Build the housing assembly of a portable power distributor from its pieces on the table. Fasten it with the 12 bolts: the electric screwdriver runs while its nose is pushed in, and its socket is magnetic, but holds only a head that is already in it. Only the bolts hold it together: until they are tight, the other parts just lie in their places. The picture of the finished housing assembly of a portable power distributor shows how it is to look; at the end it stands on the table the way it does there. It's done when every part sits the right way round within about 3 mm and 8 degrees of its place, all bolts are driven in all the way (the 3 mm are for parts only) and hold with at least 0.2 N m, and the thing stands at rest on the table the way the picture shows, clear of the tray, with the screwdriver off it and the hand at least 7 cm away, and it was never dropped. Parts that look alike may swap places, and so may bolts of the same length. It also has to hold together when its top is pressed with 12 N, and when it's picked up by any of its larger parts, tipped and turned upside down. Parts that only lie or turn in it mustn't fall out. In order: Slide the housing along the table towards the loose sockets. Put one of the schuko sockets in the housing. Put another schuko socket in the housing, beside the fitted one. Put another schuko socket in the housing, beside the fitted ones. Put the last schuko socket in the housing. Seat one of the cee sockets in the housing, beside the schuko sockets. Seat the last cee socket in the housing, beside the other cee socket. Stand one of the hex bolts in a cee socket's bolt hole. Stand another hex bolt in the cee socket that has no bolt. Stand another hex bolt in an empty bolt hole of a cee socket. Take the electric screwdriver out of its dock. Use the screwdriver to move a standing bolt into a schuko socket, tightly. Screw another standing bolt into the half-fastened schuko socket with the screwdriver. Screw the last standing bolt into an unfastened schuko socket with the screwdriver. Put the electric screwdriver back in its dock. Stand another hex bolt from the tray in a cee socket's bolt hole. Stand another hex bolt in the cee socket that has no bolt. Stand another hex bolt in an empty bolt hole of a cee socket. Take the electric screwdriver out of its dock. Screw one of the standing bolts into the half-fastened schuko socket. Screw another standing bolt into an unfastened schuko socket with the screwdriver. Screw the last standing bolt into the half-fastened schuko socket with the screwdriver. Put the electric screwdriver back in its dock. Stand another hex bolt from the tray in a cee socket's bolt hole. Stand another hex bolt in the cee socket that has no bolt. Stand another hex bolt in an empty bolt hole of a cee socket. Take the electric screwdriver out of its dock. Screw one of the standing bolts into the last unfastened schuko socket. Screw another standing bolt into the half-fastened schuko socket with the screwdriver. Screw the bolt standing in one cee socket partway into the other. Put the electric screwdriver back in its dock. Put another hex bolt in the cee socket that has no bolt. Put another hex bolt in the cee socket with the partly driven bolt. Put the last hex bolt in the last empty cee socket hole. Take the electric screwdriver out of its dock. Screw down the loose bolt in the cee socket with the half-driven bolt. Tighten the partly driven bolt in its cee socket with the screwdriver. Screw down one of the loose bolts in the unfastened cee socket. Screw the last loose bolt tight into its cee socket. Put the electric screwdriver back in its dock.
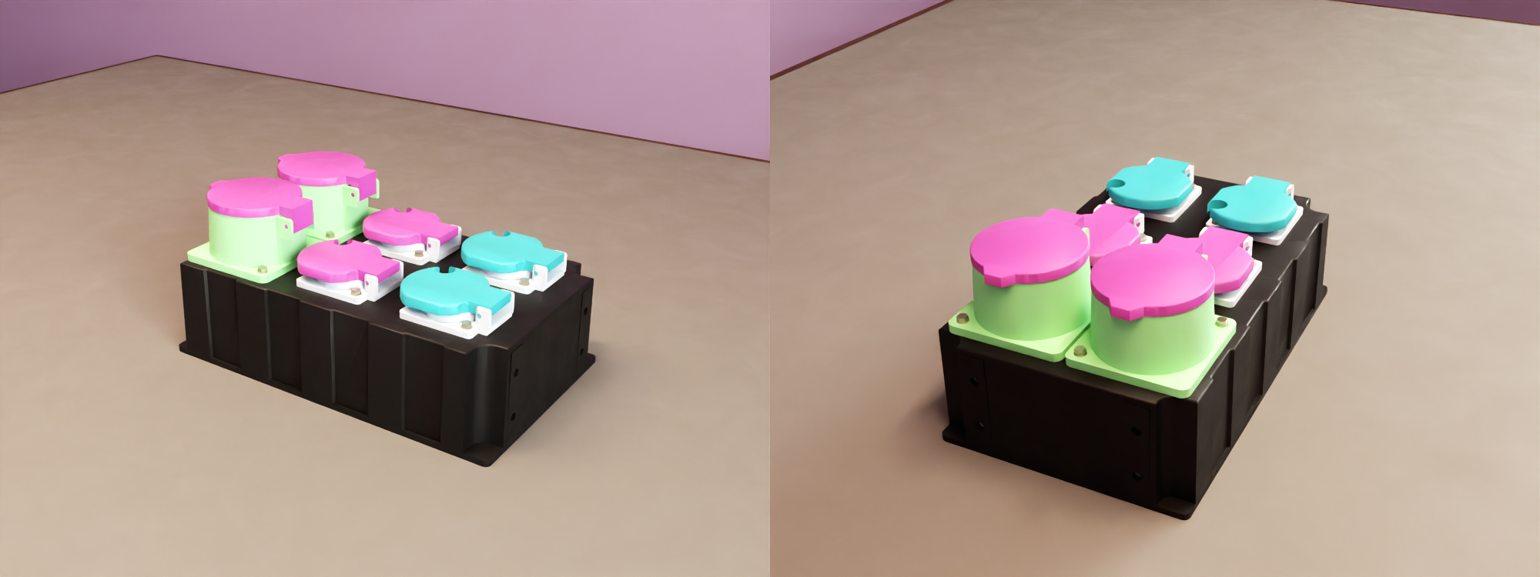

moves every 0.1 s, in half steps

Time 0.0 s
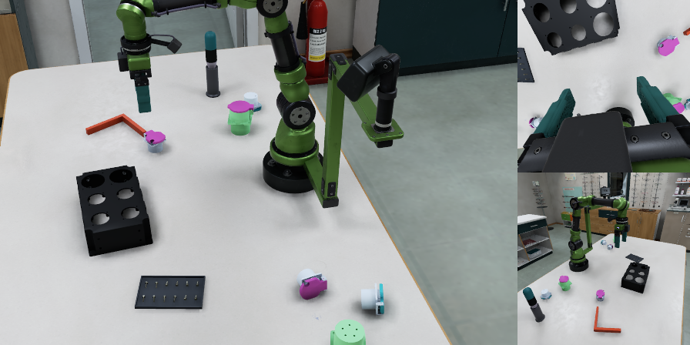C537 R428710604500600499480501598094e504653622

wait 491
R500500500500500500460
R496506499500506500500
R493514495500514500500
R485528488500524500500
R479542482500534500500
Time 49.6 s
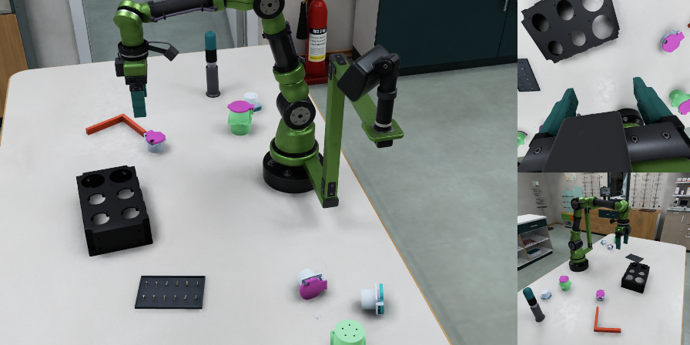C537 R426714603500600499493500600077e502654621

R474556478500546500500
R471564475500554500500
R468568471500556500500
R465568473499558502500
R465566473499558502500
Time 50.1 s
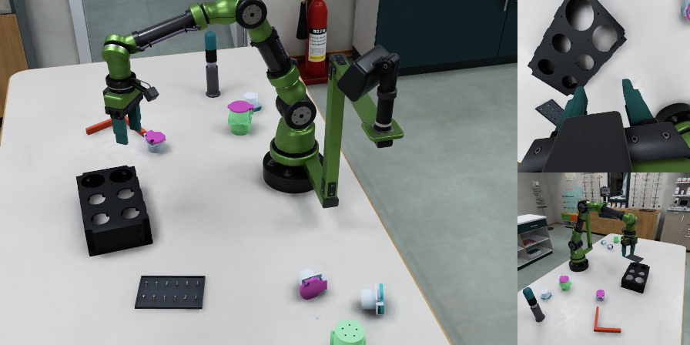C537 R417732596500600500542500591054e492658617

R468564471499558502500
R470564470500558500500
R472566473500558500500
R472566473499558502500
R472566471499556502500
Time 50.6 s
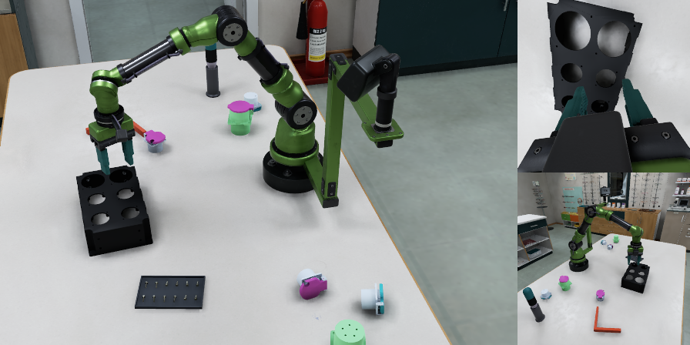C537 R409749588500600500583500556054e480665610

R473558473500550500500
R475548480500544500500
R481534489499532502500
R489524494499520502500
R495512496500510500500
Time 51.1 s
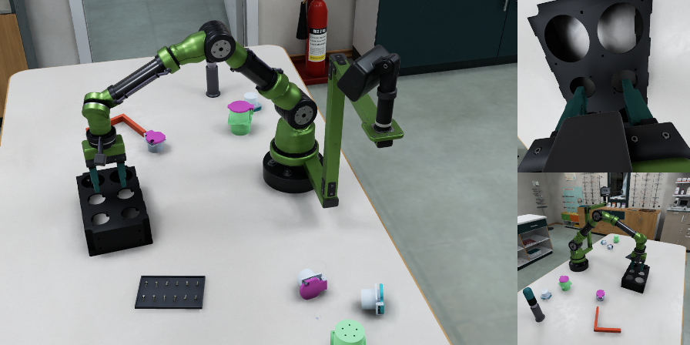C537 R404760584500600500596500529054e473672604

hold
hold
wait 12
R500502500
R501508498
R501514496
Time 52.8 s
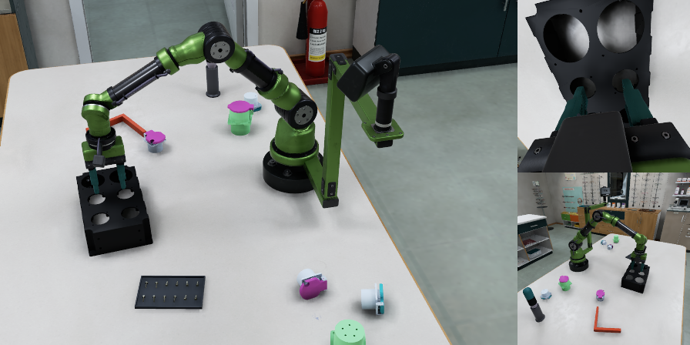C537 R404760584500600500596500528054e473672604

R501520496
R501526496
R499530496
R499528497
R498522499
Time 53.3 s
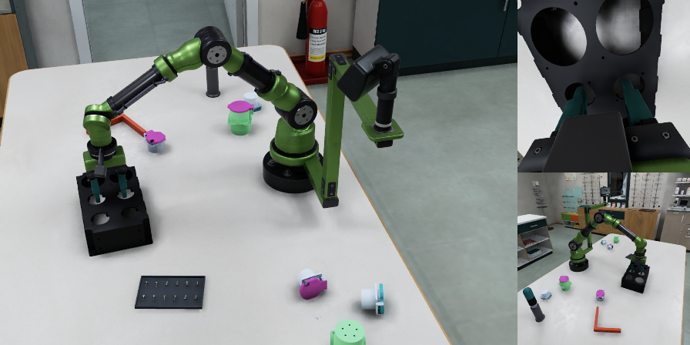C537 R404767583500600500596500528054e471674603

R498518499
R500510500
R500504500
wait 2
R500500500500500500460
R500500500500500500460
R500500500500500500460
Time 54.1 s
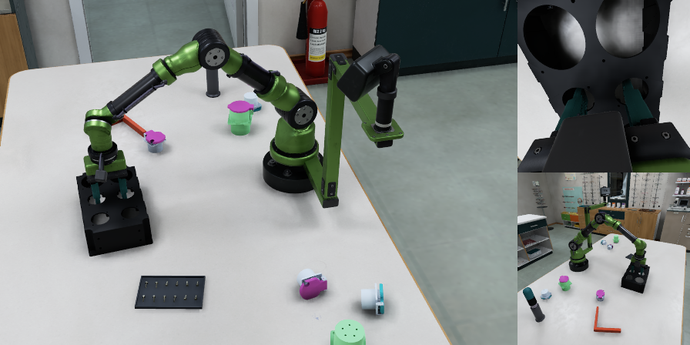C537 R404770583500600500596500528054e470675602

hold
hold
R500500500500500500460
R500500500500500500490
R500500500500500500490
R500500500500500500490
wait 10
R500498500
R501496498
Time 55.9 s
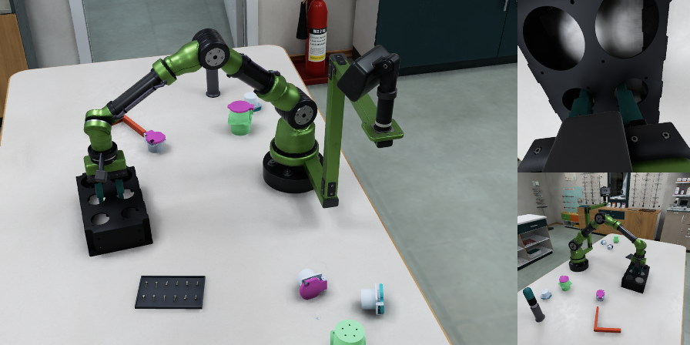C537 R404770583500600500596500528038e470675602

R506492502
R511488504
R518490509
R528492512
R537494515
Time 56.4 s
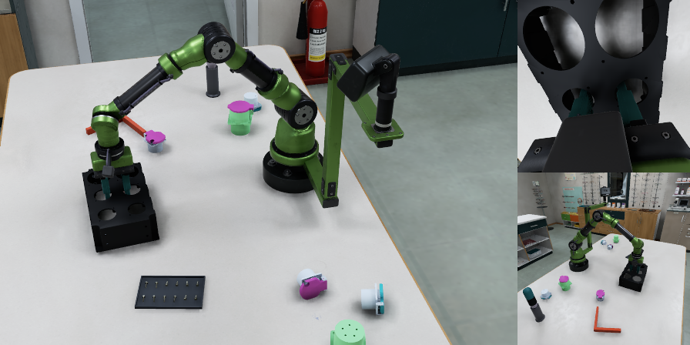C537 R409768585500600500596500528038e473672603

R544498518
R543500518
R537500515
R528502512
R518504509
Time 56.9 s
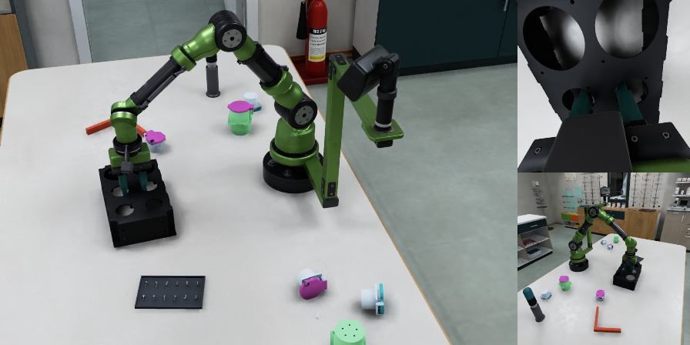C537 R419768589500600500596500528038e480666606

R511504504
R504502501
R502502501
R502502501
hold
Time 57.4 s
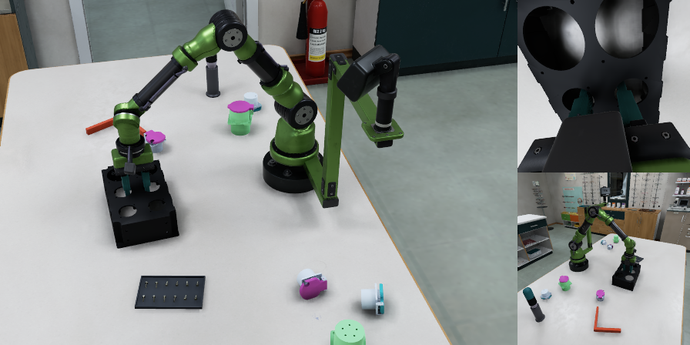C537 R420770589500600500596500528038e480666606

R501500498
hold
hold
hold
R500500500499500502516
hold
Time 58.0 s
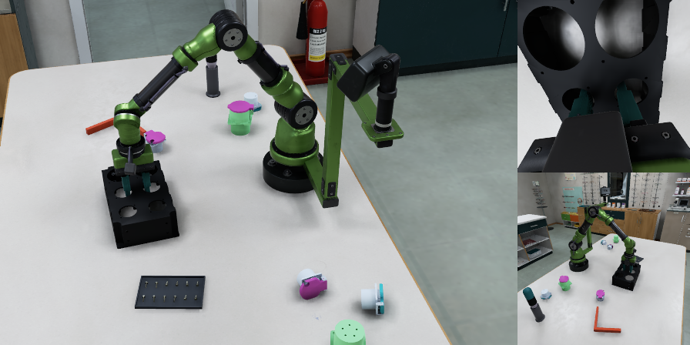C537 R420770589500600499596500528038e480666606

hold
hold
hold
hold
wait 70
R499496502
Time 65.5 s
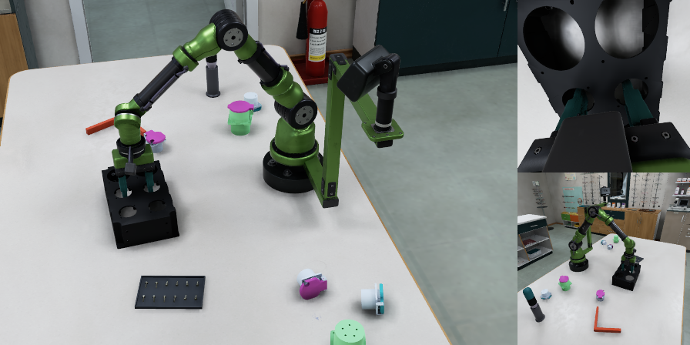C537 R420770589499600499596501528054e480666606

R499490502
R500480500
R503474499
R501466503
R500458506
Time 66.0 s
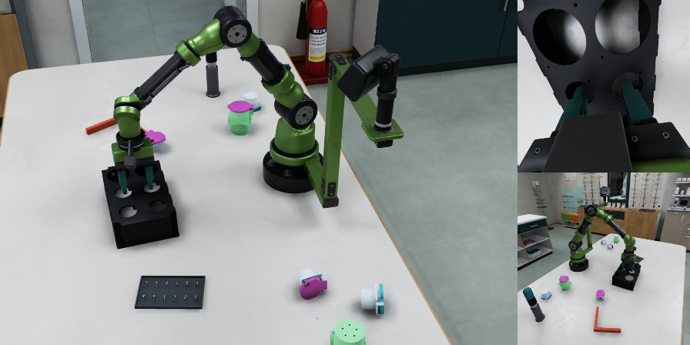C537 R420764589499600499596501528054e483664607

R500462517499498497500
R501472532499494497514
R501486556497490497500
R503498573495486496500
R506504589495484496500
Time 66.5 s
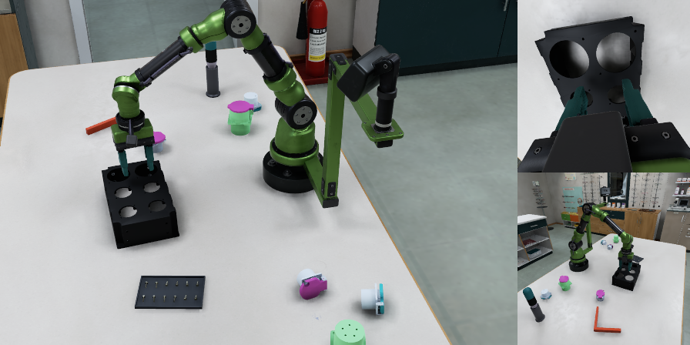C537 R420758601502600497594500535054e486661614

R508506596495484496500
R510508601495484496500
R509510603493482495500
R509508603493482495500
R509506605494482498500
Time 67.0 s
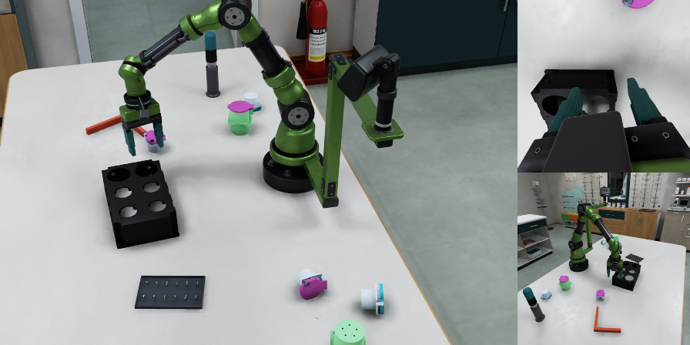C537 R423760628506599492587499549068e484661624

R509506605494482498500
R502508605493484495500
R500508596495484496500
R502508582496486499500
R502506560496490499500
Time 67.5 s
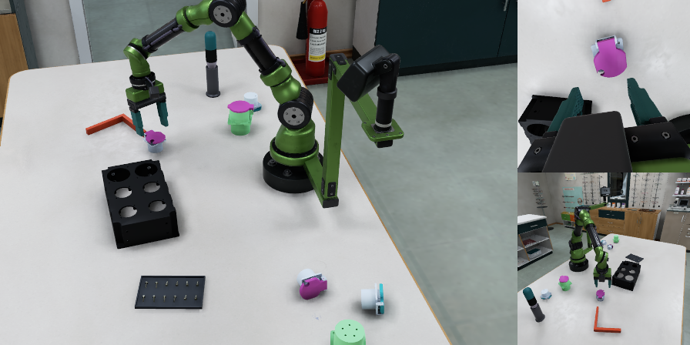C537 R424762654510599488579500562068e479664635

R500504540496494499500
R501502522
hold
hold
hold
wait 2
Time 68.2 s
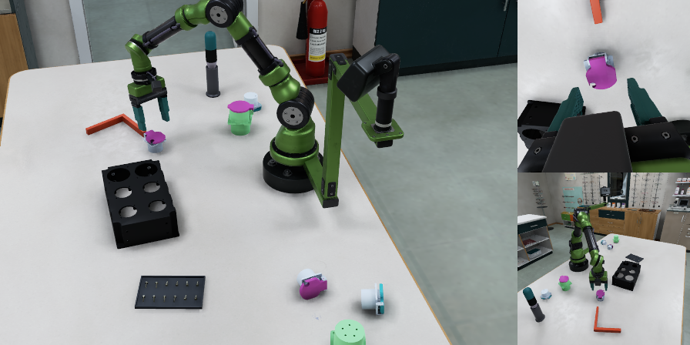C537 R424762660510598486577501564068e477666638

hold
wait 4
R500506500
R499512497
R499520496
R500526494
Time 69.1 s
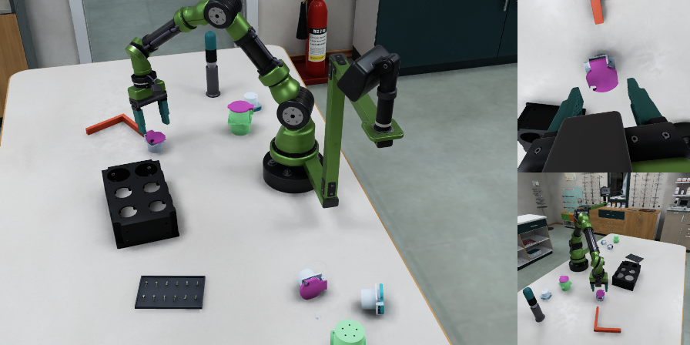C537 R424765659511598486577501564068e477667638

R500534494
R499536496
R501530498
R503524499
R501516498
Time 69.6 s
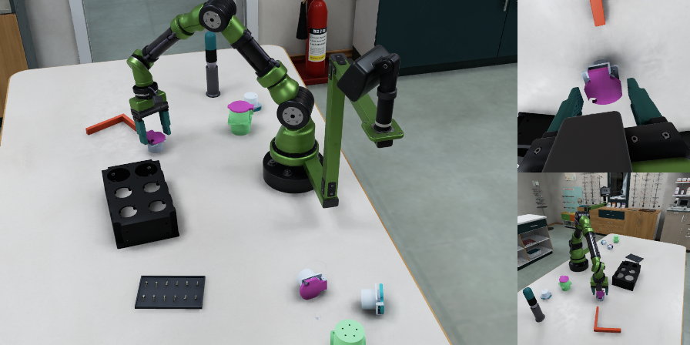C537 R424773658511598486577501564068e473669639

R500508500500498500460
R500504500500498500460
R500502500500500500460
R500500500500502500460
R500500500500500500490
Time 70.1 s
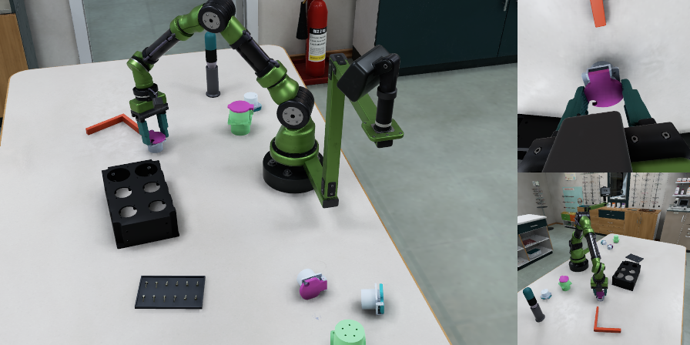C537 R424774658511598486577500564051e473670639

R500500500500500500490
R500500500500500500490
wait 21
R500498500
R500492500
R500484500
R500472500500498500500
R499458497500496500500
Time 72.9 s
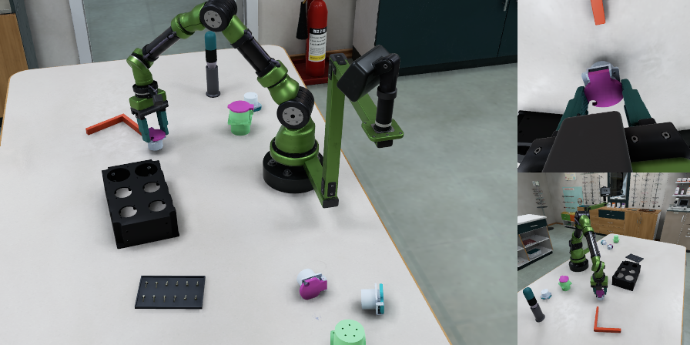C537 R424771658511598486577501564051e474668638

R500444489499488502500
R499438478499480504500
R496440469498468506500
R492448463498460506500
R490454458497454508500
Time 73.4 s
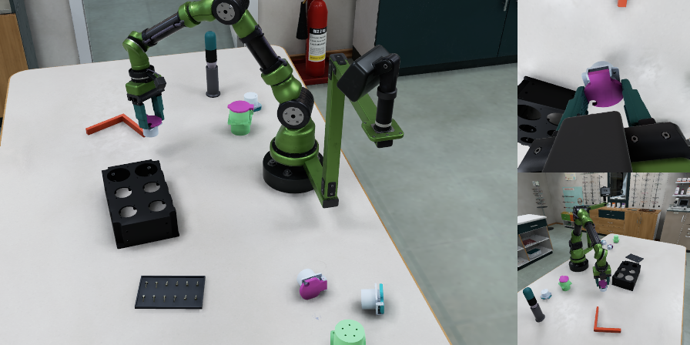C537 R423756652510599488560504580051e482663635

R490460458497450508500
R490468458497450508500
R490474458497450508500
R490478458497450508500
R490480456497450508500
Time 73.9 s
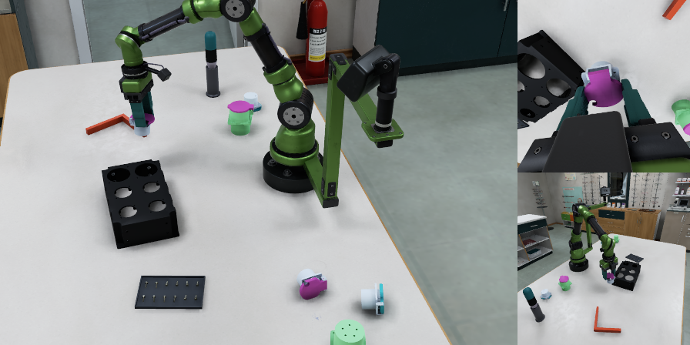C537 R420747640508599490517509598051e486660632

R490484456500450506500
R488486455500450506500
R490488456498450506500
R490490456498450506500
R490494456500450506500
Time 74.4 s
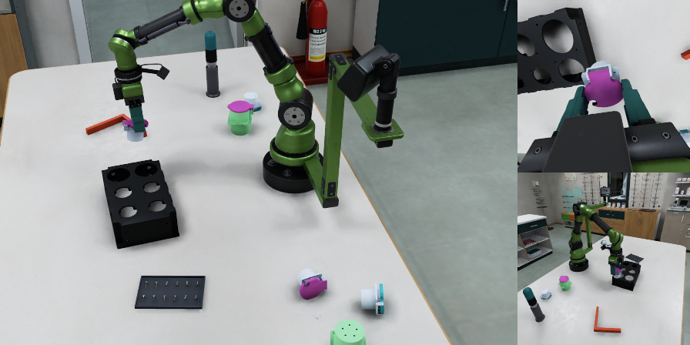C537 R418744629506599492470510595051e487659630

R492496457500450506500
R492500457498450506500
R491502454498450506500
R491504454501450504500
R491504454501450504500
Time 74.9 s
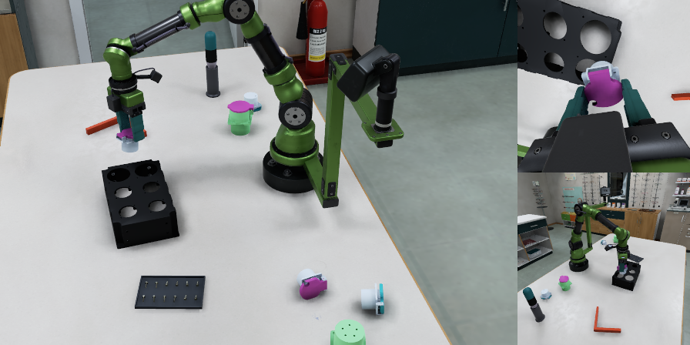C537 R416744616504600494430507571051e486660628

R490506456501450504500
R490508456501450504500
R492512457501450504500
R492514457501450504500
R492516457501450504500
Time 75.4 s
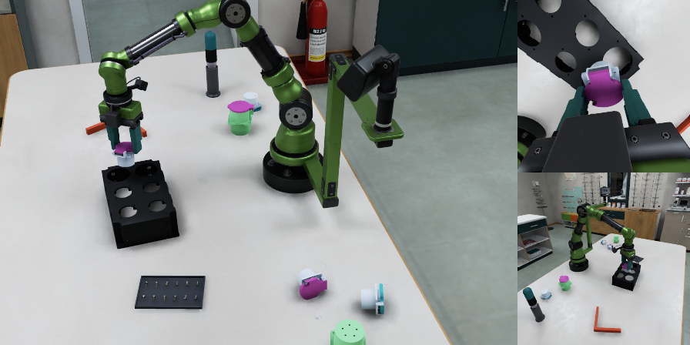C537 R413747605502600497405503531051e482662625

R492514457501450504500
R491514454501450503500
R489516454501452503500
R492518459501456503500
R493518466501462503500
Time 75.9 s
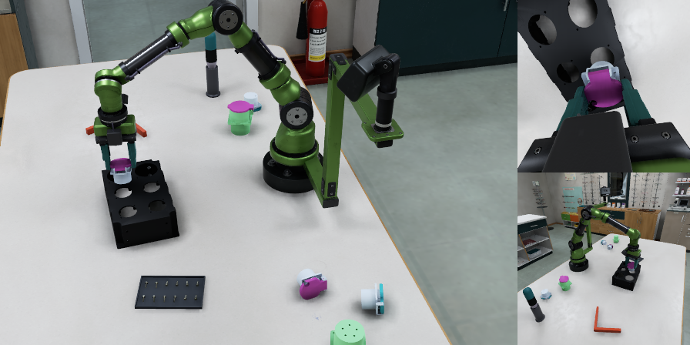C537 R411751593501600498401500486051e477665622

R496514475501474503500
R499510485499484502500
R500504494500492500500
hold
hold
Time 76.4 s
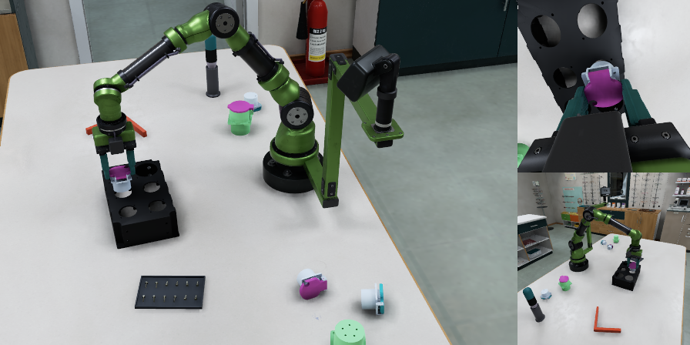C537 R411753589500600499404500472051e475666621

R500500500500500500500
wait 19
R499504502
R499508502
R499512502502500501500
R497514501
R498512499
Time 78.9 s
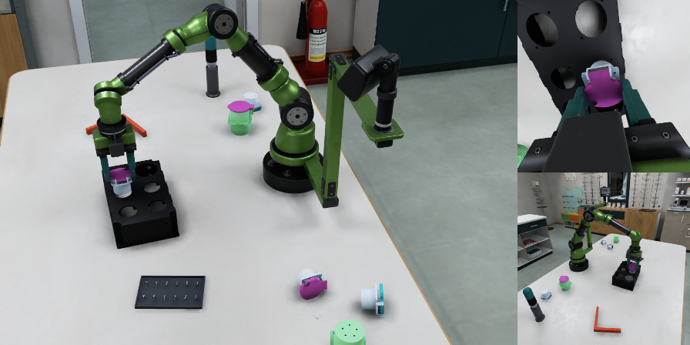C537 R410756589500600500404500472051e474667621

R500508500500498500500
R501504503
R499502504
R499500504502500501500
hold
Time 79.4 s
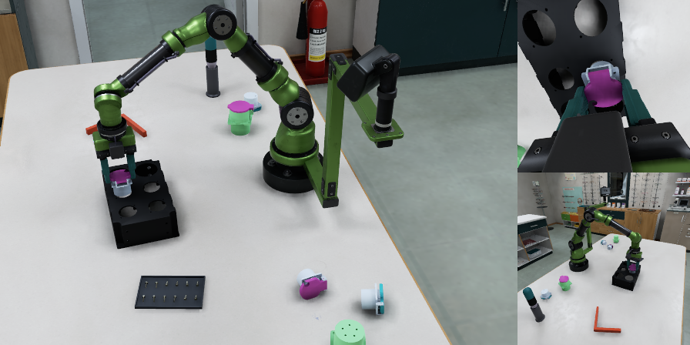C537 R410757590500600500404500471051e474668621

R499500502506500502500
R499500502509500503500
R500502500511500504500
R500502500509502503500
R501504498510502502500
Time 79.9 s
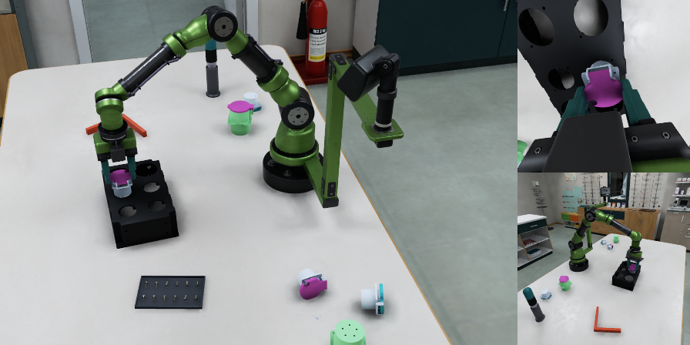C537 R410757590497600507404500471051e474667619

R499504497512500502500
R501504498509500503500
R500502500506500502500
R500500500504500501500
hold
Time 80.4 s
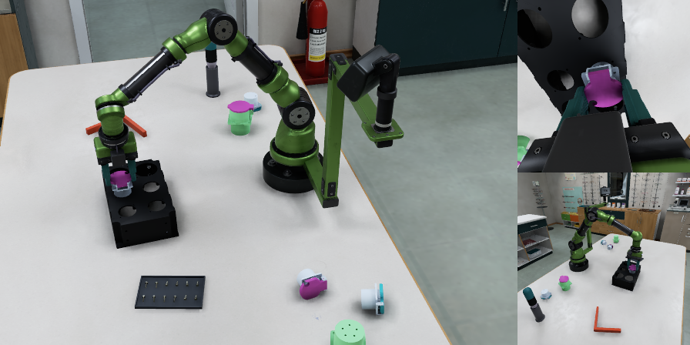C537 R410758589496599514404500472051e474668616

hold
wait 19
R500502500502500501500
R498508499504500501500
R498514499504500501500
R500518500
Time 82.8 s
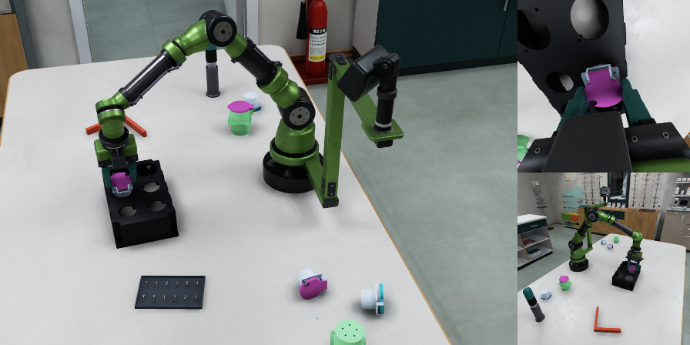C537 R410759589495599516404500471051e473669615

R500522500
R500520500
R500516500
R500510500
R500506500
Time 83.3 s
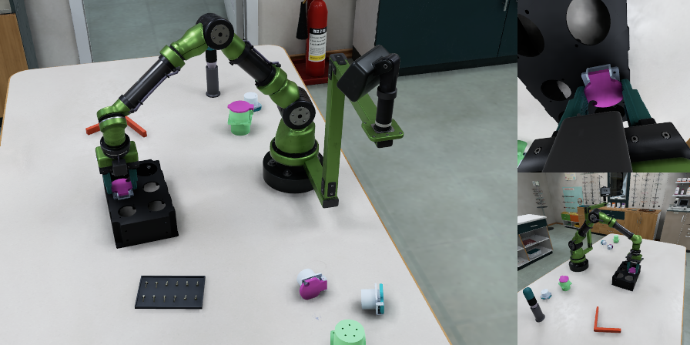C537 R410764589495599516404500472051e472670614

hold
hold
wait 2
Re505498487
hold
hold
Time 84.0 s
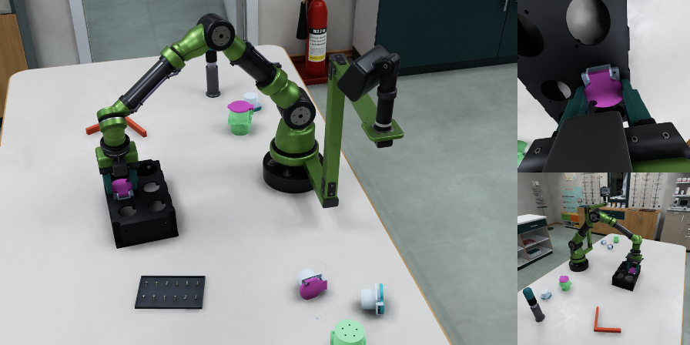C537 R410764589495598517404500472051e473670613

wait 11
R500502500500500500515
R500502500500500500505
hold
hold
hold
hold
hold
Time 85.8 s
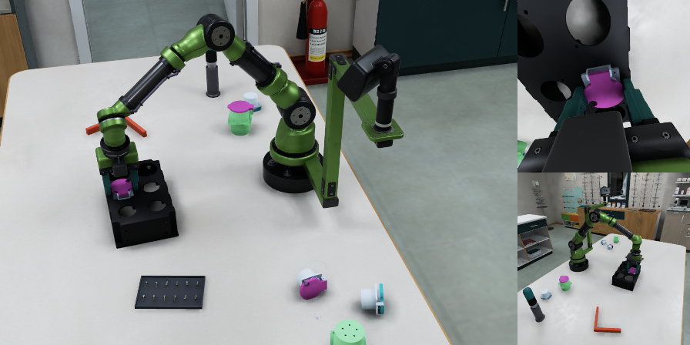C537 R410764589495598517404500472056e472670613

hold
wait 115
R501494498
R499488497
R497478497
R499470496
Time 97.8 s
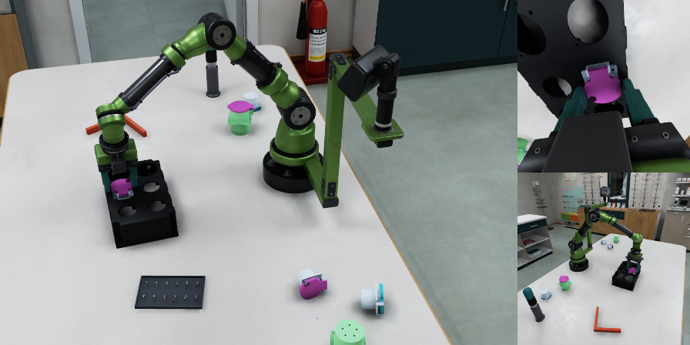C537 R410761589495598517404500472056e473669613

R505462493
R512458490
R528468480
R544482471500500500525
R562496459498498499500
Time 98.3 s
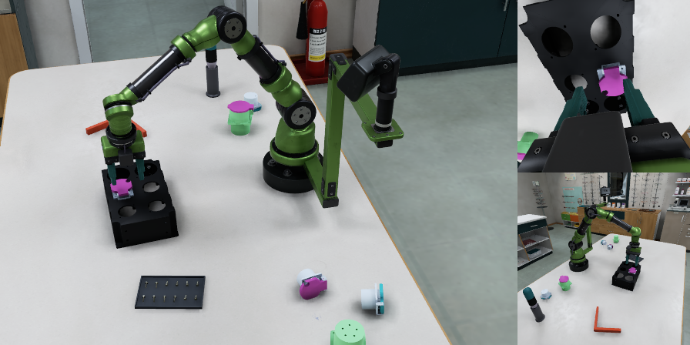C537 R417753583495599516404500471056e479665612

R577504447
R587508442498498499500
R591510442496498499500
R593510442496498499500
R596512441497498497500
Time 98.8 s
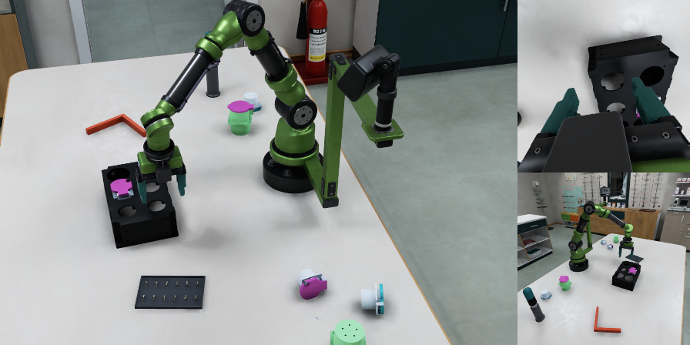C537 R441756568495599514405499469081e489660610

R598516440497498497500
R598518440
R596516439498498499500
R597516437496496499500
R595514438
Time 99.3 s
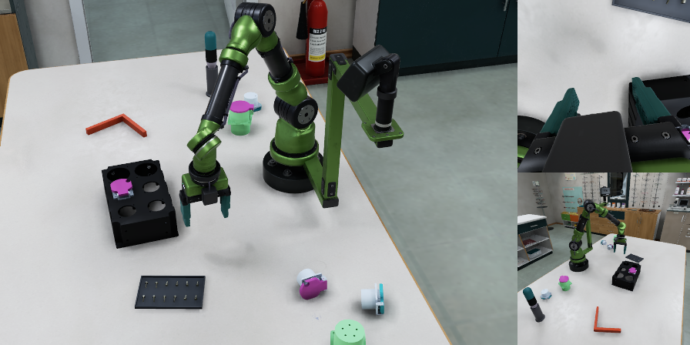C537 R468760552496599511406500467081e496659604

R589514441497498497500
R590512439
R590510439496498499500
R592510440496496499500
R589510443
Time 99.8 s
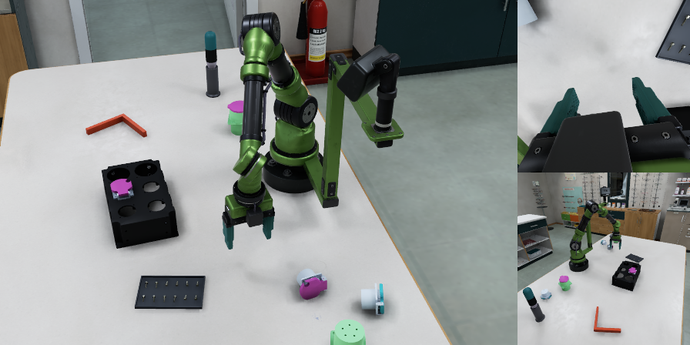C537 R492763536497600509406500465081e499661595

R589512443496498499500
R589514441496498499500
R588510440496498499500
R585506441496498499500
R579506446496498499500
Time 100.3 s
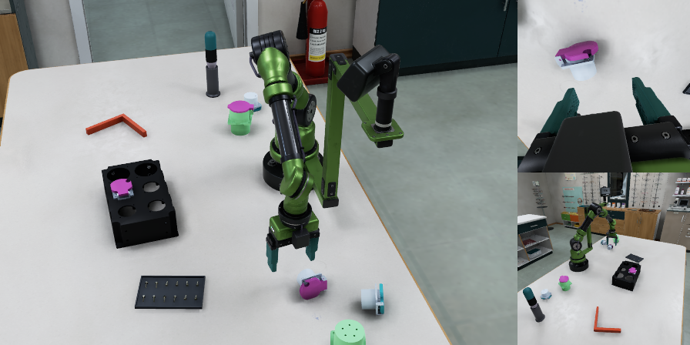C537 R516766520498600507407500464081e503667582

R571508451e505530457
R553506464498498499500e493530466
R536502477e489522479
R519500488
R506500496
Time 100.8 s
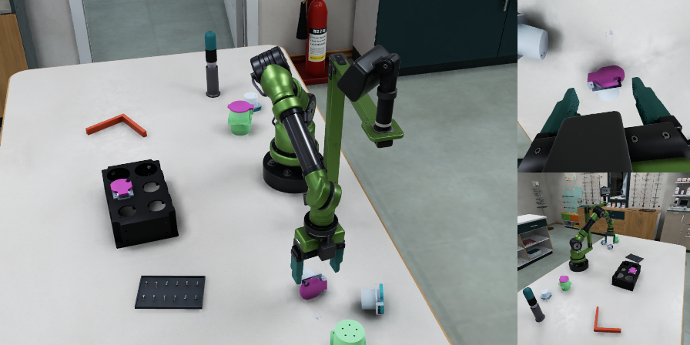C537 R527767513498600506407500463081e504673574

hold
R500500500
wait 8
R499504497
R499512496
R498520495
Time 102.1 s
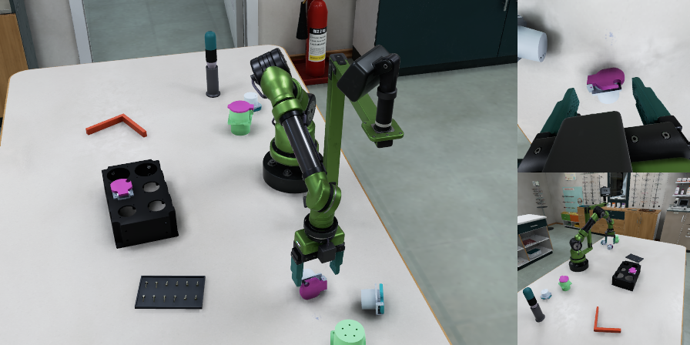C537 R526768513498600506407500463081e504674574

R498526495
R498532495
R498536495
R499532497
R501524498
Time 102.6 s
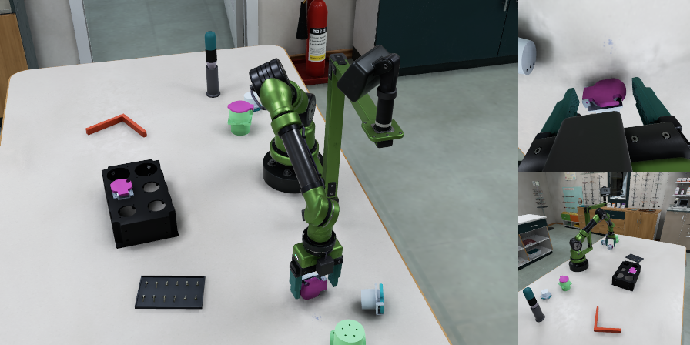C537 R526777511498600506407500463081e503678570

R500516500
R498508499498498499460
R497504501498500499460
R499500502500500500460
hold
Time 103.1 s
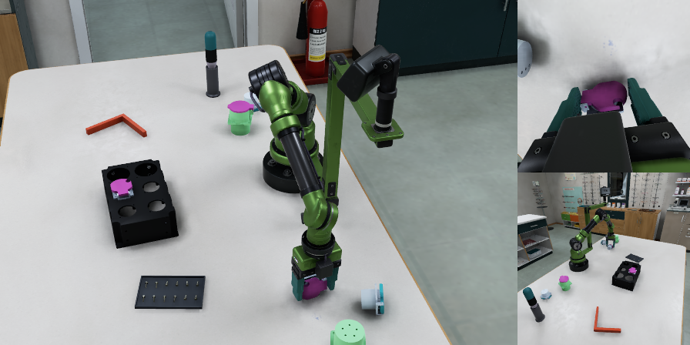C537 R526778512498600505407500462065e503679569

R501500498500500500460
R500500500500500500490
R500500500500500500490
R500500500500500500490
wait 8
Re521492501
hold
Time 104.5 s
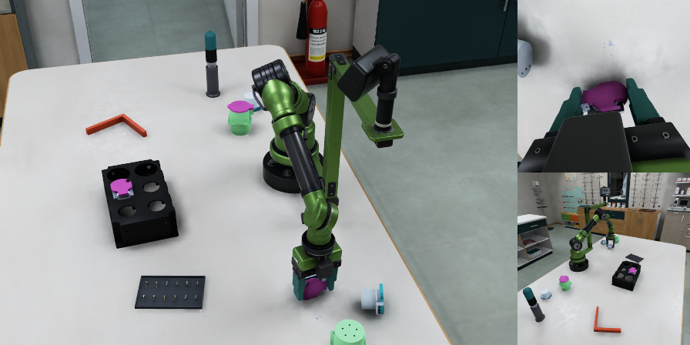C537 R526778511498600505407500462065e504678569

hold
hold
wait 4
R500494500
R500484500e492496505
R498472499500502500500e484494509
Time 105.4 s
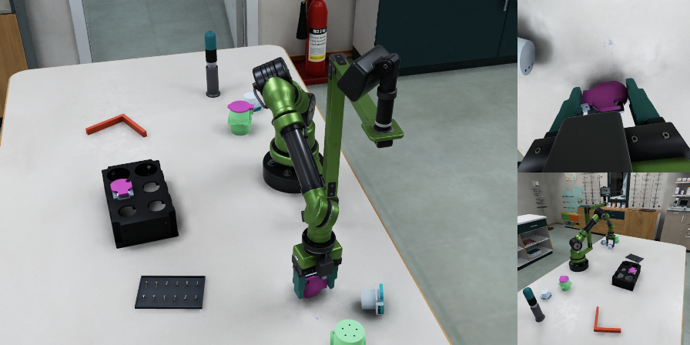C537 R526776511498600505407500462065e505677570

R491464501500504500500
R481464512500512500500e483482524
R467468522500522500500
R449480530500534500500
R436492536500542500500
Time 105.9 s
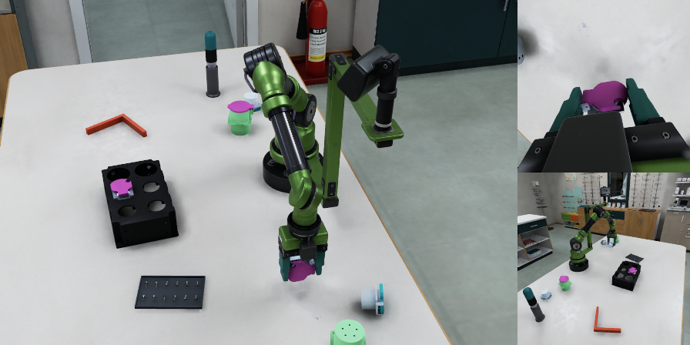C537 R517768516499600505402500482065e500672577

R426502541500548500500
R422504544500550500500
R422506544500552500500
R424506545500552500500
R426502546502552501500
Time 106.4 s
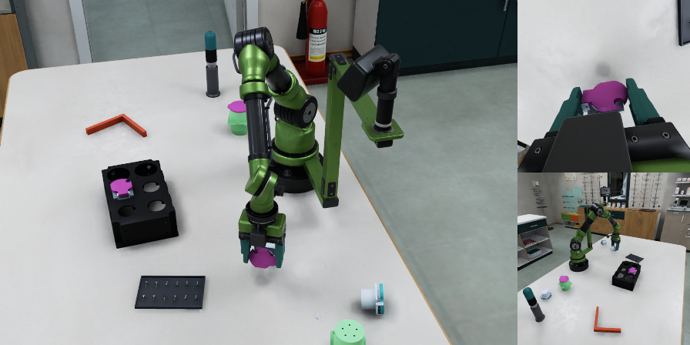C537 R496770528502600504404501529065e495667587

R428500546502550501500
R434502542500544500500
R442506537501538498500
R459506526503528499500
R475504516502518501500
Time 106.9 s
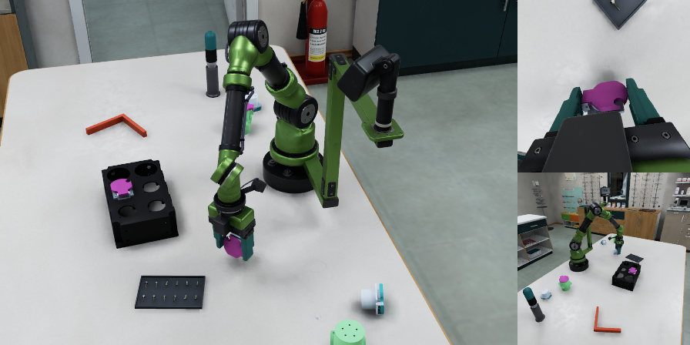C537 R482771537504600504420501560065e492665594

R488502510
hold
R500500500500500500500
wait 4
R500504500
R500510500
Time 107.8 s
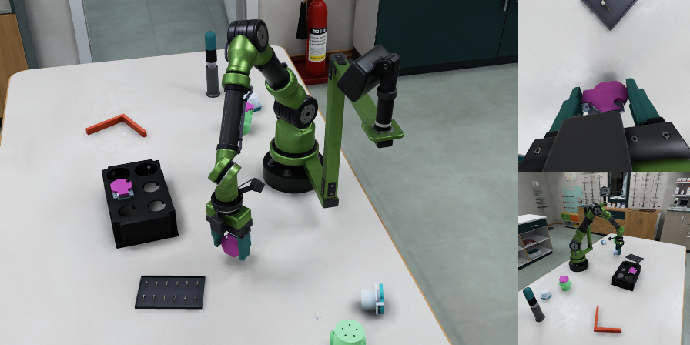C537 R480771538504600504421500562065e491664594

R500518500
R500522500
R501522503
R501520503
R499516502
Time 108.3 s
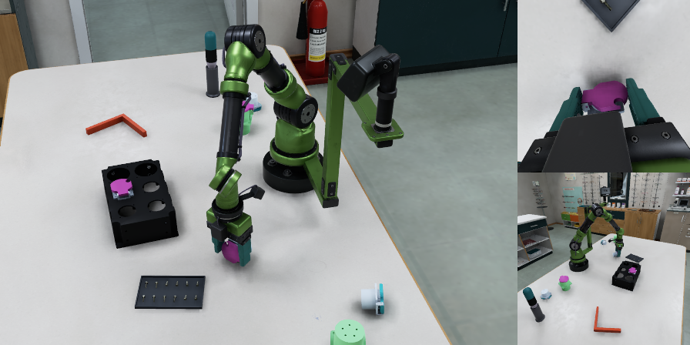C537 R481777538504600504421500562065e490666592

R500510500
R500504500
R500502500
hold
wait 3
R500500500498500499514e507498498
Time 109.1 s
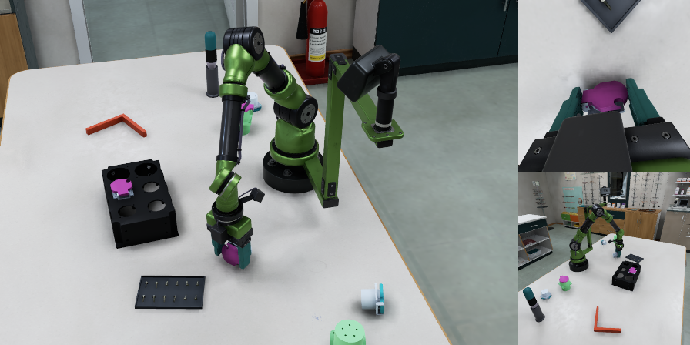C537 R481778539504600504421500562065e489667591

R500500500498500499512
hold
hold
hold
hold
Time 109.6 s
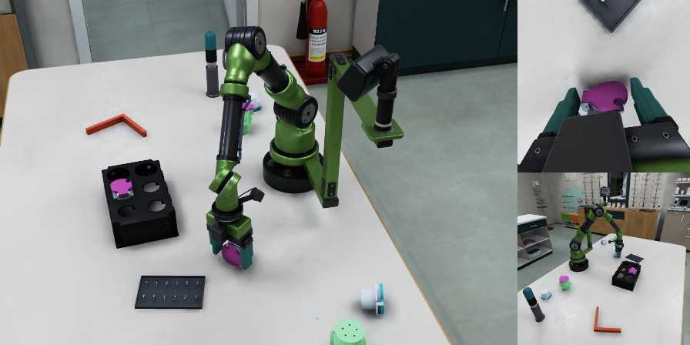C537 R480778538504600504421501562077e490667591

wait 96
R500498500
R503492499
R503482499
R501474498
R501466498502500501500
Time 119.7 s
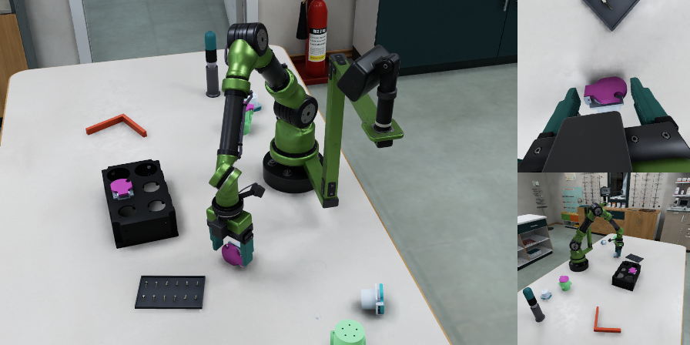C537 R481774538504600504421501562077e491665592

R501458498
R501456498506498496500
R499458497512500490504
R498464499521500482500
R499470502530500477500
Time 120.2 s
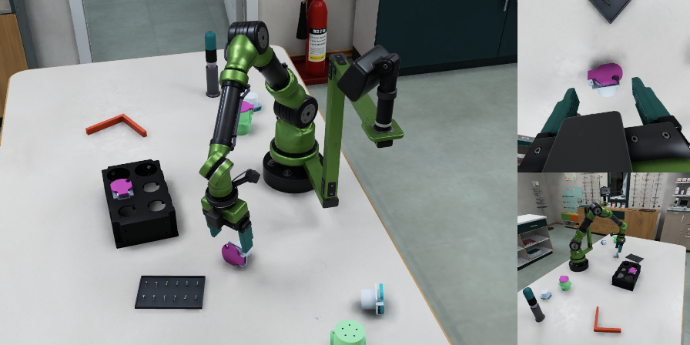C537 R481763538513598515421501561081e492665593

R499478502538500471500
R499486502541500468500
R497498501545500465500
R498510499545500465500
R499520497541500468500
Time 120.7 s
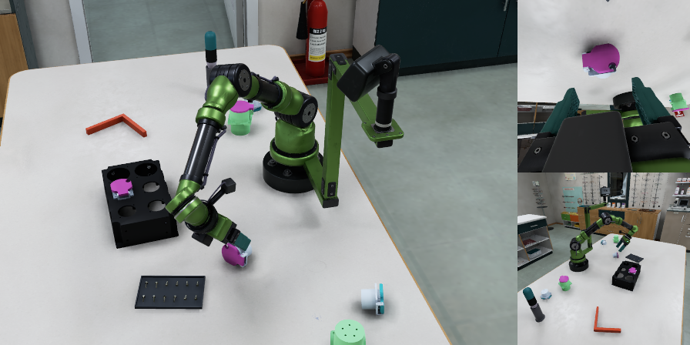C537 R480762538540577550421501561081e482682578

R498524499535500472500
R498524499528500480500
R498522499520500486500
R501516498
R500506500503502497500
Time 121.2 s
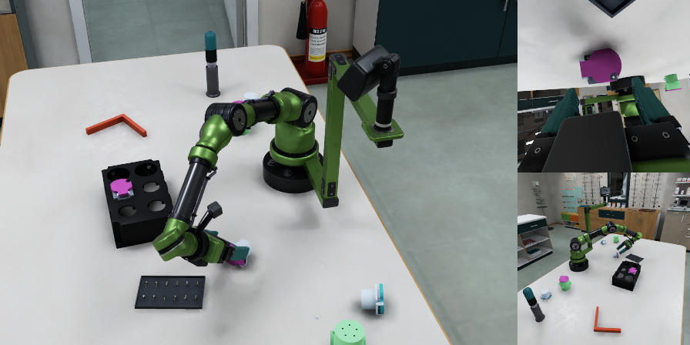C537 R480767537549560563421501561081e479701567

R500500500
hold
hold
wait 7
R500504500
R502508501
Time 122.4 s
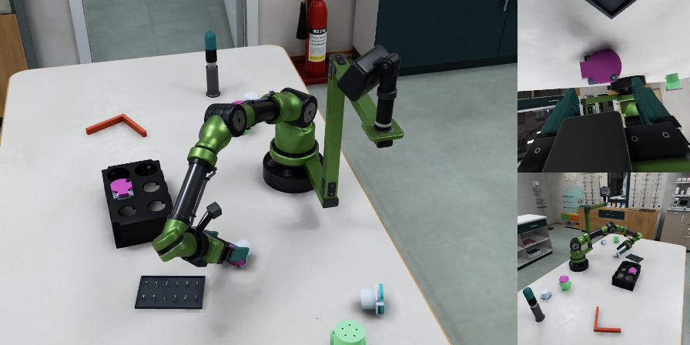C537 R480767538550560563421501562081e478701567

R503516503
R502524505
R504532506502502501500
R506536506
R504534506
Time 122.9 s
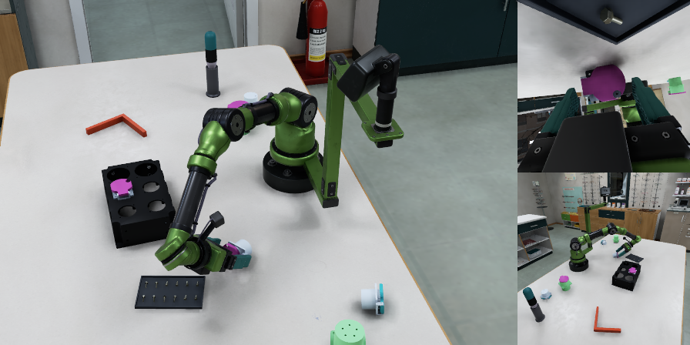C537 R481775539550559563422500562081e477704567

R502526505
R503518503
R501512503
R501506503500500500460
R500502500500500500460
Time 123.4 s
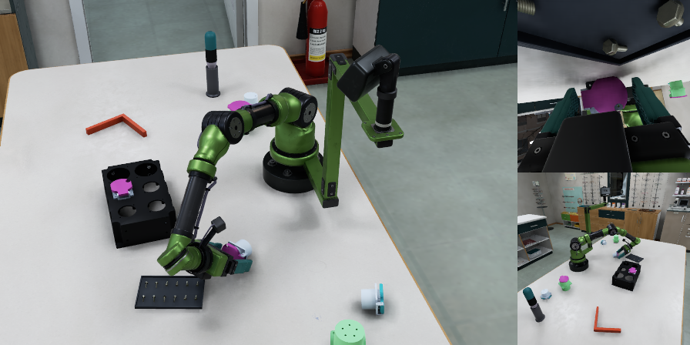C537 R481778540550559563422500563081e477705566

R500500500500500500460
hold
R500500500500500500460
R500500500498500499490
R500500500498500499490
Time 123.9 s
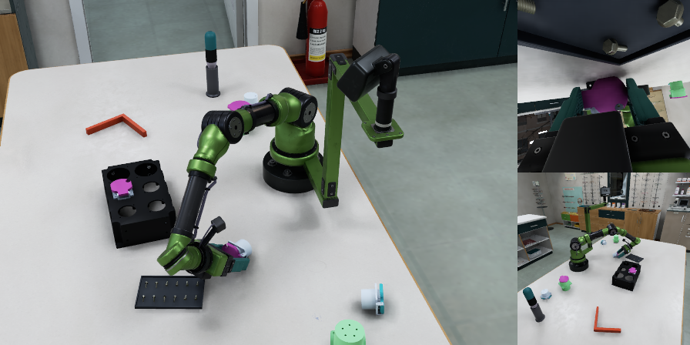C537 R481778540551560562422501563064e477705566

R500500500500500500490
hold
hold
hold
hold
hold
hold
hold
hold
Re513494492
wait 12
R500498500
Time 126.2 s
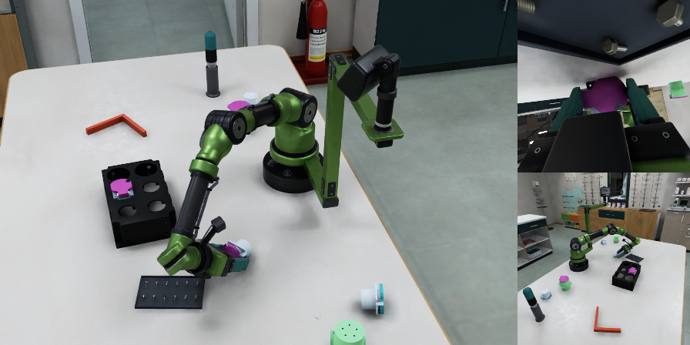C537 R481778540550560562422500563064e478705565

R500492500
R500482500
R500472500
R498460499499500502500
R489446502498502506500
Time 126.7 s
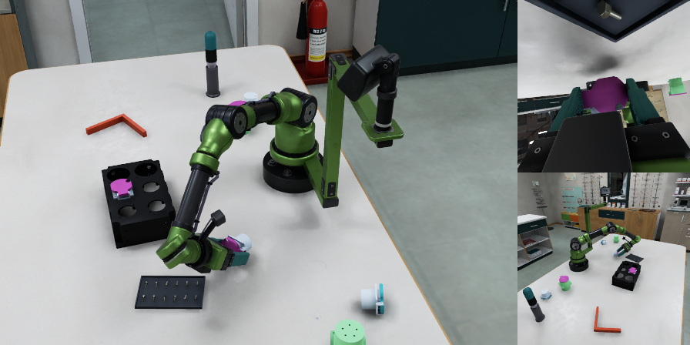C537 R481773540550560562422500563064e479701567

R475436504496502511500
R456426510494504517500
R443424518489506524500
R433428527487508529500
R425434530484510533500
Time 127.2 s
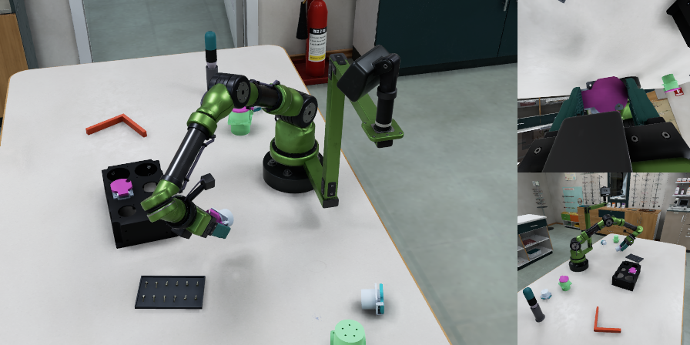C537 R469754543541573554426492567064e481685576

R418444538483512536500
R418456545479514539500
R418472551477516541500
R418486556475516540500
R424496564475516540500
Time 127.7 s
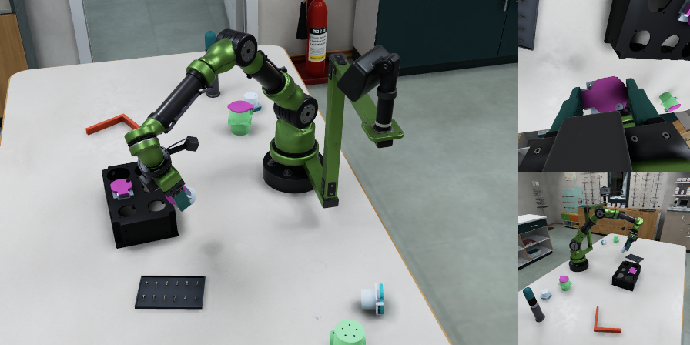C537 R447744556517593533441482579064e485668593

R432504571473516539500
R441512576472518537500
R448518579470518536500
R456520582470518536500
R461522579471516534500
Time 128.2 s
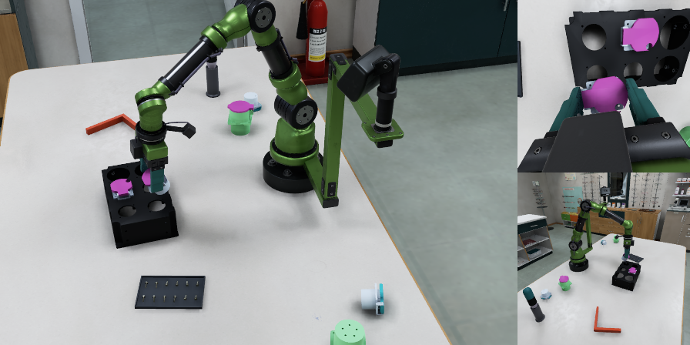C537 R432747576487599507461488591064e497657612

R470524572472514530500
R476522560476512525500
R484516545483508517500
R489510530490504509500
R495504515496502505500
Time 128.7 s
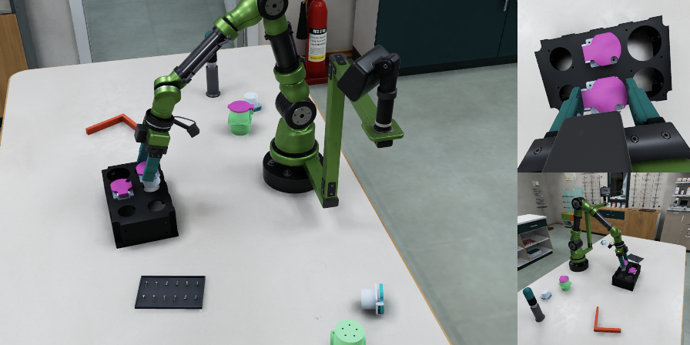C537 R426753591468594491472500596064e503654619

hold
hold
hold
hold
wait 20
R500504500
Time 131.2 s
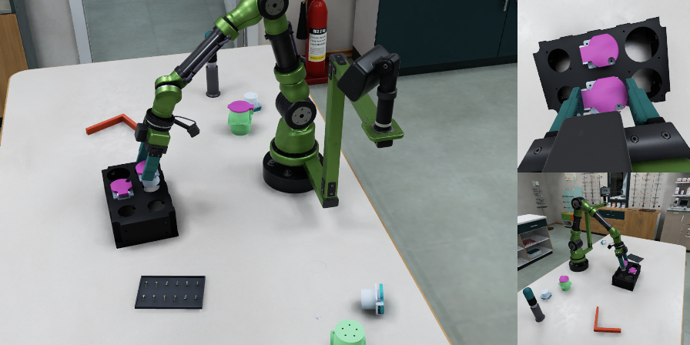C537 R425753591467594490472500596064e504653620

R498508499
R498512499
R500512500
R500510500
R498508499
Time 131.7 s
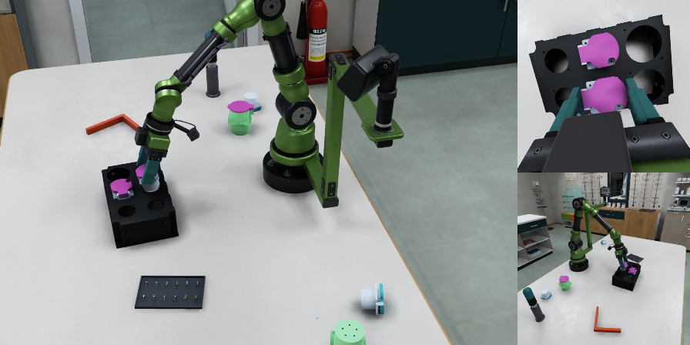C537 R425756591467594490472500596064e502654619

R496504499
R496500501
R497500501499500502500
R498500499499500504500
R498500499499500508500
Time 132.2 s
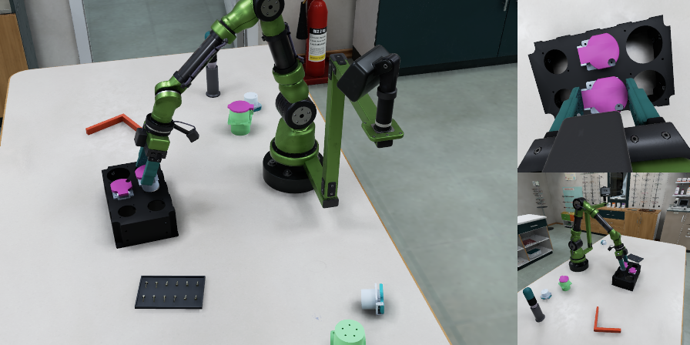C537 R425756591466593490472500596065e501654619

R498500499498500510500
R500502500496500511500
R500502500496500511500
R502502501498500512500
R502502501498500510500
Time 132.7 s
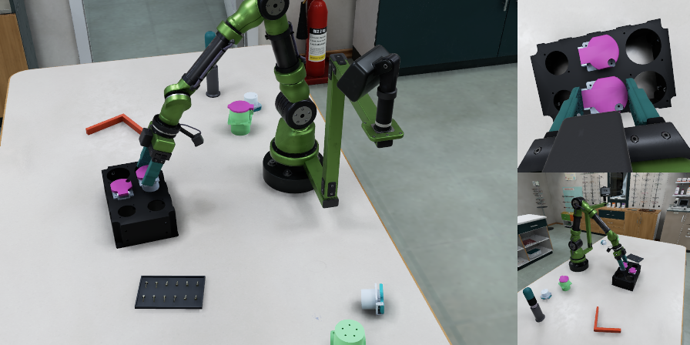C537 R425756591457589488472499596064e504653619

R502502501497500508500
R500502500498500506500
R500500500
hold
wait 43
R500500500499500502500
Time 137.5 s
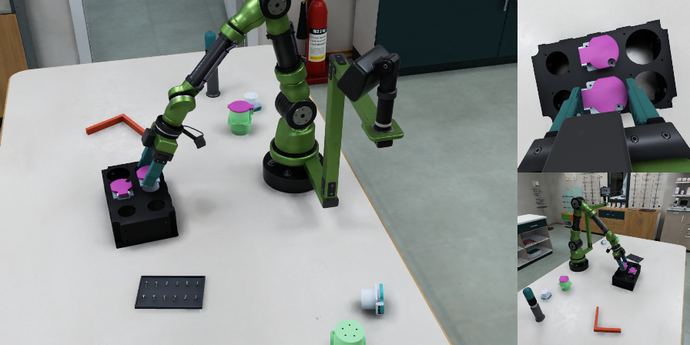C537 R426757591454588487472500596064e505653619

R500502500499500504500
R502504501498498506500
R502506501497498509500
R504510501497500509500
R502520501498500506500
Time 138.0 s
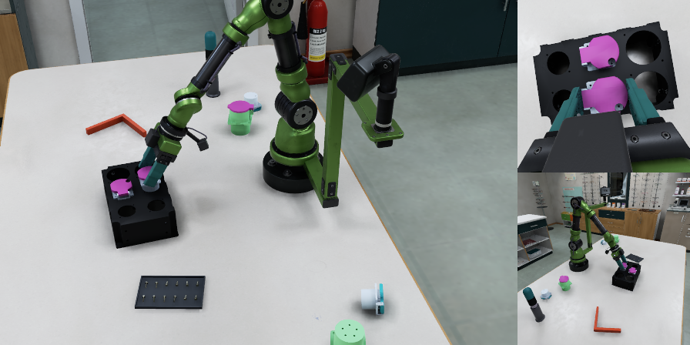C537 R426757592449584485472500596064e506653619

R500530500
R500524500
R500516500
R500510500
R500506500
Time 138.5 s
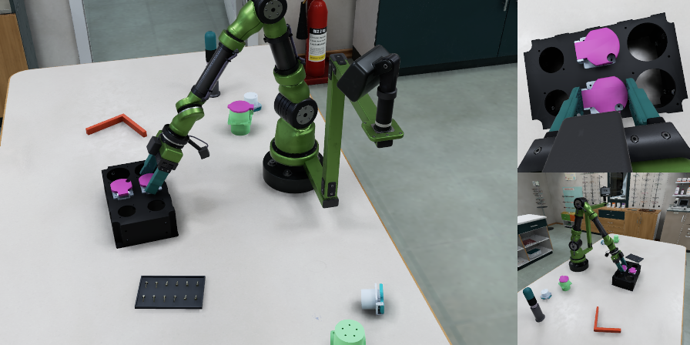C537 R426763592448584485472500596064e502654616

R500502500
hold
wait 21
R500500500502500501514
R500500500502500501505
hold
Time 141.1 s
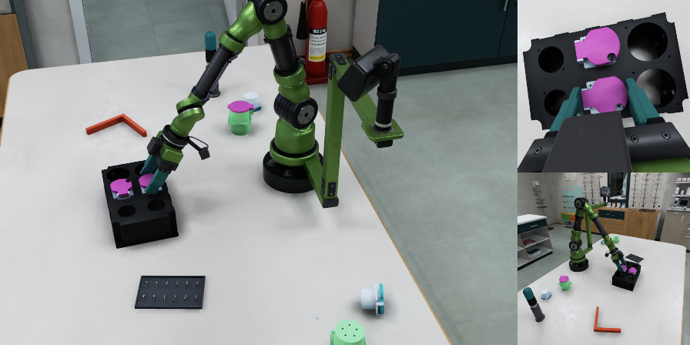C537 R426763592448584485472499596064e503654615

hold
hold
hold
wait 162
R500496500
R500490500
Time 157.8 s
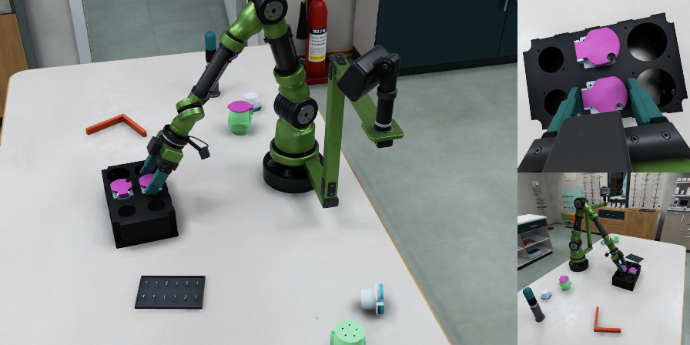C537 R426763592448584485472499596069e503654615

R502478501
R506470502
R508464496500496500500
R510464489503492499500
R513472471507482498500
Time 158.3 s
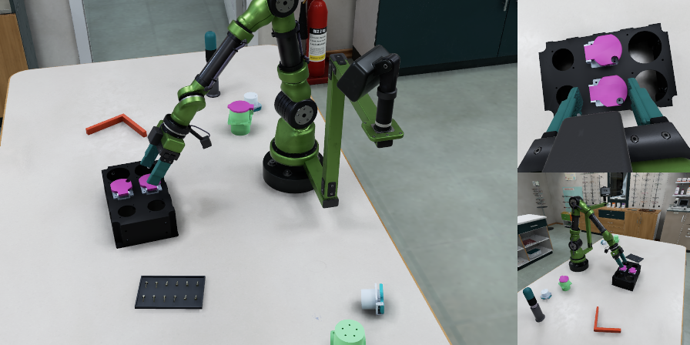C537 R428754590449585484468498595069e509652620

R518486449512472496490
R523504430517460495500
R531518415519452494500
R542524407521446495500
R551524401519444494500
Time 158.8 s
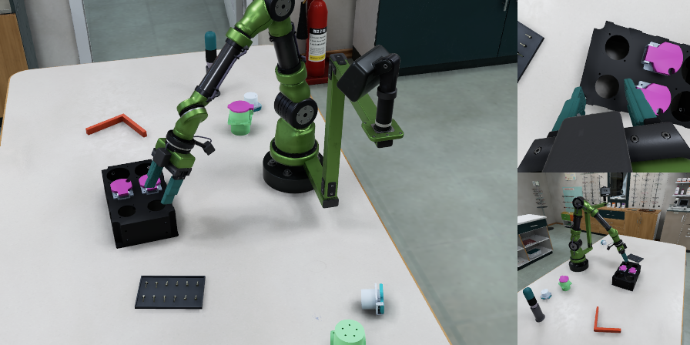C537 R437757569460590480432486572059e506653616

R554524403519444494500
R557522406517444493500
R560522409517446495500
R563524414515446495500
R571524415513446494500
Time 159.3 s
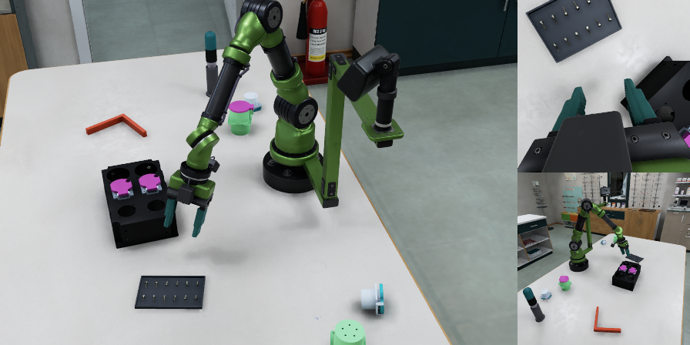C537 R453763545476595478405482526059e499657607

R577520417512446496500
R584518420510446495500
R590516426510448495500
R594514434508448495500
R595514438506448494500
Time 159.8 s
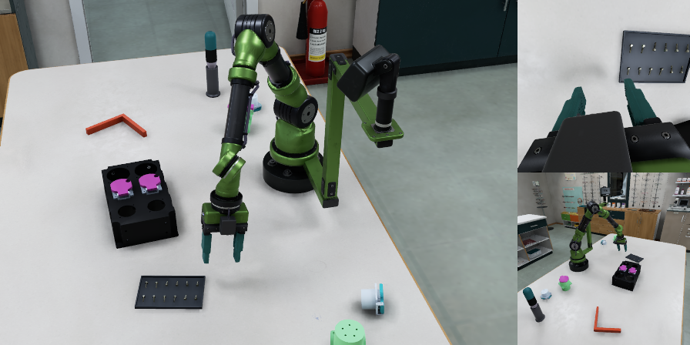C537 R477768525491597480404486476059e495662596

R595514443506448494500
R597512448506448494500
R604508454505450493500
R608504460503450492500
R610504465503450492500
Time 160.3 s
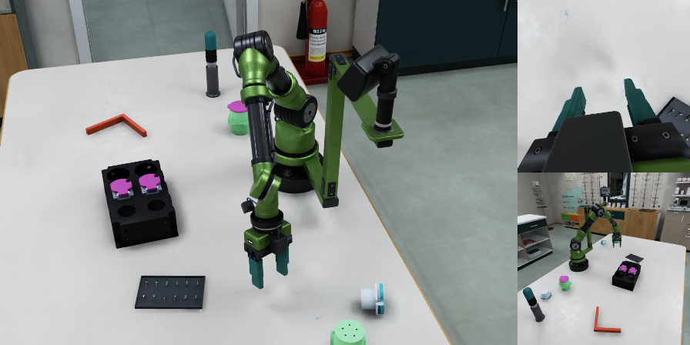C537 R505770512506598484425493434059e494668586

R609504469503450492500
R608502473502450490500
R609498475500452489500
R611492482500452489500
R612488489500452489500
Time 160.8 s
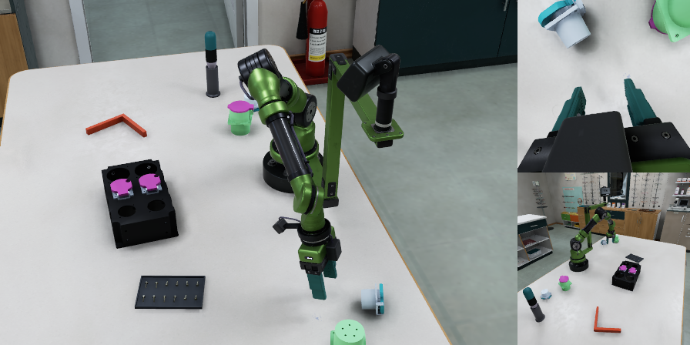C537 R534770506520598491462499407059e497675575

R602486494498456489500
R588486498498462489500
R566488498499474491500
R543492499499484496500
R522498499499490497500
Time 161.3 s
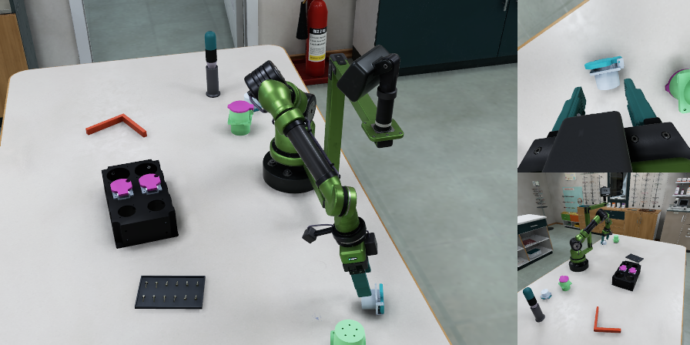C537 R553767506529596497488500401059e501679569

R506500500
hold
hold
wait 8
R501502498
R499508496
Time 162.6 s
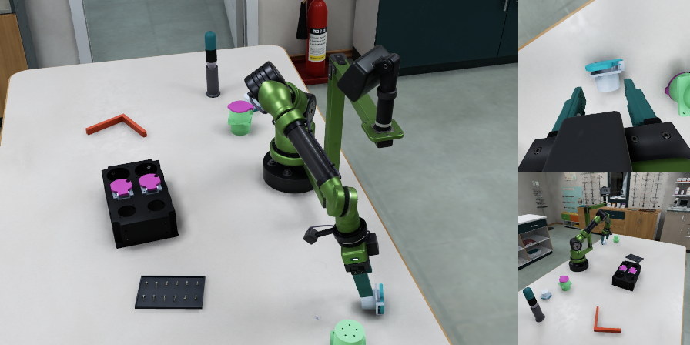C537 R553767506529596496489500401059e501680569

R499518496
R499528496
R502534494
R502536494
R501534496
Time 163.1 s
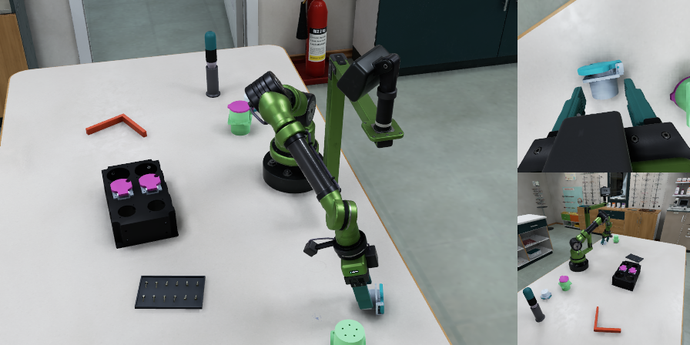C537 R553775504529596496489500401059e501684566

R501528498
R503520499
R502510501501500503460
R500504500501500503460
R500502500500500500460
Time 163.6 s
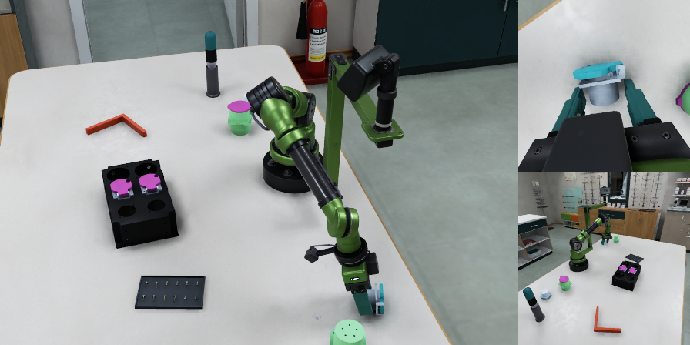C537 R554779504528596497489500401059e502686564

hold
hold
R500500500500500500460
R498500499500500500490
R498500499500500500490
R500500500500500500490
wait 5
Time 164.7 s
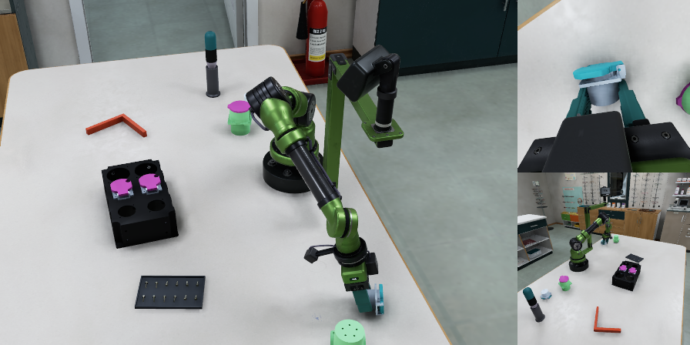C537 R554779504528596497489500401042e502686564

hold
hold
hold
Re508494501
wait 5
R500498500
R500492500
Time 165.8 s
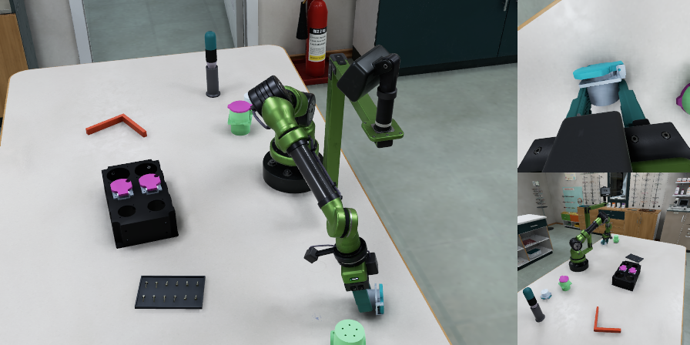C537 R554779504528596497489500401042e503685564

R497482501e489496507
R496468501
R487462506502498501500
R471460515503496503500
R450464527505494504500
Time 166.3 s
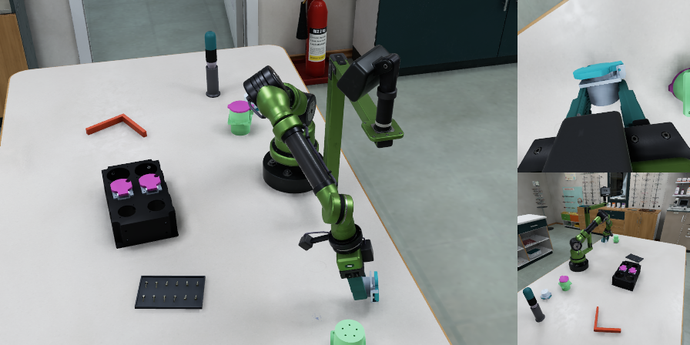C537 R549770506527596498491501400042e500682568

R426472539507492505500
R412480549507492505500
R406488553507492505500
R406492555508494503500
R408496556506496500500
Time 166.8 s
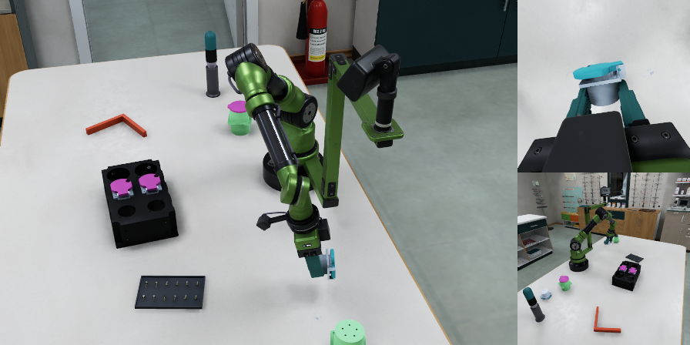C537 R525766520524597505497506400042e490674580

R408500560
R409506565503502499500
R412510566499504497500
R415516565497506497500
R422518563495508496500
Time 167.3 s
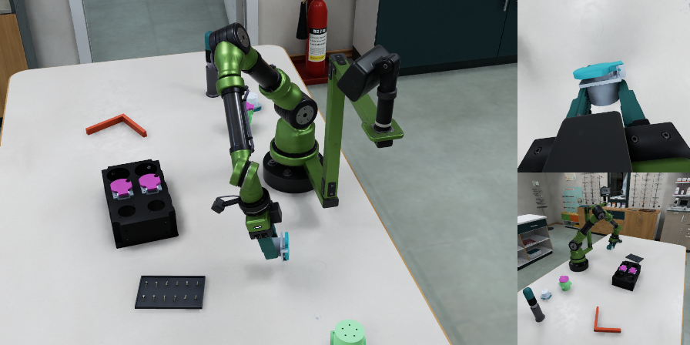C537 R501768537526596503494505400042e481669597

R433518561493508495500
R447516553492508497500
R464514536494506498500
R477510522496504499500
hold
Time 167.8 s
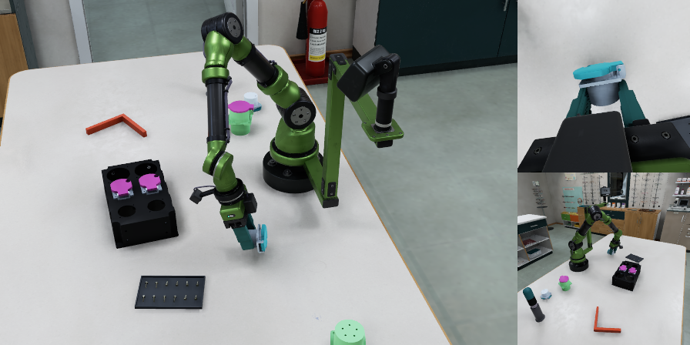C537 R491772547529596496488500401042e477668609

hold
hold
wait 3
R500502500
R498508499
R497514501
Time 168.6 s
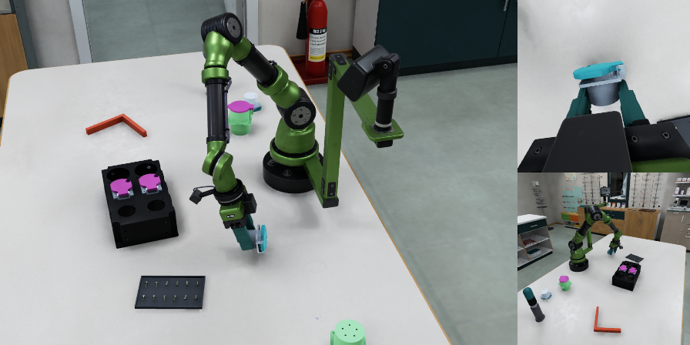C537 R491773547529596497488500401042e476668608

R499518502
R499522502
R500522500498500499500
R500516500
R500512500
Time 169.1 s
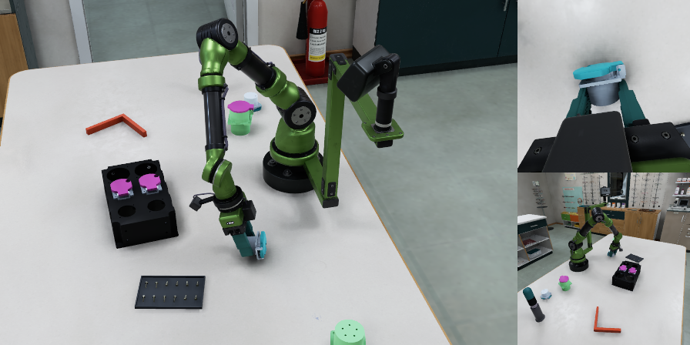C537 R490778547529596496488499401042e474670607

hold
R500504500
hold
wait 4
R500500500500500500514
R500500500500500500513
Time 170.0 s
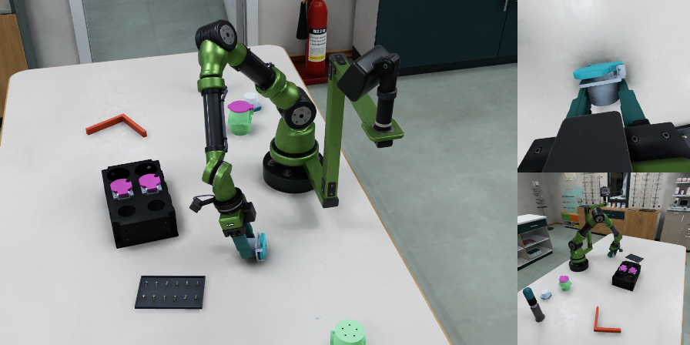C537 R490779547529596496488499401042e473671606

hold
hold
hold
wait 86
R498494499
R497484501
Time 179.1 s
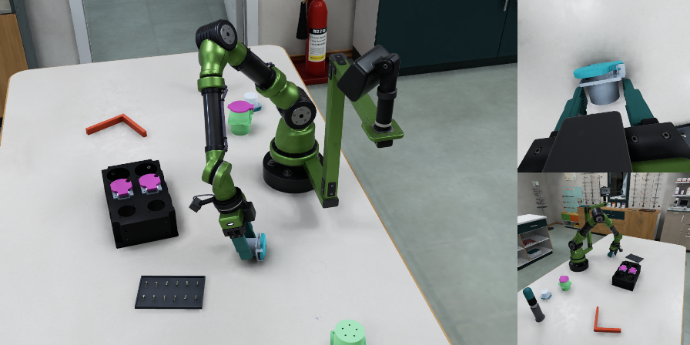C537 R490778547529596496488499401055e473671606

R497472501
R497464501
R499456502502498501500
R504452506507498505500
R512452513516496510500
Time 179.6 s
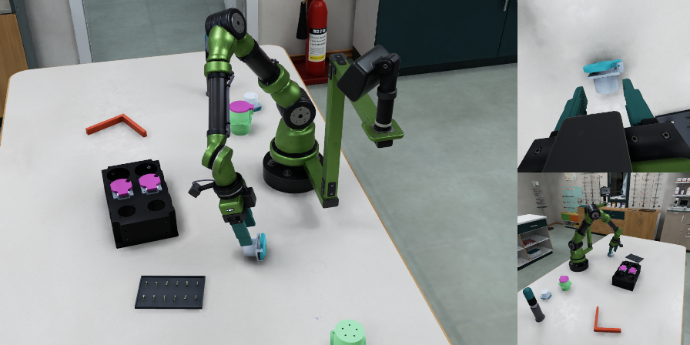C537 R490767548527596499489502401055e479666610

R520454520524494517526
R525456524530494528500
R527462527533494538500
R523470525530494547500
R516480521523492553500
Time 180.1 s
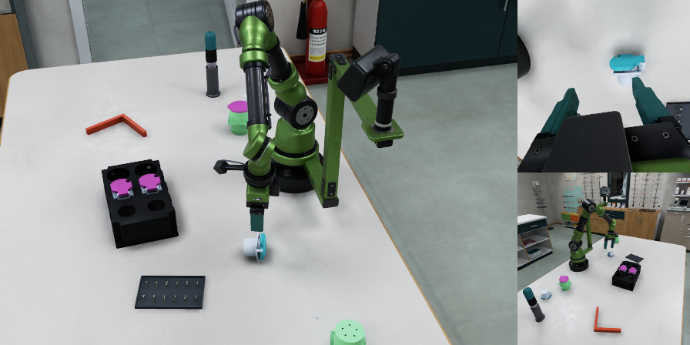C537 R497757555494596526490525404081e495659605

R510494508512492555500
R506508494500494558500
R507522479490492558500
R510530472485492554500
R513534471479492546500
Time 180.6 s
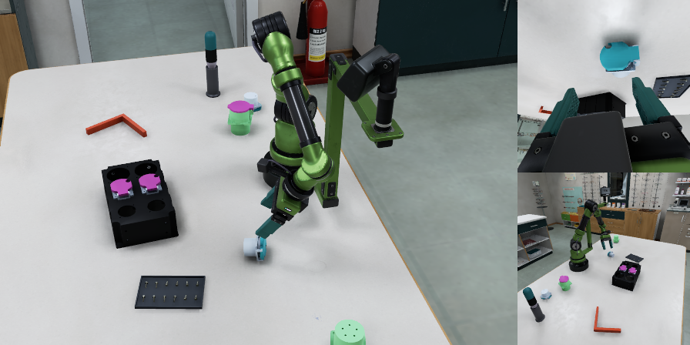C537 R499762551446582520485514402081e504661592

R514534473478492537500
R512528479483494524500e509526452
R507520486489496513500
R503510492494498506500
hold
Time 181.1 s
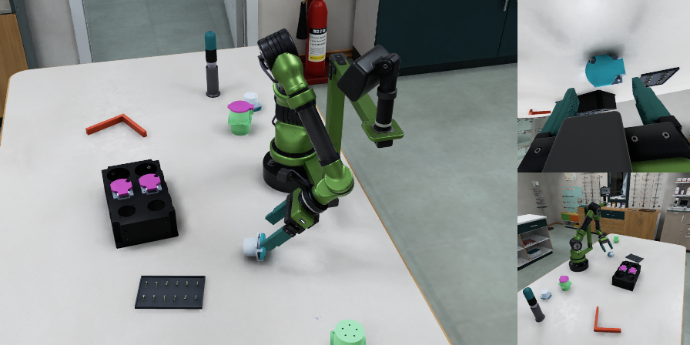C537 R501767547432573509488500401081e508666582

hold
hold
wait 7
R498504499
R496508499
R495516496
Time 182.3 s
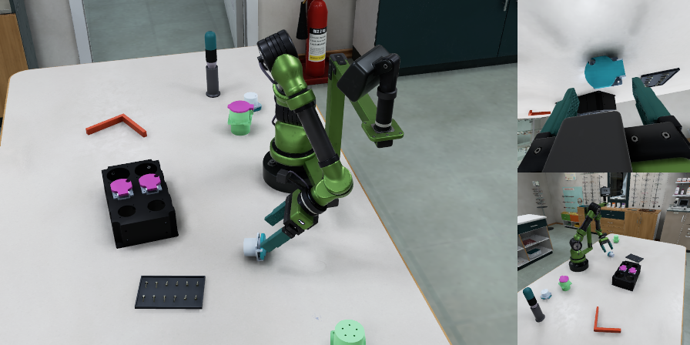C537 R501768547432573509488500401081e507667581

R495524496
R492530497
R491534497500498500500
R492534499
R494528500
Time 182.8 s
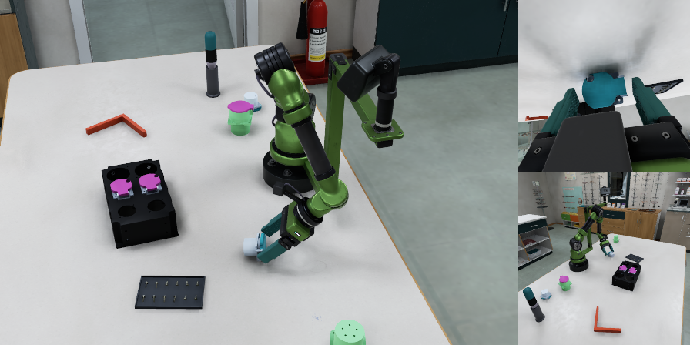C537 R499777546432573508488500401081e506672576

R496518501
R497510501
R500504500500500500460
R500502500500500500460
R500500500500500500460
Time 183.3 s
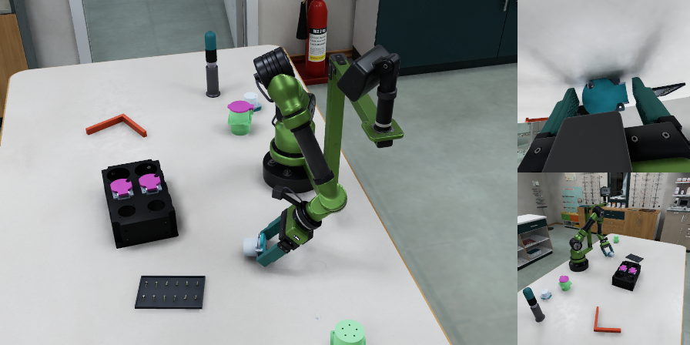C537 R498779546432573508488500401081e505673574

hold
R500500500500500500460
R500500500500500500460
R500500500500500500490
R500500500500500500490
R500500500500500500490
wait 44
R500494500
R500486500e493496508
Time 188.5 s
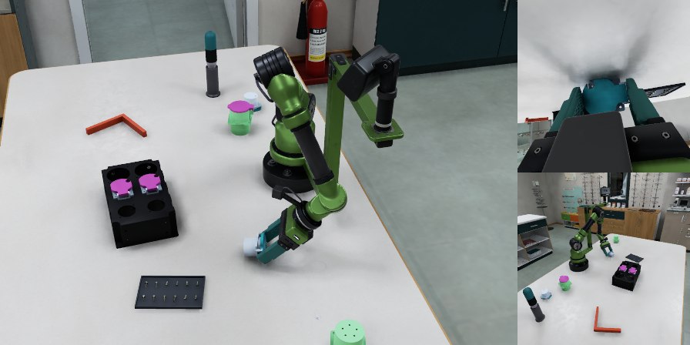C537 R498778546432573508488500401064e505673574

R500474500499502502500e486492514
R498464499499504502500
R495456502496510501500
R490450505491518501500
R484450509488528504500
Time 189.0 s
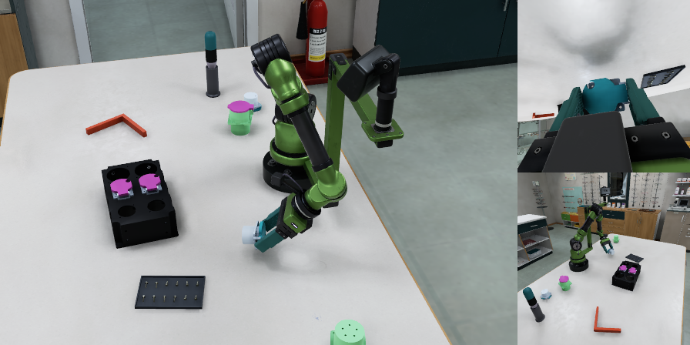C537 R497768547433573511481497402064e504668581

R479454511485536505500
R474460512481542506500
R474466512479546505500
R475468510481546506500
R475468510480546508500
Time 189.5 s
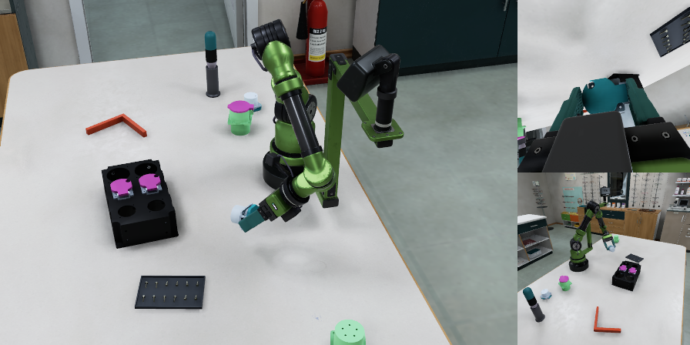C537 R491758550436573524446480418064e504663588

R477472511480546508500
R479476511482546508500
R476476513481544510500
R476480515481544510500
R478482513483546511500
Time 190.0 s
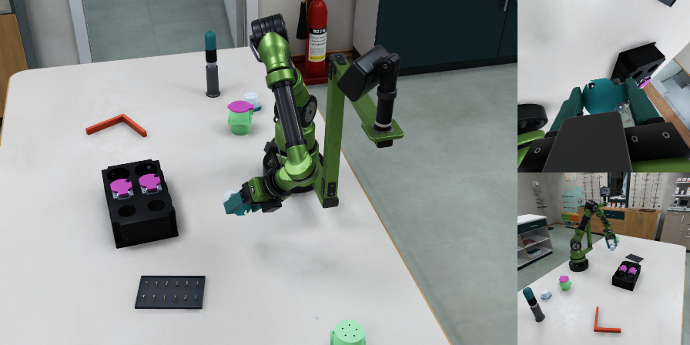C537 R484751553443574537421462452064e504661592

R481482512483546513500
R481482512483546513500
R483484513484546514500
R483486513484546514500
R481488512486544514500
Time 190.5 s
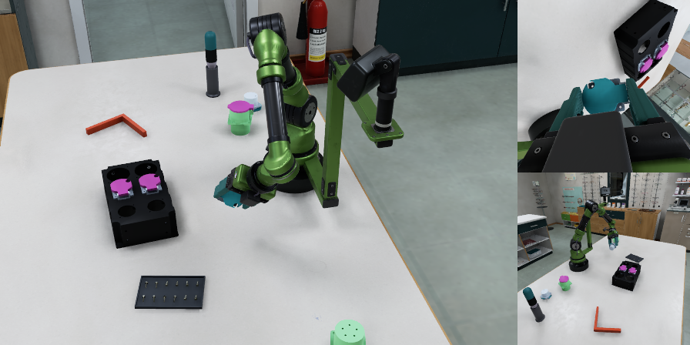C537 R480747556453574548415448496064e502661593

R481488512486546514500
R483490513486546514500
R483490513486546516500
R483492511488546517500
R483492511489546517500
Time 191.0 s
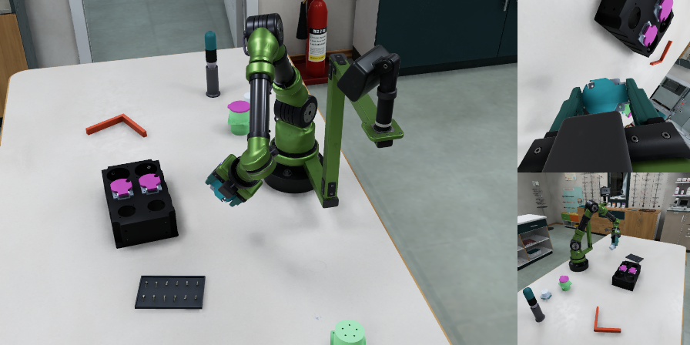C537 R475744559465575556430439538064e500661594

R485494512489546517500
R485494512489544517500
R483494511489544517500
R484496509491546518500
R486498510492546516500
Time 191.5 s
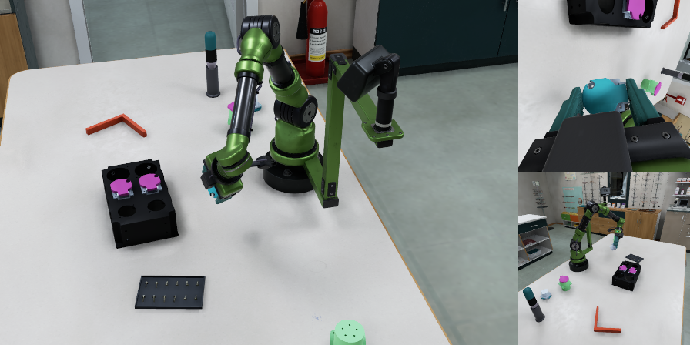C537 R470742562478576561464435567064e498662594

R484498509492546516500
R482498508493546519500
R485498507495546519500
R487500508495546519500
R487500508496546518500
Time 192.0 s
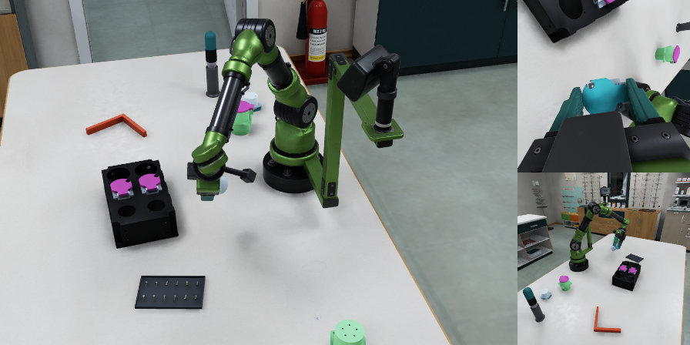C537 R466742564493577563507437578064e495663593

R486500510496546518500
R485502507496546518500e482506504
R485504507498546518500
R485504507500548519500
R485504507500548519500
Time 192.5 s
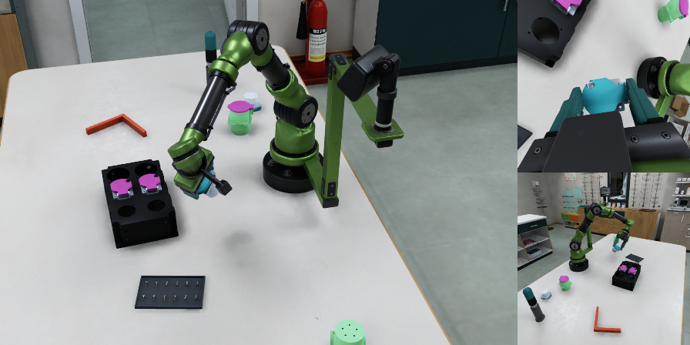C537 R462743567507579561549444567064e491665594

R485504507500546517500
R485504505500546517500
R485504505502546518500
R483504505502546518500
R483506507502548518500
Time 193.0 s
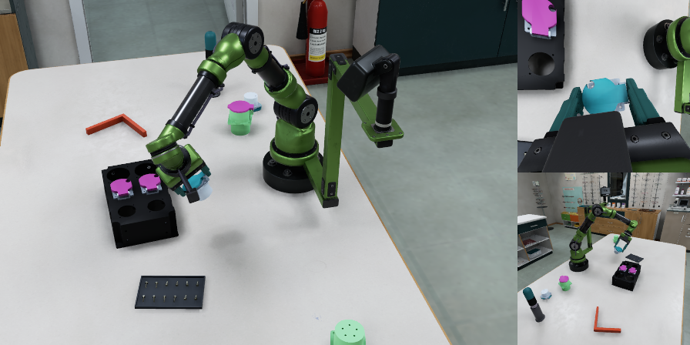C537 R458744568520580556581455537064e488666594

R482508508503548516500
R483510507503548516500
R481508506505548515500
R481508506505546515500
R481508506505546515500
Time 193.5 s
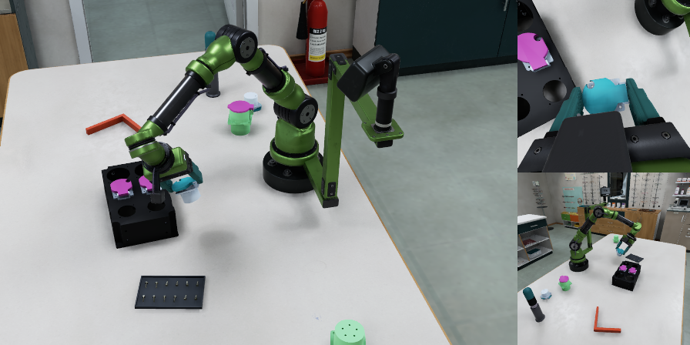C537 R453746570531582547594467495064e484668594

R483508507505548515500
R481508506506548513500
R479506505506548513500
R479506505509548512500
R479508505509548512500
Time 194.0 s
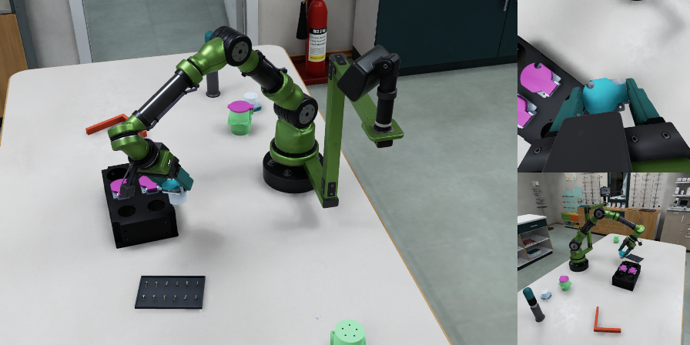C537 R448748571540584536585480452064e481670594

R480508503509548512500
R477508504509548512500e484508509
R476508508509548510500
R476508506508548507500
R476510506510548508500
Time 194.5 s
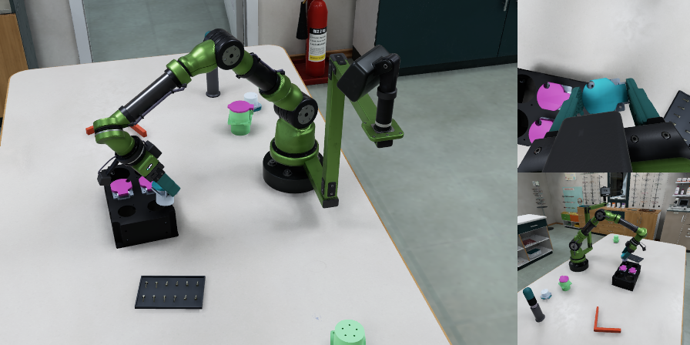C537 R441750573547585524556492418064e477672596

R478510507510544508500
R481508506506536506500
R485504505505526504500
R490502503503518503500
R496502501502510501500
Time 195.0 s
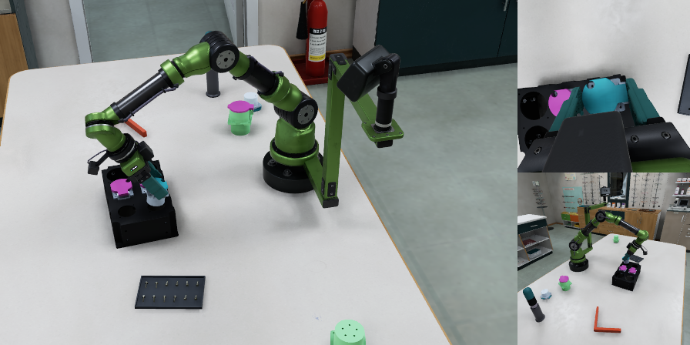C537 R437752574548587514529500404064e475674596

hold
hold
hold
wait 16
R500502500
R500506500
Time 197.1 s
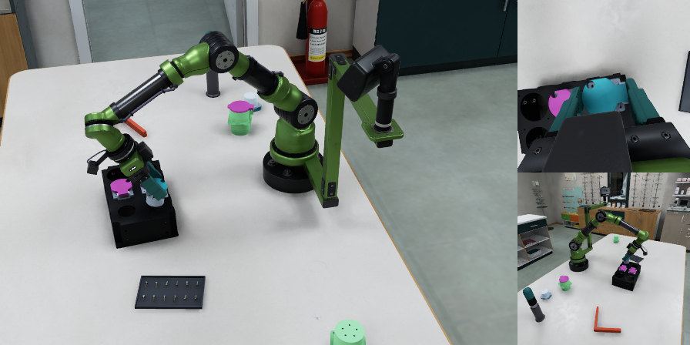C537 R437753574548586514528500404064e475674596

R500510500
R500512500
R500512500
R500508500
R502504501
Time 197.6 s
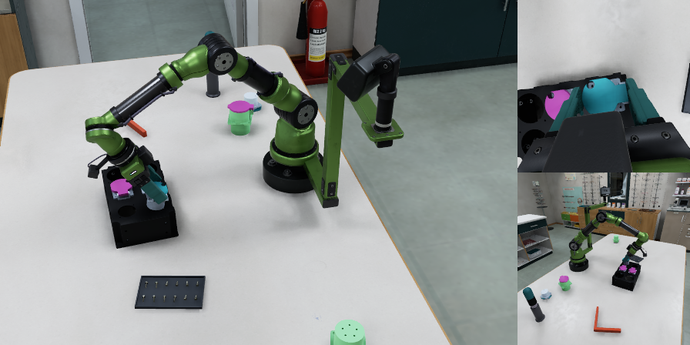C537 R437755574549586514528500404064e474675595

R504502501
R504500501
R502500501501500498500
R502500501502500494500
R500502500501500492500
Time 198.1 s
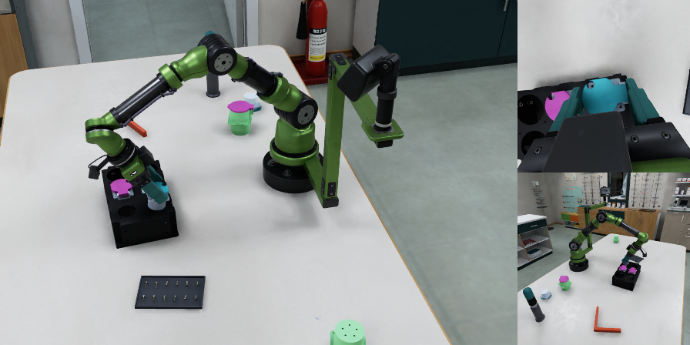C537 R437756574550585515528500404064e474675595

R500502500502500490500
R499502497504500489500
R499504497504500489500
R498504499502500490500
R498502499502500490500
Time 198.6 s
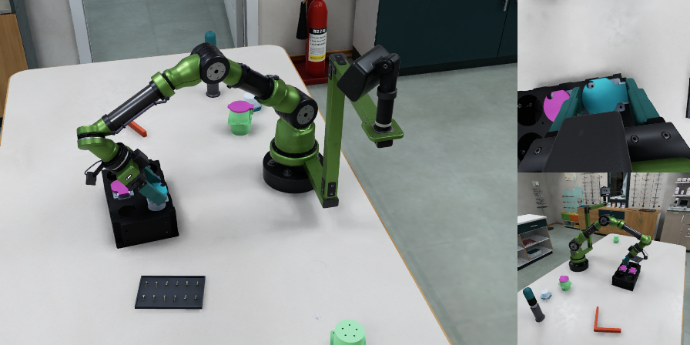C537 R436756574557580516528500404064e469680594

R500502500503500492500
R500502500502502494500
hold
hold
hold
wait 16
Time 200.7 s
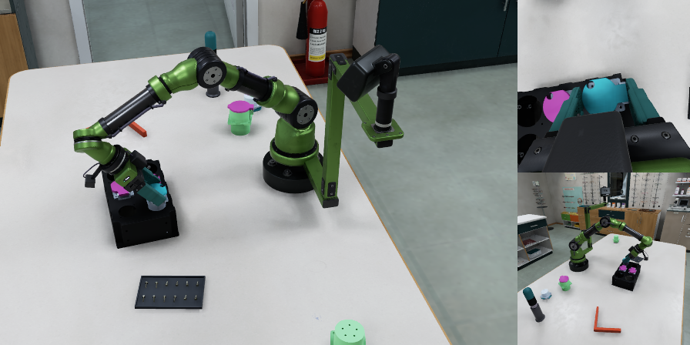C537 R436757574560578517527500404064e468683594

R500502500501498498500
R500506500
R500512500501500496500
R499516497501500496500
R500522500
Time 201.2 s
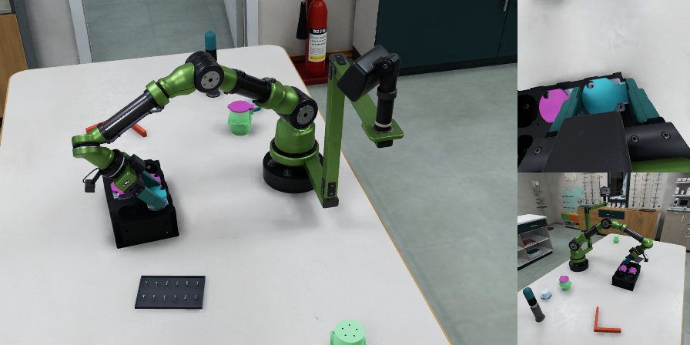C537 R436759574562577518528500404064e466685593

R500522500
R500518500
R500512500
R500508500
hold
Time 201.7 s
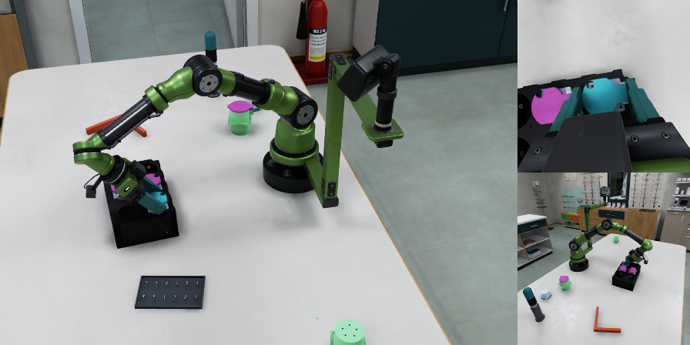C537 R436763574562577518528500404064e465687592

hold
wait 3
Re510504478
hold
hold
hold
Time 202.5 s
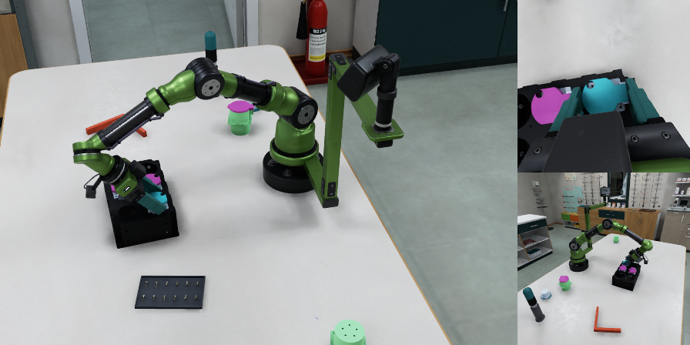C537 R436763574562576518528500404064e466687590

hold
hold
hold
hold
hold
hold
hold
hold
hold
hold
R500502500500500500514
R500502500500500500505
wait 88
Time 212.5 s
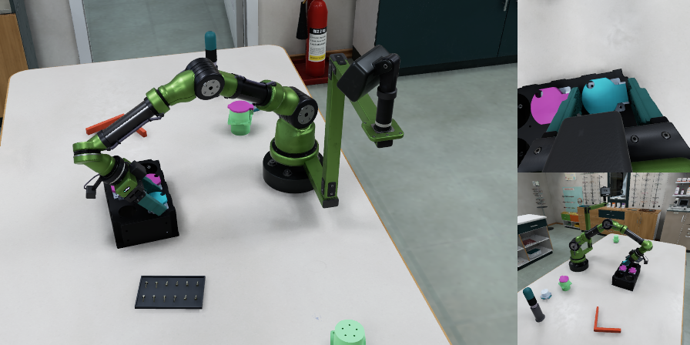C537 R436763574562576518528500404069e466687590

R500494500
R498486499
R494476498
R492470497
R490462505499498502500
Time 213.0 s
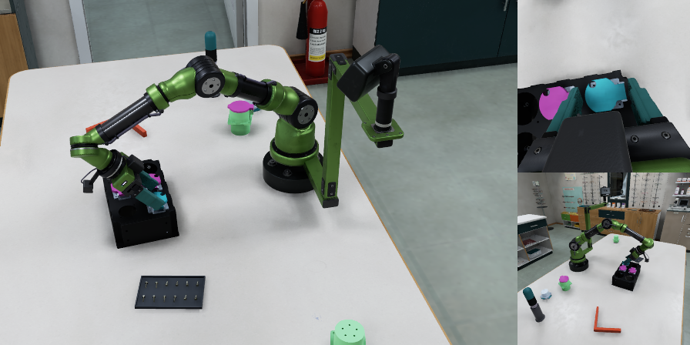C537 R435758574562577518528500404069e467686590

R486456514501496503500
R479458535502490505500
R471466557503484510490
R467474580503478514500
R464478593505474515500
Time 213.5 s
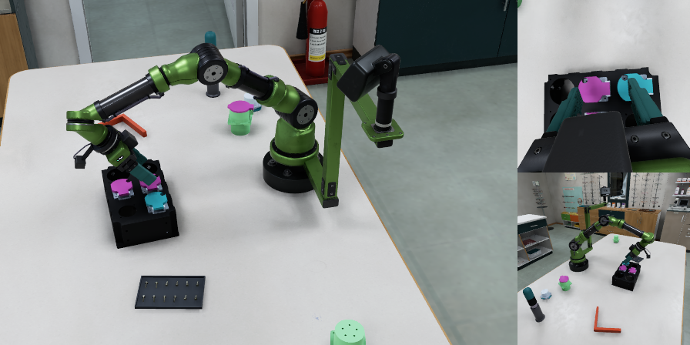C537 R428748588552581528541505409069e469681595

R465474604507474515500
R468470607508474513500
R475462606509472512500
R478458607509474510500
R485454607508474507500
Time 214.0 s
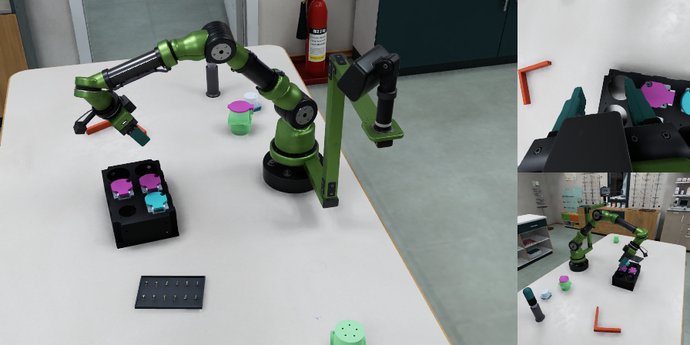C537 R420739616533583544561516422059e474671603

R492454610506476506500
R501456609507476505500
R507456609509478503500
R511458606508478501500
R513460605506478500500
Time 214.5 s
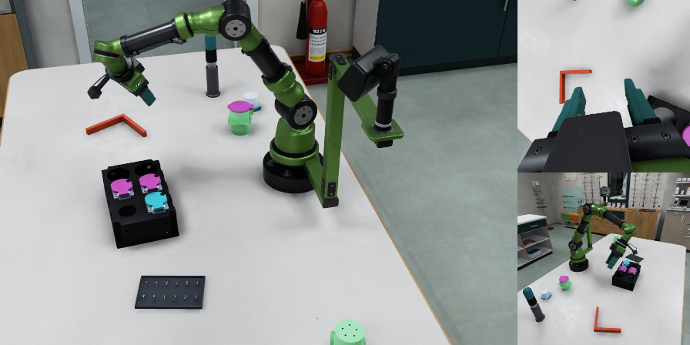C537 R421727646520581555575523438059e484662612

R518462604507478498500
R521464606508478496500
R528470606506478496500
R533474603506480496500
R541480600505480493500
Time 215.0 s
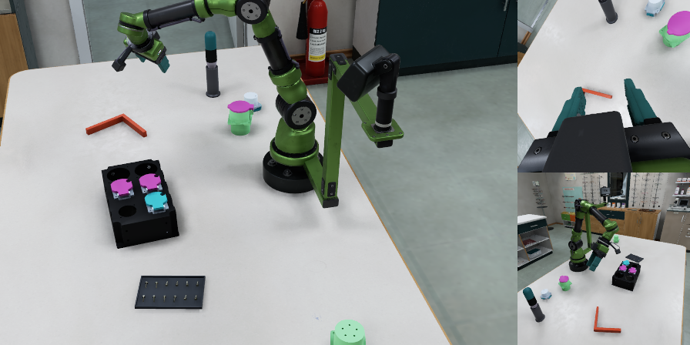C537 R428719674511578562587523456059e495656621

R548484596505478493500
R557490595503478492500
R564498593502480490500
R568504588502478490500
R570508583500478489500
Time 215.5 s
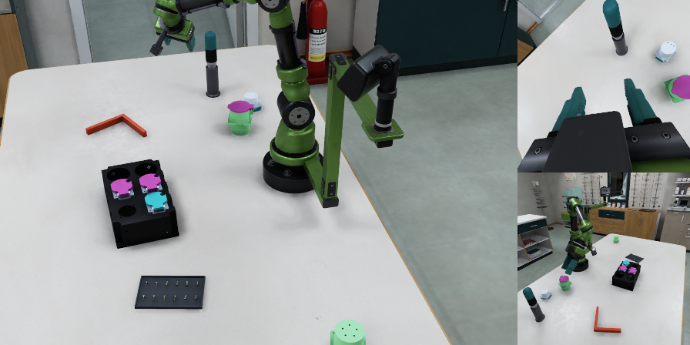C537 R445718699504576565596516475059e508652627

R573516575498478489500
R576526568498476489500
R578538560495474490500
R578546554495474490500
R579558546493474489500
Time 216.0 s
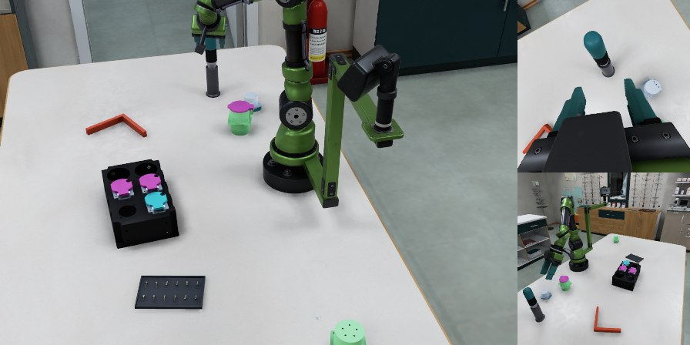C537 R465727716497578563600506498059e518651630

R580568537493474489500
R578574526491472490500
R571578515490472492500
R556566503491476495500
R543552494494480498500
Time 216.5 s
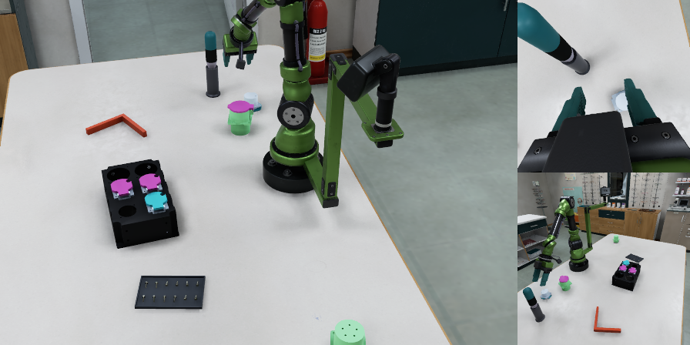C537 R483746721488583555598500521059e516652632

R534546489494482498500
R530546487494484498500
R527542491494484498500
R523536489496486499500
R521534489496488499500
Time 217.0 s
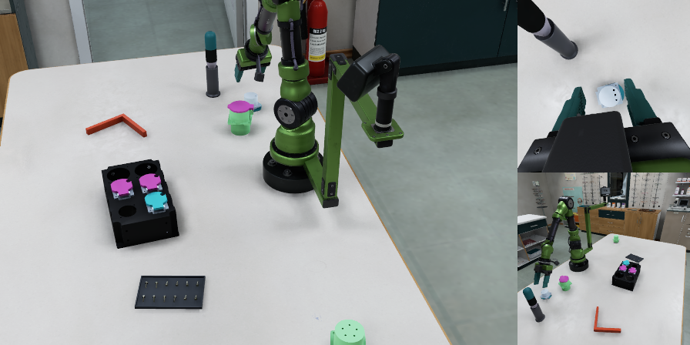C537 R491757718482585550594500534059e514652636

R519534488496488499500
R517532489496488499500
R512522491497492501500
R504510495
R501502498500498500500
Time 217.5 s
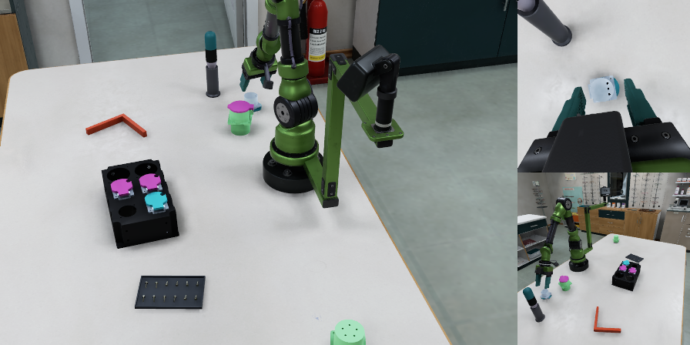C537 R494763716479586546592500540059e514653640

hold
hold
hold
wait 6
R500502500
R498506499
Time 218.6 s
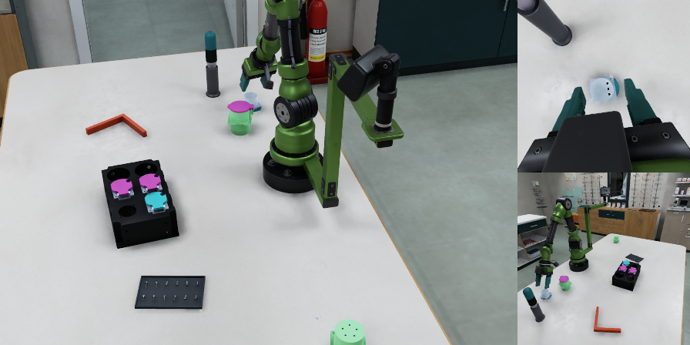C537 R494763716479586546591500541059e514653640

R496514499
R494524498
R494530498
R494534500
R494534500
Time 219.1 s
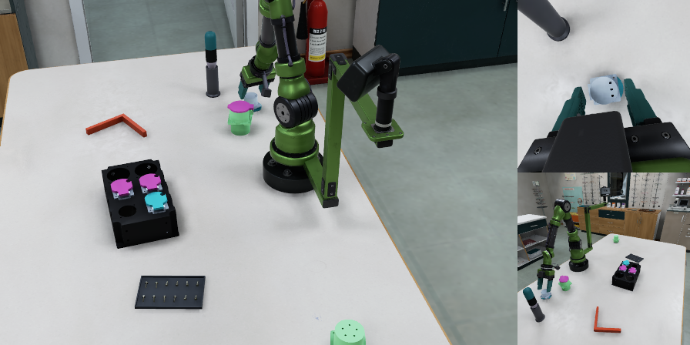C537 R493770715480587546591500541059e509655646

R497528501
R499520504
R499514502
R500508500500500500460
R500502500500500500460
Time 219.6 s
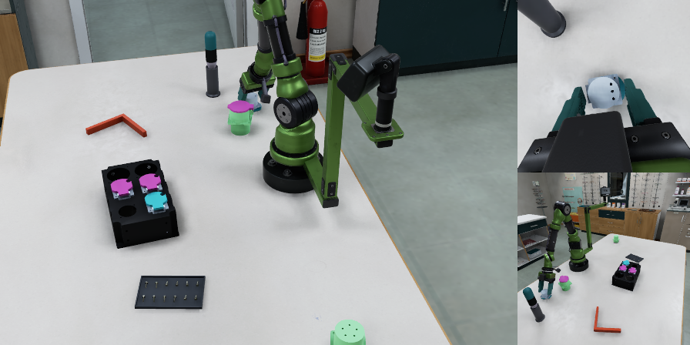C537 R492775716480586546591500541059e503657650

R500500500500500500460
R500500500500500500460
R500500500500500500460
R500500500500500500490
R500500500500500500490
R500500500500500500490
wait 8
Re449512488
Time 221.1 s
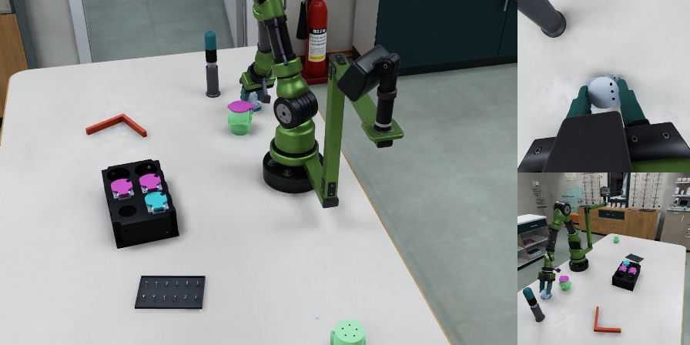C537 R492775716479586546591500541042e503657650

hold
hold
R501500503
hold
hold
hold
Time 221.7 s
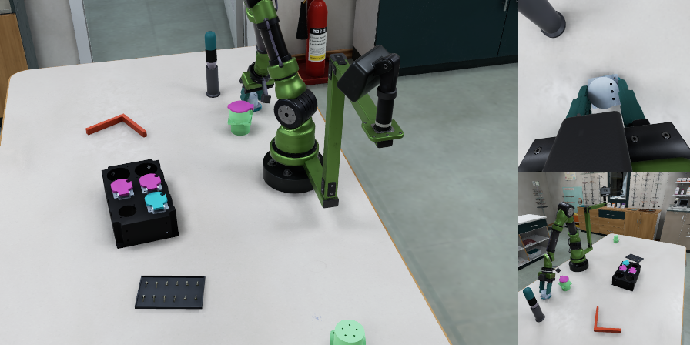C537 R492775716480586546591500541042e497659649

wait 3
R500496500
R500490500
R496480499
R492470497497500501500
R482462502496500505500
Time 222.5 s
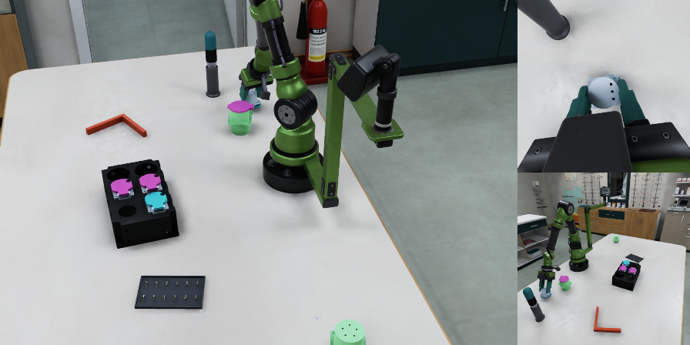C537 R492771715479587545591500541042e502656646

R462460512494500511500
R437466516488502517500
R415478516480502525500
R400488511475500529500
R390490503470500530500
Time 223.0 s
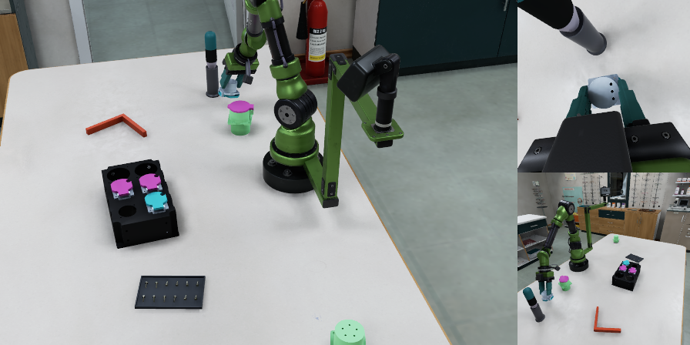C537 R473763719464587533589522539042e499657646

R386492493466500528500
R387492485461500526500
R390492475456502522500
R395490466453502517500
R399490457453500513500
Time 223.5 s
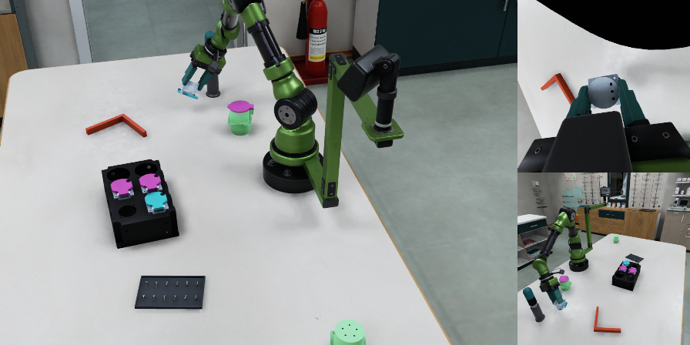C537 R443761714446584501582553523042e488664653

R407492452452500510500
R416496449449500505500
R424498447449500501500
R431500445448500496500
R437504439450500491500
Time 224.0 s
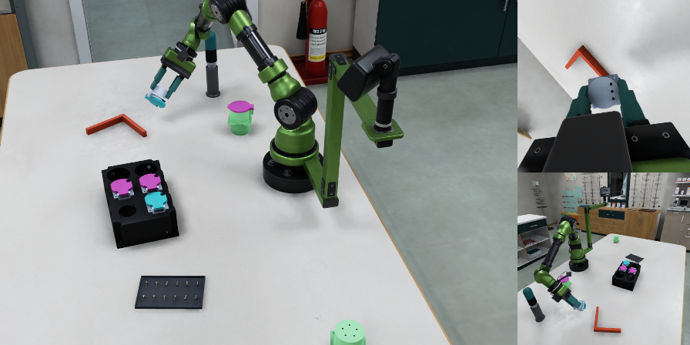C537 R421760700444574464581559496042e478675660

R446508438452500487500
R452508438452500485500
R457510442453500483500
R462514441454500479500
R466520441456498475500
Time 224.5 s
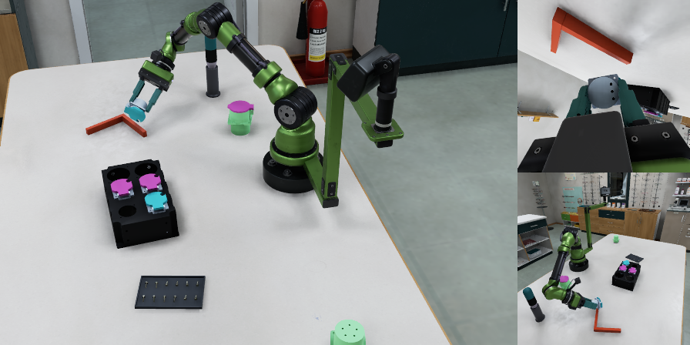C537 R408763683455559434589539474042e469687665

R472524443457498472500
R475528451459498472500
R479526458465498474500
R484524469473498480500
R489516479482500485500
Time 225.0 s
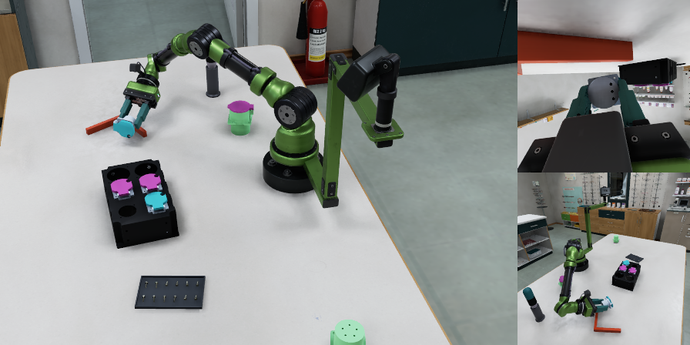C537 R402770671469542415595506468042e462703669

R493510489491500490500
R495504496497500497500
hold
R500500500
hold
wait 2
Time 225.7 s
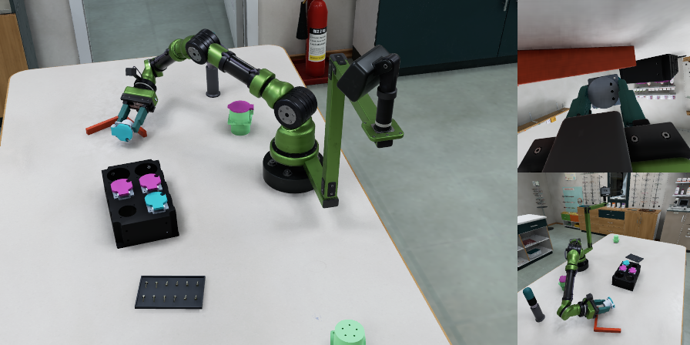C537 R401771669471540413595501468042e461706669

R500502500
R500506500
R500510500
R500516500
R502520501
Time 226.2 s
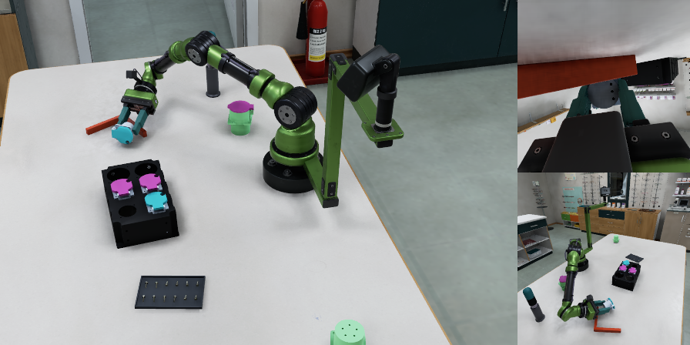C537 R401774669471540413595501468042e460708669

R502520501
R500518500
R500514500
R500508500
R499504502
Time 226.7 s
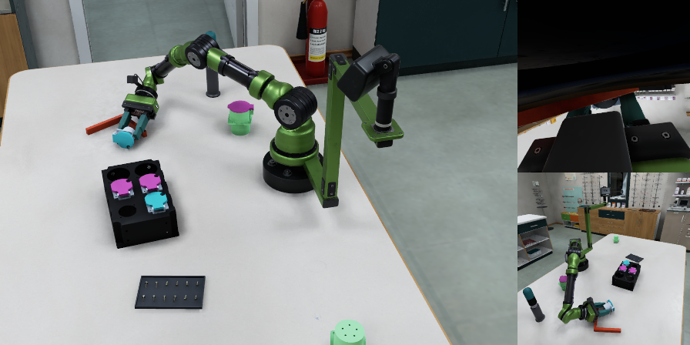C537 R401778669471540413595501468042e460711670

R500502500
R502502501
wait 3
R502502501500500500514e509500512
R502502501500500500513
hold
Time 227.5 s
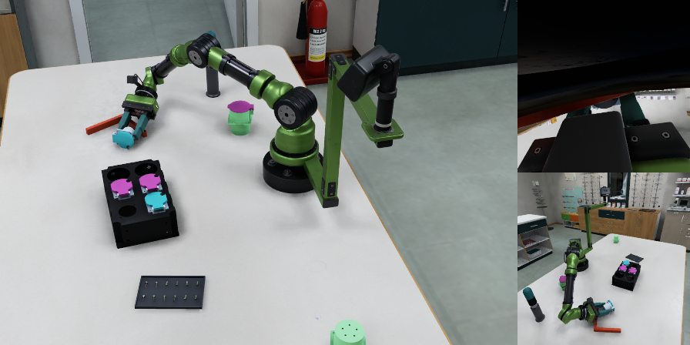C537 R401778669470540413595501468042e461710671

hold
hold
R500502500
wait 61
R499500502
R501494503
R502486505
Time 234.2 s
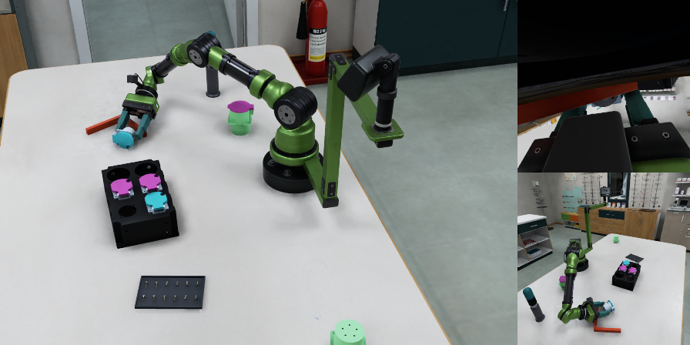C537 R402777670470540413595500468055e461710671

R502474507
R503464510500498500500
R507456509501498498500
R511452504503496492500
R515448493505492485500
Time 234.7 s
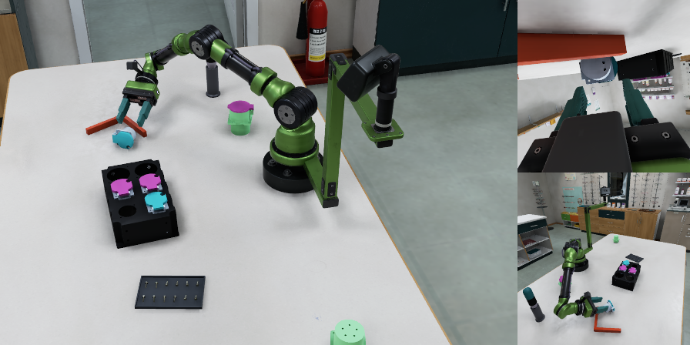C537 R404766671474542413595497470055e463704671

R519446477509488476526
R523446466515484465500
R528448459522480457500
R530448458525478454500
R533450463530478453500
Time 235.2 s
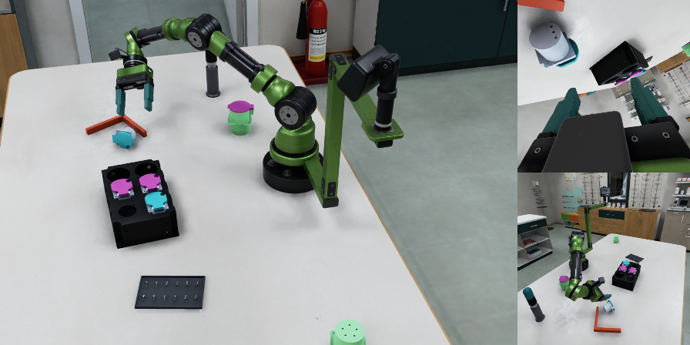C537 R411752662506561421593468482081e462691660

R534456472533480457500
R535462481538480459500
R534466487541480462500
R531472492545480465500
R526478499547482470500
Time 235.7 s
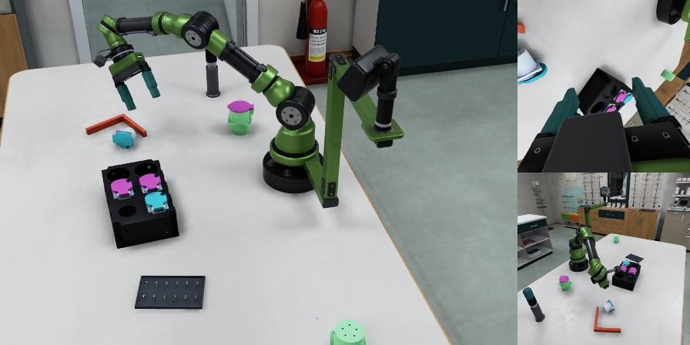C537 R419743658542577452580444480081e461684647

R519486505549482475500
R511496510551482478500
R504504512553482483500
R496514516555482488500
R488524515555482494500
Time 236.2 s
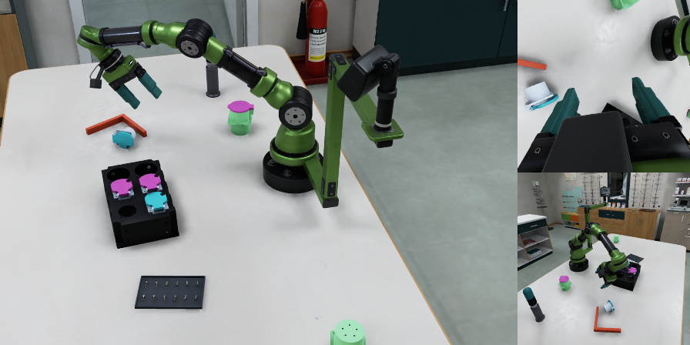C537 R421744661559581500576445464081e459683633

R481532517556480499500
R471538515556480505500
R459544513554480511500
R449550507551478516500
R443554499550476520500
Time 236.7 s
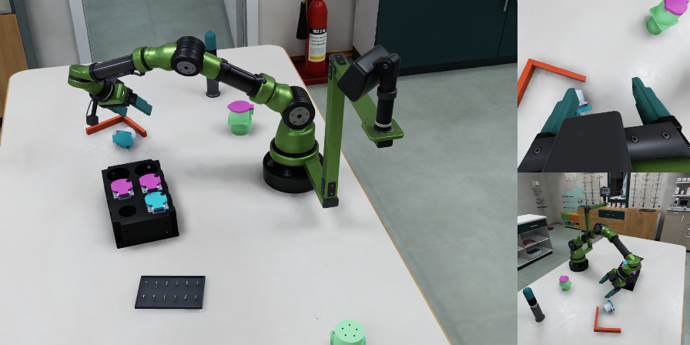C537 R411755664547573549587473458081e456688618

R444556490548478521500
R446552489539480522500
R455544488529482519500
R467530490521488514500
R481518493512492509500
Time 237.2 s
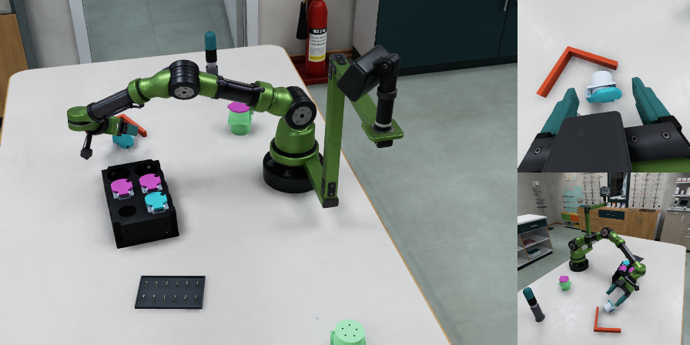C537 R399766661527561575594499467081e453697606

R492508497
hold
hold
R500500500
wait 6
R500502500502500501500
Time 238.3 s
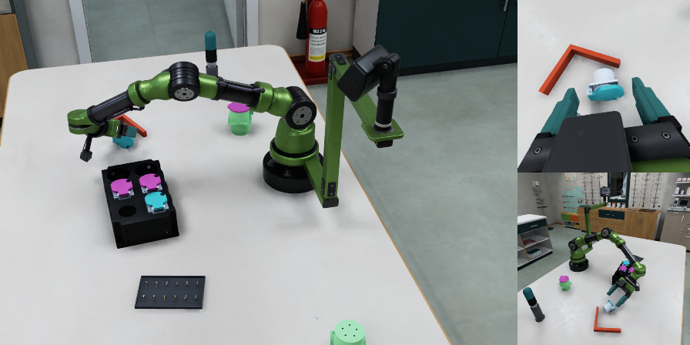C537 R399767661525560575595500468081e453698605

R500506500
R501512503
R502520505
R502528507
R502534507
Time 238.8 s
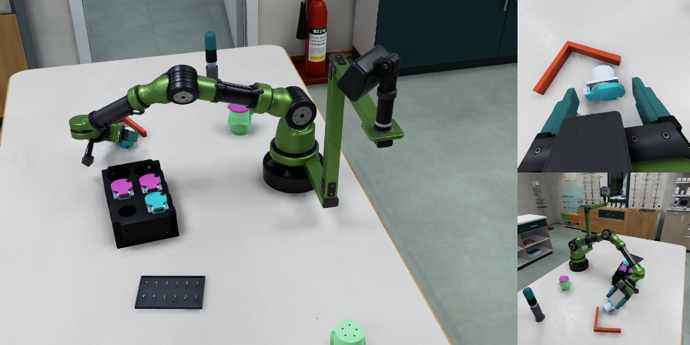C537 R399772662525560576595500468081e452700605

R504534508
R502528505
R502520505
R501514503
R501508503500500500460
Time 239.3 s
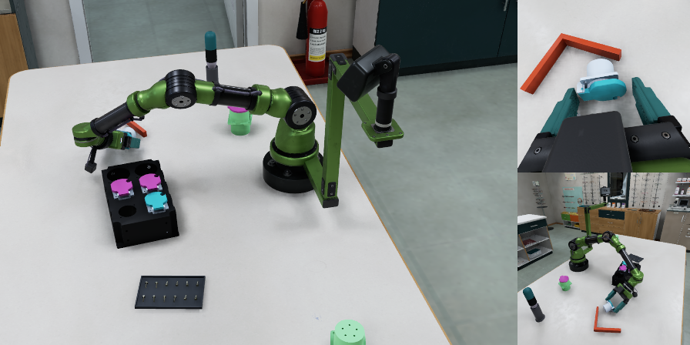C537 R400778663525560576595500468081e450703606

R500504500500500500460
R500500500500500500460
hold
hold
R500500500500500500460
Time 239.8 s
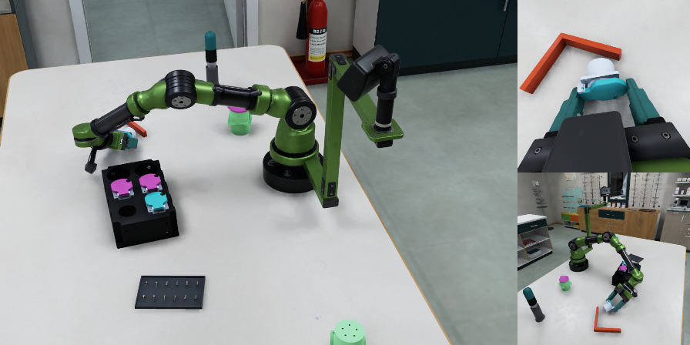C537 R400778663525560576595500468064e450704606

R500500500500500500490
R500500500500500500490
R500500500500500500490
hold
hold
hold
hold
hold
hold
hold
hold
hold
Re503514475
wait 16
R500498500
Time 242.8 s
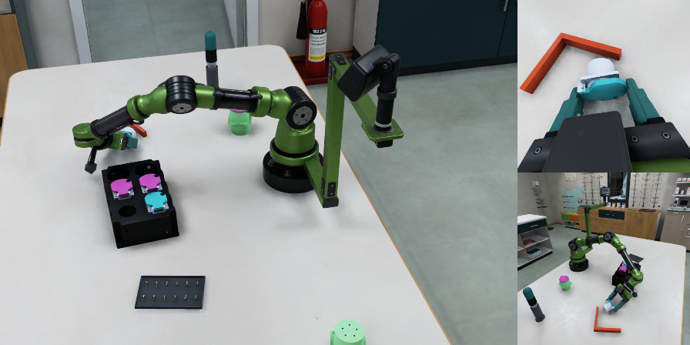C537 R400778663525560576595500468064e451705603

R500490500
R500480500
R501466498498500499500
R500452494497498497500
R501438485495494492500
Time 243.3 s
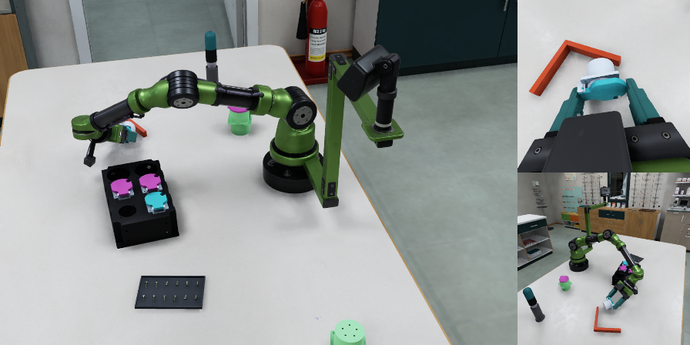C537 R400771662525561575595499469065e452701603

R505430474490490488500
R508422460483486481500
R509420450481482476500
R512424443478478473500
R514434437475474470500
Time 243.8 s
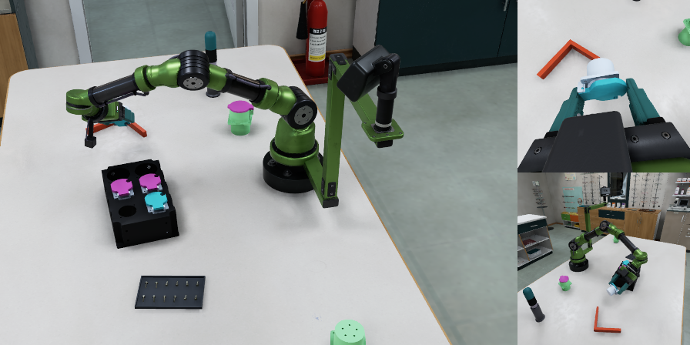C537 R402751651526567569597478486065e460687602

R512444432473472469500
R512454432472472471500
R513458435472472471500
R517464436472470473500
R517472436472468473500
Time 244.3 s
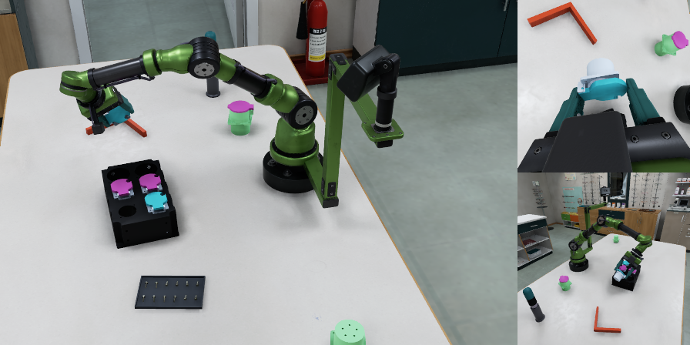C537 R406738634527577558586454520064e466680601

R515480435471468475500
R511486434473468475500
R513490435472466477500
R516498433472466477500
R516504433470466478500
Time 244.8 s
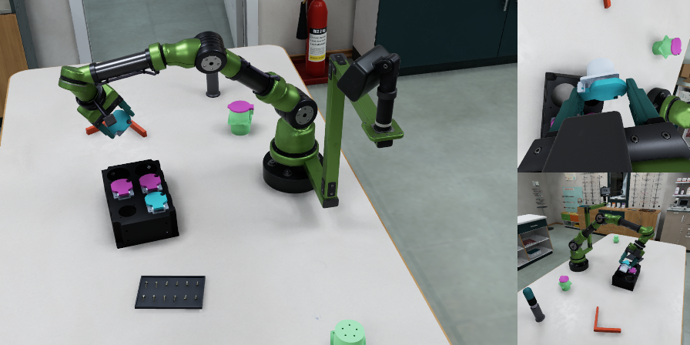C537 R410735616529584546563447557064e469677601

R513508435471466481500
R514510437470464483500
R514514431470464483500
R515518429470464483500
R515524429471462485500
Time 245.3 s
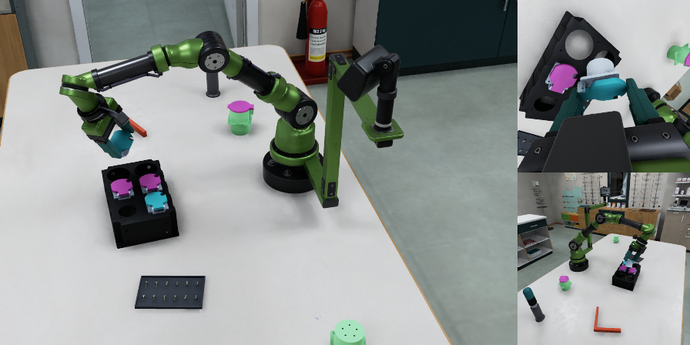C537 R414738598531590532530459586064e470676600

R514526433471462487500
R513526435471462487500
R511528434470462489500
R509532433469462491500
R510534436471466492500
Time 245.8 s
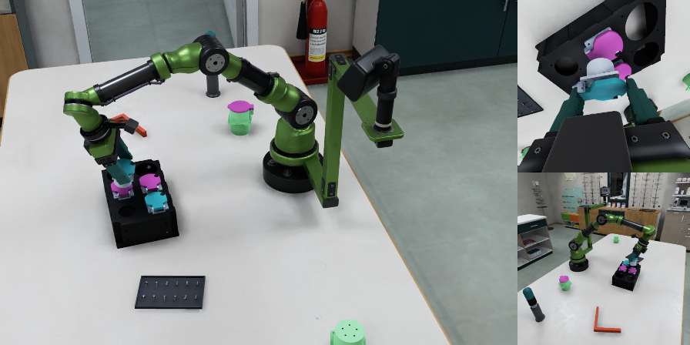C537 R417746579532593518493483598064e469678599

R511532446475470493500
R511526457481474495500
R508520471486482497500
R504512482492490499500
R503506492
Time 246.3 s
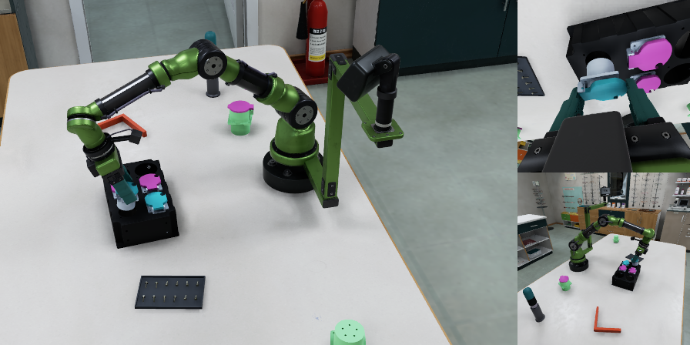C537 R419752569533594510472500596064e468680598

hold
R500498500500500500500
hold
hold
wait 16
R500502500
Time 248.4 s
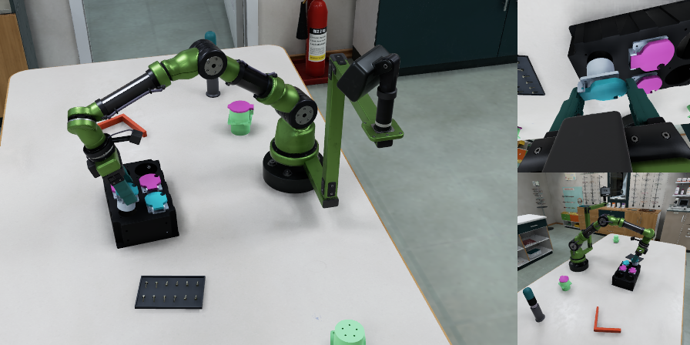C537 R420752569533594509472500596064e468680598

R500506500
R497510501
R497512501
R497512501
R500510500500498500500
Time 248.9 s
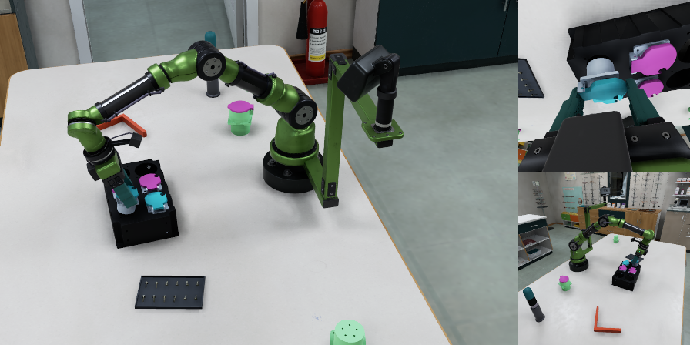C537 R419755569533594509472500596064e467681598

R500506500
R502504501
R504502501
hold
R502500501501500496500
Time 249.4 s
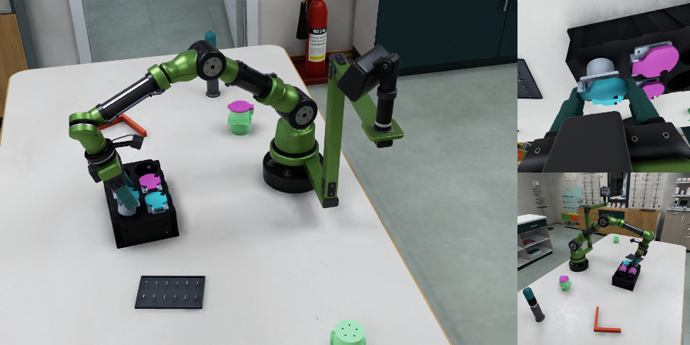C537 R420756569532594510471500596064e467680598

R502500501503500492500
R500502500503500492500
R498502499503502491500
R498504499504500489500
R497504501503500491500
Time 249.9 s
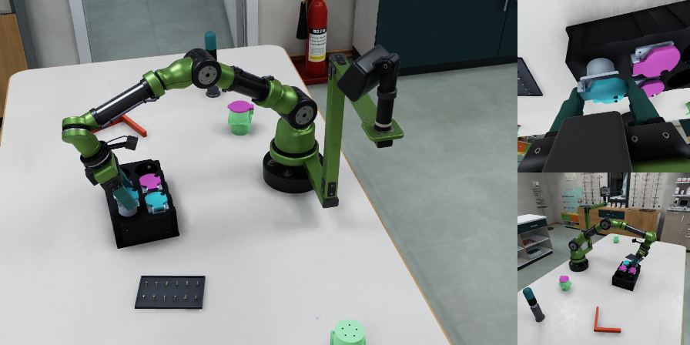C537 R419756569539591512471500596064e464685596

R497504501503500491500
R497504501503500491500
R499502502503500492500
hold
hold
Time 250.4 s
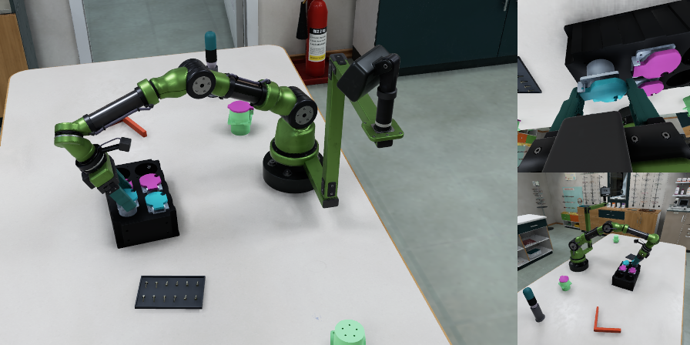C537 R419757569545588513471500596064e461690595

hold
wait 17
R500502500
R500506500501500496500
R499510502
R497512501501500496500
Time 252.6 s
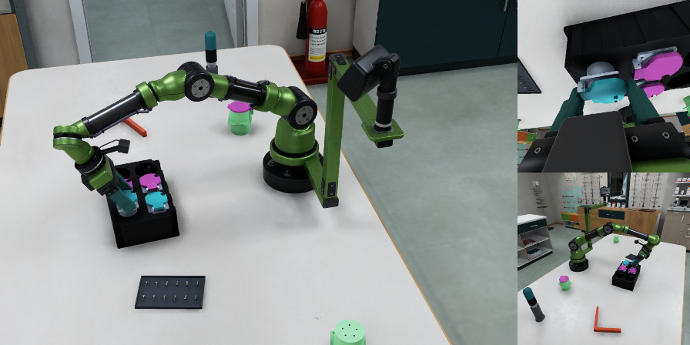C537 R419758569547587513471501596064e460692595

R500518500501500496500
R500522500
R500520500
R499516502
R499510502
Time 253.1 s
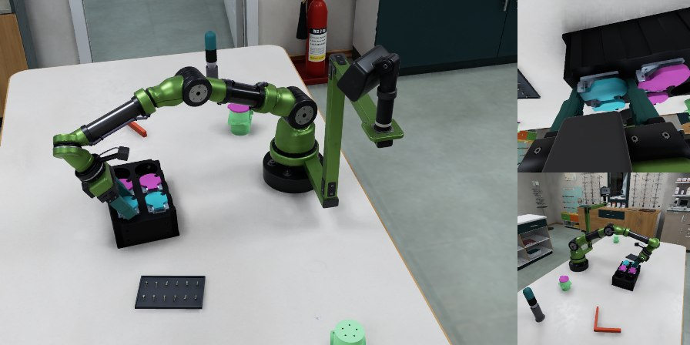C537 R419763569548587514471501596064e459695594

R499506502
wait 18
R500502500500500500514
R500502500500500500505
hold
hold
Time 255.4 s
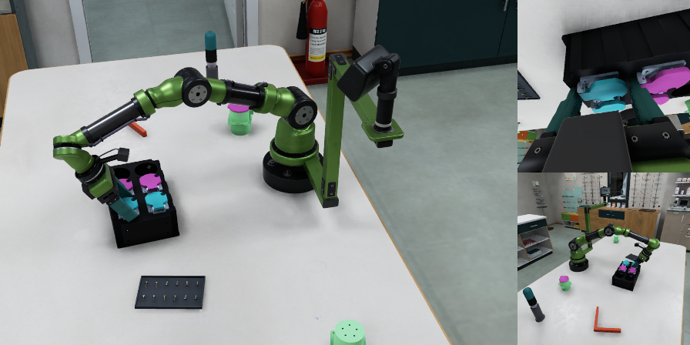C537 R419764568548587513471501596078e459695594

hold
R499500504
hold
hold
hold
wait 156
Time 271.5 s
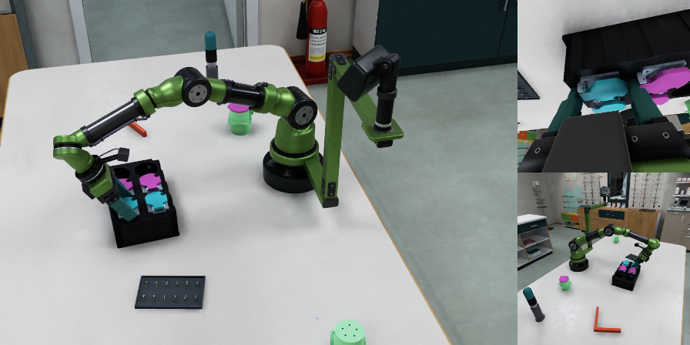C537 R418764569548587514471501596069e459695594

R500496500
R500490500
R498482499
R496474499
R496466501502502501500
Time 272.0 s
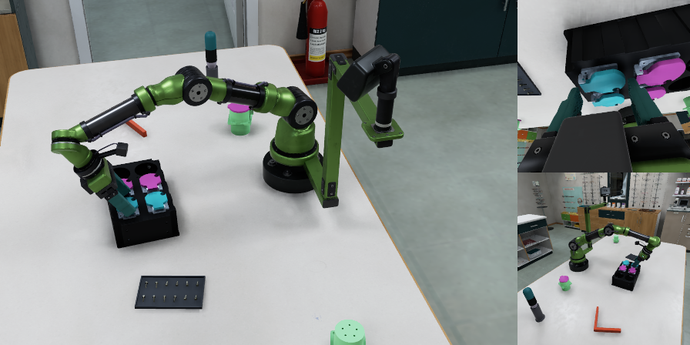C537 R418759569548587514471501596069e459695594

R497462508501504503500
R505464521503508503500
R515472540506516506500
R530482558509526512524
R546492572510534514500
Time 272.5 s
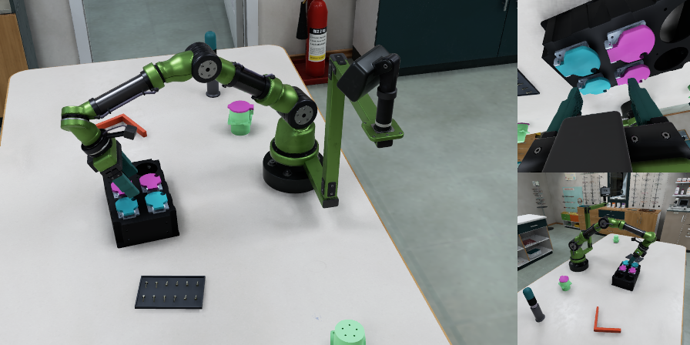C537 R422752579543589511487494599069e465682599

R554496581510538514500
R555496590512540515500
R554498592512542515500
R554502592510542514500
R556502592508542513500
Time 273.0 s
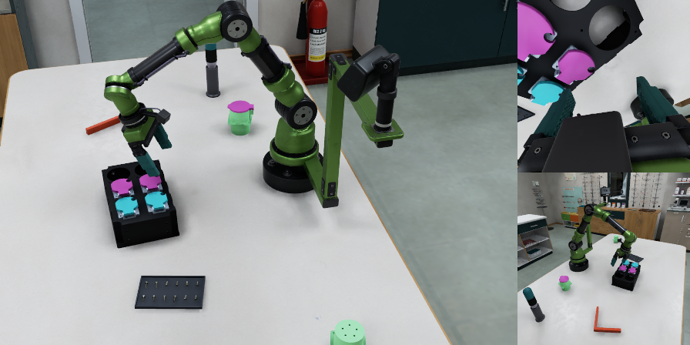C537 R437752603533594504526486596093e483663611

R558502598509542512500
R558500599507544511500
R556500597507544511500
R555502594505542510500
R553504594505542510500
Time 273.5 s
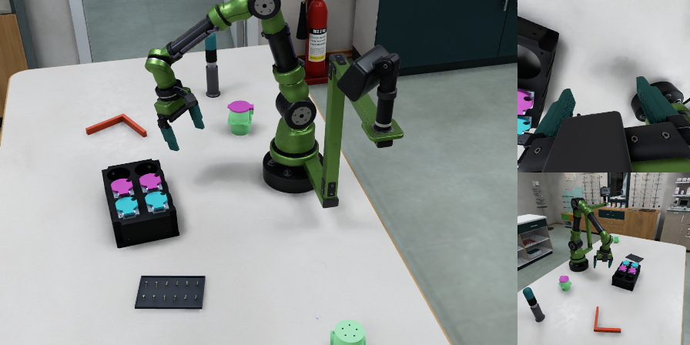C537 R452752629523597497563487576093e501654622

R554502592503544510500
R555502588503544510500
R557500589501544509500
R557500589502544507500
R555500590500544506500
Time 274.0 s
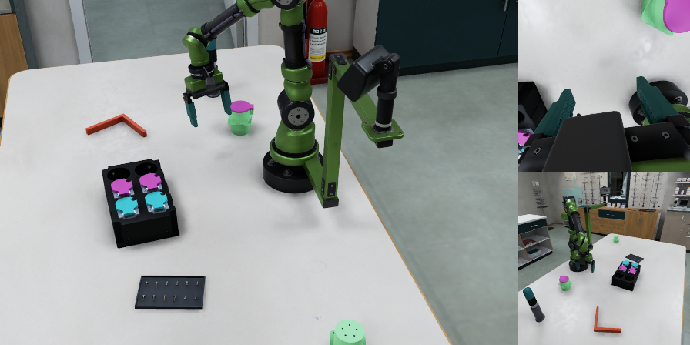C537 R467753653512599491590493544093e516651629

R555500590498544506500
R554500592498544506500
R554504592498544506500
R549506588496542505500
R542504577497536503500
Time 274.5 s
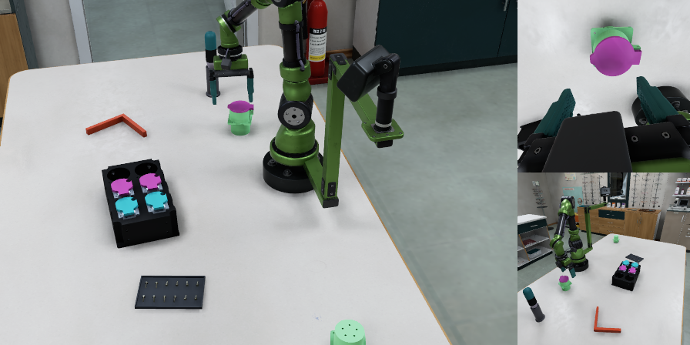C537 R481753677501599484600500505093e515652632

R534502559497528501500
R524500539497520501500
R515500524499512502500
hold
hold
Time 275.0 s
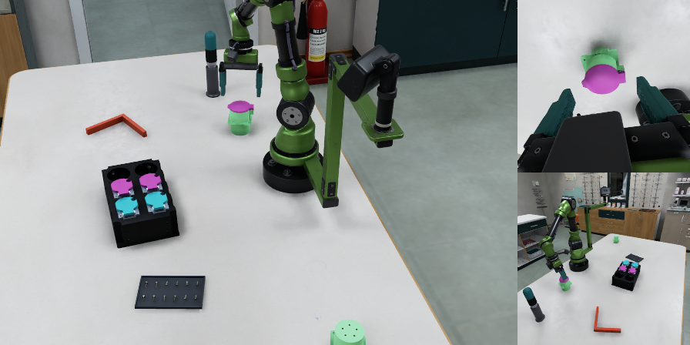C537 R485753685498598483600501492093e509653635

hold
hold
hold
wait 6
R501506498
R499512496
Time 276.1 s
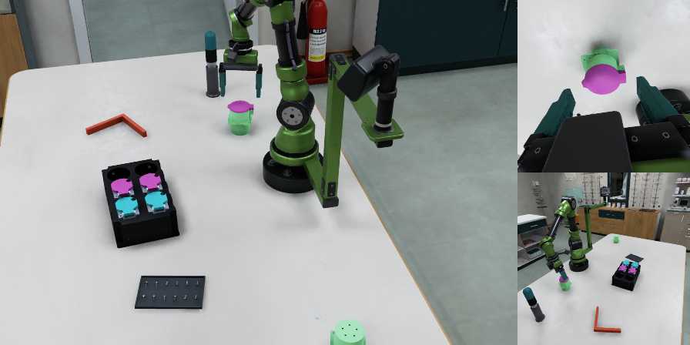C537 R485754684498599483600501492093e509653634

R500520494
R501528492498500499500
R499534491
R500536494
R501532496
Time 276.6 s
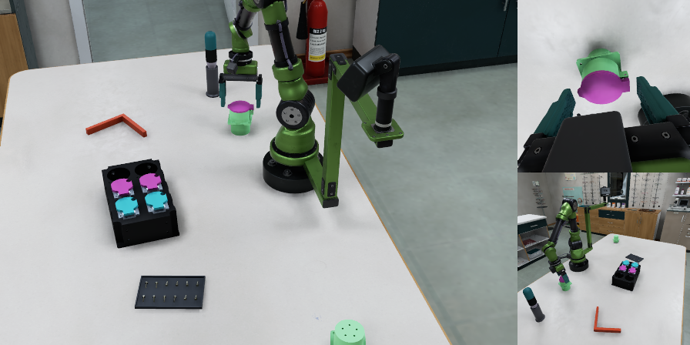C537 R485762683498598482600500492093e504654637

R500524500
R498514499
R500508500500500500460
R500504500500500500460
R500500500500500500460
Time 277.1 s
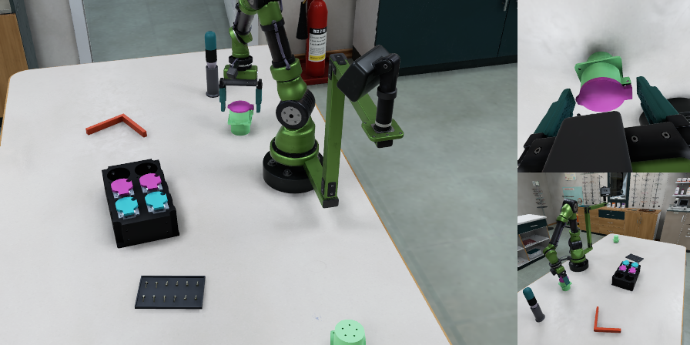C537 R485765682498598482600500492088e500655638

hold
R500500500500500500460
R500500500500500500490
R500500500500500500490
R500500500500500500490
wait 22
R500494500
R500488500
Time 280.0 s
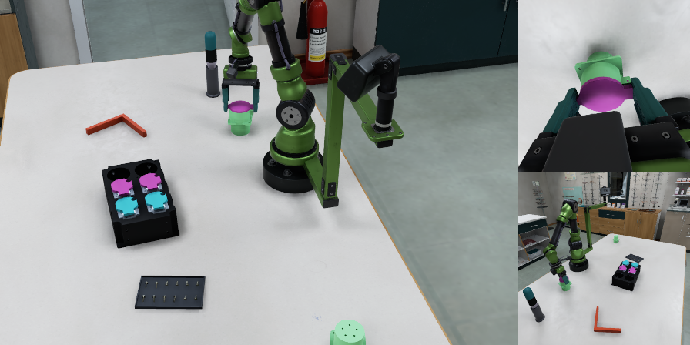C537 R485765682499598482600500492077e501655638

R498476499
R497462497500502500500
R491448488500504500500
R484440479501508498500
R473434469503514497500
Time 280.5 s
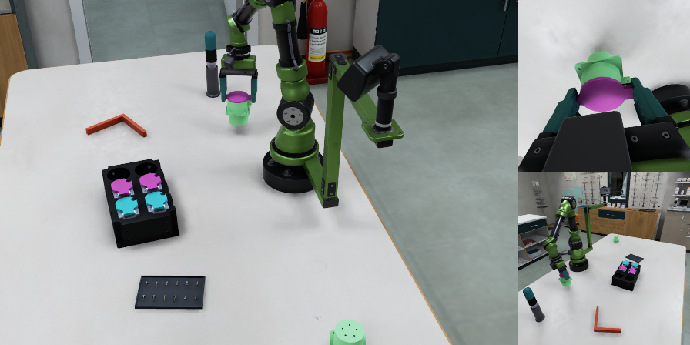C537 R483754680498598483599500489077e512652633

R461430460503520497500
R451434448503526497500
R444444437503530497500
R438454431503534497500
R434462429503536497500
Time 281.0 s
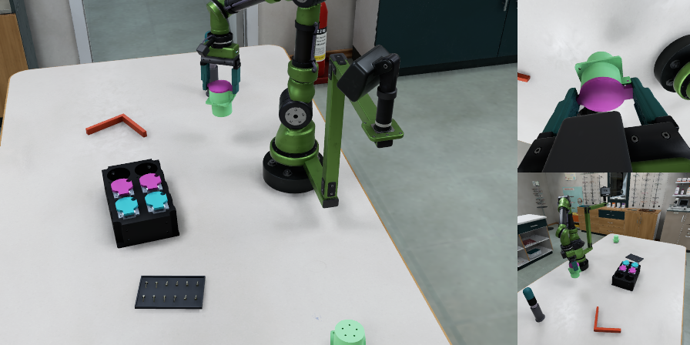C537 R470738665498599487594497465077e528652629

R433472427503536497500
R434480423503536497500
R432488424503538497500
R432496424503538499500
R430504422503538499500
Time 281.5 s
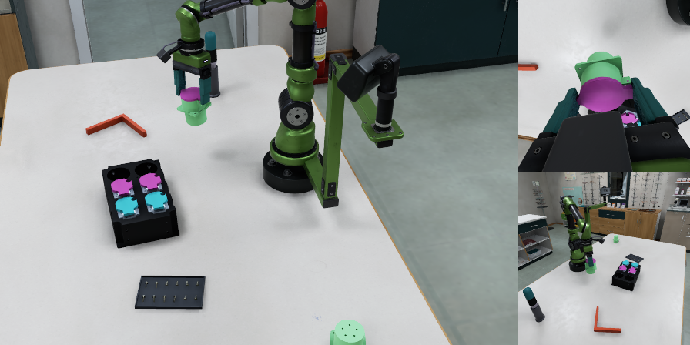C537 R452734645497600491577496436077e524651628

R430510422505538498500
R430514422504538499500
R432516422504536499500
R432522422504536499500
R432528424504536501500
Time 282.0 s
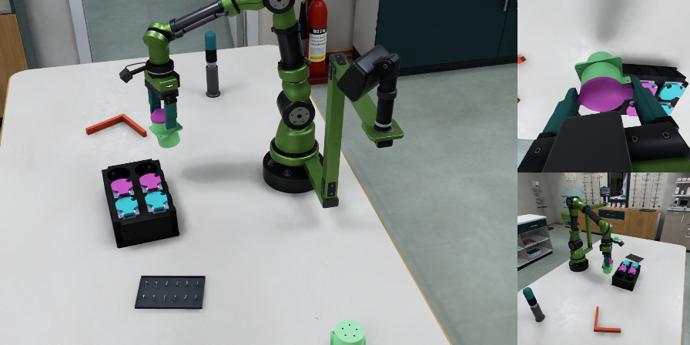C537 R434738623497600496551498414077e508652625

R437528433502532501500
R446522444502528501500
R459516460502522501500
R473512475502514501500
R487506489
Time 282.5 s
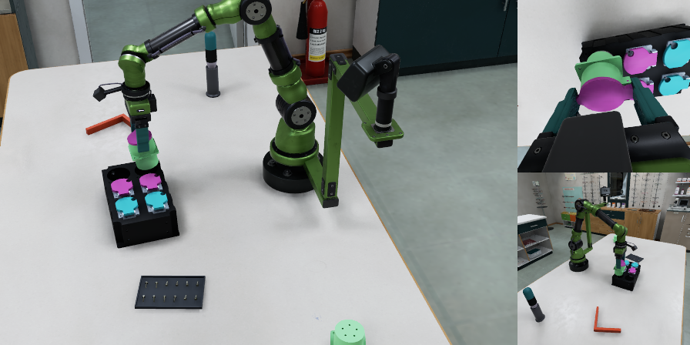C537 R421744610497600498530500405077e494656619

R497502497500502500500
hold
R499498502
hold
hold
hold
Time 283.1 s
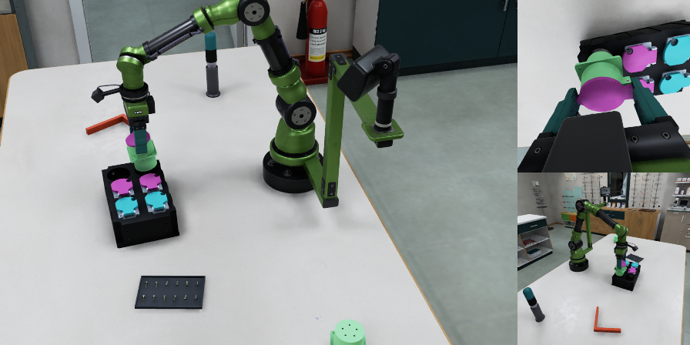C537 R421744609497600498529500404077e494657619

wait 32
R500500500
R500504500
R502508501502500501500
R501512503
R501512503
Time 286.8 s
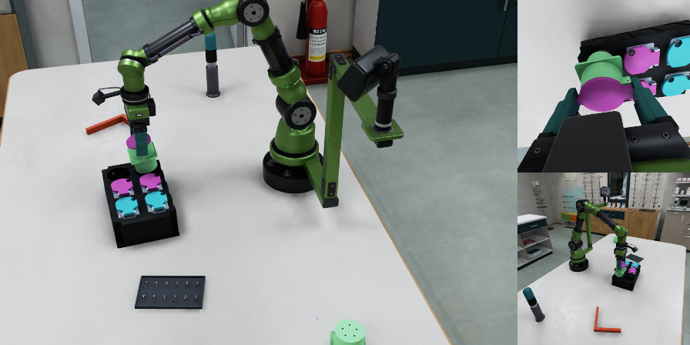C537 R421746610496600499529500404077e494657619

R499508502
R498504499
R496502499
hold
R498500499
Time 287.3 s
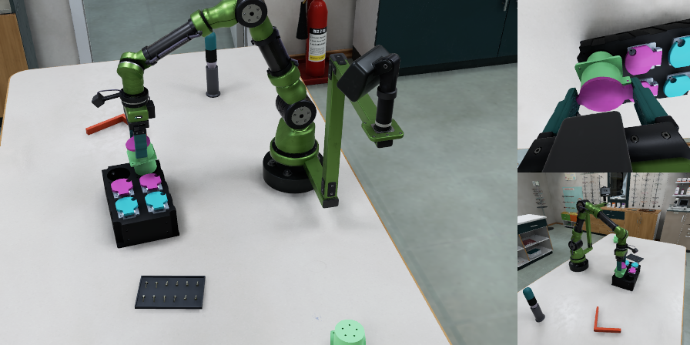C537 R420747610496600499529500404077e492657618

R498500499499500502500
R500500500499500504500
R502500501498500506500
R502500501500500506500
R502500501500500506500
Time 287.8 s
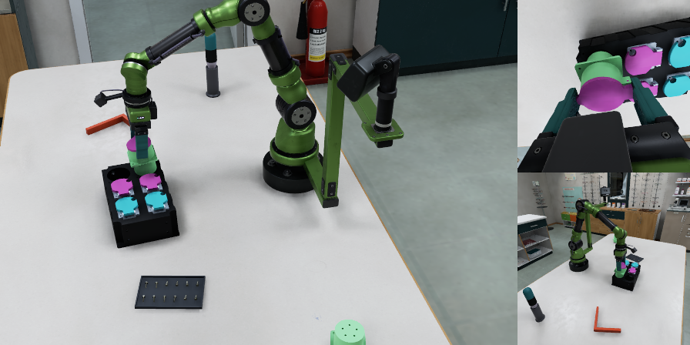C537 R421748609493600498529501404077e494656619

R502500501497500508500
R501500503497500508500
R502500501499498508500
R502500501499500508500
R502502501498500506500
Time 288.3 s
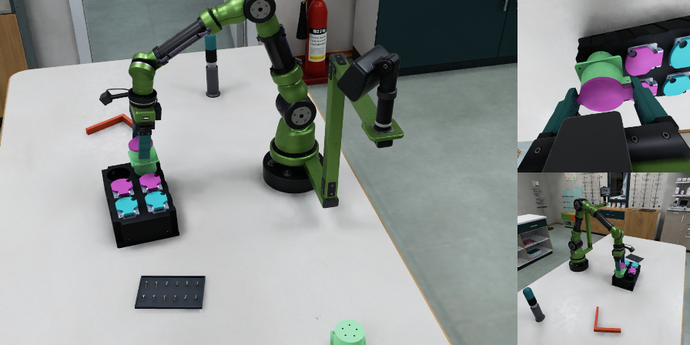C537 R422748610487599496529500404077e497655620

R501500503499500504500
hold
hold
hold
hold
Re504500489
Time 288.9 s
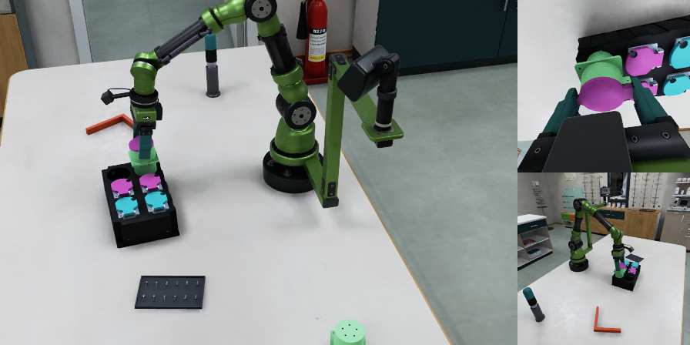C537 R422749610486599496529500404077e498655620

hold
hold
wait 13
R500500500
R500500500499500502500
R502502501
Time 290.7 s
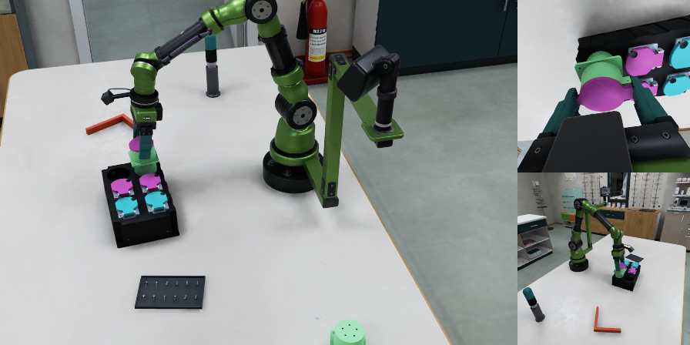C537 R422749610486599496529500404077e498655619

R504506501499500504500
R504510501499500504500
R502518501
R503524499
R503526499
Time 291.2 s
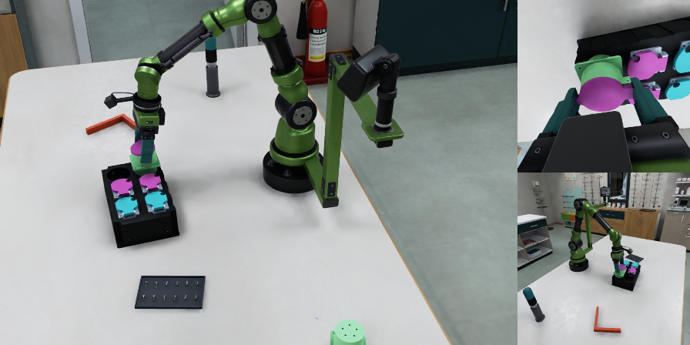C537 R423753610484599495529500404077e498655619

R500524500
R500520500
R500516500
R500510500
R500504500
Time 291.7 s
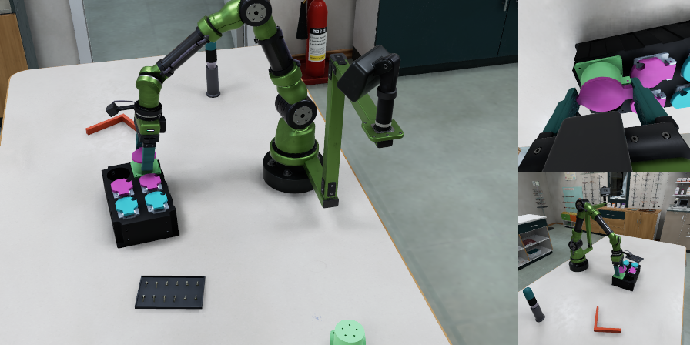C537 R422758610484599495529500404077e495656618

hold
hold
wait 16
R500500500499500502514
R500500500499500502505
R500500500500500500500
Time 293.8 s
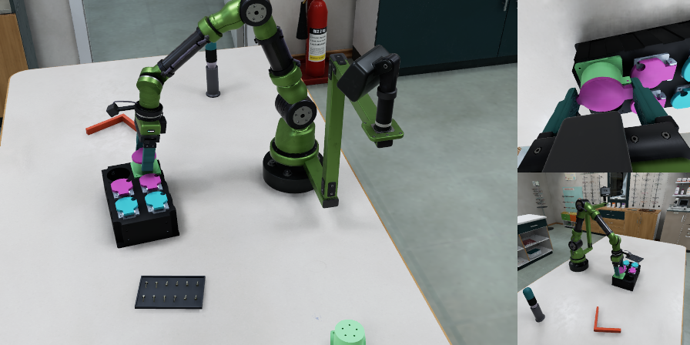C537 R423758610483598495529500404078e495656618

hold
hold
hold
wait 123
R500496500
R500490500
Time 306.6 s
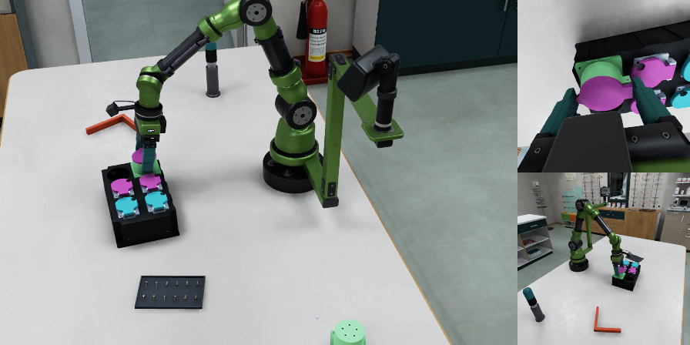C537 R423758610483598495529500404082e495656618

R502480501
R501472503
R503464499500498500500
R505462493501496498500
R512464479501488496500
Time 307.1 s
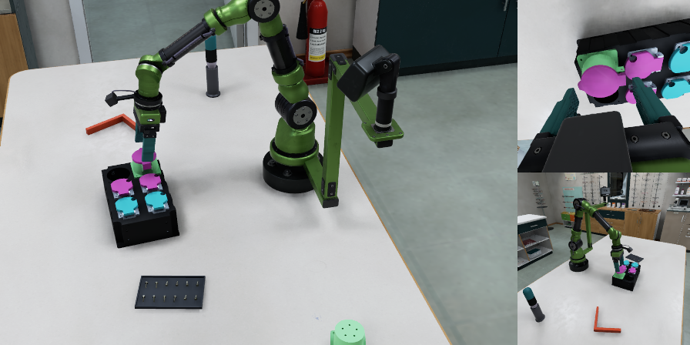C537 R423749609484599495531500405082e500655619

R519472460503480492493
R523484436502468488500
R529496415503456486500
R535504404502450484500
R540508400502448484500
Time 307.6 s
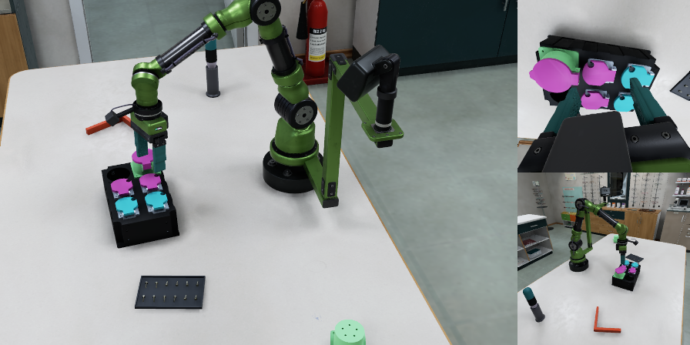C537 R431747589498600494563497422075e499655616

R545508399497448484500
R551506399495448483500
R551504399495448483500
R547504398493450485500
R549506401491452484500
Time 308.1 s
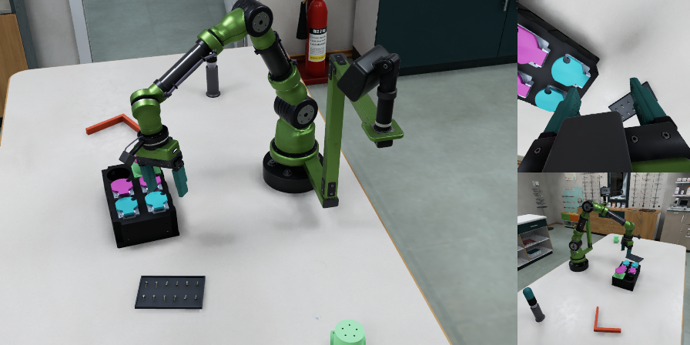C537 R445748562516599493590483460075e494659608

R554508405490452486500
R559510407488452485500
R564510406486454484500
R565508409486456486500
R566506411484456486500
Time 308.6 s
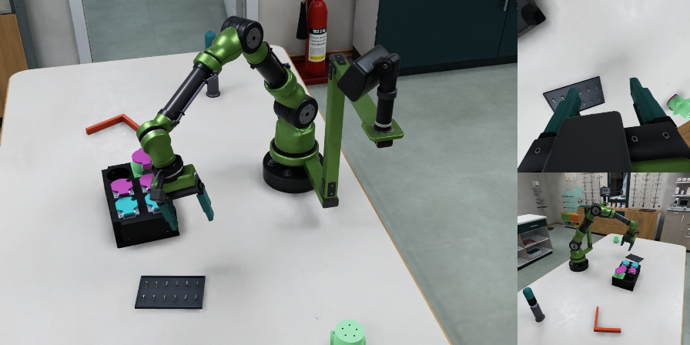C537 R461751537532595493595469504075e488665597

R566506411482456485500
R569504410482458485500
R570502413479460486500
R570504419478460486500
R572504424478460486500
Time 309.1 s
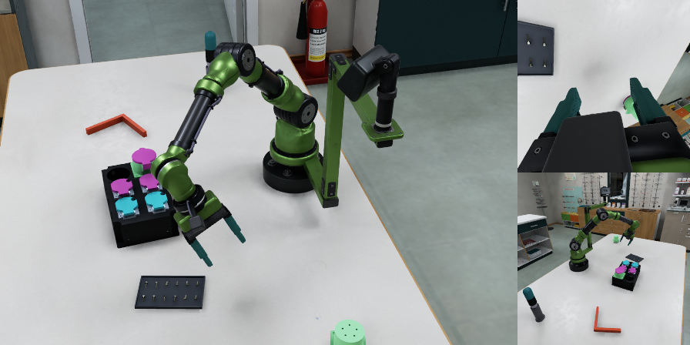C537 R480752514547588492580461546075e484674586

R577502423477460487500
R581502423475462487500
R585504422475464487500
R589506424473464486500
R590508428471464487500
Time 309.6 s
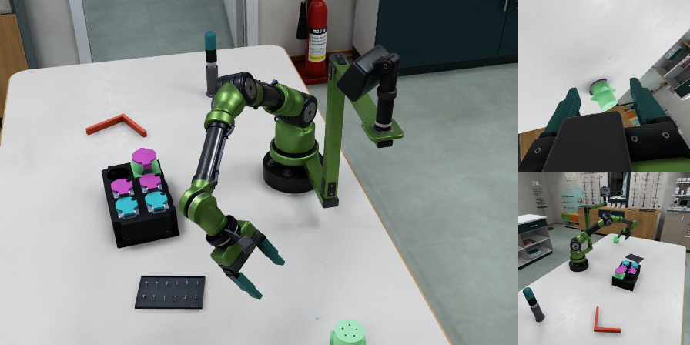C537 R503753494560579492553467579075e485686572

R588506434471466487500
R587504436471468487500
R588504438469468487500
R591506442469468487500
R585504448471472487500
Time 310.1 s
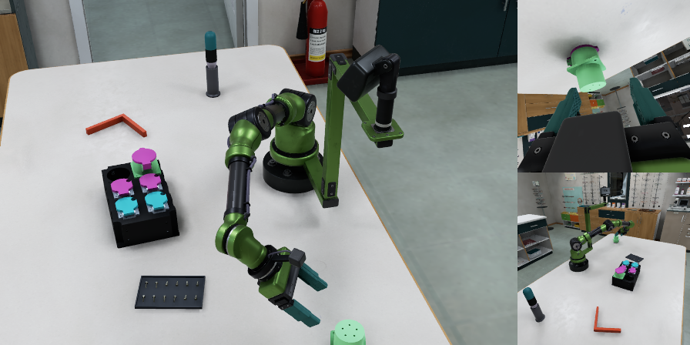C537 R527754477572569493522487597075e492701559

R573500452472476488500
R554498462479484493500
R539502474487490495500
R523502485492494497500
hold
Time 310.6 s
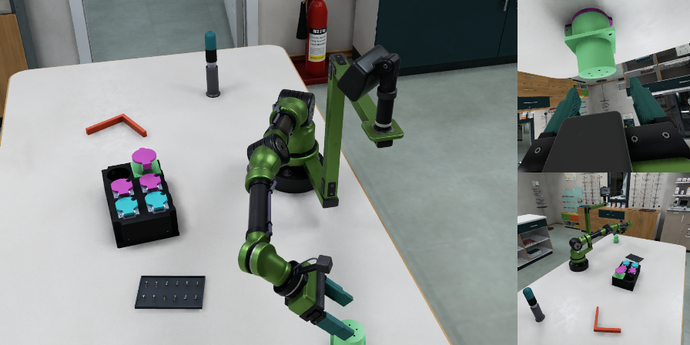C537 R539754470576564492510500600075e502714552

hold
hold
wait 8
R501504498
R501510498
R503522497
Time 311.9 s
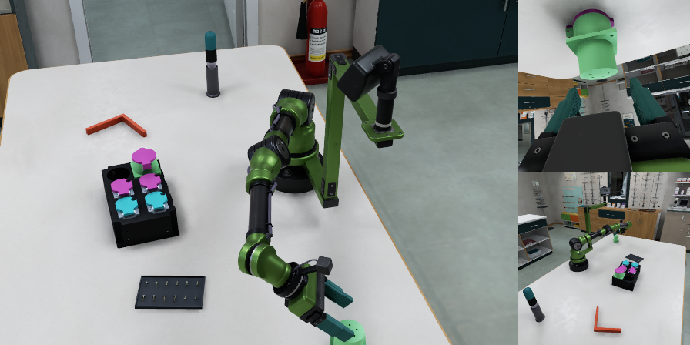C537 R539755470576564492510500599075e502715552

R506530496
R508536495
R508538495
R508534496
R505526498
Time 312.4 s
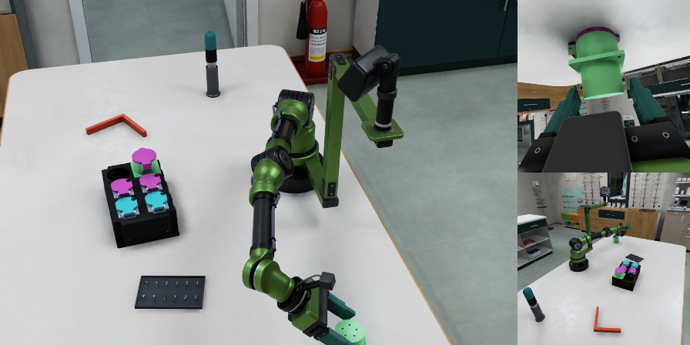C537 R540764469576564492510500600075e504721550

R504516499
R502510501500500500460
R500504500500500500460
R500502500500500500460
hold
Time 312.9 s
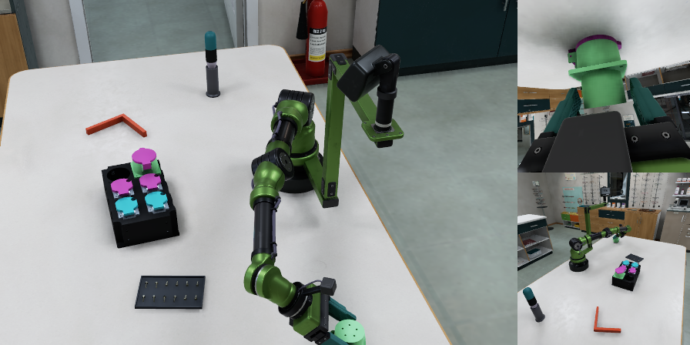C537 R541767469576564492510500600075e504722550

hold
R500500500500500500460
R500500500500500500490
R500500500500500500490
R500500500500500500490
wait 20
R500496500
R501488498
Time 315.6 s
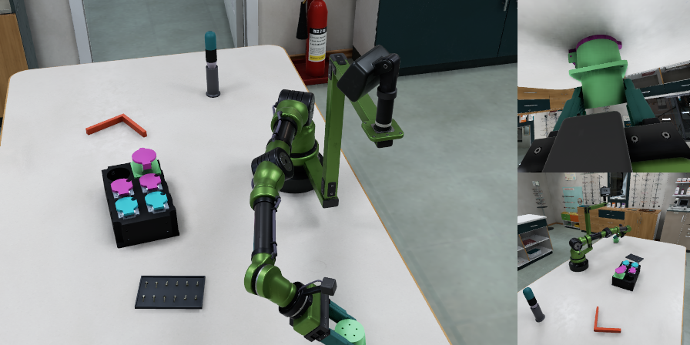C537 R541766469576564492510500600058e504722550

R500476500
R499466502
R491460512502500507500
R482462527505500515500
R467470543508502526500
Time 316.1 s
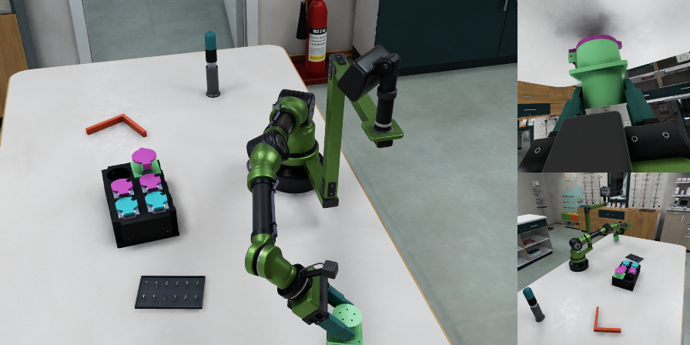C537 R538758473571570494510499599058e501712552

R457482559509502535500e471396545
R448490573510502542500
R442494579513502545500
R439496580515502548500
R439496580515504548500e515428548
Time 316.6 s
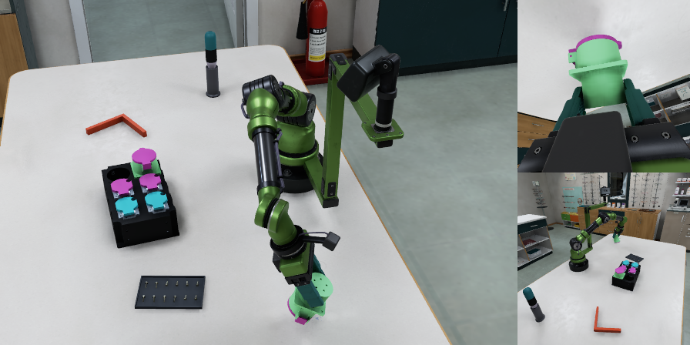C537 R524756492538593501515493599058e499685566

R441496581515504548500
R441498581512504549500e513446545
R441500581512502549500
R439500580512504549500e515460541
R443504581511504551500
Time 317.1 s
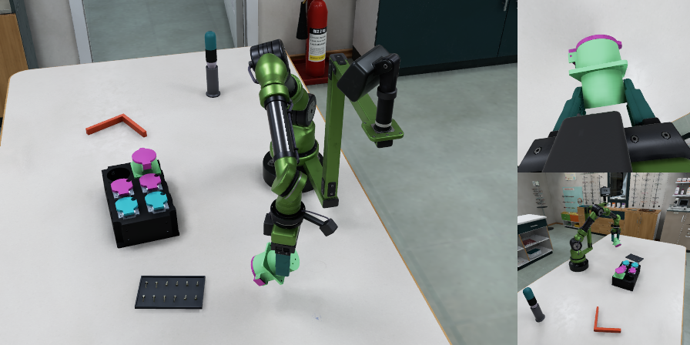C537 R508756514494599510523491597058e503670578

R444508584510504550500e516470533
R446512585510504550500
R442516583510504550500e510484520
R443524581510504550500e502496507
R444534580508504548500e495506492
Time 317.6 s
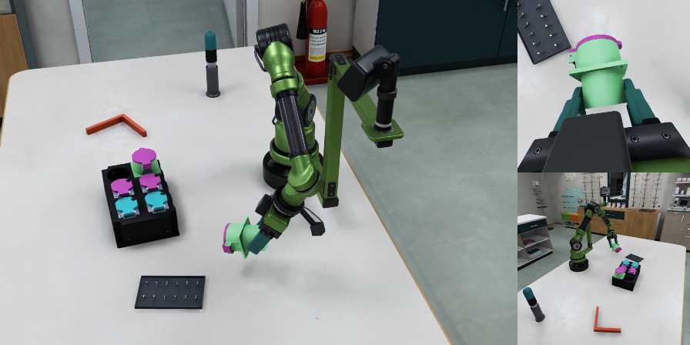C537 R493762537452586519530496595058e506664585

R450538569508502543500e490516480
R454536558507502539500e487522472
R464530542504502529500
R477522528501502520500
R488512515502500511500e492512487
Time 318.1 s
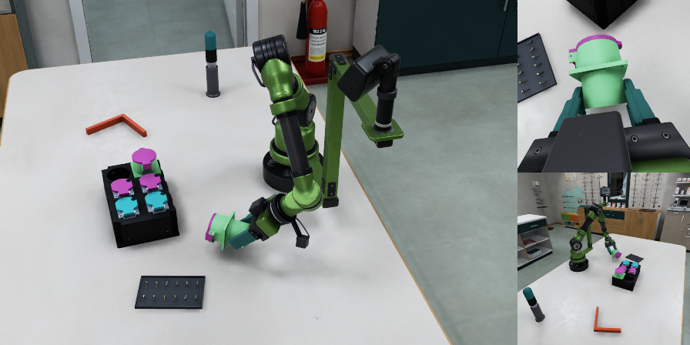C537 R483770549431569523532500595058e504668580

R495504507
hold
hold
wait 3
R500502500
R501508498
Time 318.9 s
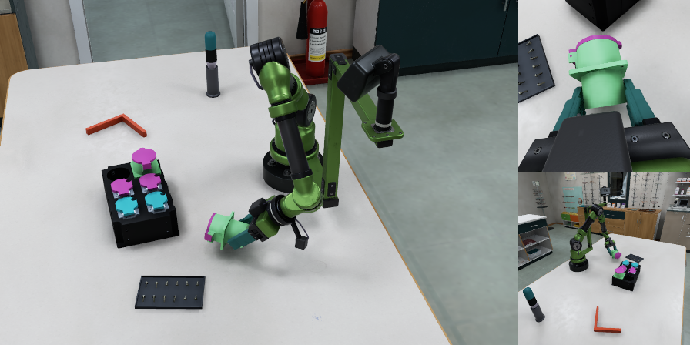C537 R483771550431568523532500595058e503669579

R501514498
R501516498
R500518500499500502500
R500520500
R500516500
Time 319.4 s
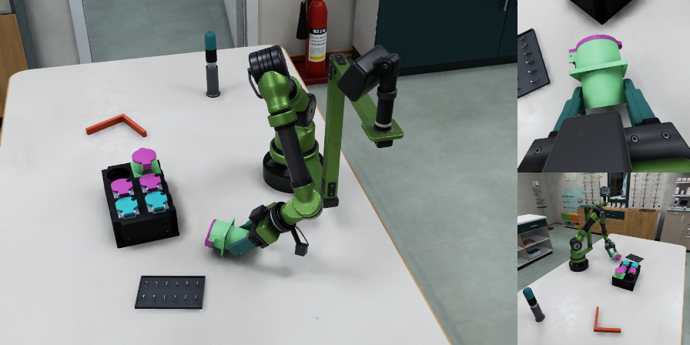C537 R483776550430568523532500595058e502672576

R501512498
R501506498
R500502500
hold
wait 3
R500502500500500500514e523492500
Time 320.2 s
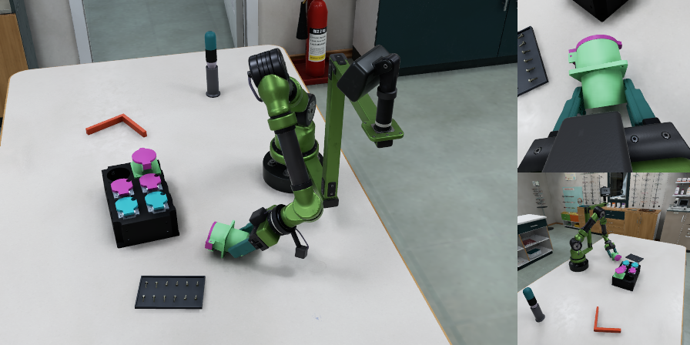C537 R483777549430568523532500595058e502674574

R500502500500500500513
hold
hold
hold
hold
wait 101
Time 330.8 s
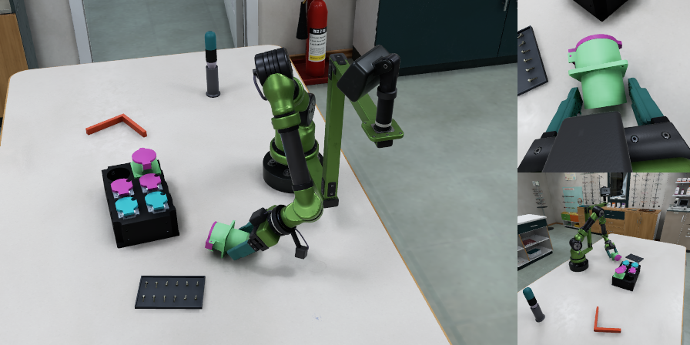C537 R483777549430568523532500595071e505673574

R502494501
R504486501e492494510
R507476498e486490514
R508468496
R506460496499500497500e497480526
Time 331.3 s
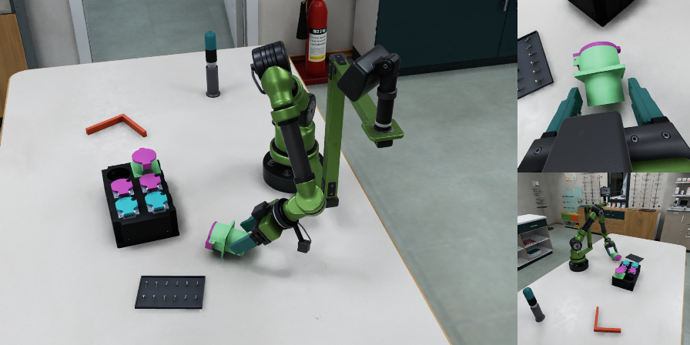C537 R484771549430568523531500595071e504671577

R505454498498500493500
R502450501497500486500
R497450503494500476523
R485456505489500464500
R478462509484500456500
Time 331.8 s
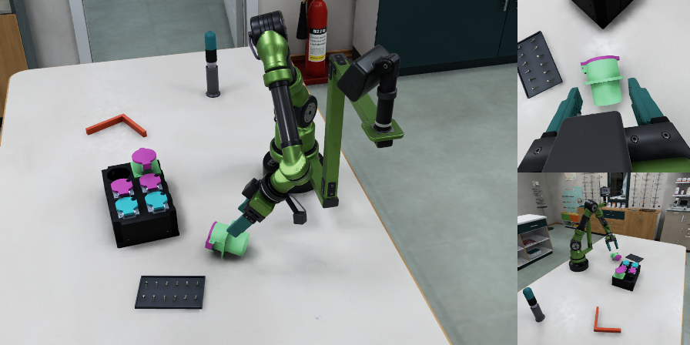C537 R483759550447583518531500595077e503660594

R475472510482500449500
R477482511482500445500
R476492508482502445500
R474498508482502445500
R474504508480500444500
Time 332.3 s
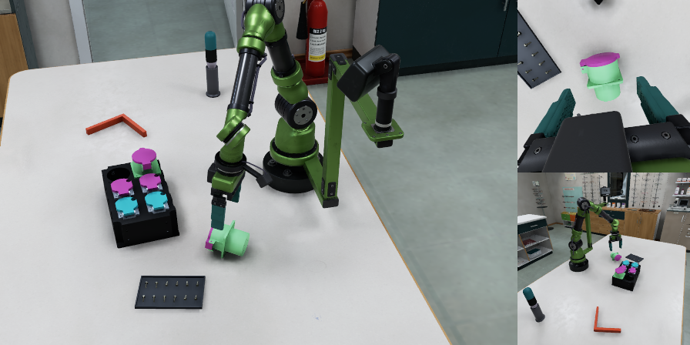C537 R476755552494600501532501595094e501655612

R474512508480500444500
R476520506482500445500e406534524
R479524505483500447500
R479526505483500452500
R480526508485500459500
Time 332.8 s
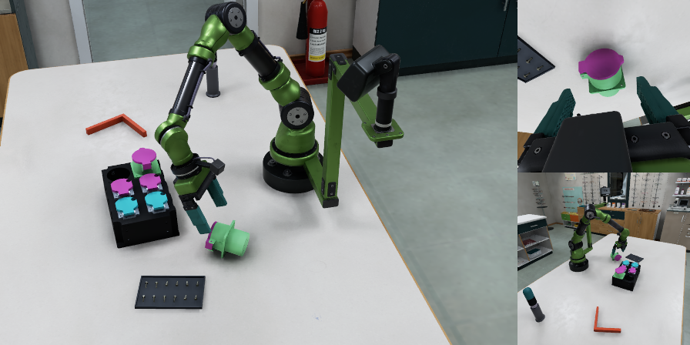C537 R469761553541590485533501595094e479664618

R487522508489500471500
R492514505493500483500
hold
R499502502501500498500
hold
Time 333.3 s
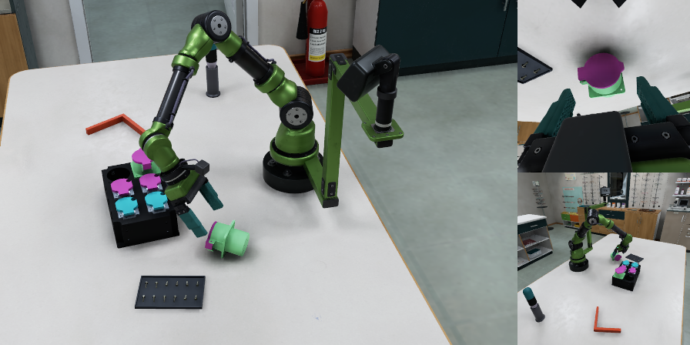C537 R468763554551584482533501595094e470671621

hold
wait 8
R501506498
R501512496
R503522497502498501500
R505530498501498503500
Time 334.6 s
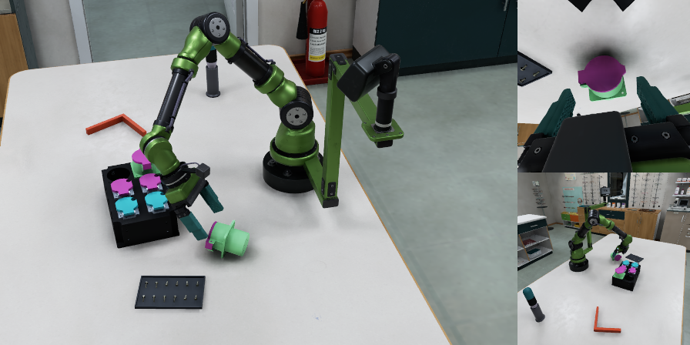C537 R468766554551584483532500595094e469672620

R505534498
R505536498
R505532498
R503524497
R503516499
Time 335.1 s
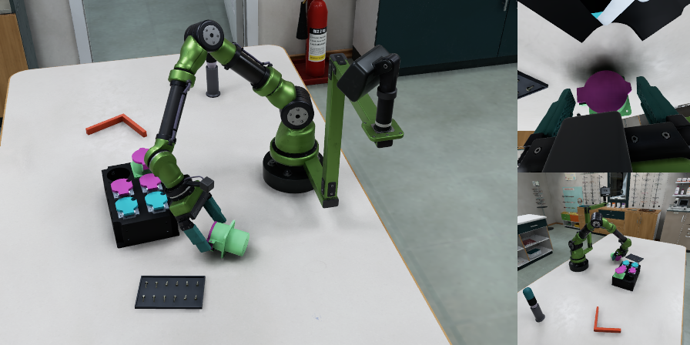C537 R470774553550585483532500595094e465676617

R502510501500500500460
R500504500500500500460
R500500500500500500460
R500500500
hold
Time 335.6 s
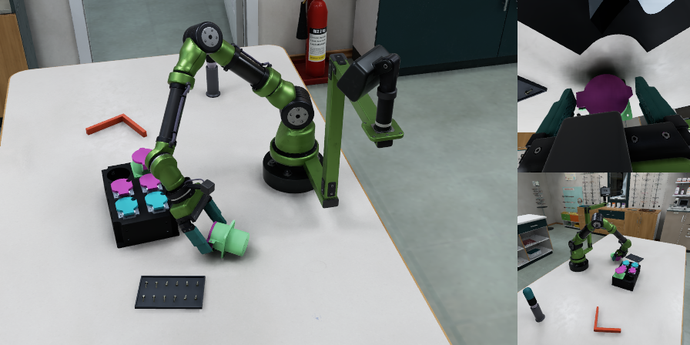C537 R470776553550585483532500595083e465676617

R500500500500500500460
R500500500500500500490
R500500500500500500490
R500500500500500500490
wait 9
Re535474455
hold
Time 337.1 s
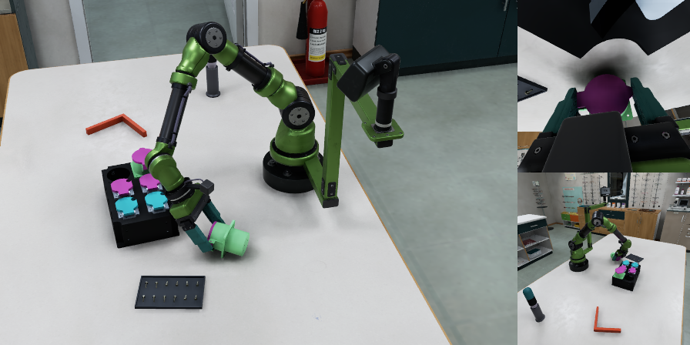C537 R470776553550585483532500595077e467674614

hold
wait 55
R500498500
R500492500
R500480500
R497468501502500501500
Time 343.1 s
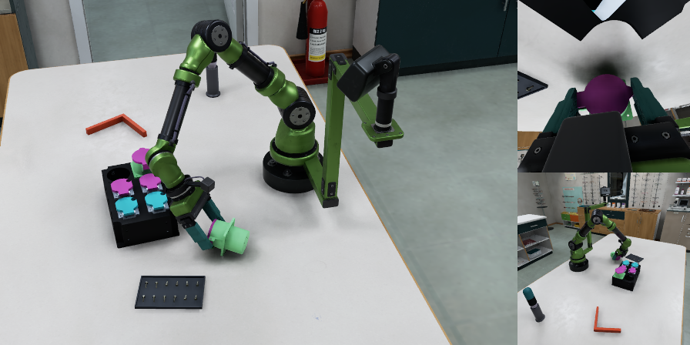C537 R470773553550585483532500595077e470672612

R489454507502500505500
R478442513503500510500
R463434521507502515500
R447430530511504523500
R436430536513504530500
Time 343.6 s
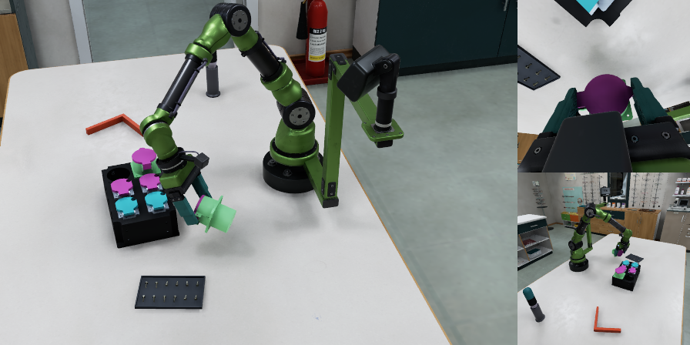C537 R460757559535593488534499594077e481663615

R427432542513504534500
R421434542512504538500
R419438541512502538500
R416440540511502540500
R412442538511502540500
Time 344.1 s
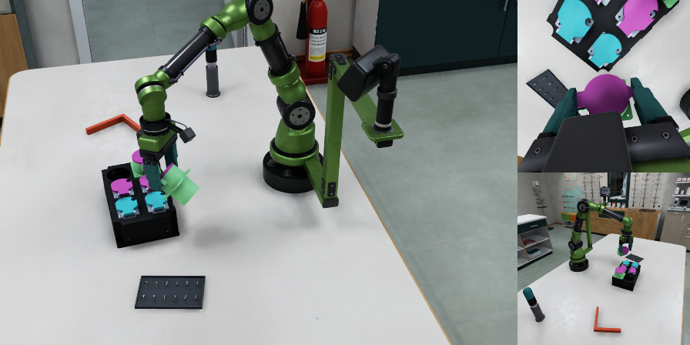C537 R439740570500600498536502593077e494657617

R409440540508500541500
R412440538508498543500
R411442540505496544500
R407448539505492546500
R407456539503490546500
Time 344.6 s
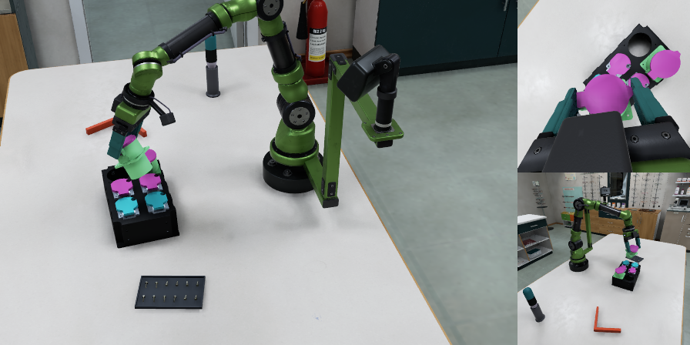C537 R414725580460592503530510595077e500654619

R412466532503486546500
R420474528501480545500
R431484526500476542500
R446496527502470537500
R467512526505464527500
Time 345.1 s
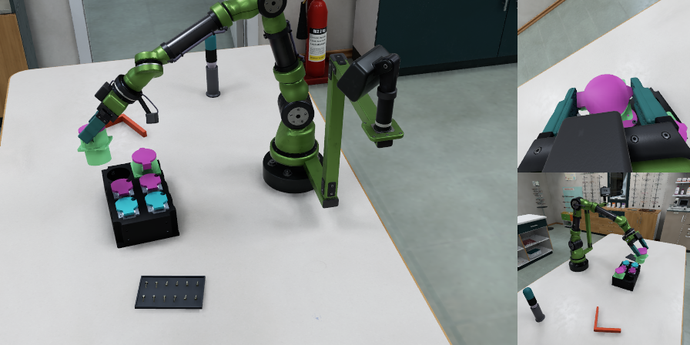C537 R395721588430570491504516599077e503654622

R489526530508462518500
R509538535512464509500
R521548542515468499500
R532558548515476493500
R532560546516482491500
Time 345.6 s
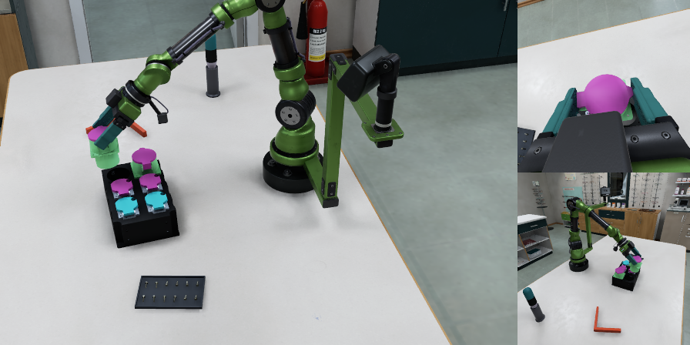C537 R399733599432570480476505597077e503653629

R523556536513488492500
R513546524509494493500
R506532513
R504520506
hold
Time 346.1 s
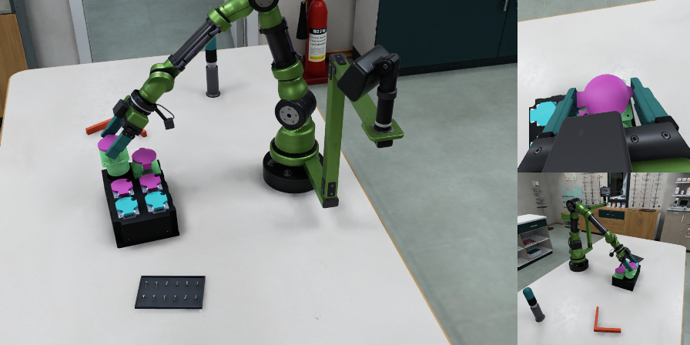C537 R402743604436574481472500596077e500655632

hold
R498498499
hold
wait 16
R500500500
R499504502500498500500
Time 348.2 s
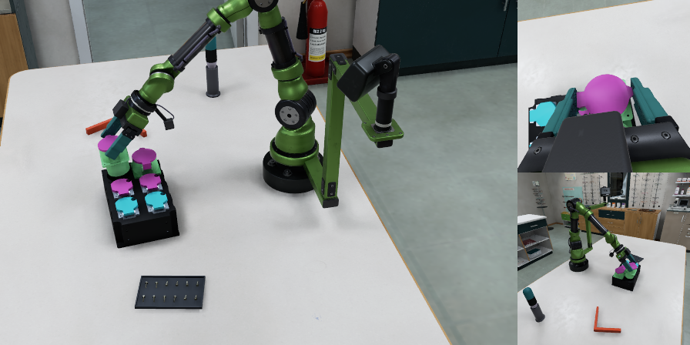C537 R402743604436574481472500596077e499655631

R499510502
R499514502
R499514502501500498500
R499510502
R498506499
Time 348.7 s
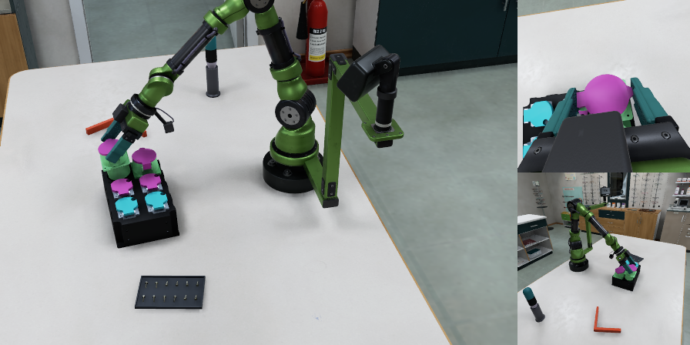C537 R402746604436575481471500596077e497655632

R498502499
R496500499
hold
R498500499499500502500
R500500500499500504500
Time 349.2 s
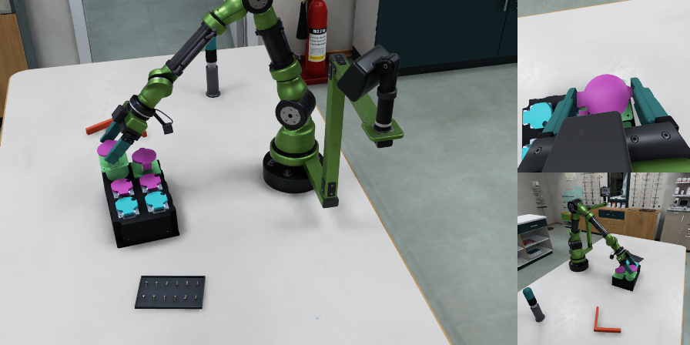C537 R401747604436574480471500596077e496656632

R502500501498500506500
R504500501499500508500
R504500501499500508500
R504500501498500506500
R502500501498500506500
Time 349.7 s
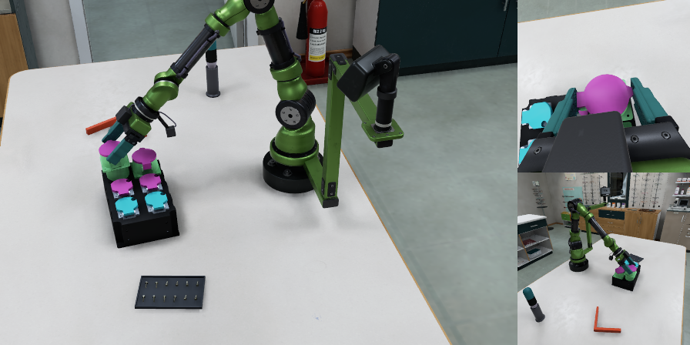C537 R402747604432570479471500596077e497655631

R504502501497500508500
R503500503499500508500
R503500503500500506500
R502500501499500504500
hold
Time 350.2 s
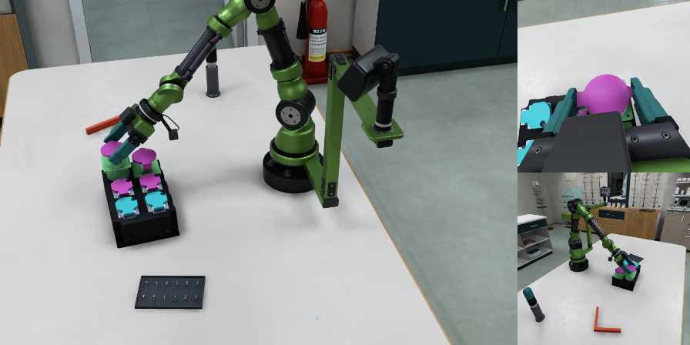C537 R403748604428566478471500596077e498655631

hold
hold
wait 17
R500500500501500503500
R502502501
R502504501499500504500
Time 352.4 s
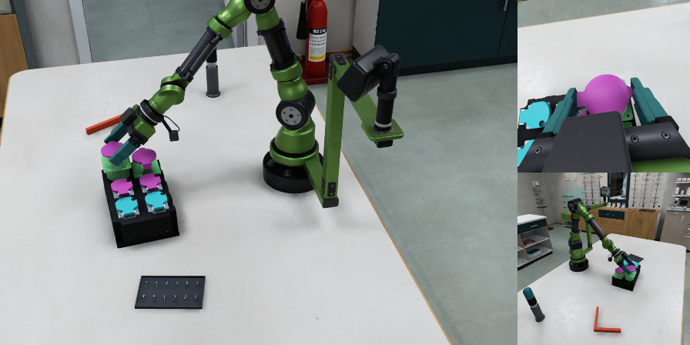C537 R403748604428566478471500596077e498655630

R503508503499500504500
R504516501499500504500
R502522501
R500526500
R500526500
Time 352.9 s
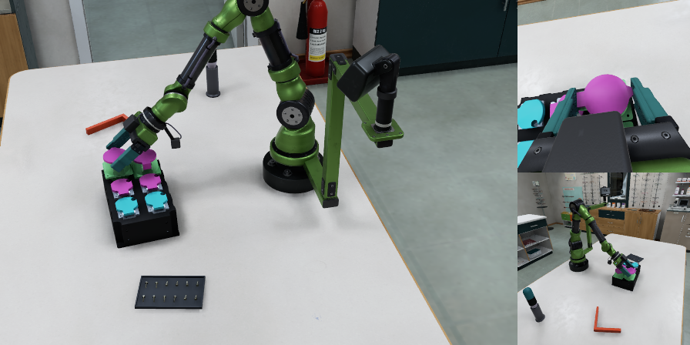C537 R403754604426564478471500596077e494656630

R500522500
R501516503
R501510503
R500506500
hold
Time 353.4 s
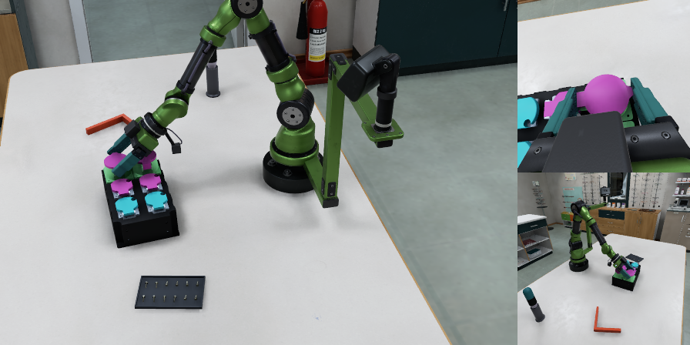C537 R403757605426564478471500596077e490658631

hold
hold
hold
hold
hold
hold
hold
hold
hold
hold
hold
hold
hold
hold
hold
R499502502500500500514
R499502502500500500505
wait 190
R500498500
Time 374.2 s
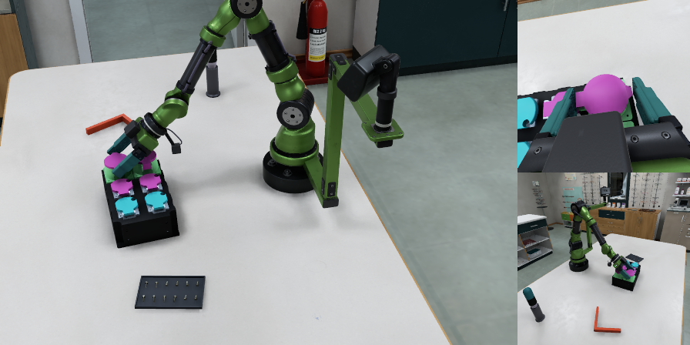C537 R403757605426564478471500596082e490658631

R502494501
R504486501
R508476503
R509466503501500498500
R510462502503498497500
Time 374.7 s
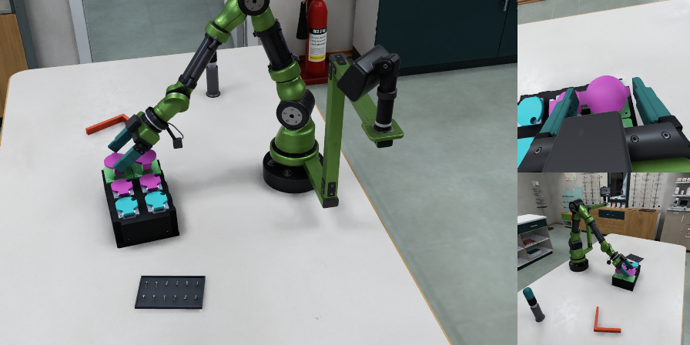C537 R405752605427564478471500596082e495656631

R510464491504494495500
R508470473509486488500
R507476451515476482460
R509484427519466477460
R514488407515458476460
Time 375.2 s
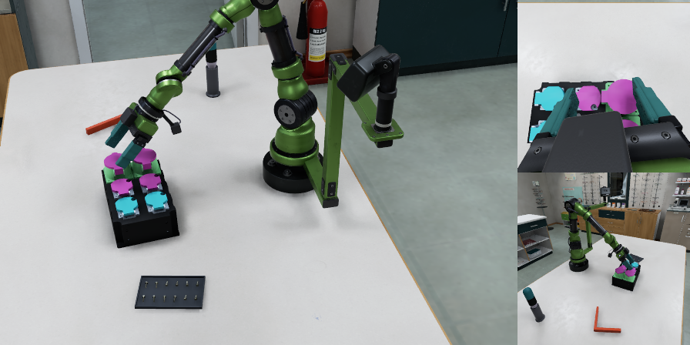C537 R407745595440575474455495589082e499655636

R524488394509454476500
R531490390504452478460
R540494389500452481460
R543500392495452485469
R543506392491454490500
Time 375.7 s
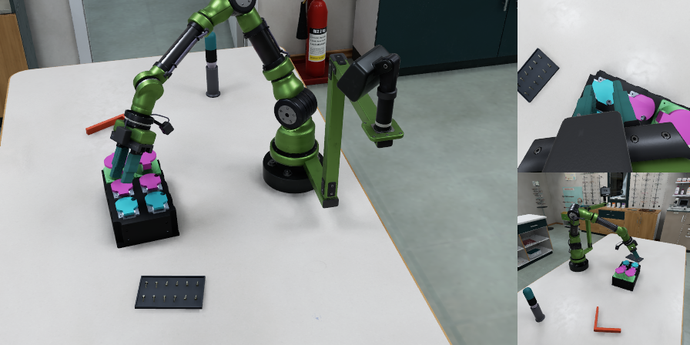C537 R416743566470585457421503561021e483663642

R541512393488456493500
R539516391486456497500
R537522392483458500500
R538528395480460503500
R539534397478462507500
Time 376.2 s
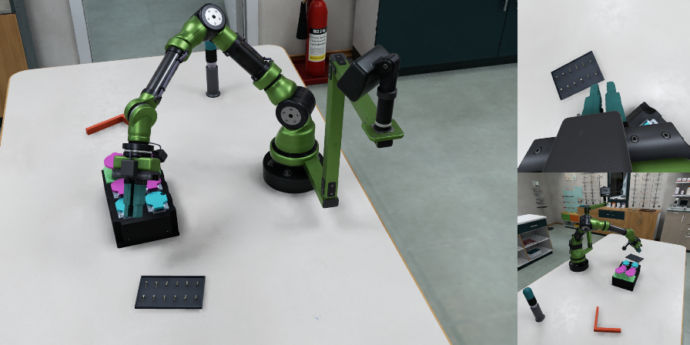C537 R427748538493578438404511524011e465677638

R539540399477466511500
R534544406475468510500
R531548420477472511500
R525550437481478510500
R520550456487484508500
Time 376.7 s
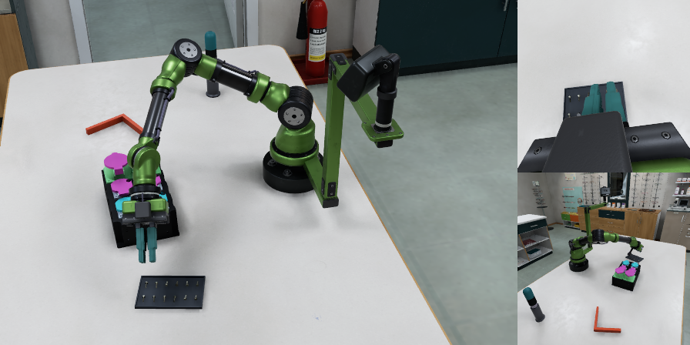C537 R436760514506565424400503495011e451696629

R511546474490492505500
R505534487494496504500
R504522495
hold
hold
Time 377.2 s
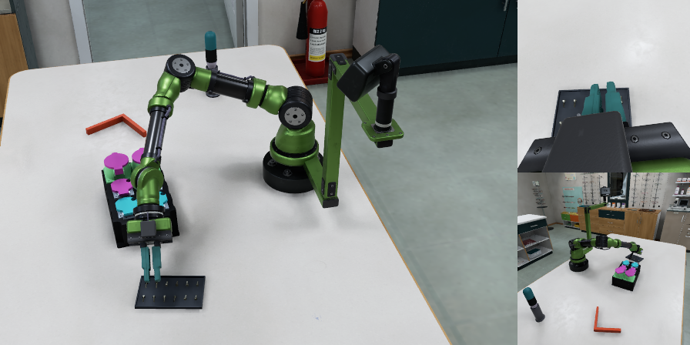C537 R438768511508561421400500490011e448704626

hold
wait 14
R500502500
R498508499
R498514499
R499524497500502500500
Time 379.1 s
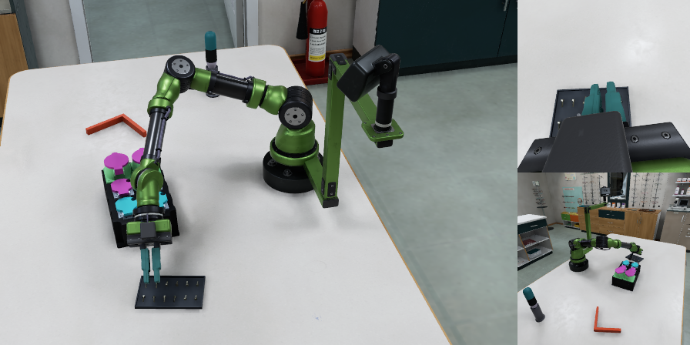C537 R438769511508561421400500490011e447705626

R499532497
R499536497
R497534497
R499528497
R498520499
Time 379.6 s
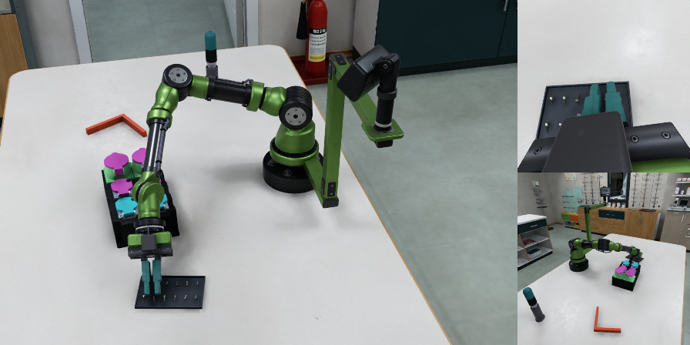C537 R437778510507561421400500491011e446709624

R499512502
R500504500500500500489
hold
R500500500
hold
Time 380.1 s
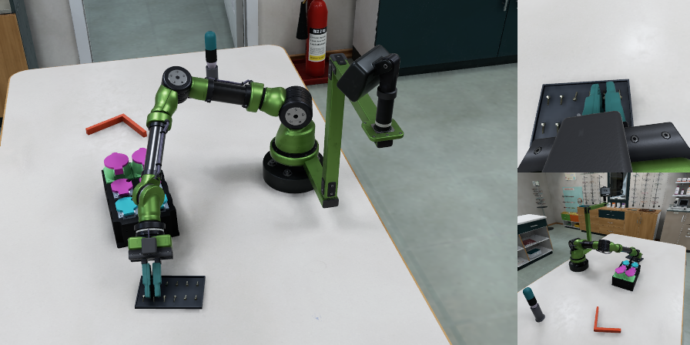C537 R437779510507561421400500491006e446710624

hold
hold
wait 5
Re502490494
hold
hold
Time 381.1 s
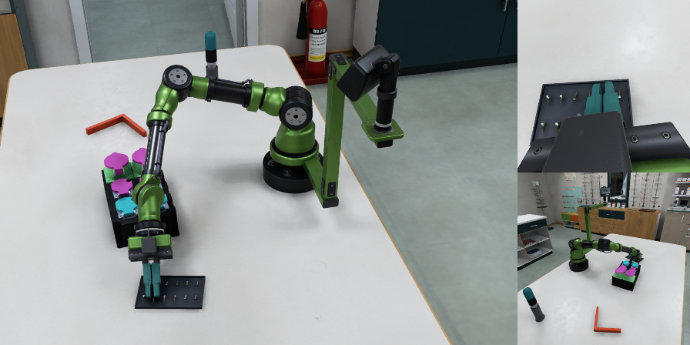C537 R437779510507561421400500491006e446709623

hold
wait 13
R500498500
R500492500
R500480500
R499468502501502498500
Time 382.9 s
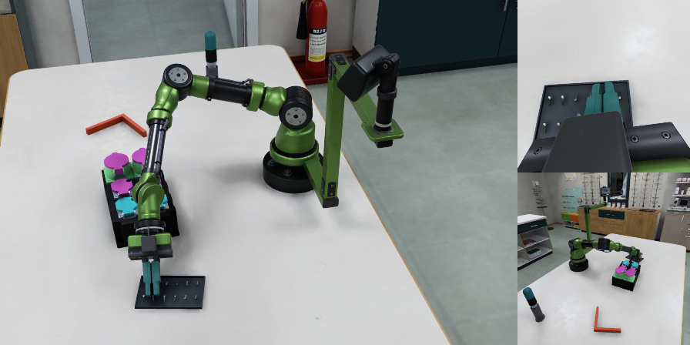C537 R437777510507561421400500491006e446708624

R493456508503502497500
R484444515508502495500
R470436523516504491500
R460434534522506487500
R447436547527510484500
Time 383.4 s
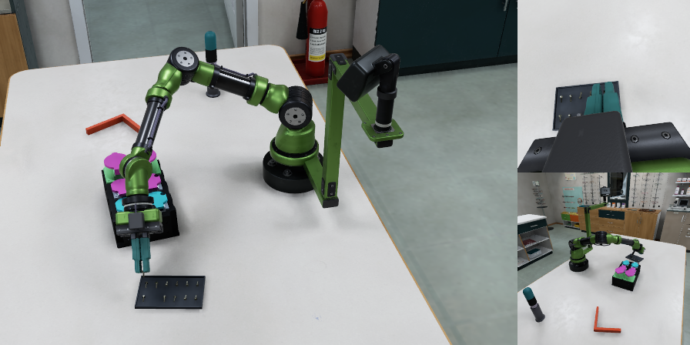C537 R431762515509569428400508495006e450697625

R438444559532512482500
R435454568537514479500
R434462578542516479500
R434472589546518478500
R438482597548520479500
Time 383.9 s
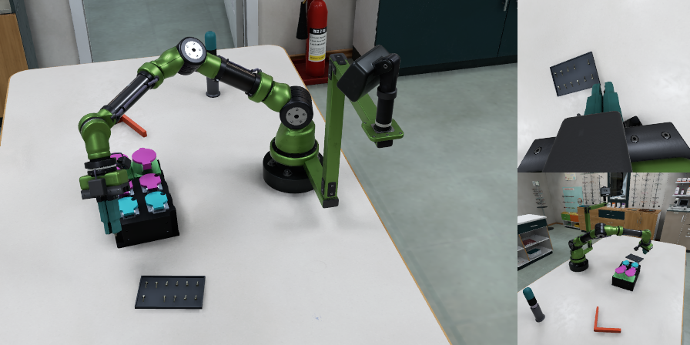C537 R414750534516587454404525514006e455689619

R444490603549520482500
R451496608550522484500
R460504611552522485500
R466510613553522487500
R471514615555524490500
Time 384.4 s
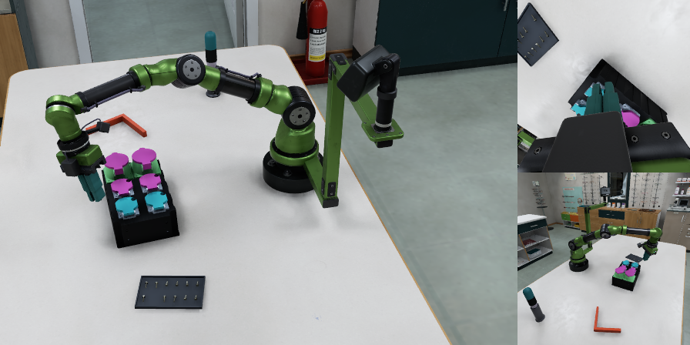C537 R402749563524597492414525544006e454694608

R476516619556524493500
R483516613551522493500
R489518600546518495500
R497526580537512496500
R500536558527508497500
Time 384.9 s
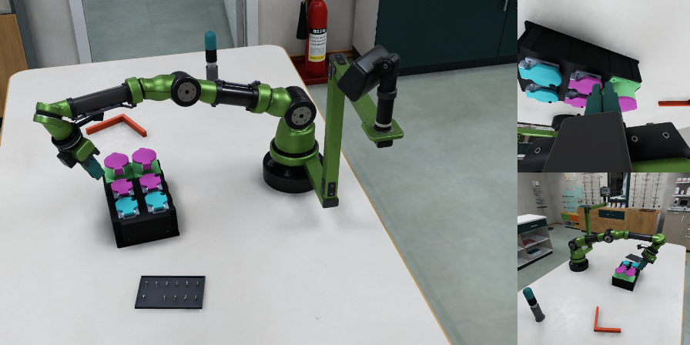C537 R398753589531591528425505566006e452702604

R500538536517506500500e493508514
R500536517
R501528503
R503518499
hold
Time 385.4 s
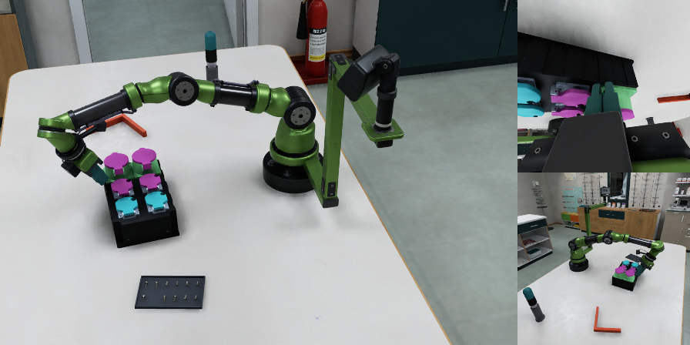C537 R398761594532589534427500568006e451703606

R500502500
hold
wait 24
R501500503
R504502506
R504502506
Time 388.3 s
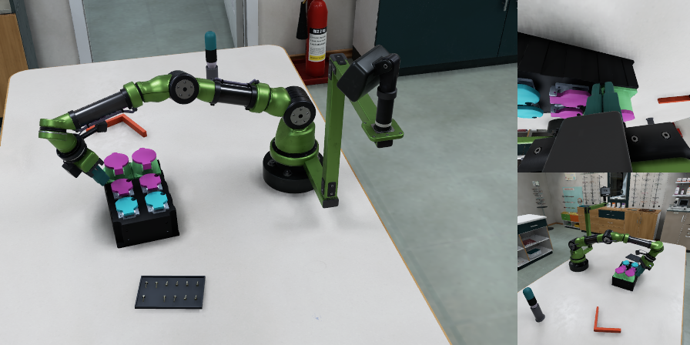C537 R399762595532589533427500568006e451702607

R504502506
hold
R501504503
R500506500
R500506500
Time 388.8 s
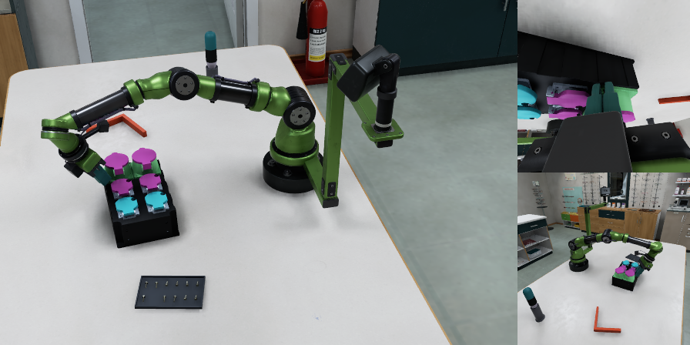C537 R399763595532589533427500568006e451701608

R500506500
hold
R500504500
hold
hold
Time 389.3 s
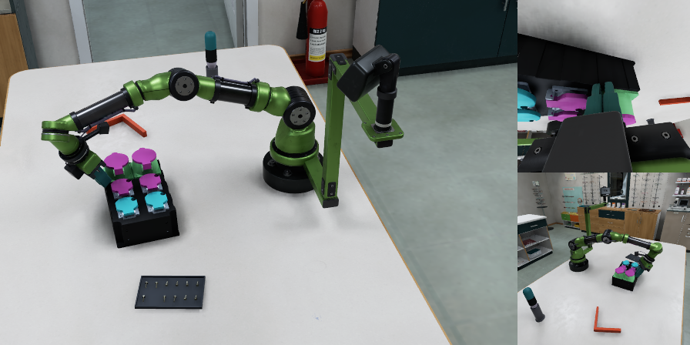C537 R399764595532589533427500568006e451701608

hold
hold
Re510494474
hold
hold
hold
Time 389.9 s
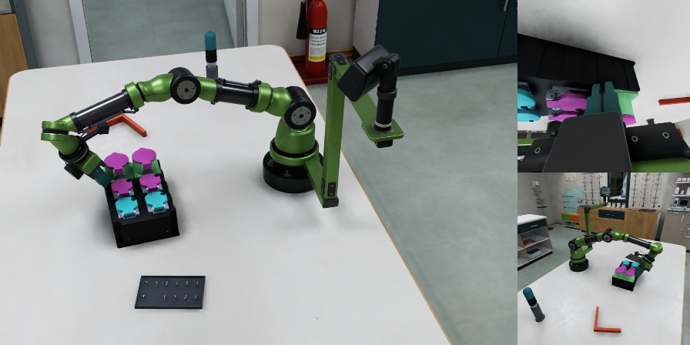C537 R399764595532589533427500568006e452700605

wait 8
R500500500500500500509
hold
hold
hold
hold
hold
R500500500500500500515
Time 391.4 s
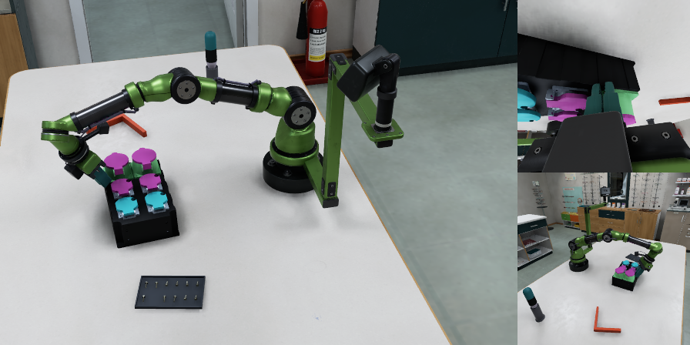C537 R399764595532589533427500568006e452700605

R500500500500500500504
R500500500500500500497
hold
hold
R500500500500500500497
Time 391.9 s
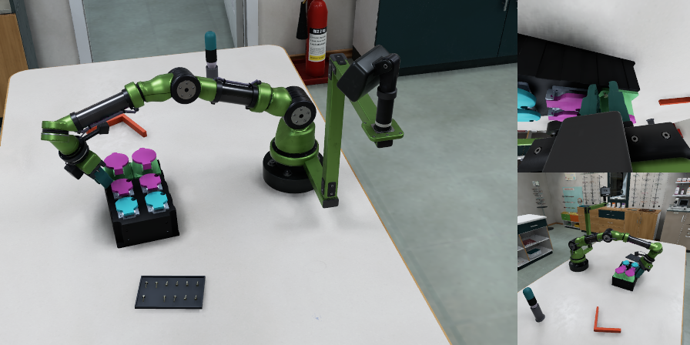C537 R399764595532589533427500568017e452700605

hold
hold
R500500500500500500509
R500500500500500500497
hold
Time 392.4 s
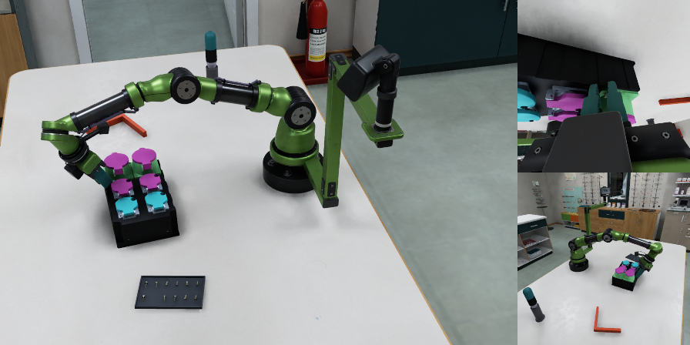C537 R399764595532589533427500568015e452700605

hold
hold
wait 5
R500500500500500500503
hold
hold
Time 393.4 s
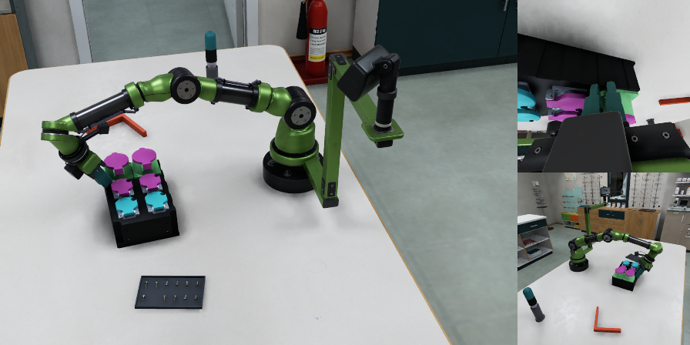C537 R399764595532589533427500568013e452700605

hold
R500500500500500500497
hold
hold
R500500500500500500496
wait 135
R501498498
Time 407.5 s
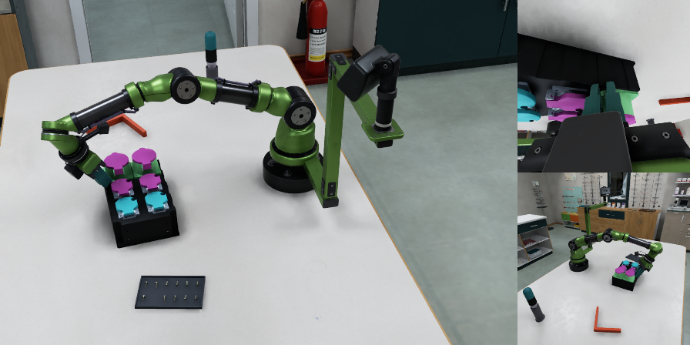C537 R399764595532589533427500568010e452700605

R499496497
R499488497
R498480499
R494468498
R491462497503498503500
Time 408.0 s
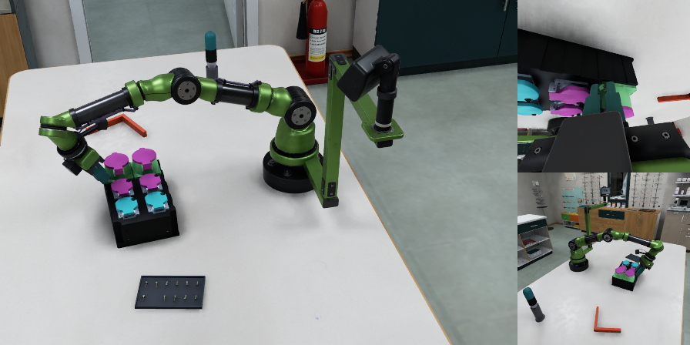C537 R399759595532589533427500568010e452700604

R484462498509492510500
R474466501515486516500
R462474499520478526500
R450480492521470537500
R442484473517464547500
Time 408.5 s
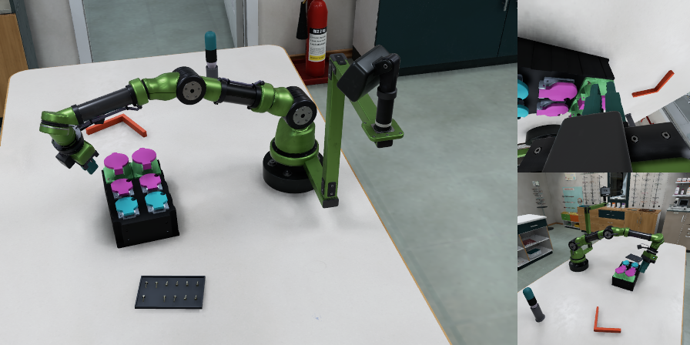C537 R390752594507587549419476554010e456696599

R437486452510460550500
R443488428497458550500
R457492414485458548500
R477494400477460541500e529450519
R494496394469462533500
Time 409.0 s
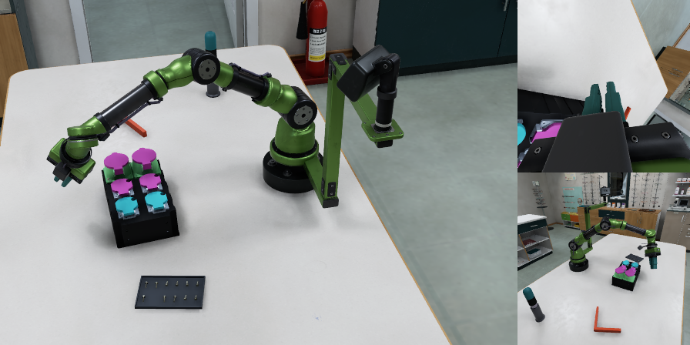C537 R378749575454581537423443528010e464683599

R511498387463466525500
R527500384460468515500
R543504388459470508500
R555506394461472503500
R568510401460474498500
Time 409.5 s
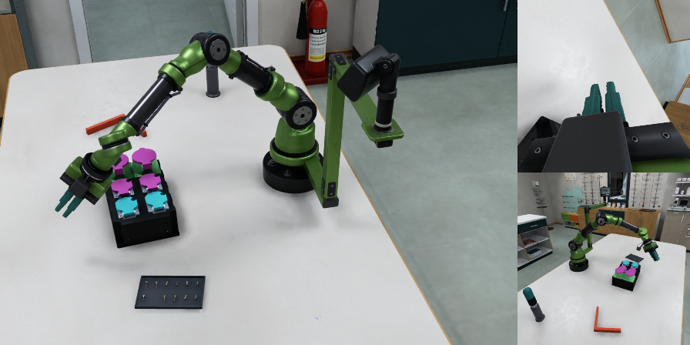C537 R386749546438578493423442527010e470675603

R574516408460476494500
R579520418463478491500e501492520
R583524424464480487500
R586526433466480483500
R592526440467480480500
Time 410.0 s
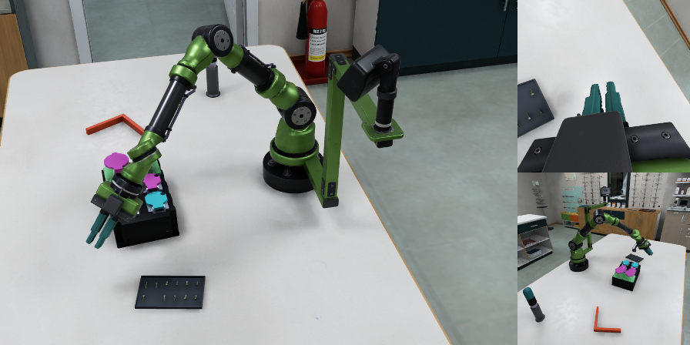C537 R408754524451575456413459528010e471673607

R597530450470480478500
R600534458470482476500
R602538465473482475500
R603538467473482473500
R592534474477484477500
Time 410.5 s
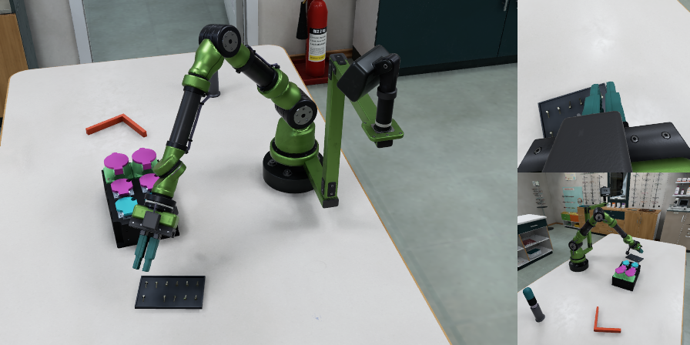C537 R434763513476567430403486520010e476671602

R577530481482488481500
R556522486488490485500
R539514493491492488500
R520506499
hold
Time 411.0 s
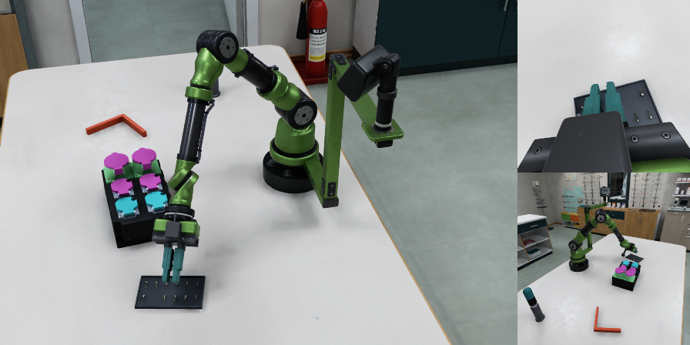C537 R448768510489561422401500513010e474673600

hold
hold
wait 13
R500502500
R500508500
R503514499
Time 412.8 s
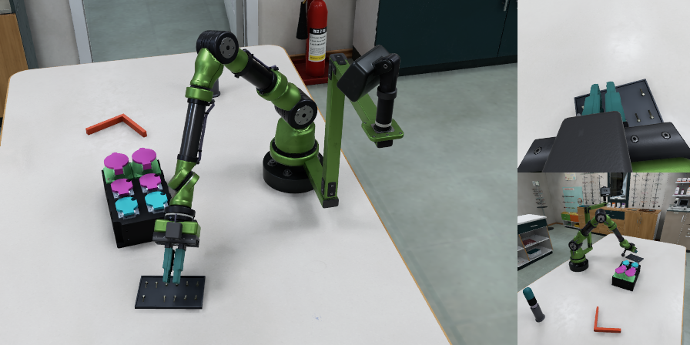C537 R448769510490561422401500513010e474673600

R503522499
R502530501
R500534500500502500500
R501534498
R500528500
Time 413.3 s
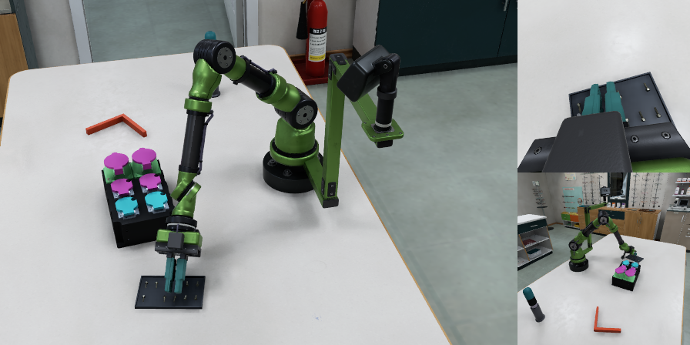C537 R448776509489561422401500514010e472677595

R500520500
R500512500
R500506500500500500490
hold
hold
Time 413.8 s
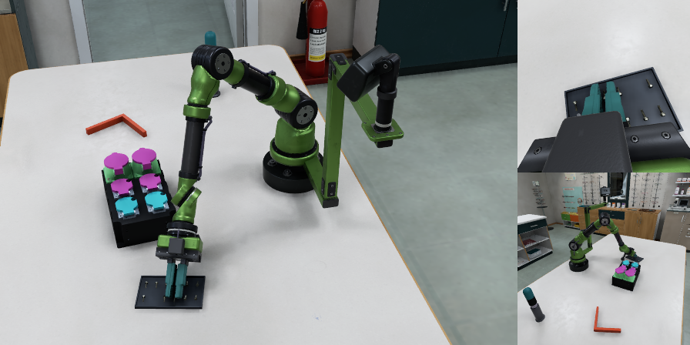C537 R448779509489561422401500514010e471679593

hold
hold
hold
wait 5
Re479508522
hold
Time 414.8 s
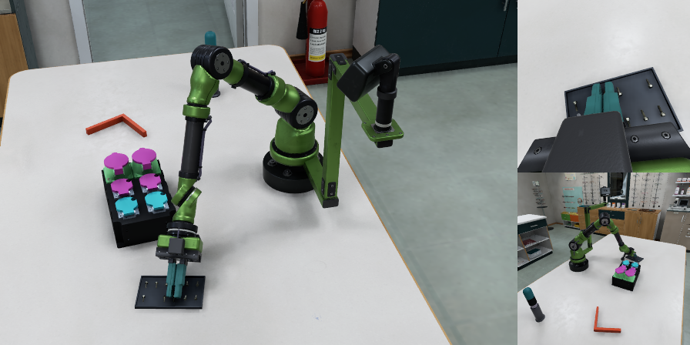C537 R448779509489561422401500514006e470680595

hold
hold
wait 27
R500498500
R500492500
R497480501
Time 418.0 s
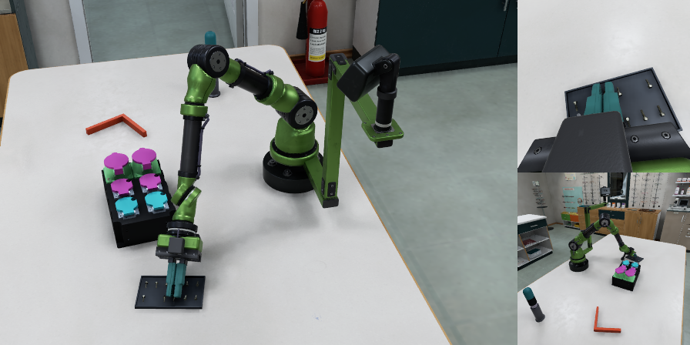C537 R448779509489561422401500514006e469680596

R499466504
R498452510501496504500
R498438518505492510500
R495430526507490515500
R493432536508486520500e525460560
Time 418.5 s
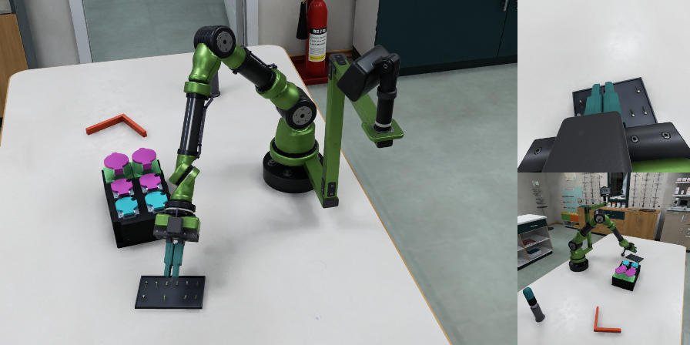C537 R448765513488563423401493509006e473671606

R494436540507484522500e532462554
R491436548510480525500e557452536
R490432558514474533500
R489434572518468538500
R488436581521464542500
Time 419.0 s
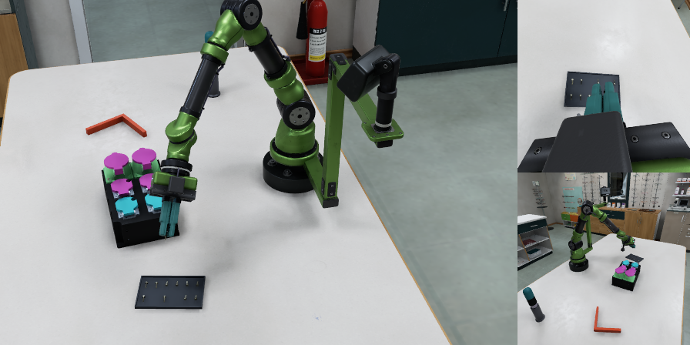C537 R445747528486567427407466487006e490658616

R488444591524460545500
R487456602525456547500
R483468606527452550500
R482478608527450548500
R481486610529450549500
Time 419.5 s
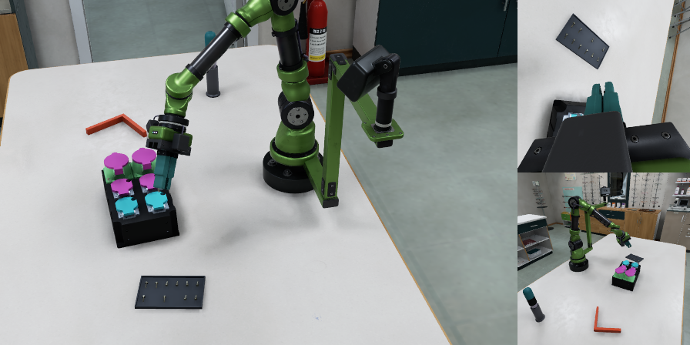C537 R441736555482576437443440444006e510652622

R485492612530448547500
R486498610531446545500
R484506609531444543500
R482514608532444541500
R480518608533444539500
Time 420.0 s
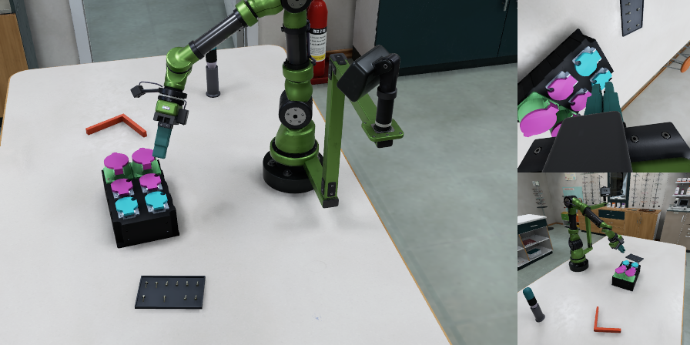C537 R437736584476583449503448415006e518651624

R480524610533444539500
R480528610533442538500
R482530608535444534500
R483530605533448531500
R486536586529456525500
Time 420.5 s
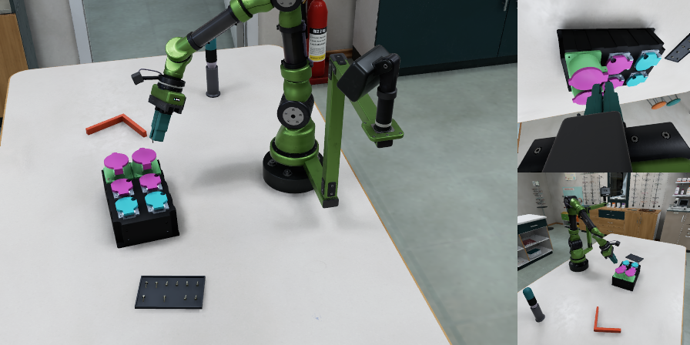C537 R431743613470587461559484421006e514652627

R490546562521466518500
R495552538513478511500
R498554518506490506500
R500552506
R501544503502500501500
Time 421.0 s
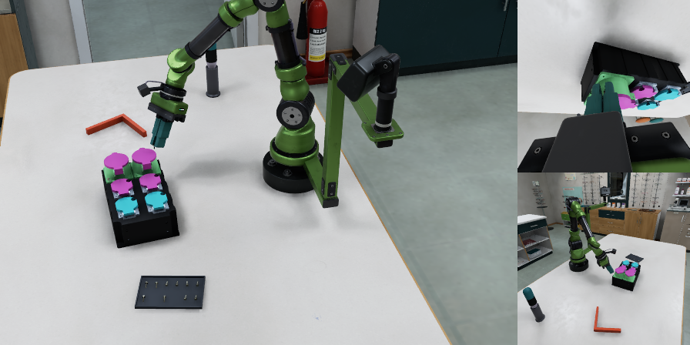C537 R430756623468588465573499431006e504653630

R501530503
R502518501
R503508499
hold
R500500500
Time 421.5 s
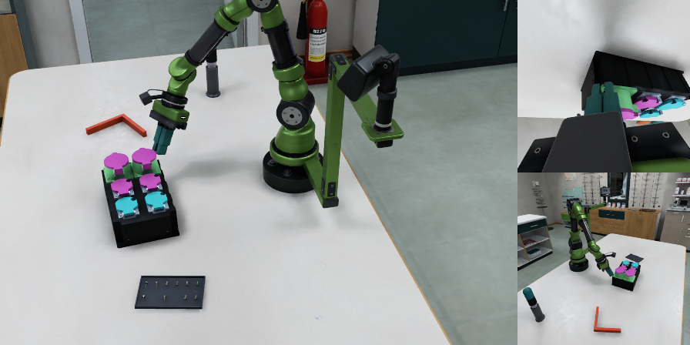C537 R430761623468588466573500431006e501654631

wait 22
R499502497
R497502497
R496502494
R496504492
R496504494
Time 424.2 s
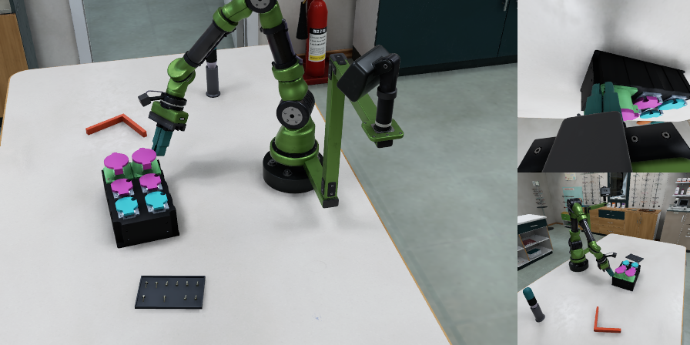C537 R430762622468588466573500431006e500654631

R497504497
R499504497
R501506498
R500506500
R500506500
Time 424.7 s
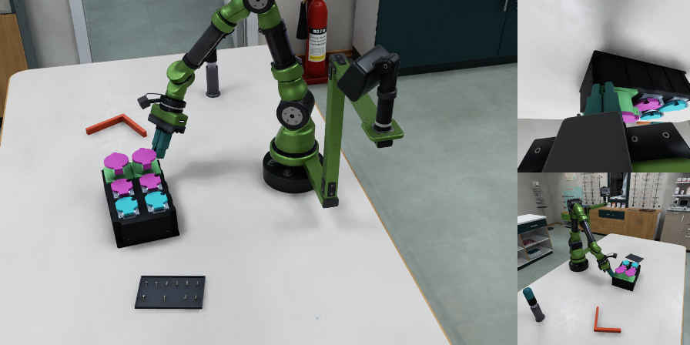C537 R429763621468588466573500431006e499655631

R500506500
R500504500
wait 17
R500500500500500500509
hold
hold
hold
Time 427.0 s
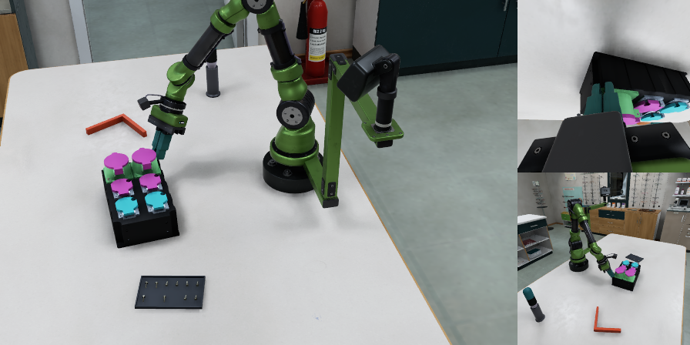C537 R429764621468588466573500431006e498655632

hold
hold
R500500500500500500515
R500500500500500500504
R500500500500500500497
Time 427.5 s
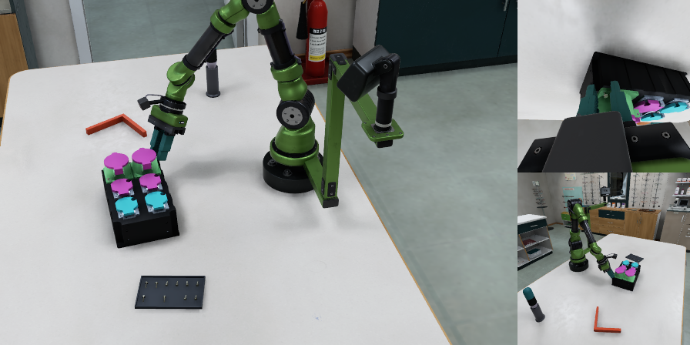C537 R429764621468588466573500431022e498655632

hold
hold
hold
R500500500500500500497
hold
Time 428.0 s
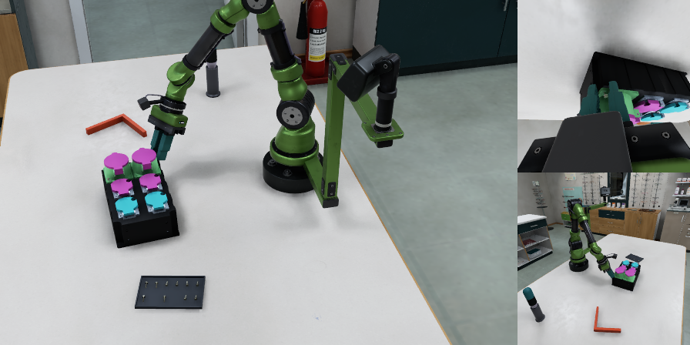C537 R429764621468588466573500431017e498655632

hold
hold
R500500500500500500509
R500500500500500500497
hold
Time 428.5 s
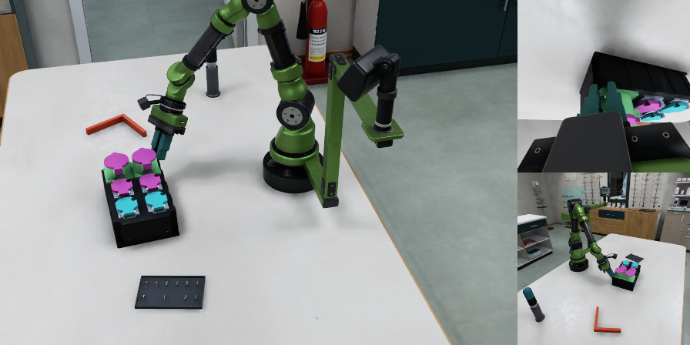C537 R429764621468588466573500431013e498655632

hold
R500500500500500500496
hold
R500500500500500500503
hold
hold
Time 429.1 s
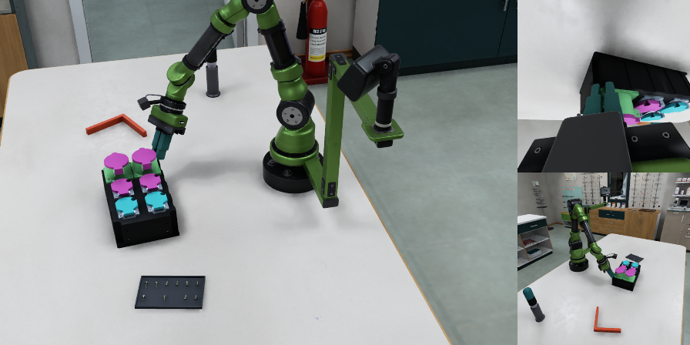C537 R429764621468588466573500431008e498655632

hold
hold
hold
hold
hold
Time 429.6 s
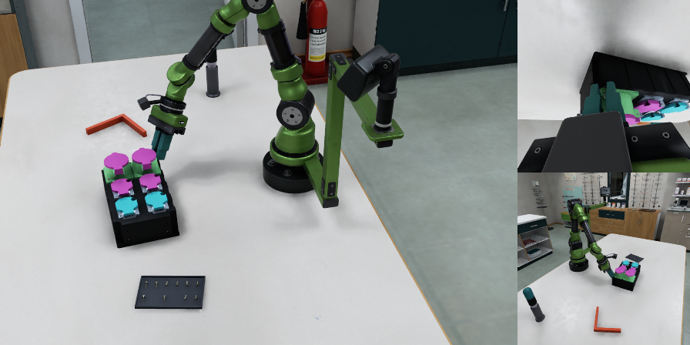C537 R429764621468588466573500431011e498655632

hold
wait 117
R500498500
R500494500
R501484503
R503474503
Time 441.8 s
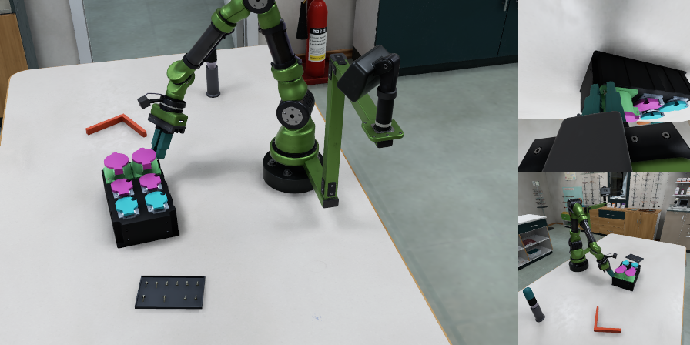C537 R429762621468588466573500431011e500654631

R504462499498502499500
R505454491495506496500
R509448476491516490500
R510444455485524484500
R508446431477536477500
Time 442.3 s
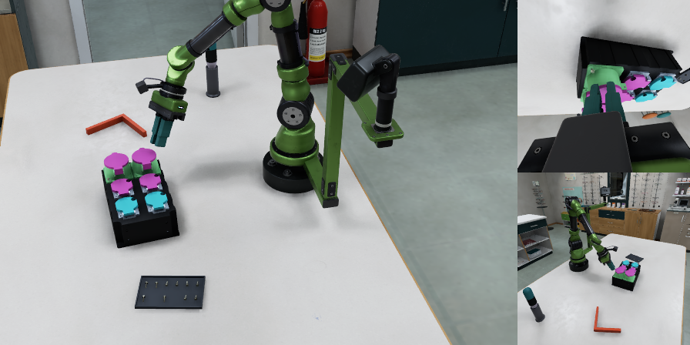C537 R431750616470588463565490424011e510652628

R505450410472544471500
R507456398470550466500
R511460393469552461500
R515464393468554459500
R516468391469554457500
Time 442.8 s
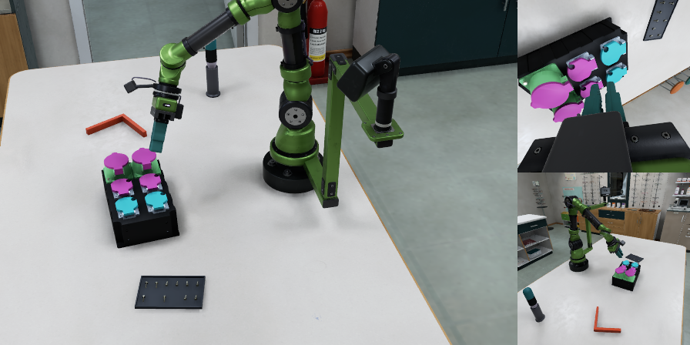C537 R434738590479585451517454413011e514652625

R516478391469554455500
R515486388472552454500
R513492388473552452500
R511500387473552450500
R510510389475550451500
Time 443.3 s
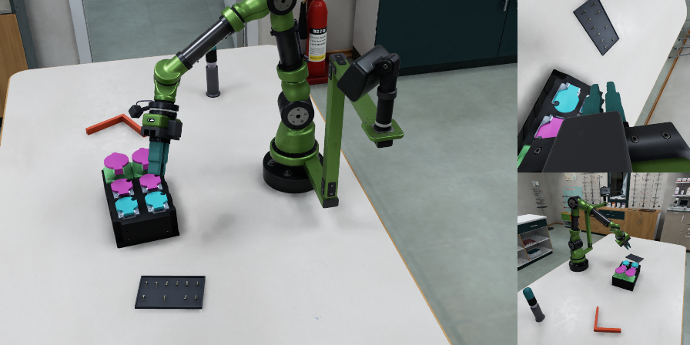C537 R438735560489578439455441433011e507653622

R510520389478546449500
R512532391479544448500
R513542394480542450500
R510554402483540452500
R509566410485536454500
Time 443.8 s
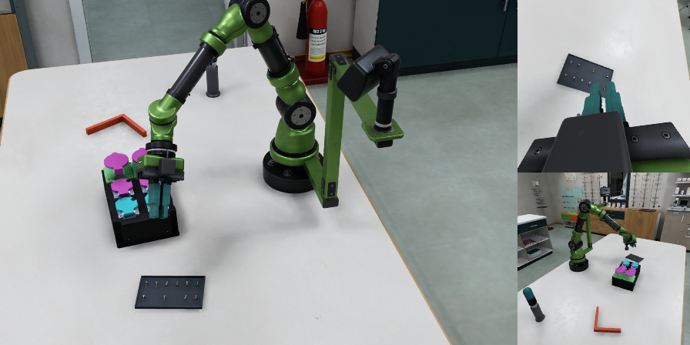C537 R441744531497570428412465469011e490659614

R508576420486534457500
R506582430488530462500
R504578442491524467500
R503566456492518474500
R502548471495512483500
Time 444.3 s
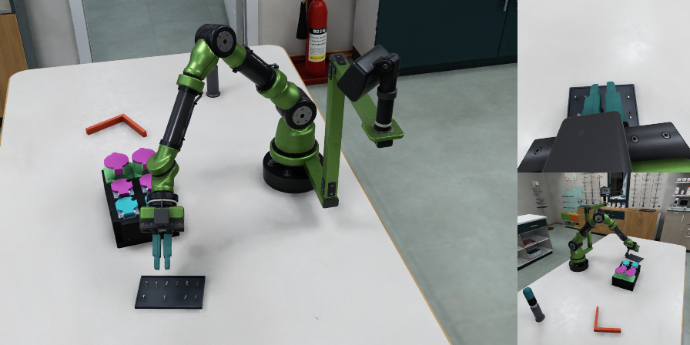C537 R443763513502562422400496495011e472673605

R500532483497508490500
hold
R498506499
R497502501500500500500
hold
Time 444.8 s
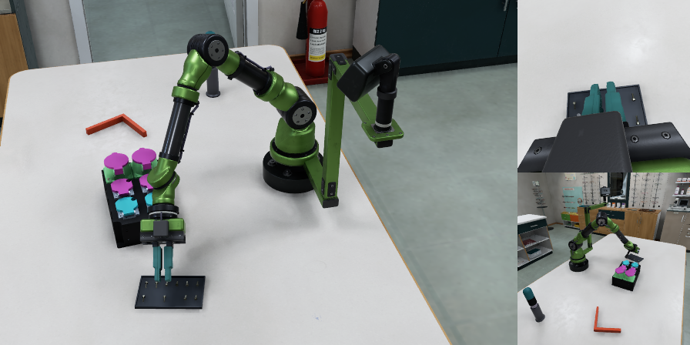C537 R444768511502561421400500498011e468677603

R499500502
hold
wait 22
R500504500
R499512497
R499522497
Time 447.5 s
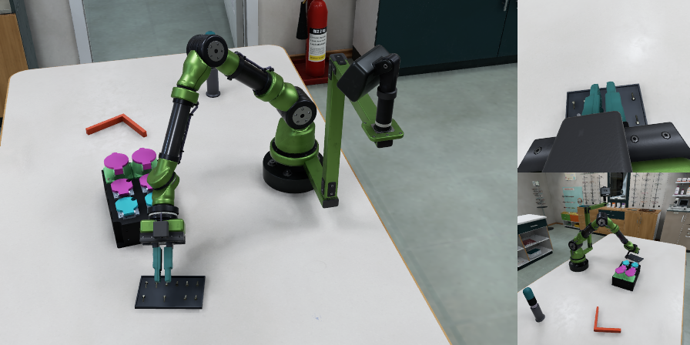C537 R443769511502561421400500498011e468677603

R499530497500502500500
R499534497
R499536497
R499530497
R501522498
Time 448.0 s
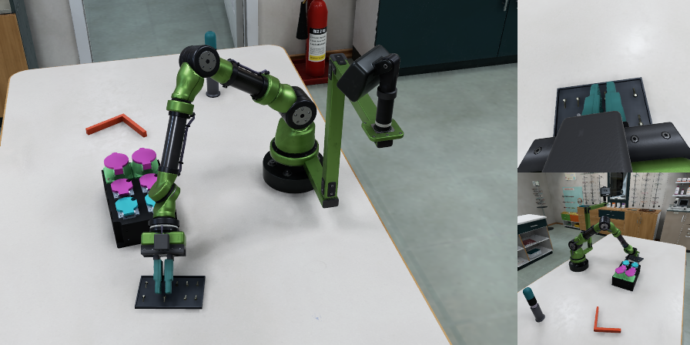C537 R443777510501561421400500499011e463683602

R500514500
R500506500500500500489
R500502500
hold
hold
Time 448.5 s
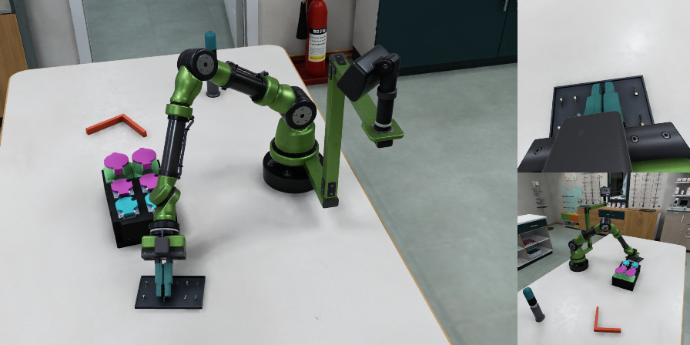C537 R443779510501561421400500499006e462685602

hold
hold
hold
hold
hold
Re504498495
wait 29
R500500500
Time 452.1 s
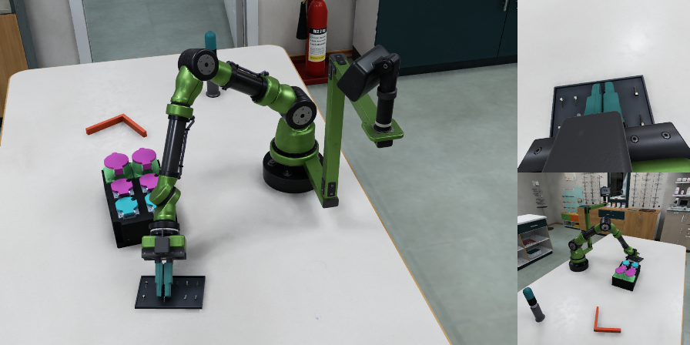C537 R443779510501561421400500499006e462684601

R500494500
R499486502
R499474502
R499464504501498503500
R495448513501492509500
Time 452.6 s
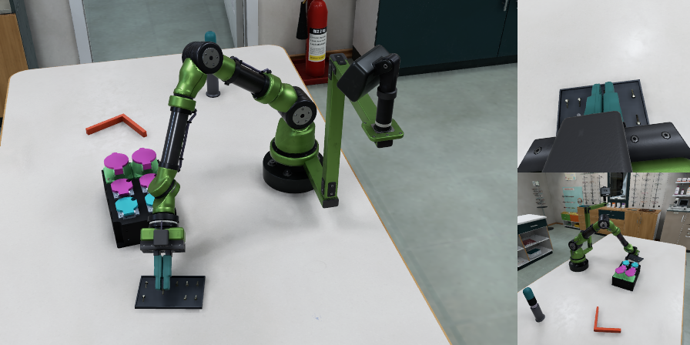C537 R443773511501562421400499498006e465681602

R493434525502486518500
R489426541505478527500
R487424553506470536500
R484426567508464543500
R481432576508460548500
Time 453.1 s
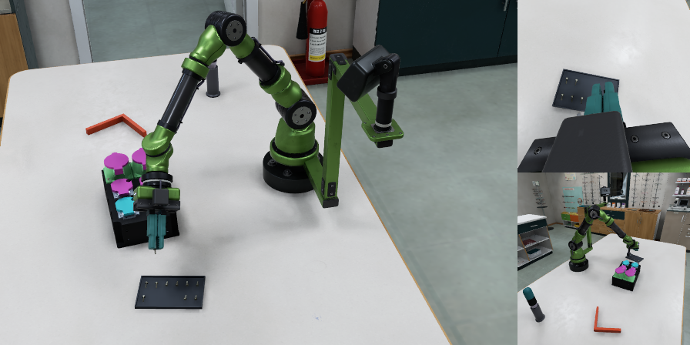C537 R439753524500566425409469473006e479666609

R478442584510454550500
R474450589511450553500
R473462592511450553500
R473472592511448553500
R473482592511446551500
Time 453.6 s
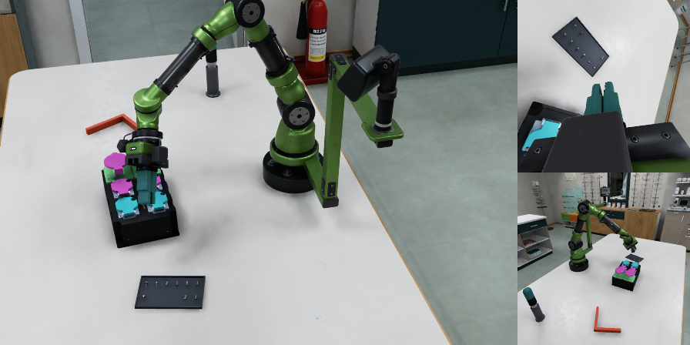C537 R433742548499572431454438436006e490658619

R473486592511446551500
R473492592512446549500
R474496590513444547500
R474502589511444546500
R474506589511444546500
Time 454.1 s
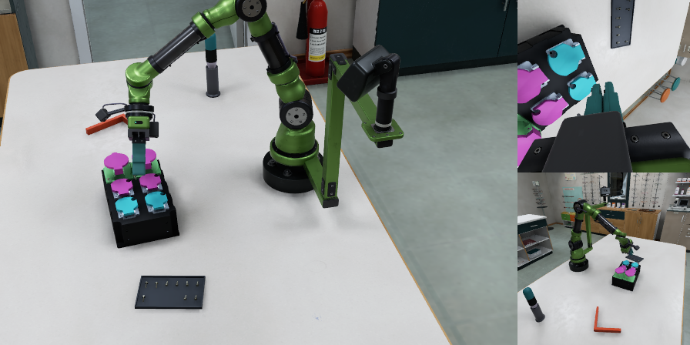C537 R425741573498579438521440423006e492657624

R474512589512442545500
R474516590512440545500
R472514590512440543500
R470510589512440543500
R470508589513440541500e482510532
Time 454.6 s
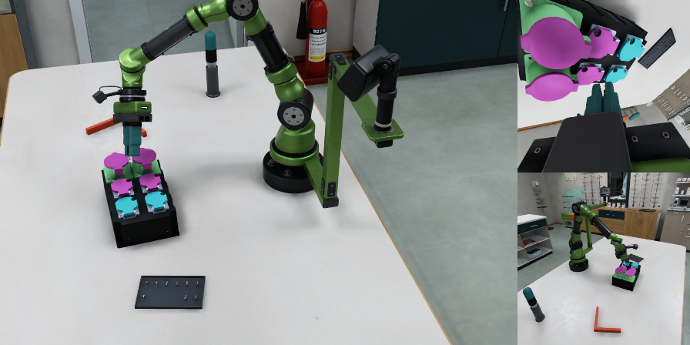C537 R418744597497584446578468446006e488659630

R470510589514440539500
R473512586512442536500
R478516577510448531500
R483526560508460524500
R486538540507472517500
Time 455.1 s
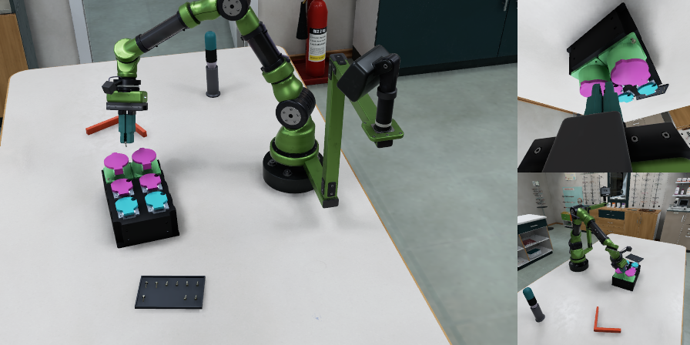C537 R412749617496588452599497486006e483662638

R491546520505484510500
R495550507
R500546500500498500500
R501536498
R500524500
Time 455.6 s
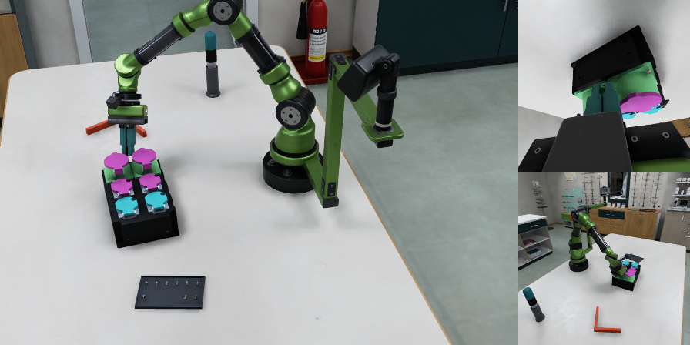C537 R411760618496588453600500491006e478666640

R499514502
hold
R500502500
hold
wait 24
R499500496
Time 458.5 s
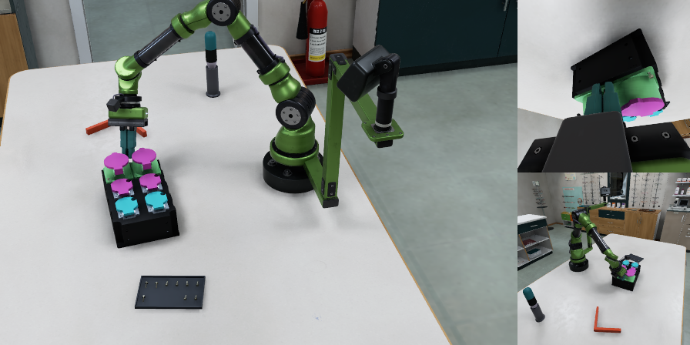C537 R411762618496588453600500491006e477667640

R498500493
R498502493
R499502496
R499504496
R499506497
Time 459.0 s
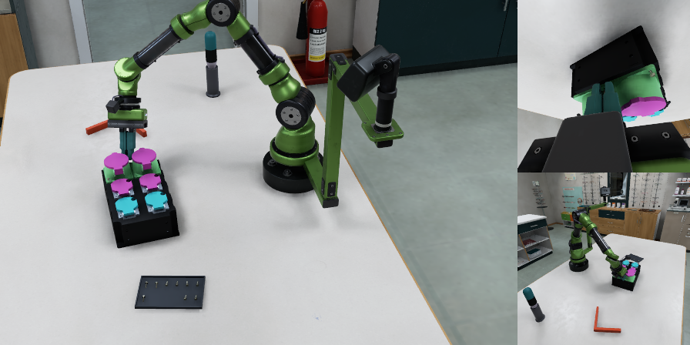C537 R410762617496588453600500491006e477667640

R500506500
R500506500
R500506500
hold
hold
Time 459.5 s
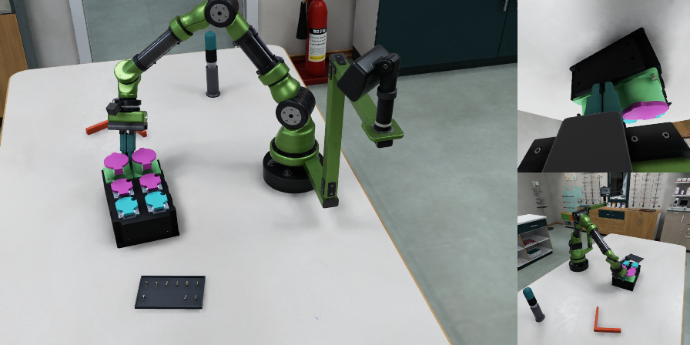C537 R410764617496588453600500491006e476668640

hold
hold
hold
Re499498480
hold
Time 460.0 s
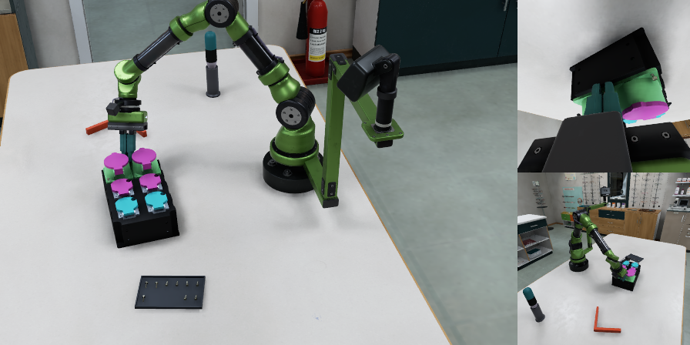C537 R410764617496588453600500491006e476667639

hold
hold
hold
hold
hold
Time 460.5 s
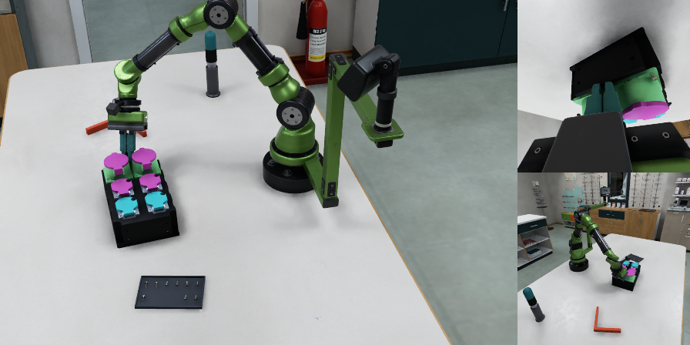C537 R410764617496588453600500491006e475667638

hold
hold
hold
hold
R500500500500500500509
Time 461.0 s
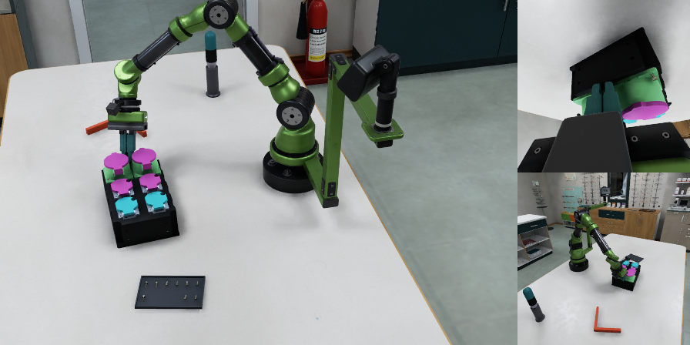C537 R410764617496588453600500491006e476667638

hold
hold
hold
hold
hold
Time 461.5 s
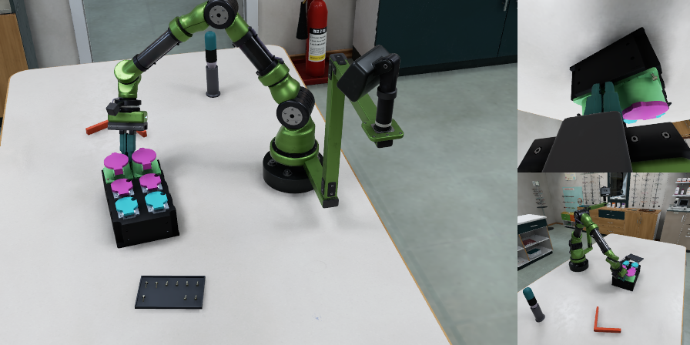C537 R410764617496588453600500491007e476667638

R500500500500500500514
R500500500500500500504
R500500500500500500497
hold
hold
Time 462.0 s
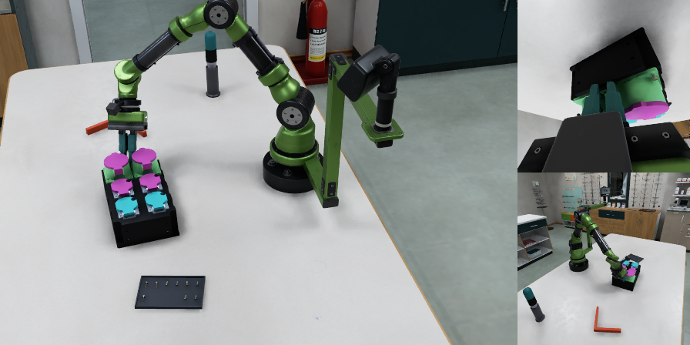C537 R410764617496588453600500491013e476667638

hold
R500500500500500500497
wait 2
R500500500500500500496
R500500500500500500509
R500500500500500500497
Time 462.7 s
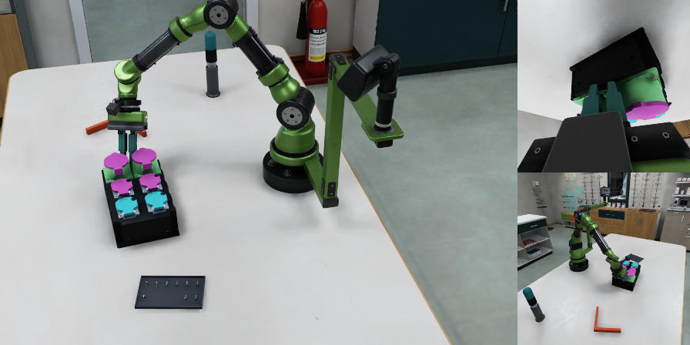C537 R410764617496588453600500491013e476667638

hold
hold
R500500500500500500497
hold
hold
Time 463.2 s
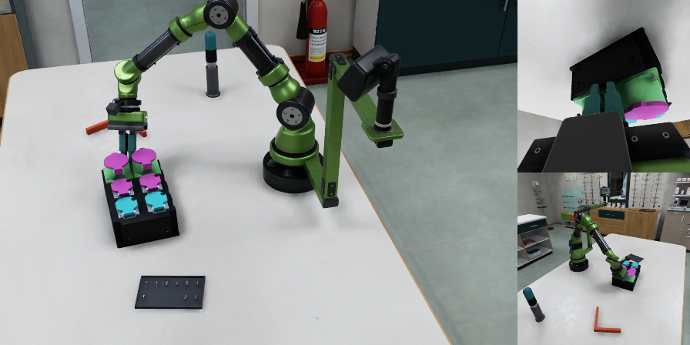C537 R410764617496588453600500491010e476667638

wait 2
R500500500500500500497
hold
R500500500500500500496
R500500500500500500509
hold
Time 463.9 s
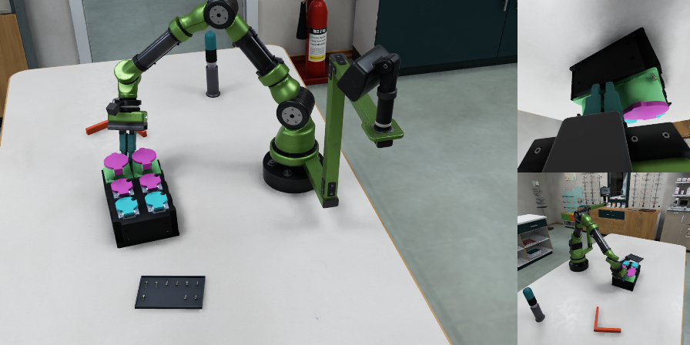C537 R410764617496588453600500491008e476667638

hold
hold
hold
hold
hold
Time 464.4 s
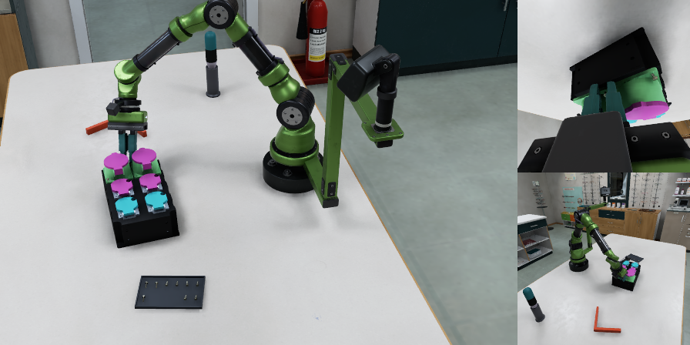C537 R410764617496588453600500491012e475667638

hold
R500500500500500500503
hold
hold
hold
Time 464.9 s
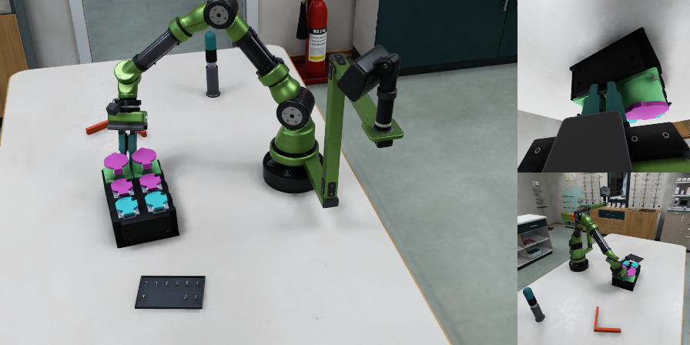C537 R410764617496588453600500491015e475667638

R500500500500500500503
R500500500500500500497
hold
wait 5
R500500500500500500503
hold
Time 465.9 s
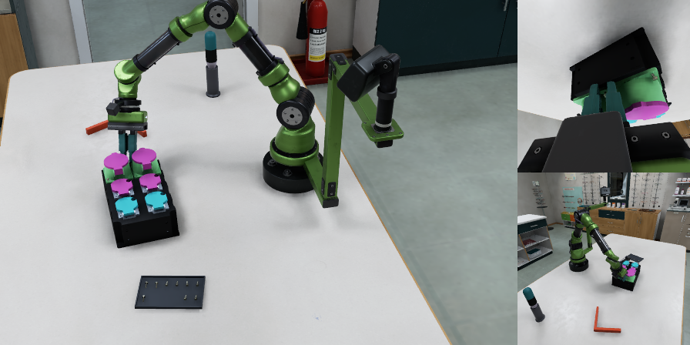C537 R410764617496588453600500491012e476667638

hold
hold
R500500500500500500497
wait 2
R500500500500500500509
hold
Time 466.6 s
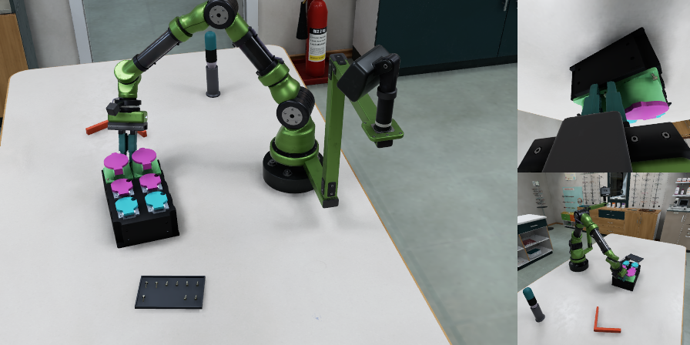C537 R410764617496588453600500491012e476667638

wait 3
R500500500500500500497
hold
hold
R500500500500500500509
hold
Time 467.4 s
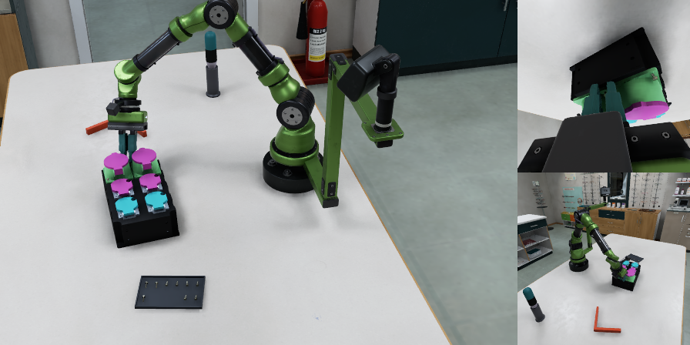C537 R410764617496588453600500491011e476667638

hold
R500500500500500500497
hold
hold
hold
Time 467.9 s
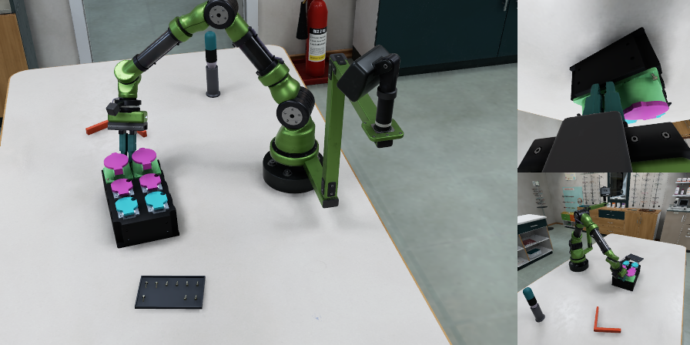C537 R410764617496588453600500491009e476667638

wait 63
R500496500
R501490503
R501480504
R501472509
R502462511
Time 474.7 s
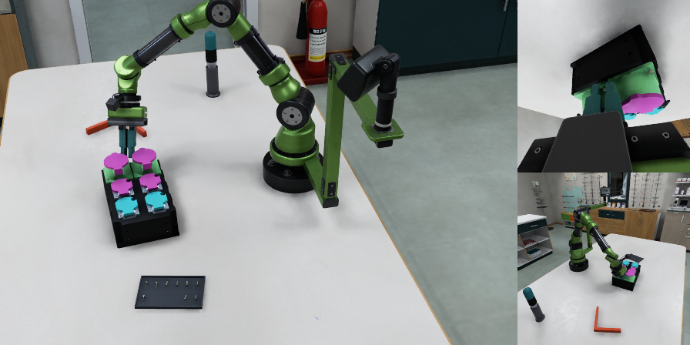C537 R411760618496588453600500491009e477666637

R510458520503500499500
R516462538504502499500
R526468558507502498540
R535476579511500498540
R539484593513500498540
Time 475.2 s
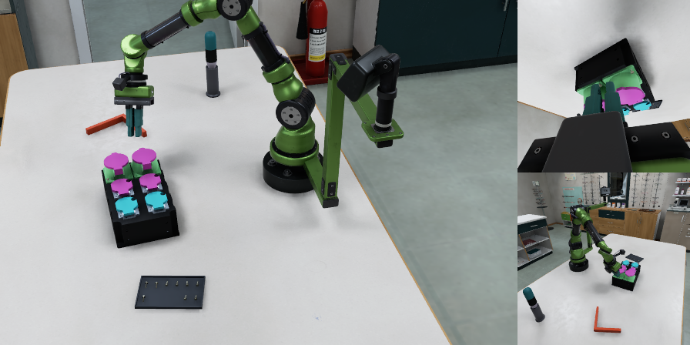C537 R416750630496591458600500490009e485661638

R542490596513500498540
R545490599513502498540
R547486600513502498540
R549484601514502497527
R550486603514502497500
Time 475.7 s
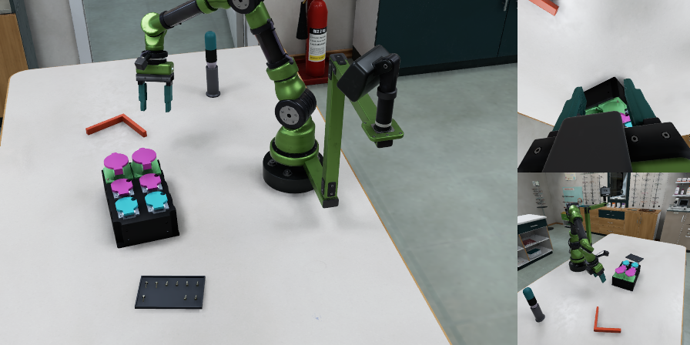C537 R428747657497595470599500489064e492659641

R547488604513500498500
R547484600513500498500
R549484599514502497500
R553484600514502497500
R553486602513502498500
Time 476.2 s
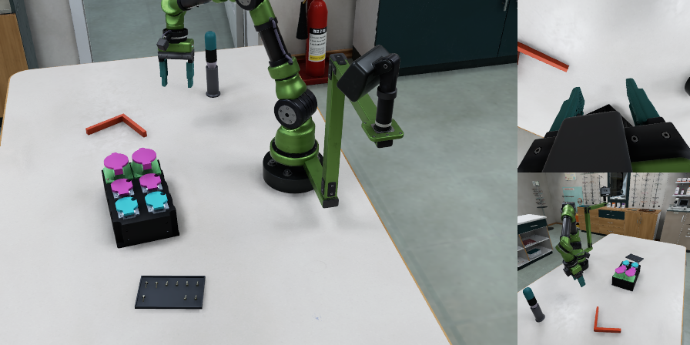C537 R441743684498598482599499487064e495658645

R549488601513502498500
R544488601515502499500
R541488604515500499500e487512523
R541488604513500498500
R536488600511502498500e476522532
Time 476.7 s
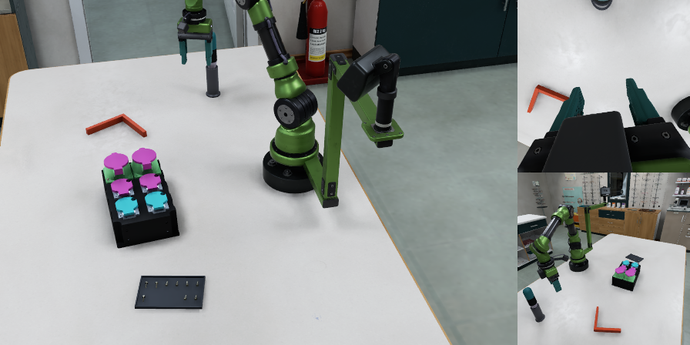C537 R453739712499600494599500487064e493661652

R533492597509502499500e469528532
R529500589509500499500e466534536
R526506580e469536538
R518506568
R511506553e481534536
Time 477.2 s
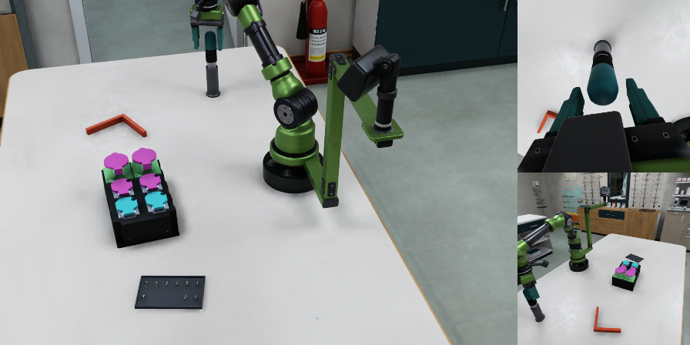C537 R461739735500600499599500486064e486670662

R507506534
R502504518
R501502509
hold
hold
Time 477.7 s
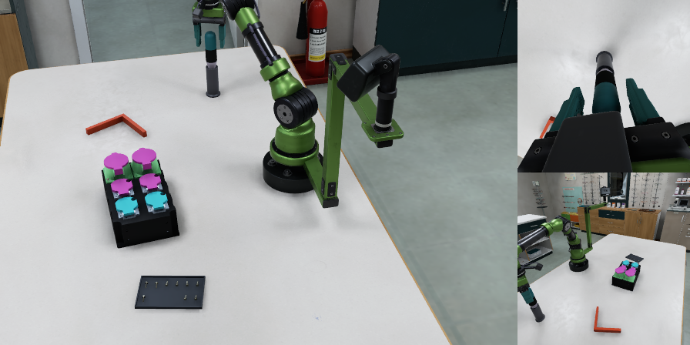C537 R461740740500600500599500486064e484674666

hold
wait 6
R501504498
R499508496
R500514494
R500520494
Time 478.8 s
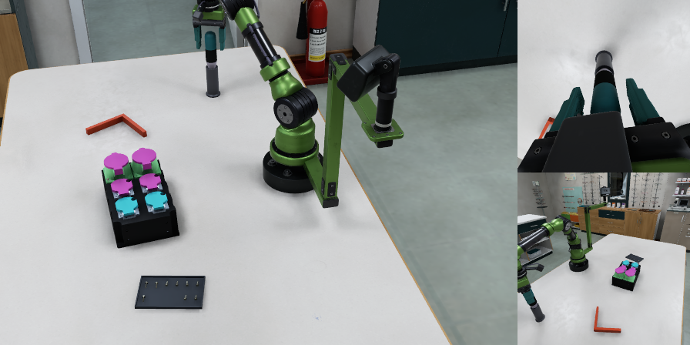C537 R462742739500600500599500486064e484673665

R500522494
R499520496
R501516498
R500512500
hold
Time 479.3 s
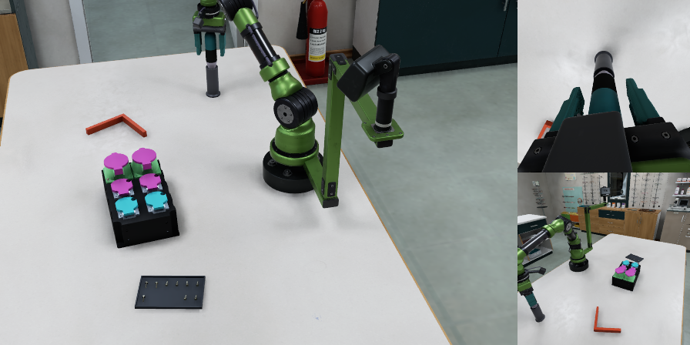C537 R461747738500600500599500486064e483674665

hold
R500500500500500500460
R500500500500500500460
R500500500500500500460
hold
R500500500500500500460
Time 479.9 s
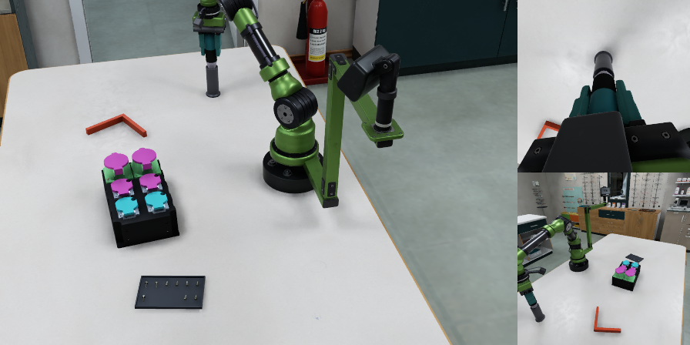C537 R462747738500600500599500486036e483674665

R500500500500500500464
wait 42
R500496500
R500490500
R502474501
R501458503
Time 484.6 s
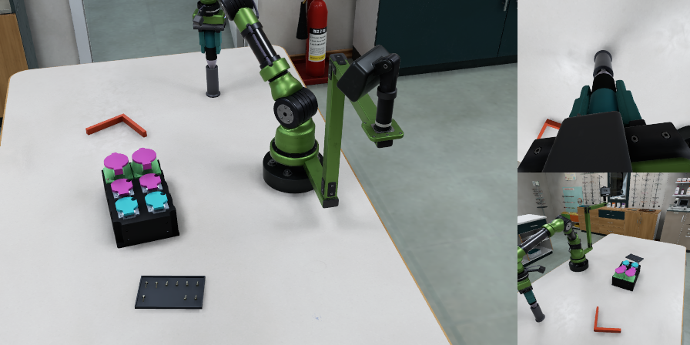C537 R462744738500600499599500486036e483673665

R500440500
R499430497
R499424497
R497428497
R500436494
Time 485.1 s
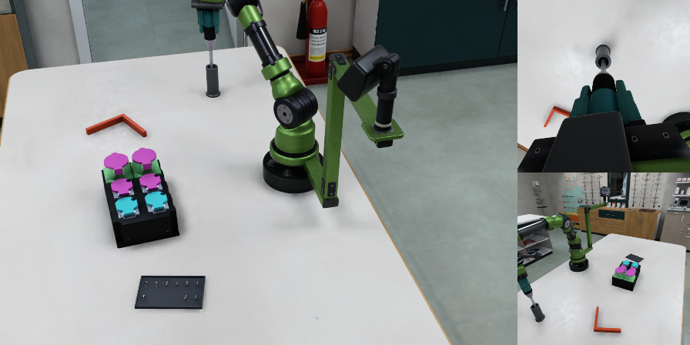C537 R461726738500600500599500486036e487671664

R506448489e502492490
R511460483500502500500
R510468474
R505472457500508500500
R494472440500516500500
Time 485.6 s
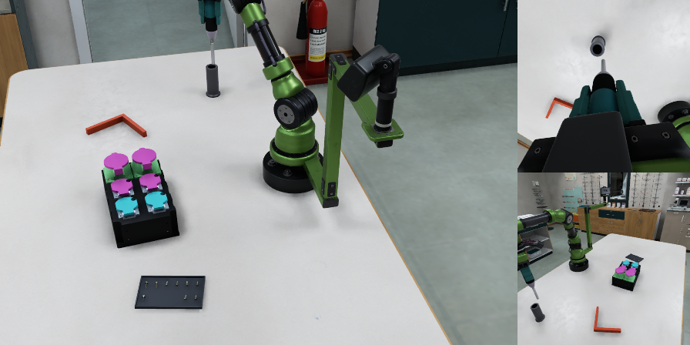C537 R463716730500600500598500481036e489666658

R478474424500524500500
R465476413500532500500
R458482404500538500500
R457486402500540500500
R455488401498542499500
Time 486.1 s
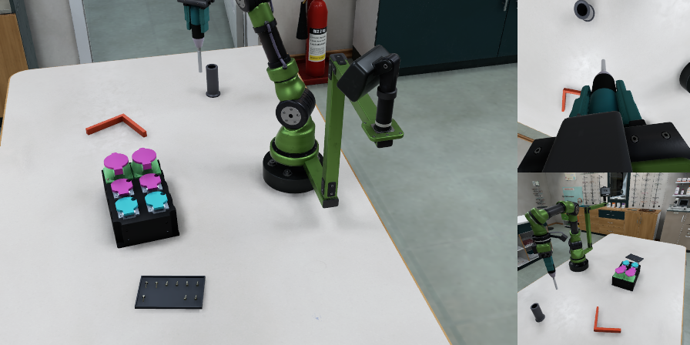C537 R454712705500600500587500452036e494658640

R453490400497542501500
R452490398499542502500
R451490395500542500500
R450492392498542499500
R450496392498540499500
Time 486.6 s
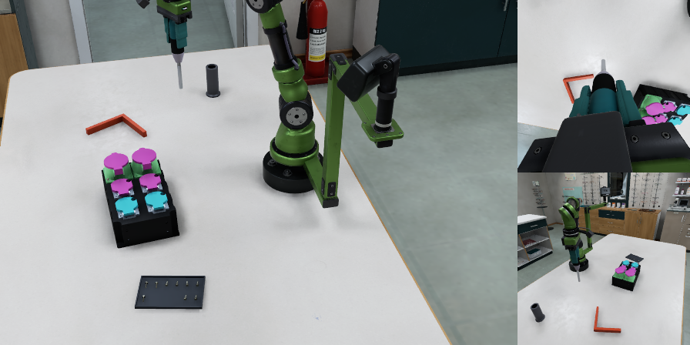C537 R441710677500600500563500422036e502654630

R449496394500540500500
R447496398500542500500
R449496399500542500500
R453498400500542500500
R453498400499542502500
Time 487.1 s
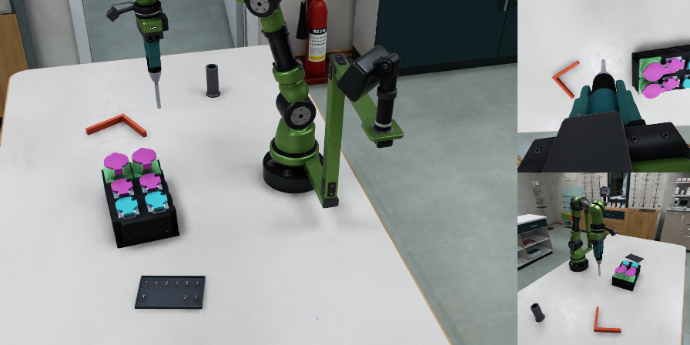C537 R428709650500600500529500404036e501654625

R451498399499542502500
R451500399500542500500
R453504400498542499500e465514462
R454506403500542500500
R454506405499542502500
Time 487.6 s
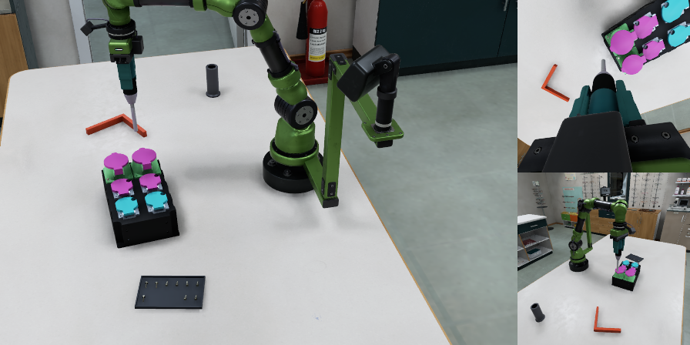C537 R415711623500600500491500400036e493657616

R454506405499542502500
R452506404500542500500
R454510409500538500500
R461516420500532500500
R470528440499524502500
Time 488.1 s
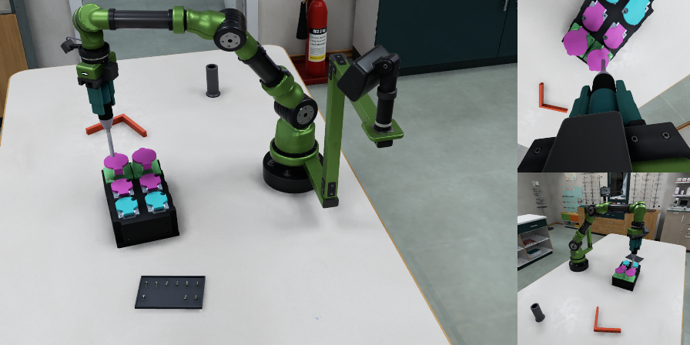C537 R404714600501600500458500409036e481665606

R482540462499516502500
R492542482498510499500
R499538496
R502526501500500500500
R502512501
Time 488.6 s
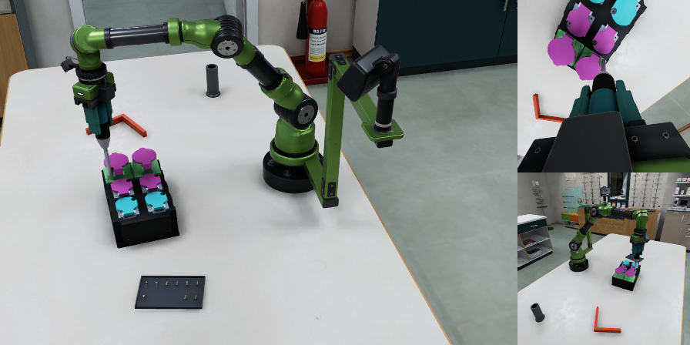C537 R402724596500600499453500412036e479668602

R500502500
hold
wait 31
R499502502
R497504503
R494506506
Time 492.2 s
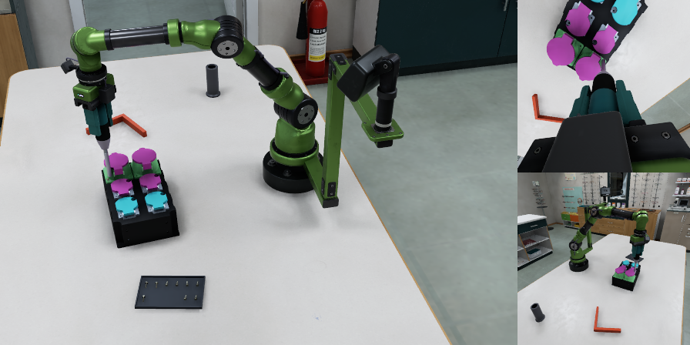C537 R402725596501600500453500412036e479668602

R492508505
R492510504
R495508502
R497508503500498500500
R499508502500494500500
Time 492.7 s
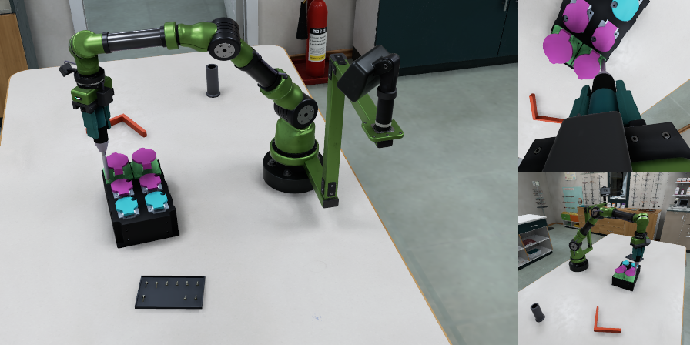C537 R400728597500600499454500411036e478669602

R500504500500482500500
R501502498500470500500
R500502500500466500500
R500502500500464500500
R500500500500462500500
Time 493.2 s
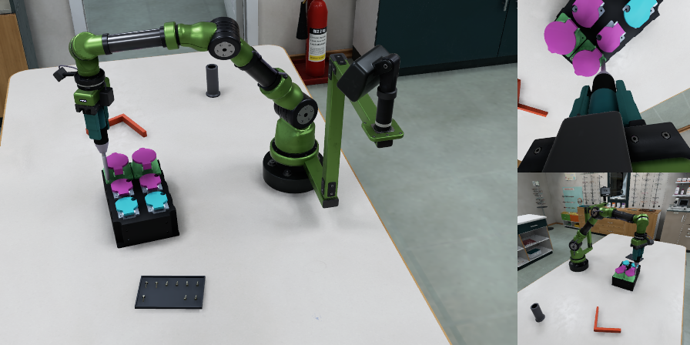C537 R400728597500600499477500403036e478669602

R500500500500462500500
R500500500500462500500
R500500500500462500500
R500500500500462500500
R500500500500464500500
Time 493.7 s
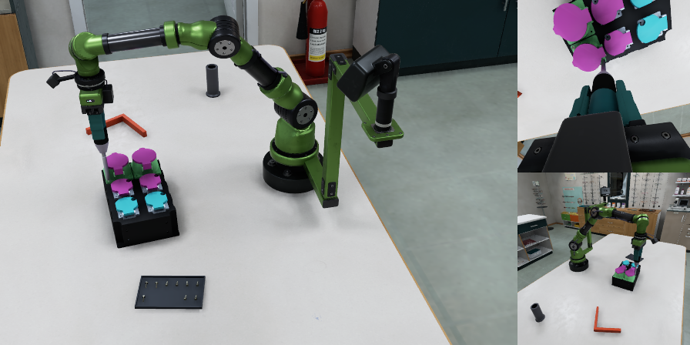C537 R400728597500600499513499401036e477669604

R500500500500472500500
R500500500500480500500
R500500500500488500500
hold
hold
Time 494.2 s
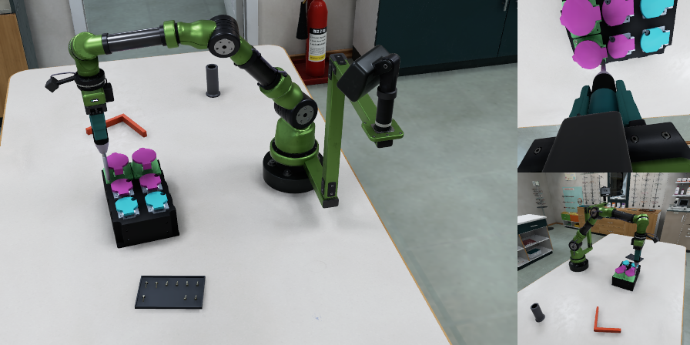C537 R400728597501600499530499404036e477669604

hold
Re504504484
hold
hold
hold
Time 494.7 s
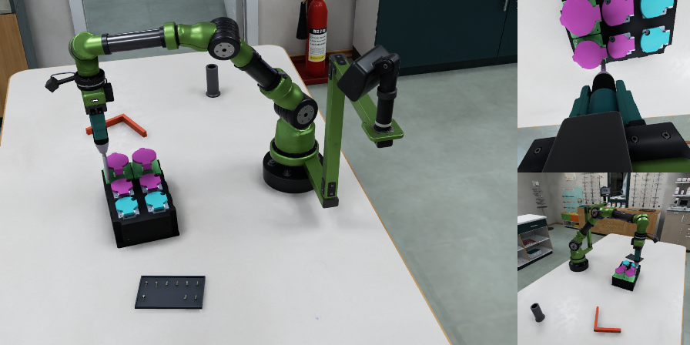C537 R400728597501600499529499404036e477669602

hold
hold
hold
hold
R500496500
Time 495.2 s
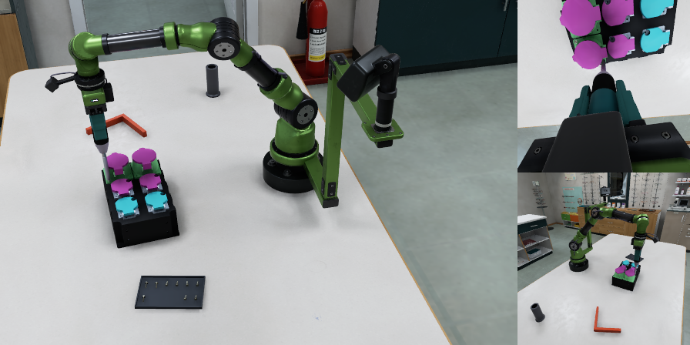C537 R400728597501600499529499404036e477669602

R500490500
R501478498
R500468494500504500500
R505466485500510500500
R510474472500518500500
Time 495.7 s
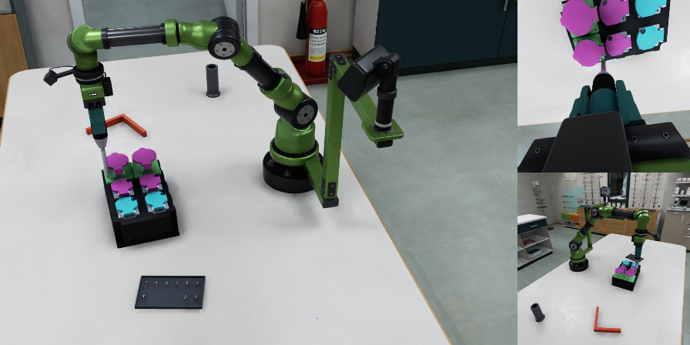C537 R401723596501600499526499403036e478669602

R515484459500526500500
R518492449500534500500
R520496445500536500500
R520498444500538500500
R522498444500538500500
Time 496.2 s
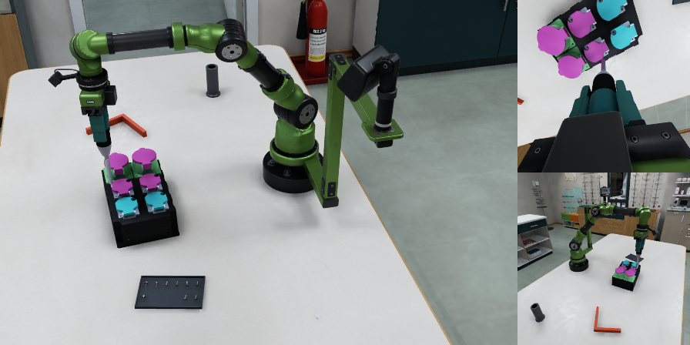C537 R406721582500600499496499400036e482668598

R523498442500538500500
R521498442500536500500
R521498442500536500500
R519500447500534500500
R516506455500530500500
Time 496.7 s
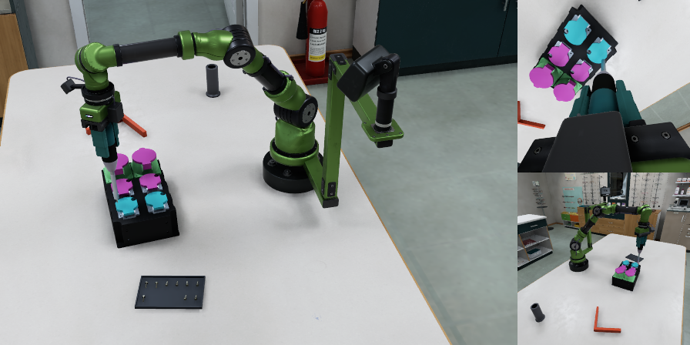C537 R412721567500600500463500407036e485669592

R512508468500522500500
R507508481500512500500
R503506492500506500500
hold
hold
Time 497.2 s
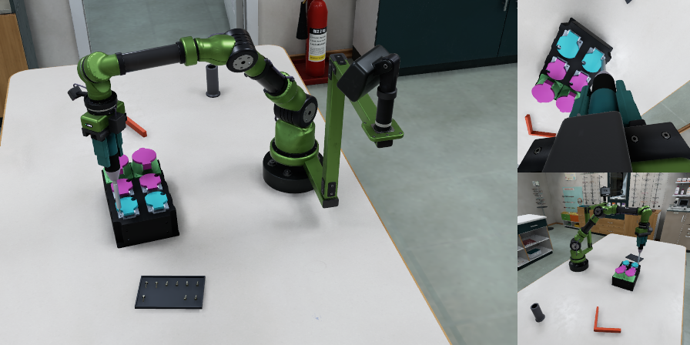C537 R413723562500600500453500412036e486670589

hold
hold
Re503502492
hold
hold
hold
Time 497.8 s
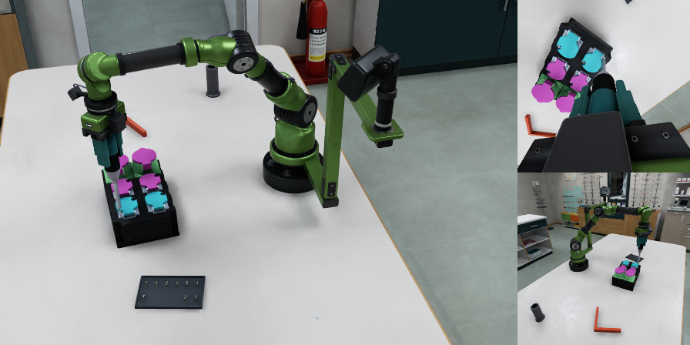C537 R413723562500600500453500412036e486670588

hold
hold
hold
hold
hold
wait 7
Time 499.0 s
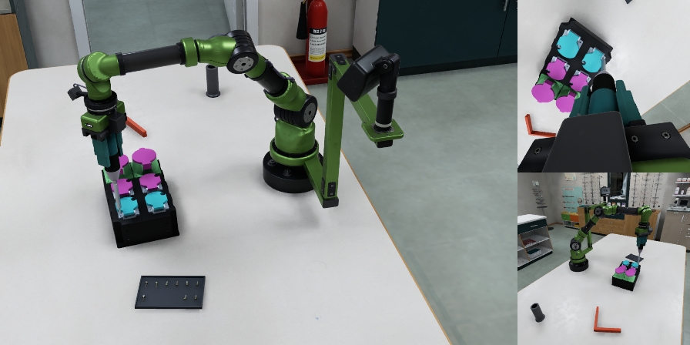C537 R413723563500600500453500412036e486670588

hold
hold
hold
hold
hold
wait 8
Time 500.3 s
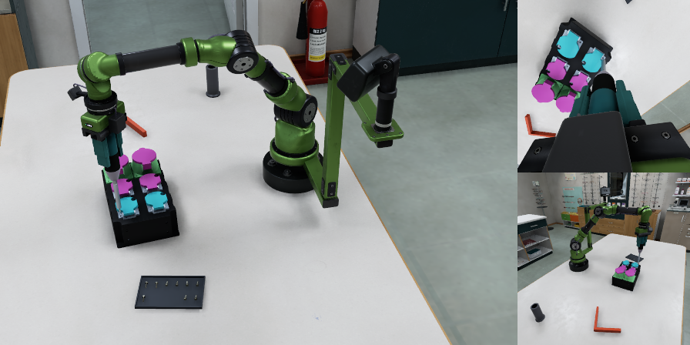C537 R413723563500600500453500412036e486670588

hold
hold
hold
hold
hold
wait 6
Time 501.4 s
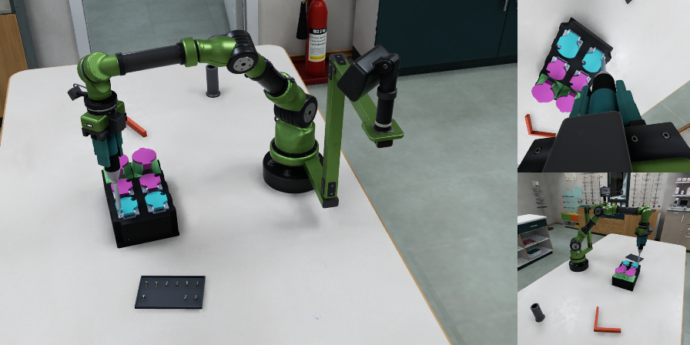C537 R413723563500600500453500412036e486670588

hold
hold
R500502500
R502504501
R502508501
R500508500
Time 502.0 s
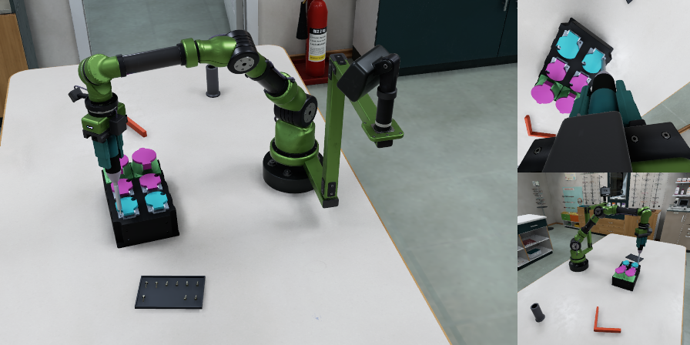C537 R413725563500600500453500412036e487670588

R500510500
R500510500
R500508500
R501504498
R500502500
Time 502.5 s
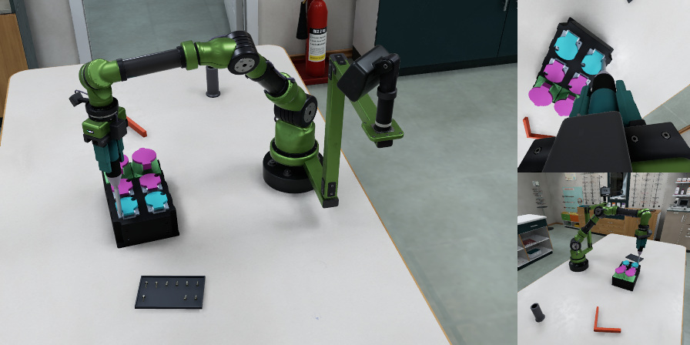C537 R413727563500600500453500412036e487671588

R500500500
hold
hold
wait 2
R500500500
hold
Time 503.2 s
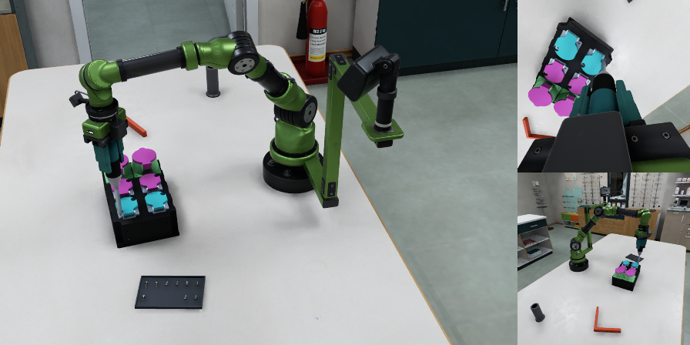C537 R413728563500600500453500412036e487671587

R500502500
R500502500
hold
hold
hold
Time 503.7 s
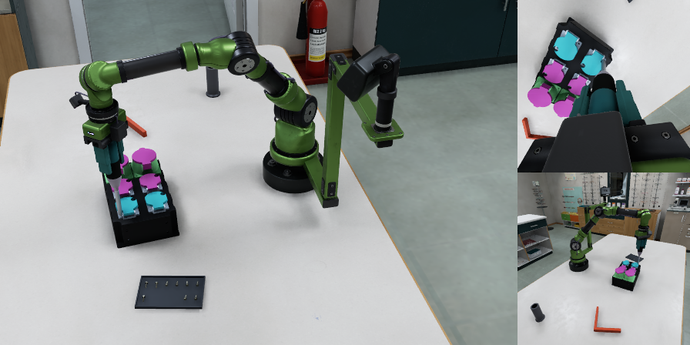C537 R413728563500600500453500412036e487671587

hold
hold
R500502500
R500506500
R500508500
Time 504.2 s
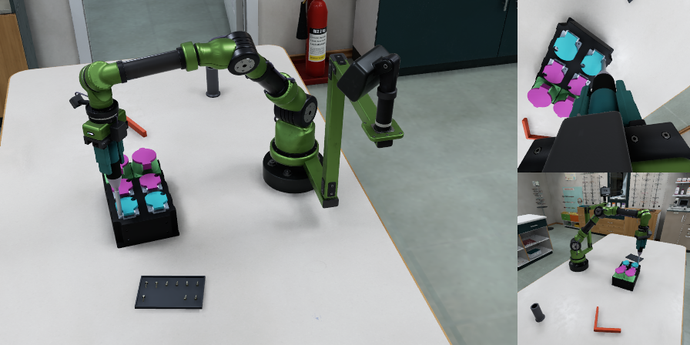C537 R413729563500600500453500412036e487671587

R500510500
hold
R500508500
hold
R500508500
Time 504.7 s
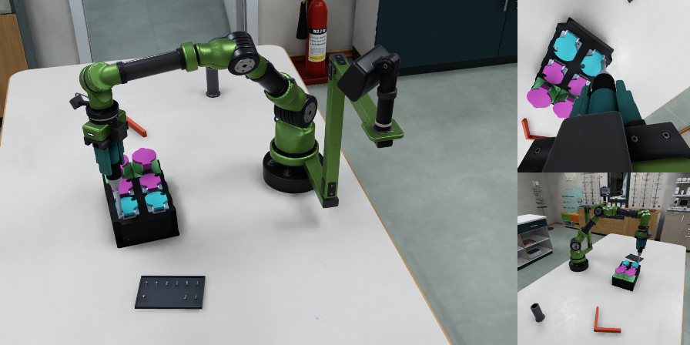C537 R413729563500600500453500412036e487671587

R500510500
hold
hold
hold
hold
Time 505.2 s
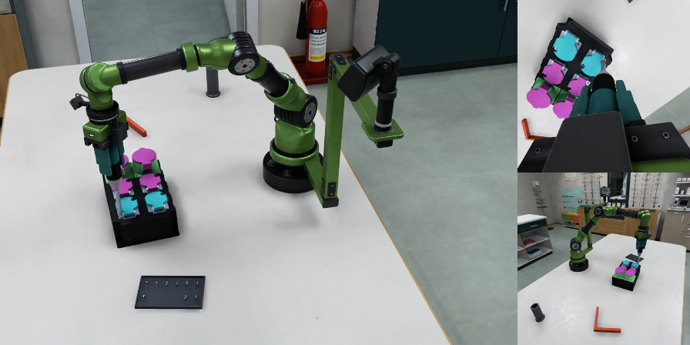C537 R413730563500600500453500412036e487671587

R500510500
hold
hold
hold
R500510500
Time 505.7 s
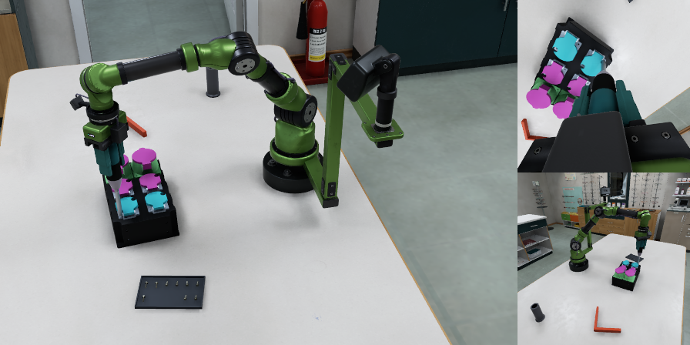C537 R413730563500600500453500412036e487671587

hold
R500510500
R500510500
hold
R500510500
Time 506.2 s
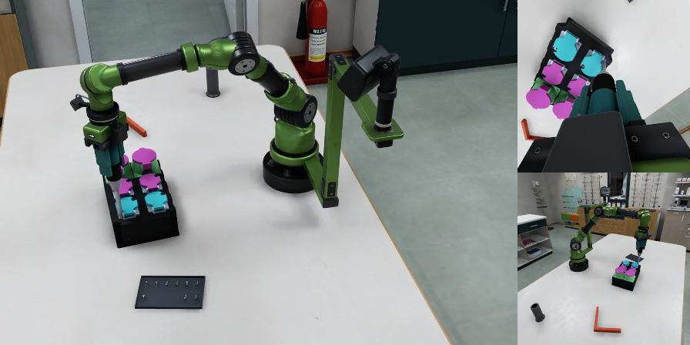C537 R413730563500600500453500412036e487671587

hold
R500512500
hold
hold
hold
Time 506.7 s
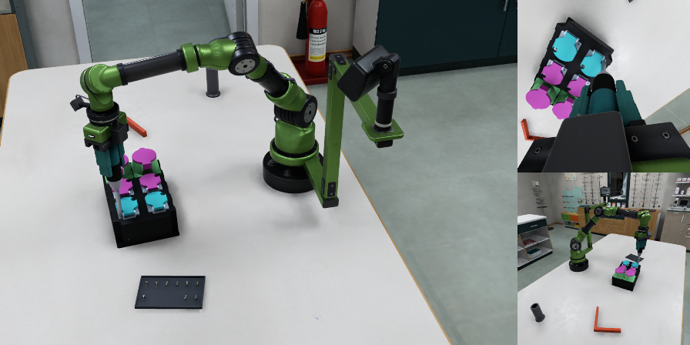C537 R413730563500600500453500412036e487671587

hold
hold
R500512500
hold
hold
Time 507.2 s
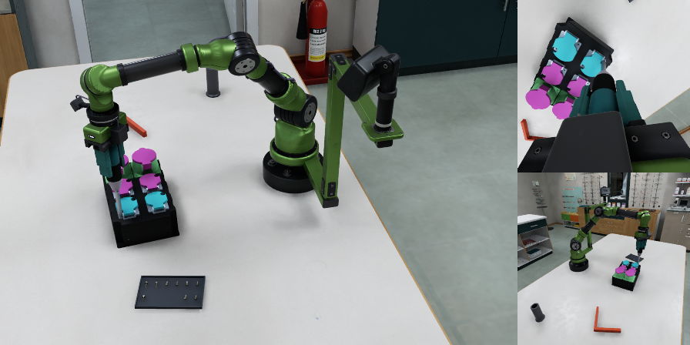C537 R413731563500600500453500412036e487671587

R500510500
hold
R500510500
hold
R500510500
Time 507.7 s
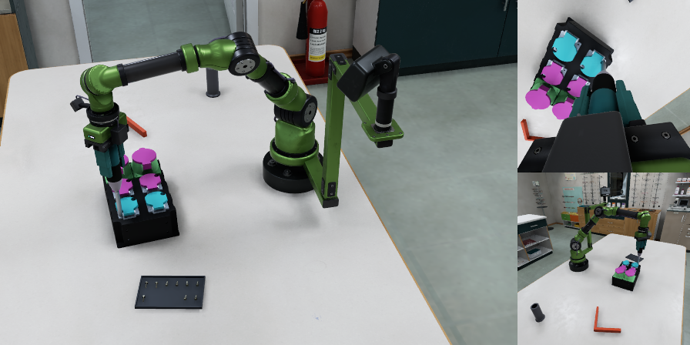C537 R413731563500600500453500412036e487671587

hold
R500510500
hold
hold
hold
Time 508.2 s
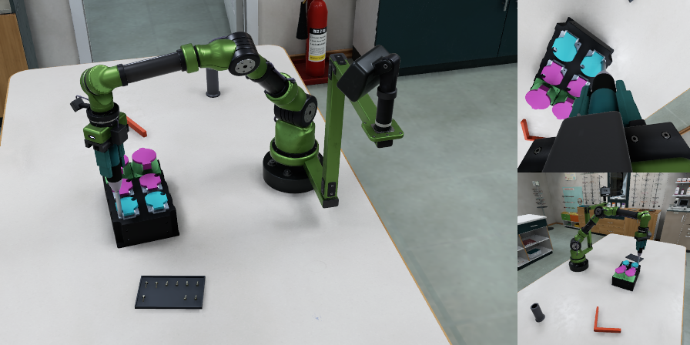C537 R413731563500600500453500412036e487671587

hold
hold
hold
hold
hold
hold
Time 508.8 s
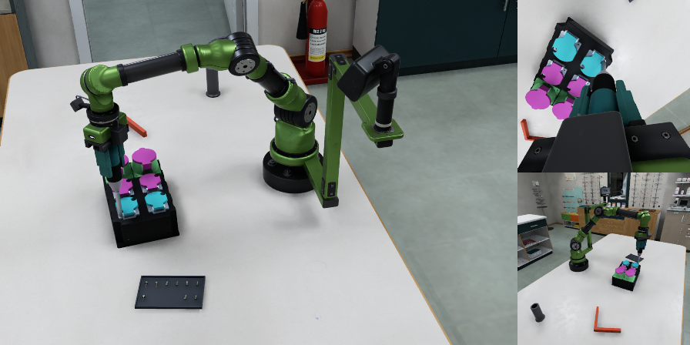C537 R413731563500600500453500412036e487671587

hold
Re505510481
hold
hold
hold
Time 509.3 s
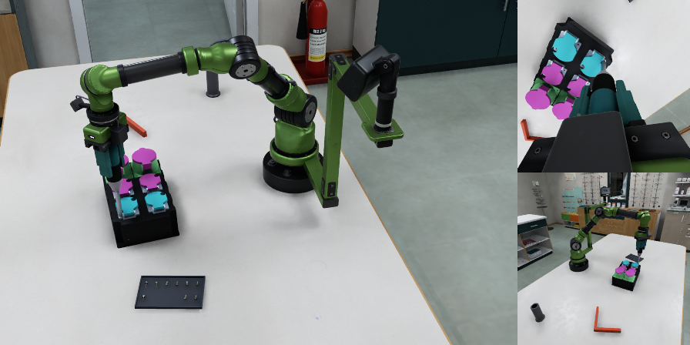C537 R413731563500600500453500412036e488672585

hold
hold
hold
hold
hold
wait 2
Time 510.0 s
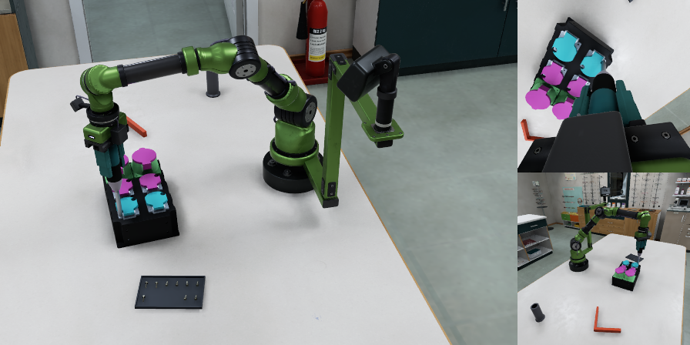C537 R413731563500600500453500412036e488672585

R500504500
R500496500
R500482500
R500466500
R499448502
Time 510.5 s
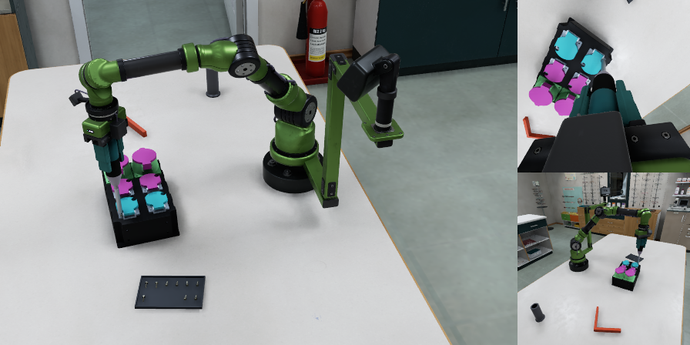C537 R413726563500600500453500412036e487672586

R499448504
R499456515
R500466530
R499478551
R499490568
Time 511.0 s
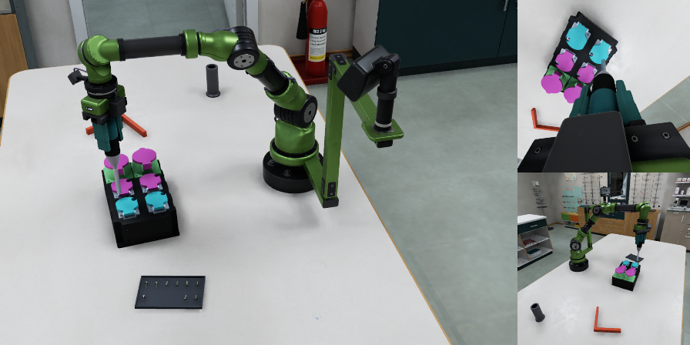C537 R413717571500600500453500412036e487669590

R499496578
R499498580
R499498580
R499498580
R499498580
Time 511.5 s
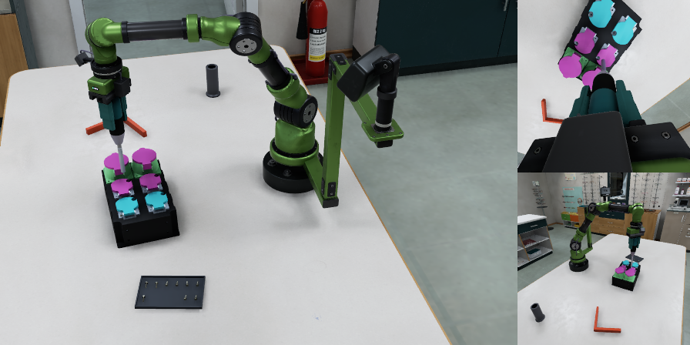C537 R413717592500600499453500412036e490664597

R499498580
R497498578
R497498578
R500506566
R501514549
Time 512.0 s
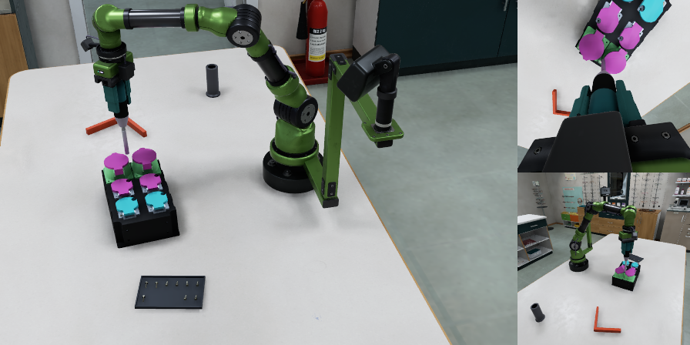C537 R412718612500600499453500412036e489662603

R500522530
R500530513
R499528502
R500518500
R500508500
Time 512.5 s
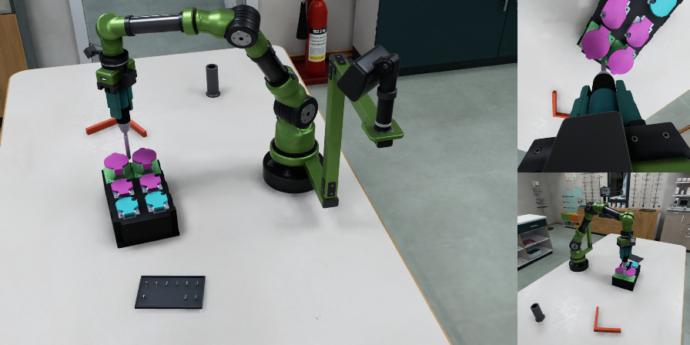C537 R412725614500600500453500412036e489662603

hold
hold
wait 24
R498500499
R496502501
R494504500
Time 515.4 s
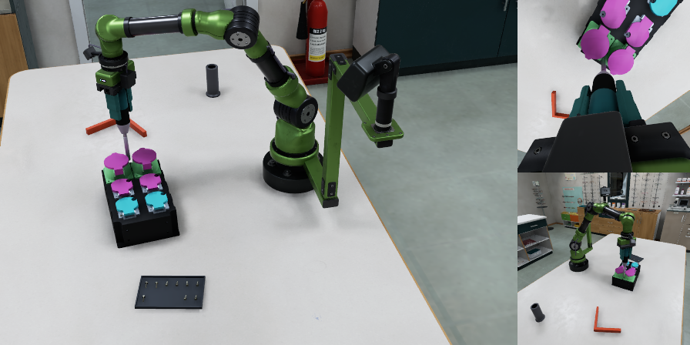C537 R411725614500600500453500412036e488663602

R493508502
R496508501
R497508501
R500506500500494500500
R500504500500486500500
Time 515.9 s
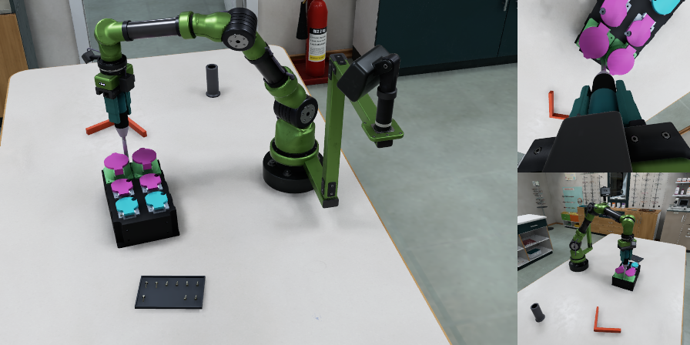C537 R411728614500600500455500410036e487663602

R500502500500476500500
R500502500500468500500
R500502500500466500500
R500502500500466500500
R500502500500464500500
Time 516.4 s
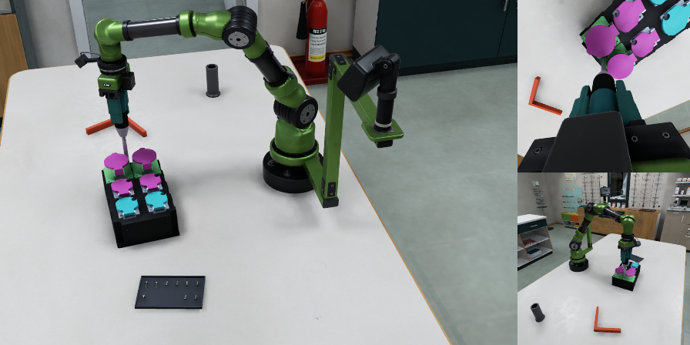C537 R410728614500600500483500401036e487663603

R500502500500464500500
R500502500500466500500
R500502500500466500500
R500500500500464500500
R501500498500466500500
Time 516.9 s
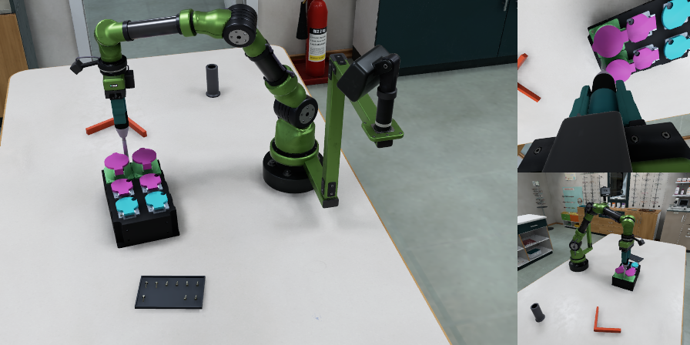C537 R410728614500600500517500401036e487662605

R500500500500472500500
R500500500500480500500
R500500500500488500500
hold
hold
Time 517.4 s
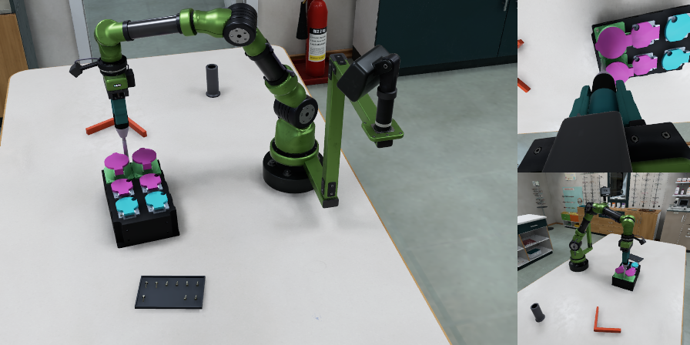C537 R410728614500600500529500404036e487662605

hold
hold
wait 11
R500498500
R500494500
R500484500
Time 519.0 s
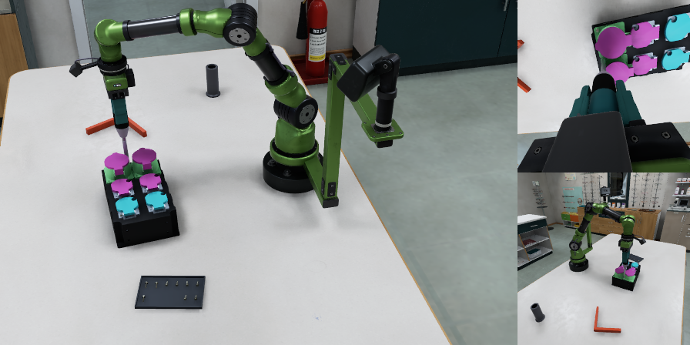C537 R411728614500600500529500404036e487662605

R500470500
R500460500
R500454500
R498450499
R500454494500504500500
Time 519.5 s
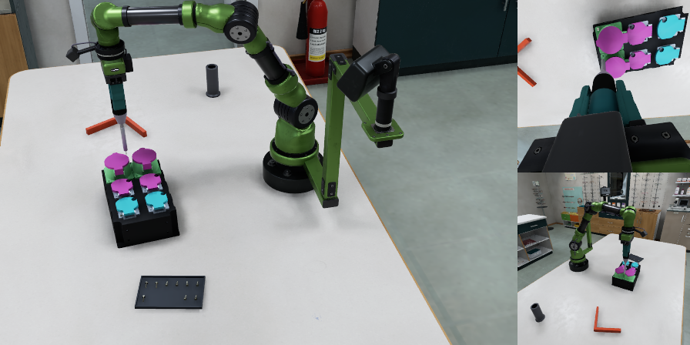C537 R410717614500600500529500404036e488661607

R504462484500510500500
R508474467500518500500
R511484453500526500500
R512494443500532500500
R514496437500534500500
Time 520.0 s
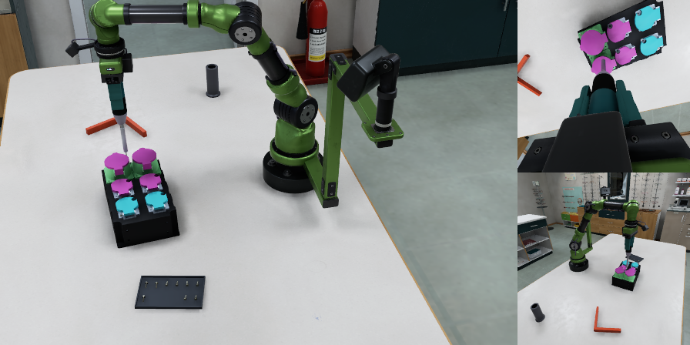C537 R413712603500600500507500400036e490661605

R515498435500536500500
R515498435500536500500
R514498437498536499500
R514498437498536499500
R514500437500536500500
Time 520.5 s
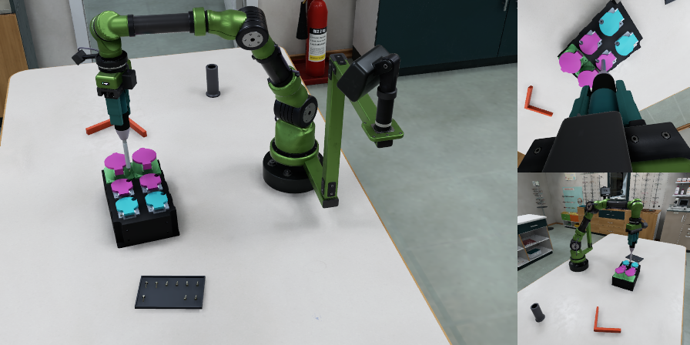C537 R417712586500600499474500403036e493662599

R514500437500536500500
R513504445500532500500
R511510457500524500500
R506522472500514500500
R502530488500506500500
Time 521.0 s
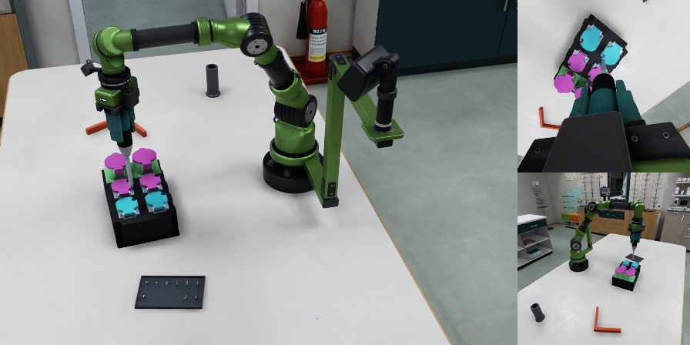C537 R420716574500600500454500411036e494663594

R501534496500502500500
R500532500
R500526500
R502516501
R500506500
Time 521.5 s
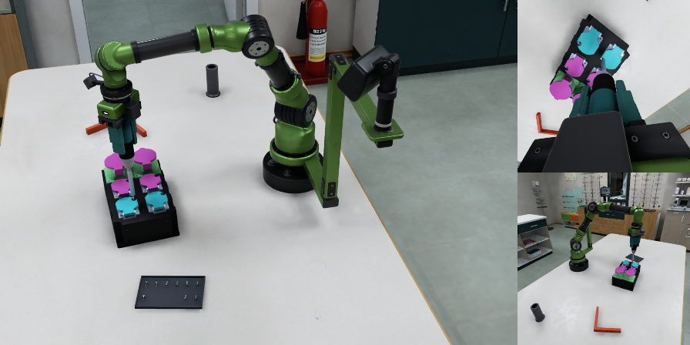C537 R420723574500600500453500412036e495664593

hold
R500498500
hold
hold
hold
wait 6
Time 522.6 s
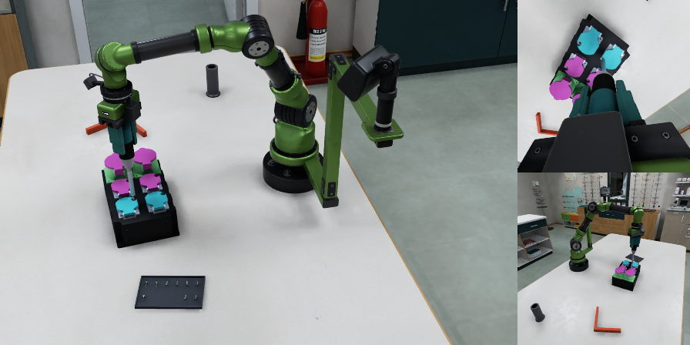C537 R420723574500600500453500412036e495664593

hold
hold
hold
hold
hold
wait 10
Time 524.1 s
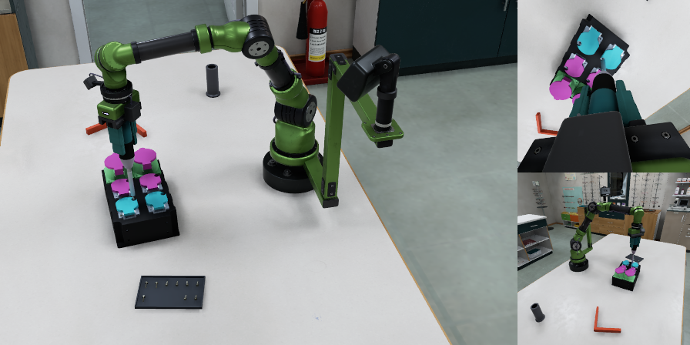C537 R420723574500600500453500412036e495664593

hold
hold
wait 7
R499500502
R499504502
R499508504
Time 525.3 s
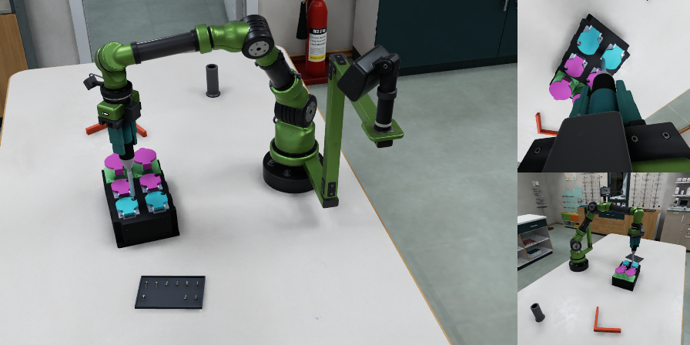C537 R420724574500600500453500412036e495664593

R499510502
R500512500
R500510500
R500508500
R500504500
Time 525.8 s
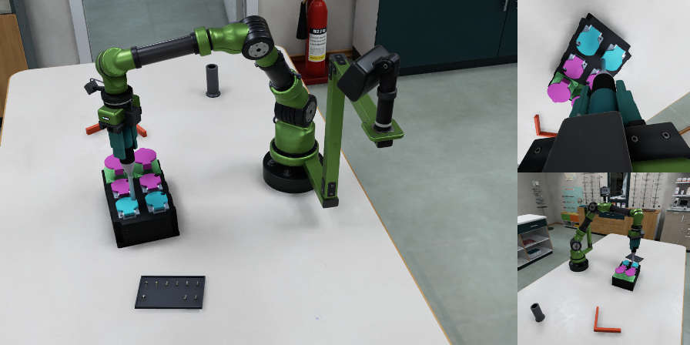C537 R420727574500600500453500412036e495664592

hold
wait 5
R500498500
hold
R499496502
R499498502
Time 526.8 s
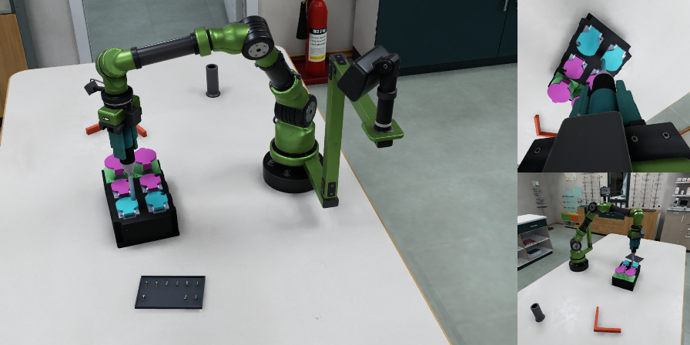C537 R420727574500600500453500412036e495664592

R499500502
R500502500
hold
hold
hold
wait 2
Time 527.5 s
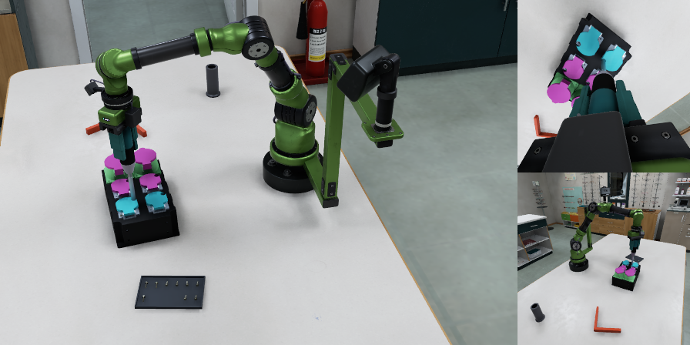C537 R420727575500600500453500412036e495664592

R500502500
R500508500
R500512500
R500512500
R500512500
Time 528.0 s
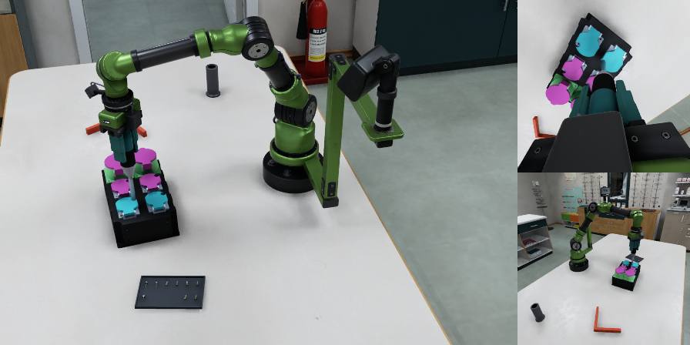C537 R420729574501600500453500412036e495664592

R500510500
hold
R500508500
R500510500
hold
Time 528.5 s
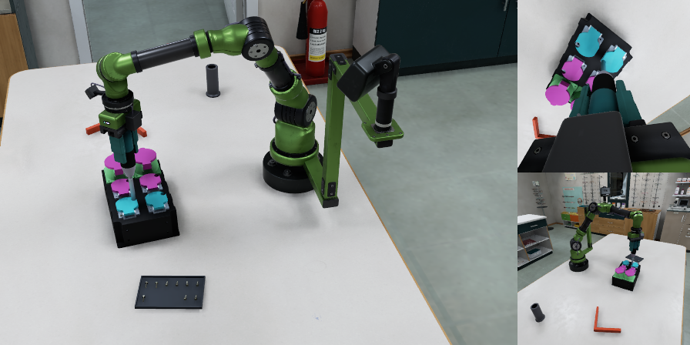C537 R420730575501600499453500412036e495664592

hold
hold
hold
R500510500
hold
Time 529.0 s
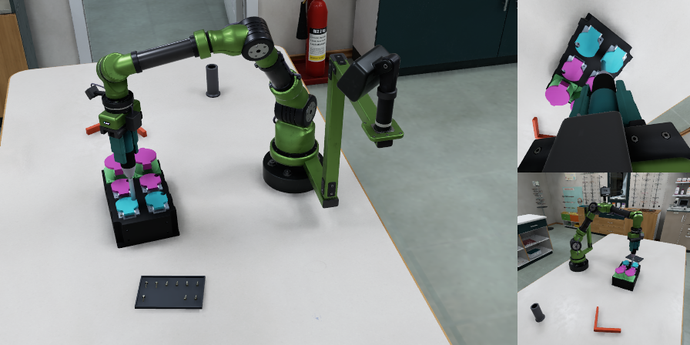C537 R420730574501600499453500412036e495664592

hold
hold
hold
hold
R500510500
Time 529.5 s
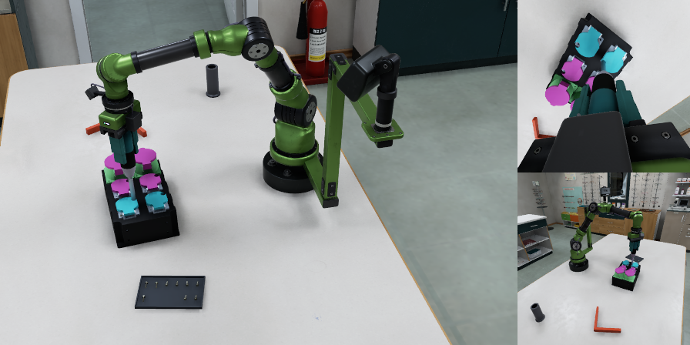C537 R420730574501600499453500412036e495664591

hold
hold
hold
R500510500
hold
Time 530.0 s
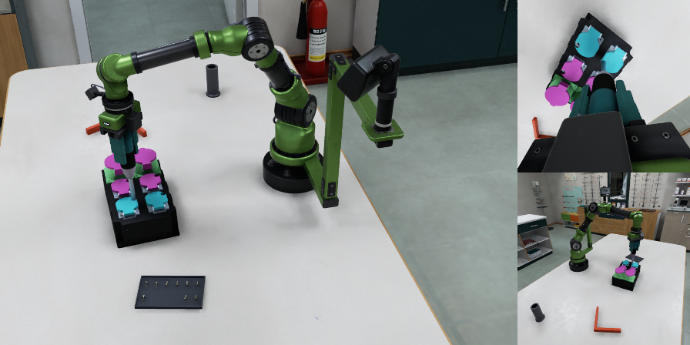C537 R420730574501600499453500412036e495664591

hold
hold
R500510500
hold
hold
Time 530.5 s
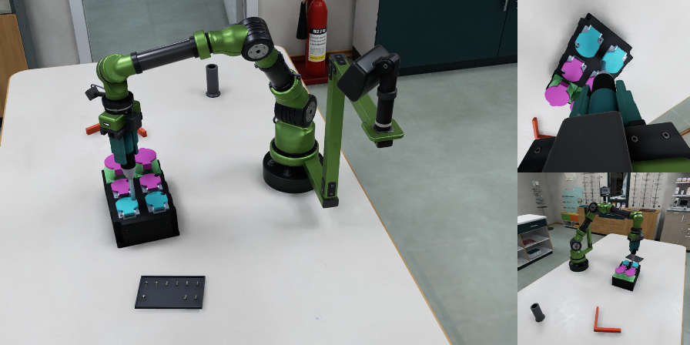C537 R420730574501600499453500412036e495664591

hold
hold
R500510500
hold
hold
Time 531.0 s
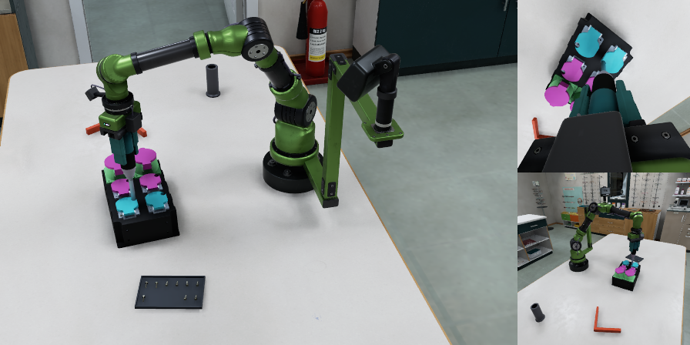C537 R420731574501600500453500412036e495664591

hold
hold
hold
hold
R499510502
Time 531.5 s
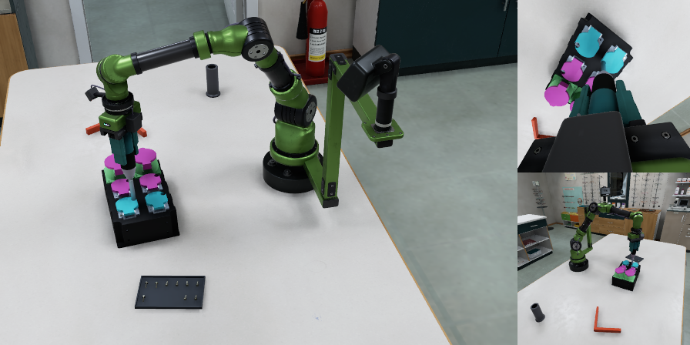C537 R420731574501600500453500411036e495664591

hold
hold
hold
hold
hold
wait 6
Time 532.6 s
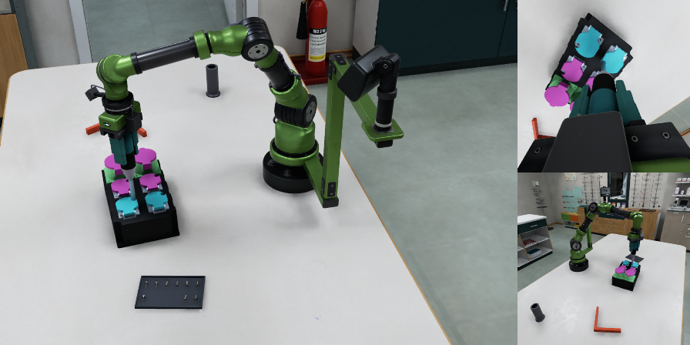C537 R420731575501600499453500412036e495664591

hold
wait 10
R500508500
R500502500
R500490500
R500476500
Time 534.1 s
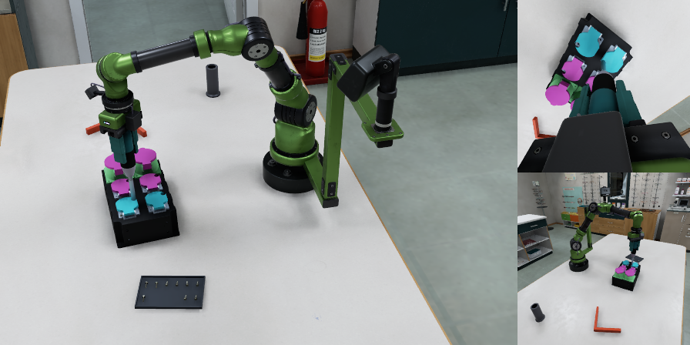C537 R420730574501600500453500412036e495664591

R500464500
R499452502
R501452504
R503458514
R507466528
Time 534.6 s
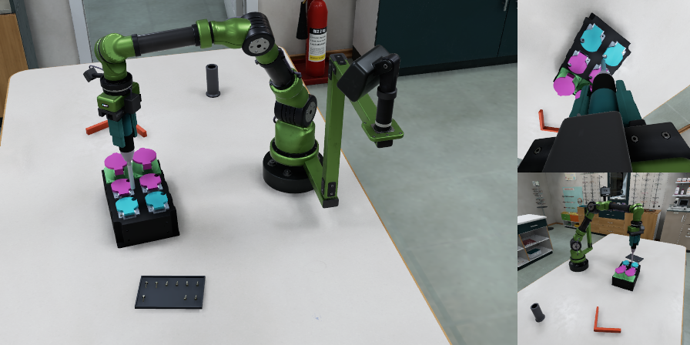C537 R420718577500600500453500412036e495663594

R509480546
R512490560
R515496569
R516496574
R516498574
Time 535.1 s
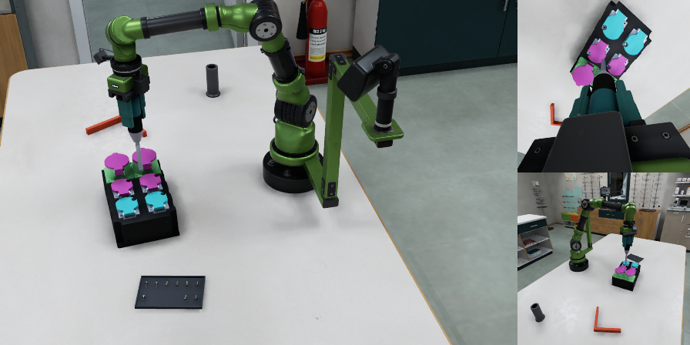C537 R424717594500600500453500412036e500658602

R516498574
R518498574
R516498574
R515498571
R515502565
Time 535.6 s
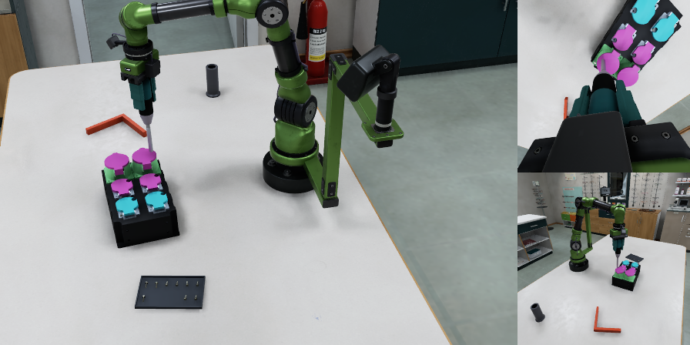C537 R428717613500600500453500412036e505654612

R511510551
R507520534
R503526516
R502526505
R502520501
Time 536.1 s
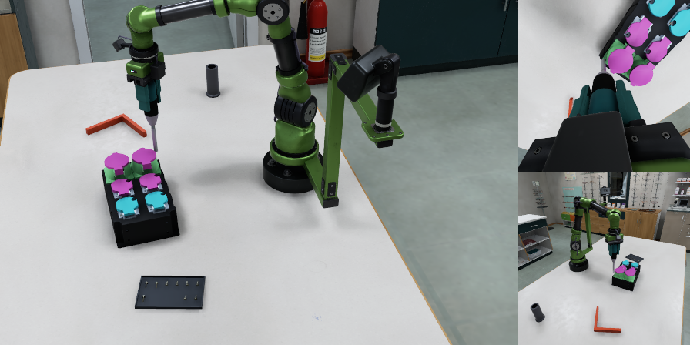C537 R429723620500600500453500412036e506654614

R500514500
hold
hold
hold
hold
Re500498513
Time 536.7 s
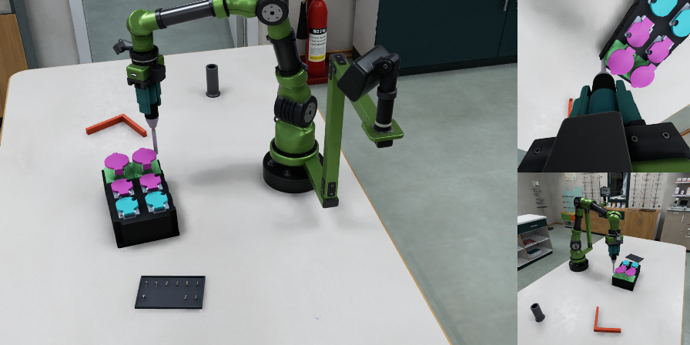C537 R429725620500600500453500412036e505654614

hold
hold
hold
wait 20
R500500500
R498502499
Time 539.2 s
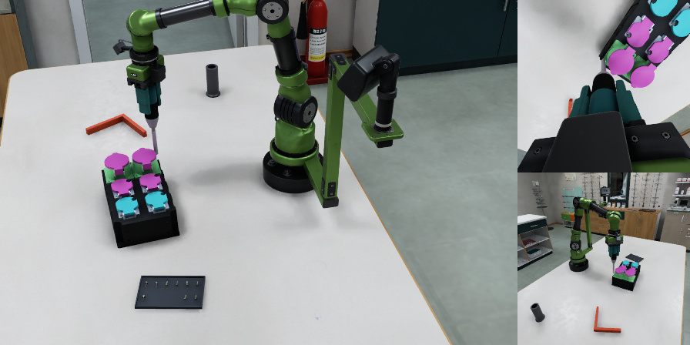C537 R429725620500600500453500412036e505654615

R494504500
R492506499
R494508500
R496510501
R497508501500496500500
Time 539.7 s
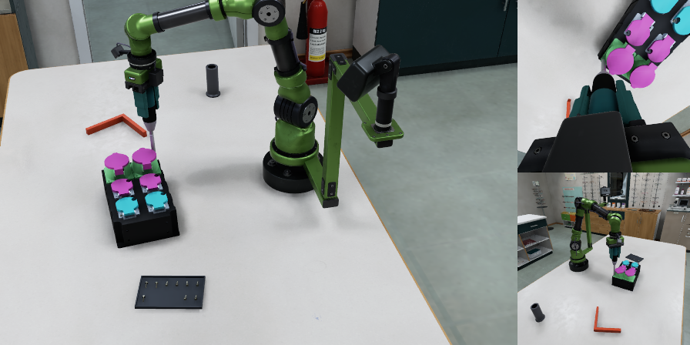C537 R428727620500600500453500412036e504654614

R500506500500490500500
R501504498500482500500
R500502500500474500500
R500502500500468500500
R500502500500464500500
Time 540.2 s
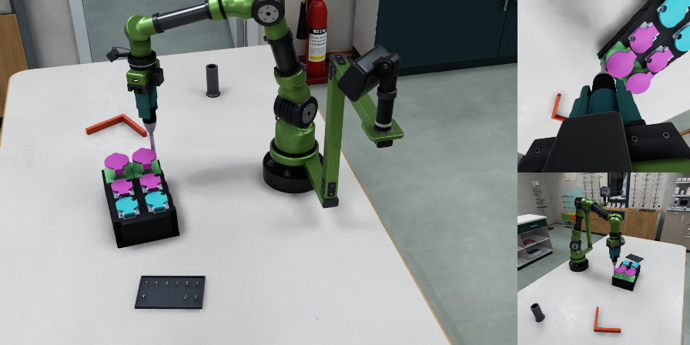C537 R427728620500600500474500404036e503654614

R500502500500464500500
R500502500500464500500
R500502500500464500500
R500502500500464500500
R501500498500464500500
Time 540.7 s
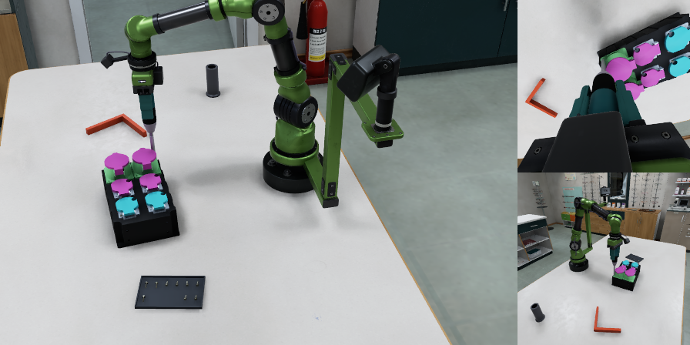C537 R427728620500600500507500400036e503654615

R501498498500464500500
R501498498498470499500
R500498500498478499500
R500498500498486499500
hold
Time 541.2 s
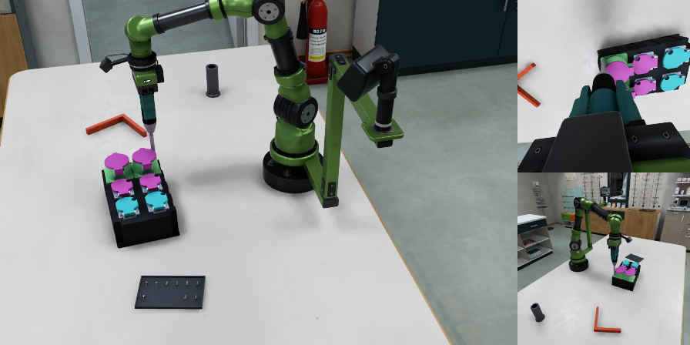C537 R427728620500600499529500404036e503654615

R501498498500498500500
hold
hold
R500498500e497500509
hold
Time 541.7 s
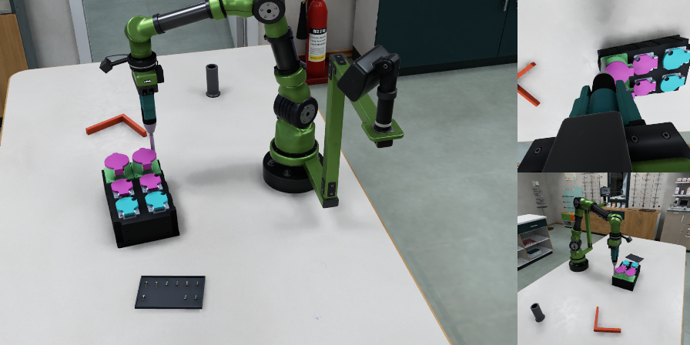C537 R427728619500600500529500404036e503654616

hold
R500498500498500499500
hold
hold
hold
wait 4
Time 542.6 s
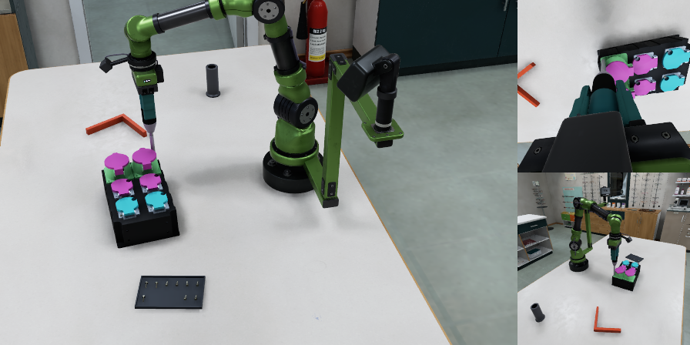C537 R427728619500600500529500404036e503654617

R501490498
R501482498
R500468500
R500460500
R500454500
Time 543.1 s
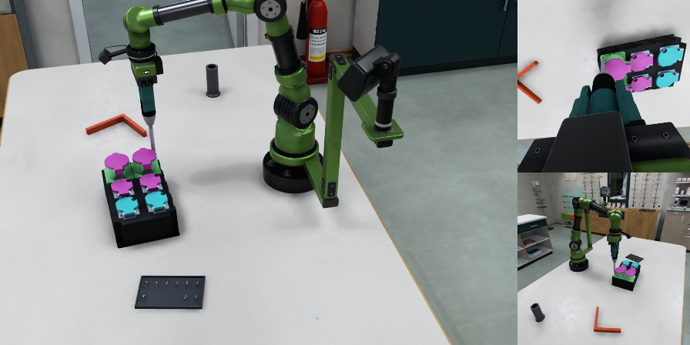C537 R428721619500600499529499404036e504654617

R499454496500502500500
R500460483500508500500
R501470468500514500500
R503482450500520500500
R503492437500528500500
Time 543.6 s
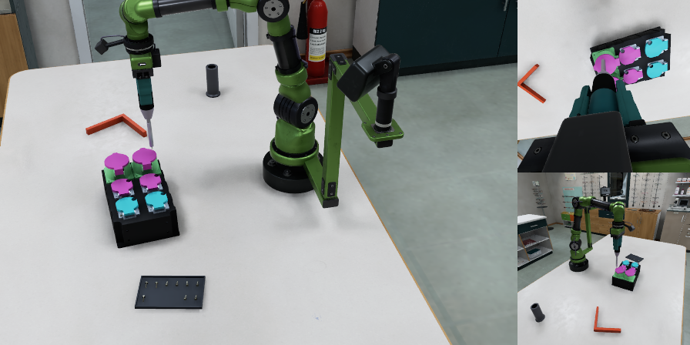C537 R428714611500600499517499401036e505653617

R505496427500532500500
R504498425500532500500
R504498425500532500500
R504498425500534500500
R504498425500534500500
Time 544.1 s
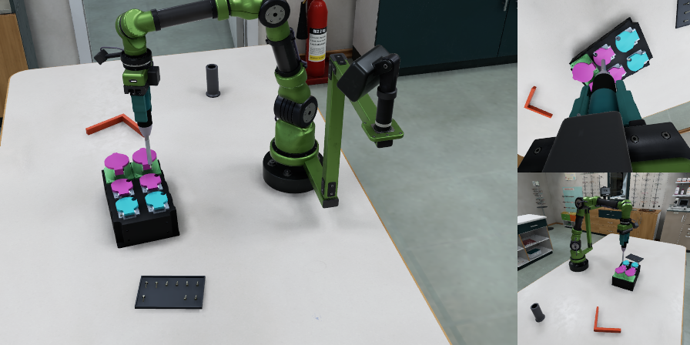C537 R429713591500600500486500401036e504654612

R504500425498534499500
R504498425498534499500
R505498427500532500500
R505502434500528500500
R504508442500524500500
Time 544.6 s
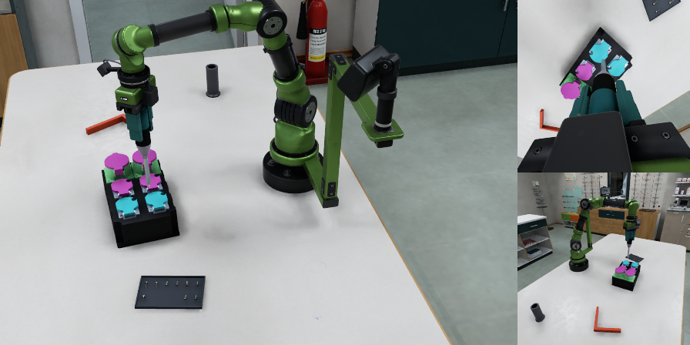C537 R430714572500600499459500409036e502657604

R502518460500518500500
R501526479500510500500
R500530494
R501530498
R500524500
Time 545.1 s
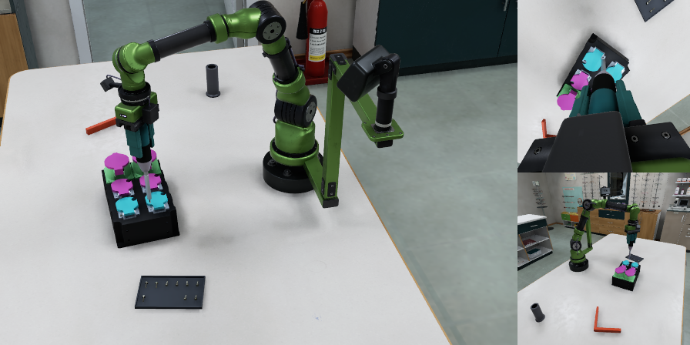C537 R431722568500600500453500412036e501658600

R500514500
hold
R500500500
hold
hold
Re494498511
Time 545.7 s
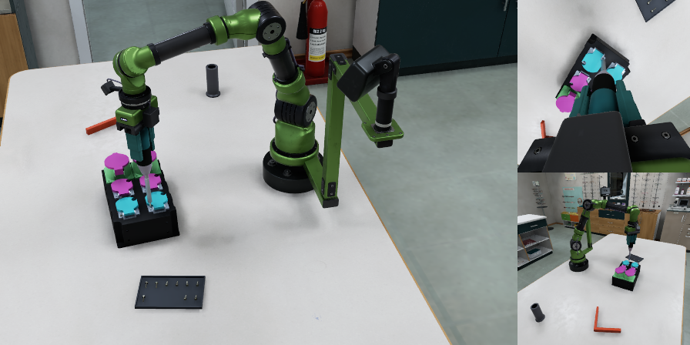C537 R431723568500600500453500412036e501659600

hold
hold
hold
hold
hold
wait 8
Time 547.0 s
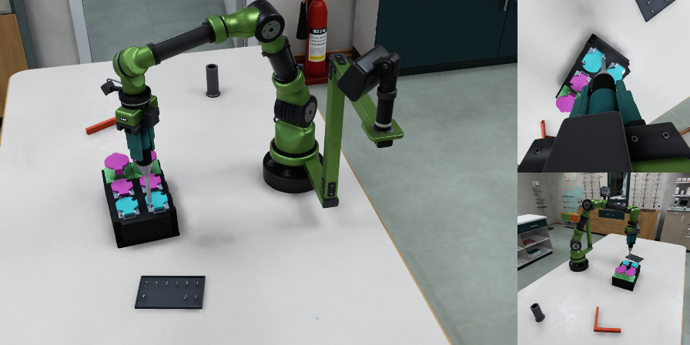C537 R431723568501600500453500412036e500658601

hold
hold
hold
hold
hold
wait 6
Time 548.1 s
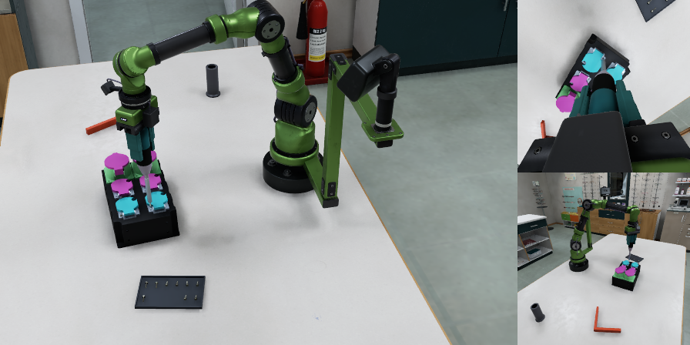C537 R431723568501600500453500412036e500658601

hold
hold
hold
hold
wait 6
R499500502
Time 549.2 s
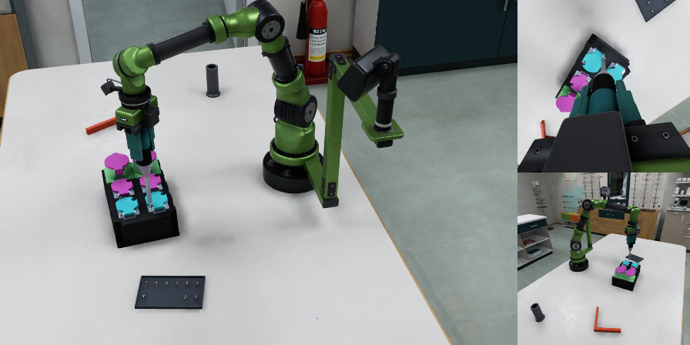C537 R431723568501600500453500412036e500658601

R499504502
R499508502
R500510500
R500510500
R500510500
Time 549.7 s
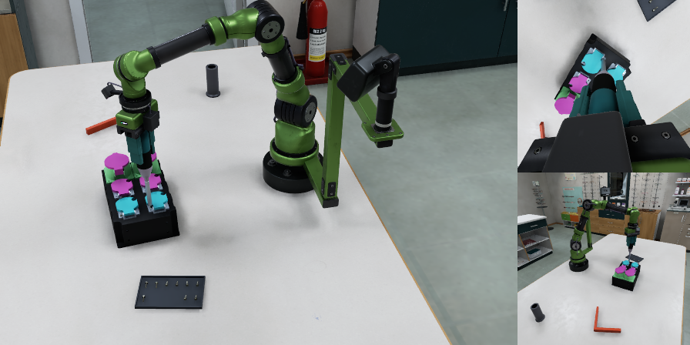C537 R431726568500600500453500412036e500658601

R500508500
R500506500
hold
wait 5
R500500500
R500502500
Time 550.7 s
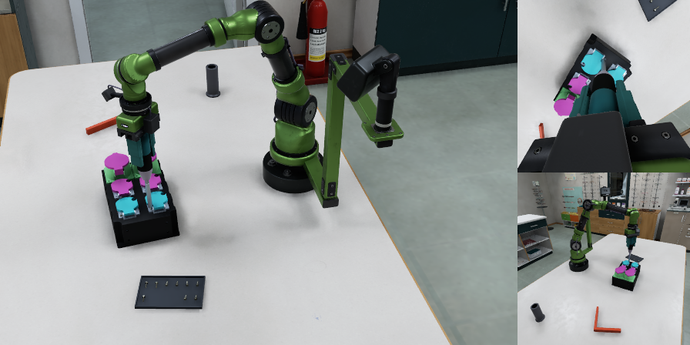C537 R431728568500600499453500412036e500659601

R500502500
R500502500
hold
hold
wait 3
R500502500
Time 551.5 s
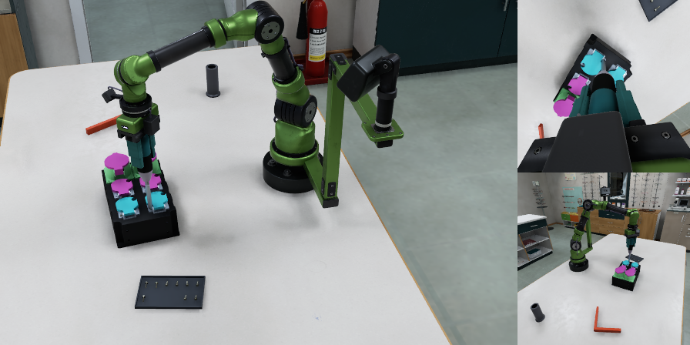C537 R431728568501600500453500412036e500659600

R500508500
R500512500
R500514500
hold
hold
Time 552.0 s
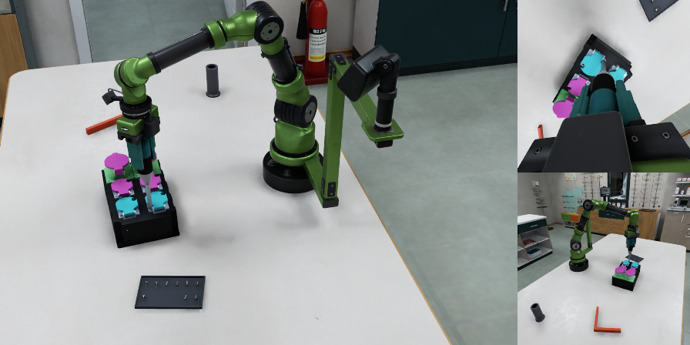C537 R431730568501600499453500412036e500659600

R500508500
R500510500
hold
R500510500
hold
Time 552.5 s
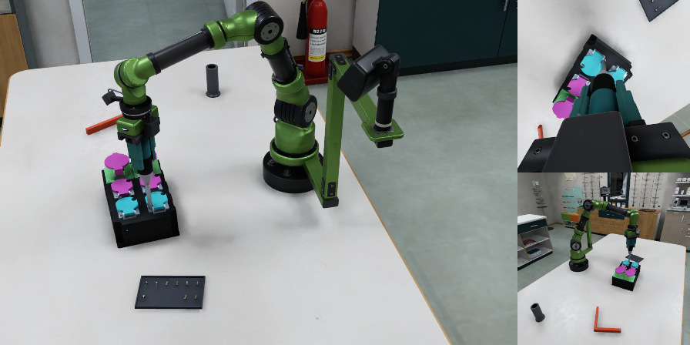C537 R431730568501600499453500412036e500659600

R500510500
hold
hold
R500510500
hold
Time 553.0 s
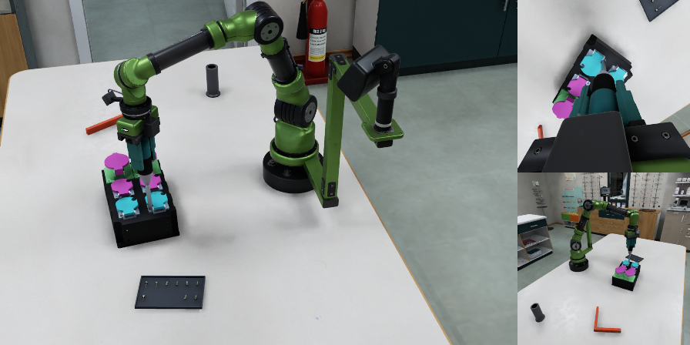C537 R431730568501600499453500412036e499659600

R500510500
hold
R500510500
hold
R500510500
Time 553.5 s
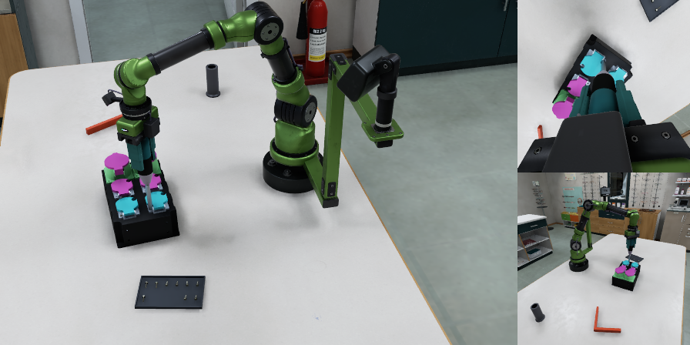C537 R431730568501600499453500412036e499659600

hold
R500510500
hold
R500510500
hold
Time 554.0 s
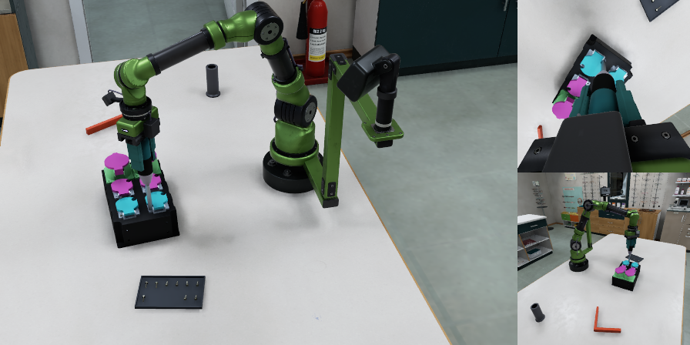C537 R431730568501600499453500412036e499659600

R500510500
hold
R500510500
hold
R500510500
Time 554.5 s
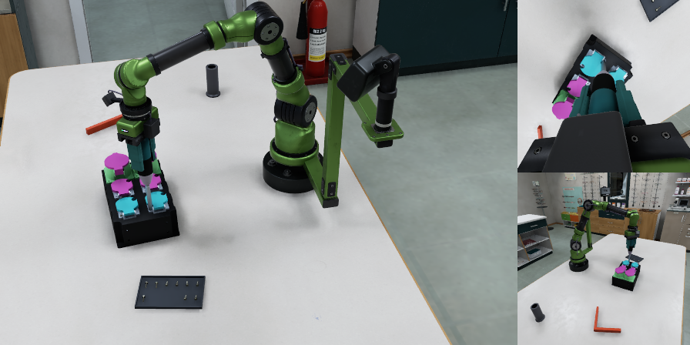C537 R431731568501600499453500412036e499659600

hold
hold
R500510500
hold
hold
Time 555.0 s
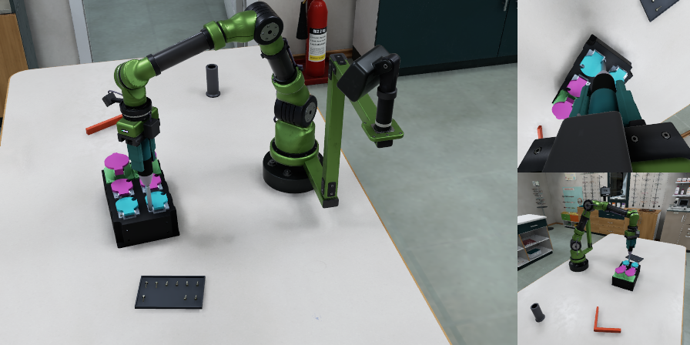C537 R431731568501600499453500412036e499659600

R500510500
hold
hold
hold
hold
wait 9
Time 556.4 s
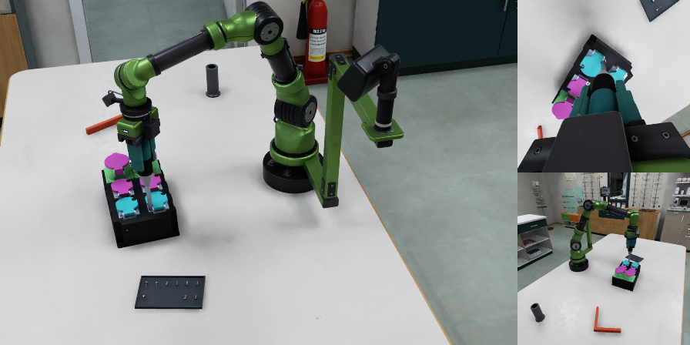C537 R431731568501600499453500412036e499659600

Re508504484
hold
hold
hold
hold
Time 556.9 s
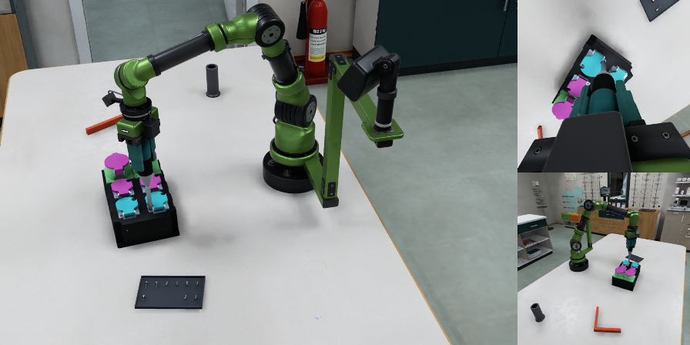C537 R431731568501600499453500412036e500659598

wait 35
R500504500
R500494500
R500480500
R500466500
R499448504
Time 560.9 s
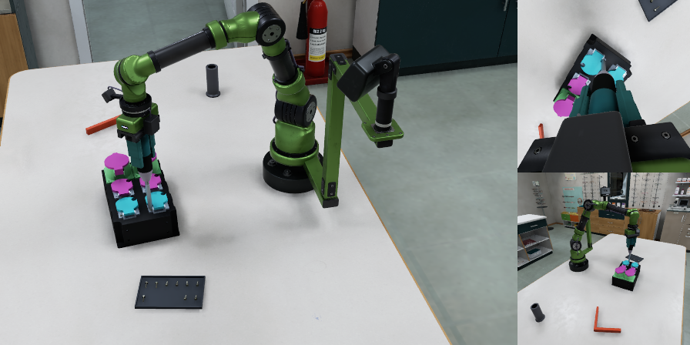C537 R431727568501600500453500412036e501659599

R498446512
R494452528
R491462548
R489472572
R486480591
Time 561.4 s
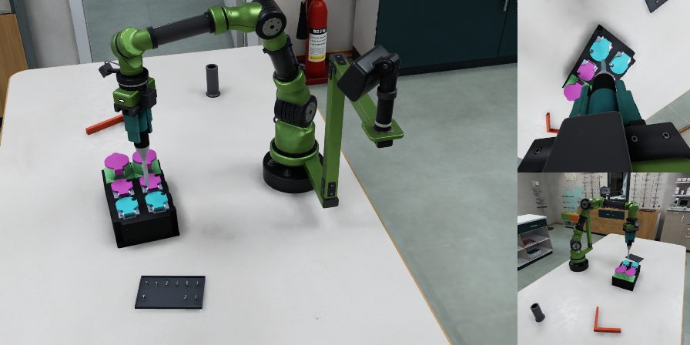C537 R429716578500600499453500412036e502657604

R487486602
R489490607
R493492608
R495494609
R499494608
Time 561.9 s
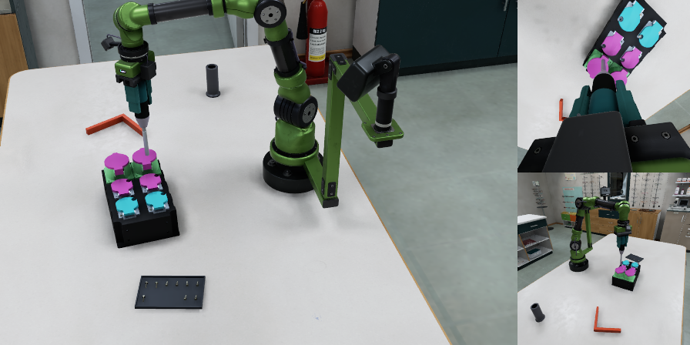C537 R426714606500600499453499412036e503654613

R502494607
R504494608
R507496609
R512496608
R514496607
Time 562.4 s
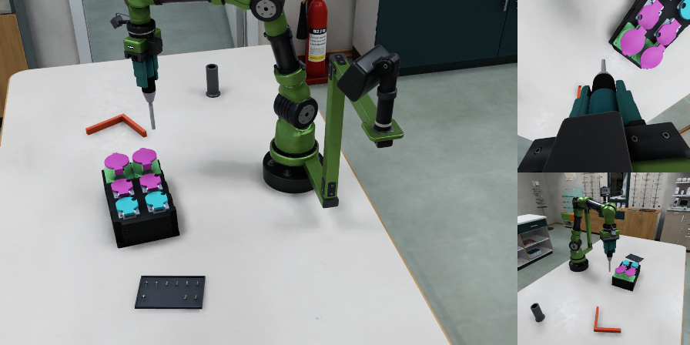C537 R427713635500600499453499412036e503654619

R517496606
R519496607
R523498606
R528500606
R528500604
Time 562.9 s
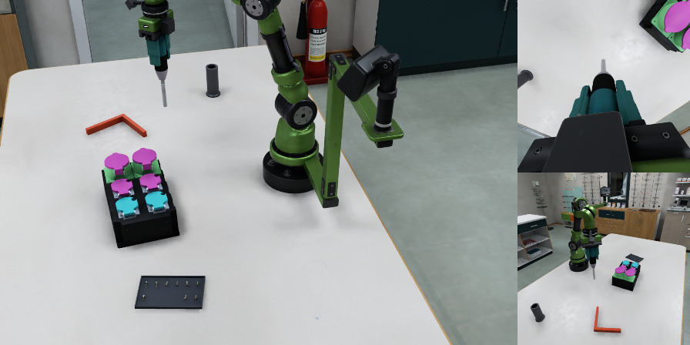C537 R433713664500600499453499412036e499655623

R531498603
R535500602
R540502602
R542502600
R543500598
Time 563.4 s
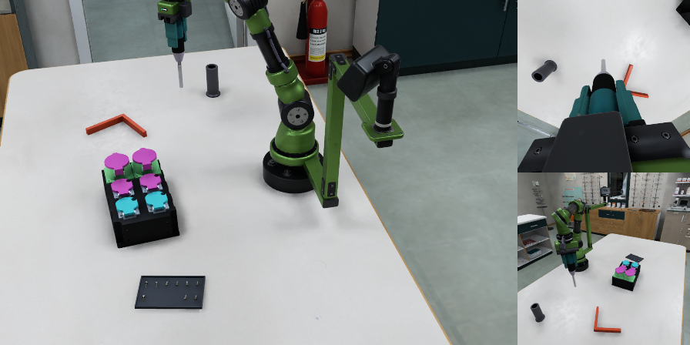C537 R443714692500600499453499412036e490658631

R546502597
R551504595
R553504594
R554506592
R551508589
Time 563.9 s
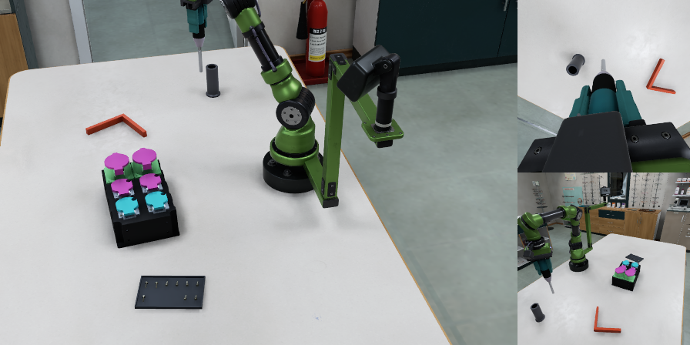C537 R456715717500600499453499412036e484663645

R545510582
R532514571502502501500
R517518559
R501520545
R490522533
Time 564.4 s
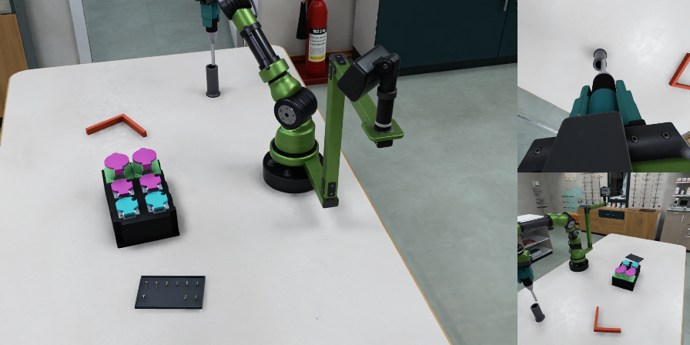C537 R463720735499600500453499412036e482671660

R491524520
R494526511
R496528505
R497530501
R499536502
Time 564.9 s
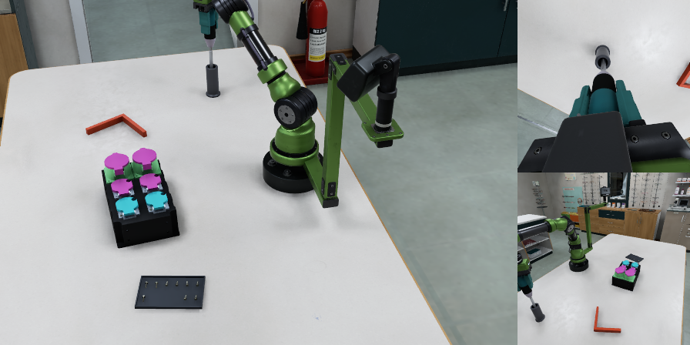C537 R461728738499600500453500412036e480675663

R499544502
R500550500
R501552498
R500548500
R500542500
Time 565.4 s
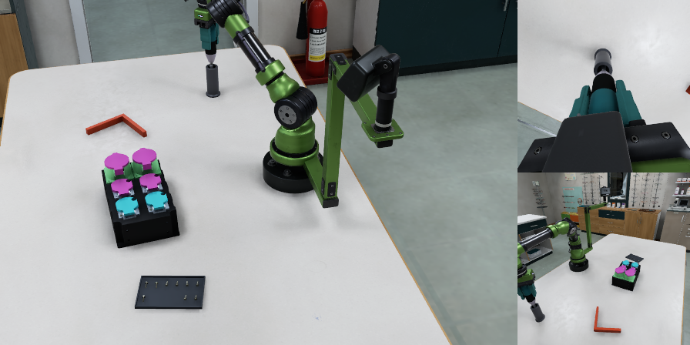C537 R461741738499600500453500412036e476677662

R500532500
R500522500
R500512500
R500504500
hold
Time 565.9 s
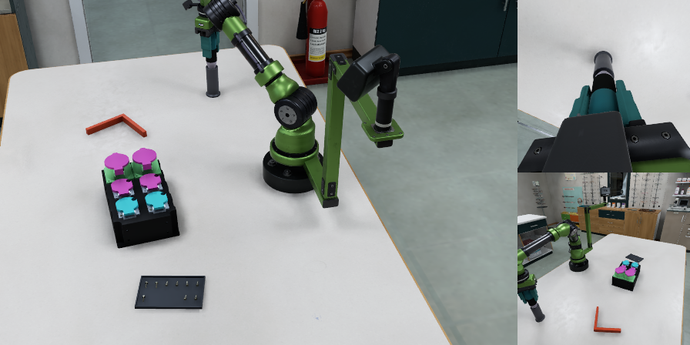C537 R461747738500600500452500412036e475679662

R498500499
hold
hold
R498502499500500500522
hold
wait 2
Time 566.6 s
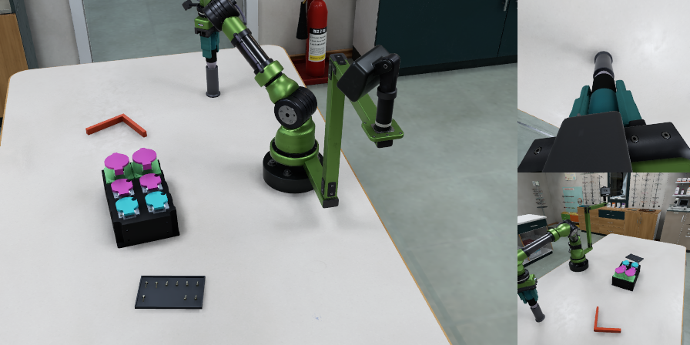C537 R461747738500600500452500412043e474679662

hold
hold
hold
hold
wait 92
R503494499
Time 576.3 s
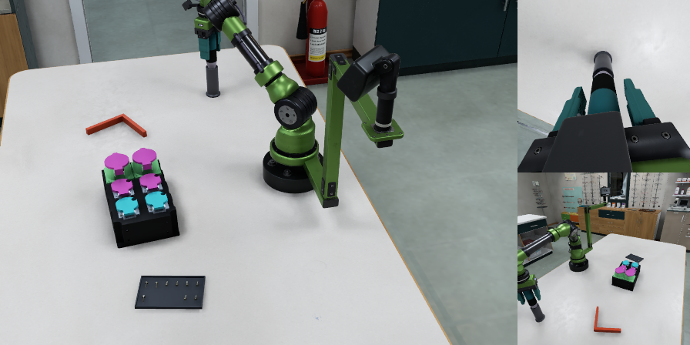C537 R461747738500600500452500412058e474679662

R505488498
R513482492
R523476485
R534470476
R543466469497500501500
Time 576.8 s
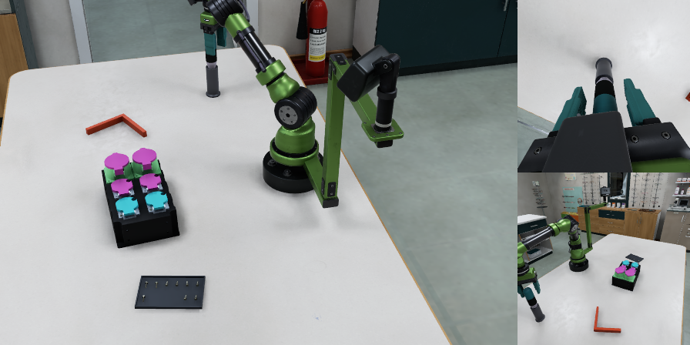C537 R467741734500600500452500412058e477674658

R538472454496504501500
R523480436496508501460
R508490418491512501460
R497498408489514500460
R490500399487516500500
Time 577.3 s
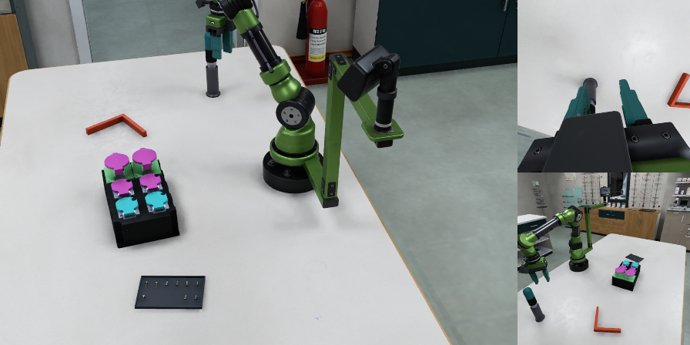C537 R471737714498600494444494417039e483664645

R486500391485518501465
R481500387485518501500
R475500387485518499500
R473498386485518499500
R478498386485518499500
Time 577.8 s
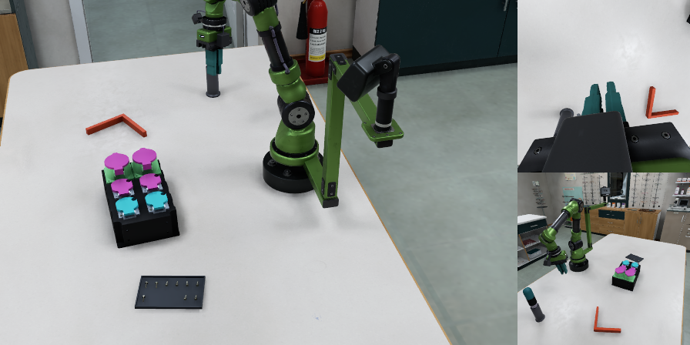C537 R466737684496598482432484429011e497655629

R479498386485520499500
R478496386484520498500
R476492383484518496500
R475488380486518497500
R476486385486518497500
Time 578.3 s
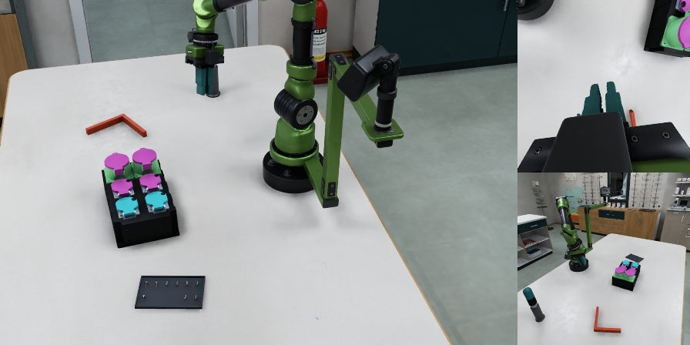C537 R460735653494595470420477444011e526652636

R477484392484518496500
R477488392484518496500
R475494391484518496500
R480494391484518496500
R484494392484516496500e502502507
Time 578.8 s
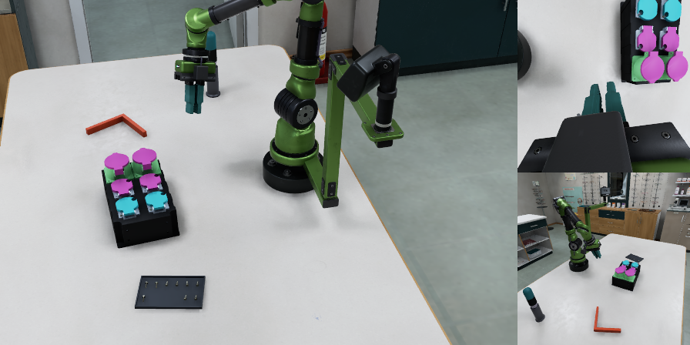C537 R455733624492591459412474461011e531653637

R482494389484516496500
R478494386483516494500
R475500387483516494500
R474506389485516495500
R475510391485516495500
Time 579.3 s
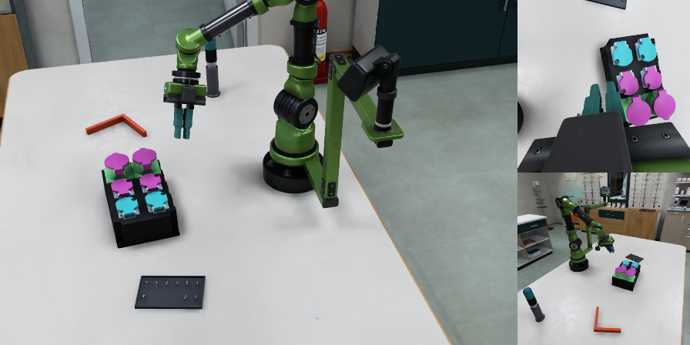C537 R449733595490585448406476478011e526652634

R475510391484516492500
R474514391484516492500
R472520388483516494500
R474524391483516494500
R477524394486514493500
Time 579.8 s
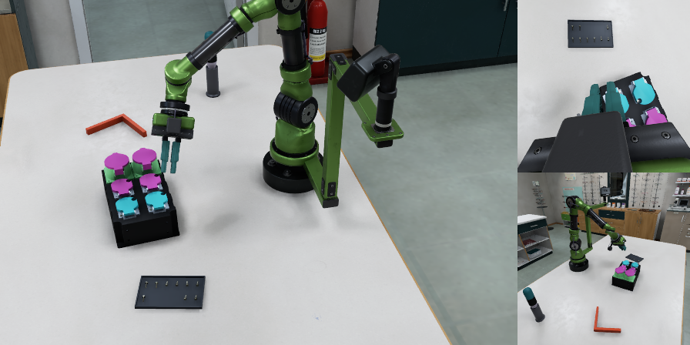C537 R443738566488578438402481495011e514652623

R476528396486514493500
R475536398484514492500
R477540400484514492500e452524427
R480542403486512493500
R480546403486512493500
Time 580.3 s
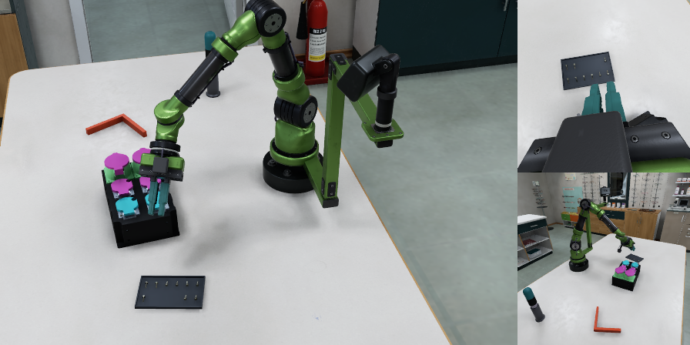C537 R438748539487570430401489508011e501657605

R478552401486512493500
R479558405486512493500
R479562412488510493500
R481562423489508494500
R485556435491508495500
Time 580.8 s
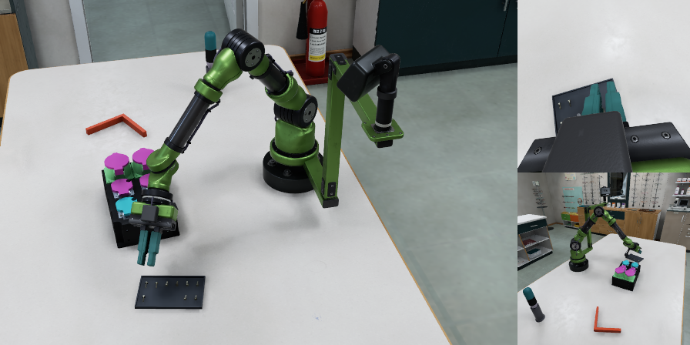C537 R434763515485564424402498517011e489669588

R489542454492506497500
R492526469494504498500
R495514485
hold
hold
hold
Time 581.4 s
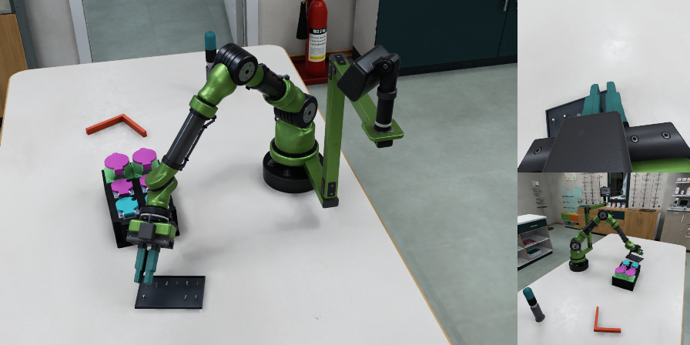C537 R433768510484561423402500520011e485675583

hold
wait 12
R498510499
R494520500
R493532502500502500500
R493538502
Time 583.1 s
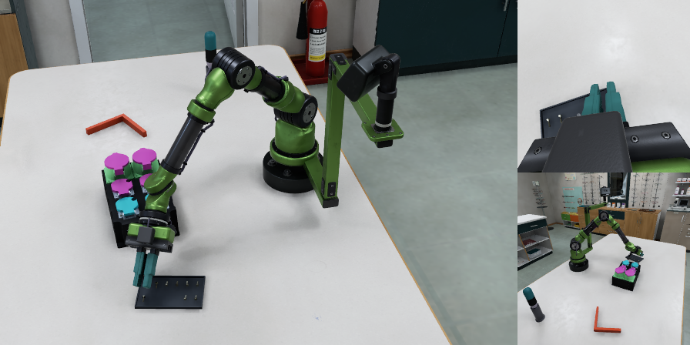C537 R432772510484561423402500521011e483678582

R495534502
R497524501
R500516500
R501508498
R503504499
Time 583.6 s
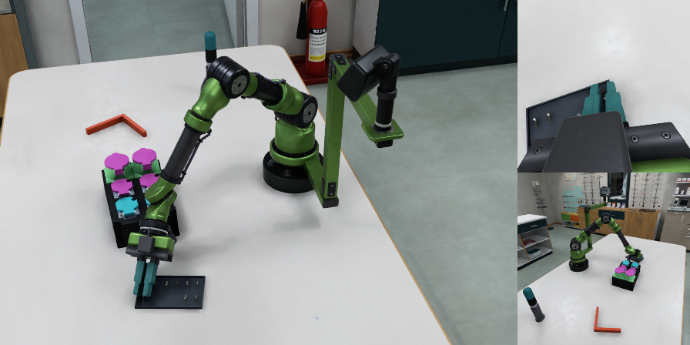C537 R431778510484561423402500521011e480681580

R504502499
R506502500
hold
R502502501
R502504501
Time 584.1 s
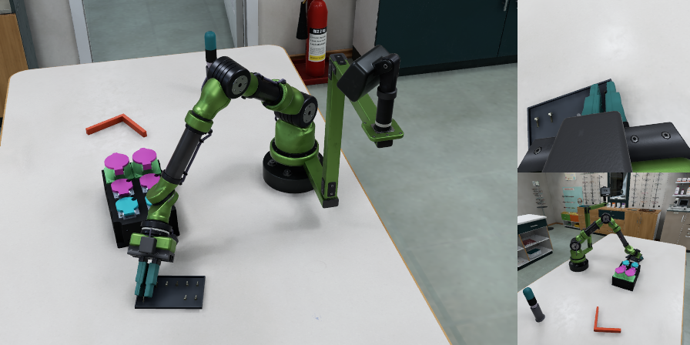C537 R432779510483561423402500521011e481681579

hold
R502506501500500500489
hold
hold
hold
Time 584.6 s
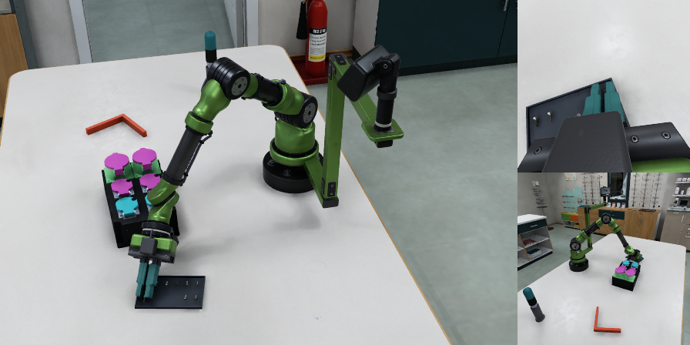C537 R432779510483561423402500521007e481682579

hold
hold
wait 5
Re439498569
hold
hold
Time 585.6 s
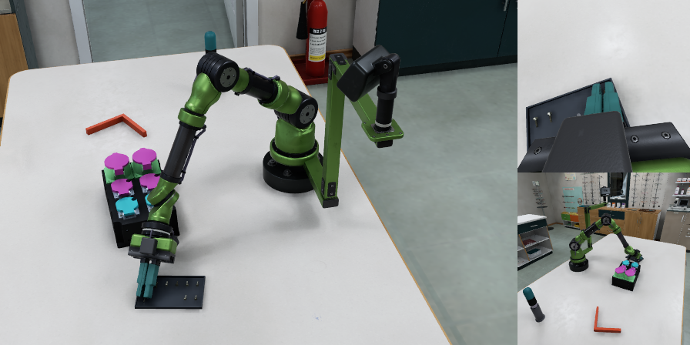C537 R432779510483561423402500522006e473681587

R503500499500500500500
hold
hold
hold
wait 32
R500494500
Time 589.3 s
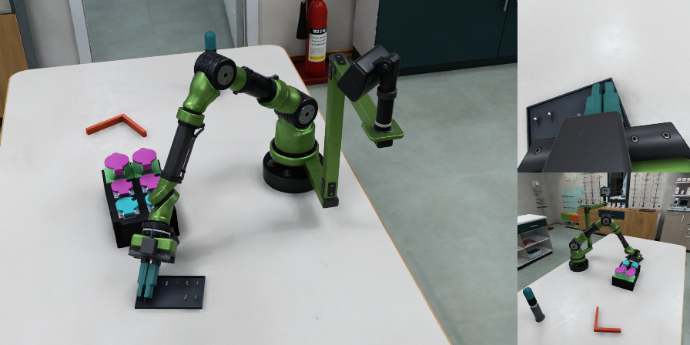C537 R432779510483561423402500522006e473681588

R500486500
R500476500
R499468502501496503500
R497456508505488510500
R495448515510482519500
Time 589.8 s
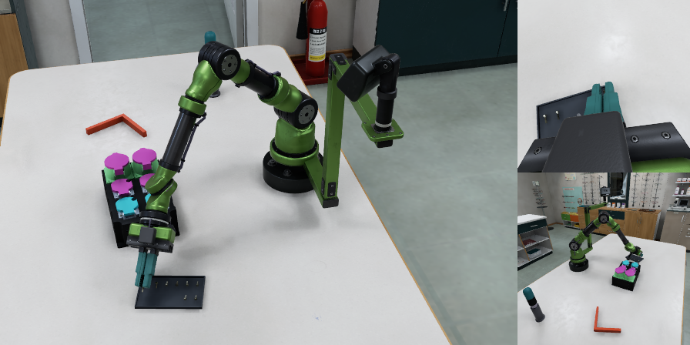C537 R432771511484562423401495516006e475677591

R490448522516472527500
R488452528519462535500
R487454531524454540500
R486458533525450543500
R485464535525448543500
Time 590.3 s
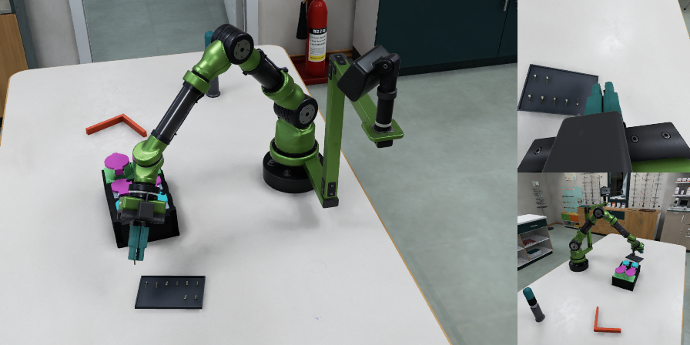C537 R428758519489572431411462474006e483669595

R486472538523446542500
R486476540522444540500
R486480540522442538500
R485484537521442537500
R484486533519440535500
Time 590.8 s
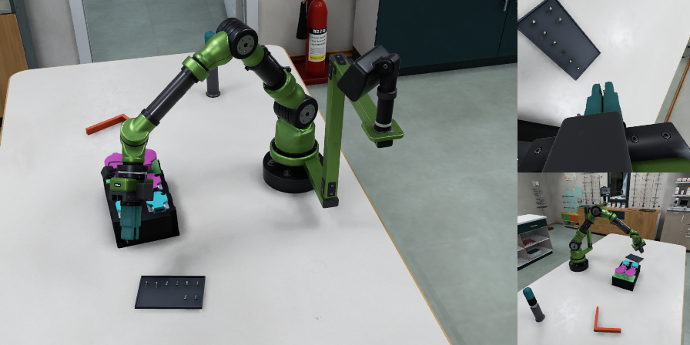C537 R425753529495582442456446428006e485666597

R484488533520438533500
R483488534518438532500
R485490537517438530500
R485490535517438530500
R485492537516436527500
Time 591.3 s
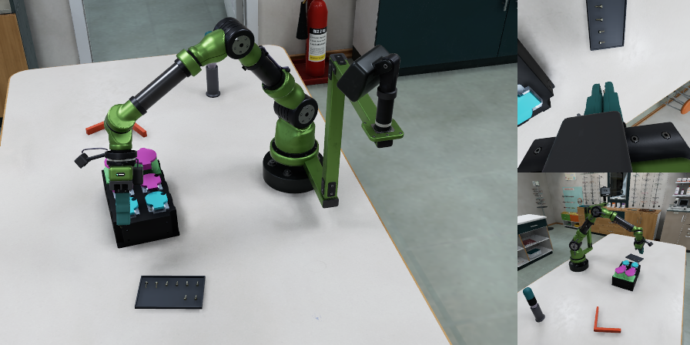C537 R420750539500589455520456412006e483667598

R486494538515434524500
R486496538513432522500
R485496535514432520500
R485498535513432517500
R487498536511432517500
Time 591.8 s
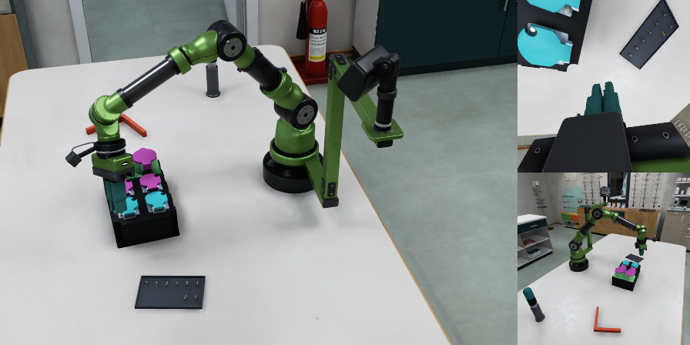C537 R416749549506595468576475440006e479669600

R489498536510430514500
R488500534510430512500
R485500535509430512500
R485500535507428509500
R484504539508428507500
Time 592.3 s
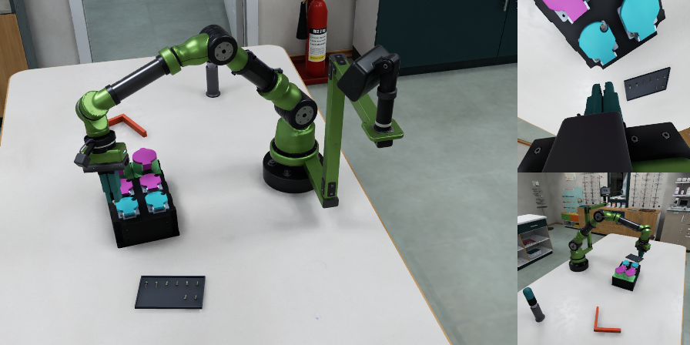C537 R413748558512598482599487498006e474672601

R484506539507428505500
R485506537506428502500
R485506535504428499500
R485508537503428499500
R484508539503428497500
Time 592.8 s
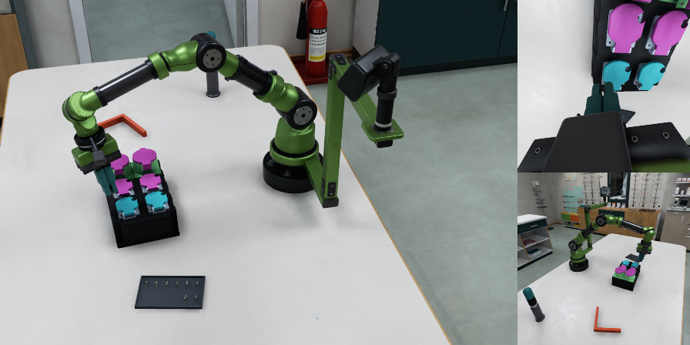C537 R408750569518598497579487560006e467678603

R485506537502428494500
R487506536501428492500e482526491
R487506536500428489500
R488506534500428487500
R487504536498430487500
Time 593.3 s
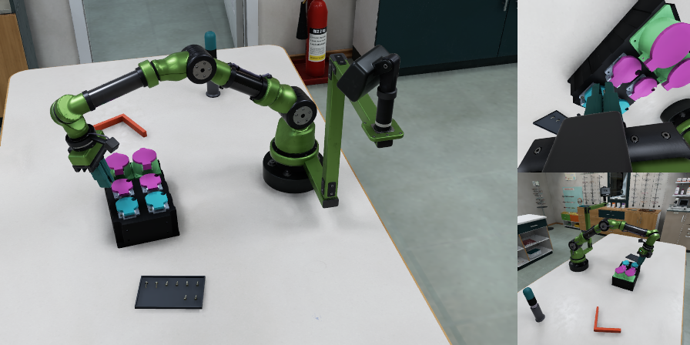C537 R405752578524596511523483596006e462685602

R487502536497430484500e483528494
R485502535496430482500
R485502535497430480500
R484500539496432477500
R485500537496432477500
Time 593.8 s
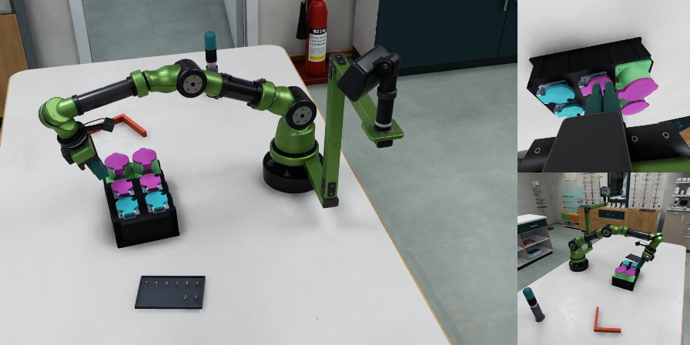C537 R401752588530592525458489590006e456694602

R486506533495440479500
R487514529495450479500
R491524524497464484500
R494532517497476490500
R497534508499486496500
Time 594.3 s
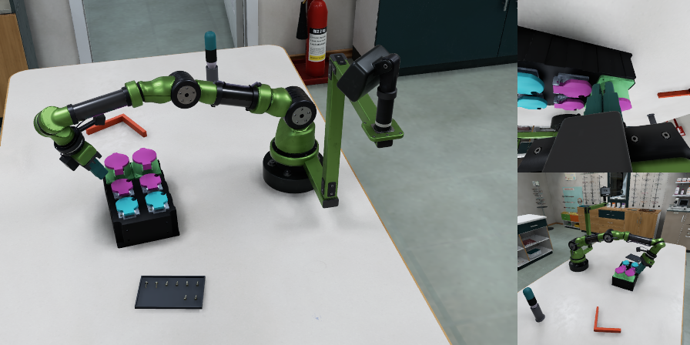C537 R398758594532589533428501569006e452702603

R499532504
R500524500
R500514500
hold
hold
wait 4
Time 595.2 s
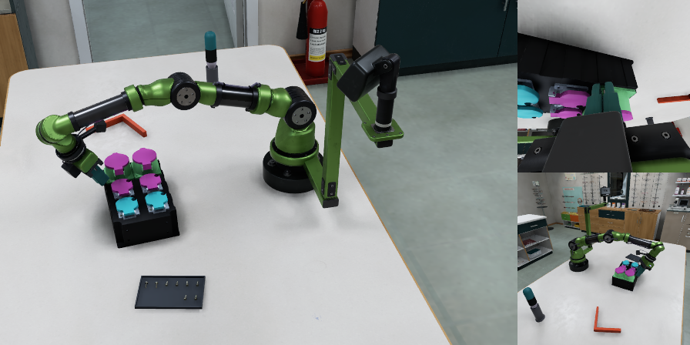C537 R398762595532588534427500568006e452703603

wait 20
R502500501
R504500501
R505502504
R505502504
R505502504
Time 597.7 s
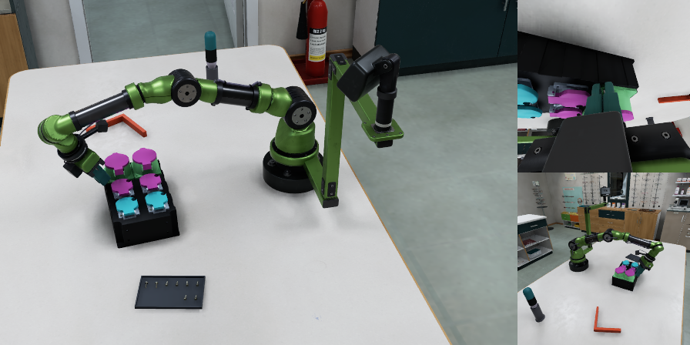C537 R399762595532588534427500568006e452701603

R503504503
R502504501
R501506498
R501506498
R500506500
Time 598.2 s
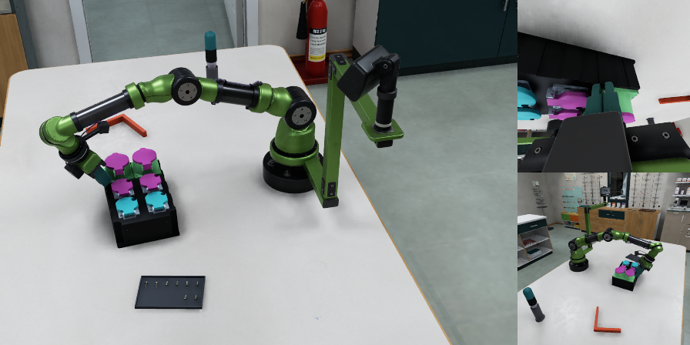C537 R400763595532588534427500568006e453700603

R500504500
hold
hold
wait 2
Re505500485
hold
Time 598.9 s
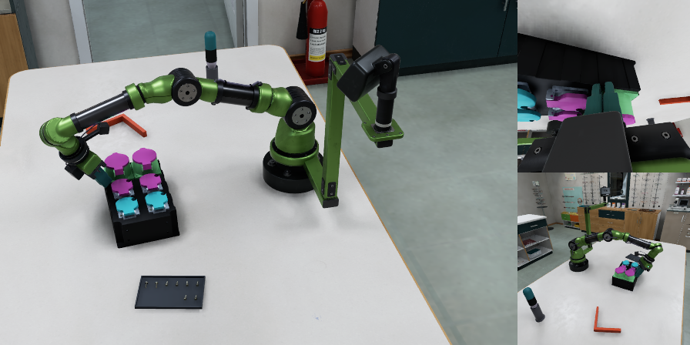C537 R400764595532588534427500568006e453700602

hold
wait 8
R500500500500500500509
hold
hold
hold
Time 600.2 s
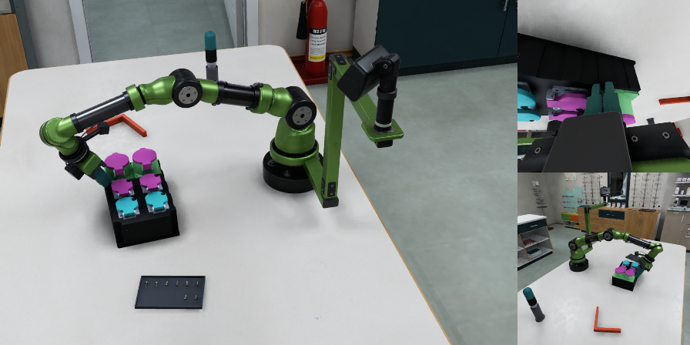C537 R400764595532588534427500568007e453700602

hold
hold
R500500500500500500514
R500500500500500500504
R500500500500500500497
hold
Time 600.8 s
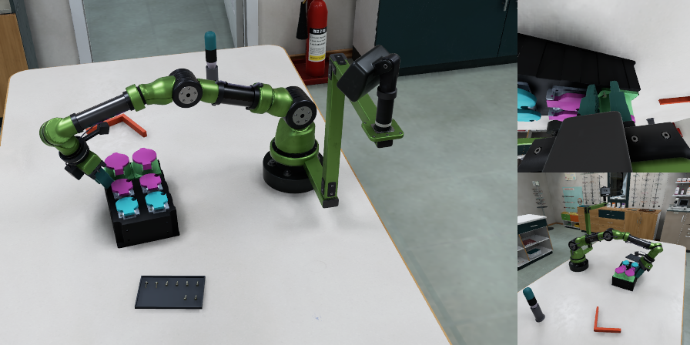C537 R400764595532588534427500568014e453700602

R500500500500500500497
hold
R500500500500500500497
hold
hold
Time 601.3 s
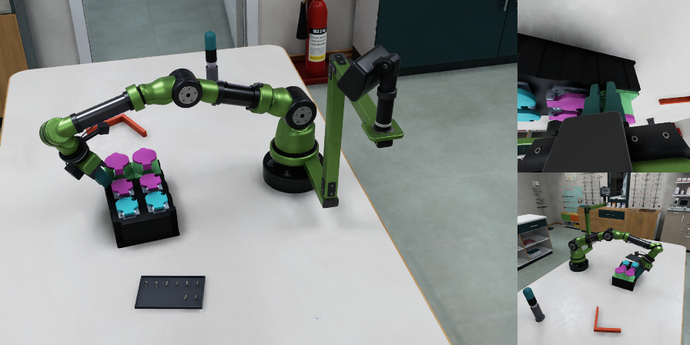C537 R400764595532588534427500568012e453700602

hold
R500500500500500500497
hold
hold
R500500500500500500509
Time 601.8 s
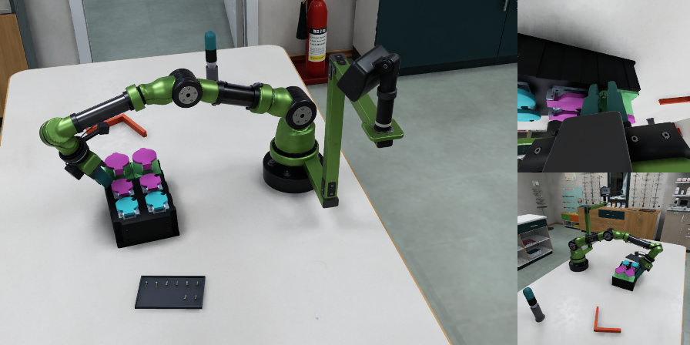C537 R400764595532588534427500568011e453700602

hold
hold
R500500500500500500497
hold
hold
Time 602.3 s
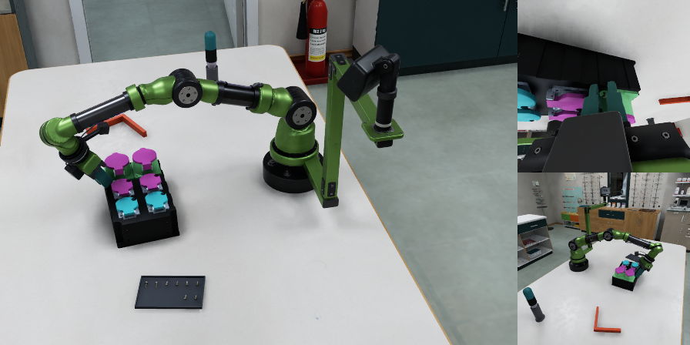C537 R400764595532588534427500568011e453700602

hold
hold
hold
hold
hold
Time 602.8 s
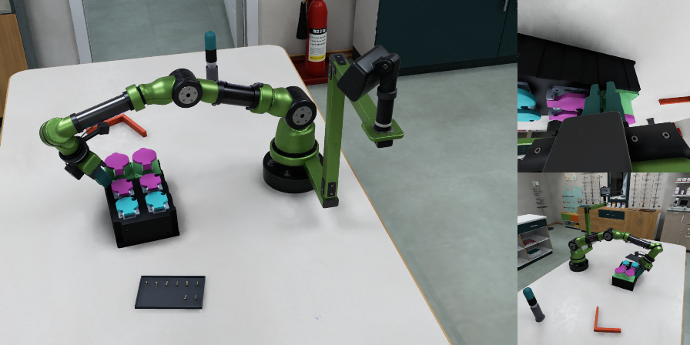C537 R400764595532588534427500568010e453700602

hold
hold
hold
hold
hold
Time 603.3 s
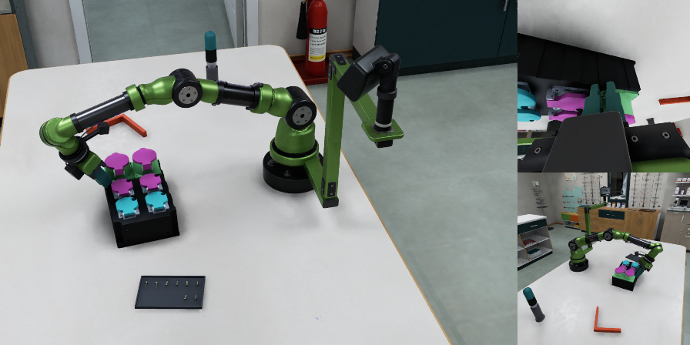C537 R400764595532588534427500568010e453700602

hold
hold
hold
hold
hold
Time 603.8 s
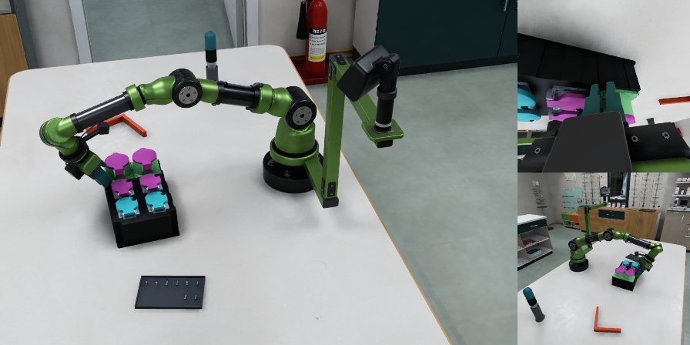C537 R400764595532588534427500568010e453700602

hold
hold
hold
hold
hold
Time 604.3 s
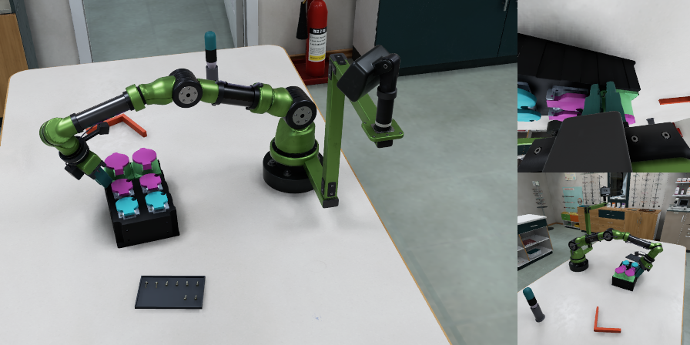C537 R400764595532588534427500568010e453700602

hold
hold
hold
hold
hold
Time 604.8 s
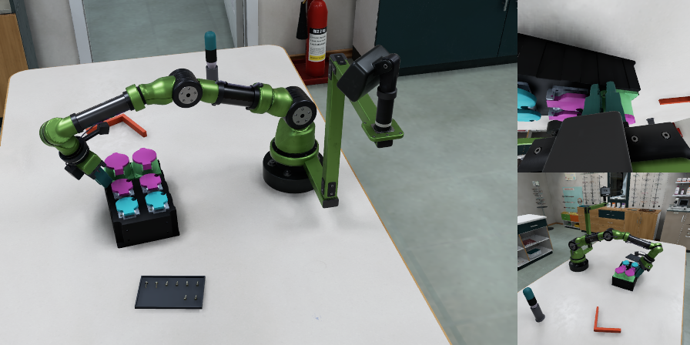C537 R400764595532588534427500568010e453700602

hold
hold
hold
hold
hold
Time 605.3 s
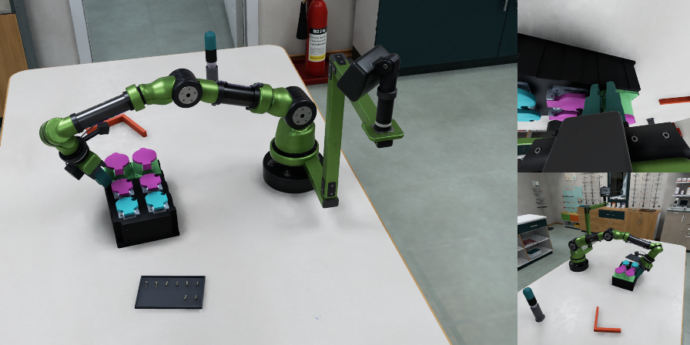C537 R400764595532588534427500568010e453700602

hold
hold
hold
hold
hold
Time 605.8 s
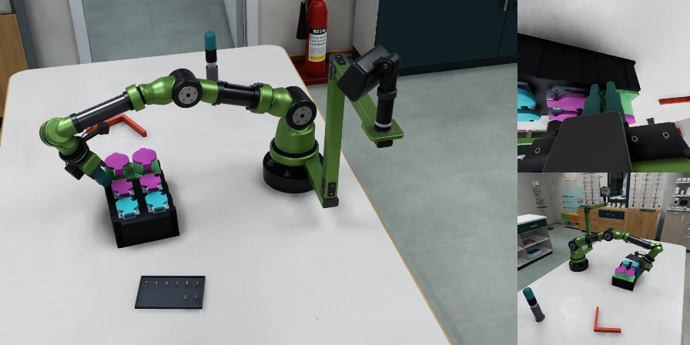C537 R400764595532588534427500568010e453700602

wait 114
R498498499
R499492497
R497480497
R497468497
R498462495499504502500
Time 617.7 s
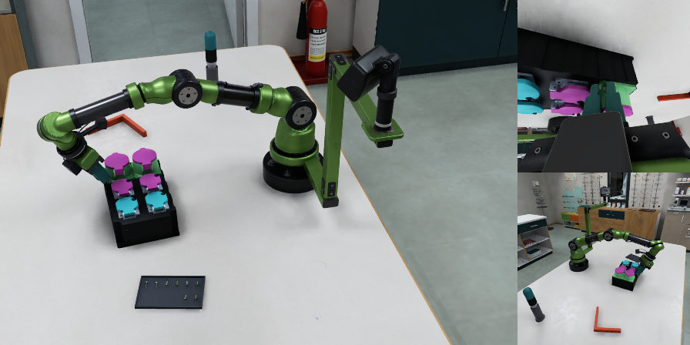C537 R399759595532589534427500569010e453700601

R498458489502512505500
R500462483507524509500
R504472476510536514500
R507484469513550522500
R507490464516560525500
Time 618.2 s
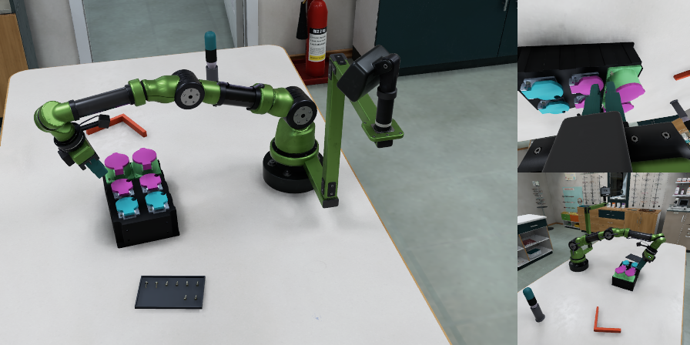C537 R400751588530590531454485587010e454699599

R510494461516566525500
R511496459516568527500
R511496459518570528500
R510496461516570525500
R512498462515570524500
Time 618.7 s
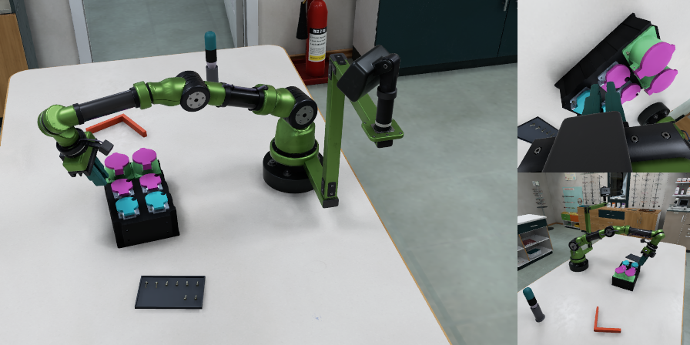C537 R402750578527592527519467593010e458698593

R511498464515570524500
R511498464515570524500
R512498462513570524500
R514498462513570524500
R513496464513570524500
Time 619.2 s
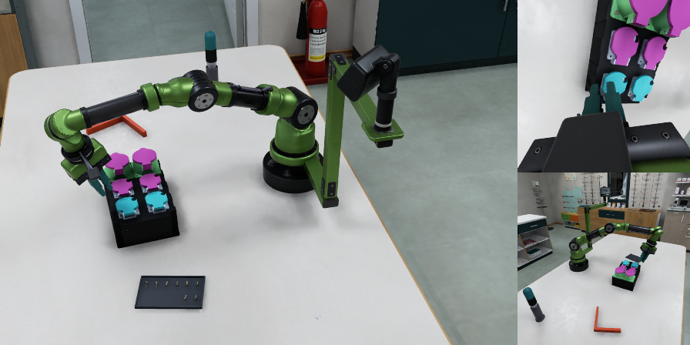C537 R406750568522595523577468555010e463694588

R515498463511572521500
R516498461510572520500
R518498462510572520500
R517496464510572520500
R517498466510572519500e517488489
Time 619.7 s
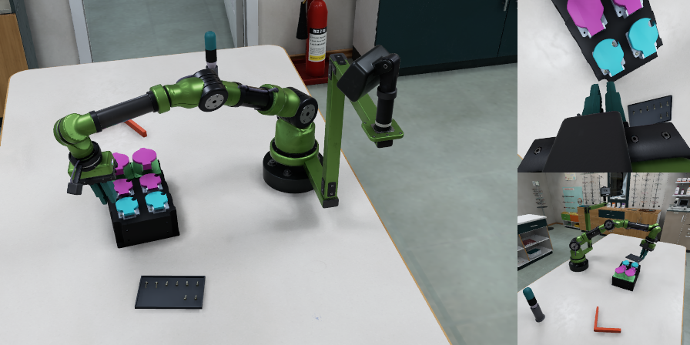C537 R410749558518596519598483492010e468691583

R517498464508572518500
R517500464507574517500
R518502462507574517500
R519504464507574515500
R521506465507572515500
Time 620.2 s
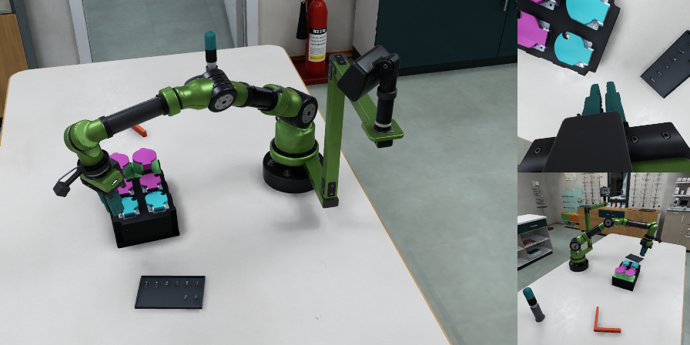C537 R415749548515598514572499430010e473689579

R521506465505574515500
R523506466505574515500
R525508466503574514500
R525512466503574514500
R525516466504574512500
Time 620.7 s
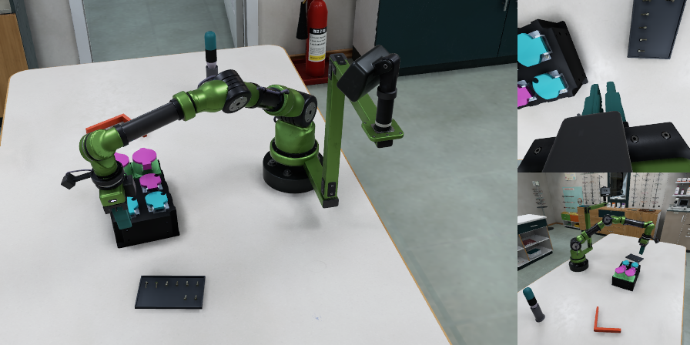C537 R422752539510599510511509401010e481687574

R525518466502574511500
R522518468500574511500
R522518470500574511500
R526522469501574509500
R528526470501576509500
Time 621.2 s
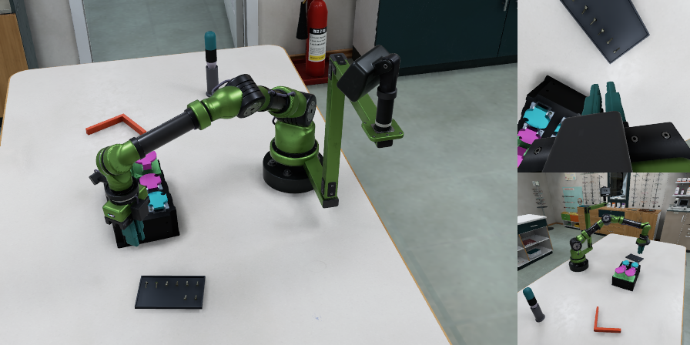C537 R429757530506600505444508417010e489687569

R526528469499576508500e524502485
R526532469497574508500e514494497
R525536471497574508500e505490504
R527540473498572506500e506494500
R524542475498564506500e506502496
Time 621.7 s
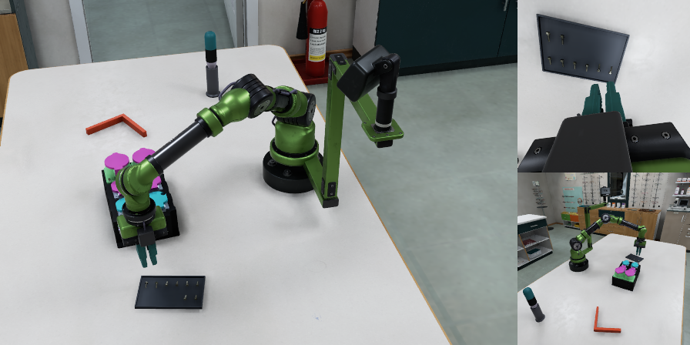C537 R435767523502600501404502471010e493686567

R521538476497552503500
R514526484497538501500
R507514492499522502500
R504506495
R501502498500502500500
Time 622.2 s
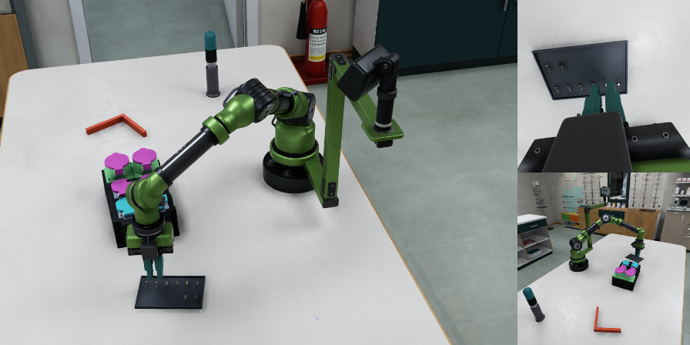C537 R438772520500600500400500495010e495688565

hold
hold
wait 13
R500502500
R500508500
R500516500
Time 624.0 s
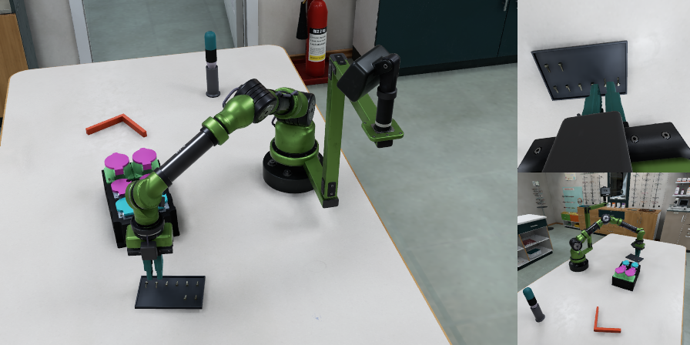C537 R438773520501600500400501495010e495688565

R499524502499502502500
R497528501
R498530499
R498528499
R500522500
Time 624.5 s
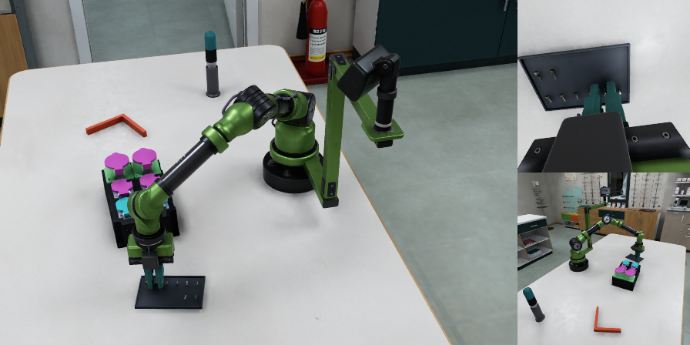C537 R438780520500600500400500496010e494691563

R499516502
R500508500
R500504500502500501497
hold
R500500500500500500500
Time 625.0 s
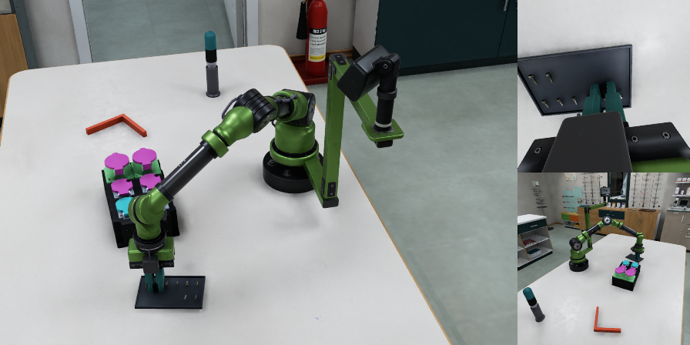C537 R438782520500600500400500496010e494693563

hold
R500500500500500500497
hold
hold
hold
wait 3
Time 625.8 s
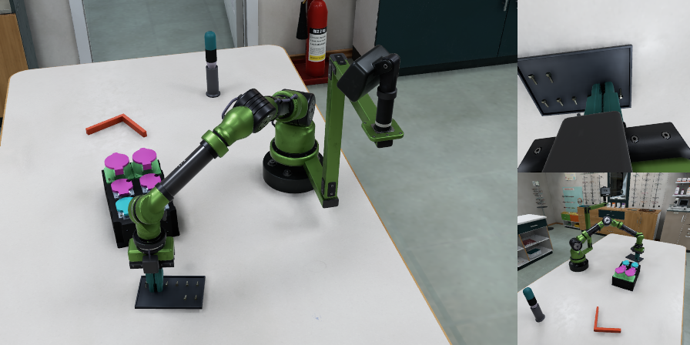C537 R438782520500600500400500496006e494693563

Re521516482
hold
R501500498
R498498499
R500496500
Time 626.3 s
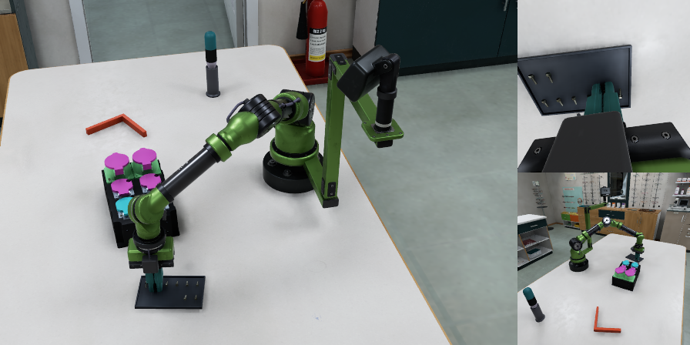C537 R438782520500600500400500496006e497695560

R501492498500504500500e494492506
R499488496500508500500
R496488492498514499500e488494509
R496490488498522499500e485498507
R495492483500530500500
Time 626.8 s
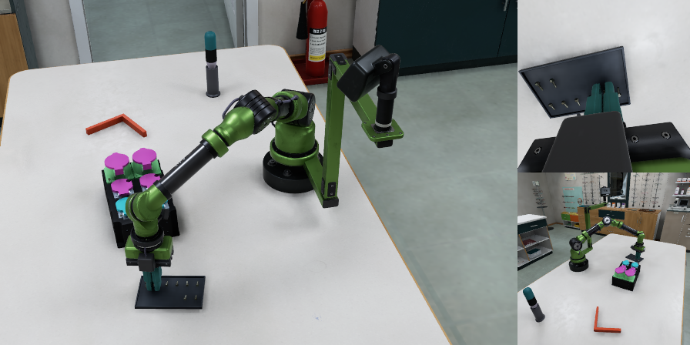C537 R437779518500600499400500509006e494693562

R499496480500532500500
R497500484500528500500
R498500489501522498500
R500500494500514500500
R501500498498506499500
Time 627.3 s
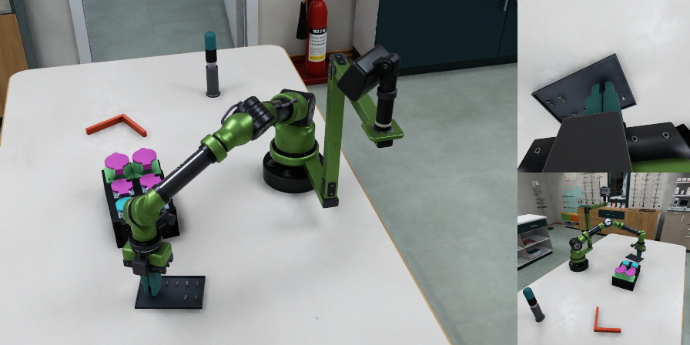C537 R437779514500600500404500529006e493696561

R501500498
R500500500500500500500
hold
R500502500
R500504500
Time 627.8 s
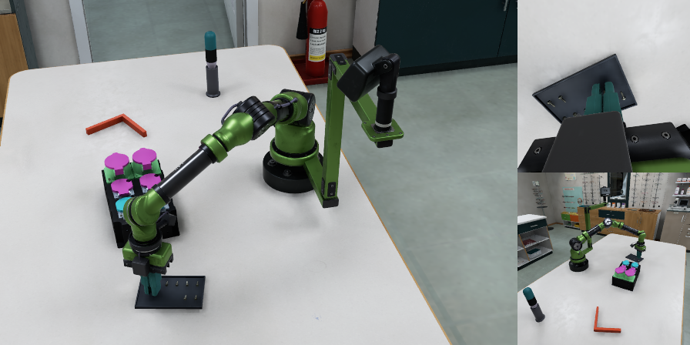C537 R437779514500600500404500529006e494696561

R500508500
R500512500
R500514500
R500512500
R500508500
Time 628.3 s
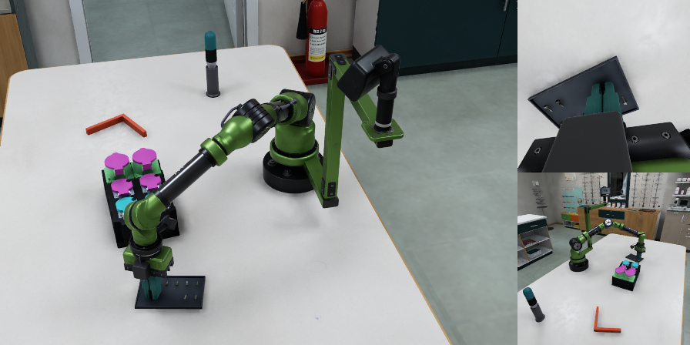C537 R437782514500600499404500530006e493697560

hold
hold
hold
hold
hold
R500500500500500500505
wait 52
R500498500
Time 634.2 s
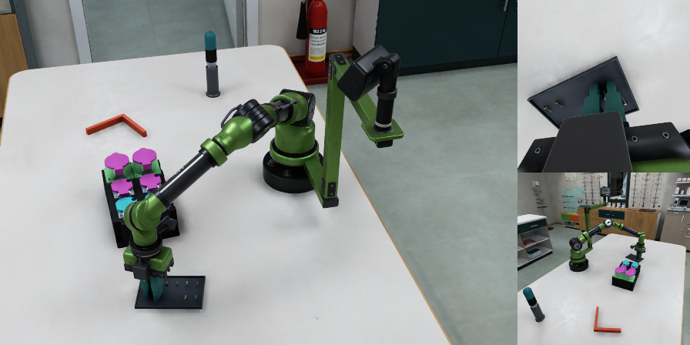C537 R437782514500600499404500529011e493698560

R500494500
R498486499
R500476500
R503466497495498496500
R512462490486496491500
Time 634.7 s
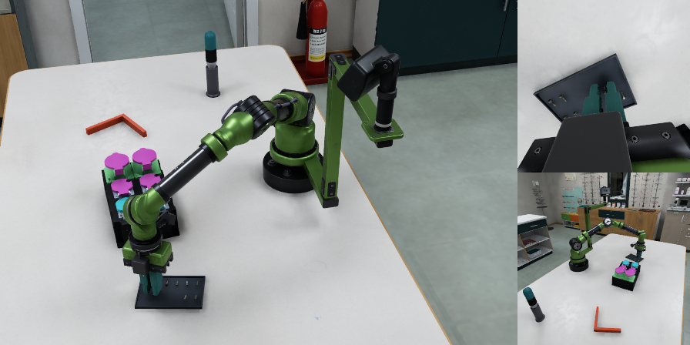C537 R437777514501600498404502529011e493695561

R518464481474492489500
R521468471461488484500
R522472463449488484500
R520474456439490486500
R513476458434494495500e483462541
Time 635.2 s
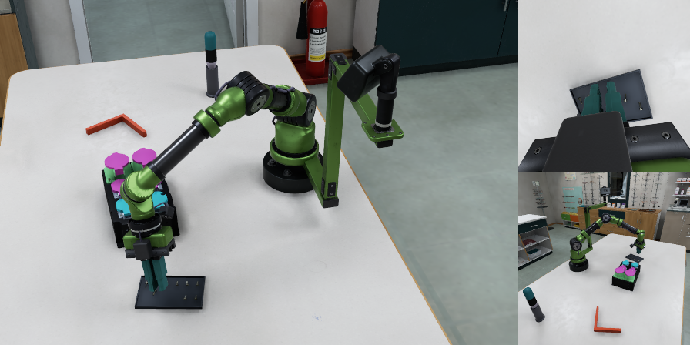C537 R442769506516591461404523515011e490684570

R496478469434502506500
R484484490441512517500
R476492515454520526500
R476502538469526532500
R479508552485526531500
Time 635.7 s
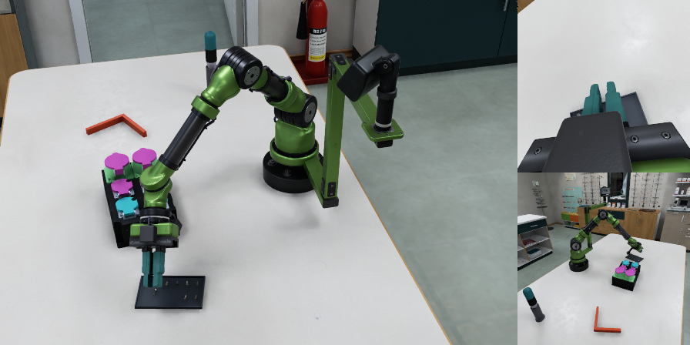C537 R438766506495563423402513518011e488675581

R485512552496522524500
R495510538503514516500
R497508525503508510500
hold
hold
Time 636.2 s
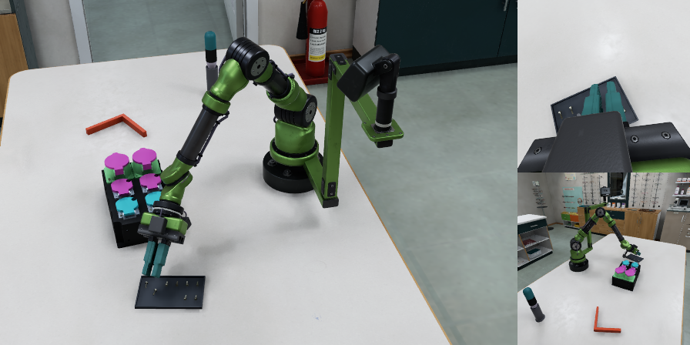C537 R436768515477561424405500530011e491672583

hold
hold
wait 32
R502502501
R502506501
R502512501
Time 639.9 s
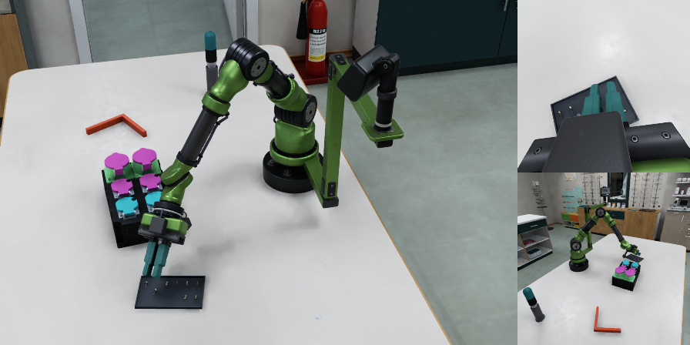C537 R437769515477561424404500530011e491672582

R501522503
R501530503502502501500
R501536503
R502536501
R502530501
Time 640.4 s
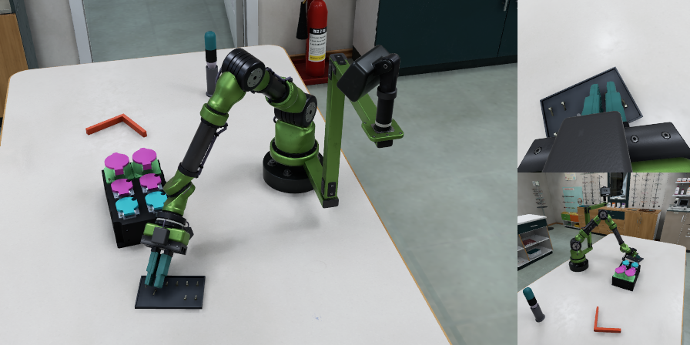C537 R437777515476561425405500530011e489676579

R500520500
R500512500
R500506500500500500489
hold
hold
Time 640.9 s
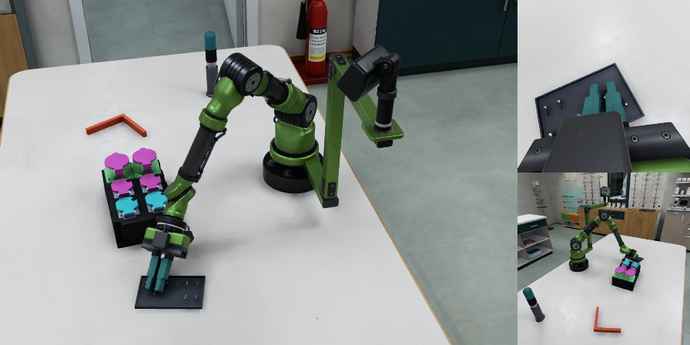C537 R437779515476561425405500530011e488678577

hold
hold
hold
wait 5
Re444492556
hold
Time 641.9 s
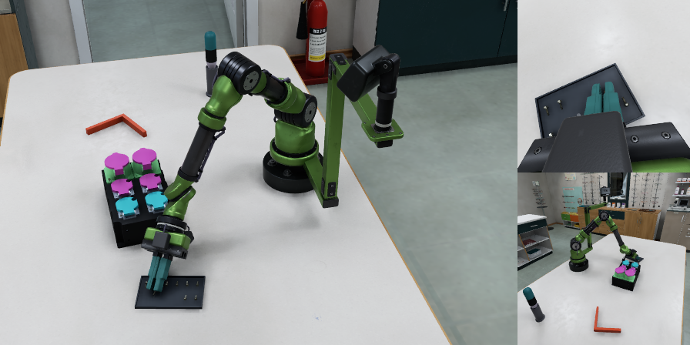C537 R437779515476561425405500530006e484678581

hold
hold
hold
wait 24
R500496500
R499488502
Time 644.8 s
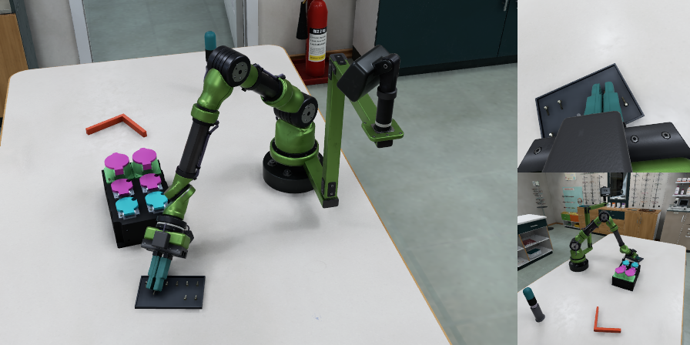C537 R437779515476561425405500530006e481677584

R499476502
R501464504502498501500
R502446511504494506500
R501432522508490513500
R500422540511482521500
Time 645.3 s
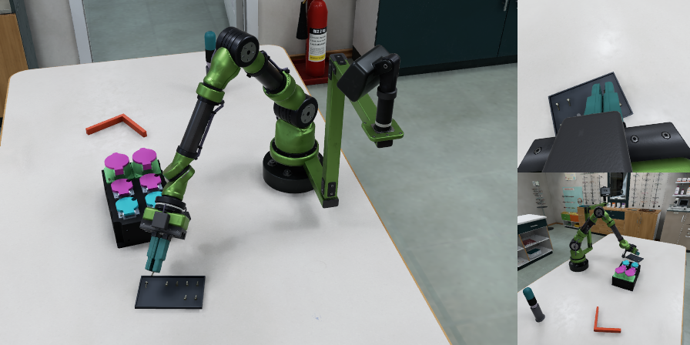C537 R437765519476563426403492525006e486669591

R500420559517474530500
R499426574522468538500
R499434580526462541500
R494444587529458544500
R490452592530456547500
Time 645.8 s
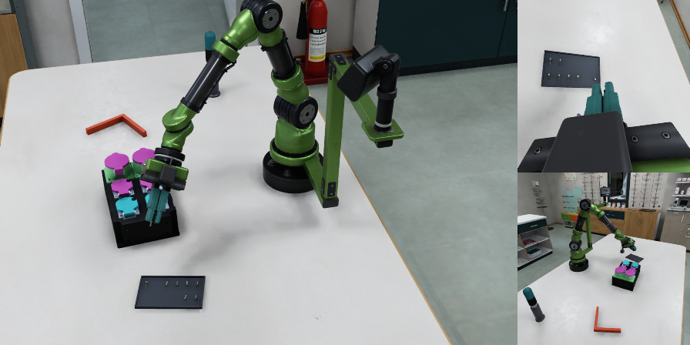C537 R436747540475569432411455487006e499657608

R489462596532452548500
R489468596534450546500
R493482597535450545500
R493494597533448544500
R494502598534446542500
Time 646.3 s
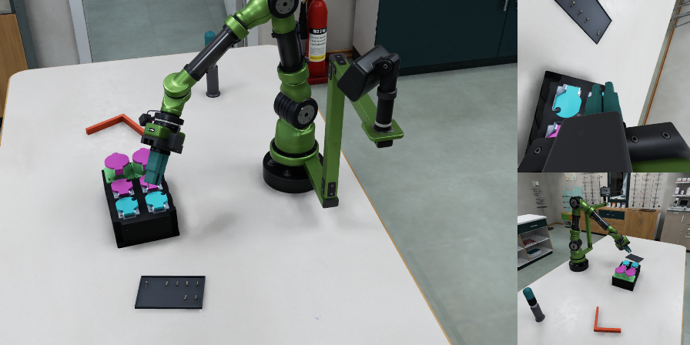C537 R434741565473577442454437438006e509652619

R494504600534446540500
R494508600533446538500
R492512599533446538500
R494514600536444536500
R496512600536442534500
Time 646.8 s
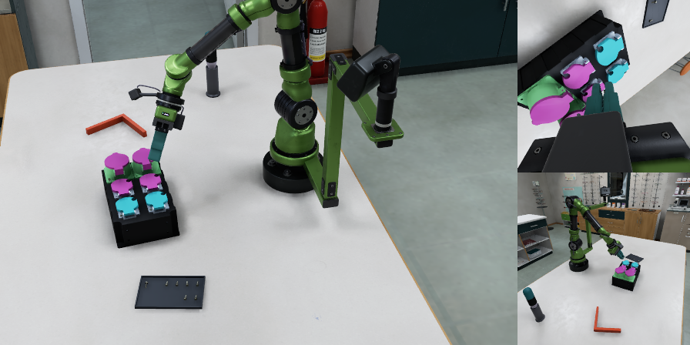C537 R432744592471583453514455412006e513652624

R494510600535442534500
R494510598533442531500
R495510592532444529500
R494510583531448526500
R496520564527458520500
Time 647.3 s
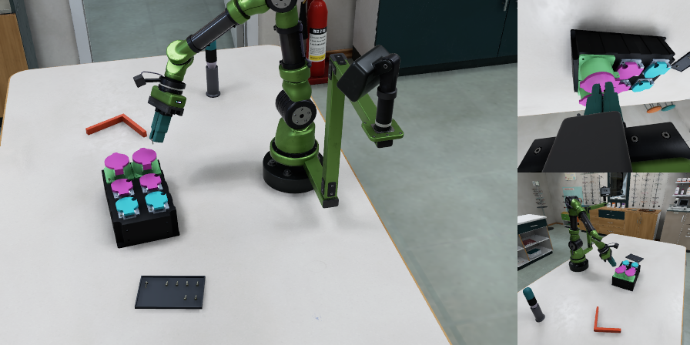C537 R431746617469587463564491424006e512652626

R498536546521470514500
R499548527512484509500
R499552515505494504500
R499546504
R500538500
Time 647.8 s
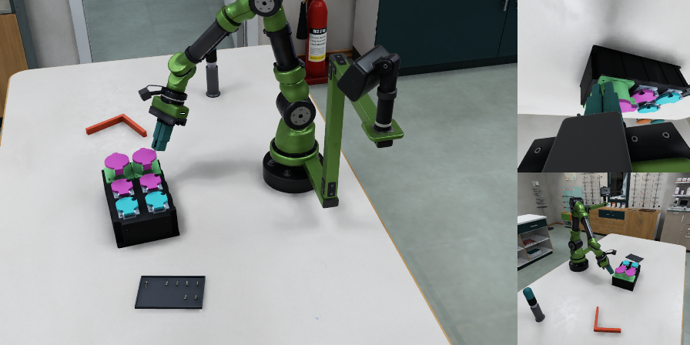C537 R430758622468588466573500431006e503653625

R501526498e476506489
R500516500
R500506500500498500500
hold
hold
hold
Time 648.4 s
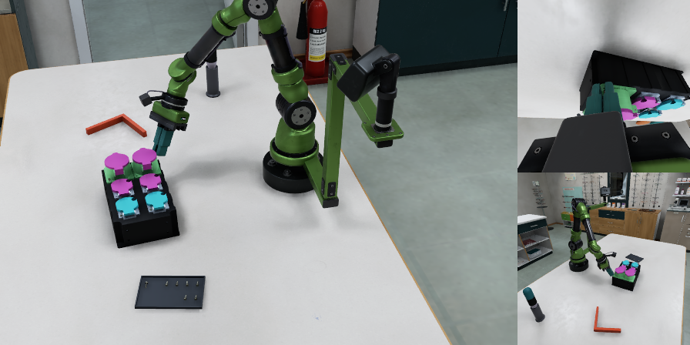C537 R430761622468588466573500432006e499654623

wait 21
R499502497
R497502497
R495504496
R497504497
R498504499
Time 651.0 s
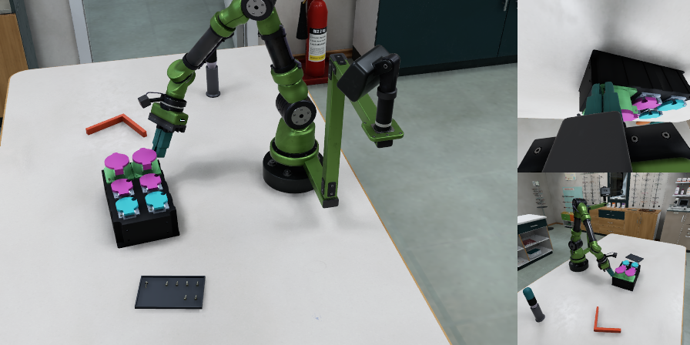C537 R430762621468588466573500432006e498655623

R500504500
R500506500
R500506500
R500506500
hold
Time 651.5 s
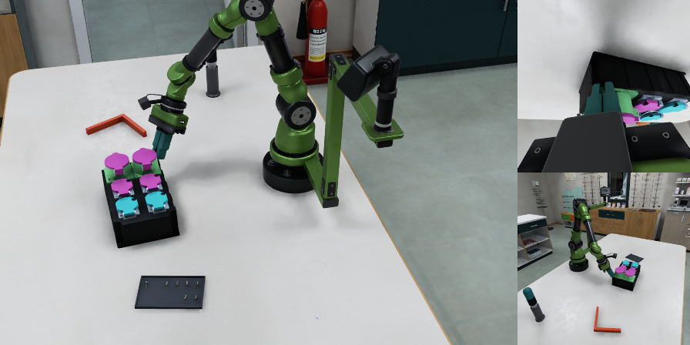C537 R430764621468588466573500432006e497655622

hold
hold
hold
hold
hold
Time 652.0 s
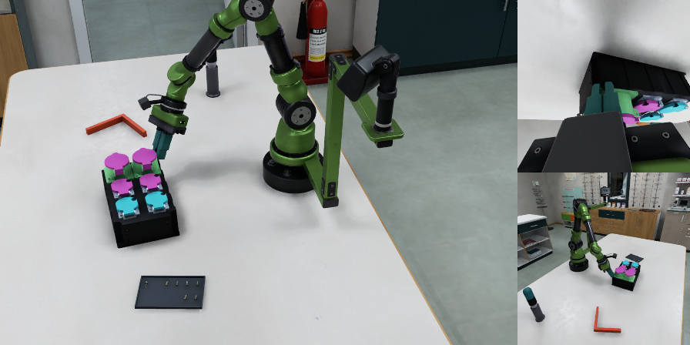C537 R430764621468588466573500432006e497655622

hold
hold
hold
hold
hold
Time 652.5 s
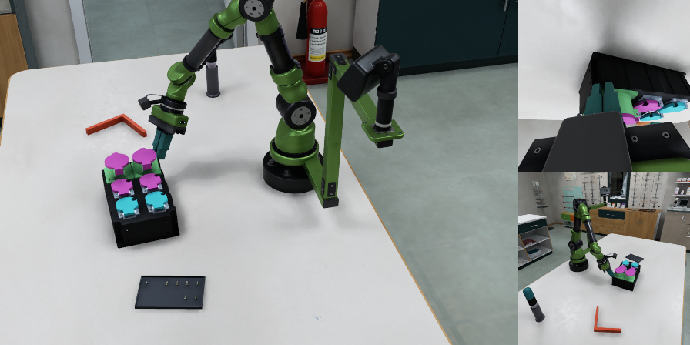C537 R430764621468588466573500432006e497655622

hold
hold
hold
hold
hold
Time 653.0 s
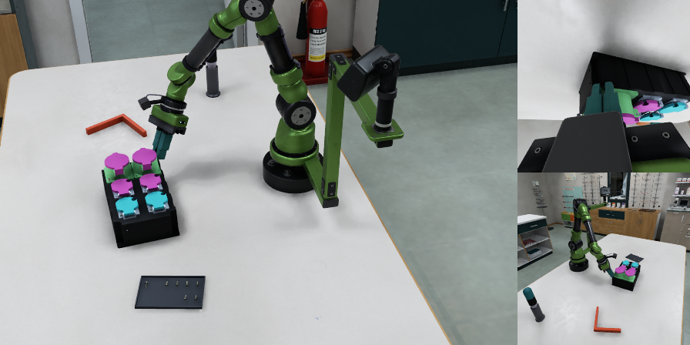C537 R430764621468588466573500432006e497655622

hold
hold
hold
R497500501
hold
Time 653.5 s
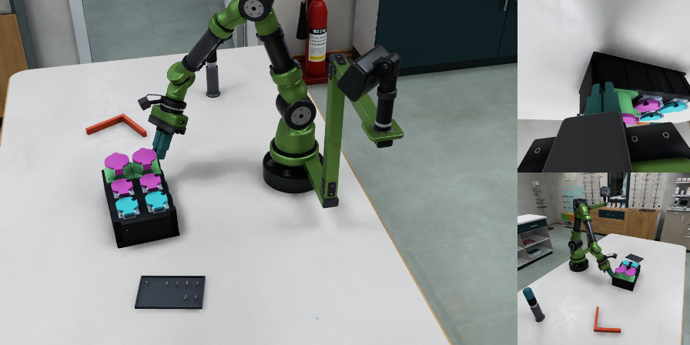C537 R429764621468588466573500432006e497655622

R499500502
hold
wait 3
Re501498509
hold
hold
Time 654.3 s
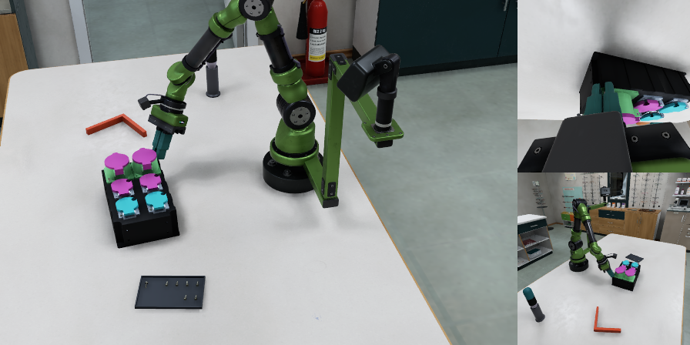C537 R429764621468588466573500432006e497655624

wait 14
R500500500500500500509
hold
hold
hold
hold
hold
R500500500500500500514
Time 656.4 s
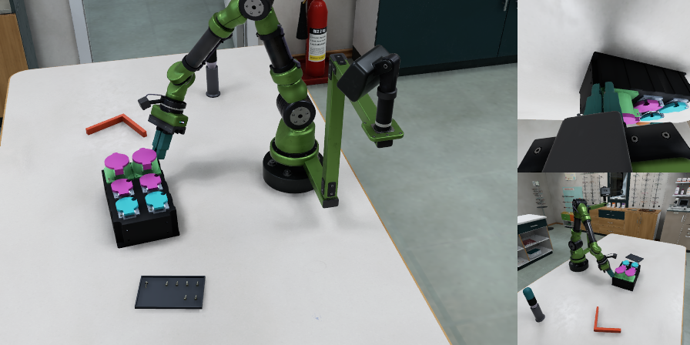C537 R429764621468588466573500432007e497655624

R500500500500500500504
R500500500500500500497
hold
hold
R500500500500500500497
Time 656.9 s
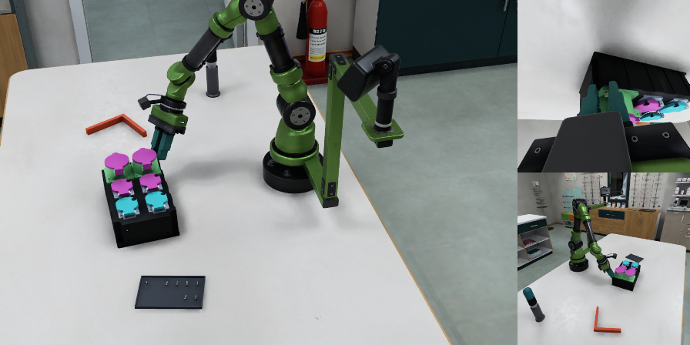C537 R429764621468588466573500432017e497655624

hold
hold
R500500500500500500509
hold
hold
R500500500500500500497
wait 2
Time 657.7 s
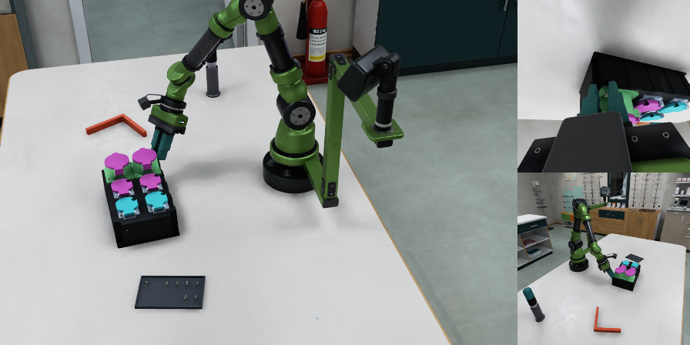C537 R429764621468588466573500432016e497655624

hold
hold
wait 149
R500498500
R500496500
R501488503
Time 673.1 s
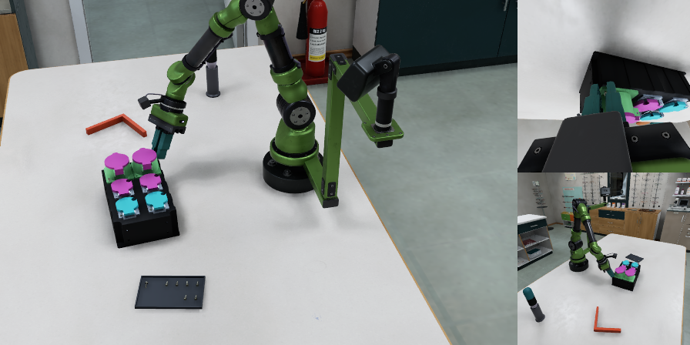C537 R430763621468588466573500432011e497655624

R503478503
R501464503
R500454500
R497446486501494496500
R494444470504490495500
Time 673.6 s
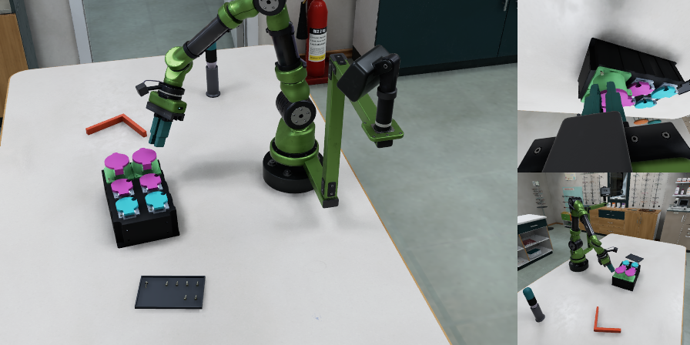C537 R429752620471589466575499434011e505653625

R487444448505486493500
R479446429506482489500
R478454413509478488500
R483464407510476489500
R490472399512476490500
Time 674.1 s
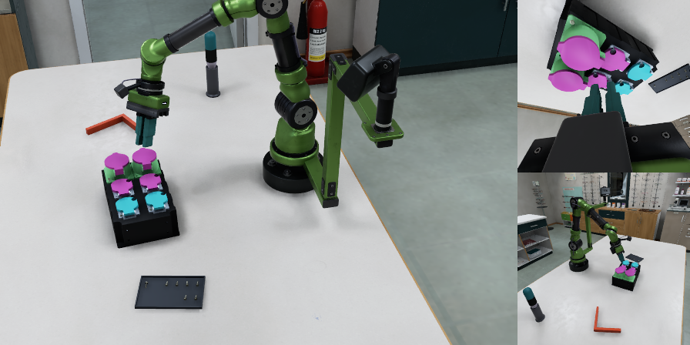C537 R425739599485594469586496449011e505653621

R496476394512478490500
R503480393512478491500
R510484395511478493500
R517496395513478494500
R522508393513480494500
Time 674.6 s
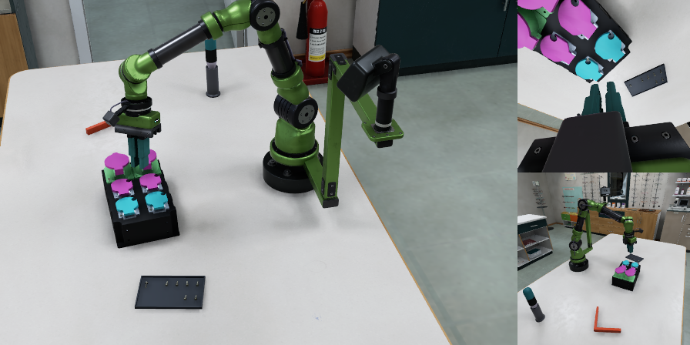C537 R428736570498598479594495467011e498656611

R525520394512480496500
R530528400511482498500
R533538408511484500500
R536546413511484500500
R538556418511484500500
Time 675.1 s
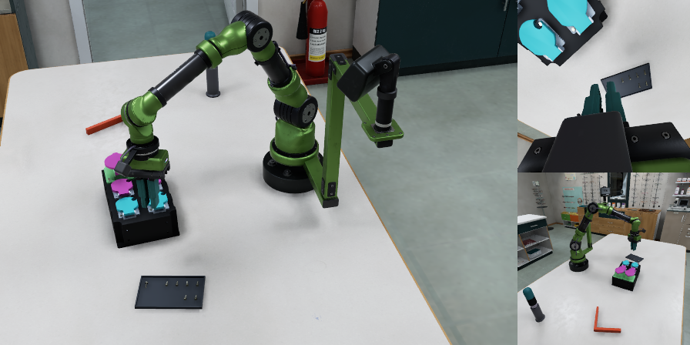C537 R436746545502600491598496482011e493662597

R541564421510486502500
R541570428508488503500e511536429
R542574437508488503500e523538425
R538572448506490502500
R529566460504494501500
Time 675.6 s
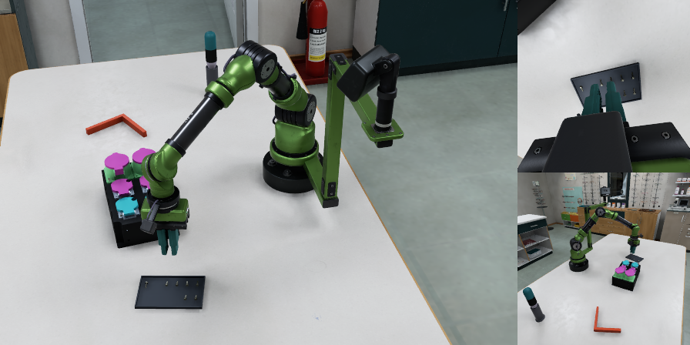C537 R447765528501600499600499492011e495672580

R522552470502496501500
R516538480501496503500
R508522490
R503508497
hold
hold
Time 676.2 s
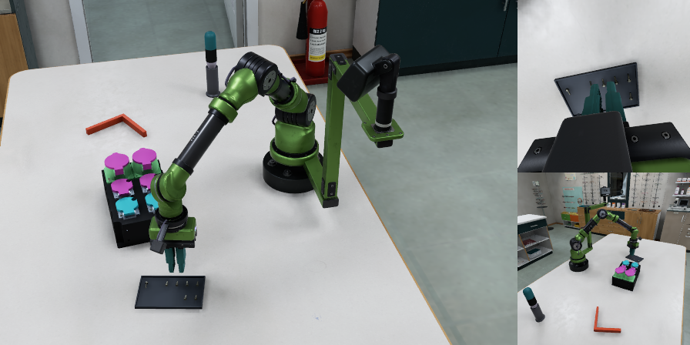C537 R450772524500600499600500494011e496676575

R500500500
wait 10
R501502498
R499508496502498501500
R498514493
R497522490500498500500
R496528488500496500500
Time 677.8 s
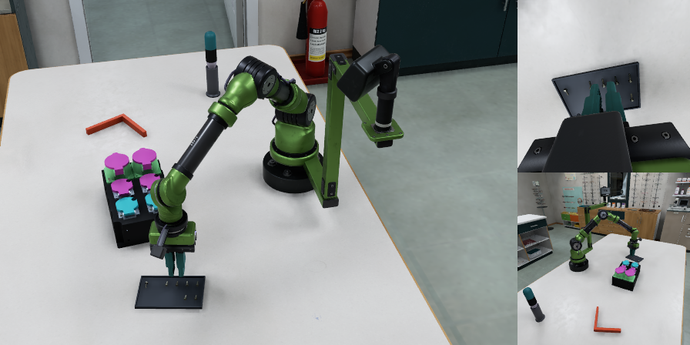C537 R450775523500600500600500495011e495678573

R498532489
R499530491502498501500
R499524496
R499518497
R500510500
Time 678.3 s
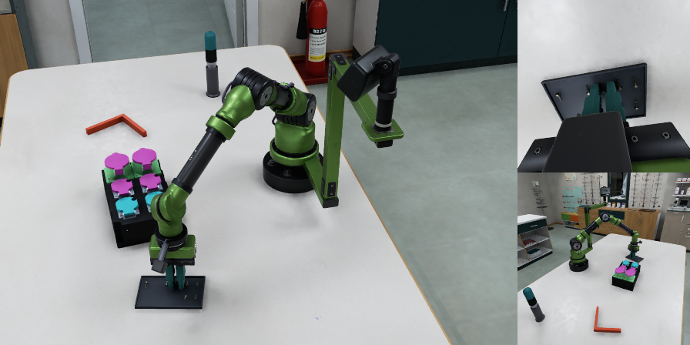C537 R449782521500600501600500497011e493683569

R500504500500500500497
hold
hold
hold
R500500500500500500497
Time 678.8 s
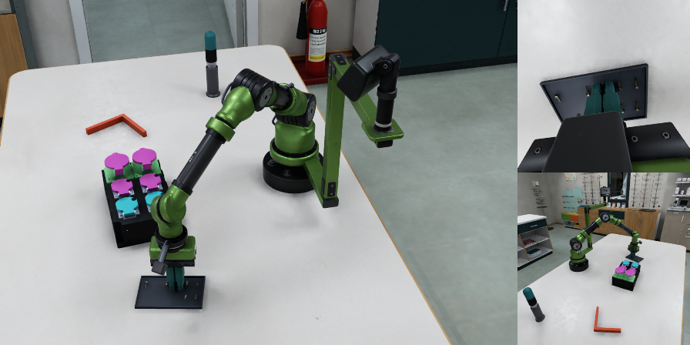C537 R449782521500600501600500497007e493683569

hold
hold
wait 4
Re524506485
hold
hold
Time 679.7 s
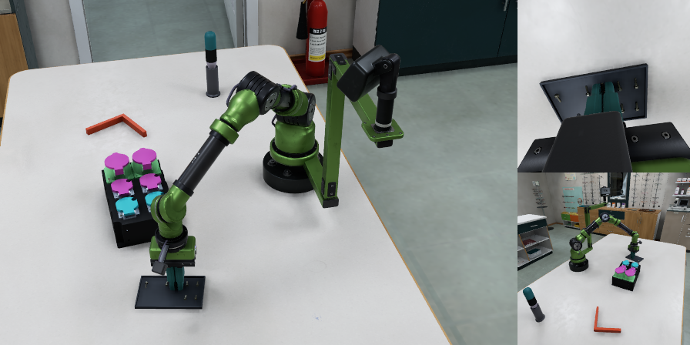C537 R449782521500600501600500497006e496684567

R500498500
R500494500
R500490500500496500500
R499488502500488500500
R499488502500476500500
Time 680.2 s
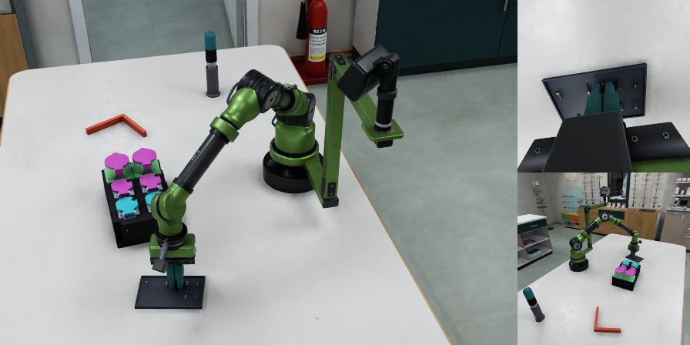C537 R449780521500600501600500501006e496683568

R499490502498464499500
R500492500498452499500
R500496500500440500500
R500500500501432498500
R498502499501430498500
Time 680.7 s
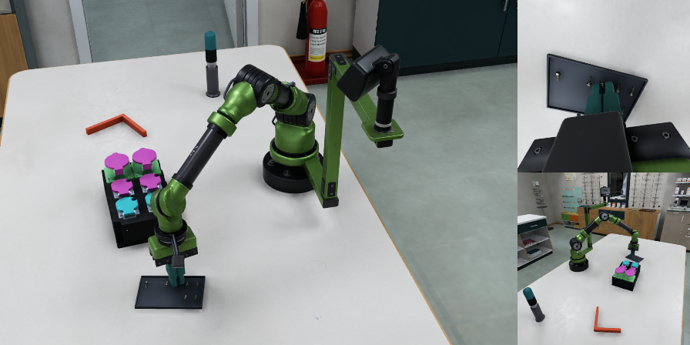C537 R449779521500600500588500547006e494682570

R498502499500434500500
R500502500500444500500e499500502
R500500500498456499500
R500502500498470499500
R500500500500484500500
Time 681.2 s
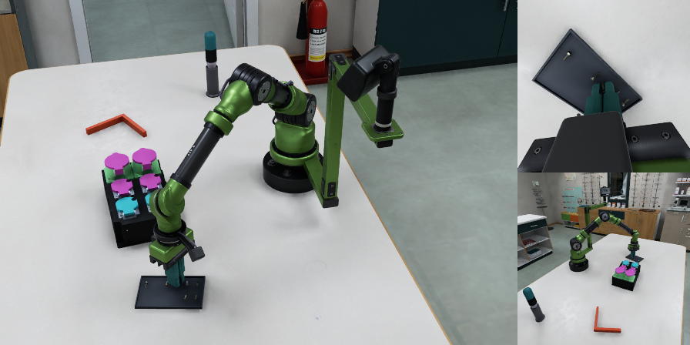C537 R449779521500600499557500582006e492681571

hold
R500500500500498500500
hold
hold
hold
R500504500
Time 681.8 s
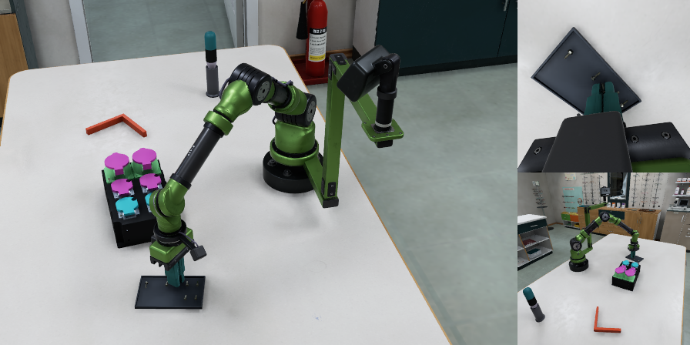C537 R449779521500600500555500584006e492681572

R500508500
R500512500
R500512500
R500510500
R501506498
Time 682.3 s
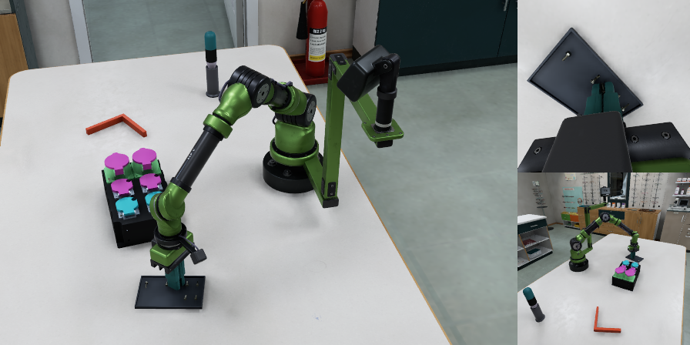C537 R449782521500600500555500584006e492683571

hold
hold
R500502500
hold
R500500500500500500505e509502493
hold
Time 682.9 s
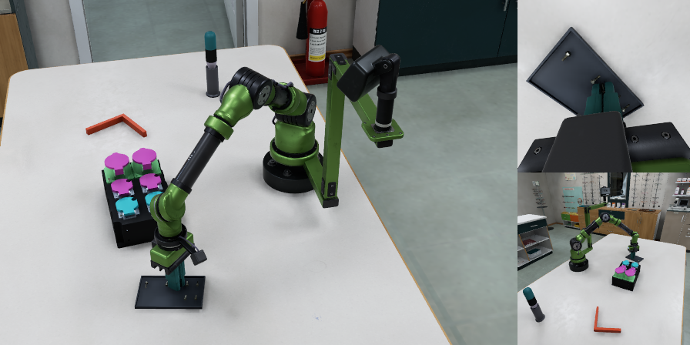C537 R449782521500600500555500584006e492683570

hold
hold
hold
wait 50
R501494503
R501484503
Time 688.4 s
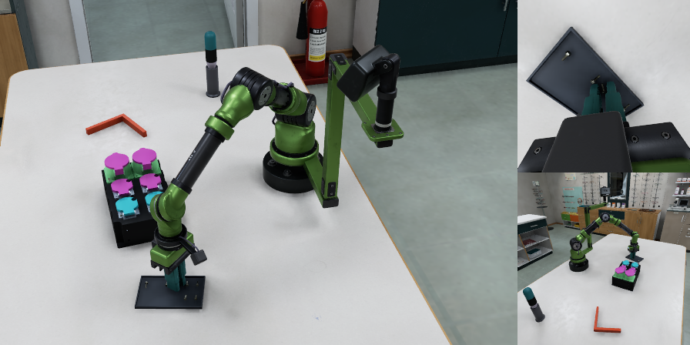C537 R449782521500600500555500584011e493683570

R501474498
R499468491498504499500
R501470479492514499500
R503476463484526498500
R503484444478540496500
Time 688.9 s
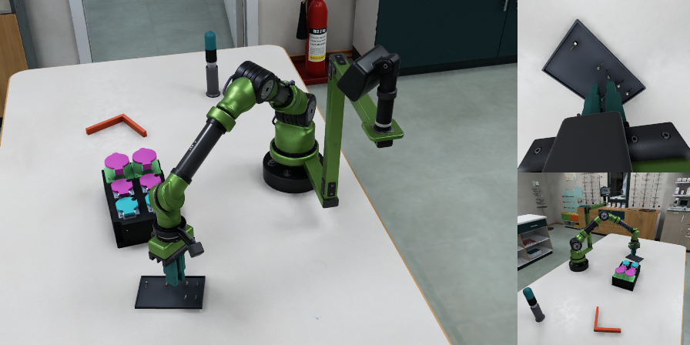C537 R449774517501600493563505577011e494680572

R502490429470550495500
R501494420466558494500
R501494420463562491500
R500490423462564486500
R497484427463564485500
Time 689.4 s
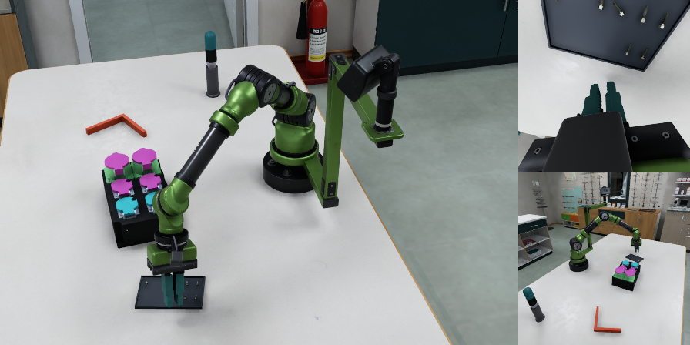C537 R450772497497593464594515531011e495682570

R494482430464562483500
R492482433464562481500e496504499
R490482439463562478500
R488478445463562478500
R487478453464560476500
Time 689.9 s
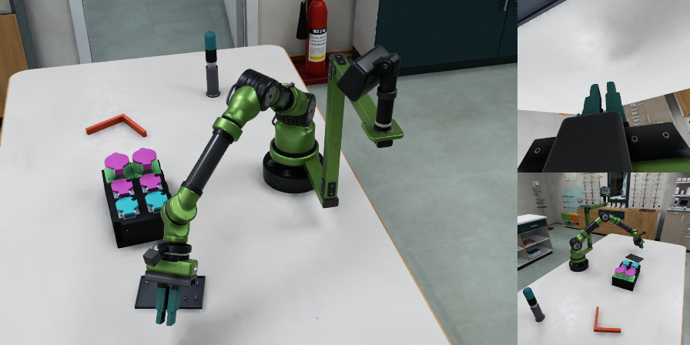C537 R447767479485579441596496471011e496683568

R485476459463558474500
R481476465463558472500
R477476468463558472500
R478476473461556471500
R475478480462556469500
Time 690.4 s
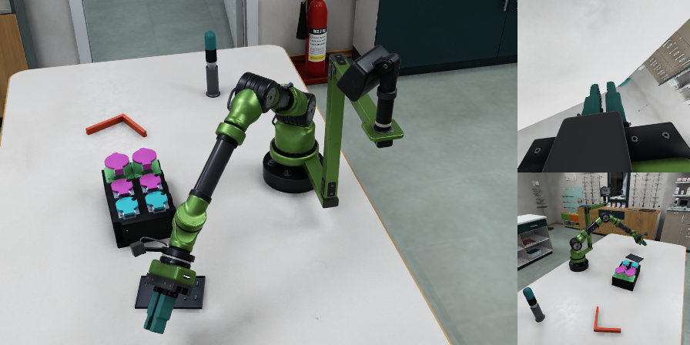C537 R443761470468562429562457434011e494684568

R474478489462556469500
R475478493460554469500
R474476497458554470500e462514516
R477482500458554468500
R476486506458552468500
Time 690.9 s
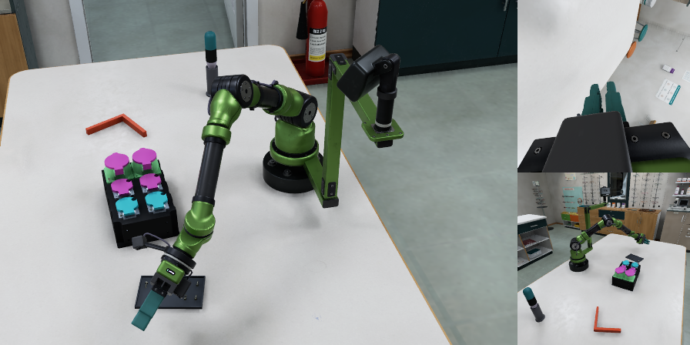C537 R436756469448549431509422438011e482687573

R474488512458552470500
R477494517458554470500
R478496520458554470500
R480498527457554472500
R482498532457554472500
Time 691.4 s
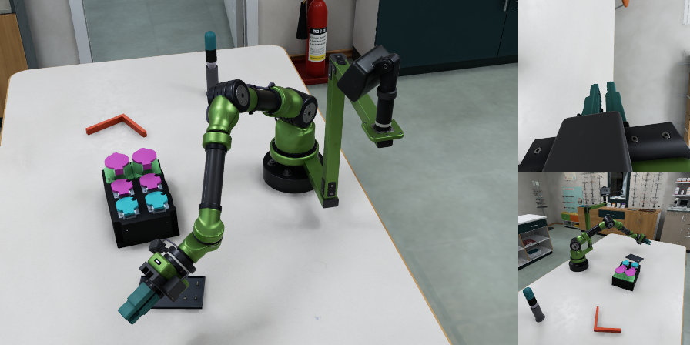C537 R429754474428542444463409480011e481690572

R485502535456554474500
R488506540456554475500
R491510543456554475500
R494512547456554475500
R499514549457556478500
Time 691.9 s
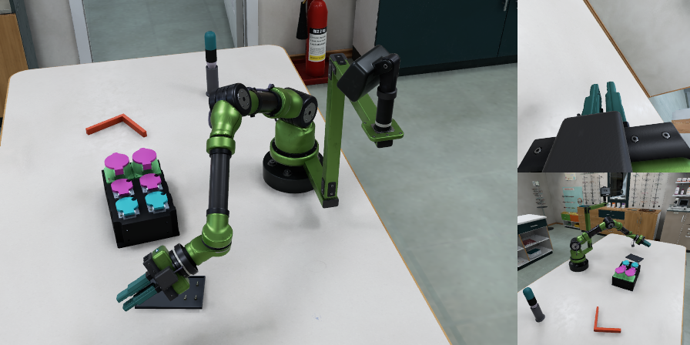C537 R426755485416542467447425539011e481692570

R505516551458558481500
R510516555457560482500
R513518558459560485500
R519520558460560488500e501510492
R525520556461562490500
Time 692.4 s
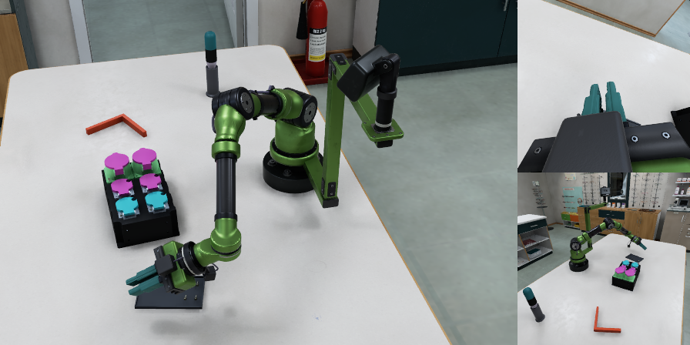C537 R429760499413549497473457586011e483693568

R532522558463564491500
R538522560464564493500
R542522560465566496500
R547520557468564499500
R547518551475558499500
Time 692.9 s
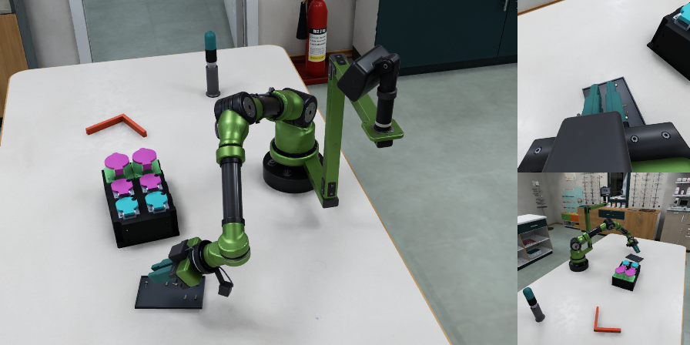C537 R440766515424558529529489595011e484695566

R544516543479550499500e496508499
R532512531485536499500
R518508519491522501500
hold
hold
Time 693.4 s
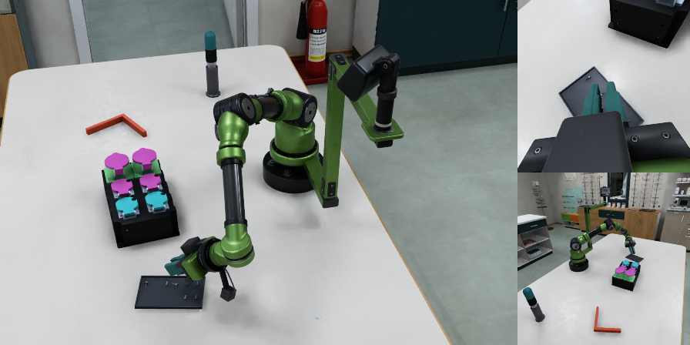C537 R447769522434562543555500584011e484696566

hold
hold
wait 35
R500506500
R500514500
R500522500
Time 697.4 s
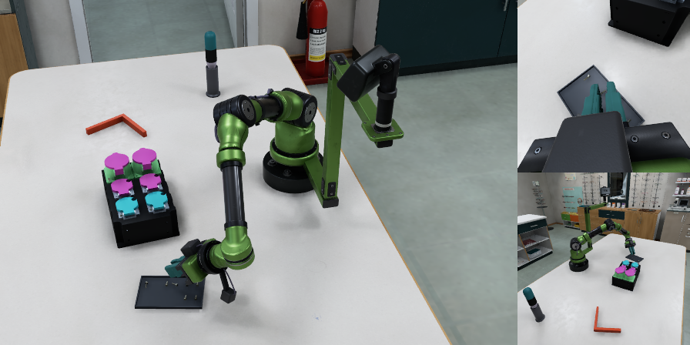C537 R447771522434562543554500584011e484697566

R500528500500502500500
R498534499
R498534499
R500526500
R500518500
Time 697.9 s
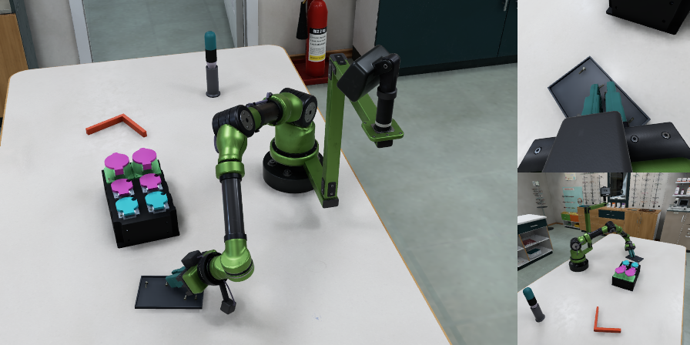C537 R447778522435562543555500583011e483702564

R500510500
R499506502500500500489
hold
hold
hold
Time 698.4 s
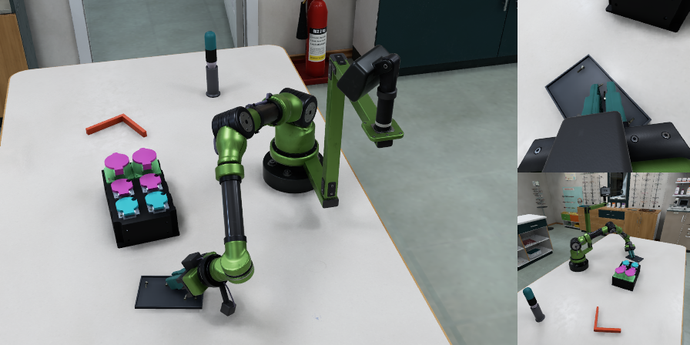C537 R447779522435562543555500583007e483703563

hold
hold
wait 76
R500494500
R500486500
R500474500
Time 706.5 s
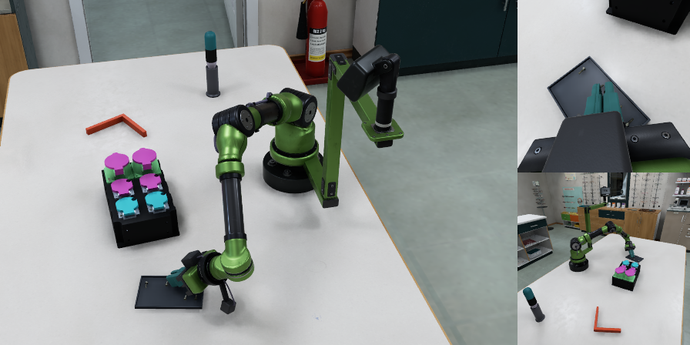C537 R447777522435562543555500583006e483702564

R497464503501500498500
R493450512502504494500
R489440524503508491500
R479434539505510487500
R468430552504514482500
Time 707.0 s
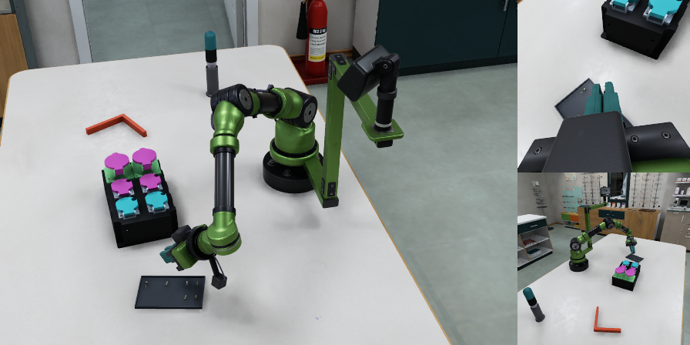C537 R443762529442566548559493580006e482692569

R468428565504518478500
R471428575505520474500e479454558
R470436583504522472500
R470444589500524470500
R476450591494526468500
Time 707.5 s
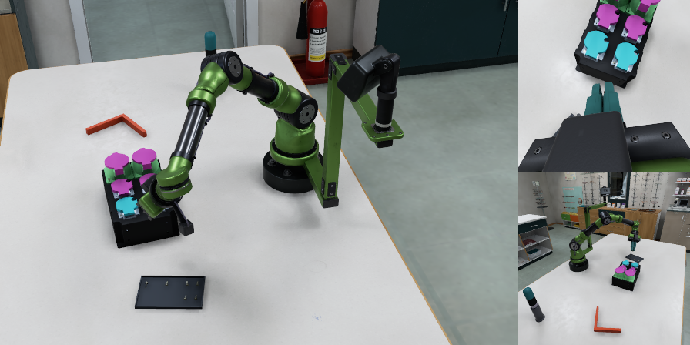C537 R435745550471576558570476567006e477680585

R479454592491530467500
R479462592486532467500
R479470592480534467500e478480579
R481480593473538469500
R486490593465542473500
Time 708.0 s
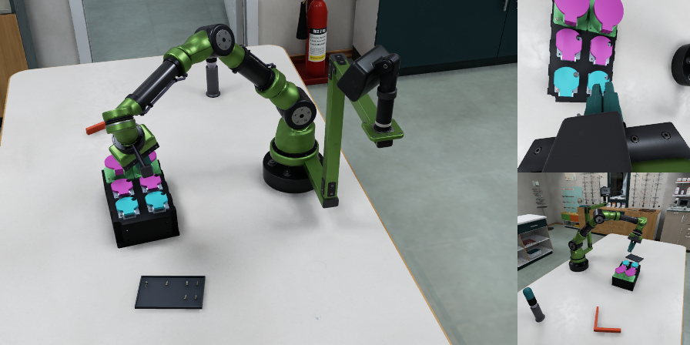C537 R430737575513589543579465549006e472672606

R484504590459544479500
R481514587453546483500
R475524580450548492500e508490613
R468530576448548503500
R461530577449548511500
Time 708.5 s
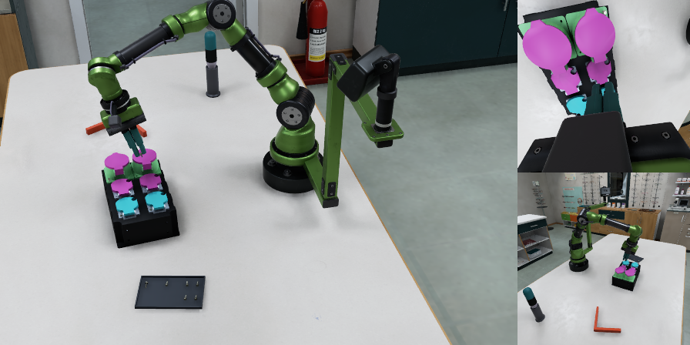C537 R423742597527596491593476526006e473669635

R454526581453550519500
R452524580460546522500
R458522576466540524500
R467530562475532521500e527498542
R477538547484522515500e513500517
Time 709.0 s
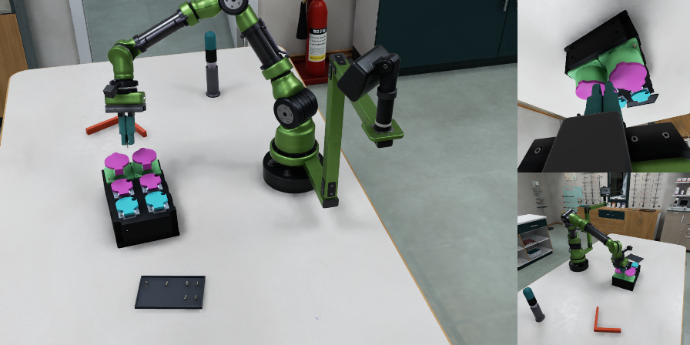C537 R412750616499589455600498494006e483668654

R486546527493512508500
R492548510
R497542501499502502500
R501534498
R500524500500500500500
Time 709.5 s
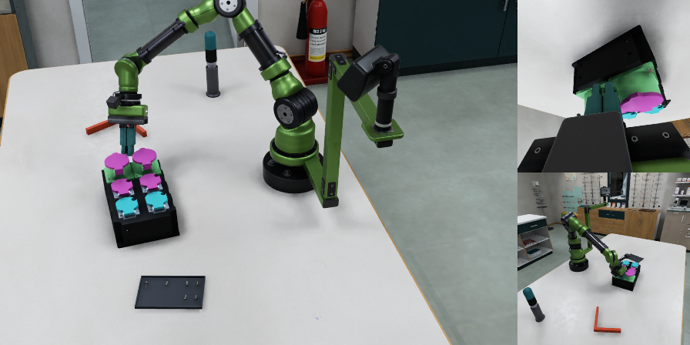C537 R411760618495588453600500490006e480670656

R501514498
R501506498
hold
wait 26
R501502498
R500504494
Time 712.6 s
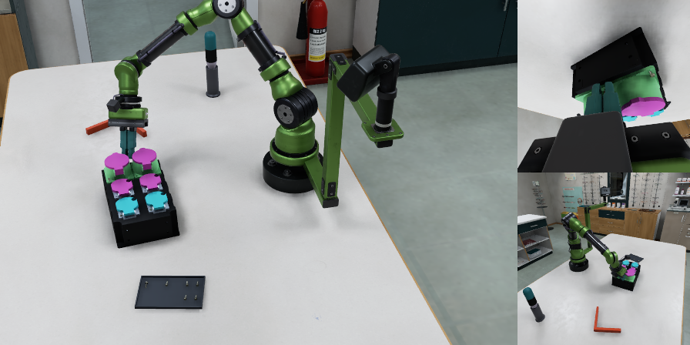C537 R411762618495588453600500491006e479671656

R501504492
R502504494
R501504498
R500506500
R500506500
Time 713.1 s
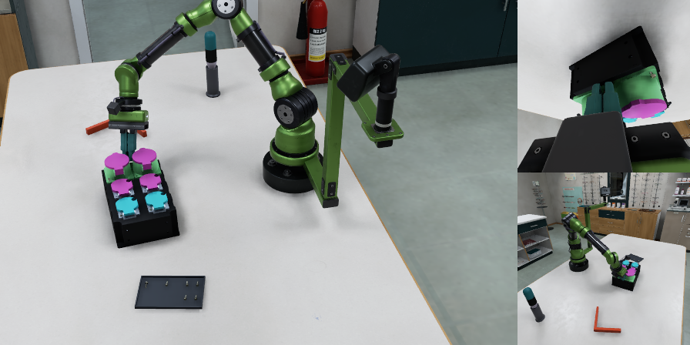C537 R411763617495588453600500491006e479671656

R500506500
R500506500
hold
R500502500
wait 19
R497500501
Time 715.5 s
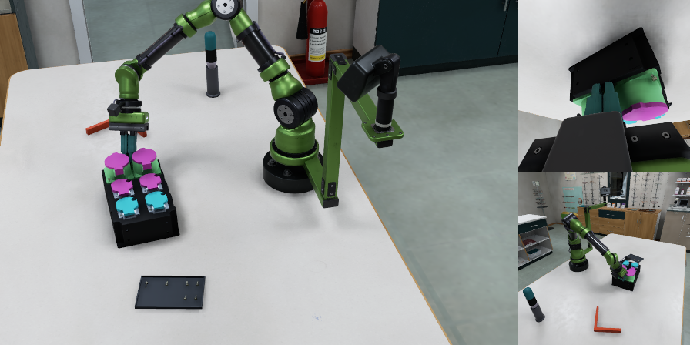C537 R411764617495588453600500491006e478672656

hold
R497500501
hold
hold
hold
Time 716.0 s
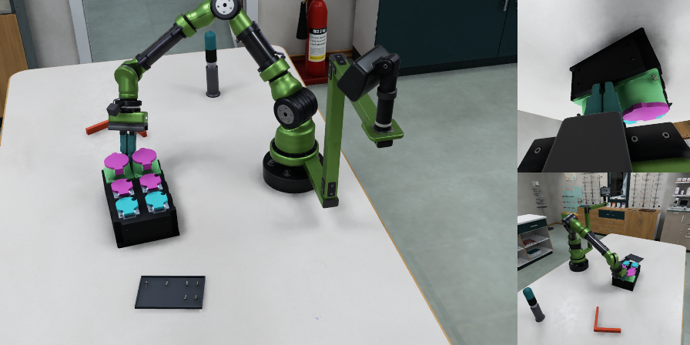C537 R411764617495588453600500491006e478672656

hold
Re499492480
hold
hold
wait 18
R500500500500500500509
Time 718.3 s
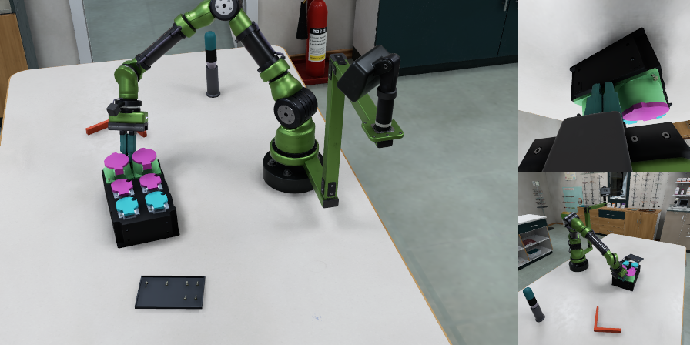C537 R411764617495588453600500491006e478671654

hold
hold
hold
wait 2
R500500500500500500514
R500500500500500500504
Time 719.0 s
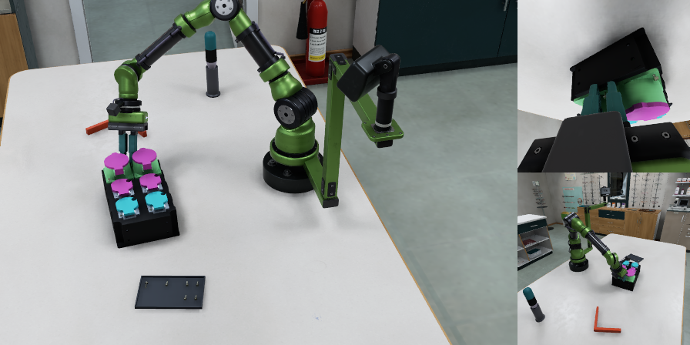C537 R410764617495588453600501490020e478671654

R502500501500500500497
hold
hold
R500502500500500500509
R500500500500500500497
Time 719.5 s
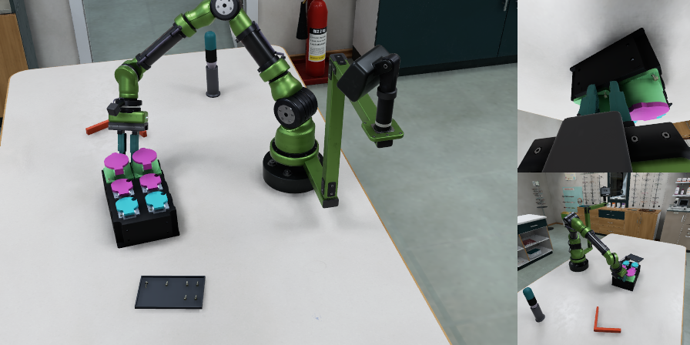C537 R411764617495588453600500490020e478671654

R500500500500500500497
hold
hold
R500500500500500500496
hold
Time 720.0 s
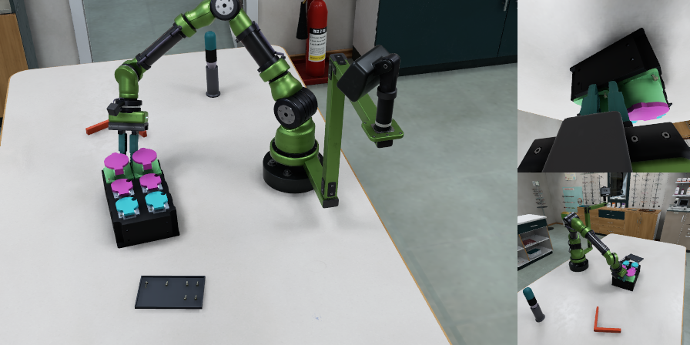C537 R411764617495588453600500491017e478671654

hold
R500500500500500500497
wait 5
R500500500500500500503
hold
hold
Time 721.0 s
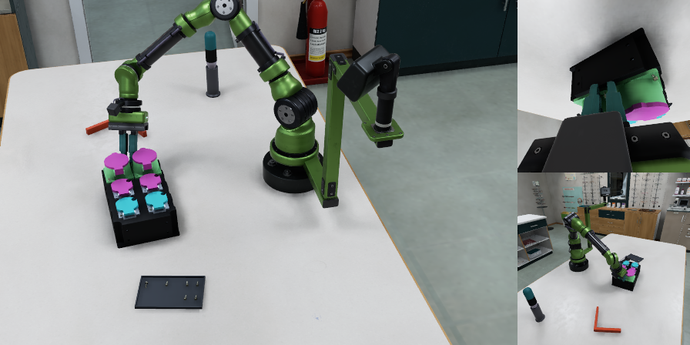C537 R411764617495588453600500491012e478671654

hold
R500500500500500500497
hold
hold
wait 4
R500500500500500500503
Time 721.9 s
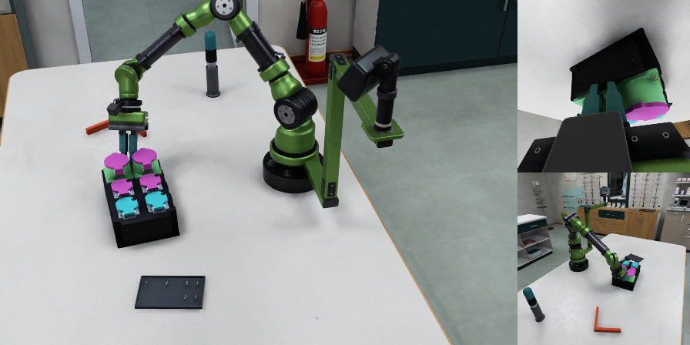C537 R411764617495588453600500491012e478671654

hold
hold
R500500500500500500497
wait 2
R500500500500500500496
R500500500500500500509
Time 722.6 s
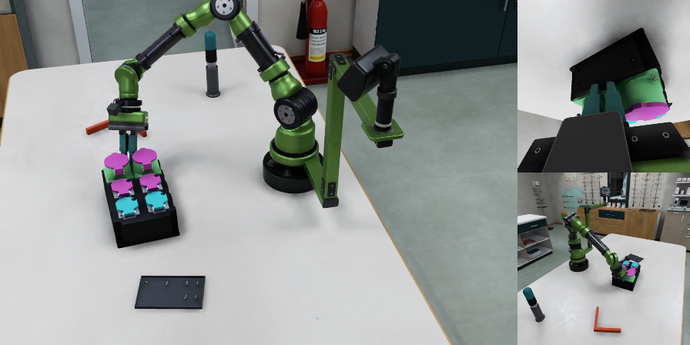C537 R411764617495588453600500491011e478671654

hold
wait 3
R500500500500500500503
R500500500500500500503
R500500500500500500497
hold
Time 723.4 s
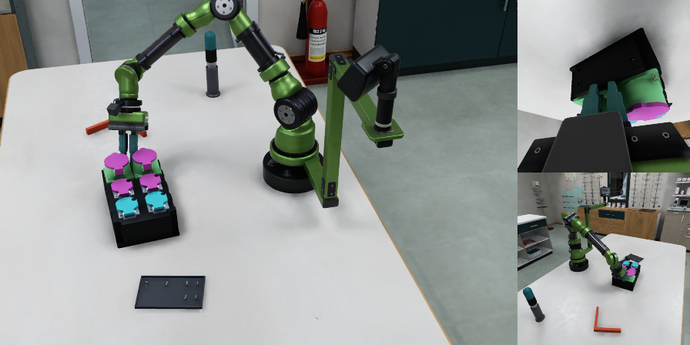C537 R411764617495588453600500491013e478671654

hold
hold
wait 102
R499496502
R499490504
R500482506
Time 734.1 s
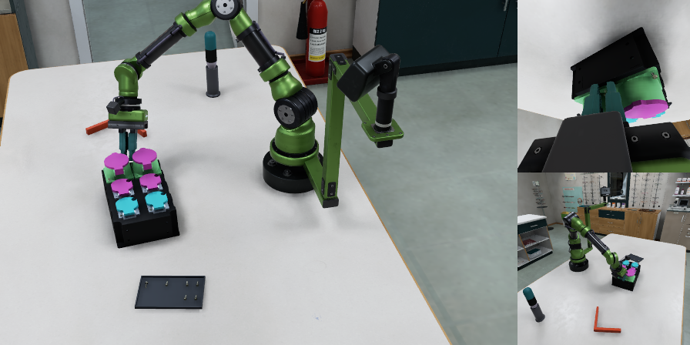C537 R411762617495588453600500490011e478671654

R502472507
R502462511
R509458522503500499500
R515460540504500499500
R523468559509500499540e533476486
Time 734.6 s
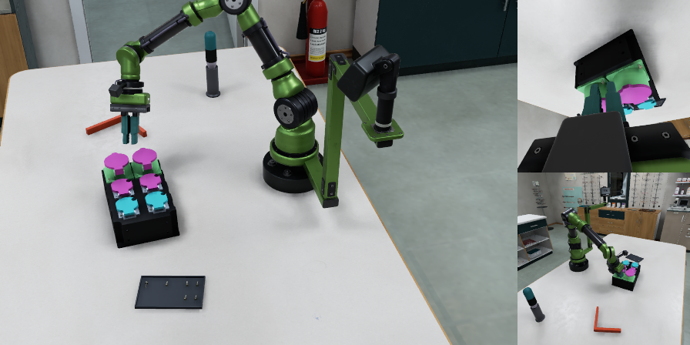C537 R413752624495589456600501490011e484666652

R532476577511502498540e533474480
R540482589511502498540e532476477
R548486596511502498540e531478479
R552488597514500497530
R549486599514500497500e523486485
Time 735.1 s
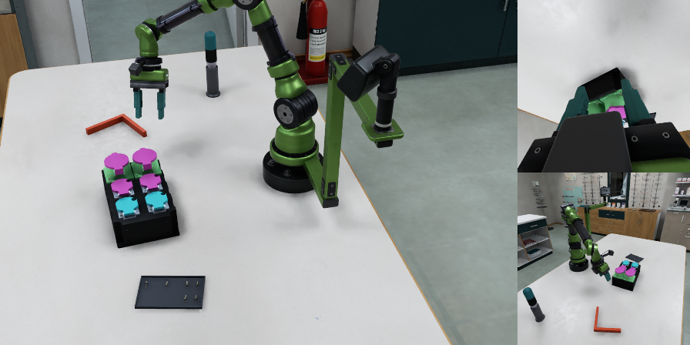C537 R425748649496594466599500489051e493660648

R548486602514502497500
R548484602513502498500e515492493
R550486603514502497500
R549486601514500497500e509496499
R551486601516500497500
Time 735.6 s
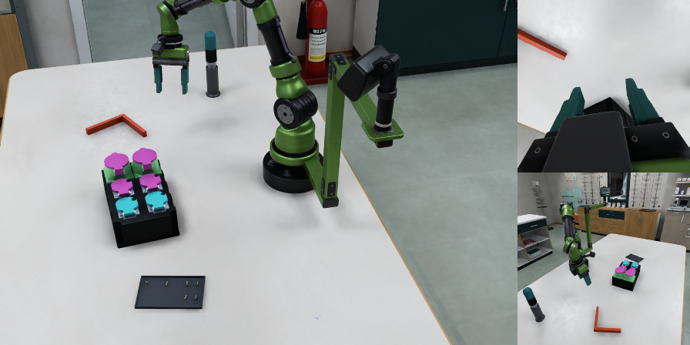C537 R438744677497598478599500488064e497658646

R551488601515502499500e502500505
R548488602513502498500
R546490602513502498500e491508514
R546488602514502497500
R544486597515500499500e486510516
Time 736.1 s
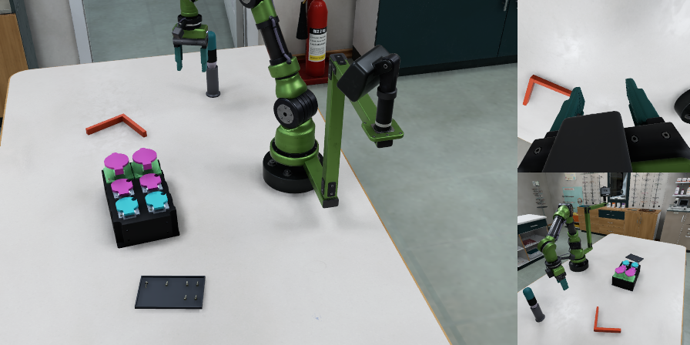C537 R450740704499600491599500486064e496659649

R544488597513502498500
R540492595511502498500e480518525
R535498591509502499500
R525502584506500500500e469530533
R517504576504500499500
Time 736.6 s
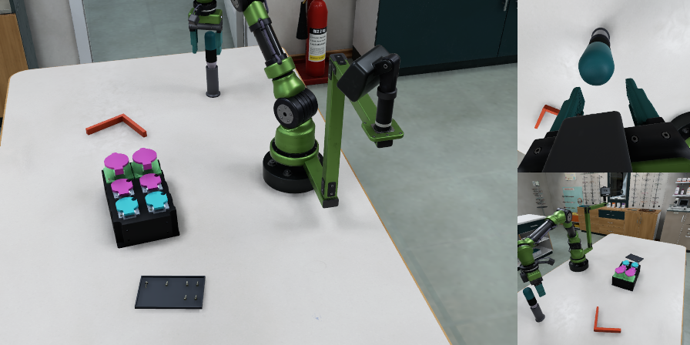C537 R460739728499600499599500485064e491665657

R507504564e468536535
R507504551
R507504534502500501500e482522519
R508504520
R502502507
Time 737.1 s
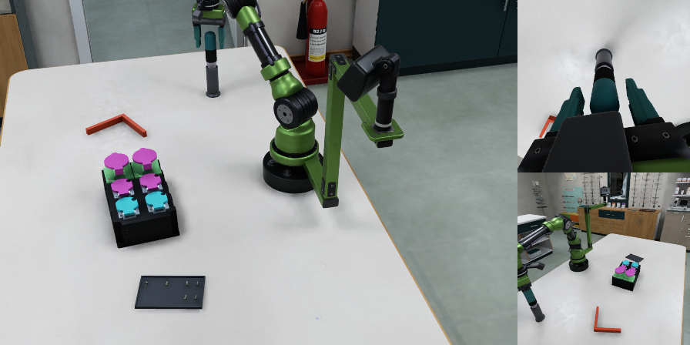C537 R461740738499600500599501486064e485672664

hold
hold
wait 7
R500504500
R500508500
R500516500
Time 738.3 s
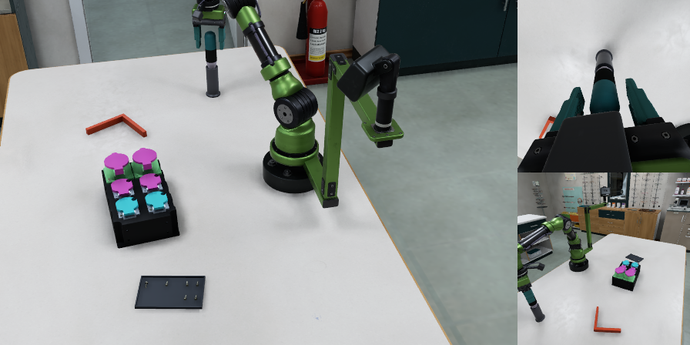C537 R461741738499600500599501486064e485672665

R500520500
R500522500
R500520500
R500516500
R500510500
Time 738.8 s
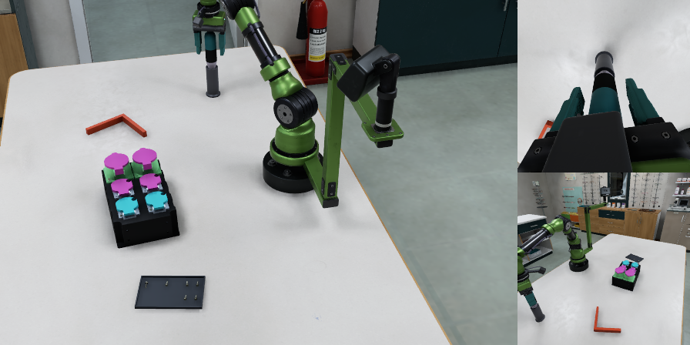C537 R461746738499600500599501486064e484673665

hold
hold
R499500502500500500460
R499500502500500500460
R500500500500500500460
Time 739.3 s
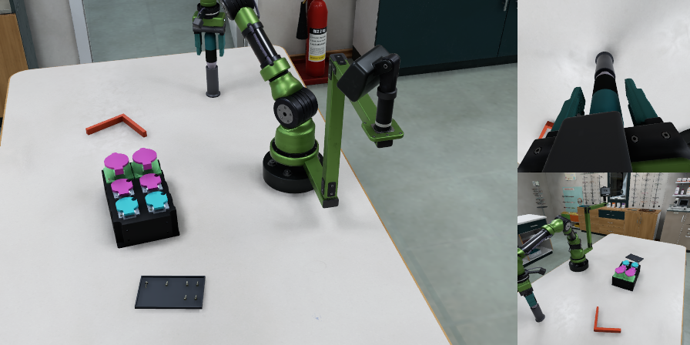C537 R461747739499600500599501486054e484673665

R500500500500500500460
R500500500500500500460
R498500499500500500463
hold
hold
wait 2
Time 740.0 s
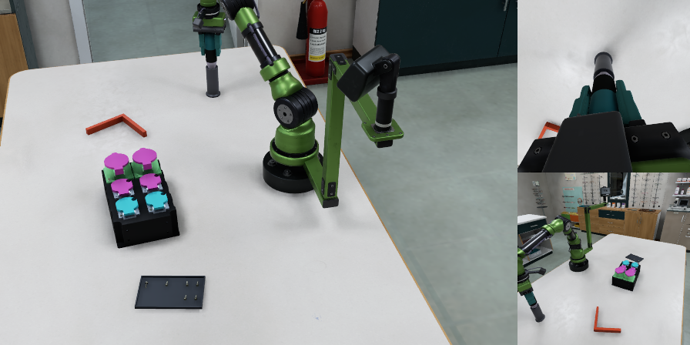C537 R462747739500600500599500485036e484674665

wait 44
R498498499
R498494499
R499484497
R499466497
R500448500
R503434503
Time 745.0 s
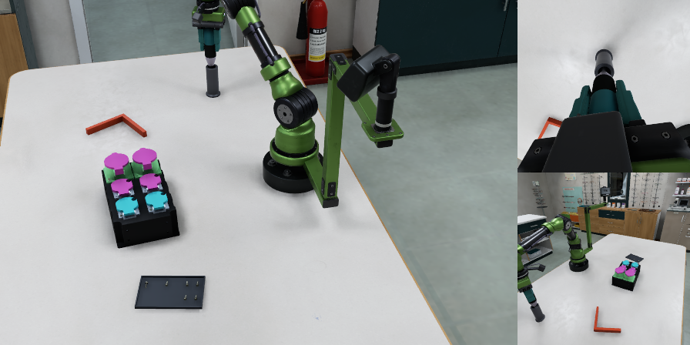C537 R461741738500600500599500486036e485672665

R503430503e500496494
R503428499
R502434494
R505444493
R505456487
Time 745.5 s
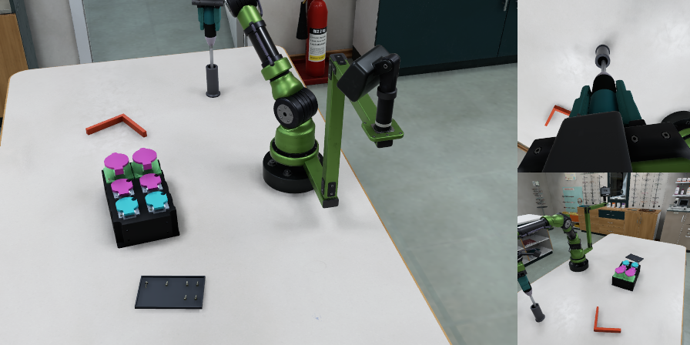C537 R462724737500600500599500486036e486670663

R507466475
R505474462500496500500
R497480448500492500500
R484484433500488500500
R472486418500482500500
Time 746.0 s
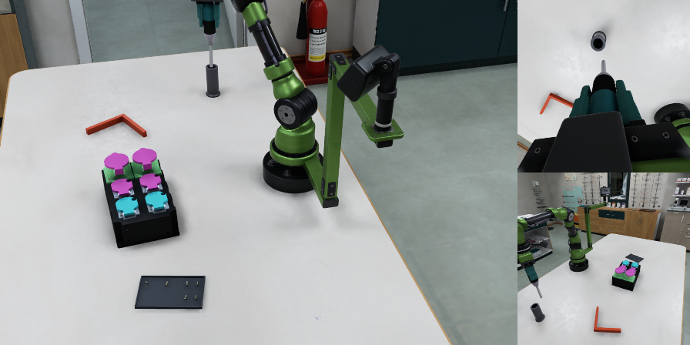C537 R462717726499600501600501491036e490663653

R461488407498478499500
R452490402498476499500
R451492401500474500500
R453494400500474500500
R454494403498474499500
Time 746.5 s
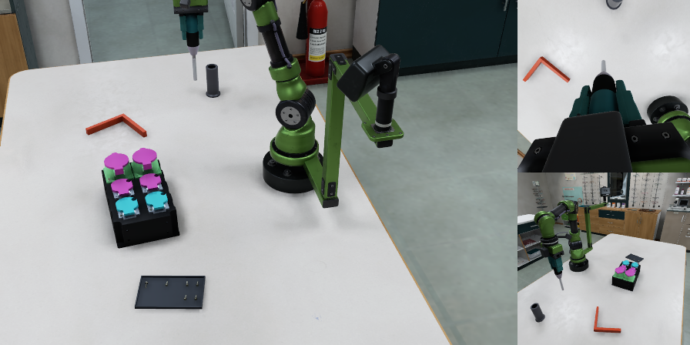C537 R450715700500600501599500513036e498656638

R452494402497474501500
R451494401497474501500
R451494401500474500500
R451494401500474500500
R448496403500472500500
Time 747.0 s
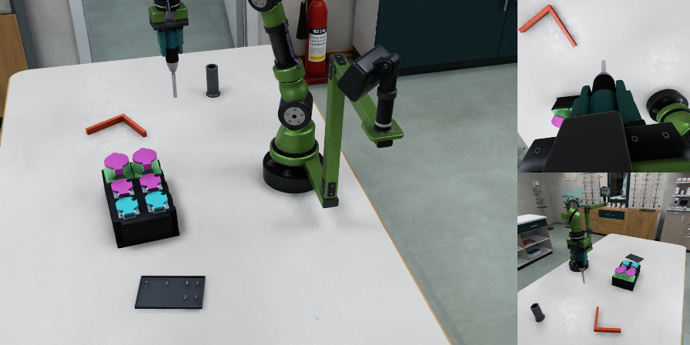C537 R437714673499600500593500537036e503654631

R448496403498472499500
R451496399498474499500
R454496396500474500500
R452494398499474502500
R449494401499474502500
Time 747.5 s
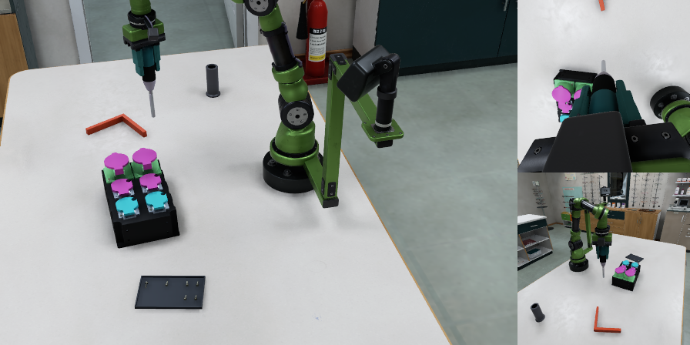C537 R424714646500600500581500559036e500654627

R449496401500474500500
R447500400500474500500
R447500400500474500500
R449500401499474502500
R452496402497474501500
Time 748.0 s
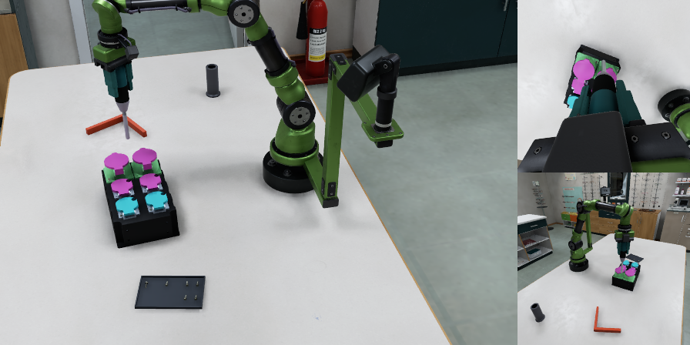C537 R410714619500600500564500577036e488659620

R456496410498474499500
R460502417500476500500
R466512428499482502500
R476524449499488502500
R485534471500492500500
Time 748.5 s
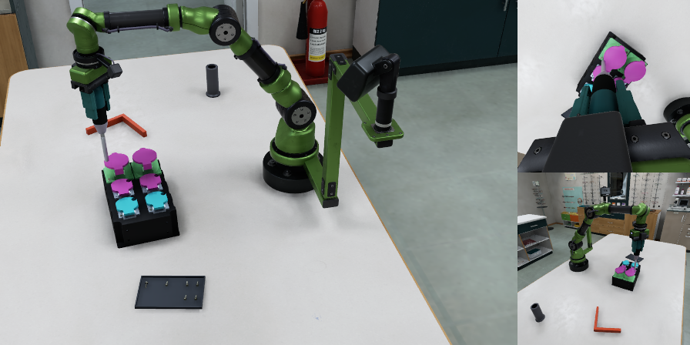C537 R401716598500600499549501587036e477666613

R491536488
R496532499
R497522501
R499512502
hold
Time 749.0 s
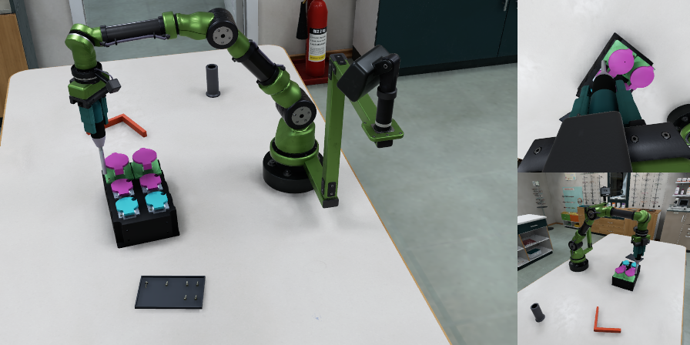C537 R399724597500600500547500588036e475667613

hold
hold
R500498500
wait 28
R502500501
R504502499
R506506500
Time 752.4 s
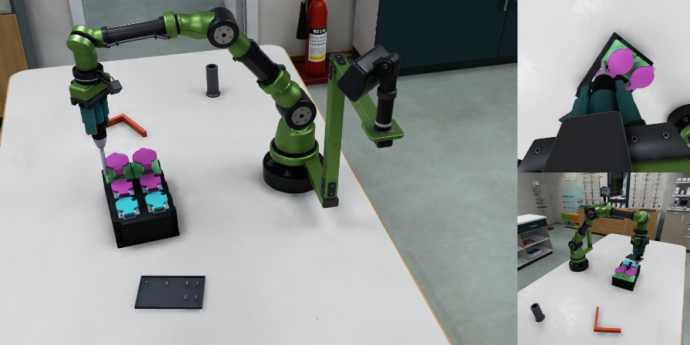C537 R400725597500600500547501588036e476667613

R506510500
R506510500
R504510499
R502508501500496500500
R502506501500490500500
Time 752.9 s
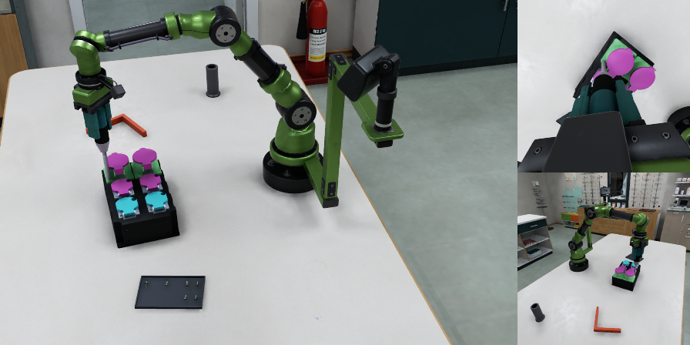C537 R401728597500600500545500589036e477666613

R500504500500482500500
R500502500500472500500
R500500500500466500500
R500498500500464500500
R500498500500464500500
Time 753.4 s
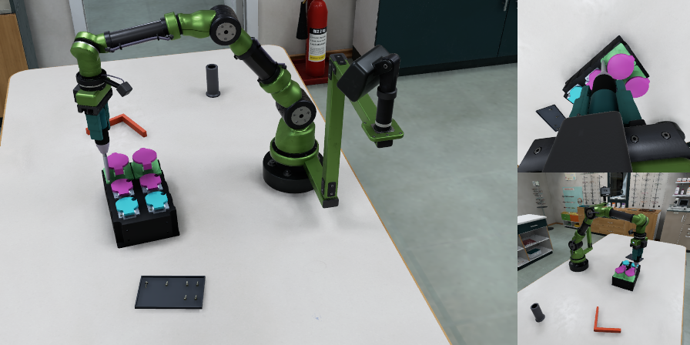C537 R401728597499600500519501598036e477666614

R500498500500464500500
R500498500500462500500
R500498500500462500500
R500498500500464500500
R500498500500464500500
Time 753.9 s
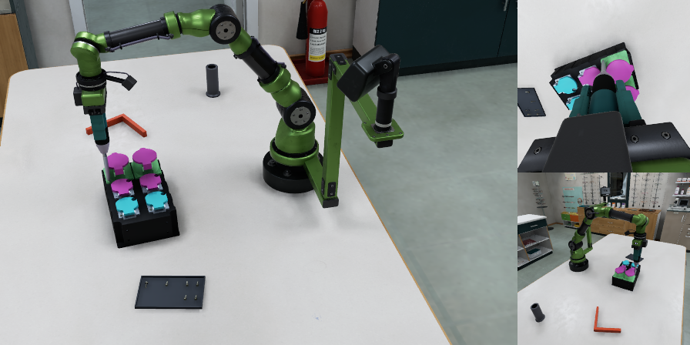C537 R401728597499600499485501599036e477666615

R500498500500470500500
R500498500500478500500
R500498500500488500500
hold
hold
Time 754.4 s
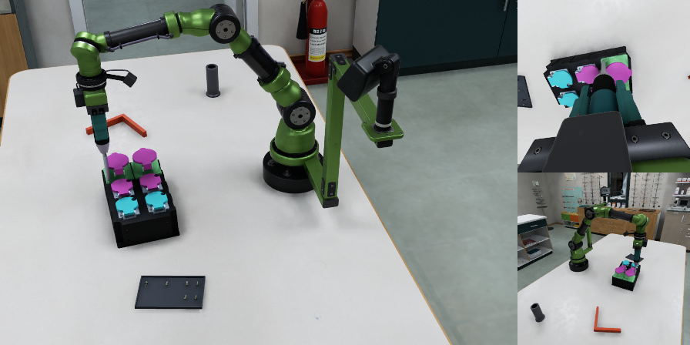C537 R401728597499600499471501596036e477666616

hold
hold
hold
hold
hold
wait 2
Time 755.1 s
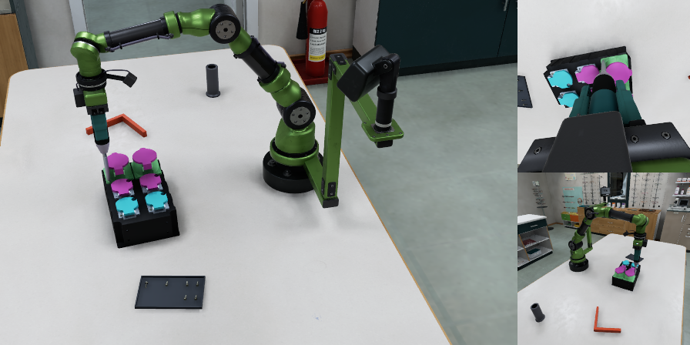C537 R401728597499600499471501596036e477666616

hold
hold
hold
hold
hold
hold
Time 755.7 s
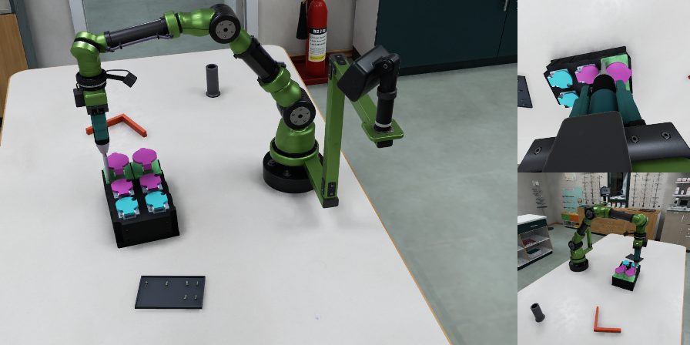C537 R401728597499600499471501596036e477666616

R500496500
R500488500
R500478500
R500464500
R500456500
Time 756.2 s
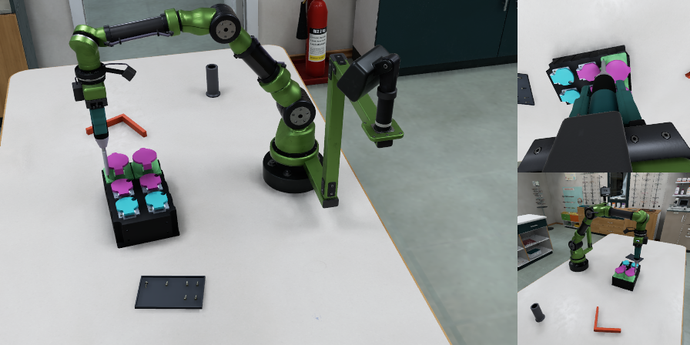C537 R401723597499600499471500596036e477666616

R502450501
R508454496500504500500
R518462492500512500500
R531474486500520500500
R547488476500528500500
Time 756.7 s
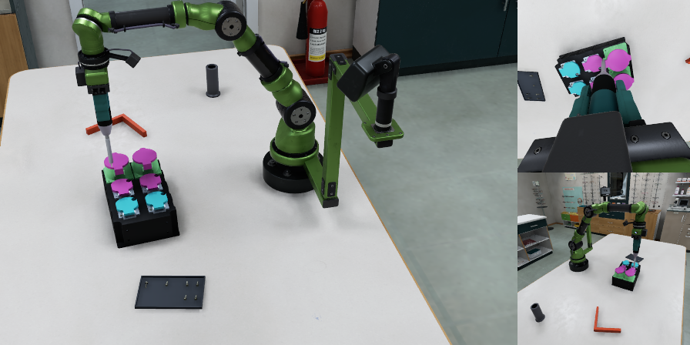C537 R406714595499600499481501598036e480664615

R554496473500534500500
R559498472501536498500
R559498472501538498500
R560498470500538500500
R560496470500538500500
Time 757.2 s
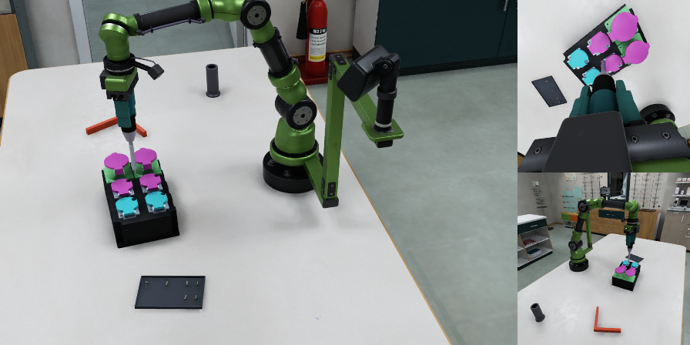C537 R422714587499600500516500599036e493657615

R560496470498536499500
R559498472498536499500
R554502475500534500500
R546508478501528498500
R531516484501520498500
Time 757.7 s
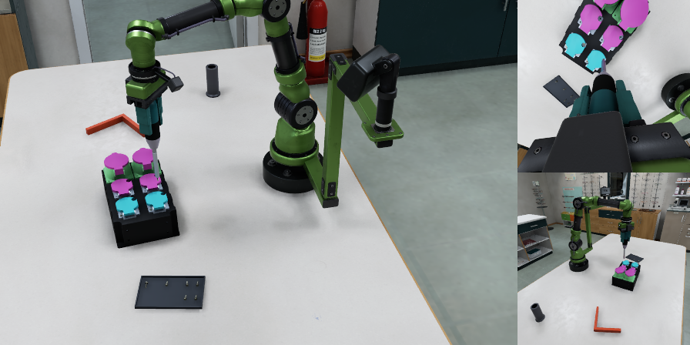C537 R436715581500600500544500590036e504654617

R518526492500512500500
R508532496
R503530499
R500522500
R499514502
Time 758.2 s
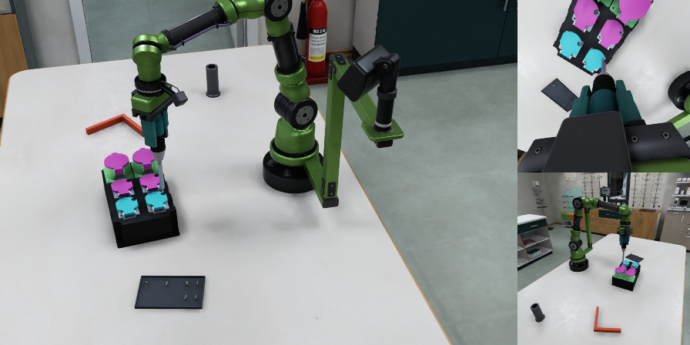C537 R437723580500600500547501588036e505653617

hold
hold
hold
hold
hold
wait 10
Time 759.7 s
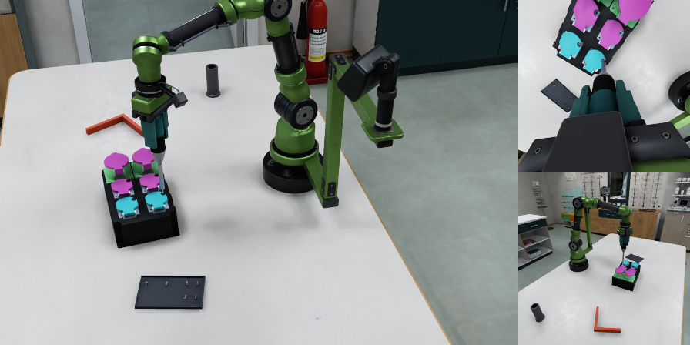C537 R437723580500600500547501588036e505653617

hold
hold
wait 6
R500500500
R501502498
R501506498
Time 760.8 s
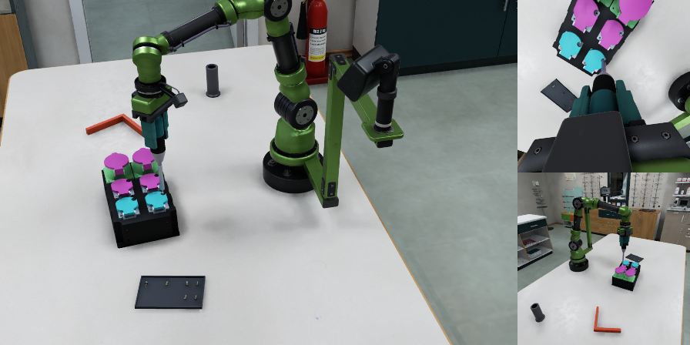C537 R437724580500600500547501588036e505653617

R501510498
R500512500
R500510500
R500508500
R500506500
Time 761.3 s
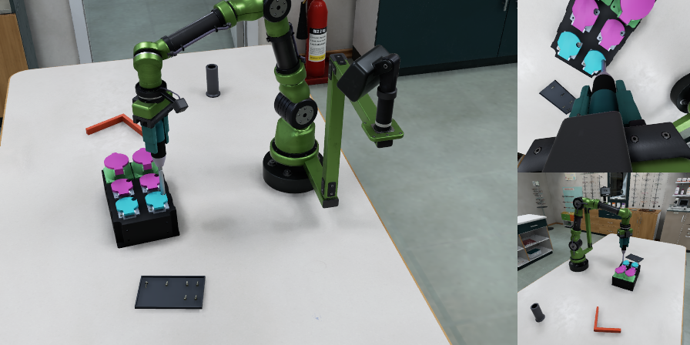C537 R437727580500600500547501588036e504654616

R500504500
R500500500
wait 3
R500498500
R500504500
R500510500
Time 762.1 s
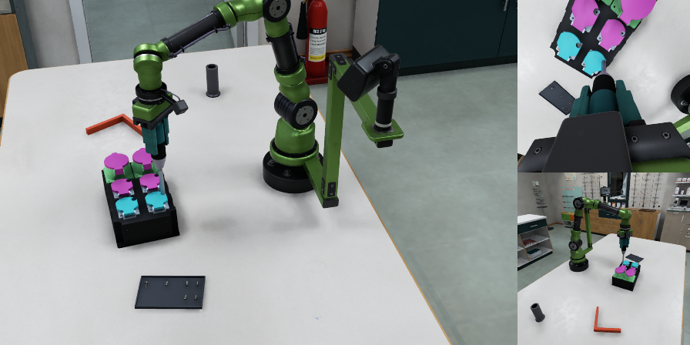C537 R437728580500600500547501588036e504654616

R500512500
R500512500
R500512500
hold
hold
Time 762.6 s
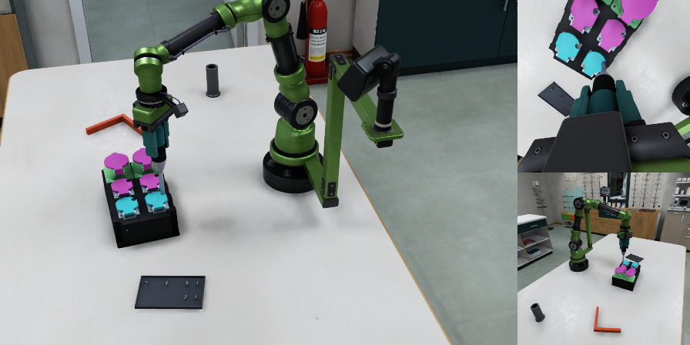C537 R437730580500600500547500588036e504654616

hold
R500510500
hold
hold
hold
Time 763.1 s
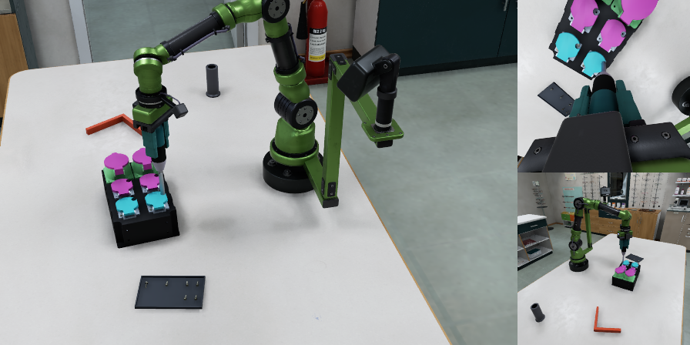C537 R437730580500600500547500588036e504654616

hold
hold
hold
R502508501
hold
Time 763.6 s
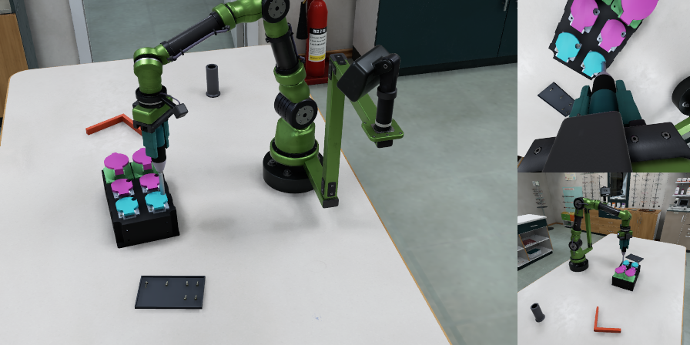C537 R437730580500600500547500588036e504654616

hold
R500510500
hold
hold
hold
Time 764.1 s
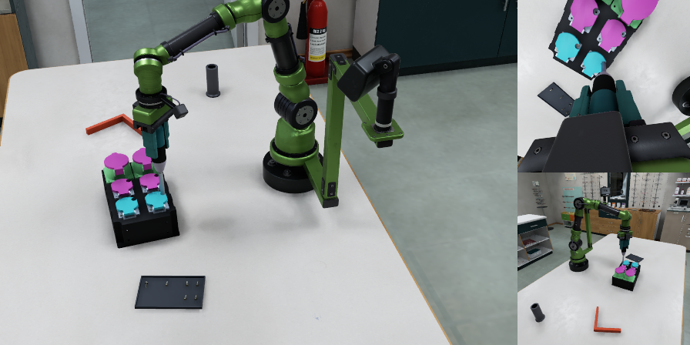C537 R437730580500600500547500588036e504654616

hold
hold
R502510501
hold
hold
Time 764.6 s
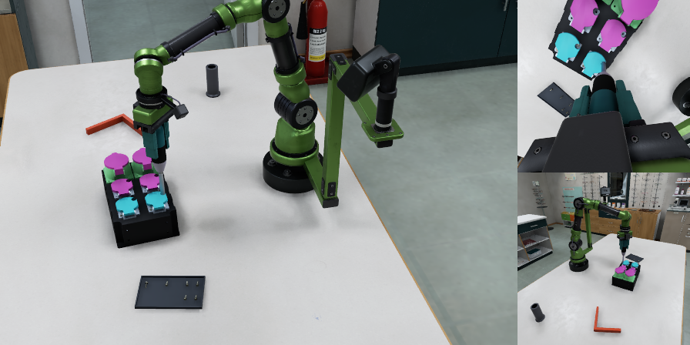C537 R437730580499600500547501588036e504654616

R500510500
hold
hold
R502510501
hold
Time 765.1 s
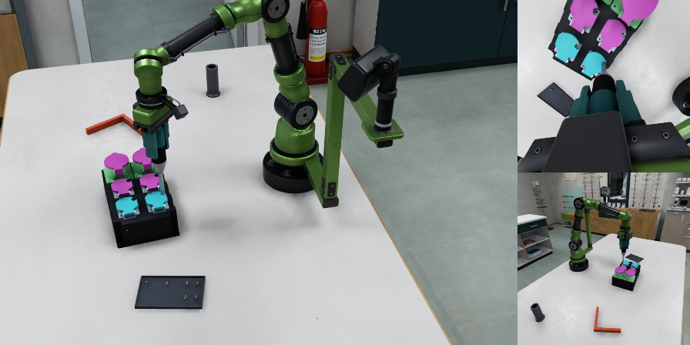C537 R437731580500600500547501588036e504654616

R500512500
hold
hold
R502510501
hold
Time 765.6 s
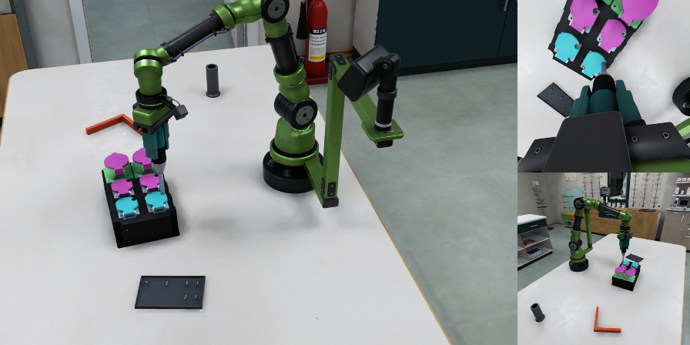C537 R437731580500600500547500588036e503654616

hold
R500510500
R500512500
hold
hold
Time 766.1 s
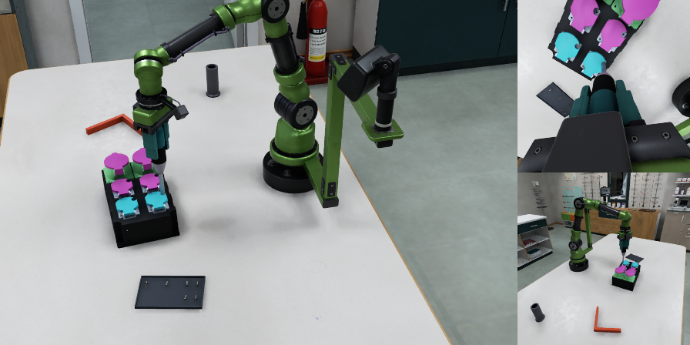C537 R437731580500600500547500588036e503654616

hold
R502510501
hold
hold
R500512500
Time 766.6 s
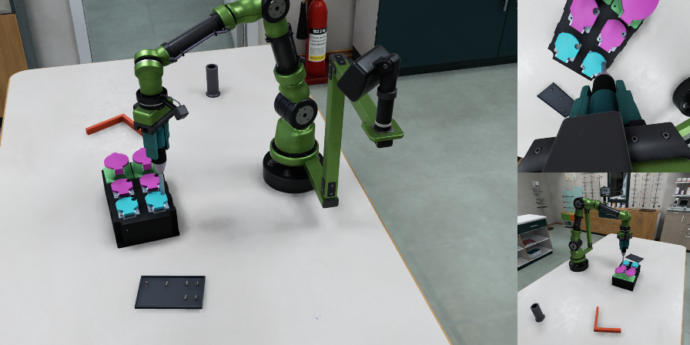C537 R437731580499600500547501588036e504654616

hold
hold
hold
hold
hold
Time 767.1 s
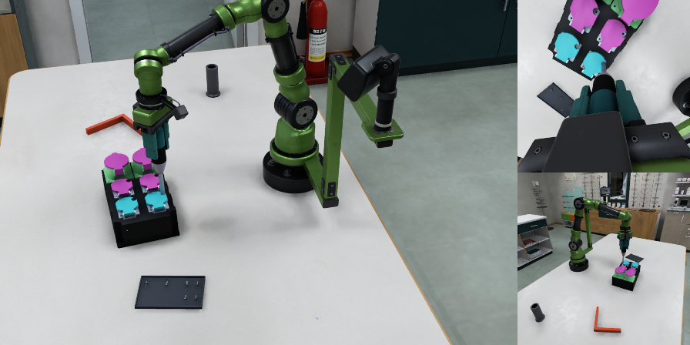C537 R437731580500600500547500588036e503654616

hold
hold
hold
hold
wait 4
R502510501
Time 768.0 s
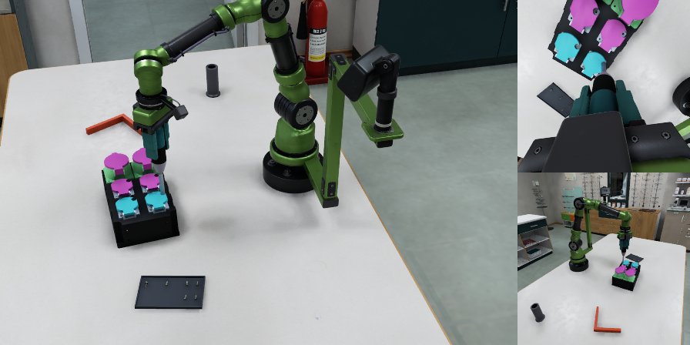C537 R437731580500600500547500588036e503654616

R502504501
R502496501
R500480500
R500466500
R500450500
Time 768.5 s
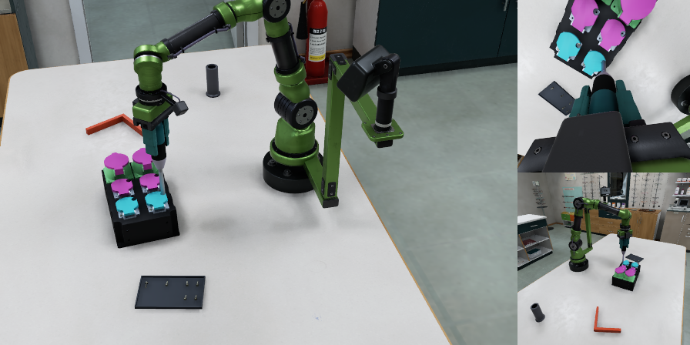C537 R437727580500600500547500588036e504654616

R499448504
R496456516
R491466531
R485480552
R483490566
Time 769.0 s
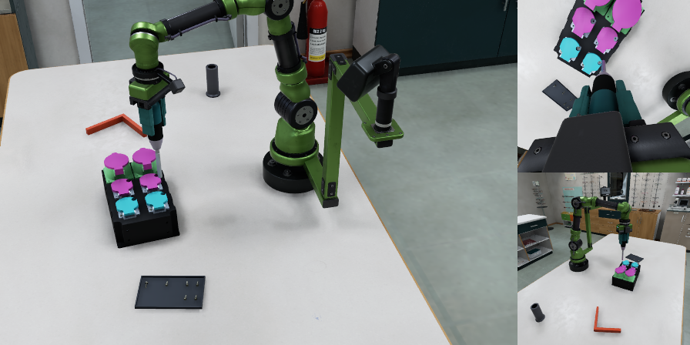C537 R436717586500600499547501588036e506653618

R482498574
R480498578
R480498578
R478498577
R479500575
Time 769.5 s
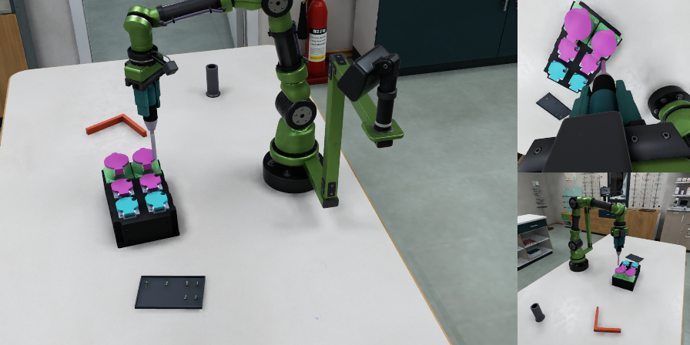C537 R430717607500600499547501588036e506653622

R482500574
R484506562
R487514547
R492524527
R498530512
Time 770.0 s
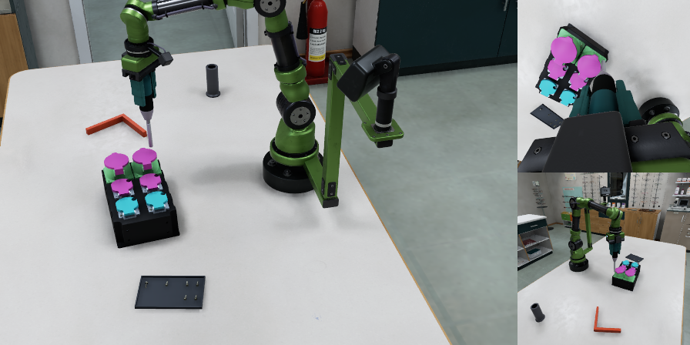C537 R426720621499600499547501588036e504653623

R501526504
R500516500
R500508500
hold
hold
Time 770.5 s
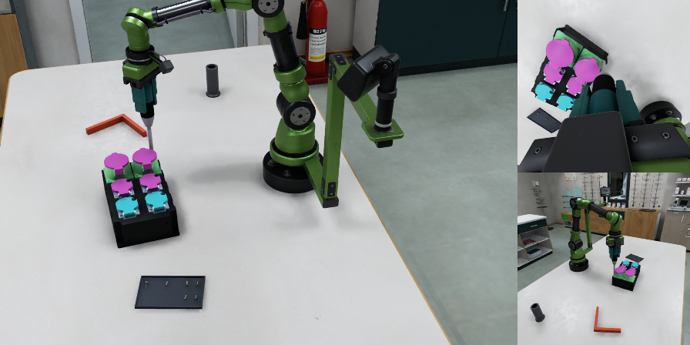C537 R426725622499600500547501588036e503653623

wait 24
R501498498
R503500497
R505502493
R508504490
R508506490
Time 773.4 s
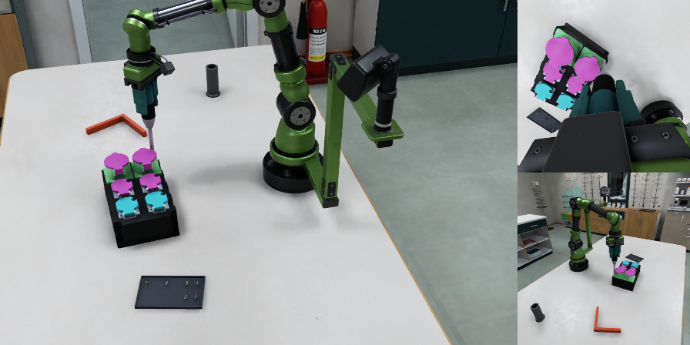C537 R427726620499600500547501588036e504653623

R506508494
R503508497500498500500
R501506498500494500500
R501504498500486500500
R500502500500474500500
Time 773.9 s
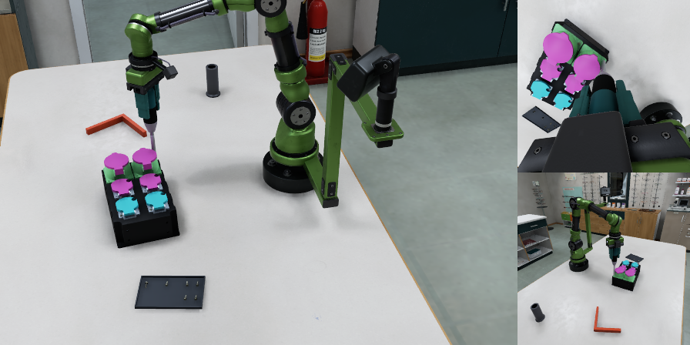C537 R428728619499600500543500590036e504653623

R500500500500466500500
R500500500500464500500
R500498500500464500500
R500498500498462499500
R500498500498462499500
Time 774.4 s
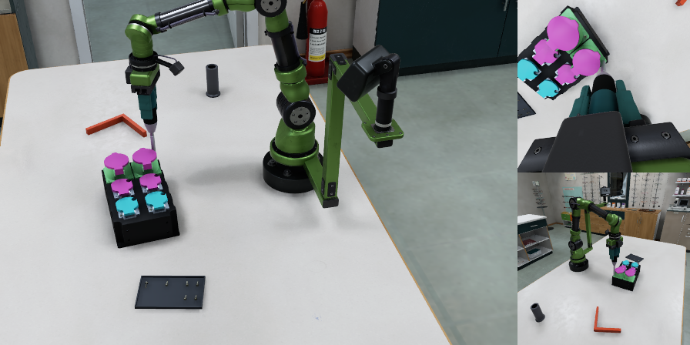C537 R428728620499600499510501599036e504653623

R501498498501464498500
R501498498501464498500
R500498500500462500500
R500498500500468500500
R500498500500476500500
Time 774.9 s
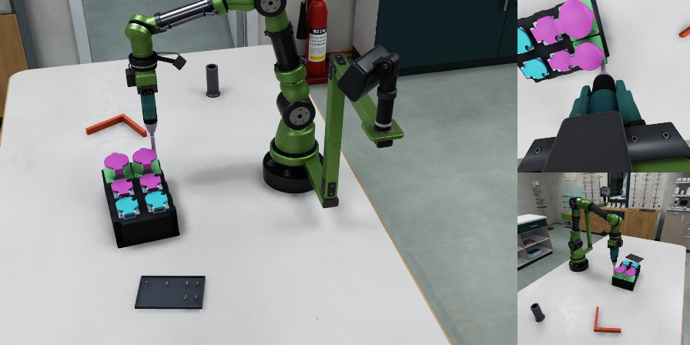C537 R428728619499600500477500597036e504653623

R500500500500486500500
hold
hold
hold
hold
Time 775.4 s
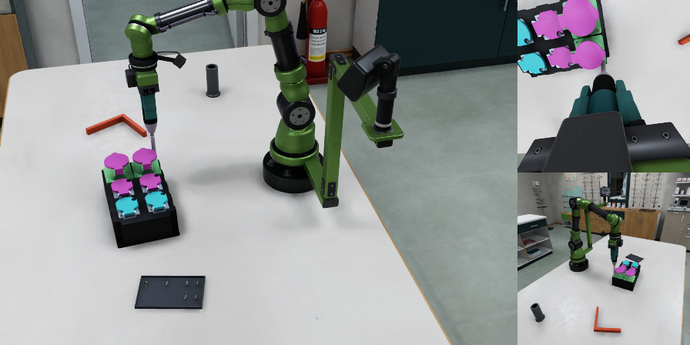C537 R428728619499600500471500596036e504653623

hold
hold
hold
hold
hold
hold
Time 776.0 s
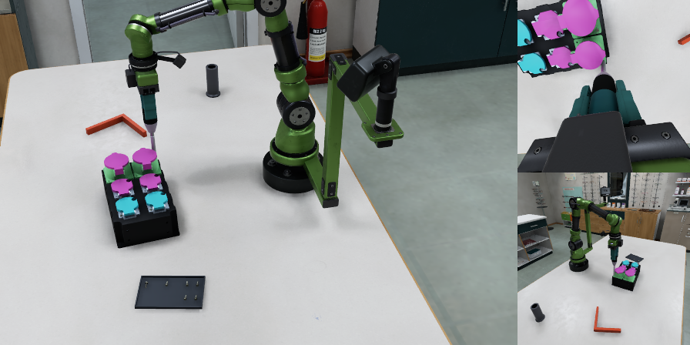C537 R428728619499600500471500596036e504653623

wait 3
R500498500
R500494500
R500486500
R500474500
R500462500
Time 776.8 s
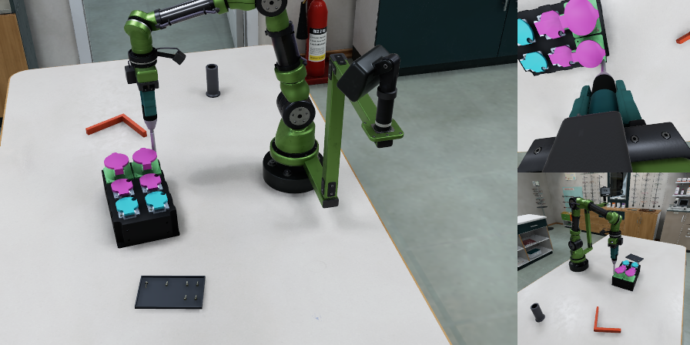C537 R428725619500600500471500596036e504653623

R500454500
R498448499
R496452494500502500500
R492460487500508500500
R487472472500516500500
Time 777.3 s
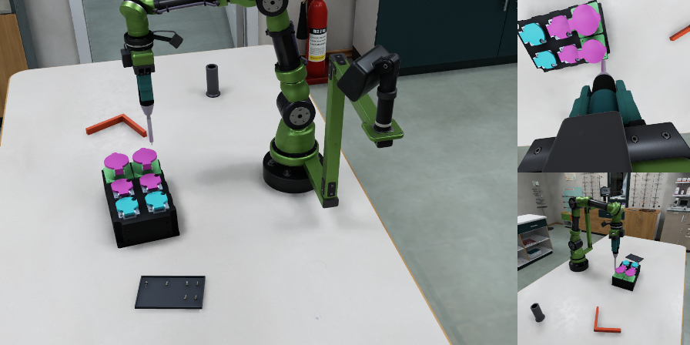C537 R427713617500600500475500597036e505653623

R479484458500524500500
R472492447500530500500
R468496442500534500500
R469498440500536500500
R469500440499536502500
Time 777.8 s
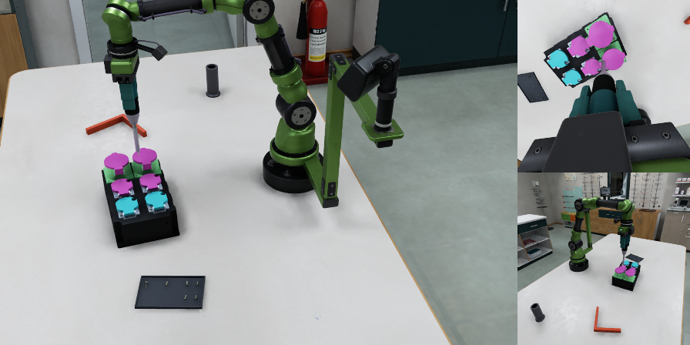C537 R419712603500600500505500600036e496656619

R469500440499536502500
R469498440500536500500
R469498440500536500500
R468498442497536501500
R472504447499532502500
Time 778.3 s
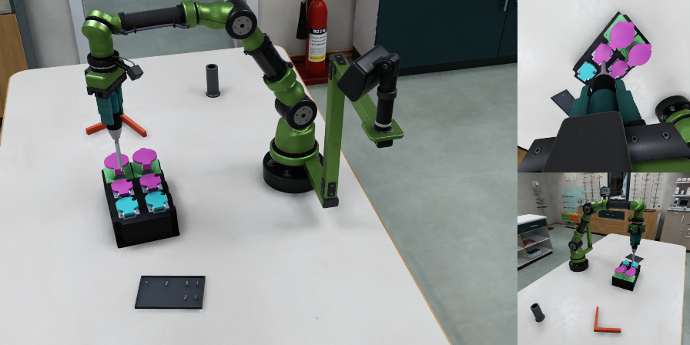C537 R411712587500600499537501593036e486661612

R479510458500526500500
R486520474500516500500
R492528487
R498534495500502500500
R501534498
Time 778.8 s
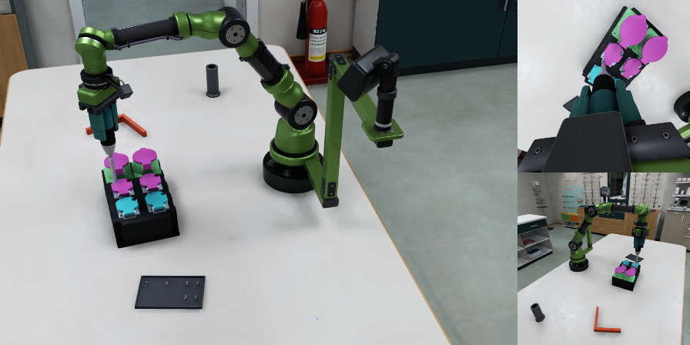C537 R408720581500600500547500588036e481665608

R500528500
R500518500
R500508500
hold
hold
hold
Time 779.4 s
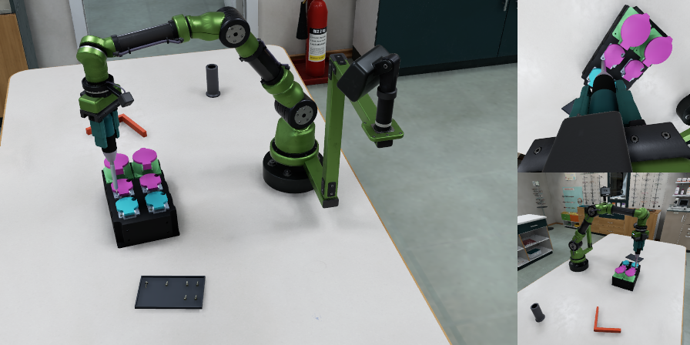C537 R409723581500600500547500588036e482665608

hold
hold
hold
hold
hold
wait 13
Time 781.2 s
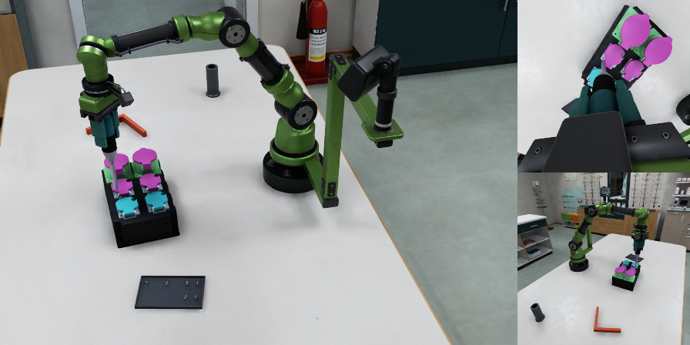C537 R408723581500600500547500588036e482665608

hold
hold
hold
hold
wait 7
R497500501
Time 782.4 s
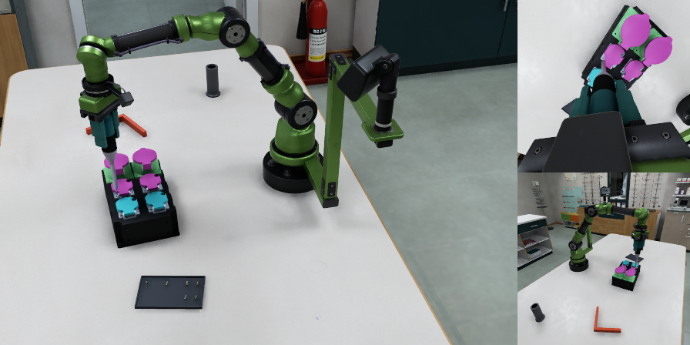C537 R408723581500600500547500588036e482665608

R497504501
R497508501
R498512499
R498512499
R500510500
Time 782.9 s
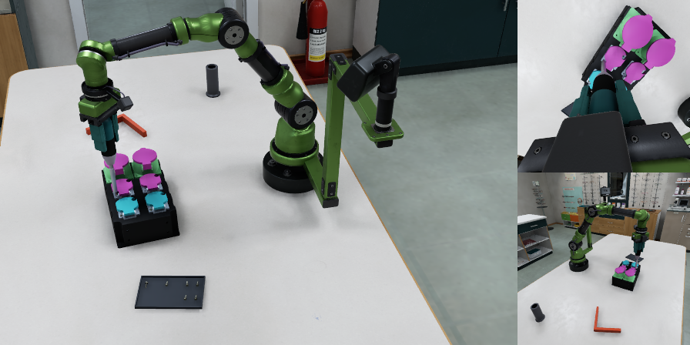C537 R408726581500600500547500588036e481665607

R500506500
R500504500
hold
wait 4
R500498500
R500500500
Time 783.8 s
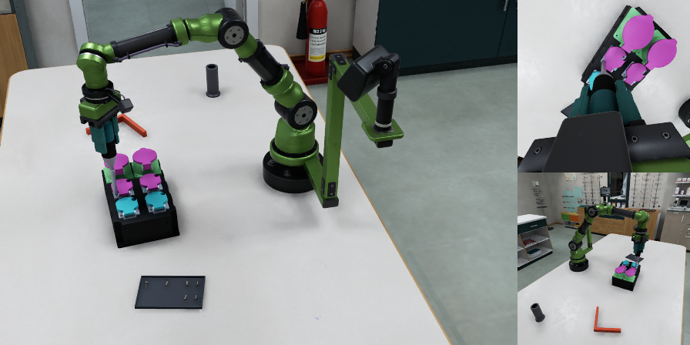C537 R408727581500600500547500588036e481665607

R500502500
R502502501
R502502501
R500500500
hold
hold
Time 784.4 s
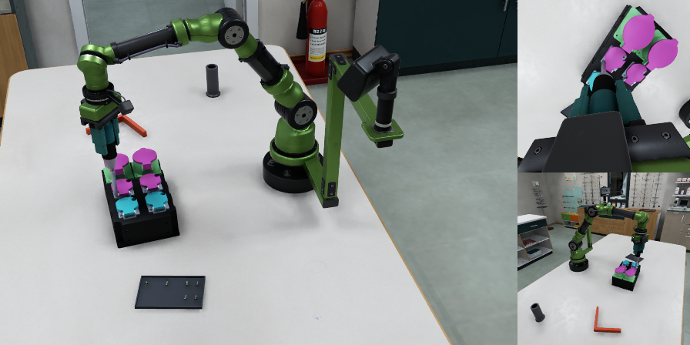C537 R408728581500600500547500588036e481665608

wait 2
R500502500
R500508500
R500512500
R500514500
R500512500
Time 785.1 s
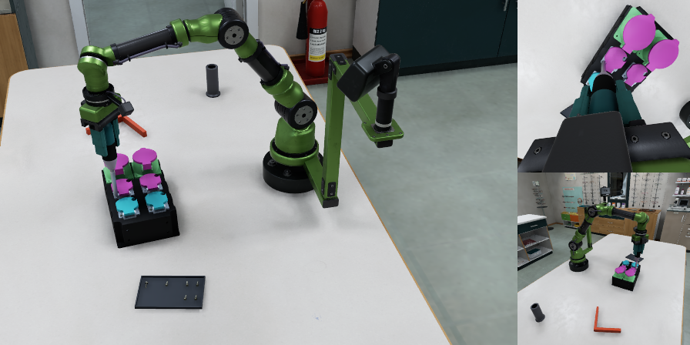C537 R408729581500600500547500588036e481665607

hold
hold
R500510500
hold
R500510500
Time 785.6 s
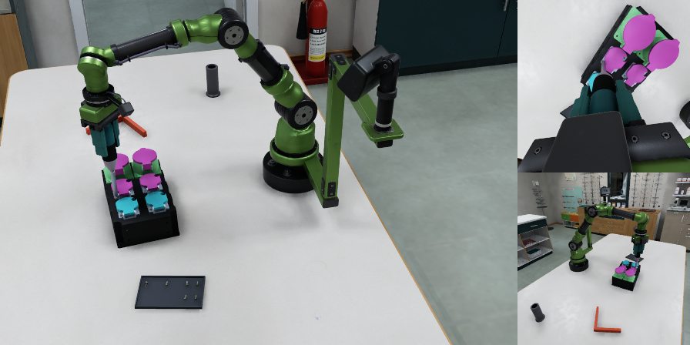C537 R408730581500600500547500588036e481665607

hold
R500510500
hold
R500510500
hold
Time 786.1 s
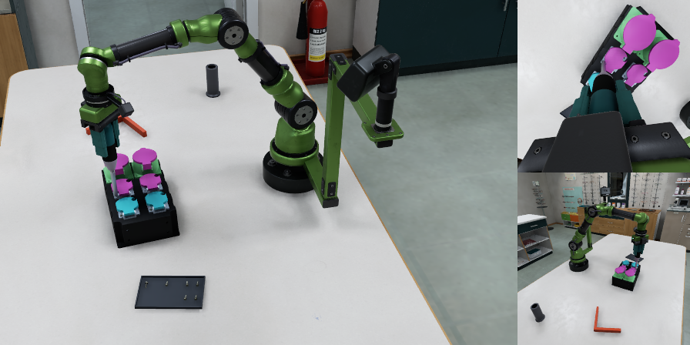C537 R408730581500600500547500588036e481665607

R500512500
hold
hold
hold
hold
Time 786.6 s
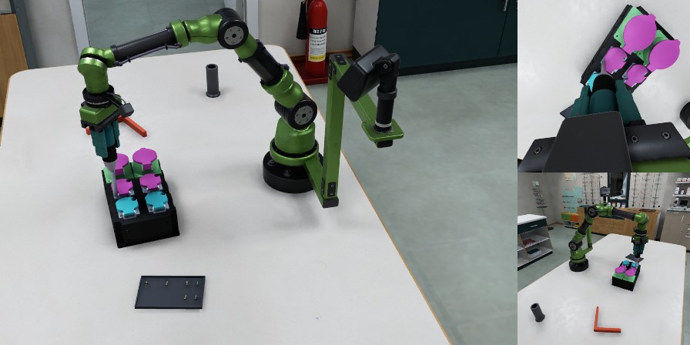C537 R408730581500600500547500588036e481665607

hold
hold
R500510500
hold
hold
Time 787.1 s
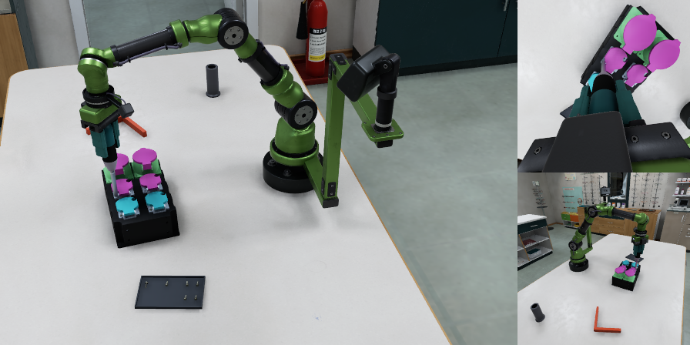C537 R408730581500600500547500588036e481665607

R500512500
hold
R500510500
hold
hold
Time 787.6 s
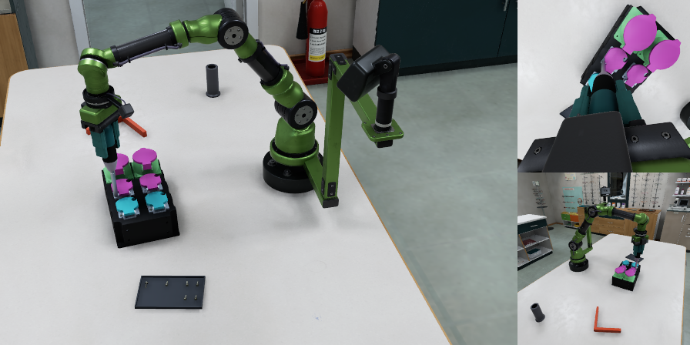C537 R408731581500600500547500588036e481665607

R500510500
hold
R500512500
hold
hold
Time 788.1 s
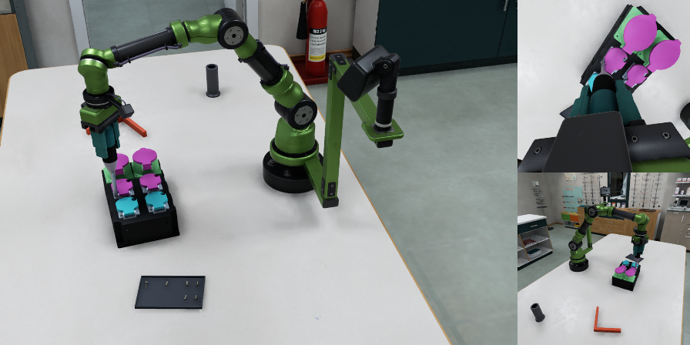C537 R408731581500600500547500588036e481665607

hold
hold
hold
hold
hold
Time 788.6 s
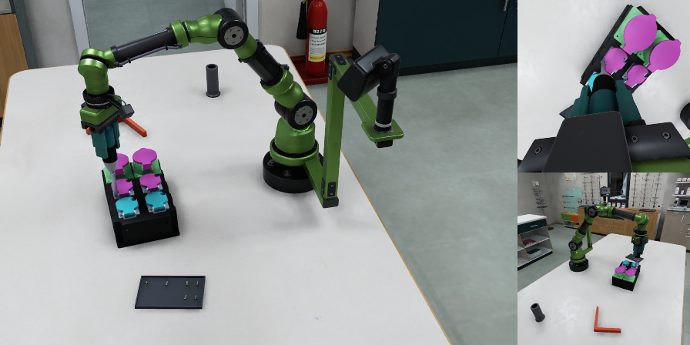C537 R408731581500600500547500588036e481665607

hold
R500512500
hold
hold
hold
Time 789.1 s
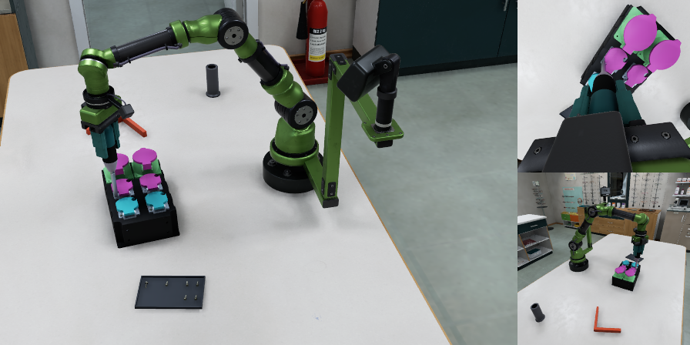C537 R408731581500600500547500588036e481665607

hold
hold
hold
hold
hold
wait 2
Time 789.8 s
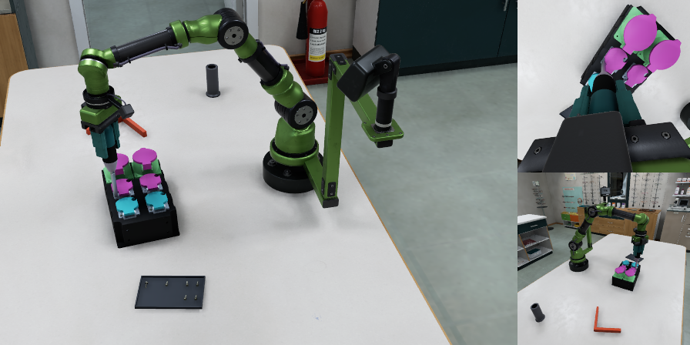C537 R408731581500600500547500588036e481665607

hold
hold
hold
hold
hold
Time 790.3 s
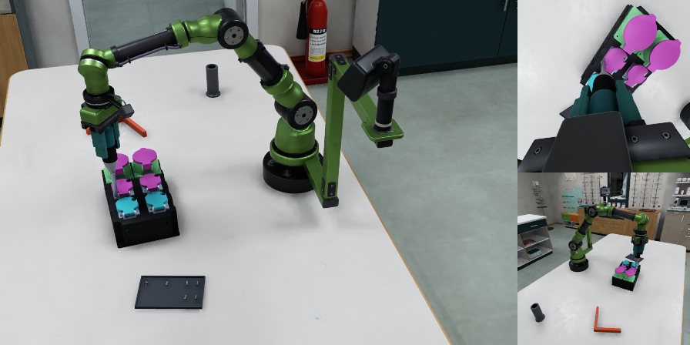C537 R408731581500600500547500588036e481665607

hold
hold
hold
hold
hold
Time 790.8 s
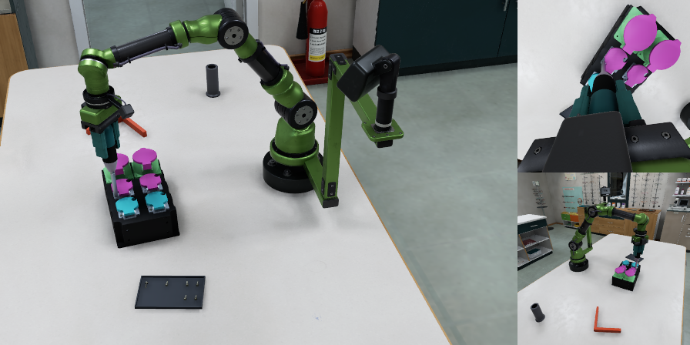C537 R408731581500600500547500588036e481665607

R500506500
R500498500
R500484500
R500470500
R500452500
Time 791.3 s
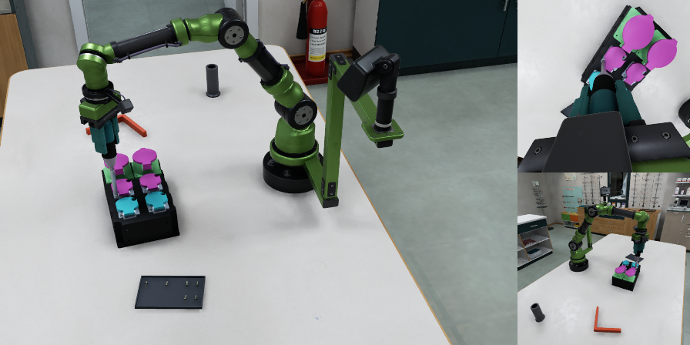C537 R408726581500600500547500588036e481665607

R500448500
R500452506
R501458515
R500468534
R503482552
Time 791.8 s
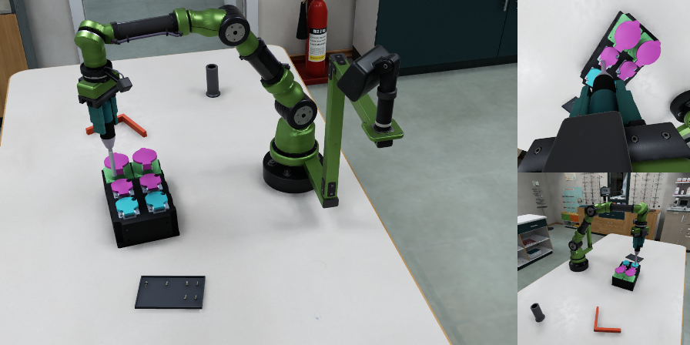C537 R408716587500600500547500588036e482664609

R502492566
R501496573
R502496577
R504498578
R503500573
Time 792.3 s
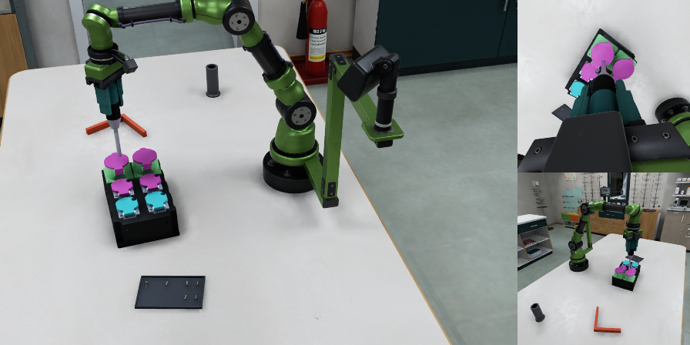C537 R409716606500600500547500588036e485661616

R502504566
R502510554
R502520535
R501528515
R500532506
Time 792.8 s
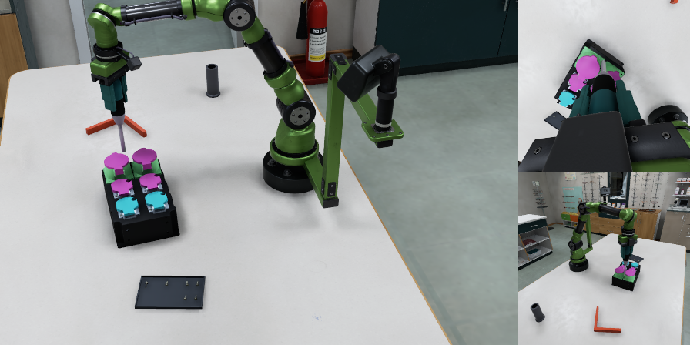C537 R409721617500600500547500588036e486660620

R500528500
R500520500
R501508498
hold
R500498500
R500498500
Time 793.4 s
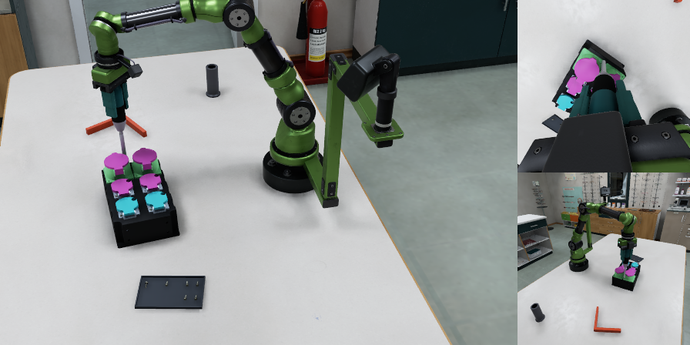C537 R409725617500600500547500588036e486660620

hold
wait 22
R501500496
R505502493
R506504489
R505506491
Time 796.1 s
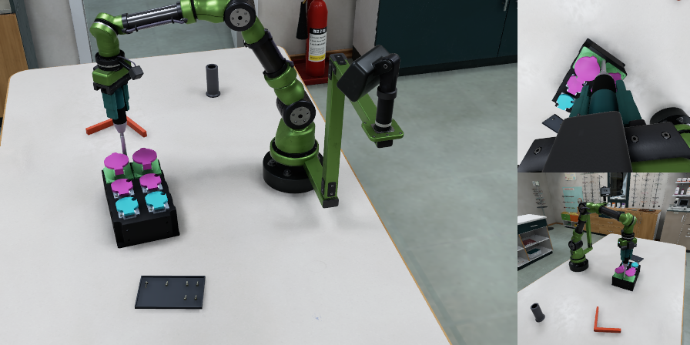C537 R409726615500600500547500588036e487660619

R505508493
R504508495
R503506499500496500500
R500504500500486500500
R500502500500476500500
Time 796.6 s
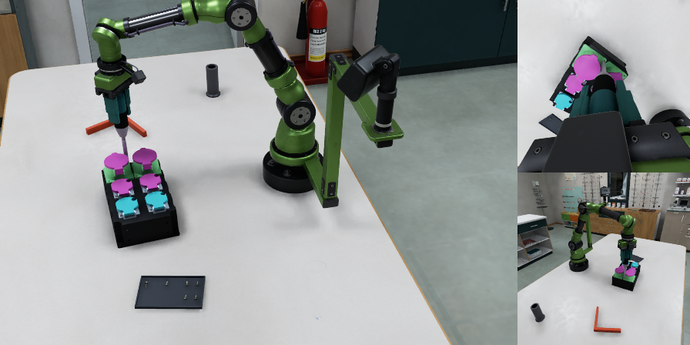C537 R410728614500600500543500590036e487659619

R500500500500468500500
R500500500500464500500
R500500500500462500500
R500498500500462500500
R500498500498464499500
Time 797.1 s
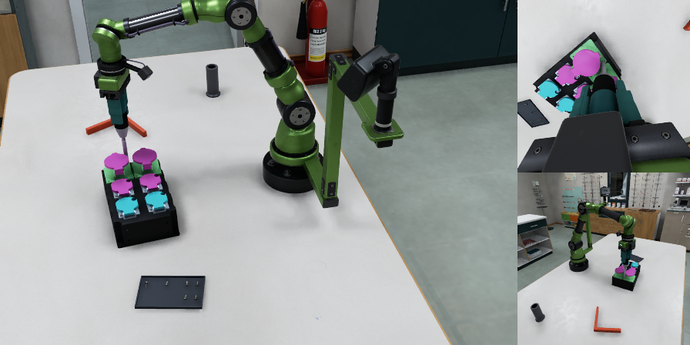C537 R410728614500600500512500599036e487659620

R500498500500464500500
R501500498500464500500
R501500498500462500500
R501498498498466499500
R500498500498474499500
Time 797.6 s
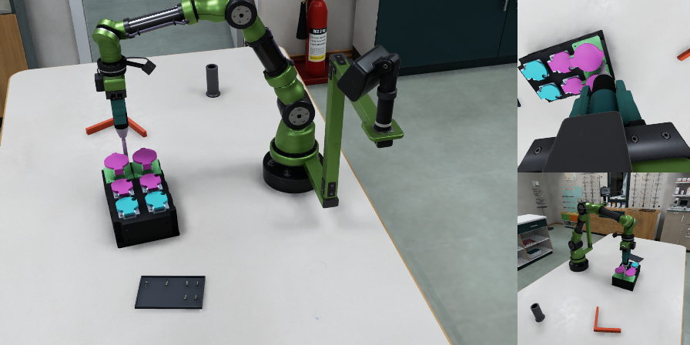C537 R410728614500600500478500598036e487659621

R500498500500484500500
hold
hold
R500498500498500499500
hold
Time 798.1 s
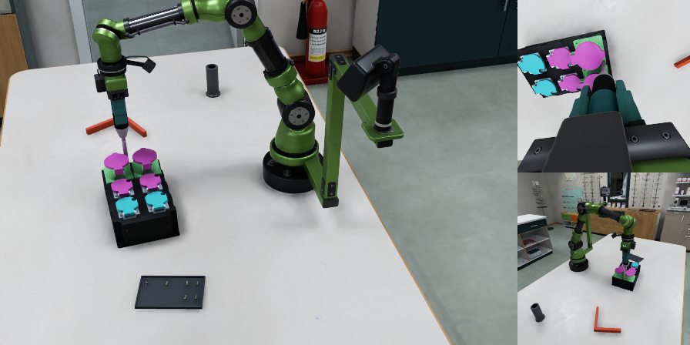C537 R410728614500600500471500596036e487659621

hold
R501498498500500500500
hold
hold
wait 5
R500498500498500499500
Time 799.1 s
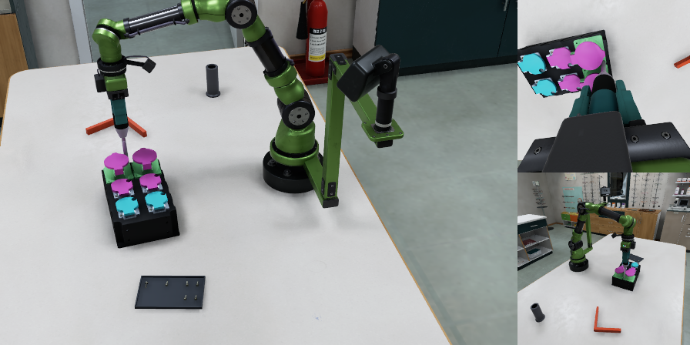C537 R410728614500600500471500596036e487659621

hold
R500496500
R501488498
R500476500
R500464500
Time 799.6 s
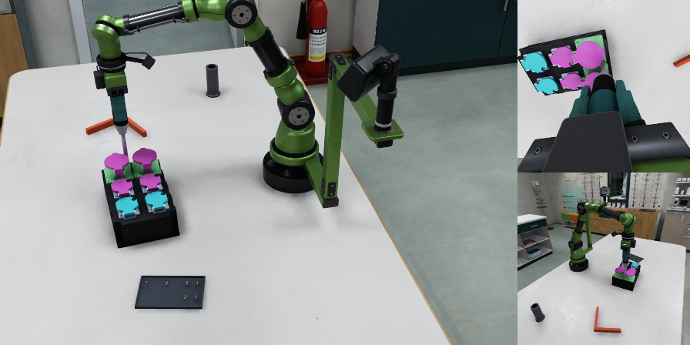C537 R410725614500600499471501596036e487659621

R500456500
R500450500
R499452497500502500500
R500460494500506500500
R503470486500514500500
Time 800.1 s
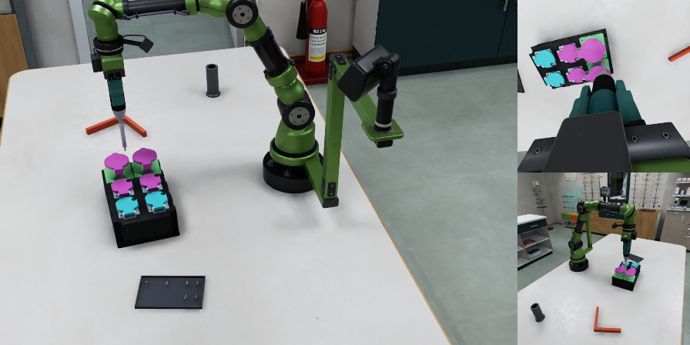C537 R410714613500600499474501597036e488659621

R504482478500524500500
R506490472500530500500
R507496469500534500500
R505498468500536500500
R505498468500536500500
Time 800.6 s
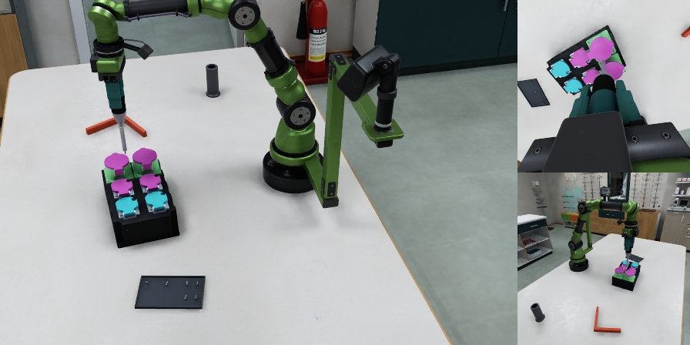C537 R412712605500600499504501600036e488659619

R507498469500536500500
R508498467500536500500
R506498466500536500500
R505498468500536500500
R506502470500532500500
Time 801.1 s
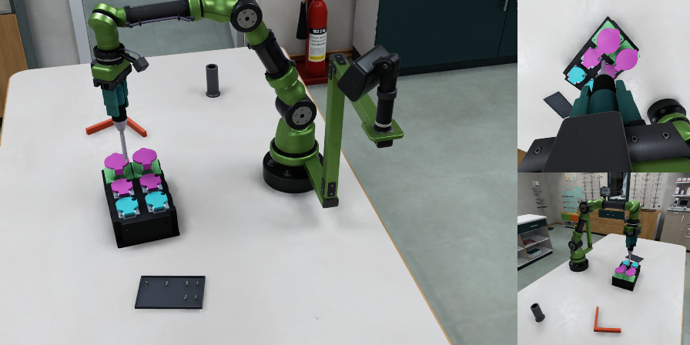C537 R414712597500600499536501593036e489659616

R504508476500526500500
R504518484500518500500
R503528491500510500500
R501532496
R500534500
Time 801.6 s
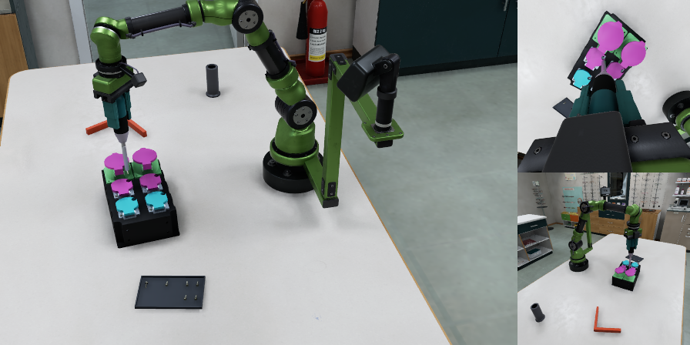C537 R414719593500600499547501588036e489659614

R500528500
R500520500
R500510500
hold
hold
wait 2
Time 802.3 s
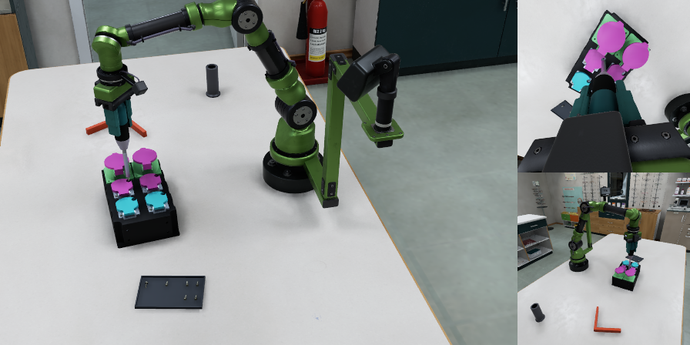C537 R414723593500600499547501588036e489659614

R500498500
hold
hold
hold
hold
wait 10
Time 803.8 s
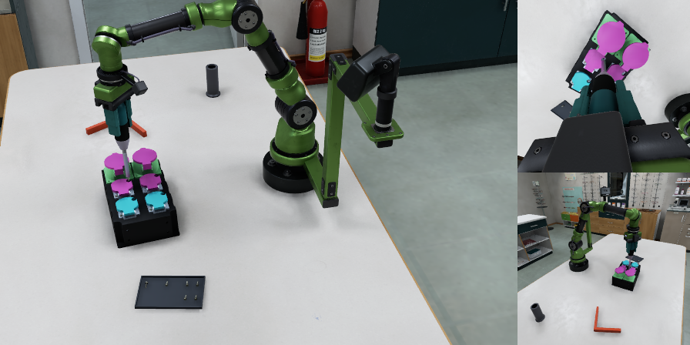C537 R414723593500600499547501588036e489659614

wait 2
R500500500
R500504500
R500508500
R500510500
R500510500
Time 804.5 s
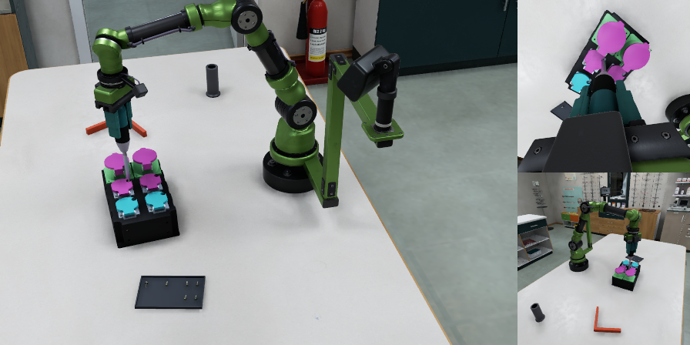C537 R414725593500600499547501588036e489659614

R500510500
R500508500
R500504500
hold
R500500500
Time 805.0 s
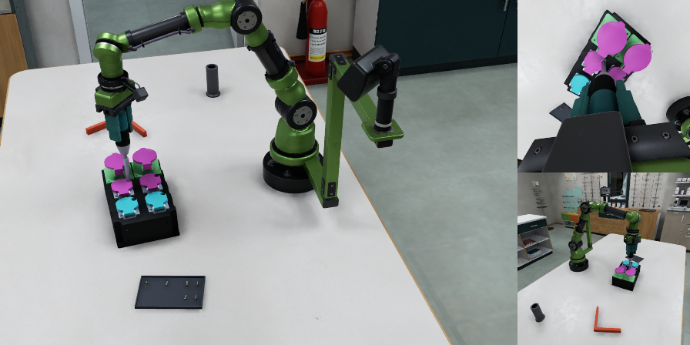C537 R414727593500600499547501588036e489659614

hold
R500498500
hold
R500498500
R500504500
R500510500
R500512500
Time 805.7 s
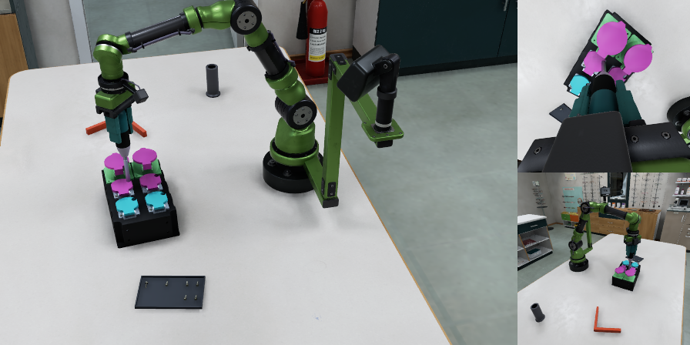C537 R414729593500600499547501588036e488659614

R500512500
R500514500
hold
hold
hold
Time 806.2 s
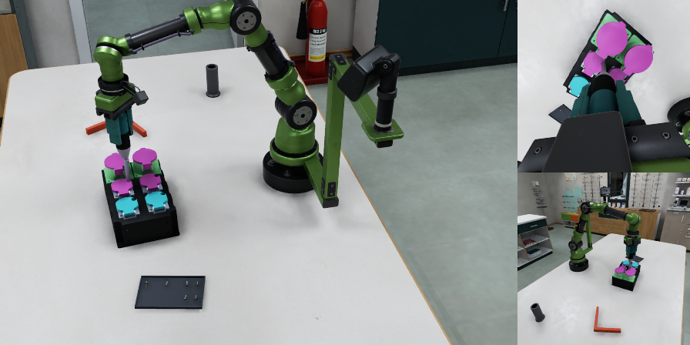C537 R414730593500600500547500588036e488660614

R500510500
hold
hold
R500510500
hold
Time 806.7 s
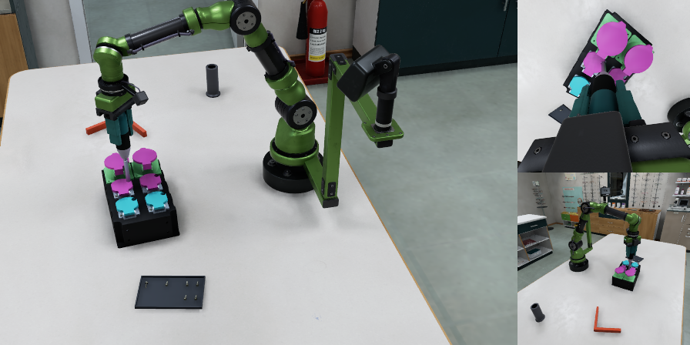C537 R414730593500600499547500588036e488660614

R500512500
hold
hold
hold
hold
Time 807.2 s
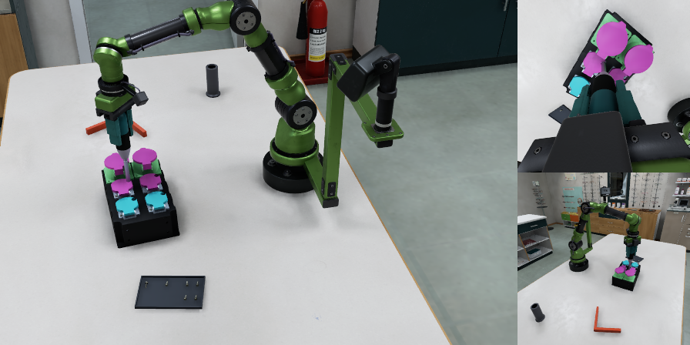C537 R414730593500600500547500588036e488660614

hold
R502512501
hold
hold
R500510500
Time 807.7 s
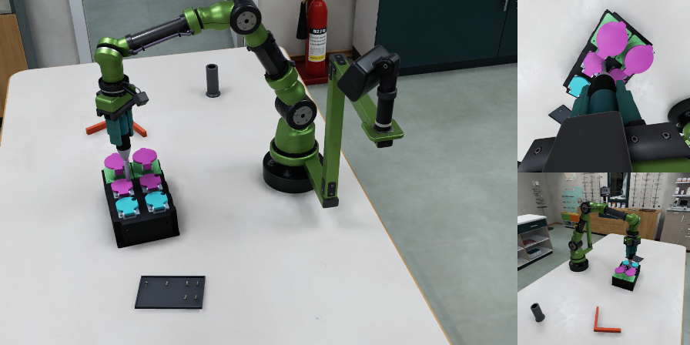C537 R414730593500600499547501588036e488660614

hold
hold
hold
R500510500
hold
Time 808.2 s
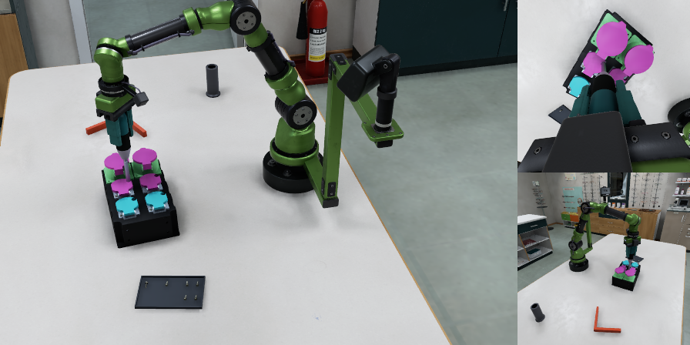C537 R414730593500600499547501588036e488660614

hold
R500510500
hold
hold
R500510500
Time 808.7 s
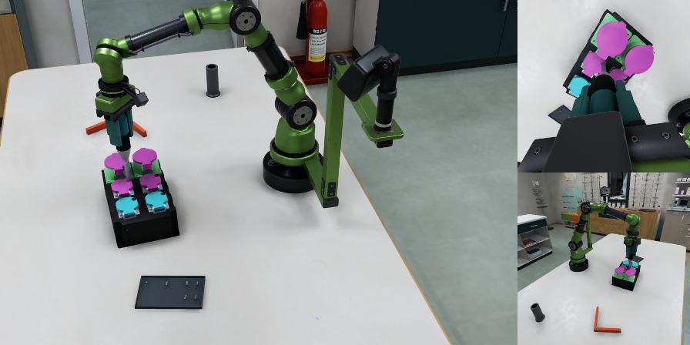C537 R414731593500600499547500588036e488660614

hold
hold
R500510500
hold
hold
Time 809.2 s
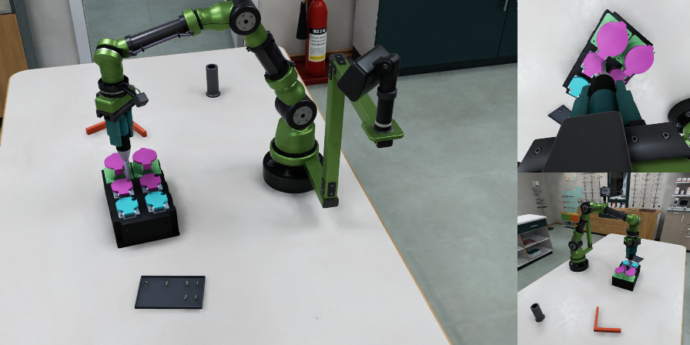C537 R414731593500600500547500589036e488660614

hold
hold
R500510500
hold
hold
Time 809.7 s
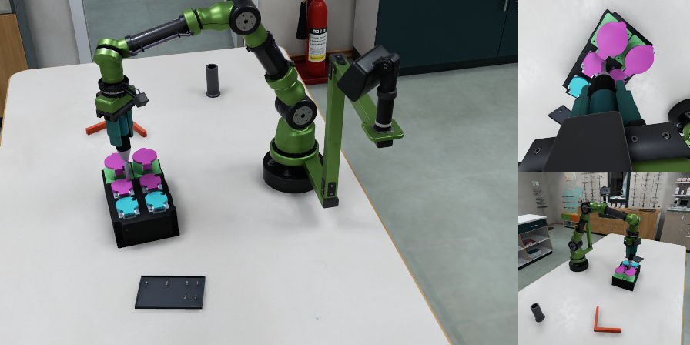C537 R414731593500600500547500588036e488660614

hold
hold
hold
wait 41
R500506500
R500500500
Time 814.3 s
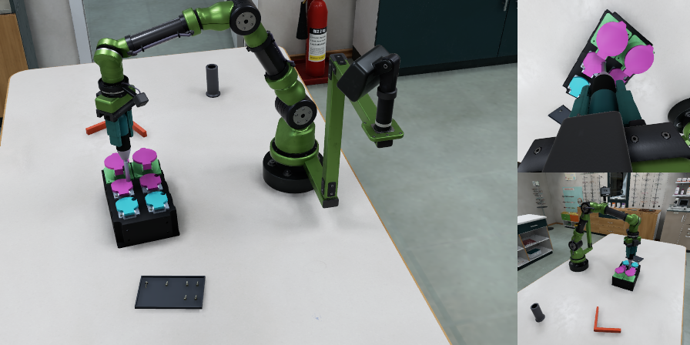C537 R414731593500600500547500588036e488660614

R500488500
R500474500
R501456503
R502444505
R507444517500502500500
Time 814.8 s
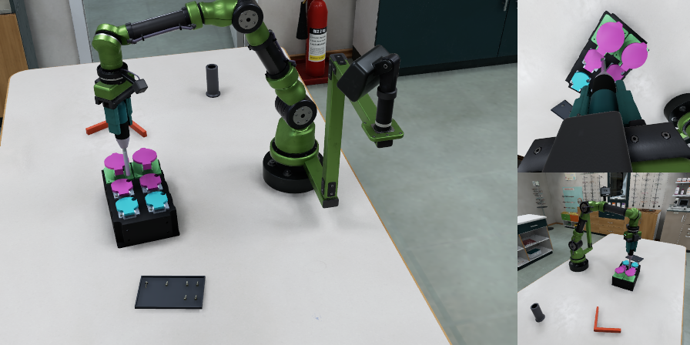C537 R415721594500600499547501588036e489659614

R513450534
R520456556500502500500
R529464574500502500500
R532470588500504500500
R536476596
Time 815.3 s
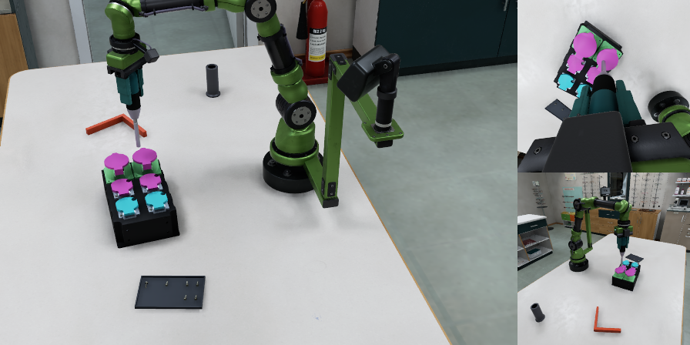C537 R421711612499600499549501587036e498655620

R539480599501504498500
R538482601
R538484601500504500500
R538486601500504500500
R538490601502504501500
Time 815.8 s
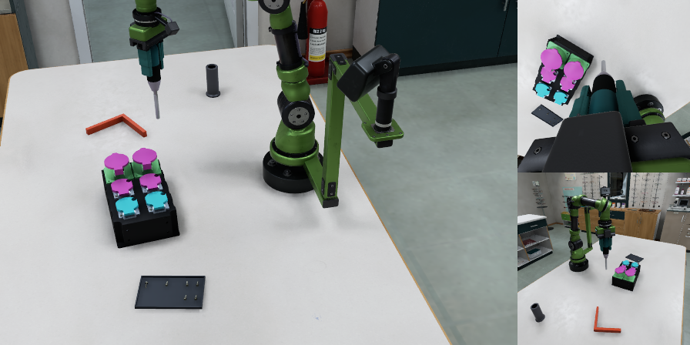C537 R431707640499600499552501585036e508652626

R538492601502504501500
R538492601500504500500
R538494601501504498500
R538498601501504498500
R538500601500504500500
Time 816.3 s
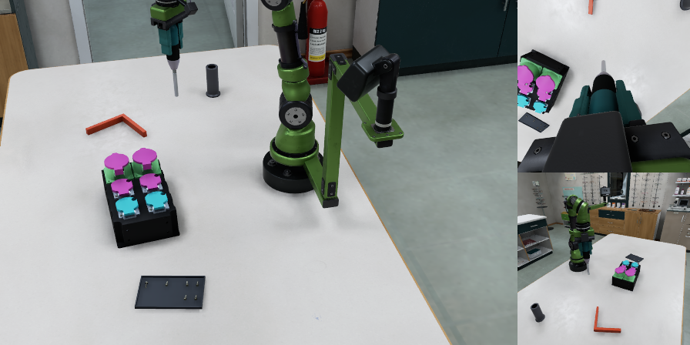C537 R442707667500600499555501583036e510652629

R538500601502504501500
R538502601502504501500
R538506601500504500500
R538508601500504500500
R538510601
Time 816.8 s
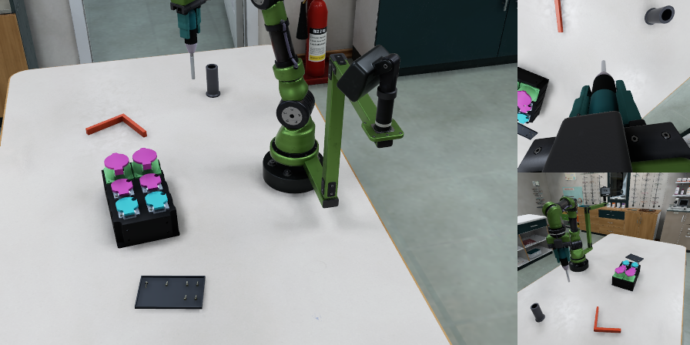C537 R452709695499600499558501581036e504654635

R538512601503504499500
R538514601
R537518598500504500500
R535520598500504500500
R529524591502504501500
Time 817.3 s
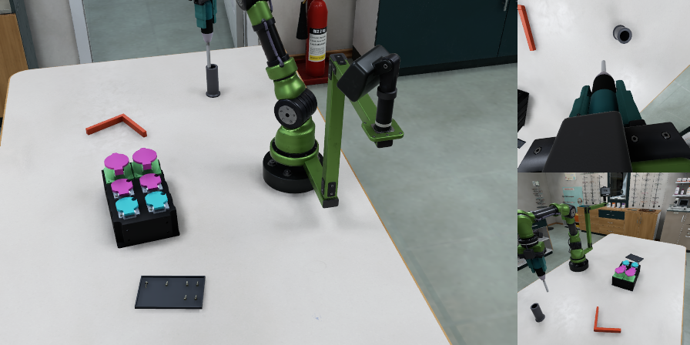C537 R461714721500600500561501580036e493660648

R519526581502504501500
R508526571
R497526554
R490526539
R489524526
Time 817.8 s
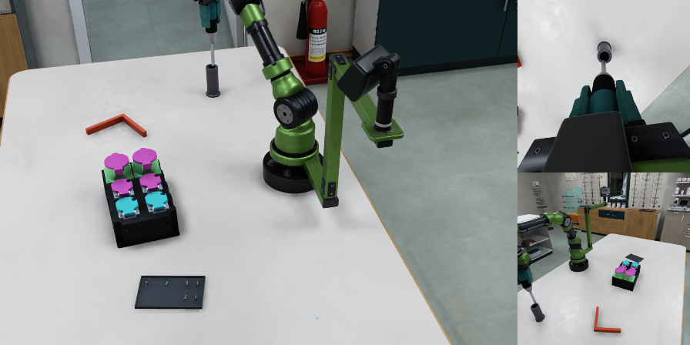C537 R462721737499600500562500579036e488669662

R491524514
R495526507
R495530502
R497534501
R499540502
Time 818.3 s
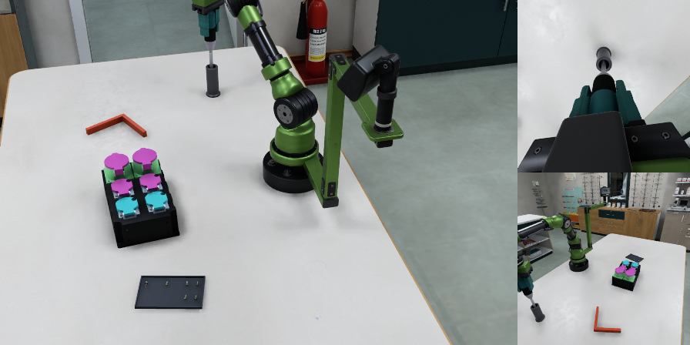C537 R461730738499600500562500579036e486671664

R500546500
R498550499
R500550500
R500546500
R501538498
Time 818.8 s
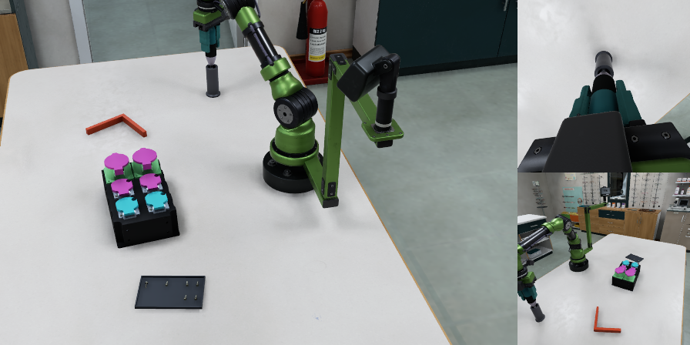C537 R461743738499600500562500579036e485673665

R500528500
R500516500
R500508500
hold
hold
hold
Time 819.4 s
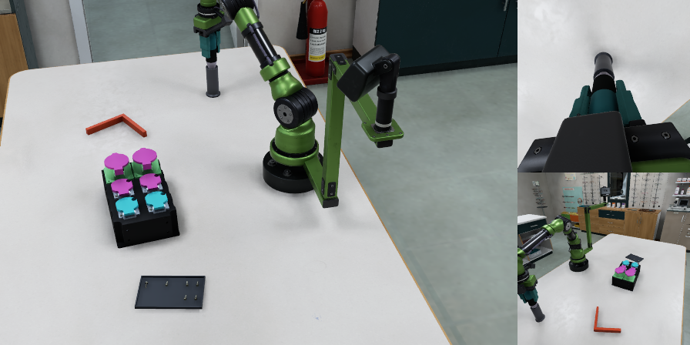C537 R461747738500600500562500579036e484673665

hold
hold
R498502499500500500522e521492507
hold
R498500499499500502500
hold
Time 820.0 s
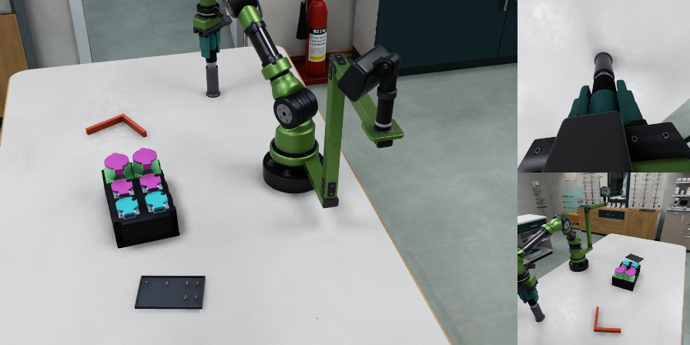C537 R461747738500600500562500579046e486673666

hold
hold
hold
hold
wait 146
R502496501
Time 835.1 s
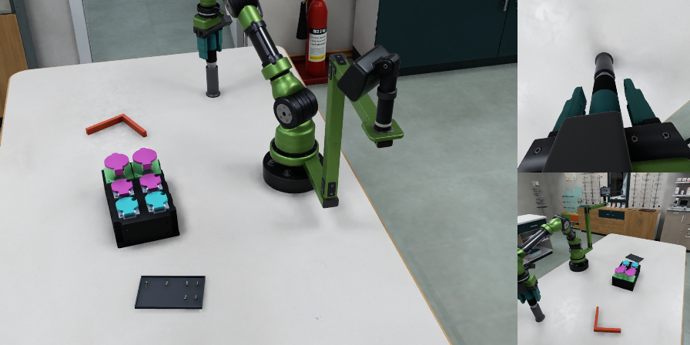C537 R461747738499600500562500579058e486673666

R503490499
R510482491e495492483
R519474483
R530468475e510474467
R540466466
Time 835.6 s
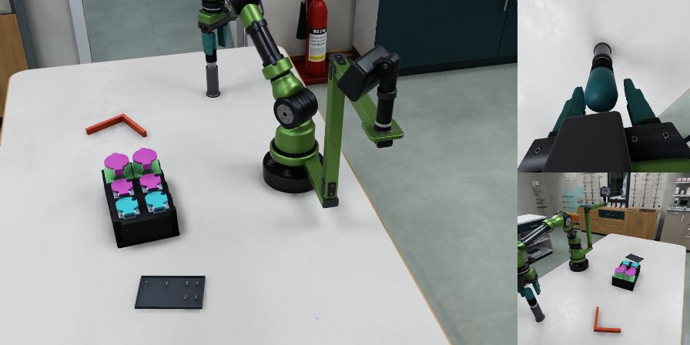C537 R466741734499600501562500579058e487669662

R538472448500504500500
R533480433500506500460
R517488419498508499460
R499494408498510499460
R487498400501514498500
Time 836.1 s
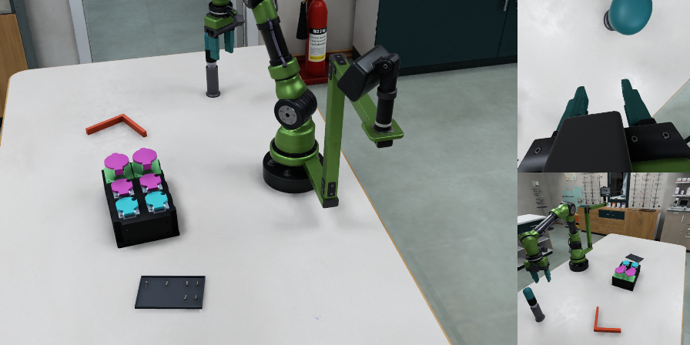C537 R471737714499600501567500574044e497658646

R486500393500514500460
R485500388498514499500
R484500386498516499500
R484496390498516499500
R483492394498514499500
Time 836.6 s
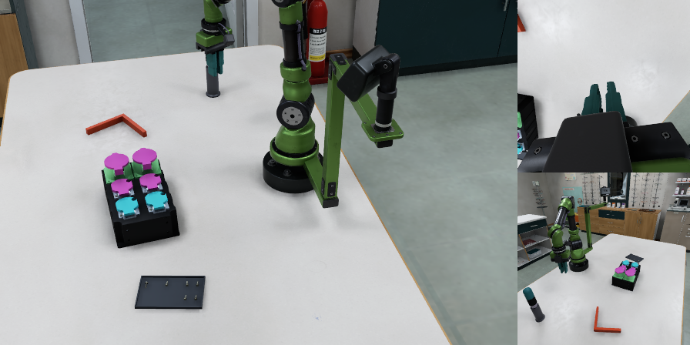C537 R467736684499600500577500564011e515652631

R481492393498514499500
R480496391500516500500
R478496390500516500500
R478494390498514499500
R482494391498514499500
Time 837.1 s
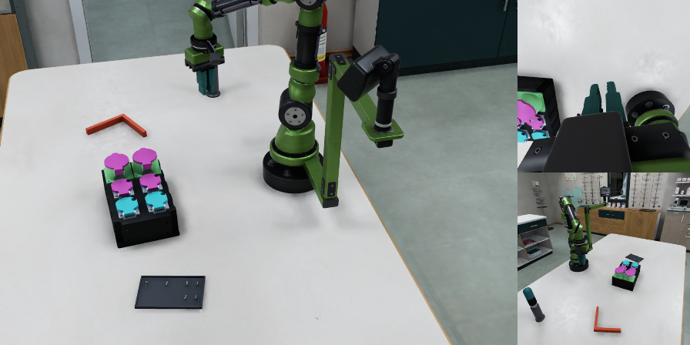C537 R462735655500600500585500553011e529652627

R484494392498516499500
R484494392497516501500
R482496391497514501500
R482498391498514499500
R482498391498516499500
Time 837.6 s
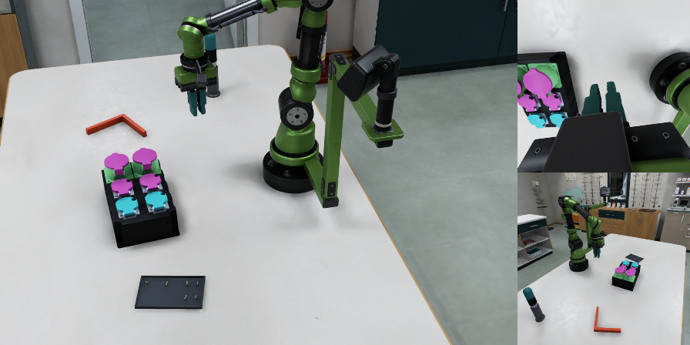C537 R457734626500600500591500541011e532652626

R482502391498516499500
R482504389499516502500
R482508389499514502500
R484510390498514499500
R486516391498516499500
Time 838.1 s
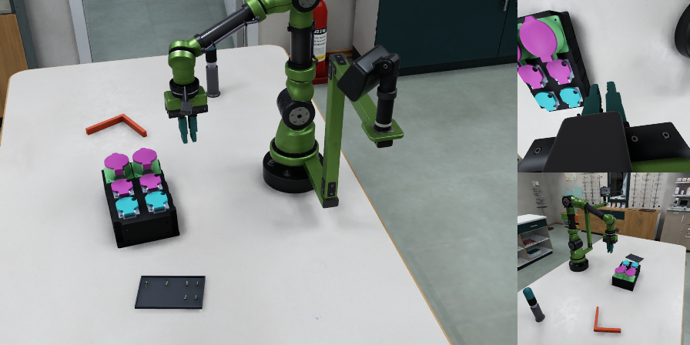C537 R454736596500600500596500527011e522651624

R486522391497516501500
R484526392497514501500
R483530394497514501500
R482534396499514502500
R482538398500514500500
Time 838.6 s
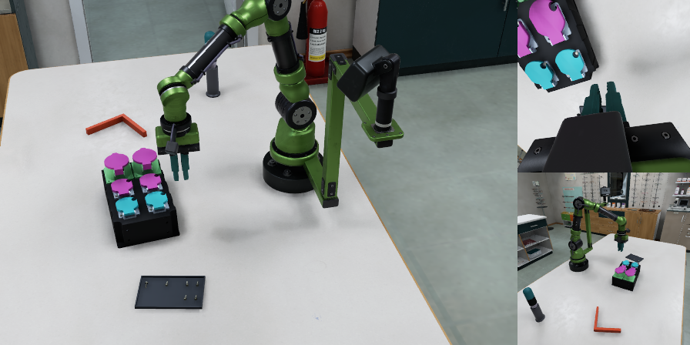C537 R450743568500600500599500514011e504654617

R481540400498514499500
R480544401497514501500
R482552404499514502500
R482560408499512502500
R483566411497512501500
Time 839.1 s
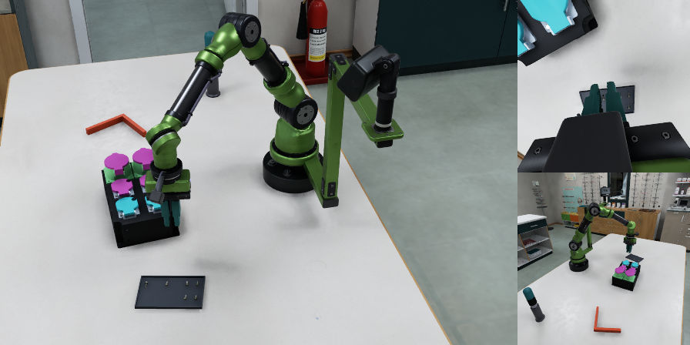C537 R447757542500600500600500502011e487664601

R483566413497512501500
R483564424499510502500
R486560440500508500500
R490546456498508499500
R489530471
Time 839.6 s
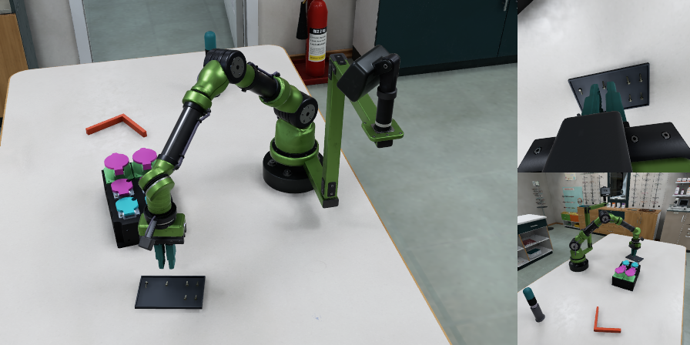C537 R444771525501600500600499494011e479678586

R493514483499502502500
R496506494
hold
hold
hold
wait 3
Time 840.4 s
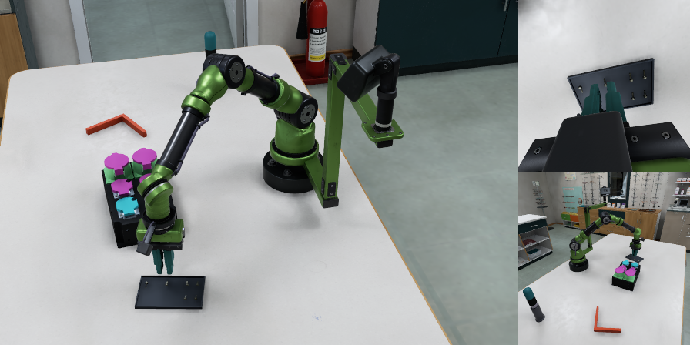C537 R443773524500600500600500493011e478680584

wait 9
R501504498
R501508496500498500500
R501514492
R500522489502498501500
R500528489501496503500
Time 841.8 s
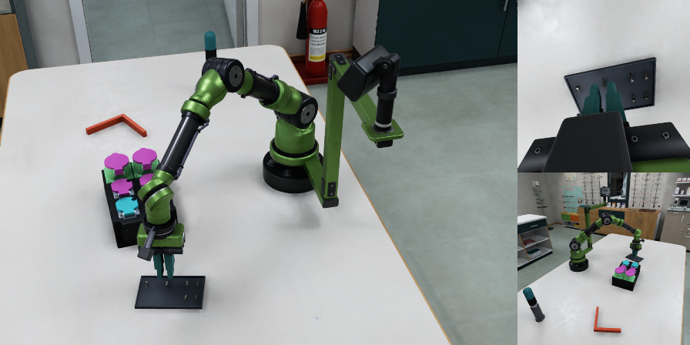C537 R443776522500600500600500495011e477682582

R501530492
R499526496500498500500
R499520497
R498512499
R500506500500500500497
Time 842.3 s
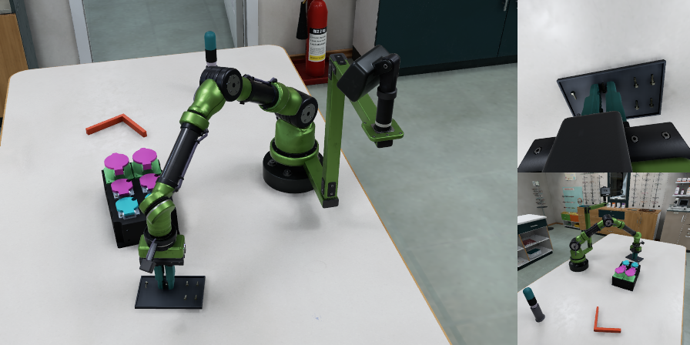C537 R443782521500600500600500496011e476685580

R500504500500500500504
hold
hold
R502500501500500500504
hold
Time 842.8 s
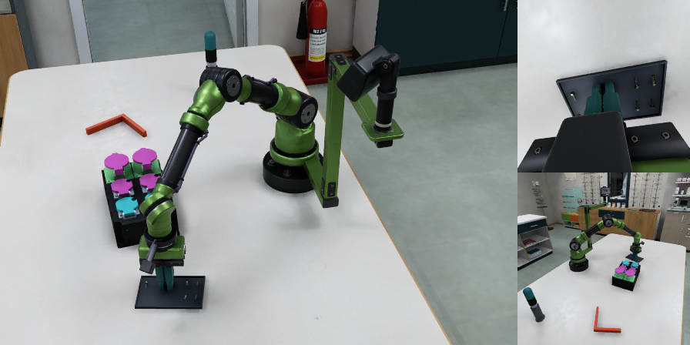C537 R443782521500600500600500496006e476685580

hold
hold
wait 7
R498496499
R498492499500498500500
R500488500500494500500
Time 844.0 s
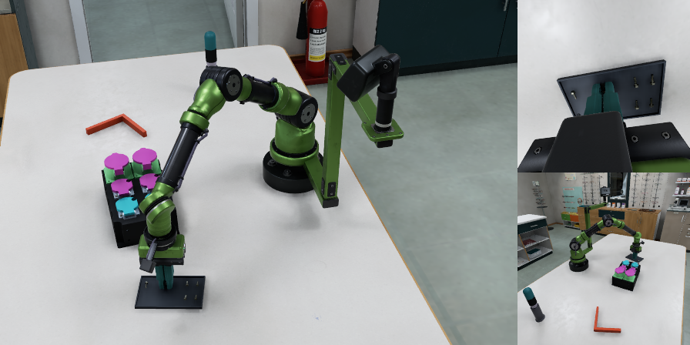C537 R443781521500600500600500498006e476685580

R502488501500486500500
R502488501500474500500
R501490503500462500500
R501494503500450500500
R501500503499444497500
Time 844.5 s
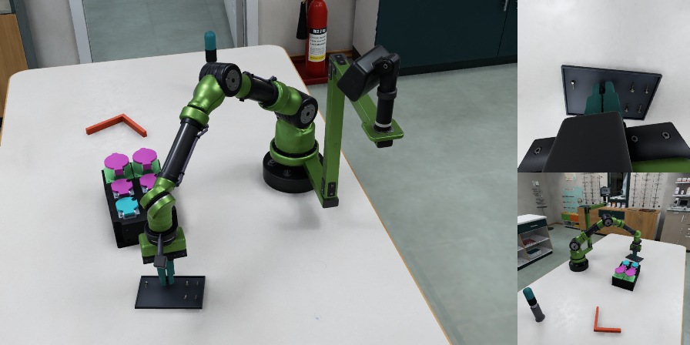C537 R444779522499600500595501530006e476684582

R500502500499446497500
R500502500500456500500
R500500500500468500500
R502500501500480500500
R500502500500490500500
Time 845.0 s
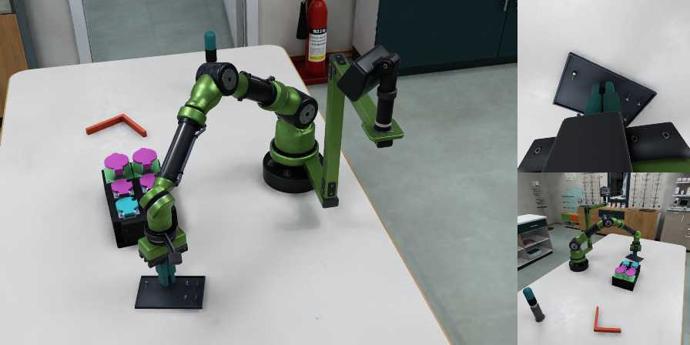C537 R444779522500600500581500559006e474684583

hold
R500500500
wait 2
R500502500
R500506500
R501510498
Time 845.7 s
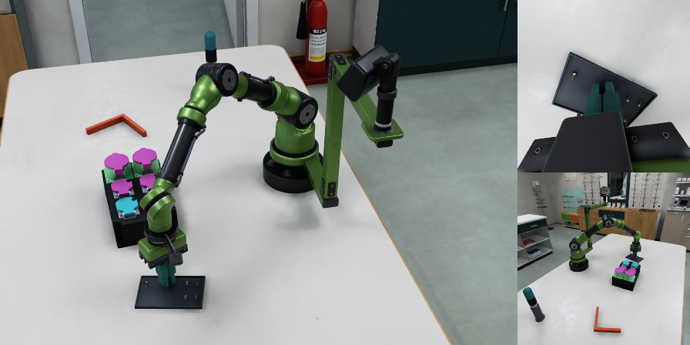C537 R444780522500600500581500559006e474685583

R501512498
R498510499
R498508499
hold
R500502500
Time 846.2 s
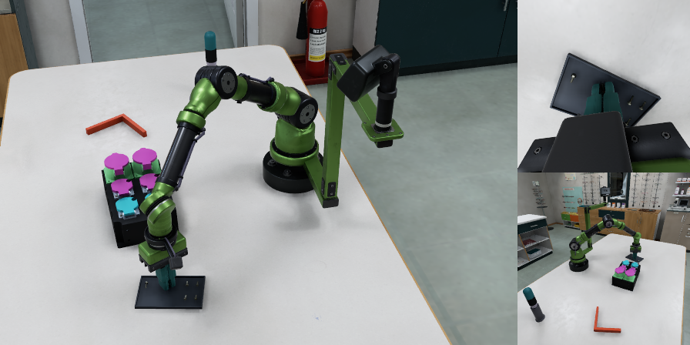C537 R444782521500600500581500559006e473686582

hold
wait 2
R500500500500500500514e511496493
R500500500500500500505
hold
hold
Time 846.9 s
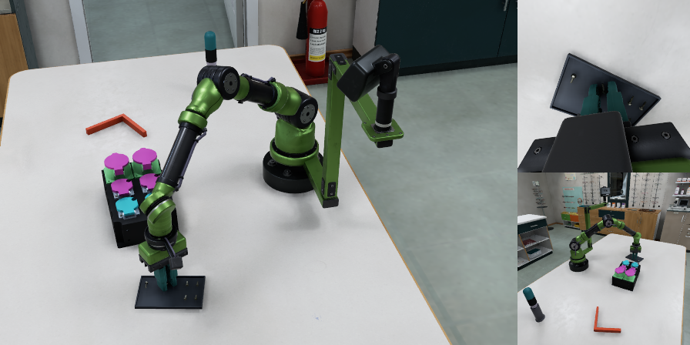C537 R444782521500600500581500559011e475685581

hold
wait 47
R500498500
R500492500
R500482500
R500474500
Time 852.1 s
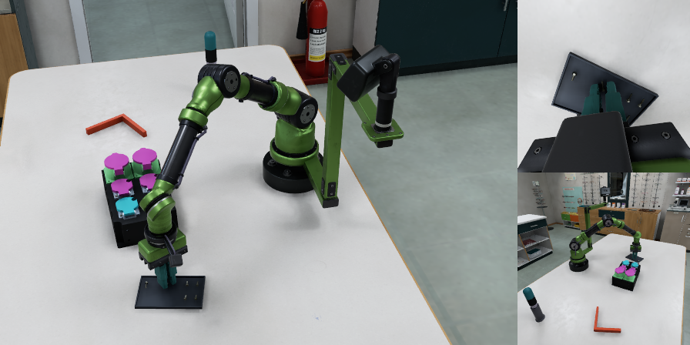C537 R444779522500600500581500559011e475684582

R500468500505500504500
R499468502516500510500
R497472503527500518500
R495478507540500529500
R495482507550500537500
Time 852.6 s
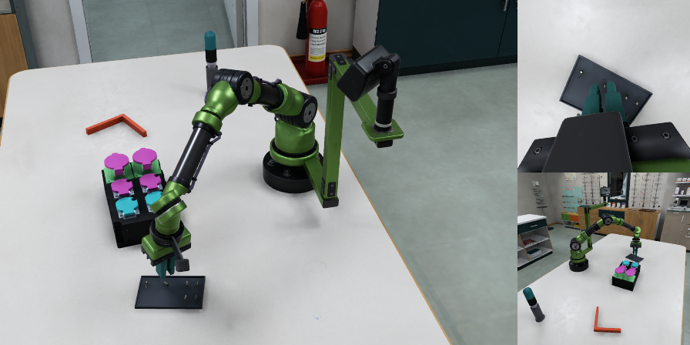C537 R443772523483596523581500559011e483684575

R496484505555500541500
R497486503555500541500
R497488501552500538500e545584435
R497490501542500530500
R499492502529500521500e512556472
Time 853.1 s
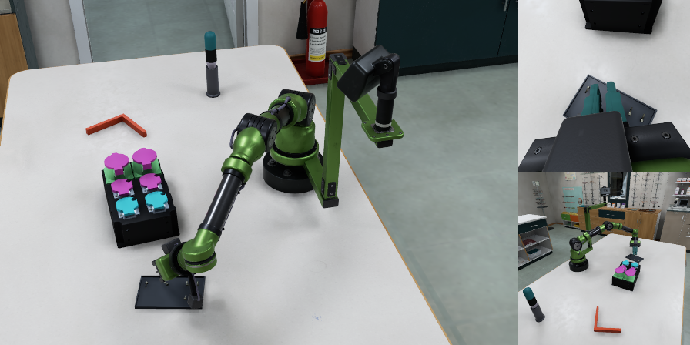C537 R442769523456567560581500559011e496703557

R500494500517500512500
hold
hold
hold
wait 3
R500500500502500501500
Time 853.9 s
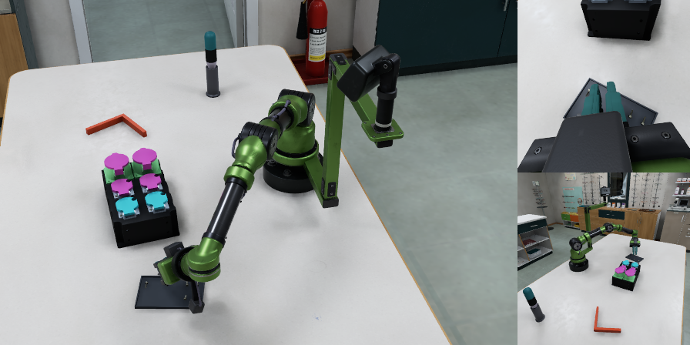C537 R442768523454562563581500559011e496707555

hold
hold
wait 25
R500502500
R500508500
R500514500
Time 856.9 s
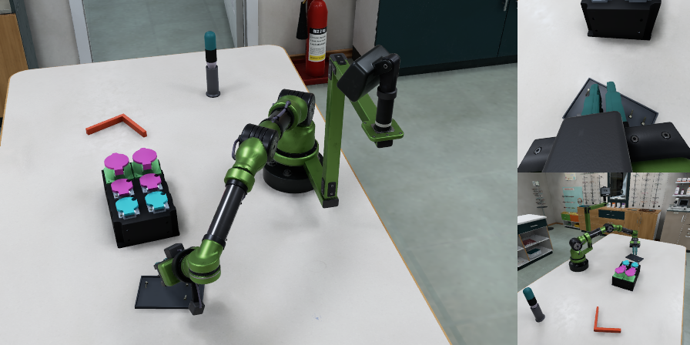C537 R442769523454562564581500559011e496708555

R500522500500502500500
R499530502
R499536502500504500500
R500536500
R500528500
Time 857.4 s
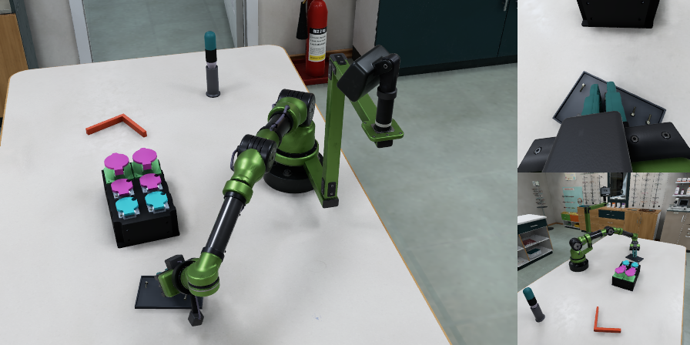C537 R442778523455562565582500557011e495715554

R500518500
R500510500
R500506500500500500489
hold
hold
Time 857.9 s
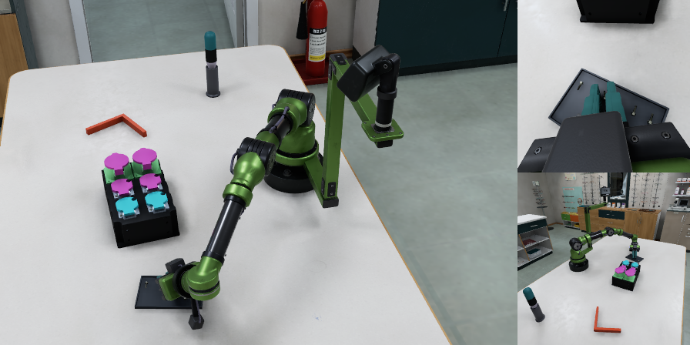C537 R442779523455562565582500557007e495716553

hold
hold
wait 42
R500496500
R500490500
R500478500e494480506
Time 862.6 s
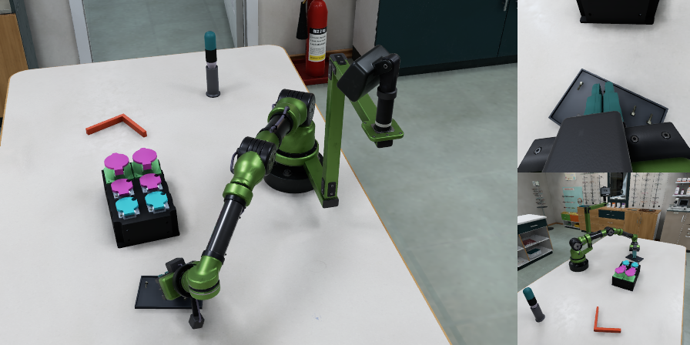C537 R442779523455562565582499557006e495716554

R500466500497500501500
R497454508495502502500e486452516
R496442516493504502500
R495432530488506504500
R493422542481508506500
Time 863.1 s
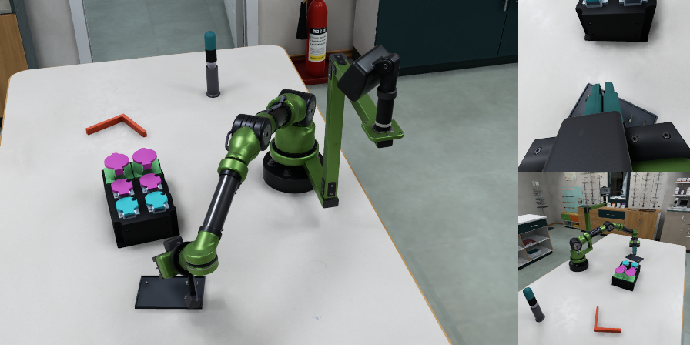C537 R442765527455565562583505555006e493700559

R490420556476512508500
R490422569471514509500
R492430576467516509500
R493436578462520510500
R495444585461522509500
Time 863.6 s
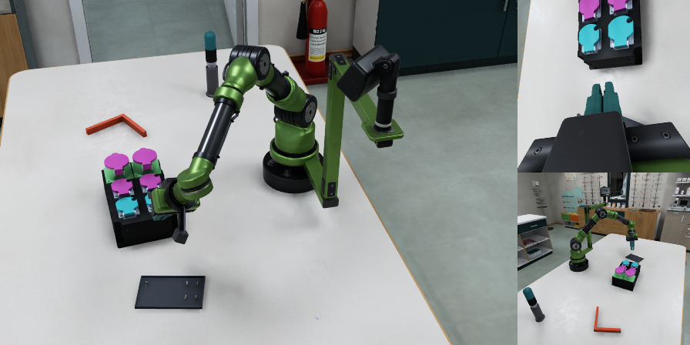C537 R439746545457577547588526539006e493670583

R495452592459524508500
R496464594457526508500
R493474595456526505500
R493486597456528505500
R491494597454528503500
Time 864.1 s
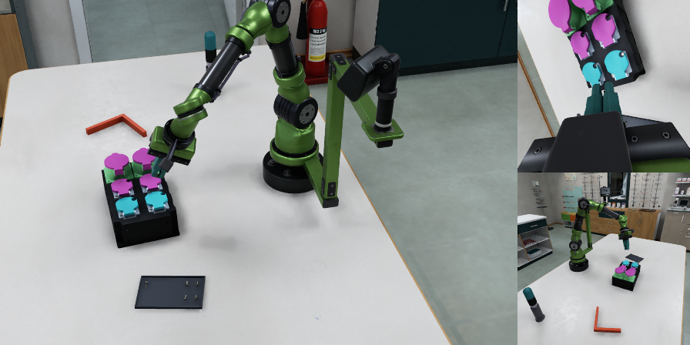C537 R437737570459588523591541503006e506654612

R489500596455528501500
R485506595454530498500
R483514594455530496500
R482516596455530494500
R485520595456530493500
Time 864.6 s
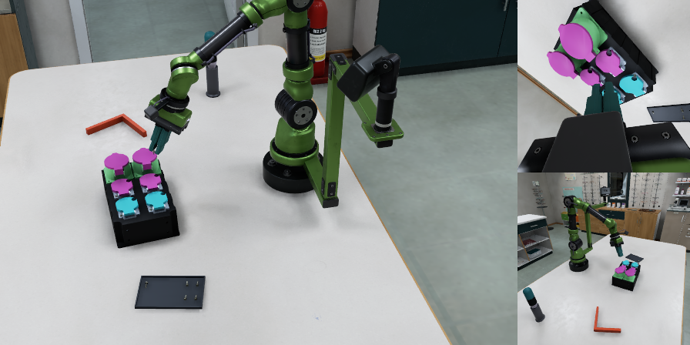C537 R433739596463593494587532462006e519651625

R489526594457530491500
R493528589459530489500
R496530582463526491500
R495536566471520492500
R494542551479514493500
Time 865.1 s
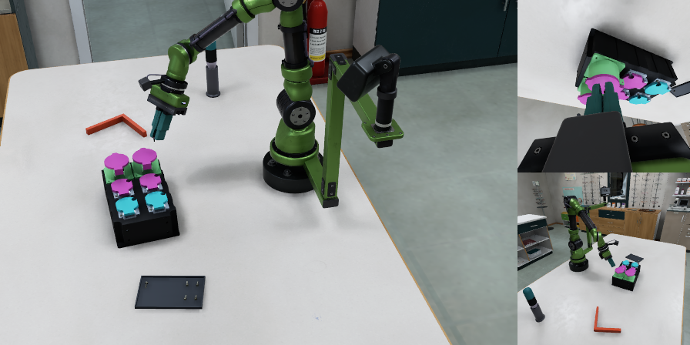C537 R431747619467590471575506434006e514652626

R495548532487508495500
R497552514
R499548502
R501538498500500500500
R503528499
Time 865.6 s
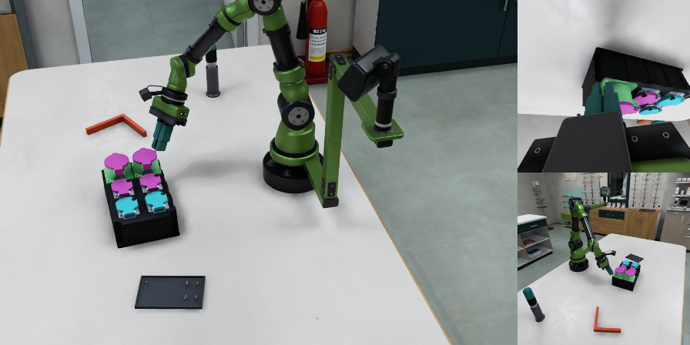C537 R430759623468589467573501431006e502654626

R500516500
R500508500
hold
hold
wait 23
R499502497
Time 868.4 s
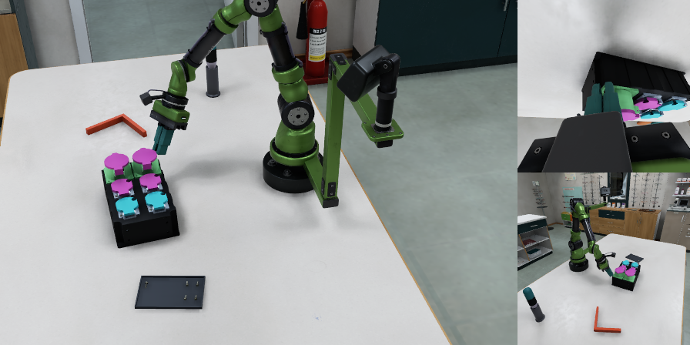C537 R430761623468588467573501431006e500654626

R498502493
R499502491
R499502491
R498504493
R498504495
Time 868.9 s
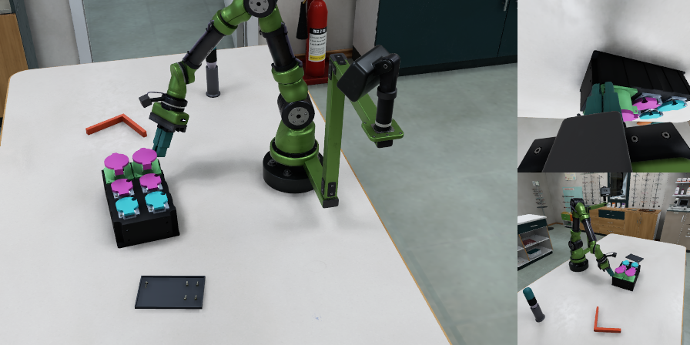C537 R430762621468589467573501431006e499654626

R499504497
R500506500
R502508501
R500506500
R500504500
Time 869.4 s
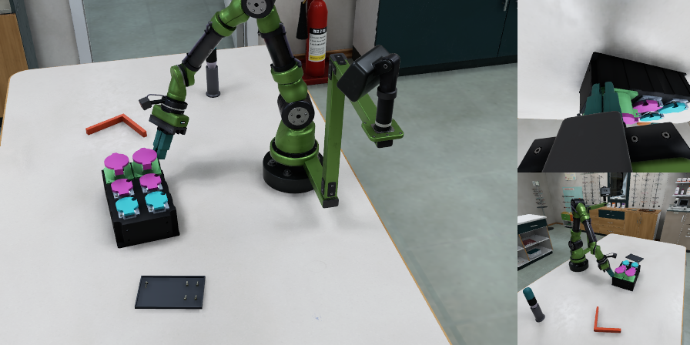C537 R430764621468589467573501431006e498655625

R500502500
hold
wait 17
R499500502
hold
R497500503
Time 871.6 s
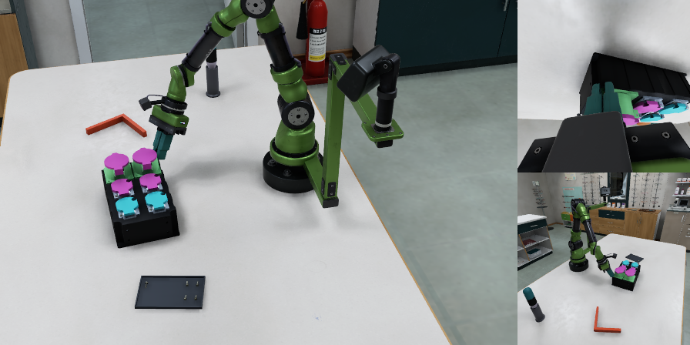C537 R430764621468588467573501431006e498655625

hold
hold
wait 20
R500500500500500500509
hold
hold
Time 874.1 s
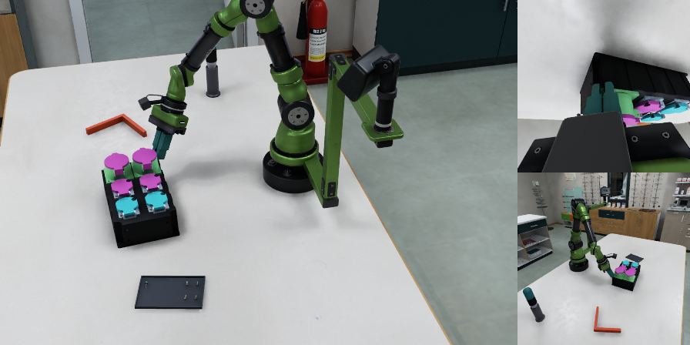C537 R429764621468589467573501431006e498655626

hold
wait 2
R500500500500500500514
R500500500500500500504
R500500500500500500497
hold
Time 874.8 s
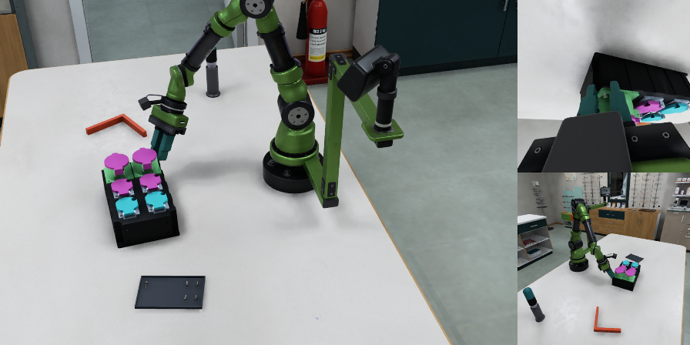C537 R429764621468589467573501431019e498655626

hold
hold
R500500500500500500497
hold
hold
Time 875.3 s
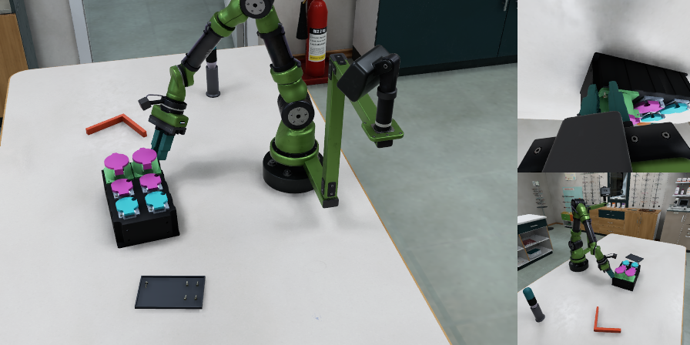C537 R429764621468589467573501431014e498655626

R500500500500500500497
hold
hold
hold
hold
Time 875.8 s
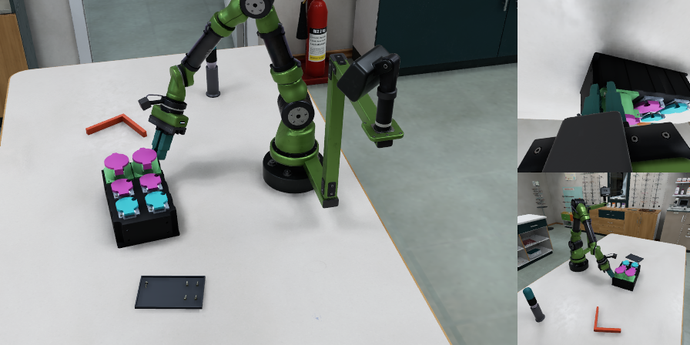C537 R429764621468589467573501431011e498655626

hold
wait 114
R502498501
R502492501
R502482501
R504474499
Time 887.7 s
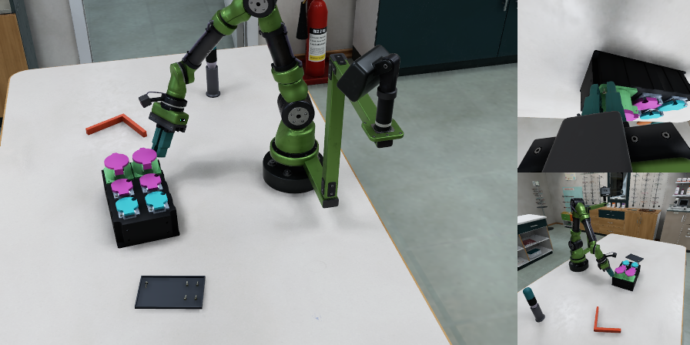C537 R430761621468588467573501431011e499654626

R507464498
R509454493502498501500
R510448478504494499500
R512446462507488498500
R513448441511484498500
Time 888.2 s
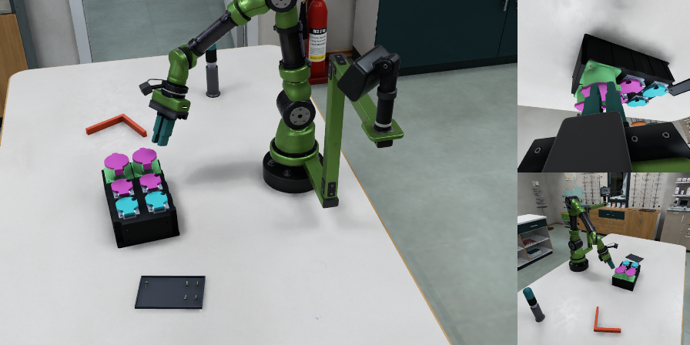C537 R433748615470590468577503436011e512652626

R516452425515480499500
R519458413515476499500
R521464406516474497500
R525470403516474497500
R525474401516474497500
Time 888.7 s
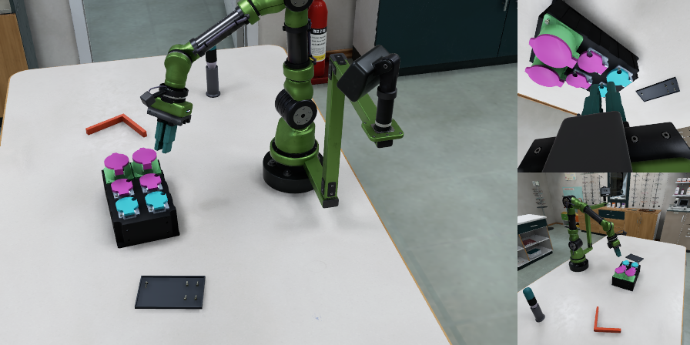C537 R439738591478594476589510456011e519651626

R522482397516472497500
R519490394515472495500
R520500397515472495500
R523510400515472495500
R527518401513472494500
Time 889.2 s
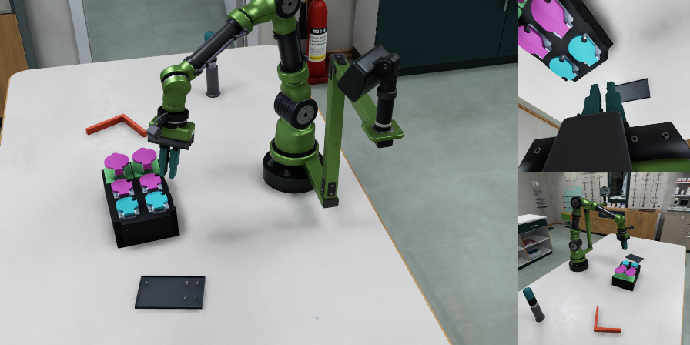C537 R445738563487598486598510482011e510652618

R529528402513472494500
R526540403511474493500
R521552408510474495500
R519562418508476495500
R519570424506478494500
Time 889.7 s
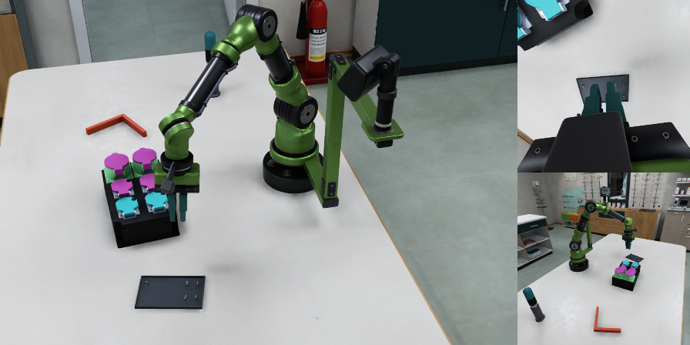C537 R451751539495600494600505507011e496659601

R518576432506480494500
R516578438506482496500
R509572450505486498500
R505562462503490497500
R503546475501494496500
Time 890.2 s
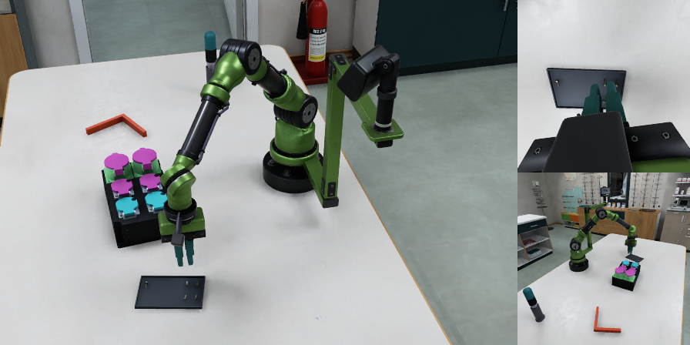C537 R455770525500600500598500520011e487672585

R501530485501496498500
R498514493
R499504497
hold
hold
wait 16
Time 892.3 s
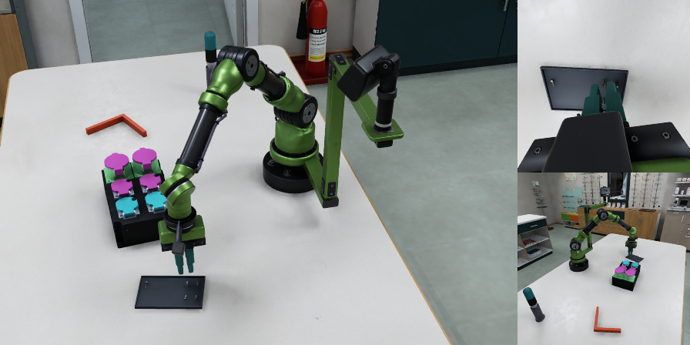C537 R455772524500600500598500521011e486675583

R500502500498500499500
R501504498494502500500
R502508494488506498500
R502512490482510498500
R502516490478512496500
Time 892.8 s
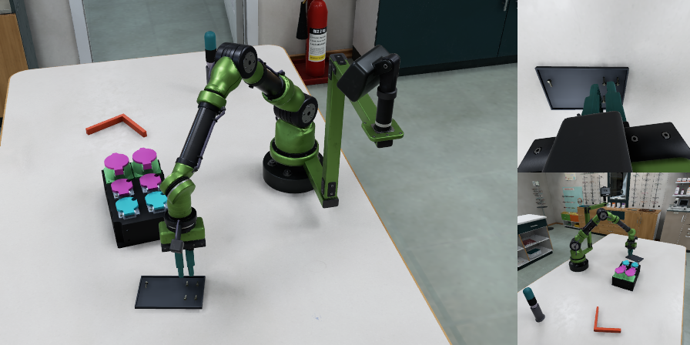C537 R455774522501599489599500516011e485674585

R502518490474514497500
R502522490477512498500
R500524494484508498500
R501522496491504497500
R501518498
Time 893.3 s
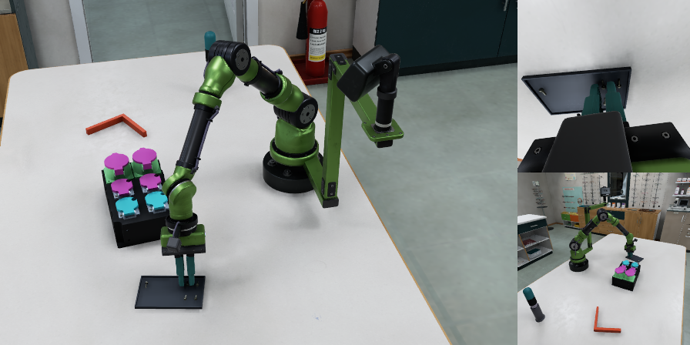C537 R455780521502597474600500508011e481674588

R500514500498502499500
R500510500500502500497
hold
R500504500500500500497
hold
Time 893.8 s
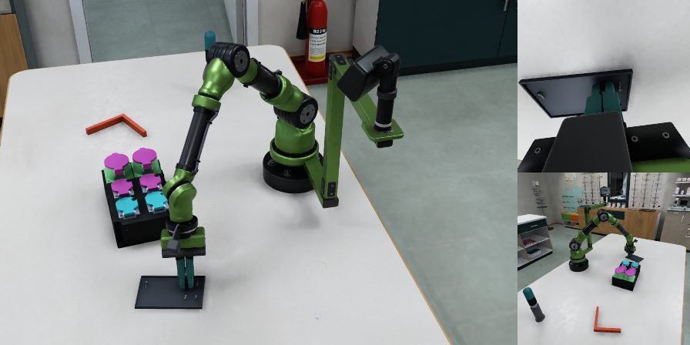C537 R455781520502596473600500507007e481675588

R502504501500498500497
hold
hold
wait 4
Re533496474
hold
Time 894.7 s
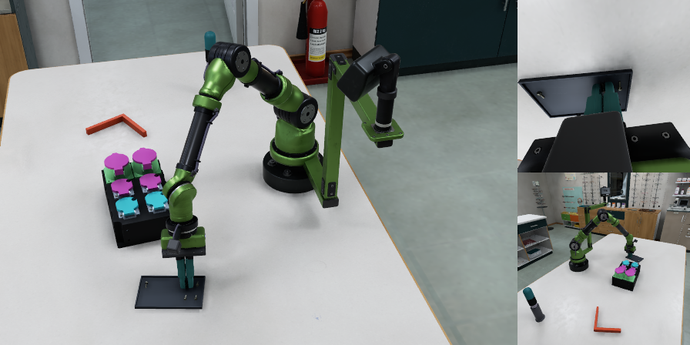C537 R455781521502596474600500508006e483674586

hold
R499502502
R499498502
R501492503502498501500
R501482503502490501500
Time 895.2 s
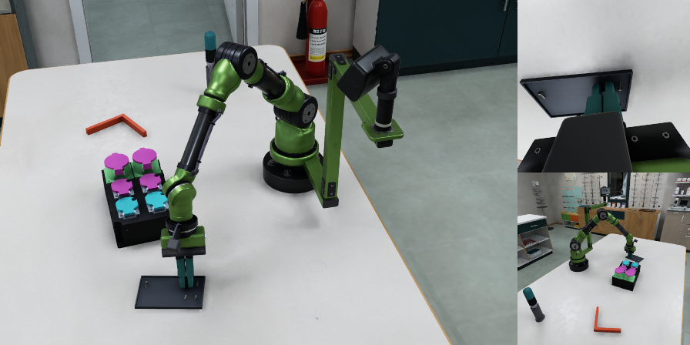C537 R455781521502597474600500508006e485674585

R499476502502476501500
R496476505504460501500
R498480506504448499500
R501490504503436499500
R502500501501432498500
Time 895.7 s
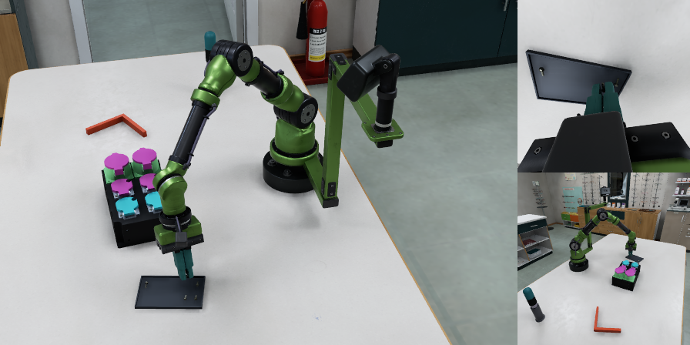C537 R455776522511597479589500546006e481674588

R503510497499436497500
R503514497496448499500
R503514497496464499500
R501510496496478499500
hold
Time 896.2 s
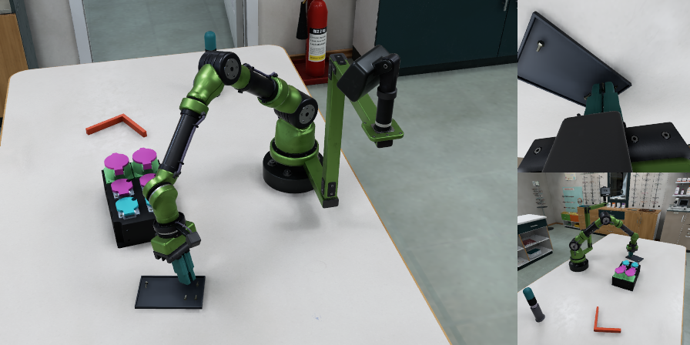C537 R456778521520597483562500578006e475680587

R500502500500498500500
R500500500
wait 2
R500502500
R500506500
R500510500
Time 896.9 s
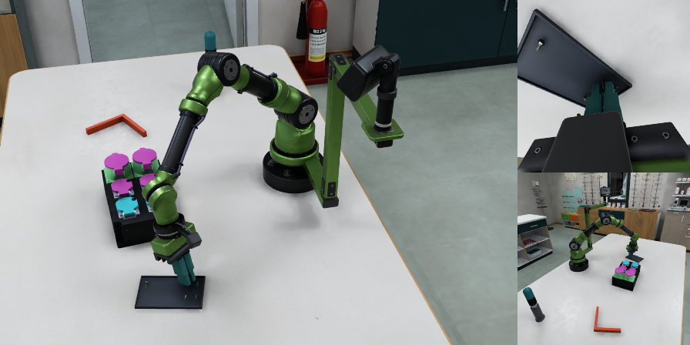C537 R456779521520597484561500579006e475680587

R498512499
R498510499
R500506500
hold
R500502500
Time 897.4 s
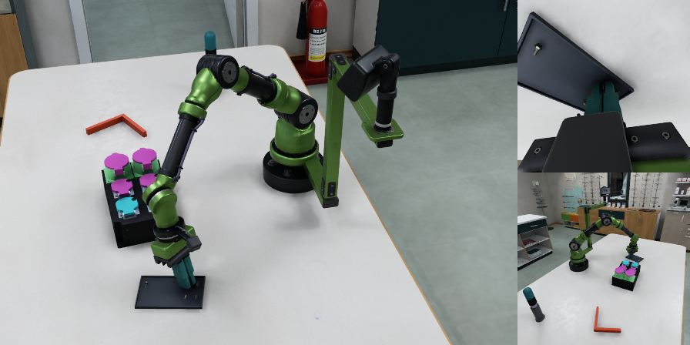C537 R455781521520597484561500579006e474681586

hold
hold
hold
R500500500500500500505e506498496
hold
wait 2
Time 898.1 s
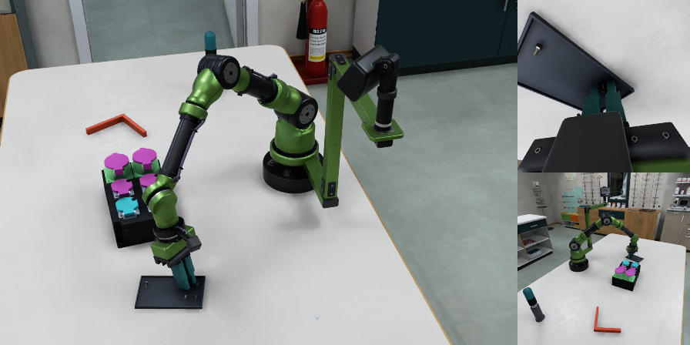C537 R455781521520597484561500579011e475681586

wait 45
R500498500
R500492500
R502484501
R502474501
R502470501505500504500
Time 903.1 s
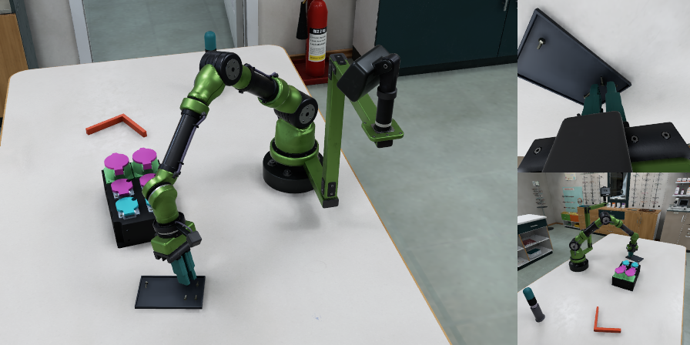C537 R456777521520597484561500579011e476679586

R500468500510500512500
R497472501519498524500
R497482503529498536500
R495490502536500547500
R494492504542500555500
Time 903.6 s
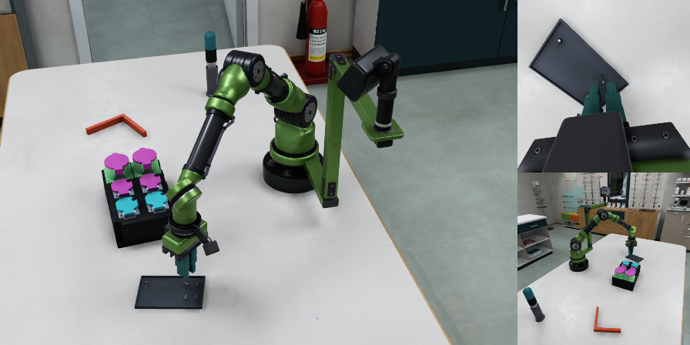C537 R455772522490599508561500579011e489676579

R494492504545500559500e567526437
R494490504547500559500e550540439
R494488504544500556500e537550443
R497488501539500550500e531552450
R498490499532500541500e523548459
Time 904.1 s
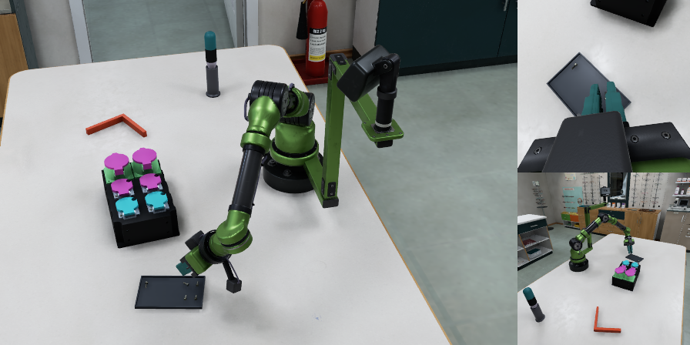C537 R454769523446573542561499579011e502686564

R498492499521500529500e514538473
R498496499513500517500
R500498500505498508500e500510494
hold
hold
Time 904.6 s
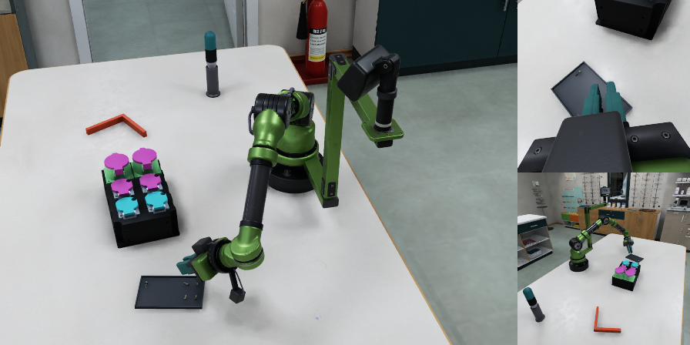C537 R454768523438562547561500580011e504691560

hold
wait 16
R500504500500502500500
R500510500
R498516499502502501500
R498526499502504501500
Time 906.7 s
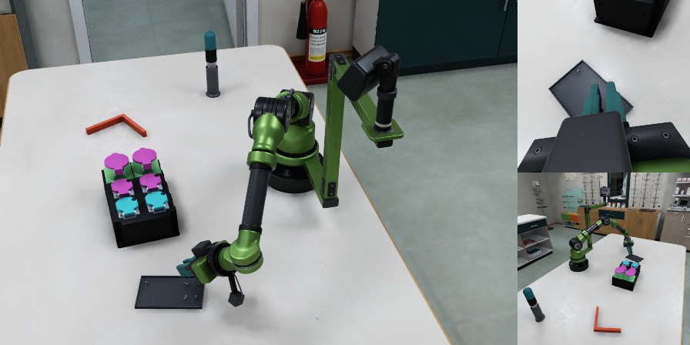C537 R454771523438562549562500579011e504693559

R498532499500504500500
R498536499500504500500
R498532499
R500524500
R500516500
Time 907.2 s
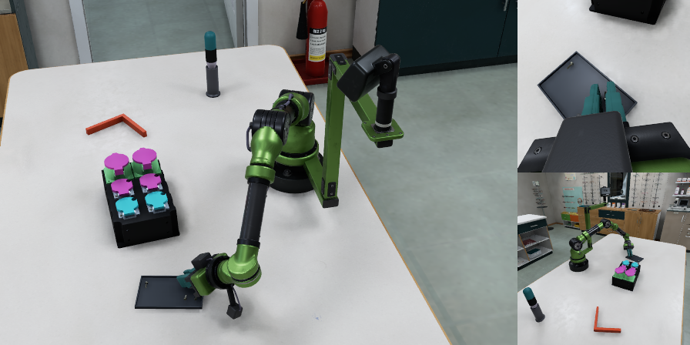C537 R453779523440562550564500577011e503699556

R500510500
R500504500498500499489
hold
R500500500500500500500
hold
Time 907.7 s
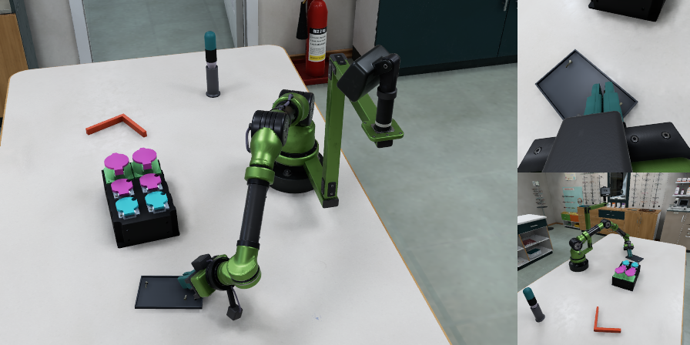C537 R453779523440562550564500577006e503700556

hold
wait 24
R500494500
R500486500
R498474499e488486509
R496466501501500498500
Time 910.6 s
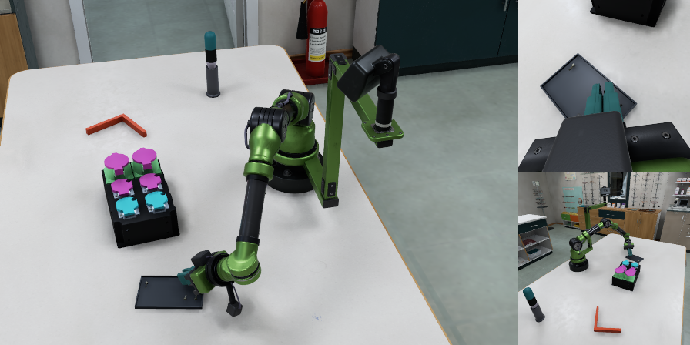C537 R453776522440562550564500577006e502698557

R487452506503498492500e470470523
R477442511505494485500e460462534
R460434517508490477500
R446434525511486470500
R435440532512482462500
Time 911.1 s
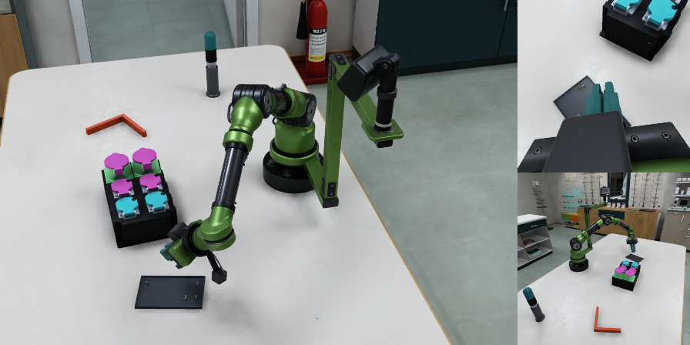C537 R443760527448570549555482582006e493688565

R427448537511478457500
R424454547511474453500
R422462557509472450500
R423474559508470450500
R426484563508468450500
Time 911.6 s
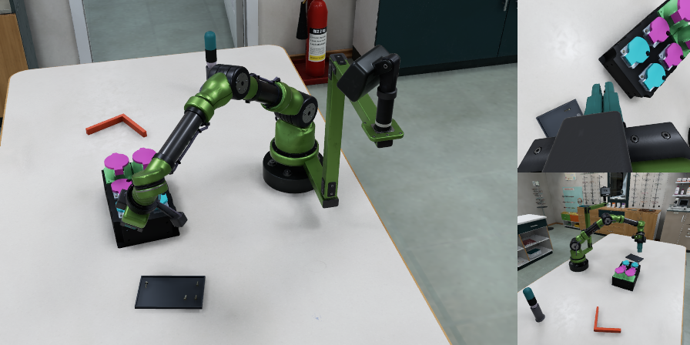C537 R423749541471584545519459589006e481683578

R432490569506466449500
R441496576502464448500
R446500580500464447500
R450504586497464448500
R454508592495462449500
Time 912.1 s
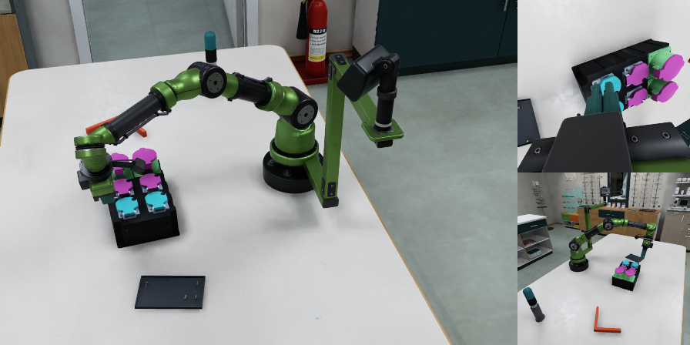C537 R407749562499591540469461587006e467687588

R459510596492462450500
R467512598490464452500
R475514599487464455500
R483518589487468459500
R490524575489474466500
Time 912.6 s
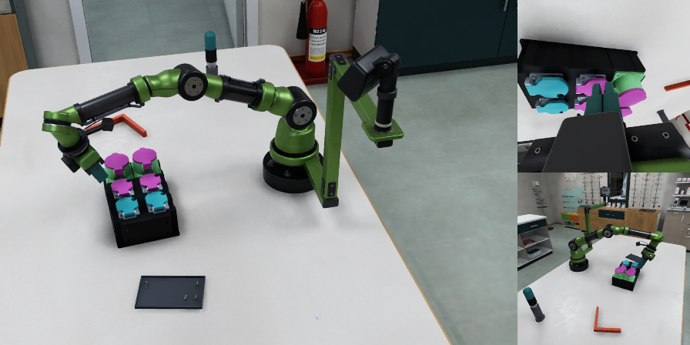C537 R400753587525590534433491574006e456695600

R496530554492480476500
R495532537495486485500
R498532518498494493500
R500528506499498497500
R500520500
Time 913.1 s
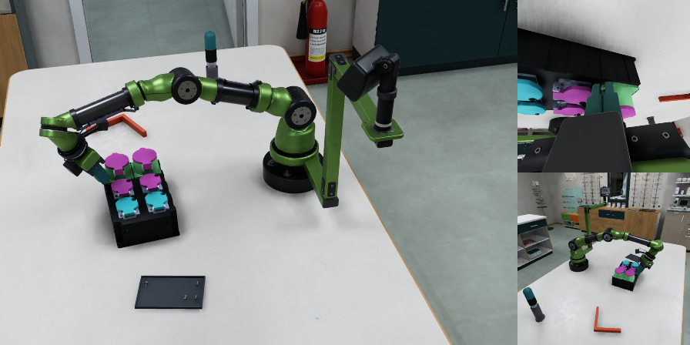C537 R399761594532589533427500568006e452700604

R498512499
hold
hold
R500500500
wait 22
R501500503
hold
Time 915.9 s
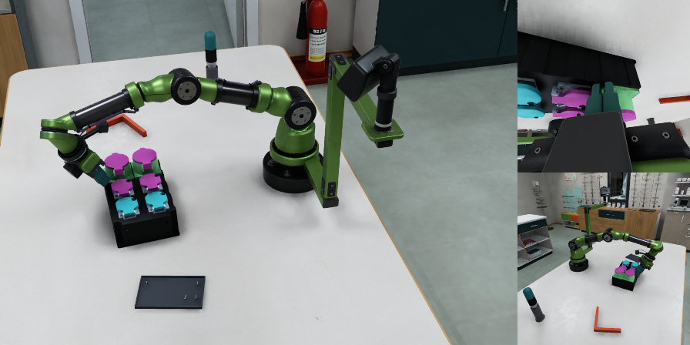C537 R399762594531589533427500568006e452700604

R502502505
R502502507
R501504504
R501504503
R500506500
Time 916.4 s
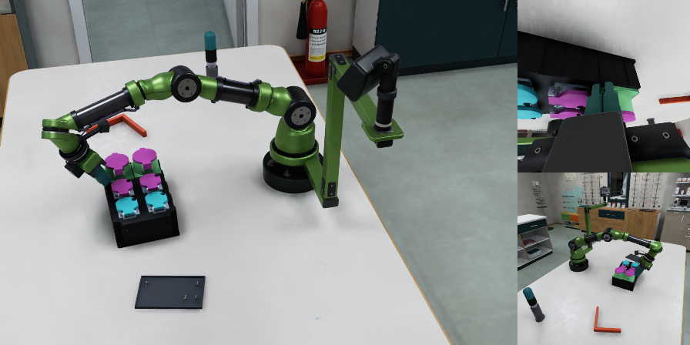C537 R400763595531589533427500568006e452699605

R500506500
R500506500
R500504500
hold
R500502500
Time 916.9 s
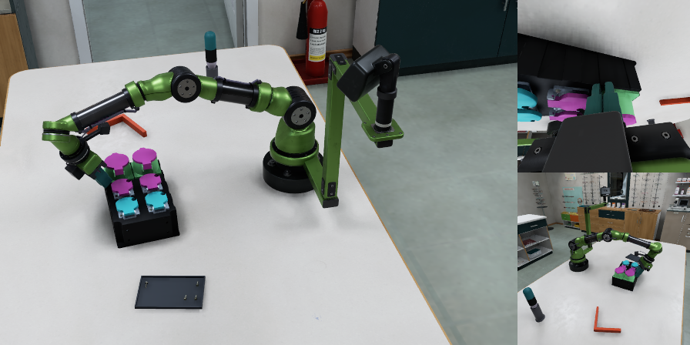C537 R400764595531589533427500568006e452700605

hold
hold
Re504500489
hold
hold
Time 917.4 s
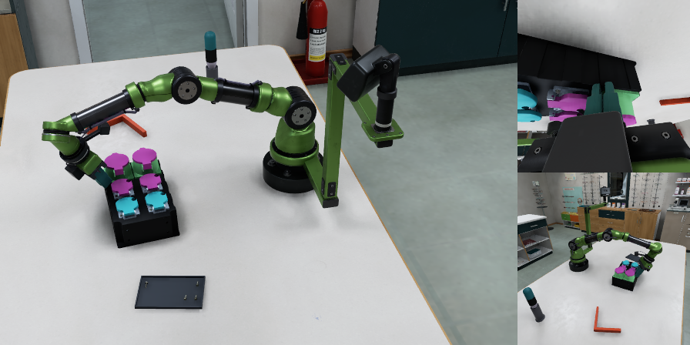C537 R400764595532589533427500568006e453699604

hold
hold
hold
hold
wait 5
R500500500500500500509
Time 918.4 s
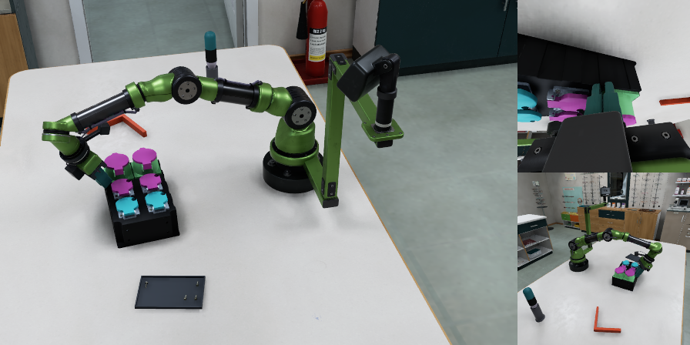C537 R400764595531589533427500568006e453699604

hold
hold
hold
hold
hold
R500500500500500500514
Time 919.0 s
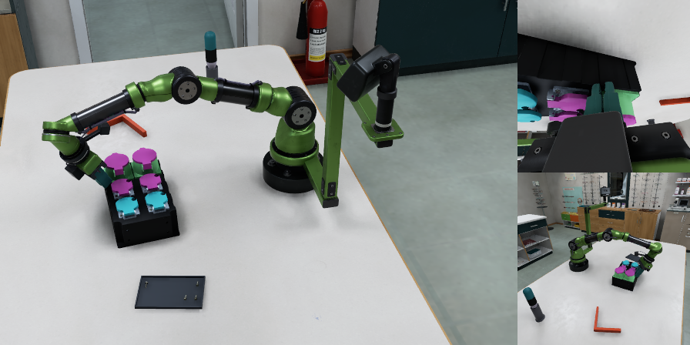C537 R400764595531589533427500568007e453699604

R500500500500500500504
R500500500500500500497
hold
hold
R500500500500500500497
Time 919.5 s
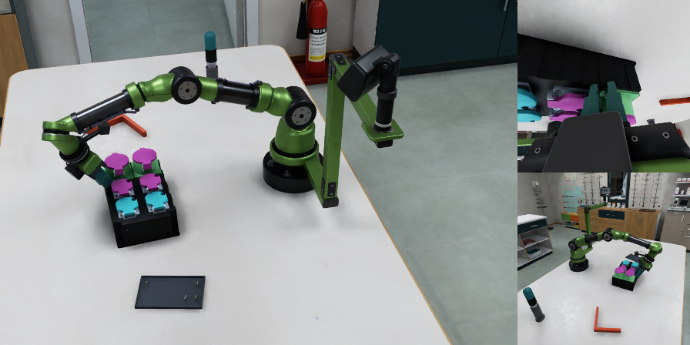C537 R400764595531589533427500568017e453699604

R500500500500500500497
hold
hold
hold
hold
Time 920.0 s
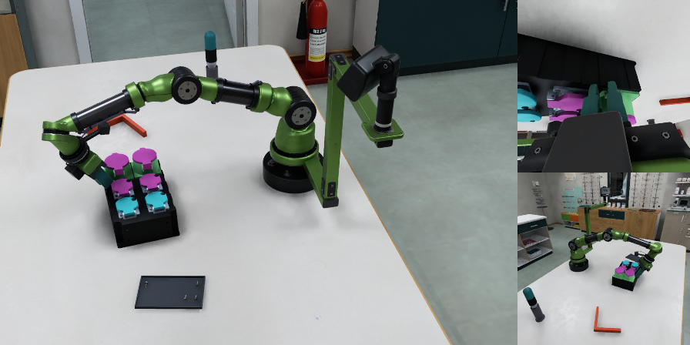C537 R400764595531589533427500568014e453699604

R500500500500500500497
hold
hold
R500500500500500500509
hold
hold
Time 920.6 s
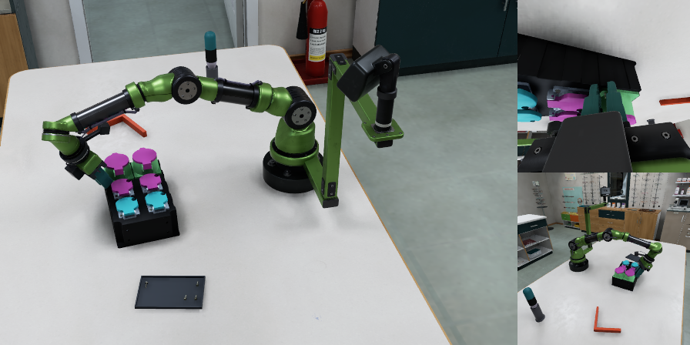C537 R400764595531589533427500568013e453699604

R500500500500500500497
hold
hold
R500500500500500500509
hold
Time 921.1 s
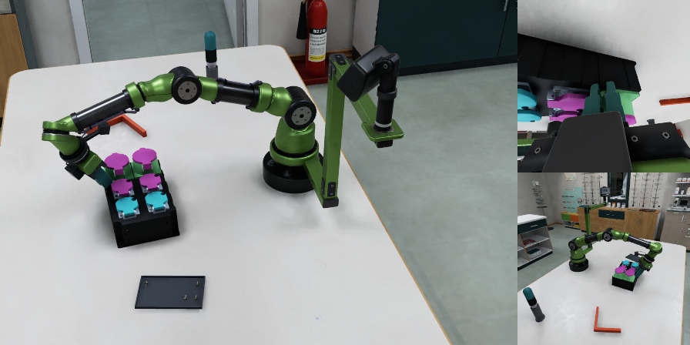C537 R400764595531589533427500568010e453699604

hold
hold
hold
hold
hold
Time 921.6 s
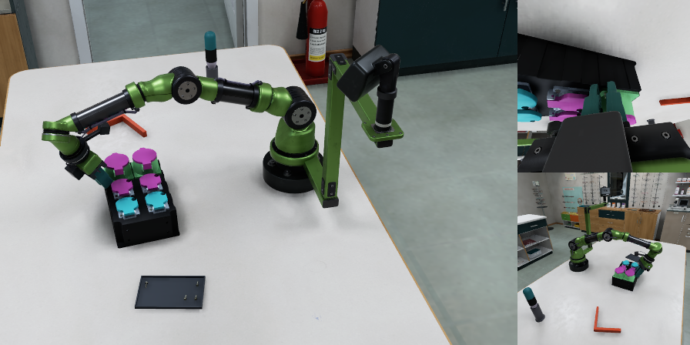C537 R400764595531589533427500568012e453699604

R500500500500500500503
R500500500500500500503
R500500500500500500503
R500500500500500500497
hold
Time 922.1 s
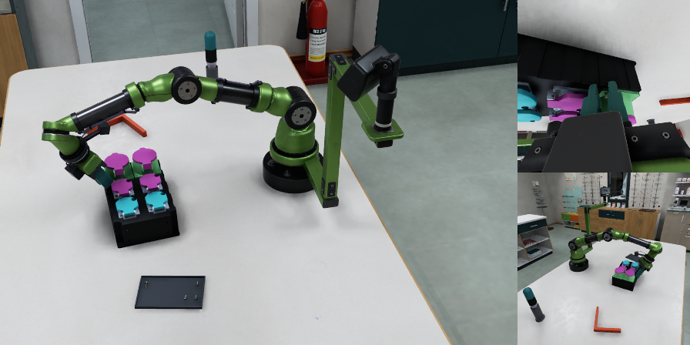C537 R400764595531589533427500568015e453699604

hold
R500500500500500500496
R500500500500500500509
hold
hold
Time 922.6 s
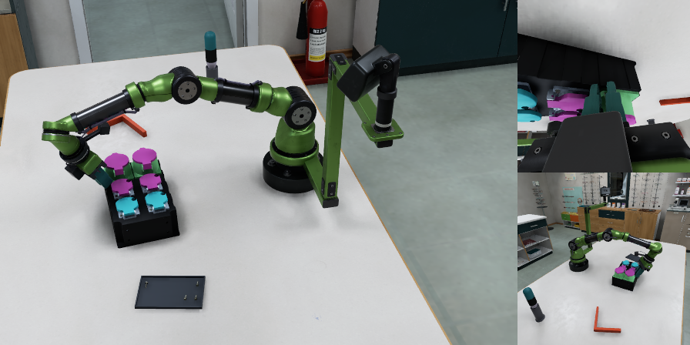C537 R400764595531589533427500568011e453699604

hold
R500500500500500500497
hold
hold
R500500500500500500509
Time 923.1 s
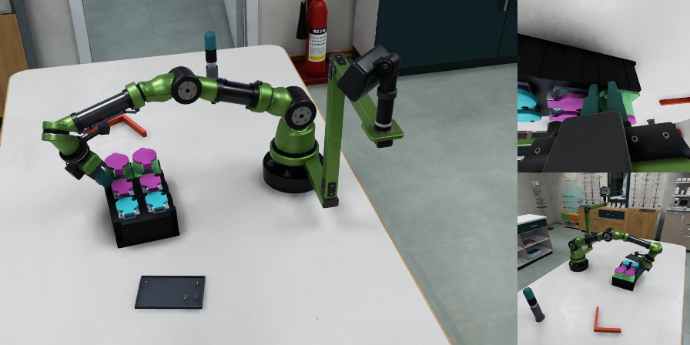C537 R400764595531589533427500568014e453699604

R500500500500500500509
hold
hold
R500500500500500500497
hold
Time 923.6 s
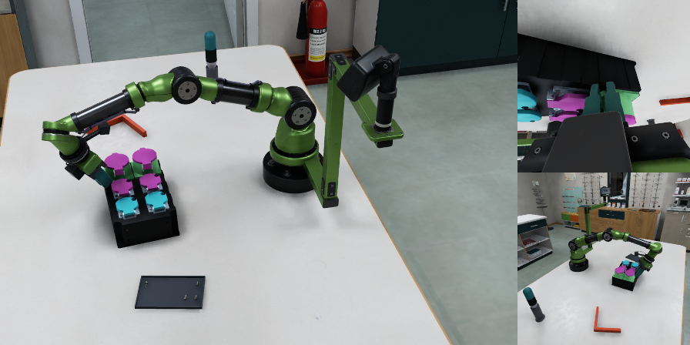C537 R400764595531589533427500568010e453699604

hold
hold
hold
hold
hold
hold
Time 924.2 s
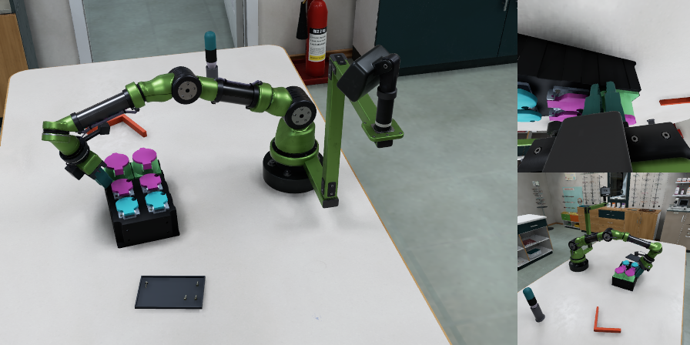C537 R400764595531589533427500568010e453699604

hold
hold
hold
hold
hold
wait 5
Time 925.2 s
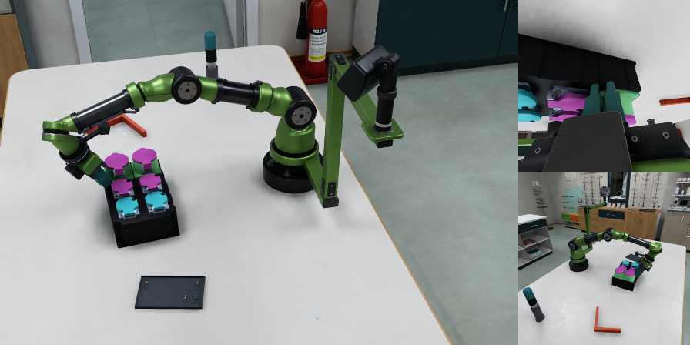C537 R400764595531589533427500568010e453699604

hold
hold
hold
hold
hold
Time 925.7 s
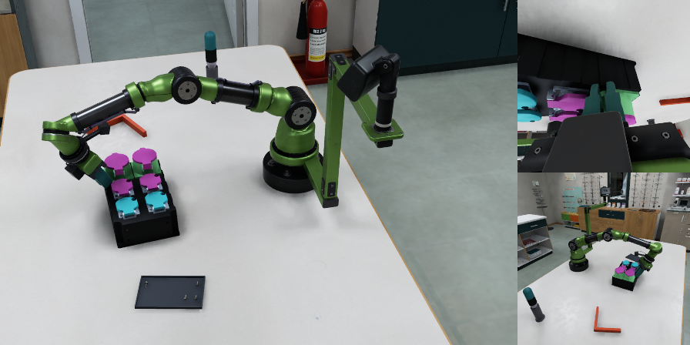C537 R400764595531589533427500568010e453699604

hold
hold
hold
hold
hold
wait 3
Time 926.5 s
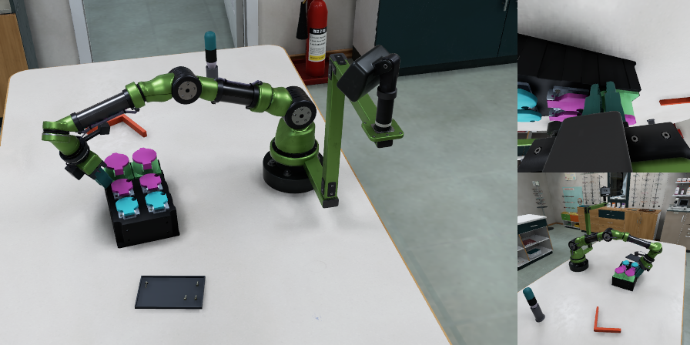C537 R400764595531589533427500568010e453699604

hold
hold
hold
hold
hold
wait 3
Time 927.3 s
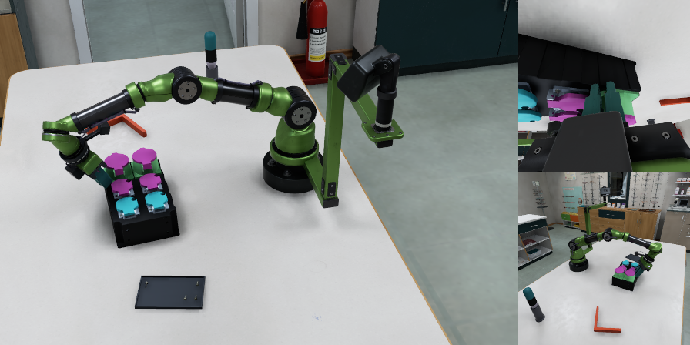C537 R400764595531589533427500568010e453699604

hold
hold
hold
hold
hold
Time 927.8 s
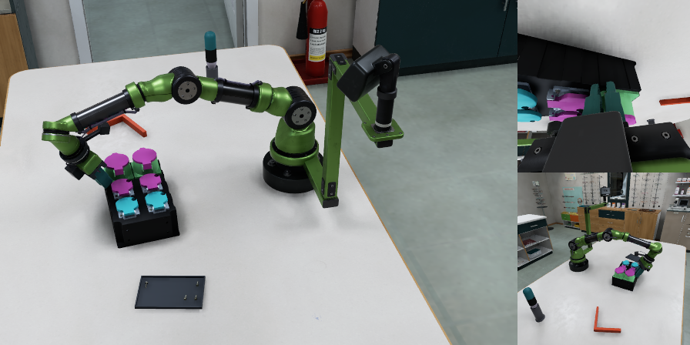C537 R400764595531589533427500568010e453699604

hold
hold
hold
hold
hold
hold
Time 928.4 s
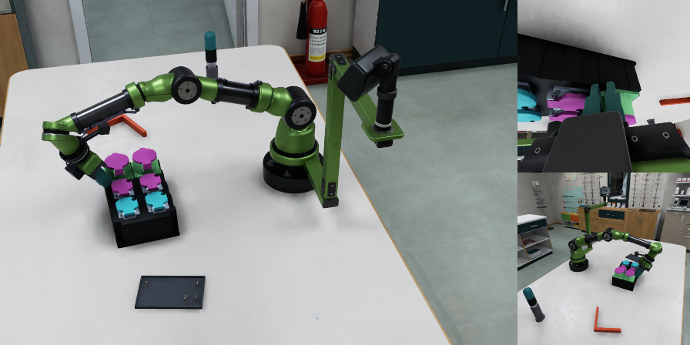C537 R400764595531589533427500568010e453699604

hold
hold
hold
hold
hold
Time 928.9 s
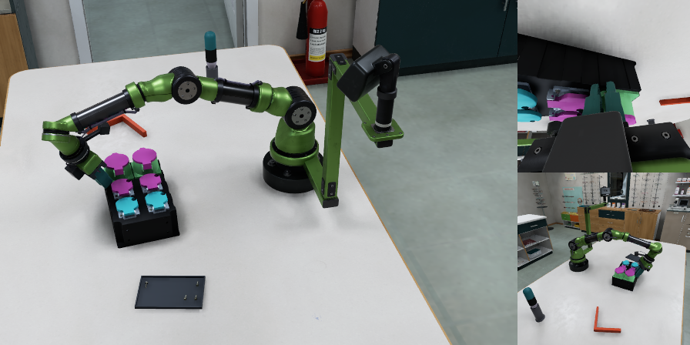C537 R400764595531589533427500568010e453699604

hold
hold
hold
hold
hold
hold
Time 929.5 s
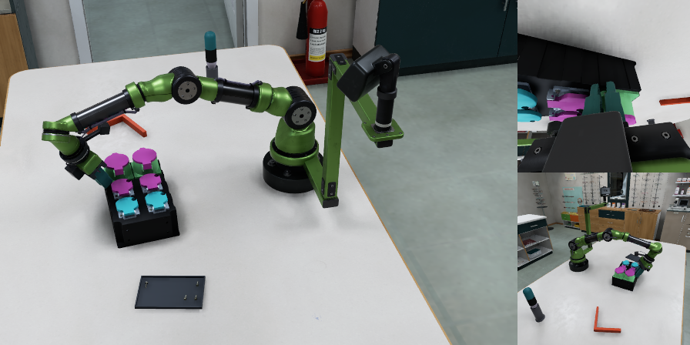C537 R400764595531589533427500568010e453699604

hold
hold
hold
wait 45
R500498500
R500496500
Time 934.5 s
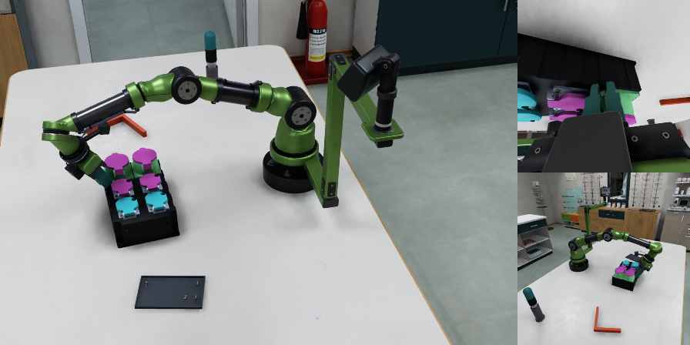C537 R400764595532589533427500568010e453699604

R498490499
R497480497
R497470490
R499462485498498499500
R507456475496496501500
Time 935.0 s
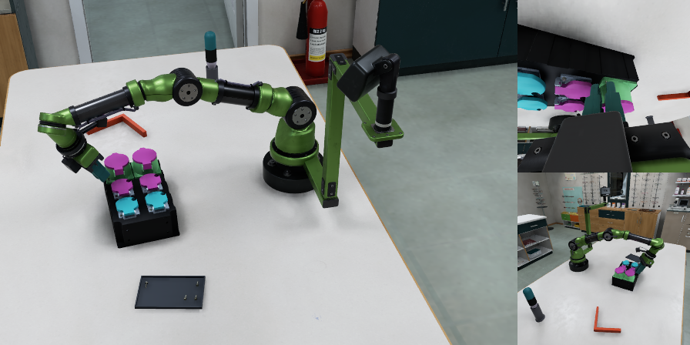C537 R399757593531589533426501568010e453700602

R517452459493492502504
R527458437491488501500
R535466421489486502500
R543472409486484503497
R546476408483482505500
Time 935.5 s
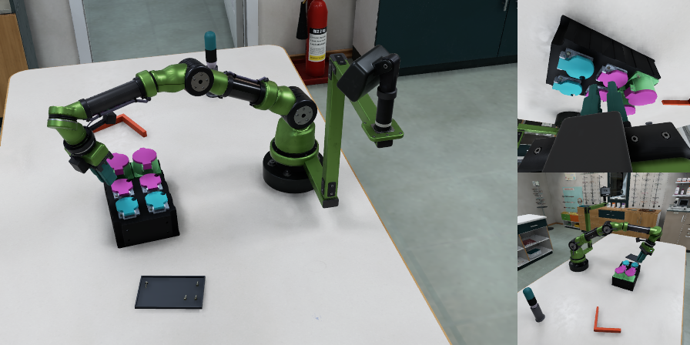C537 R408747573525593527418505558014e460691598

R548480407483480505500
R552484408483480505496
R557488408485480505509
R559492408485480507500
R560500409485480507500
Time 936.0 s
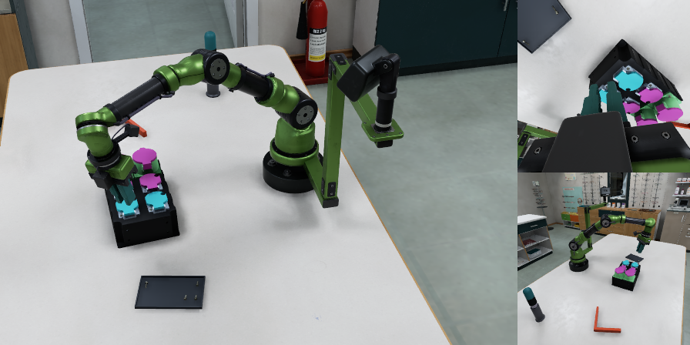C537 R423743549515597517409508540013e469682593

R562510410485480505497
R566524411487480506496e520490486
R569534414487480508509
R568540418487482508503
R566546422487482506500
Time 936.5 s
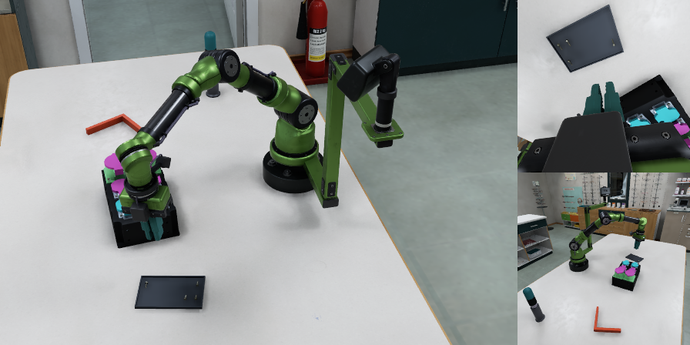C537 R441751526507599507403505523008e475679588

R562554429489484507500
R555562435491484507500
R544566448492486505500
R534566459492490505500
R524552470494492504500
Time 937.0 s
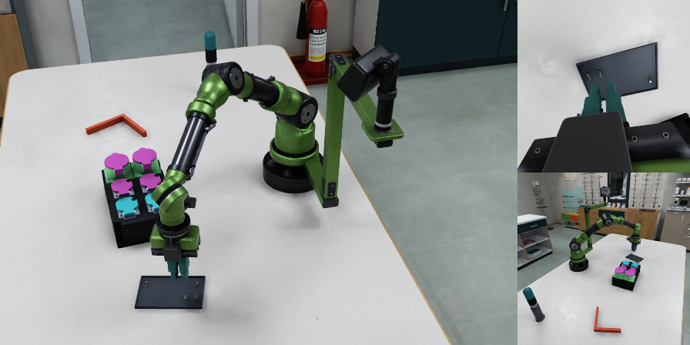C537 R454768511501600500401501510011e477683580

R515536482
R507518492
hold
hold
hold
R500500500
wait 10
R499504502499498502500
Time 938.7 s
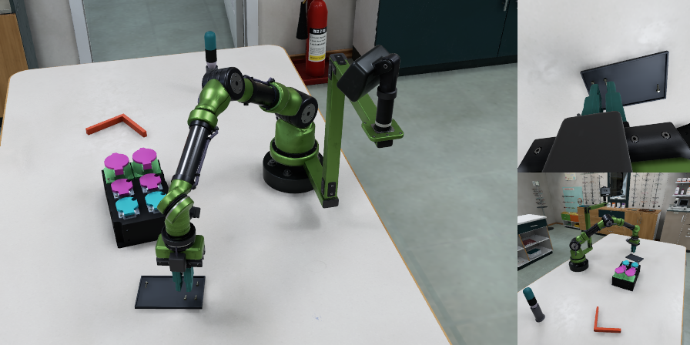C537 R455771510501600500400501509011e478685578

R500508506
R498516510
R498522510500498500500
R500530513502498501500
R500532511502498501500
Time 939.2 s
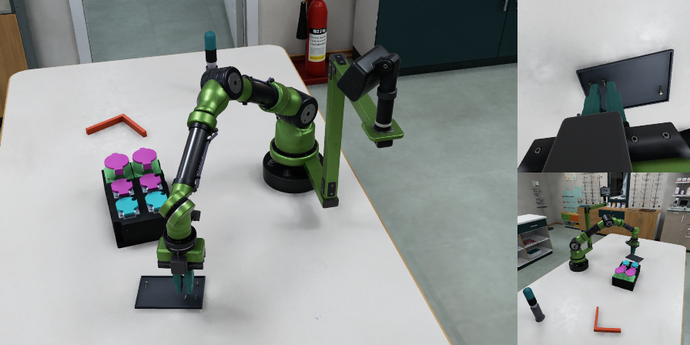C537 R455776512500600500400500507011e477686579

R499530508
R499522504
R499514502
R502508501
R500504500500500500497
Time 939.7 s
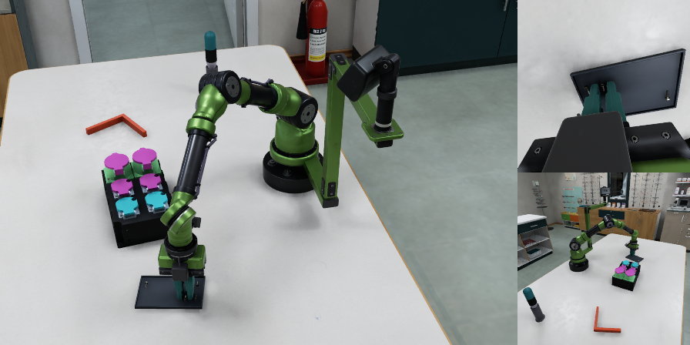C537 R455782513500600500400500507011e476687578

R500502500500500500504
hold
hold
R500500500500500500504
hold
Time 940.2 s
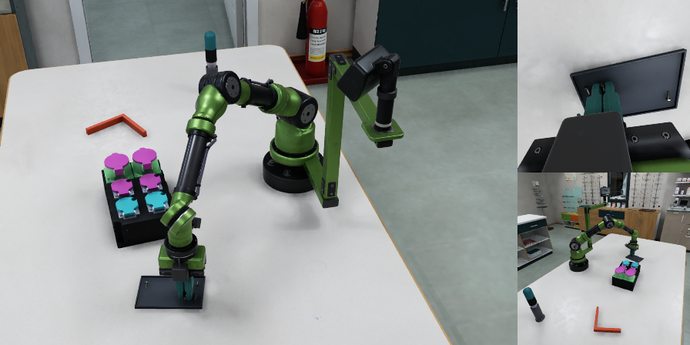C537 R455782513500600500400500507006e476688578

R500500500500500500504
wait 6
Re519492490
hold
hold
R500496500
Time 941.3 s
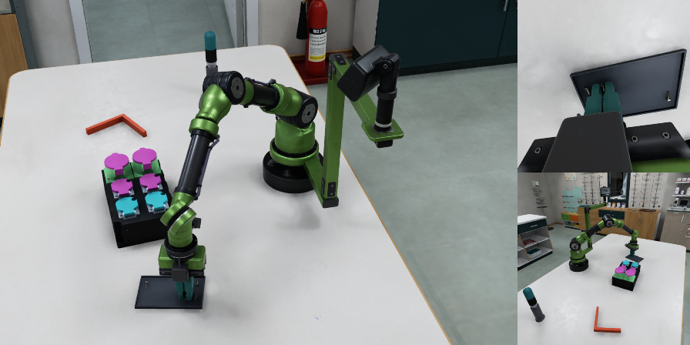C537 R455782513500600500400500507006e478687577

R499492502500498500500
R499486502500492500500
R501482503501482498500
R499478502503468499500
R497478501503456499500
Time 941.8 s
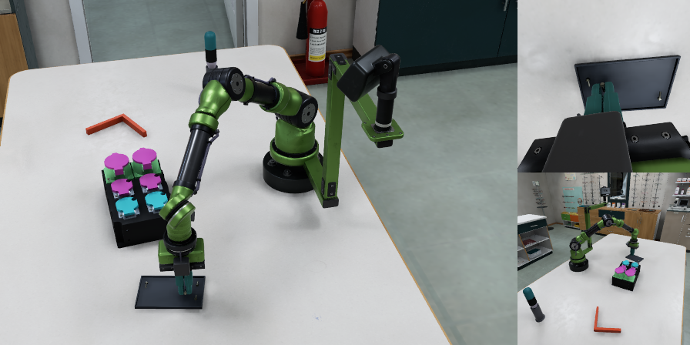C537 R455777514500600501401500489006e478685578

R497482501501444496500
R497490501501434496500
R496500499499430497500
R492508497498432499500
R491512495497438501500
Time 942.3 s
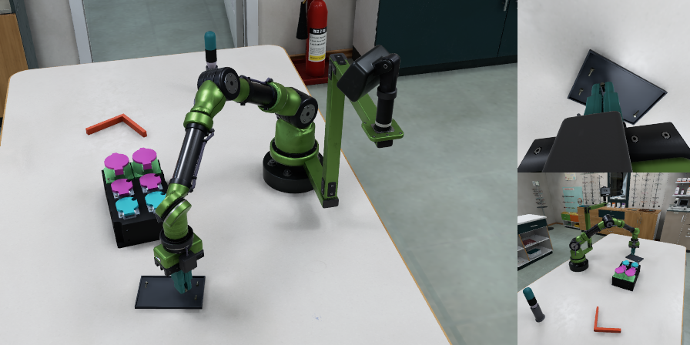C537 R453777514501600501424502435006e475686580

R494514494497448501500
R496512494497464501500
R499510497498478499500
R500504500498490499500
hold
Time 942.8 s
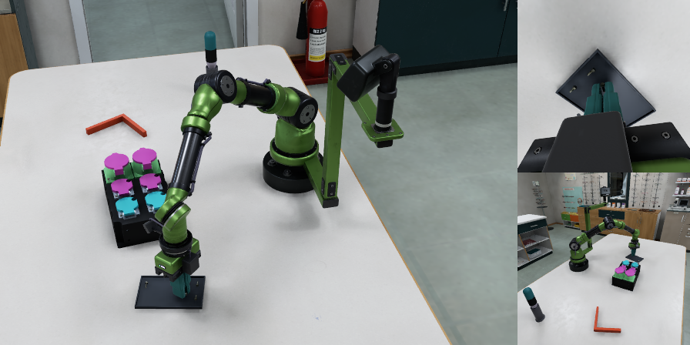C537 R453779513501600499443500418006e473688580

hold
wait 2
R500502500
R501506498
R499510497
R498512499
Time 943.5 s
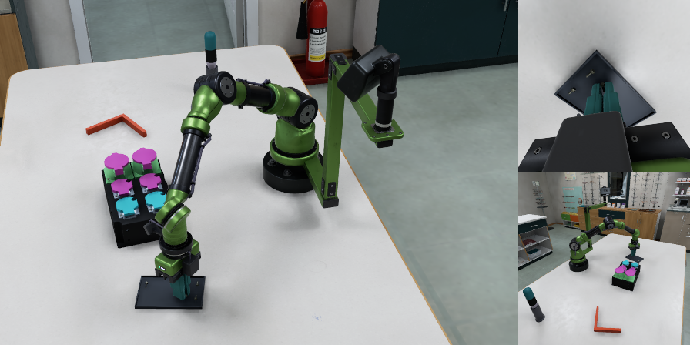C537 R453780512501600499442500418006e473689580

R500512500
R500510500
hold
hold
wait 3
R500500500500498500514
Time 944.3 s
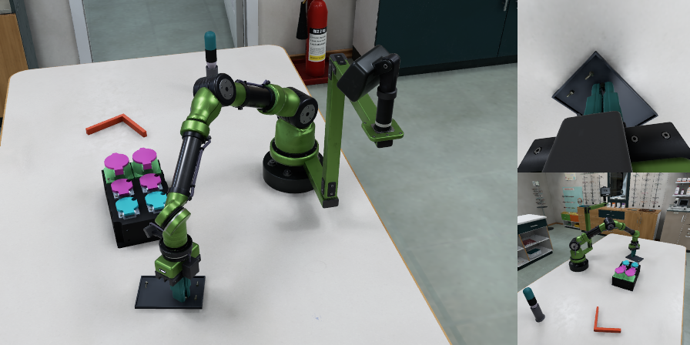C537 R453782512500600499443500418006e472690579

R500500500500498500505
hold
hold
hold
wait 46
R500496500
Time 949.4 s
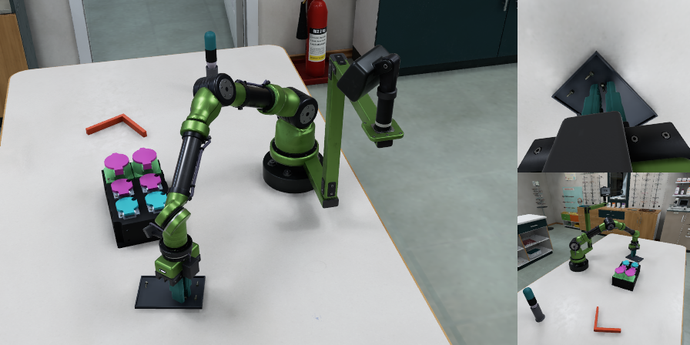C537 R453782512501600499443500418011e472690579

R498490499
R498480499500502500500
R498472499
R501468498501510503500
R502466501502520505500
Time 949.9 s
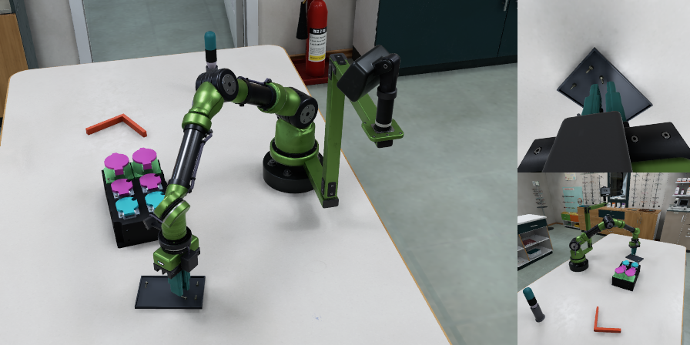C537 R452775512499600500439499421011e474687580

R502474501505534510500
R499484502506548513500
R500492500505558517500
R500496500504564518500
R501498498503568522500
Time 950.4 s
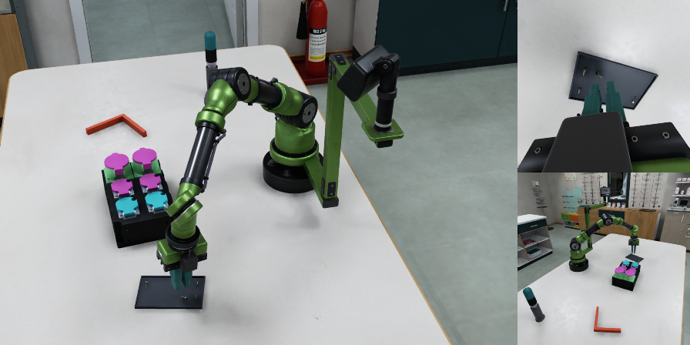C537 R453772512487599508409491459011e481684576

R500498500502568524500
R502496501499568525500
R502498501497568526500
R501498498494566528500
R498498499492566529500
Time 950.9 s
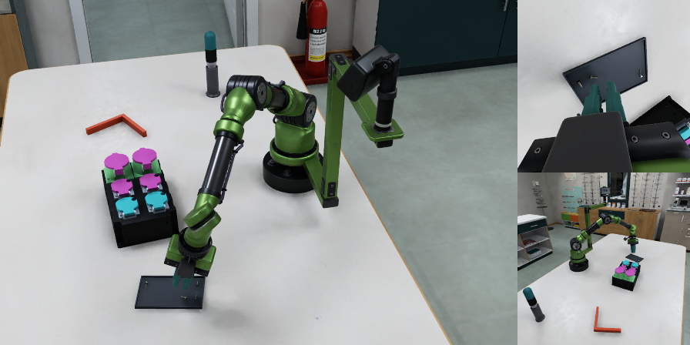C537 R453771512472594518407468520011e490685569

R498498499489564530500
R500498500488564532500
R502498501488564532500e514516484
R502496501486562533500e498518489
R500496500483560536500e497516490
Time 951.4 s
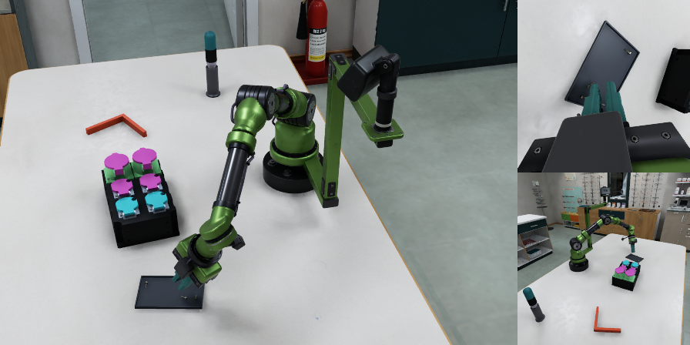C537 R453771512459586528447452569011e495689564

R500498500480558537500e502516490
R500496500478558539500e500518489
R500496500478556539500e500522487
R501496498477554541500e503522486
R503496499474552542500e503524486
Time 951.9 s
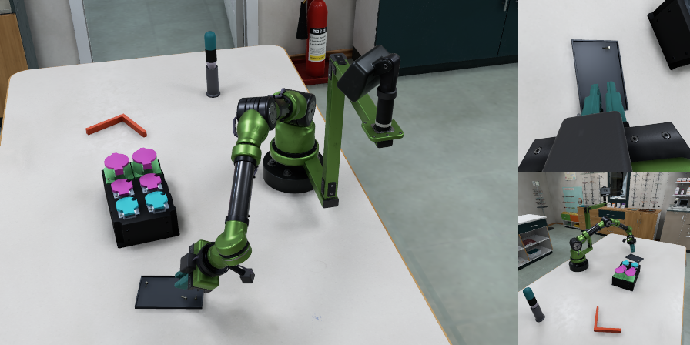C537 R453770512446576537507460592011e496694561

R502496501472552543500e502522488
R500496500472550543500e500524487
R500496500472542541500e500524489
R503496499476536536500
R502498501482526525500e503518491
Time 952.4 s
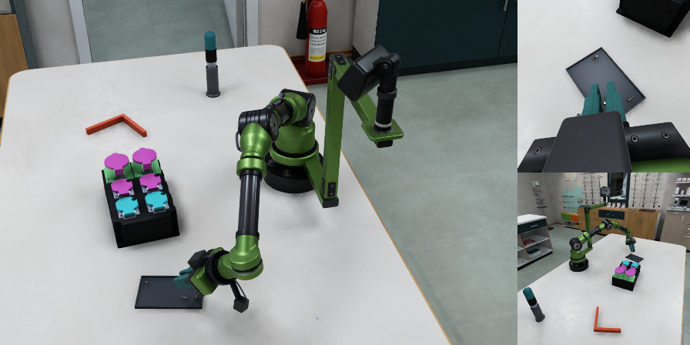C537 R453769512437564544552493585011e496700558

R503498499488516517500
R500498500495508509500e494508500
R500498500499504504500
hold
R500500500
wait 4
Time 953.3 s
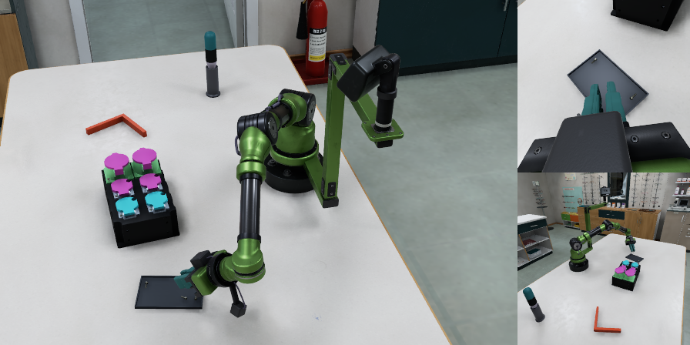C537 R453768512436562545557500582011e496702557

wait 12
R500504500
R500512500
R498520499
R498528499
R500534500
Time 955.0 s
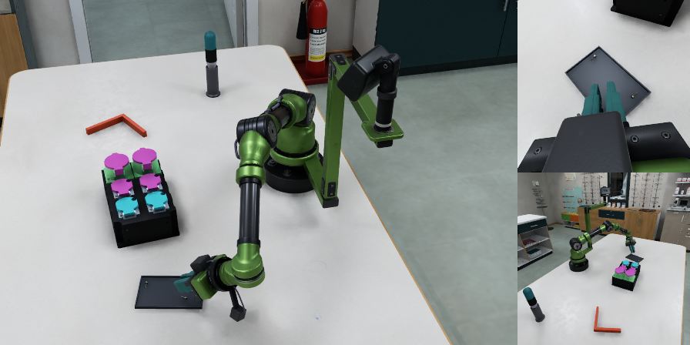C537 R453772512436562545557500582011e496704557

R500536500
R500530500
R500522500
R500514500
R500508500500502500489
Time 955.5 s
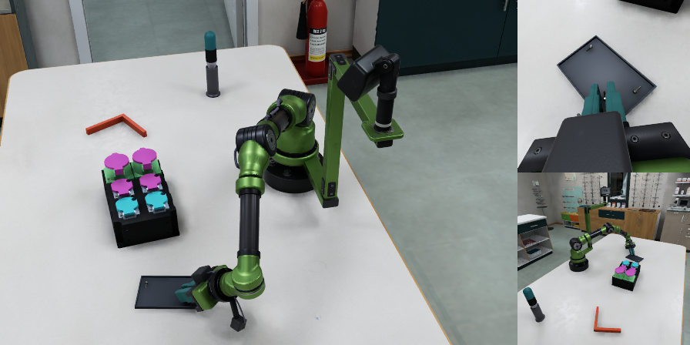C537 R453779512436562545557500582011e495708555

hold
hold
hold
hold
hold
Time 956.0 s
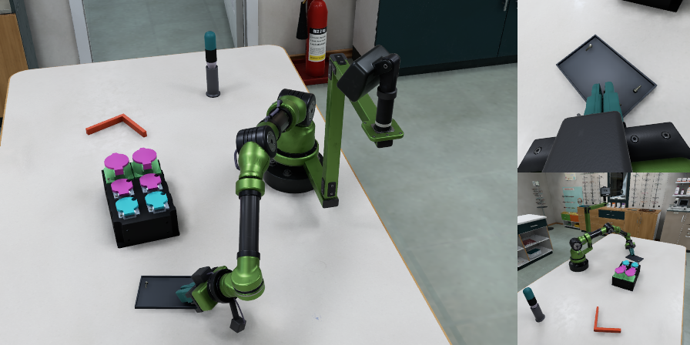C537 R453779512436562546558500581006e495709555

hold
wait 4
Re549488488
hold
hold
hold
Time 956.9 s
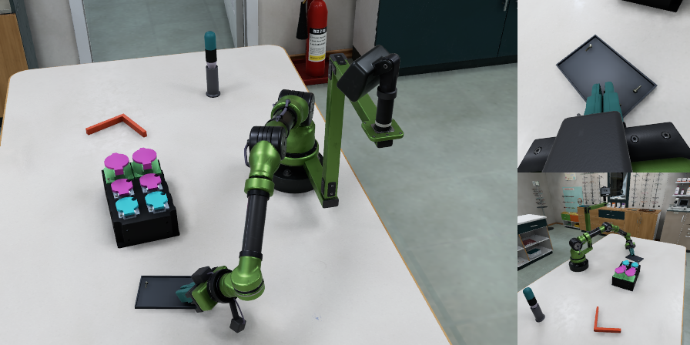C537 R453779512436562546558500581006e501708554

hold
hold
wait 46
R501494498
R501486498
R498474499e488486509
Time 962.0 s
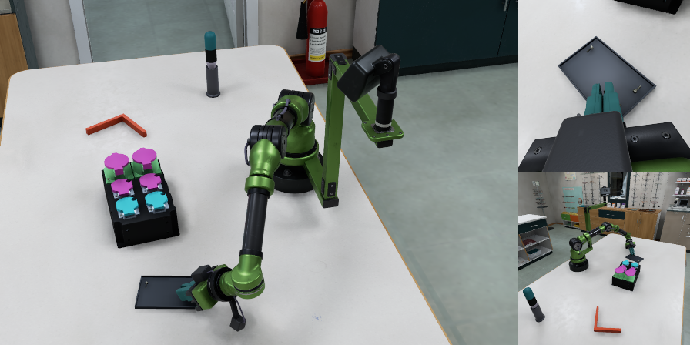C537 R453778512436562546558500582006e502707554

R495462502501500498500
R487452512500504494500
R479444524502508490500e477460523
R469440540503510486500
R463442550503514480500
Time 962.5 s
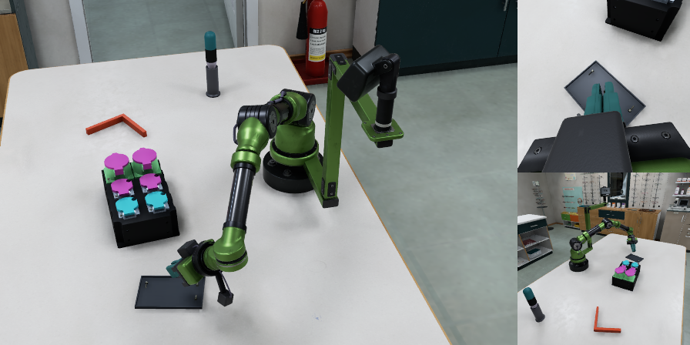C537 R448764518444567549562494578006e496698559

R458442563500516477500
R455444573499518474500
R454448579498520471500
R457454582496522471500
R461462586492522469500
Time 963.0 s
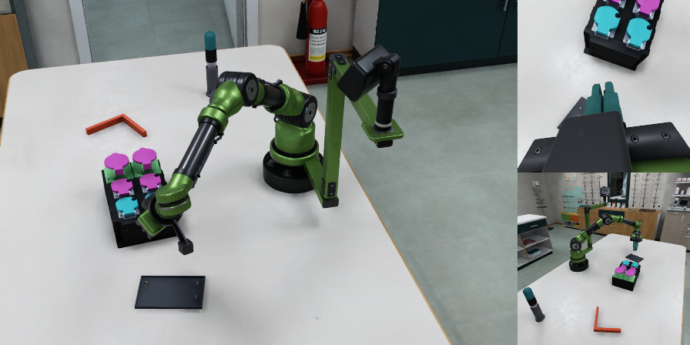C537 R436750538472579555571479567006e485685573

R464470589489524471500
R465476591485526471500
R464480593480526472500e459472579
R468484595476528472500
R473490592473532475500
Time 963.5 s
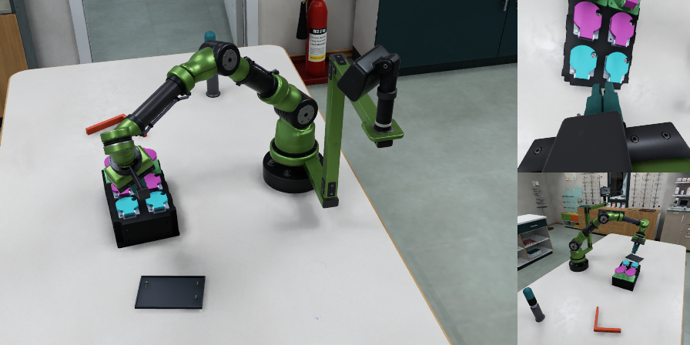C537 R427744563507591541579469553006e475676593

R473496592468534478500
R471502592464534483500
R474506590460536488500
R479510588460540494500
R480510586458542500500
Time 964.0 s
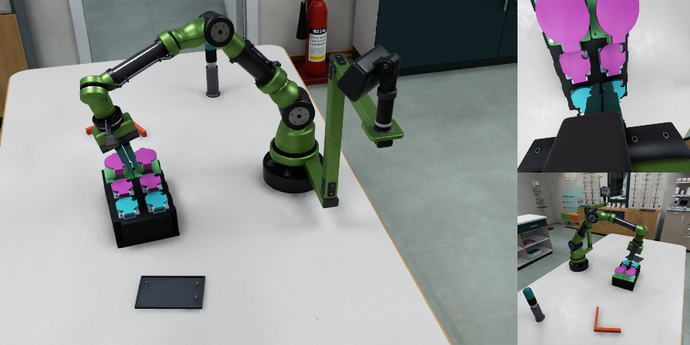C537 R420745587526597501591475534006e472670616

R478508585457542506500
R474506590459544513500
R470506594462544516500e534482576
R473508588466540518500
R475514574472534518500
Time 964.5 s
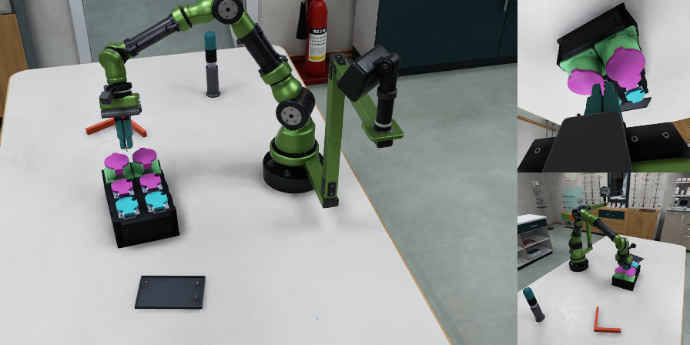C537 R412747611506592460600495502006e480664637

R484522556482526515500
R490532539490518509500
R494542521494510504500
R497546508
R500540500
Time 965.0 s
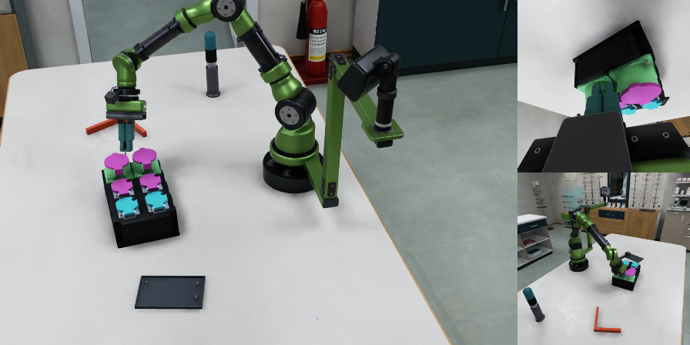C537 R410757618495588453600500491006e480666643

R503530499
R503520499
R500512500
hold
hold
R501500498
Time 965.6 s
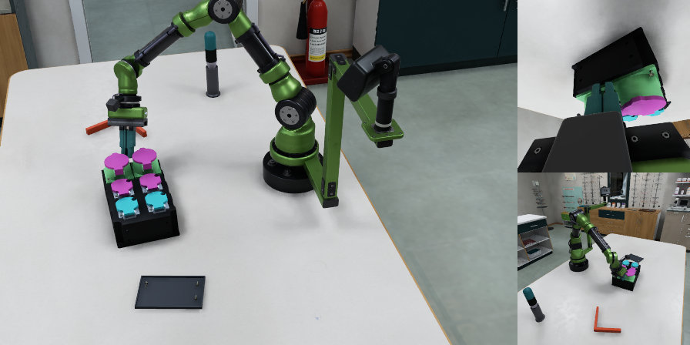C537 R410761618495588453600500491006e478667644

hold
R500500500
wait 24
R501500498
R501502496
R503504492
R503504492
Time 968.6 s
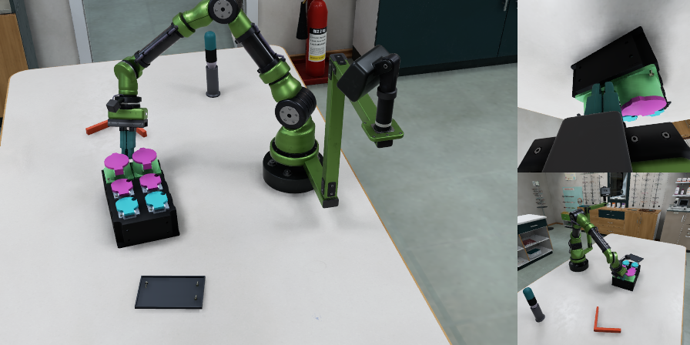C537 R411762617495588453600500491006e478667644

R502504494
R501504496
R501506498
hold
R500506500
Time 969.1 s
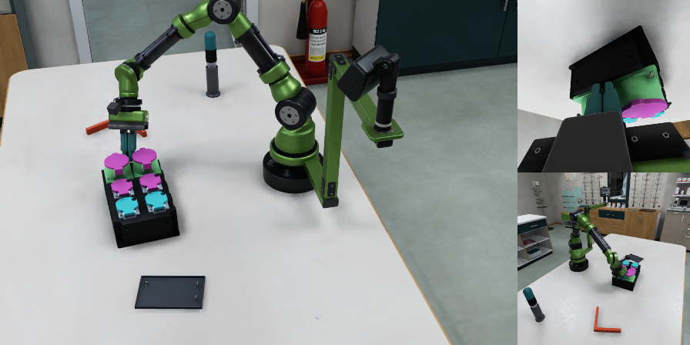C537 R411763616495588453600500491006e477667643

R500506500
R500506500
hold
R500504500
hold
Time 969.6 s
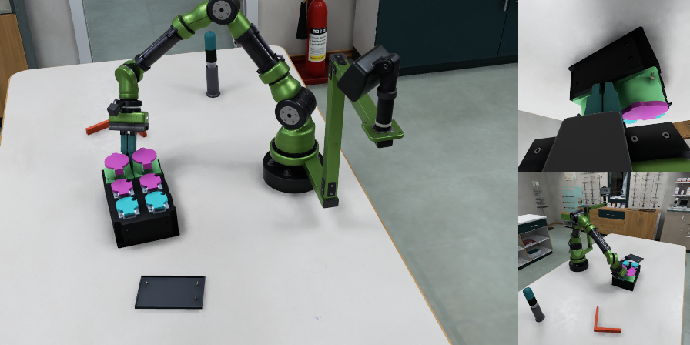C537 R411764616495588453600500491006e477668644

hold
hold
Re495496473
hold
hold
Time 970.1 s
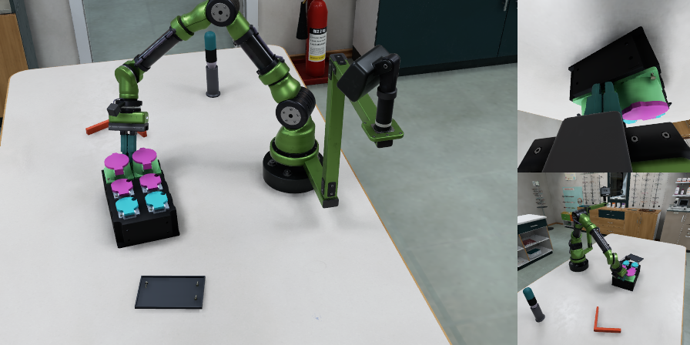C537 R411764616496588453600500491006e476667640

hold
hold
hold
hold
hold
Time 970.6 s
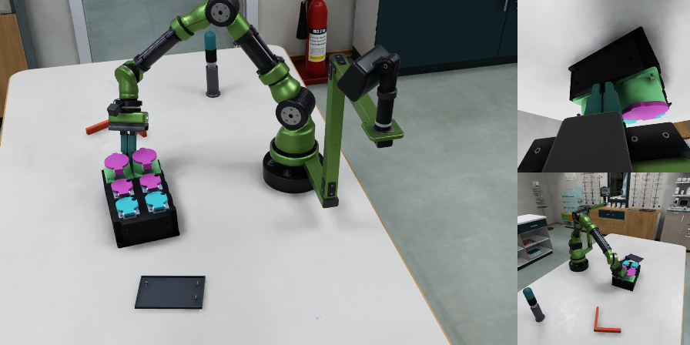C537 R411764616496588453600500491006e476667640

hold
hold
hold
hold
hold
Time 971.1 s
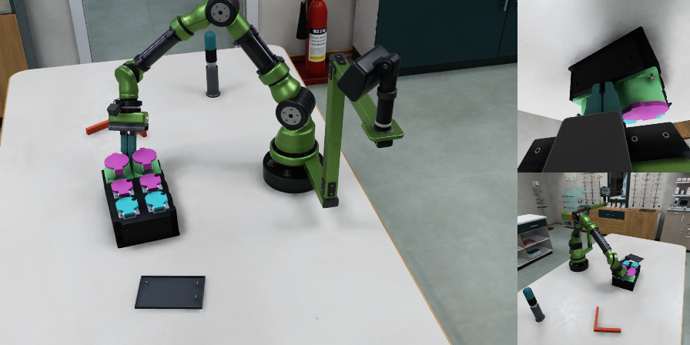C537 R411764616496588453600500491006e476667640

R500502500500500500509
hold
hold
hold
hold
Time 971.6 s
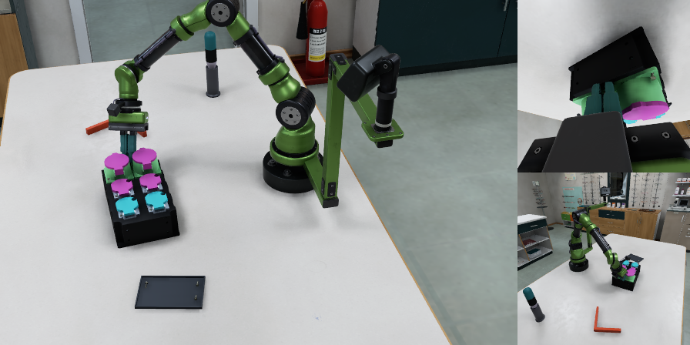C537 R411764616496588453600500491007e476667640

hold
R500502500500500500514
R500502500500500500504
R504504499500500500497
R503504499
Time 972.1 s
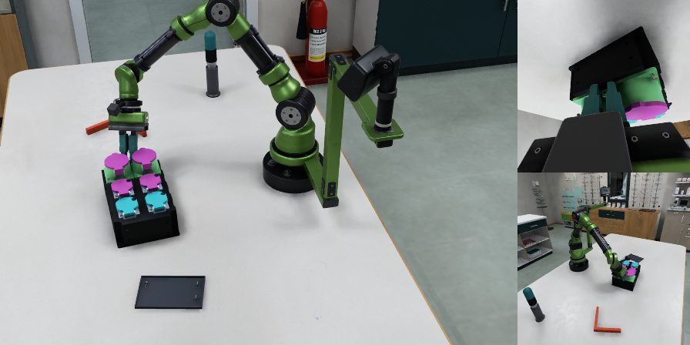C537 R411764616495588453600501491011e476667640

hold
hold
hold
R502504501500500500497
hold
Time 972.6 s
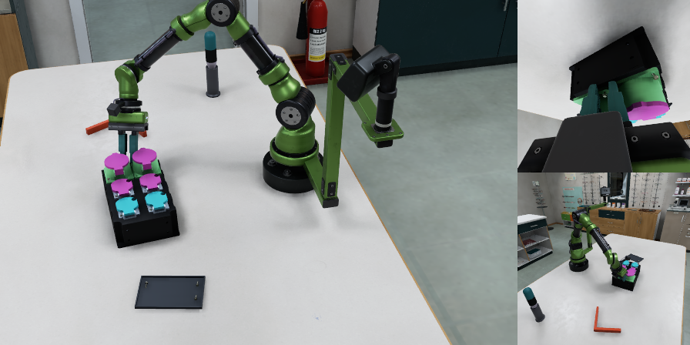C537 R411764616495588453600501491016e476667640

hold
R502504501500500500496
hold
hold
hold
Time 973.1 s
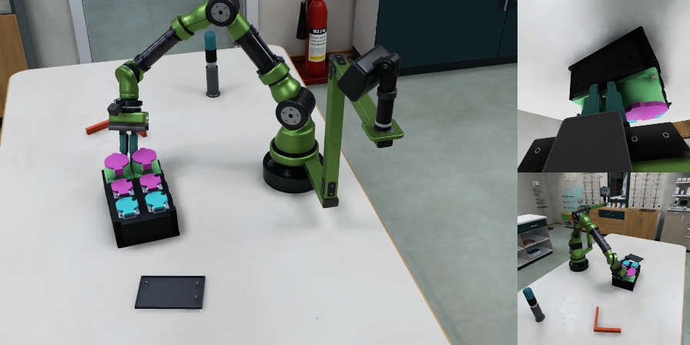C537 R411764616495588453600500491012e476667640

hold
hold
R500504500502500501503
hold
hold
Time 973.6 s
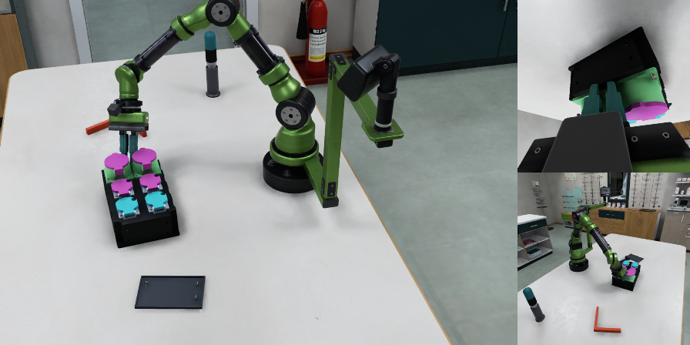C537 R411764616495588453600501491014e477667640

hold
R500504500500500500497
hold
hold
R500502500500500500509
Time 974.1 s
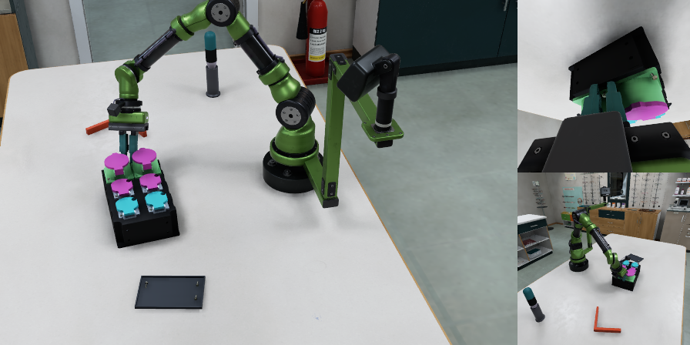C537 R411764616495588453600500491012e476667640

R500504500500500500497
hold
hold
hold
hold
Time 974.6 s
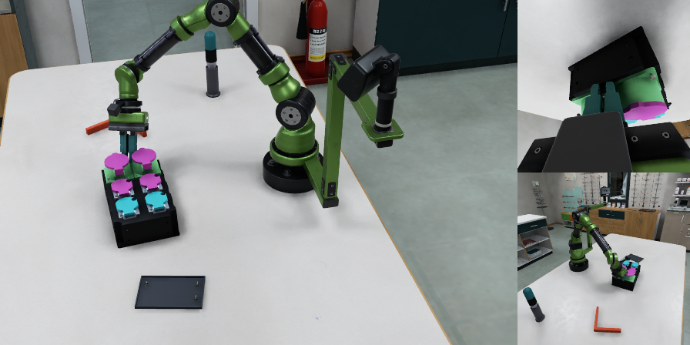C537 R411764616496588453600500491009e476667640

hold
R499502502
hold
R499502502502500501505
hold
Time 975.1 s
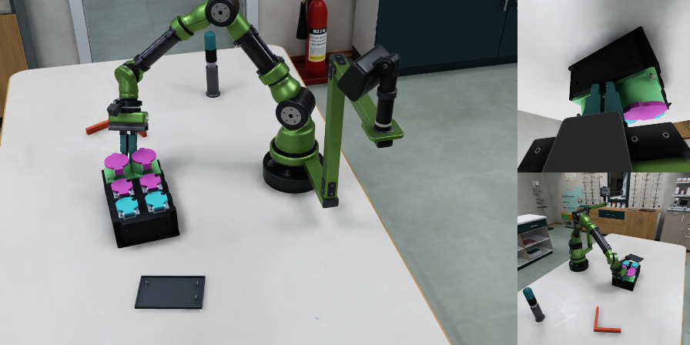C537 R411764616496588453600500491009e476667640

hold
hold
R500504500500500500497
hold
hold
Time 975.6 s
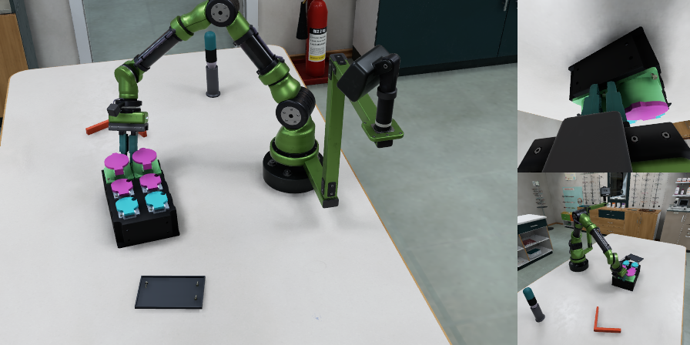C537 R411764616496588453600500491011e476667640

hold
hold
hold
hold
hold
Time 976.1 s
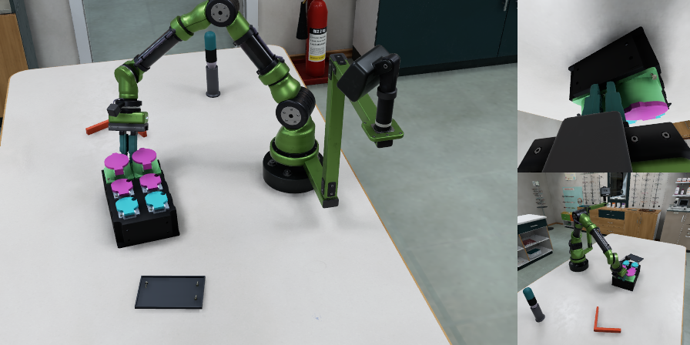C537 R411764616496588453600500491011e476667640

hold
hold
hold
hold
hold
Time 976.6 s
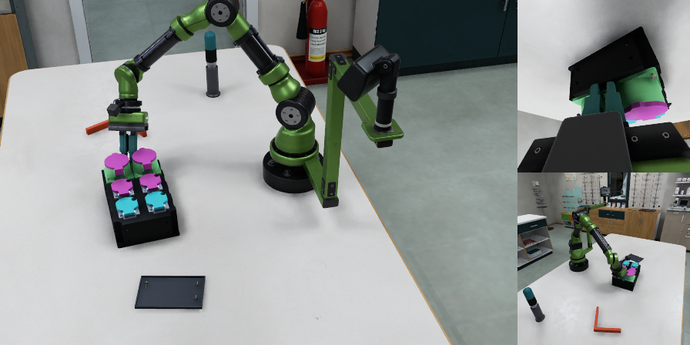C537 R411764616496588453600500491011e476667640

hold
hold
hold
hold
hold
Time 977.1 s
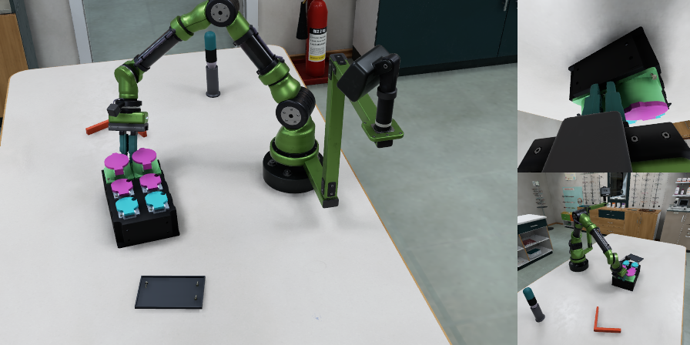C537 R411764616496588453600500491011e476667640

hold
hold
hold
hold
hold
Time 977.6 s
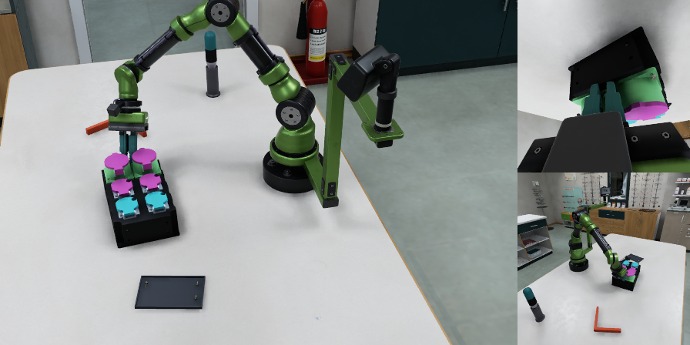C537 R411764616496588453600500491011e476667640

hold
hold
hold
hold
hold
hold
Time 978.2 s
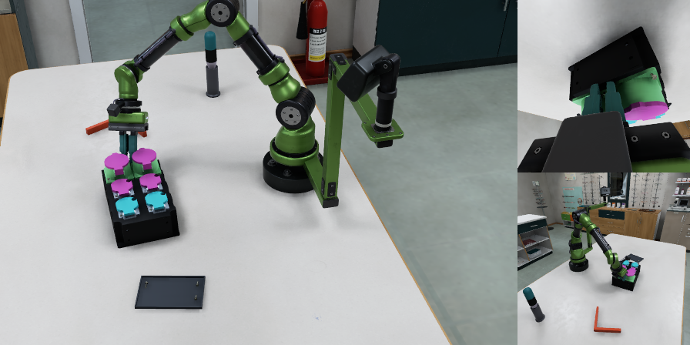C537 R411764616496588453600500491011e476667640

hold
hold
hold
hold
hold
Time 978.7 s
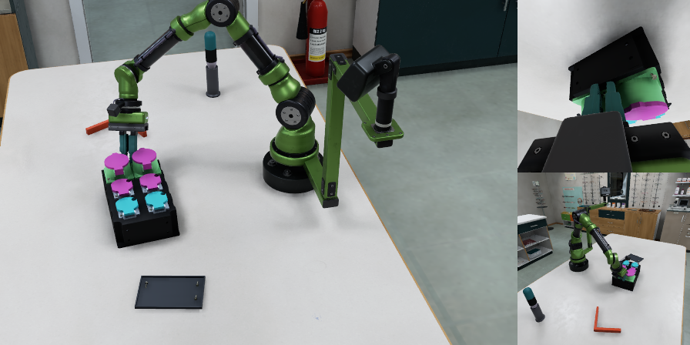C537 R411764616496588453600500491011e476667640

hold
hold
hold
hold
hold
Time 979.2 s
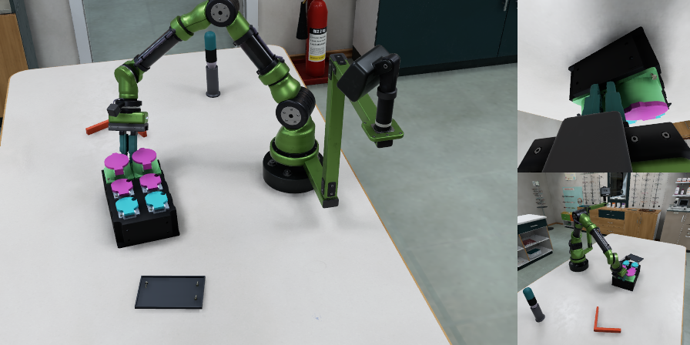C537 R411764616496588453600500491011e476667640

hold
hold
hold
hold
hold
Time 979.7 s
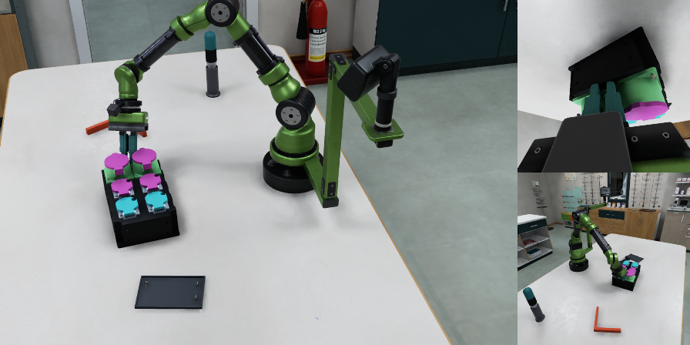C537 R411764616496588453600500491011e476667640

hold
hold
hold
hold
hold
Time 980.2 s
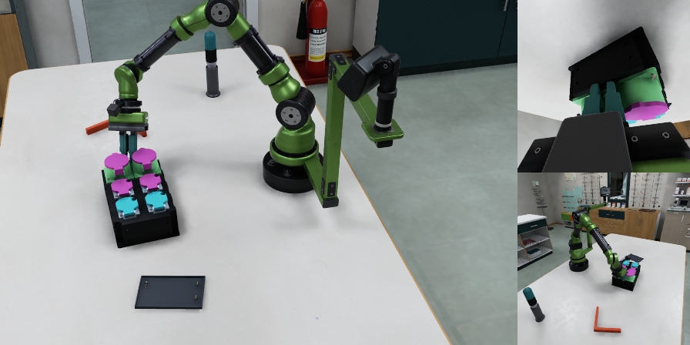C537 R411764616496588453600500491011e476667640

hold
hold
hold
hold
hold
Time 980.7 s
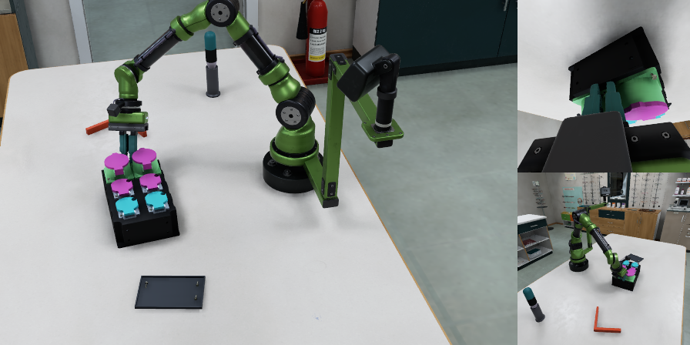C537 R411764616496588453600500491011e476667640

hold
hold
hold
hold
hold
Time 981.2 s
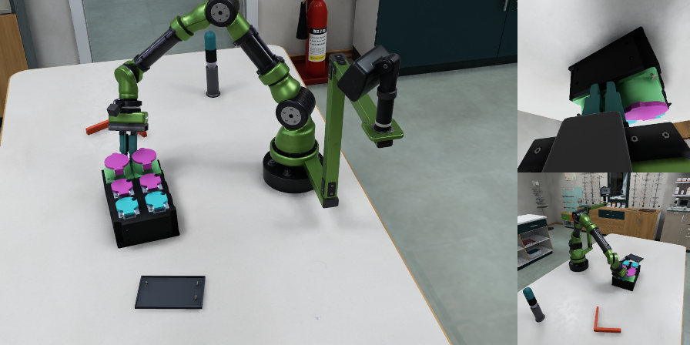C537 R411764616496588453600500491011e476667640

hold
hold
hold
hold
hold
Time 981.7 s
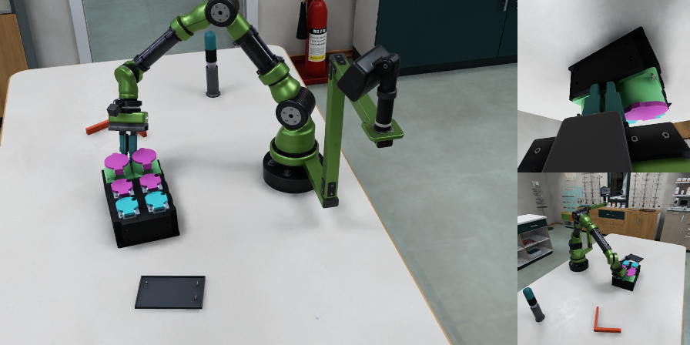C537 R411764616496588453600500491011e476667640

hold
hold
hold
hold
hold
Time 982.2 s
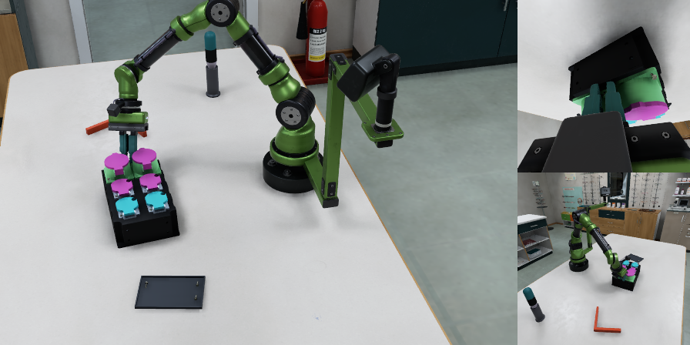C537 R411764616496588453600500491011e476667640

hold
hold
hold
hold
hold
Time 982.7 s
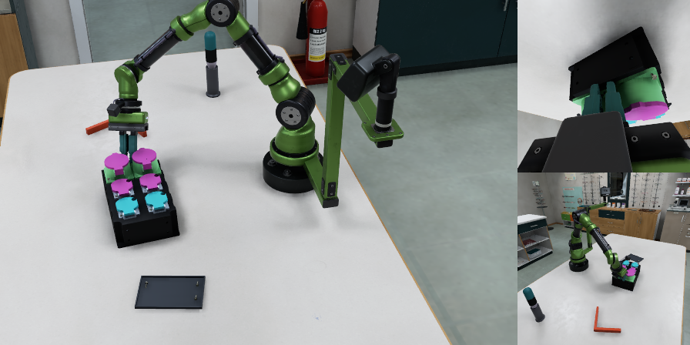C537 R411764616496588453600500491011e476667640

hold
hold
hold
hold
hold
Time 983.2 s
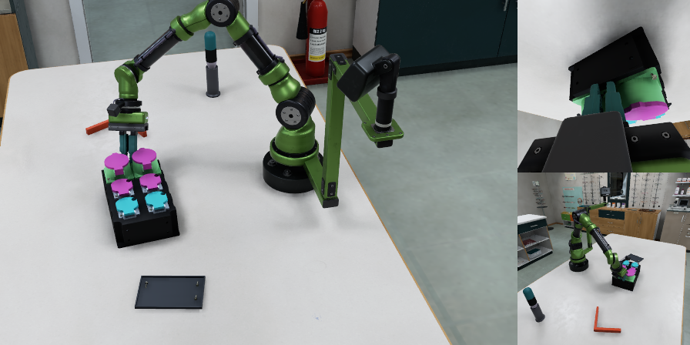C537 R411764616496588453600500491011e476667640

hold
hold
hold
hold
hold
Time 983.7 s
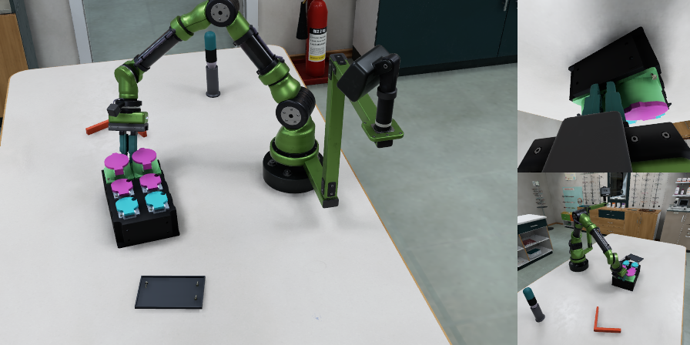C537 R411764616496588453600500491011e476667640

hold
hold
R499502502
R499500502
R499494502
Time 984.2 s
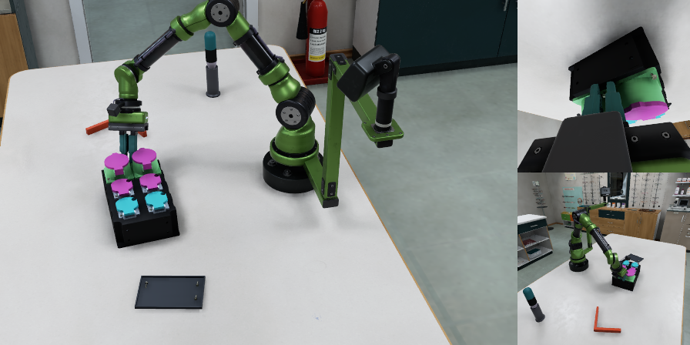C537 R411764616496588453600500491011e476667640

R501484504
R500474506
R502466511
R506460519
R513460534504502499500
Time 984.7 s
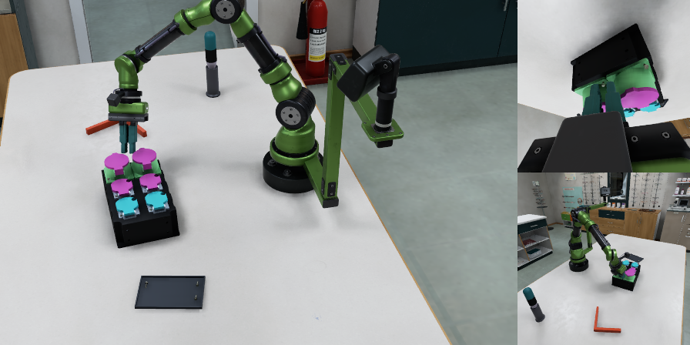C537 R412756619495588454600500491011e480665640

R522464551507502498540
R532474569509500499540
R540484584511500498540
R543486594513502498540
R545486599513502498540
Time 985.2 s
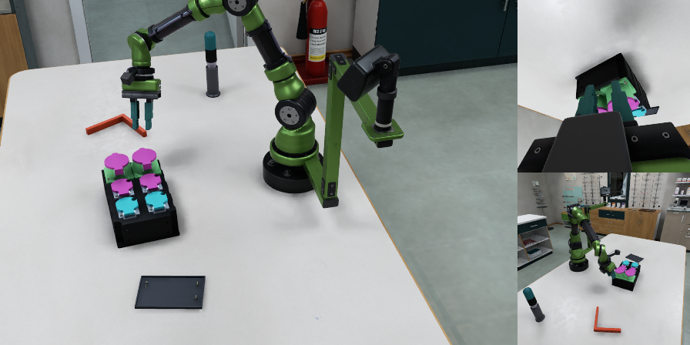C537 R420750638495592462599501489032e489660641

R549486601514500497532
R551488601514500497500
R549488601513502498500
R546488597513502498500
R543488598514502497500
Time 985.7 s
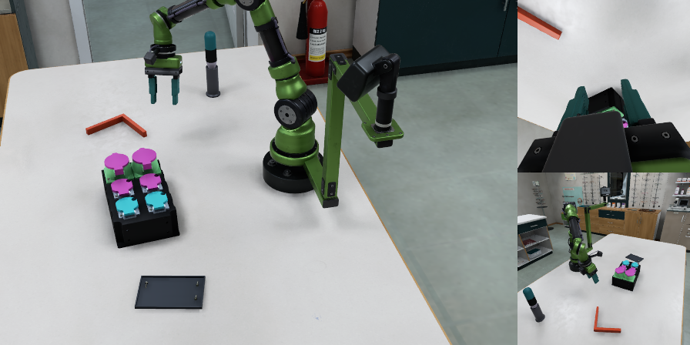C537 R433746665496596474599501488051e495658643

R544486601514502497500
R544488601513500498500
R544488601513500498500
R547490600514502497500
R549490599516502497500e498504512
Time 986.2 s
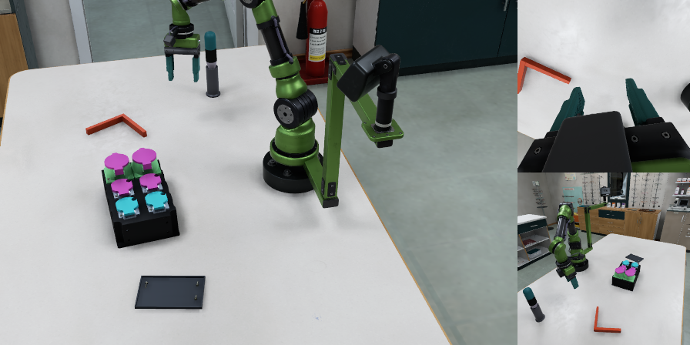C537 R445743693498599486599500487064e497659648

R550488597515502499500
R548486598513502498500e489510517
R544488601511502498500e479516524
R535492598511500500500e473522528
R530498594508500501500
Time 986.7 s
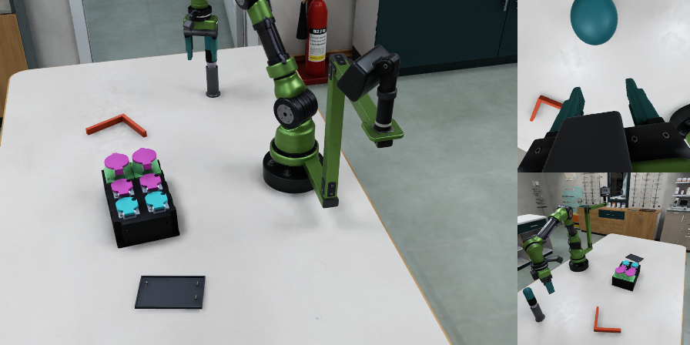C537 R457740719499600498599500486064e493662654

R522502587504500499500e470536542
R516504574e467538539
R509504557
R507502539502500501500e484524522
R504502525
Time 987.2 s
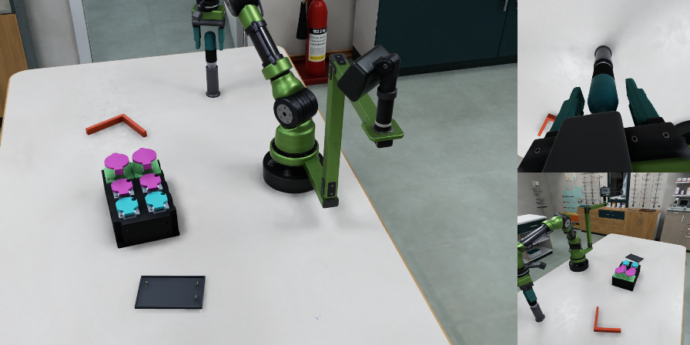C537 R461740737499600500599501486064e486671664

hold
hold
hold
hold
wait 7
R501504503
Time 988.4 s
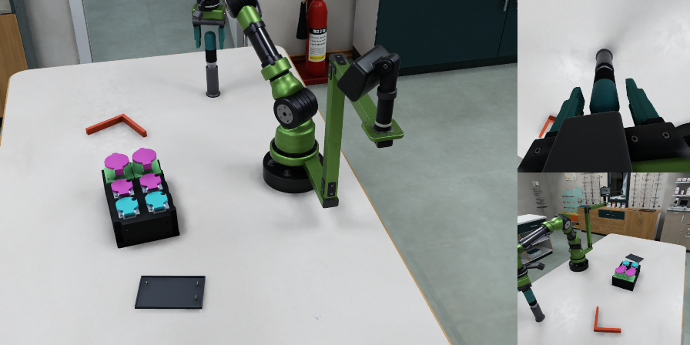C537 R461741738499600500599501486064e486672665

R501510503e488506498
R500516500
R498520499
R500522500
R503520499
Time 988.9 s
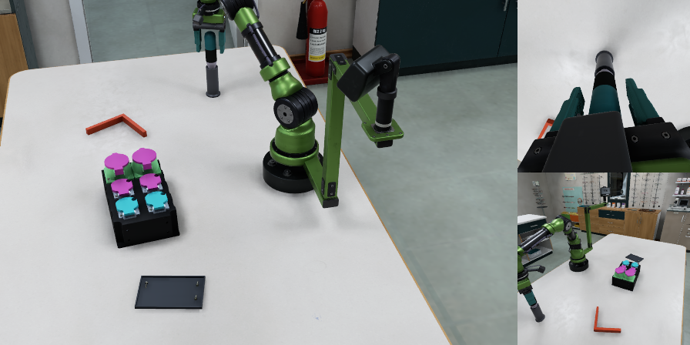C537 R461745739499600500599501486064e484673665

R501514498
R498508499
hold
hold
R500500500500500500460
R500500500500500500460
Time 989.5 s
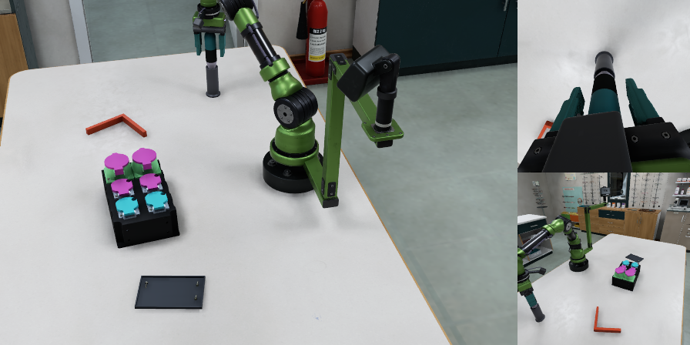C537 R461747738499600500599501486064e483674665

R500500500500500500460
R500500500500500500460
R500500500500500500460
R497500501500500500490
R497500501500500500490
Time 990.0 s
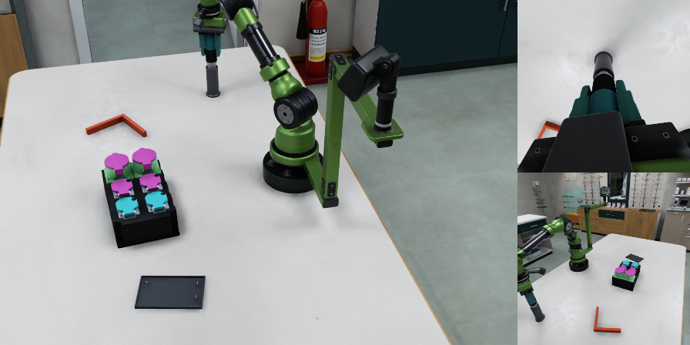C537 R462747738500600500599500486036e483674665

R497500501502500501490
hold
hold
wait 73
R498496499
R498490499
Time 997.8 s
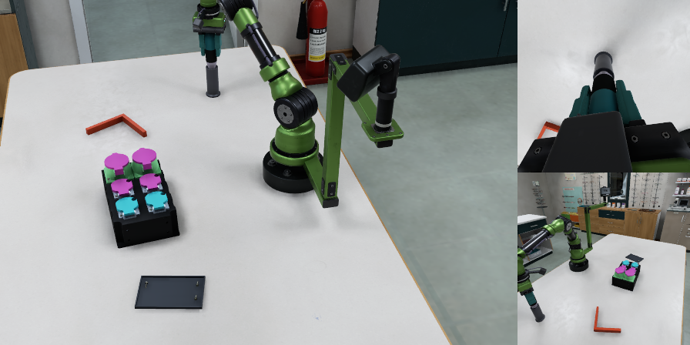C537 R462747738500600501599500486036e483674665

R497478501
R497464501
R502446501
R503432499
R503426497
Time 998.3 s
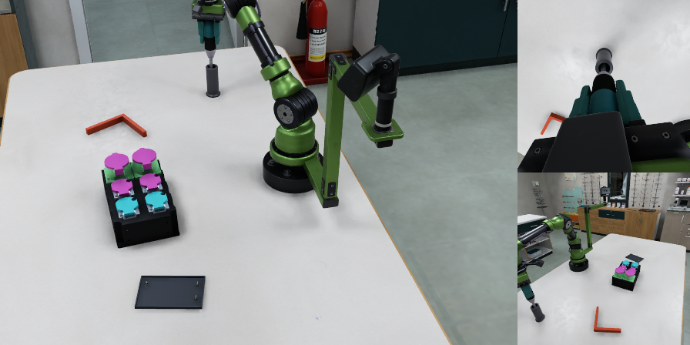C537 R461734738500600501599501486036e485672664

R503428497
R503436497
R504448495
R505458487
R507466479
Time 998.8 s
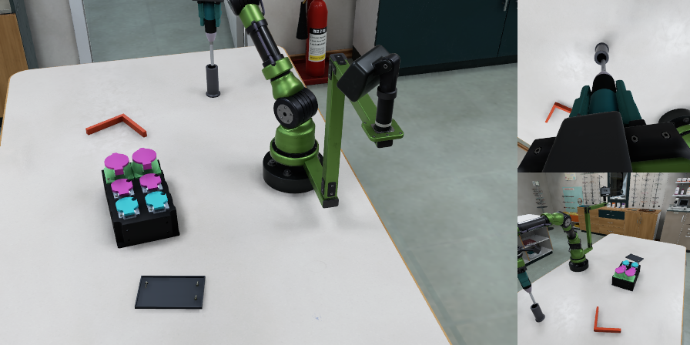C537 R463720736499600501599501486036e488669662

R506474466500496500500
R502480452498492499500
R492484433498484499500
R483488417500478500500
R470492406500474500500
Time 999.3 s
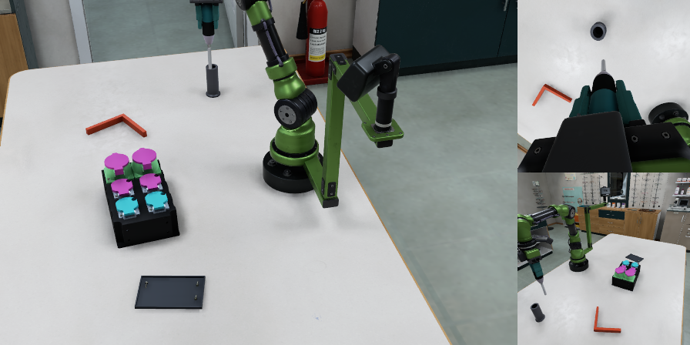C537 R461716719499600501600501499036e493661650

R463494402498470499500
R458494398498468499500
R460494394500466500500
R463496395500466500500
R465498396497468501500
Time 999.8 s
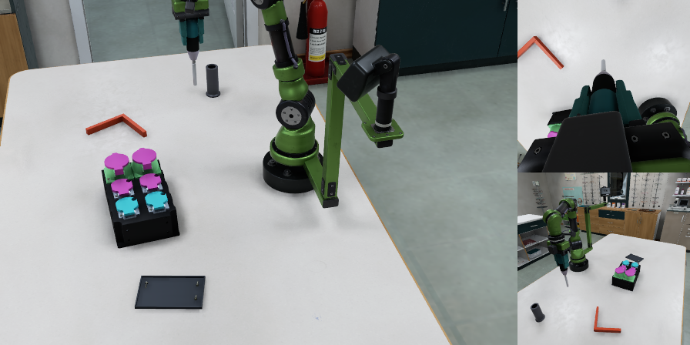C537 R451715691500600501596500529036e504654635

R467496397497468501500
R467492397500468500500
R465494398500468500500
R463498397498468499500
R461498401498468499500
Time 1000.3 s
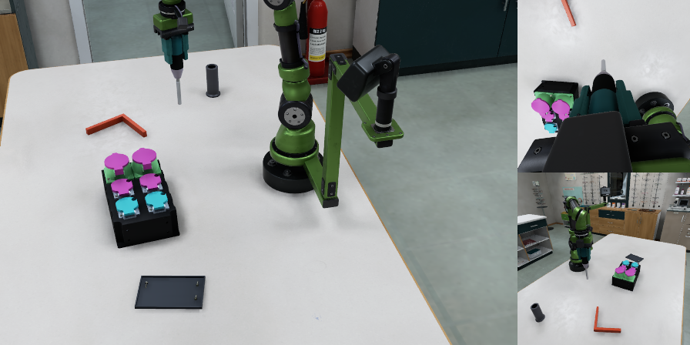C537 R441715663499600500583500556036e511652629

R461494403500468500500
R461492401500466500500
R462494399500466500500
R465498398500468500500
R467498397498468499500
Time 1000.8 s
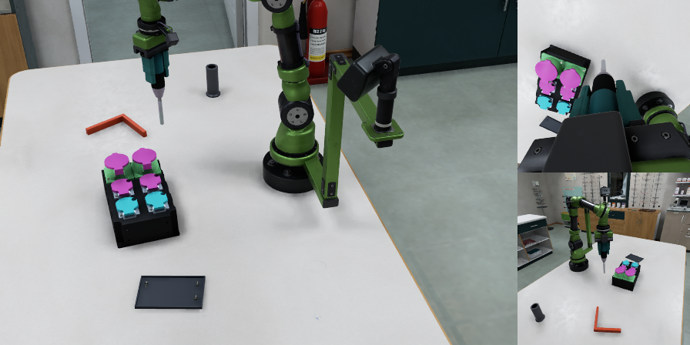C537 R432714636500600500562500578036e509652627

R472504407497472501500
R475514423499476502500
R482524445500482500500
R489532464500488500500
R495534483
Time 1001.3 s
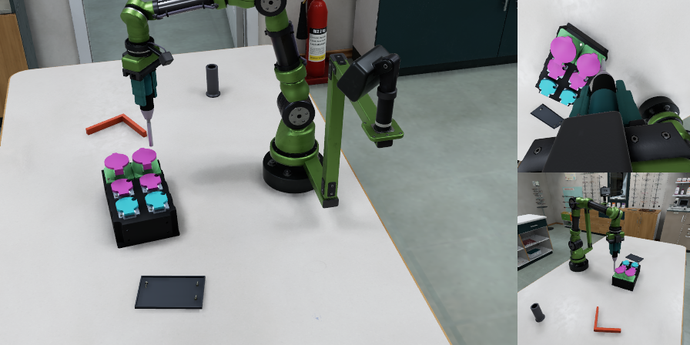C537 R427720620499600500547500588036e504653624

R497530497
R499522504
R501514504
hold
hold
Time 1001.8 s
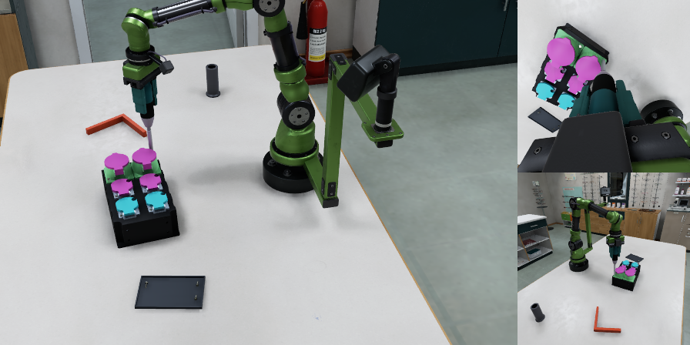C537 R427725620499600500547501588036e503653624

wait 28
R500500500
R503502499
R504504499
R507506498
R507508498
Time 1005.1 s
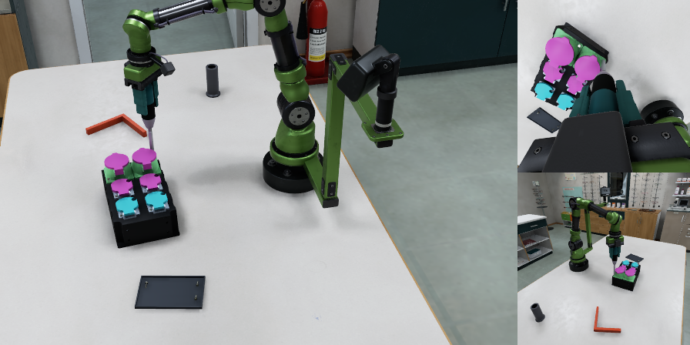C537 R427726620499600500548501588036e504653624

R505508498
R503508499500498500500
R500506500500492500500
R500504500500484500500
R500502500500474500500
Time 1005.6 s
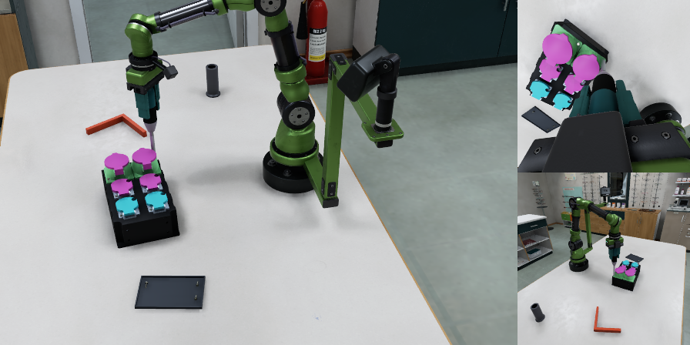C537 R428728620499600500542501591036e504653624

R500500500500468500500
R500500500500466500500
R500500500500464500500
R500500500500464500500
R500500500500464500500
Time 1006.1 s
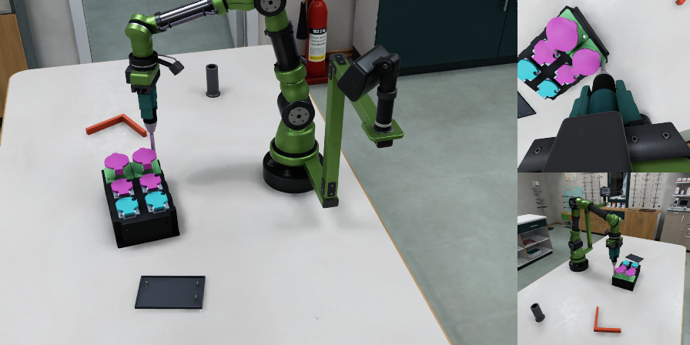C537 R428728620499600499512501599036e504653624

R500500500500464500500
R500500500500464500500
R499498502500464500500
R500498500500468500500
R500498500502474501500
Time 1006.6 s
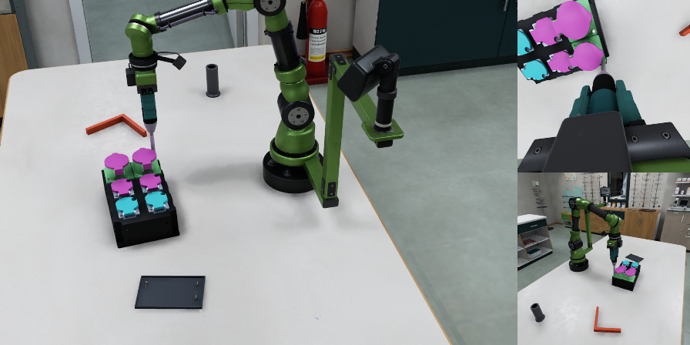C537 R428729620499600499479501598036e504653624

R500498500502482501500
hold
hold
hold
hold
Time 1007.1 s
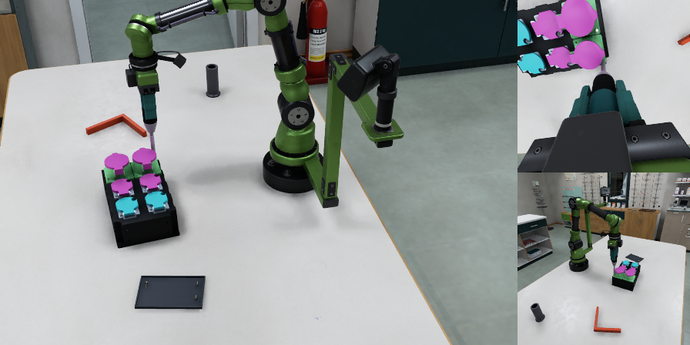C537 R428729620499600499471501596036e504653624

hold
hold
hold
hold
hold
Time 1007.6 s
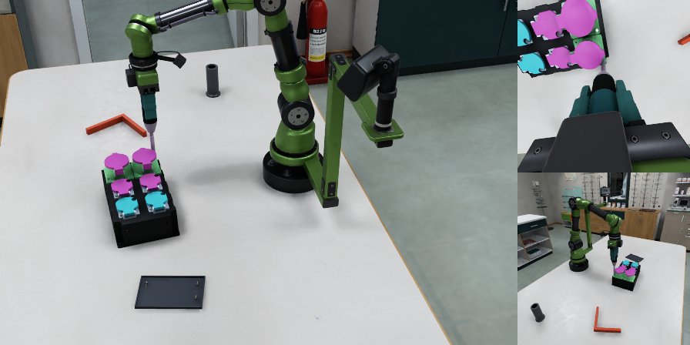C537 R428729620499600499471501596036e504653624

hold
hold
hold
hold
hold
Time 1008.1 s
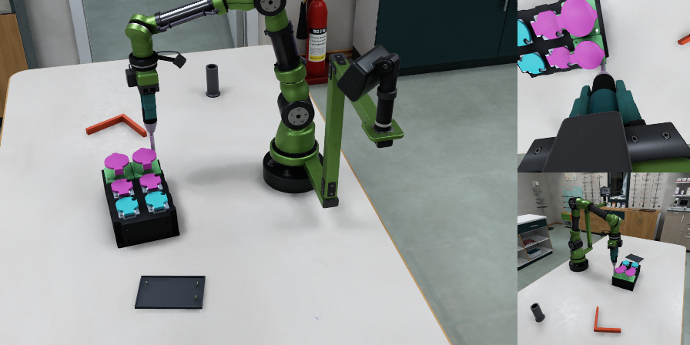C537 R428729620499600499471501596036e504653624

hold
R500492500
R500482500
R500468500
R500458500
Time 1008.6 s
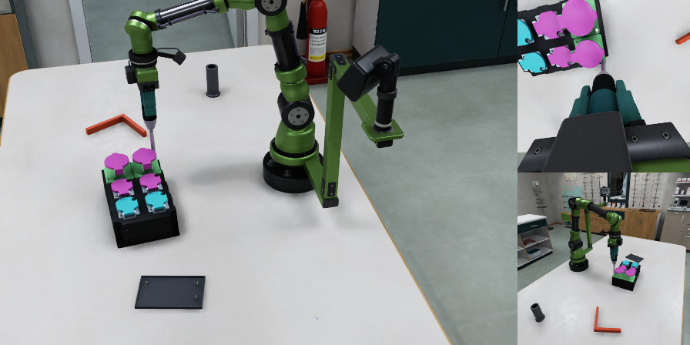C537 R428725620499600500471500596036e505653624

R500452500
R501450498
R499456491500504500500
R498464482500510500500
R498476471500520500500
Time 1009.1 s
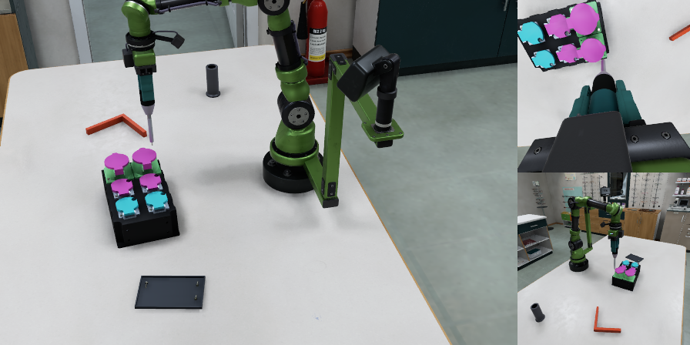C537 R428714618499600500475500597036e506653624

R497488461500528500500
R496496452500532500500
R496498447500534500500
R494498445500536500500
R496498446500538500500
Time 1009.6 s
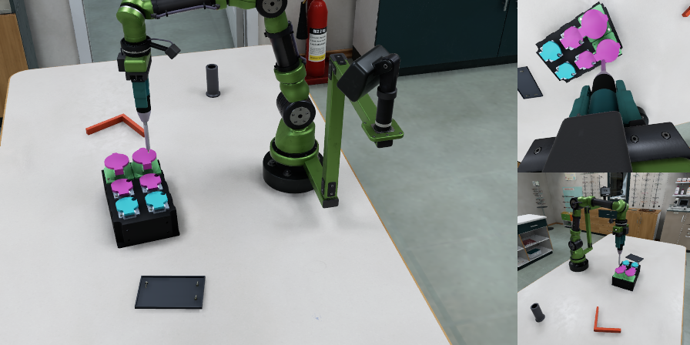C537 R427712606500600500504500600036e503653622

R496498447498538499500
R496498447498536499500
R496498447500534500500
R497500448500534500500
R497506456499530502500
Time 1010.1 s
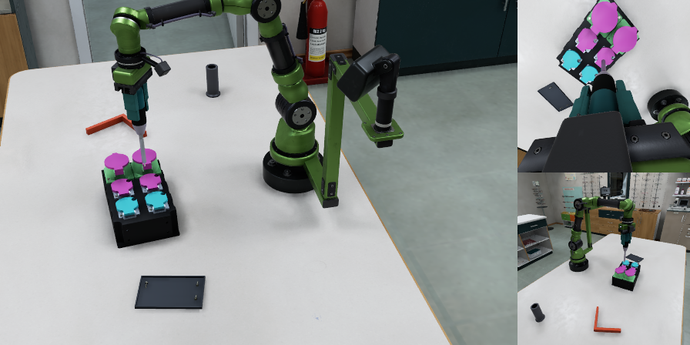C537 R426713591500600500537500593036e499655618

R497514467499522502500
R498524482500512500500
R501532492500506500500
R501534498500502500500
R500530500
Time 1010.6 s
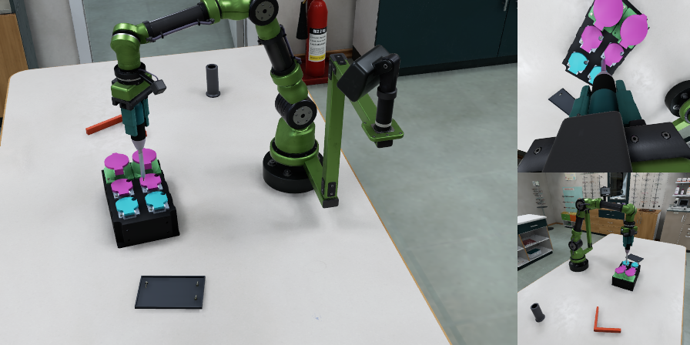C537 R426720586500600500547501588036e497656616

R499522502
R500514500
hold
R500500500
hold
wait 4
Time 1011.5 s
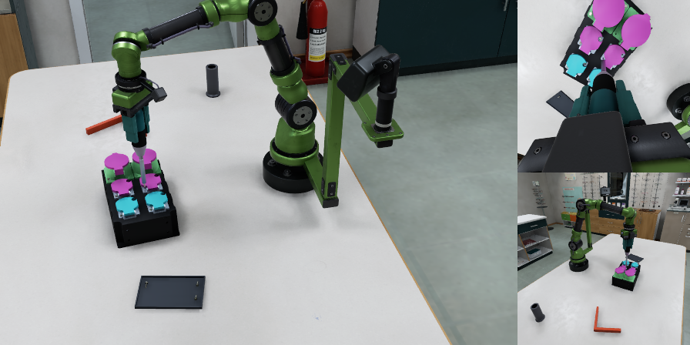C537 R426724587500600500547500588036e497656616

hold
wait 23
R500500500
R500502500
R500506500
R500510500
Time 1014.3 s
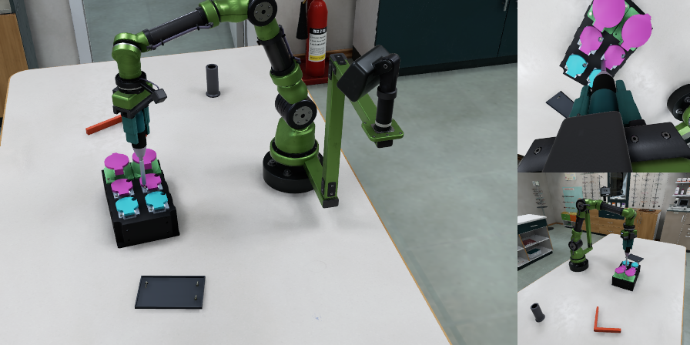C537 R426725587500600500547500588036e497656616

R500510500
R498510499
R501508498
R501506498
R500502500
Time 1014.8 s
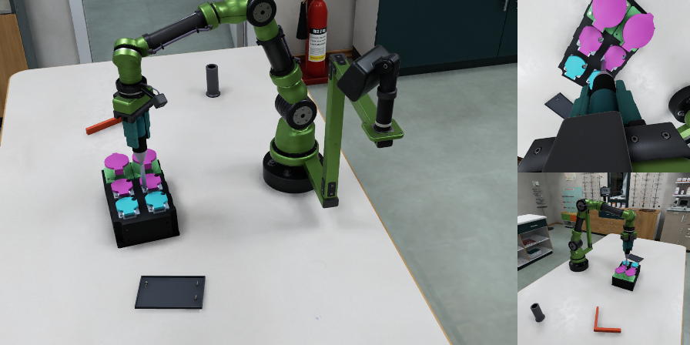C537 R426727586500600500547500588036e496656616

hold
hold
R500498500
hold
hold
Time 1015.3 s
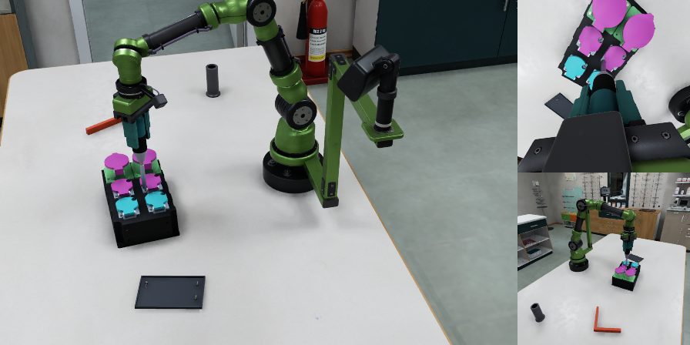C537 R426728586500600500547500588036e496656616

R500500500
hold
R500502500
R500502500
hold
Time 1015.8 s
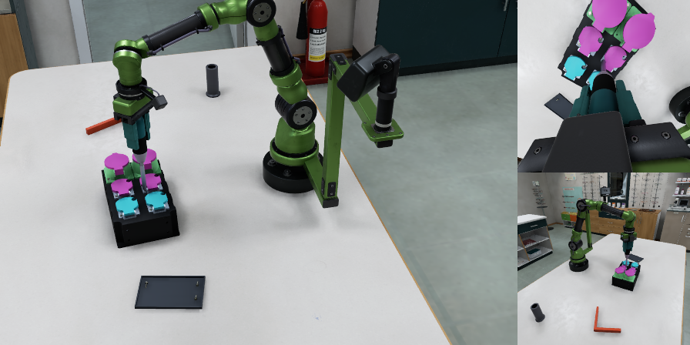C537 R426728586500600500547500588036e496656616

hold
R500498500
hold
hold
R500500500
R500506500
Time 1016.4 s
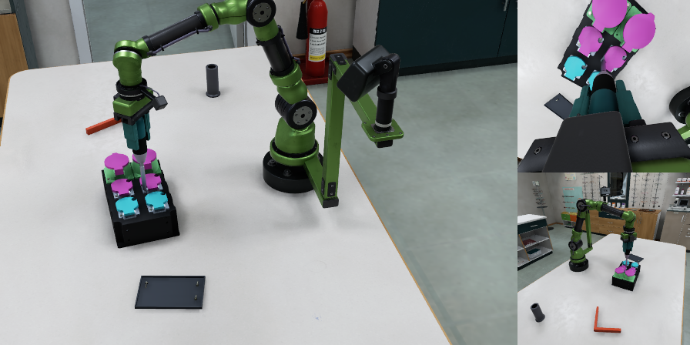C537 R426729586500600500547500588036e496656616

R500512500
R500514500
R500512500
hold
hold
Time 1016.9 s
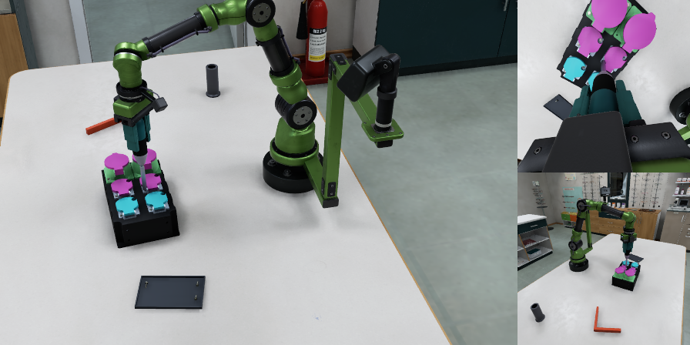C537 R426730586500600500547500588036e496656616

R500510500
hold
hold
R500510500
hold
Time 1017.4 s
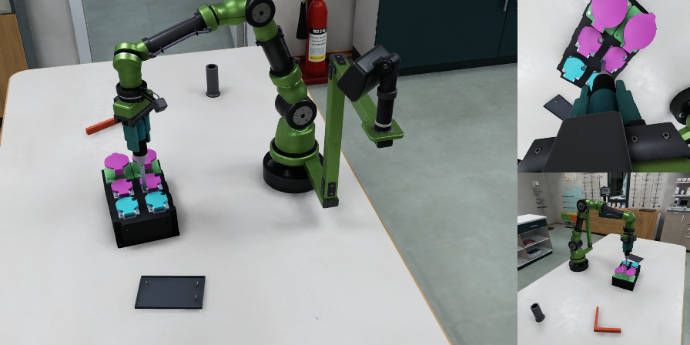C537 R426730586500600500547500588036e496656616

R500510500
hold
R500510500
hold
R500510500
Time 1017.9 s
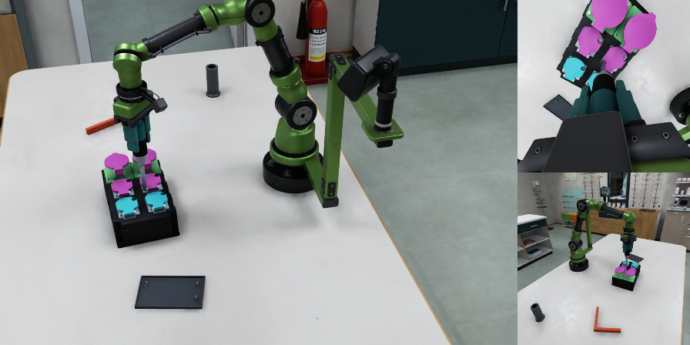C537 R426730586500600500547500588036e496656616

hold
R500510500
hold
R500510500
hold
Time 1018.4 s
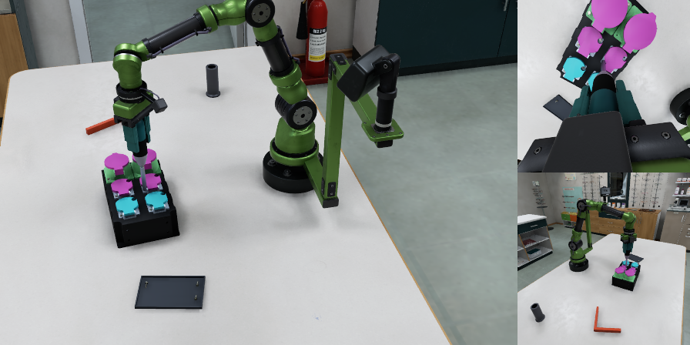C537 R425730586500600500547500588036e496656616

R500510500
hold
R500510500
hold
R500512500
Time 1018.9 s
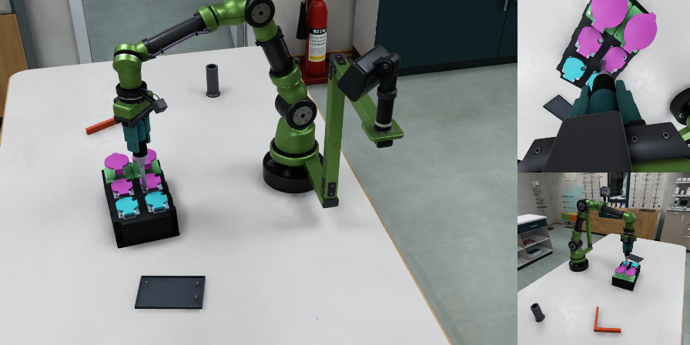C537 R425731586500600500547500588036e495656616

hold
R500510500
hold
hold
R500510500
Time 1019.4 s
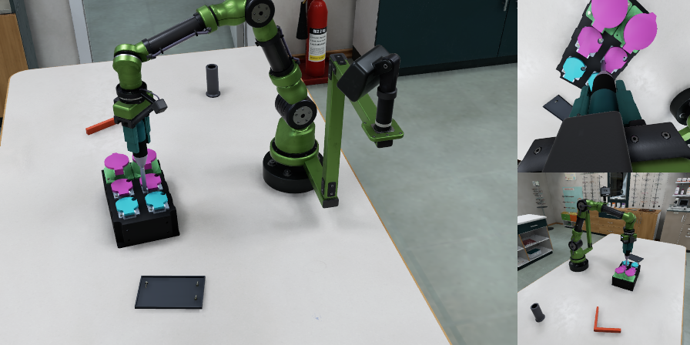C537 R425731586500600500547500588036e495656616

hold
R500512500
hold
R500510500
hold
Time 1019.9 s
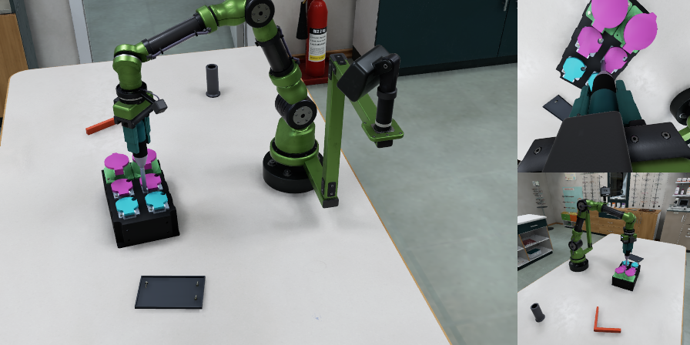C537 R425731586500600500547500589036e495656615

hold
hold
R500512500
hold
hold
R500510500
hold
hold
R500512500
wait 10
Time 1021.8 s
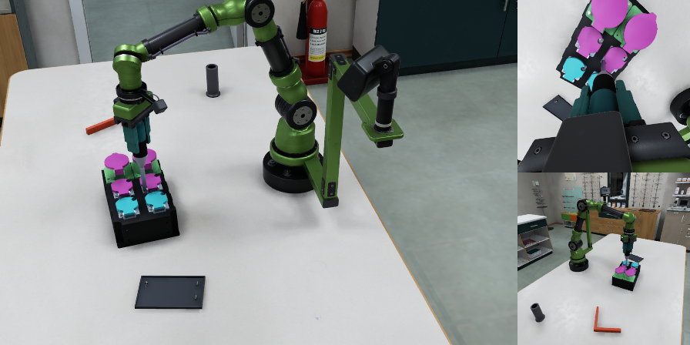C537 R425731586500600500547500588036e495656615

hold
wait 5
R500506500
R500498500
R500484500
R500472500
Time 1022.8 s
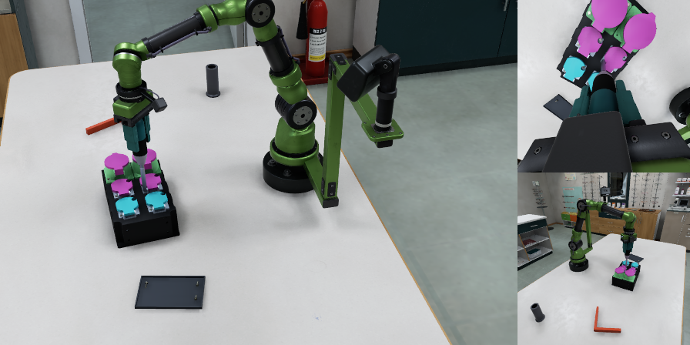C537 R425730586500600500547500588036e496656616

R500456500
R500450500
R492454504
R482462508
R465476515
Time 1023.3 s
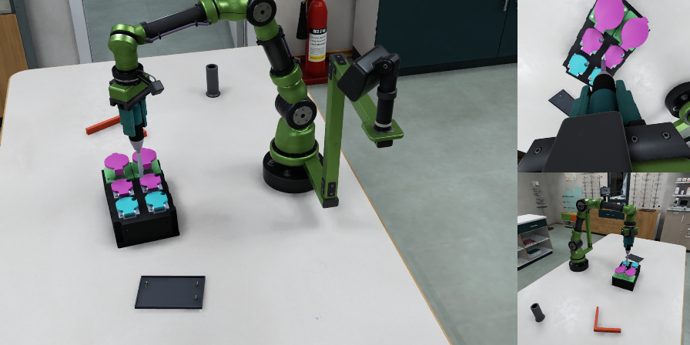C537 R424719587500600500547500588036e496656616

R449488522
R439494527
R434496529
R434500529
R437502528
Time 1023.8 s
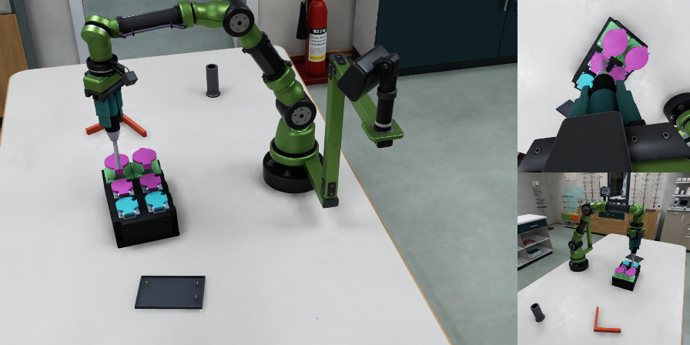C537 R408717594500600500547500588036e483662615

R448508521
R462516516
R480524508
R492528504
R500524500
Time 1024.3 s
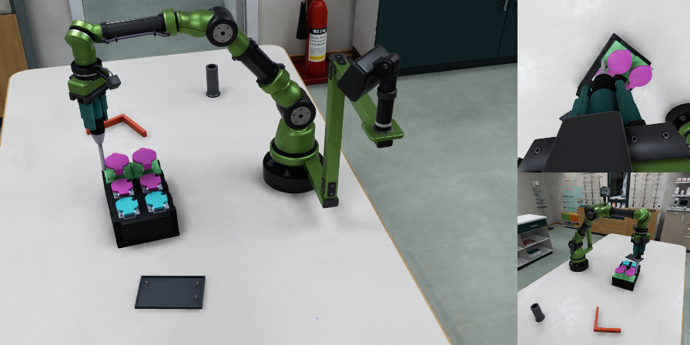C537 R399723598500600500547500588036e475667615

R500516500
R500506500
hold
hold
hold
Re502500490
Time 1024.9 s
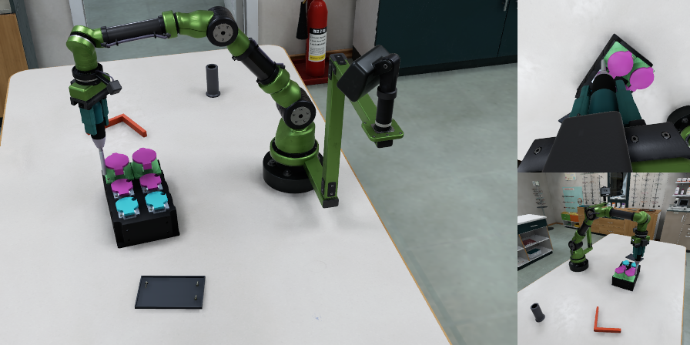C537 R399725598500600500547500588036e475667615

hold
hold
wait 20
R503500499
R505502498
R508506496
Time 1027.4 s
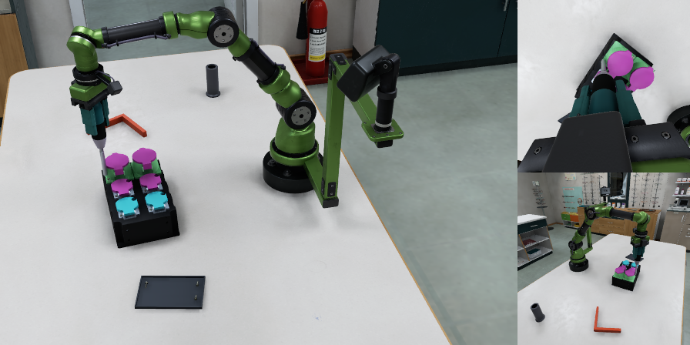C537 R400725598500600500547500588036e476667613

R508508496
R507508498
R504508499
R503506499500494500500
R500504500500488500500
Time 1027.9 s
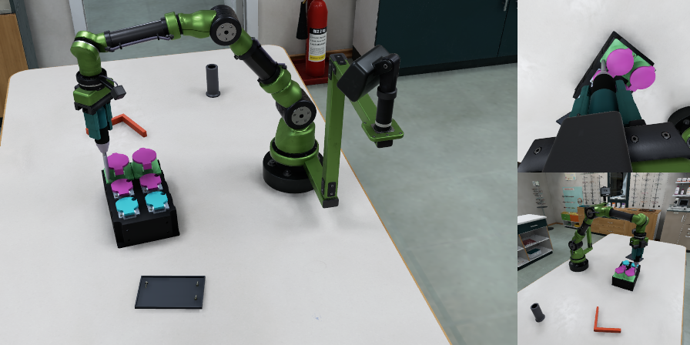C537 R401728597500600500546500589036e477666613

R500502500500478500500
R499500502500470500500
R499498502500464500500
R500498500500464500500
R500498500500464500500
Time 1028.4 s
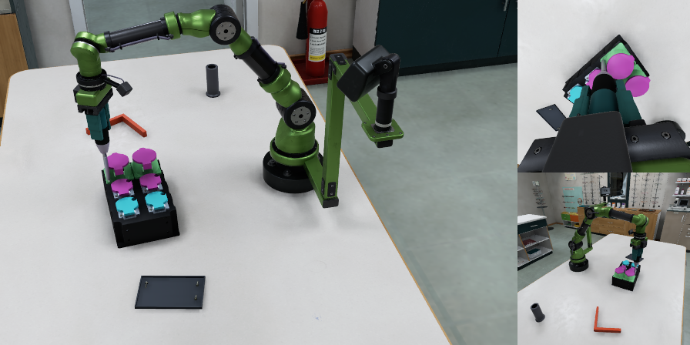C537 R401729597500600499520501598036e477666615

R500500500500464500500
R500500500500464500500
R500500500500464500500
R500500500500464500500
R500500500500466500500
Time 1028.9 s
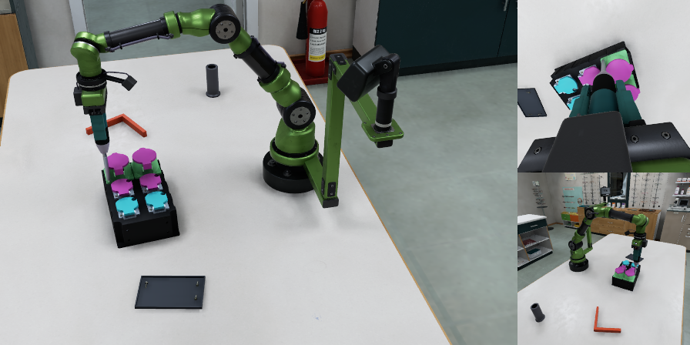C537 R401729597500600499486501599036e477666616

R500500500500472500500
R500500500500480500500
R500500500500490500500
hold
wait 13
R500496500
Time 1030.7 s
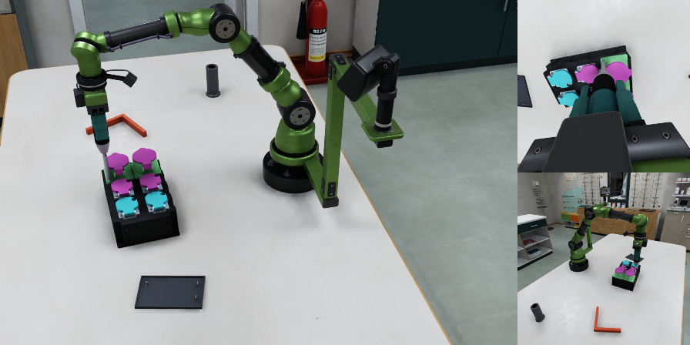C537 R401729597500600499471501596036e476666616

R500488500
R500474500
R500462500
R500454500
R500450500
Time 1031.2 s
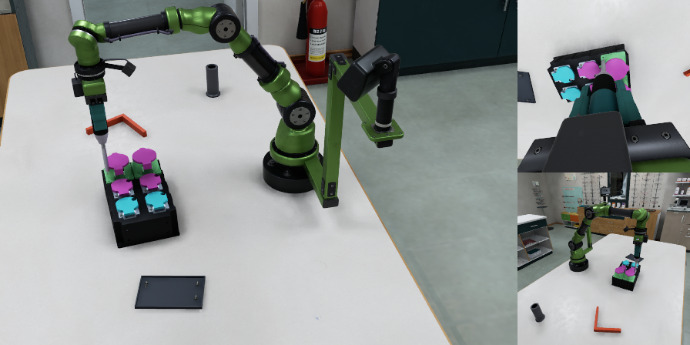C537 R401720597500600499471501596036e477666616

R506454500500506500500
R517464500500514500500
R530476500500522500500
R542490502500528500500
R548496502500534500500
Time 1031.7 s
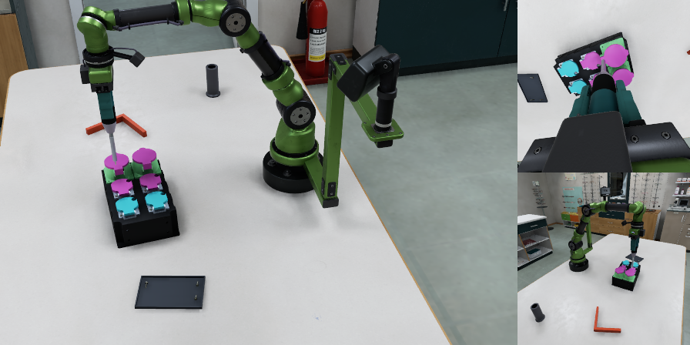C537 R409714597500600499489501599036e482662617

R551498501500538500500
R551498501500538500500
R551498501500536500500
R551496501500536500500
R551496501501538498500
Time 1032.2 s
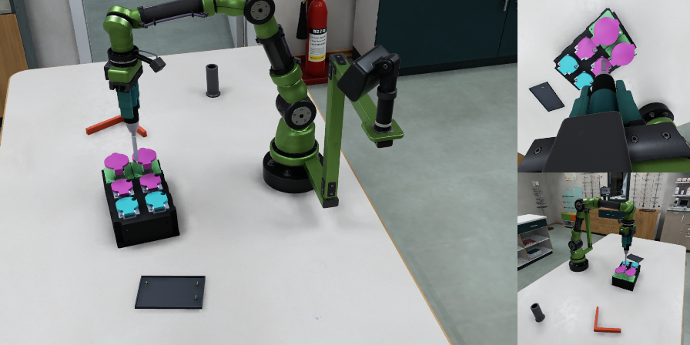C537 R422714598499600499523501597036e496656619

R548498502501536498500
R546502502500534500500
R538510501500526500500
R525520501500518500500
R513528500500510500500
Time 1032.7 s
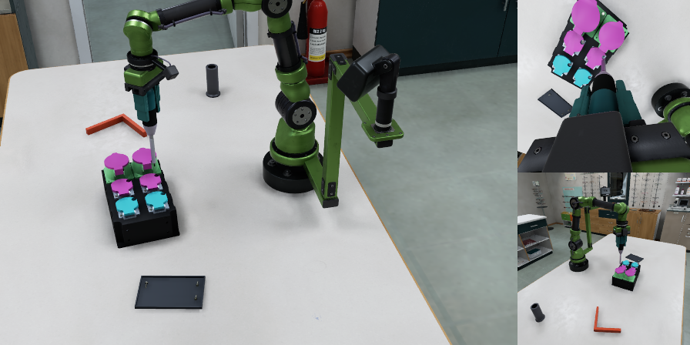C537 R432717598499600500547501588036e506653621

R504532499
R502530501
R500522500
R500510500
hold
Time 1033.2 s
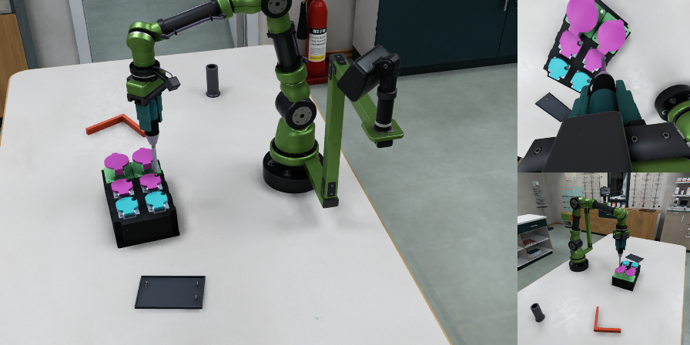C537 R432724598499600500547501588036e506653621

R500498500
hold
hold
hold
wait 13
R500502500
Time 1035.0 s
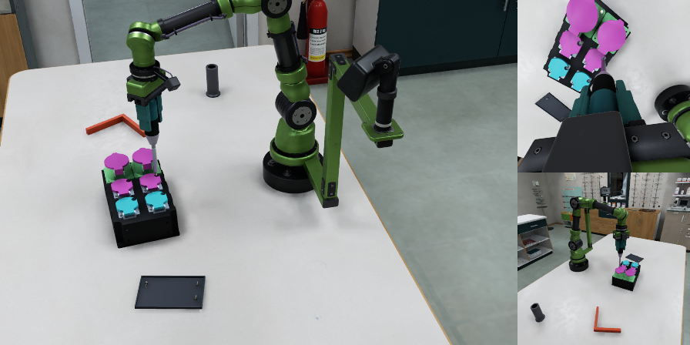C537 R432723598499600500547501588036e506653621

R500506500
R500510500
R499510502
R500510500
R500508500
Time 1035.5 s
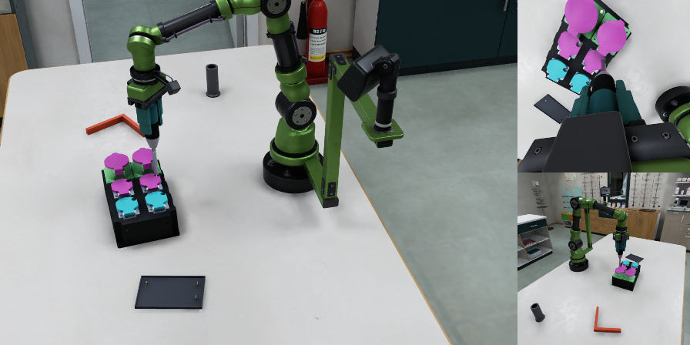C537 R432726598499600500547501588036e505653620

R500506500
R502504501
hold
R500498500
hold
hold
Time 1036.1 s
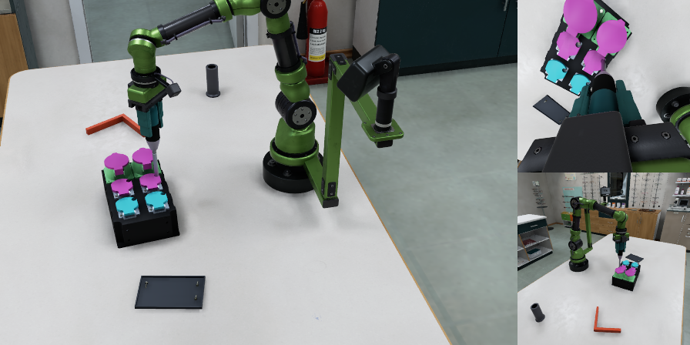C537 R432728598499600500547501588036e505653620

hold
R500502500
R500508500
R500512500
R500512500
R500514500
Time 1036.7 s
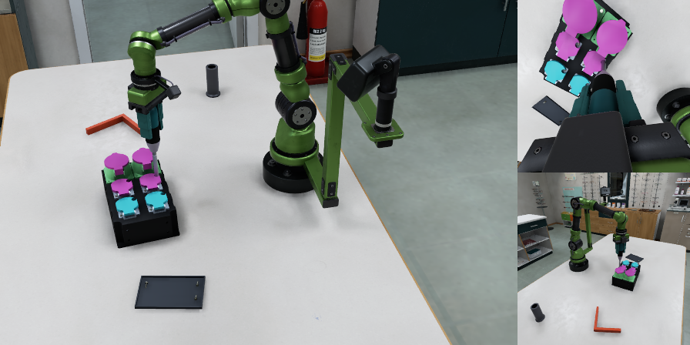C537 R432729598499600500547501588036e505653620

R500512500
hold
R500510500
hold
R502512501
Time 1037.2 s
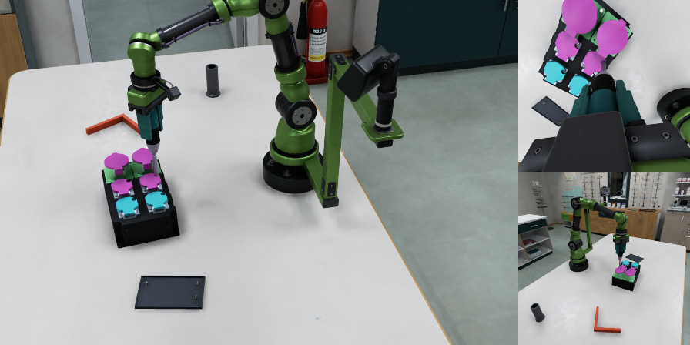C537 R432730598500600500547500588036e504653620

hold
hold
hold
R500512500
hold
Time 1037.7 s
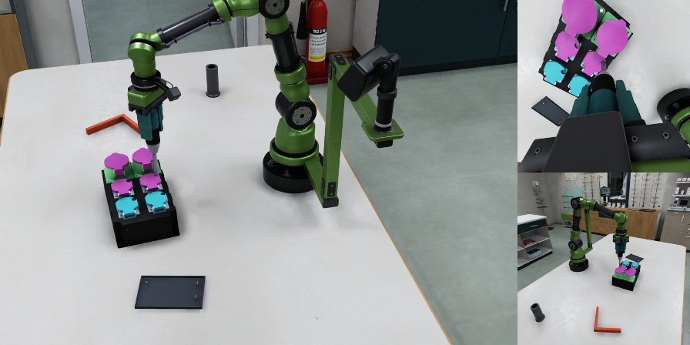C537 R432730598500600500547501588036e504653620

hold
hold
hold
R502512501
hold
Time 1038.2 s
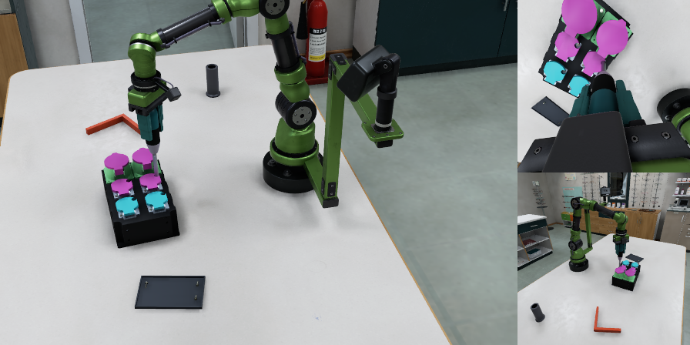C537 R432730598499600500547501588036e504653620

R500512500
hold
hold
hold
R502512501
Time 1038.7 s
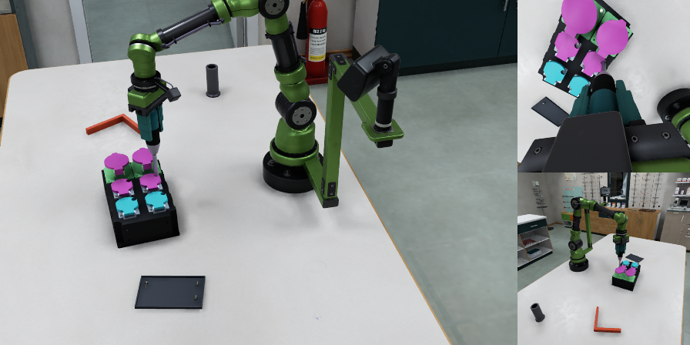C537 R432730598500600500547500588036e504653620

hold
hold
hold
hold
hold
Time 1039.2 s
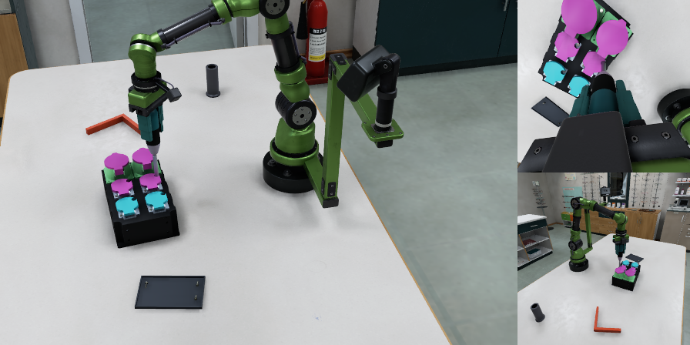C537 R432731598499600499547501588036e504653620

R500510500
hold
R500510500
R500512500
hold
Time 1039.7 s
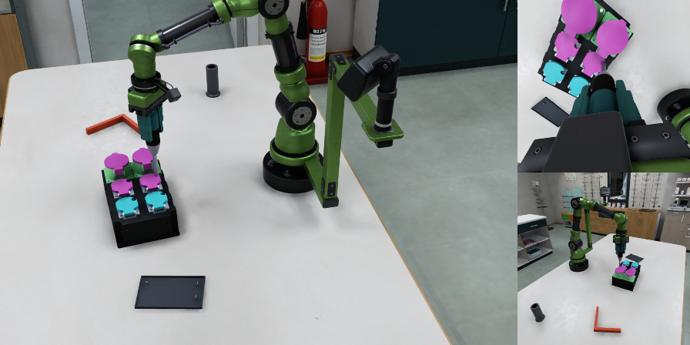C537 R432731598500600500547500588036e504653620

hold
hold
hold
hold
hold
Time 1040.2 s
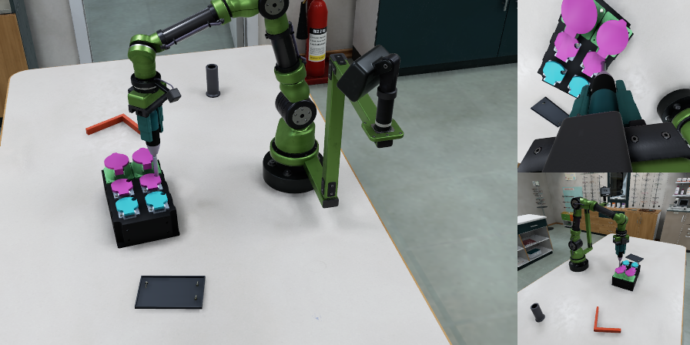C537 R432731598500600500546500589036e504653620

hold
hold
hold
hold
hold
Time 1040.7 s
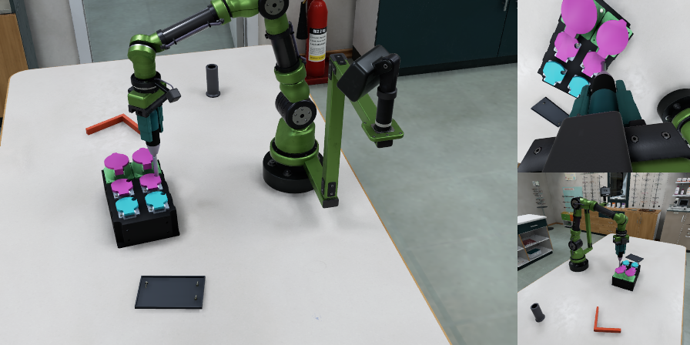C537 R432731598500600500547500588036e504653620

R502512501
hold
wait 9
R500512500
hold
hold
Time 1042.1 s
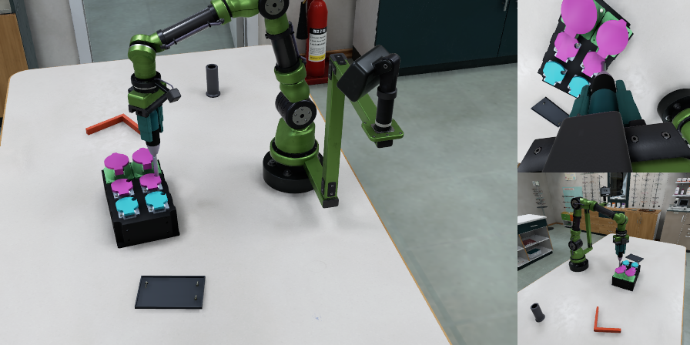C537 R432731598500600500547501588036e504653620

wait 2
R502506501
R502500501
R500486500
R500472500
R500458500
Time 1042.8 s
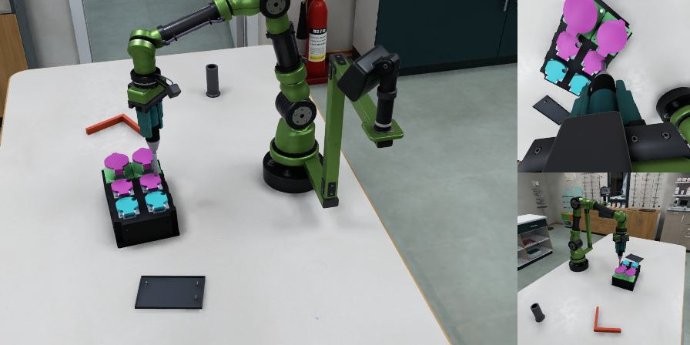C537 R432727598499600500547501588036e505653620

R500452500
R494454504
R485460512
R470474523
R458486534
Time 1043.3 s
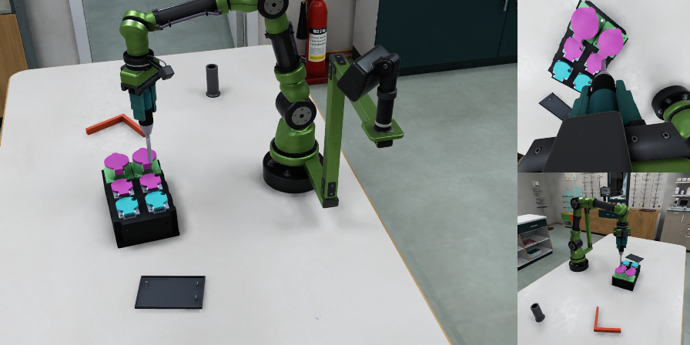C537 R428718602499600500547501588036e504653621

R449494541
R444496544500500500500
R443498545
R444500544
R453508536
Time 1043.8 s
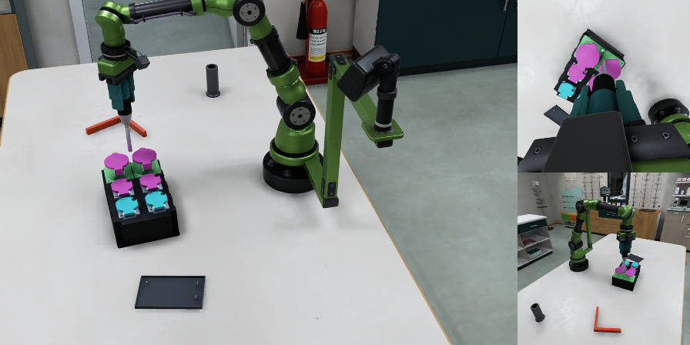C537 R413718613500600500547500588036e492657620

R466516528
R482524515
R492528505
R499526502
R500516500
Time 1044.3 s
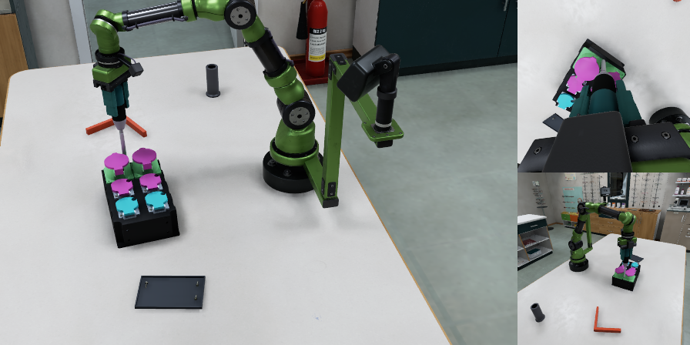C537 R409724616500600500547501588036e487659621

R500506500
hold
hold
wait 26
R501500498
R501500496
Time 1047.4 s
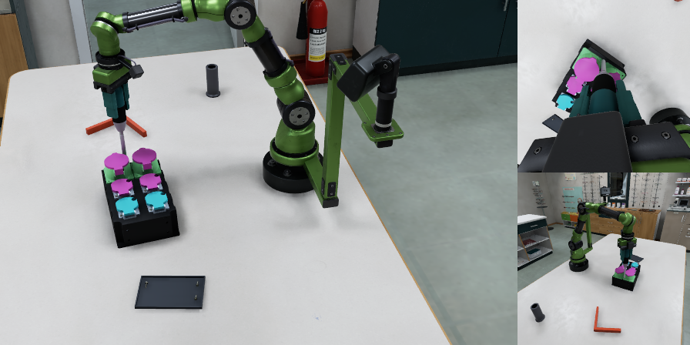C537 R409725616500600500547501588036e487659621

R504502495
R505504493
R505506491
R505508493
R503508497500498500500
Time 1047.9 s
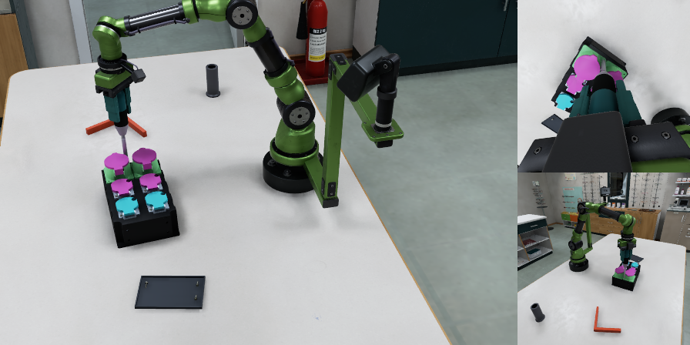C537 R411727615499600500547501588036e488659620

R501506498500494500500
R500504500500486500500
R500502500500476500500
R500500500500468500500
R500498500500466500500
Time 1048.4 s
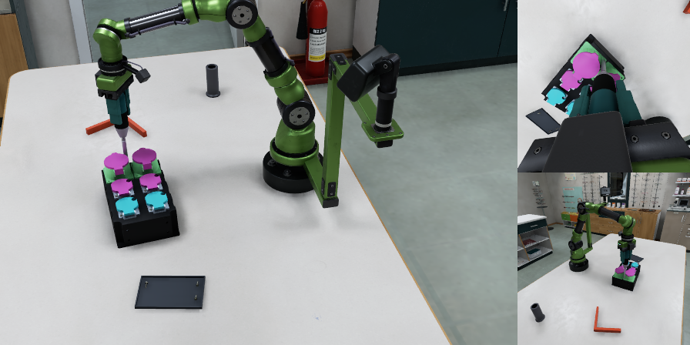C537 R411728614499600500528500596036e487659621

R500498500500464500500
R500498500500464500500
R500498500500464500500
R500498500500464500500
R500498500500464500500
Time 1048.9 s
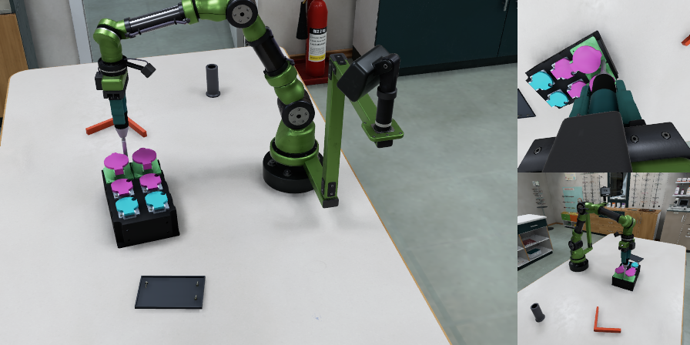C537 R411728614499600500495500600036e487659622

R500498500500464500500
R500500500500466500500
R500500500500474500500
R500500500500482500500
hold
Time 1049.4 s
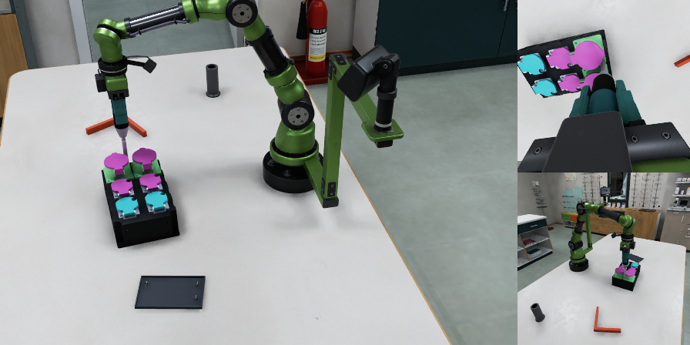C537 R411728614499600500471500596036e487659622

hold
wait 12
R500496500
R500490500
R500478500
R500464500
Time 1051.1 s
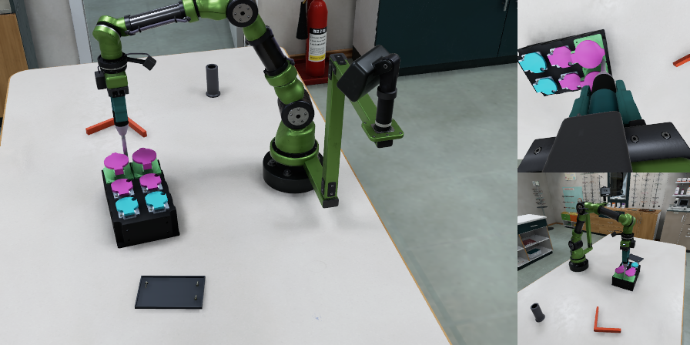C537 R411726614499600500471500596036e488659623

R500454500
R500450500
R501454498500504500500
R505464493500510500500
R507474488500518500500
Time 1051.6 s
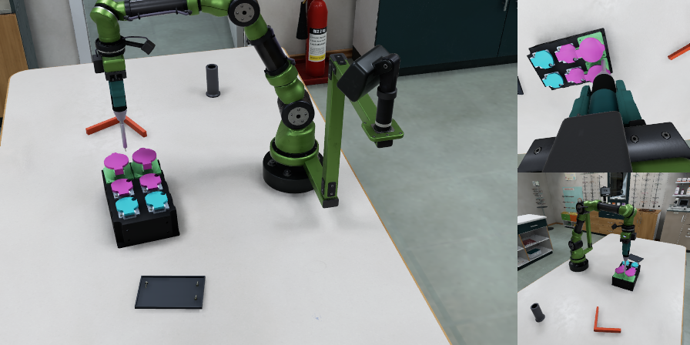C537 R411715614500600500476500597036e489658622

R509486482500528500500
R511494481500534500500
R513498481500536500500
R514498479500538500500
R512498479498538499500
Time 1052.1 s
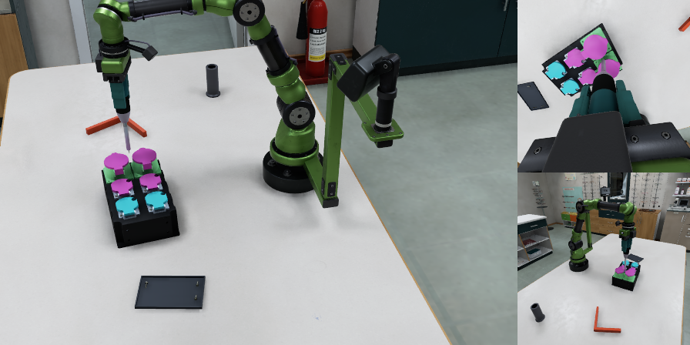C537 R414714608500600500509500600036e491657621

R512498479498536499500
R514498479500536500500
R514498479500536500500
R511502481500534500500
R508506484500528500500
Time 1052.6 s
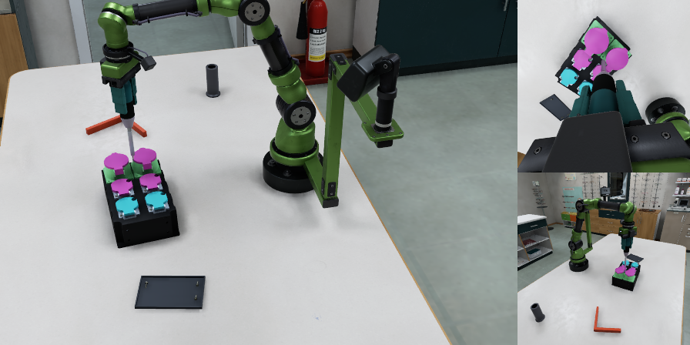C537 R418714603500600499540501592036e494657619

R507516488500520500500
R505526493500512500500
R503532497
R502530501
R500522500
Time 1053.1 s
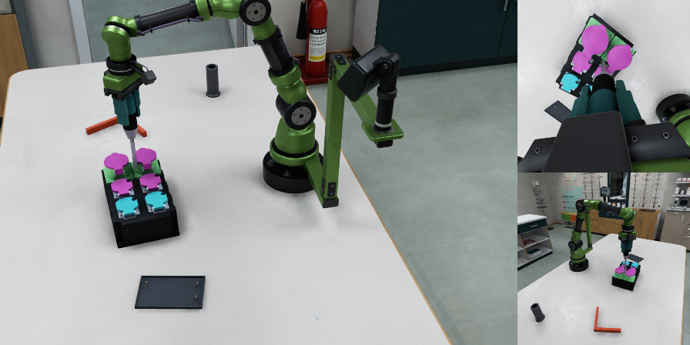C537 R418722602500600499547501588036e494656619

R500512500
R500504500
hold
hold
hold
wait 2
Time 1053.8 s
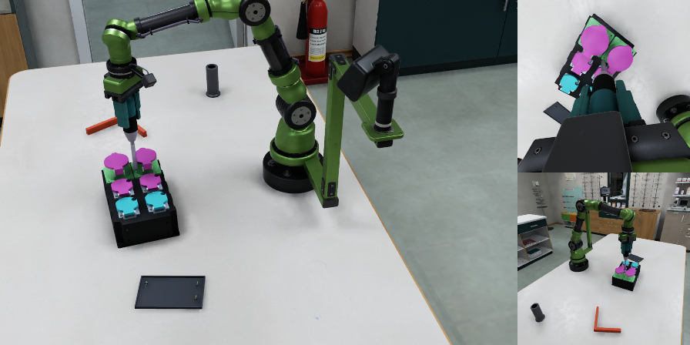C537 R418723602500600499547501588036e494657618

hold
hold
hold
hold
hold
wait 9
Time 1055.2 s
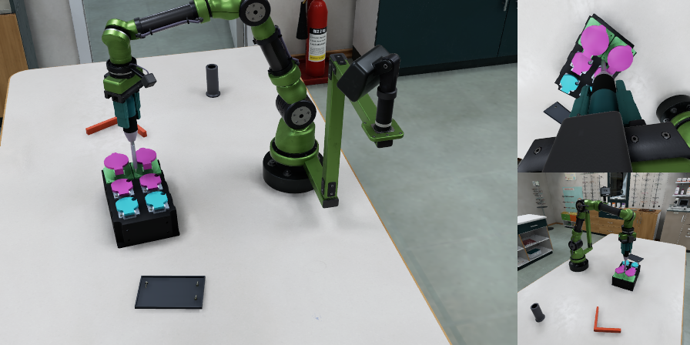C537 R418723602500600499547501588036e494657618

hold
hold
hold
hold
hold
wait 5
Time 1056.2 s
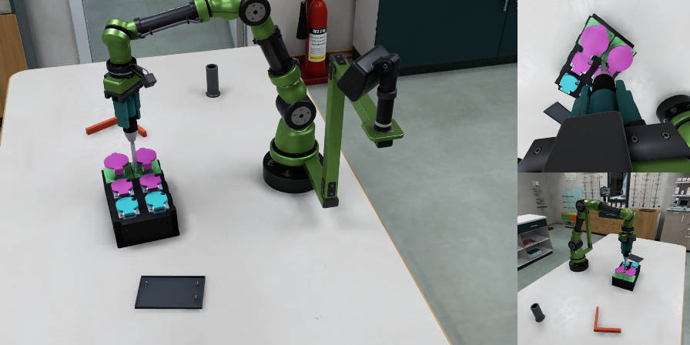C537 R418723602500600499547501588036e494657618

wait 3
R500500500
R499504502
R501506504
R501510504
R499510502
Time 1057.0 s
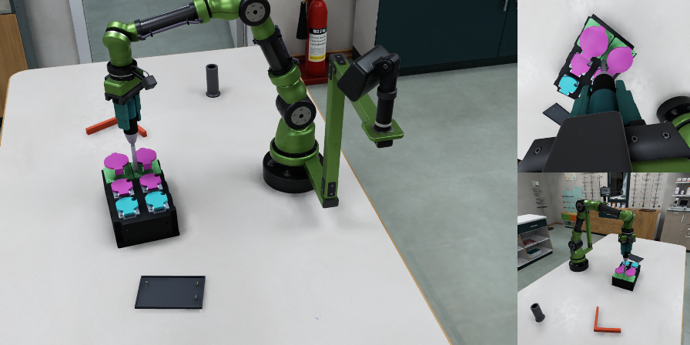C537 R418725602500600499547501588036e494657619

R500510500
R500508500
R500506500
R500504500
hold
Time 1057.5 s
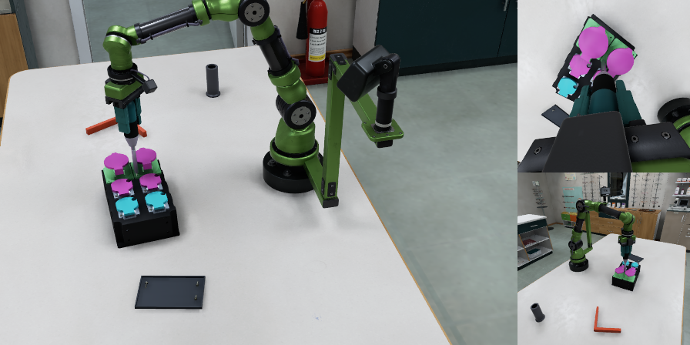C537 R418728602500600499547501588036e493657618

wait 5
R500500500
R500502500
R500502500
R500502500
hold
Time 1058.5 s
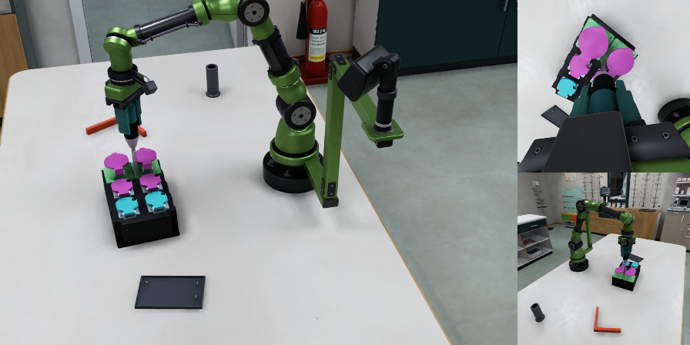C537 R418728602500600499547501588036e493657618

R500500500
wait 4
R500502500
R500506500
R500508500
R500510500
hold
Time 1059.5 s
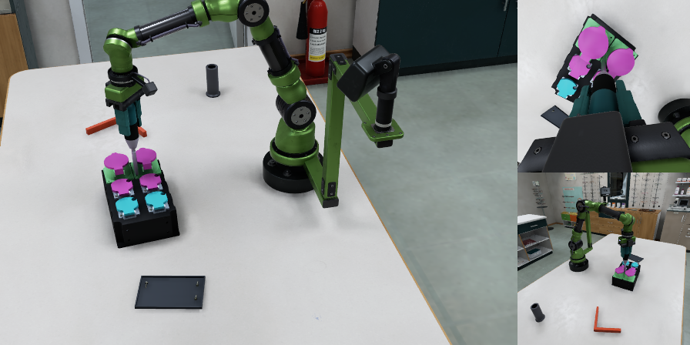C537 R418729602500600499547501588036e493657618

hold
R500508500
R500510500
hold
hold
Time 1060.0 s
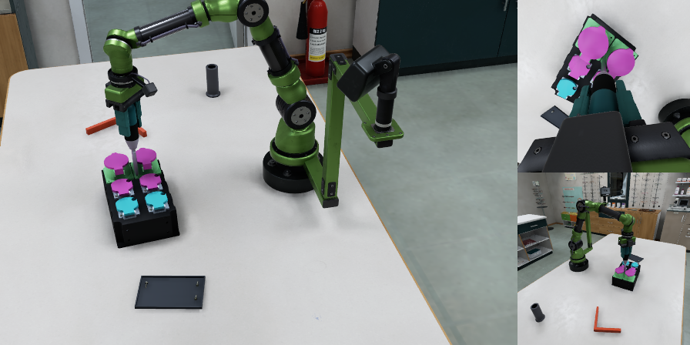C537 R418730602500600499547501588036e493657618

R502508501
R502510501
hold
hold
hold
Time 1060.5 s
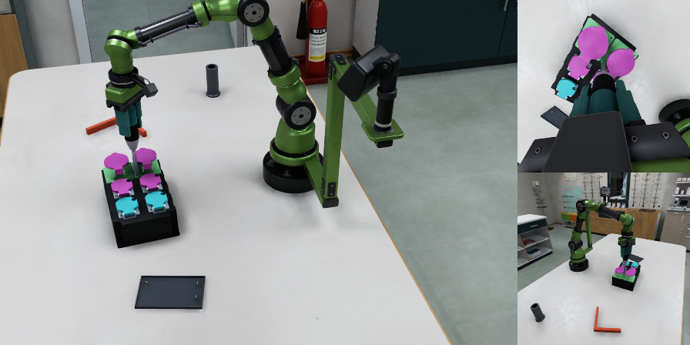C537 R418730602500600499547501588036e493657618

R500510500
hold
hold
hold
hold
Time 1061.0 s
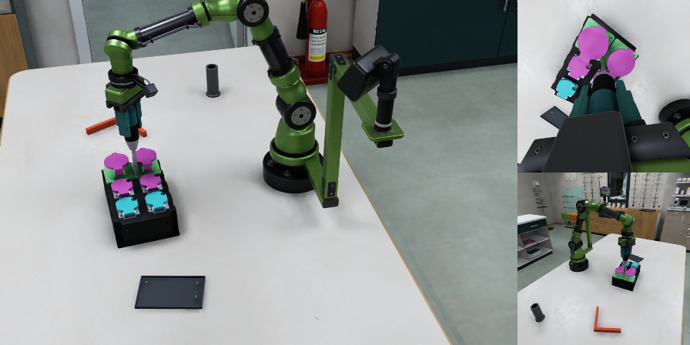C537 R418730602500600499547501588036e493657618

hold
hold
R500504500
R500498500
R500488500
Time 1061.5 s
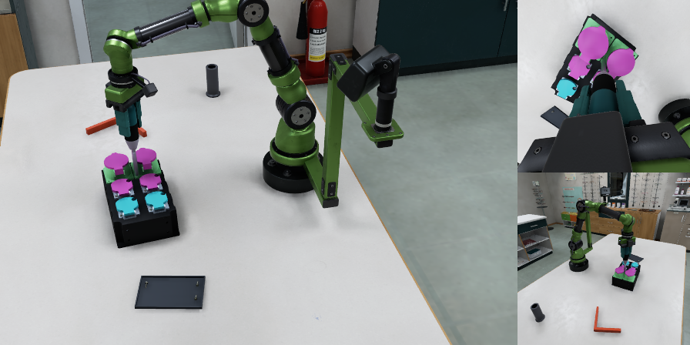C537 R418729602500600499547501588036e493657618

R500480500
R500476500
R500482500
hold
hold
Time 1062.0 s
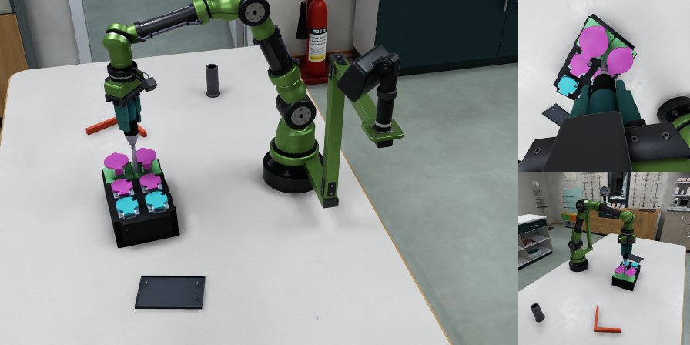C537 R418726602500600499547501588036e494657618

hold
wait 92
R500494500
R500488500
R500480500
R500468500
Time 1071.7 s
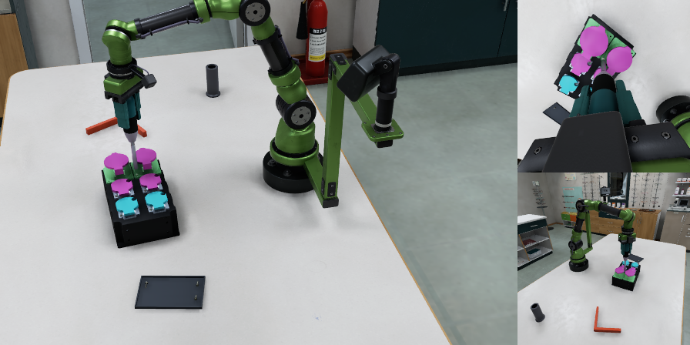C537 R418723602500600500547500588036e494657619

R501456503
R503448510
R507450522500502500500
R515460541
R524474562500502500500
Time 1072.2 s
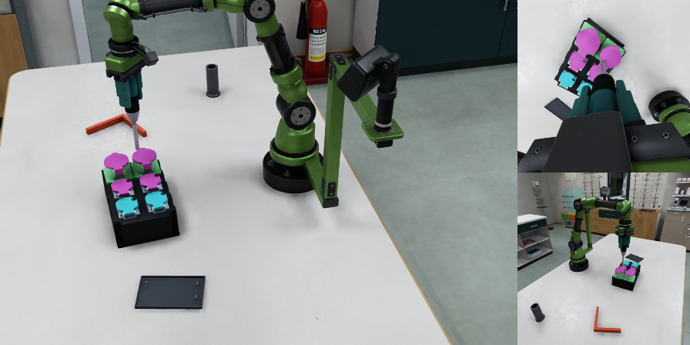C537 R421712609500600499547501588036e497655620

R531488584500504500500
R535498598500504500500
R539502605500504500500
R539504603500504500500
R539504603501504498500
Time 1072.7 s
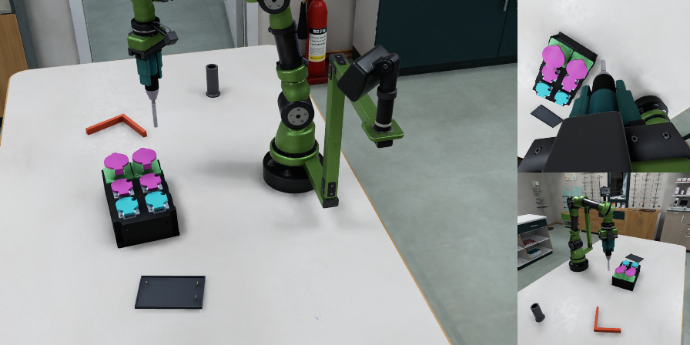C537 R430712635499600499551501586036e507652626

R539502605501504498500
R540502606502504501500
R540502606502506501500
R539504605
R539504603501504498500
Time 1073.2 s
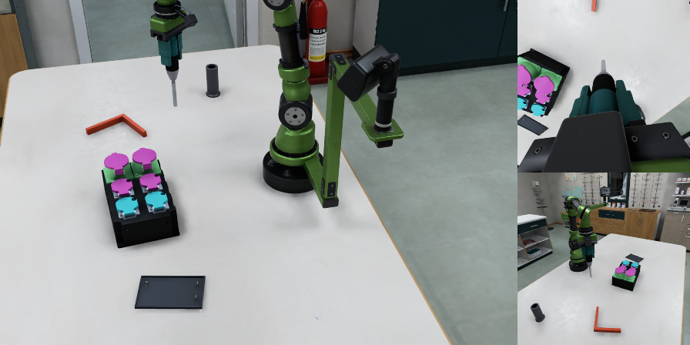C537 R441713664499600500554501584036e511652629

R539502603500504500500
R539502605500504500500
R539504605500504500500
R539504605502506501500
R539502603502506501500
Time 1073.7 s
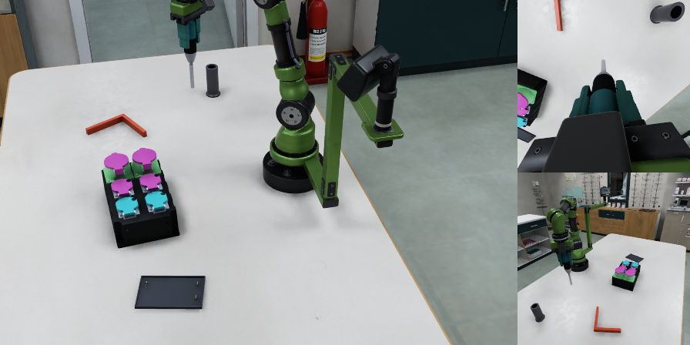C537 R451715692499600500558501582036e505653634

R540502606
R539504605500504500500
R539504605
R537504603503504499500
R533504597503504499500
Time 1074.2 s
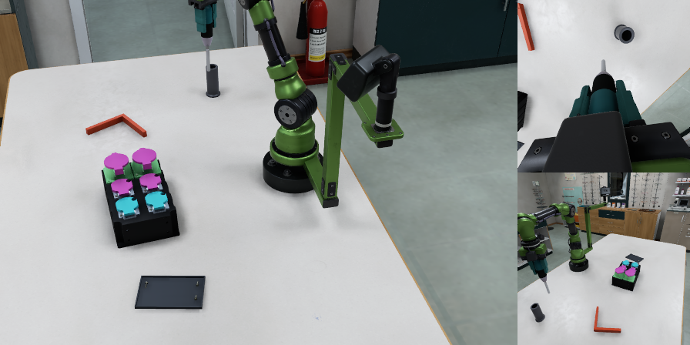C537 R461716720500600500560500580036e495659648

R521508588502504501500
R509514576
R497520556500502500500
R490522539
R489524524
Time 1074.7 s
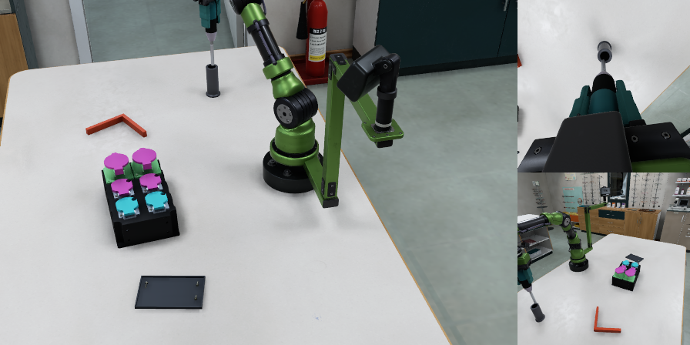C537 R462721737500600500562500579036e489669663

R493526514
R495528507
R497530503
R497536501
R500544500
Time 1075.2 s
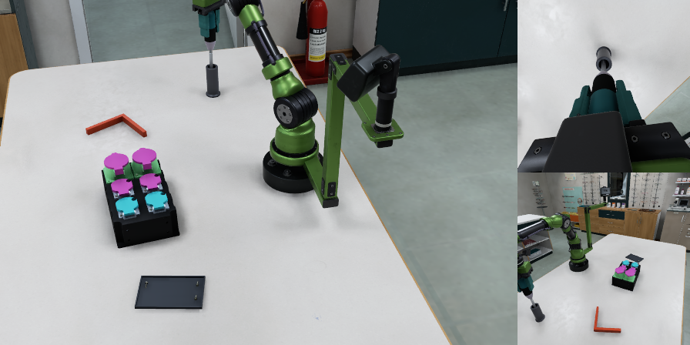C537 R461730738499600500562500579036e487671664

R500550500
R500552500
R500550500
R500544500
R498534499
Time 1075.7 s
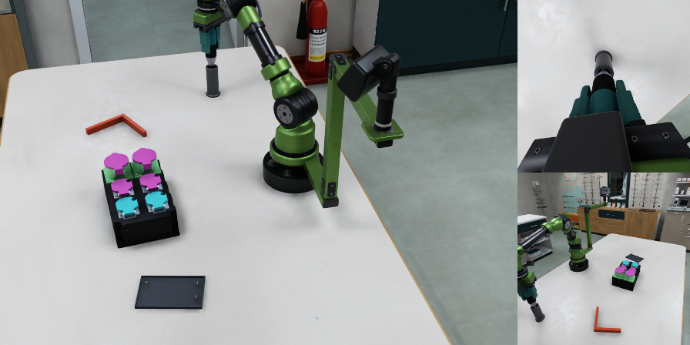C537 R462744738499600500562500579036e486672665

R500524500
R500512500
R500504500
R500500500
hold
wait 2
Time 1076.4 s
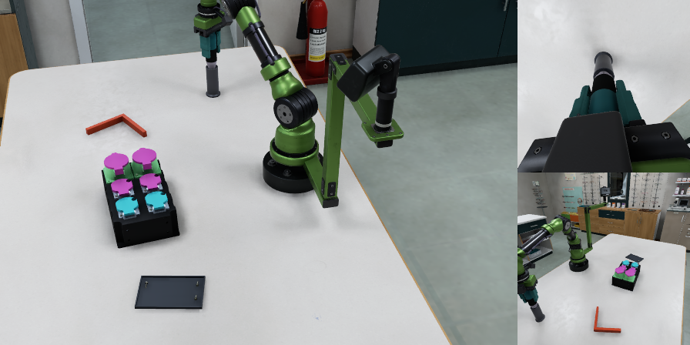C537 R462747738500600500562500578036e485673666

R500500500500500500522e515494505
hold
hold
hold
hold
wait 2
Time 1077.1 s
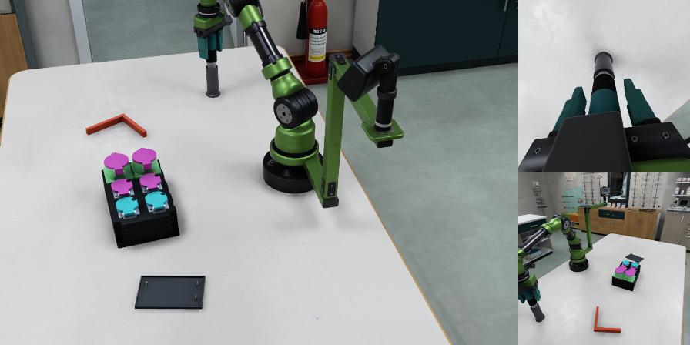C537 R462747738500600500562500578058e487672666

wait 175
R501498498
R501494498
R506486496e495496490
R515478488
R525472477e505478470
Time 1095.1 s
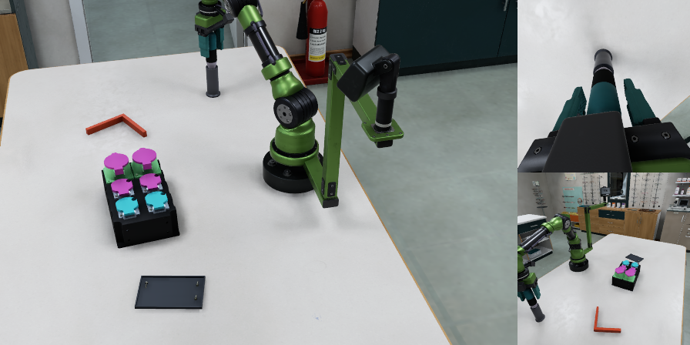C537 R463744737500600500562500578058e487671664

R537468469
R536470460500502500500
R525476449500504500500
R502482437500506500460
R479490429498510499460
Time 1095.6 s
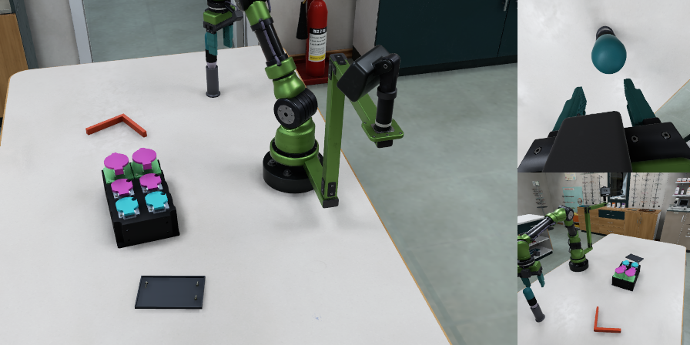C537 R469737725499600501564500577058e493662652

R461494420498512499460
R452496410500514500500
R448498403500514500465
R449500401498514499500
R451498399498514499500
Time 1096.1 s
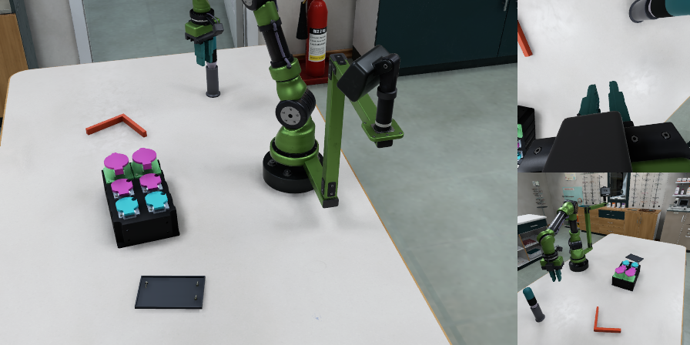C537 R457736701499600500573500568018e499656638

R454496398500514500500
R454494398500514500500
R458492398498514499500
R462492399498514499500
R464496400497514501500
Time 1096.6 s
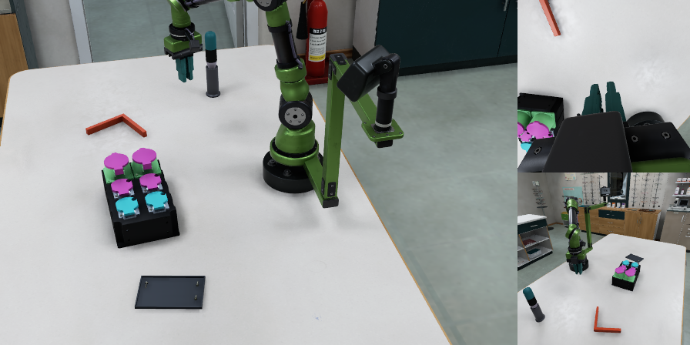C537 R446735673500600500581500558011e506653630

R466498400499512502500
R473496399500512500500
R478494396500514500500
R482496391498514499500
R484496390498512499500
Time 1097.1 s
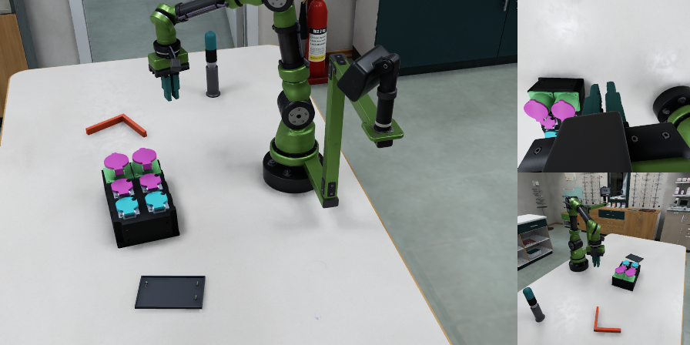C537 R439734645500600500588500548011e511652627

R487494389498512499500
R491496390500514500500
R492500393499514502500
R494504394499512502500
R494508392498512499500
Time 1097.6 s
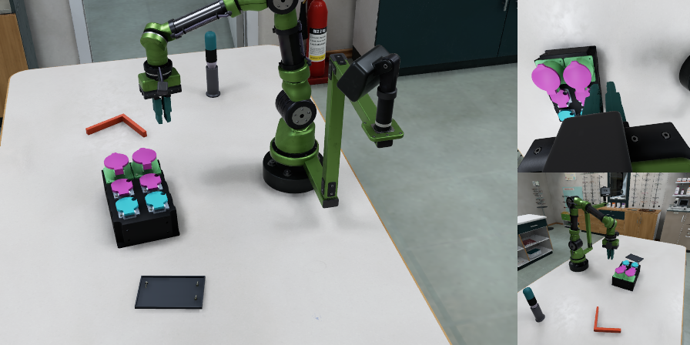C537 R436733616499600500593501538011e510652624

R499510391498514499500
R506514389500514500500
R513518388500512500500
R514520390497512501500
R517522394497514501500
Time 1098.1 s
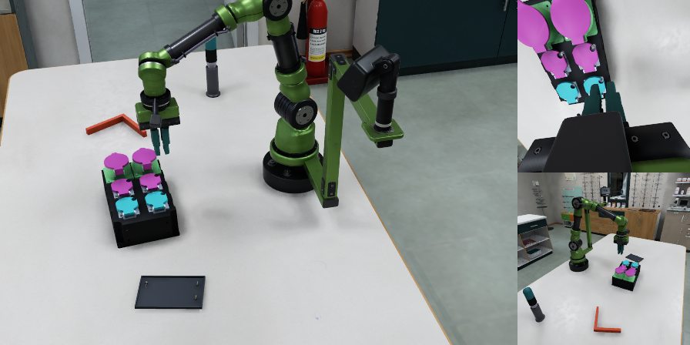C537 R438737586500600500596500526011e505653617

R523524396500514500500
R525526396500512500500
R527528397498512499500
R528534399497512501500
R528540406499512502500
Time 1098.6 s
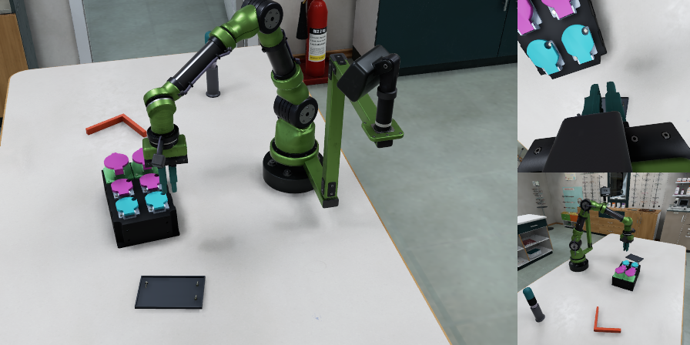C537 R445745558500600499599500515011e499657606

R530548411500512500500
R529554413500512500500
R532560416498512499500
R533564420497512501500
R532564429499510502500
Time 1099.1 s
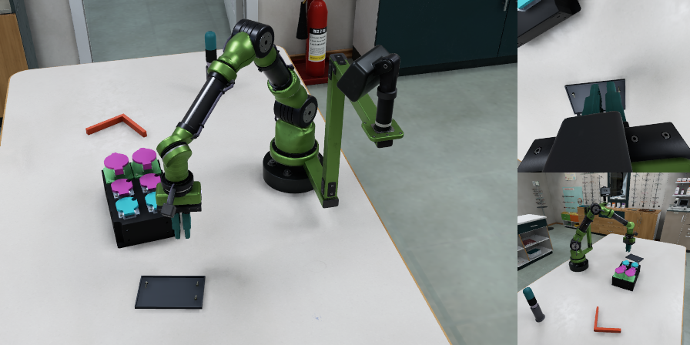C537 R454760535500600500600500503011e494665591

R528560440500508500500
R523550453498506499500
R516536467498506499500
R511522481
hold
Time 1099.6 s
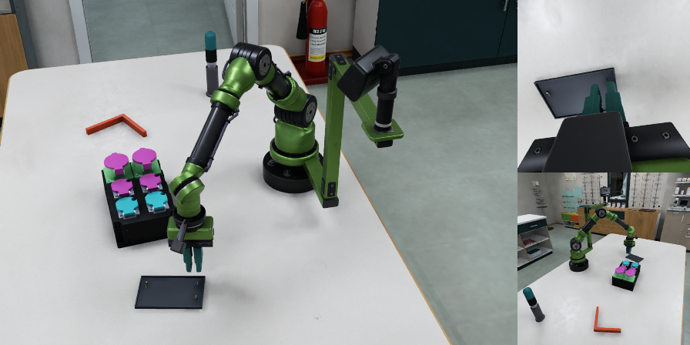C537 R460772524501600500600499497011e493673580

hold
hold
R500500500
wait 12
R501508498
R503518499500498500500
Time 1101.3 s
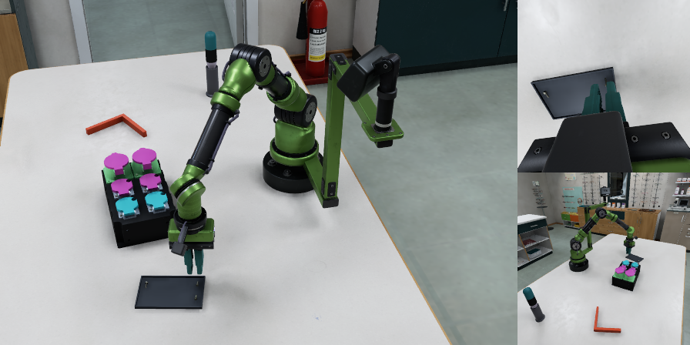C537 R460773523501600499600499498011e493673580

R504530499500496500500
R504534499502496501500
R503530499
R500520500500498500500
R500512500
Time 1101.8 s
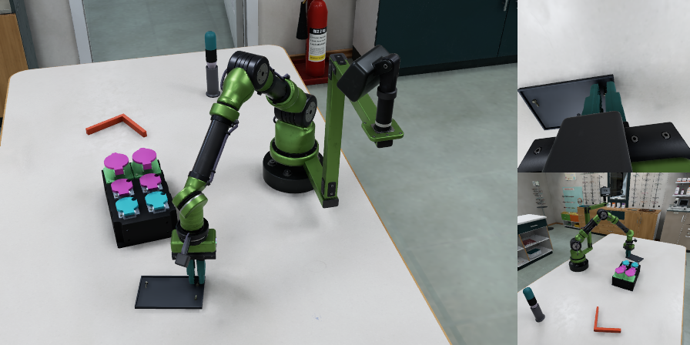C537 R461780523501600500600499500011e491676577

R500508500
R498504499
R496502501
R497504501
R498504499
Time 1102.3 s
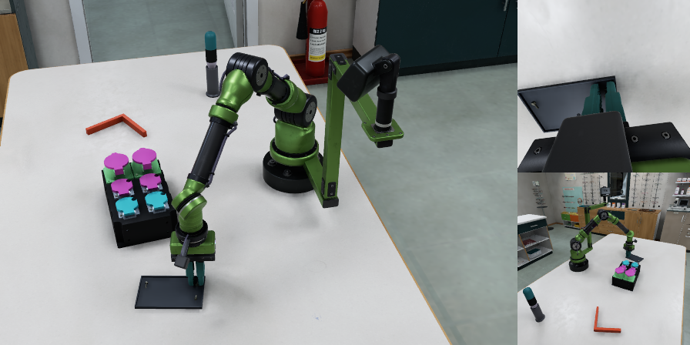C537 R460781523501600500600499500011e491677577

R500504500
R500504500500500500497
hold
hold
hold
R496504501499500502497
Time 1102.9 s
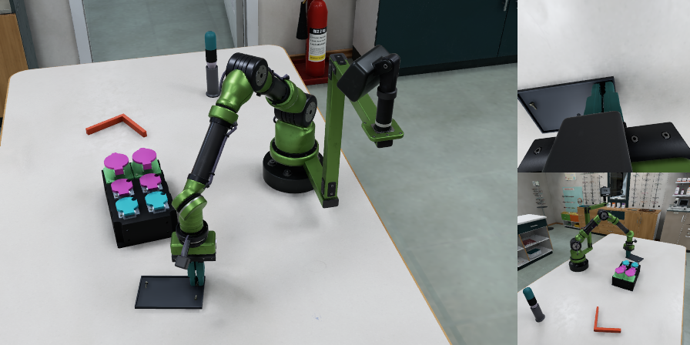C537 R461781523501600500600499500007e491677577

hold
hold
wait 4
Re537504475
hold
hold
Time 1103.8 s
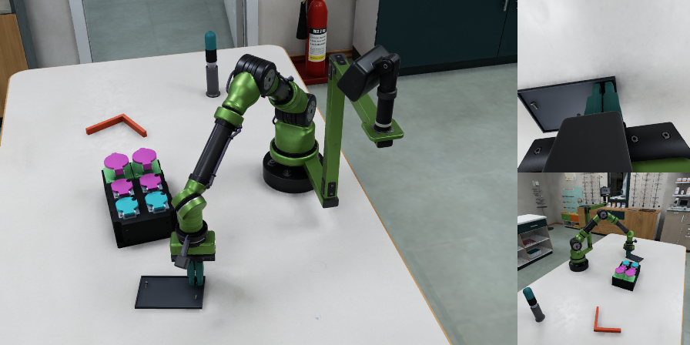C537 R460781523501600500600499500006e495677574

R498502499
R497500501
R497496501
R496490501500492500500
R496486499500482500500
R497486497500468500500
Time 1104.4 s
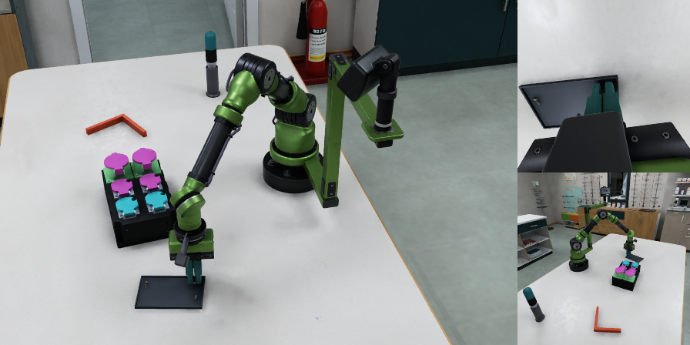C537 R459780523500600500600500507006e495676575

R497490497500454500500
R494494498500442500500
R495498496500434500500
R495500496500430500500
R495502496498432499500
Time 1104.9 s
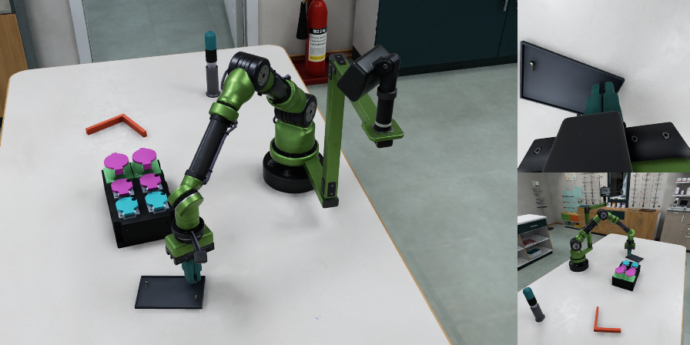C537 R458778522500600500582500557006e491676577

R497500497498440499500
R497500497500452500500
R499500497500466500500
R498500499500478500500
R499500502
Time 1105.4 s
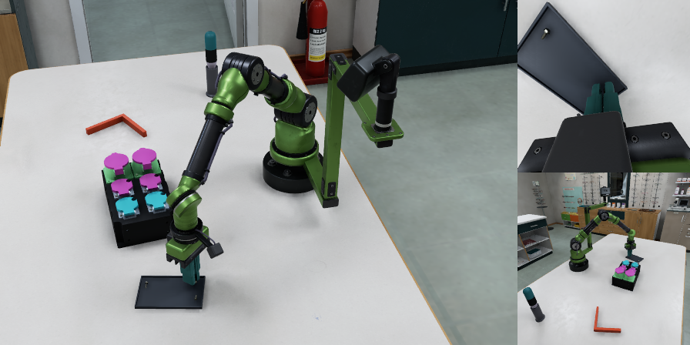C537 R458778522500600499553500585006e488677578

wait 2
R500500500500500500500
hold
R501502498
R501506498
R503510499
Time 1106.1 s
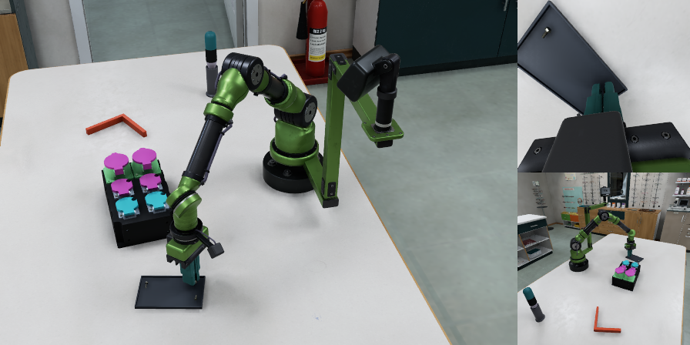C537 R458779522500600499552500585006e488677578

R502514501
R500512500
R500508500
hold
R500502500
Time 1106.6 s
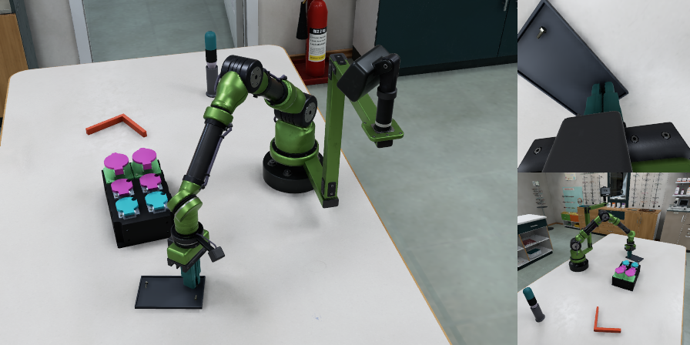C537 R458781522500600499552500585006e488678577

hold
hold
hold
R500500500500500500505
hold
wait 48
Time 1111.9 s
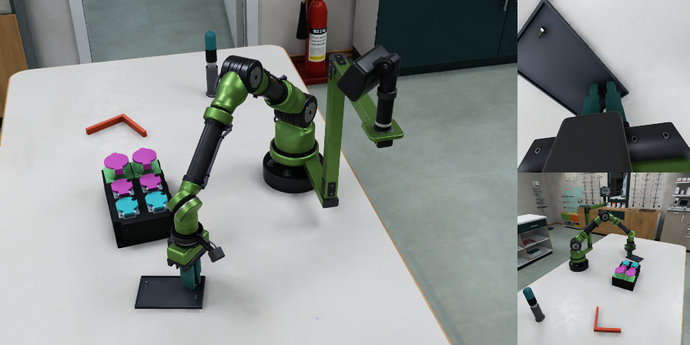C537 R458781522500600499552500585011e488678577

R500496500
R500490500
R500480500
R499470497501500503500
R499466497507500511500
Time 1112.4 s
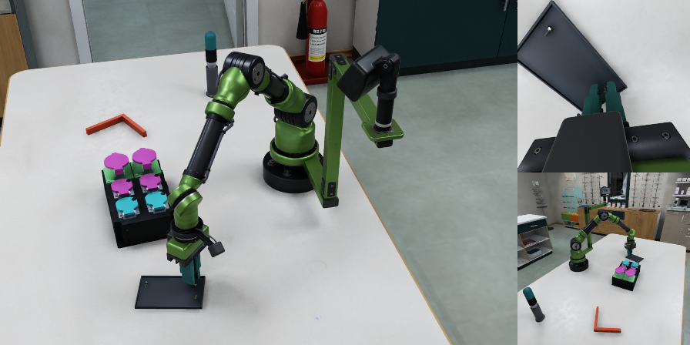C537 R458776521499600500552501585011e489676578

R503468499512500519500
R502474501522500533500
R499480502530500547500e553508466
R500486500535500555500e547522458
R500488500538500560500e544536450
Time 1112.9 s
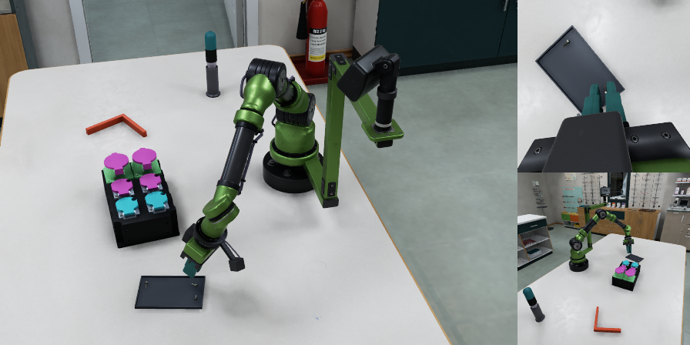C537 R458771522462589524552499585011e501677571

R503488499535500557500e534544453
R503488499530498551500e515546459
R500490500522498540500e502540471
R500494500516500527500e499530480
R500496500508500513500
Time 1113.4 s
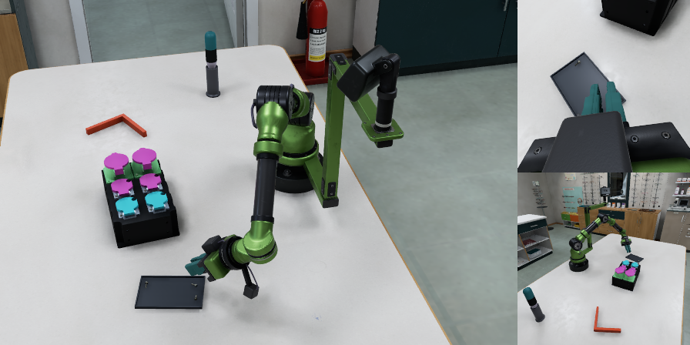C537 R459768522434563541552500585011e505687562

hold
R500500500
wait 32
R500504500
R500510500500502500500
R498518499502504501500
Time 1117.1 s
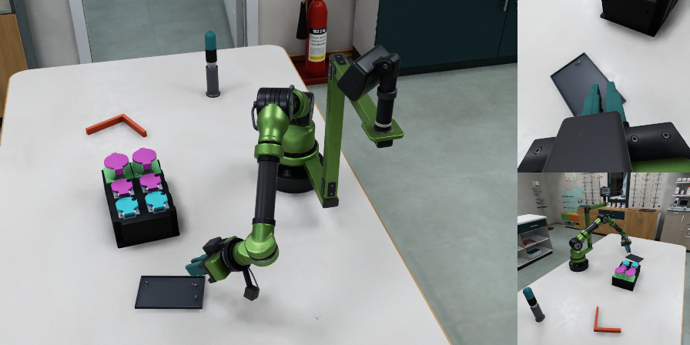C537 R459769522433562541552500585011e505689561

R498526499502504501500
R498532499500504500500
R498534499
R498530499
R500524500
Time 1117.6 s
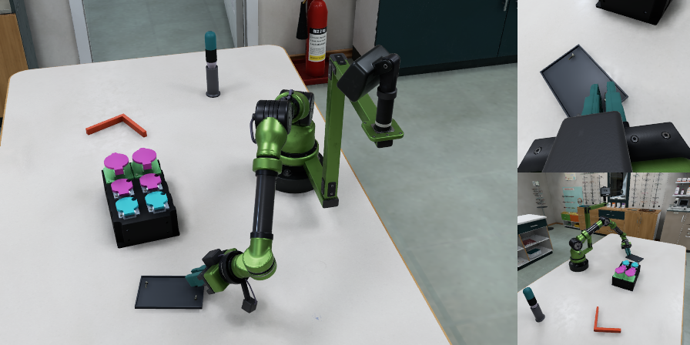C537 R458777522434562543555500584011e504695558

R500516500
R500508500500502500489
hold
hold
hold
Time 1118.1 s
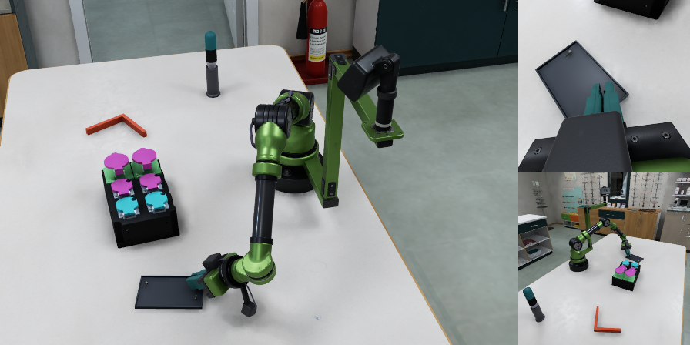C537 R458779522435562544556500583006e504696557

hold
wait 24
R500494500
R500488500e492492505
R500476500501498498500
R496464501e481480517
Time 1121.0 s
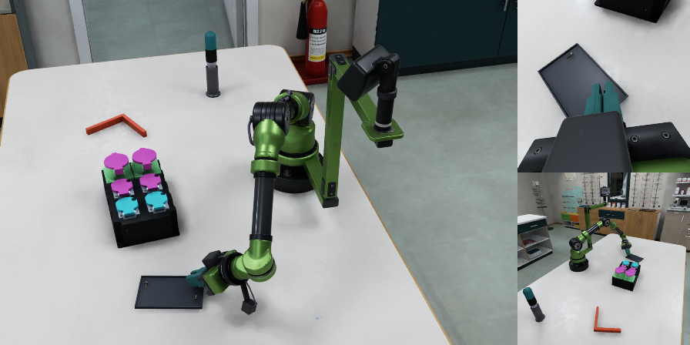C537 R458777522435562544555499583006e503694558

R489452502503498492500e468472525
R474440508505496487500e458468534
R455434513507490479500
R438432520510486472500
R428436527513484464500
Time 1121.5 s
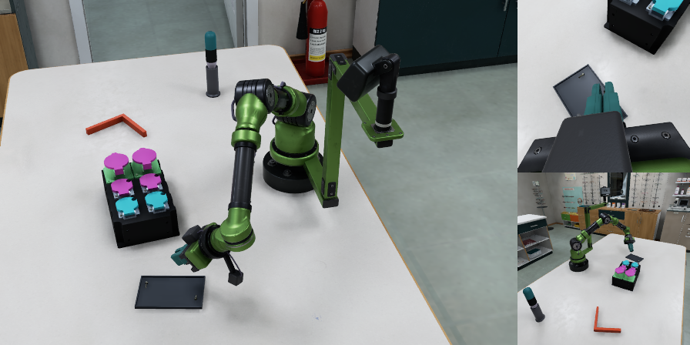C537 R449761524442569543548487587006e494685568

R425442537515480459500
R422452544514476456500
R421464548513474453500
R423474555511472451500
R424482564511470451500
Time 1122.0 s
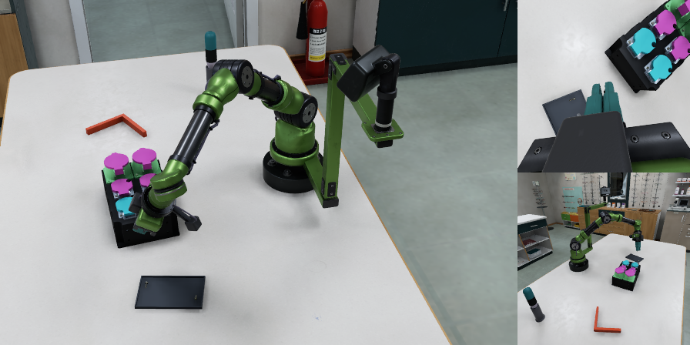C537 R428749536465584541517463591006e482680580

R425494573509468452500
R427504578505468451500
R435508585503468450500
R444508590501466449500
R451508595499466451500
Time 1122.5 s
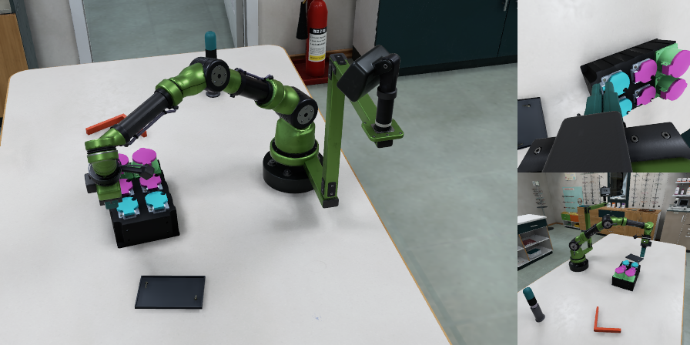C537 R410749558493592538472461588006e468685590

R456510597496466452500
R464512600494466453500
R468512599491468454500
R476512596492470459500
R484512586491474465500
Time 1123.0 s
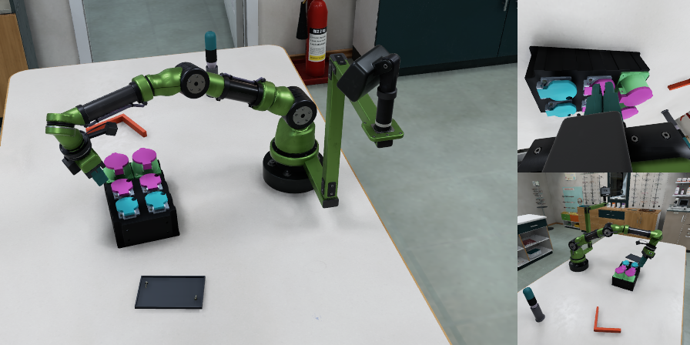C537 R400752584522591534436487576006e456694600

R490520569492480474500
R496532547494486481500
R497538526498492489500
R498534510
R500526500
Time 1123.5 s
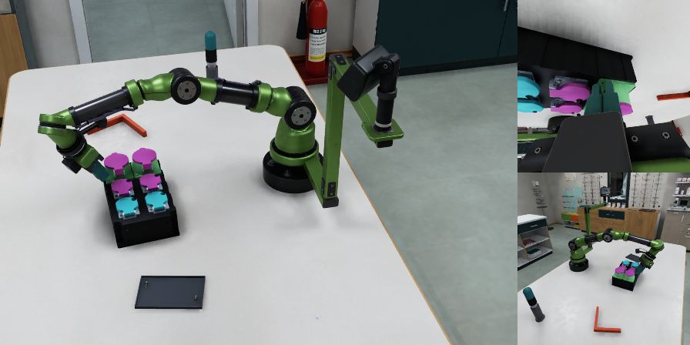C537 R399760595532589534427500568006e452700605

R501516498
R499508497
hold
R500500500
hold
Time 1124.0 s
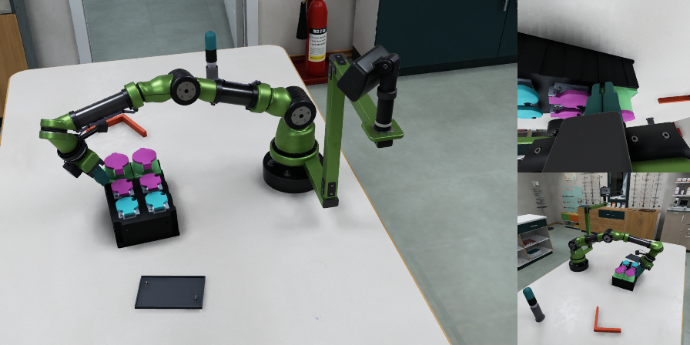C537 R399762595532589534427500568006e452701605

hold
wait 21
R502500501
R504500501
R504502501
R502502501
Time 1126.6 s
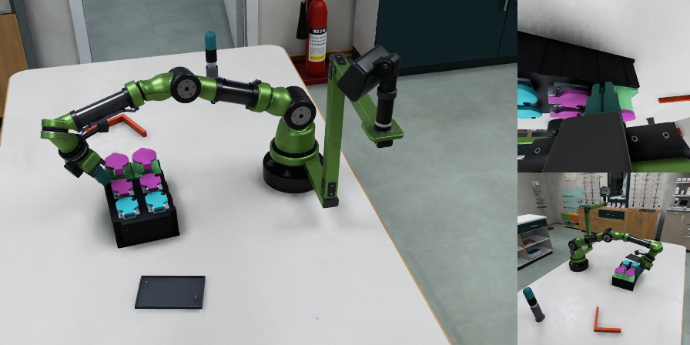C537 R399762595532589534427500568006e452700605

R502504501
R502504501
R500506500
R498506499
R500506500
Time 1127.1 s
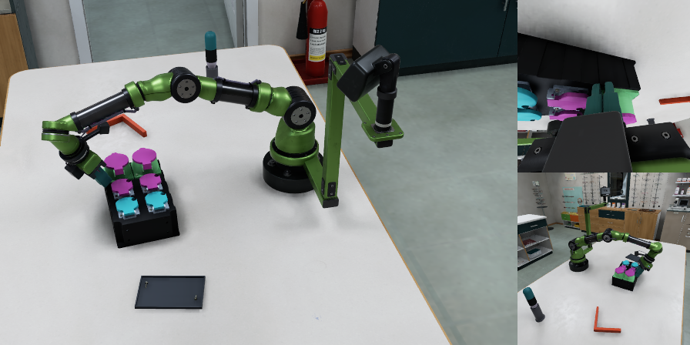C537 R399764595532589534427500568006e452700606

hold
hold
R500500500
hold
hold
Re504500489
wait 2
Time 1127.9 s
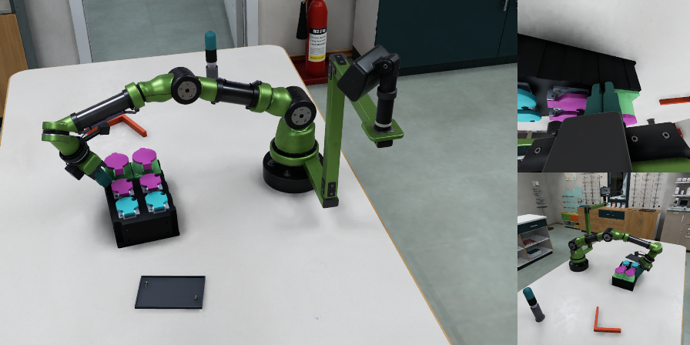C537 R400764595532589534427500568006e452700604

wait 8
R500500500500500500509
hold
hold
hold
hold
hold
R500500500500500500515
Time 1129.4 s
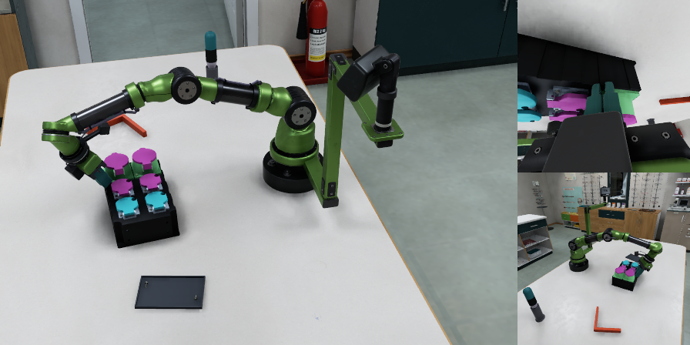C537 R400764595532589534427500568013e452700604

R500500500500500500504
R500500500500500500497
hold
hold
R500500500500500500497
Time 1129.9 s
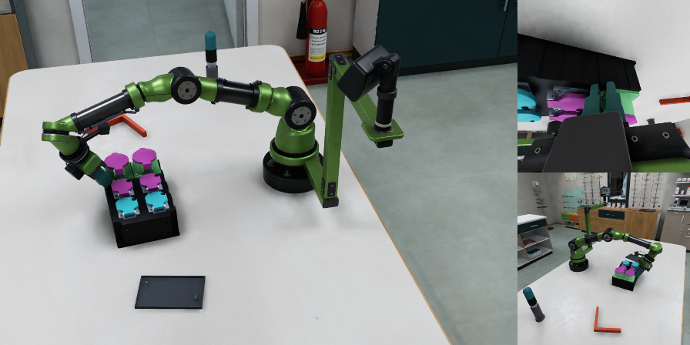C537 R400764595532589534427500568014e452700604

hold
hold
hold
hold
R500500500500500500497
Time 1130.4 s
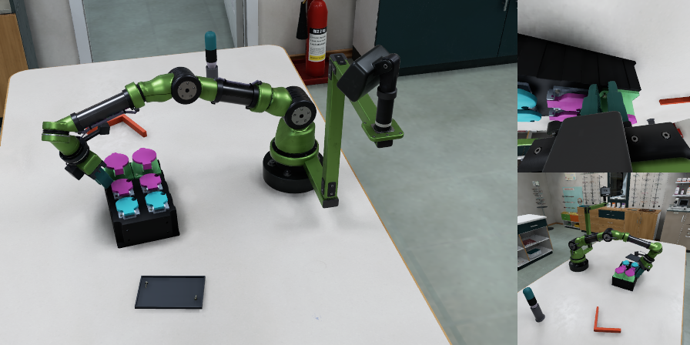C537 R400764595532589534427500568012e452700604

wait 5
R500500500500500500503
hold
hold
hold
R500500500500500500497
hold
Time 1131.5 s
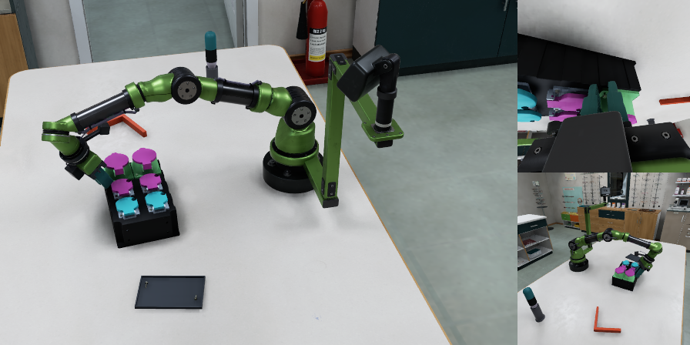C537 R400764595532589534427500568015e452700604

hold
hold
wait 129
R500498500
R501494498
R499484497
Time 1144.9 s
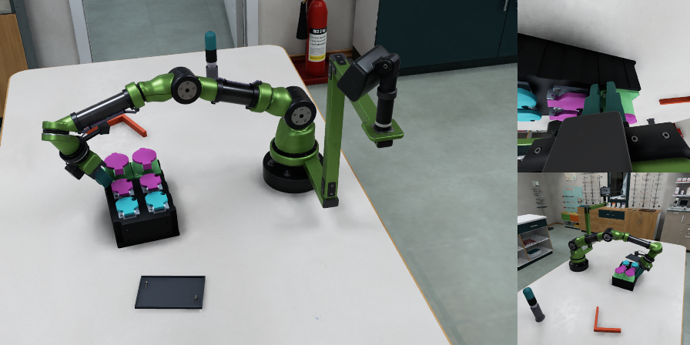C537 R400764595532589534427500568011e453700604

R497474497
R496464492498498499500
R499456485
R509454469496496501500
R518456451493492502500
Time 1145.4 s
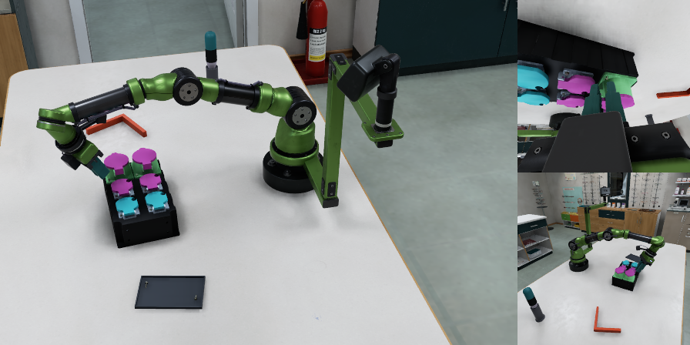C537 R400754591531589532426501567011e454698602

R531460431489486502500
R543466416486482503500
R552470408484482503500
R557474408484482503500
R558480410483480505500
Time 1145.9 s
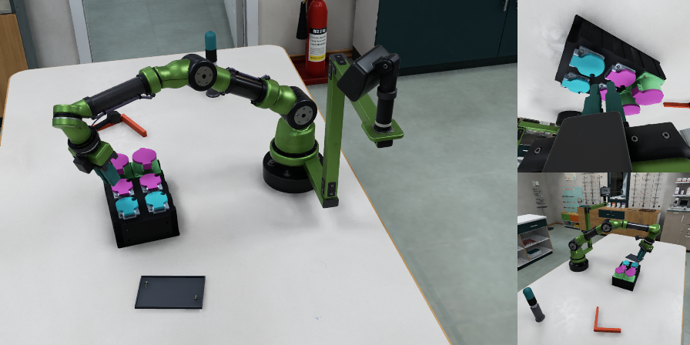C537 R411745570524594525416507555011e463686597

R562484410485480505500
R565488409485480505500
R565494409485478507500
R564504410485478507500
R564516410485480505500e520490486
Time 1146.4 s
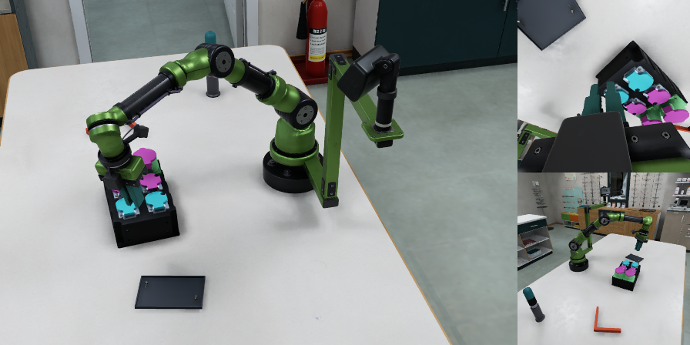C537 R429743545514598516407508536011e472678593

R565526415485480505500
R565534419487480508500
R566542424488480509500
R564550428489482507500
R563562431489482507500
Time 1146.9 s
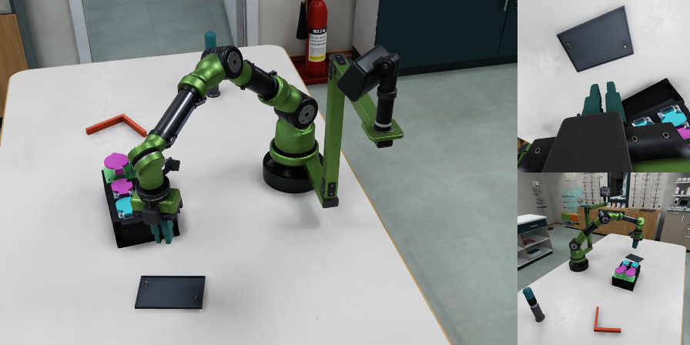C537 R446752524506600506402505518011e477678588

R559572436489484507500
R551572448492486505500
R542564460494488504500
R529548472495492502500
R516532485497496503500
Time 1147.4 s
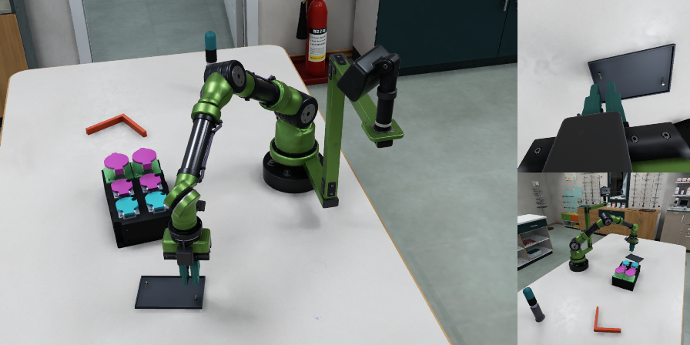C537 R459770511501600500400501506011e479683580

R506514494497498501500
R503504499
R500500500
hold
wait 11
R500502500
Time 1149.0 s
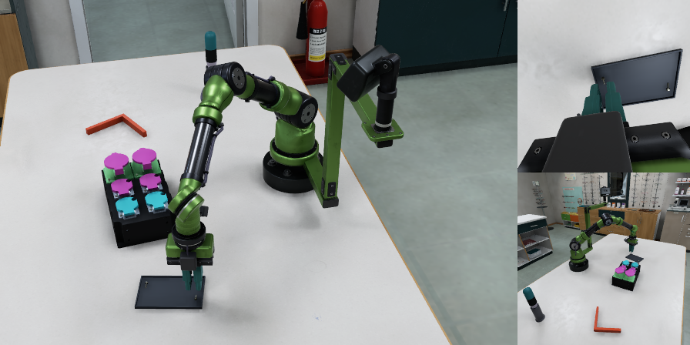C537 R460772510501600499400501505011e479683579

R500514500502498501500
R501526498
R501534498501498503500
R500534500499498502500
R500528500500498500500
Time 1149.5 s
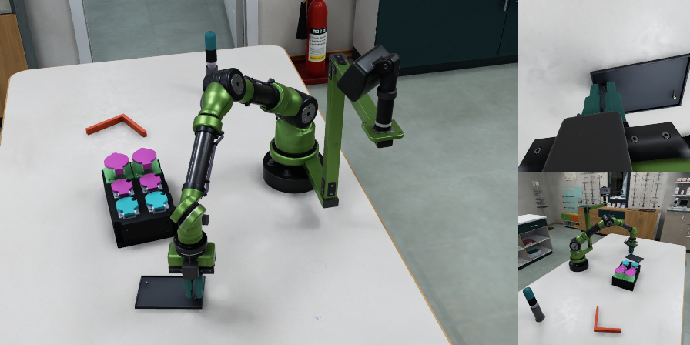C537 R460778510499600500400499503011e478686577

R500518500
R498510499
hold
R496502501
R496502501
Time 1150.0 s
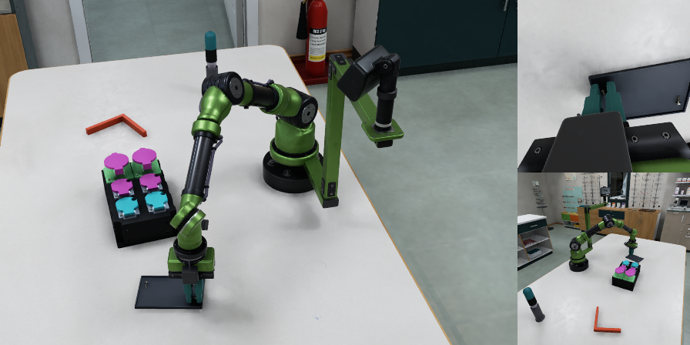C537 R460781510500600500400500503011e477688577

hold
R498504499
hold
R500504500500500500497
hold
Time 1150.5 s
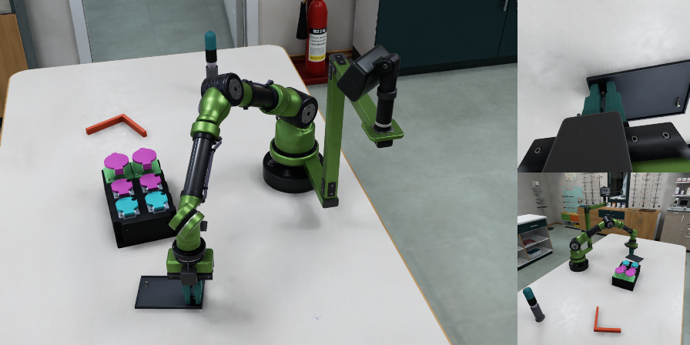C537 R459782510500600500400500503011e477688576

hold
hold
hold
R500500500500500500497
hold
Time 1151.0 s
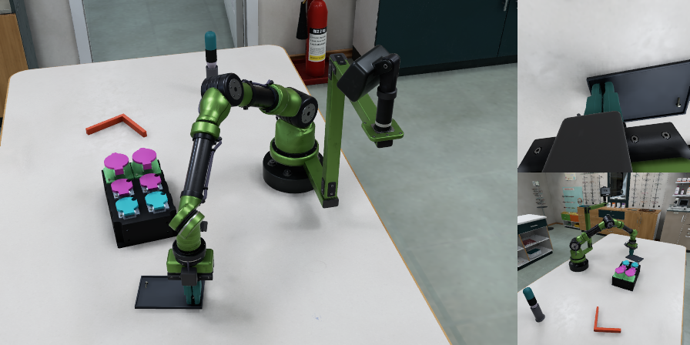C537 R459782510500600500400500503006e477688576

hold
R500500500500500500504
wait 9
Re524490487
hold
hold
R500498500
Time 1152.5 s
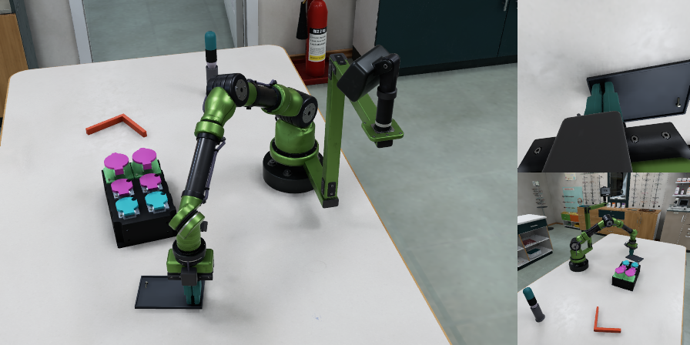C537 R459782510500600500400500503006e480687575

R500494500
R500490500500496500500
R501484503500490500500
R502480505501480498500
R501478509503468499500
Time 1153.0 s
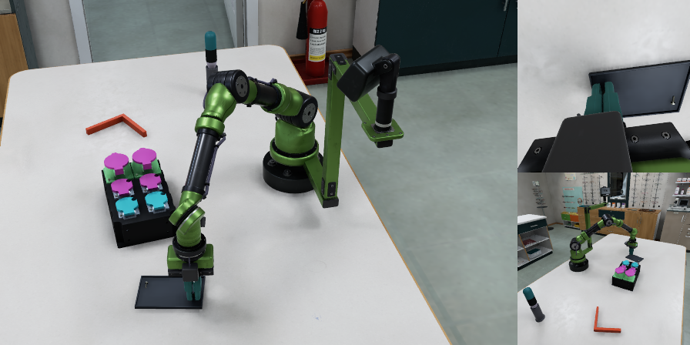C537 R460779511500600500400500495006e480685576

R498484510503456499500
R496490511501444498500
R491502512501442498500
R491510507498450499500
R490514503498462499500
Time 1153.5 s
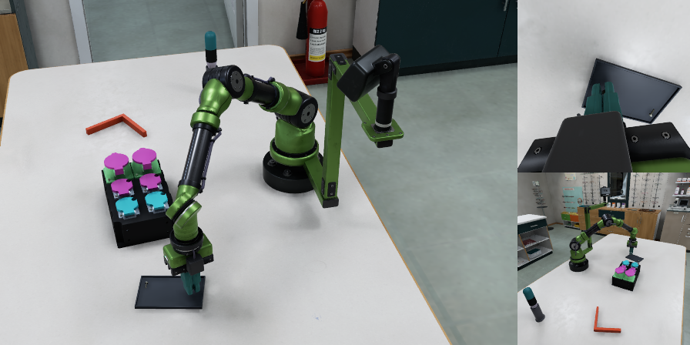C537 R458777513500600501413501451006e477685579

R494512500498474499500
R496508501497486501500
R500502500497494501500
R500500500
hold
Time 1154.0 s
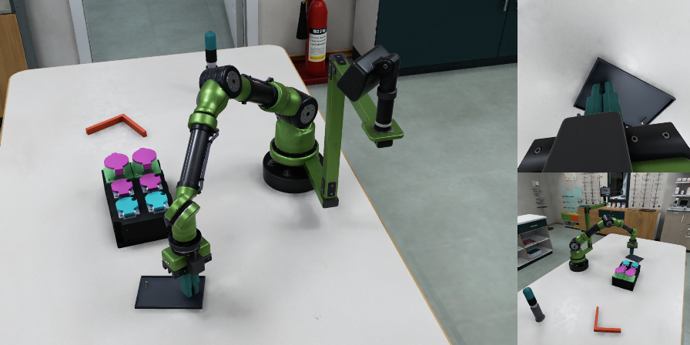C537 R457779513500600499420500440006e476685580

hold
hold
R500504500
R502508501
R502512501
R499512502
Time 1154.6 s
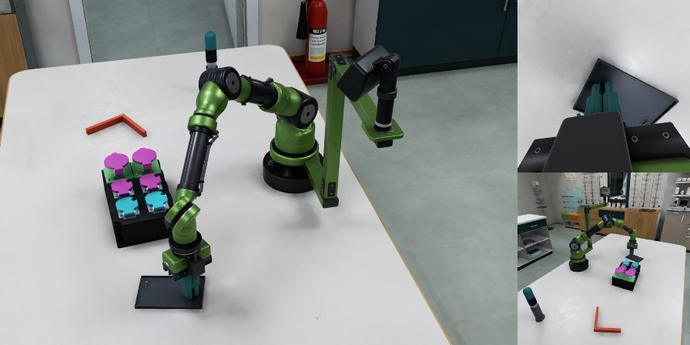C537 R457781513500600499420500440006e476686580

R499510502
R500506500
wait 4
R500500500500500500514
R500500500500500500505
hold
hold
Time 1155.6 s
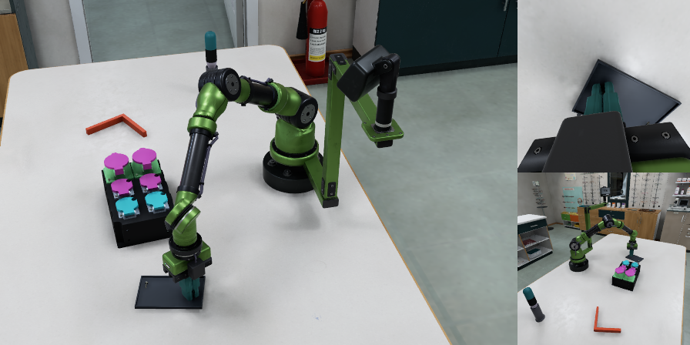C537 R457782514500600499420500440006e475687579

hold
hold
hold
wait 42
R500494500
R500488500
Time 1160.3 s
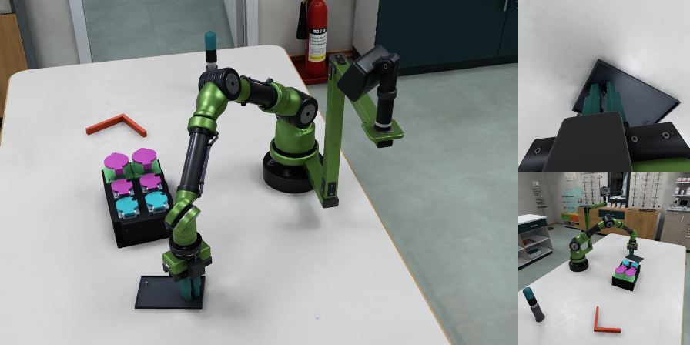C537 R457781514500600499420500440011e476686579

R500478500
R501470498502502501500
R501466498504512501500
R502468501505522504500
R499476504507536509500
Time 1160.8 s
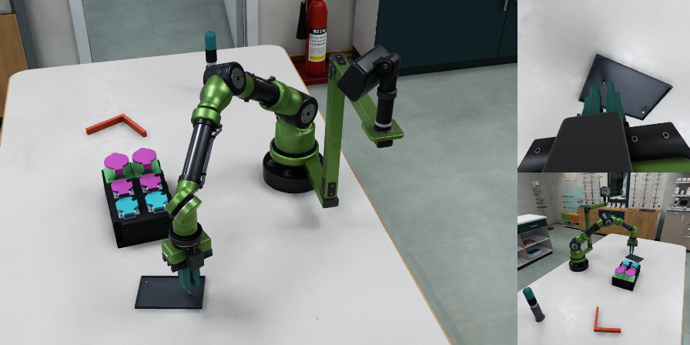C537 R458773514498600502414499449011e478683580

R499486504509550512500
R499492502510560514500
R499496502510566519500
R497500501510568520500
R497500503507568522500
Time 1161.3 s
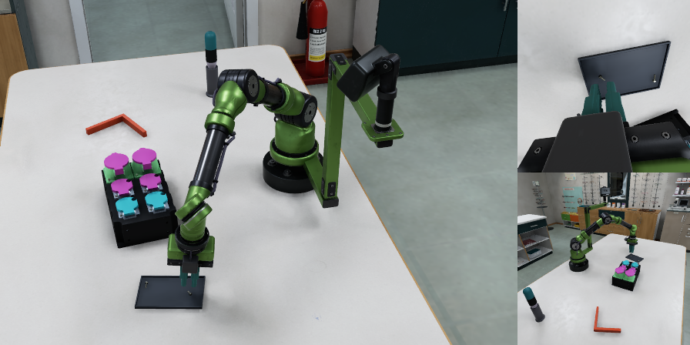C537 R457772514488598515401487505011e486683573

R499500504506568524500
R499498502505568527500
R499498502502566529500
R499496502502566530500
R499496502501564532500
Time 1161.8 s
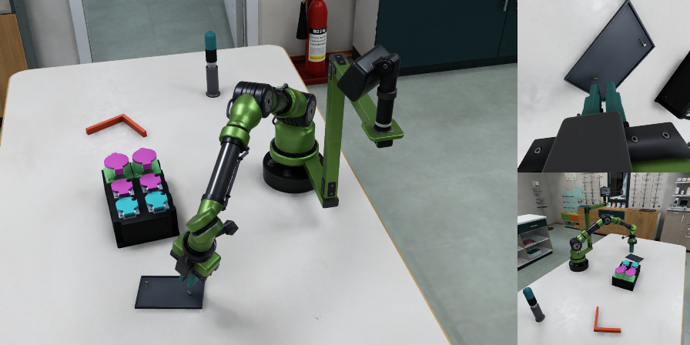C537 R457771515477593530428463559011e494688566

R500496500499562533500e507522481
R499498502496562535500e497524486
R497498503495562538500e497526486
R499498502494560540500e499528485
R499496502493558542500e500530483
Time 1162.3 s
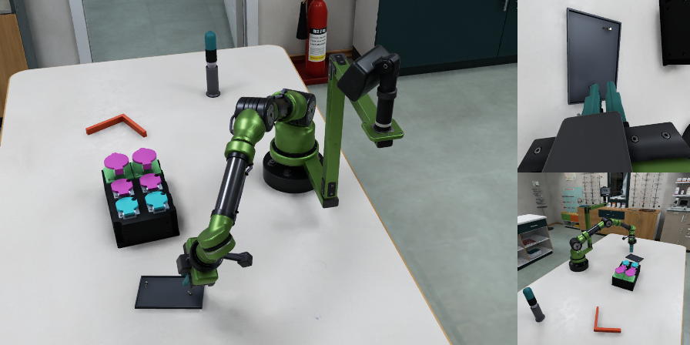C537 R457770515467584542487451586011e495694561

R499494502493558544500
R500496500491556543500e504532482
R498496499490554545500e497534486
R497496501489552549500e498536487
R499496502486550550500
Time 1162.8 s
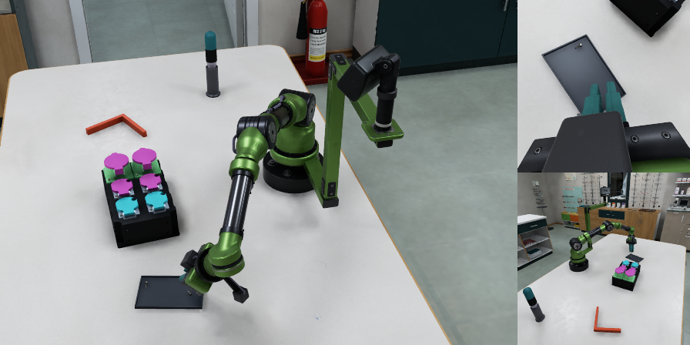C537 R456769516458572555549468581011e496703557

R499496502487546548500e509534486
R498494499488540545500
R500498500488534538500
R500498500492524529500
R500500500496516518500
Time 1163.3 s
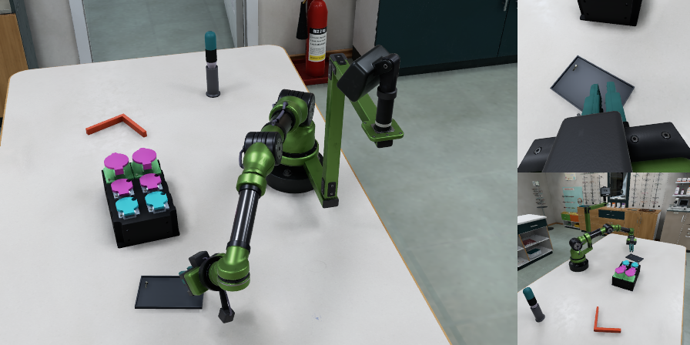C537 R456768516453563562578497562011e499711553

R500500500499508508500
R500500500499502504500
hold
hold
hold
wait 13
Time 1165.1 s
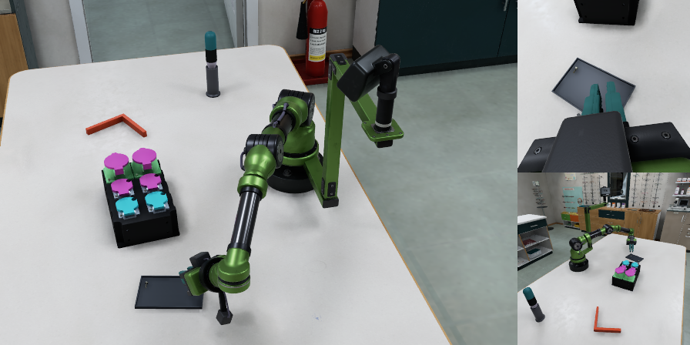C537 R456768516453562563580500560011e500712553

R500506500500504500500
R500514500500508500500
R502524501500510500500
R500528500500512500500
R500532500500512500500
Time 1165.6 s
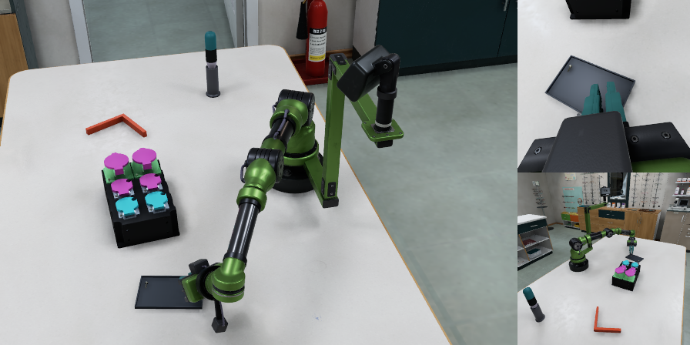C537 R456774516458562566584500554011e500721551

R500534500500510500500
R500528500
R500520500
R500510500
R500506500500500500489
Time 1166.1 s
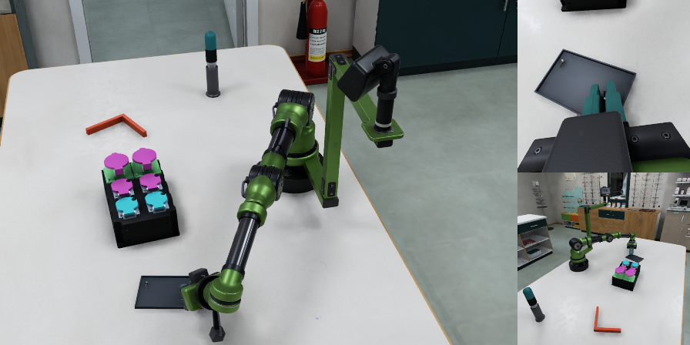C537 R456779516460562568586500551011e500733551

hold
hold
hold
hold
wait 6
Re499522502
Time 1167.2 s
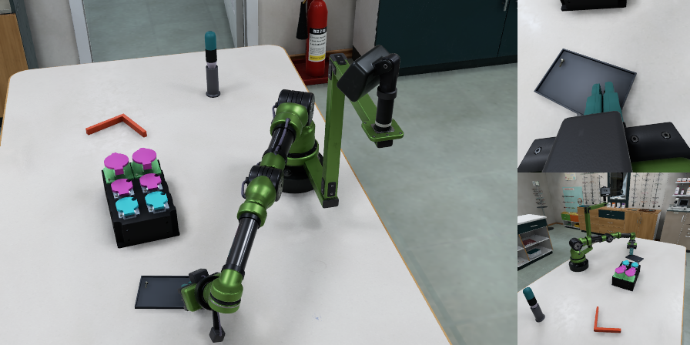C537 R456779516460562568586500551006e500733551

Re499522502
Re499518502
Re499516502
Re499516502
Re499516502
Re499516502
Re499516502
Re499516502
Re499516502
Re499516502
Re499516502
Re499516502
Re499516502
Re499516502
Re499516502
Re499516502
Re499516502
Re499516502
Re499516502
Re499516502
Re499516502
Re499516502
Re499516502
Re499516502
R500496500e500508500
R500490500
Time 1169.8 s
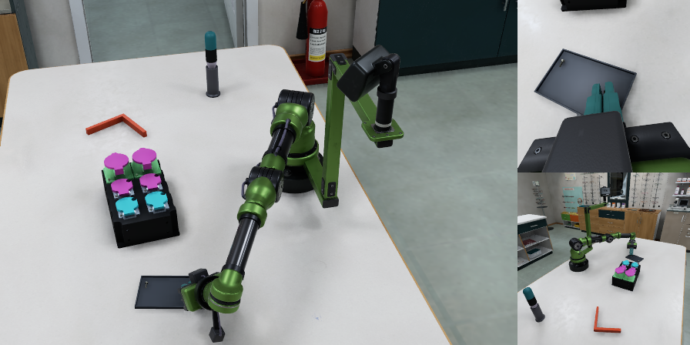C537 R456779516460562568586500551006e500734551

R499478502e498466499
R499466504
R498456512496502501500
R496452522493504502500
R499450532490504503500
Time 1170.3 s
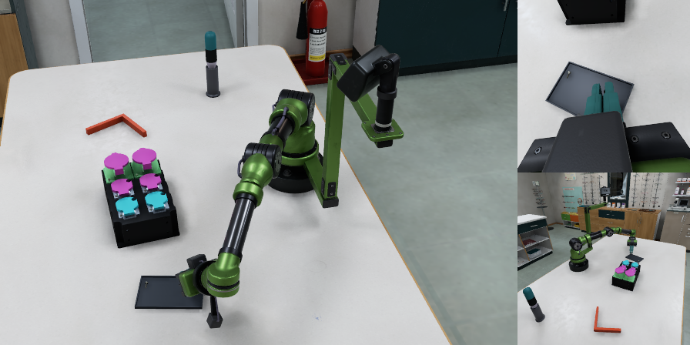C537 R456770518461563567587502550006e498715553

R503448546488506504500
R505444557485508507500
R503444569480510508500
R502446582476510508500
R502448590473514509500
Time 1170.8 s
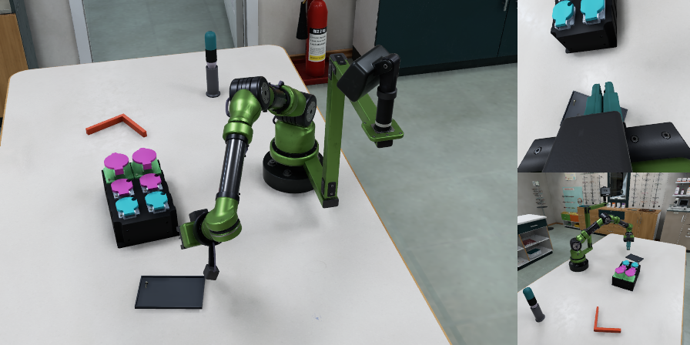C537 R456755534460572558589515543006e492682571

R502452594471516511500
R500458596467518509500
R500464596465520509500
R500470596463522508500
R499474597461522507500
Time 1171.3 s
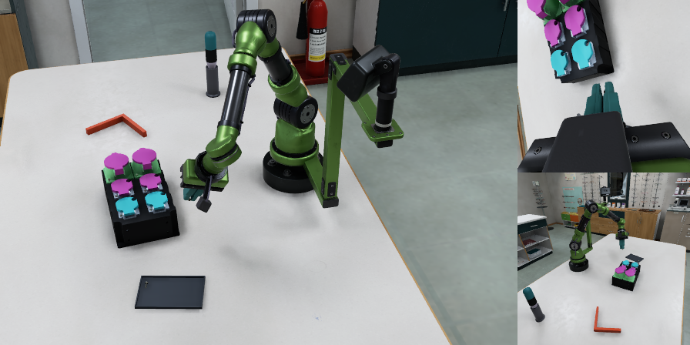C537 R456744559461584539592534519006e498659602

R494484600459524507500
R490494598457526506500
R484500596454528505500
R479502594453530502500
R474508590453530500500
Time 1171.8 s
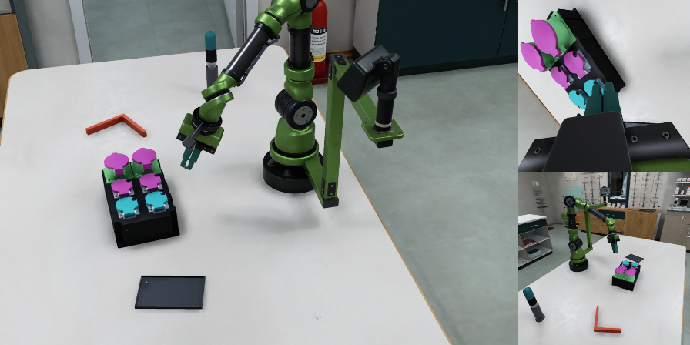C537 R452743586464592512590538480006e524651624

R468514588452530498500
R461518586453530496500
R453520583455528494500
R446522580460526494500
R442522579462526493500
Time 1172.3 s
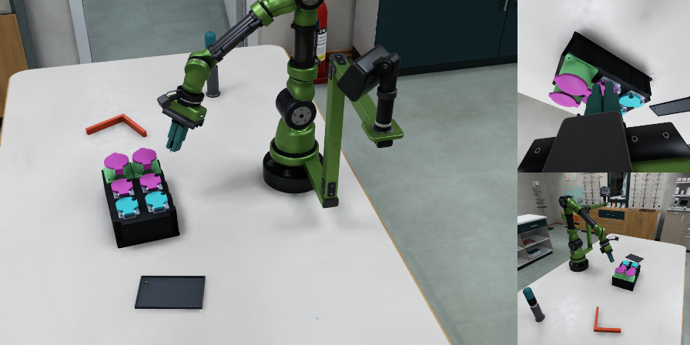C537 R441747609467592481581518445006e524651628

R443522569469522493500
R450526556474516495500
R464534540482510498500
R480540527488506498500
R491538512
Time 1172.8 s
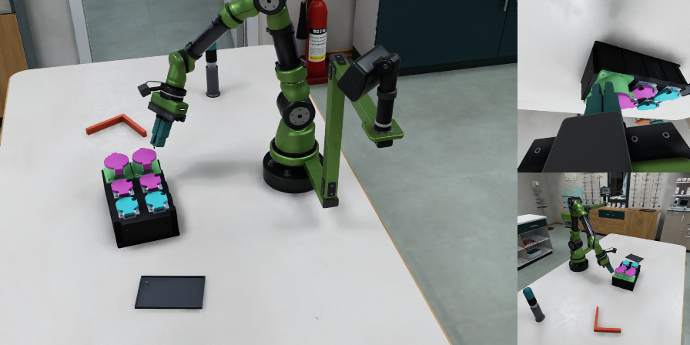C537 R430756623468588466573501432006e504653626

R499532502
R503522499
R503514499500502500500
hold
R500502500500500500500
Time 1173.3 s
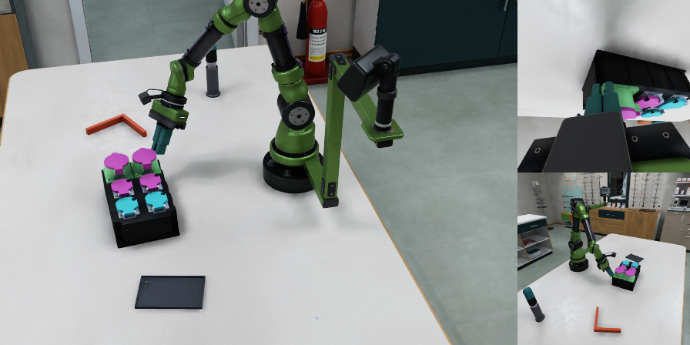C537 R430761623467588466572500431006e500654625

hold
hold
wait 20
R499500497
R499502496
R498504493
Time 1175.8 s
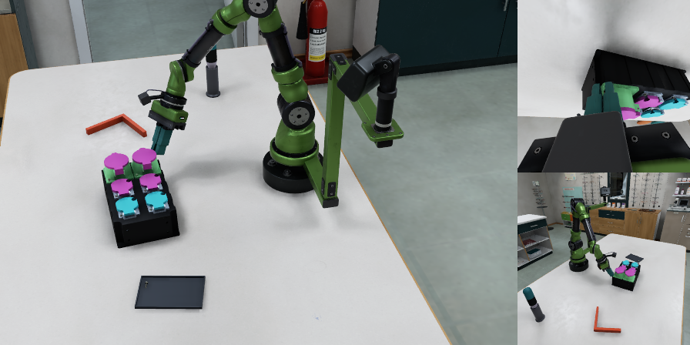C537 R429761622468588466573500431006e499654625

R499504491
R500504494
R501504496
R501506498
R500506500
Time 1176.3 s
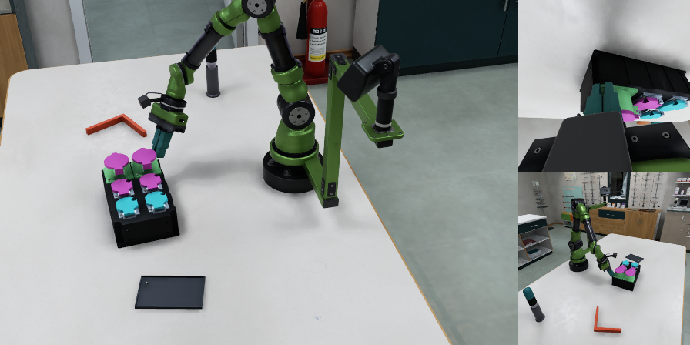C537 R429763621468588466573500431006e499655625

R500506500
R500506500
hold
R500502500
hold
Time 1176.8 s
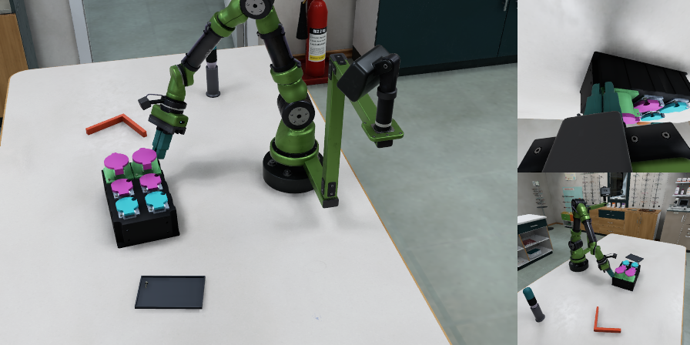C537 R429764621468588466573500431006e498655625

hold
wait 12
R500500500500500500509
hold
hold
hold
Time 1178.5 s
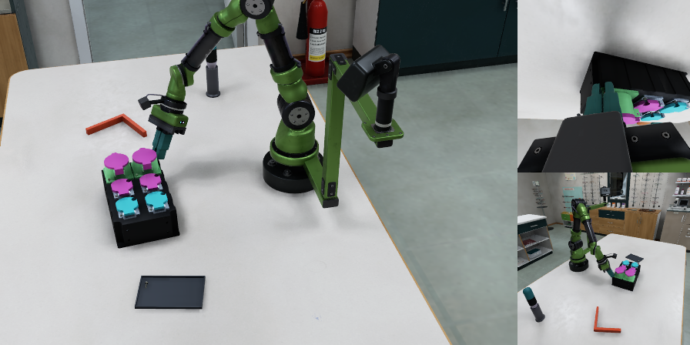C537 R429764621468588466573500431006e498655625

hold
hold
R500500500500500500515
R500500500500500500504
R500500500500500500497
hold
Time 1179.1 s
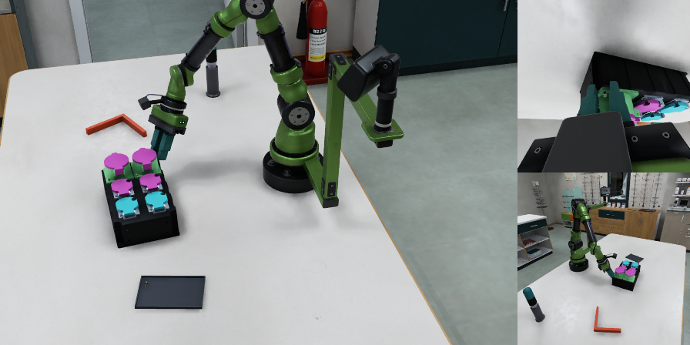C537 R429764621468588466573500431012e498655625

hold
hold
hold
R500500500500500500497
hold
hold
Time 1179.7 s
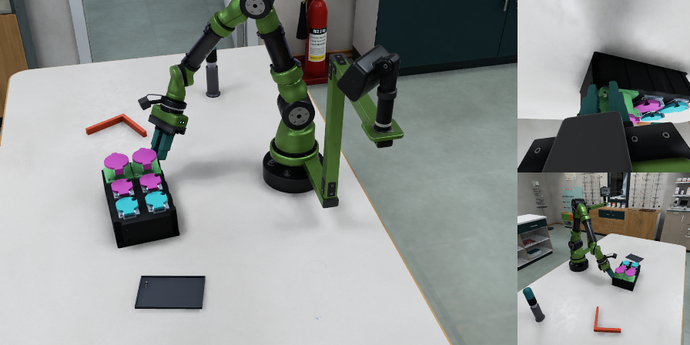C537 R429764621468588466573500431017e498655625

R500500500500500500496
R500500500500500500509
R500500500500500500497
hold
hold
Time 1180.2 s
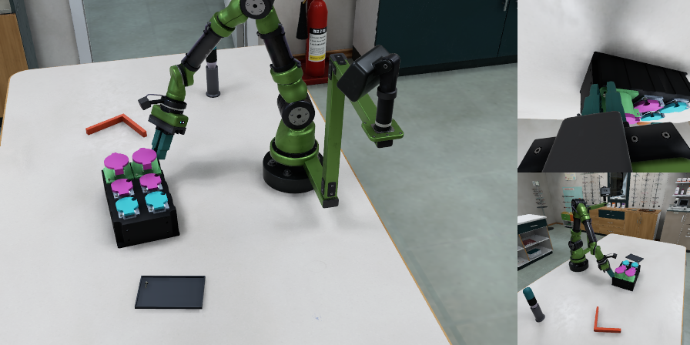C537 R429764621468588466573500431010e498655625

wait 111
R499498502
R501492503
R501484503
R504472501
R504462501
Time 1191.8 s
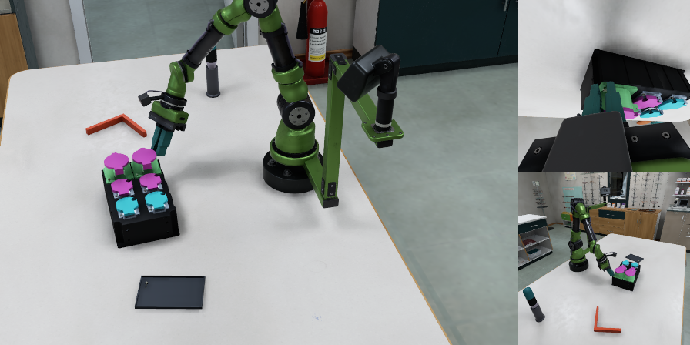C537 R430760622468588466573500431010e501654625

R505452493503498499500
R506446479504494499500
R507444458507490498500
R506446436511488498500
R503450420514484497500
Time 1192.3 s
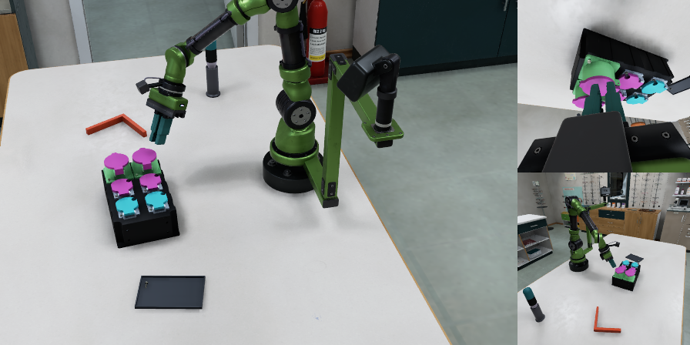C537 R431746613470590469577503436010e513652626

R501454409514482497500
R499460402514482497500
R501466398515480495500
R501474396515480495500
R504482395515480495500
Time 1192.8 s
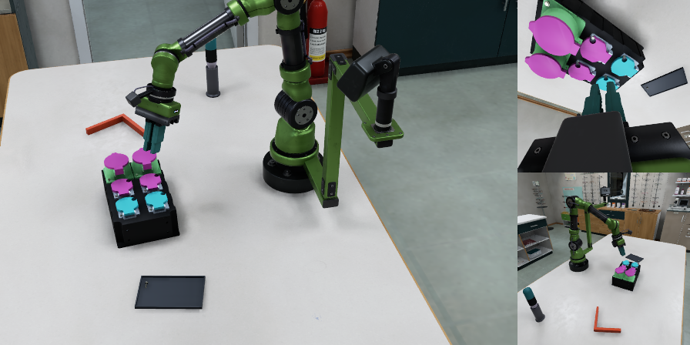C537 R432736587479595478587508452010e512652622

R504492395513480494500
R502500394513478494500
R499510396513478494500
R502522401513478494500
R502536405511480493500
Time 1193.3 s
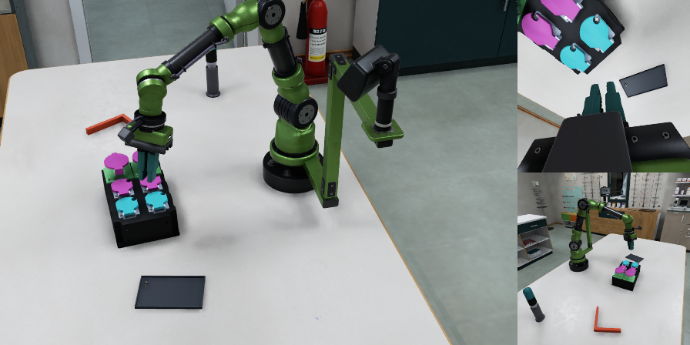C537 R433737559488598487595508471010e499656609

R502548407511480493500
R501556409509482493500
R502564413508482495500
R501574420508484495500
R501584428506486494500
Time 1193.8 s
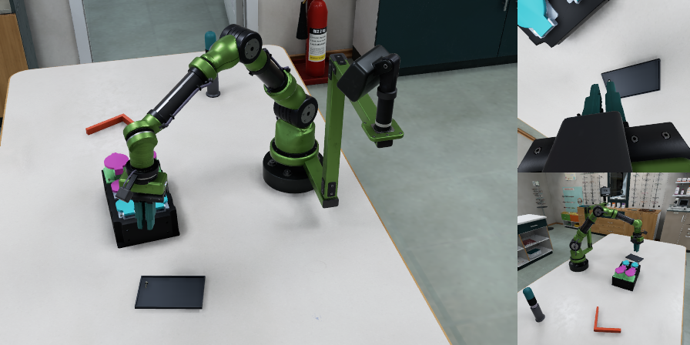C537 R433753535496600496599503488010e486669590

R498586440504488495500
R498576453503490497500
R498558465503492499500
R500538477501494498500
R500522487
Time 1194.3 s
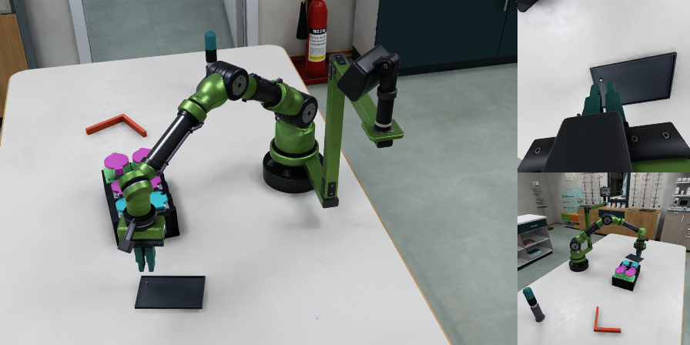C537 R433771523500600499600500497010e479684578

hold
R498502499
hold
hold
hold
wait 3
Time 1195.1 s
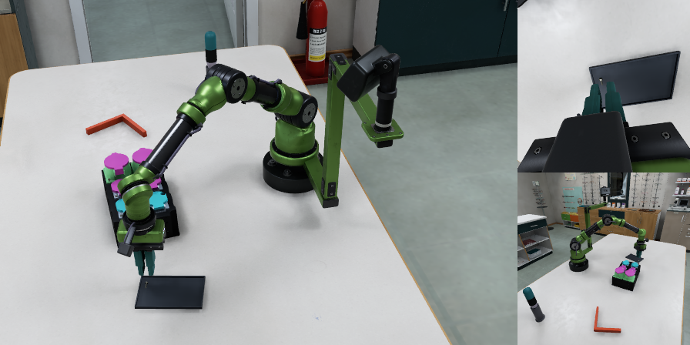C537 R433772523500600499600500497010e479684578

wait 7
R500502500
R497512501502500501500
R496524501
R494532500502502501500
R493534502
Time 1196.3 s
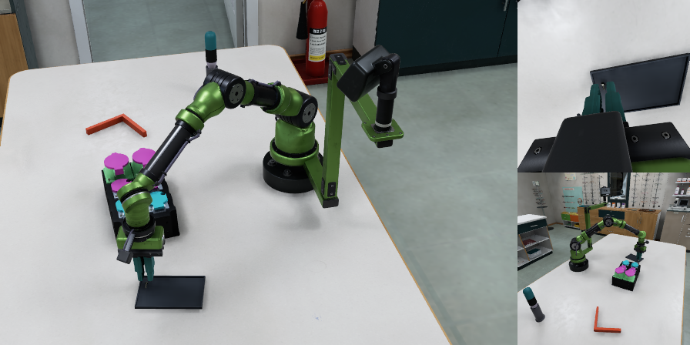C537 R432777523500600500600500496010e478687577

R497528501
R499518502
R502510501
hold
R503502499
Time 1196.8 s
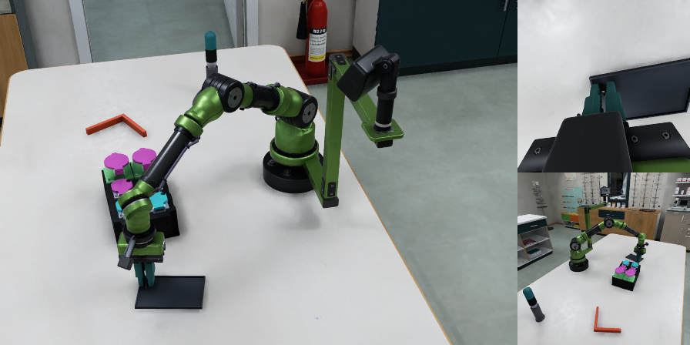C537 R432781523500600500600500496010e477689576

R504502499
R504502499
R503502499
R500504500
R500504500500500500497
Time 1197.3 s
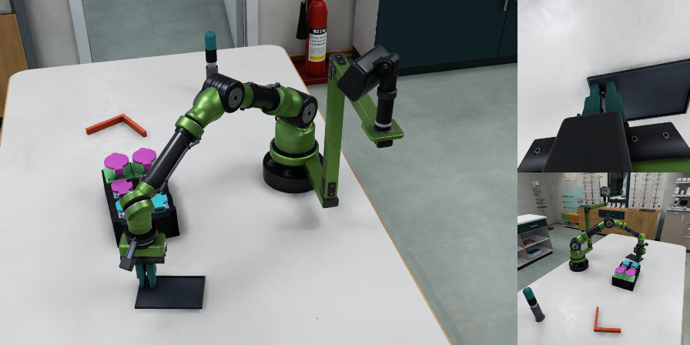C537 R433782523500600500600500496010e477689576

hold
hold
hold
R500500500500500500497
hold
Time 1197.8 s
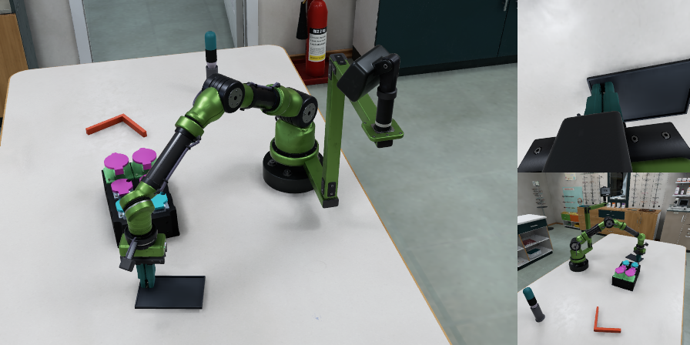C537 R433782523500600500600500496006e477689576

hold
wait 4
Re527500478
hold
hold
R499498502
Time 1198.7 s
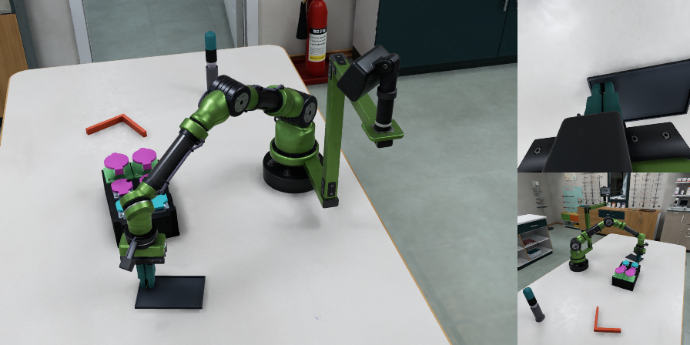C537 R433782523500600500600500496006e481689573

R500494500
R503490499500504500500
R505490498500510500500
R511490498500518500500
R516490497500526500500
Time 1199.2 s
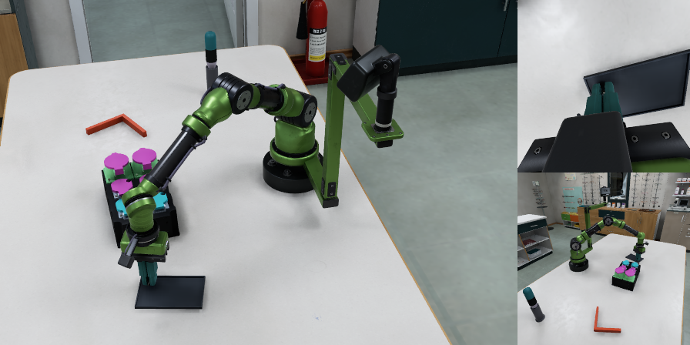C537 R435779523500600500599500486006e482687573

R517494495498532499500
R517496493498532499500
R514500497500526500500
R511500498500518500500
R504500499500510500500
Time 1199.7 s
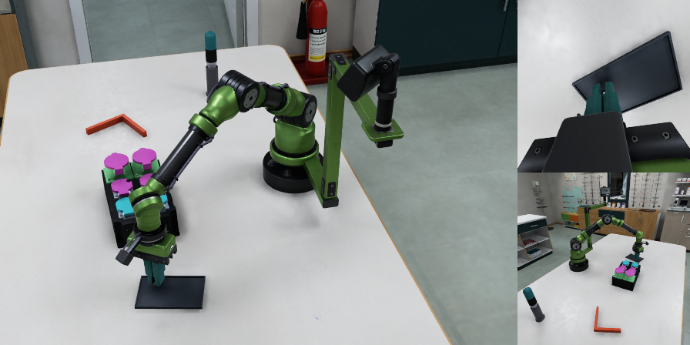C537 R438779522500600499593500464006e486686572

hold
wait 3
R500502500
R500506500
R500510500
R502512501
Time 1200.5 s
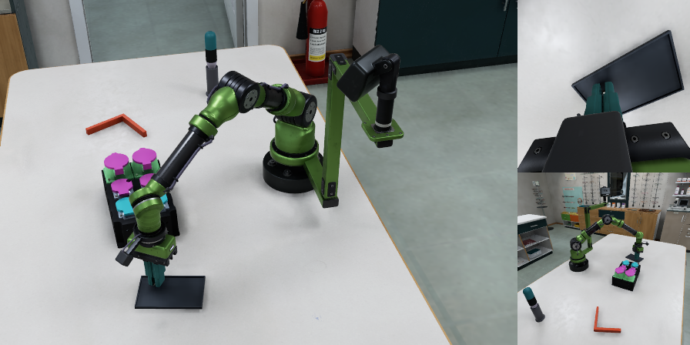C537 R438780522500600499593500463006e486686571

R500512500
R501510498
hold
R500502500
hold
hold
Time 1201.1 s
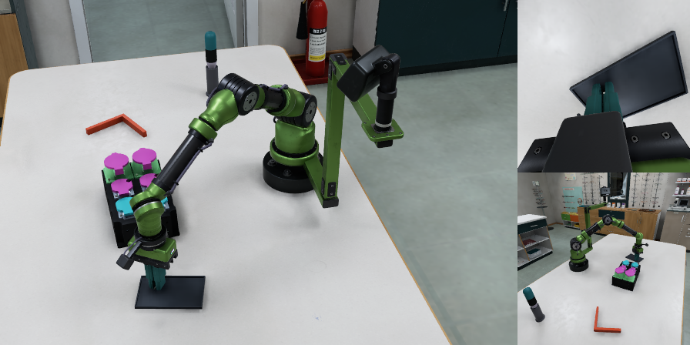C537 R438782521500600499593500463006e485687571

hold
R500500500500500500505e506502494
hold
hold
hold
hold
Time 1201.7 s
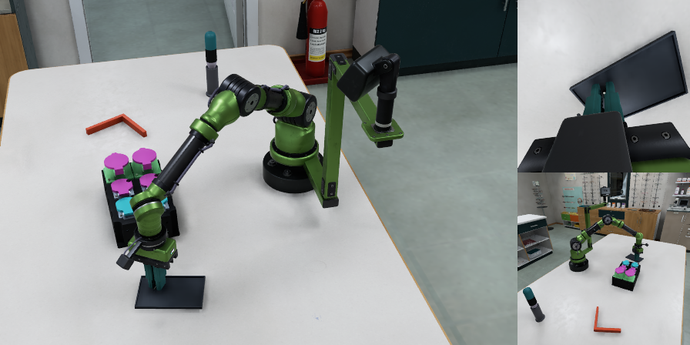C537 R438782521500600499593500463011e486687570

hold
hold
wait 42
R500494500
R500486500
R500476500
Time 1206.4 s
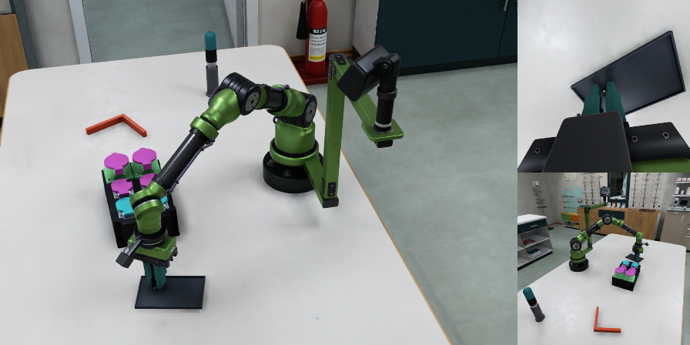C537 R438780522500600499593500463011e486687571

R497468501499496502500
R488466504500486506500
R479466511502476511500
R467472516502462518500
R457478519503448522500
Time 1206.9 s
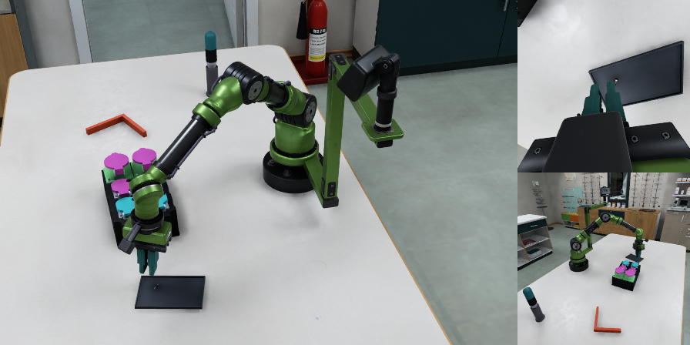C537 R433772524490599499598510485011e488682574

R450484520504438525500
R448488520505432527500
R455488518507432528500
R461486514509432529500
R465488509509430527500
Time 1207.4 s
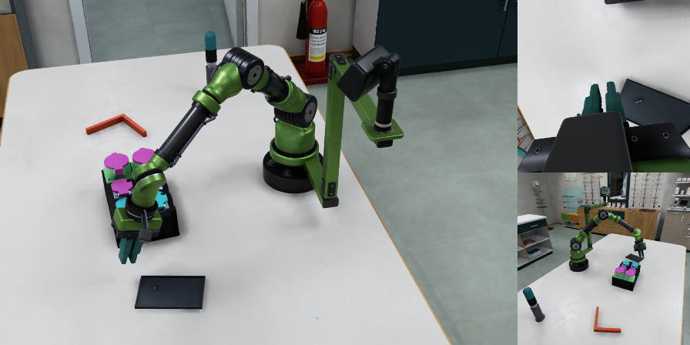C537 R420768528467594491582533546011e488676579

R471490504509430527500
R478492501509432527500
R487496500511432527500
R493496495511432529500
R497498490511432529500
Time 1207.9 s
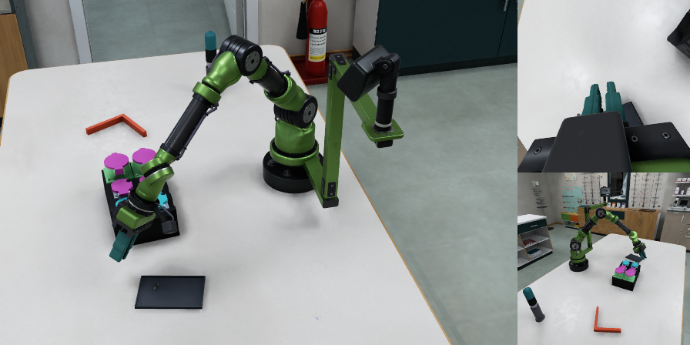C537 R416766528454585474528541587011e487671586

R502500488511434529500
R509502486511434529500
R518502485510434531500
R523502483510434531500
R530502481507434532500
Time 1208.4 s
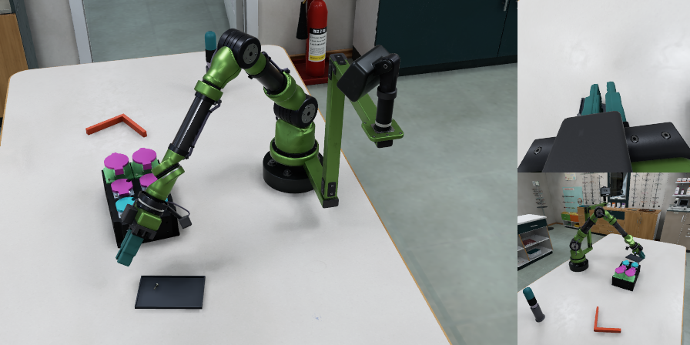C537 R420767524454575453461531587011e486669590

R534502482507434534500
R544502484505434534500e519496488
R550502486503436533500
R552502487502442530500
R545502488501452528500
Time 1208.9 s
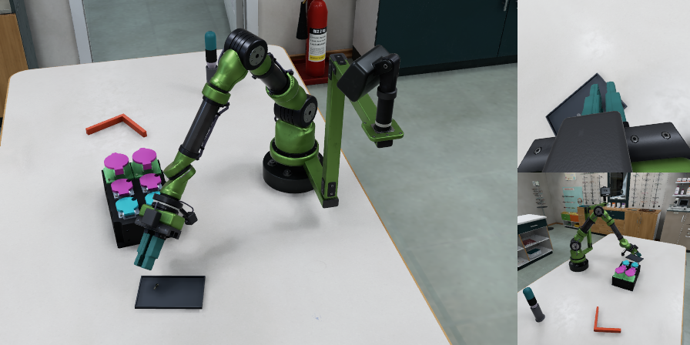C537 R432767520466564431414508550011e490669588

R534502493499464521500
R525500496500478513500
R511500500500490506500
R503498499
R500500500
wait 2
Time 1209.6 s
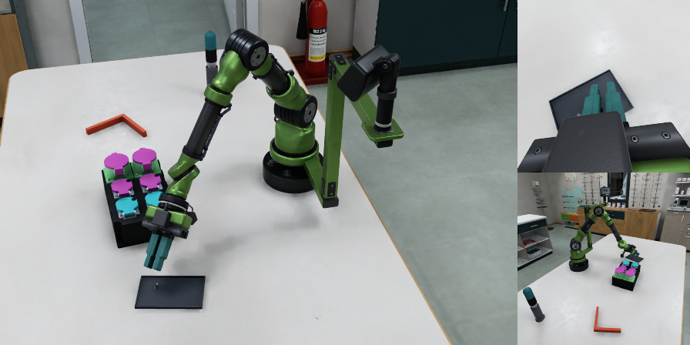C537 R437767520470561426407500537011e491669587

hold
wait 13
R500506500500502500500
R500512500500506500500
R502522501500508500500
R502530501500510500500
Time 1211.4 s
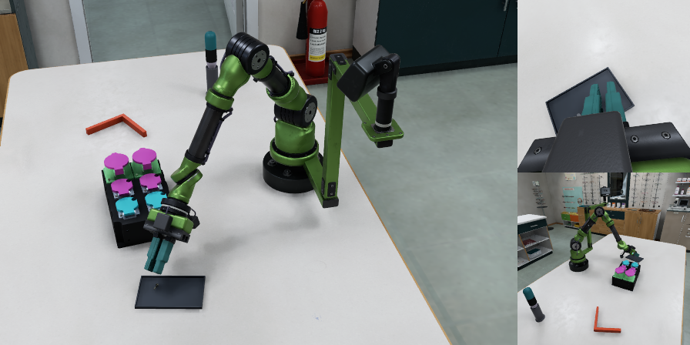C537 R437771520467561428409500541011e491670585

R504536501500512500500
R502536501500512500500
R502530501
R500522500500504500500
R500514500
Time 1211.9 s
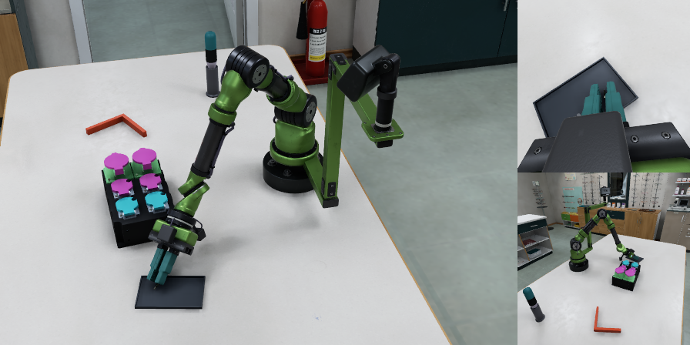C537 R437778520462561430412500548011e491675579

R500508500500500500489
hold
hold
hold
hold
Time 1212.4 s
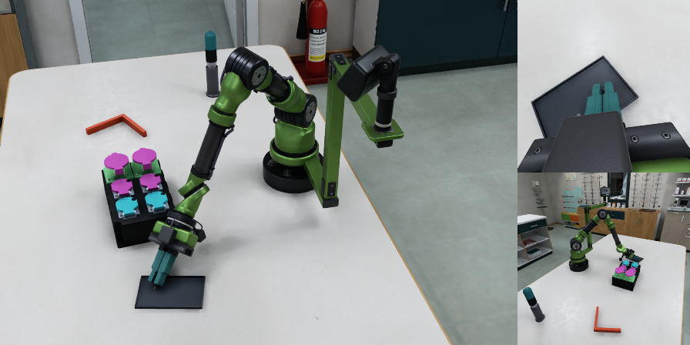C537 R437779520462561430412500548005e491675578

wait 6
Re455494543
hold
hold
hold
hold
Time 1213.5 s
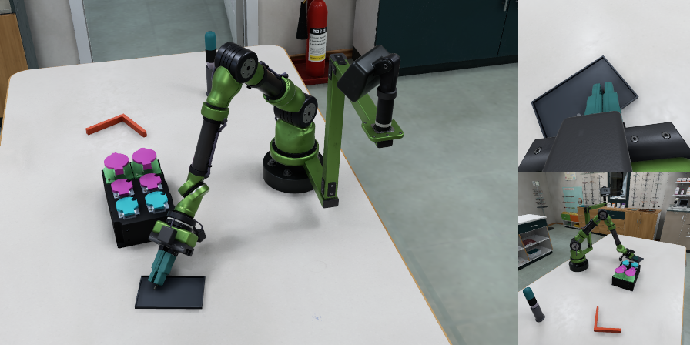C537 R437779520462561430412500548005e485674584

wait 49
R500494500
R499486502
R499474504502498501500
R498462506503496503500
R497446514507490509500
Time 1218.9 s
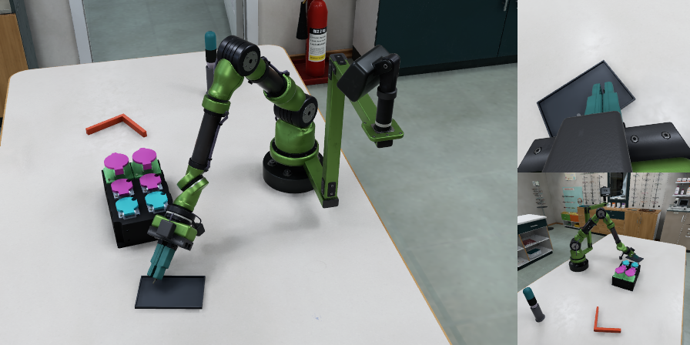C537 R437774521463561430411499546005e487671587

R495434526512484515500
R488426538519474524500
R483424547523464530500
R480428555528458535500
R478438560529454538500
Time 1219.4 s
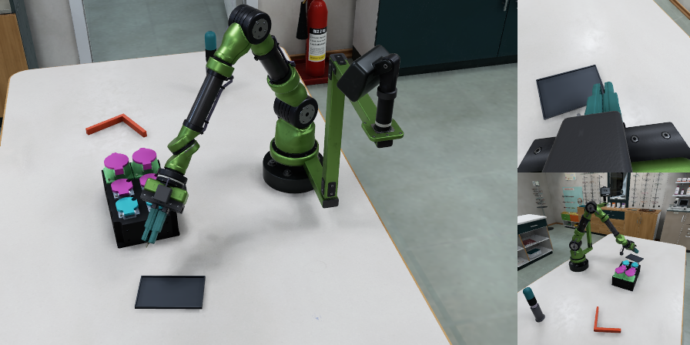C537 R434754531466565432406471519005e493660604

R483450564529450538500
R483462570530448541500
R482470572532446541500
R481472572530444541500
R480476574528442540500
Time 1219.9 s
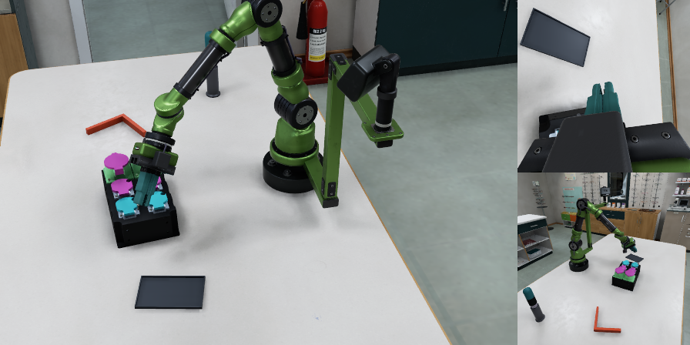C537 R429744550472572436428441465005e500655614

R480484574528442540500
R482492574526442539500
R480496574524440539500
R478500573525440537500
R478504573523440536500
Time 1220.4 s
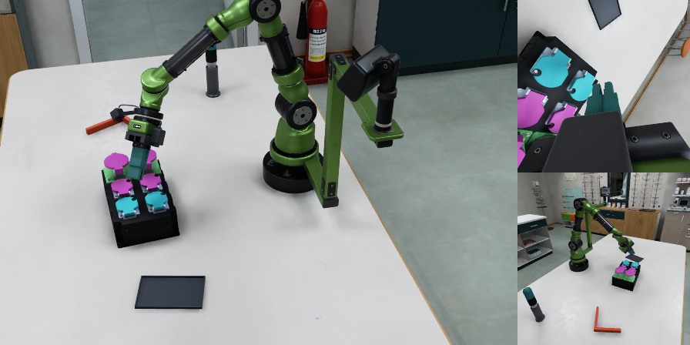C537 R423741570479578441483437424005e499655618

R478506573521438535500
R481506572521438535500
R482508572519436535500
R482508572519436535500
R482510572518436534500
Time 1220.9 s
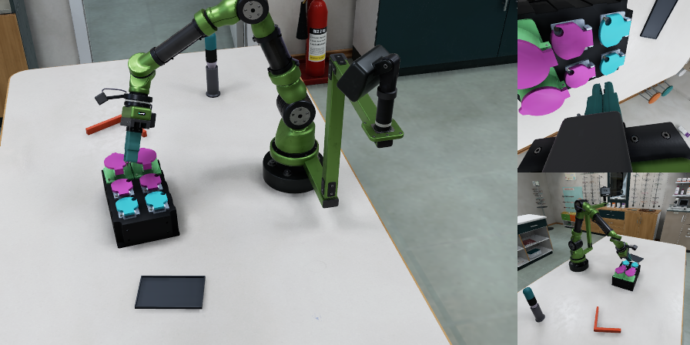C537 R418743589486583445548457423005e493657622

R484512575516434533500
R484512575516434531500
R482510572514434531500
R484510567513436528500
R486512561512440526500
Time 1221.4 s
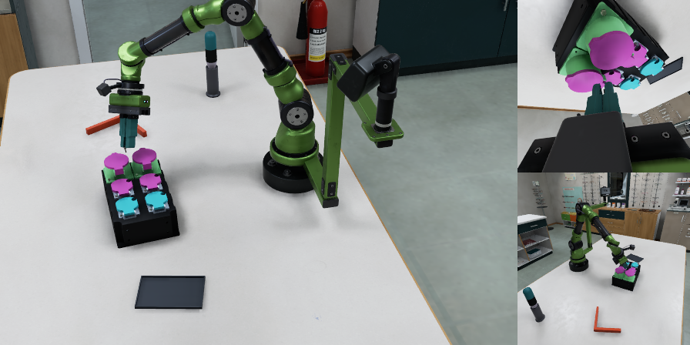C537 R413746609493587450592487464005e485660626

R488522551510452520500
R490534539505466515500e471518504
R494544521503480510500
R497550508502490505500
R499548502
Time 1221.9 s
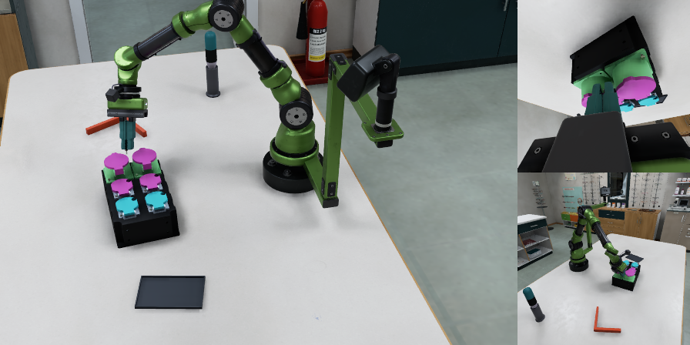C537 R411755617496588453600500491005e478664628

R500538500
R500526500
R500516500
hold
R500502500
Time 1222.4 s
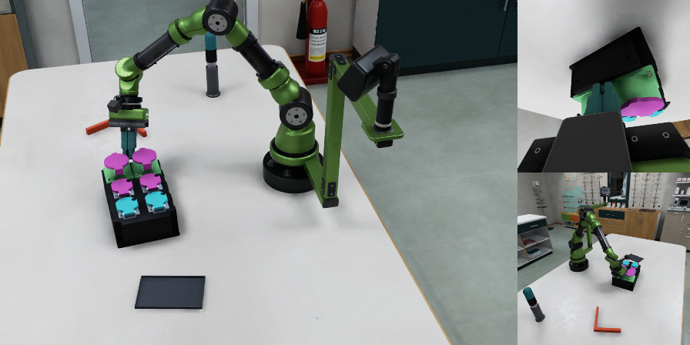C537 R411762617496588453600500491005e475666628

hold
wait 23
R499500497
R499502497
R497504497
R496504499
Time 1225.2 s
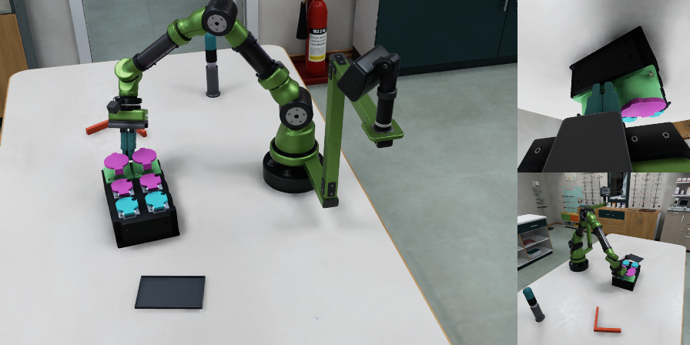C537 R411762617496588453600500491005e475667628

R498504499
R500506500
R500506500
R500506500
R500504500
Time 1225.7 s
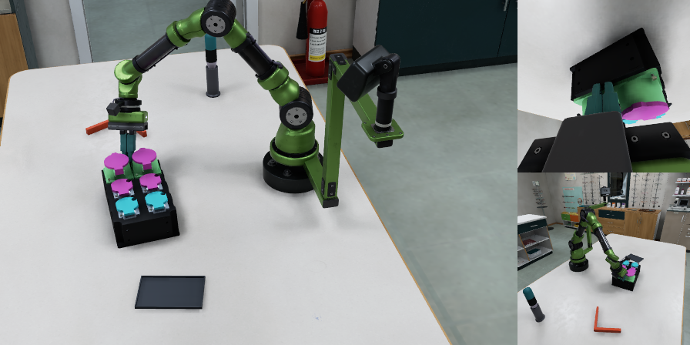C537 R411764617496588454600500491005e474667628

R500504500
hold
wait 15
R500500500500500500509
hold
hold
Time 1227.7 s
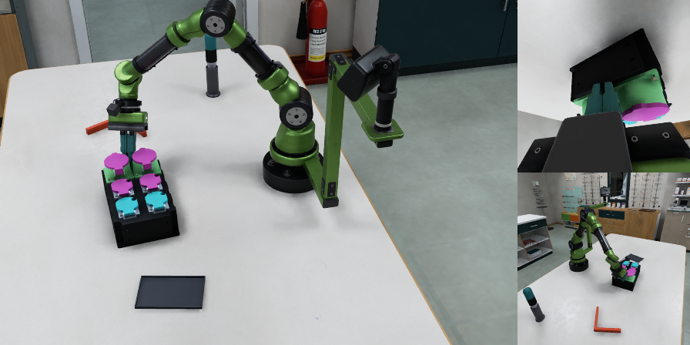C537 R411764617496588453600500491005e474667628

hold
hold
hold
R500500500500500500514
R500500500500500500504
R503502499500500500497
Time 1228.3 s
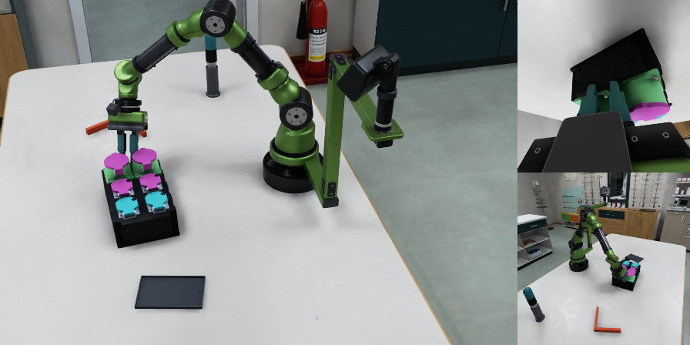C537 R410764617495588453600500491019e474667628

hold
hold
hold
R500502500500500500497
hold
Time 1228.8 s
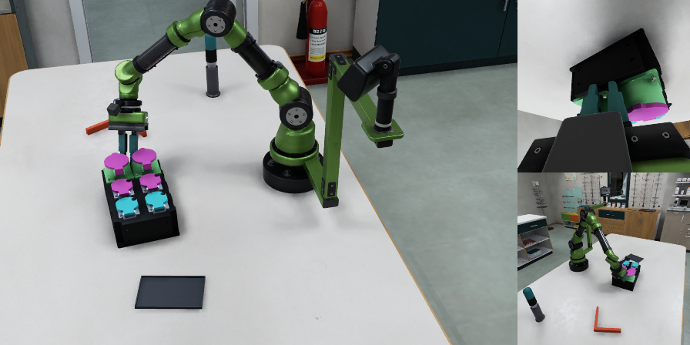C537 R411764617495588453600500491016e474667628

hold
R500502500500500500509
hold
R498502499500500500497
hold
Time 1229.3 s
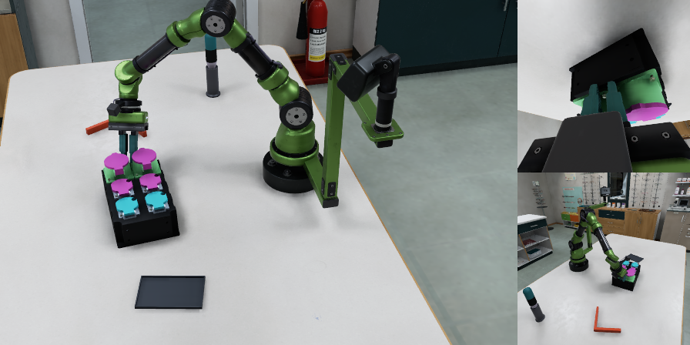C537 R411764617496588453600500491015e474667628

hold
hold
hold
R500500500
hold
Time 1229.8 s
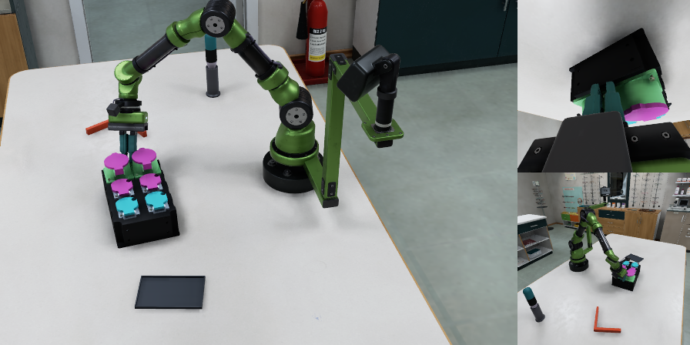C537 R411764617496588453600500491009e474667628

hold
hold
hold
hold
hold
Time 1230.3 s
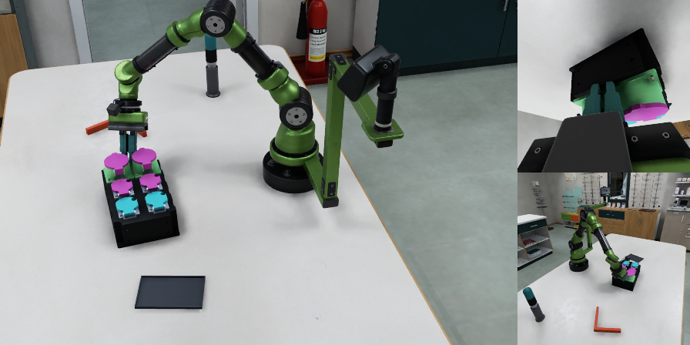C537 R411764617496588453600500491009e474667628

hold
hold
hold
hold
hold
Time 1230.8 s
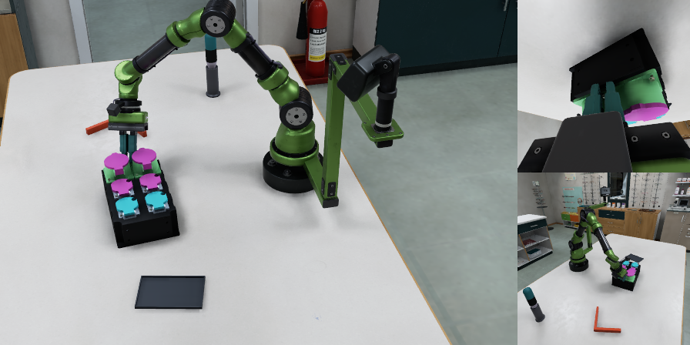C537 R411764617496588453600500491009e474667628

hold
hold
hold
hold
hold
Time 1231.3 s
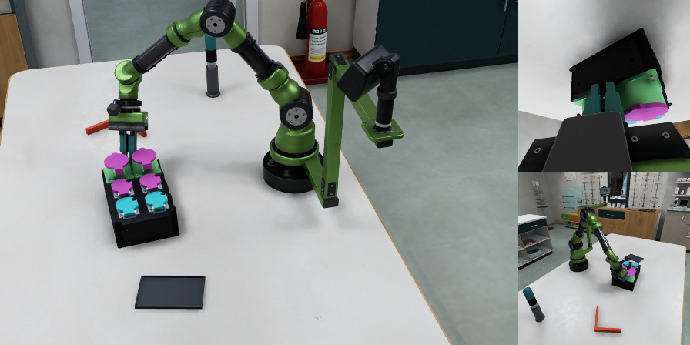C537 R411764617496588453600500491009e474667628

hold
hold
hold
hold
hold
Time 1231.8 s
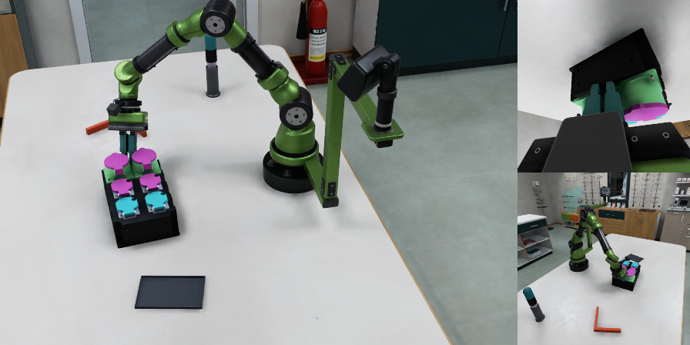C537 R411764617496588453600500491009e474667628

hold
hold
hold
hold
hold
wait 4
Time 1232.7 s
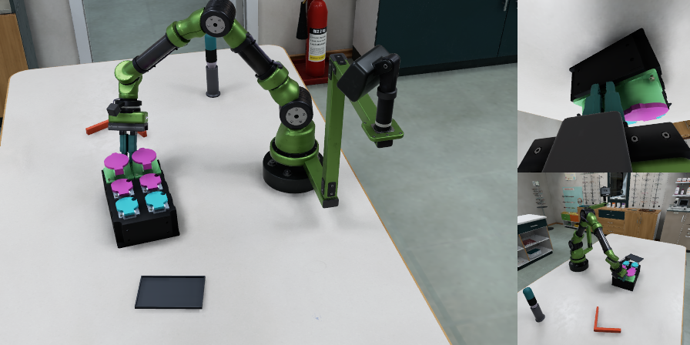C537 R411764617496588453600500491009e474667628

hold
hold
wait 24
R500498500
R499496502
R501488503
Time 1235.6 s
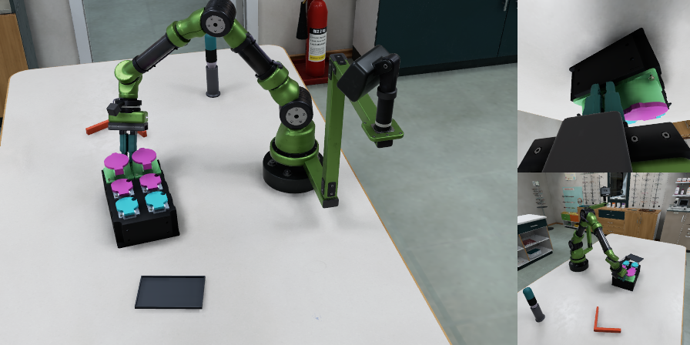C537 R411764617496588453600500491009e474667628

R501478504
R498468510
R498460516502500501500
R500460534504502501500
R502466554506504502540
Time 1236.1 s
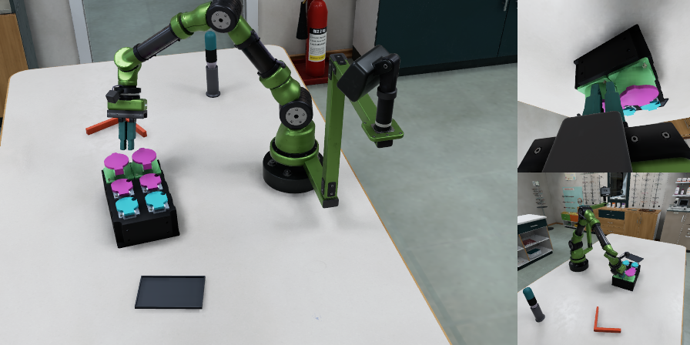C537 R411755621495589454600501490009e478664629

R503476575508504503540
R502484594512504502540
R506486606514506503540
R512484613514506503540
R516484614514506503535
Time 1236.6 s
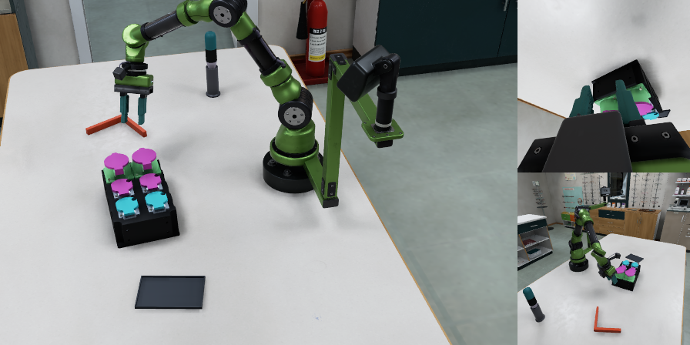C537 R412750646490593464599505486043e480664634

R521490614515506501500
R526490611513508498500
R533490608513508498500
R541488604513506498500
R551488601514506497500
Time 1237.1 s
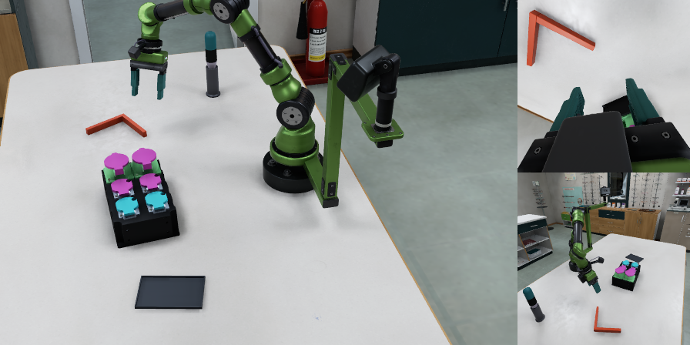C537 R420747676489597476598507481064e481664641

R558488598515508495500
R563486595515508495500
R566484594515506495500
R565484590513506494500
R569484586511508493500
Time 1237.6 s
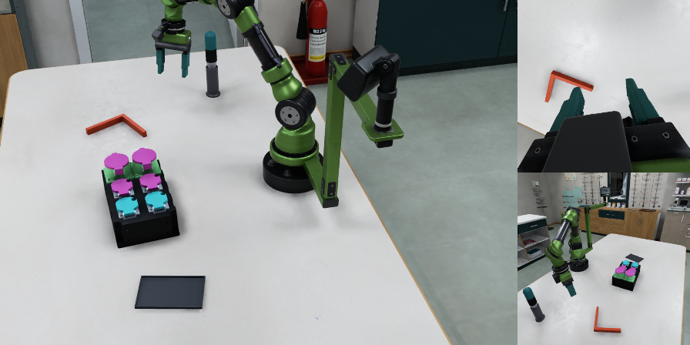C537 R437743702492599489597505475064e484664646

R571484585512508491500
R571482581512508491500
R567484573509506493500
R559490572506504494500
R547498575506502496500
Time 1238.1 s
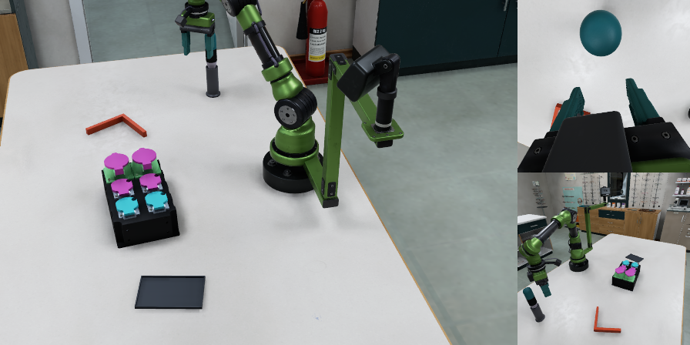C537 R454739723498600498595501470064e485666654

R536502570503502497500
R526504558
R517506542
R511506527
R505504515
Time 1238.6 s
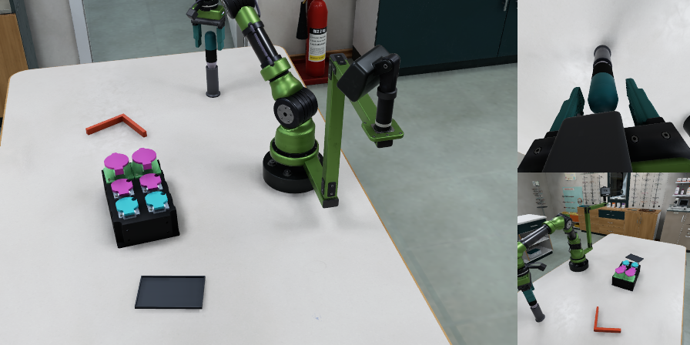C537 R461740737500600499595500469064e485672663

hold
hold
hold
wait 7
R500502500
R502506501
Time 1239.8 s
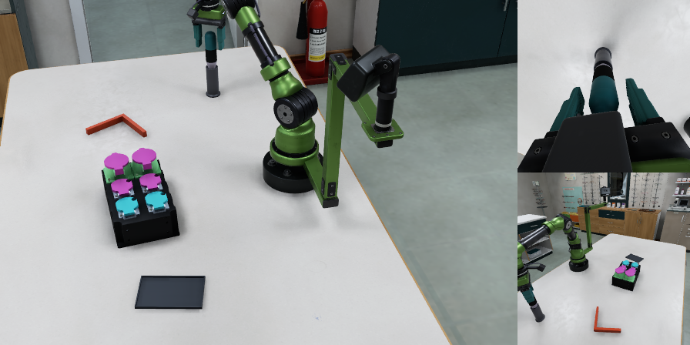C537 R461740737500600500595500469064e485672664

R501512503
R501518503
R502522501
R502524501
R499518502
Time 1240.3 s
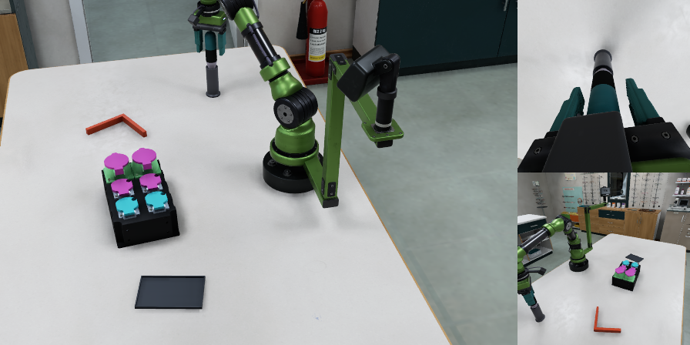C537 R462746738500600499595500469064e484673664

R499512502
R502508501
hold
R500500500
hold
R500500500500500500460
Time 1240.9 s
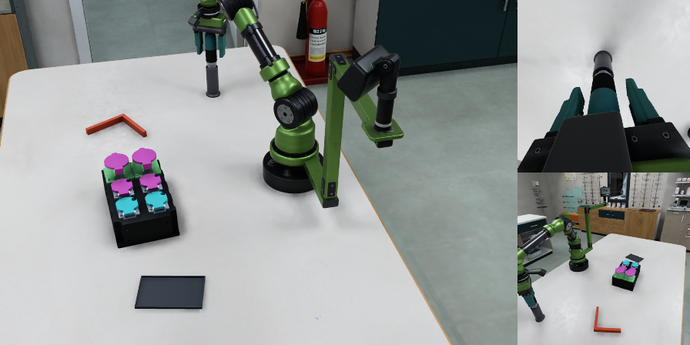C537 R462747738500600500595500469064e483674665

R500500500500500500460
R500500500500500500460
R500500500500500500460
R500500500500500500460
hold
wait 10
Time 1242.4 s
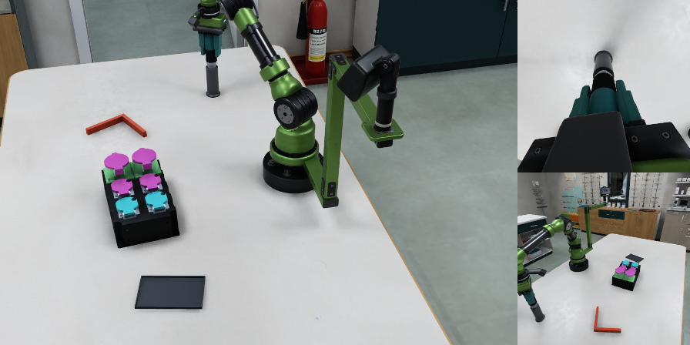C537 R462747738499600500595501469036e483673665

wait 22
R502498501
R502494501
R502482501
R502466501
R499448502
R499434502e503494492
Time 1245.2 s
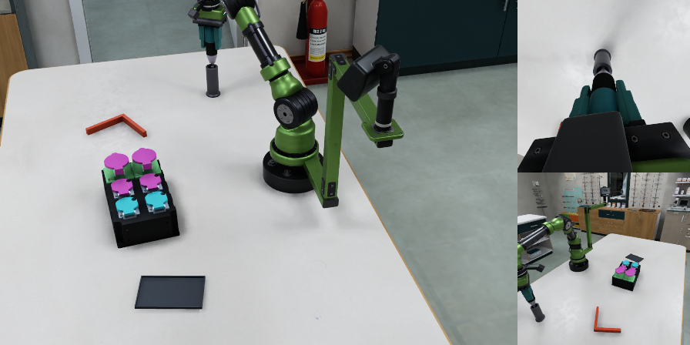C537 R462739738500600499595500469036e484673664

R499430502
R498430499
R501436496
R503446492
R504458484
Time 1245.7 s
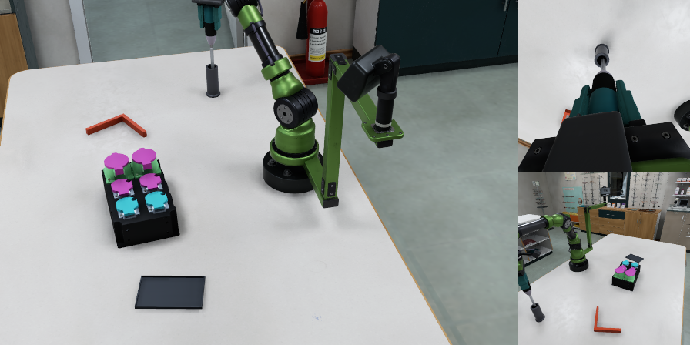C537 R462723737500600500595500469036e486671664

R506464477
R508472465500506500500
R507478451500512500500
R498482435500520500500
R488484421500528500500
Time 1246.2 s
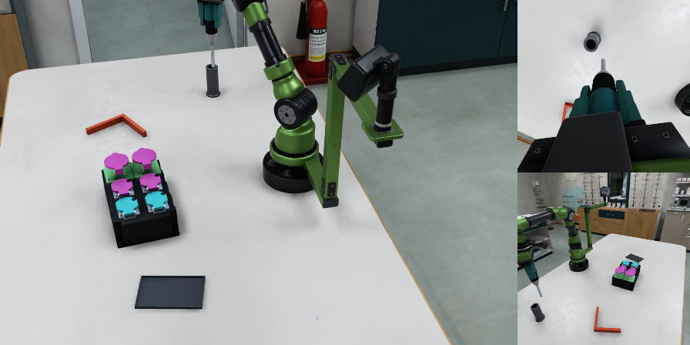C537 R463717724500600500591500458036e490663653

R479490410500536500500
R474494401498542499500
R469496397498546499500
R468494395500548500500
R466494394500546500500
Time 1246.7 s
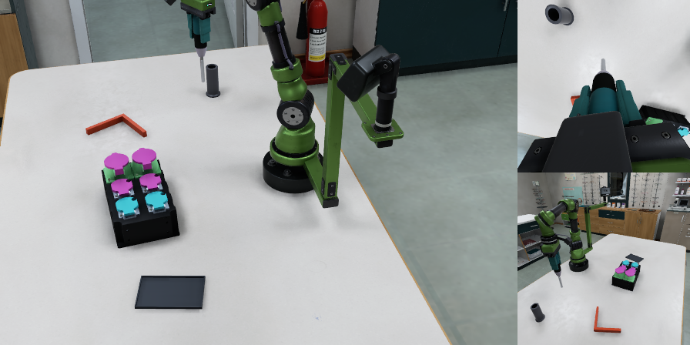C537 R456715697500600500567500426036e500655635

R466494394499546502500
R467494397497546501500
R466492399498546499500
R465492398498546499500
R465494398500548500500
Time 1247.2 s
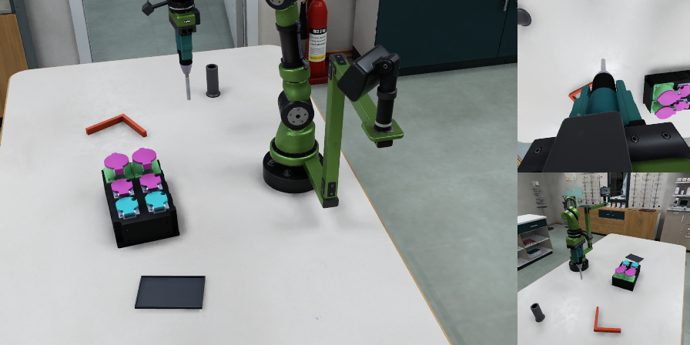C537 R447714669500600500530500405036e512652629

R464494400500548500500
R465494398500548500500
R465496398500548500500
R465498398500546500500
R464498400497546501500
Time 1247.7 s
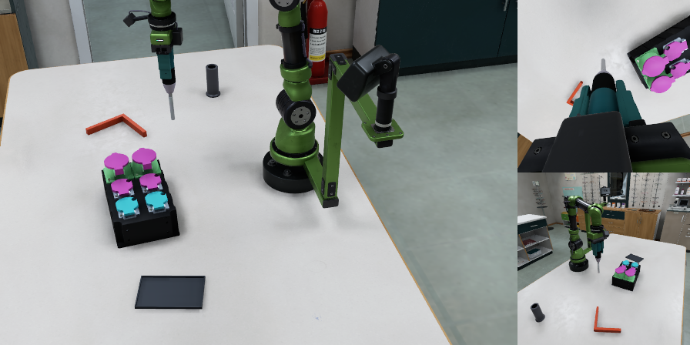C537 R438714642500600500488500401036e514652627

R466498400497546501500
R469502408500544500500
R474510420500538500500
R481520440500528500500
R486530461500518500500
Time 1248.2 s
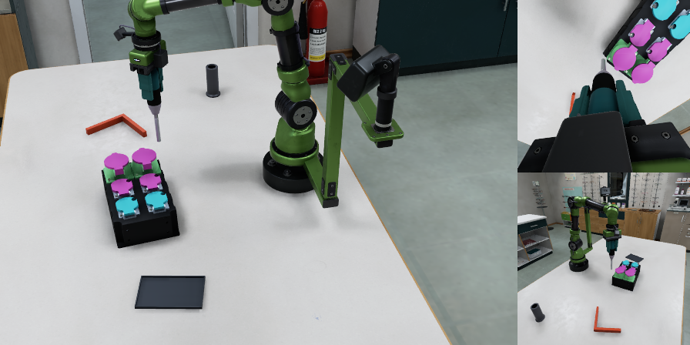C537 R431717621500600500456500410036e508652623

R493534478500510500500
R498532493
R500524500
R501516503
R499506502
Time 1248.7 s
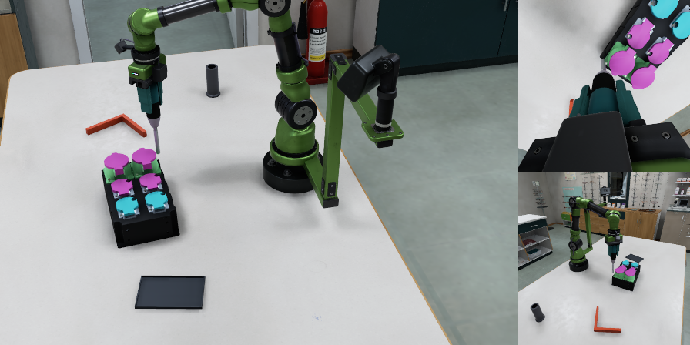C537 R430724620500600500453500412036e507653622

hold
R500498500
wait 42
R496500501
R494502500
R489504500
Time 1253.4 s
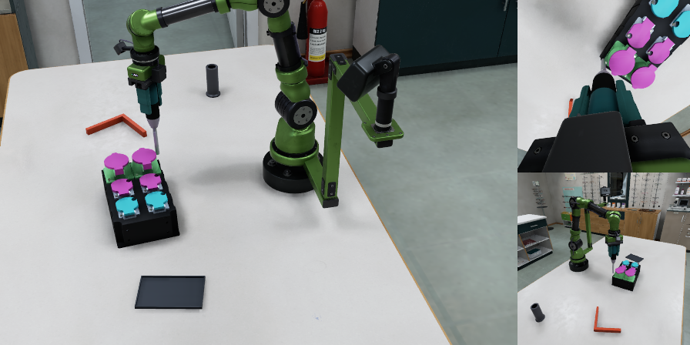C537 R430725620500600500453500412036e506653622

R487504502
R487504502
R489506500
R493508502
R497508501
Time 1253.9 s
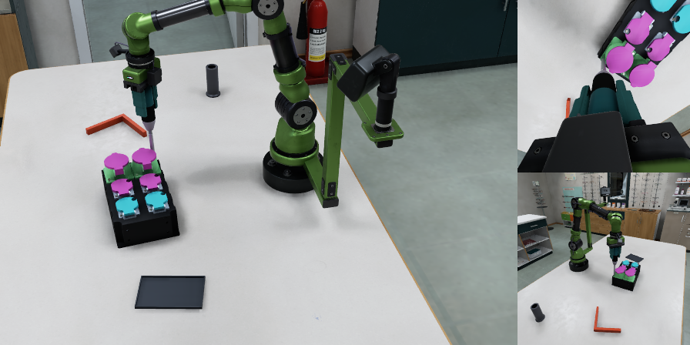C537 R427727620500600500453500412036e503654621

R500506500500494500500
R500504500500486500500
R500502500500476500500
R500500500498468499500
R501500498498464499500
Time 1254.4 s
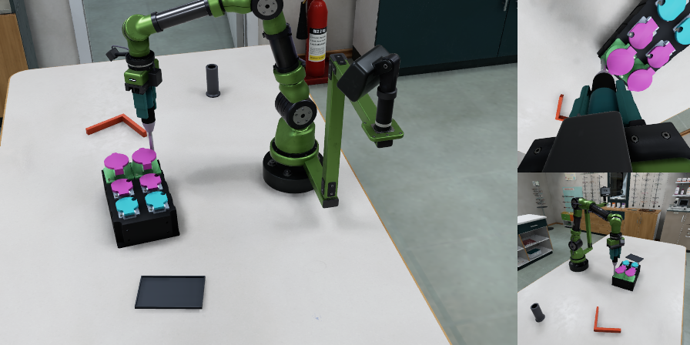C537 R426728620500600500468500405036e502654621

R501500498500464500500
R501500498500464500500
R498498499500464500500
R498498499500464500500
R498498499499464502500
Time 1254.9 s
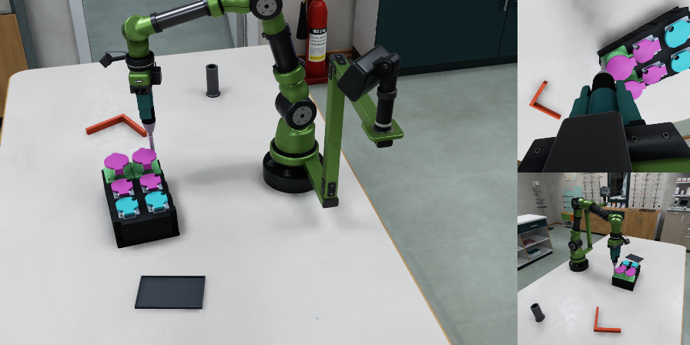C537 R427728620501600500502500400036e502654621

R500498500499464502500
R500498500499468502500
R500498500500474500500
R498498499500482500500
hold
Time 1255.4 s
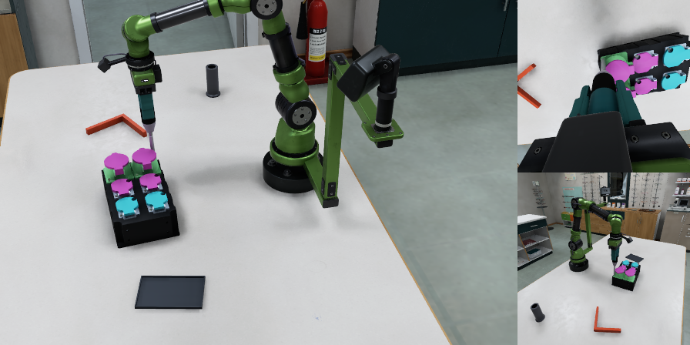C537 R426728620501600499528499404036e502654621

R500498500
hold
hold
hold
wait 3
R500498500
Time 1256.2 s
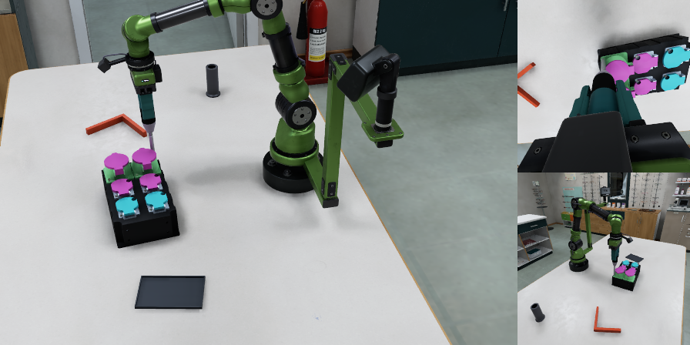C537 R427728620501600499529499404036e502654621

R503496499
hold
hold
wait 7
R502502501
R502506501
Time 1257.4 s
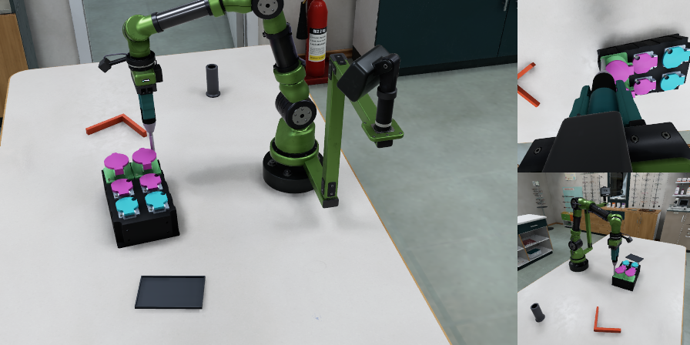C537 R427728620500600499529499404036e503654621

R500510500
R500514500
hold
hold
R500510500
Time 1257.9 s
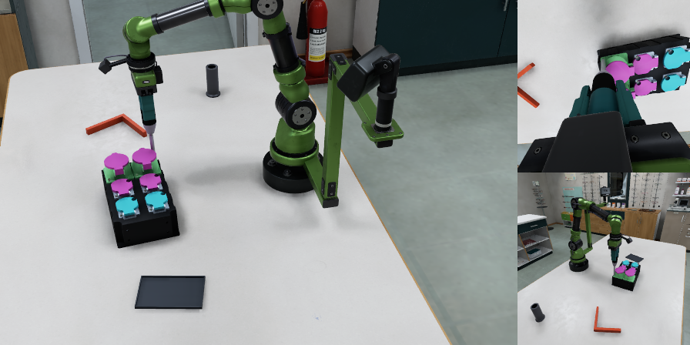C537 R427729620500600499529499404036e502654621

hold
R500510500
R500510500
R500512500
hold
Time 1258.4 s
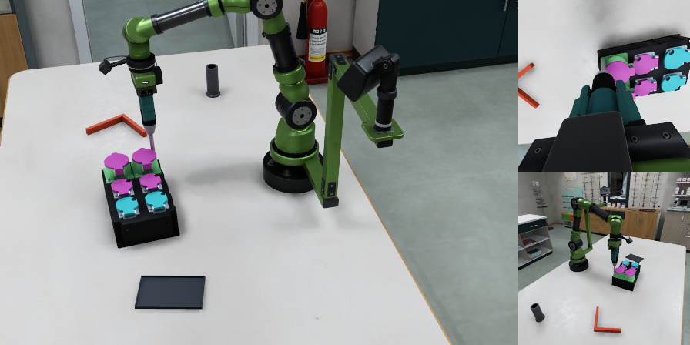C537 R427730620501600499529499404036e502654621

hold
hold
hold
R502512501
hold
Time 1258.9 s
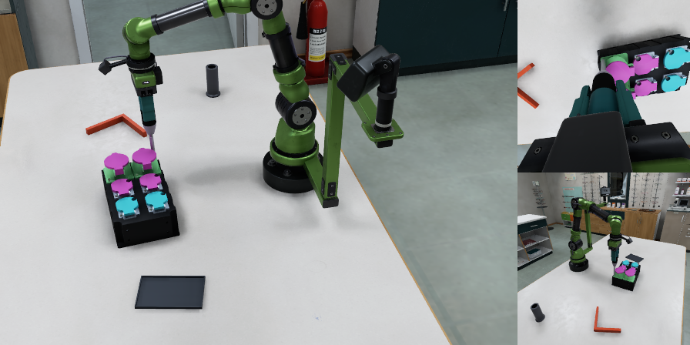C537 R427730620501600499529499404036e502654621

hold
hold
hold
hold
hold
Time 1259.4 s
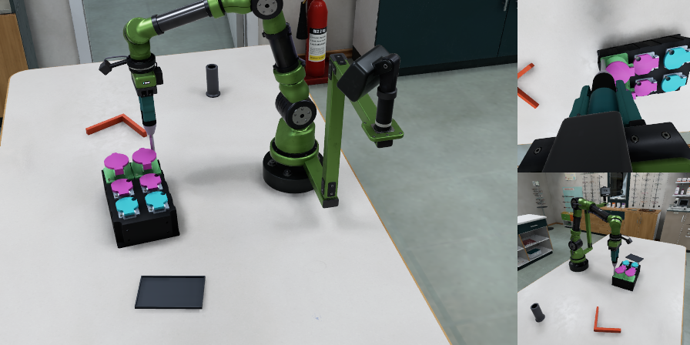C537 R427730620500600499529499404036e502654621

hold
R500510500
hold
R500512500
hold
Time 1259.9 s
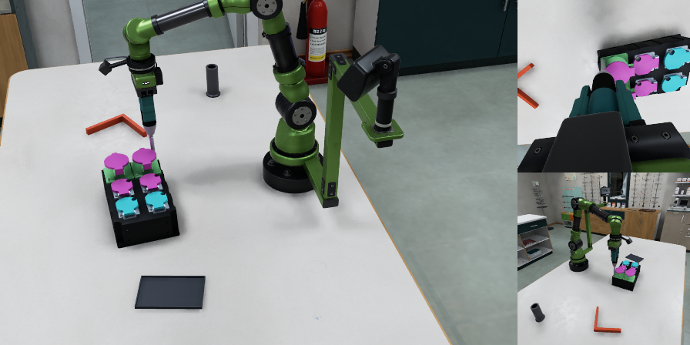C537 R427730620501600499529499404036e502654621

hold
hold
hold
hold
hold
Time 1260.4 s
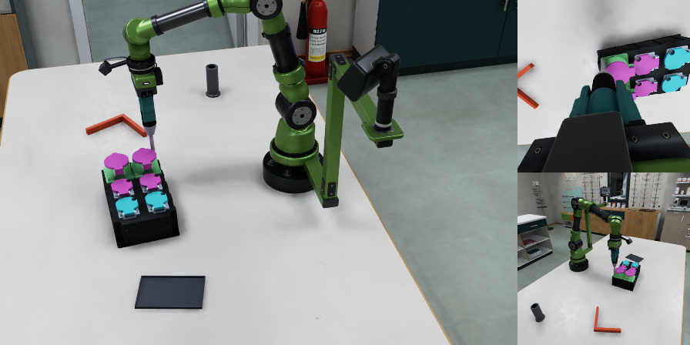C537 R427730620501600499529499404036e502654621

hold
hold
R500512500
hold
hold
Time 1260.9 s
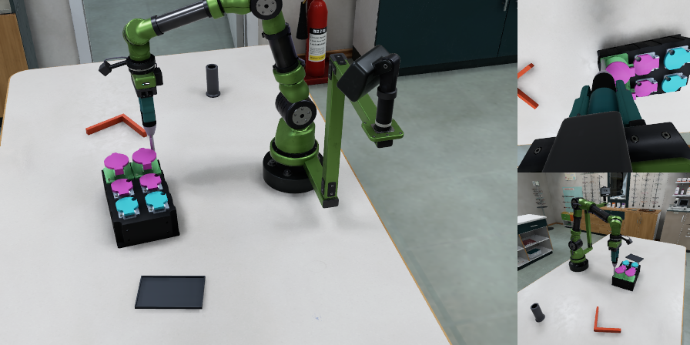C537 R427730620501600499529499404036e502654621

hold
hold
hold
hold
R502510501
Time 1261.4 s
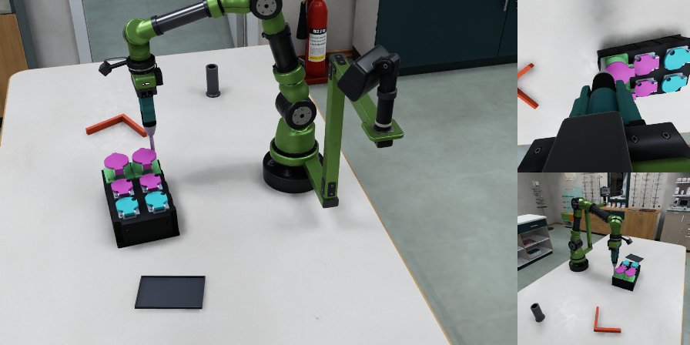C537 R427730620501600499529499404036e502654621

hold
hold
hold
R500512500
hold
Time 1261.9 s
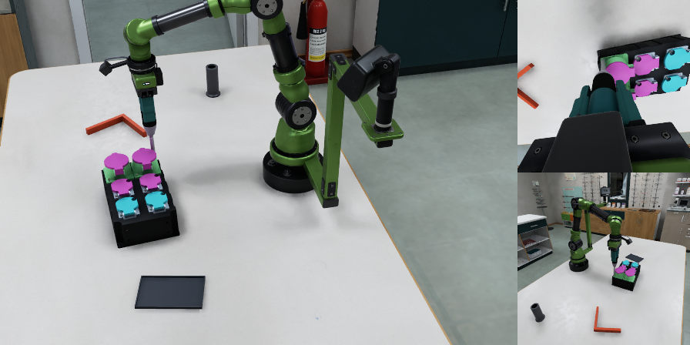C537 R427730620500600499529499404036e502654621

hold
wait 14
R500506500
R500498500
R500482500
R500470500
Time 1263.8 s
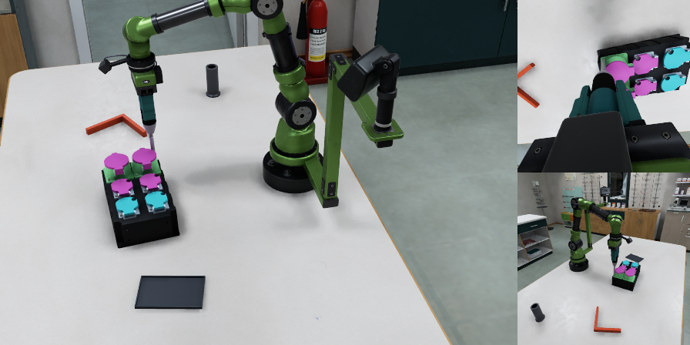C537 R427728620500600499529499404036e502654621

R500456500
R500450500
R499452497500502500500
R498458495500506500500
R496470488500514500500
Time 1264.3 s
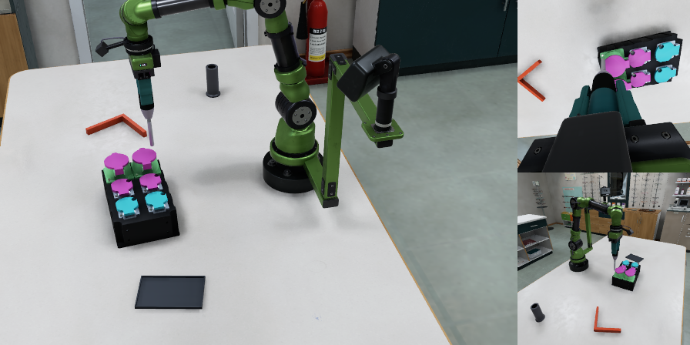C537 R427717619500600499525499403036e504653622

R492482480500522500500
R490492475500528500500
R489496473500534500500
R487498470500536500500
R487500470500536500500
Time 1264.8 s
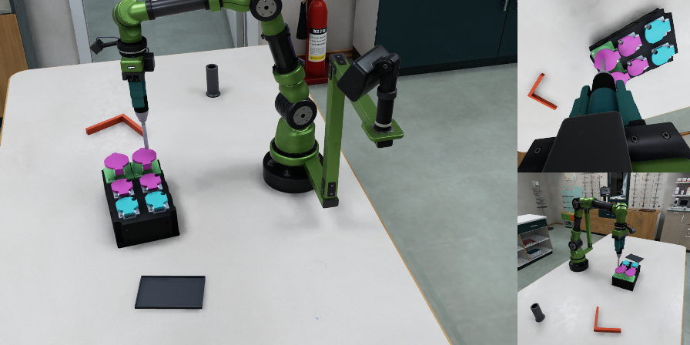C537 R424715612501600500497500400036e501654620

R487498472500536500500
R487498472500534500500
R487498472500534500500
R489498471500536500500
R489502473500532500500
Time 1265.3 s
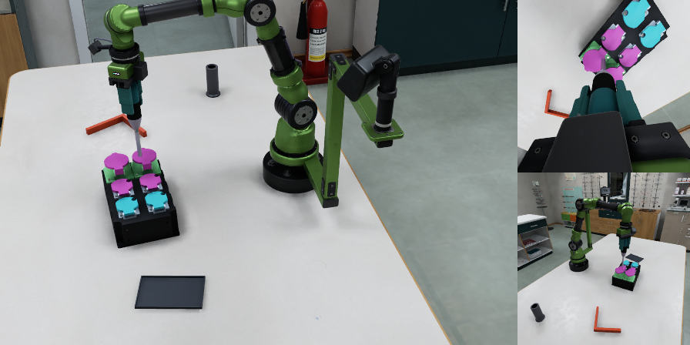C537 R421715604501600500465500406036e497656616

R489506477500528500500
R493514483499520502500
R497524490499512502500
R499530497
R500530500
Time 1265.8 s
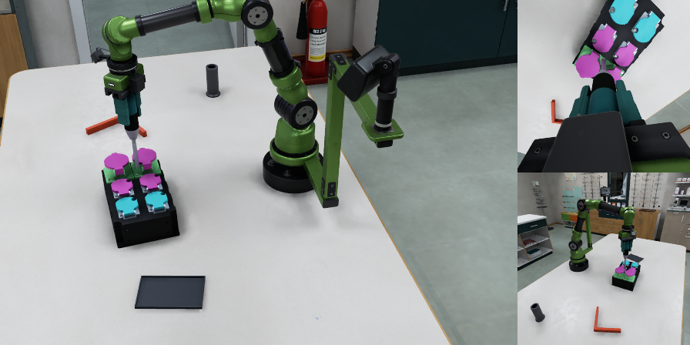C537 R419722601500600499453499412036e495656615

R500524500
R500516500
hold
hold
hold
hold
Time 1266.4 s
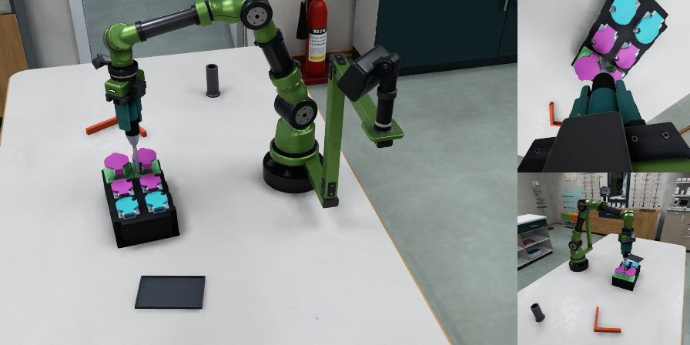C537 R419725601500600499453499412036e495657614

Re500502487
hold
hold
hold
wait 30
R499502502
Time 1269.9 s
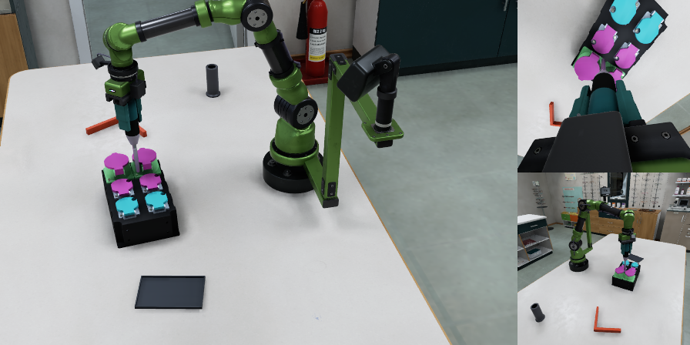C537 R419725601500600499453499412036e495657613

R497504503
R495506507
R494508506
R495510507
R496510505
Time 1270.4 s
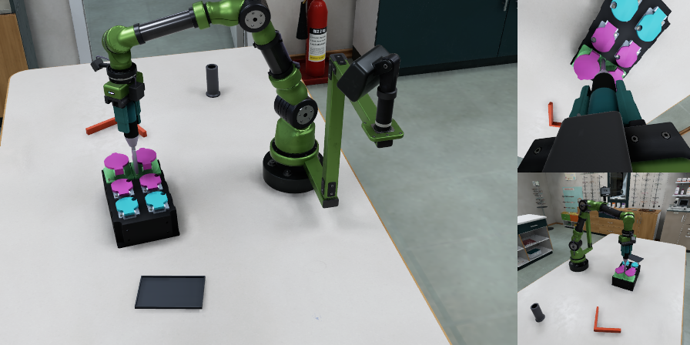C537 R418727602500600499453499412036e494657612

R497506503
R500504500
hold
hold
hold
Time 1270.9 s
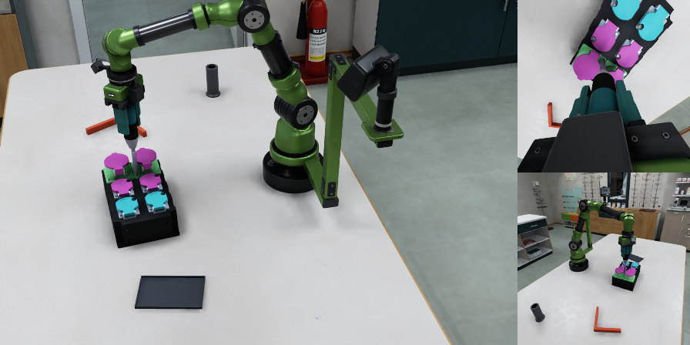C537 R418728603500600499453499412036e494657612

hold
hold
R500500500
R500504500
R500510500
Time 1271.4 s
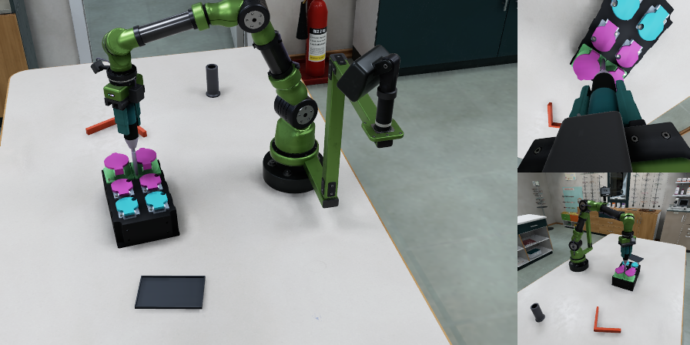C537 R418729603500600499453499412036e494657612

R500512500
R500510500
hold
R500508500
R500510500
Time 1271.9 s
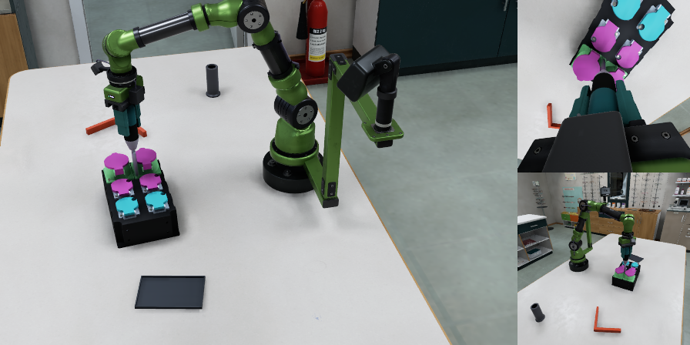C537 R418730603500600499453499412036e493658612

hold
R500508500
R500510500
hold
hold
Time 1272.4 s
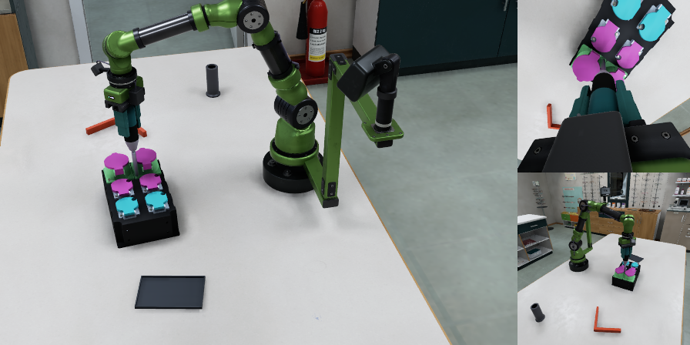C537 R418730603500600499453499412036e493658612

hold
hold
R500510500
hold
hold
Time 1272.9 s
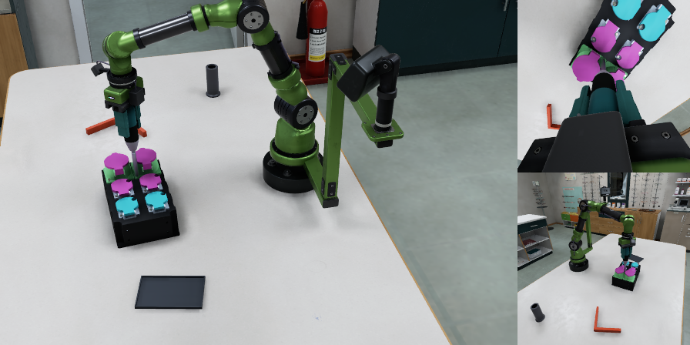C537 R418730603500600499453499412036e493658612

hold
hold
hold
R500510500
hold
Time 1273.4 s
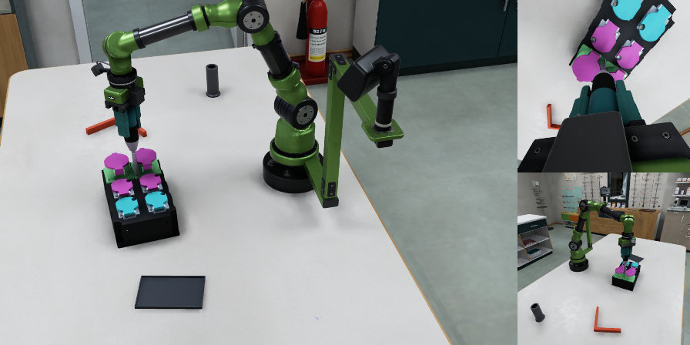C537 R418730603500600499453499412036e493658612

hold
hold
hold
hold
hold
R500508500
hold
hold
R500510500
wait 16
R500504500
R500494500
R500480500
R500468500
R500452500
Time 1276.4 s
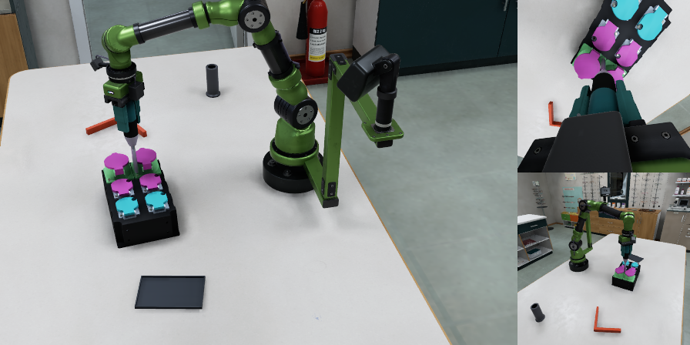C537 R418725603500600499453499412036e494657612

R499448502
R498450506
R495454509
R487466523
R479478539
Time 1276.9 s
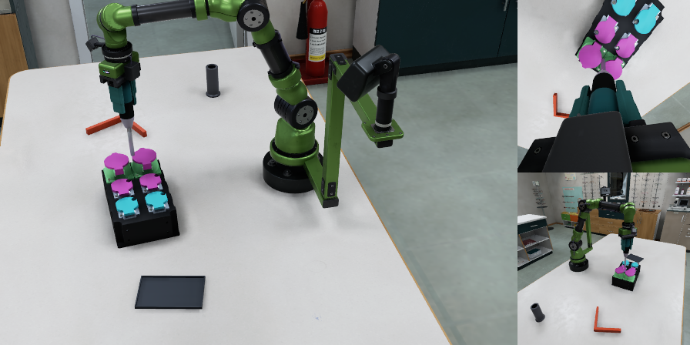C537 R416715606500600499453500412036e494657614

R477494547
R476508542
R483522530
R492530516
R497534508
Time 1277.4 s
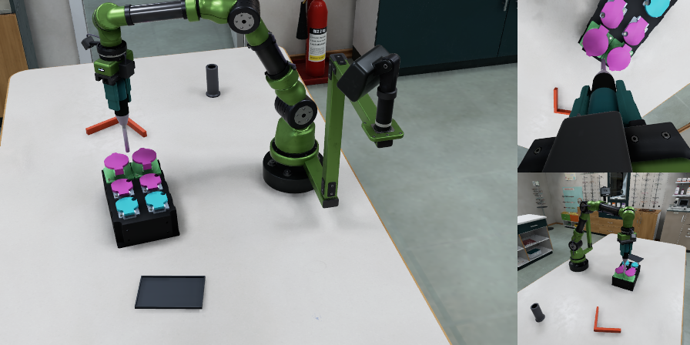C537 R411719614500600499453499412036e489659614

R499532502
R501526498
R500516500
R500506500
hold
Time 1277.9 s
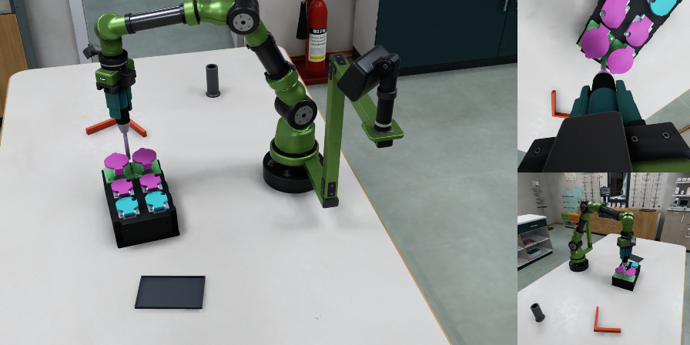C537 R411725614500600499453499412036e489659614

hold
hold
Re498502489
hold
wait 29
R499500502
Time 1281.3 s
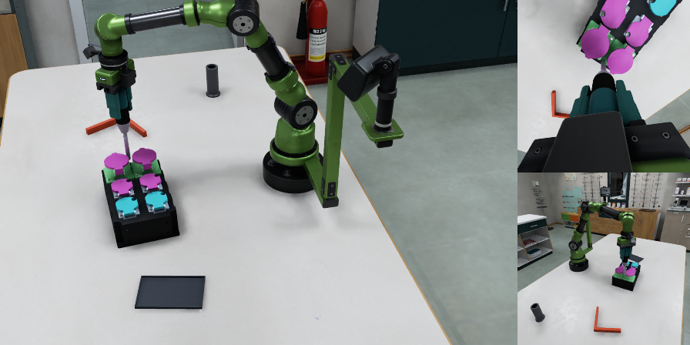C537 R411725614500600499453499412036e489660612

R497502501
R493504502
R491506501
R493508502
R495508502
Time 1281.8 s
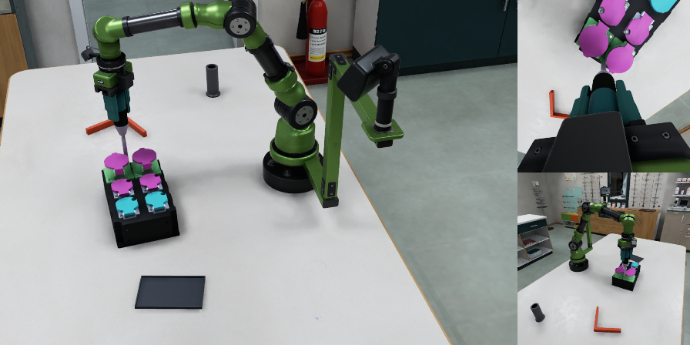C537 R410727615500600499453499412036e487660612

R497506501500496500500
R500504500500490500500
R500504500500480500500
R500500500500472500500
R500498500500466500500
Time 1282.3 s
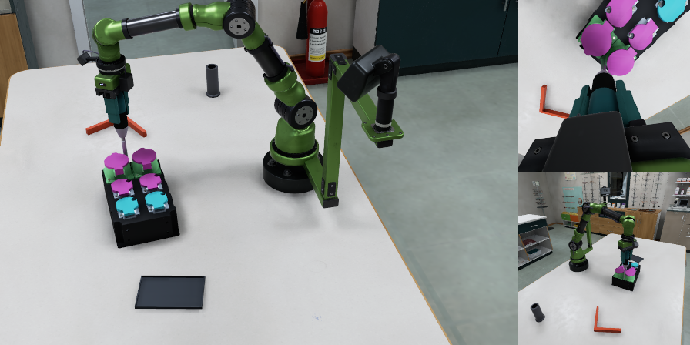C537 R410728615500600499468499405036e487661612

R500498500500464500500
R501498498500464500500
R501498498500464500500
R500498500500464500500
R500498500500466500500
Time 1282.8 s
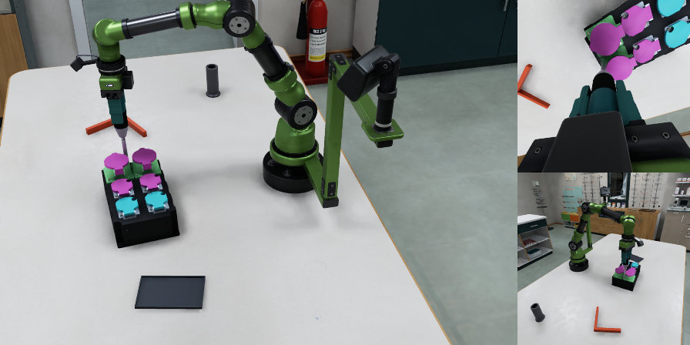C537 R410728615500600499502499400036e487660613

R500498500500466500500
R500498500500464500500
R500498500500470500500
R500498500500478500500
R500498500500486500500
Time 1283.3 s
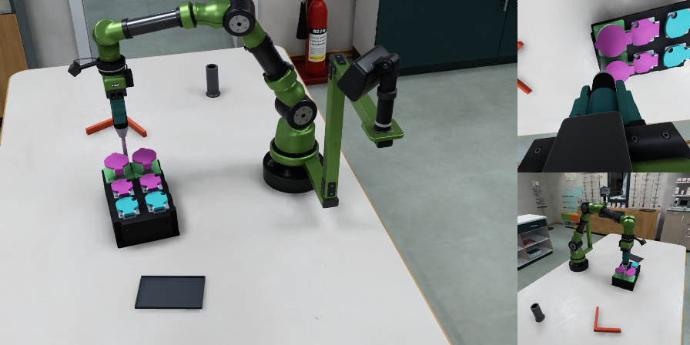C537 R410728614500600499528499404036e487660614

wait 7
R500496500
hold
hold
R501496503
hold
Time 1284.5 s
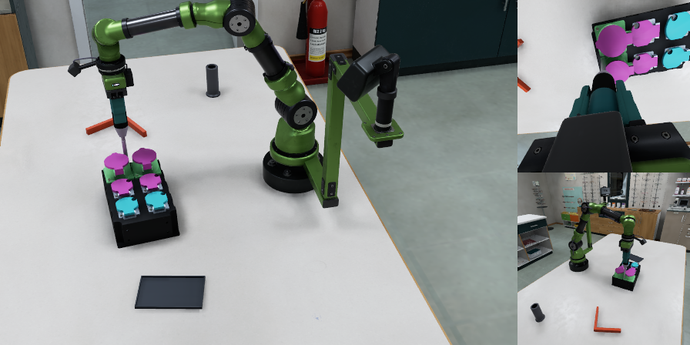C537 R410728615500600499529499404036e487660614

hold
R500498500
hold
Re500504481
R500500500
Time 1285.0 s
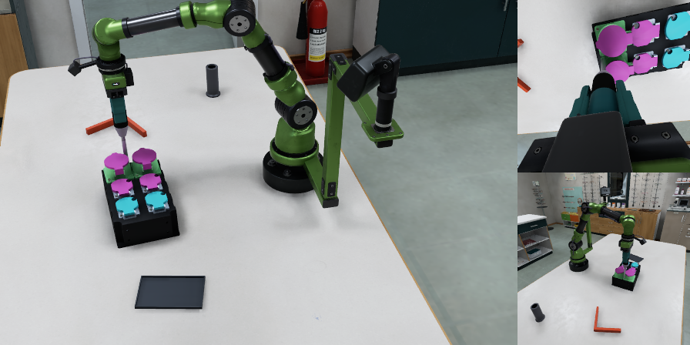C537 R410728615500600499529499404036e487660613

R500506500
R500510500
R500514500
R500514500
hold
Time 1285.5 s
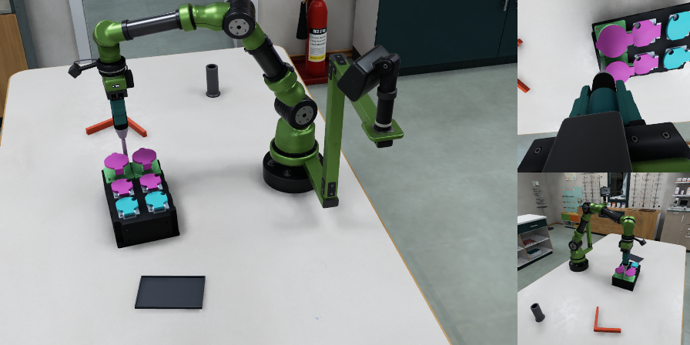C537 R410729615500600499529499404036e486661612

R500510500
R502512501
hold
hold
R503514499
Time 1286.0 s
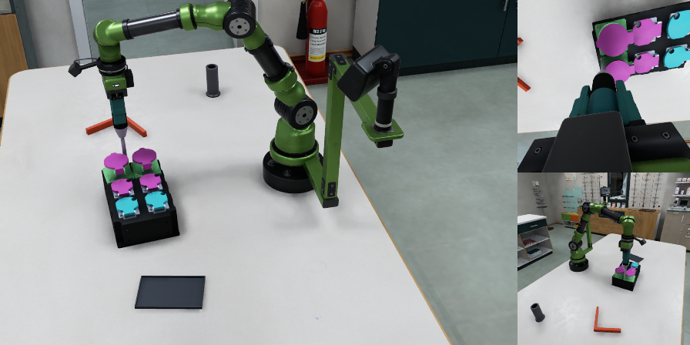C537 R409729615499600499529499404036e487661612

R503514499
R503510499501500498500
hold
hold
hold
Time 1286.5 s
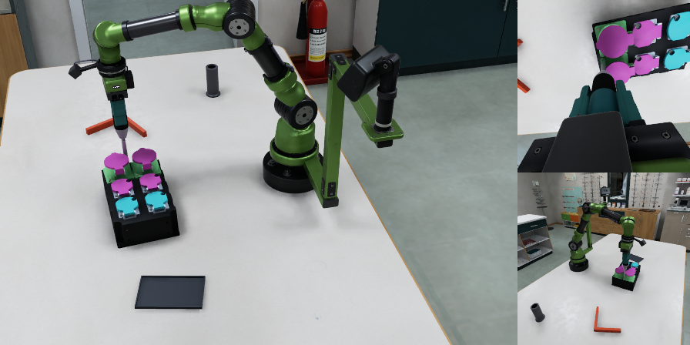C537 R410730615500600499529499404036e486661612

hold
hold
R500508500
hold
hold
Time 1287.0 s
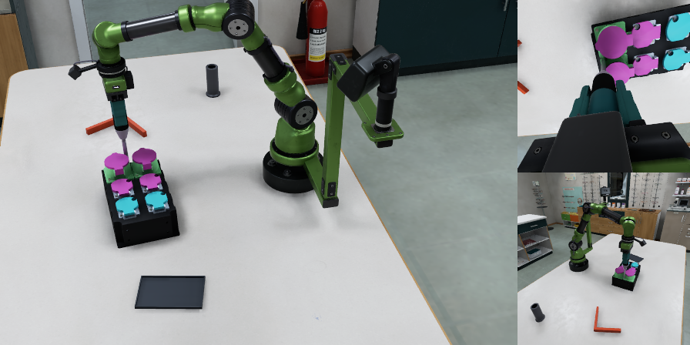C537 R410730614501600499529498404036e486661612

hold
R500502500
R500498500
R499490504
R500484500
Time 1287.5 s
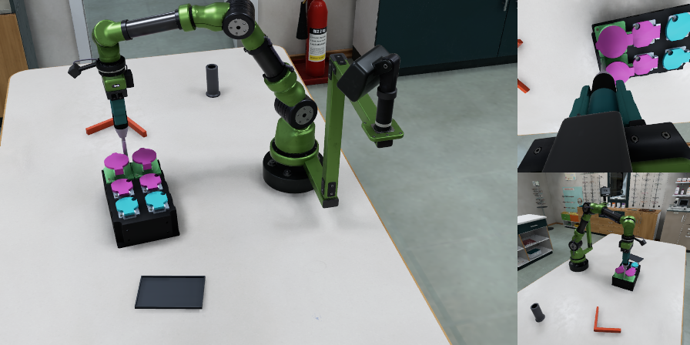C537 R410729615501600499529499404036e486661612

R500480500
R500478500
hold
R500494500
hold
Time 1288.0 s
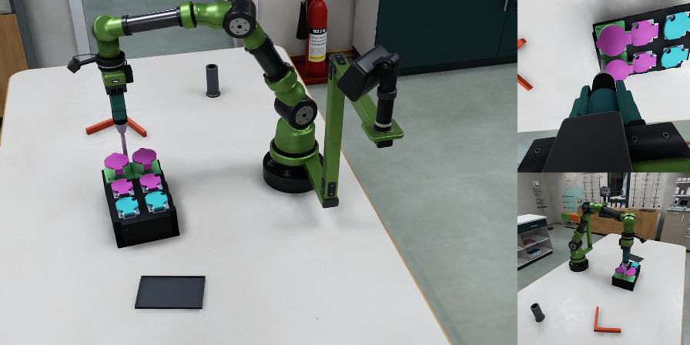C537 R410725615500600500529500404036e487661612

hold
Re499502491
hold
hold
hold
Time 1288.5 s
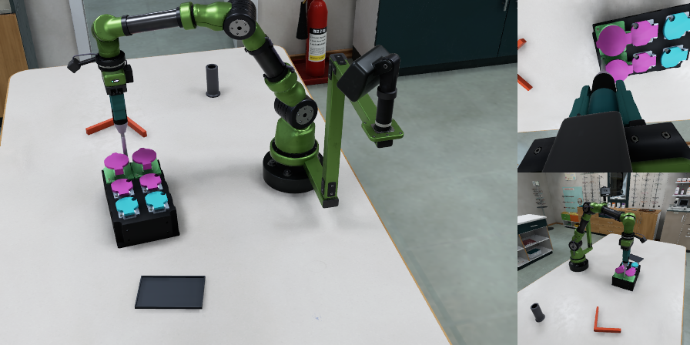C537 R410725615500600500529499404036e487661611

hold
hold
hold
hold
hold
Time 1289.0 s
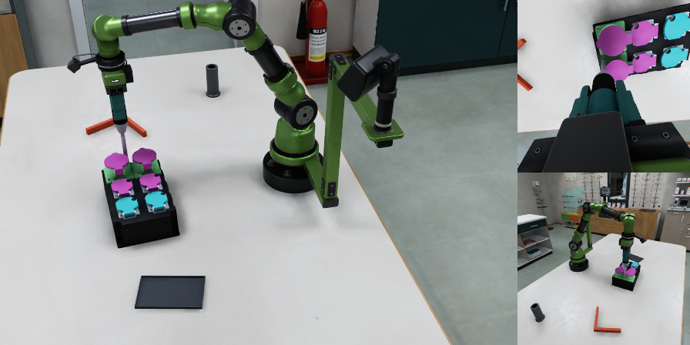C537 R410725615500600500529500404036e487661611

hold
hold
R500494500
R500488500
R500478500
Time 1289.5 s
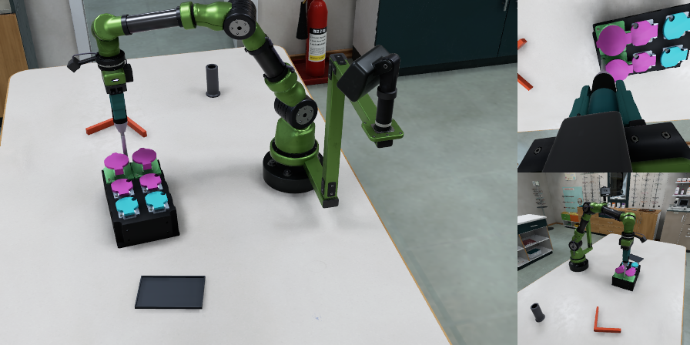C537 R410724615500600500529500404036e487661611

R500464500
R499456497500502500500
R496460492500508500500
R494472487500516500500
R490484480500526500500
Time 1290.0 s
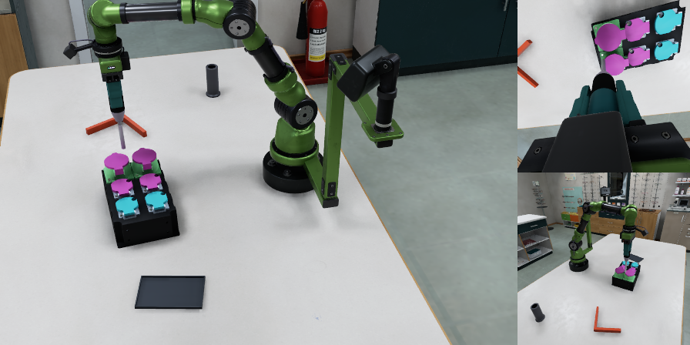C537 R409716613500600500523500403036e487661611

R489492473500534500500
R486496467500536500500
R486498467500538500500
R486498467500538500500
R487498470500538500500
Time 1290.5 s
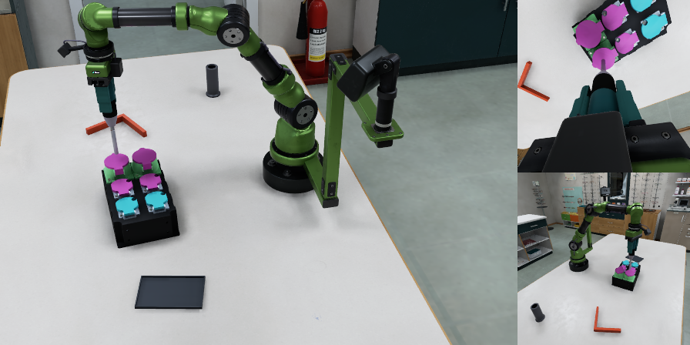C537 R406715605501600500490500401036e483664607

R488498468500538500500
R488500468500536500500
R487502470500534500500
R488506474499532502500
R492514482499522502500
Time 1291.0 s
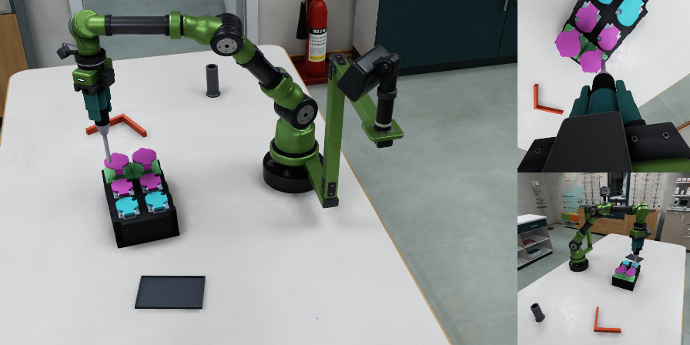C537 R402716597500600500458500409036e479667603

R495524490500512500500
R499532496
R501532498500502500500
R500524500
R500512500
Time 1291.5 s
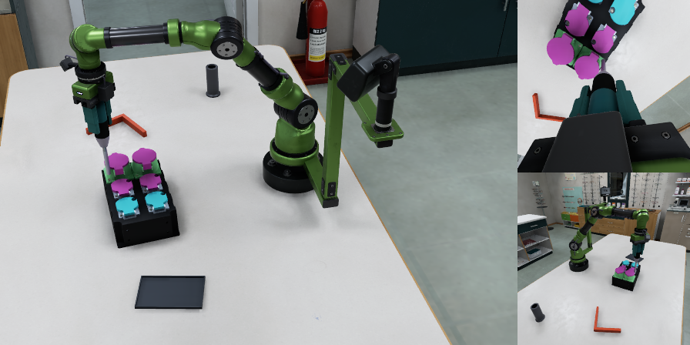C537 R402723595500600499453500412036e479668601

R500504500
hold
hold
hold
Re502504490
hold
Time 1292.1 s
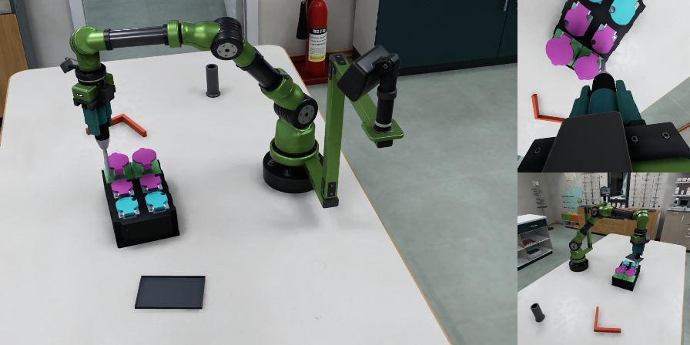C537 R402724596500600499453500412036e479669600

hold
hold
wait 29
R499500502
R499502504
R498504506
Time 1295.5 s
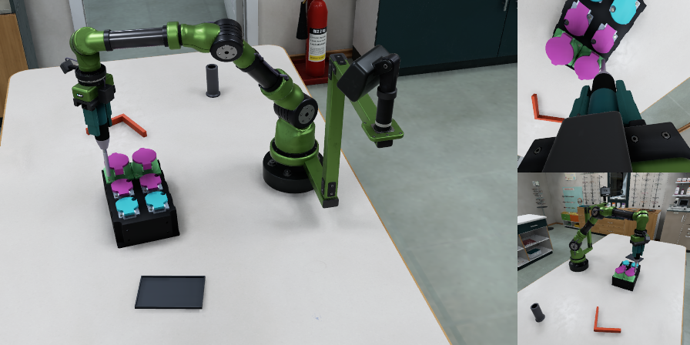C537 R402725596500600499453500412036e479669600

R495508507
R495510507
R498510506
R499506502500496500500
R500506500500492500500
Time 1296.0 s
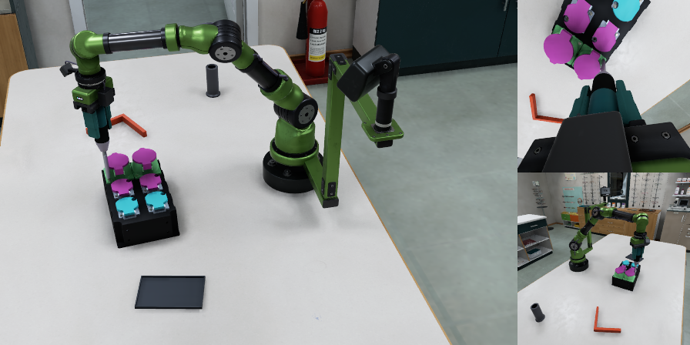C537 R401727597500600499455500411036e478669600

R500504500500484500500
R500500500500474500500
R500498500500466500500
R501498498500464500500
R501498498500464500500
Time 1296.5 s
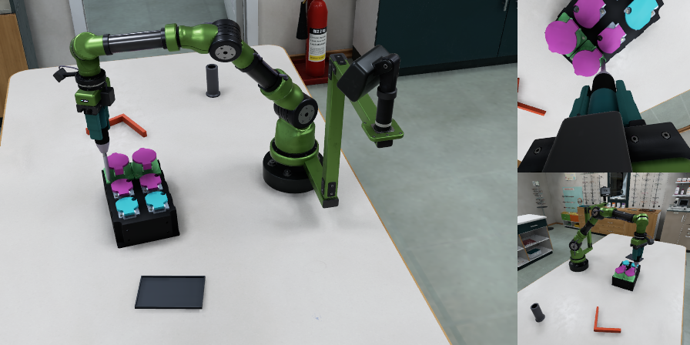C537 R401728597500600500480500402036e478669600

R500498500500464500500
R500498500500464500500
R500498500500462500500
R500498500500462500500
R500498500500464500500
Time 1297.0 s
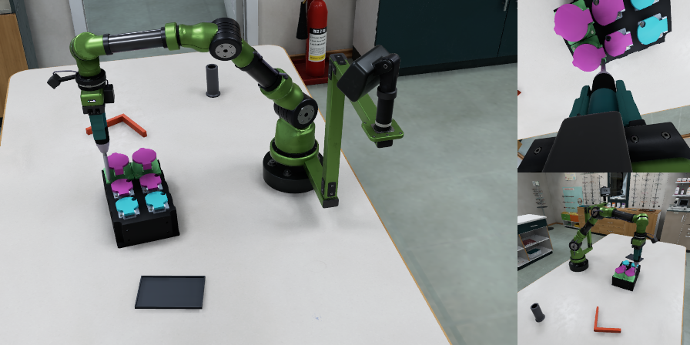C537 R401728597500600500515500401036e478669601

R500498500500470500500
R500498500500478500500
R500498500500486500500
hold
hold
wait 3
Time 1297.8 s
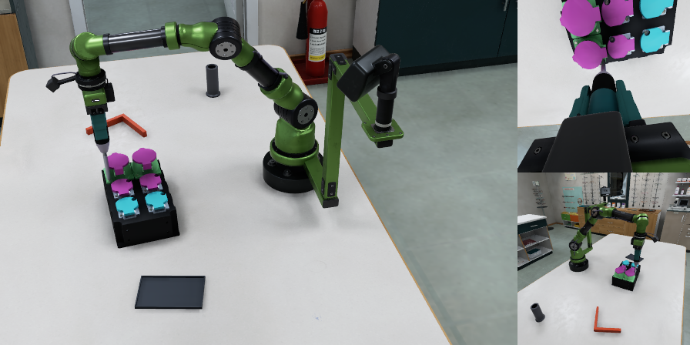C537 R401728597500600500529500404036e478669602

R498504499
R498510499
R497514501
R500514500
R500512500
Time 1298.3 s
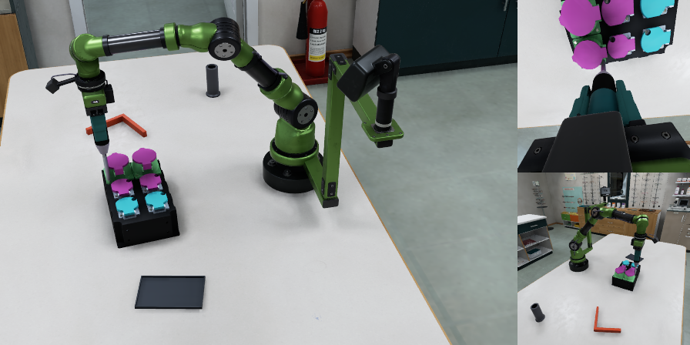C537 R401729597500600499529499404036e478669602

R500510500
hold
R500512500
R500512500
R500512500
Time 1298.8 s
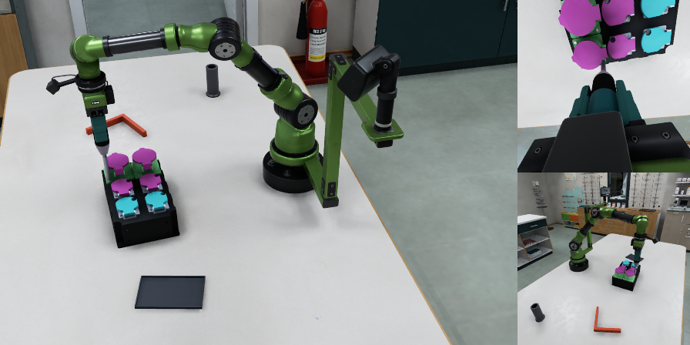C537 R401730597500600499529499404036e478669602

R500512500
hold
R500514500
hold
R500512500
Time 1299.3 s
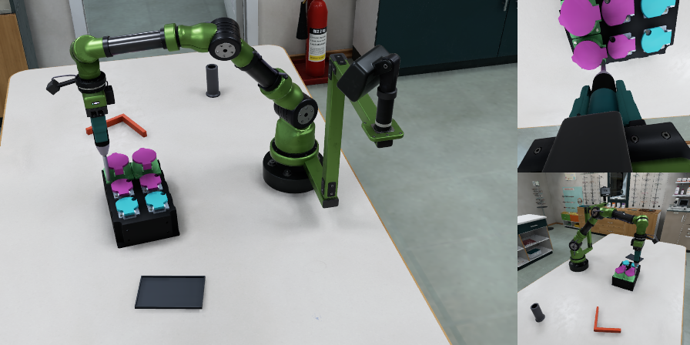C537 R401730597500600499529499404036e478669602

hold
R500512500
hold
R500512500
R500514500
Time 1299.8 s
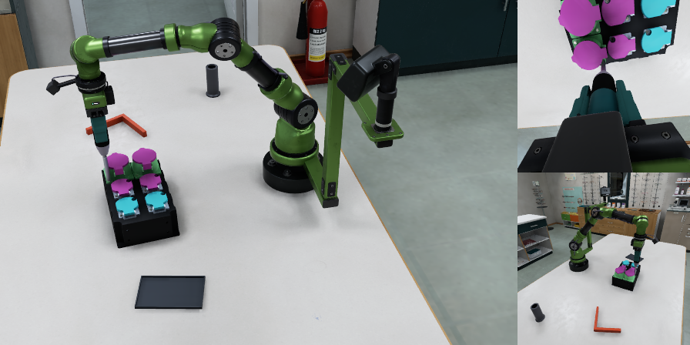C537 R401730597500600499529499404036e478669602

hold
hold
hold
R500512500
hold
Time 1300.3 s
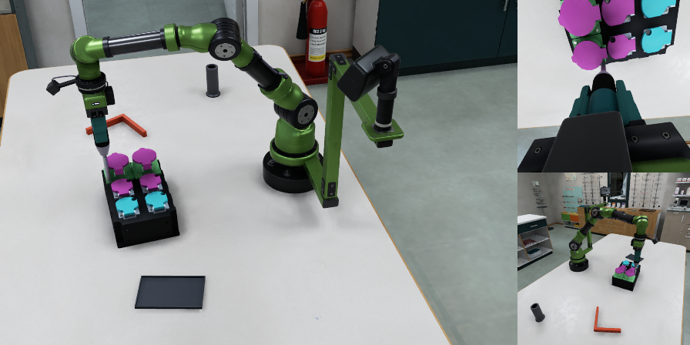C537 R401730597500600499529499404036e478669602

R500512500
hold
R500514500
hold
hold
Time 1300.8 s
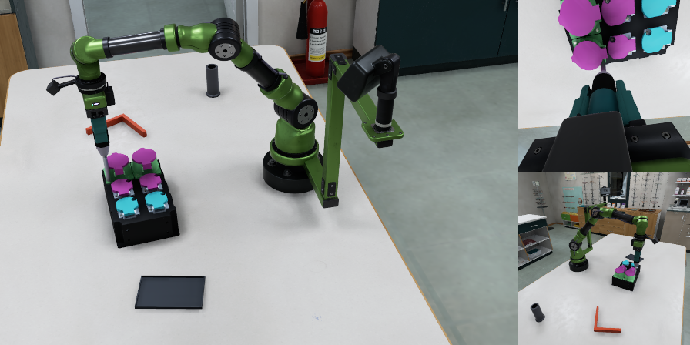C537 R401730597500600499529499404036e478669601

R500512500
hold
R500512500
hold
R500512500
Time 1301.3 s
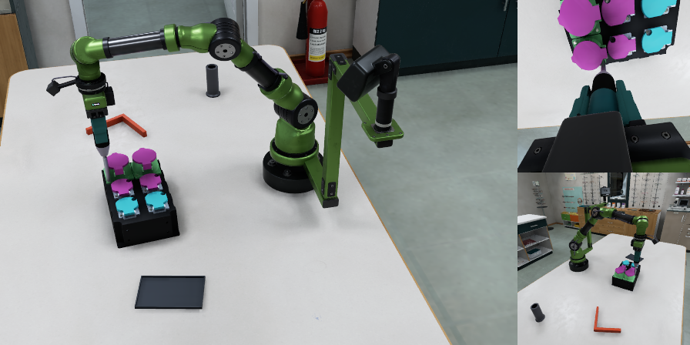C537 R401731597500600500529499404036e478669601

hold
R500512500
hold
R500514500
hold
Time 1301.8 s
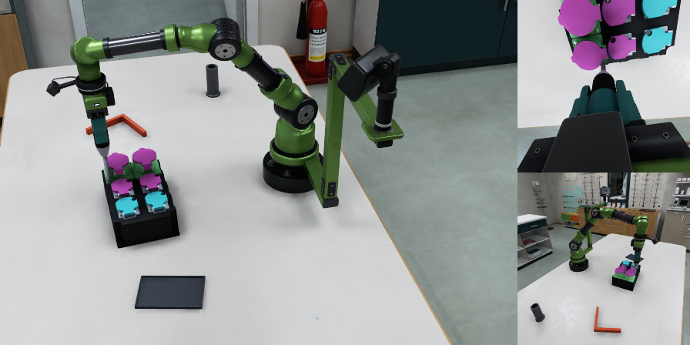C537 R401731597500600500530500405036e478669601

hold
R500512500
hold
hold
hold
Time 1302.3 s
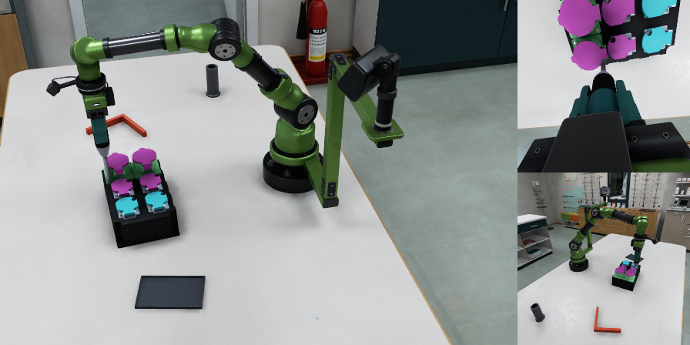C537 R401731597500600500529500404036e478669601

R500514500
hold
hold
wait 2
Re501512473
hold
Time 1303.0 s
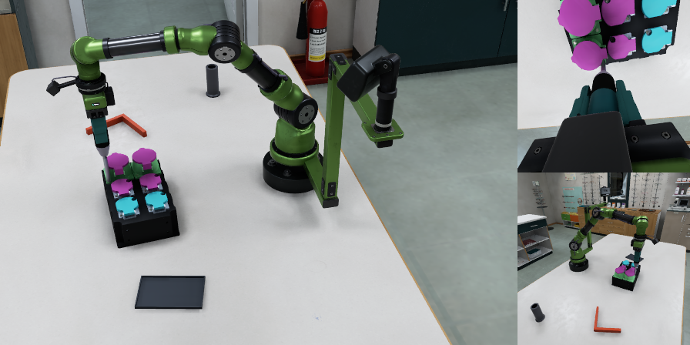C537 R401731597500600499529499404036e478670600

hold
hold
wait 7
R500508500
R500500500
R500486500
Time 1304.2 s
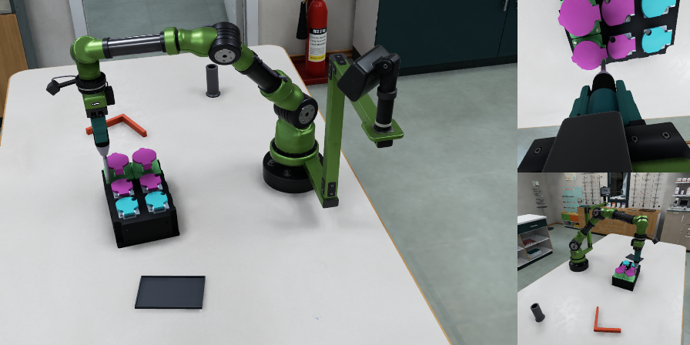C537 R401730597500600500529500404036e478670598

R500472500
R500456500
R500450500
R502452501500502500500
R502458505500506500500
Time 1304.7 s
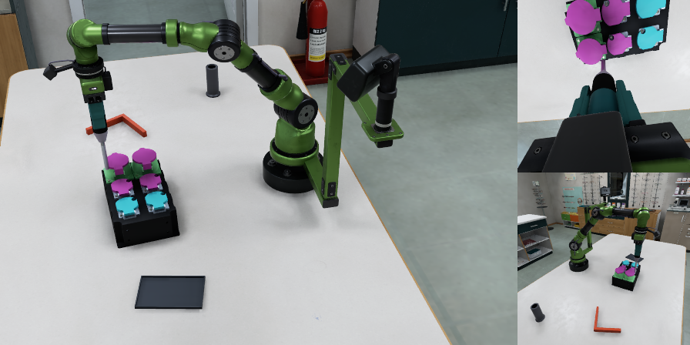C537 R401719597500600500528500404036e478670600

R507468511500512500500
R511478517500520500500
R515488523500528500500
R516496525500534500500
R518498526500536500500
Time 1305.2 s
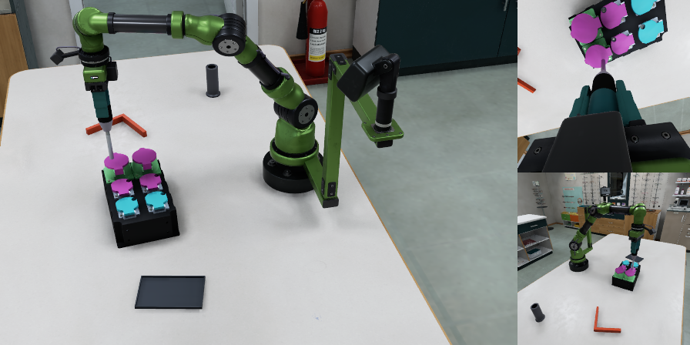C537 R404716602500600500505500400036e481667602

R518498528500536500500
R518498528500534500500
R518498528500534500500
R518498528500536500500
R518498526500536500500
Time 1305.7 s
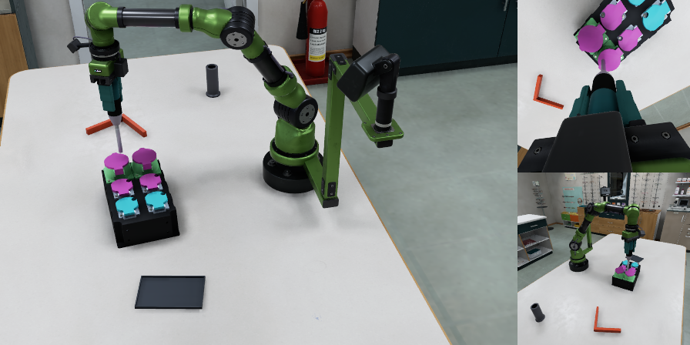C537 R409716610500600499472499404036e486663604

R517500523500532500500
R515504523500528500500
R511514517500522500500
R507522511501514498500
R502528505
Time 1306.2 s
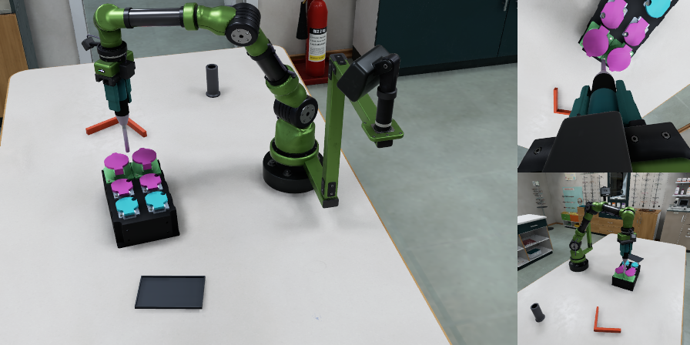C537 R412720614500600500453500412036e489662604

R502530501
R500524500
R500516500
R500508500
hold
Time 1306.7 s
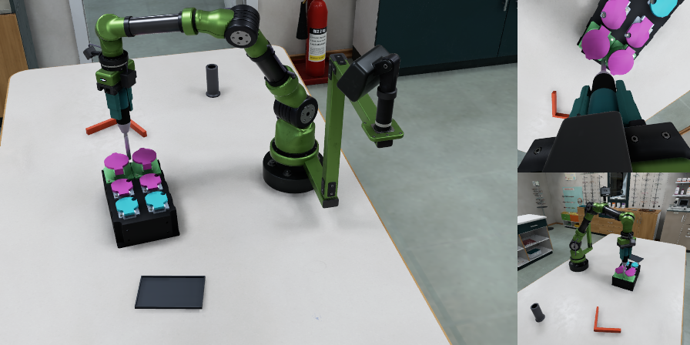C537 R412725614501600500453500412036e488662603

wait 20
R497500501
R496504501
R494506500
R491510501
R493510502
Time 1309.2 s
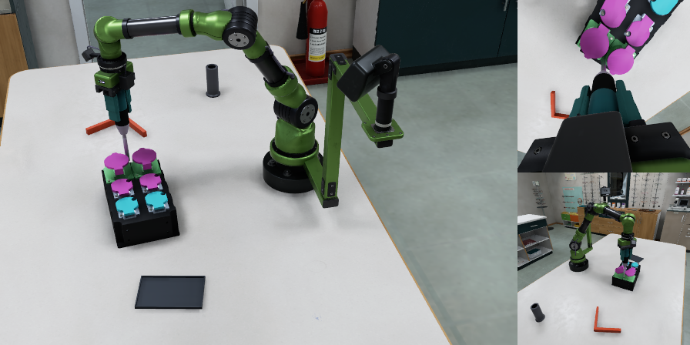C537 R411727614501600500453500412036e487663603

R495510502
R497506501
R500504500
R500502500
hold
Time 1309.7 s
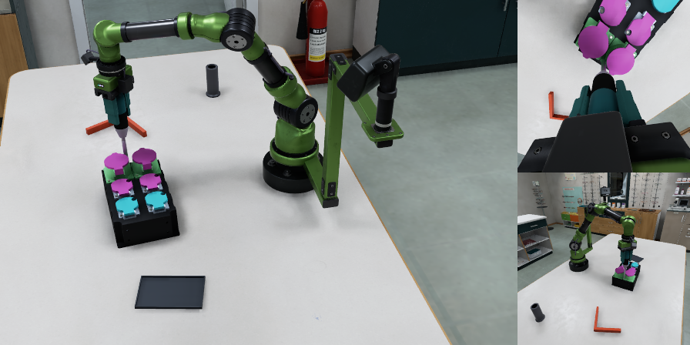C537 R410729615501600500453500412036e486664602

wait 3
R500500500
R500504500
R500508500
hold
R500508500
R500508500
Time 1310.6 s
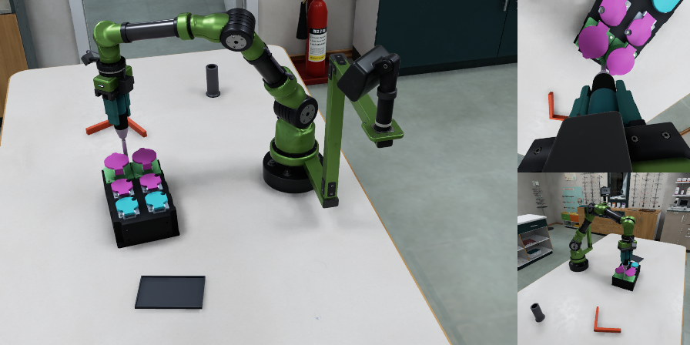C537 R410729615501600499453500412036e486664602

R500510500
hold
R500510500
hold
hold
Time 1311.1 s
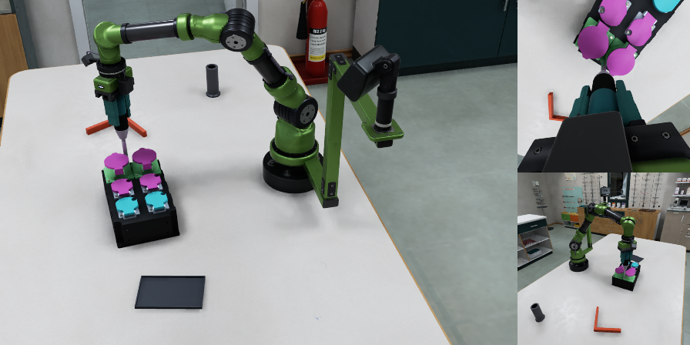C537 R410730615501600499453500412036e486664602

hold
R500510500
hold
hold
hold
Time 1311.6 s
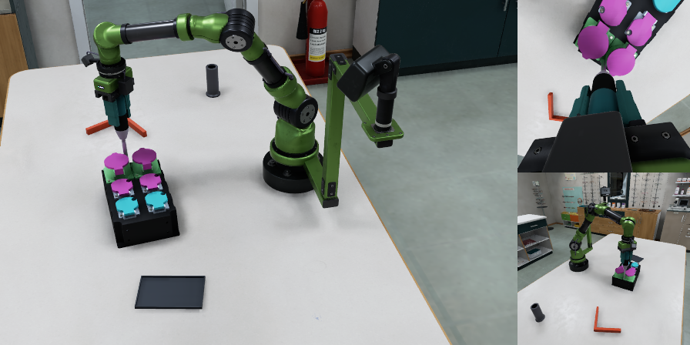C537 R410730615501600499453500412036e486664602

hold
R501510498
hold
hold
hold
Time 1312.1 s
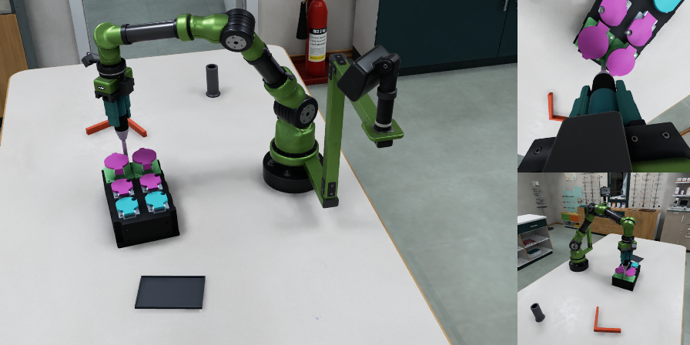C537 R410730615501600500453500412036e486664602

R500510500
hold
hold
hold
hold
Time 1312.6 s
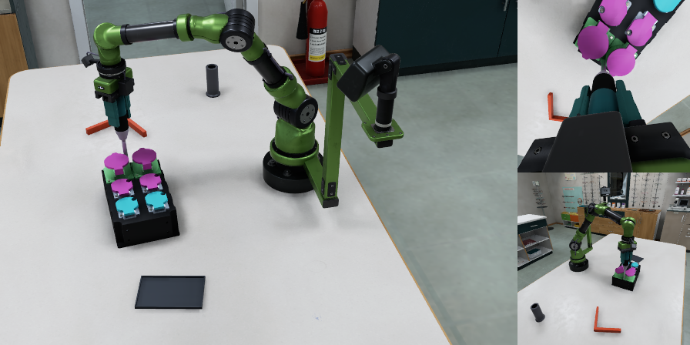C537 R410730615501600499453500412036e486664602

hold
hold
hold
hold
hold
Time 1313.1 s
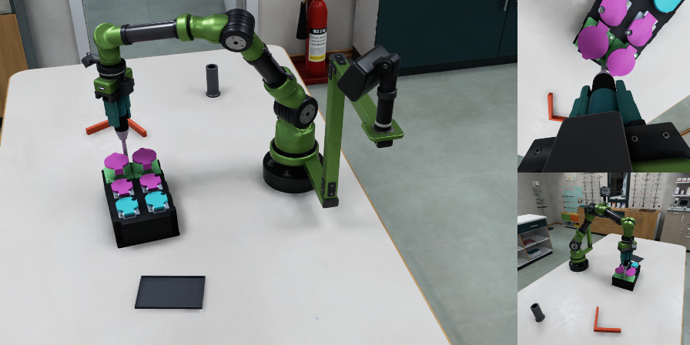C537 R410731615501600500453500412036e486664602

hold
R500510500
hold
hold
R500508500
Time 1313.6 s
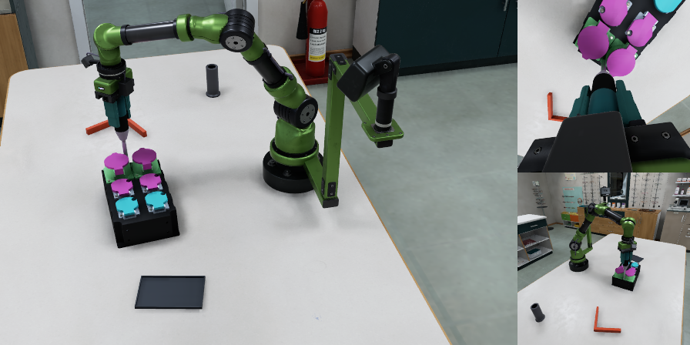C537 R410731615501600499453500412036e486664602

hold
hold
R500510500
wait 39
R500506500
R500500500
R500488500
R500474500
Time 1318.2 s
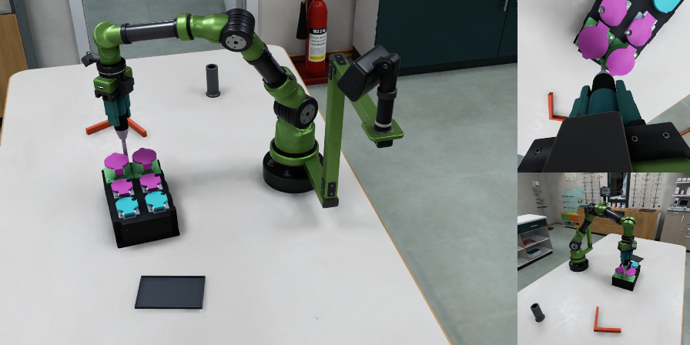C537 R410730615501600500453500412036e486664602

R499458502
R501446504
R503448516
R508458537
R512470560
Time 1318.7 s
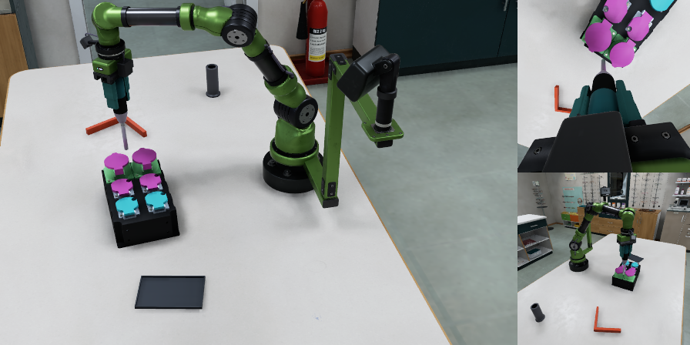C537 R411718619500600500453500412036e487662605

R517482583
R520492597
R526496605
R530498606
R532498607
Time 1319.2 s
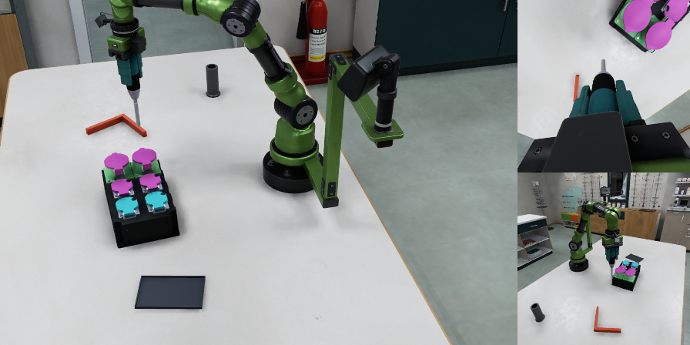C537 R416716644500600499453500412036e488660614

R535498604
R537498603
R541498604
R544498603
R547498600
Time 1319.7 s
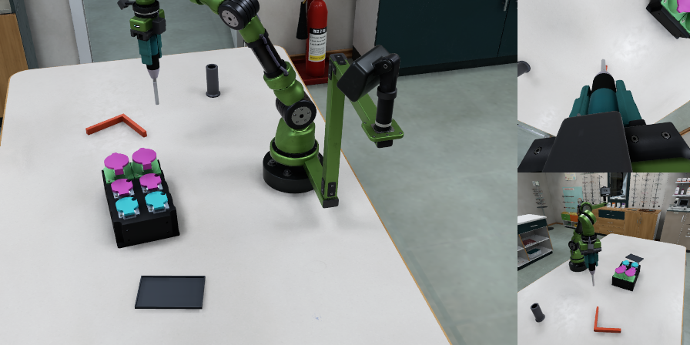C537 R427716672500600499453499412036e486660622

R548498598
R551498599
R554498598
R557498595
R558498591
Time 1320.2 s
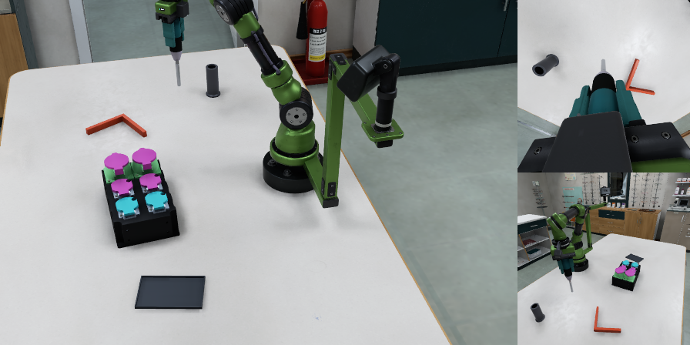C537 R440716698500600499453500412036e483662633

R561498590
R565498590
R566498588
R563500584
R552502578
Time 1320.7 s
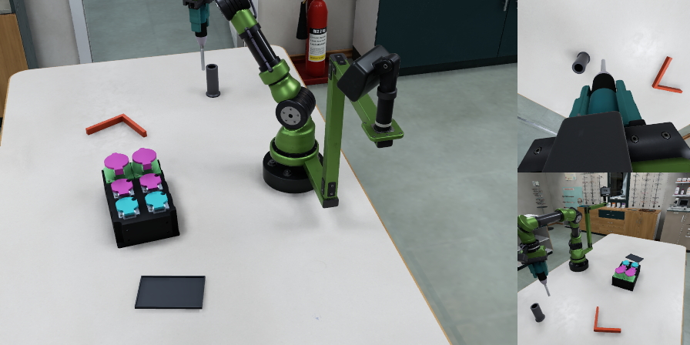C537 R457716722500600499453500412036e482666649

R538506571
R521512559
R505520544
R493524531
R491526520
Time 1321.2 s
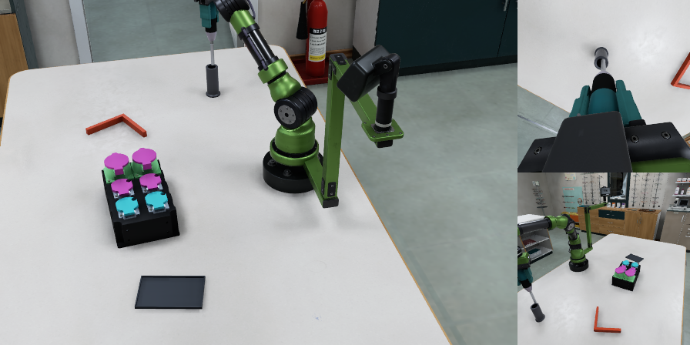C537 R462721737500600500453500412036e481673662

R494526511
R498526506
R499530504
R499538502
R498546499
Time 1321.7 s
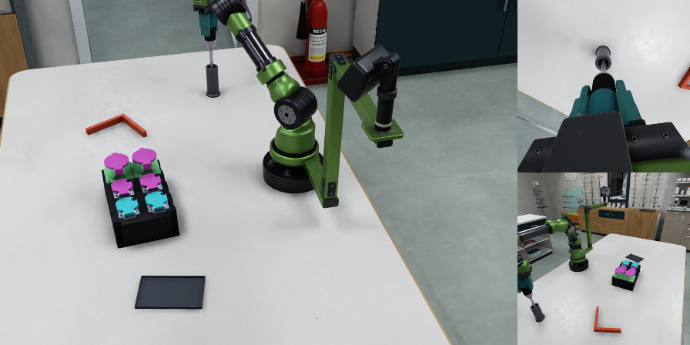C537 R461730739500600500453500412036e478676663

R500552500
R500552500
R500548500
R501540498
R501532498
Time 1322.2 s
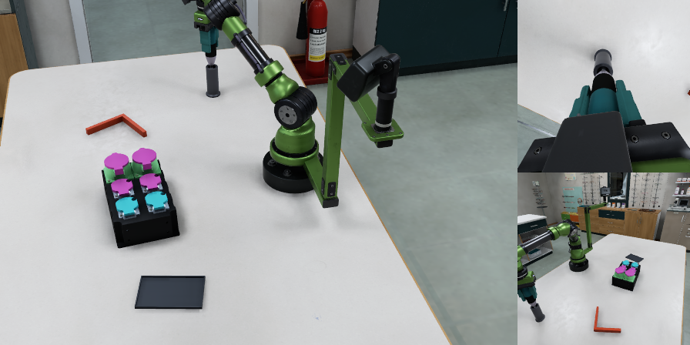C537 R461743738500600500453500412036e474679662

R500520500
R500510500
R500504500
hold
hold
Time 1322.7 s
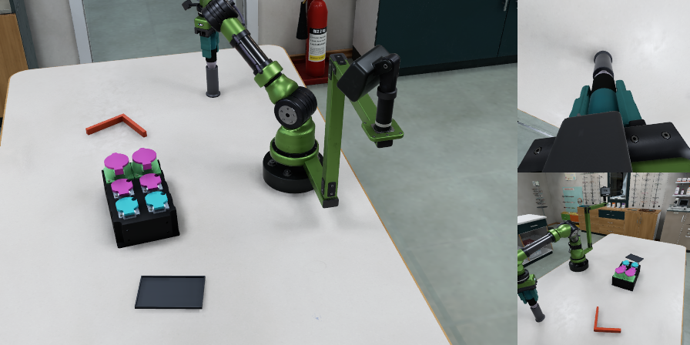C537 R461747739500600500453500412036e473680662

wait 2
R500500500499502502522
hold
R498498499500500500500
R498498499
hold
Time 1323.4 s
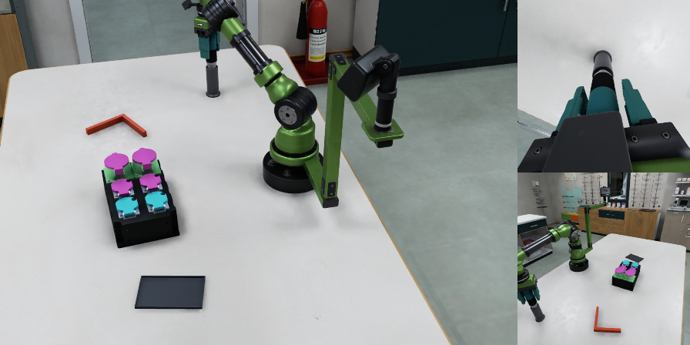C537 R461747738500600500453500412058e473680662

hold
hold
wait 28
R500498500
R503494499
R508488496
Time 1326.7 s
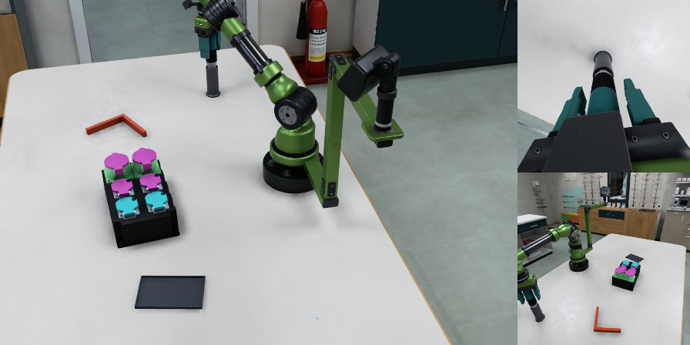C537 R461746738500600500453500412058e474679662

R515482493
R524476485
R535472479
R540472476
R540476478
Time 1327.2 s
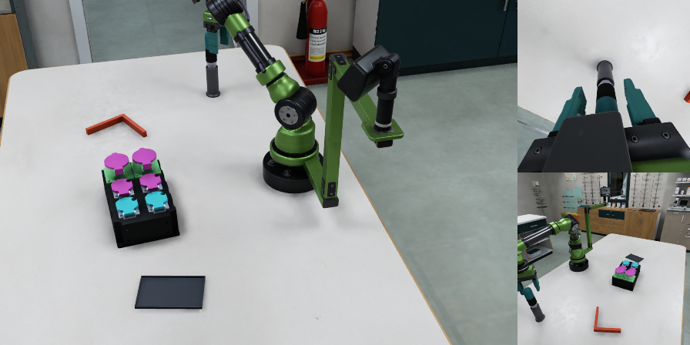C537 R470739734500600500453500412058e477673657

R537482481
R527488484
R519492490
hold
hold
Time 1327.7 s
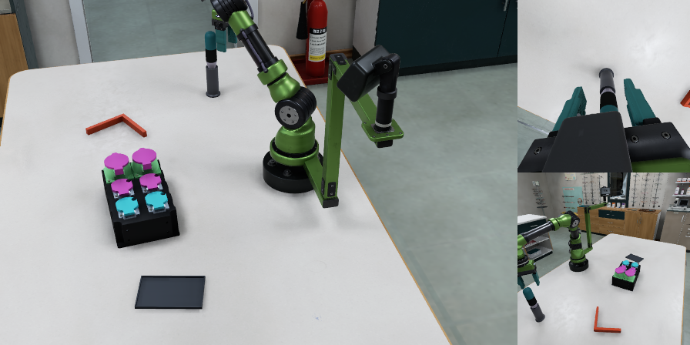C537 R475737731500600500453500412058e480669654

hold
hold
hold
hold
hold
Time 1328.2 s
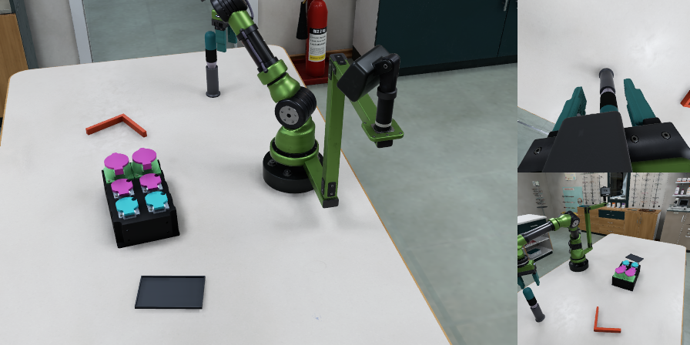C537 R475737731500600500453500412058e480670654

hold
hold
hold
hold
hold
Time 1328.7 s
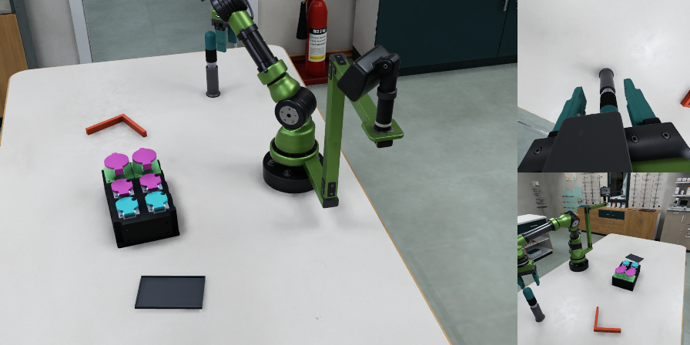C537 R475737731500600500453500412058e480670654

done
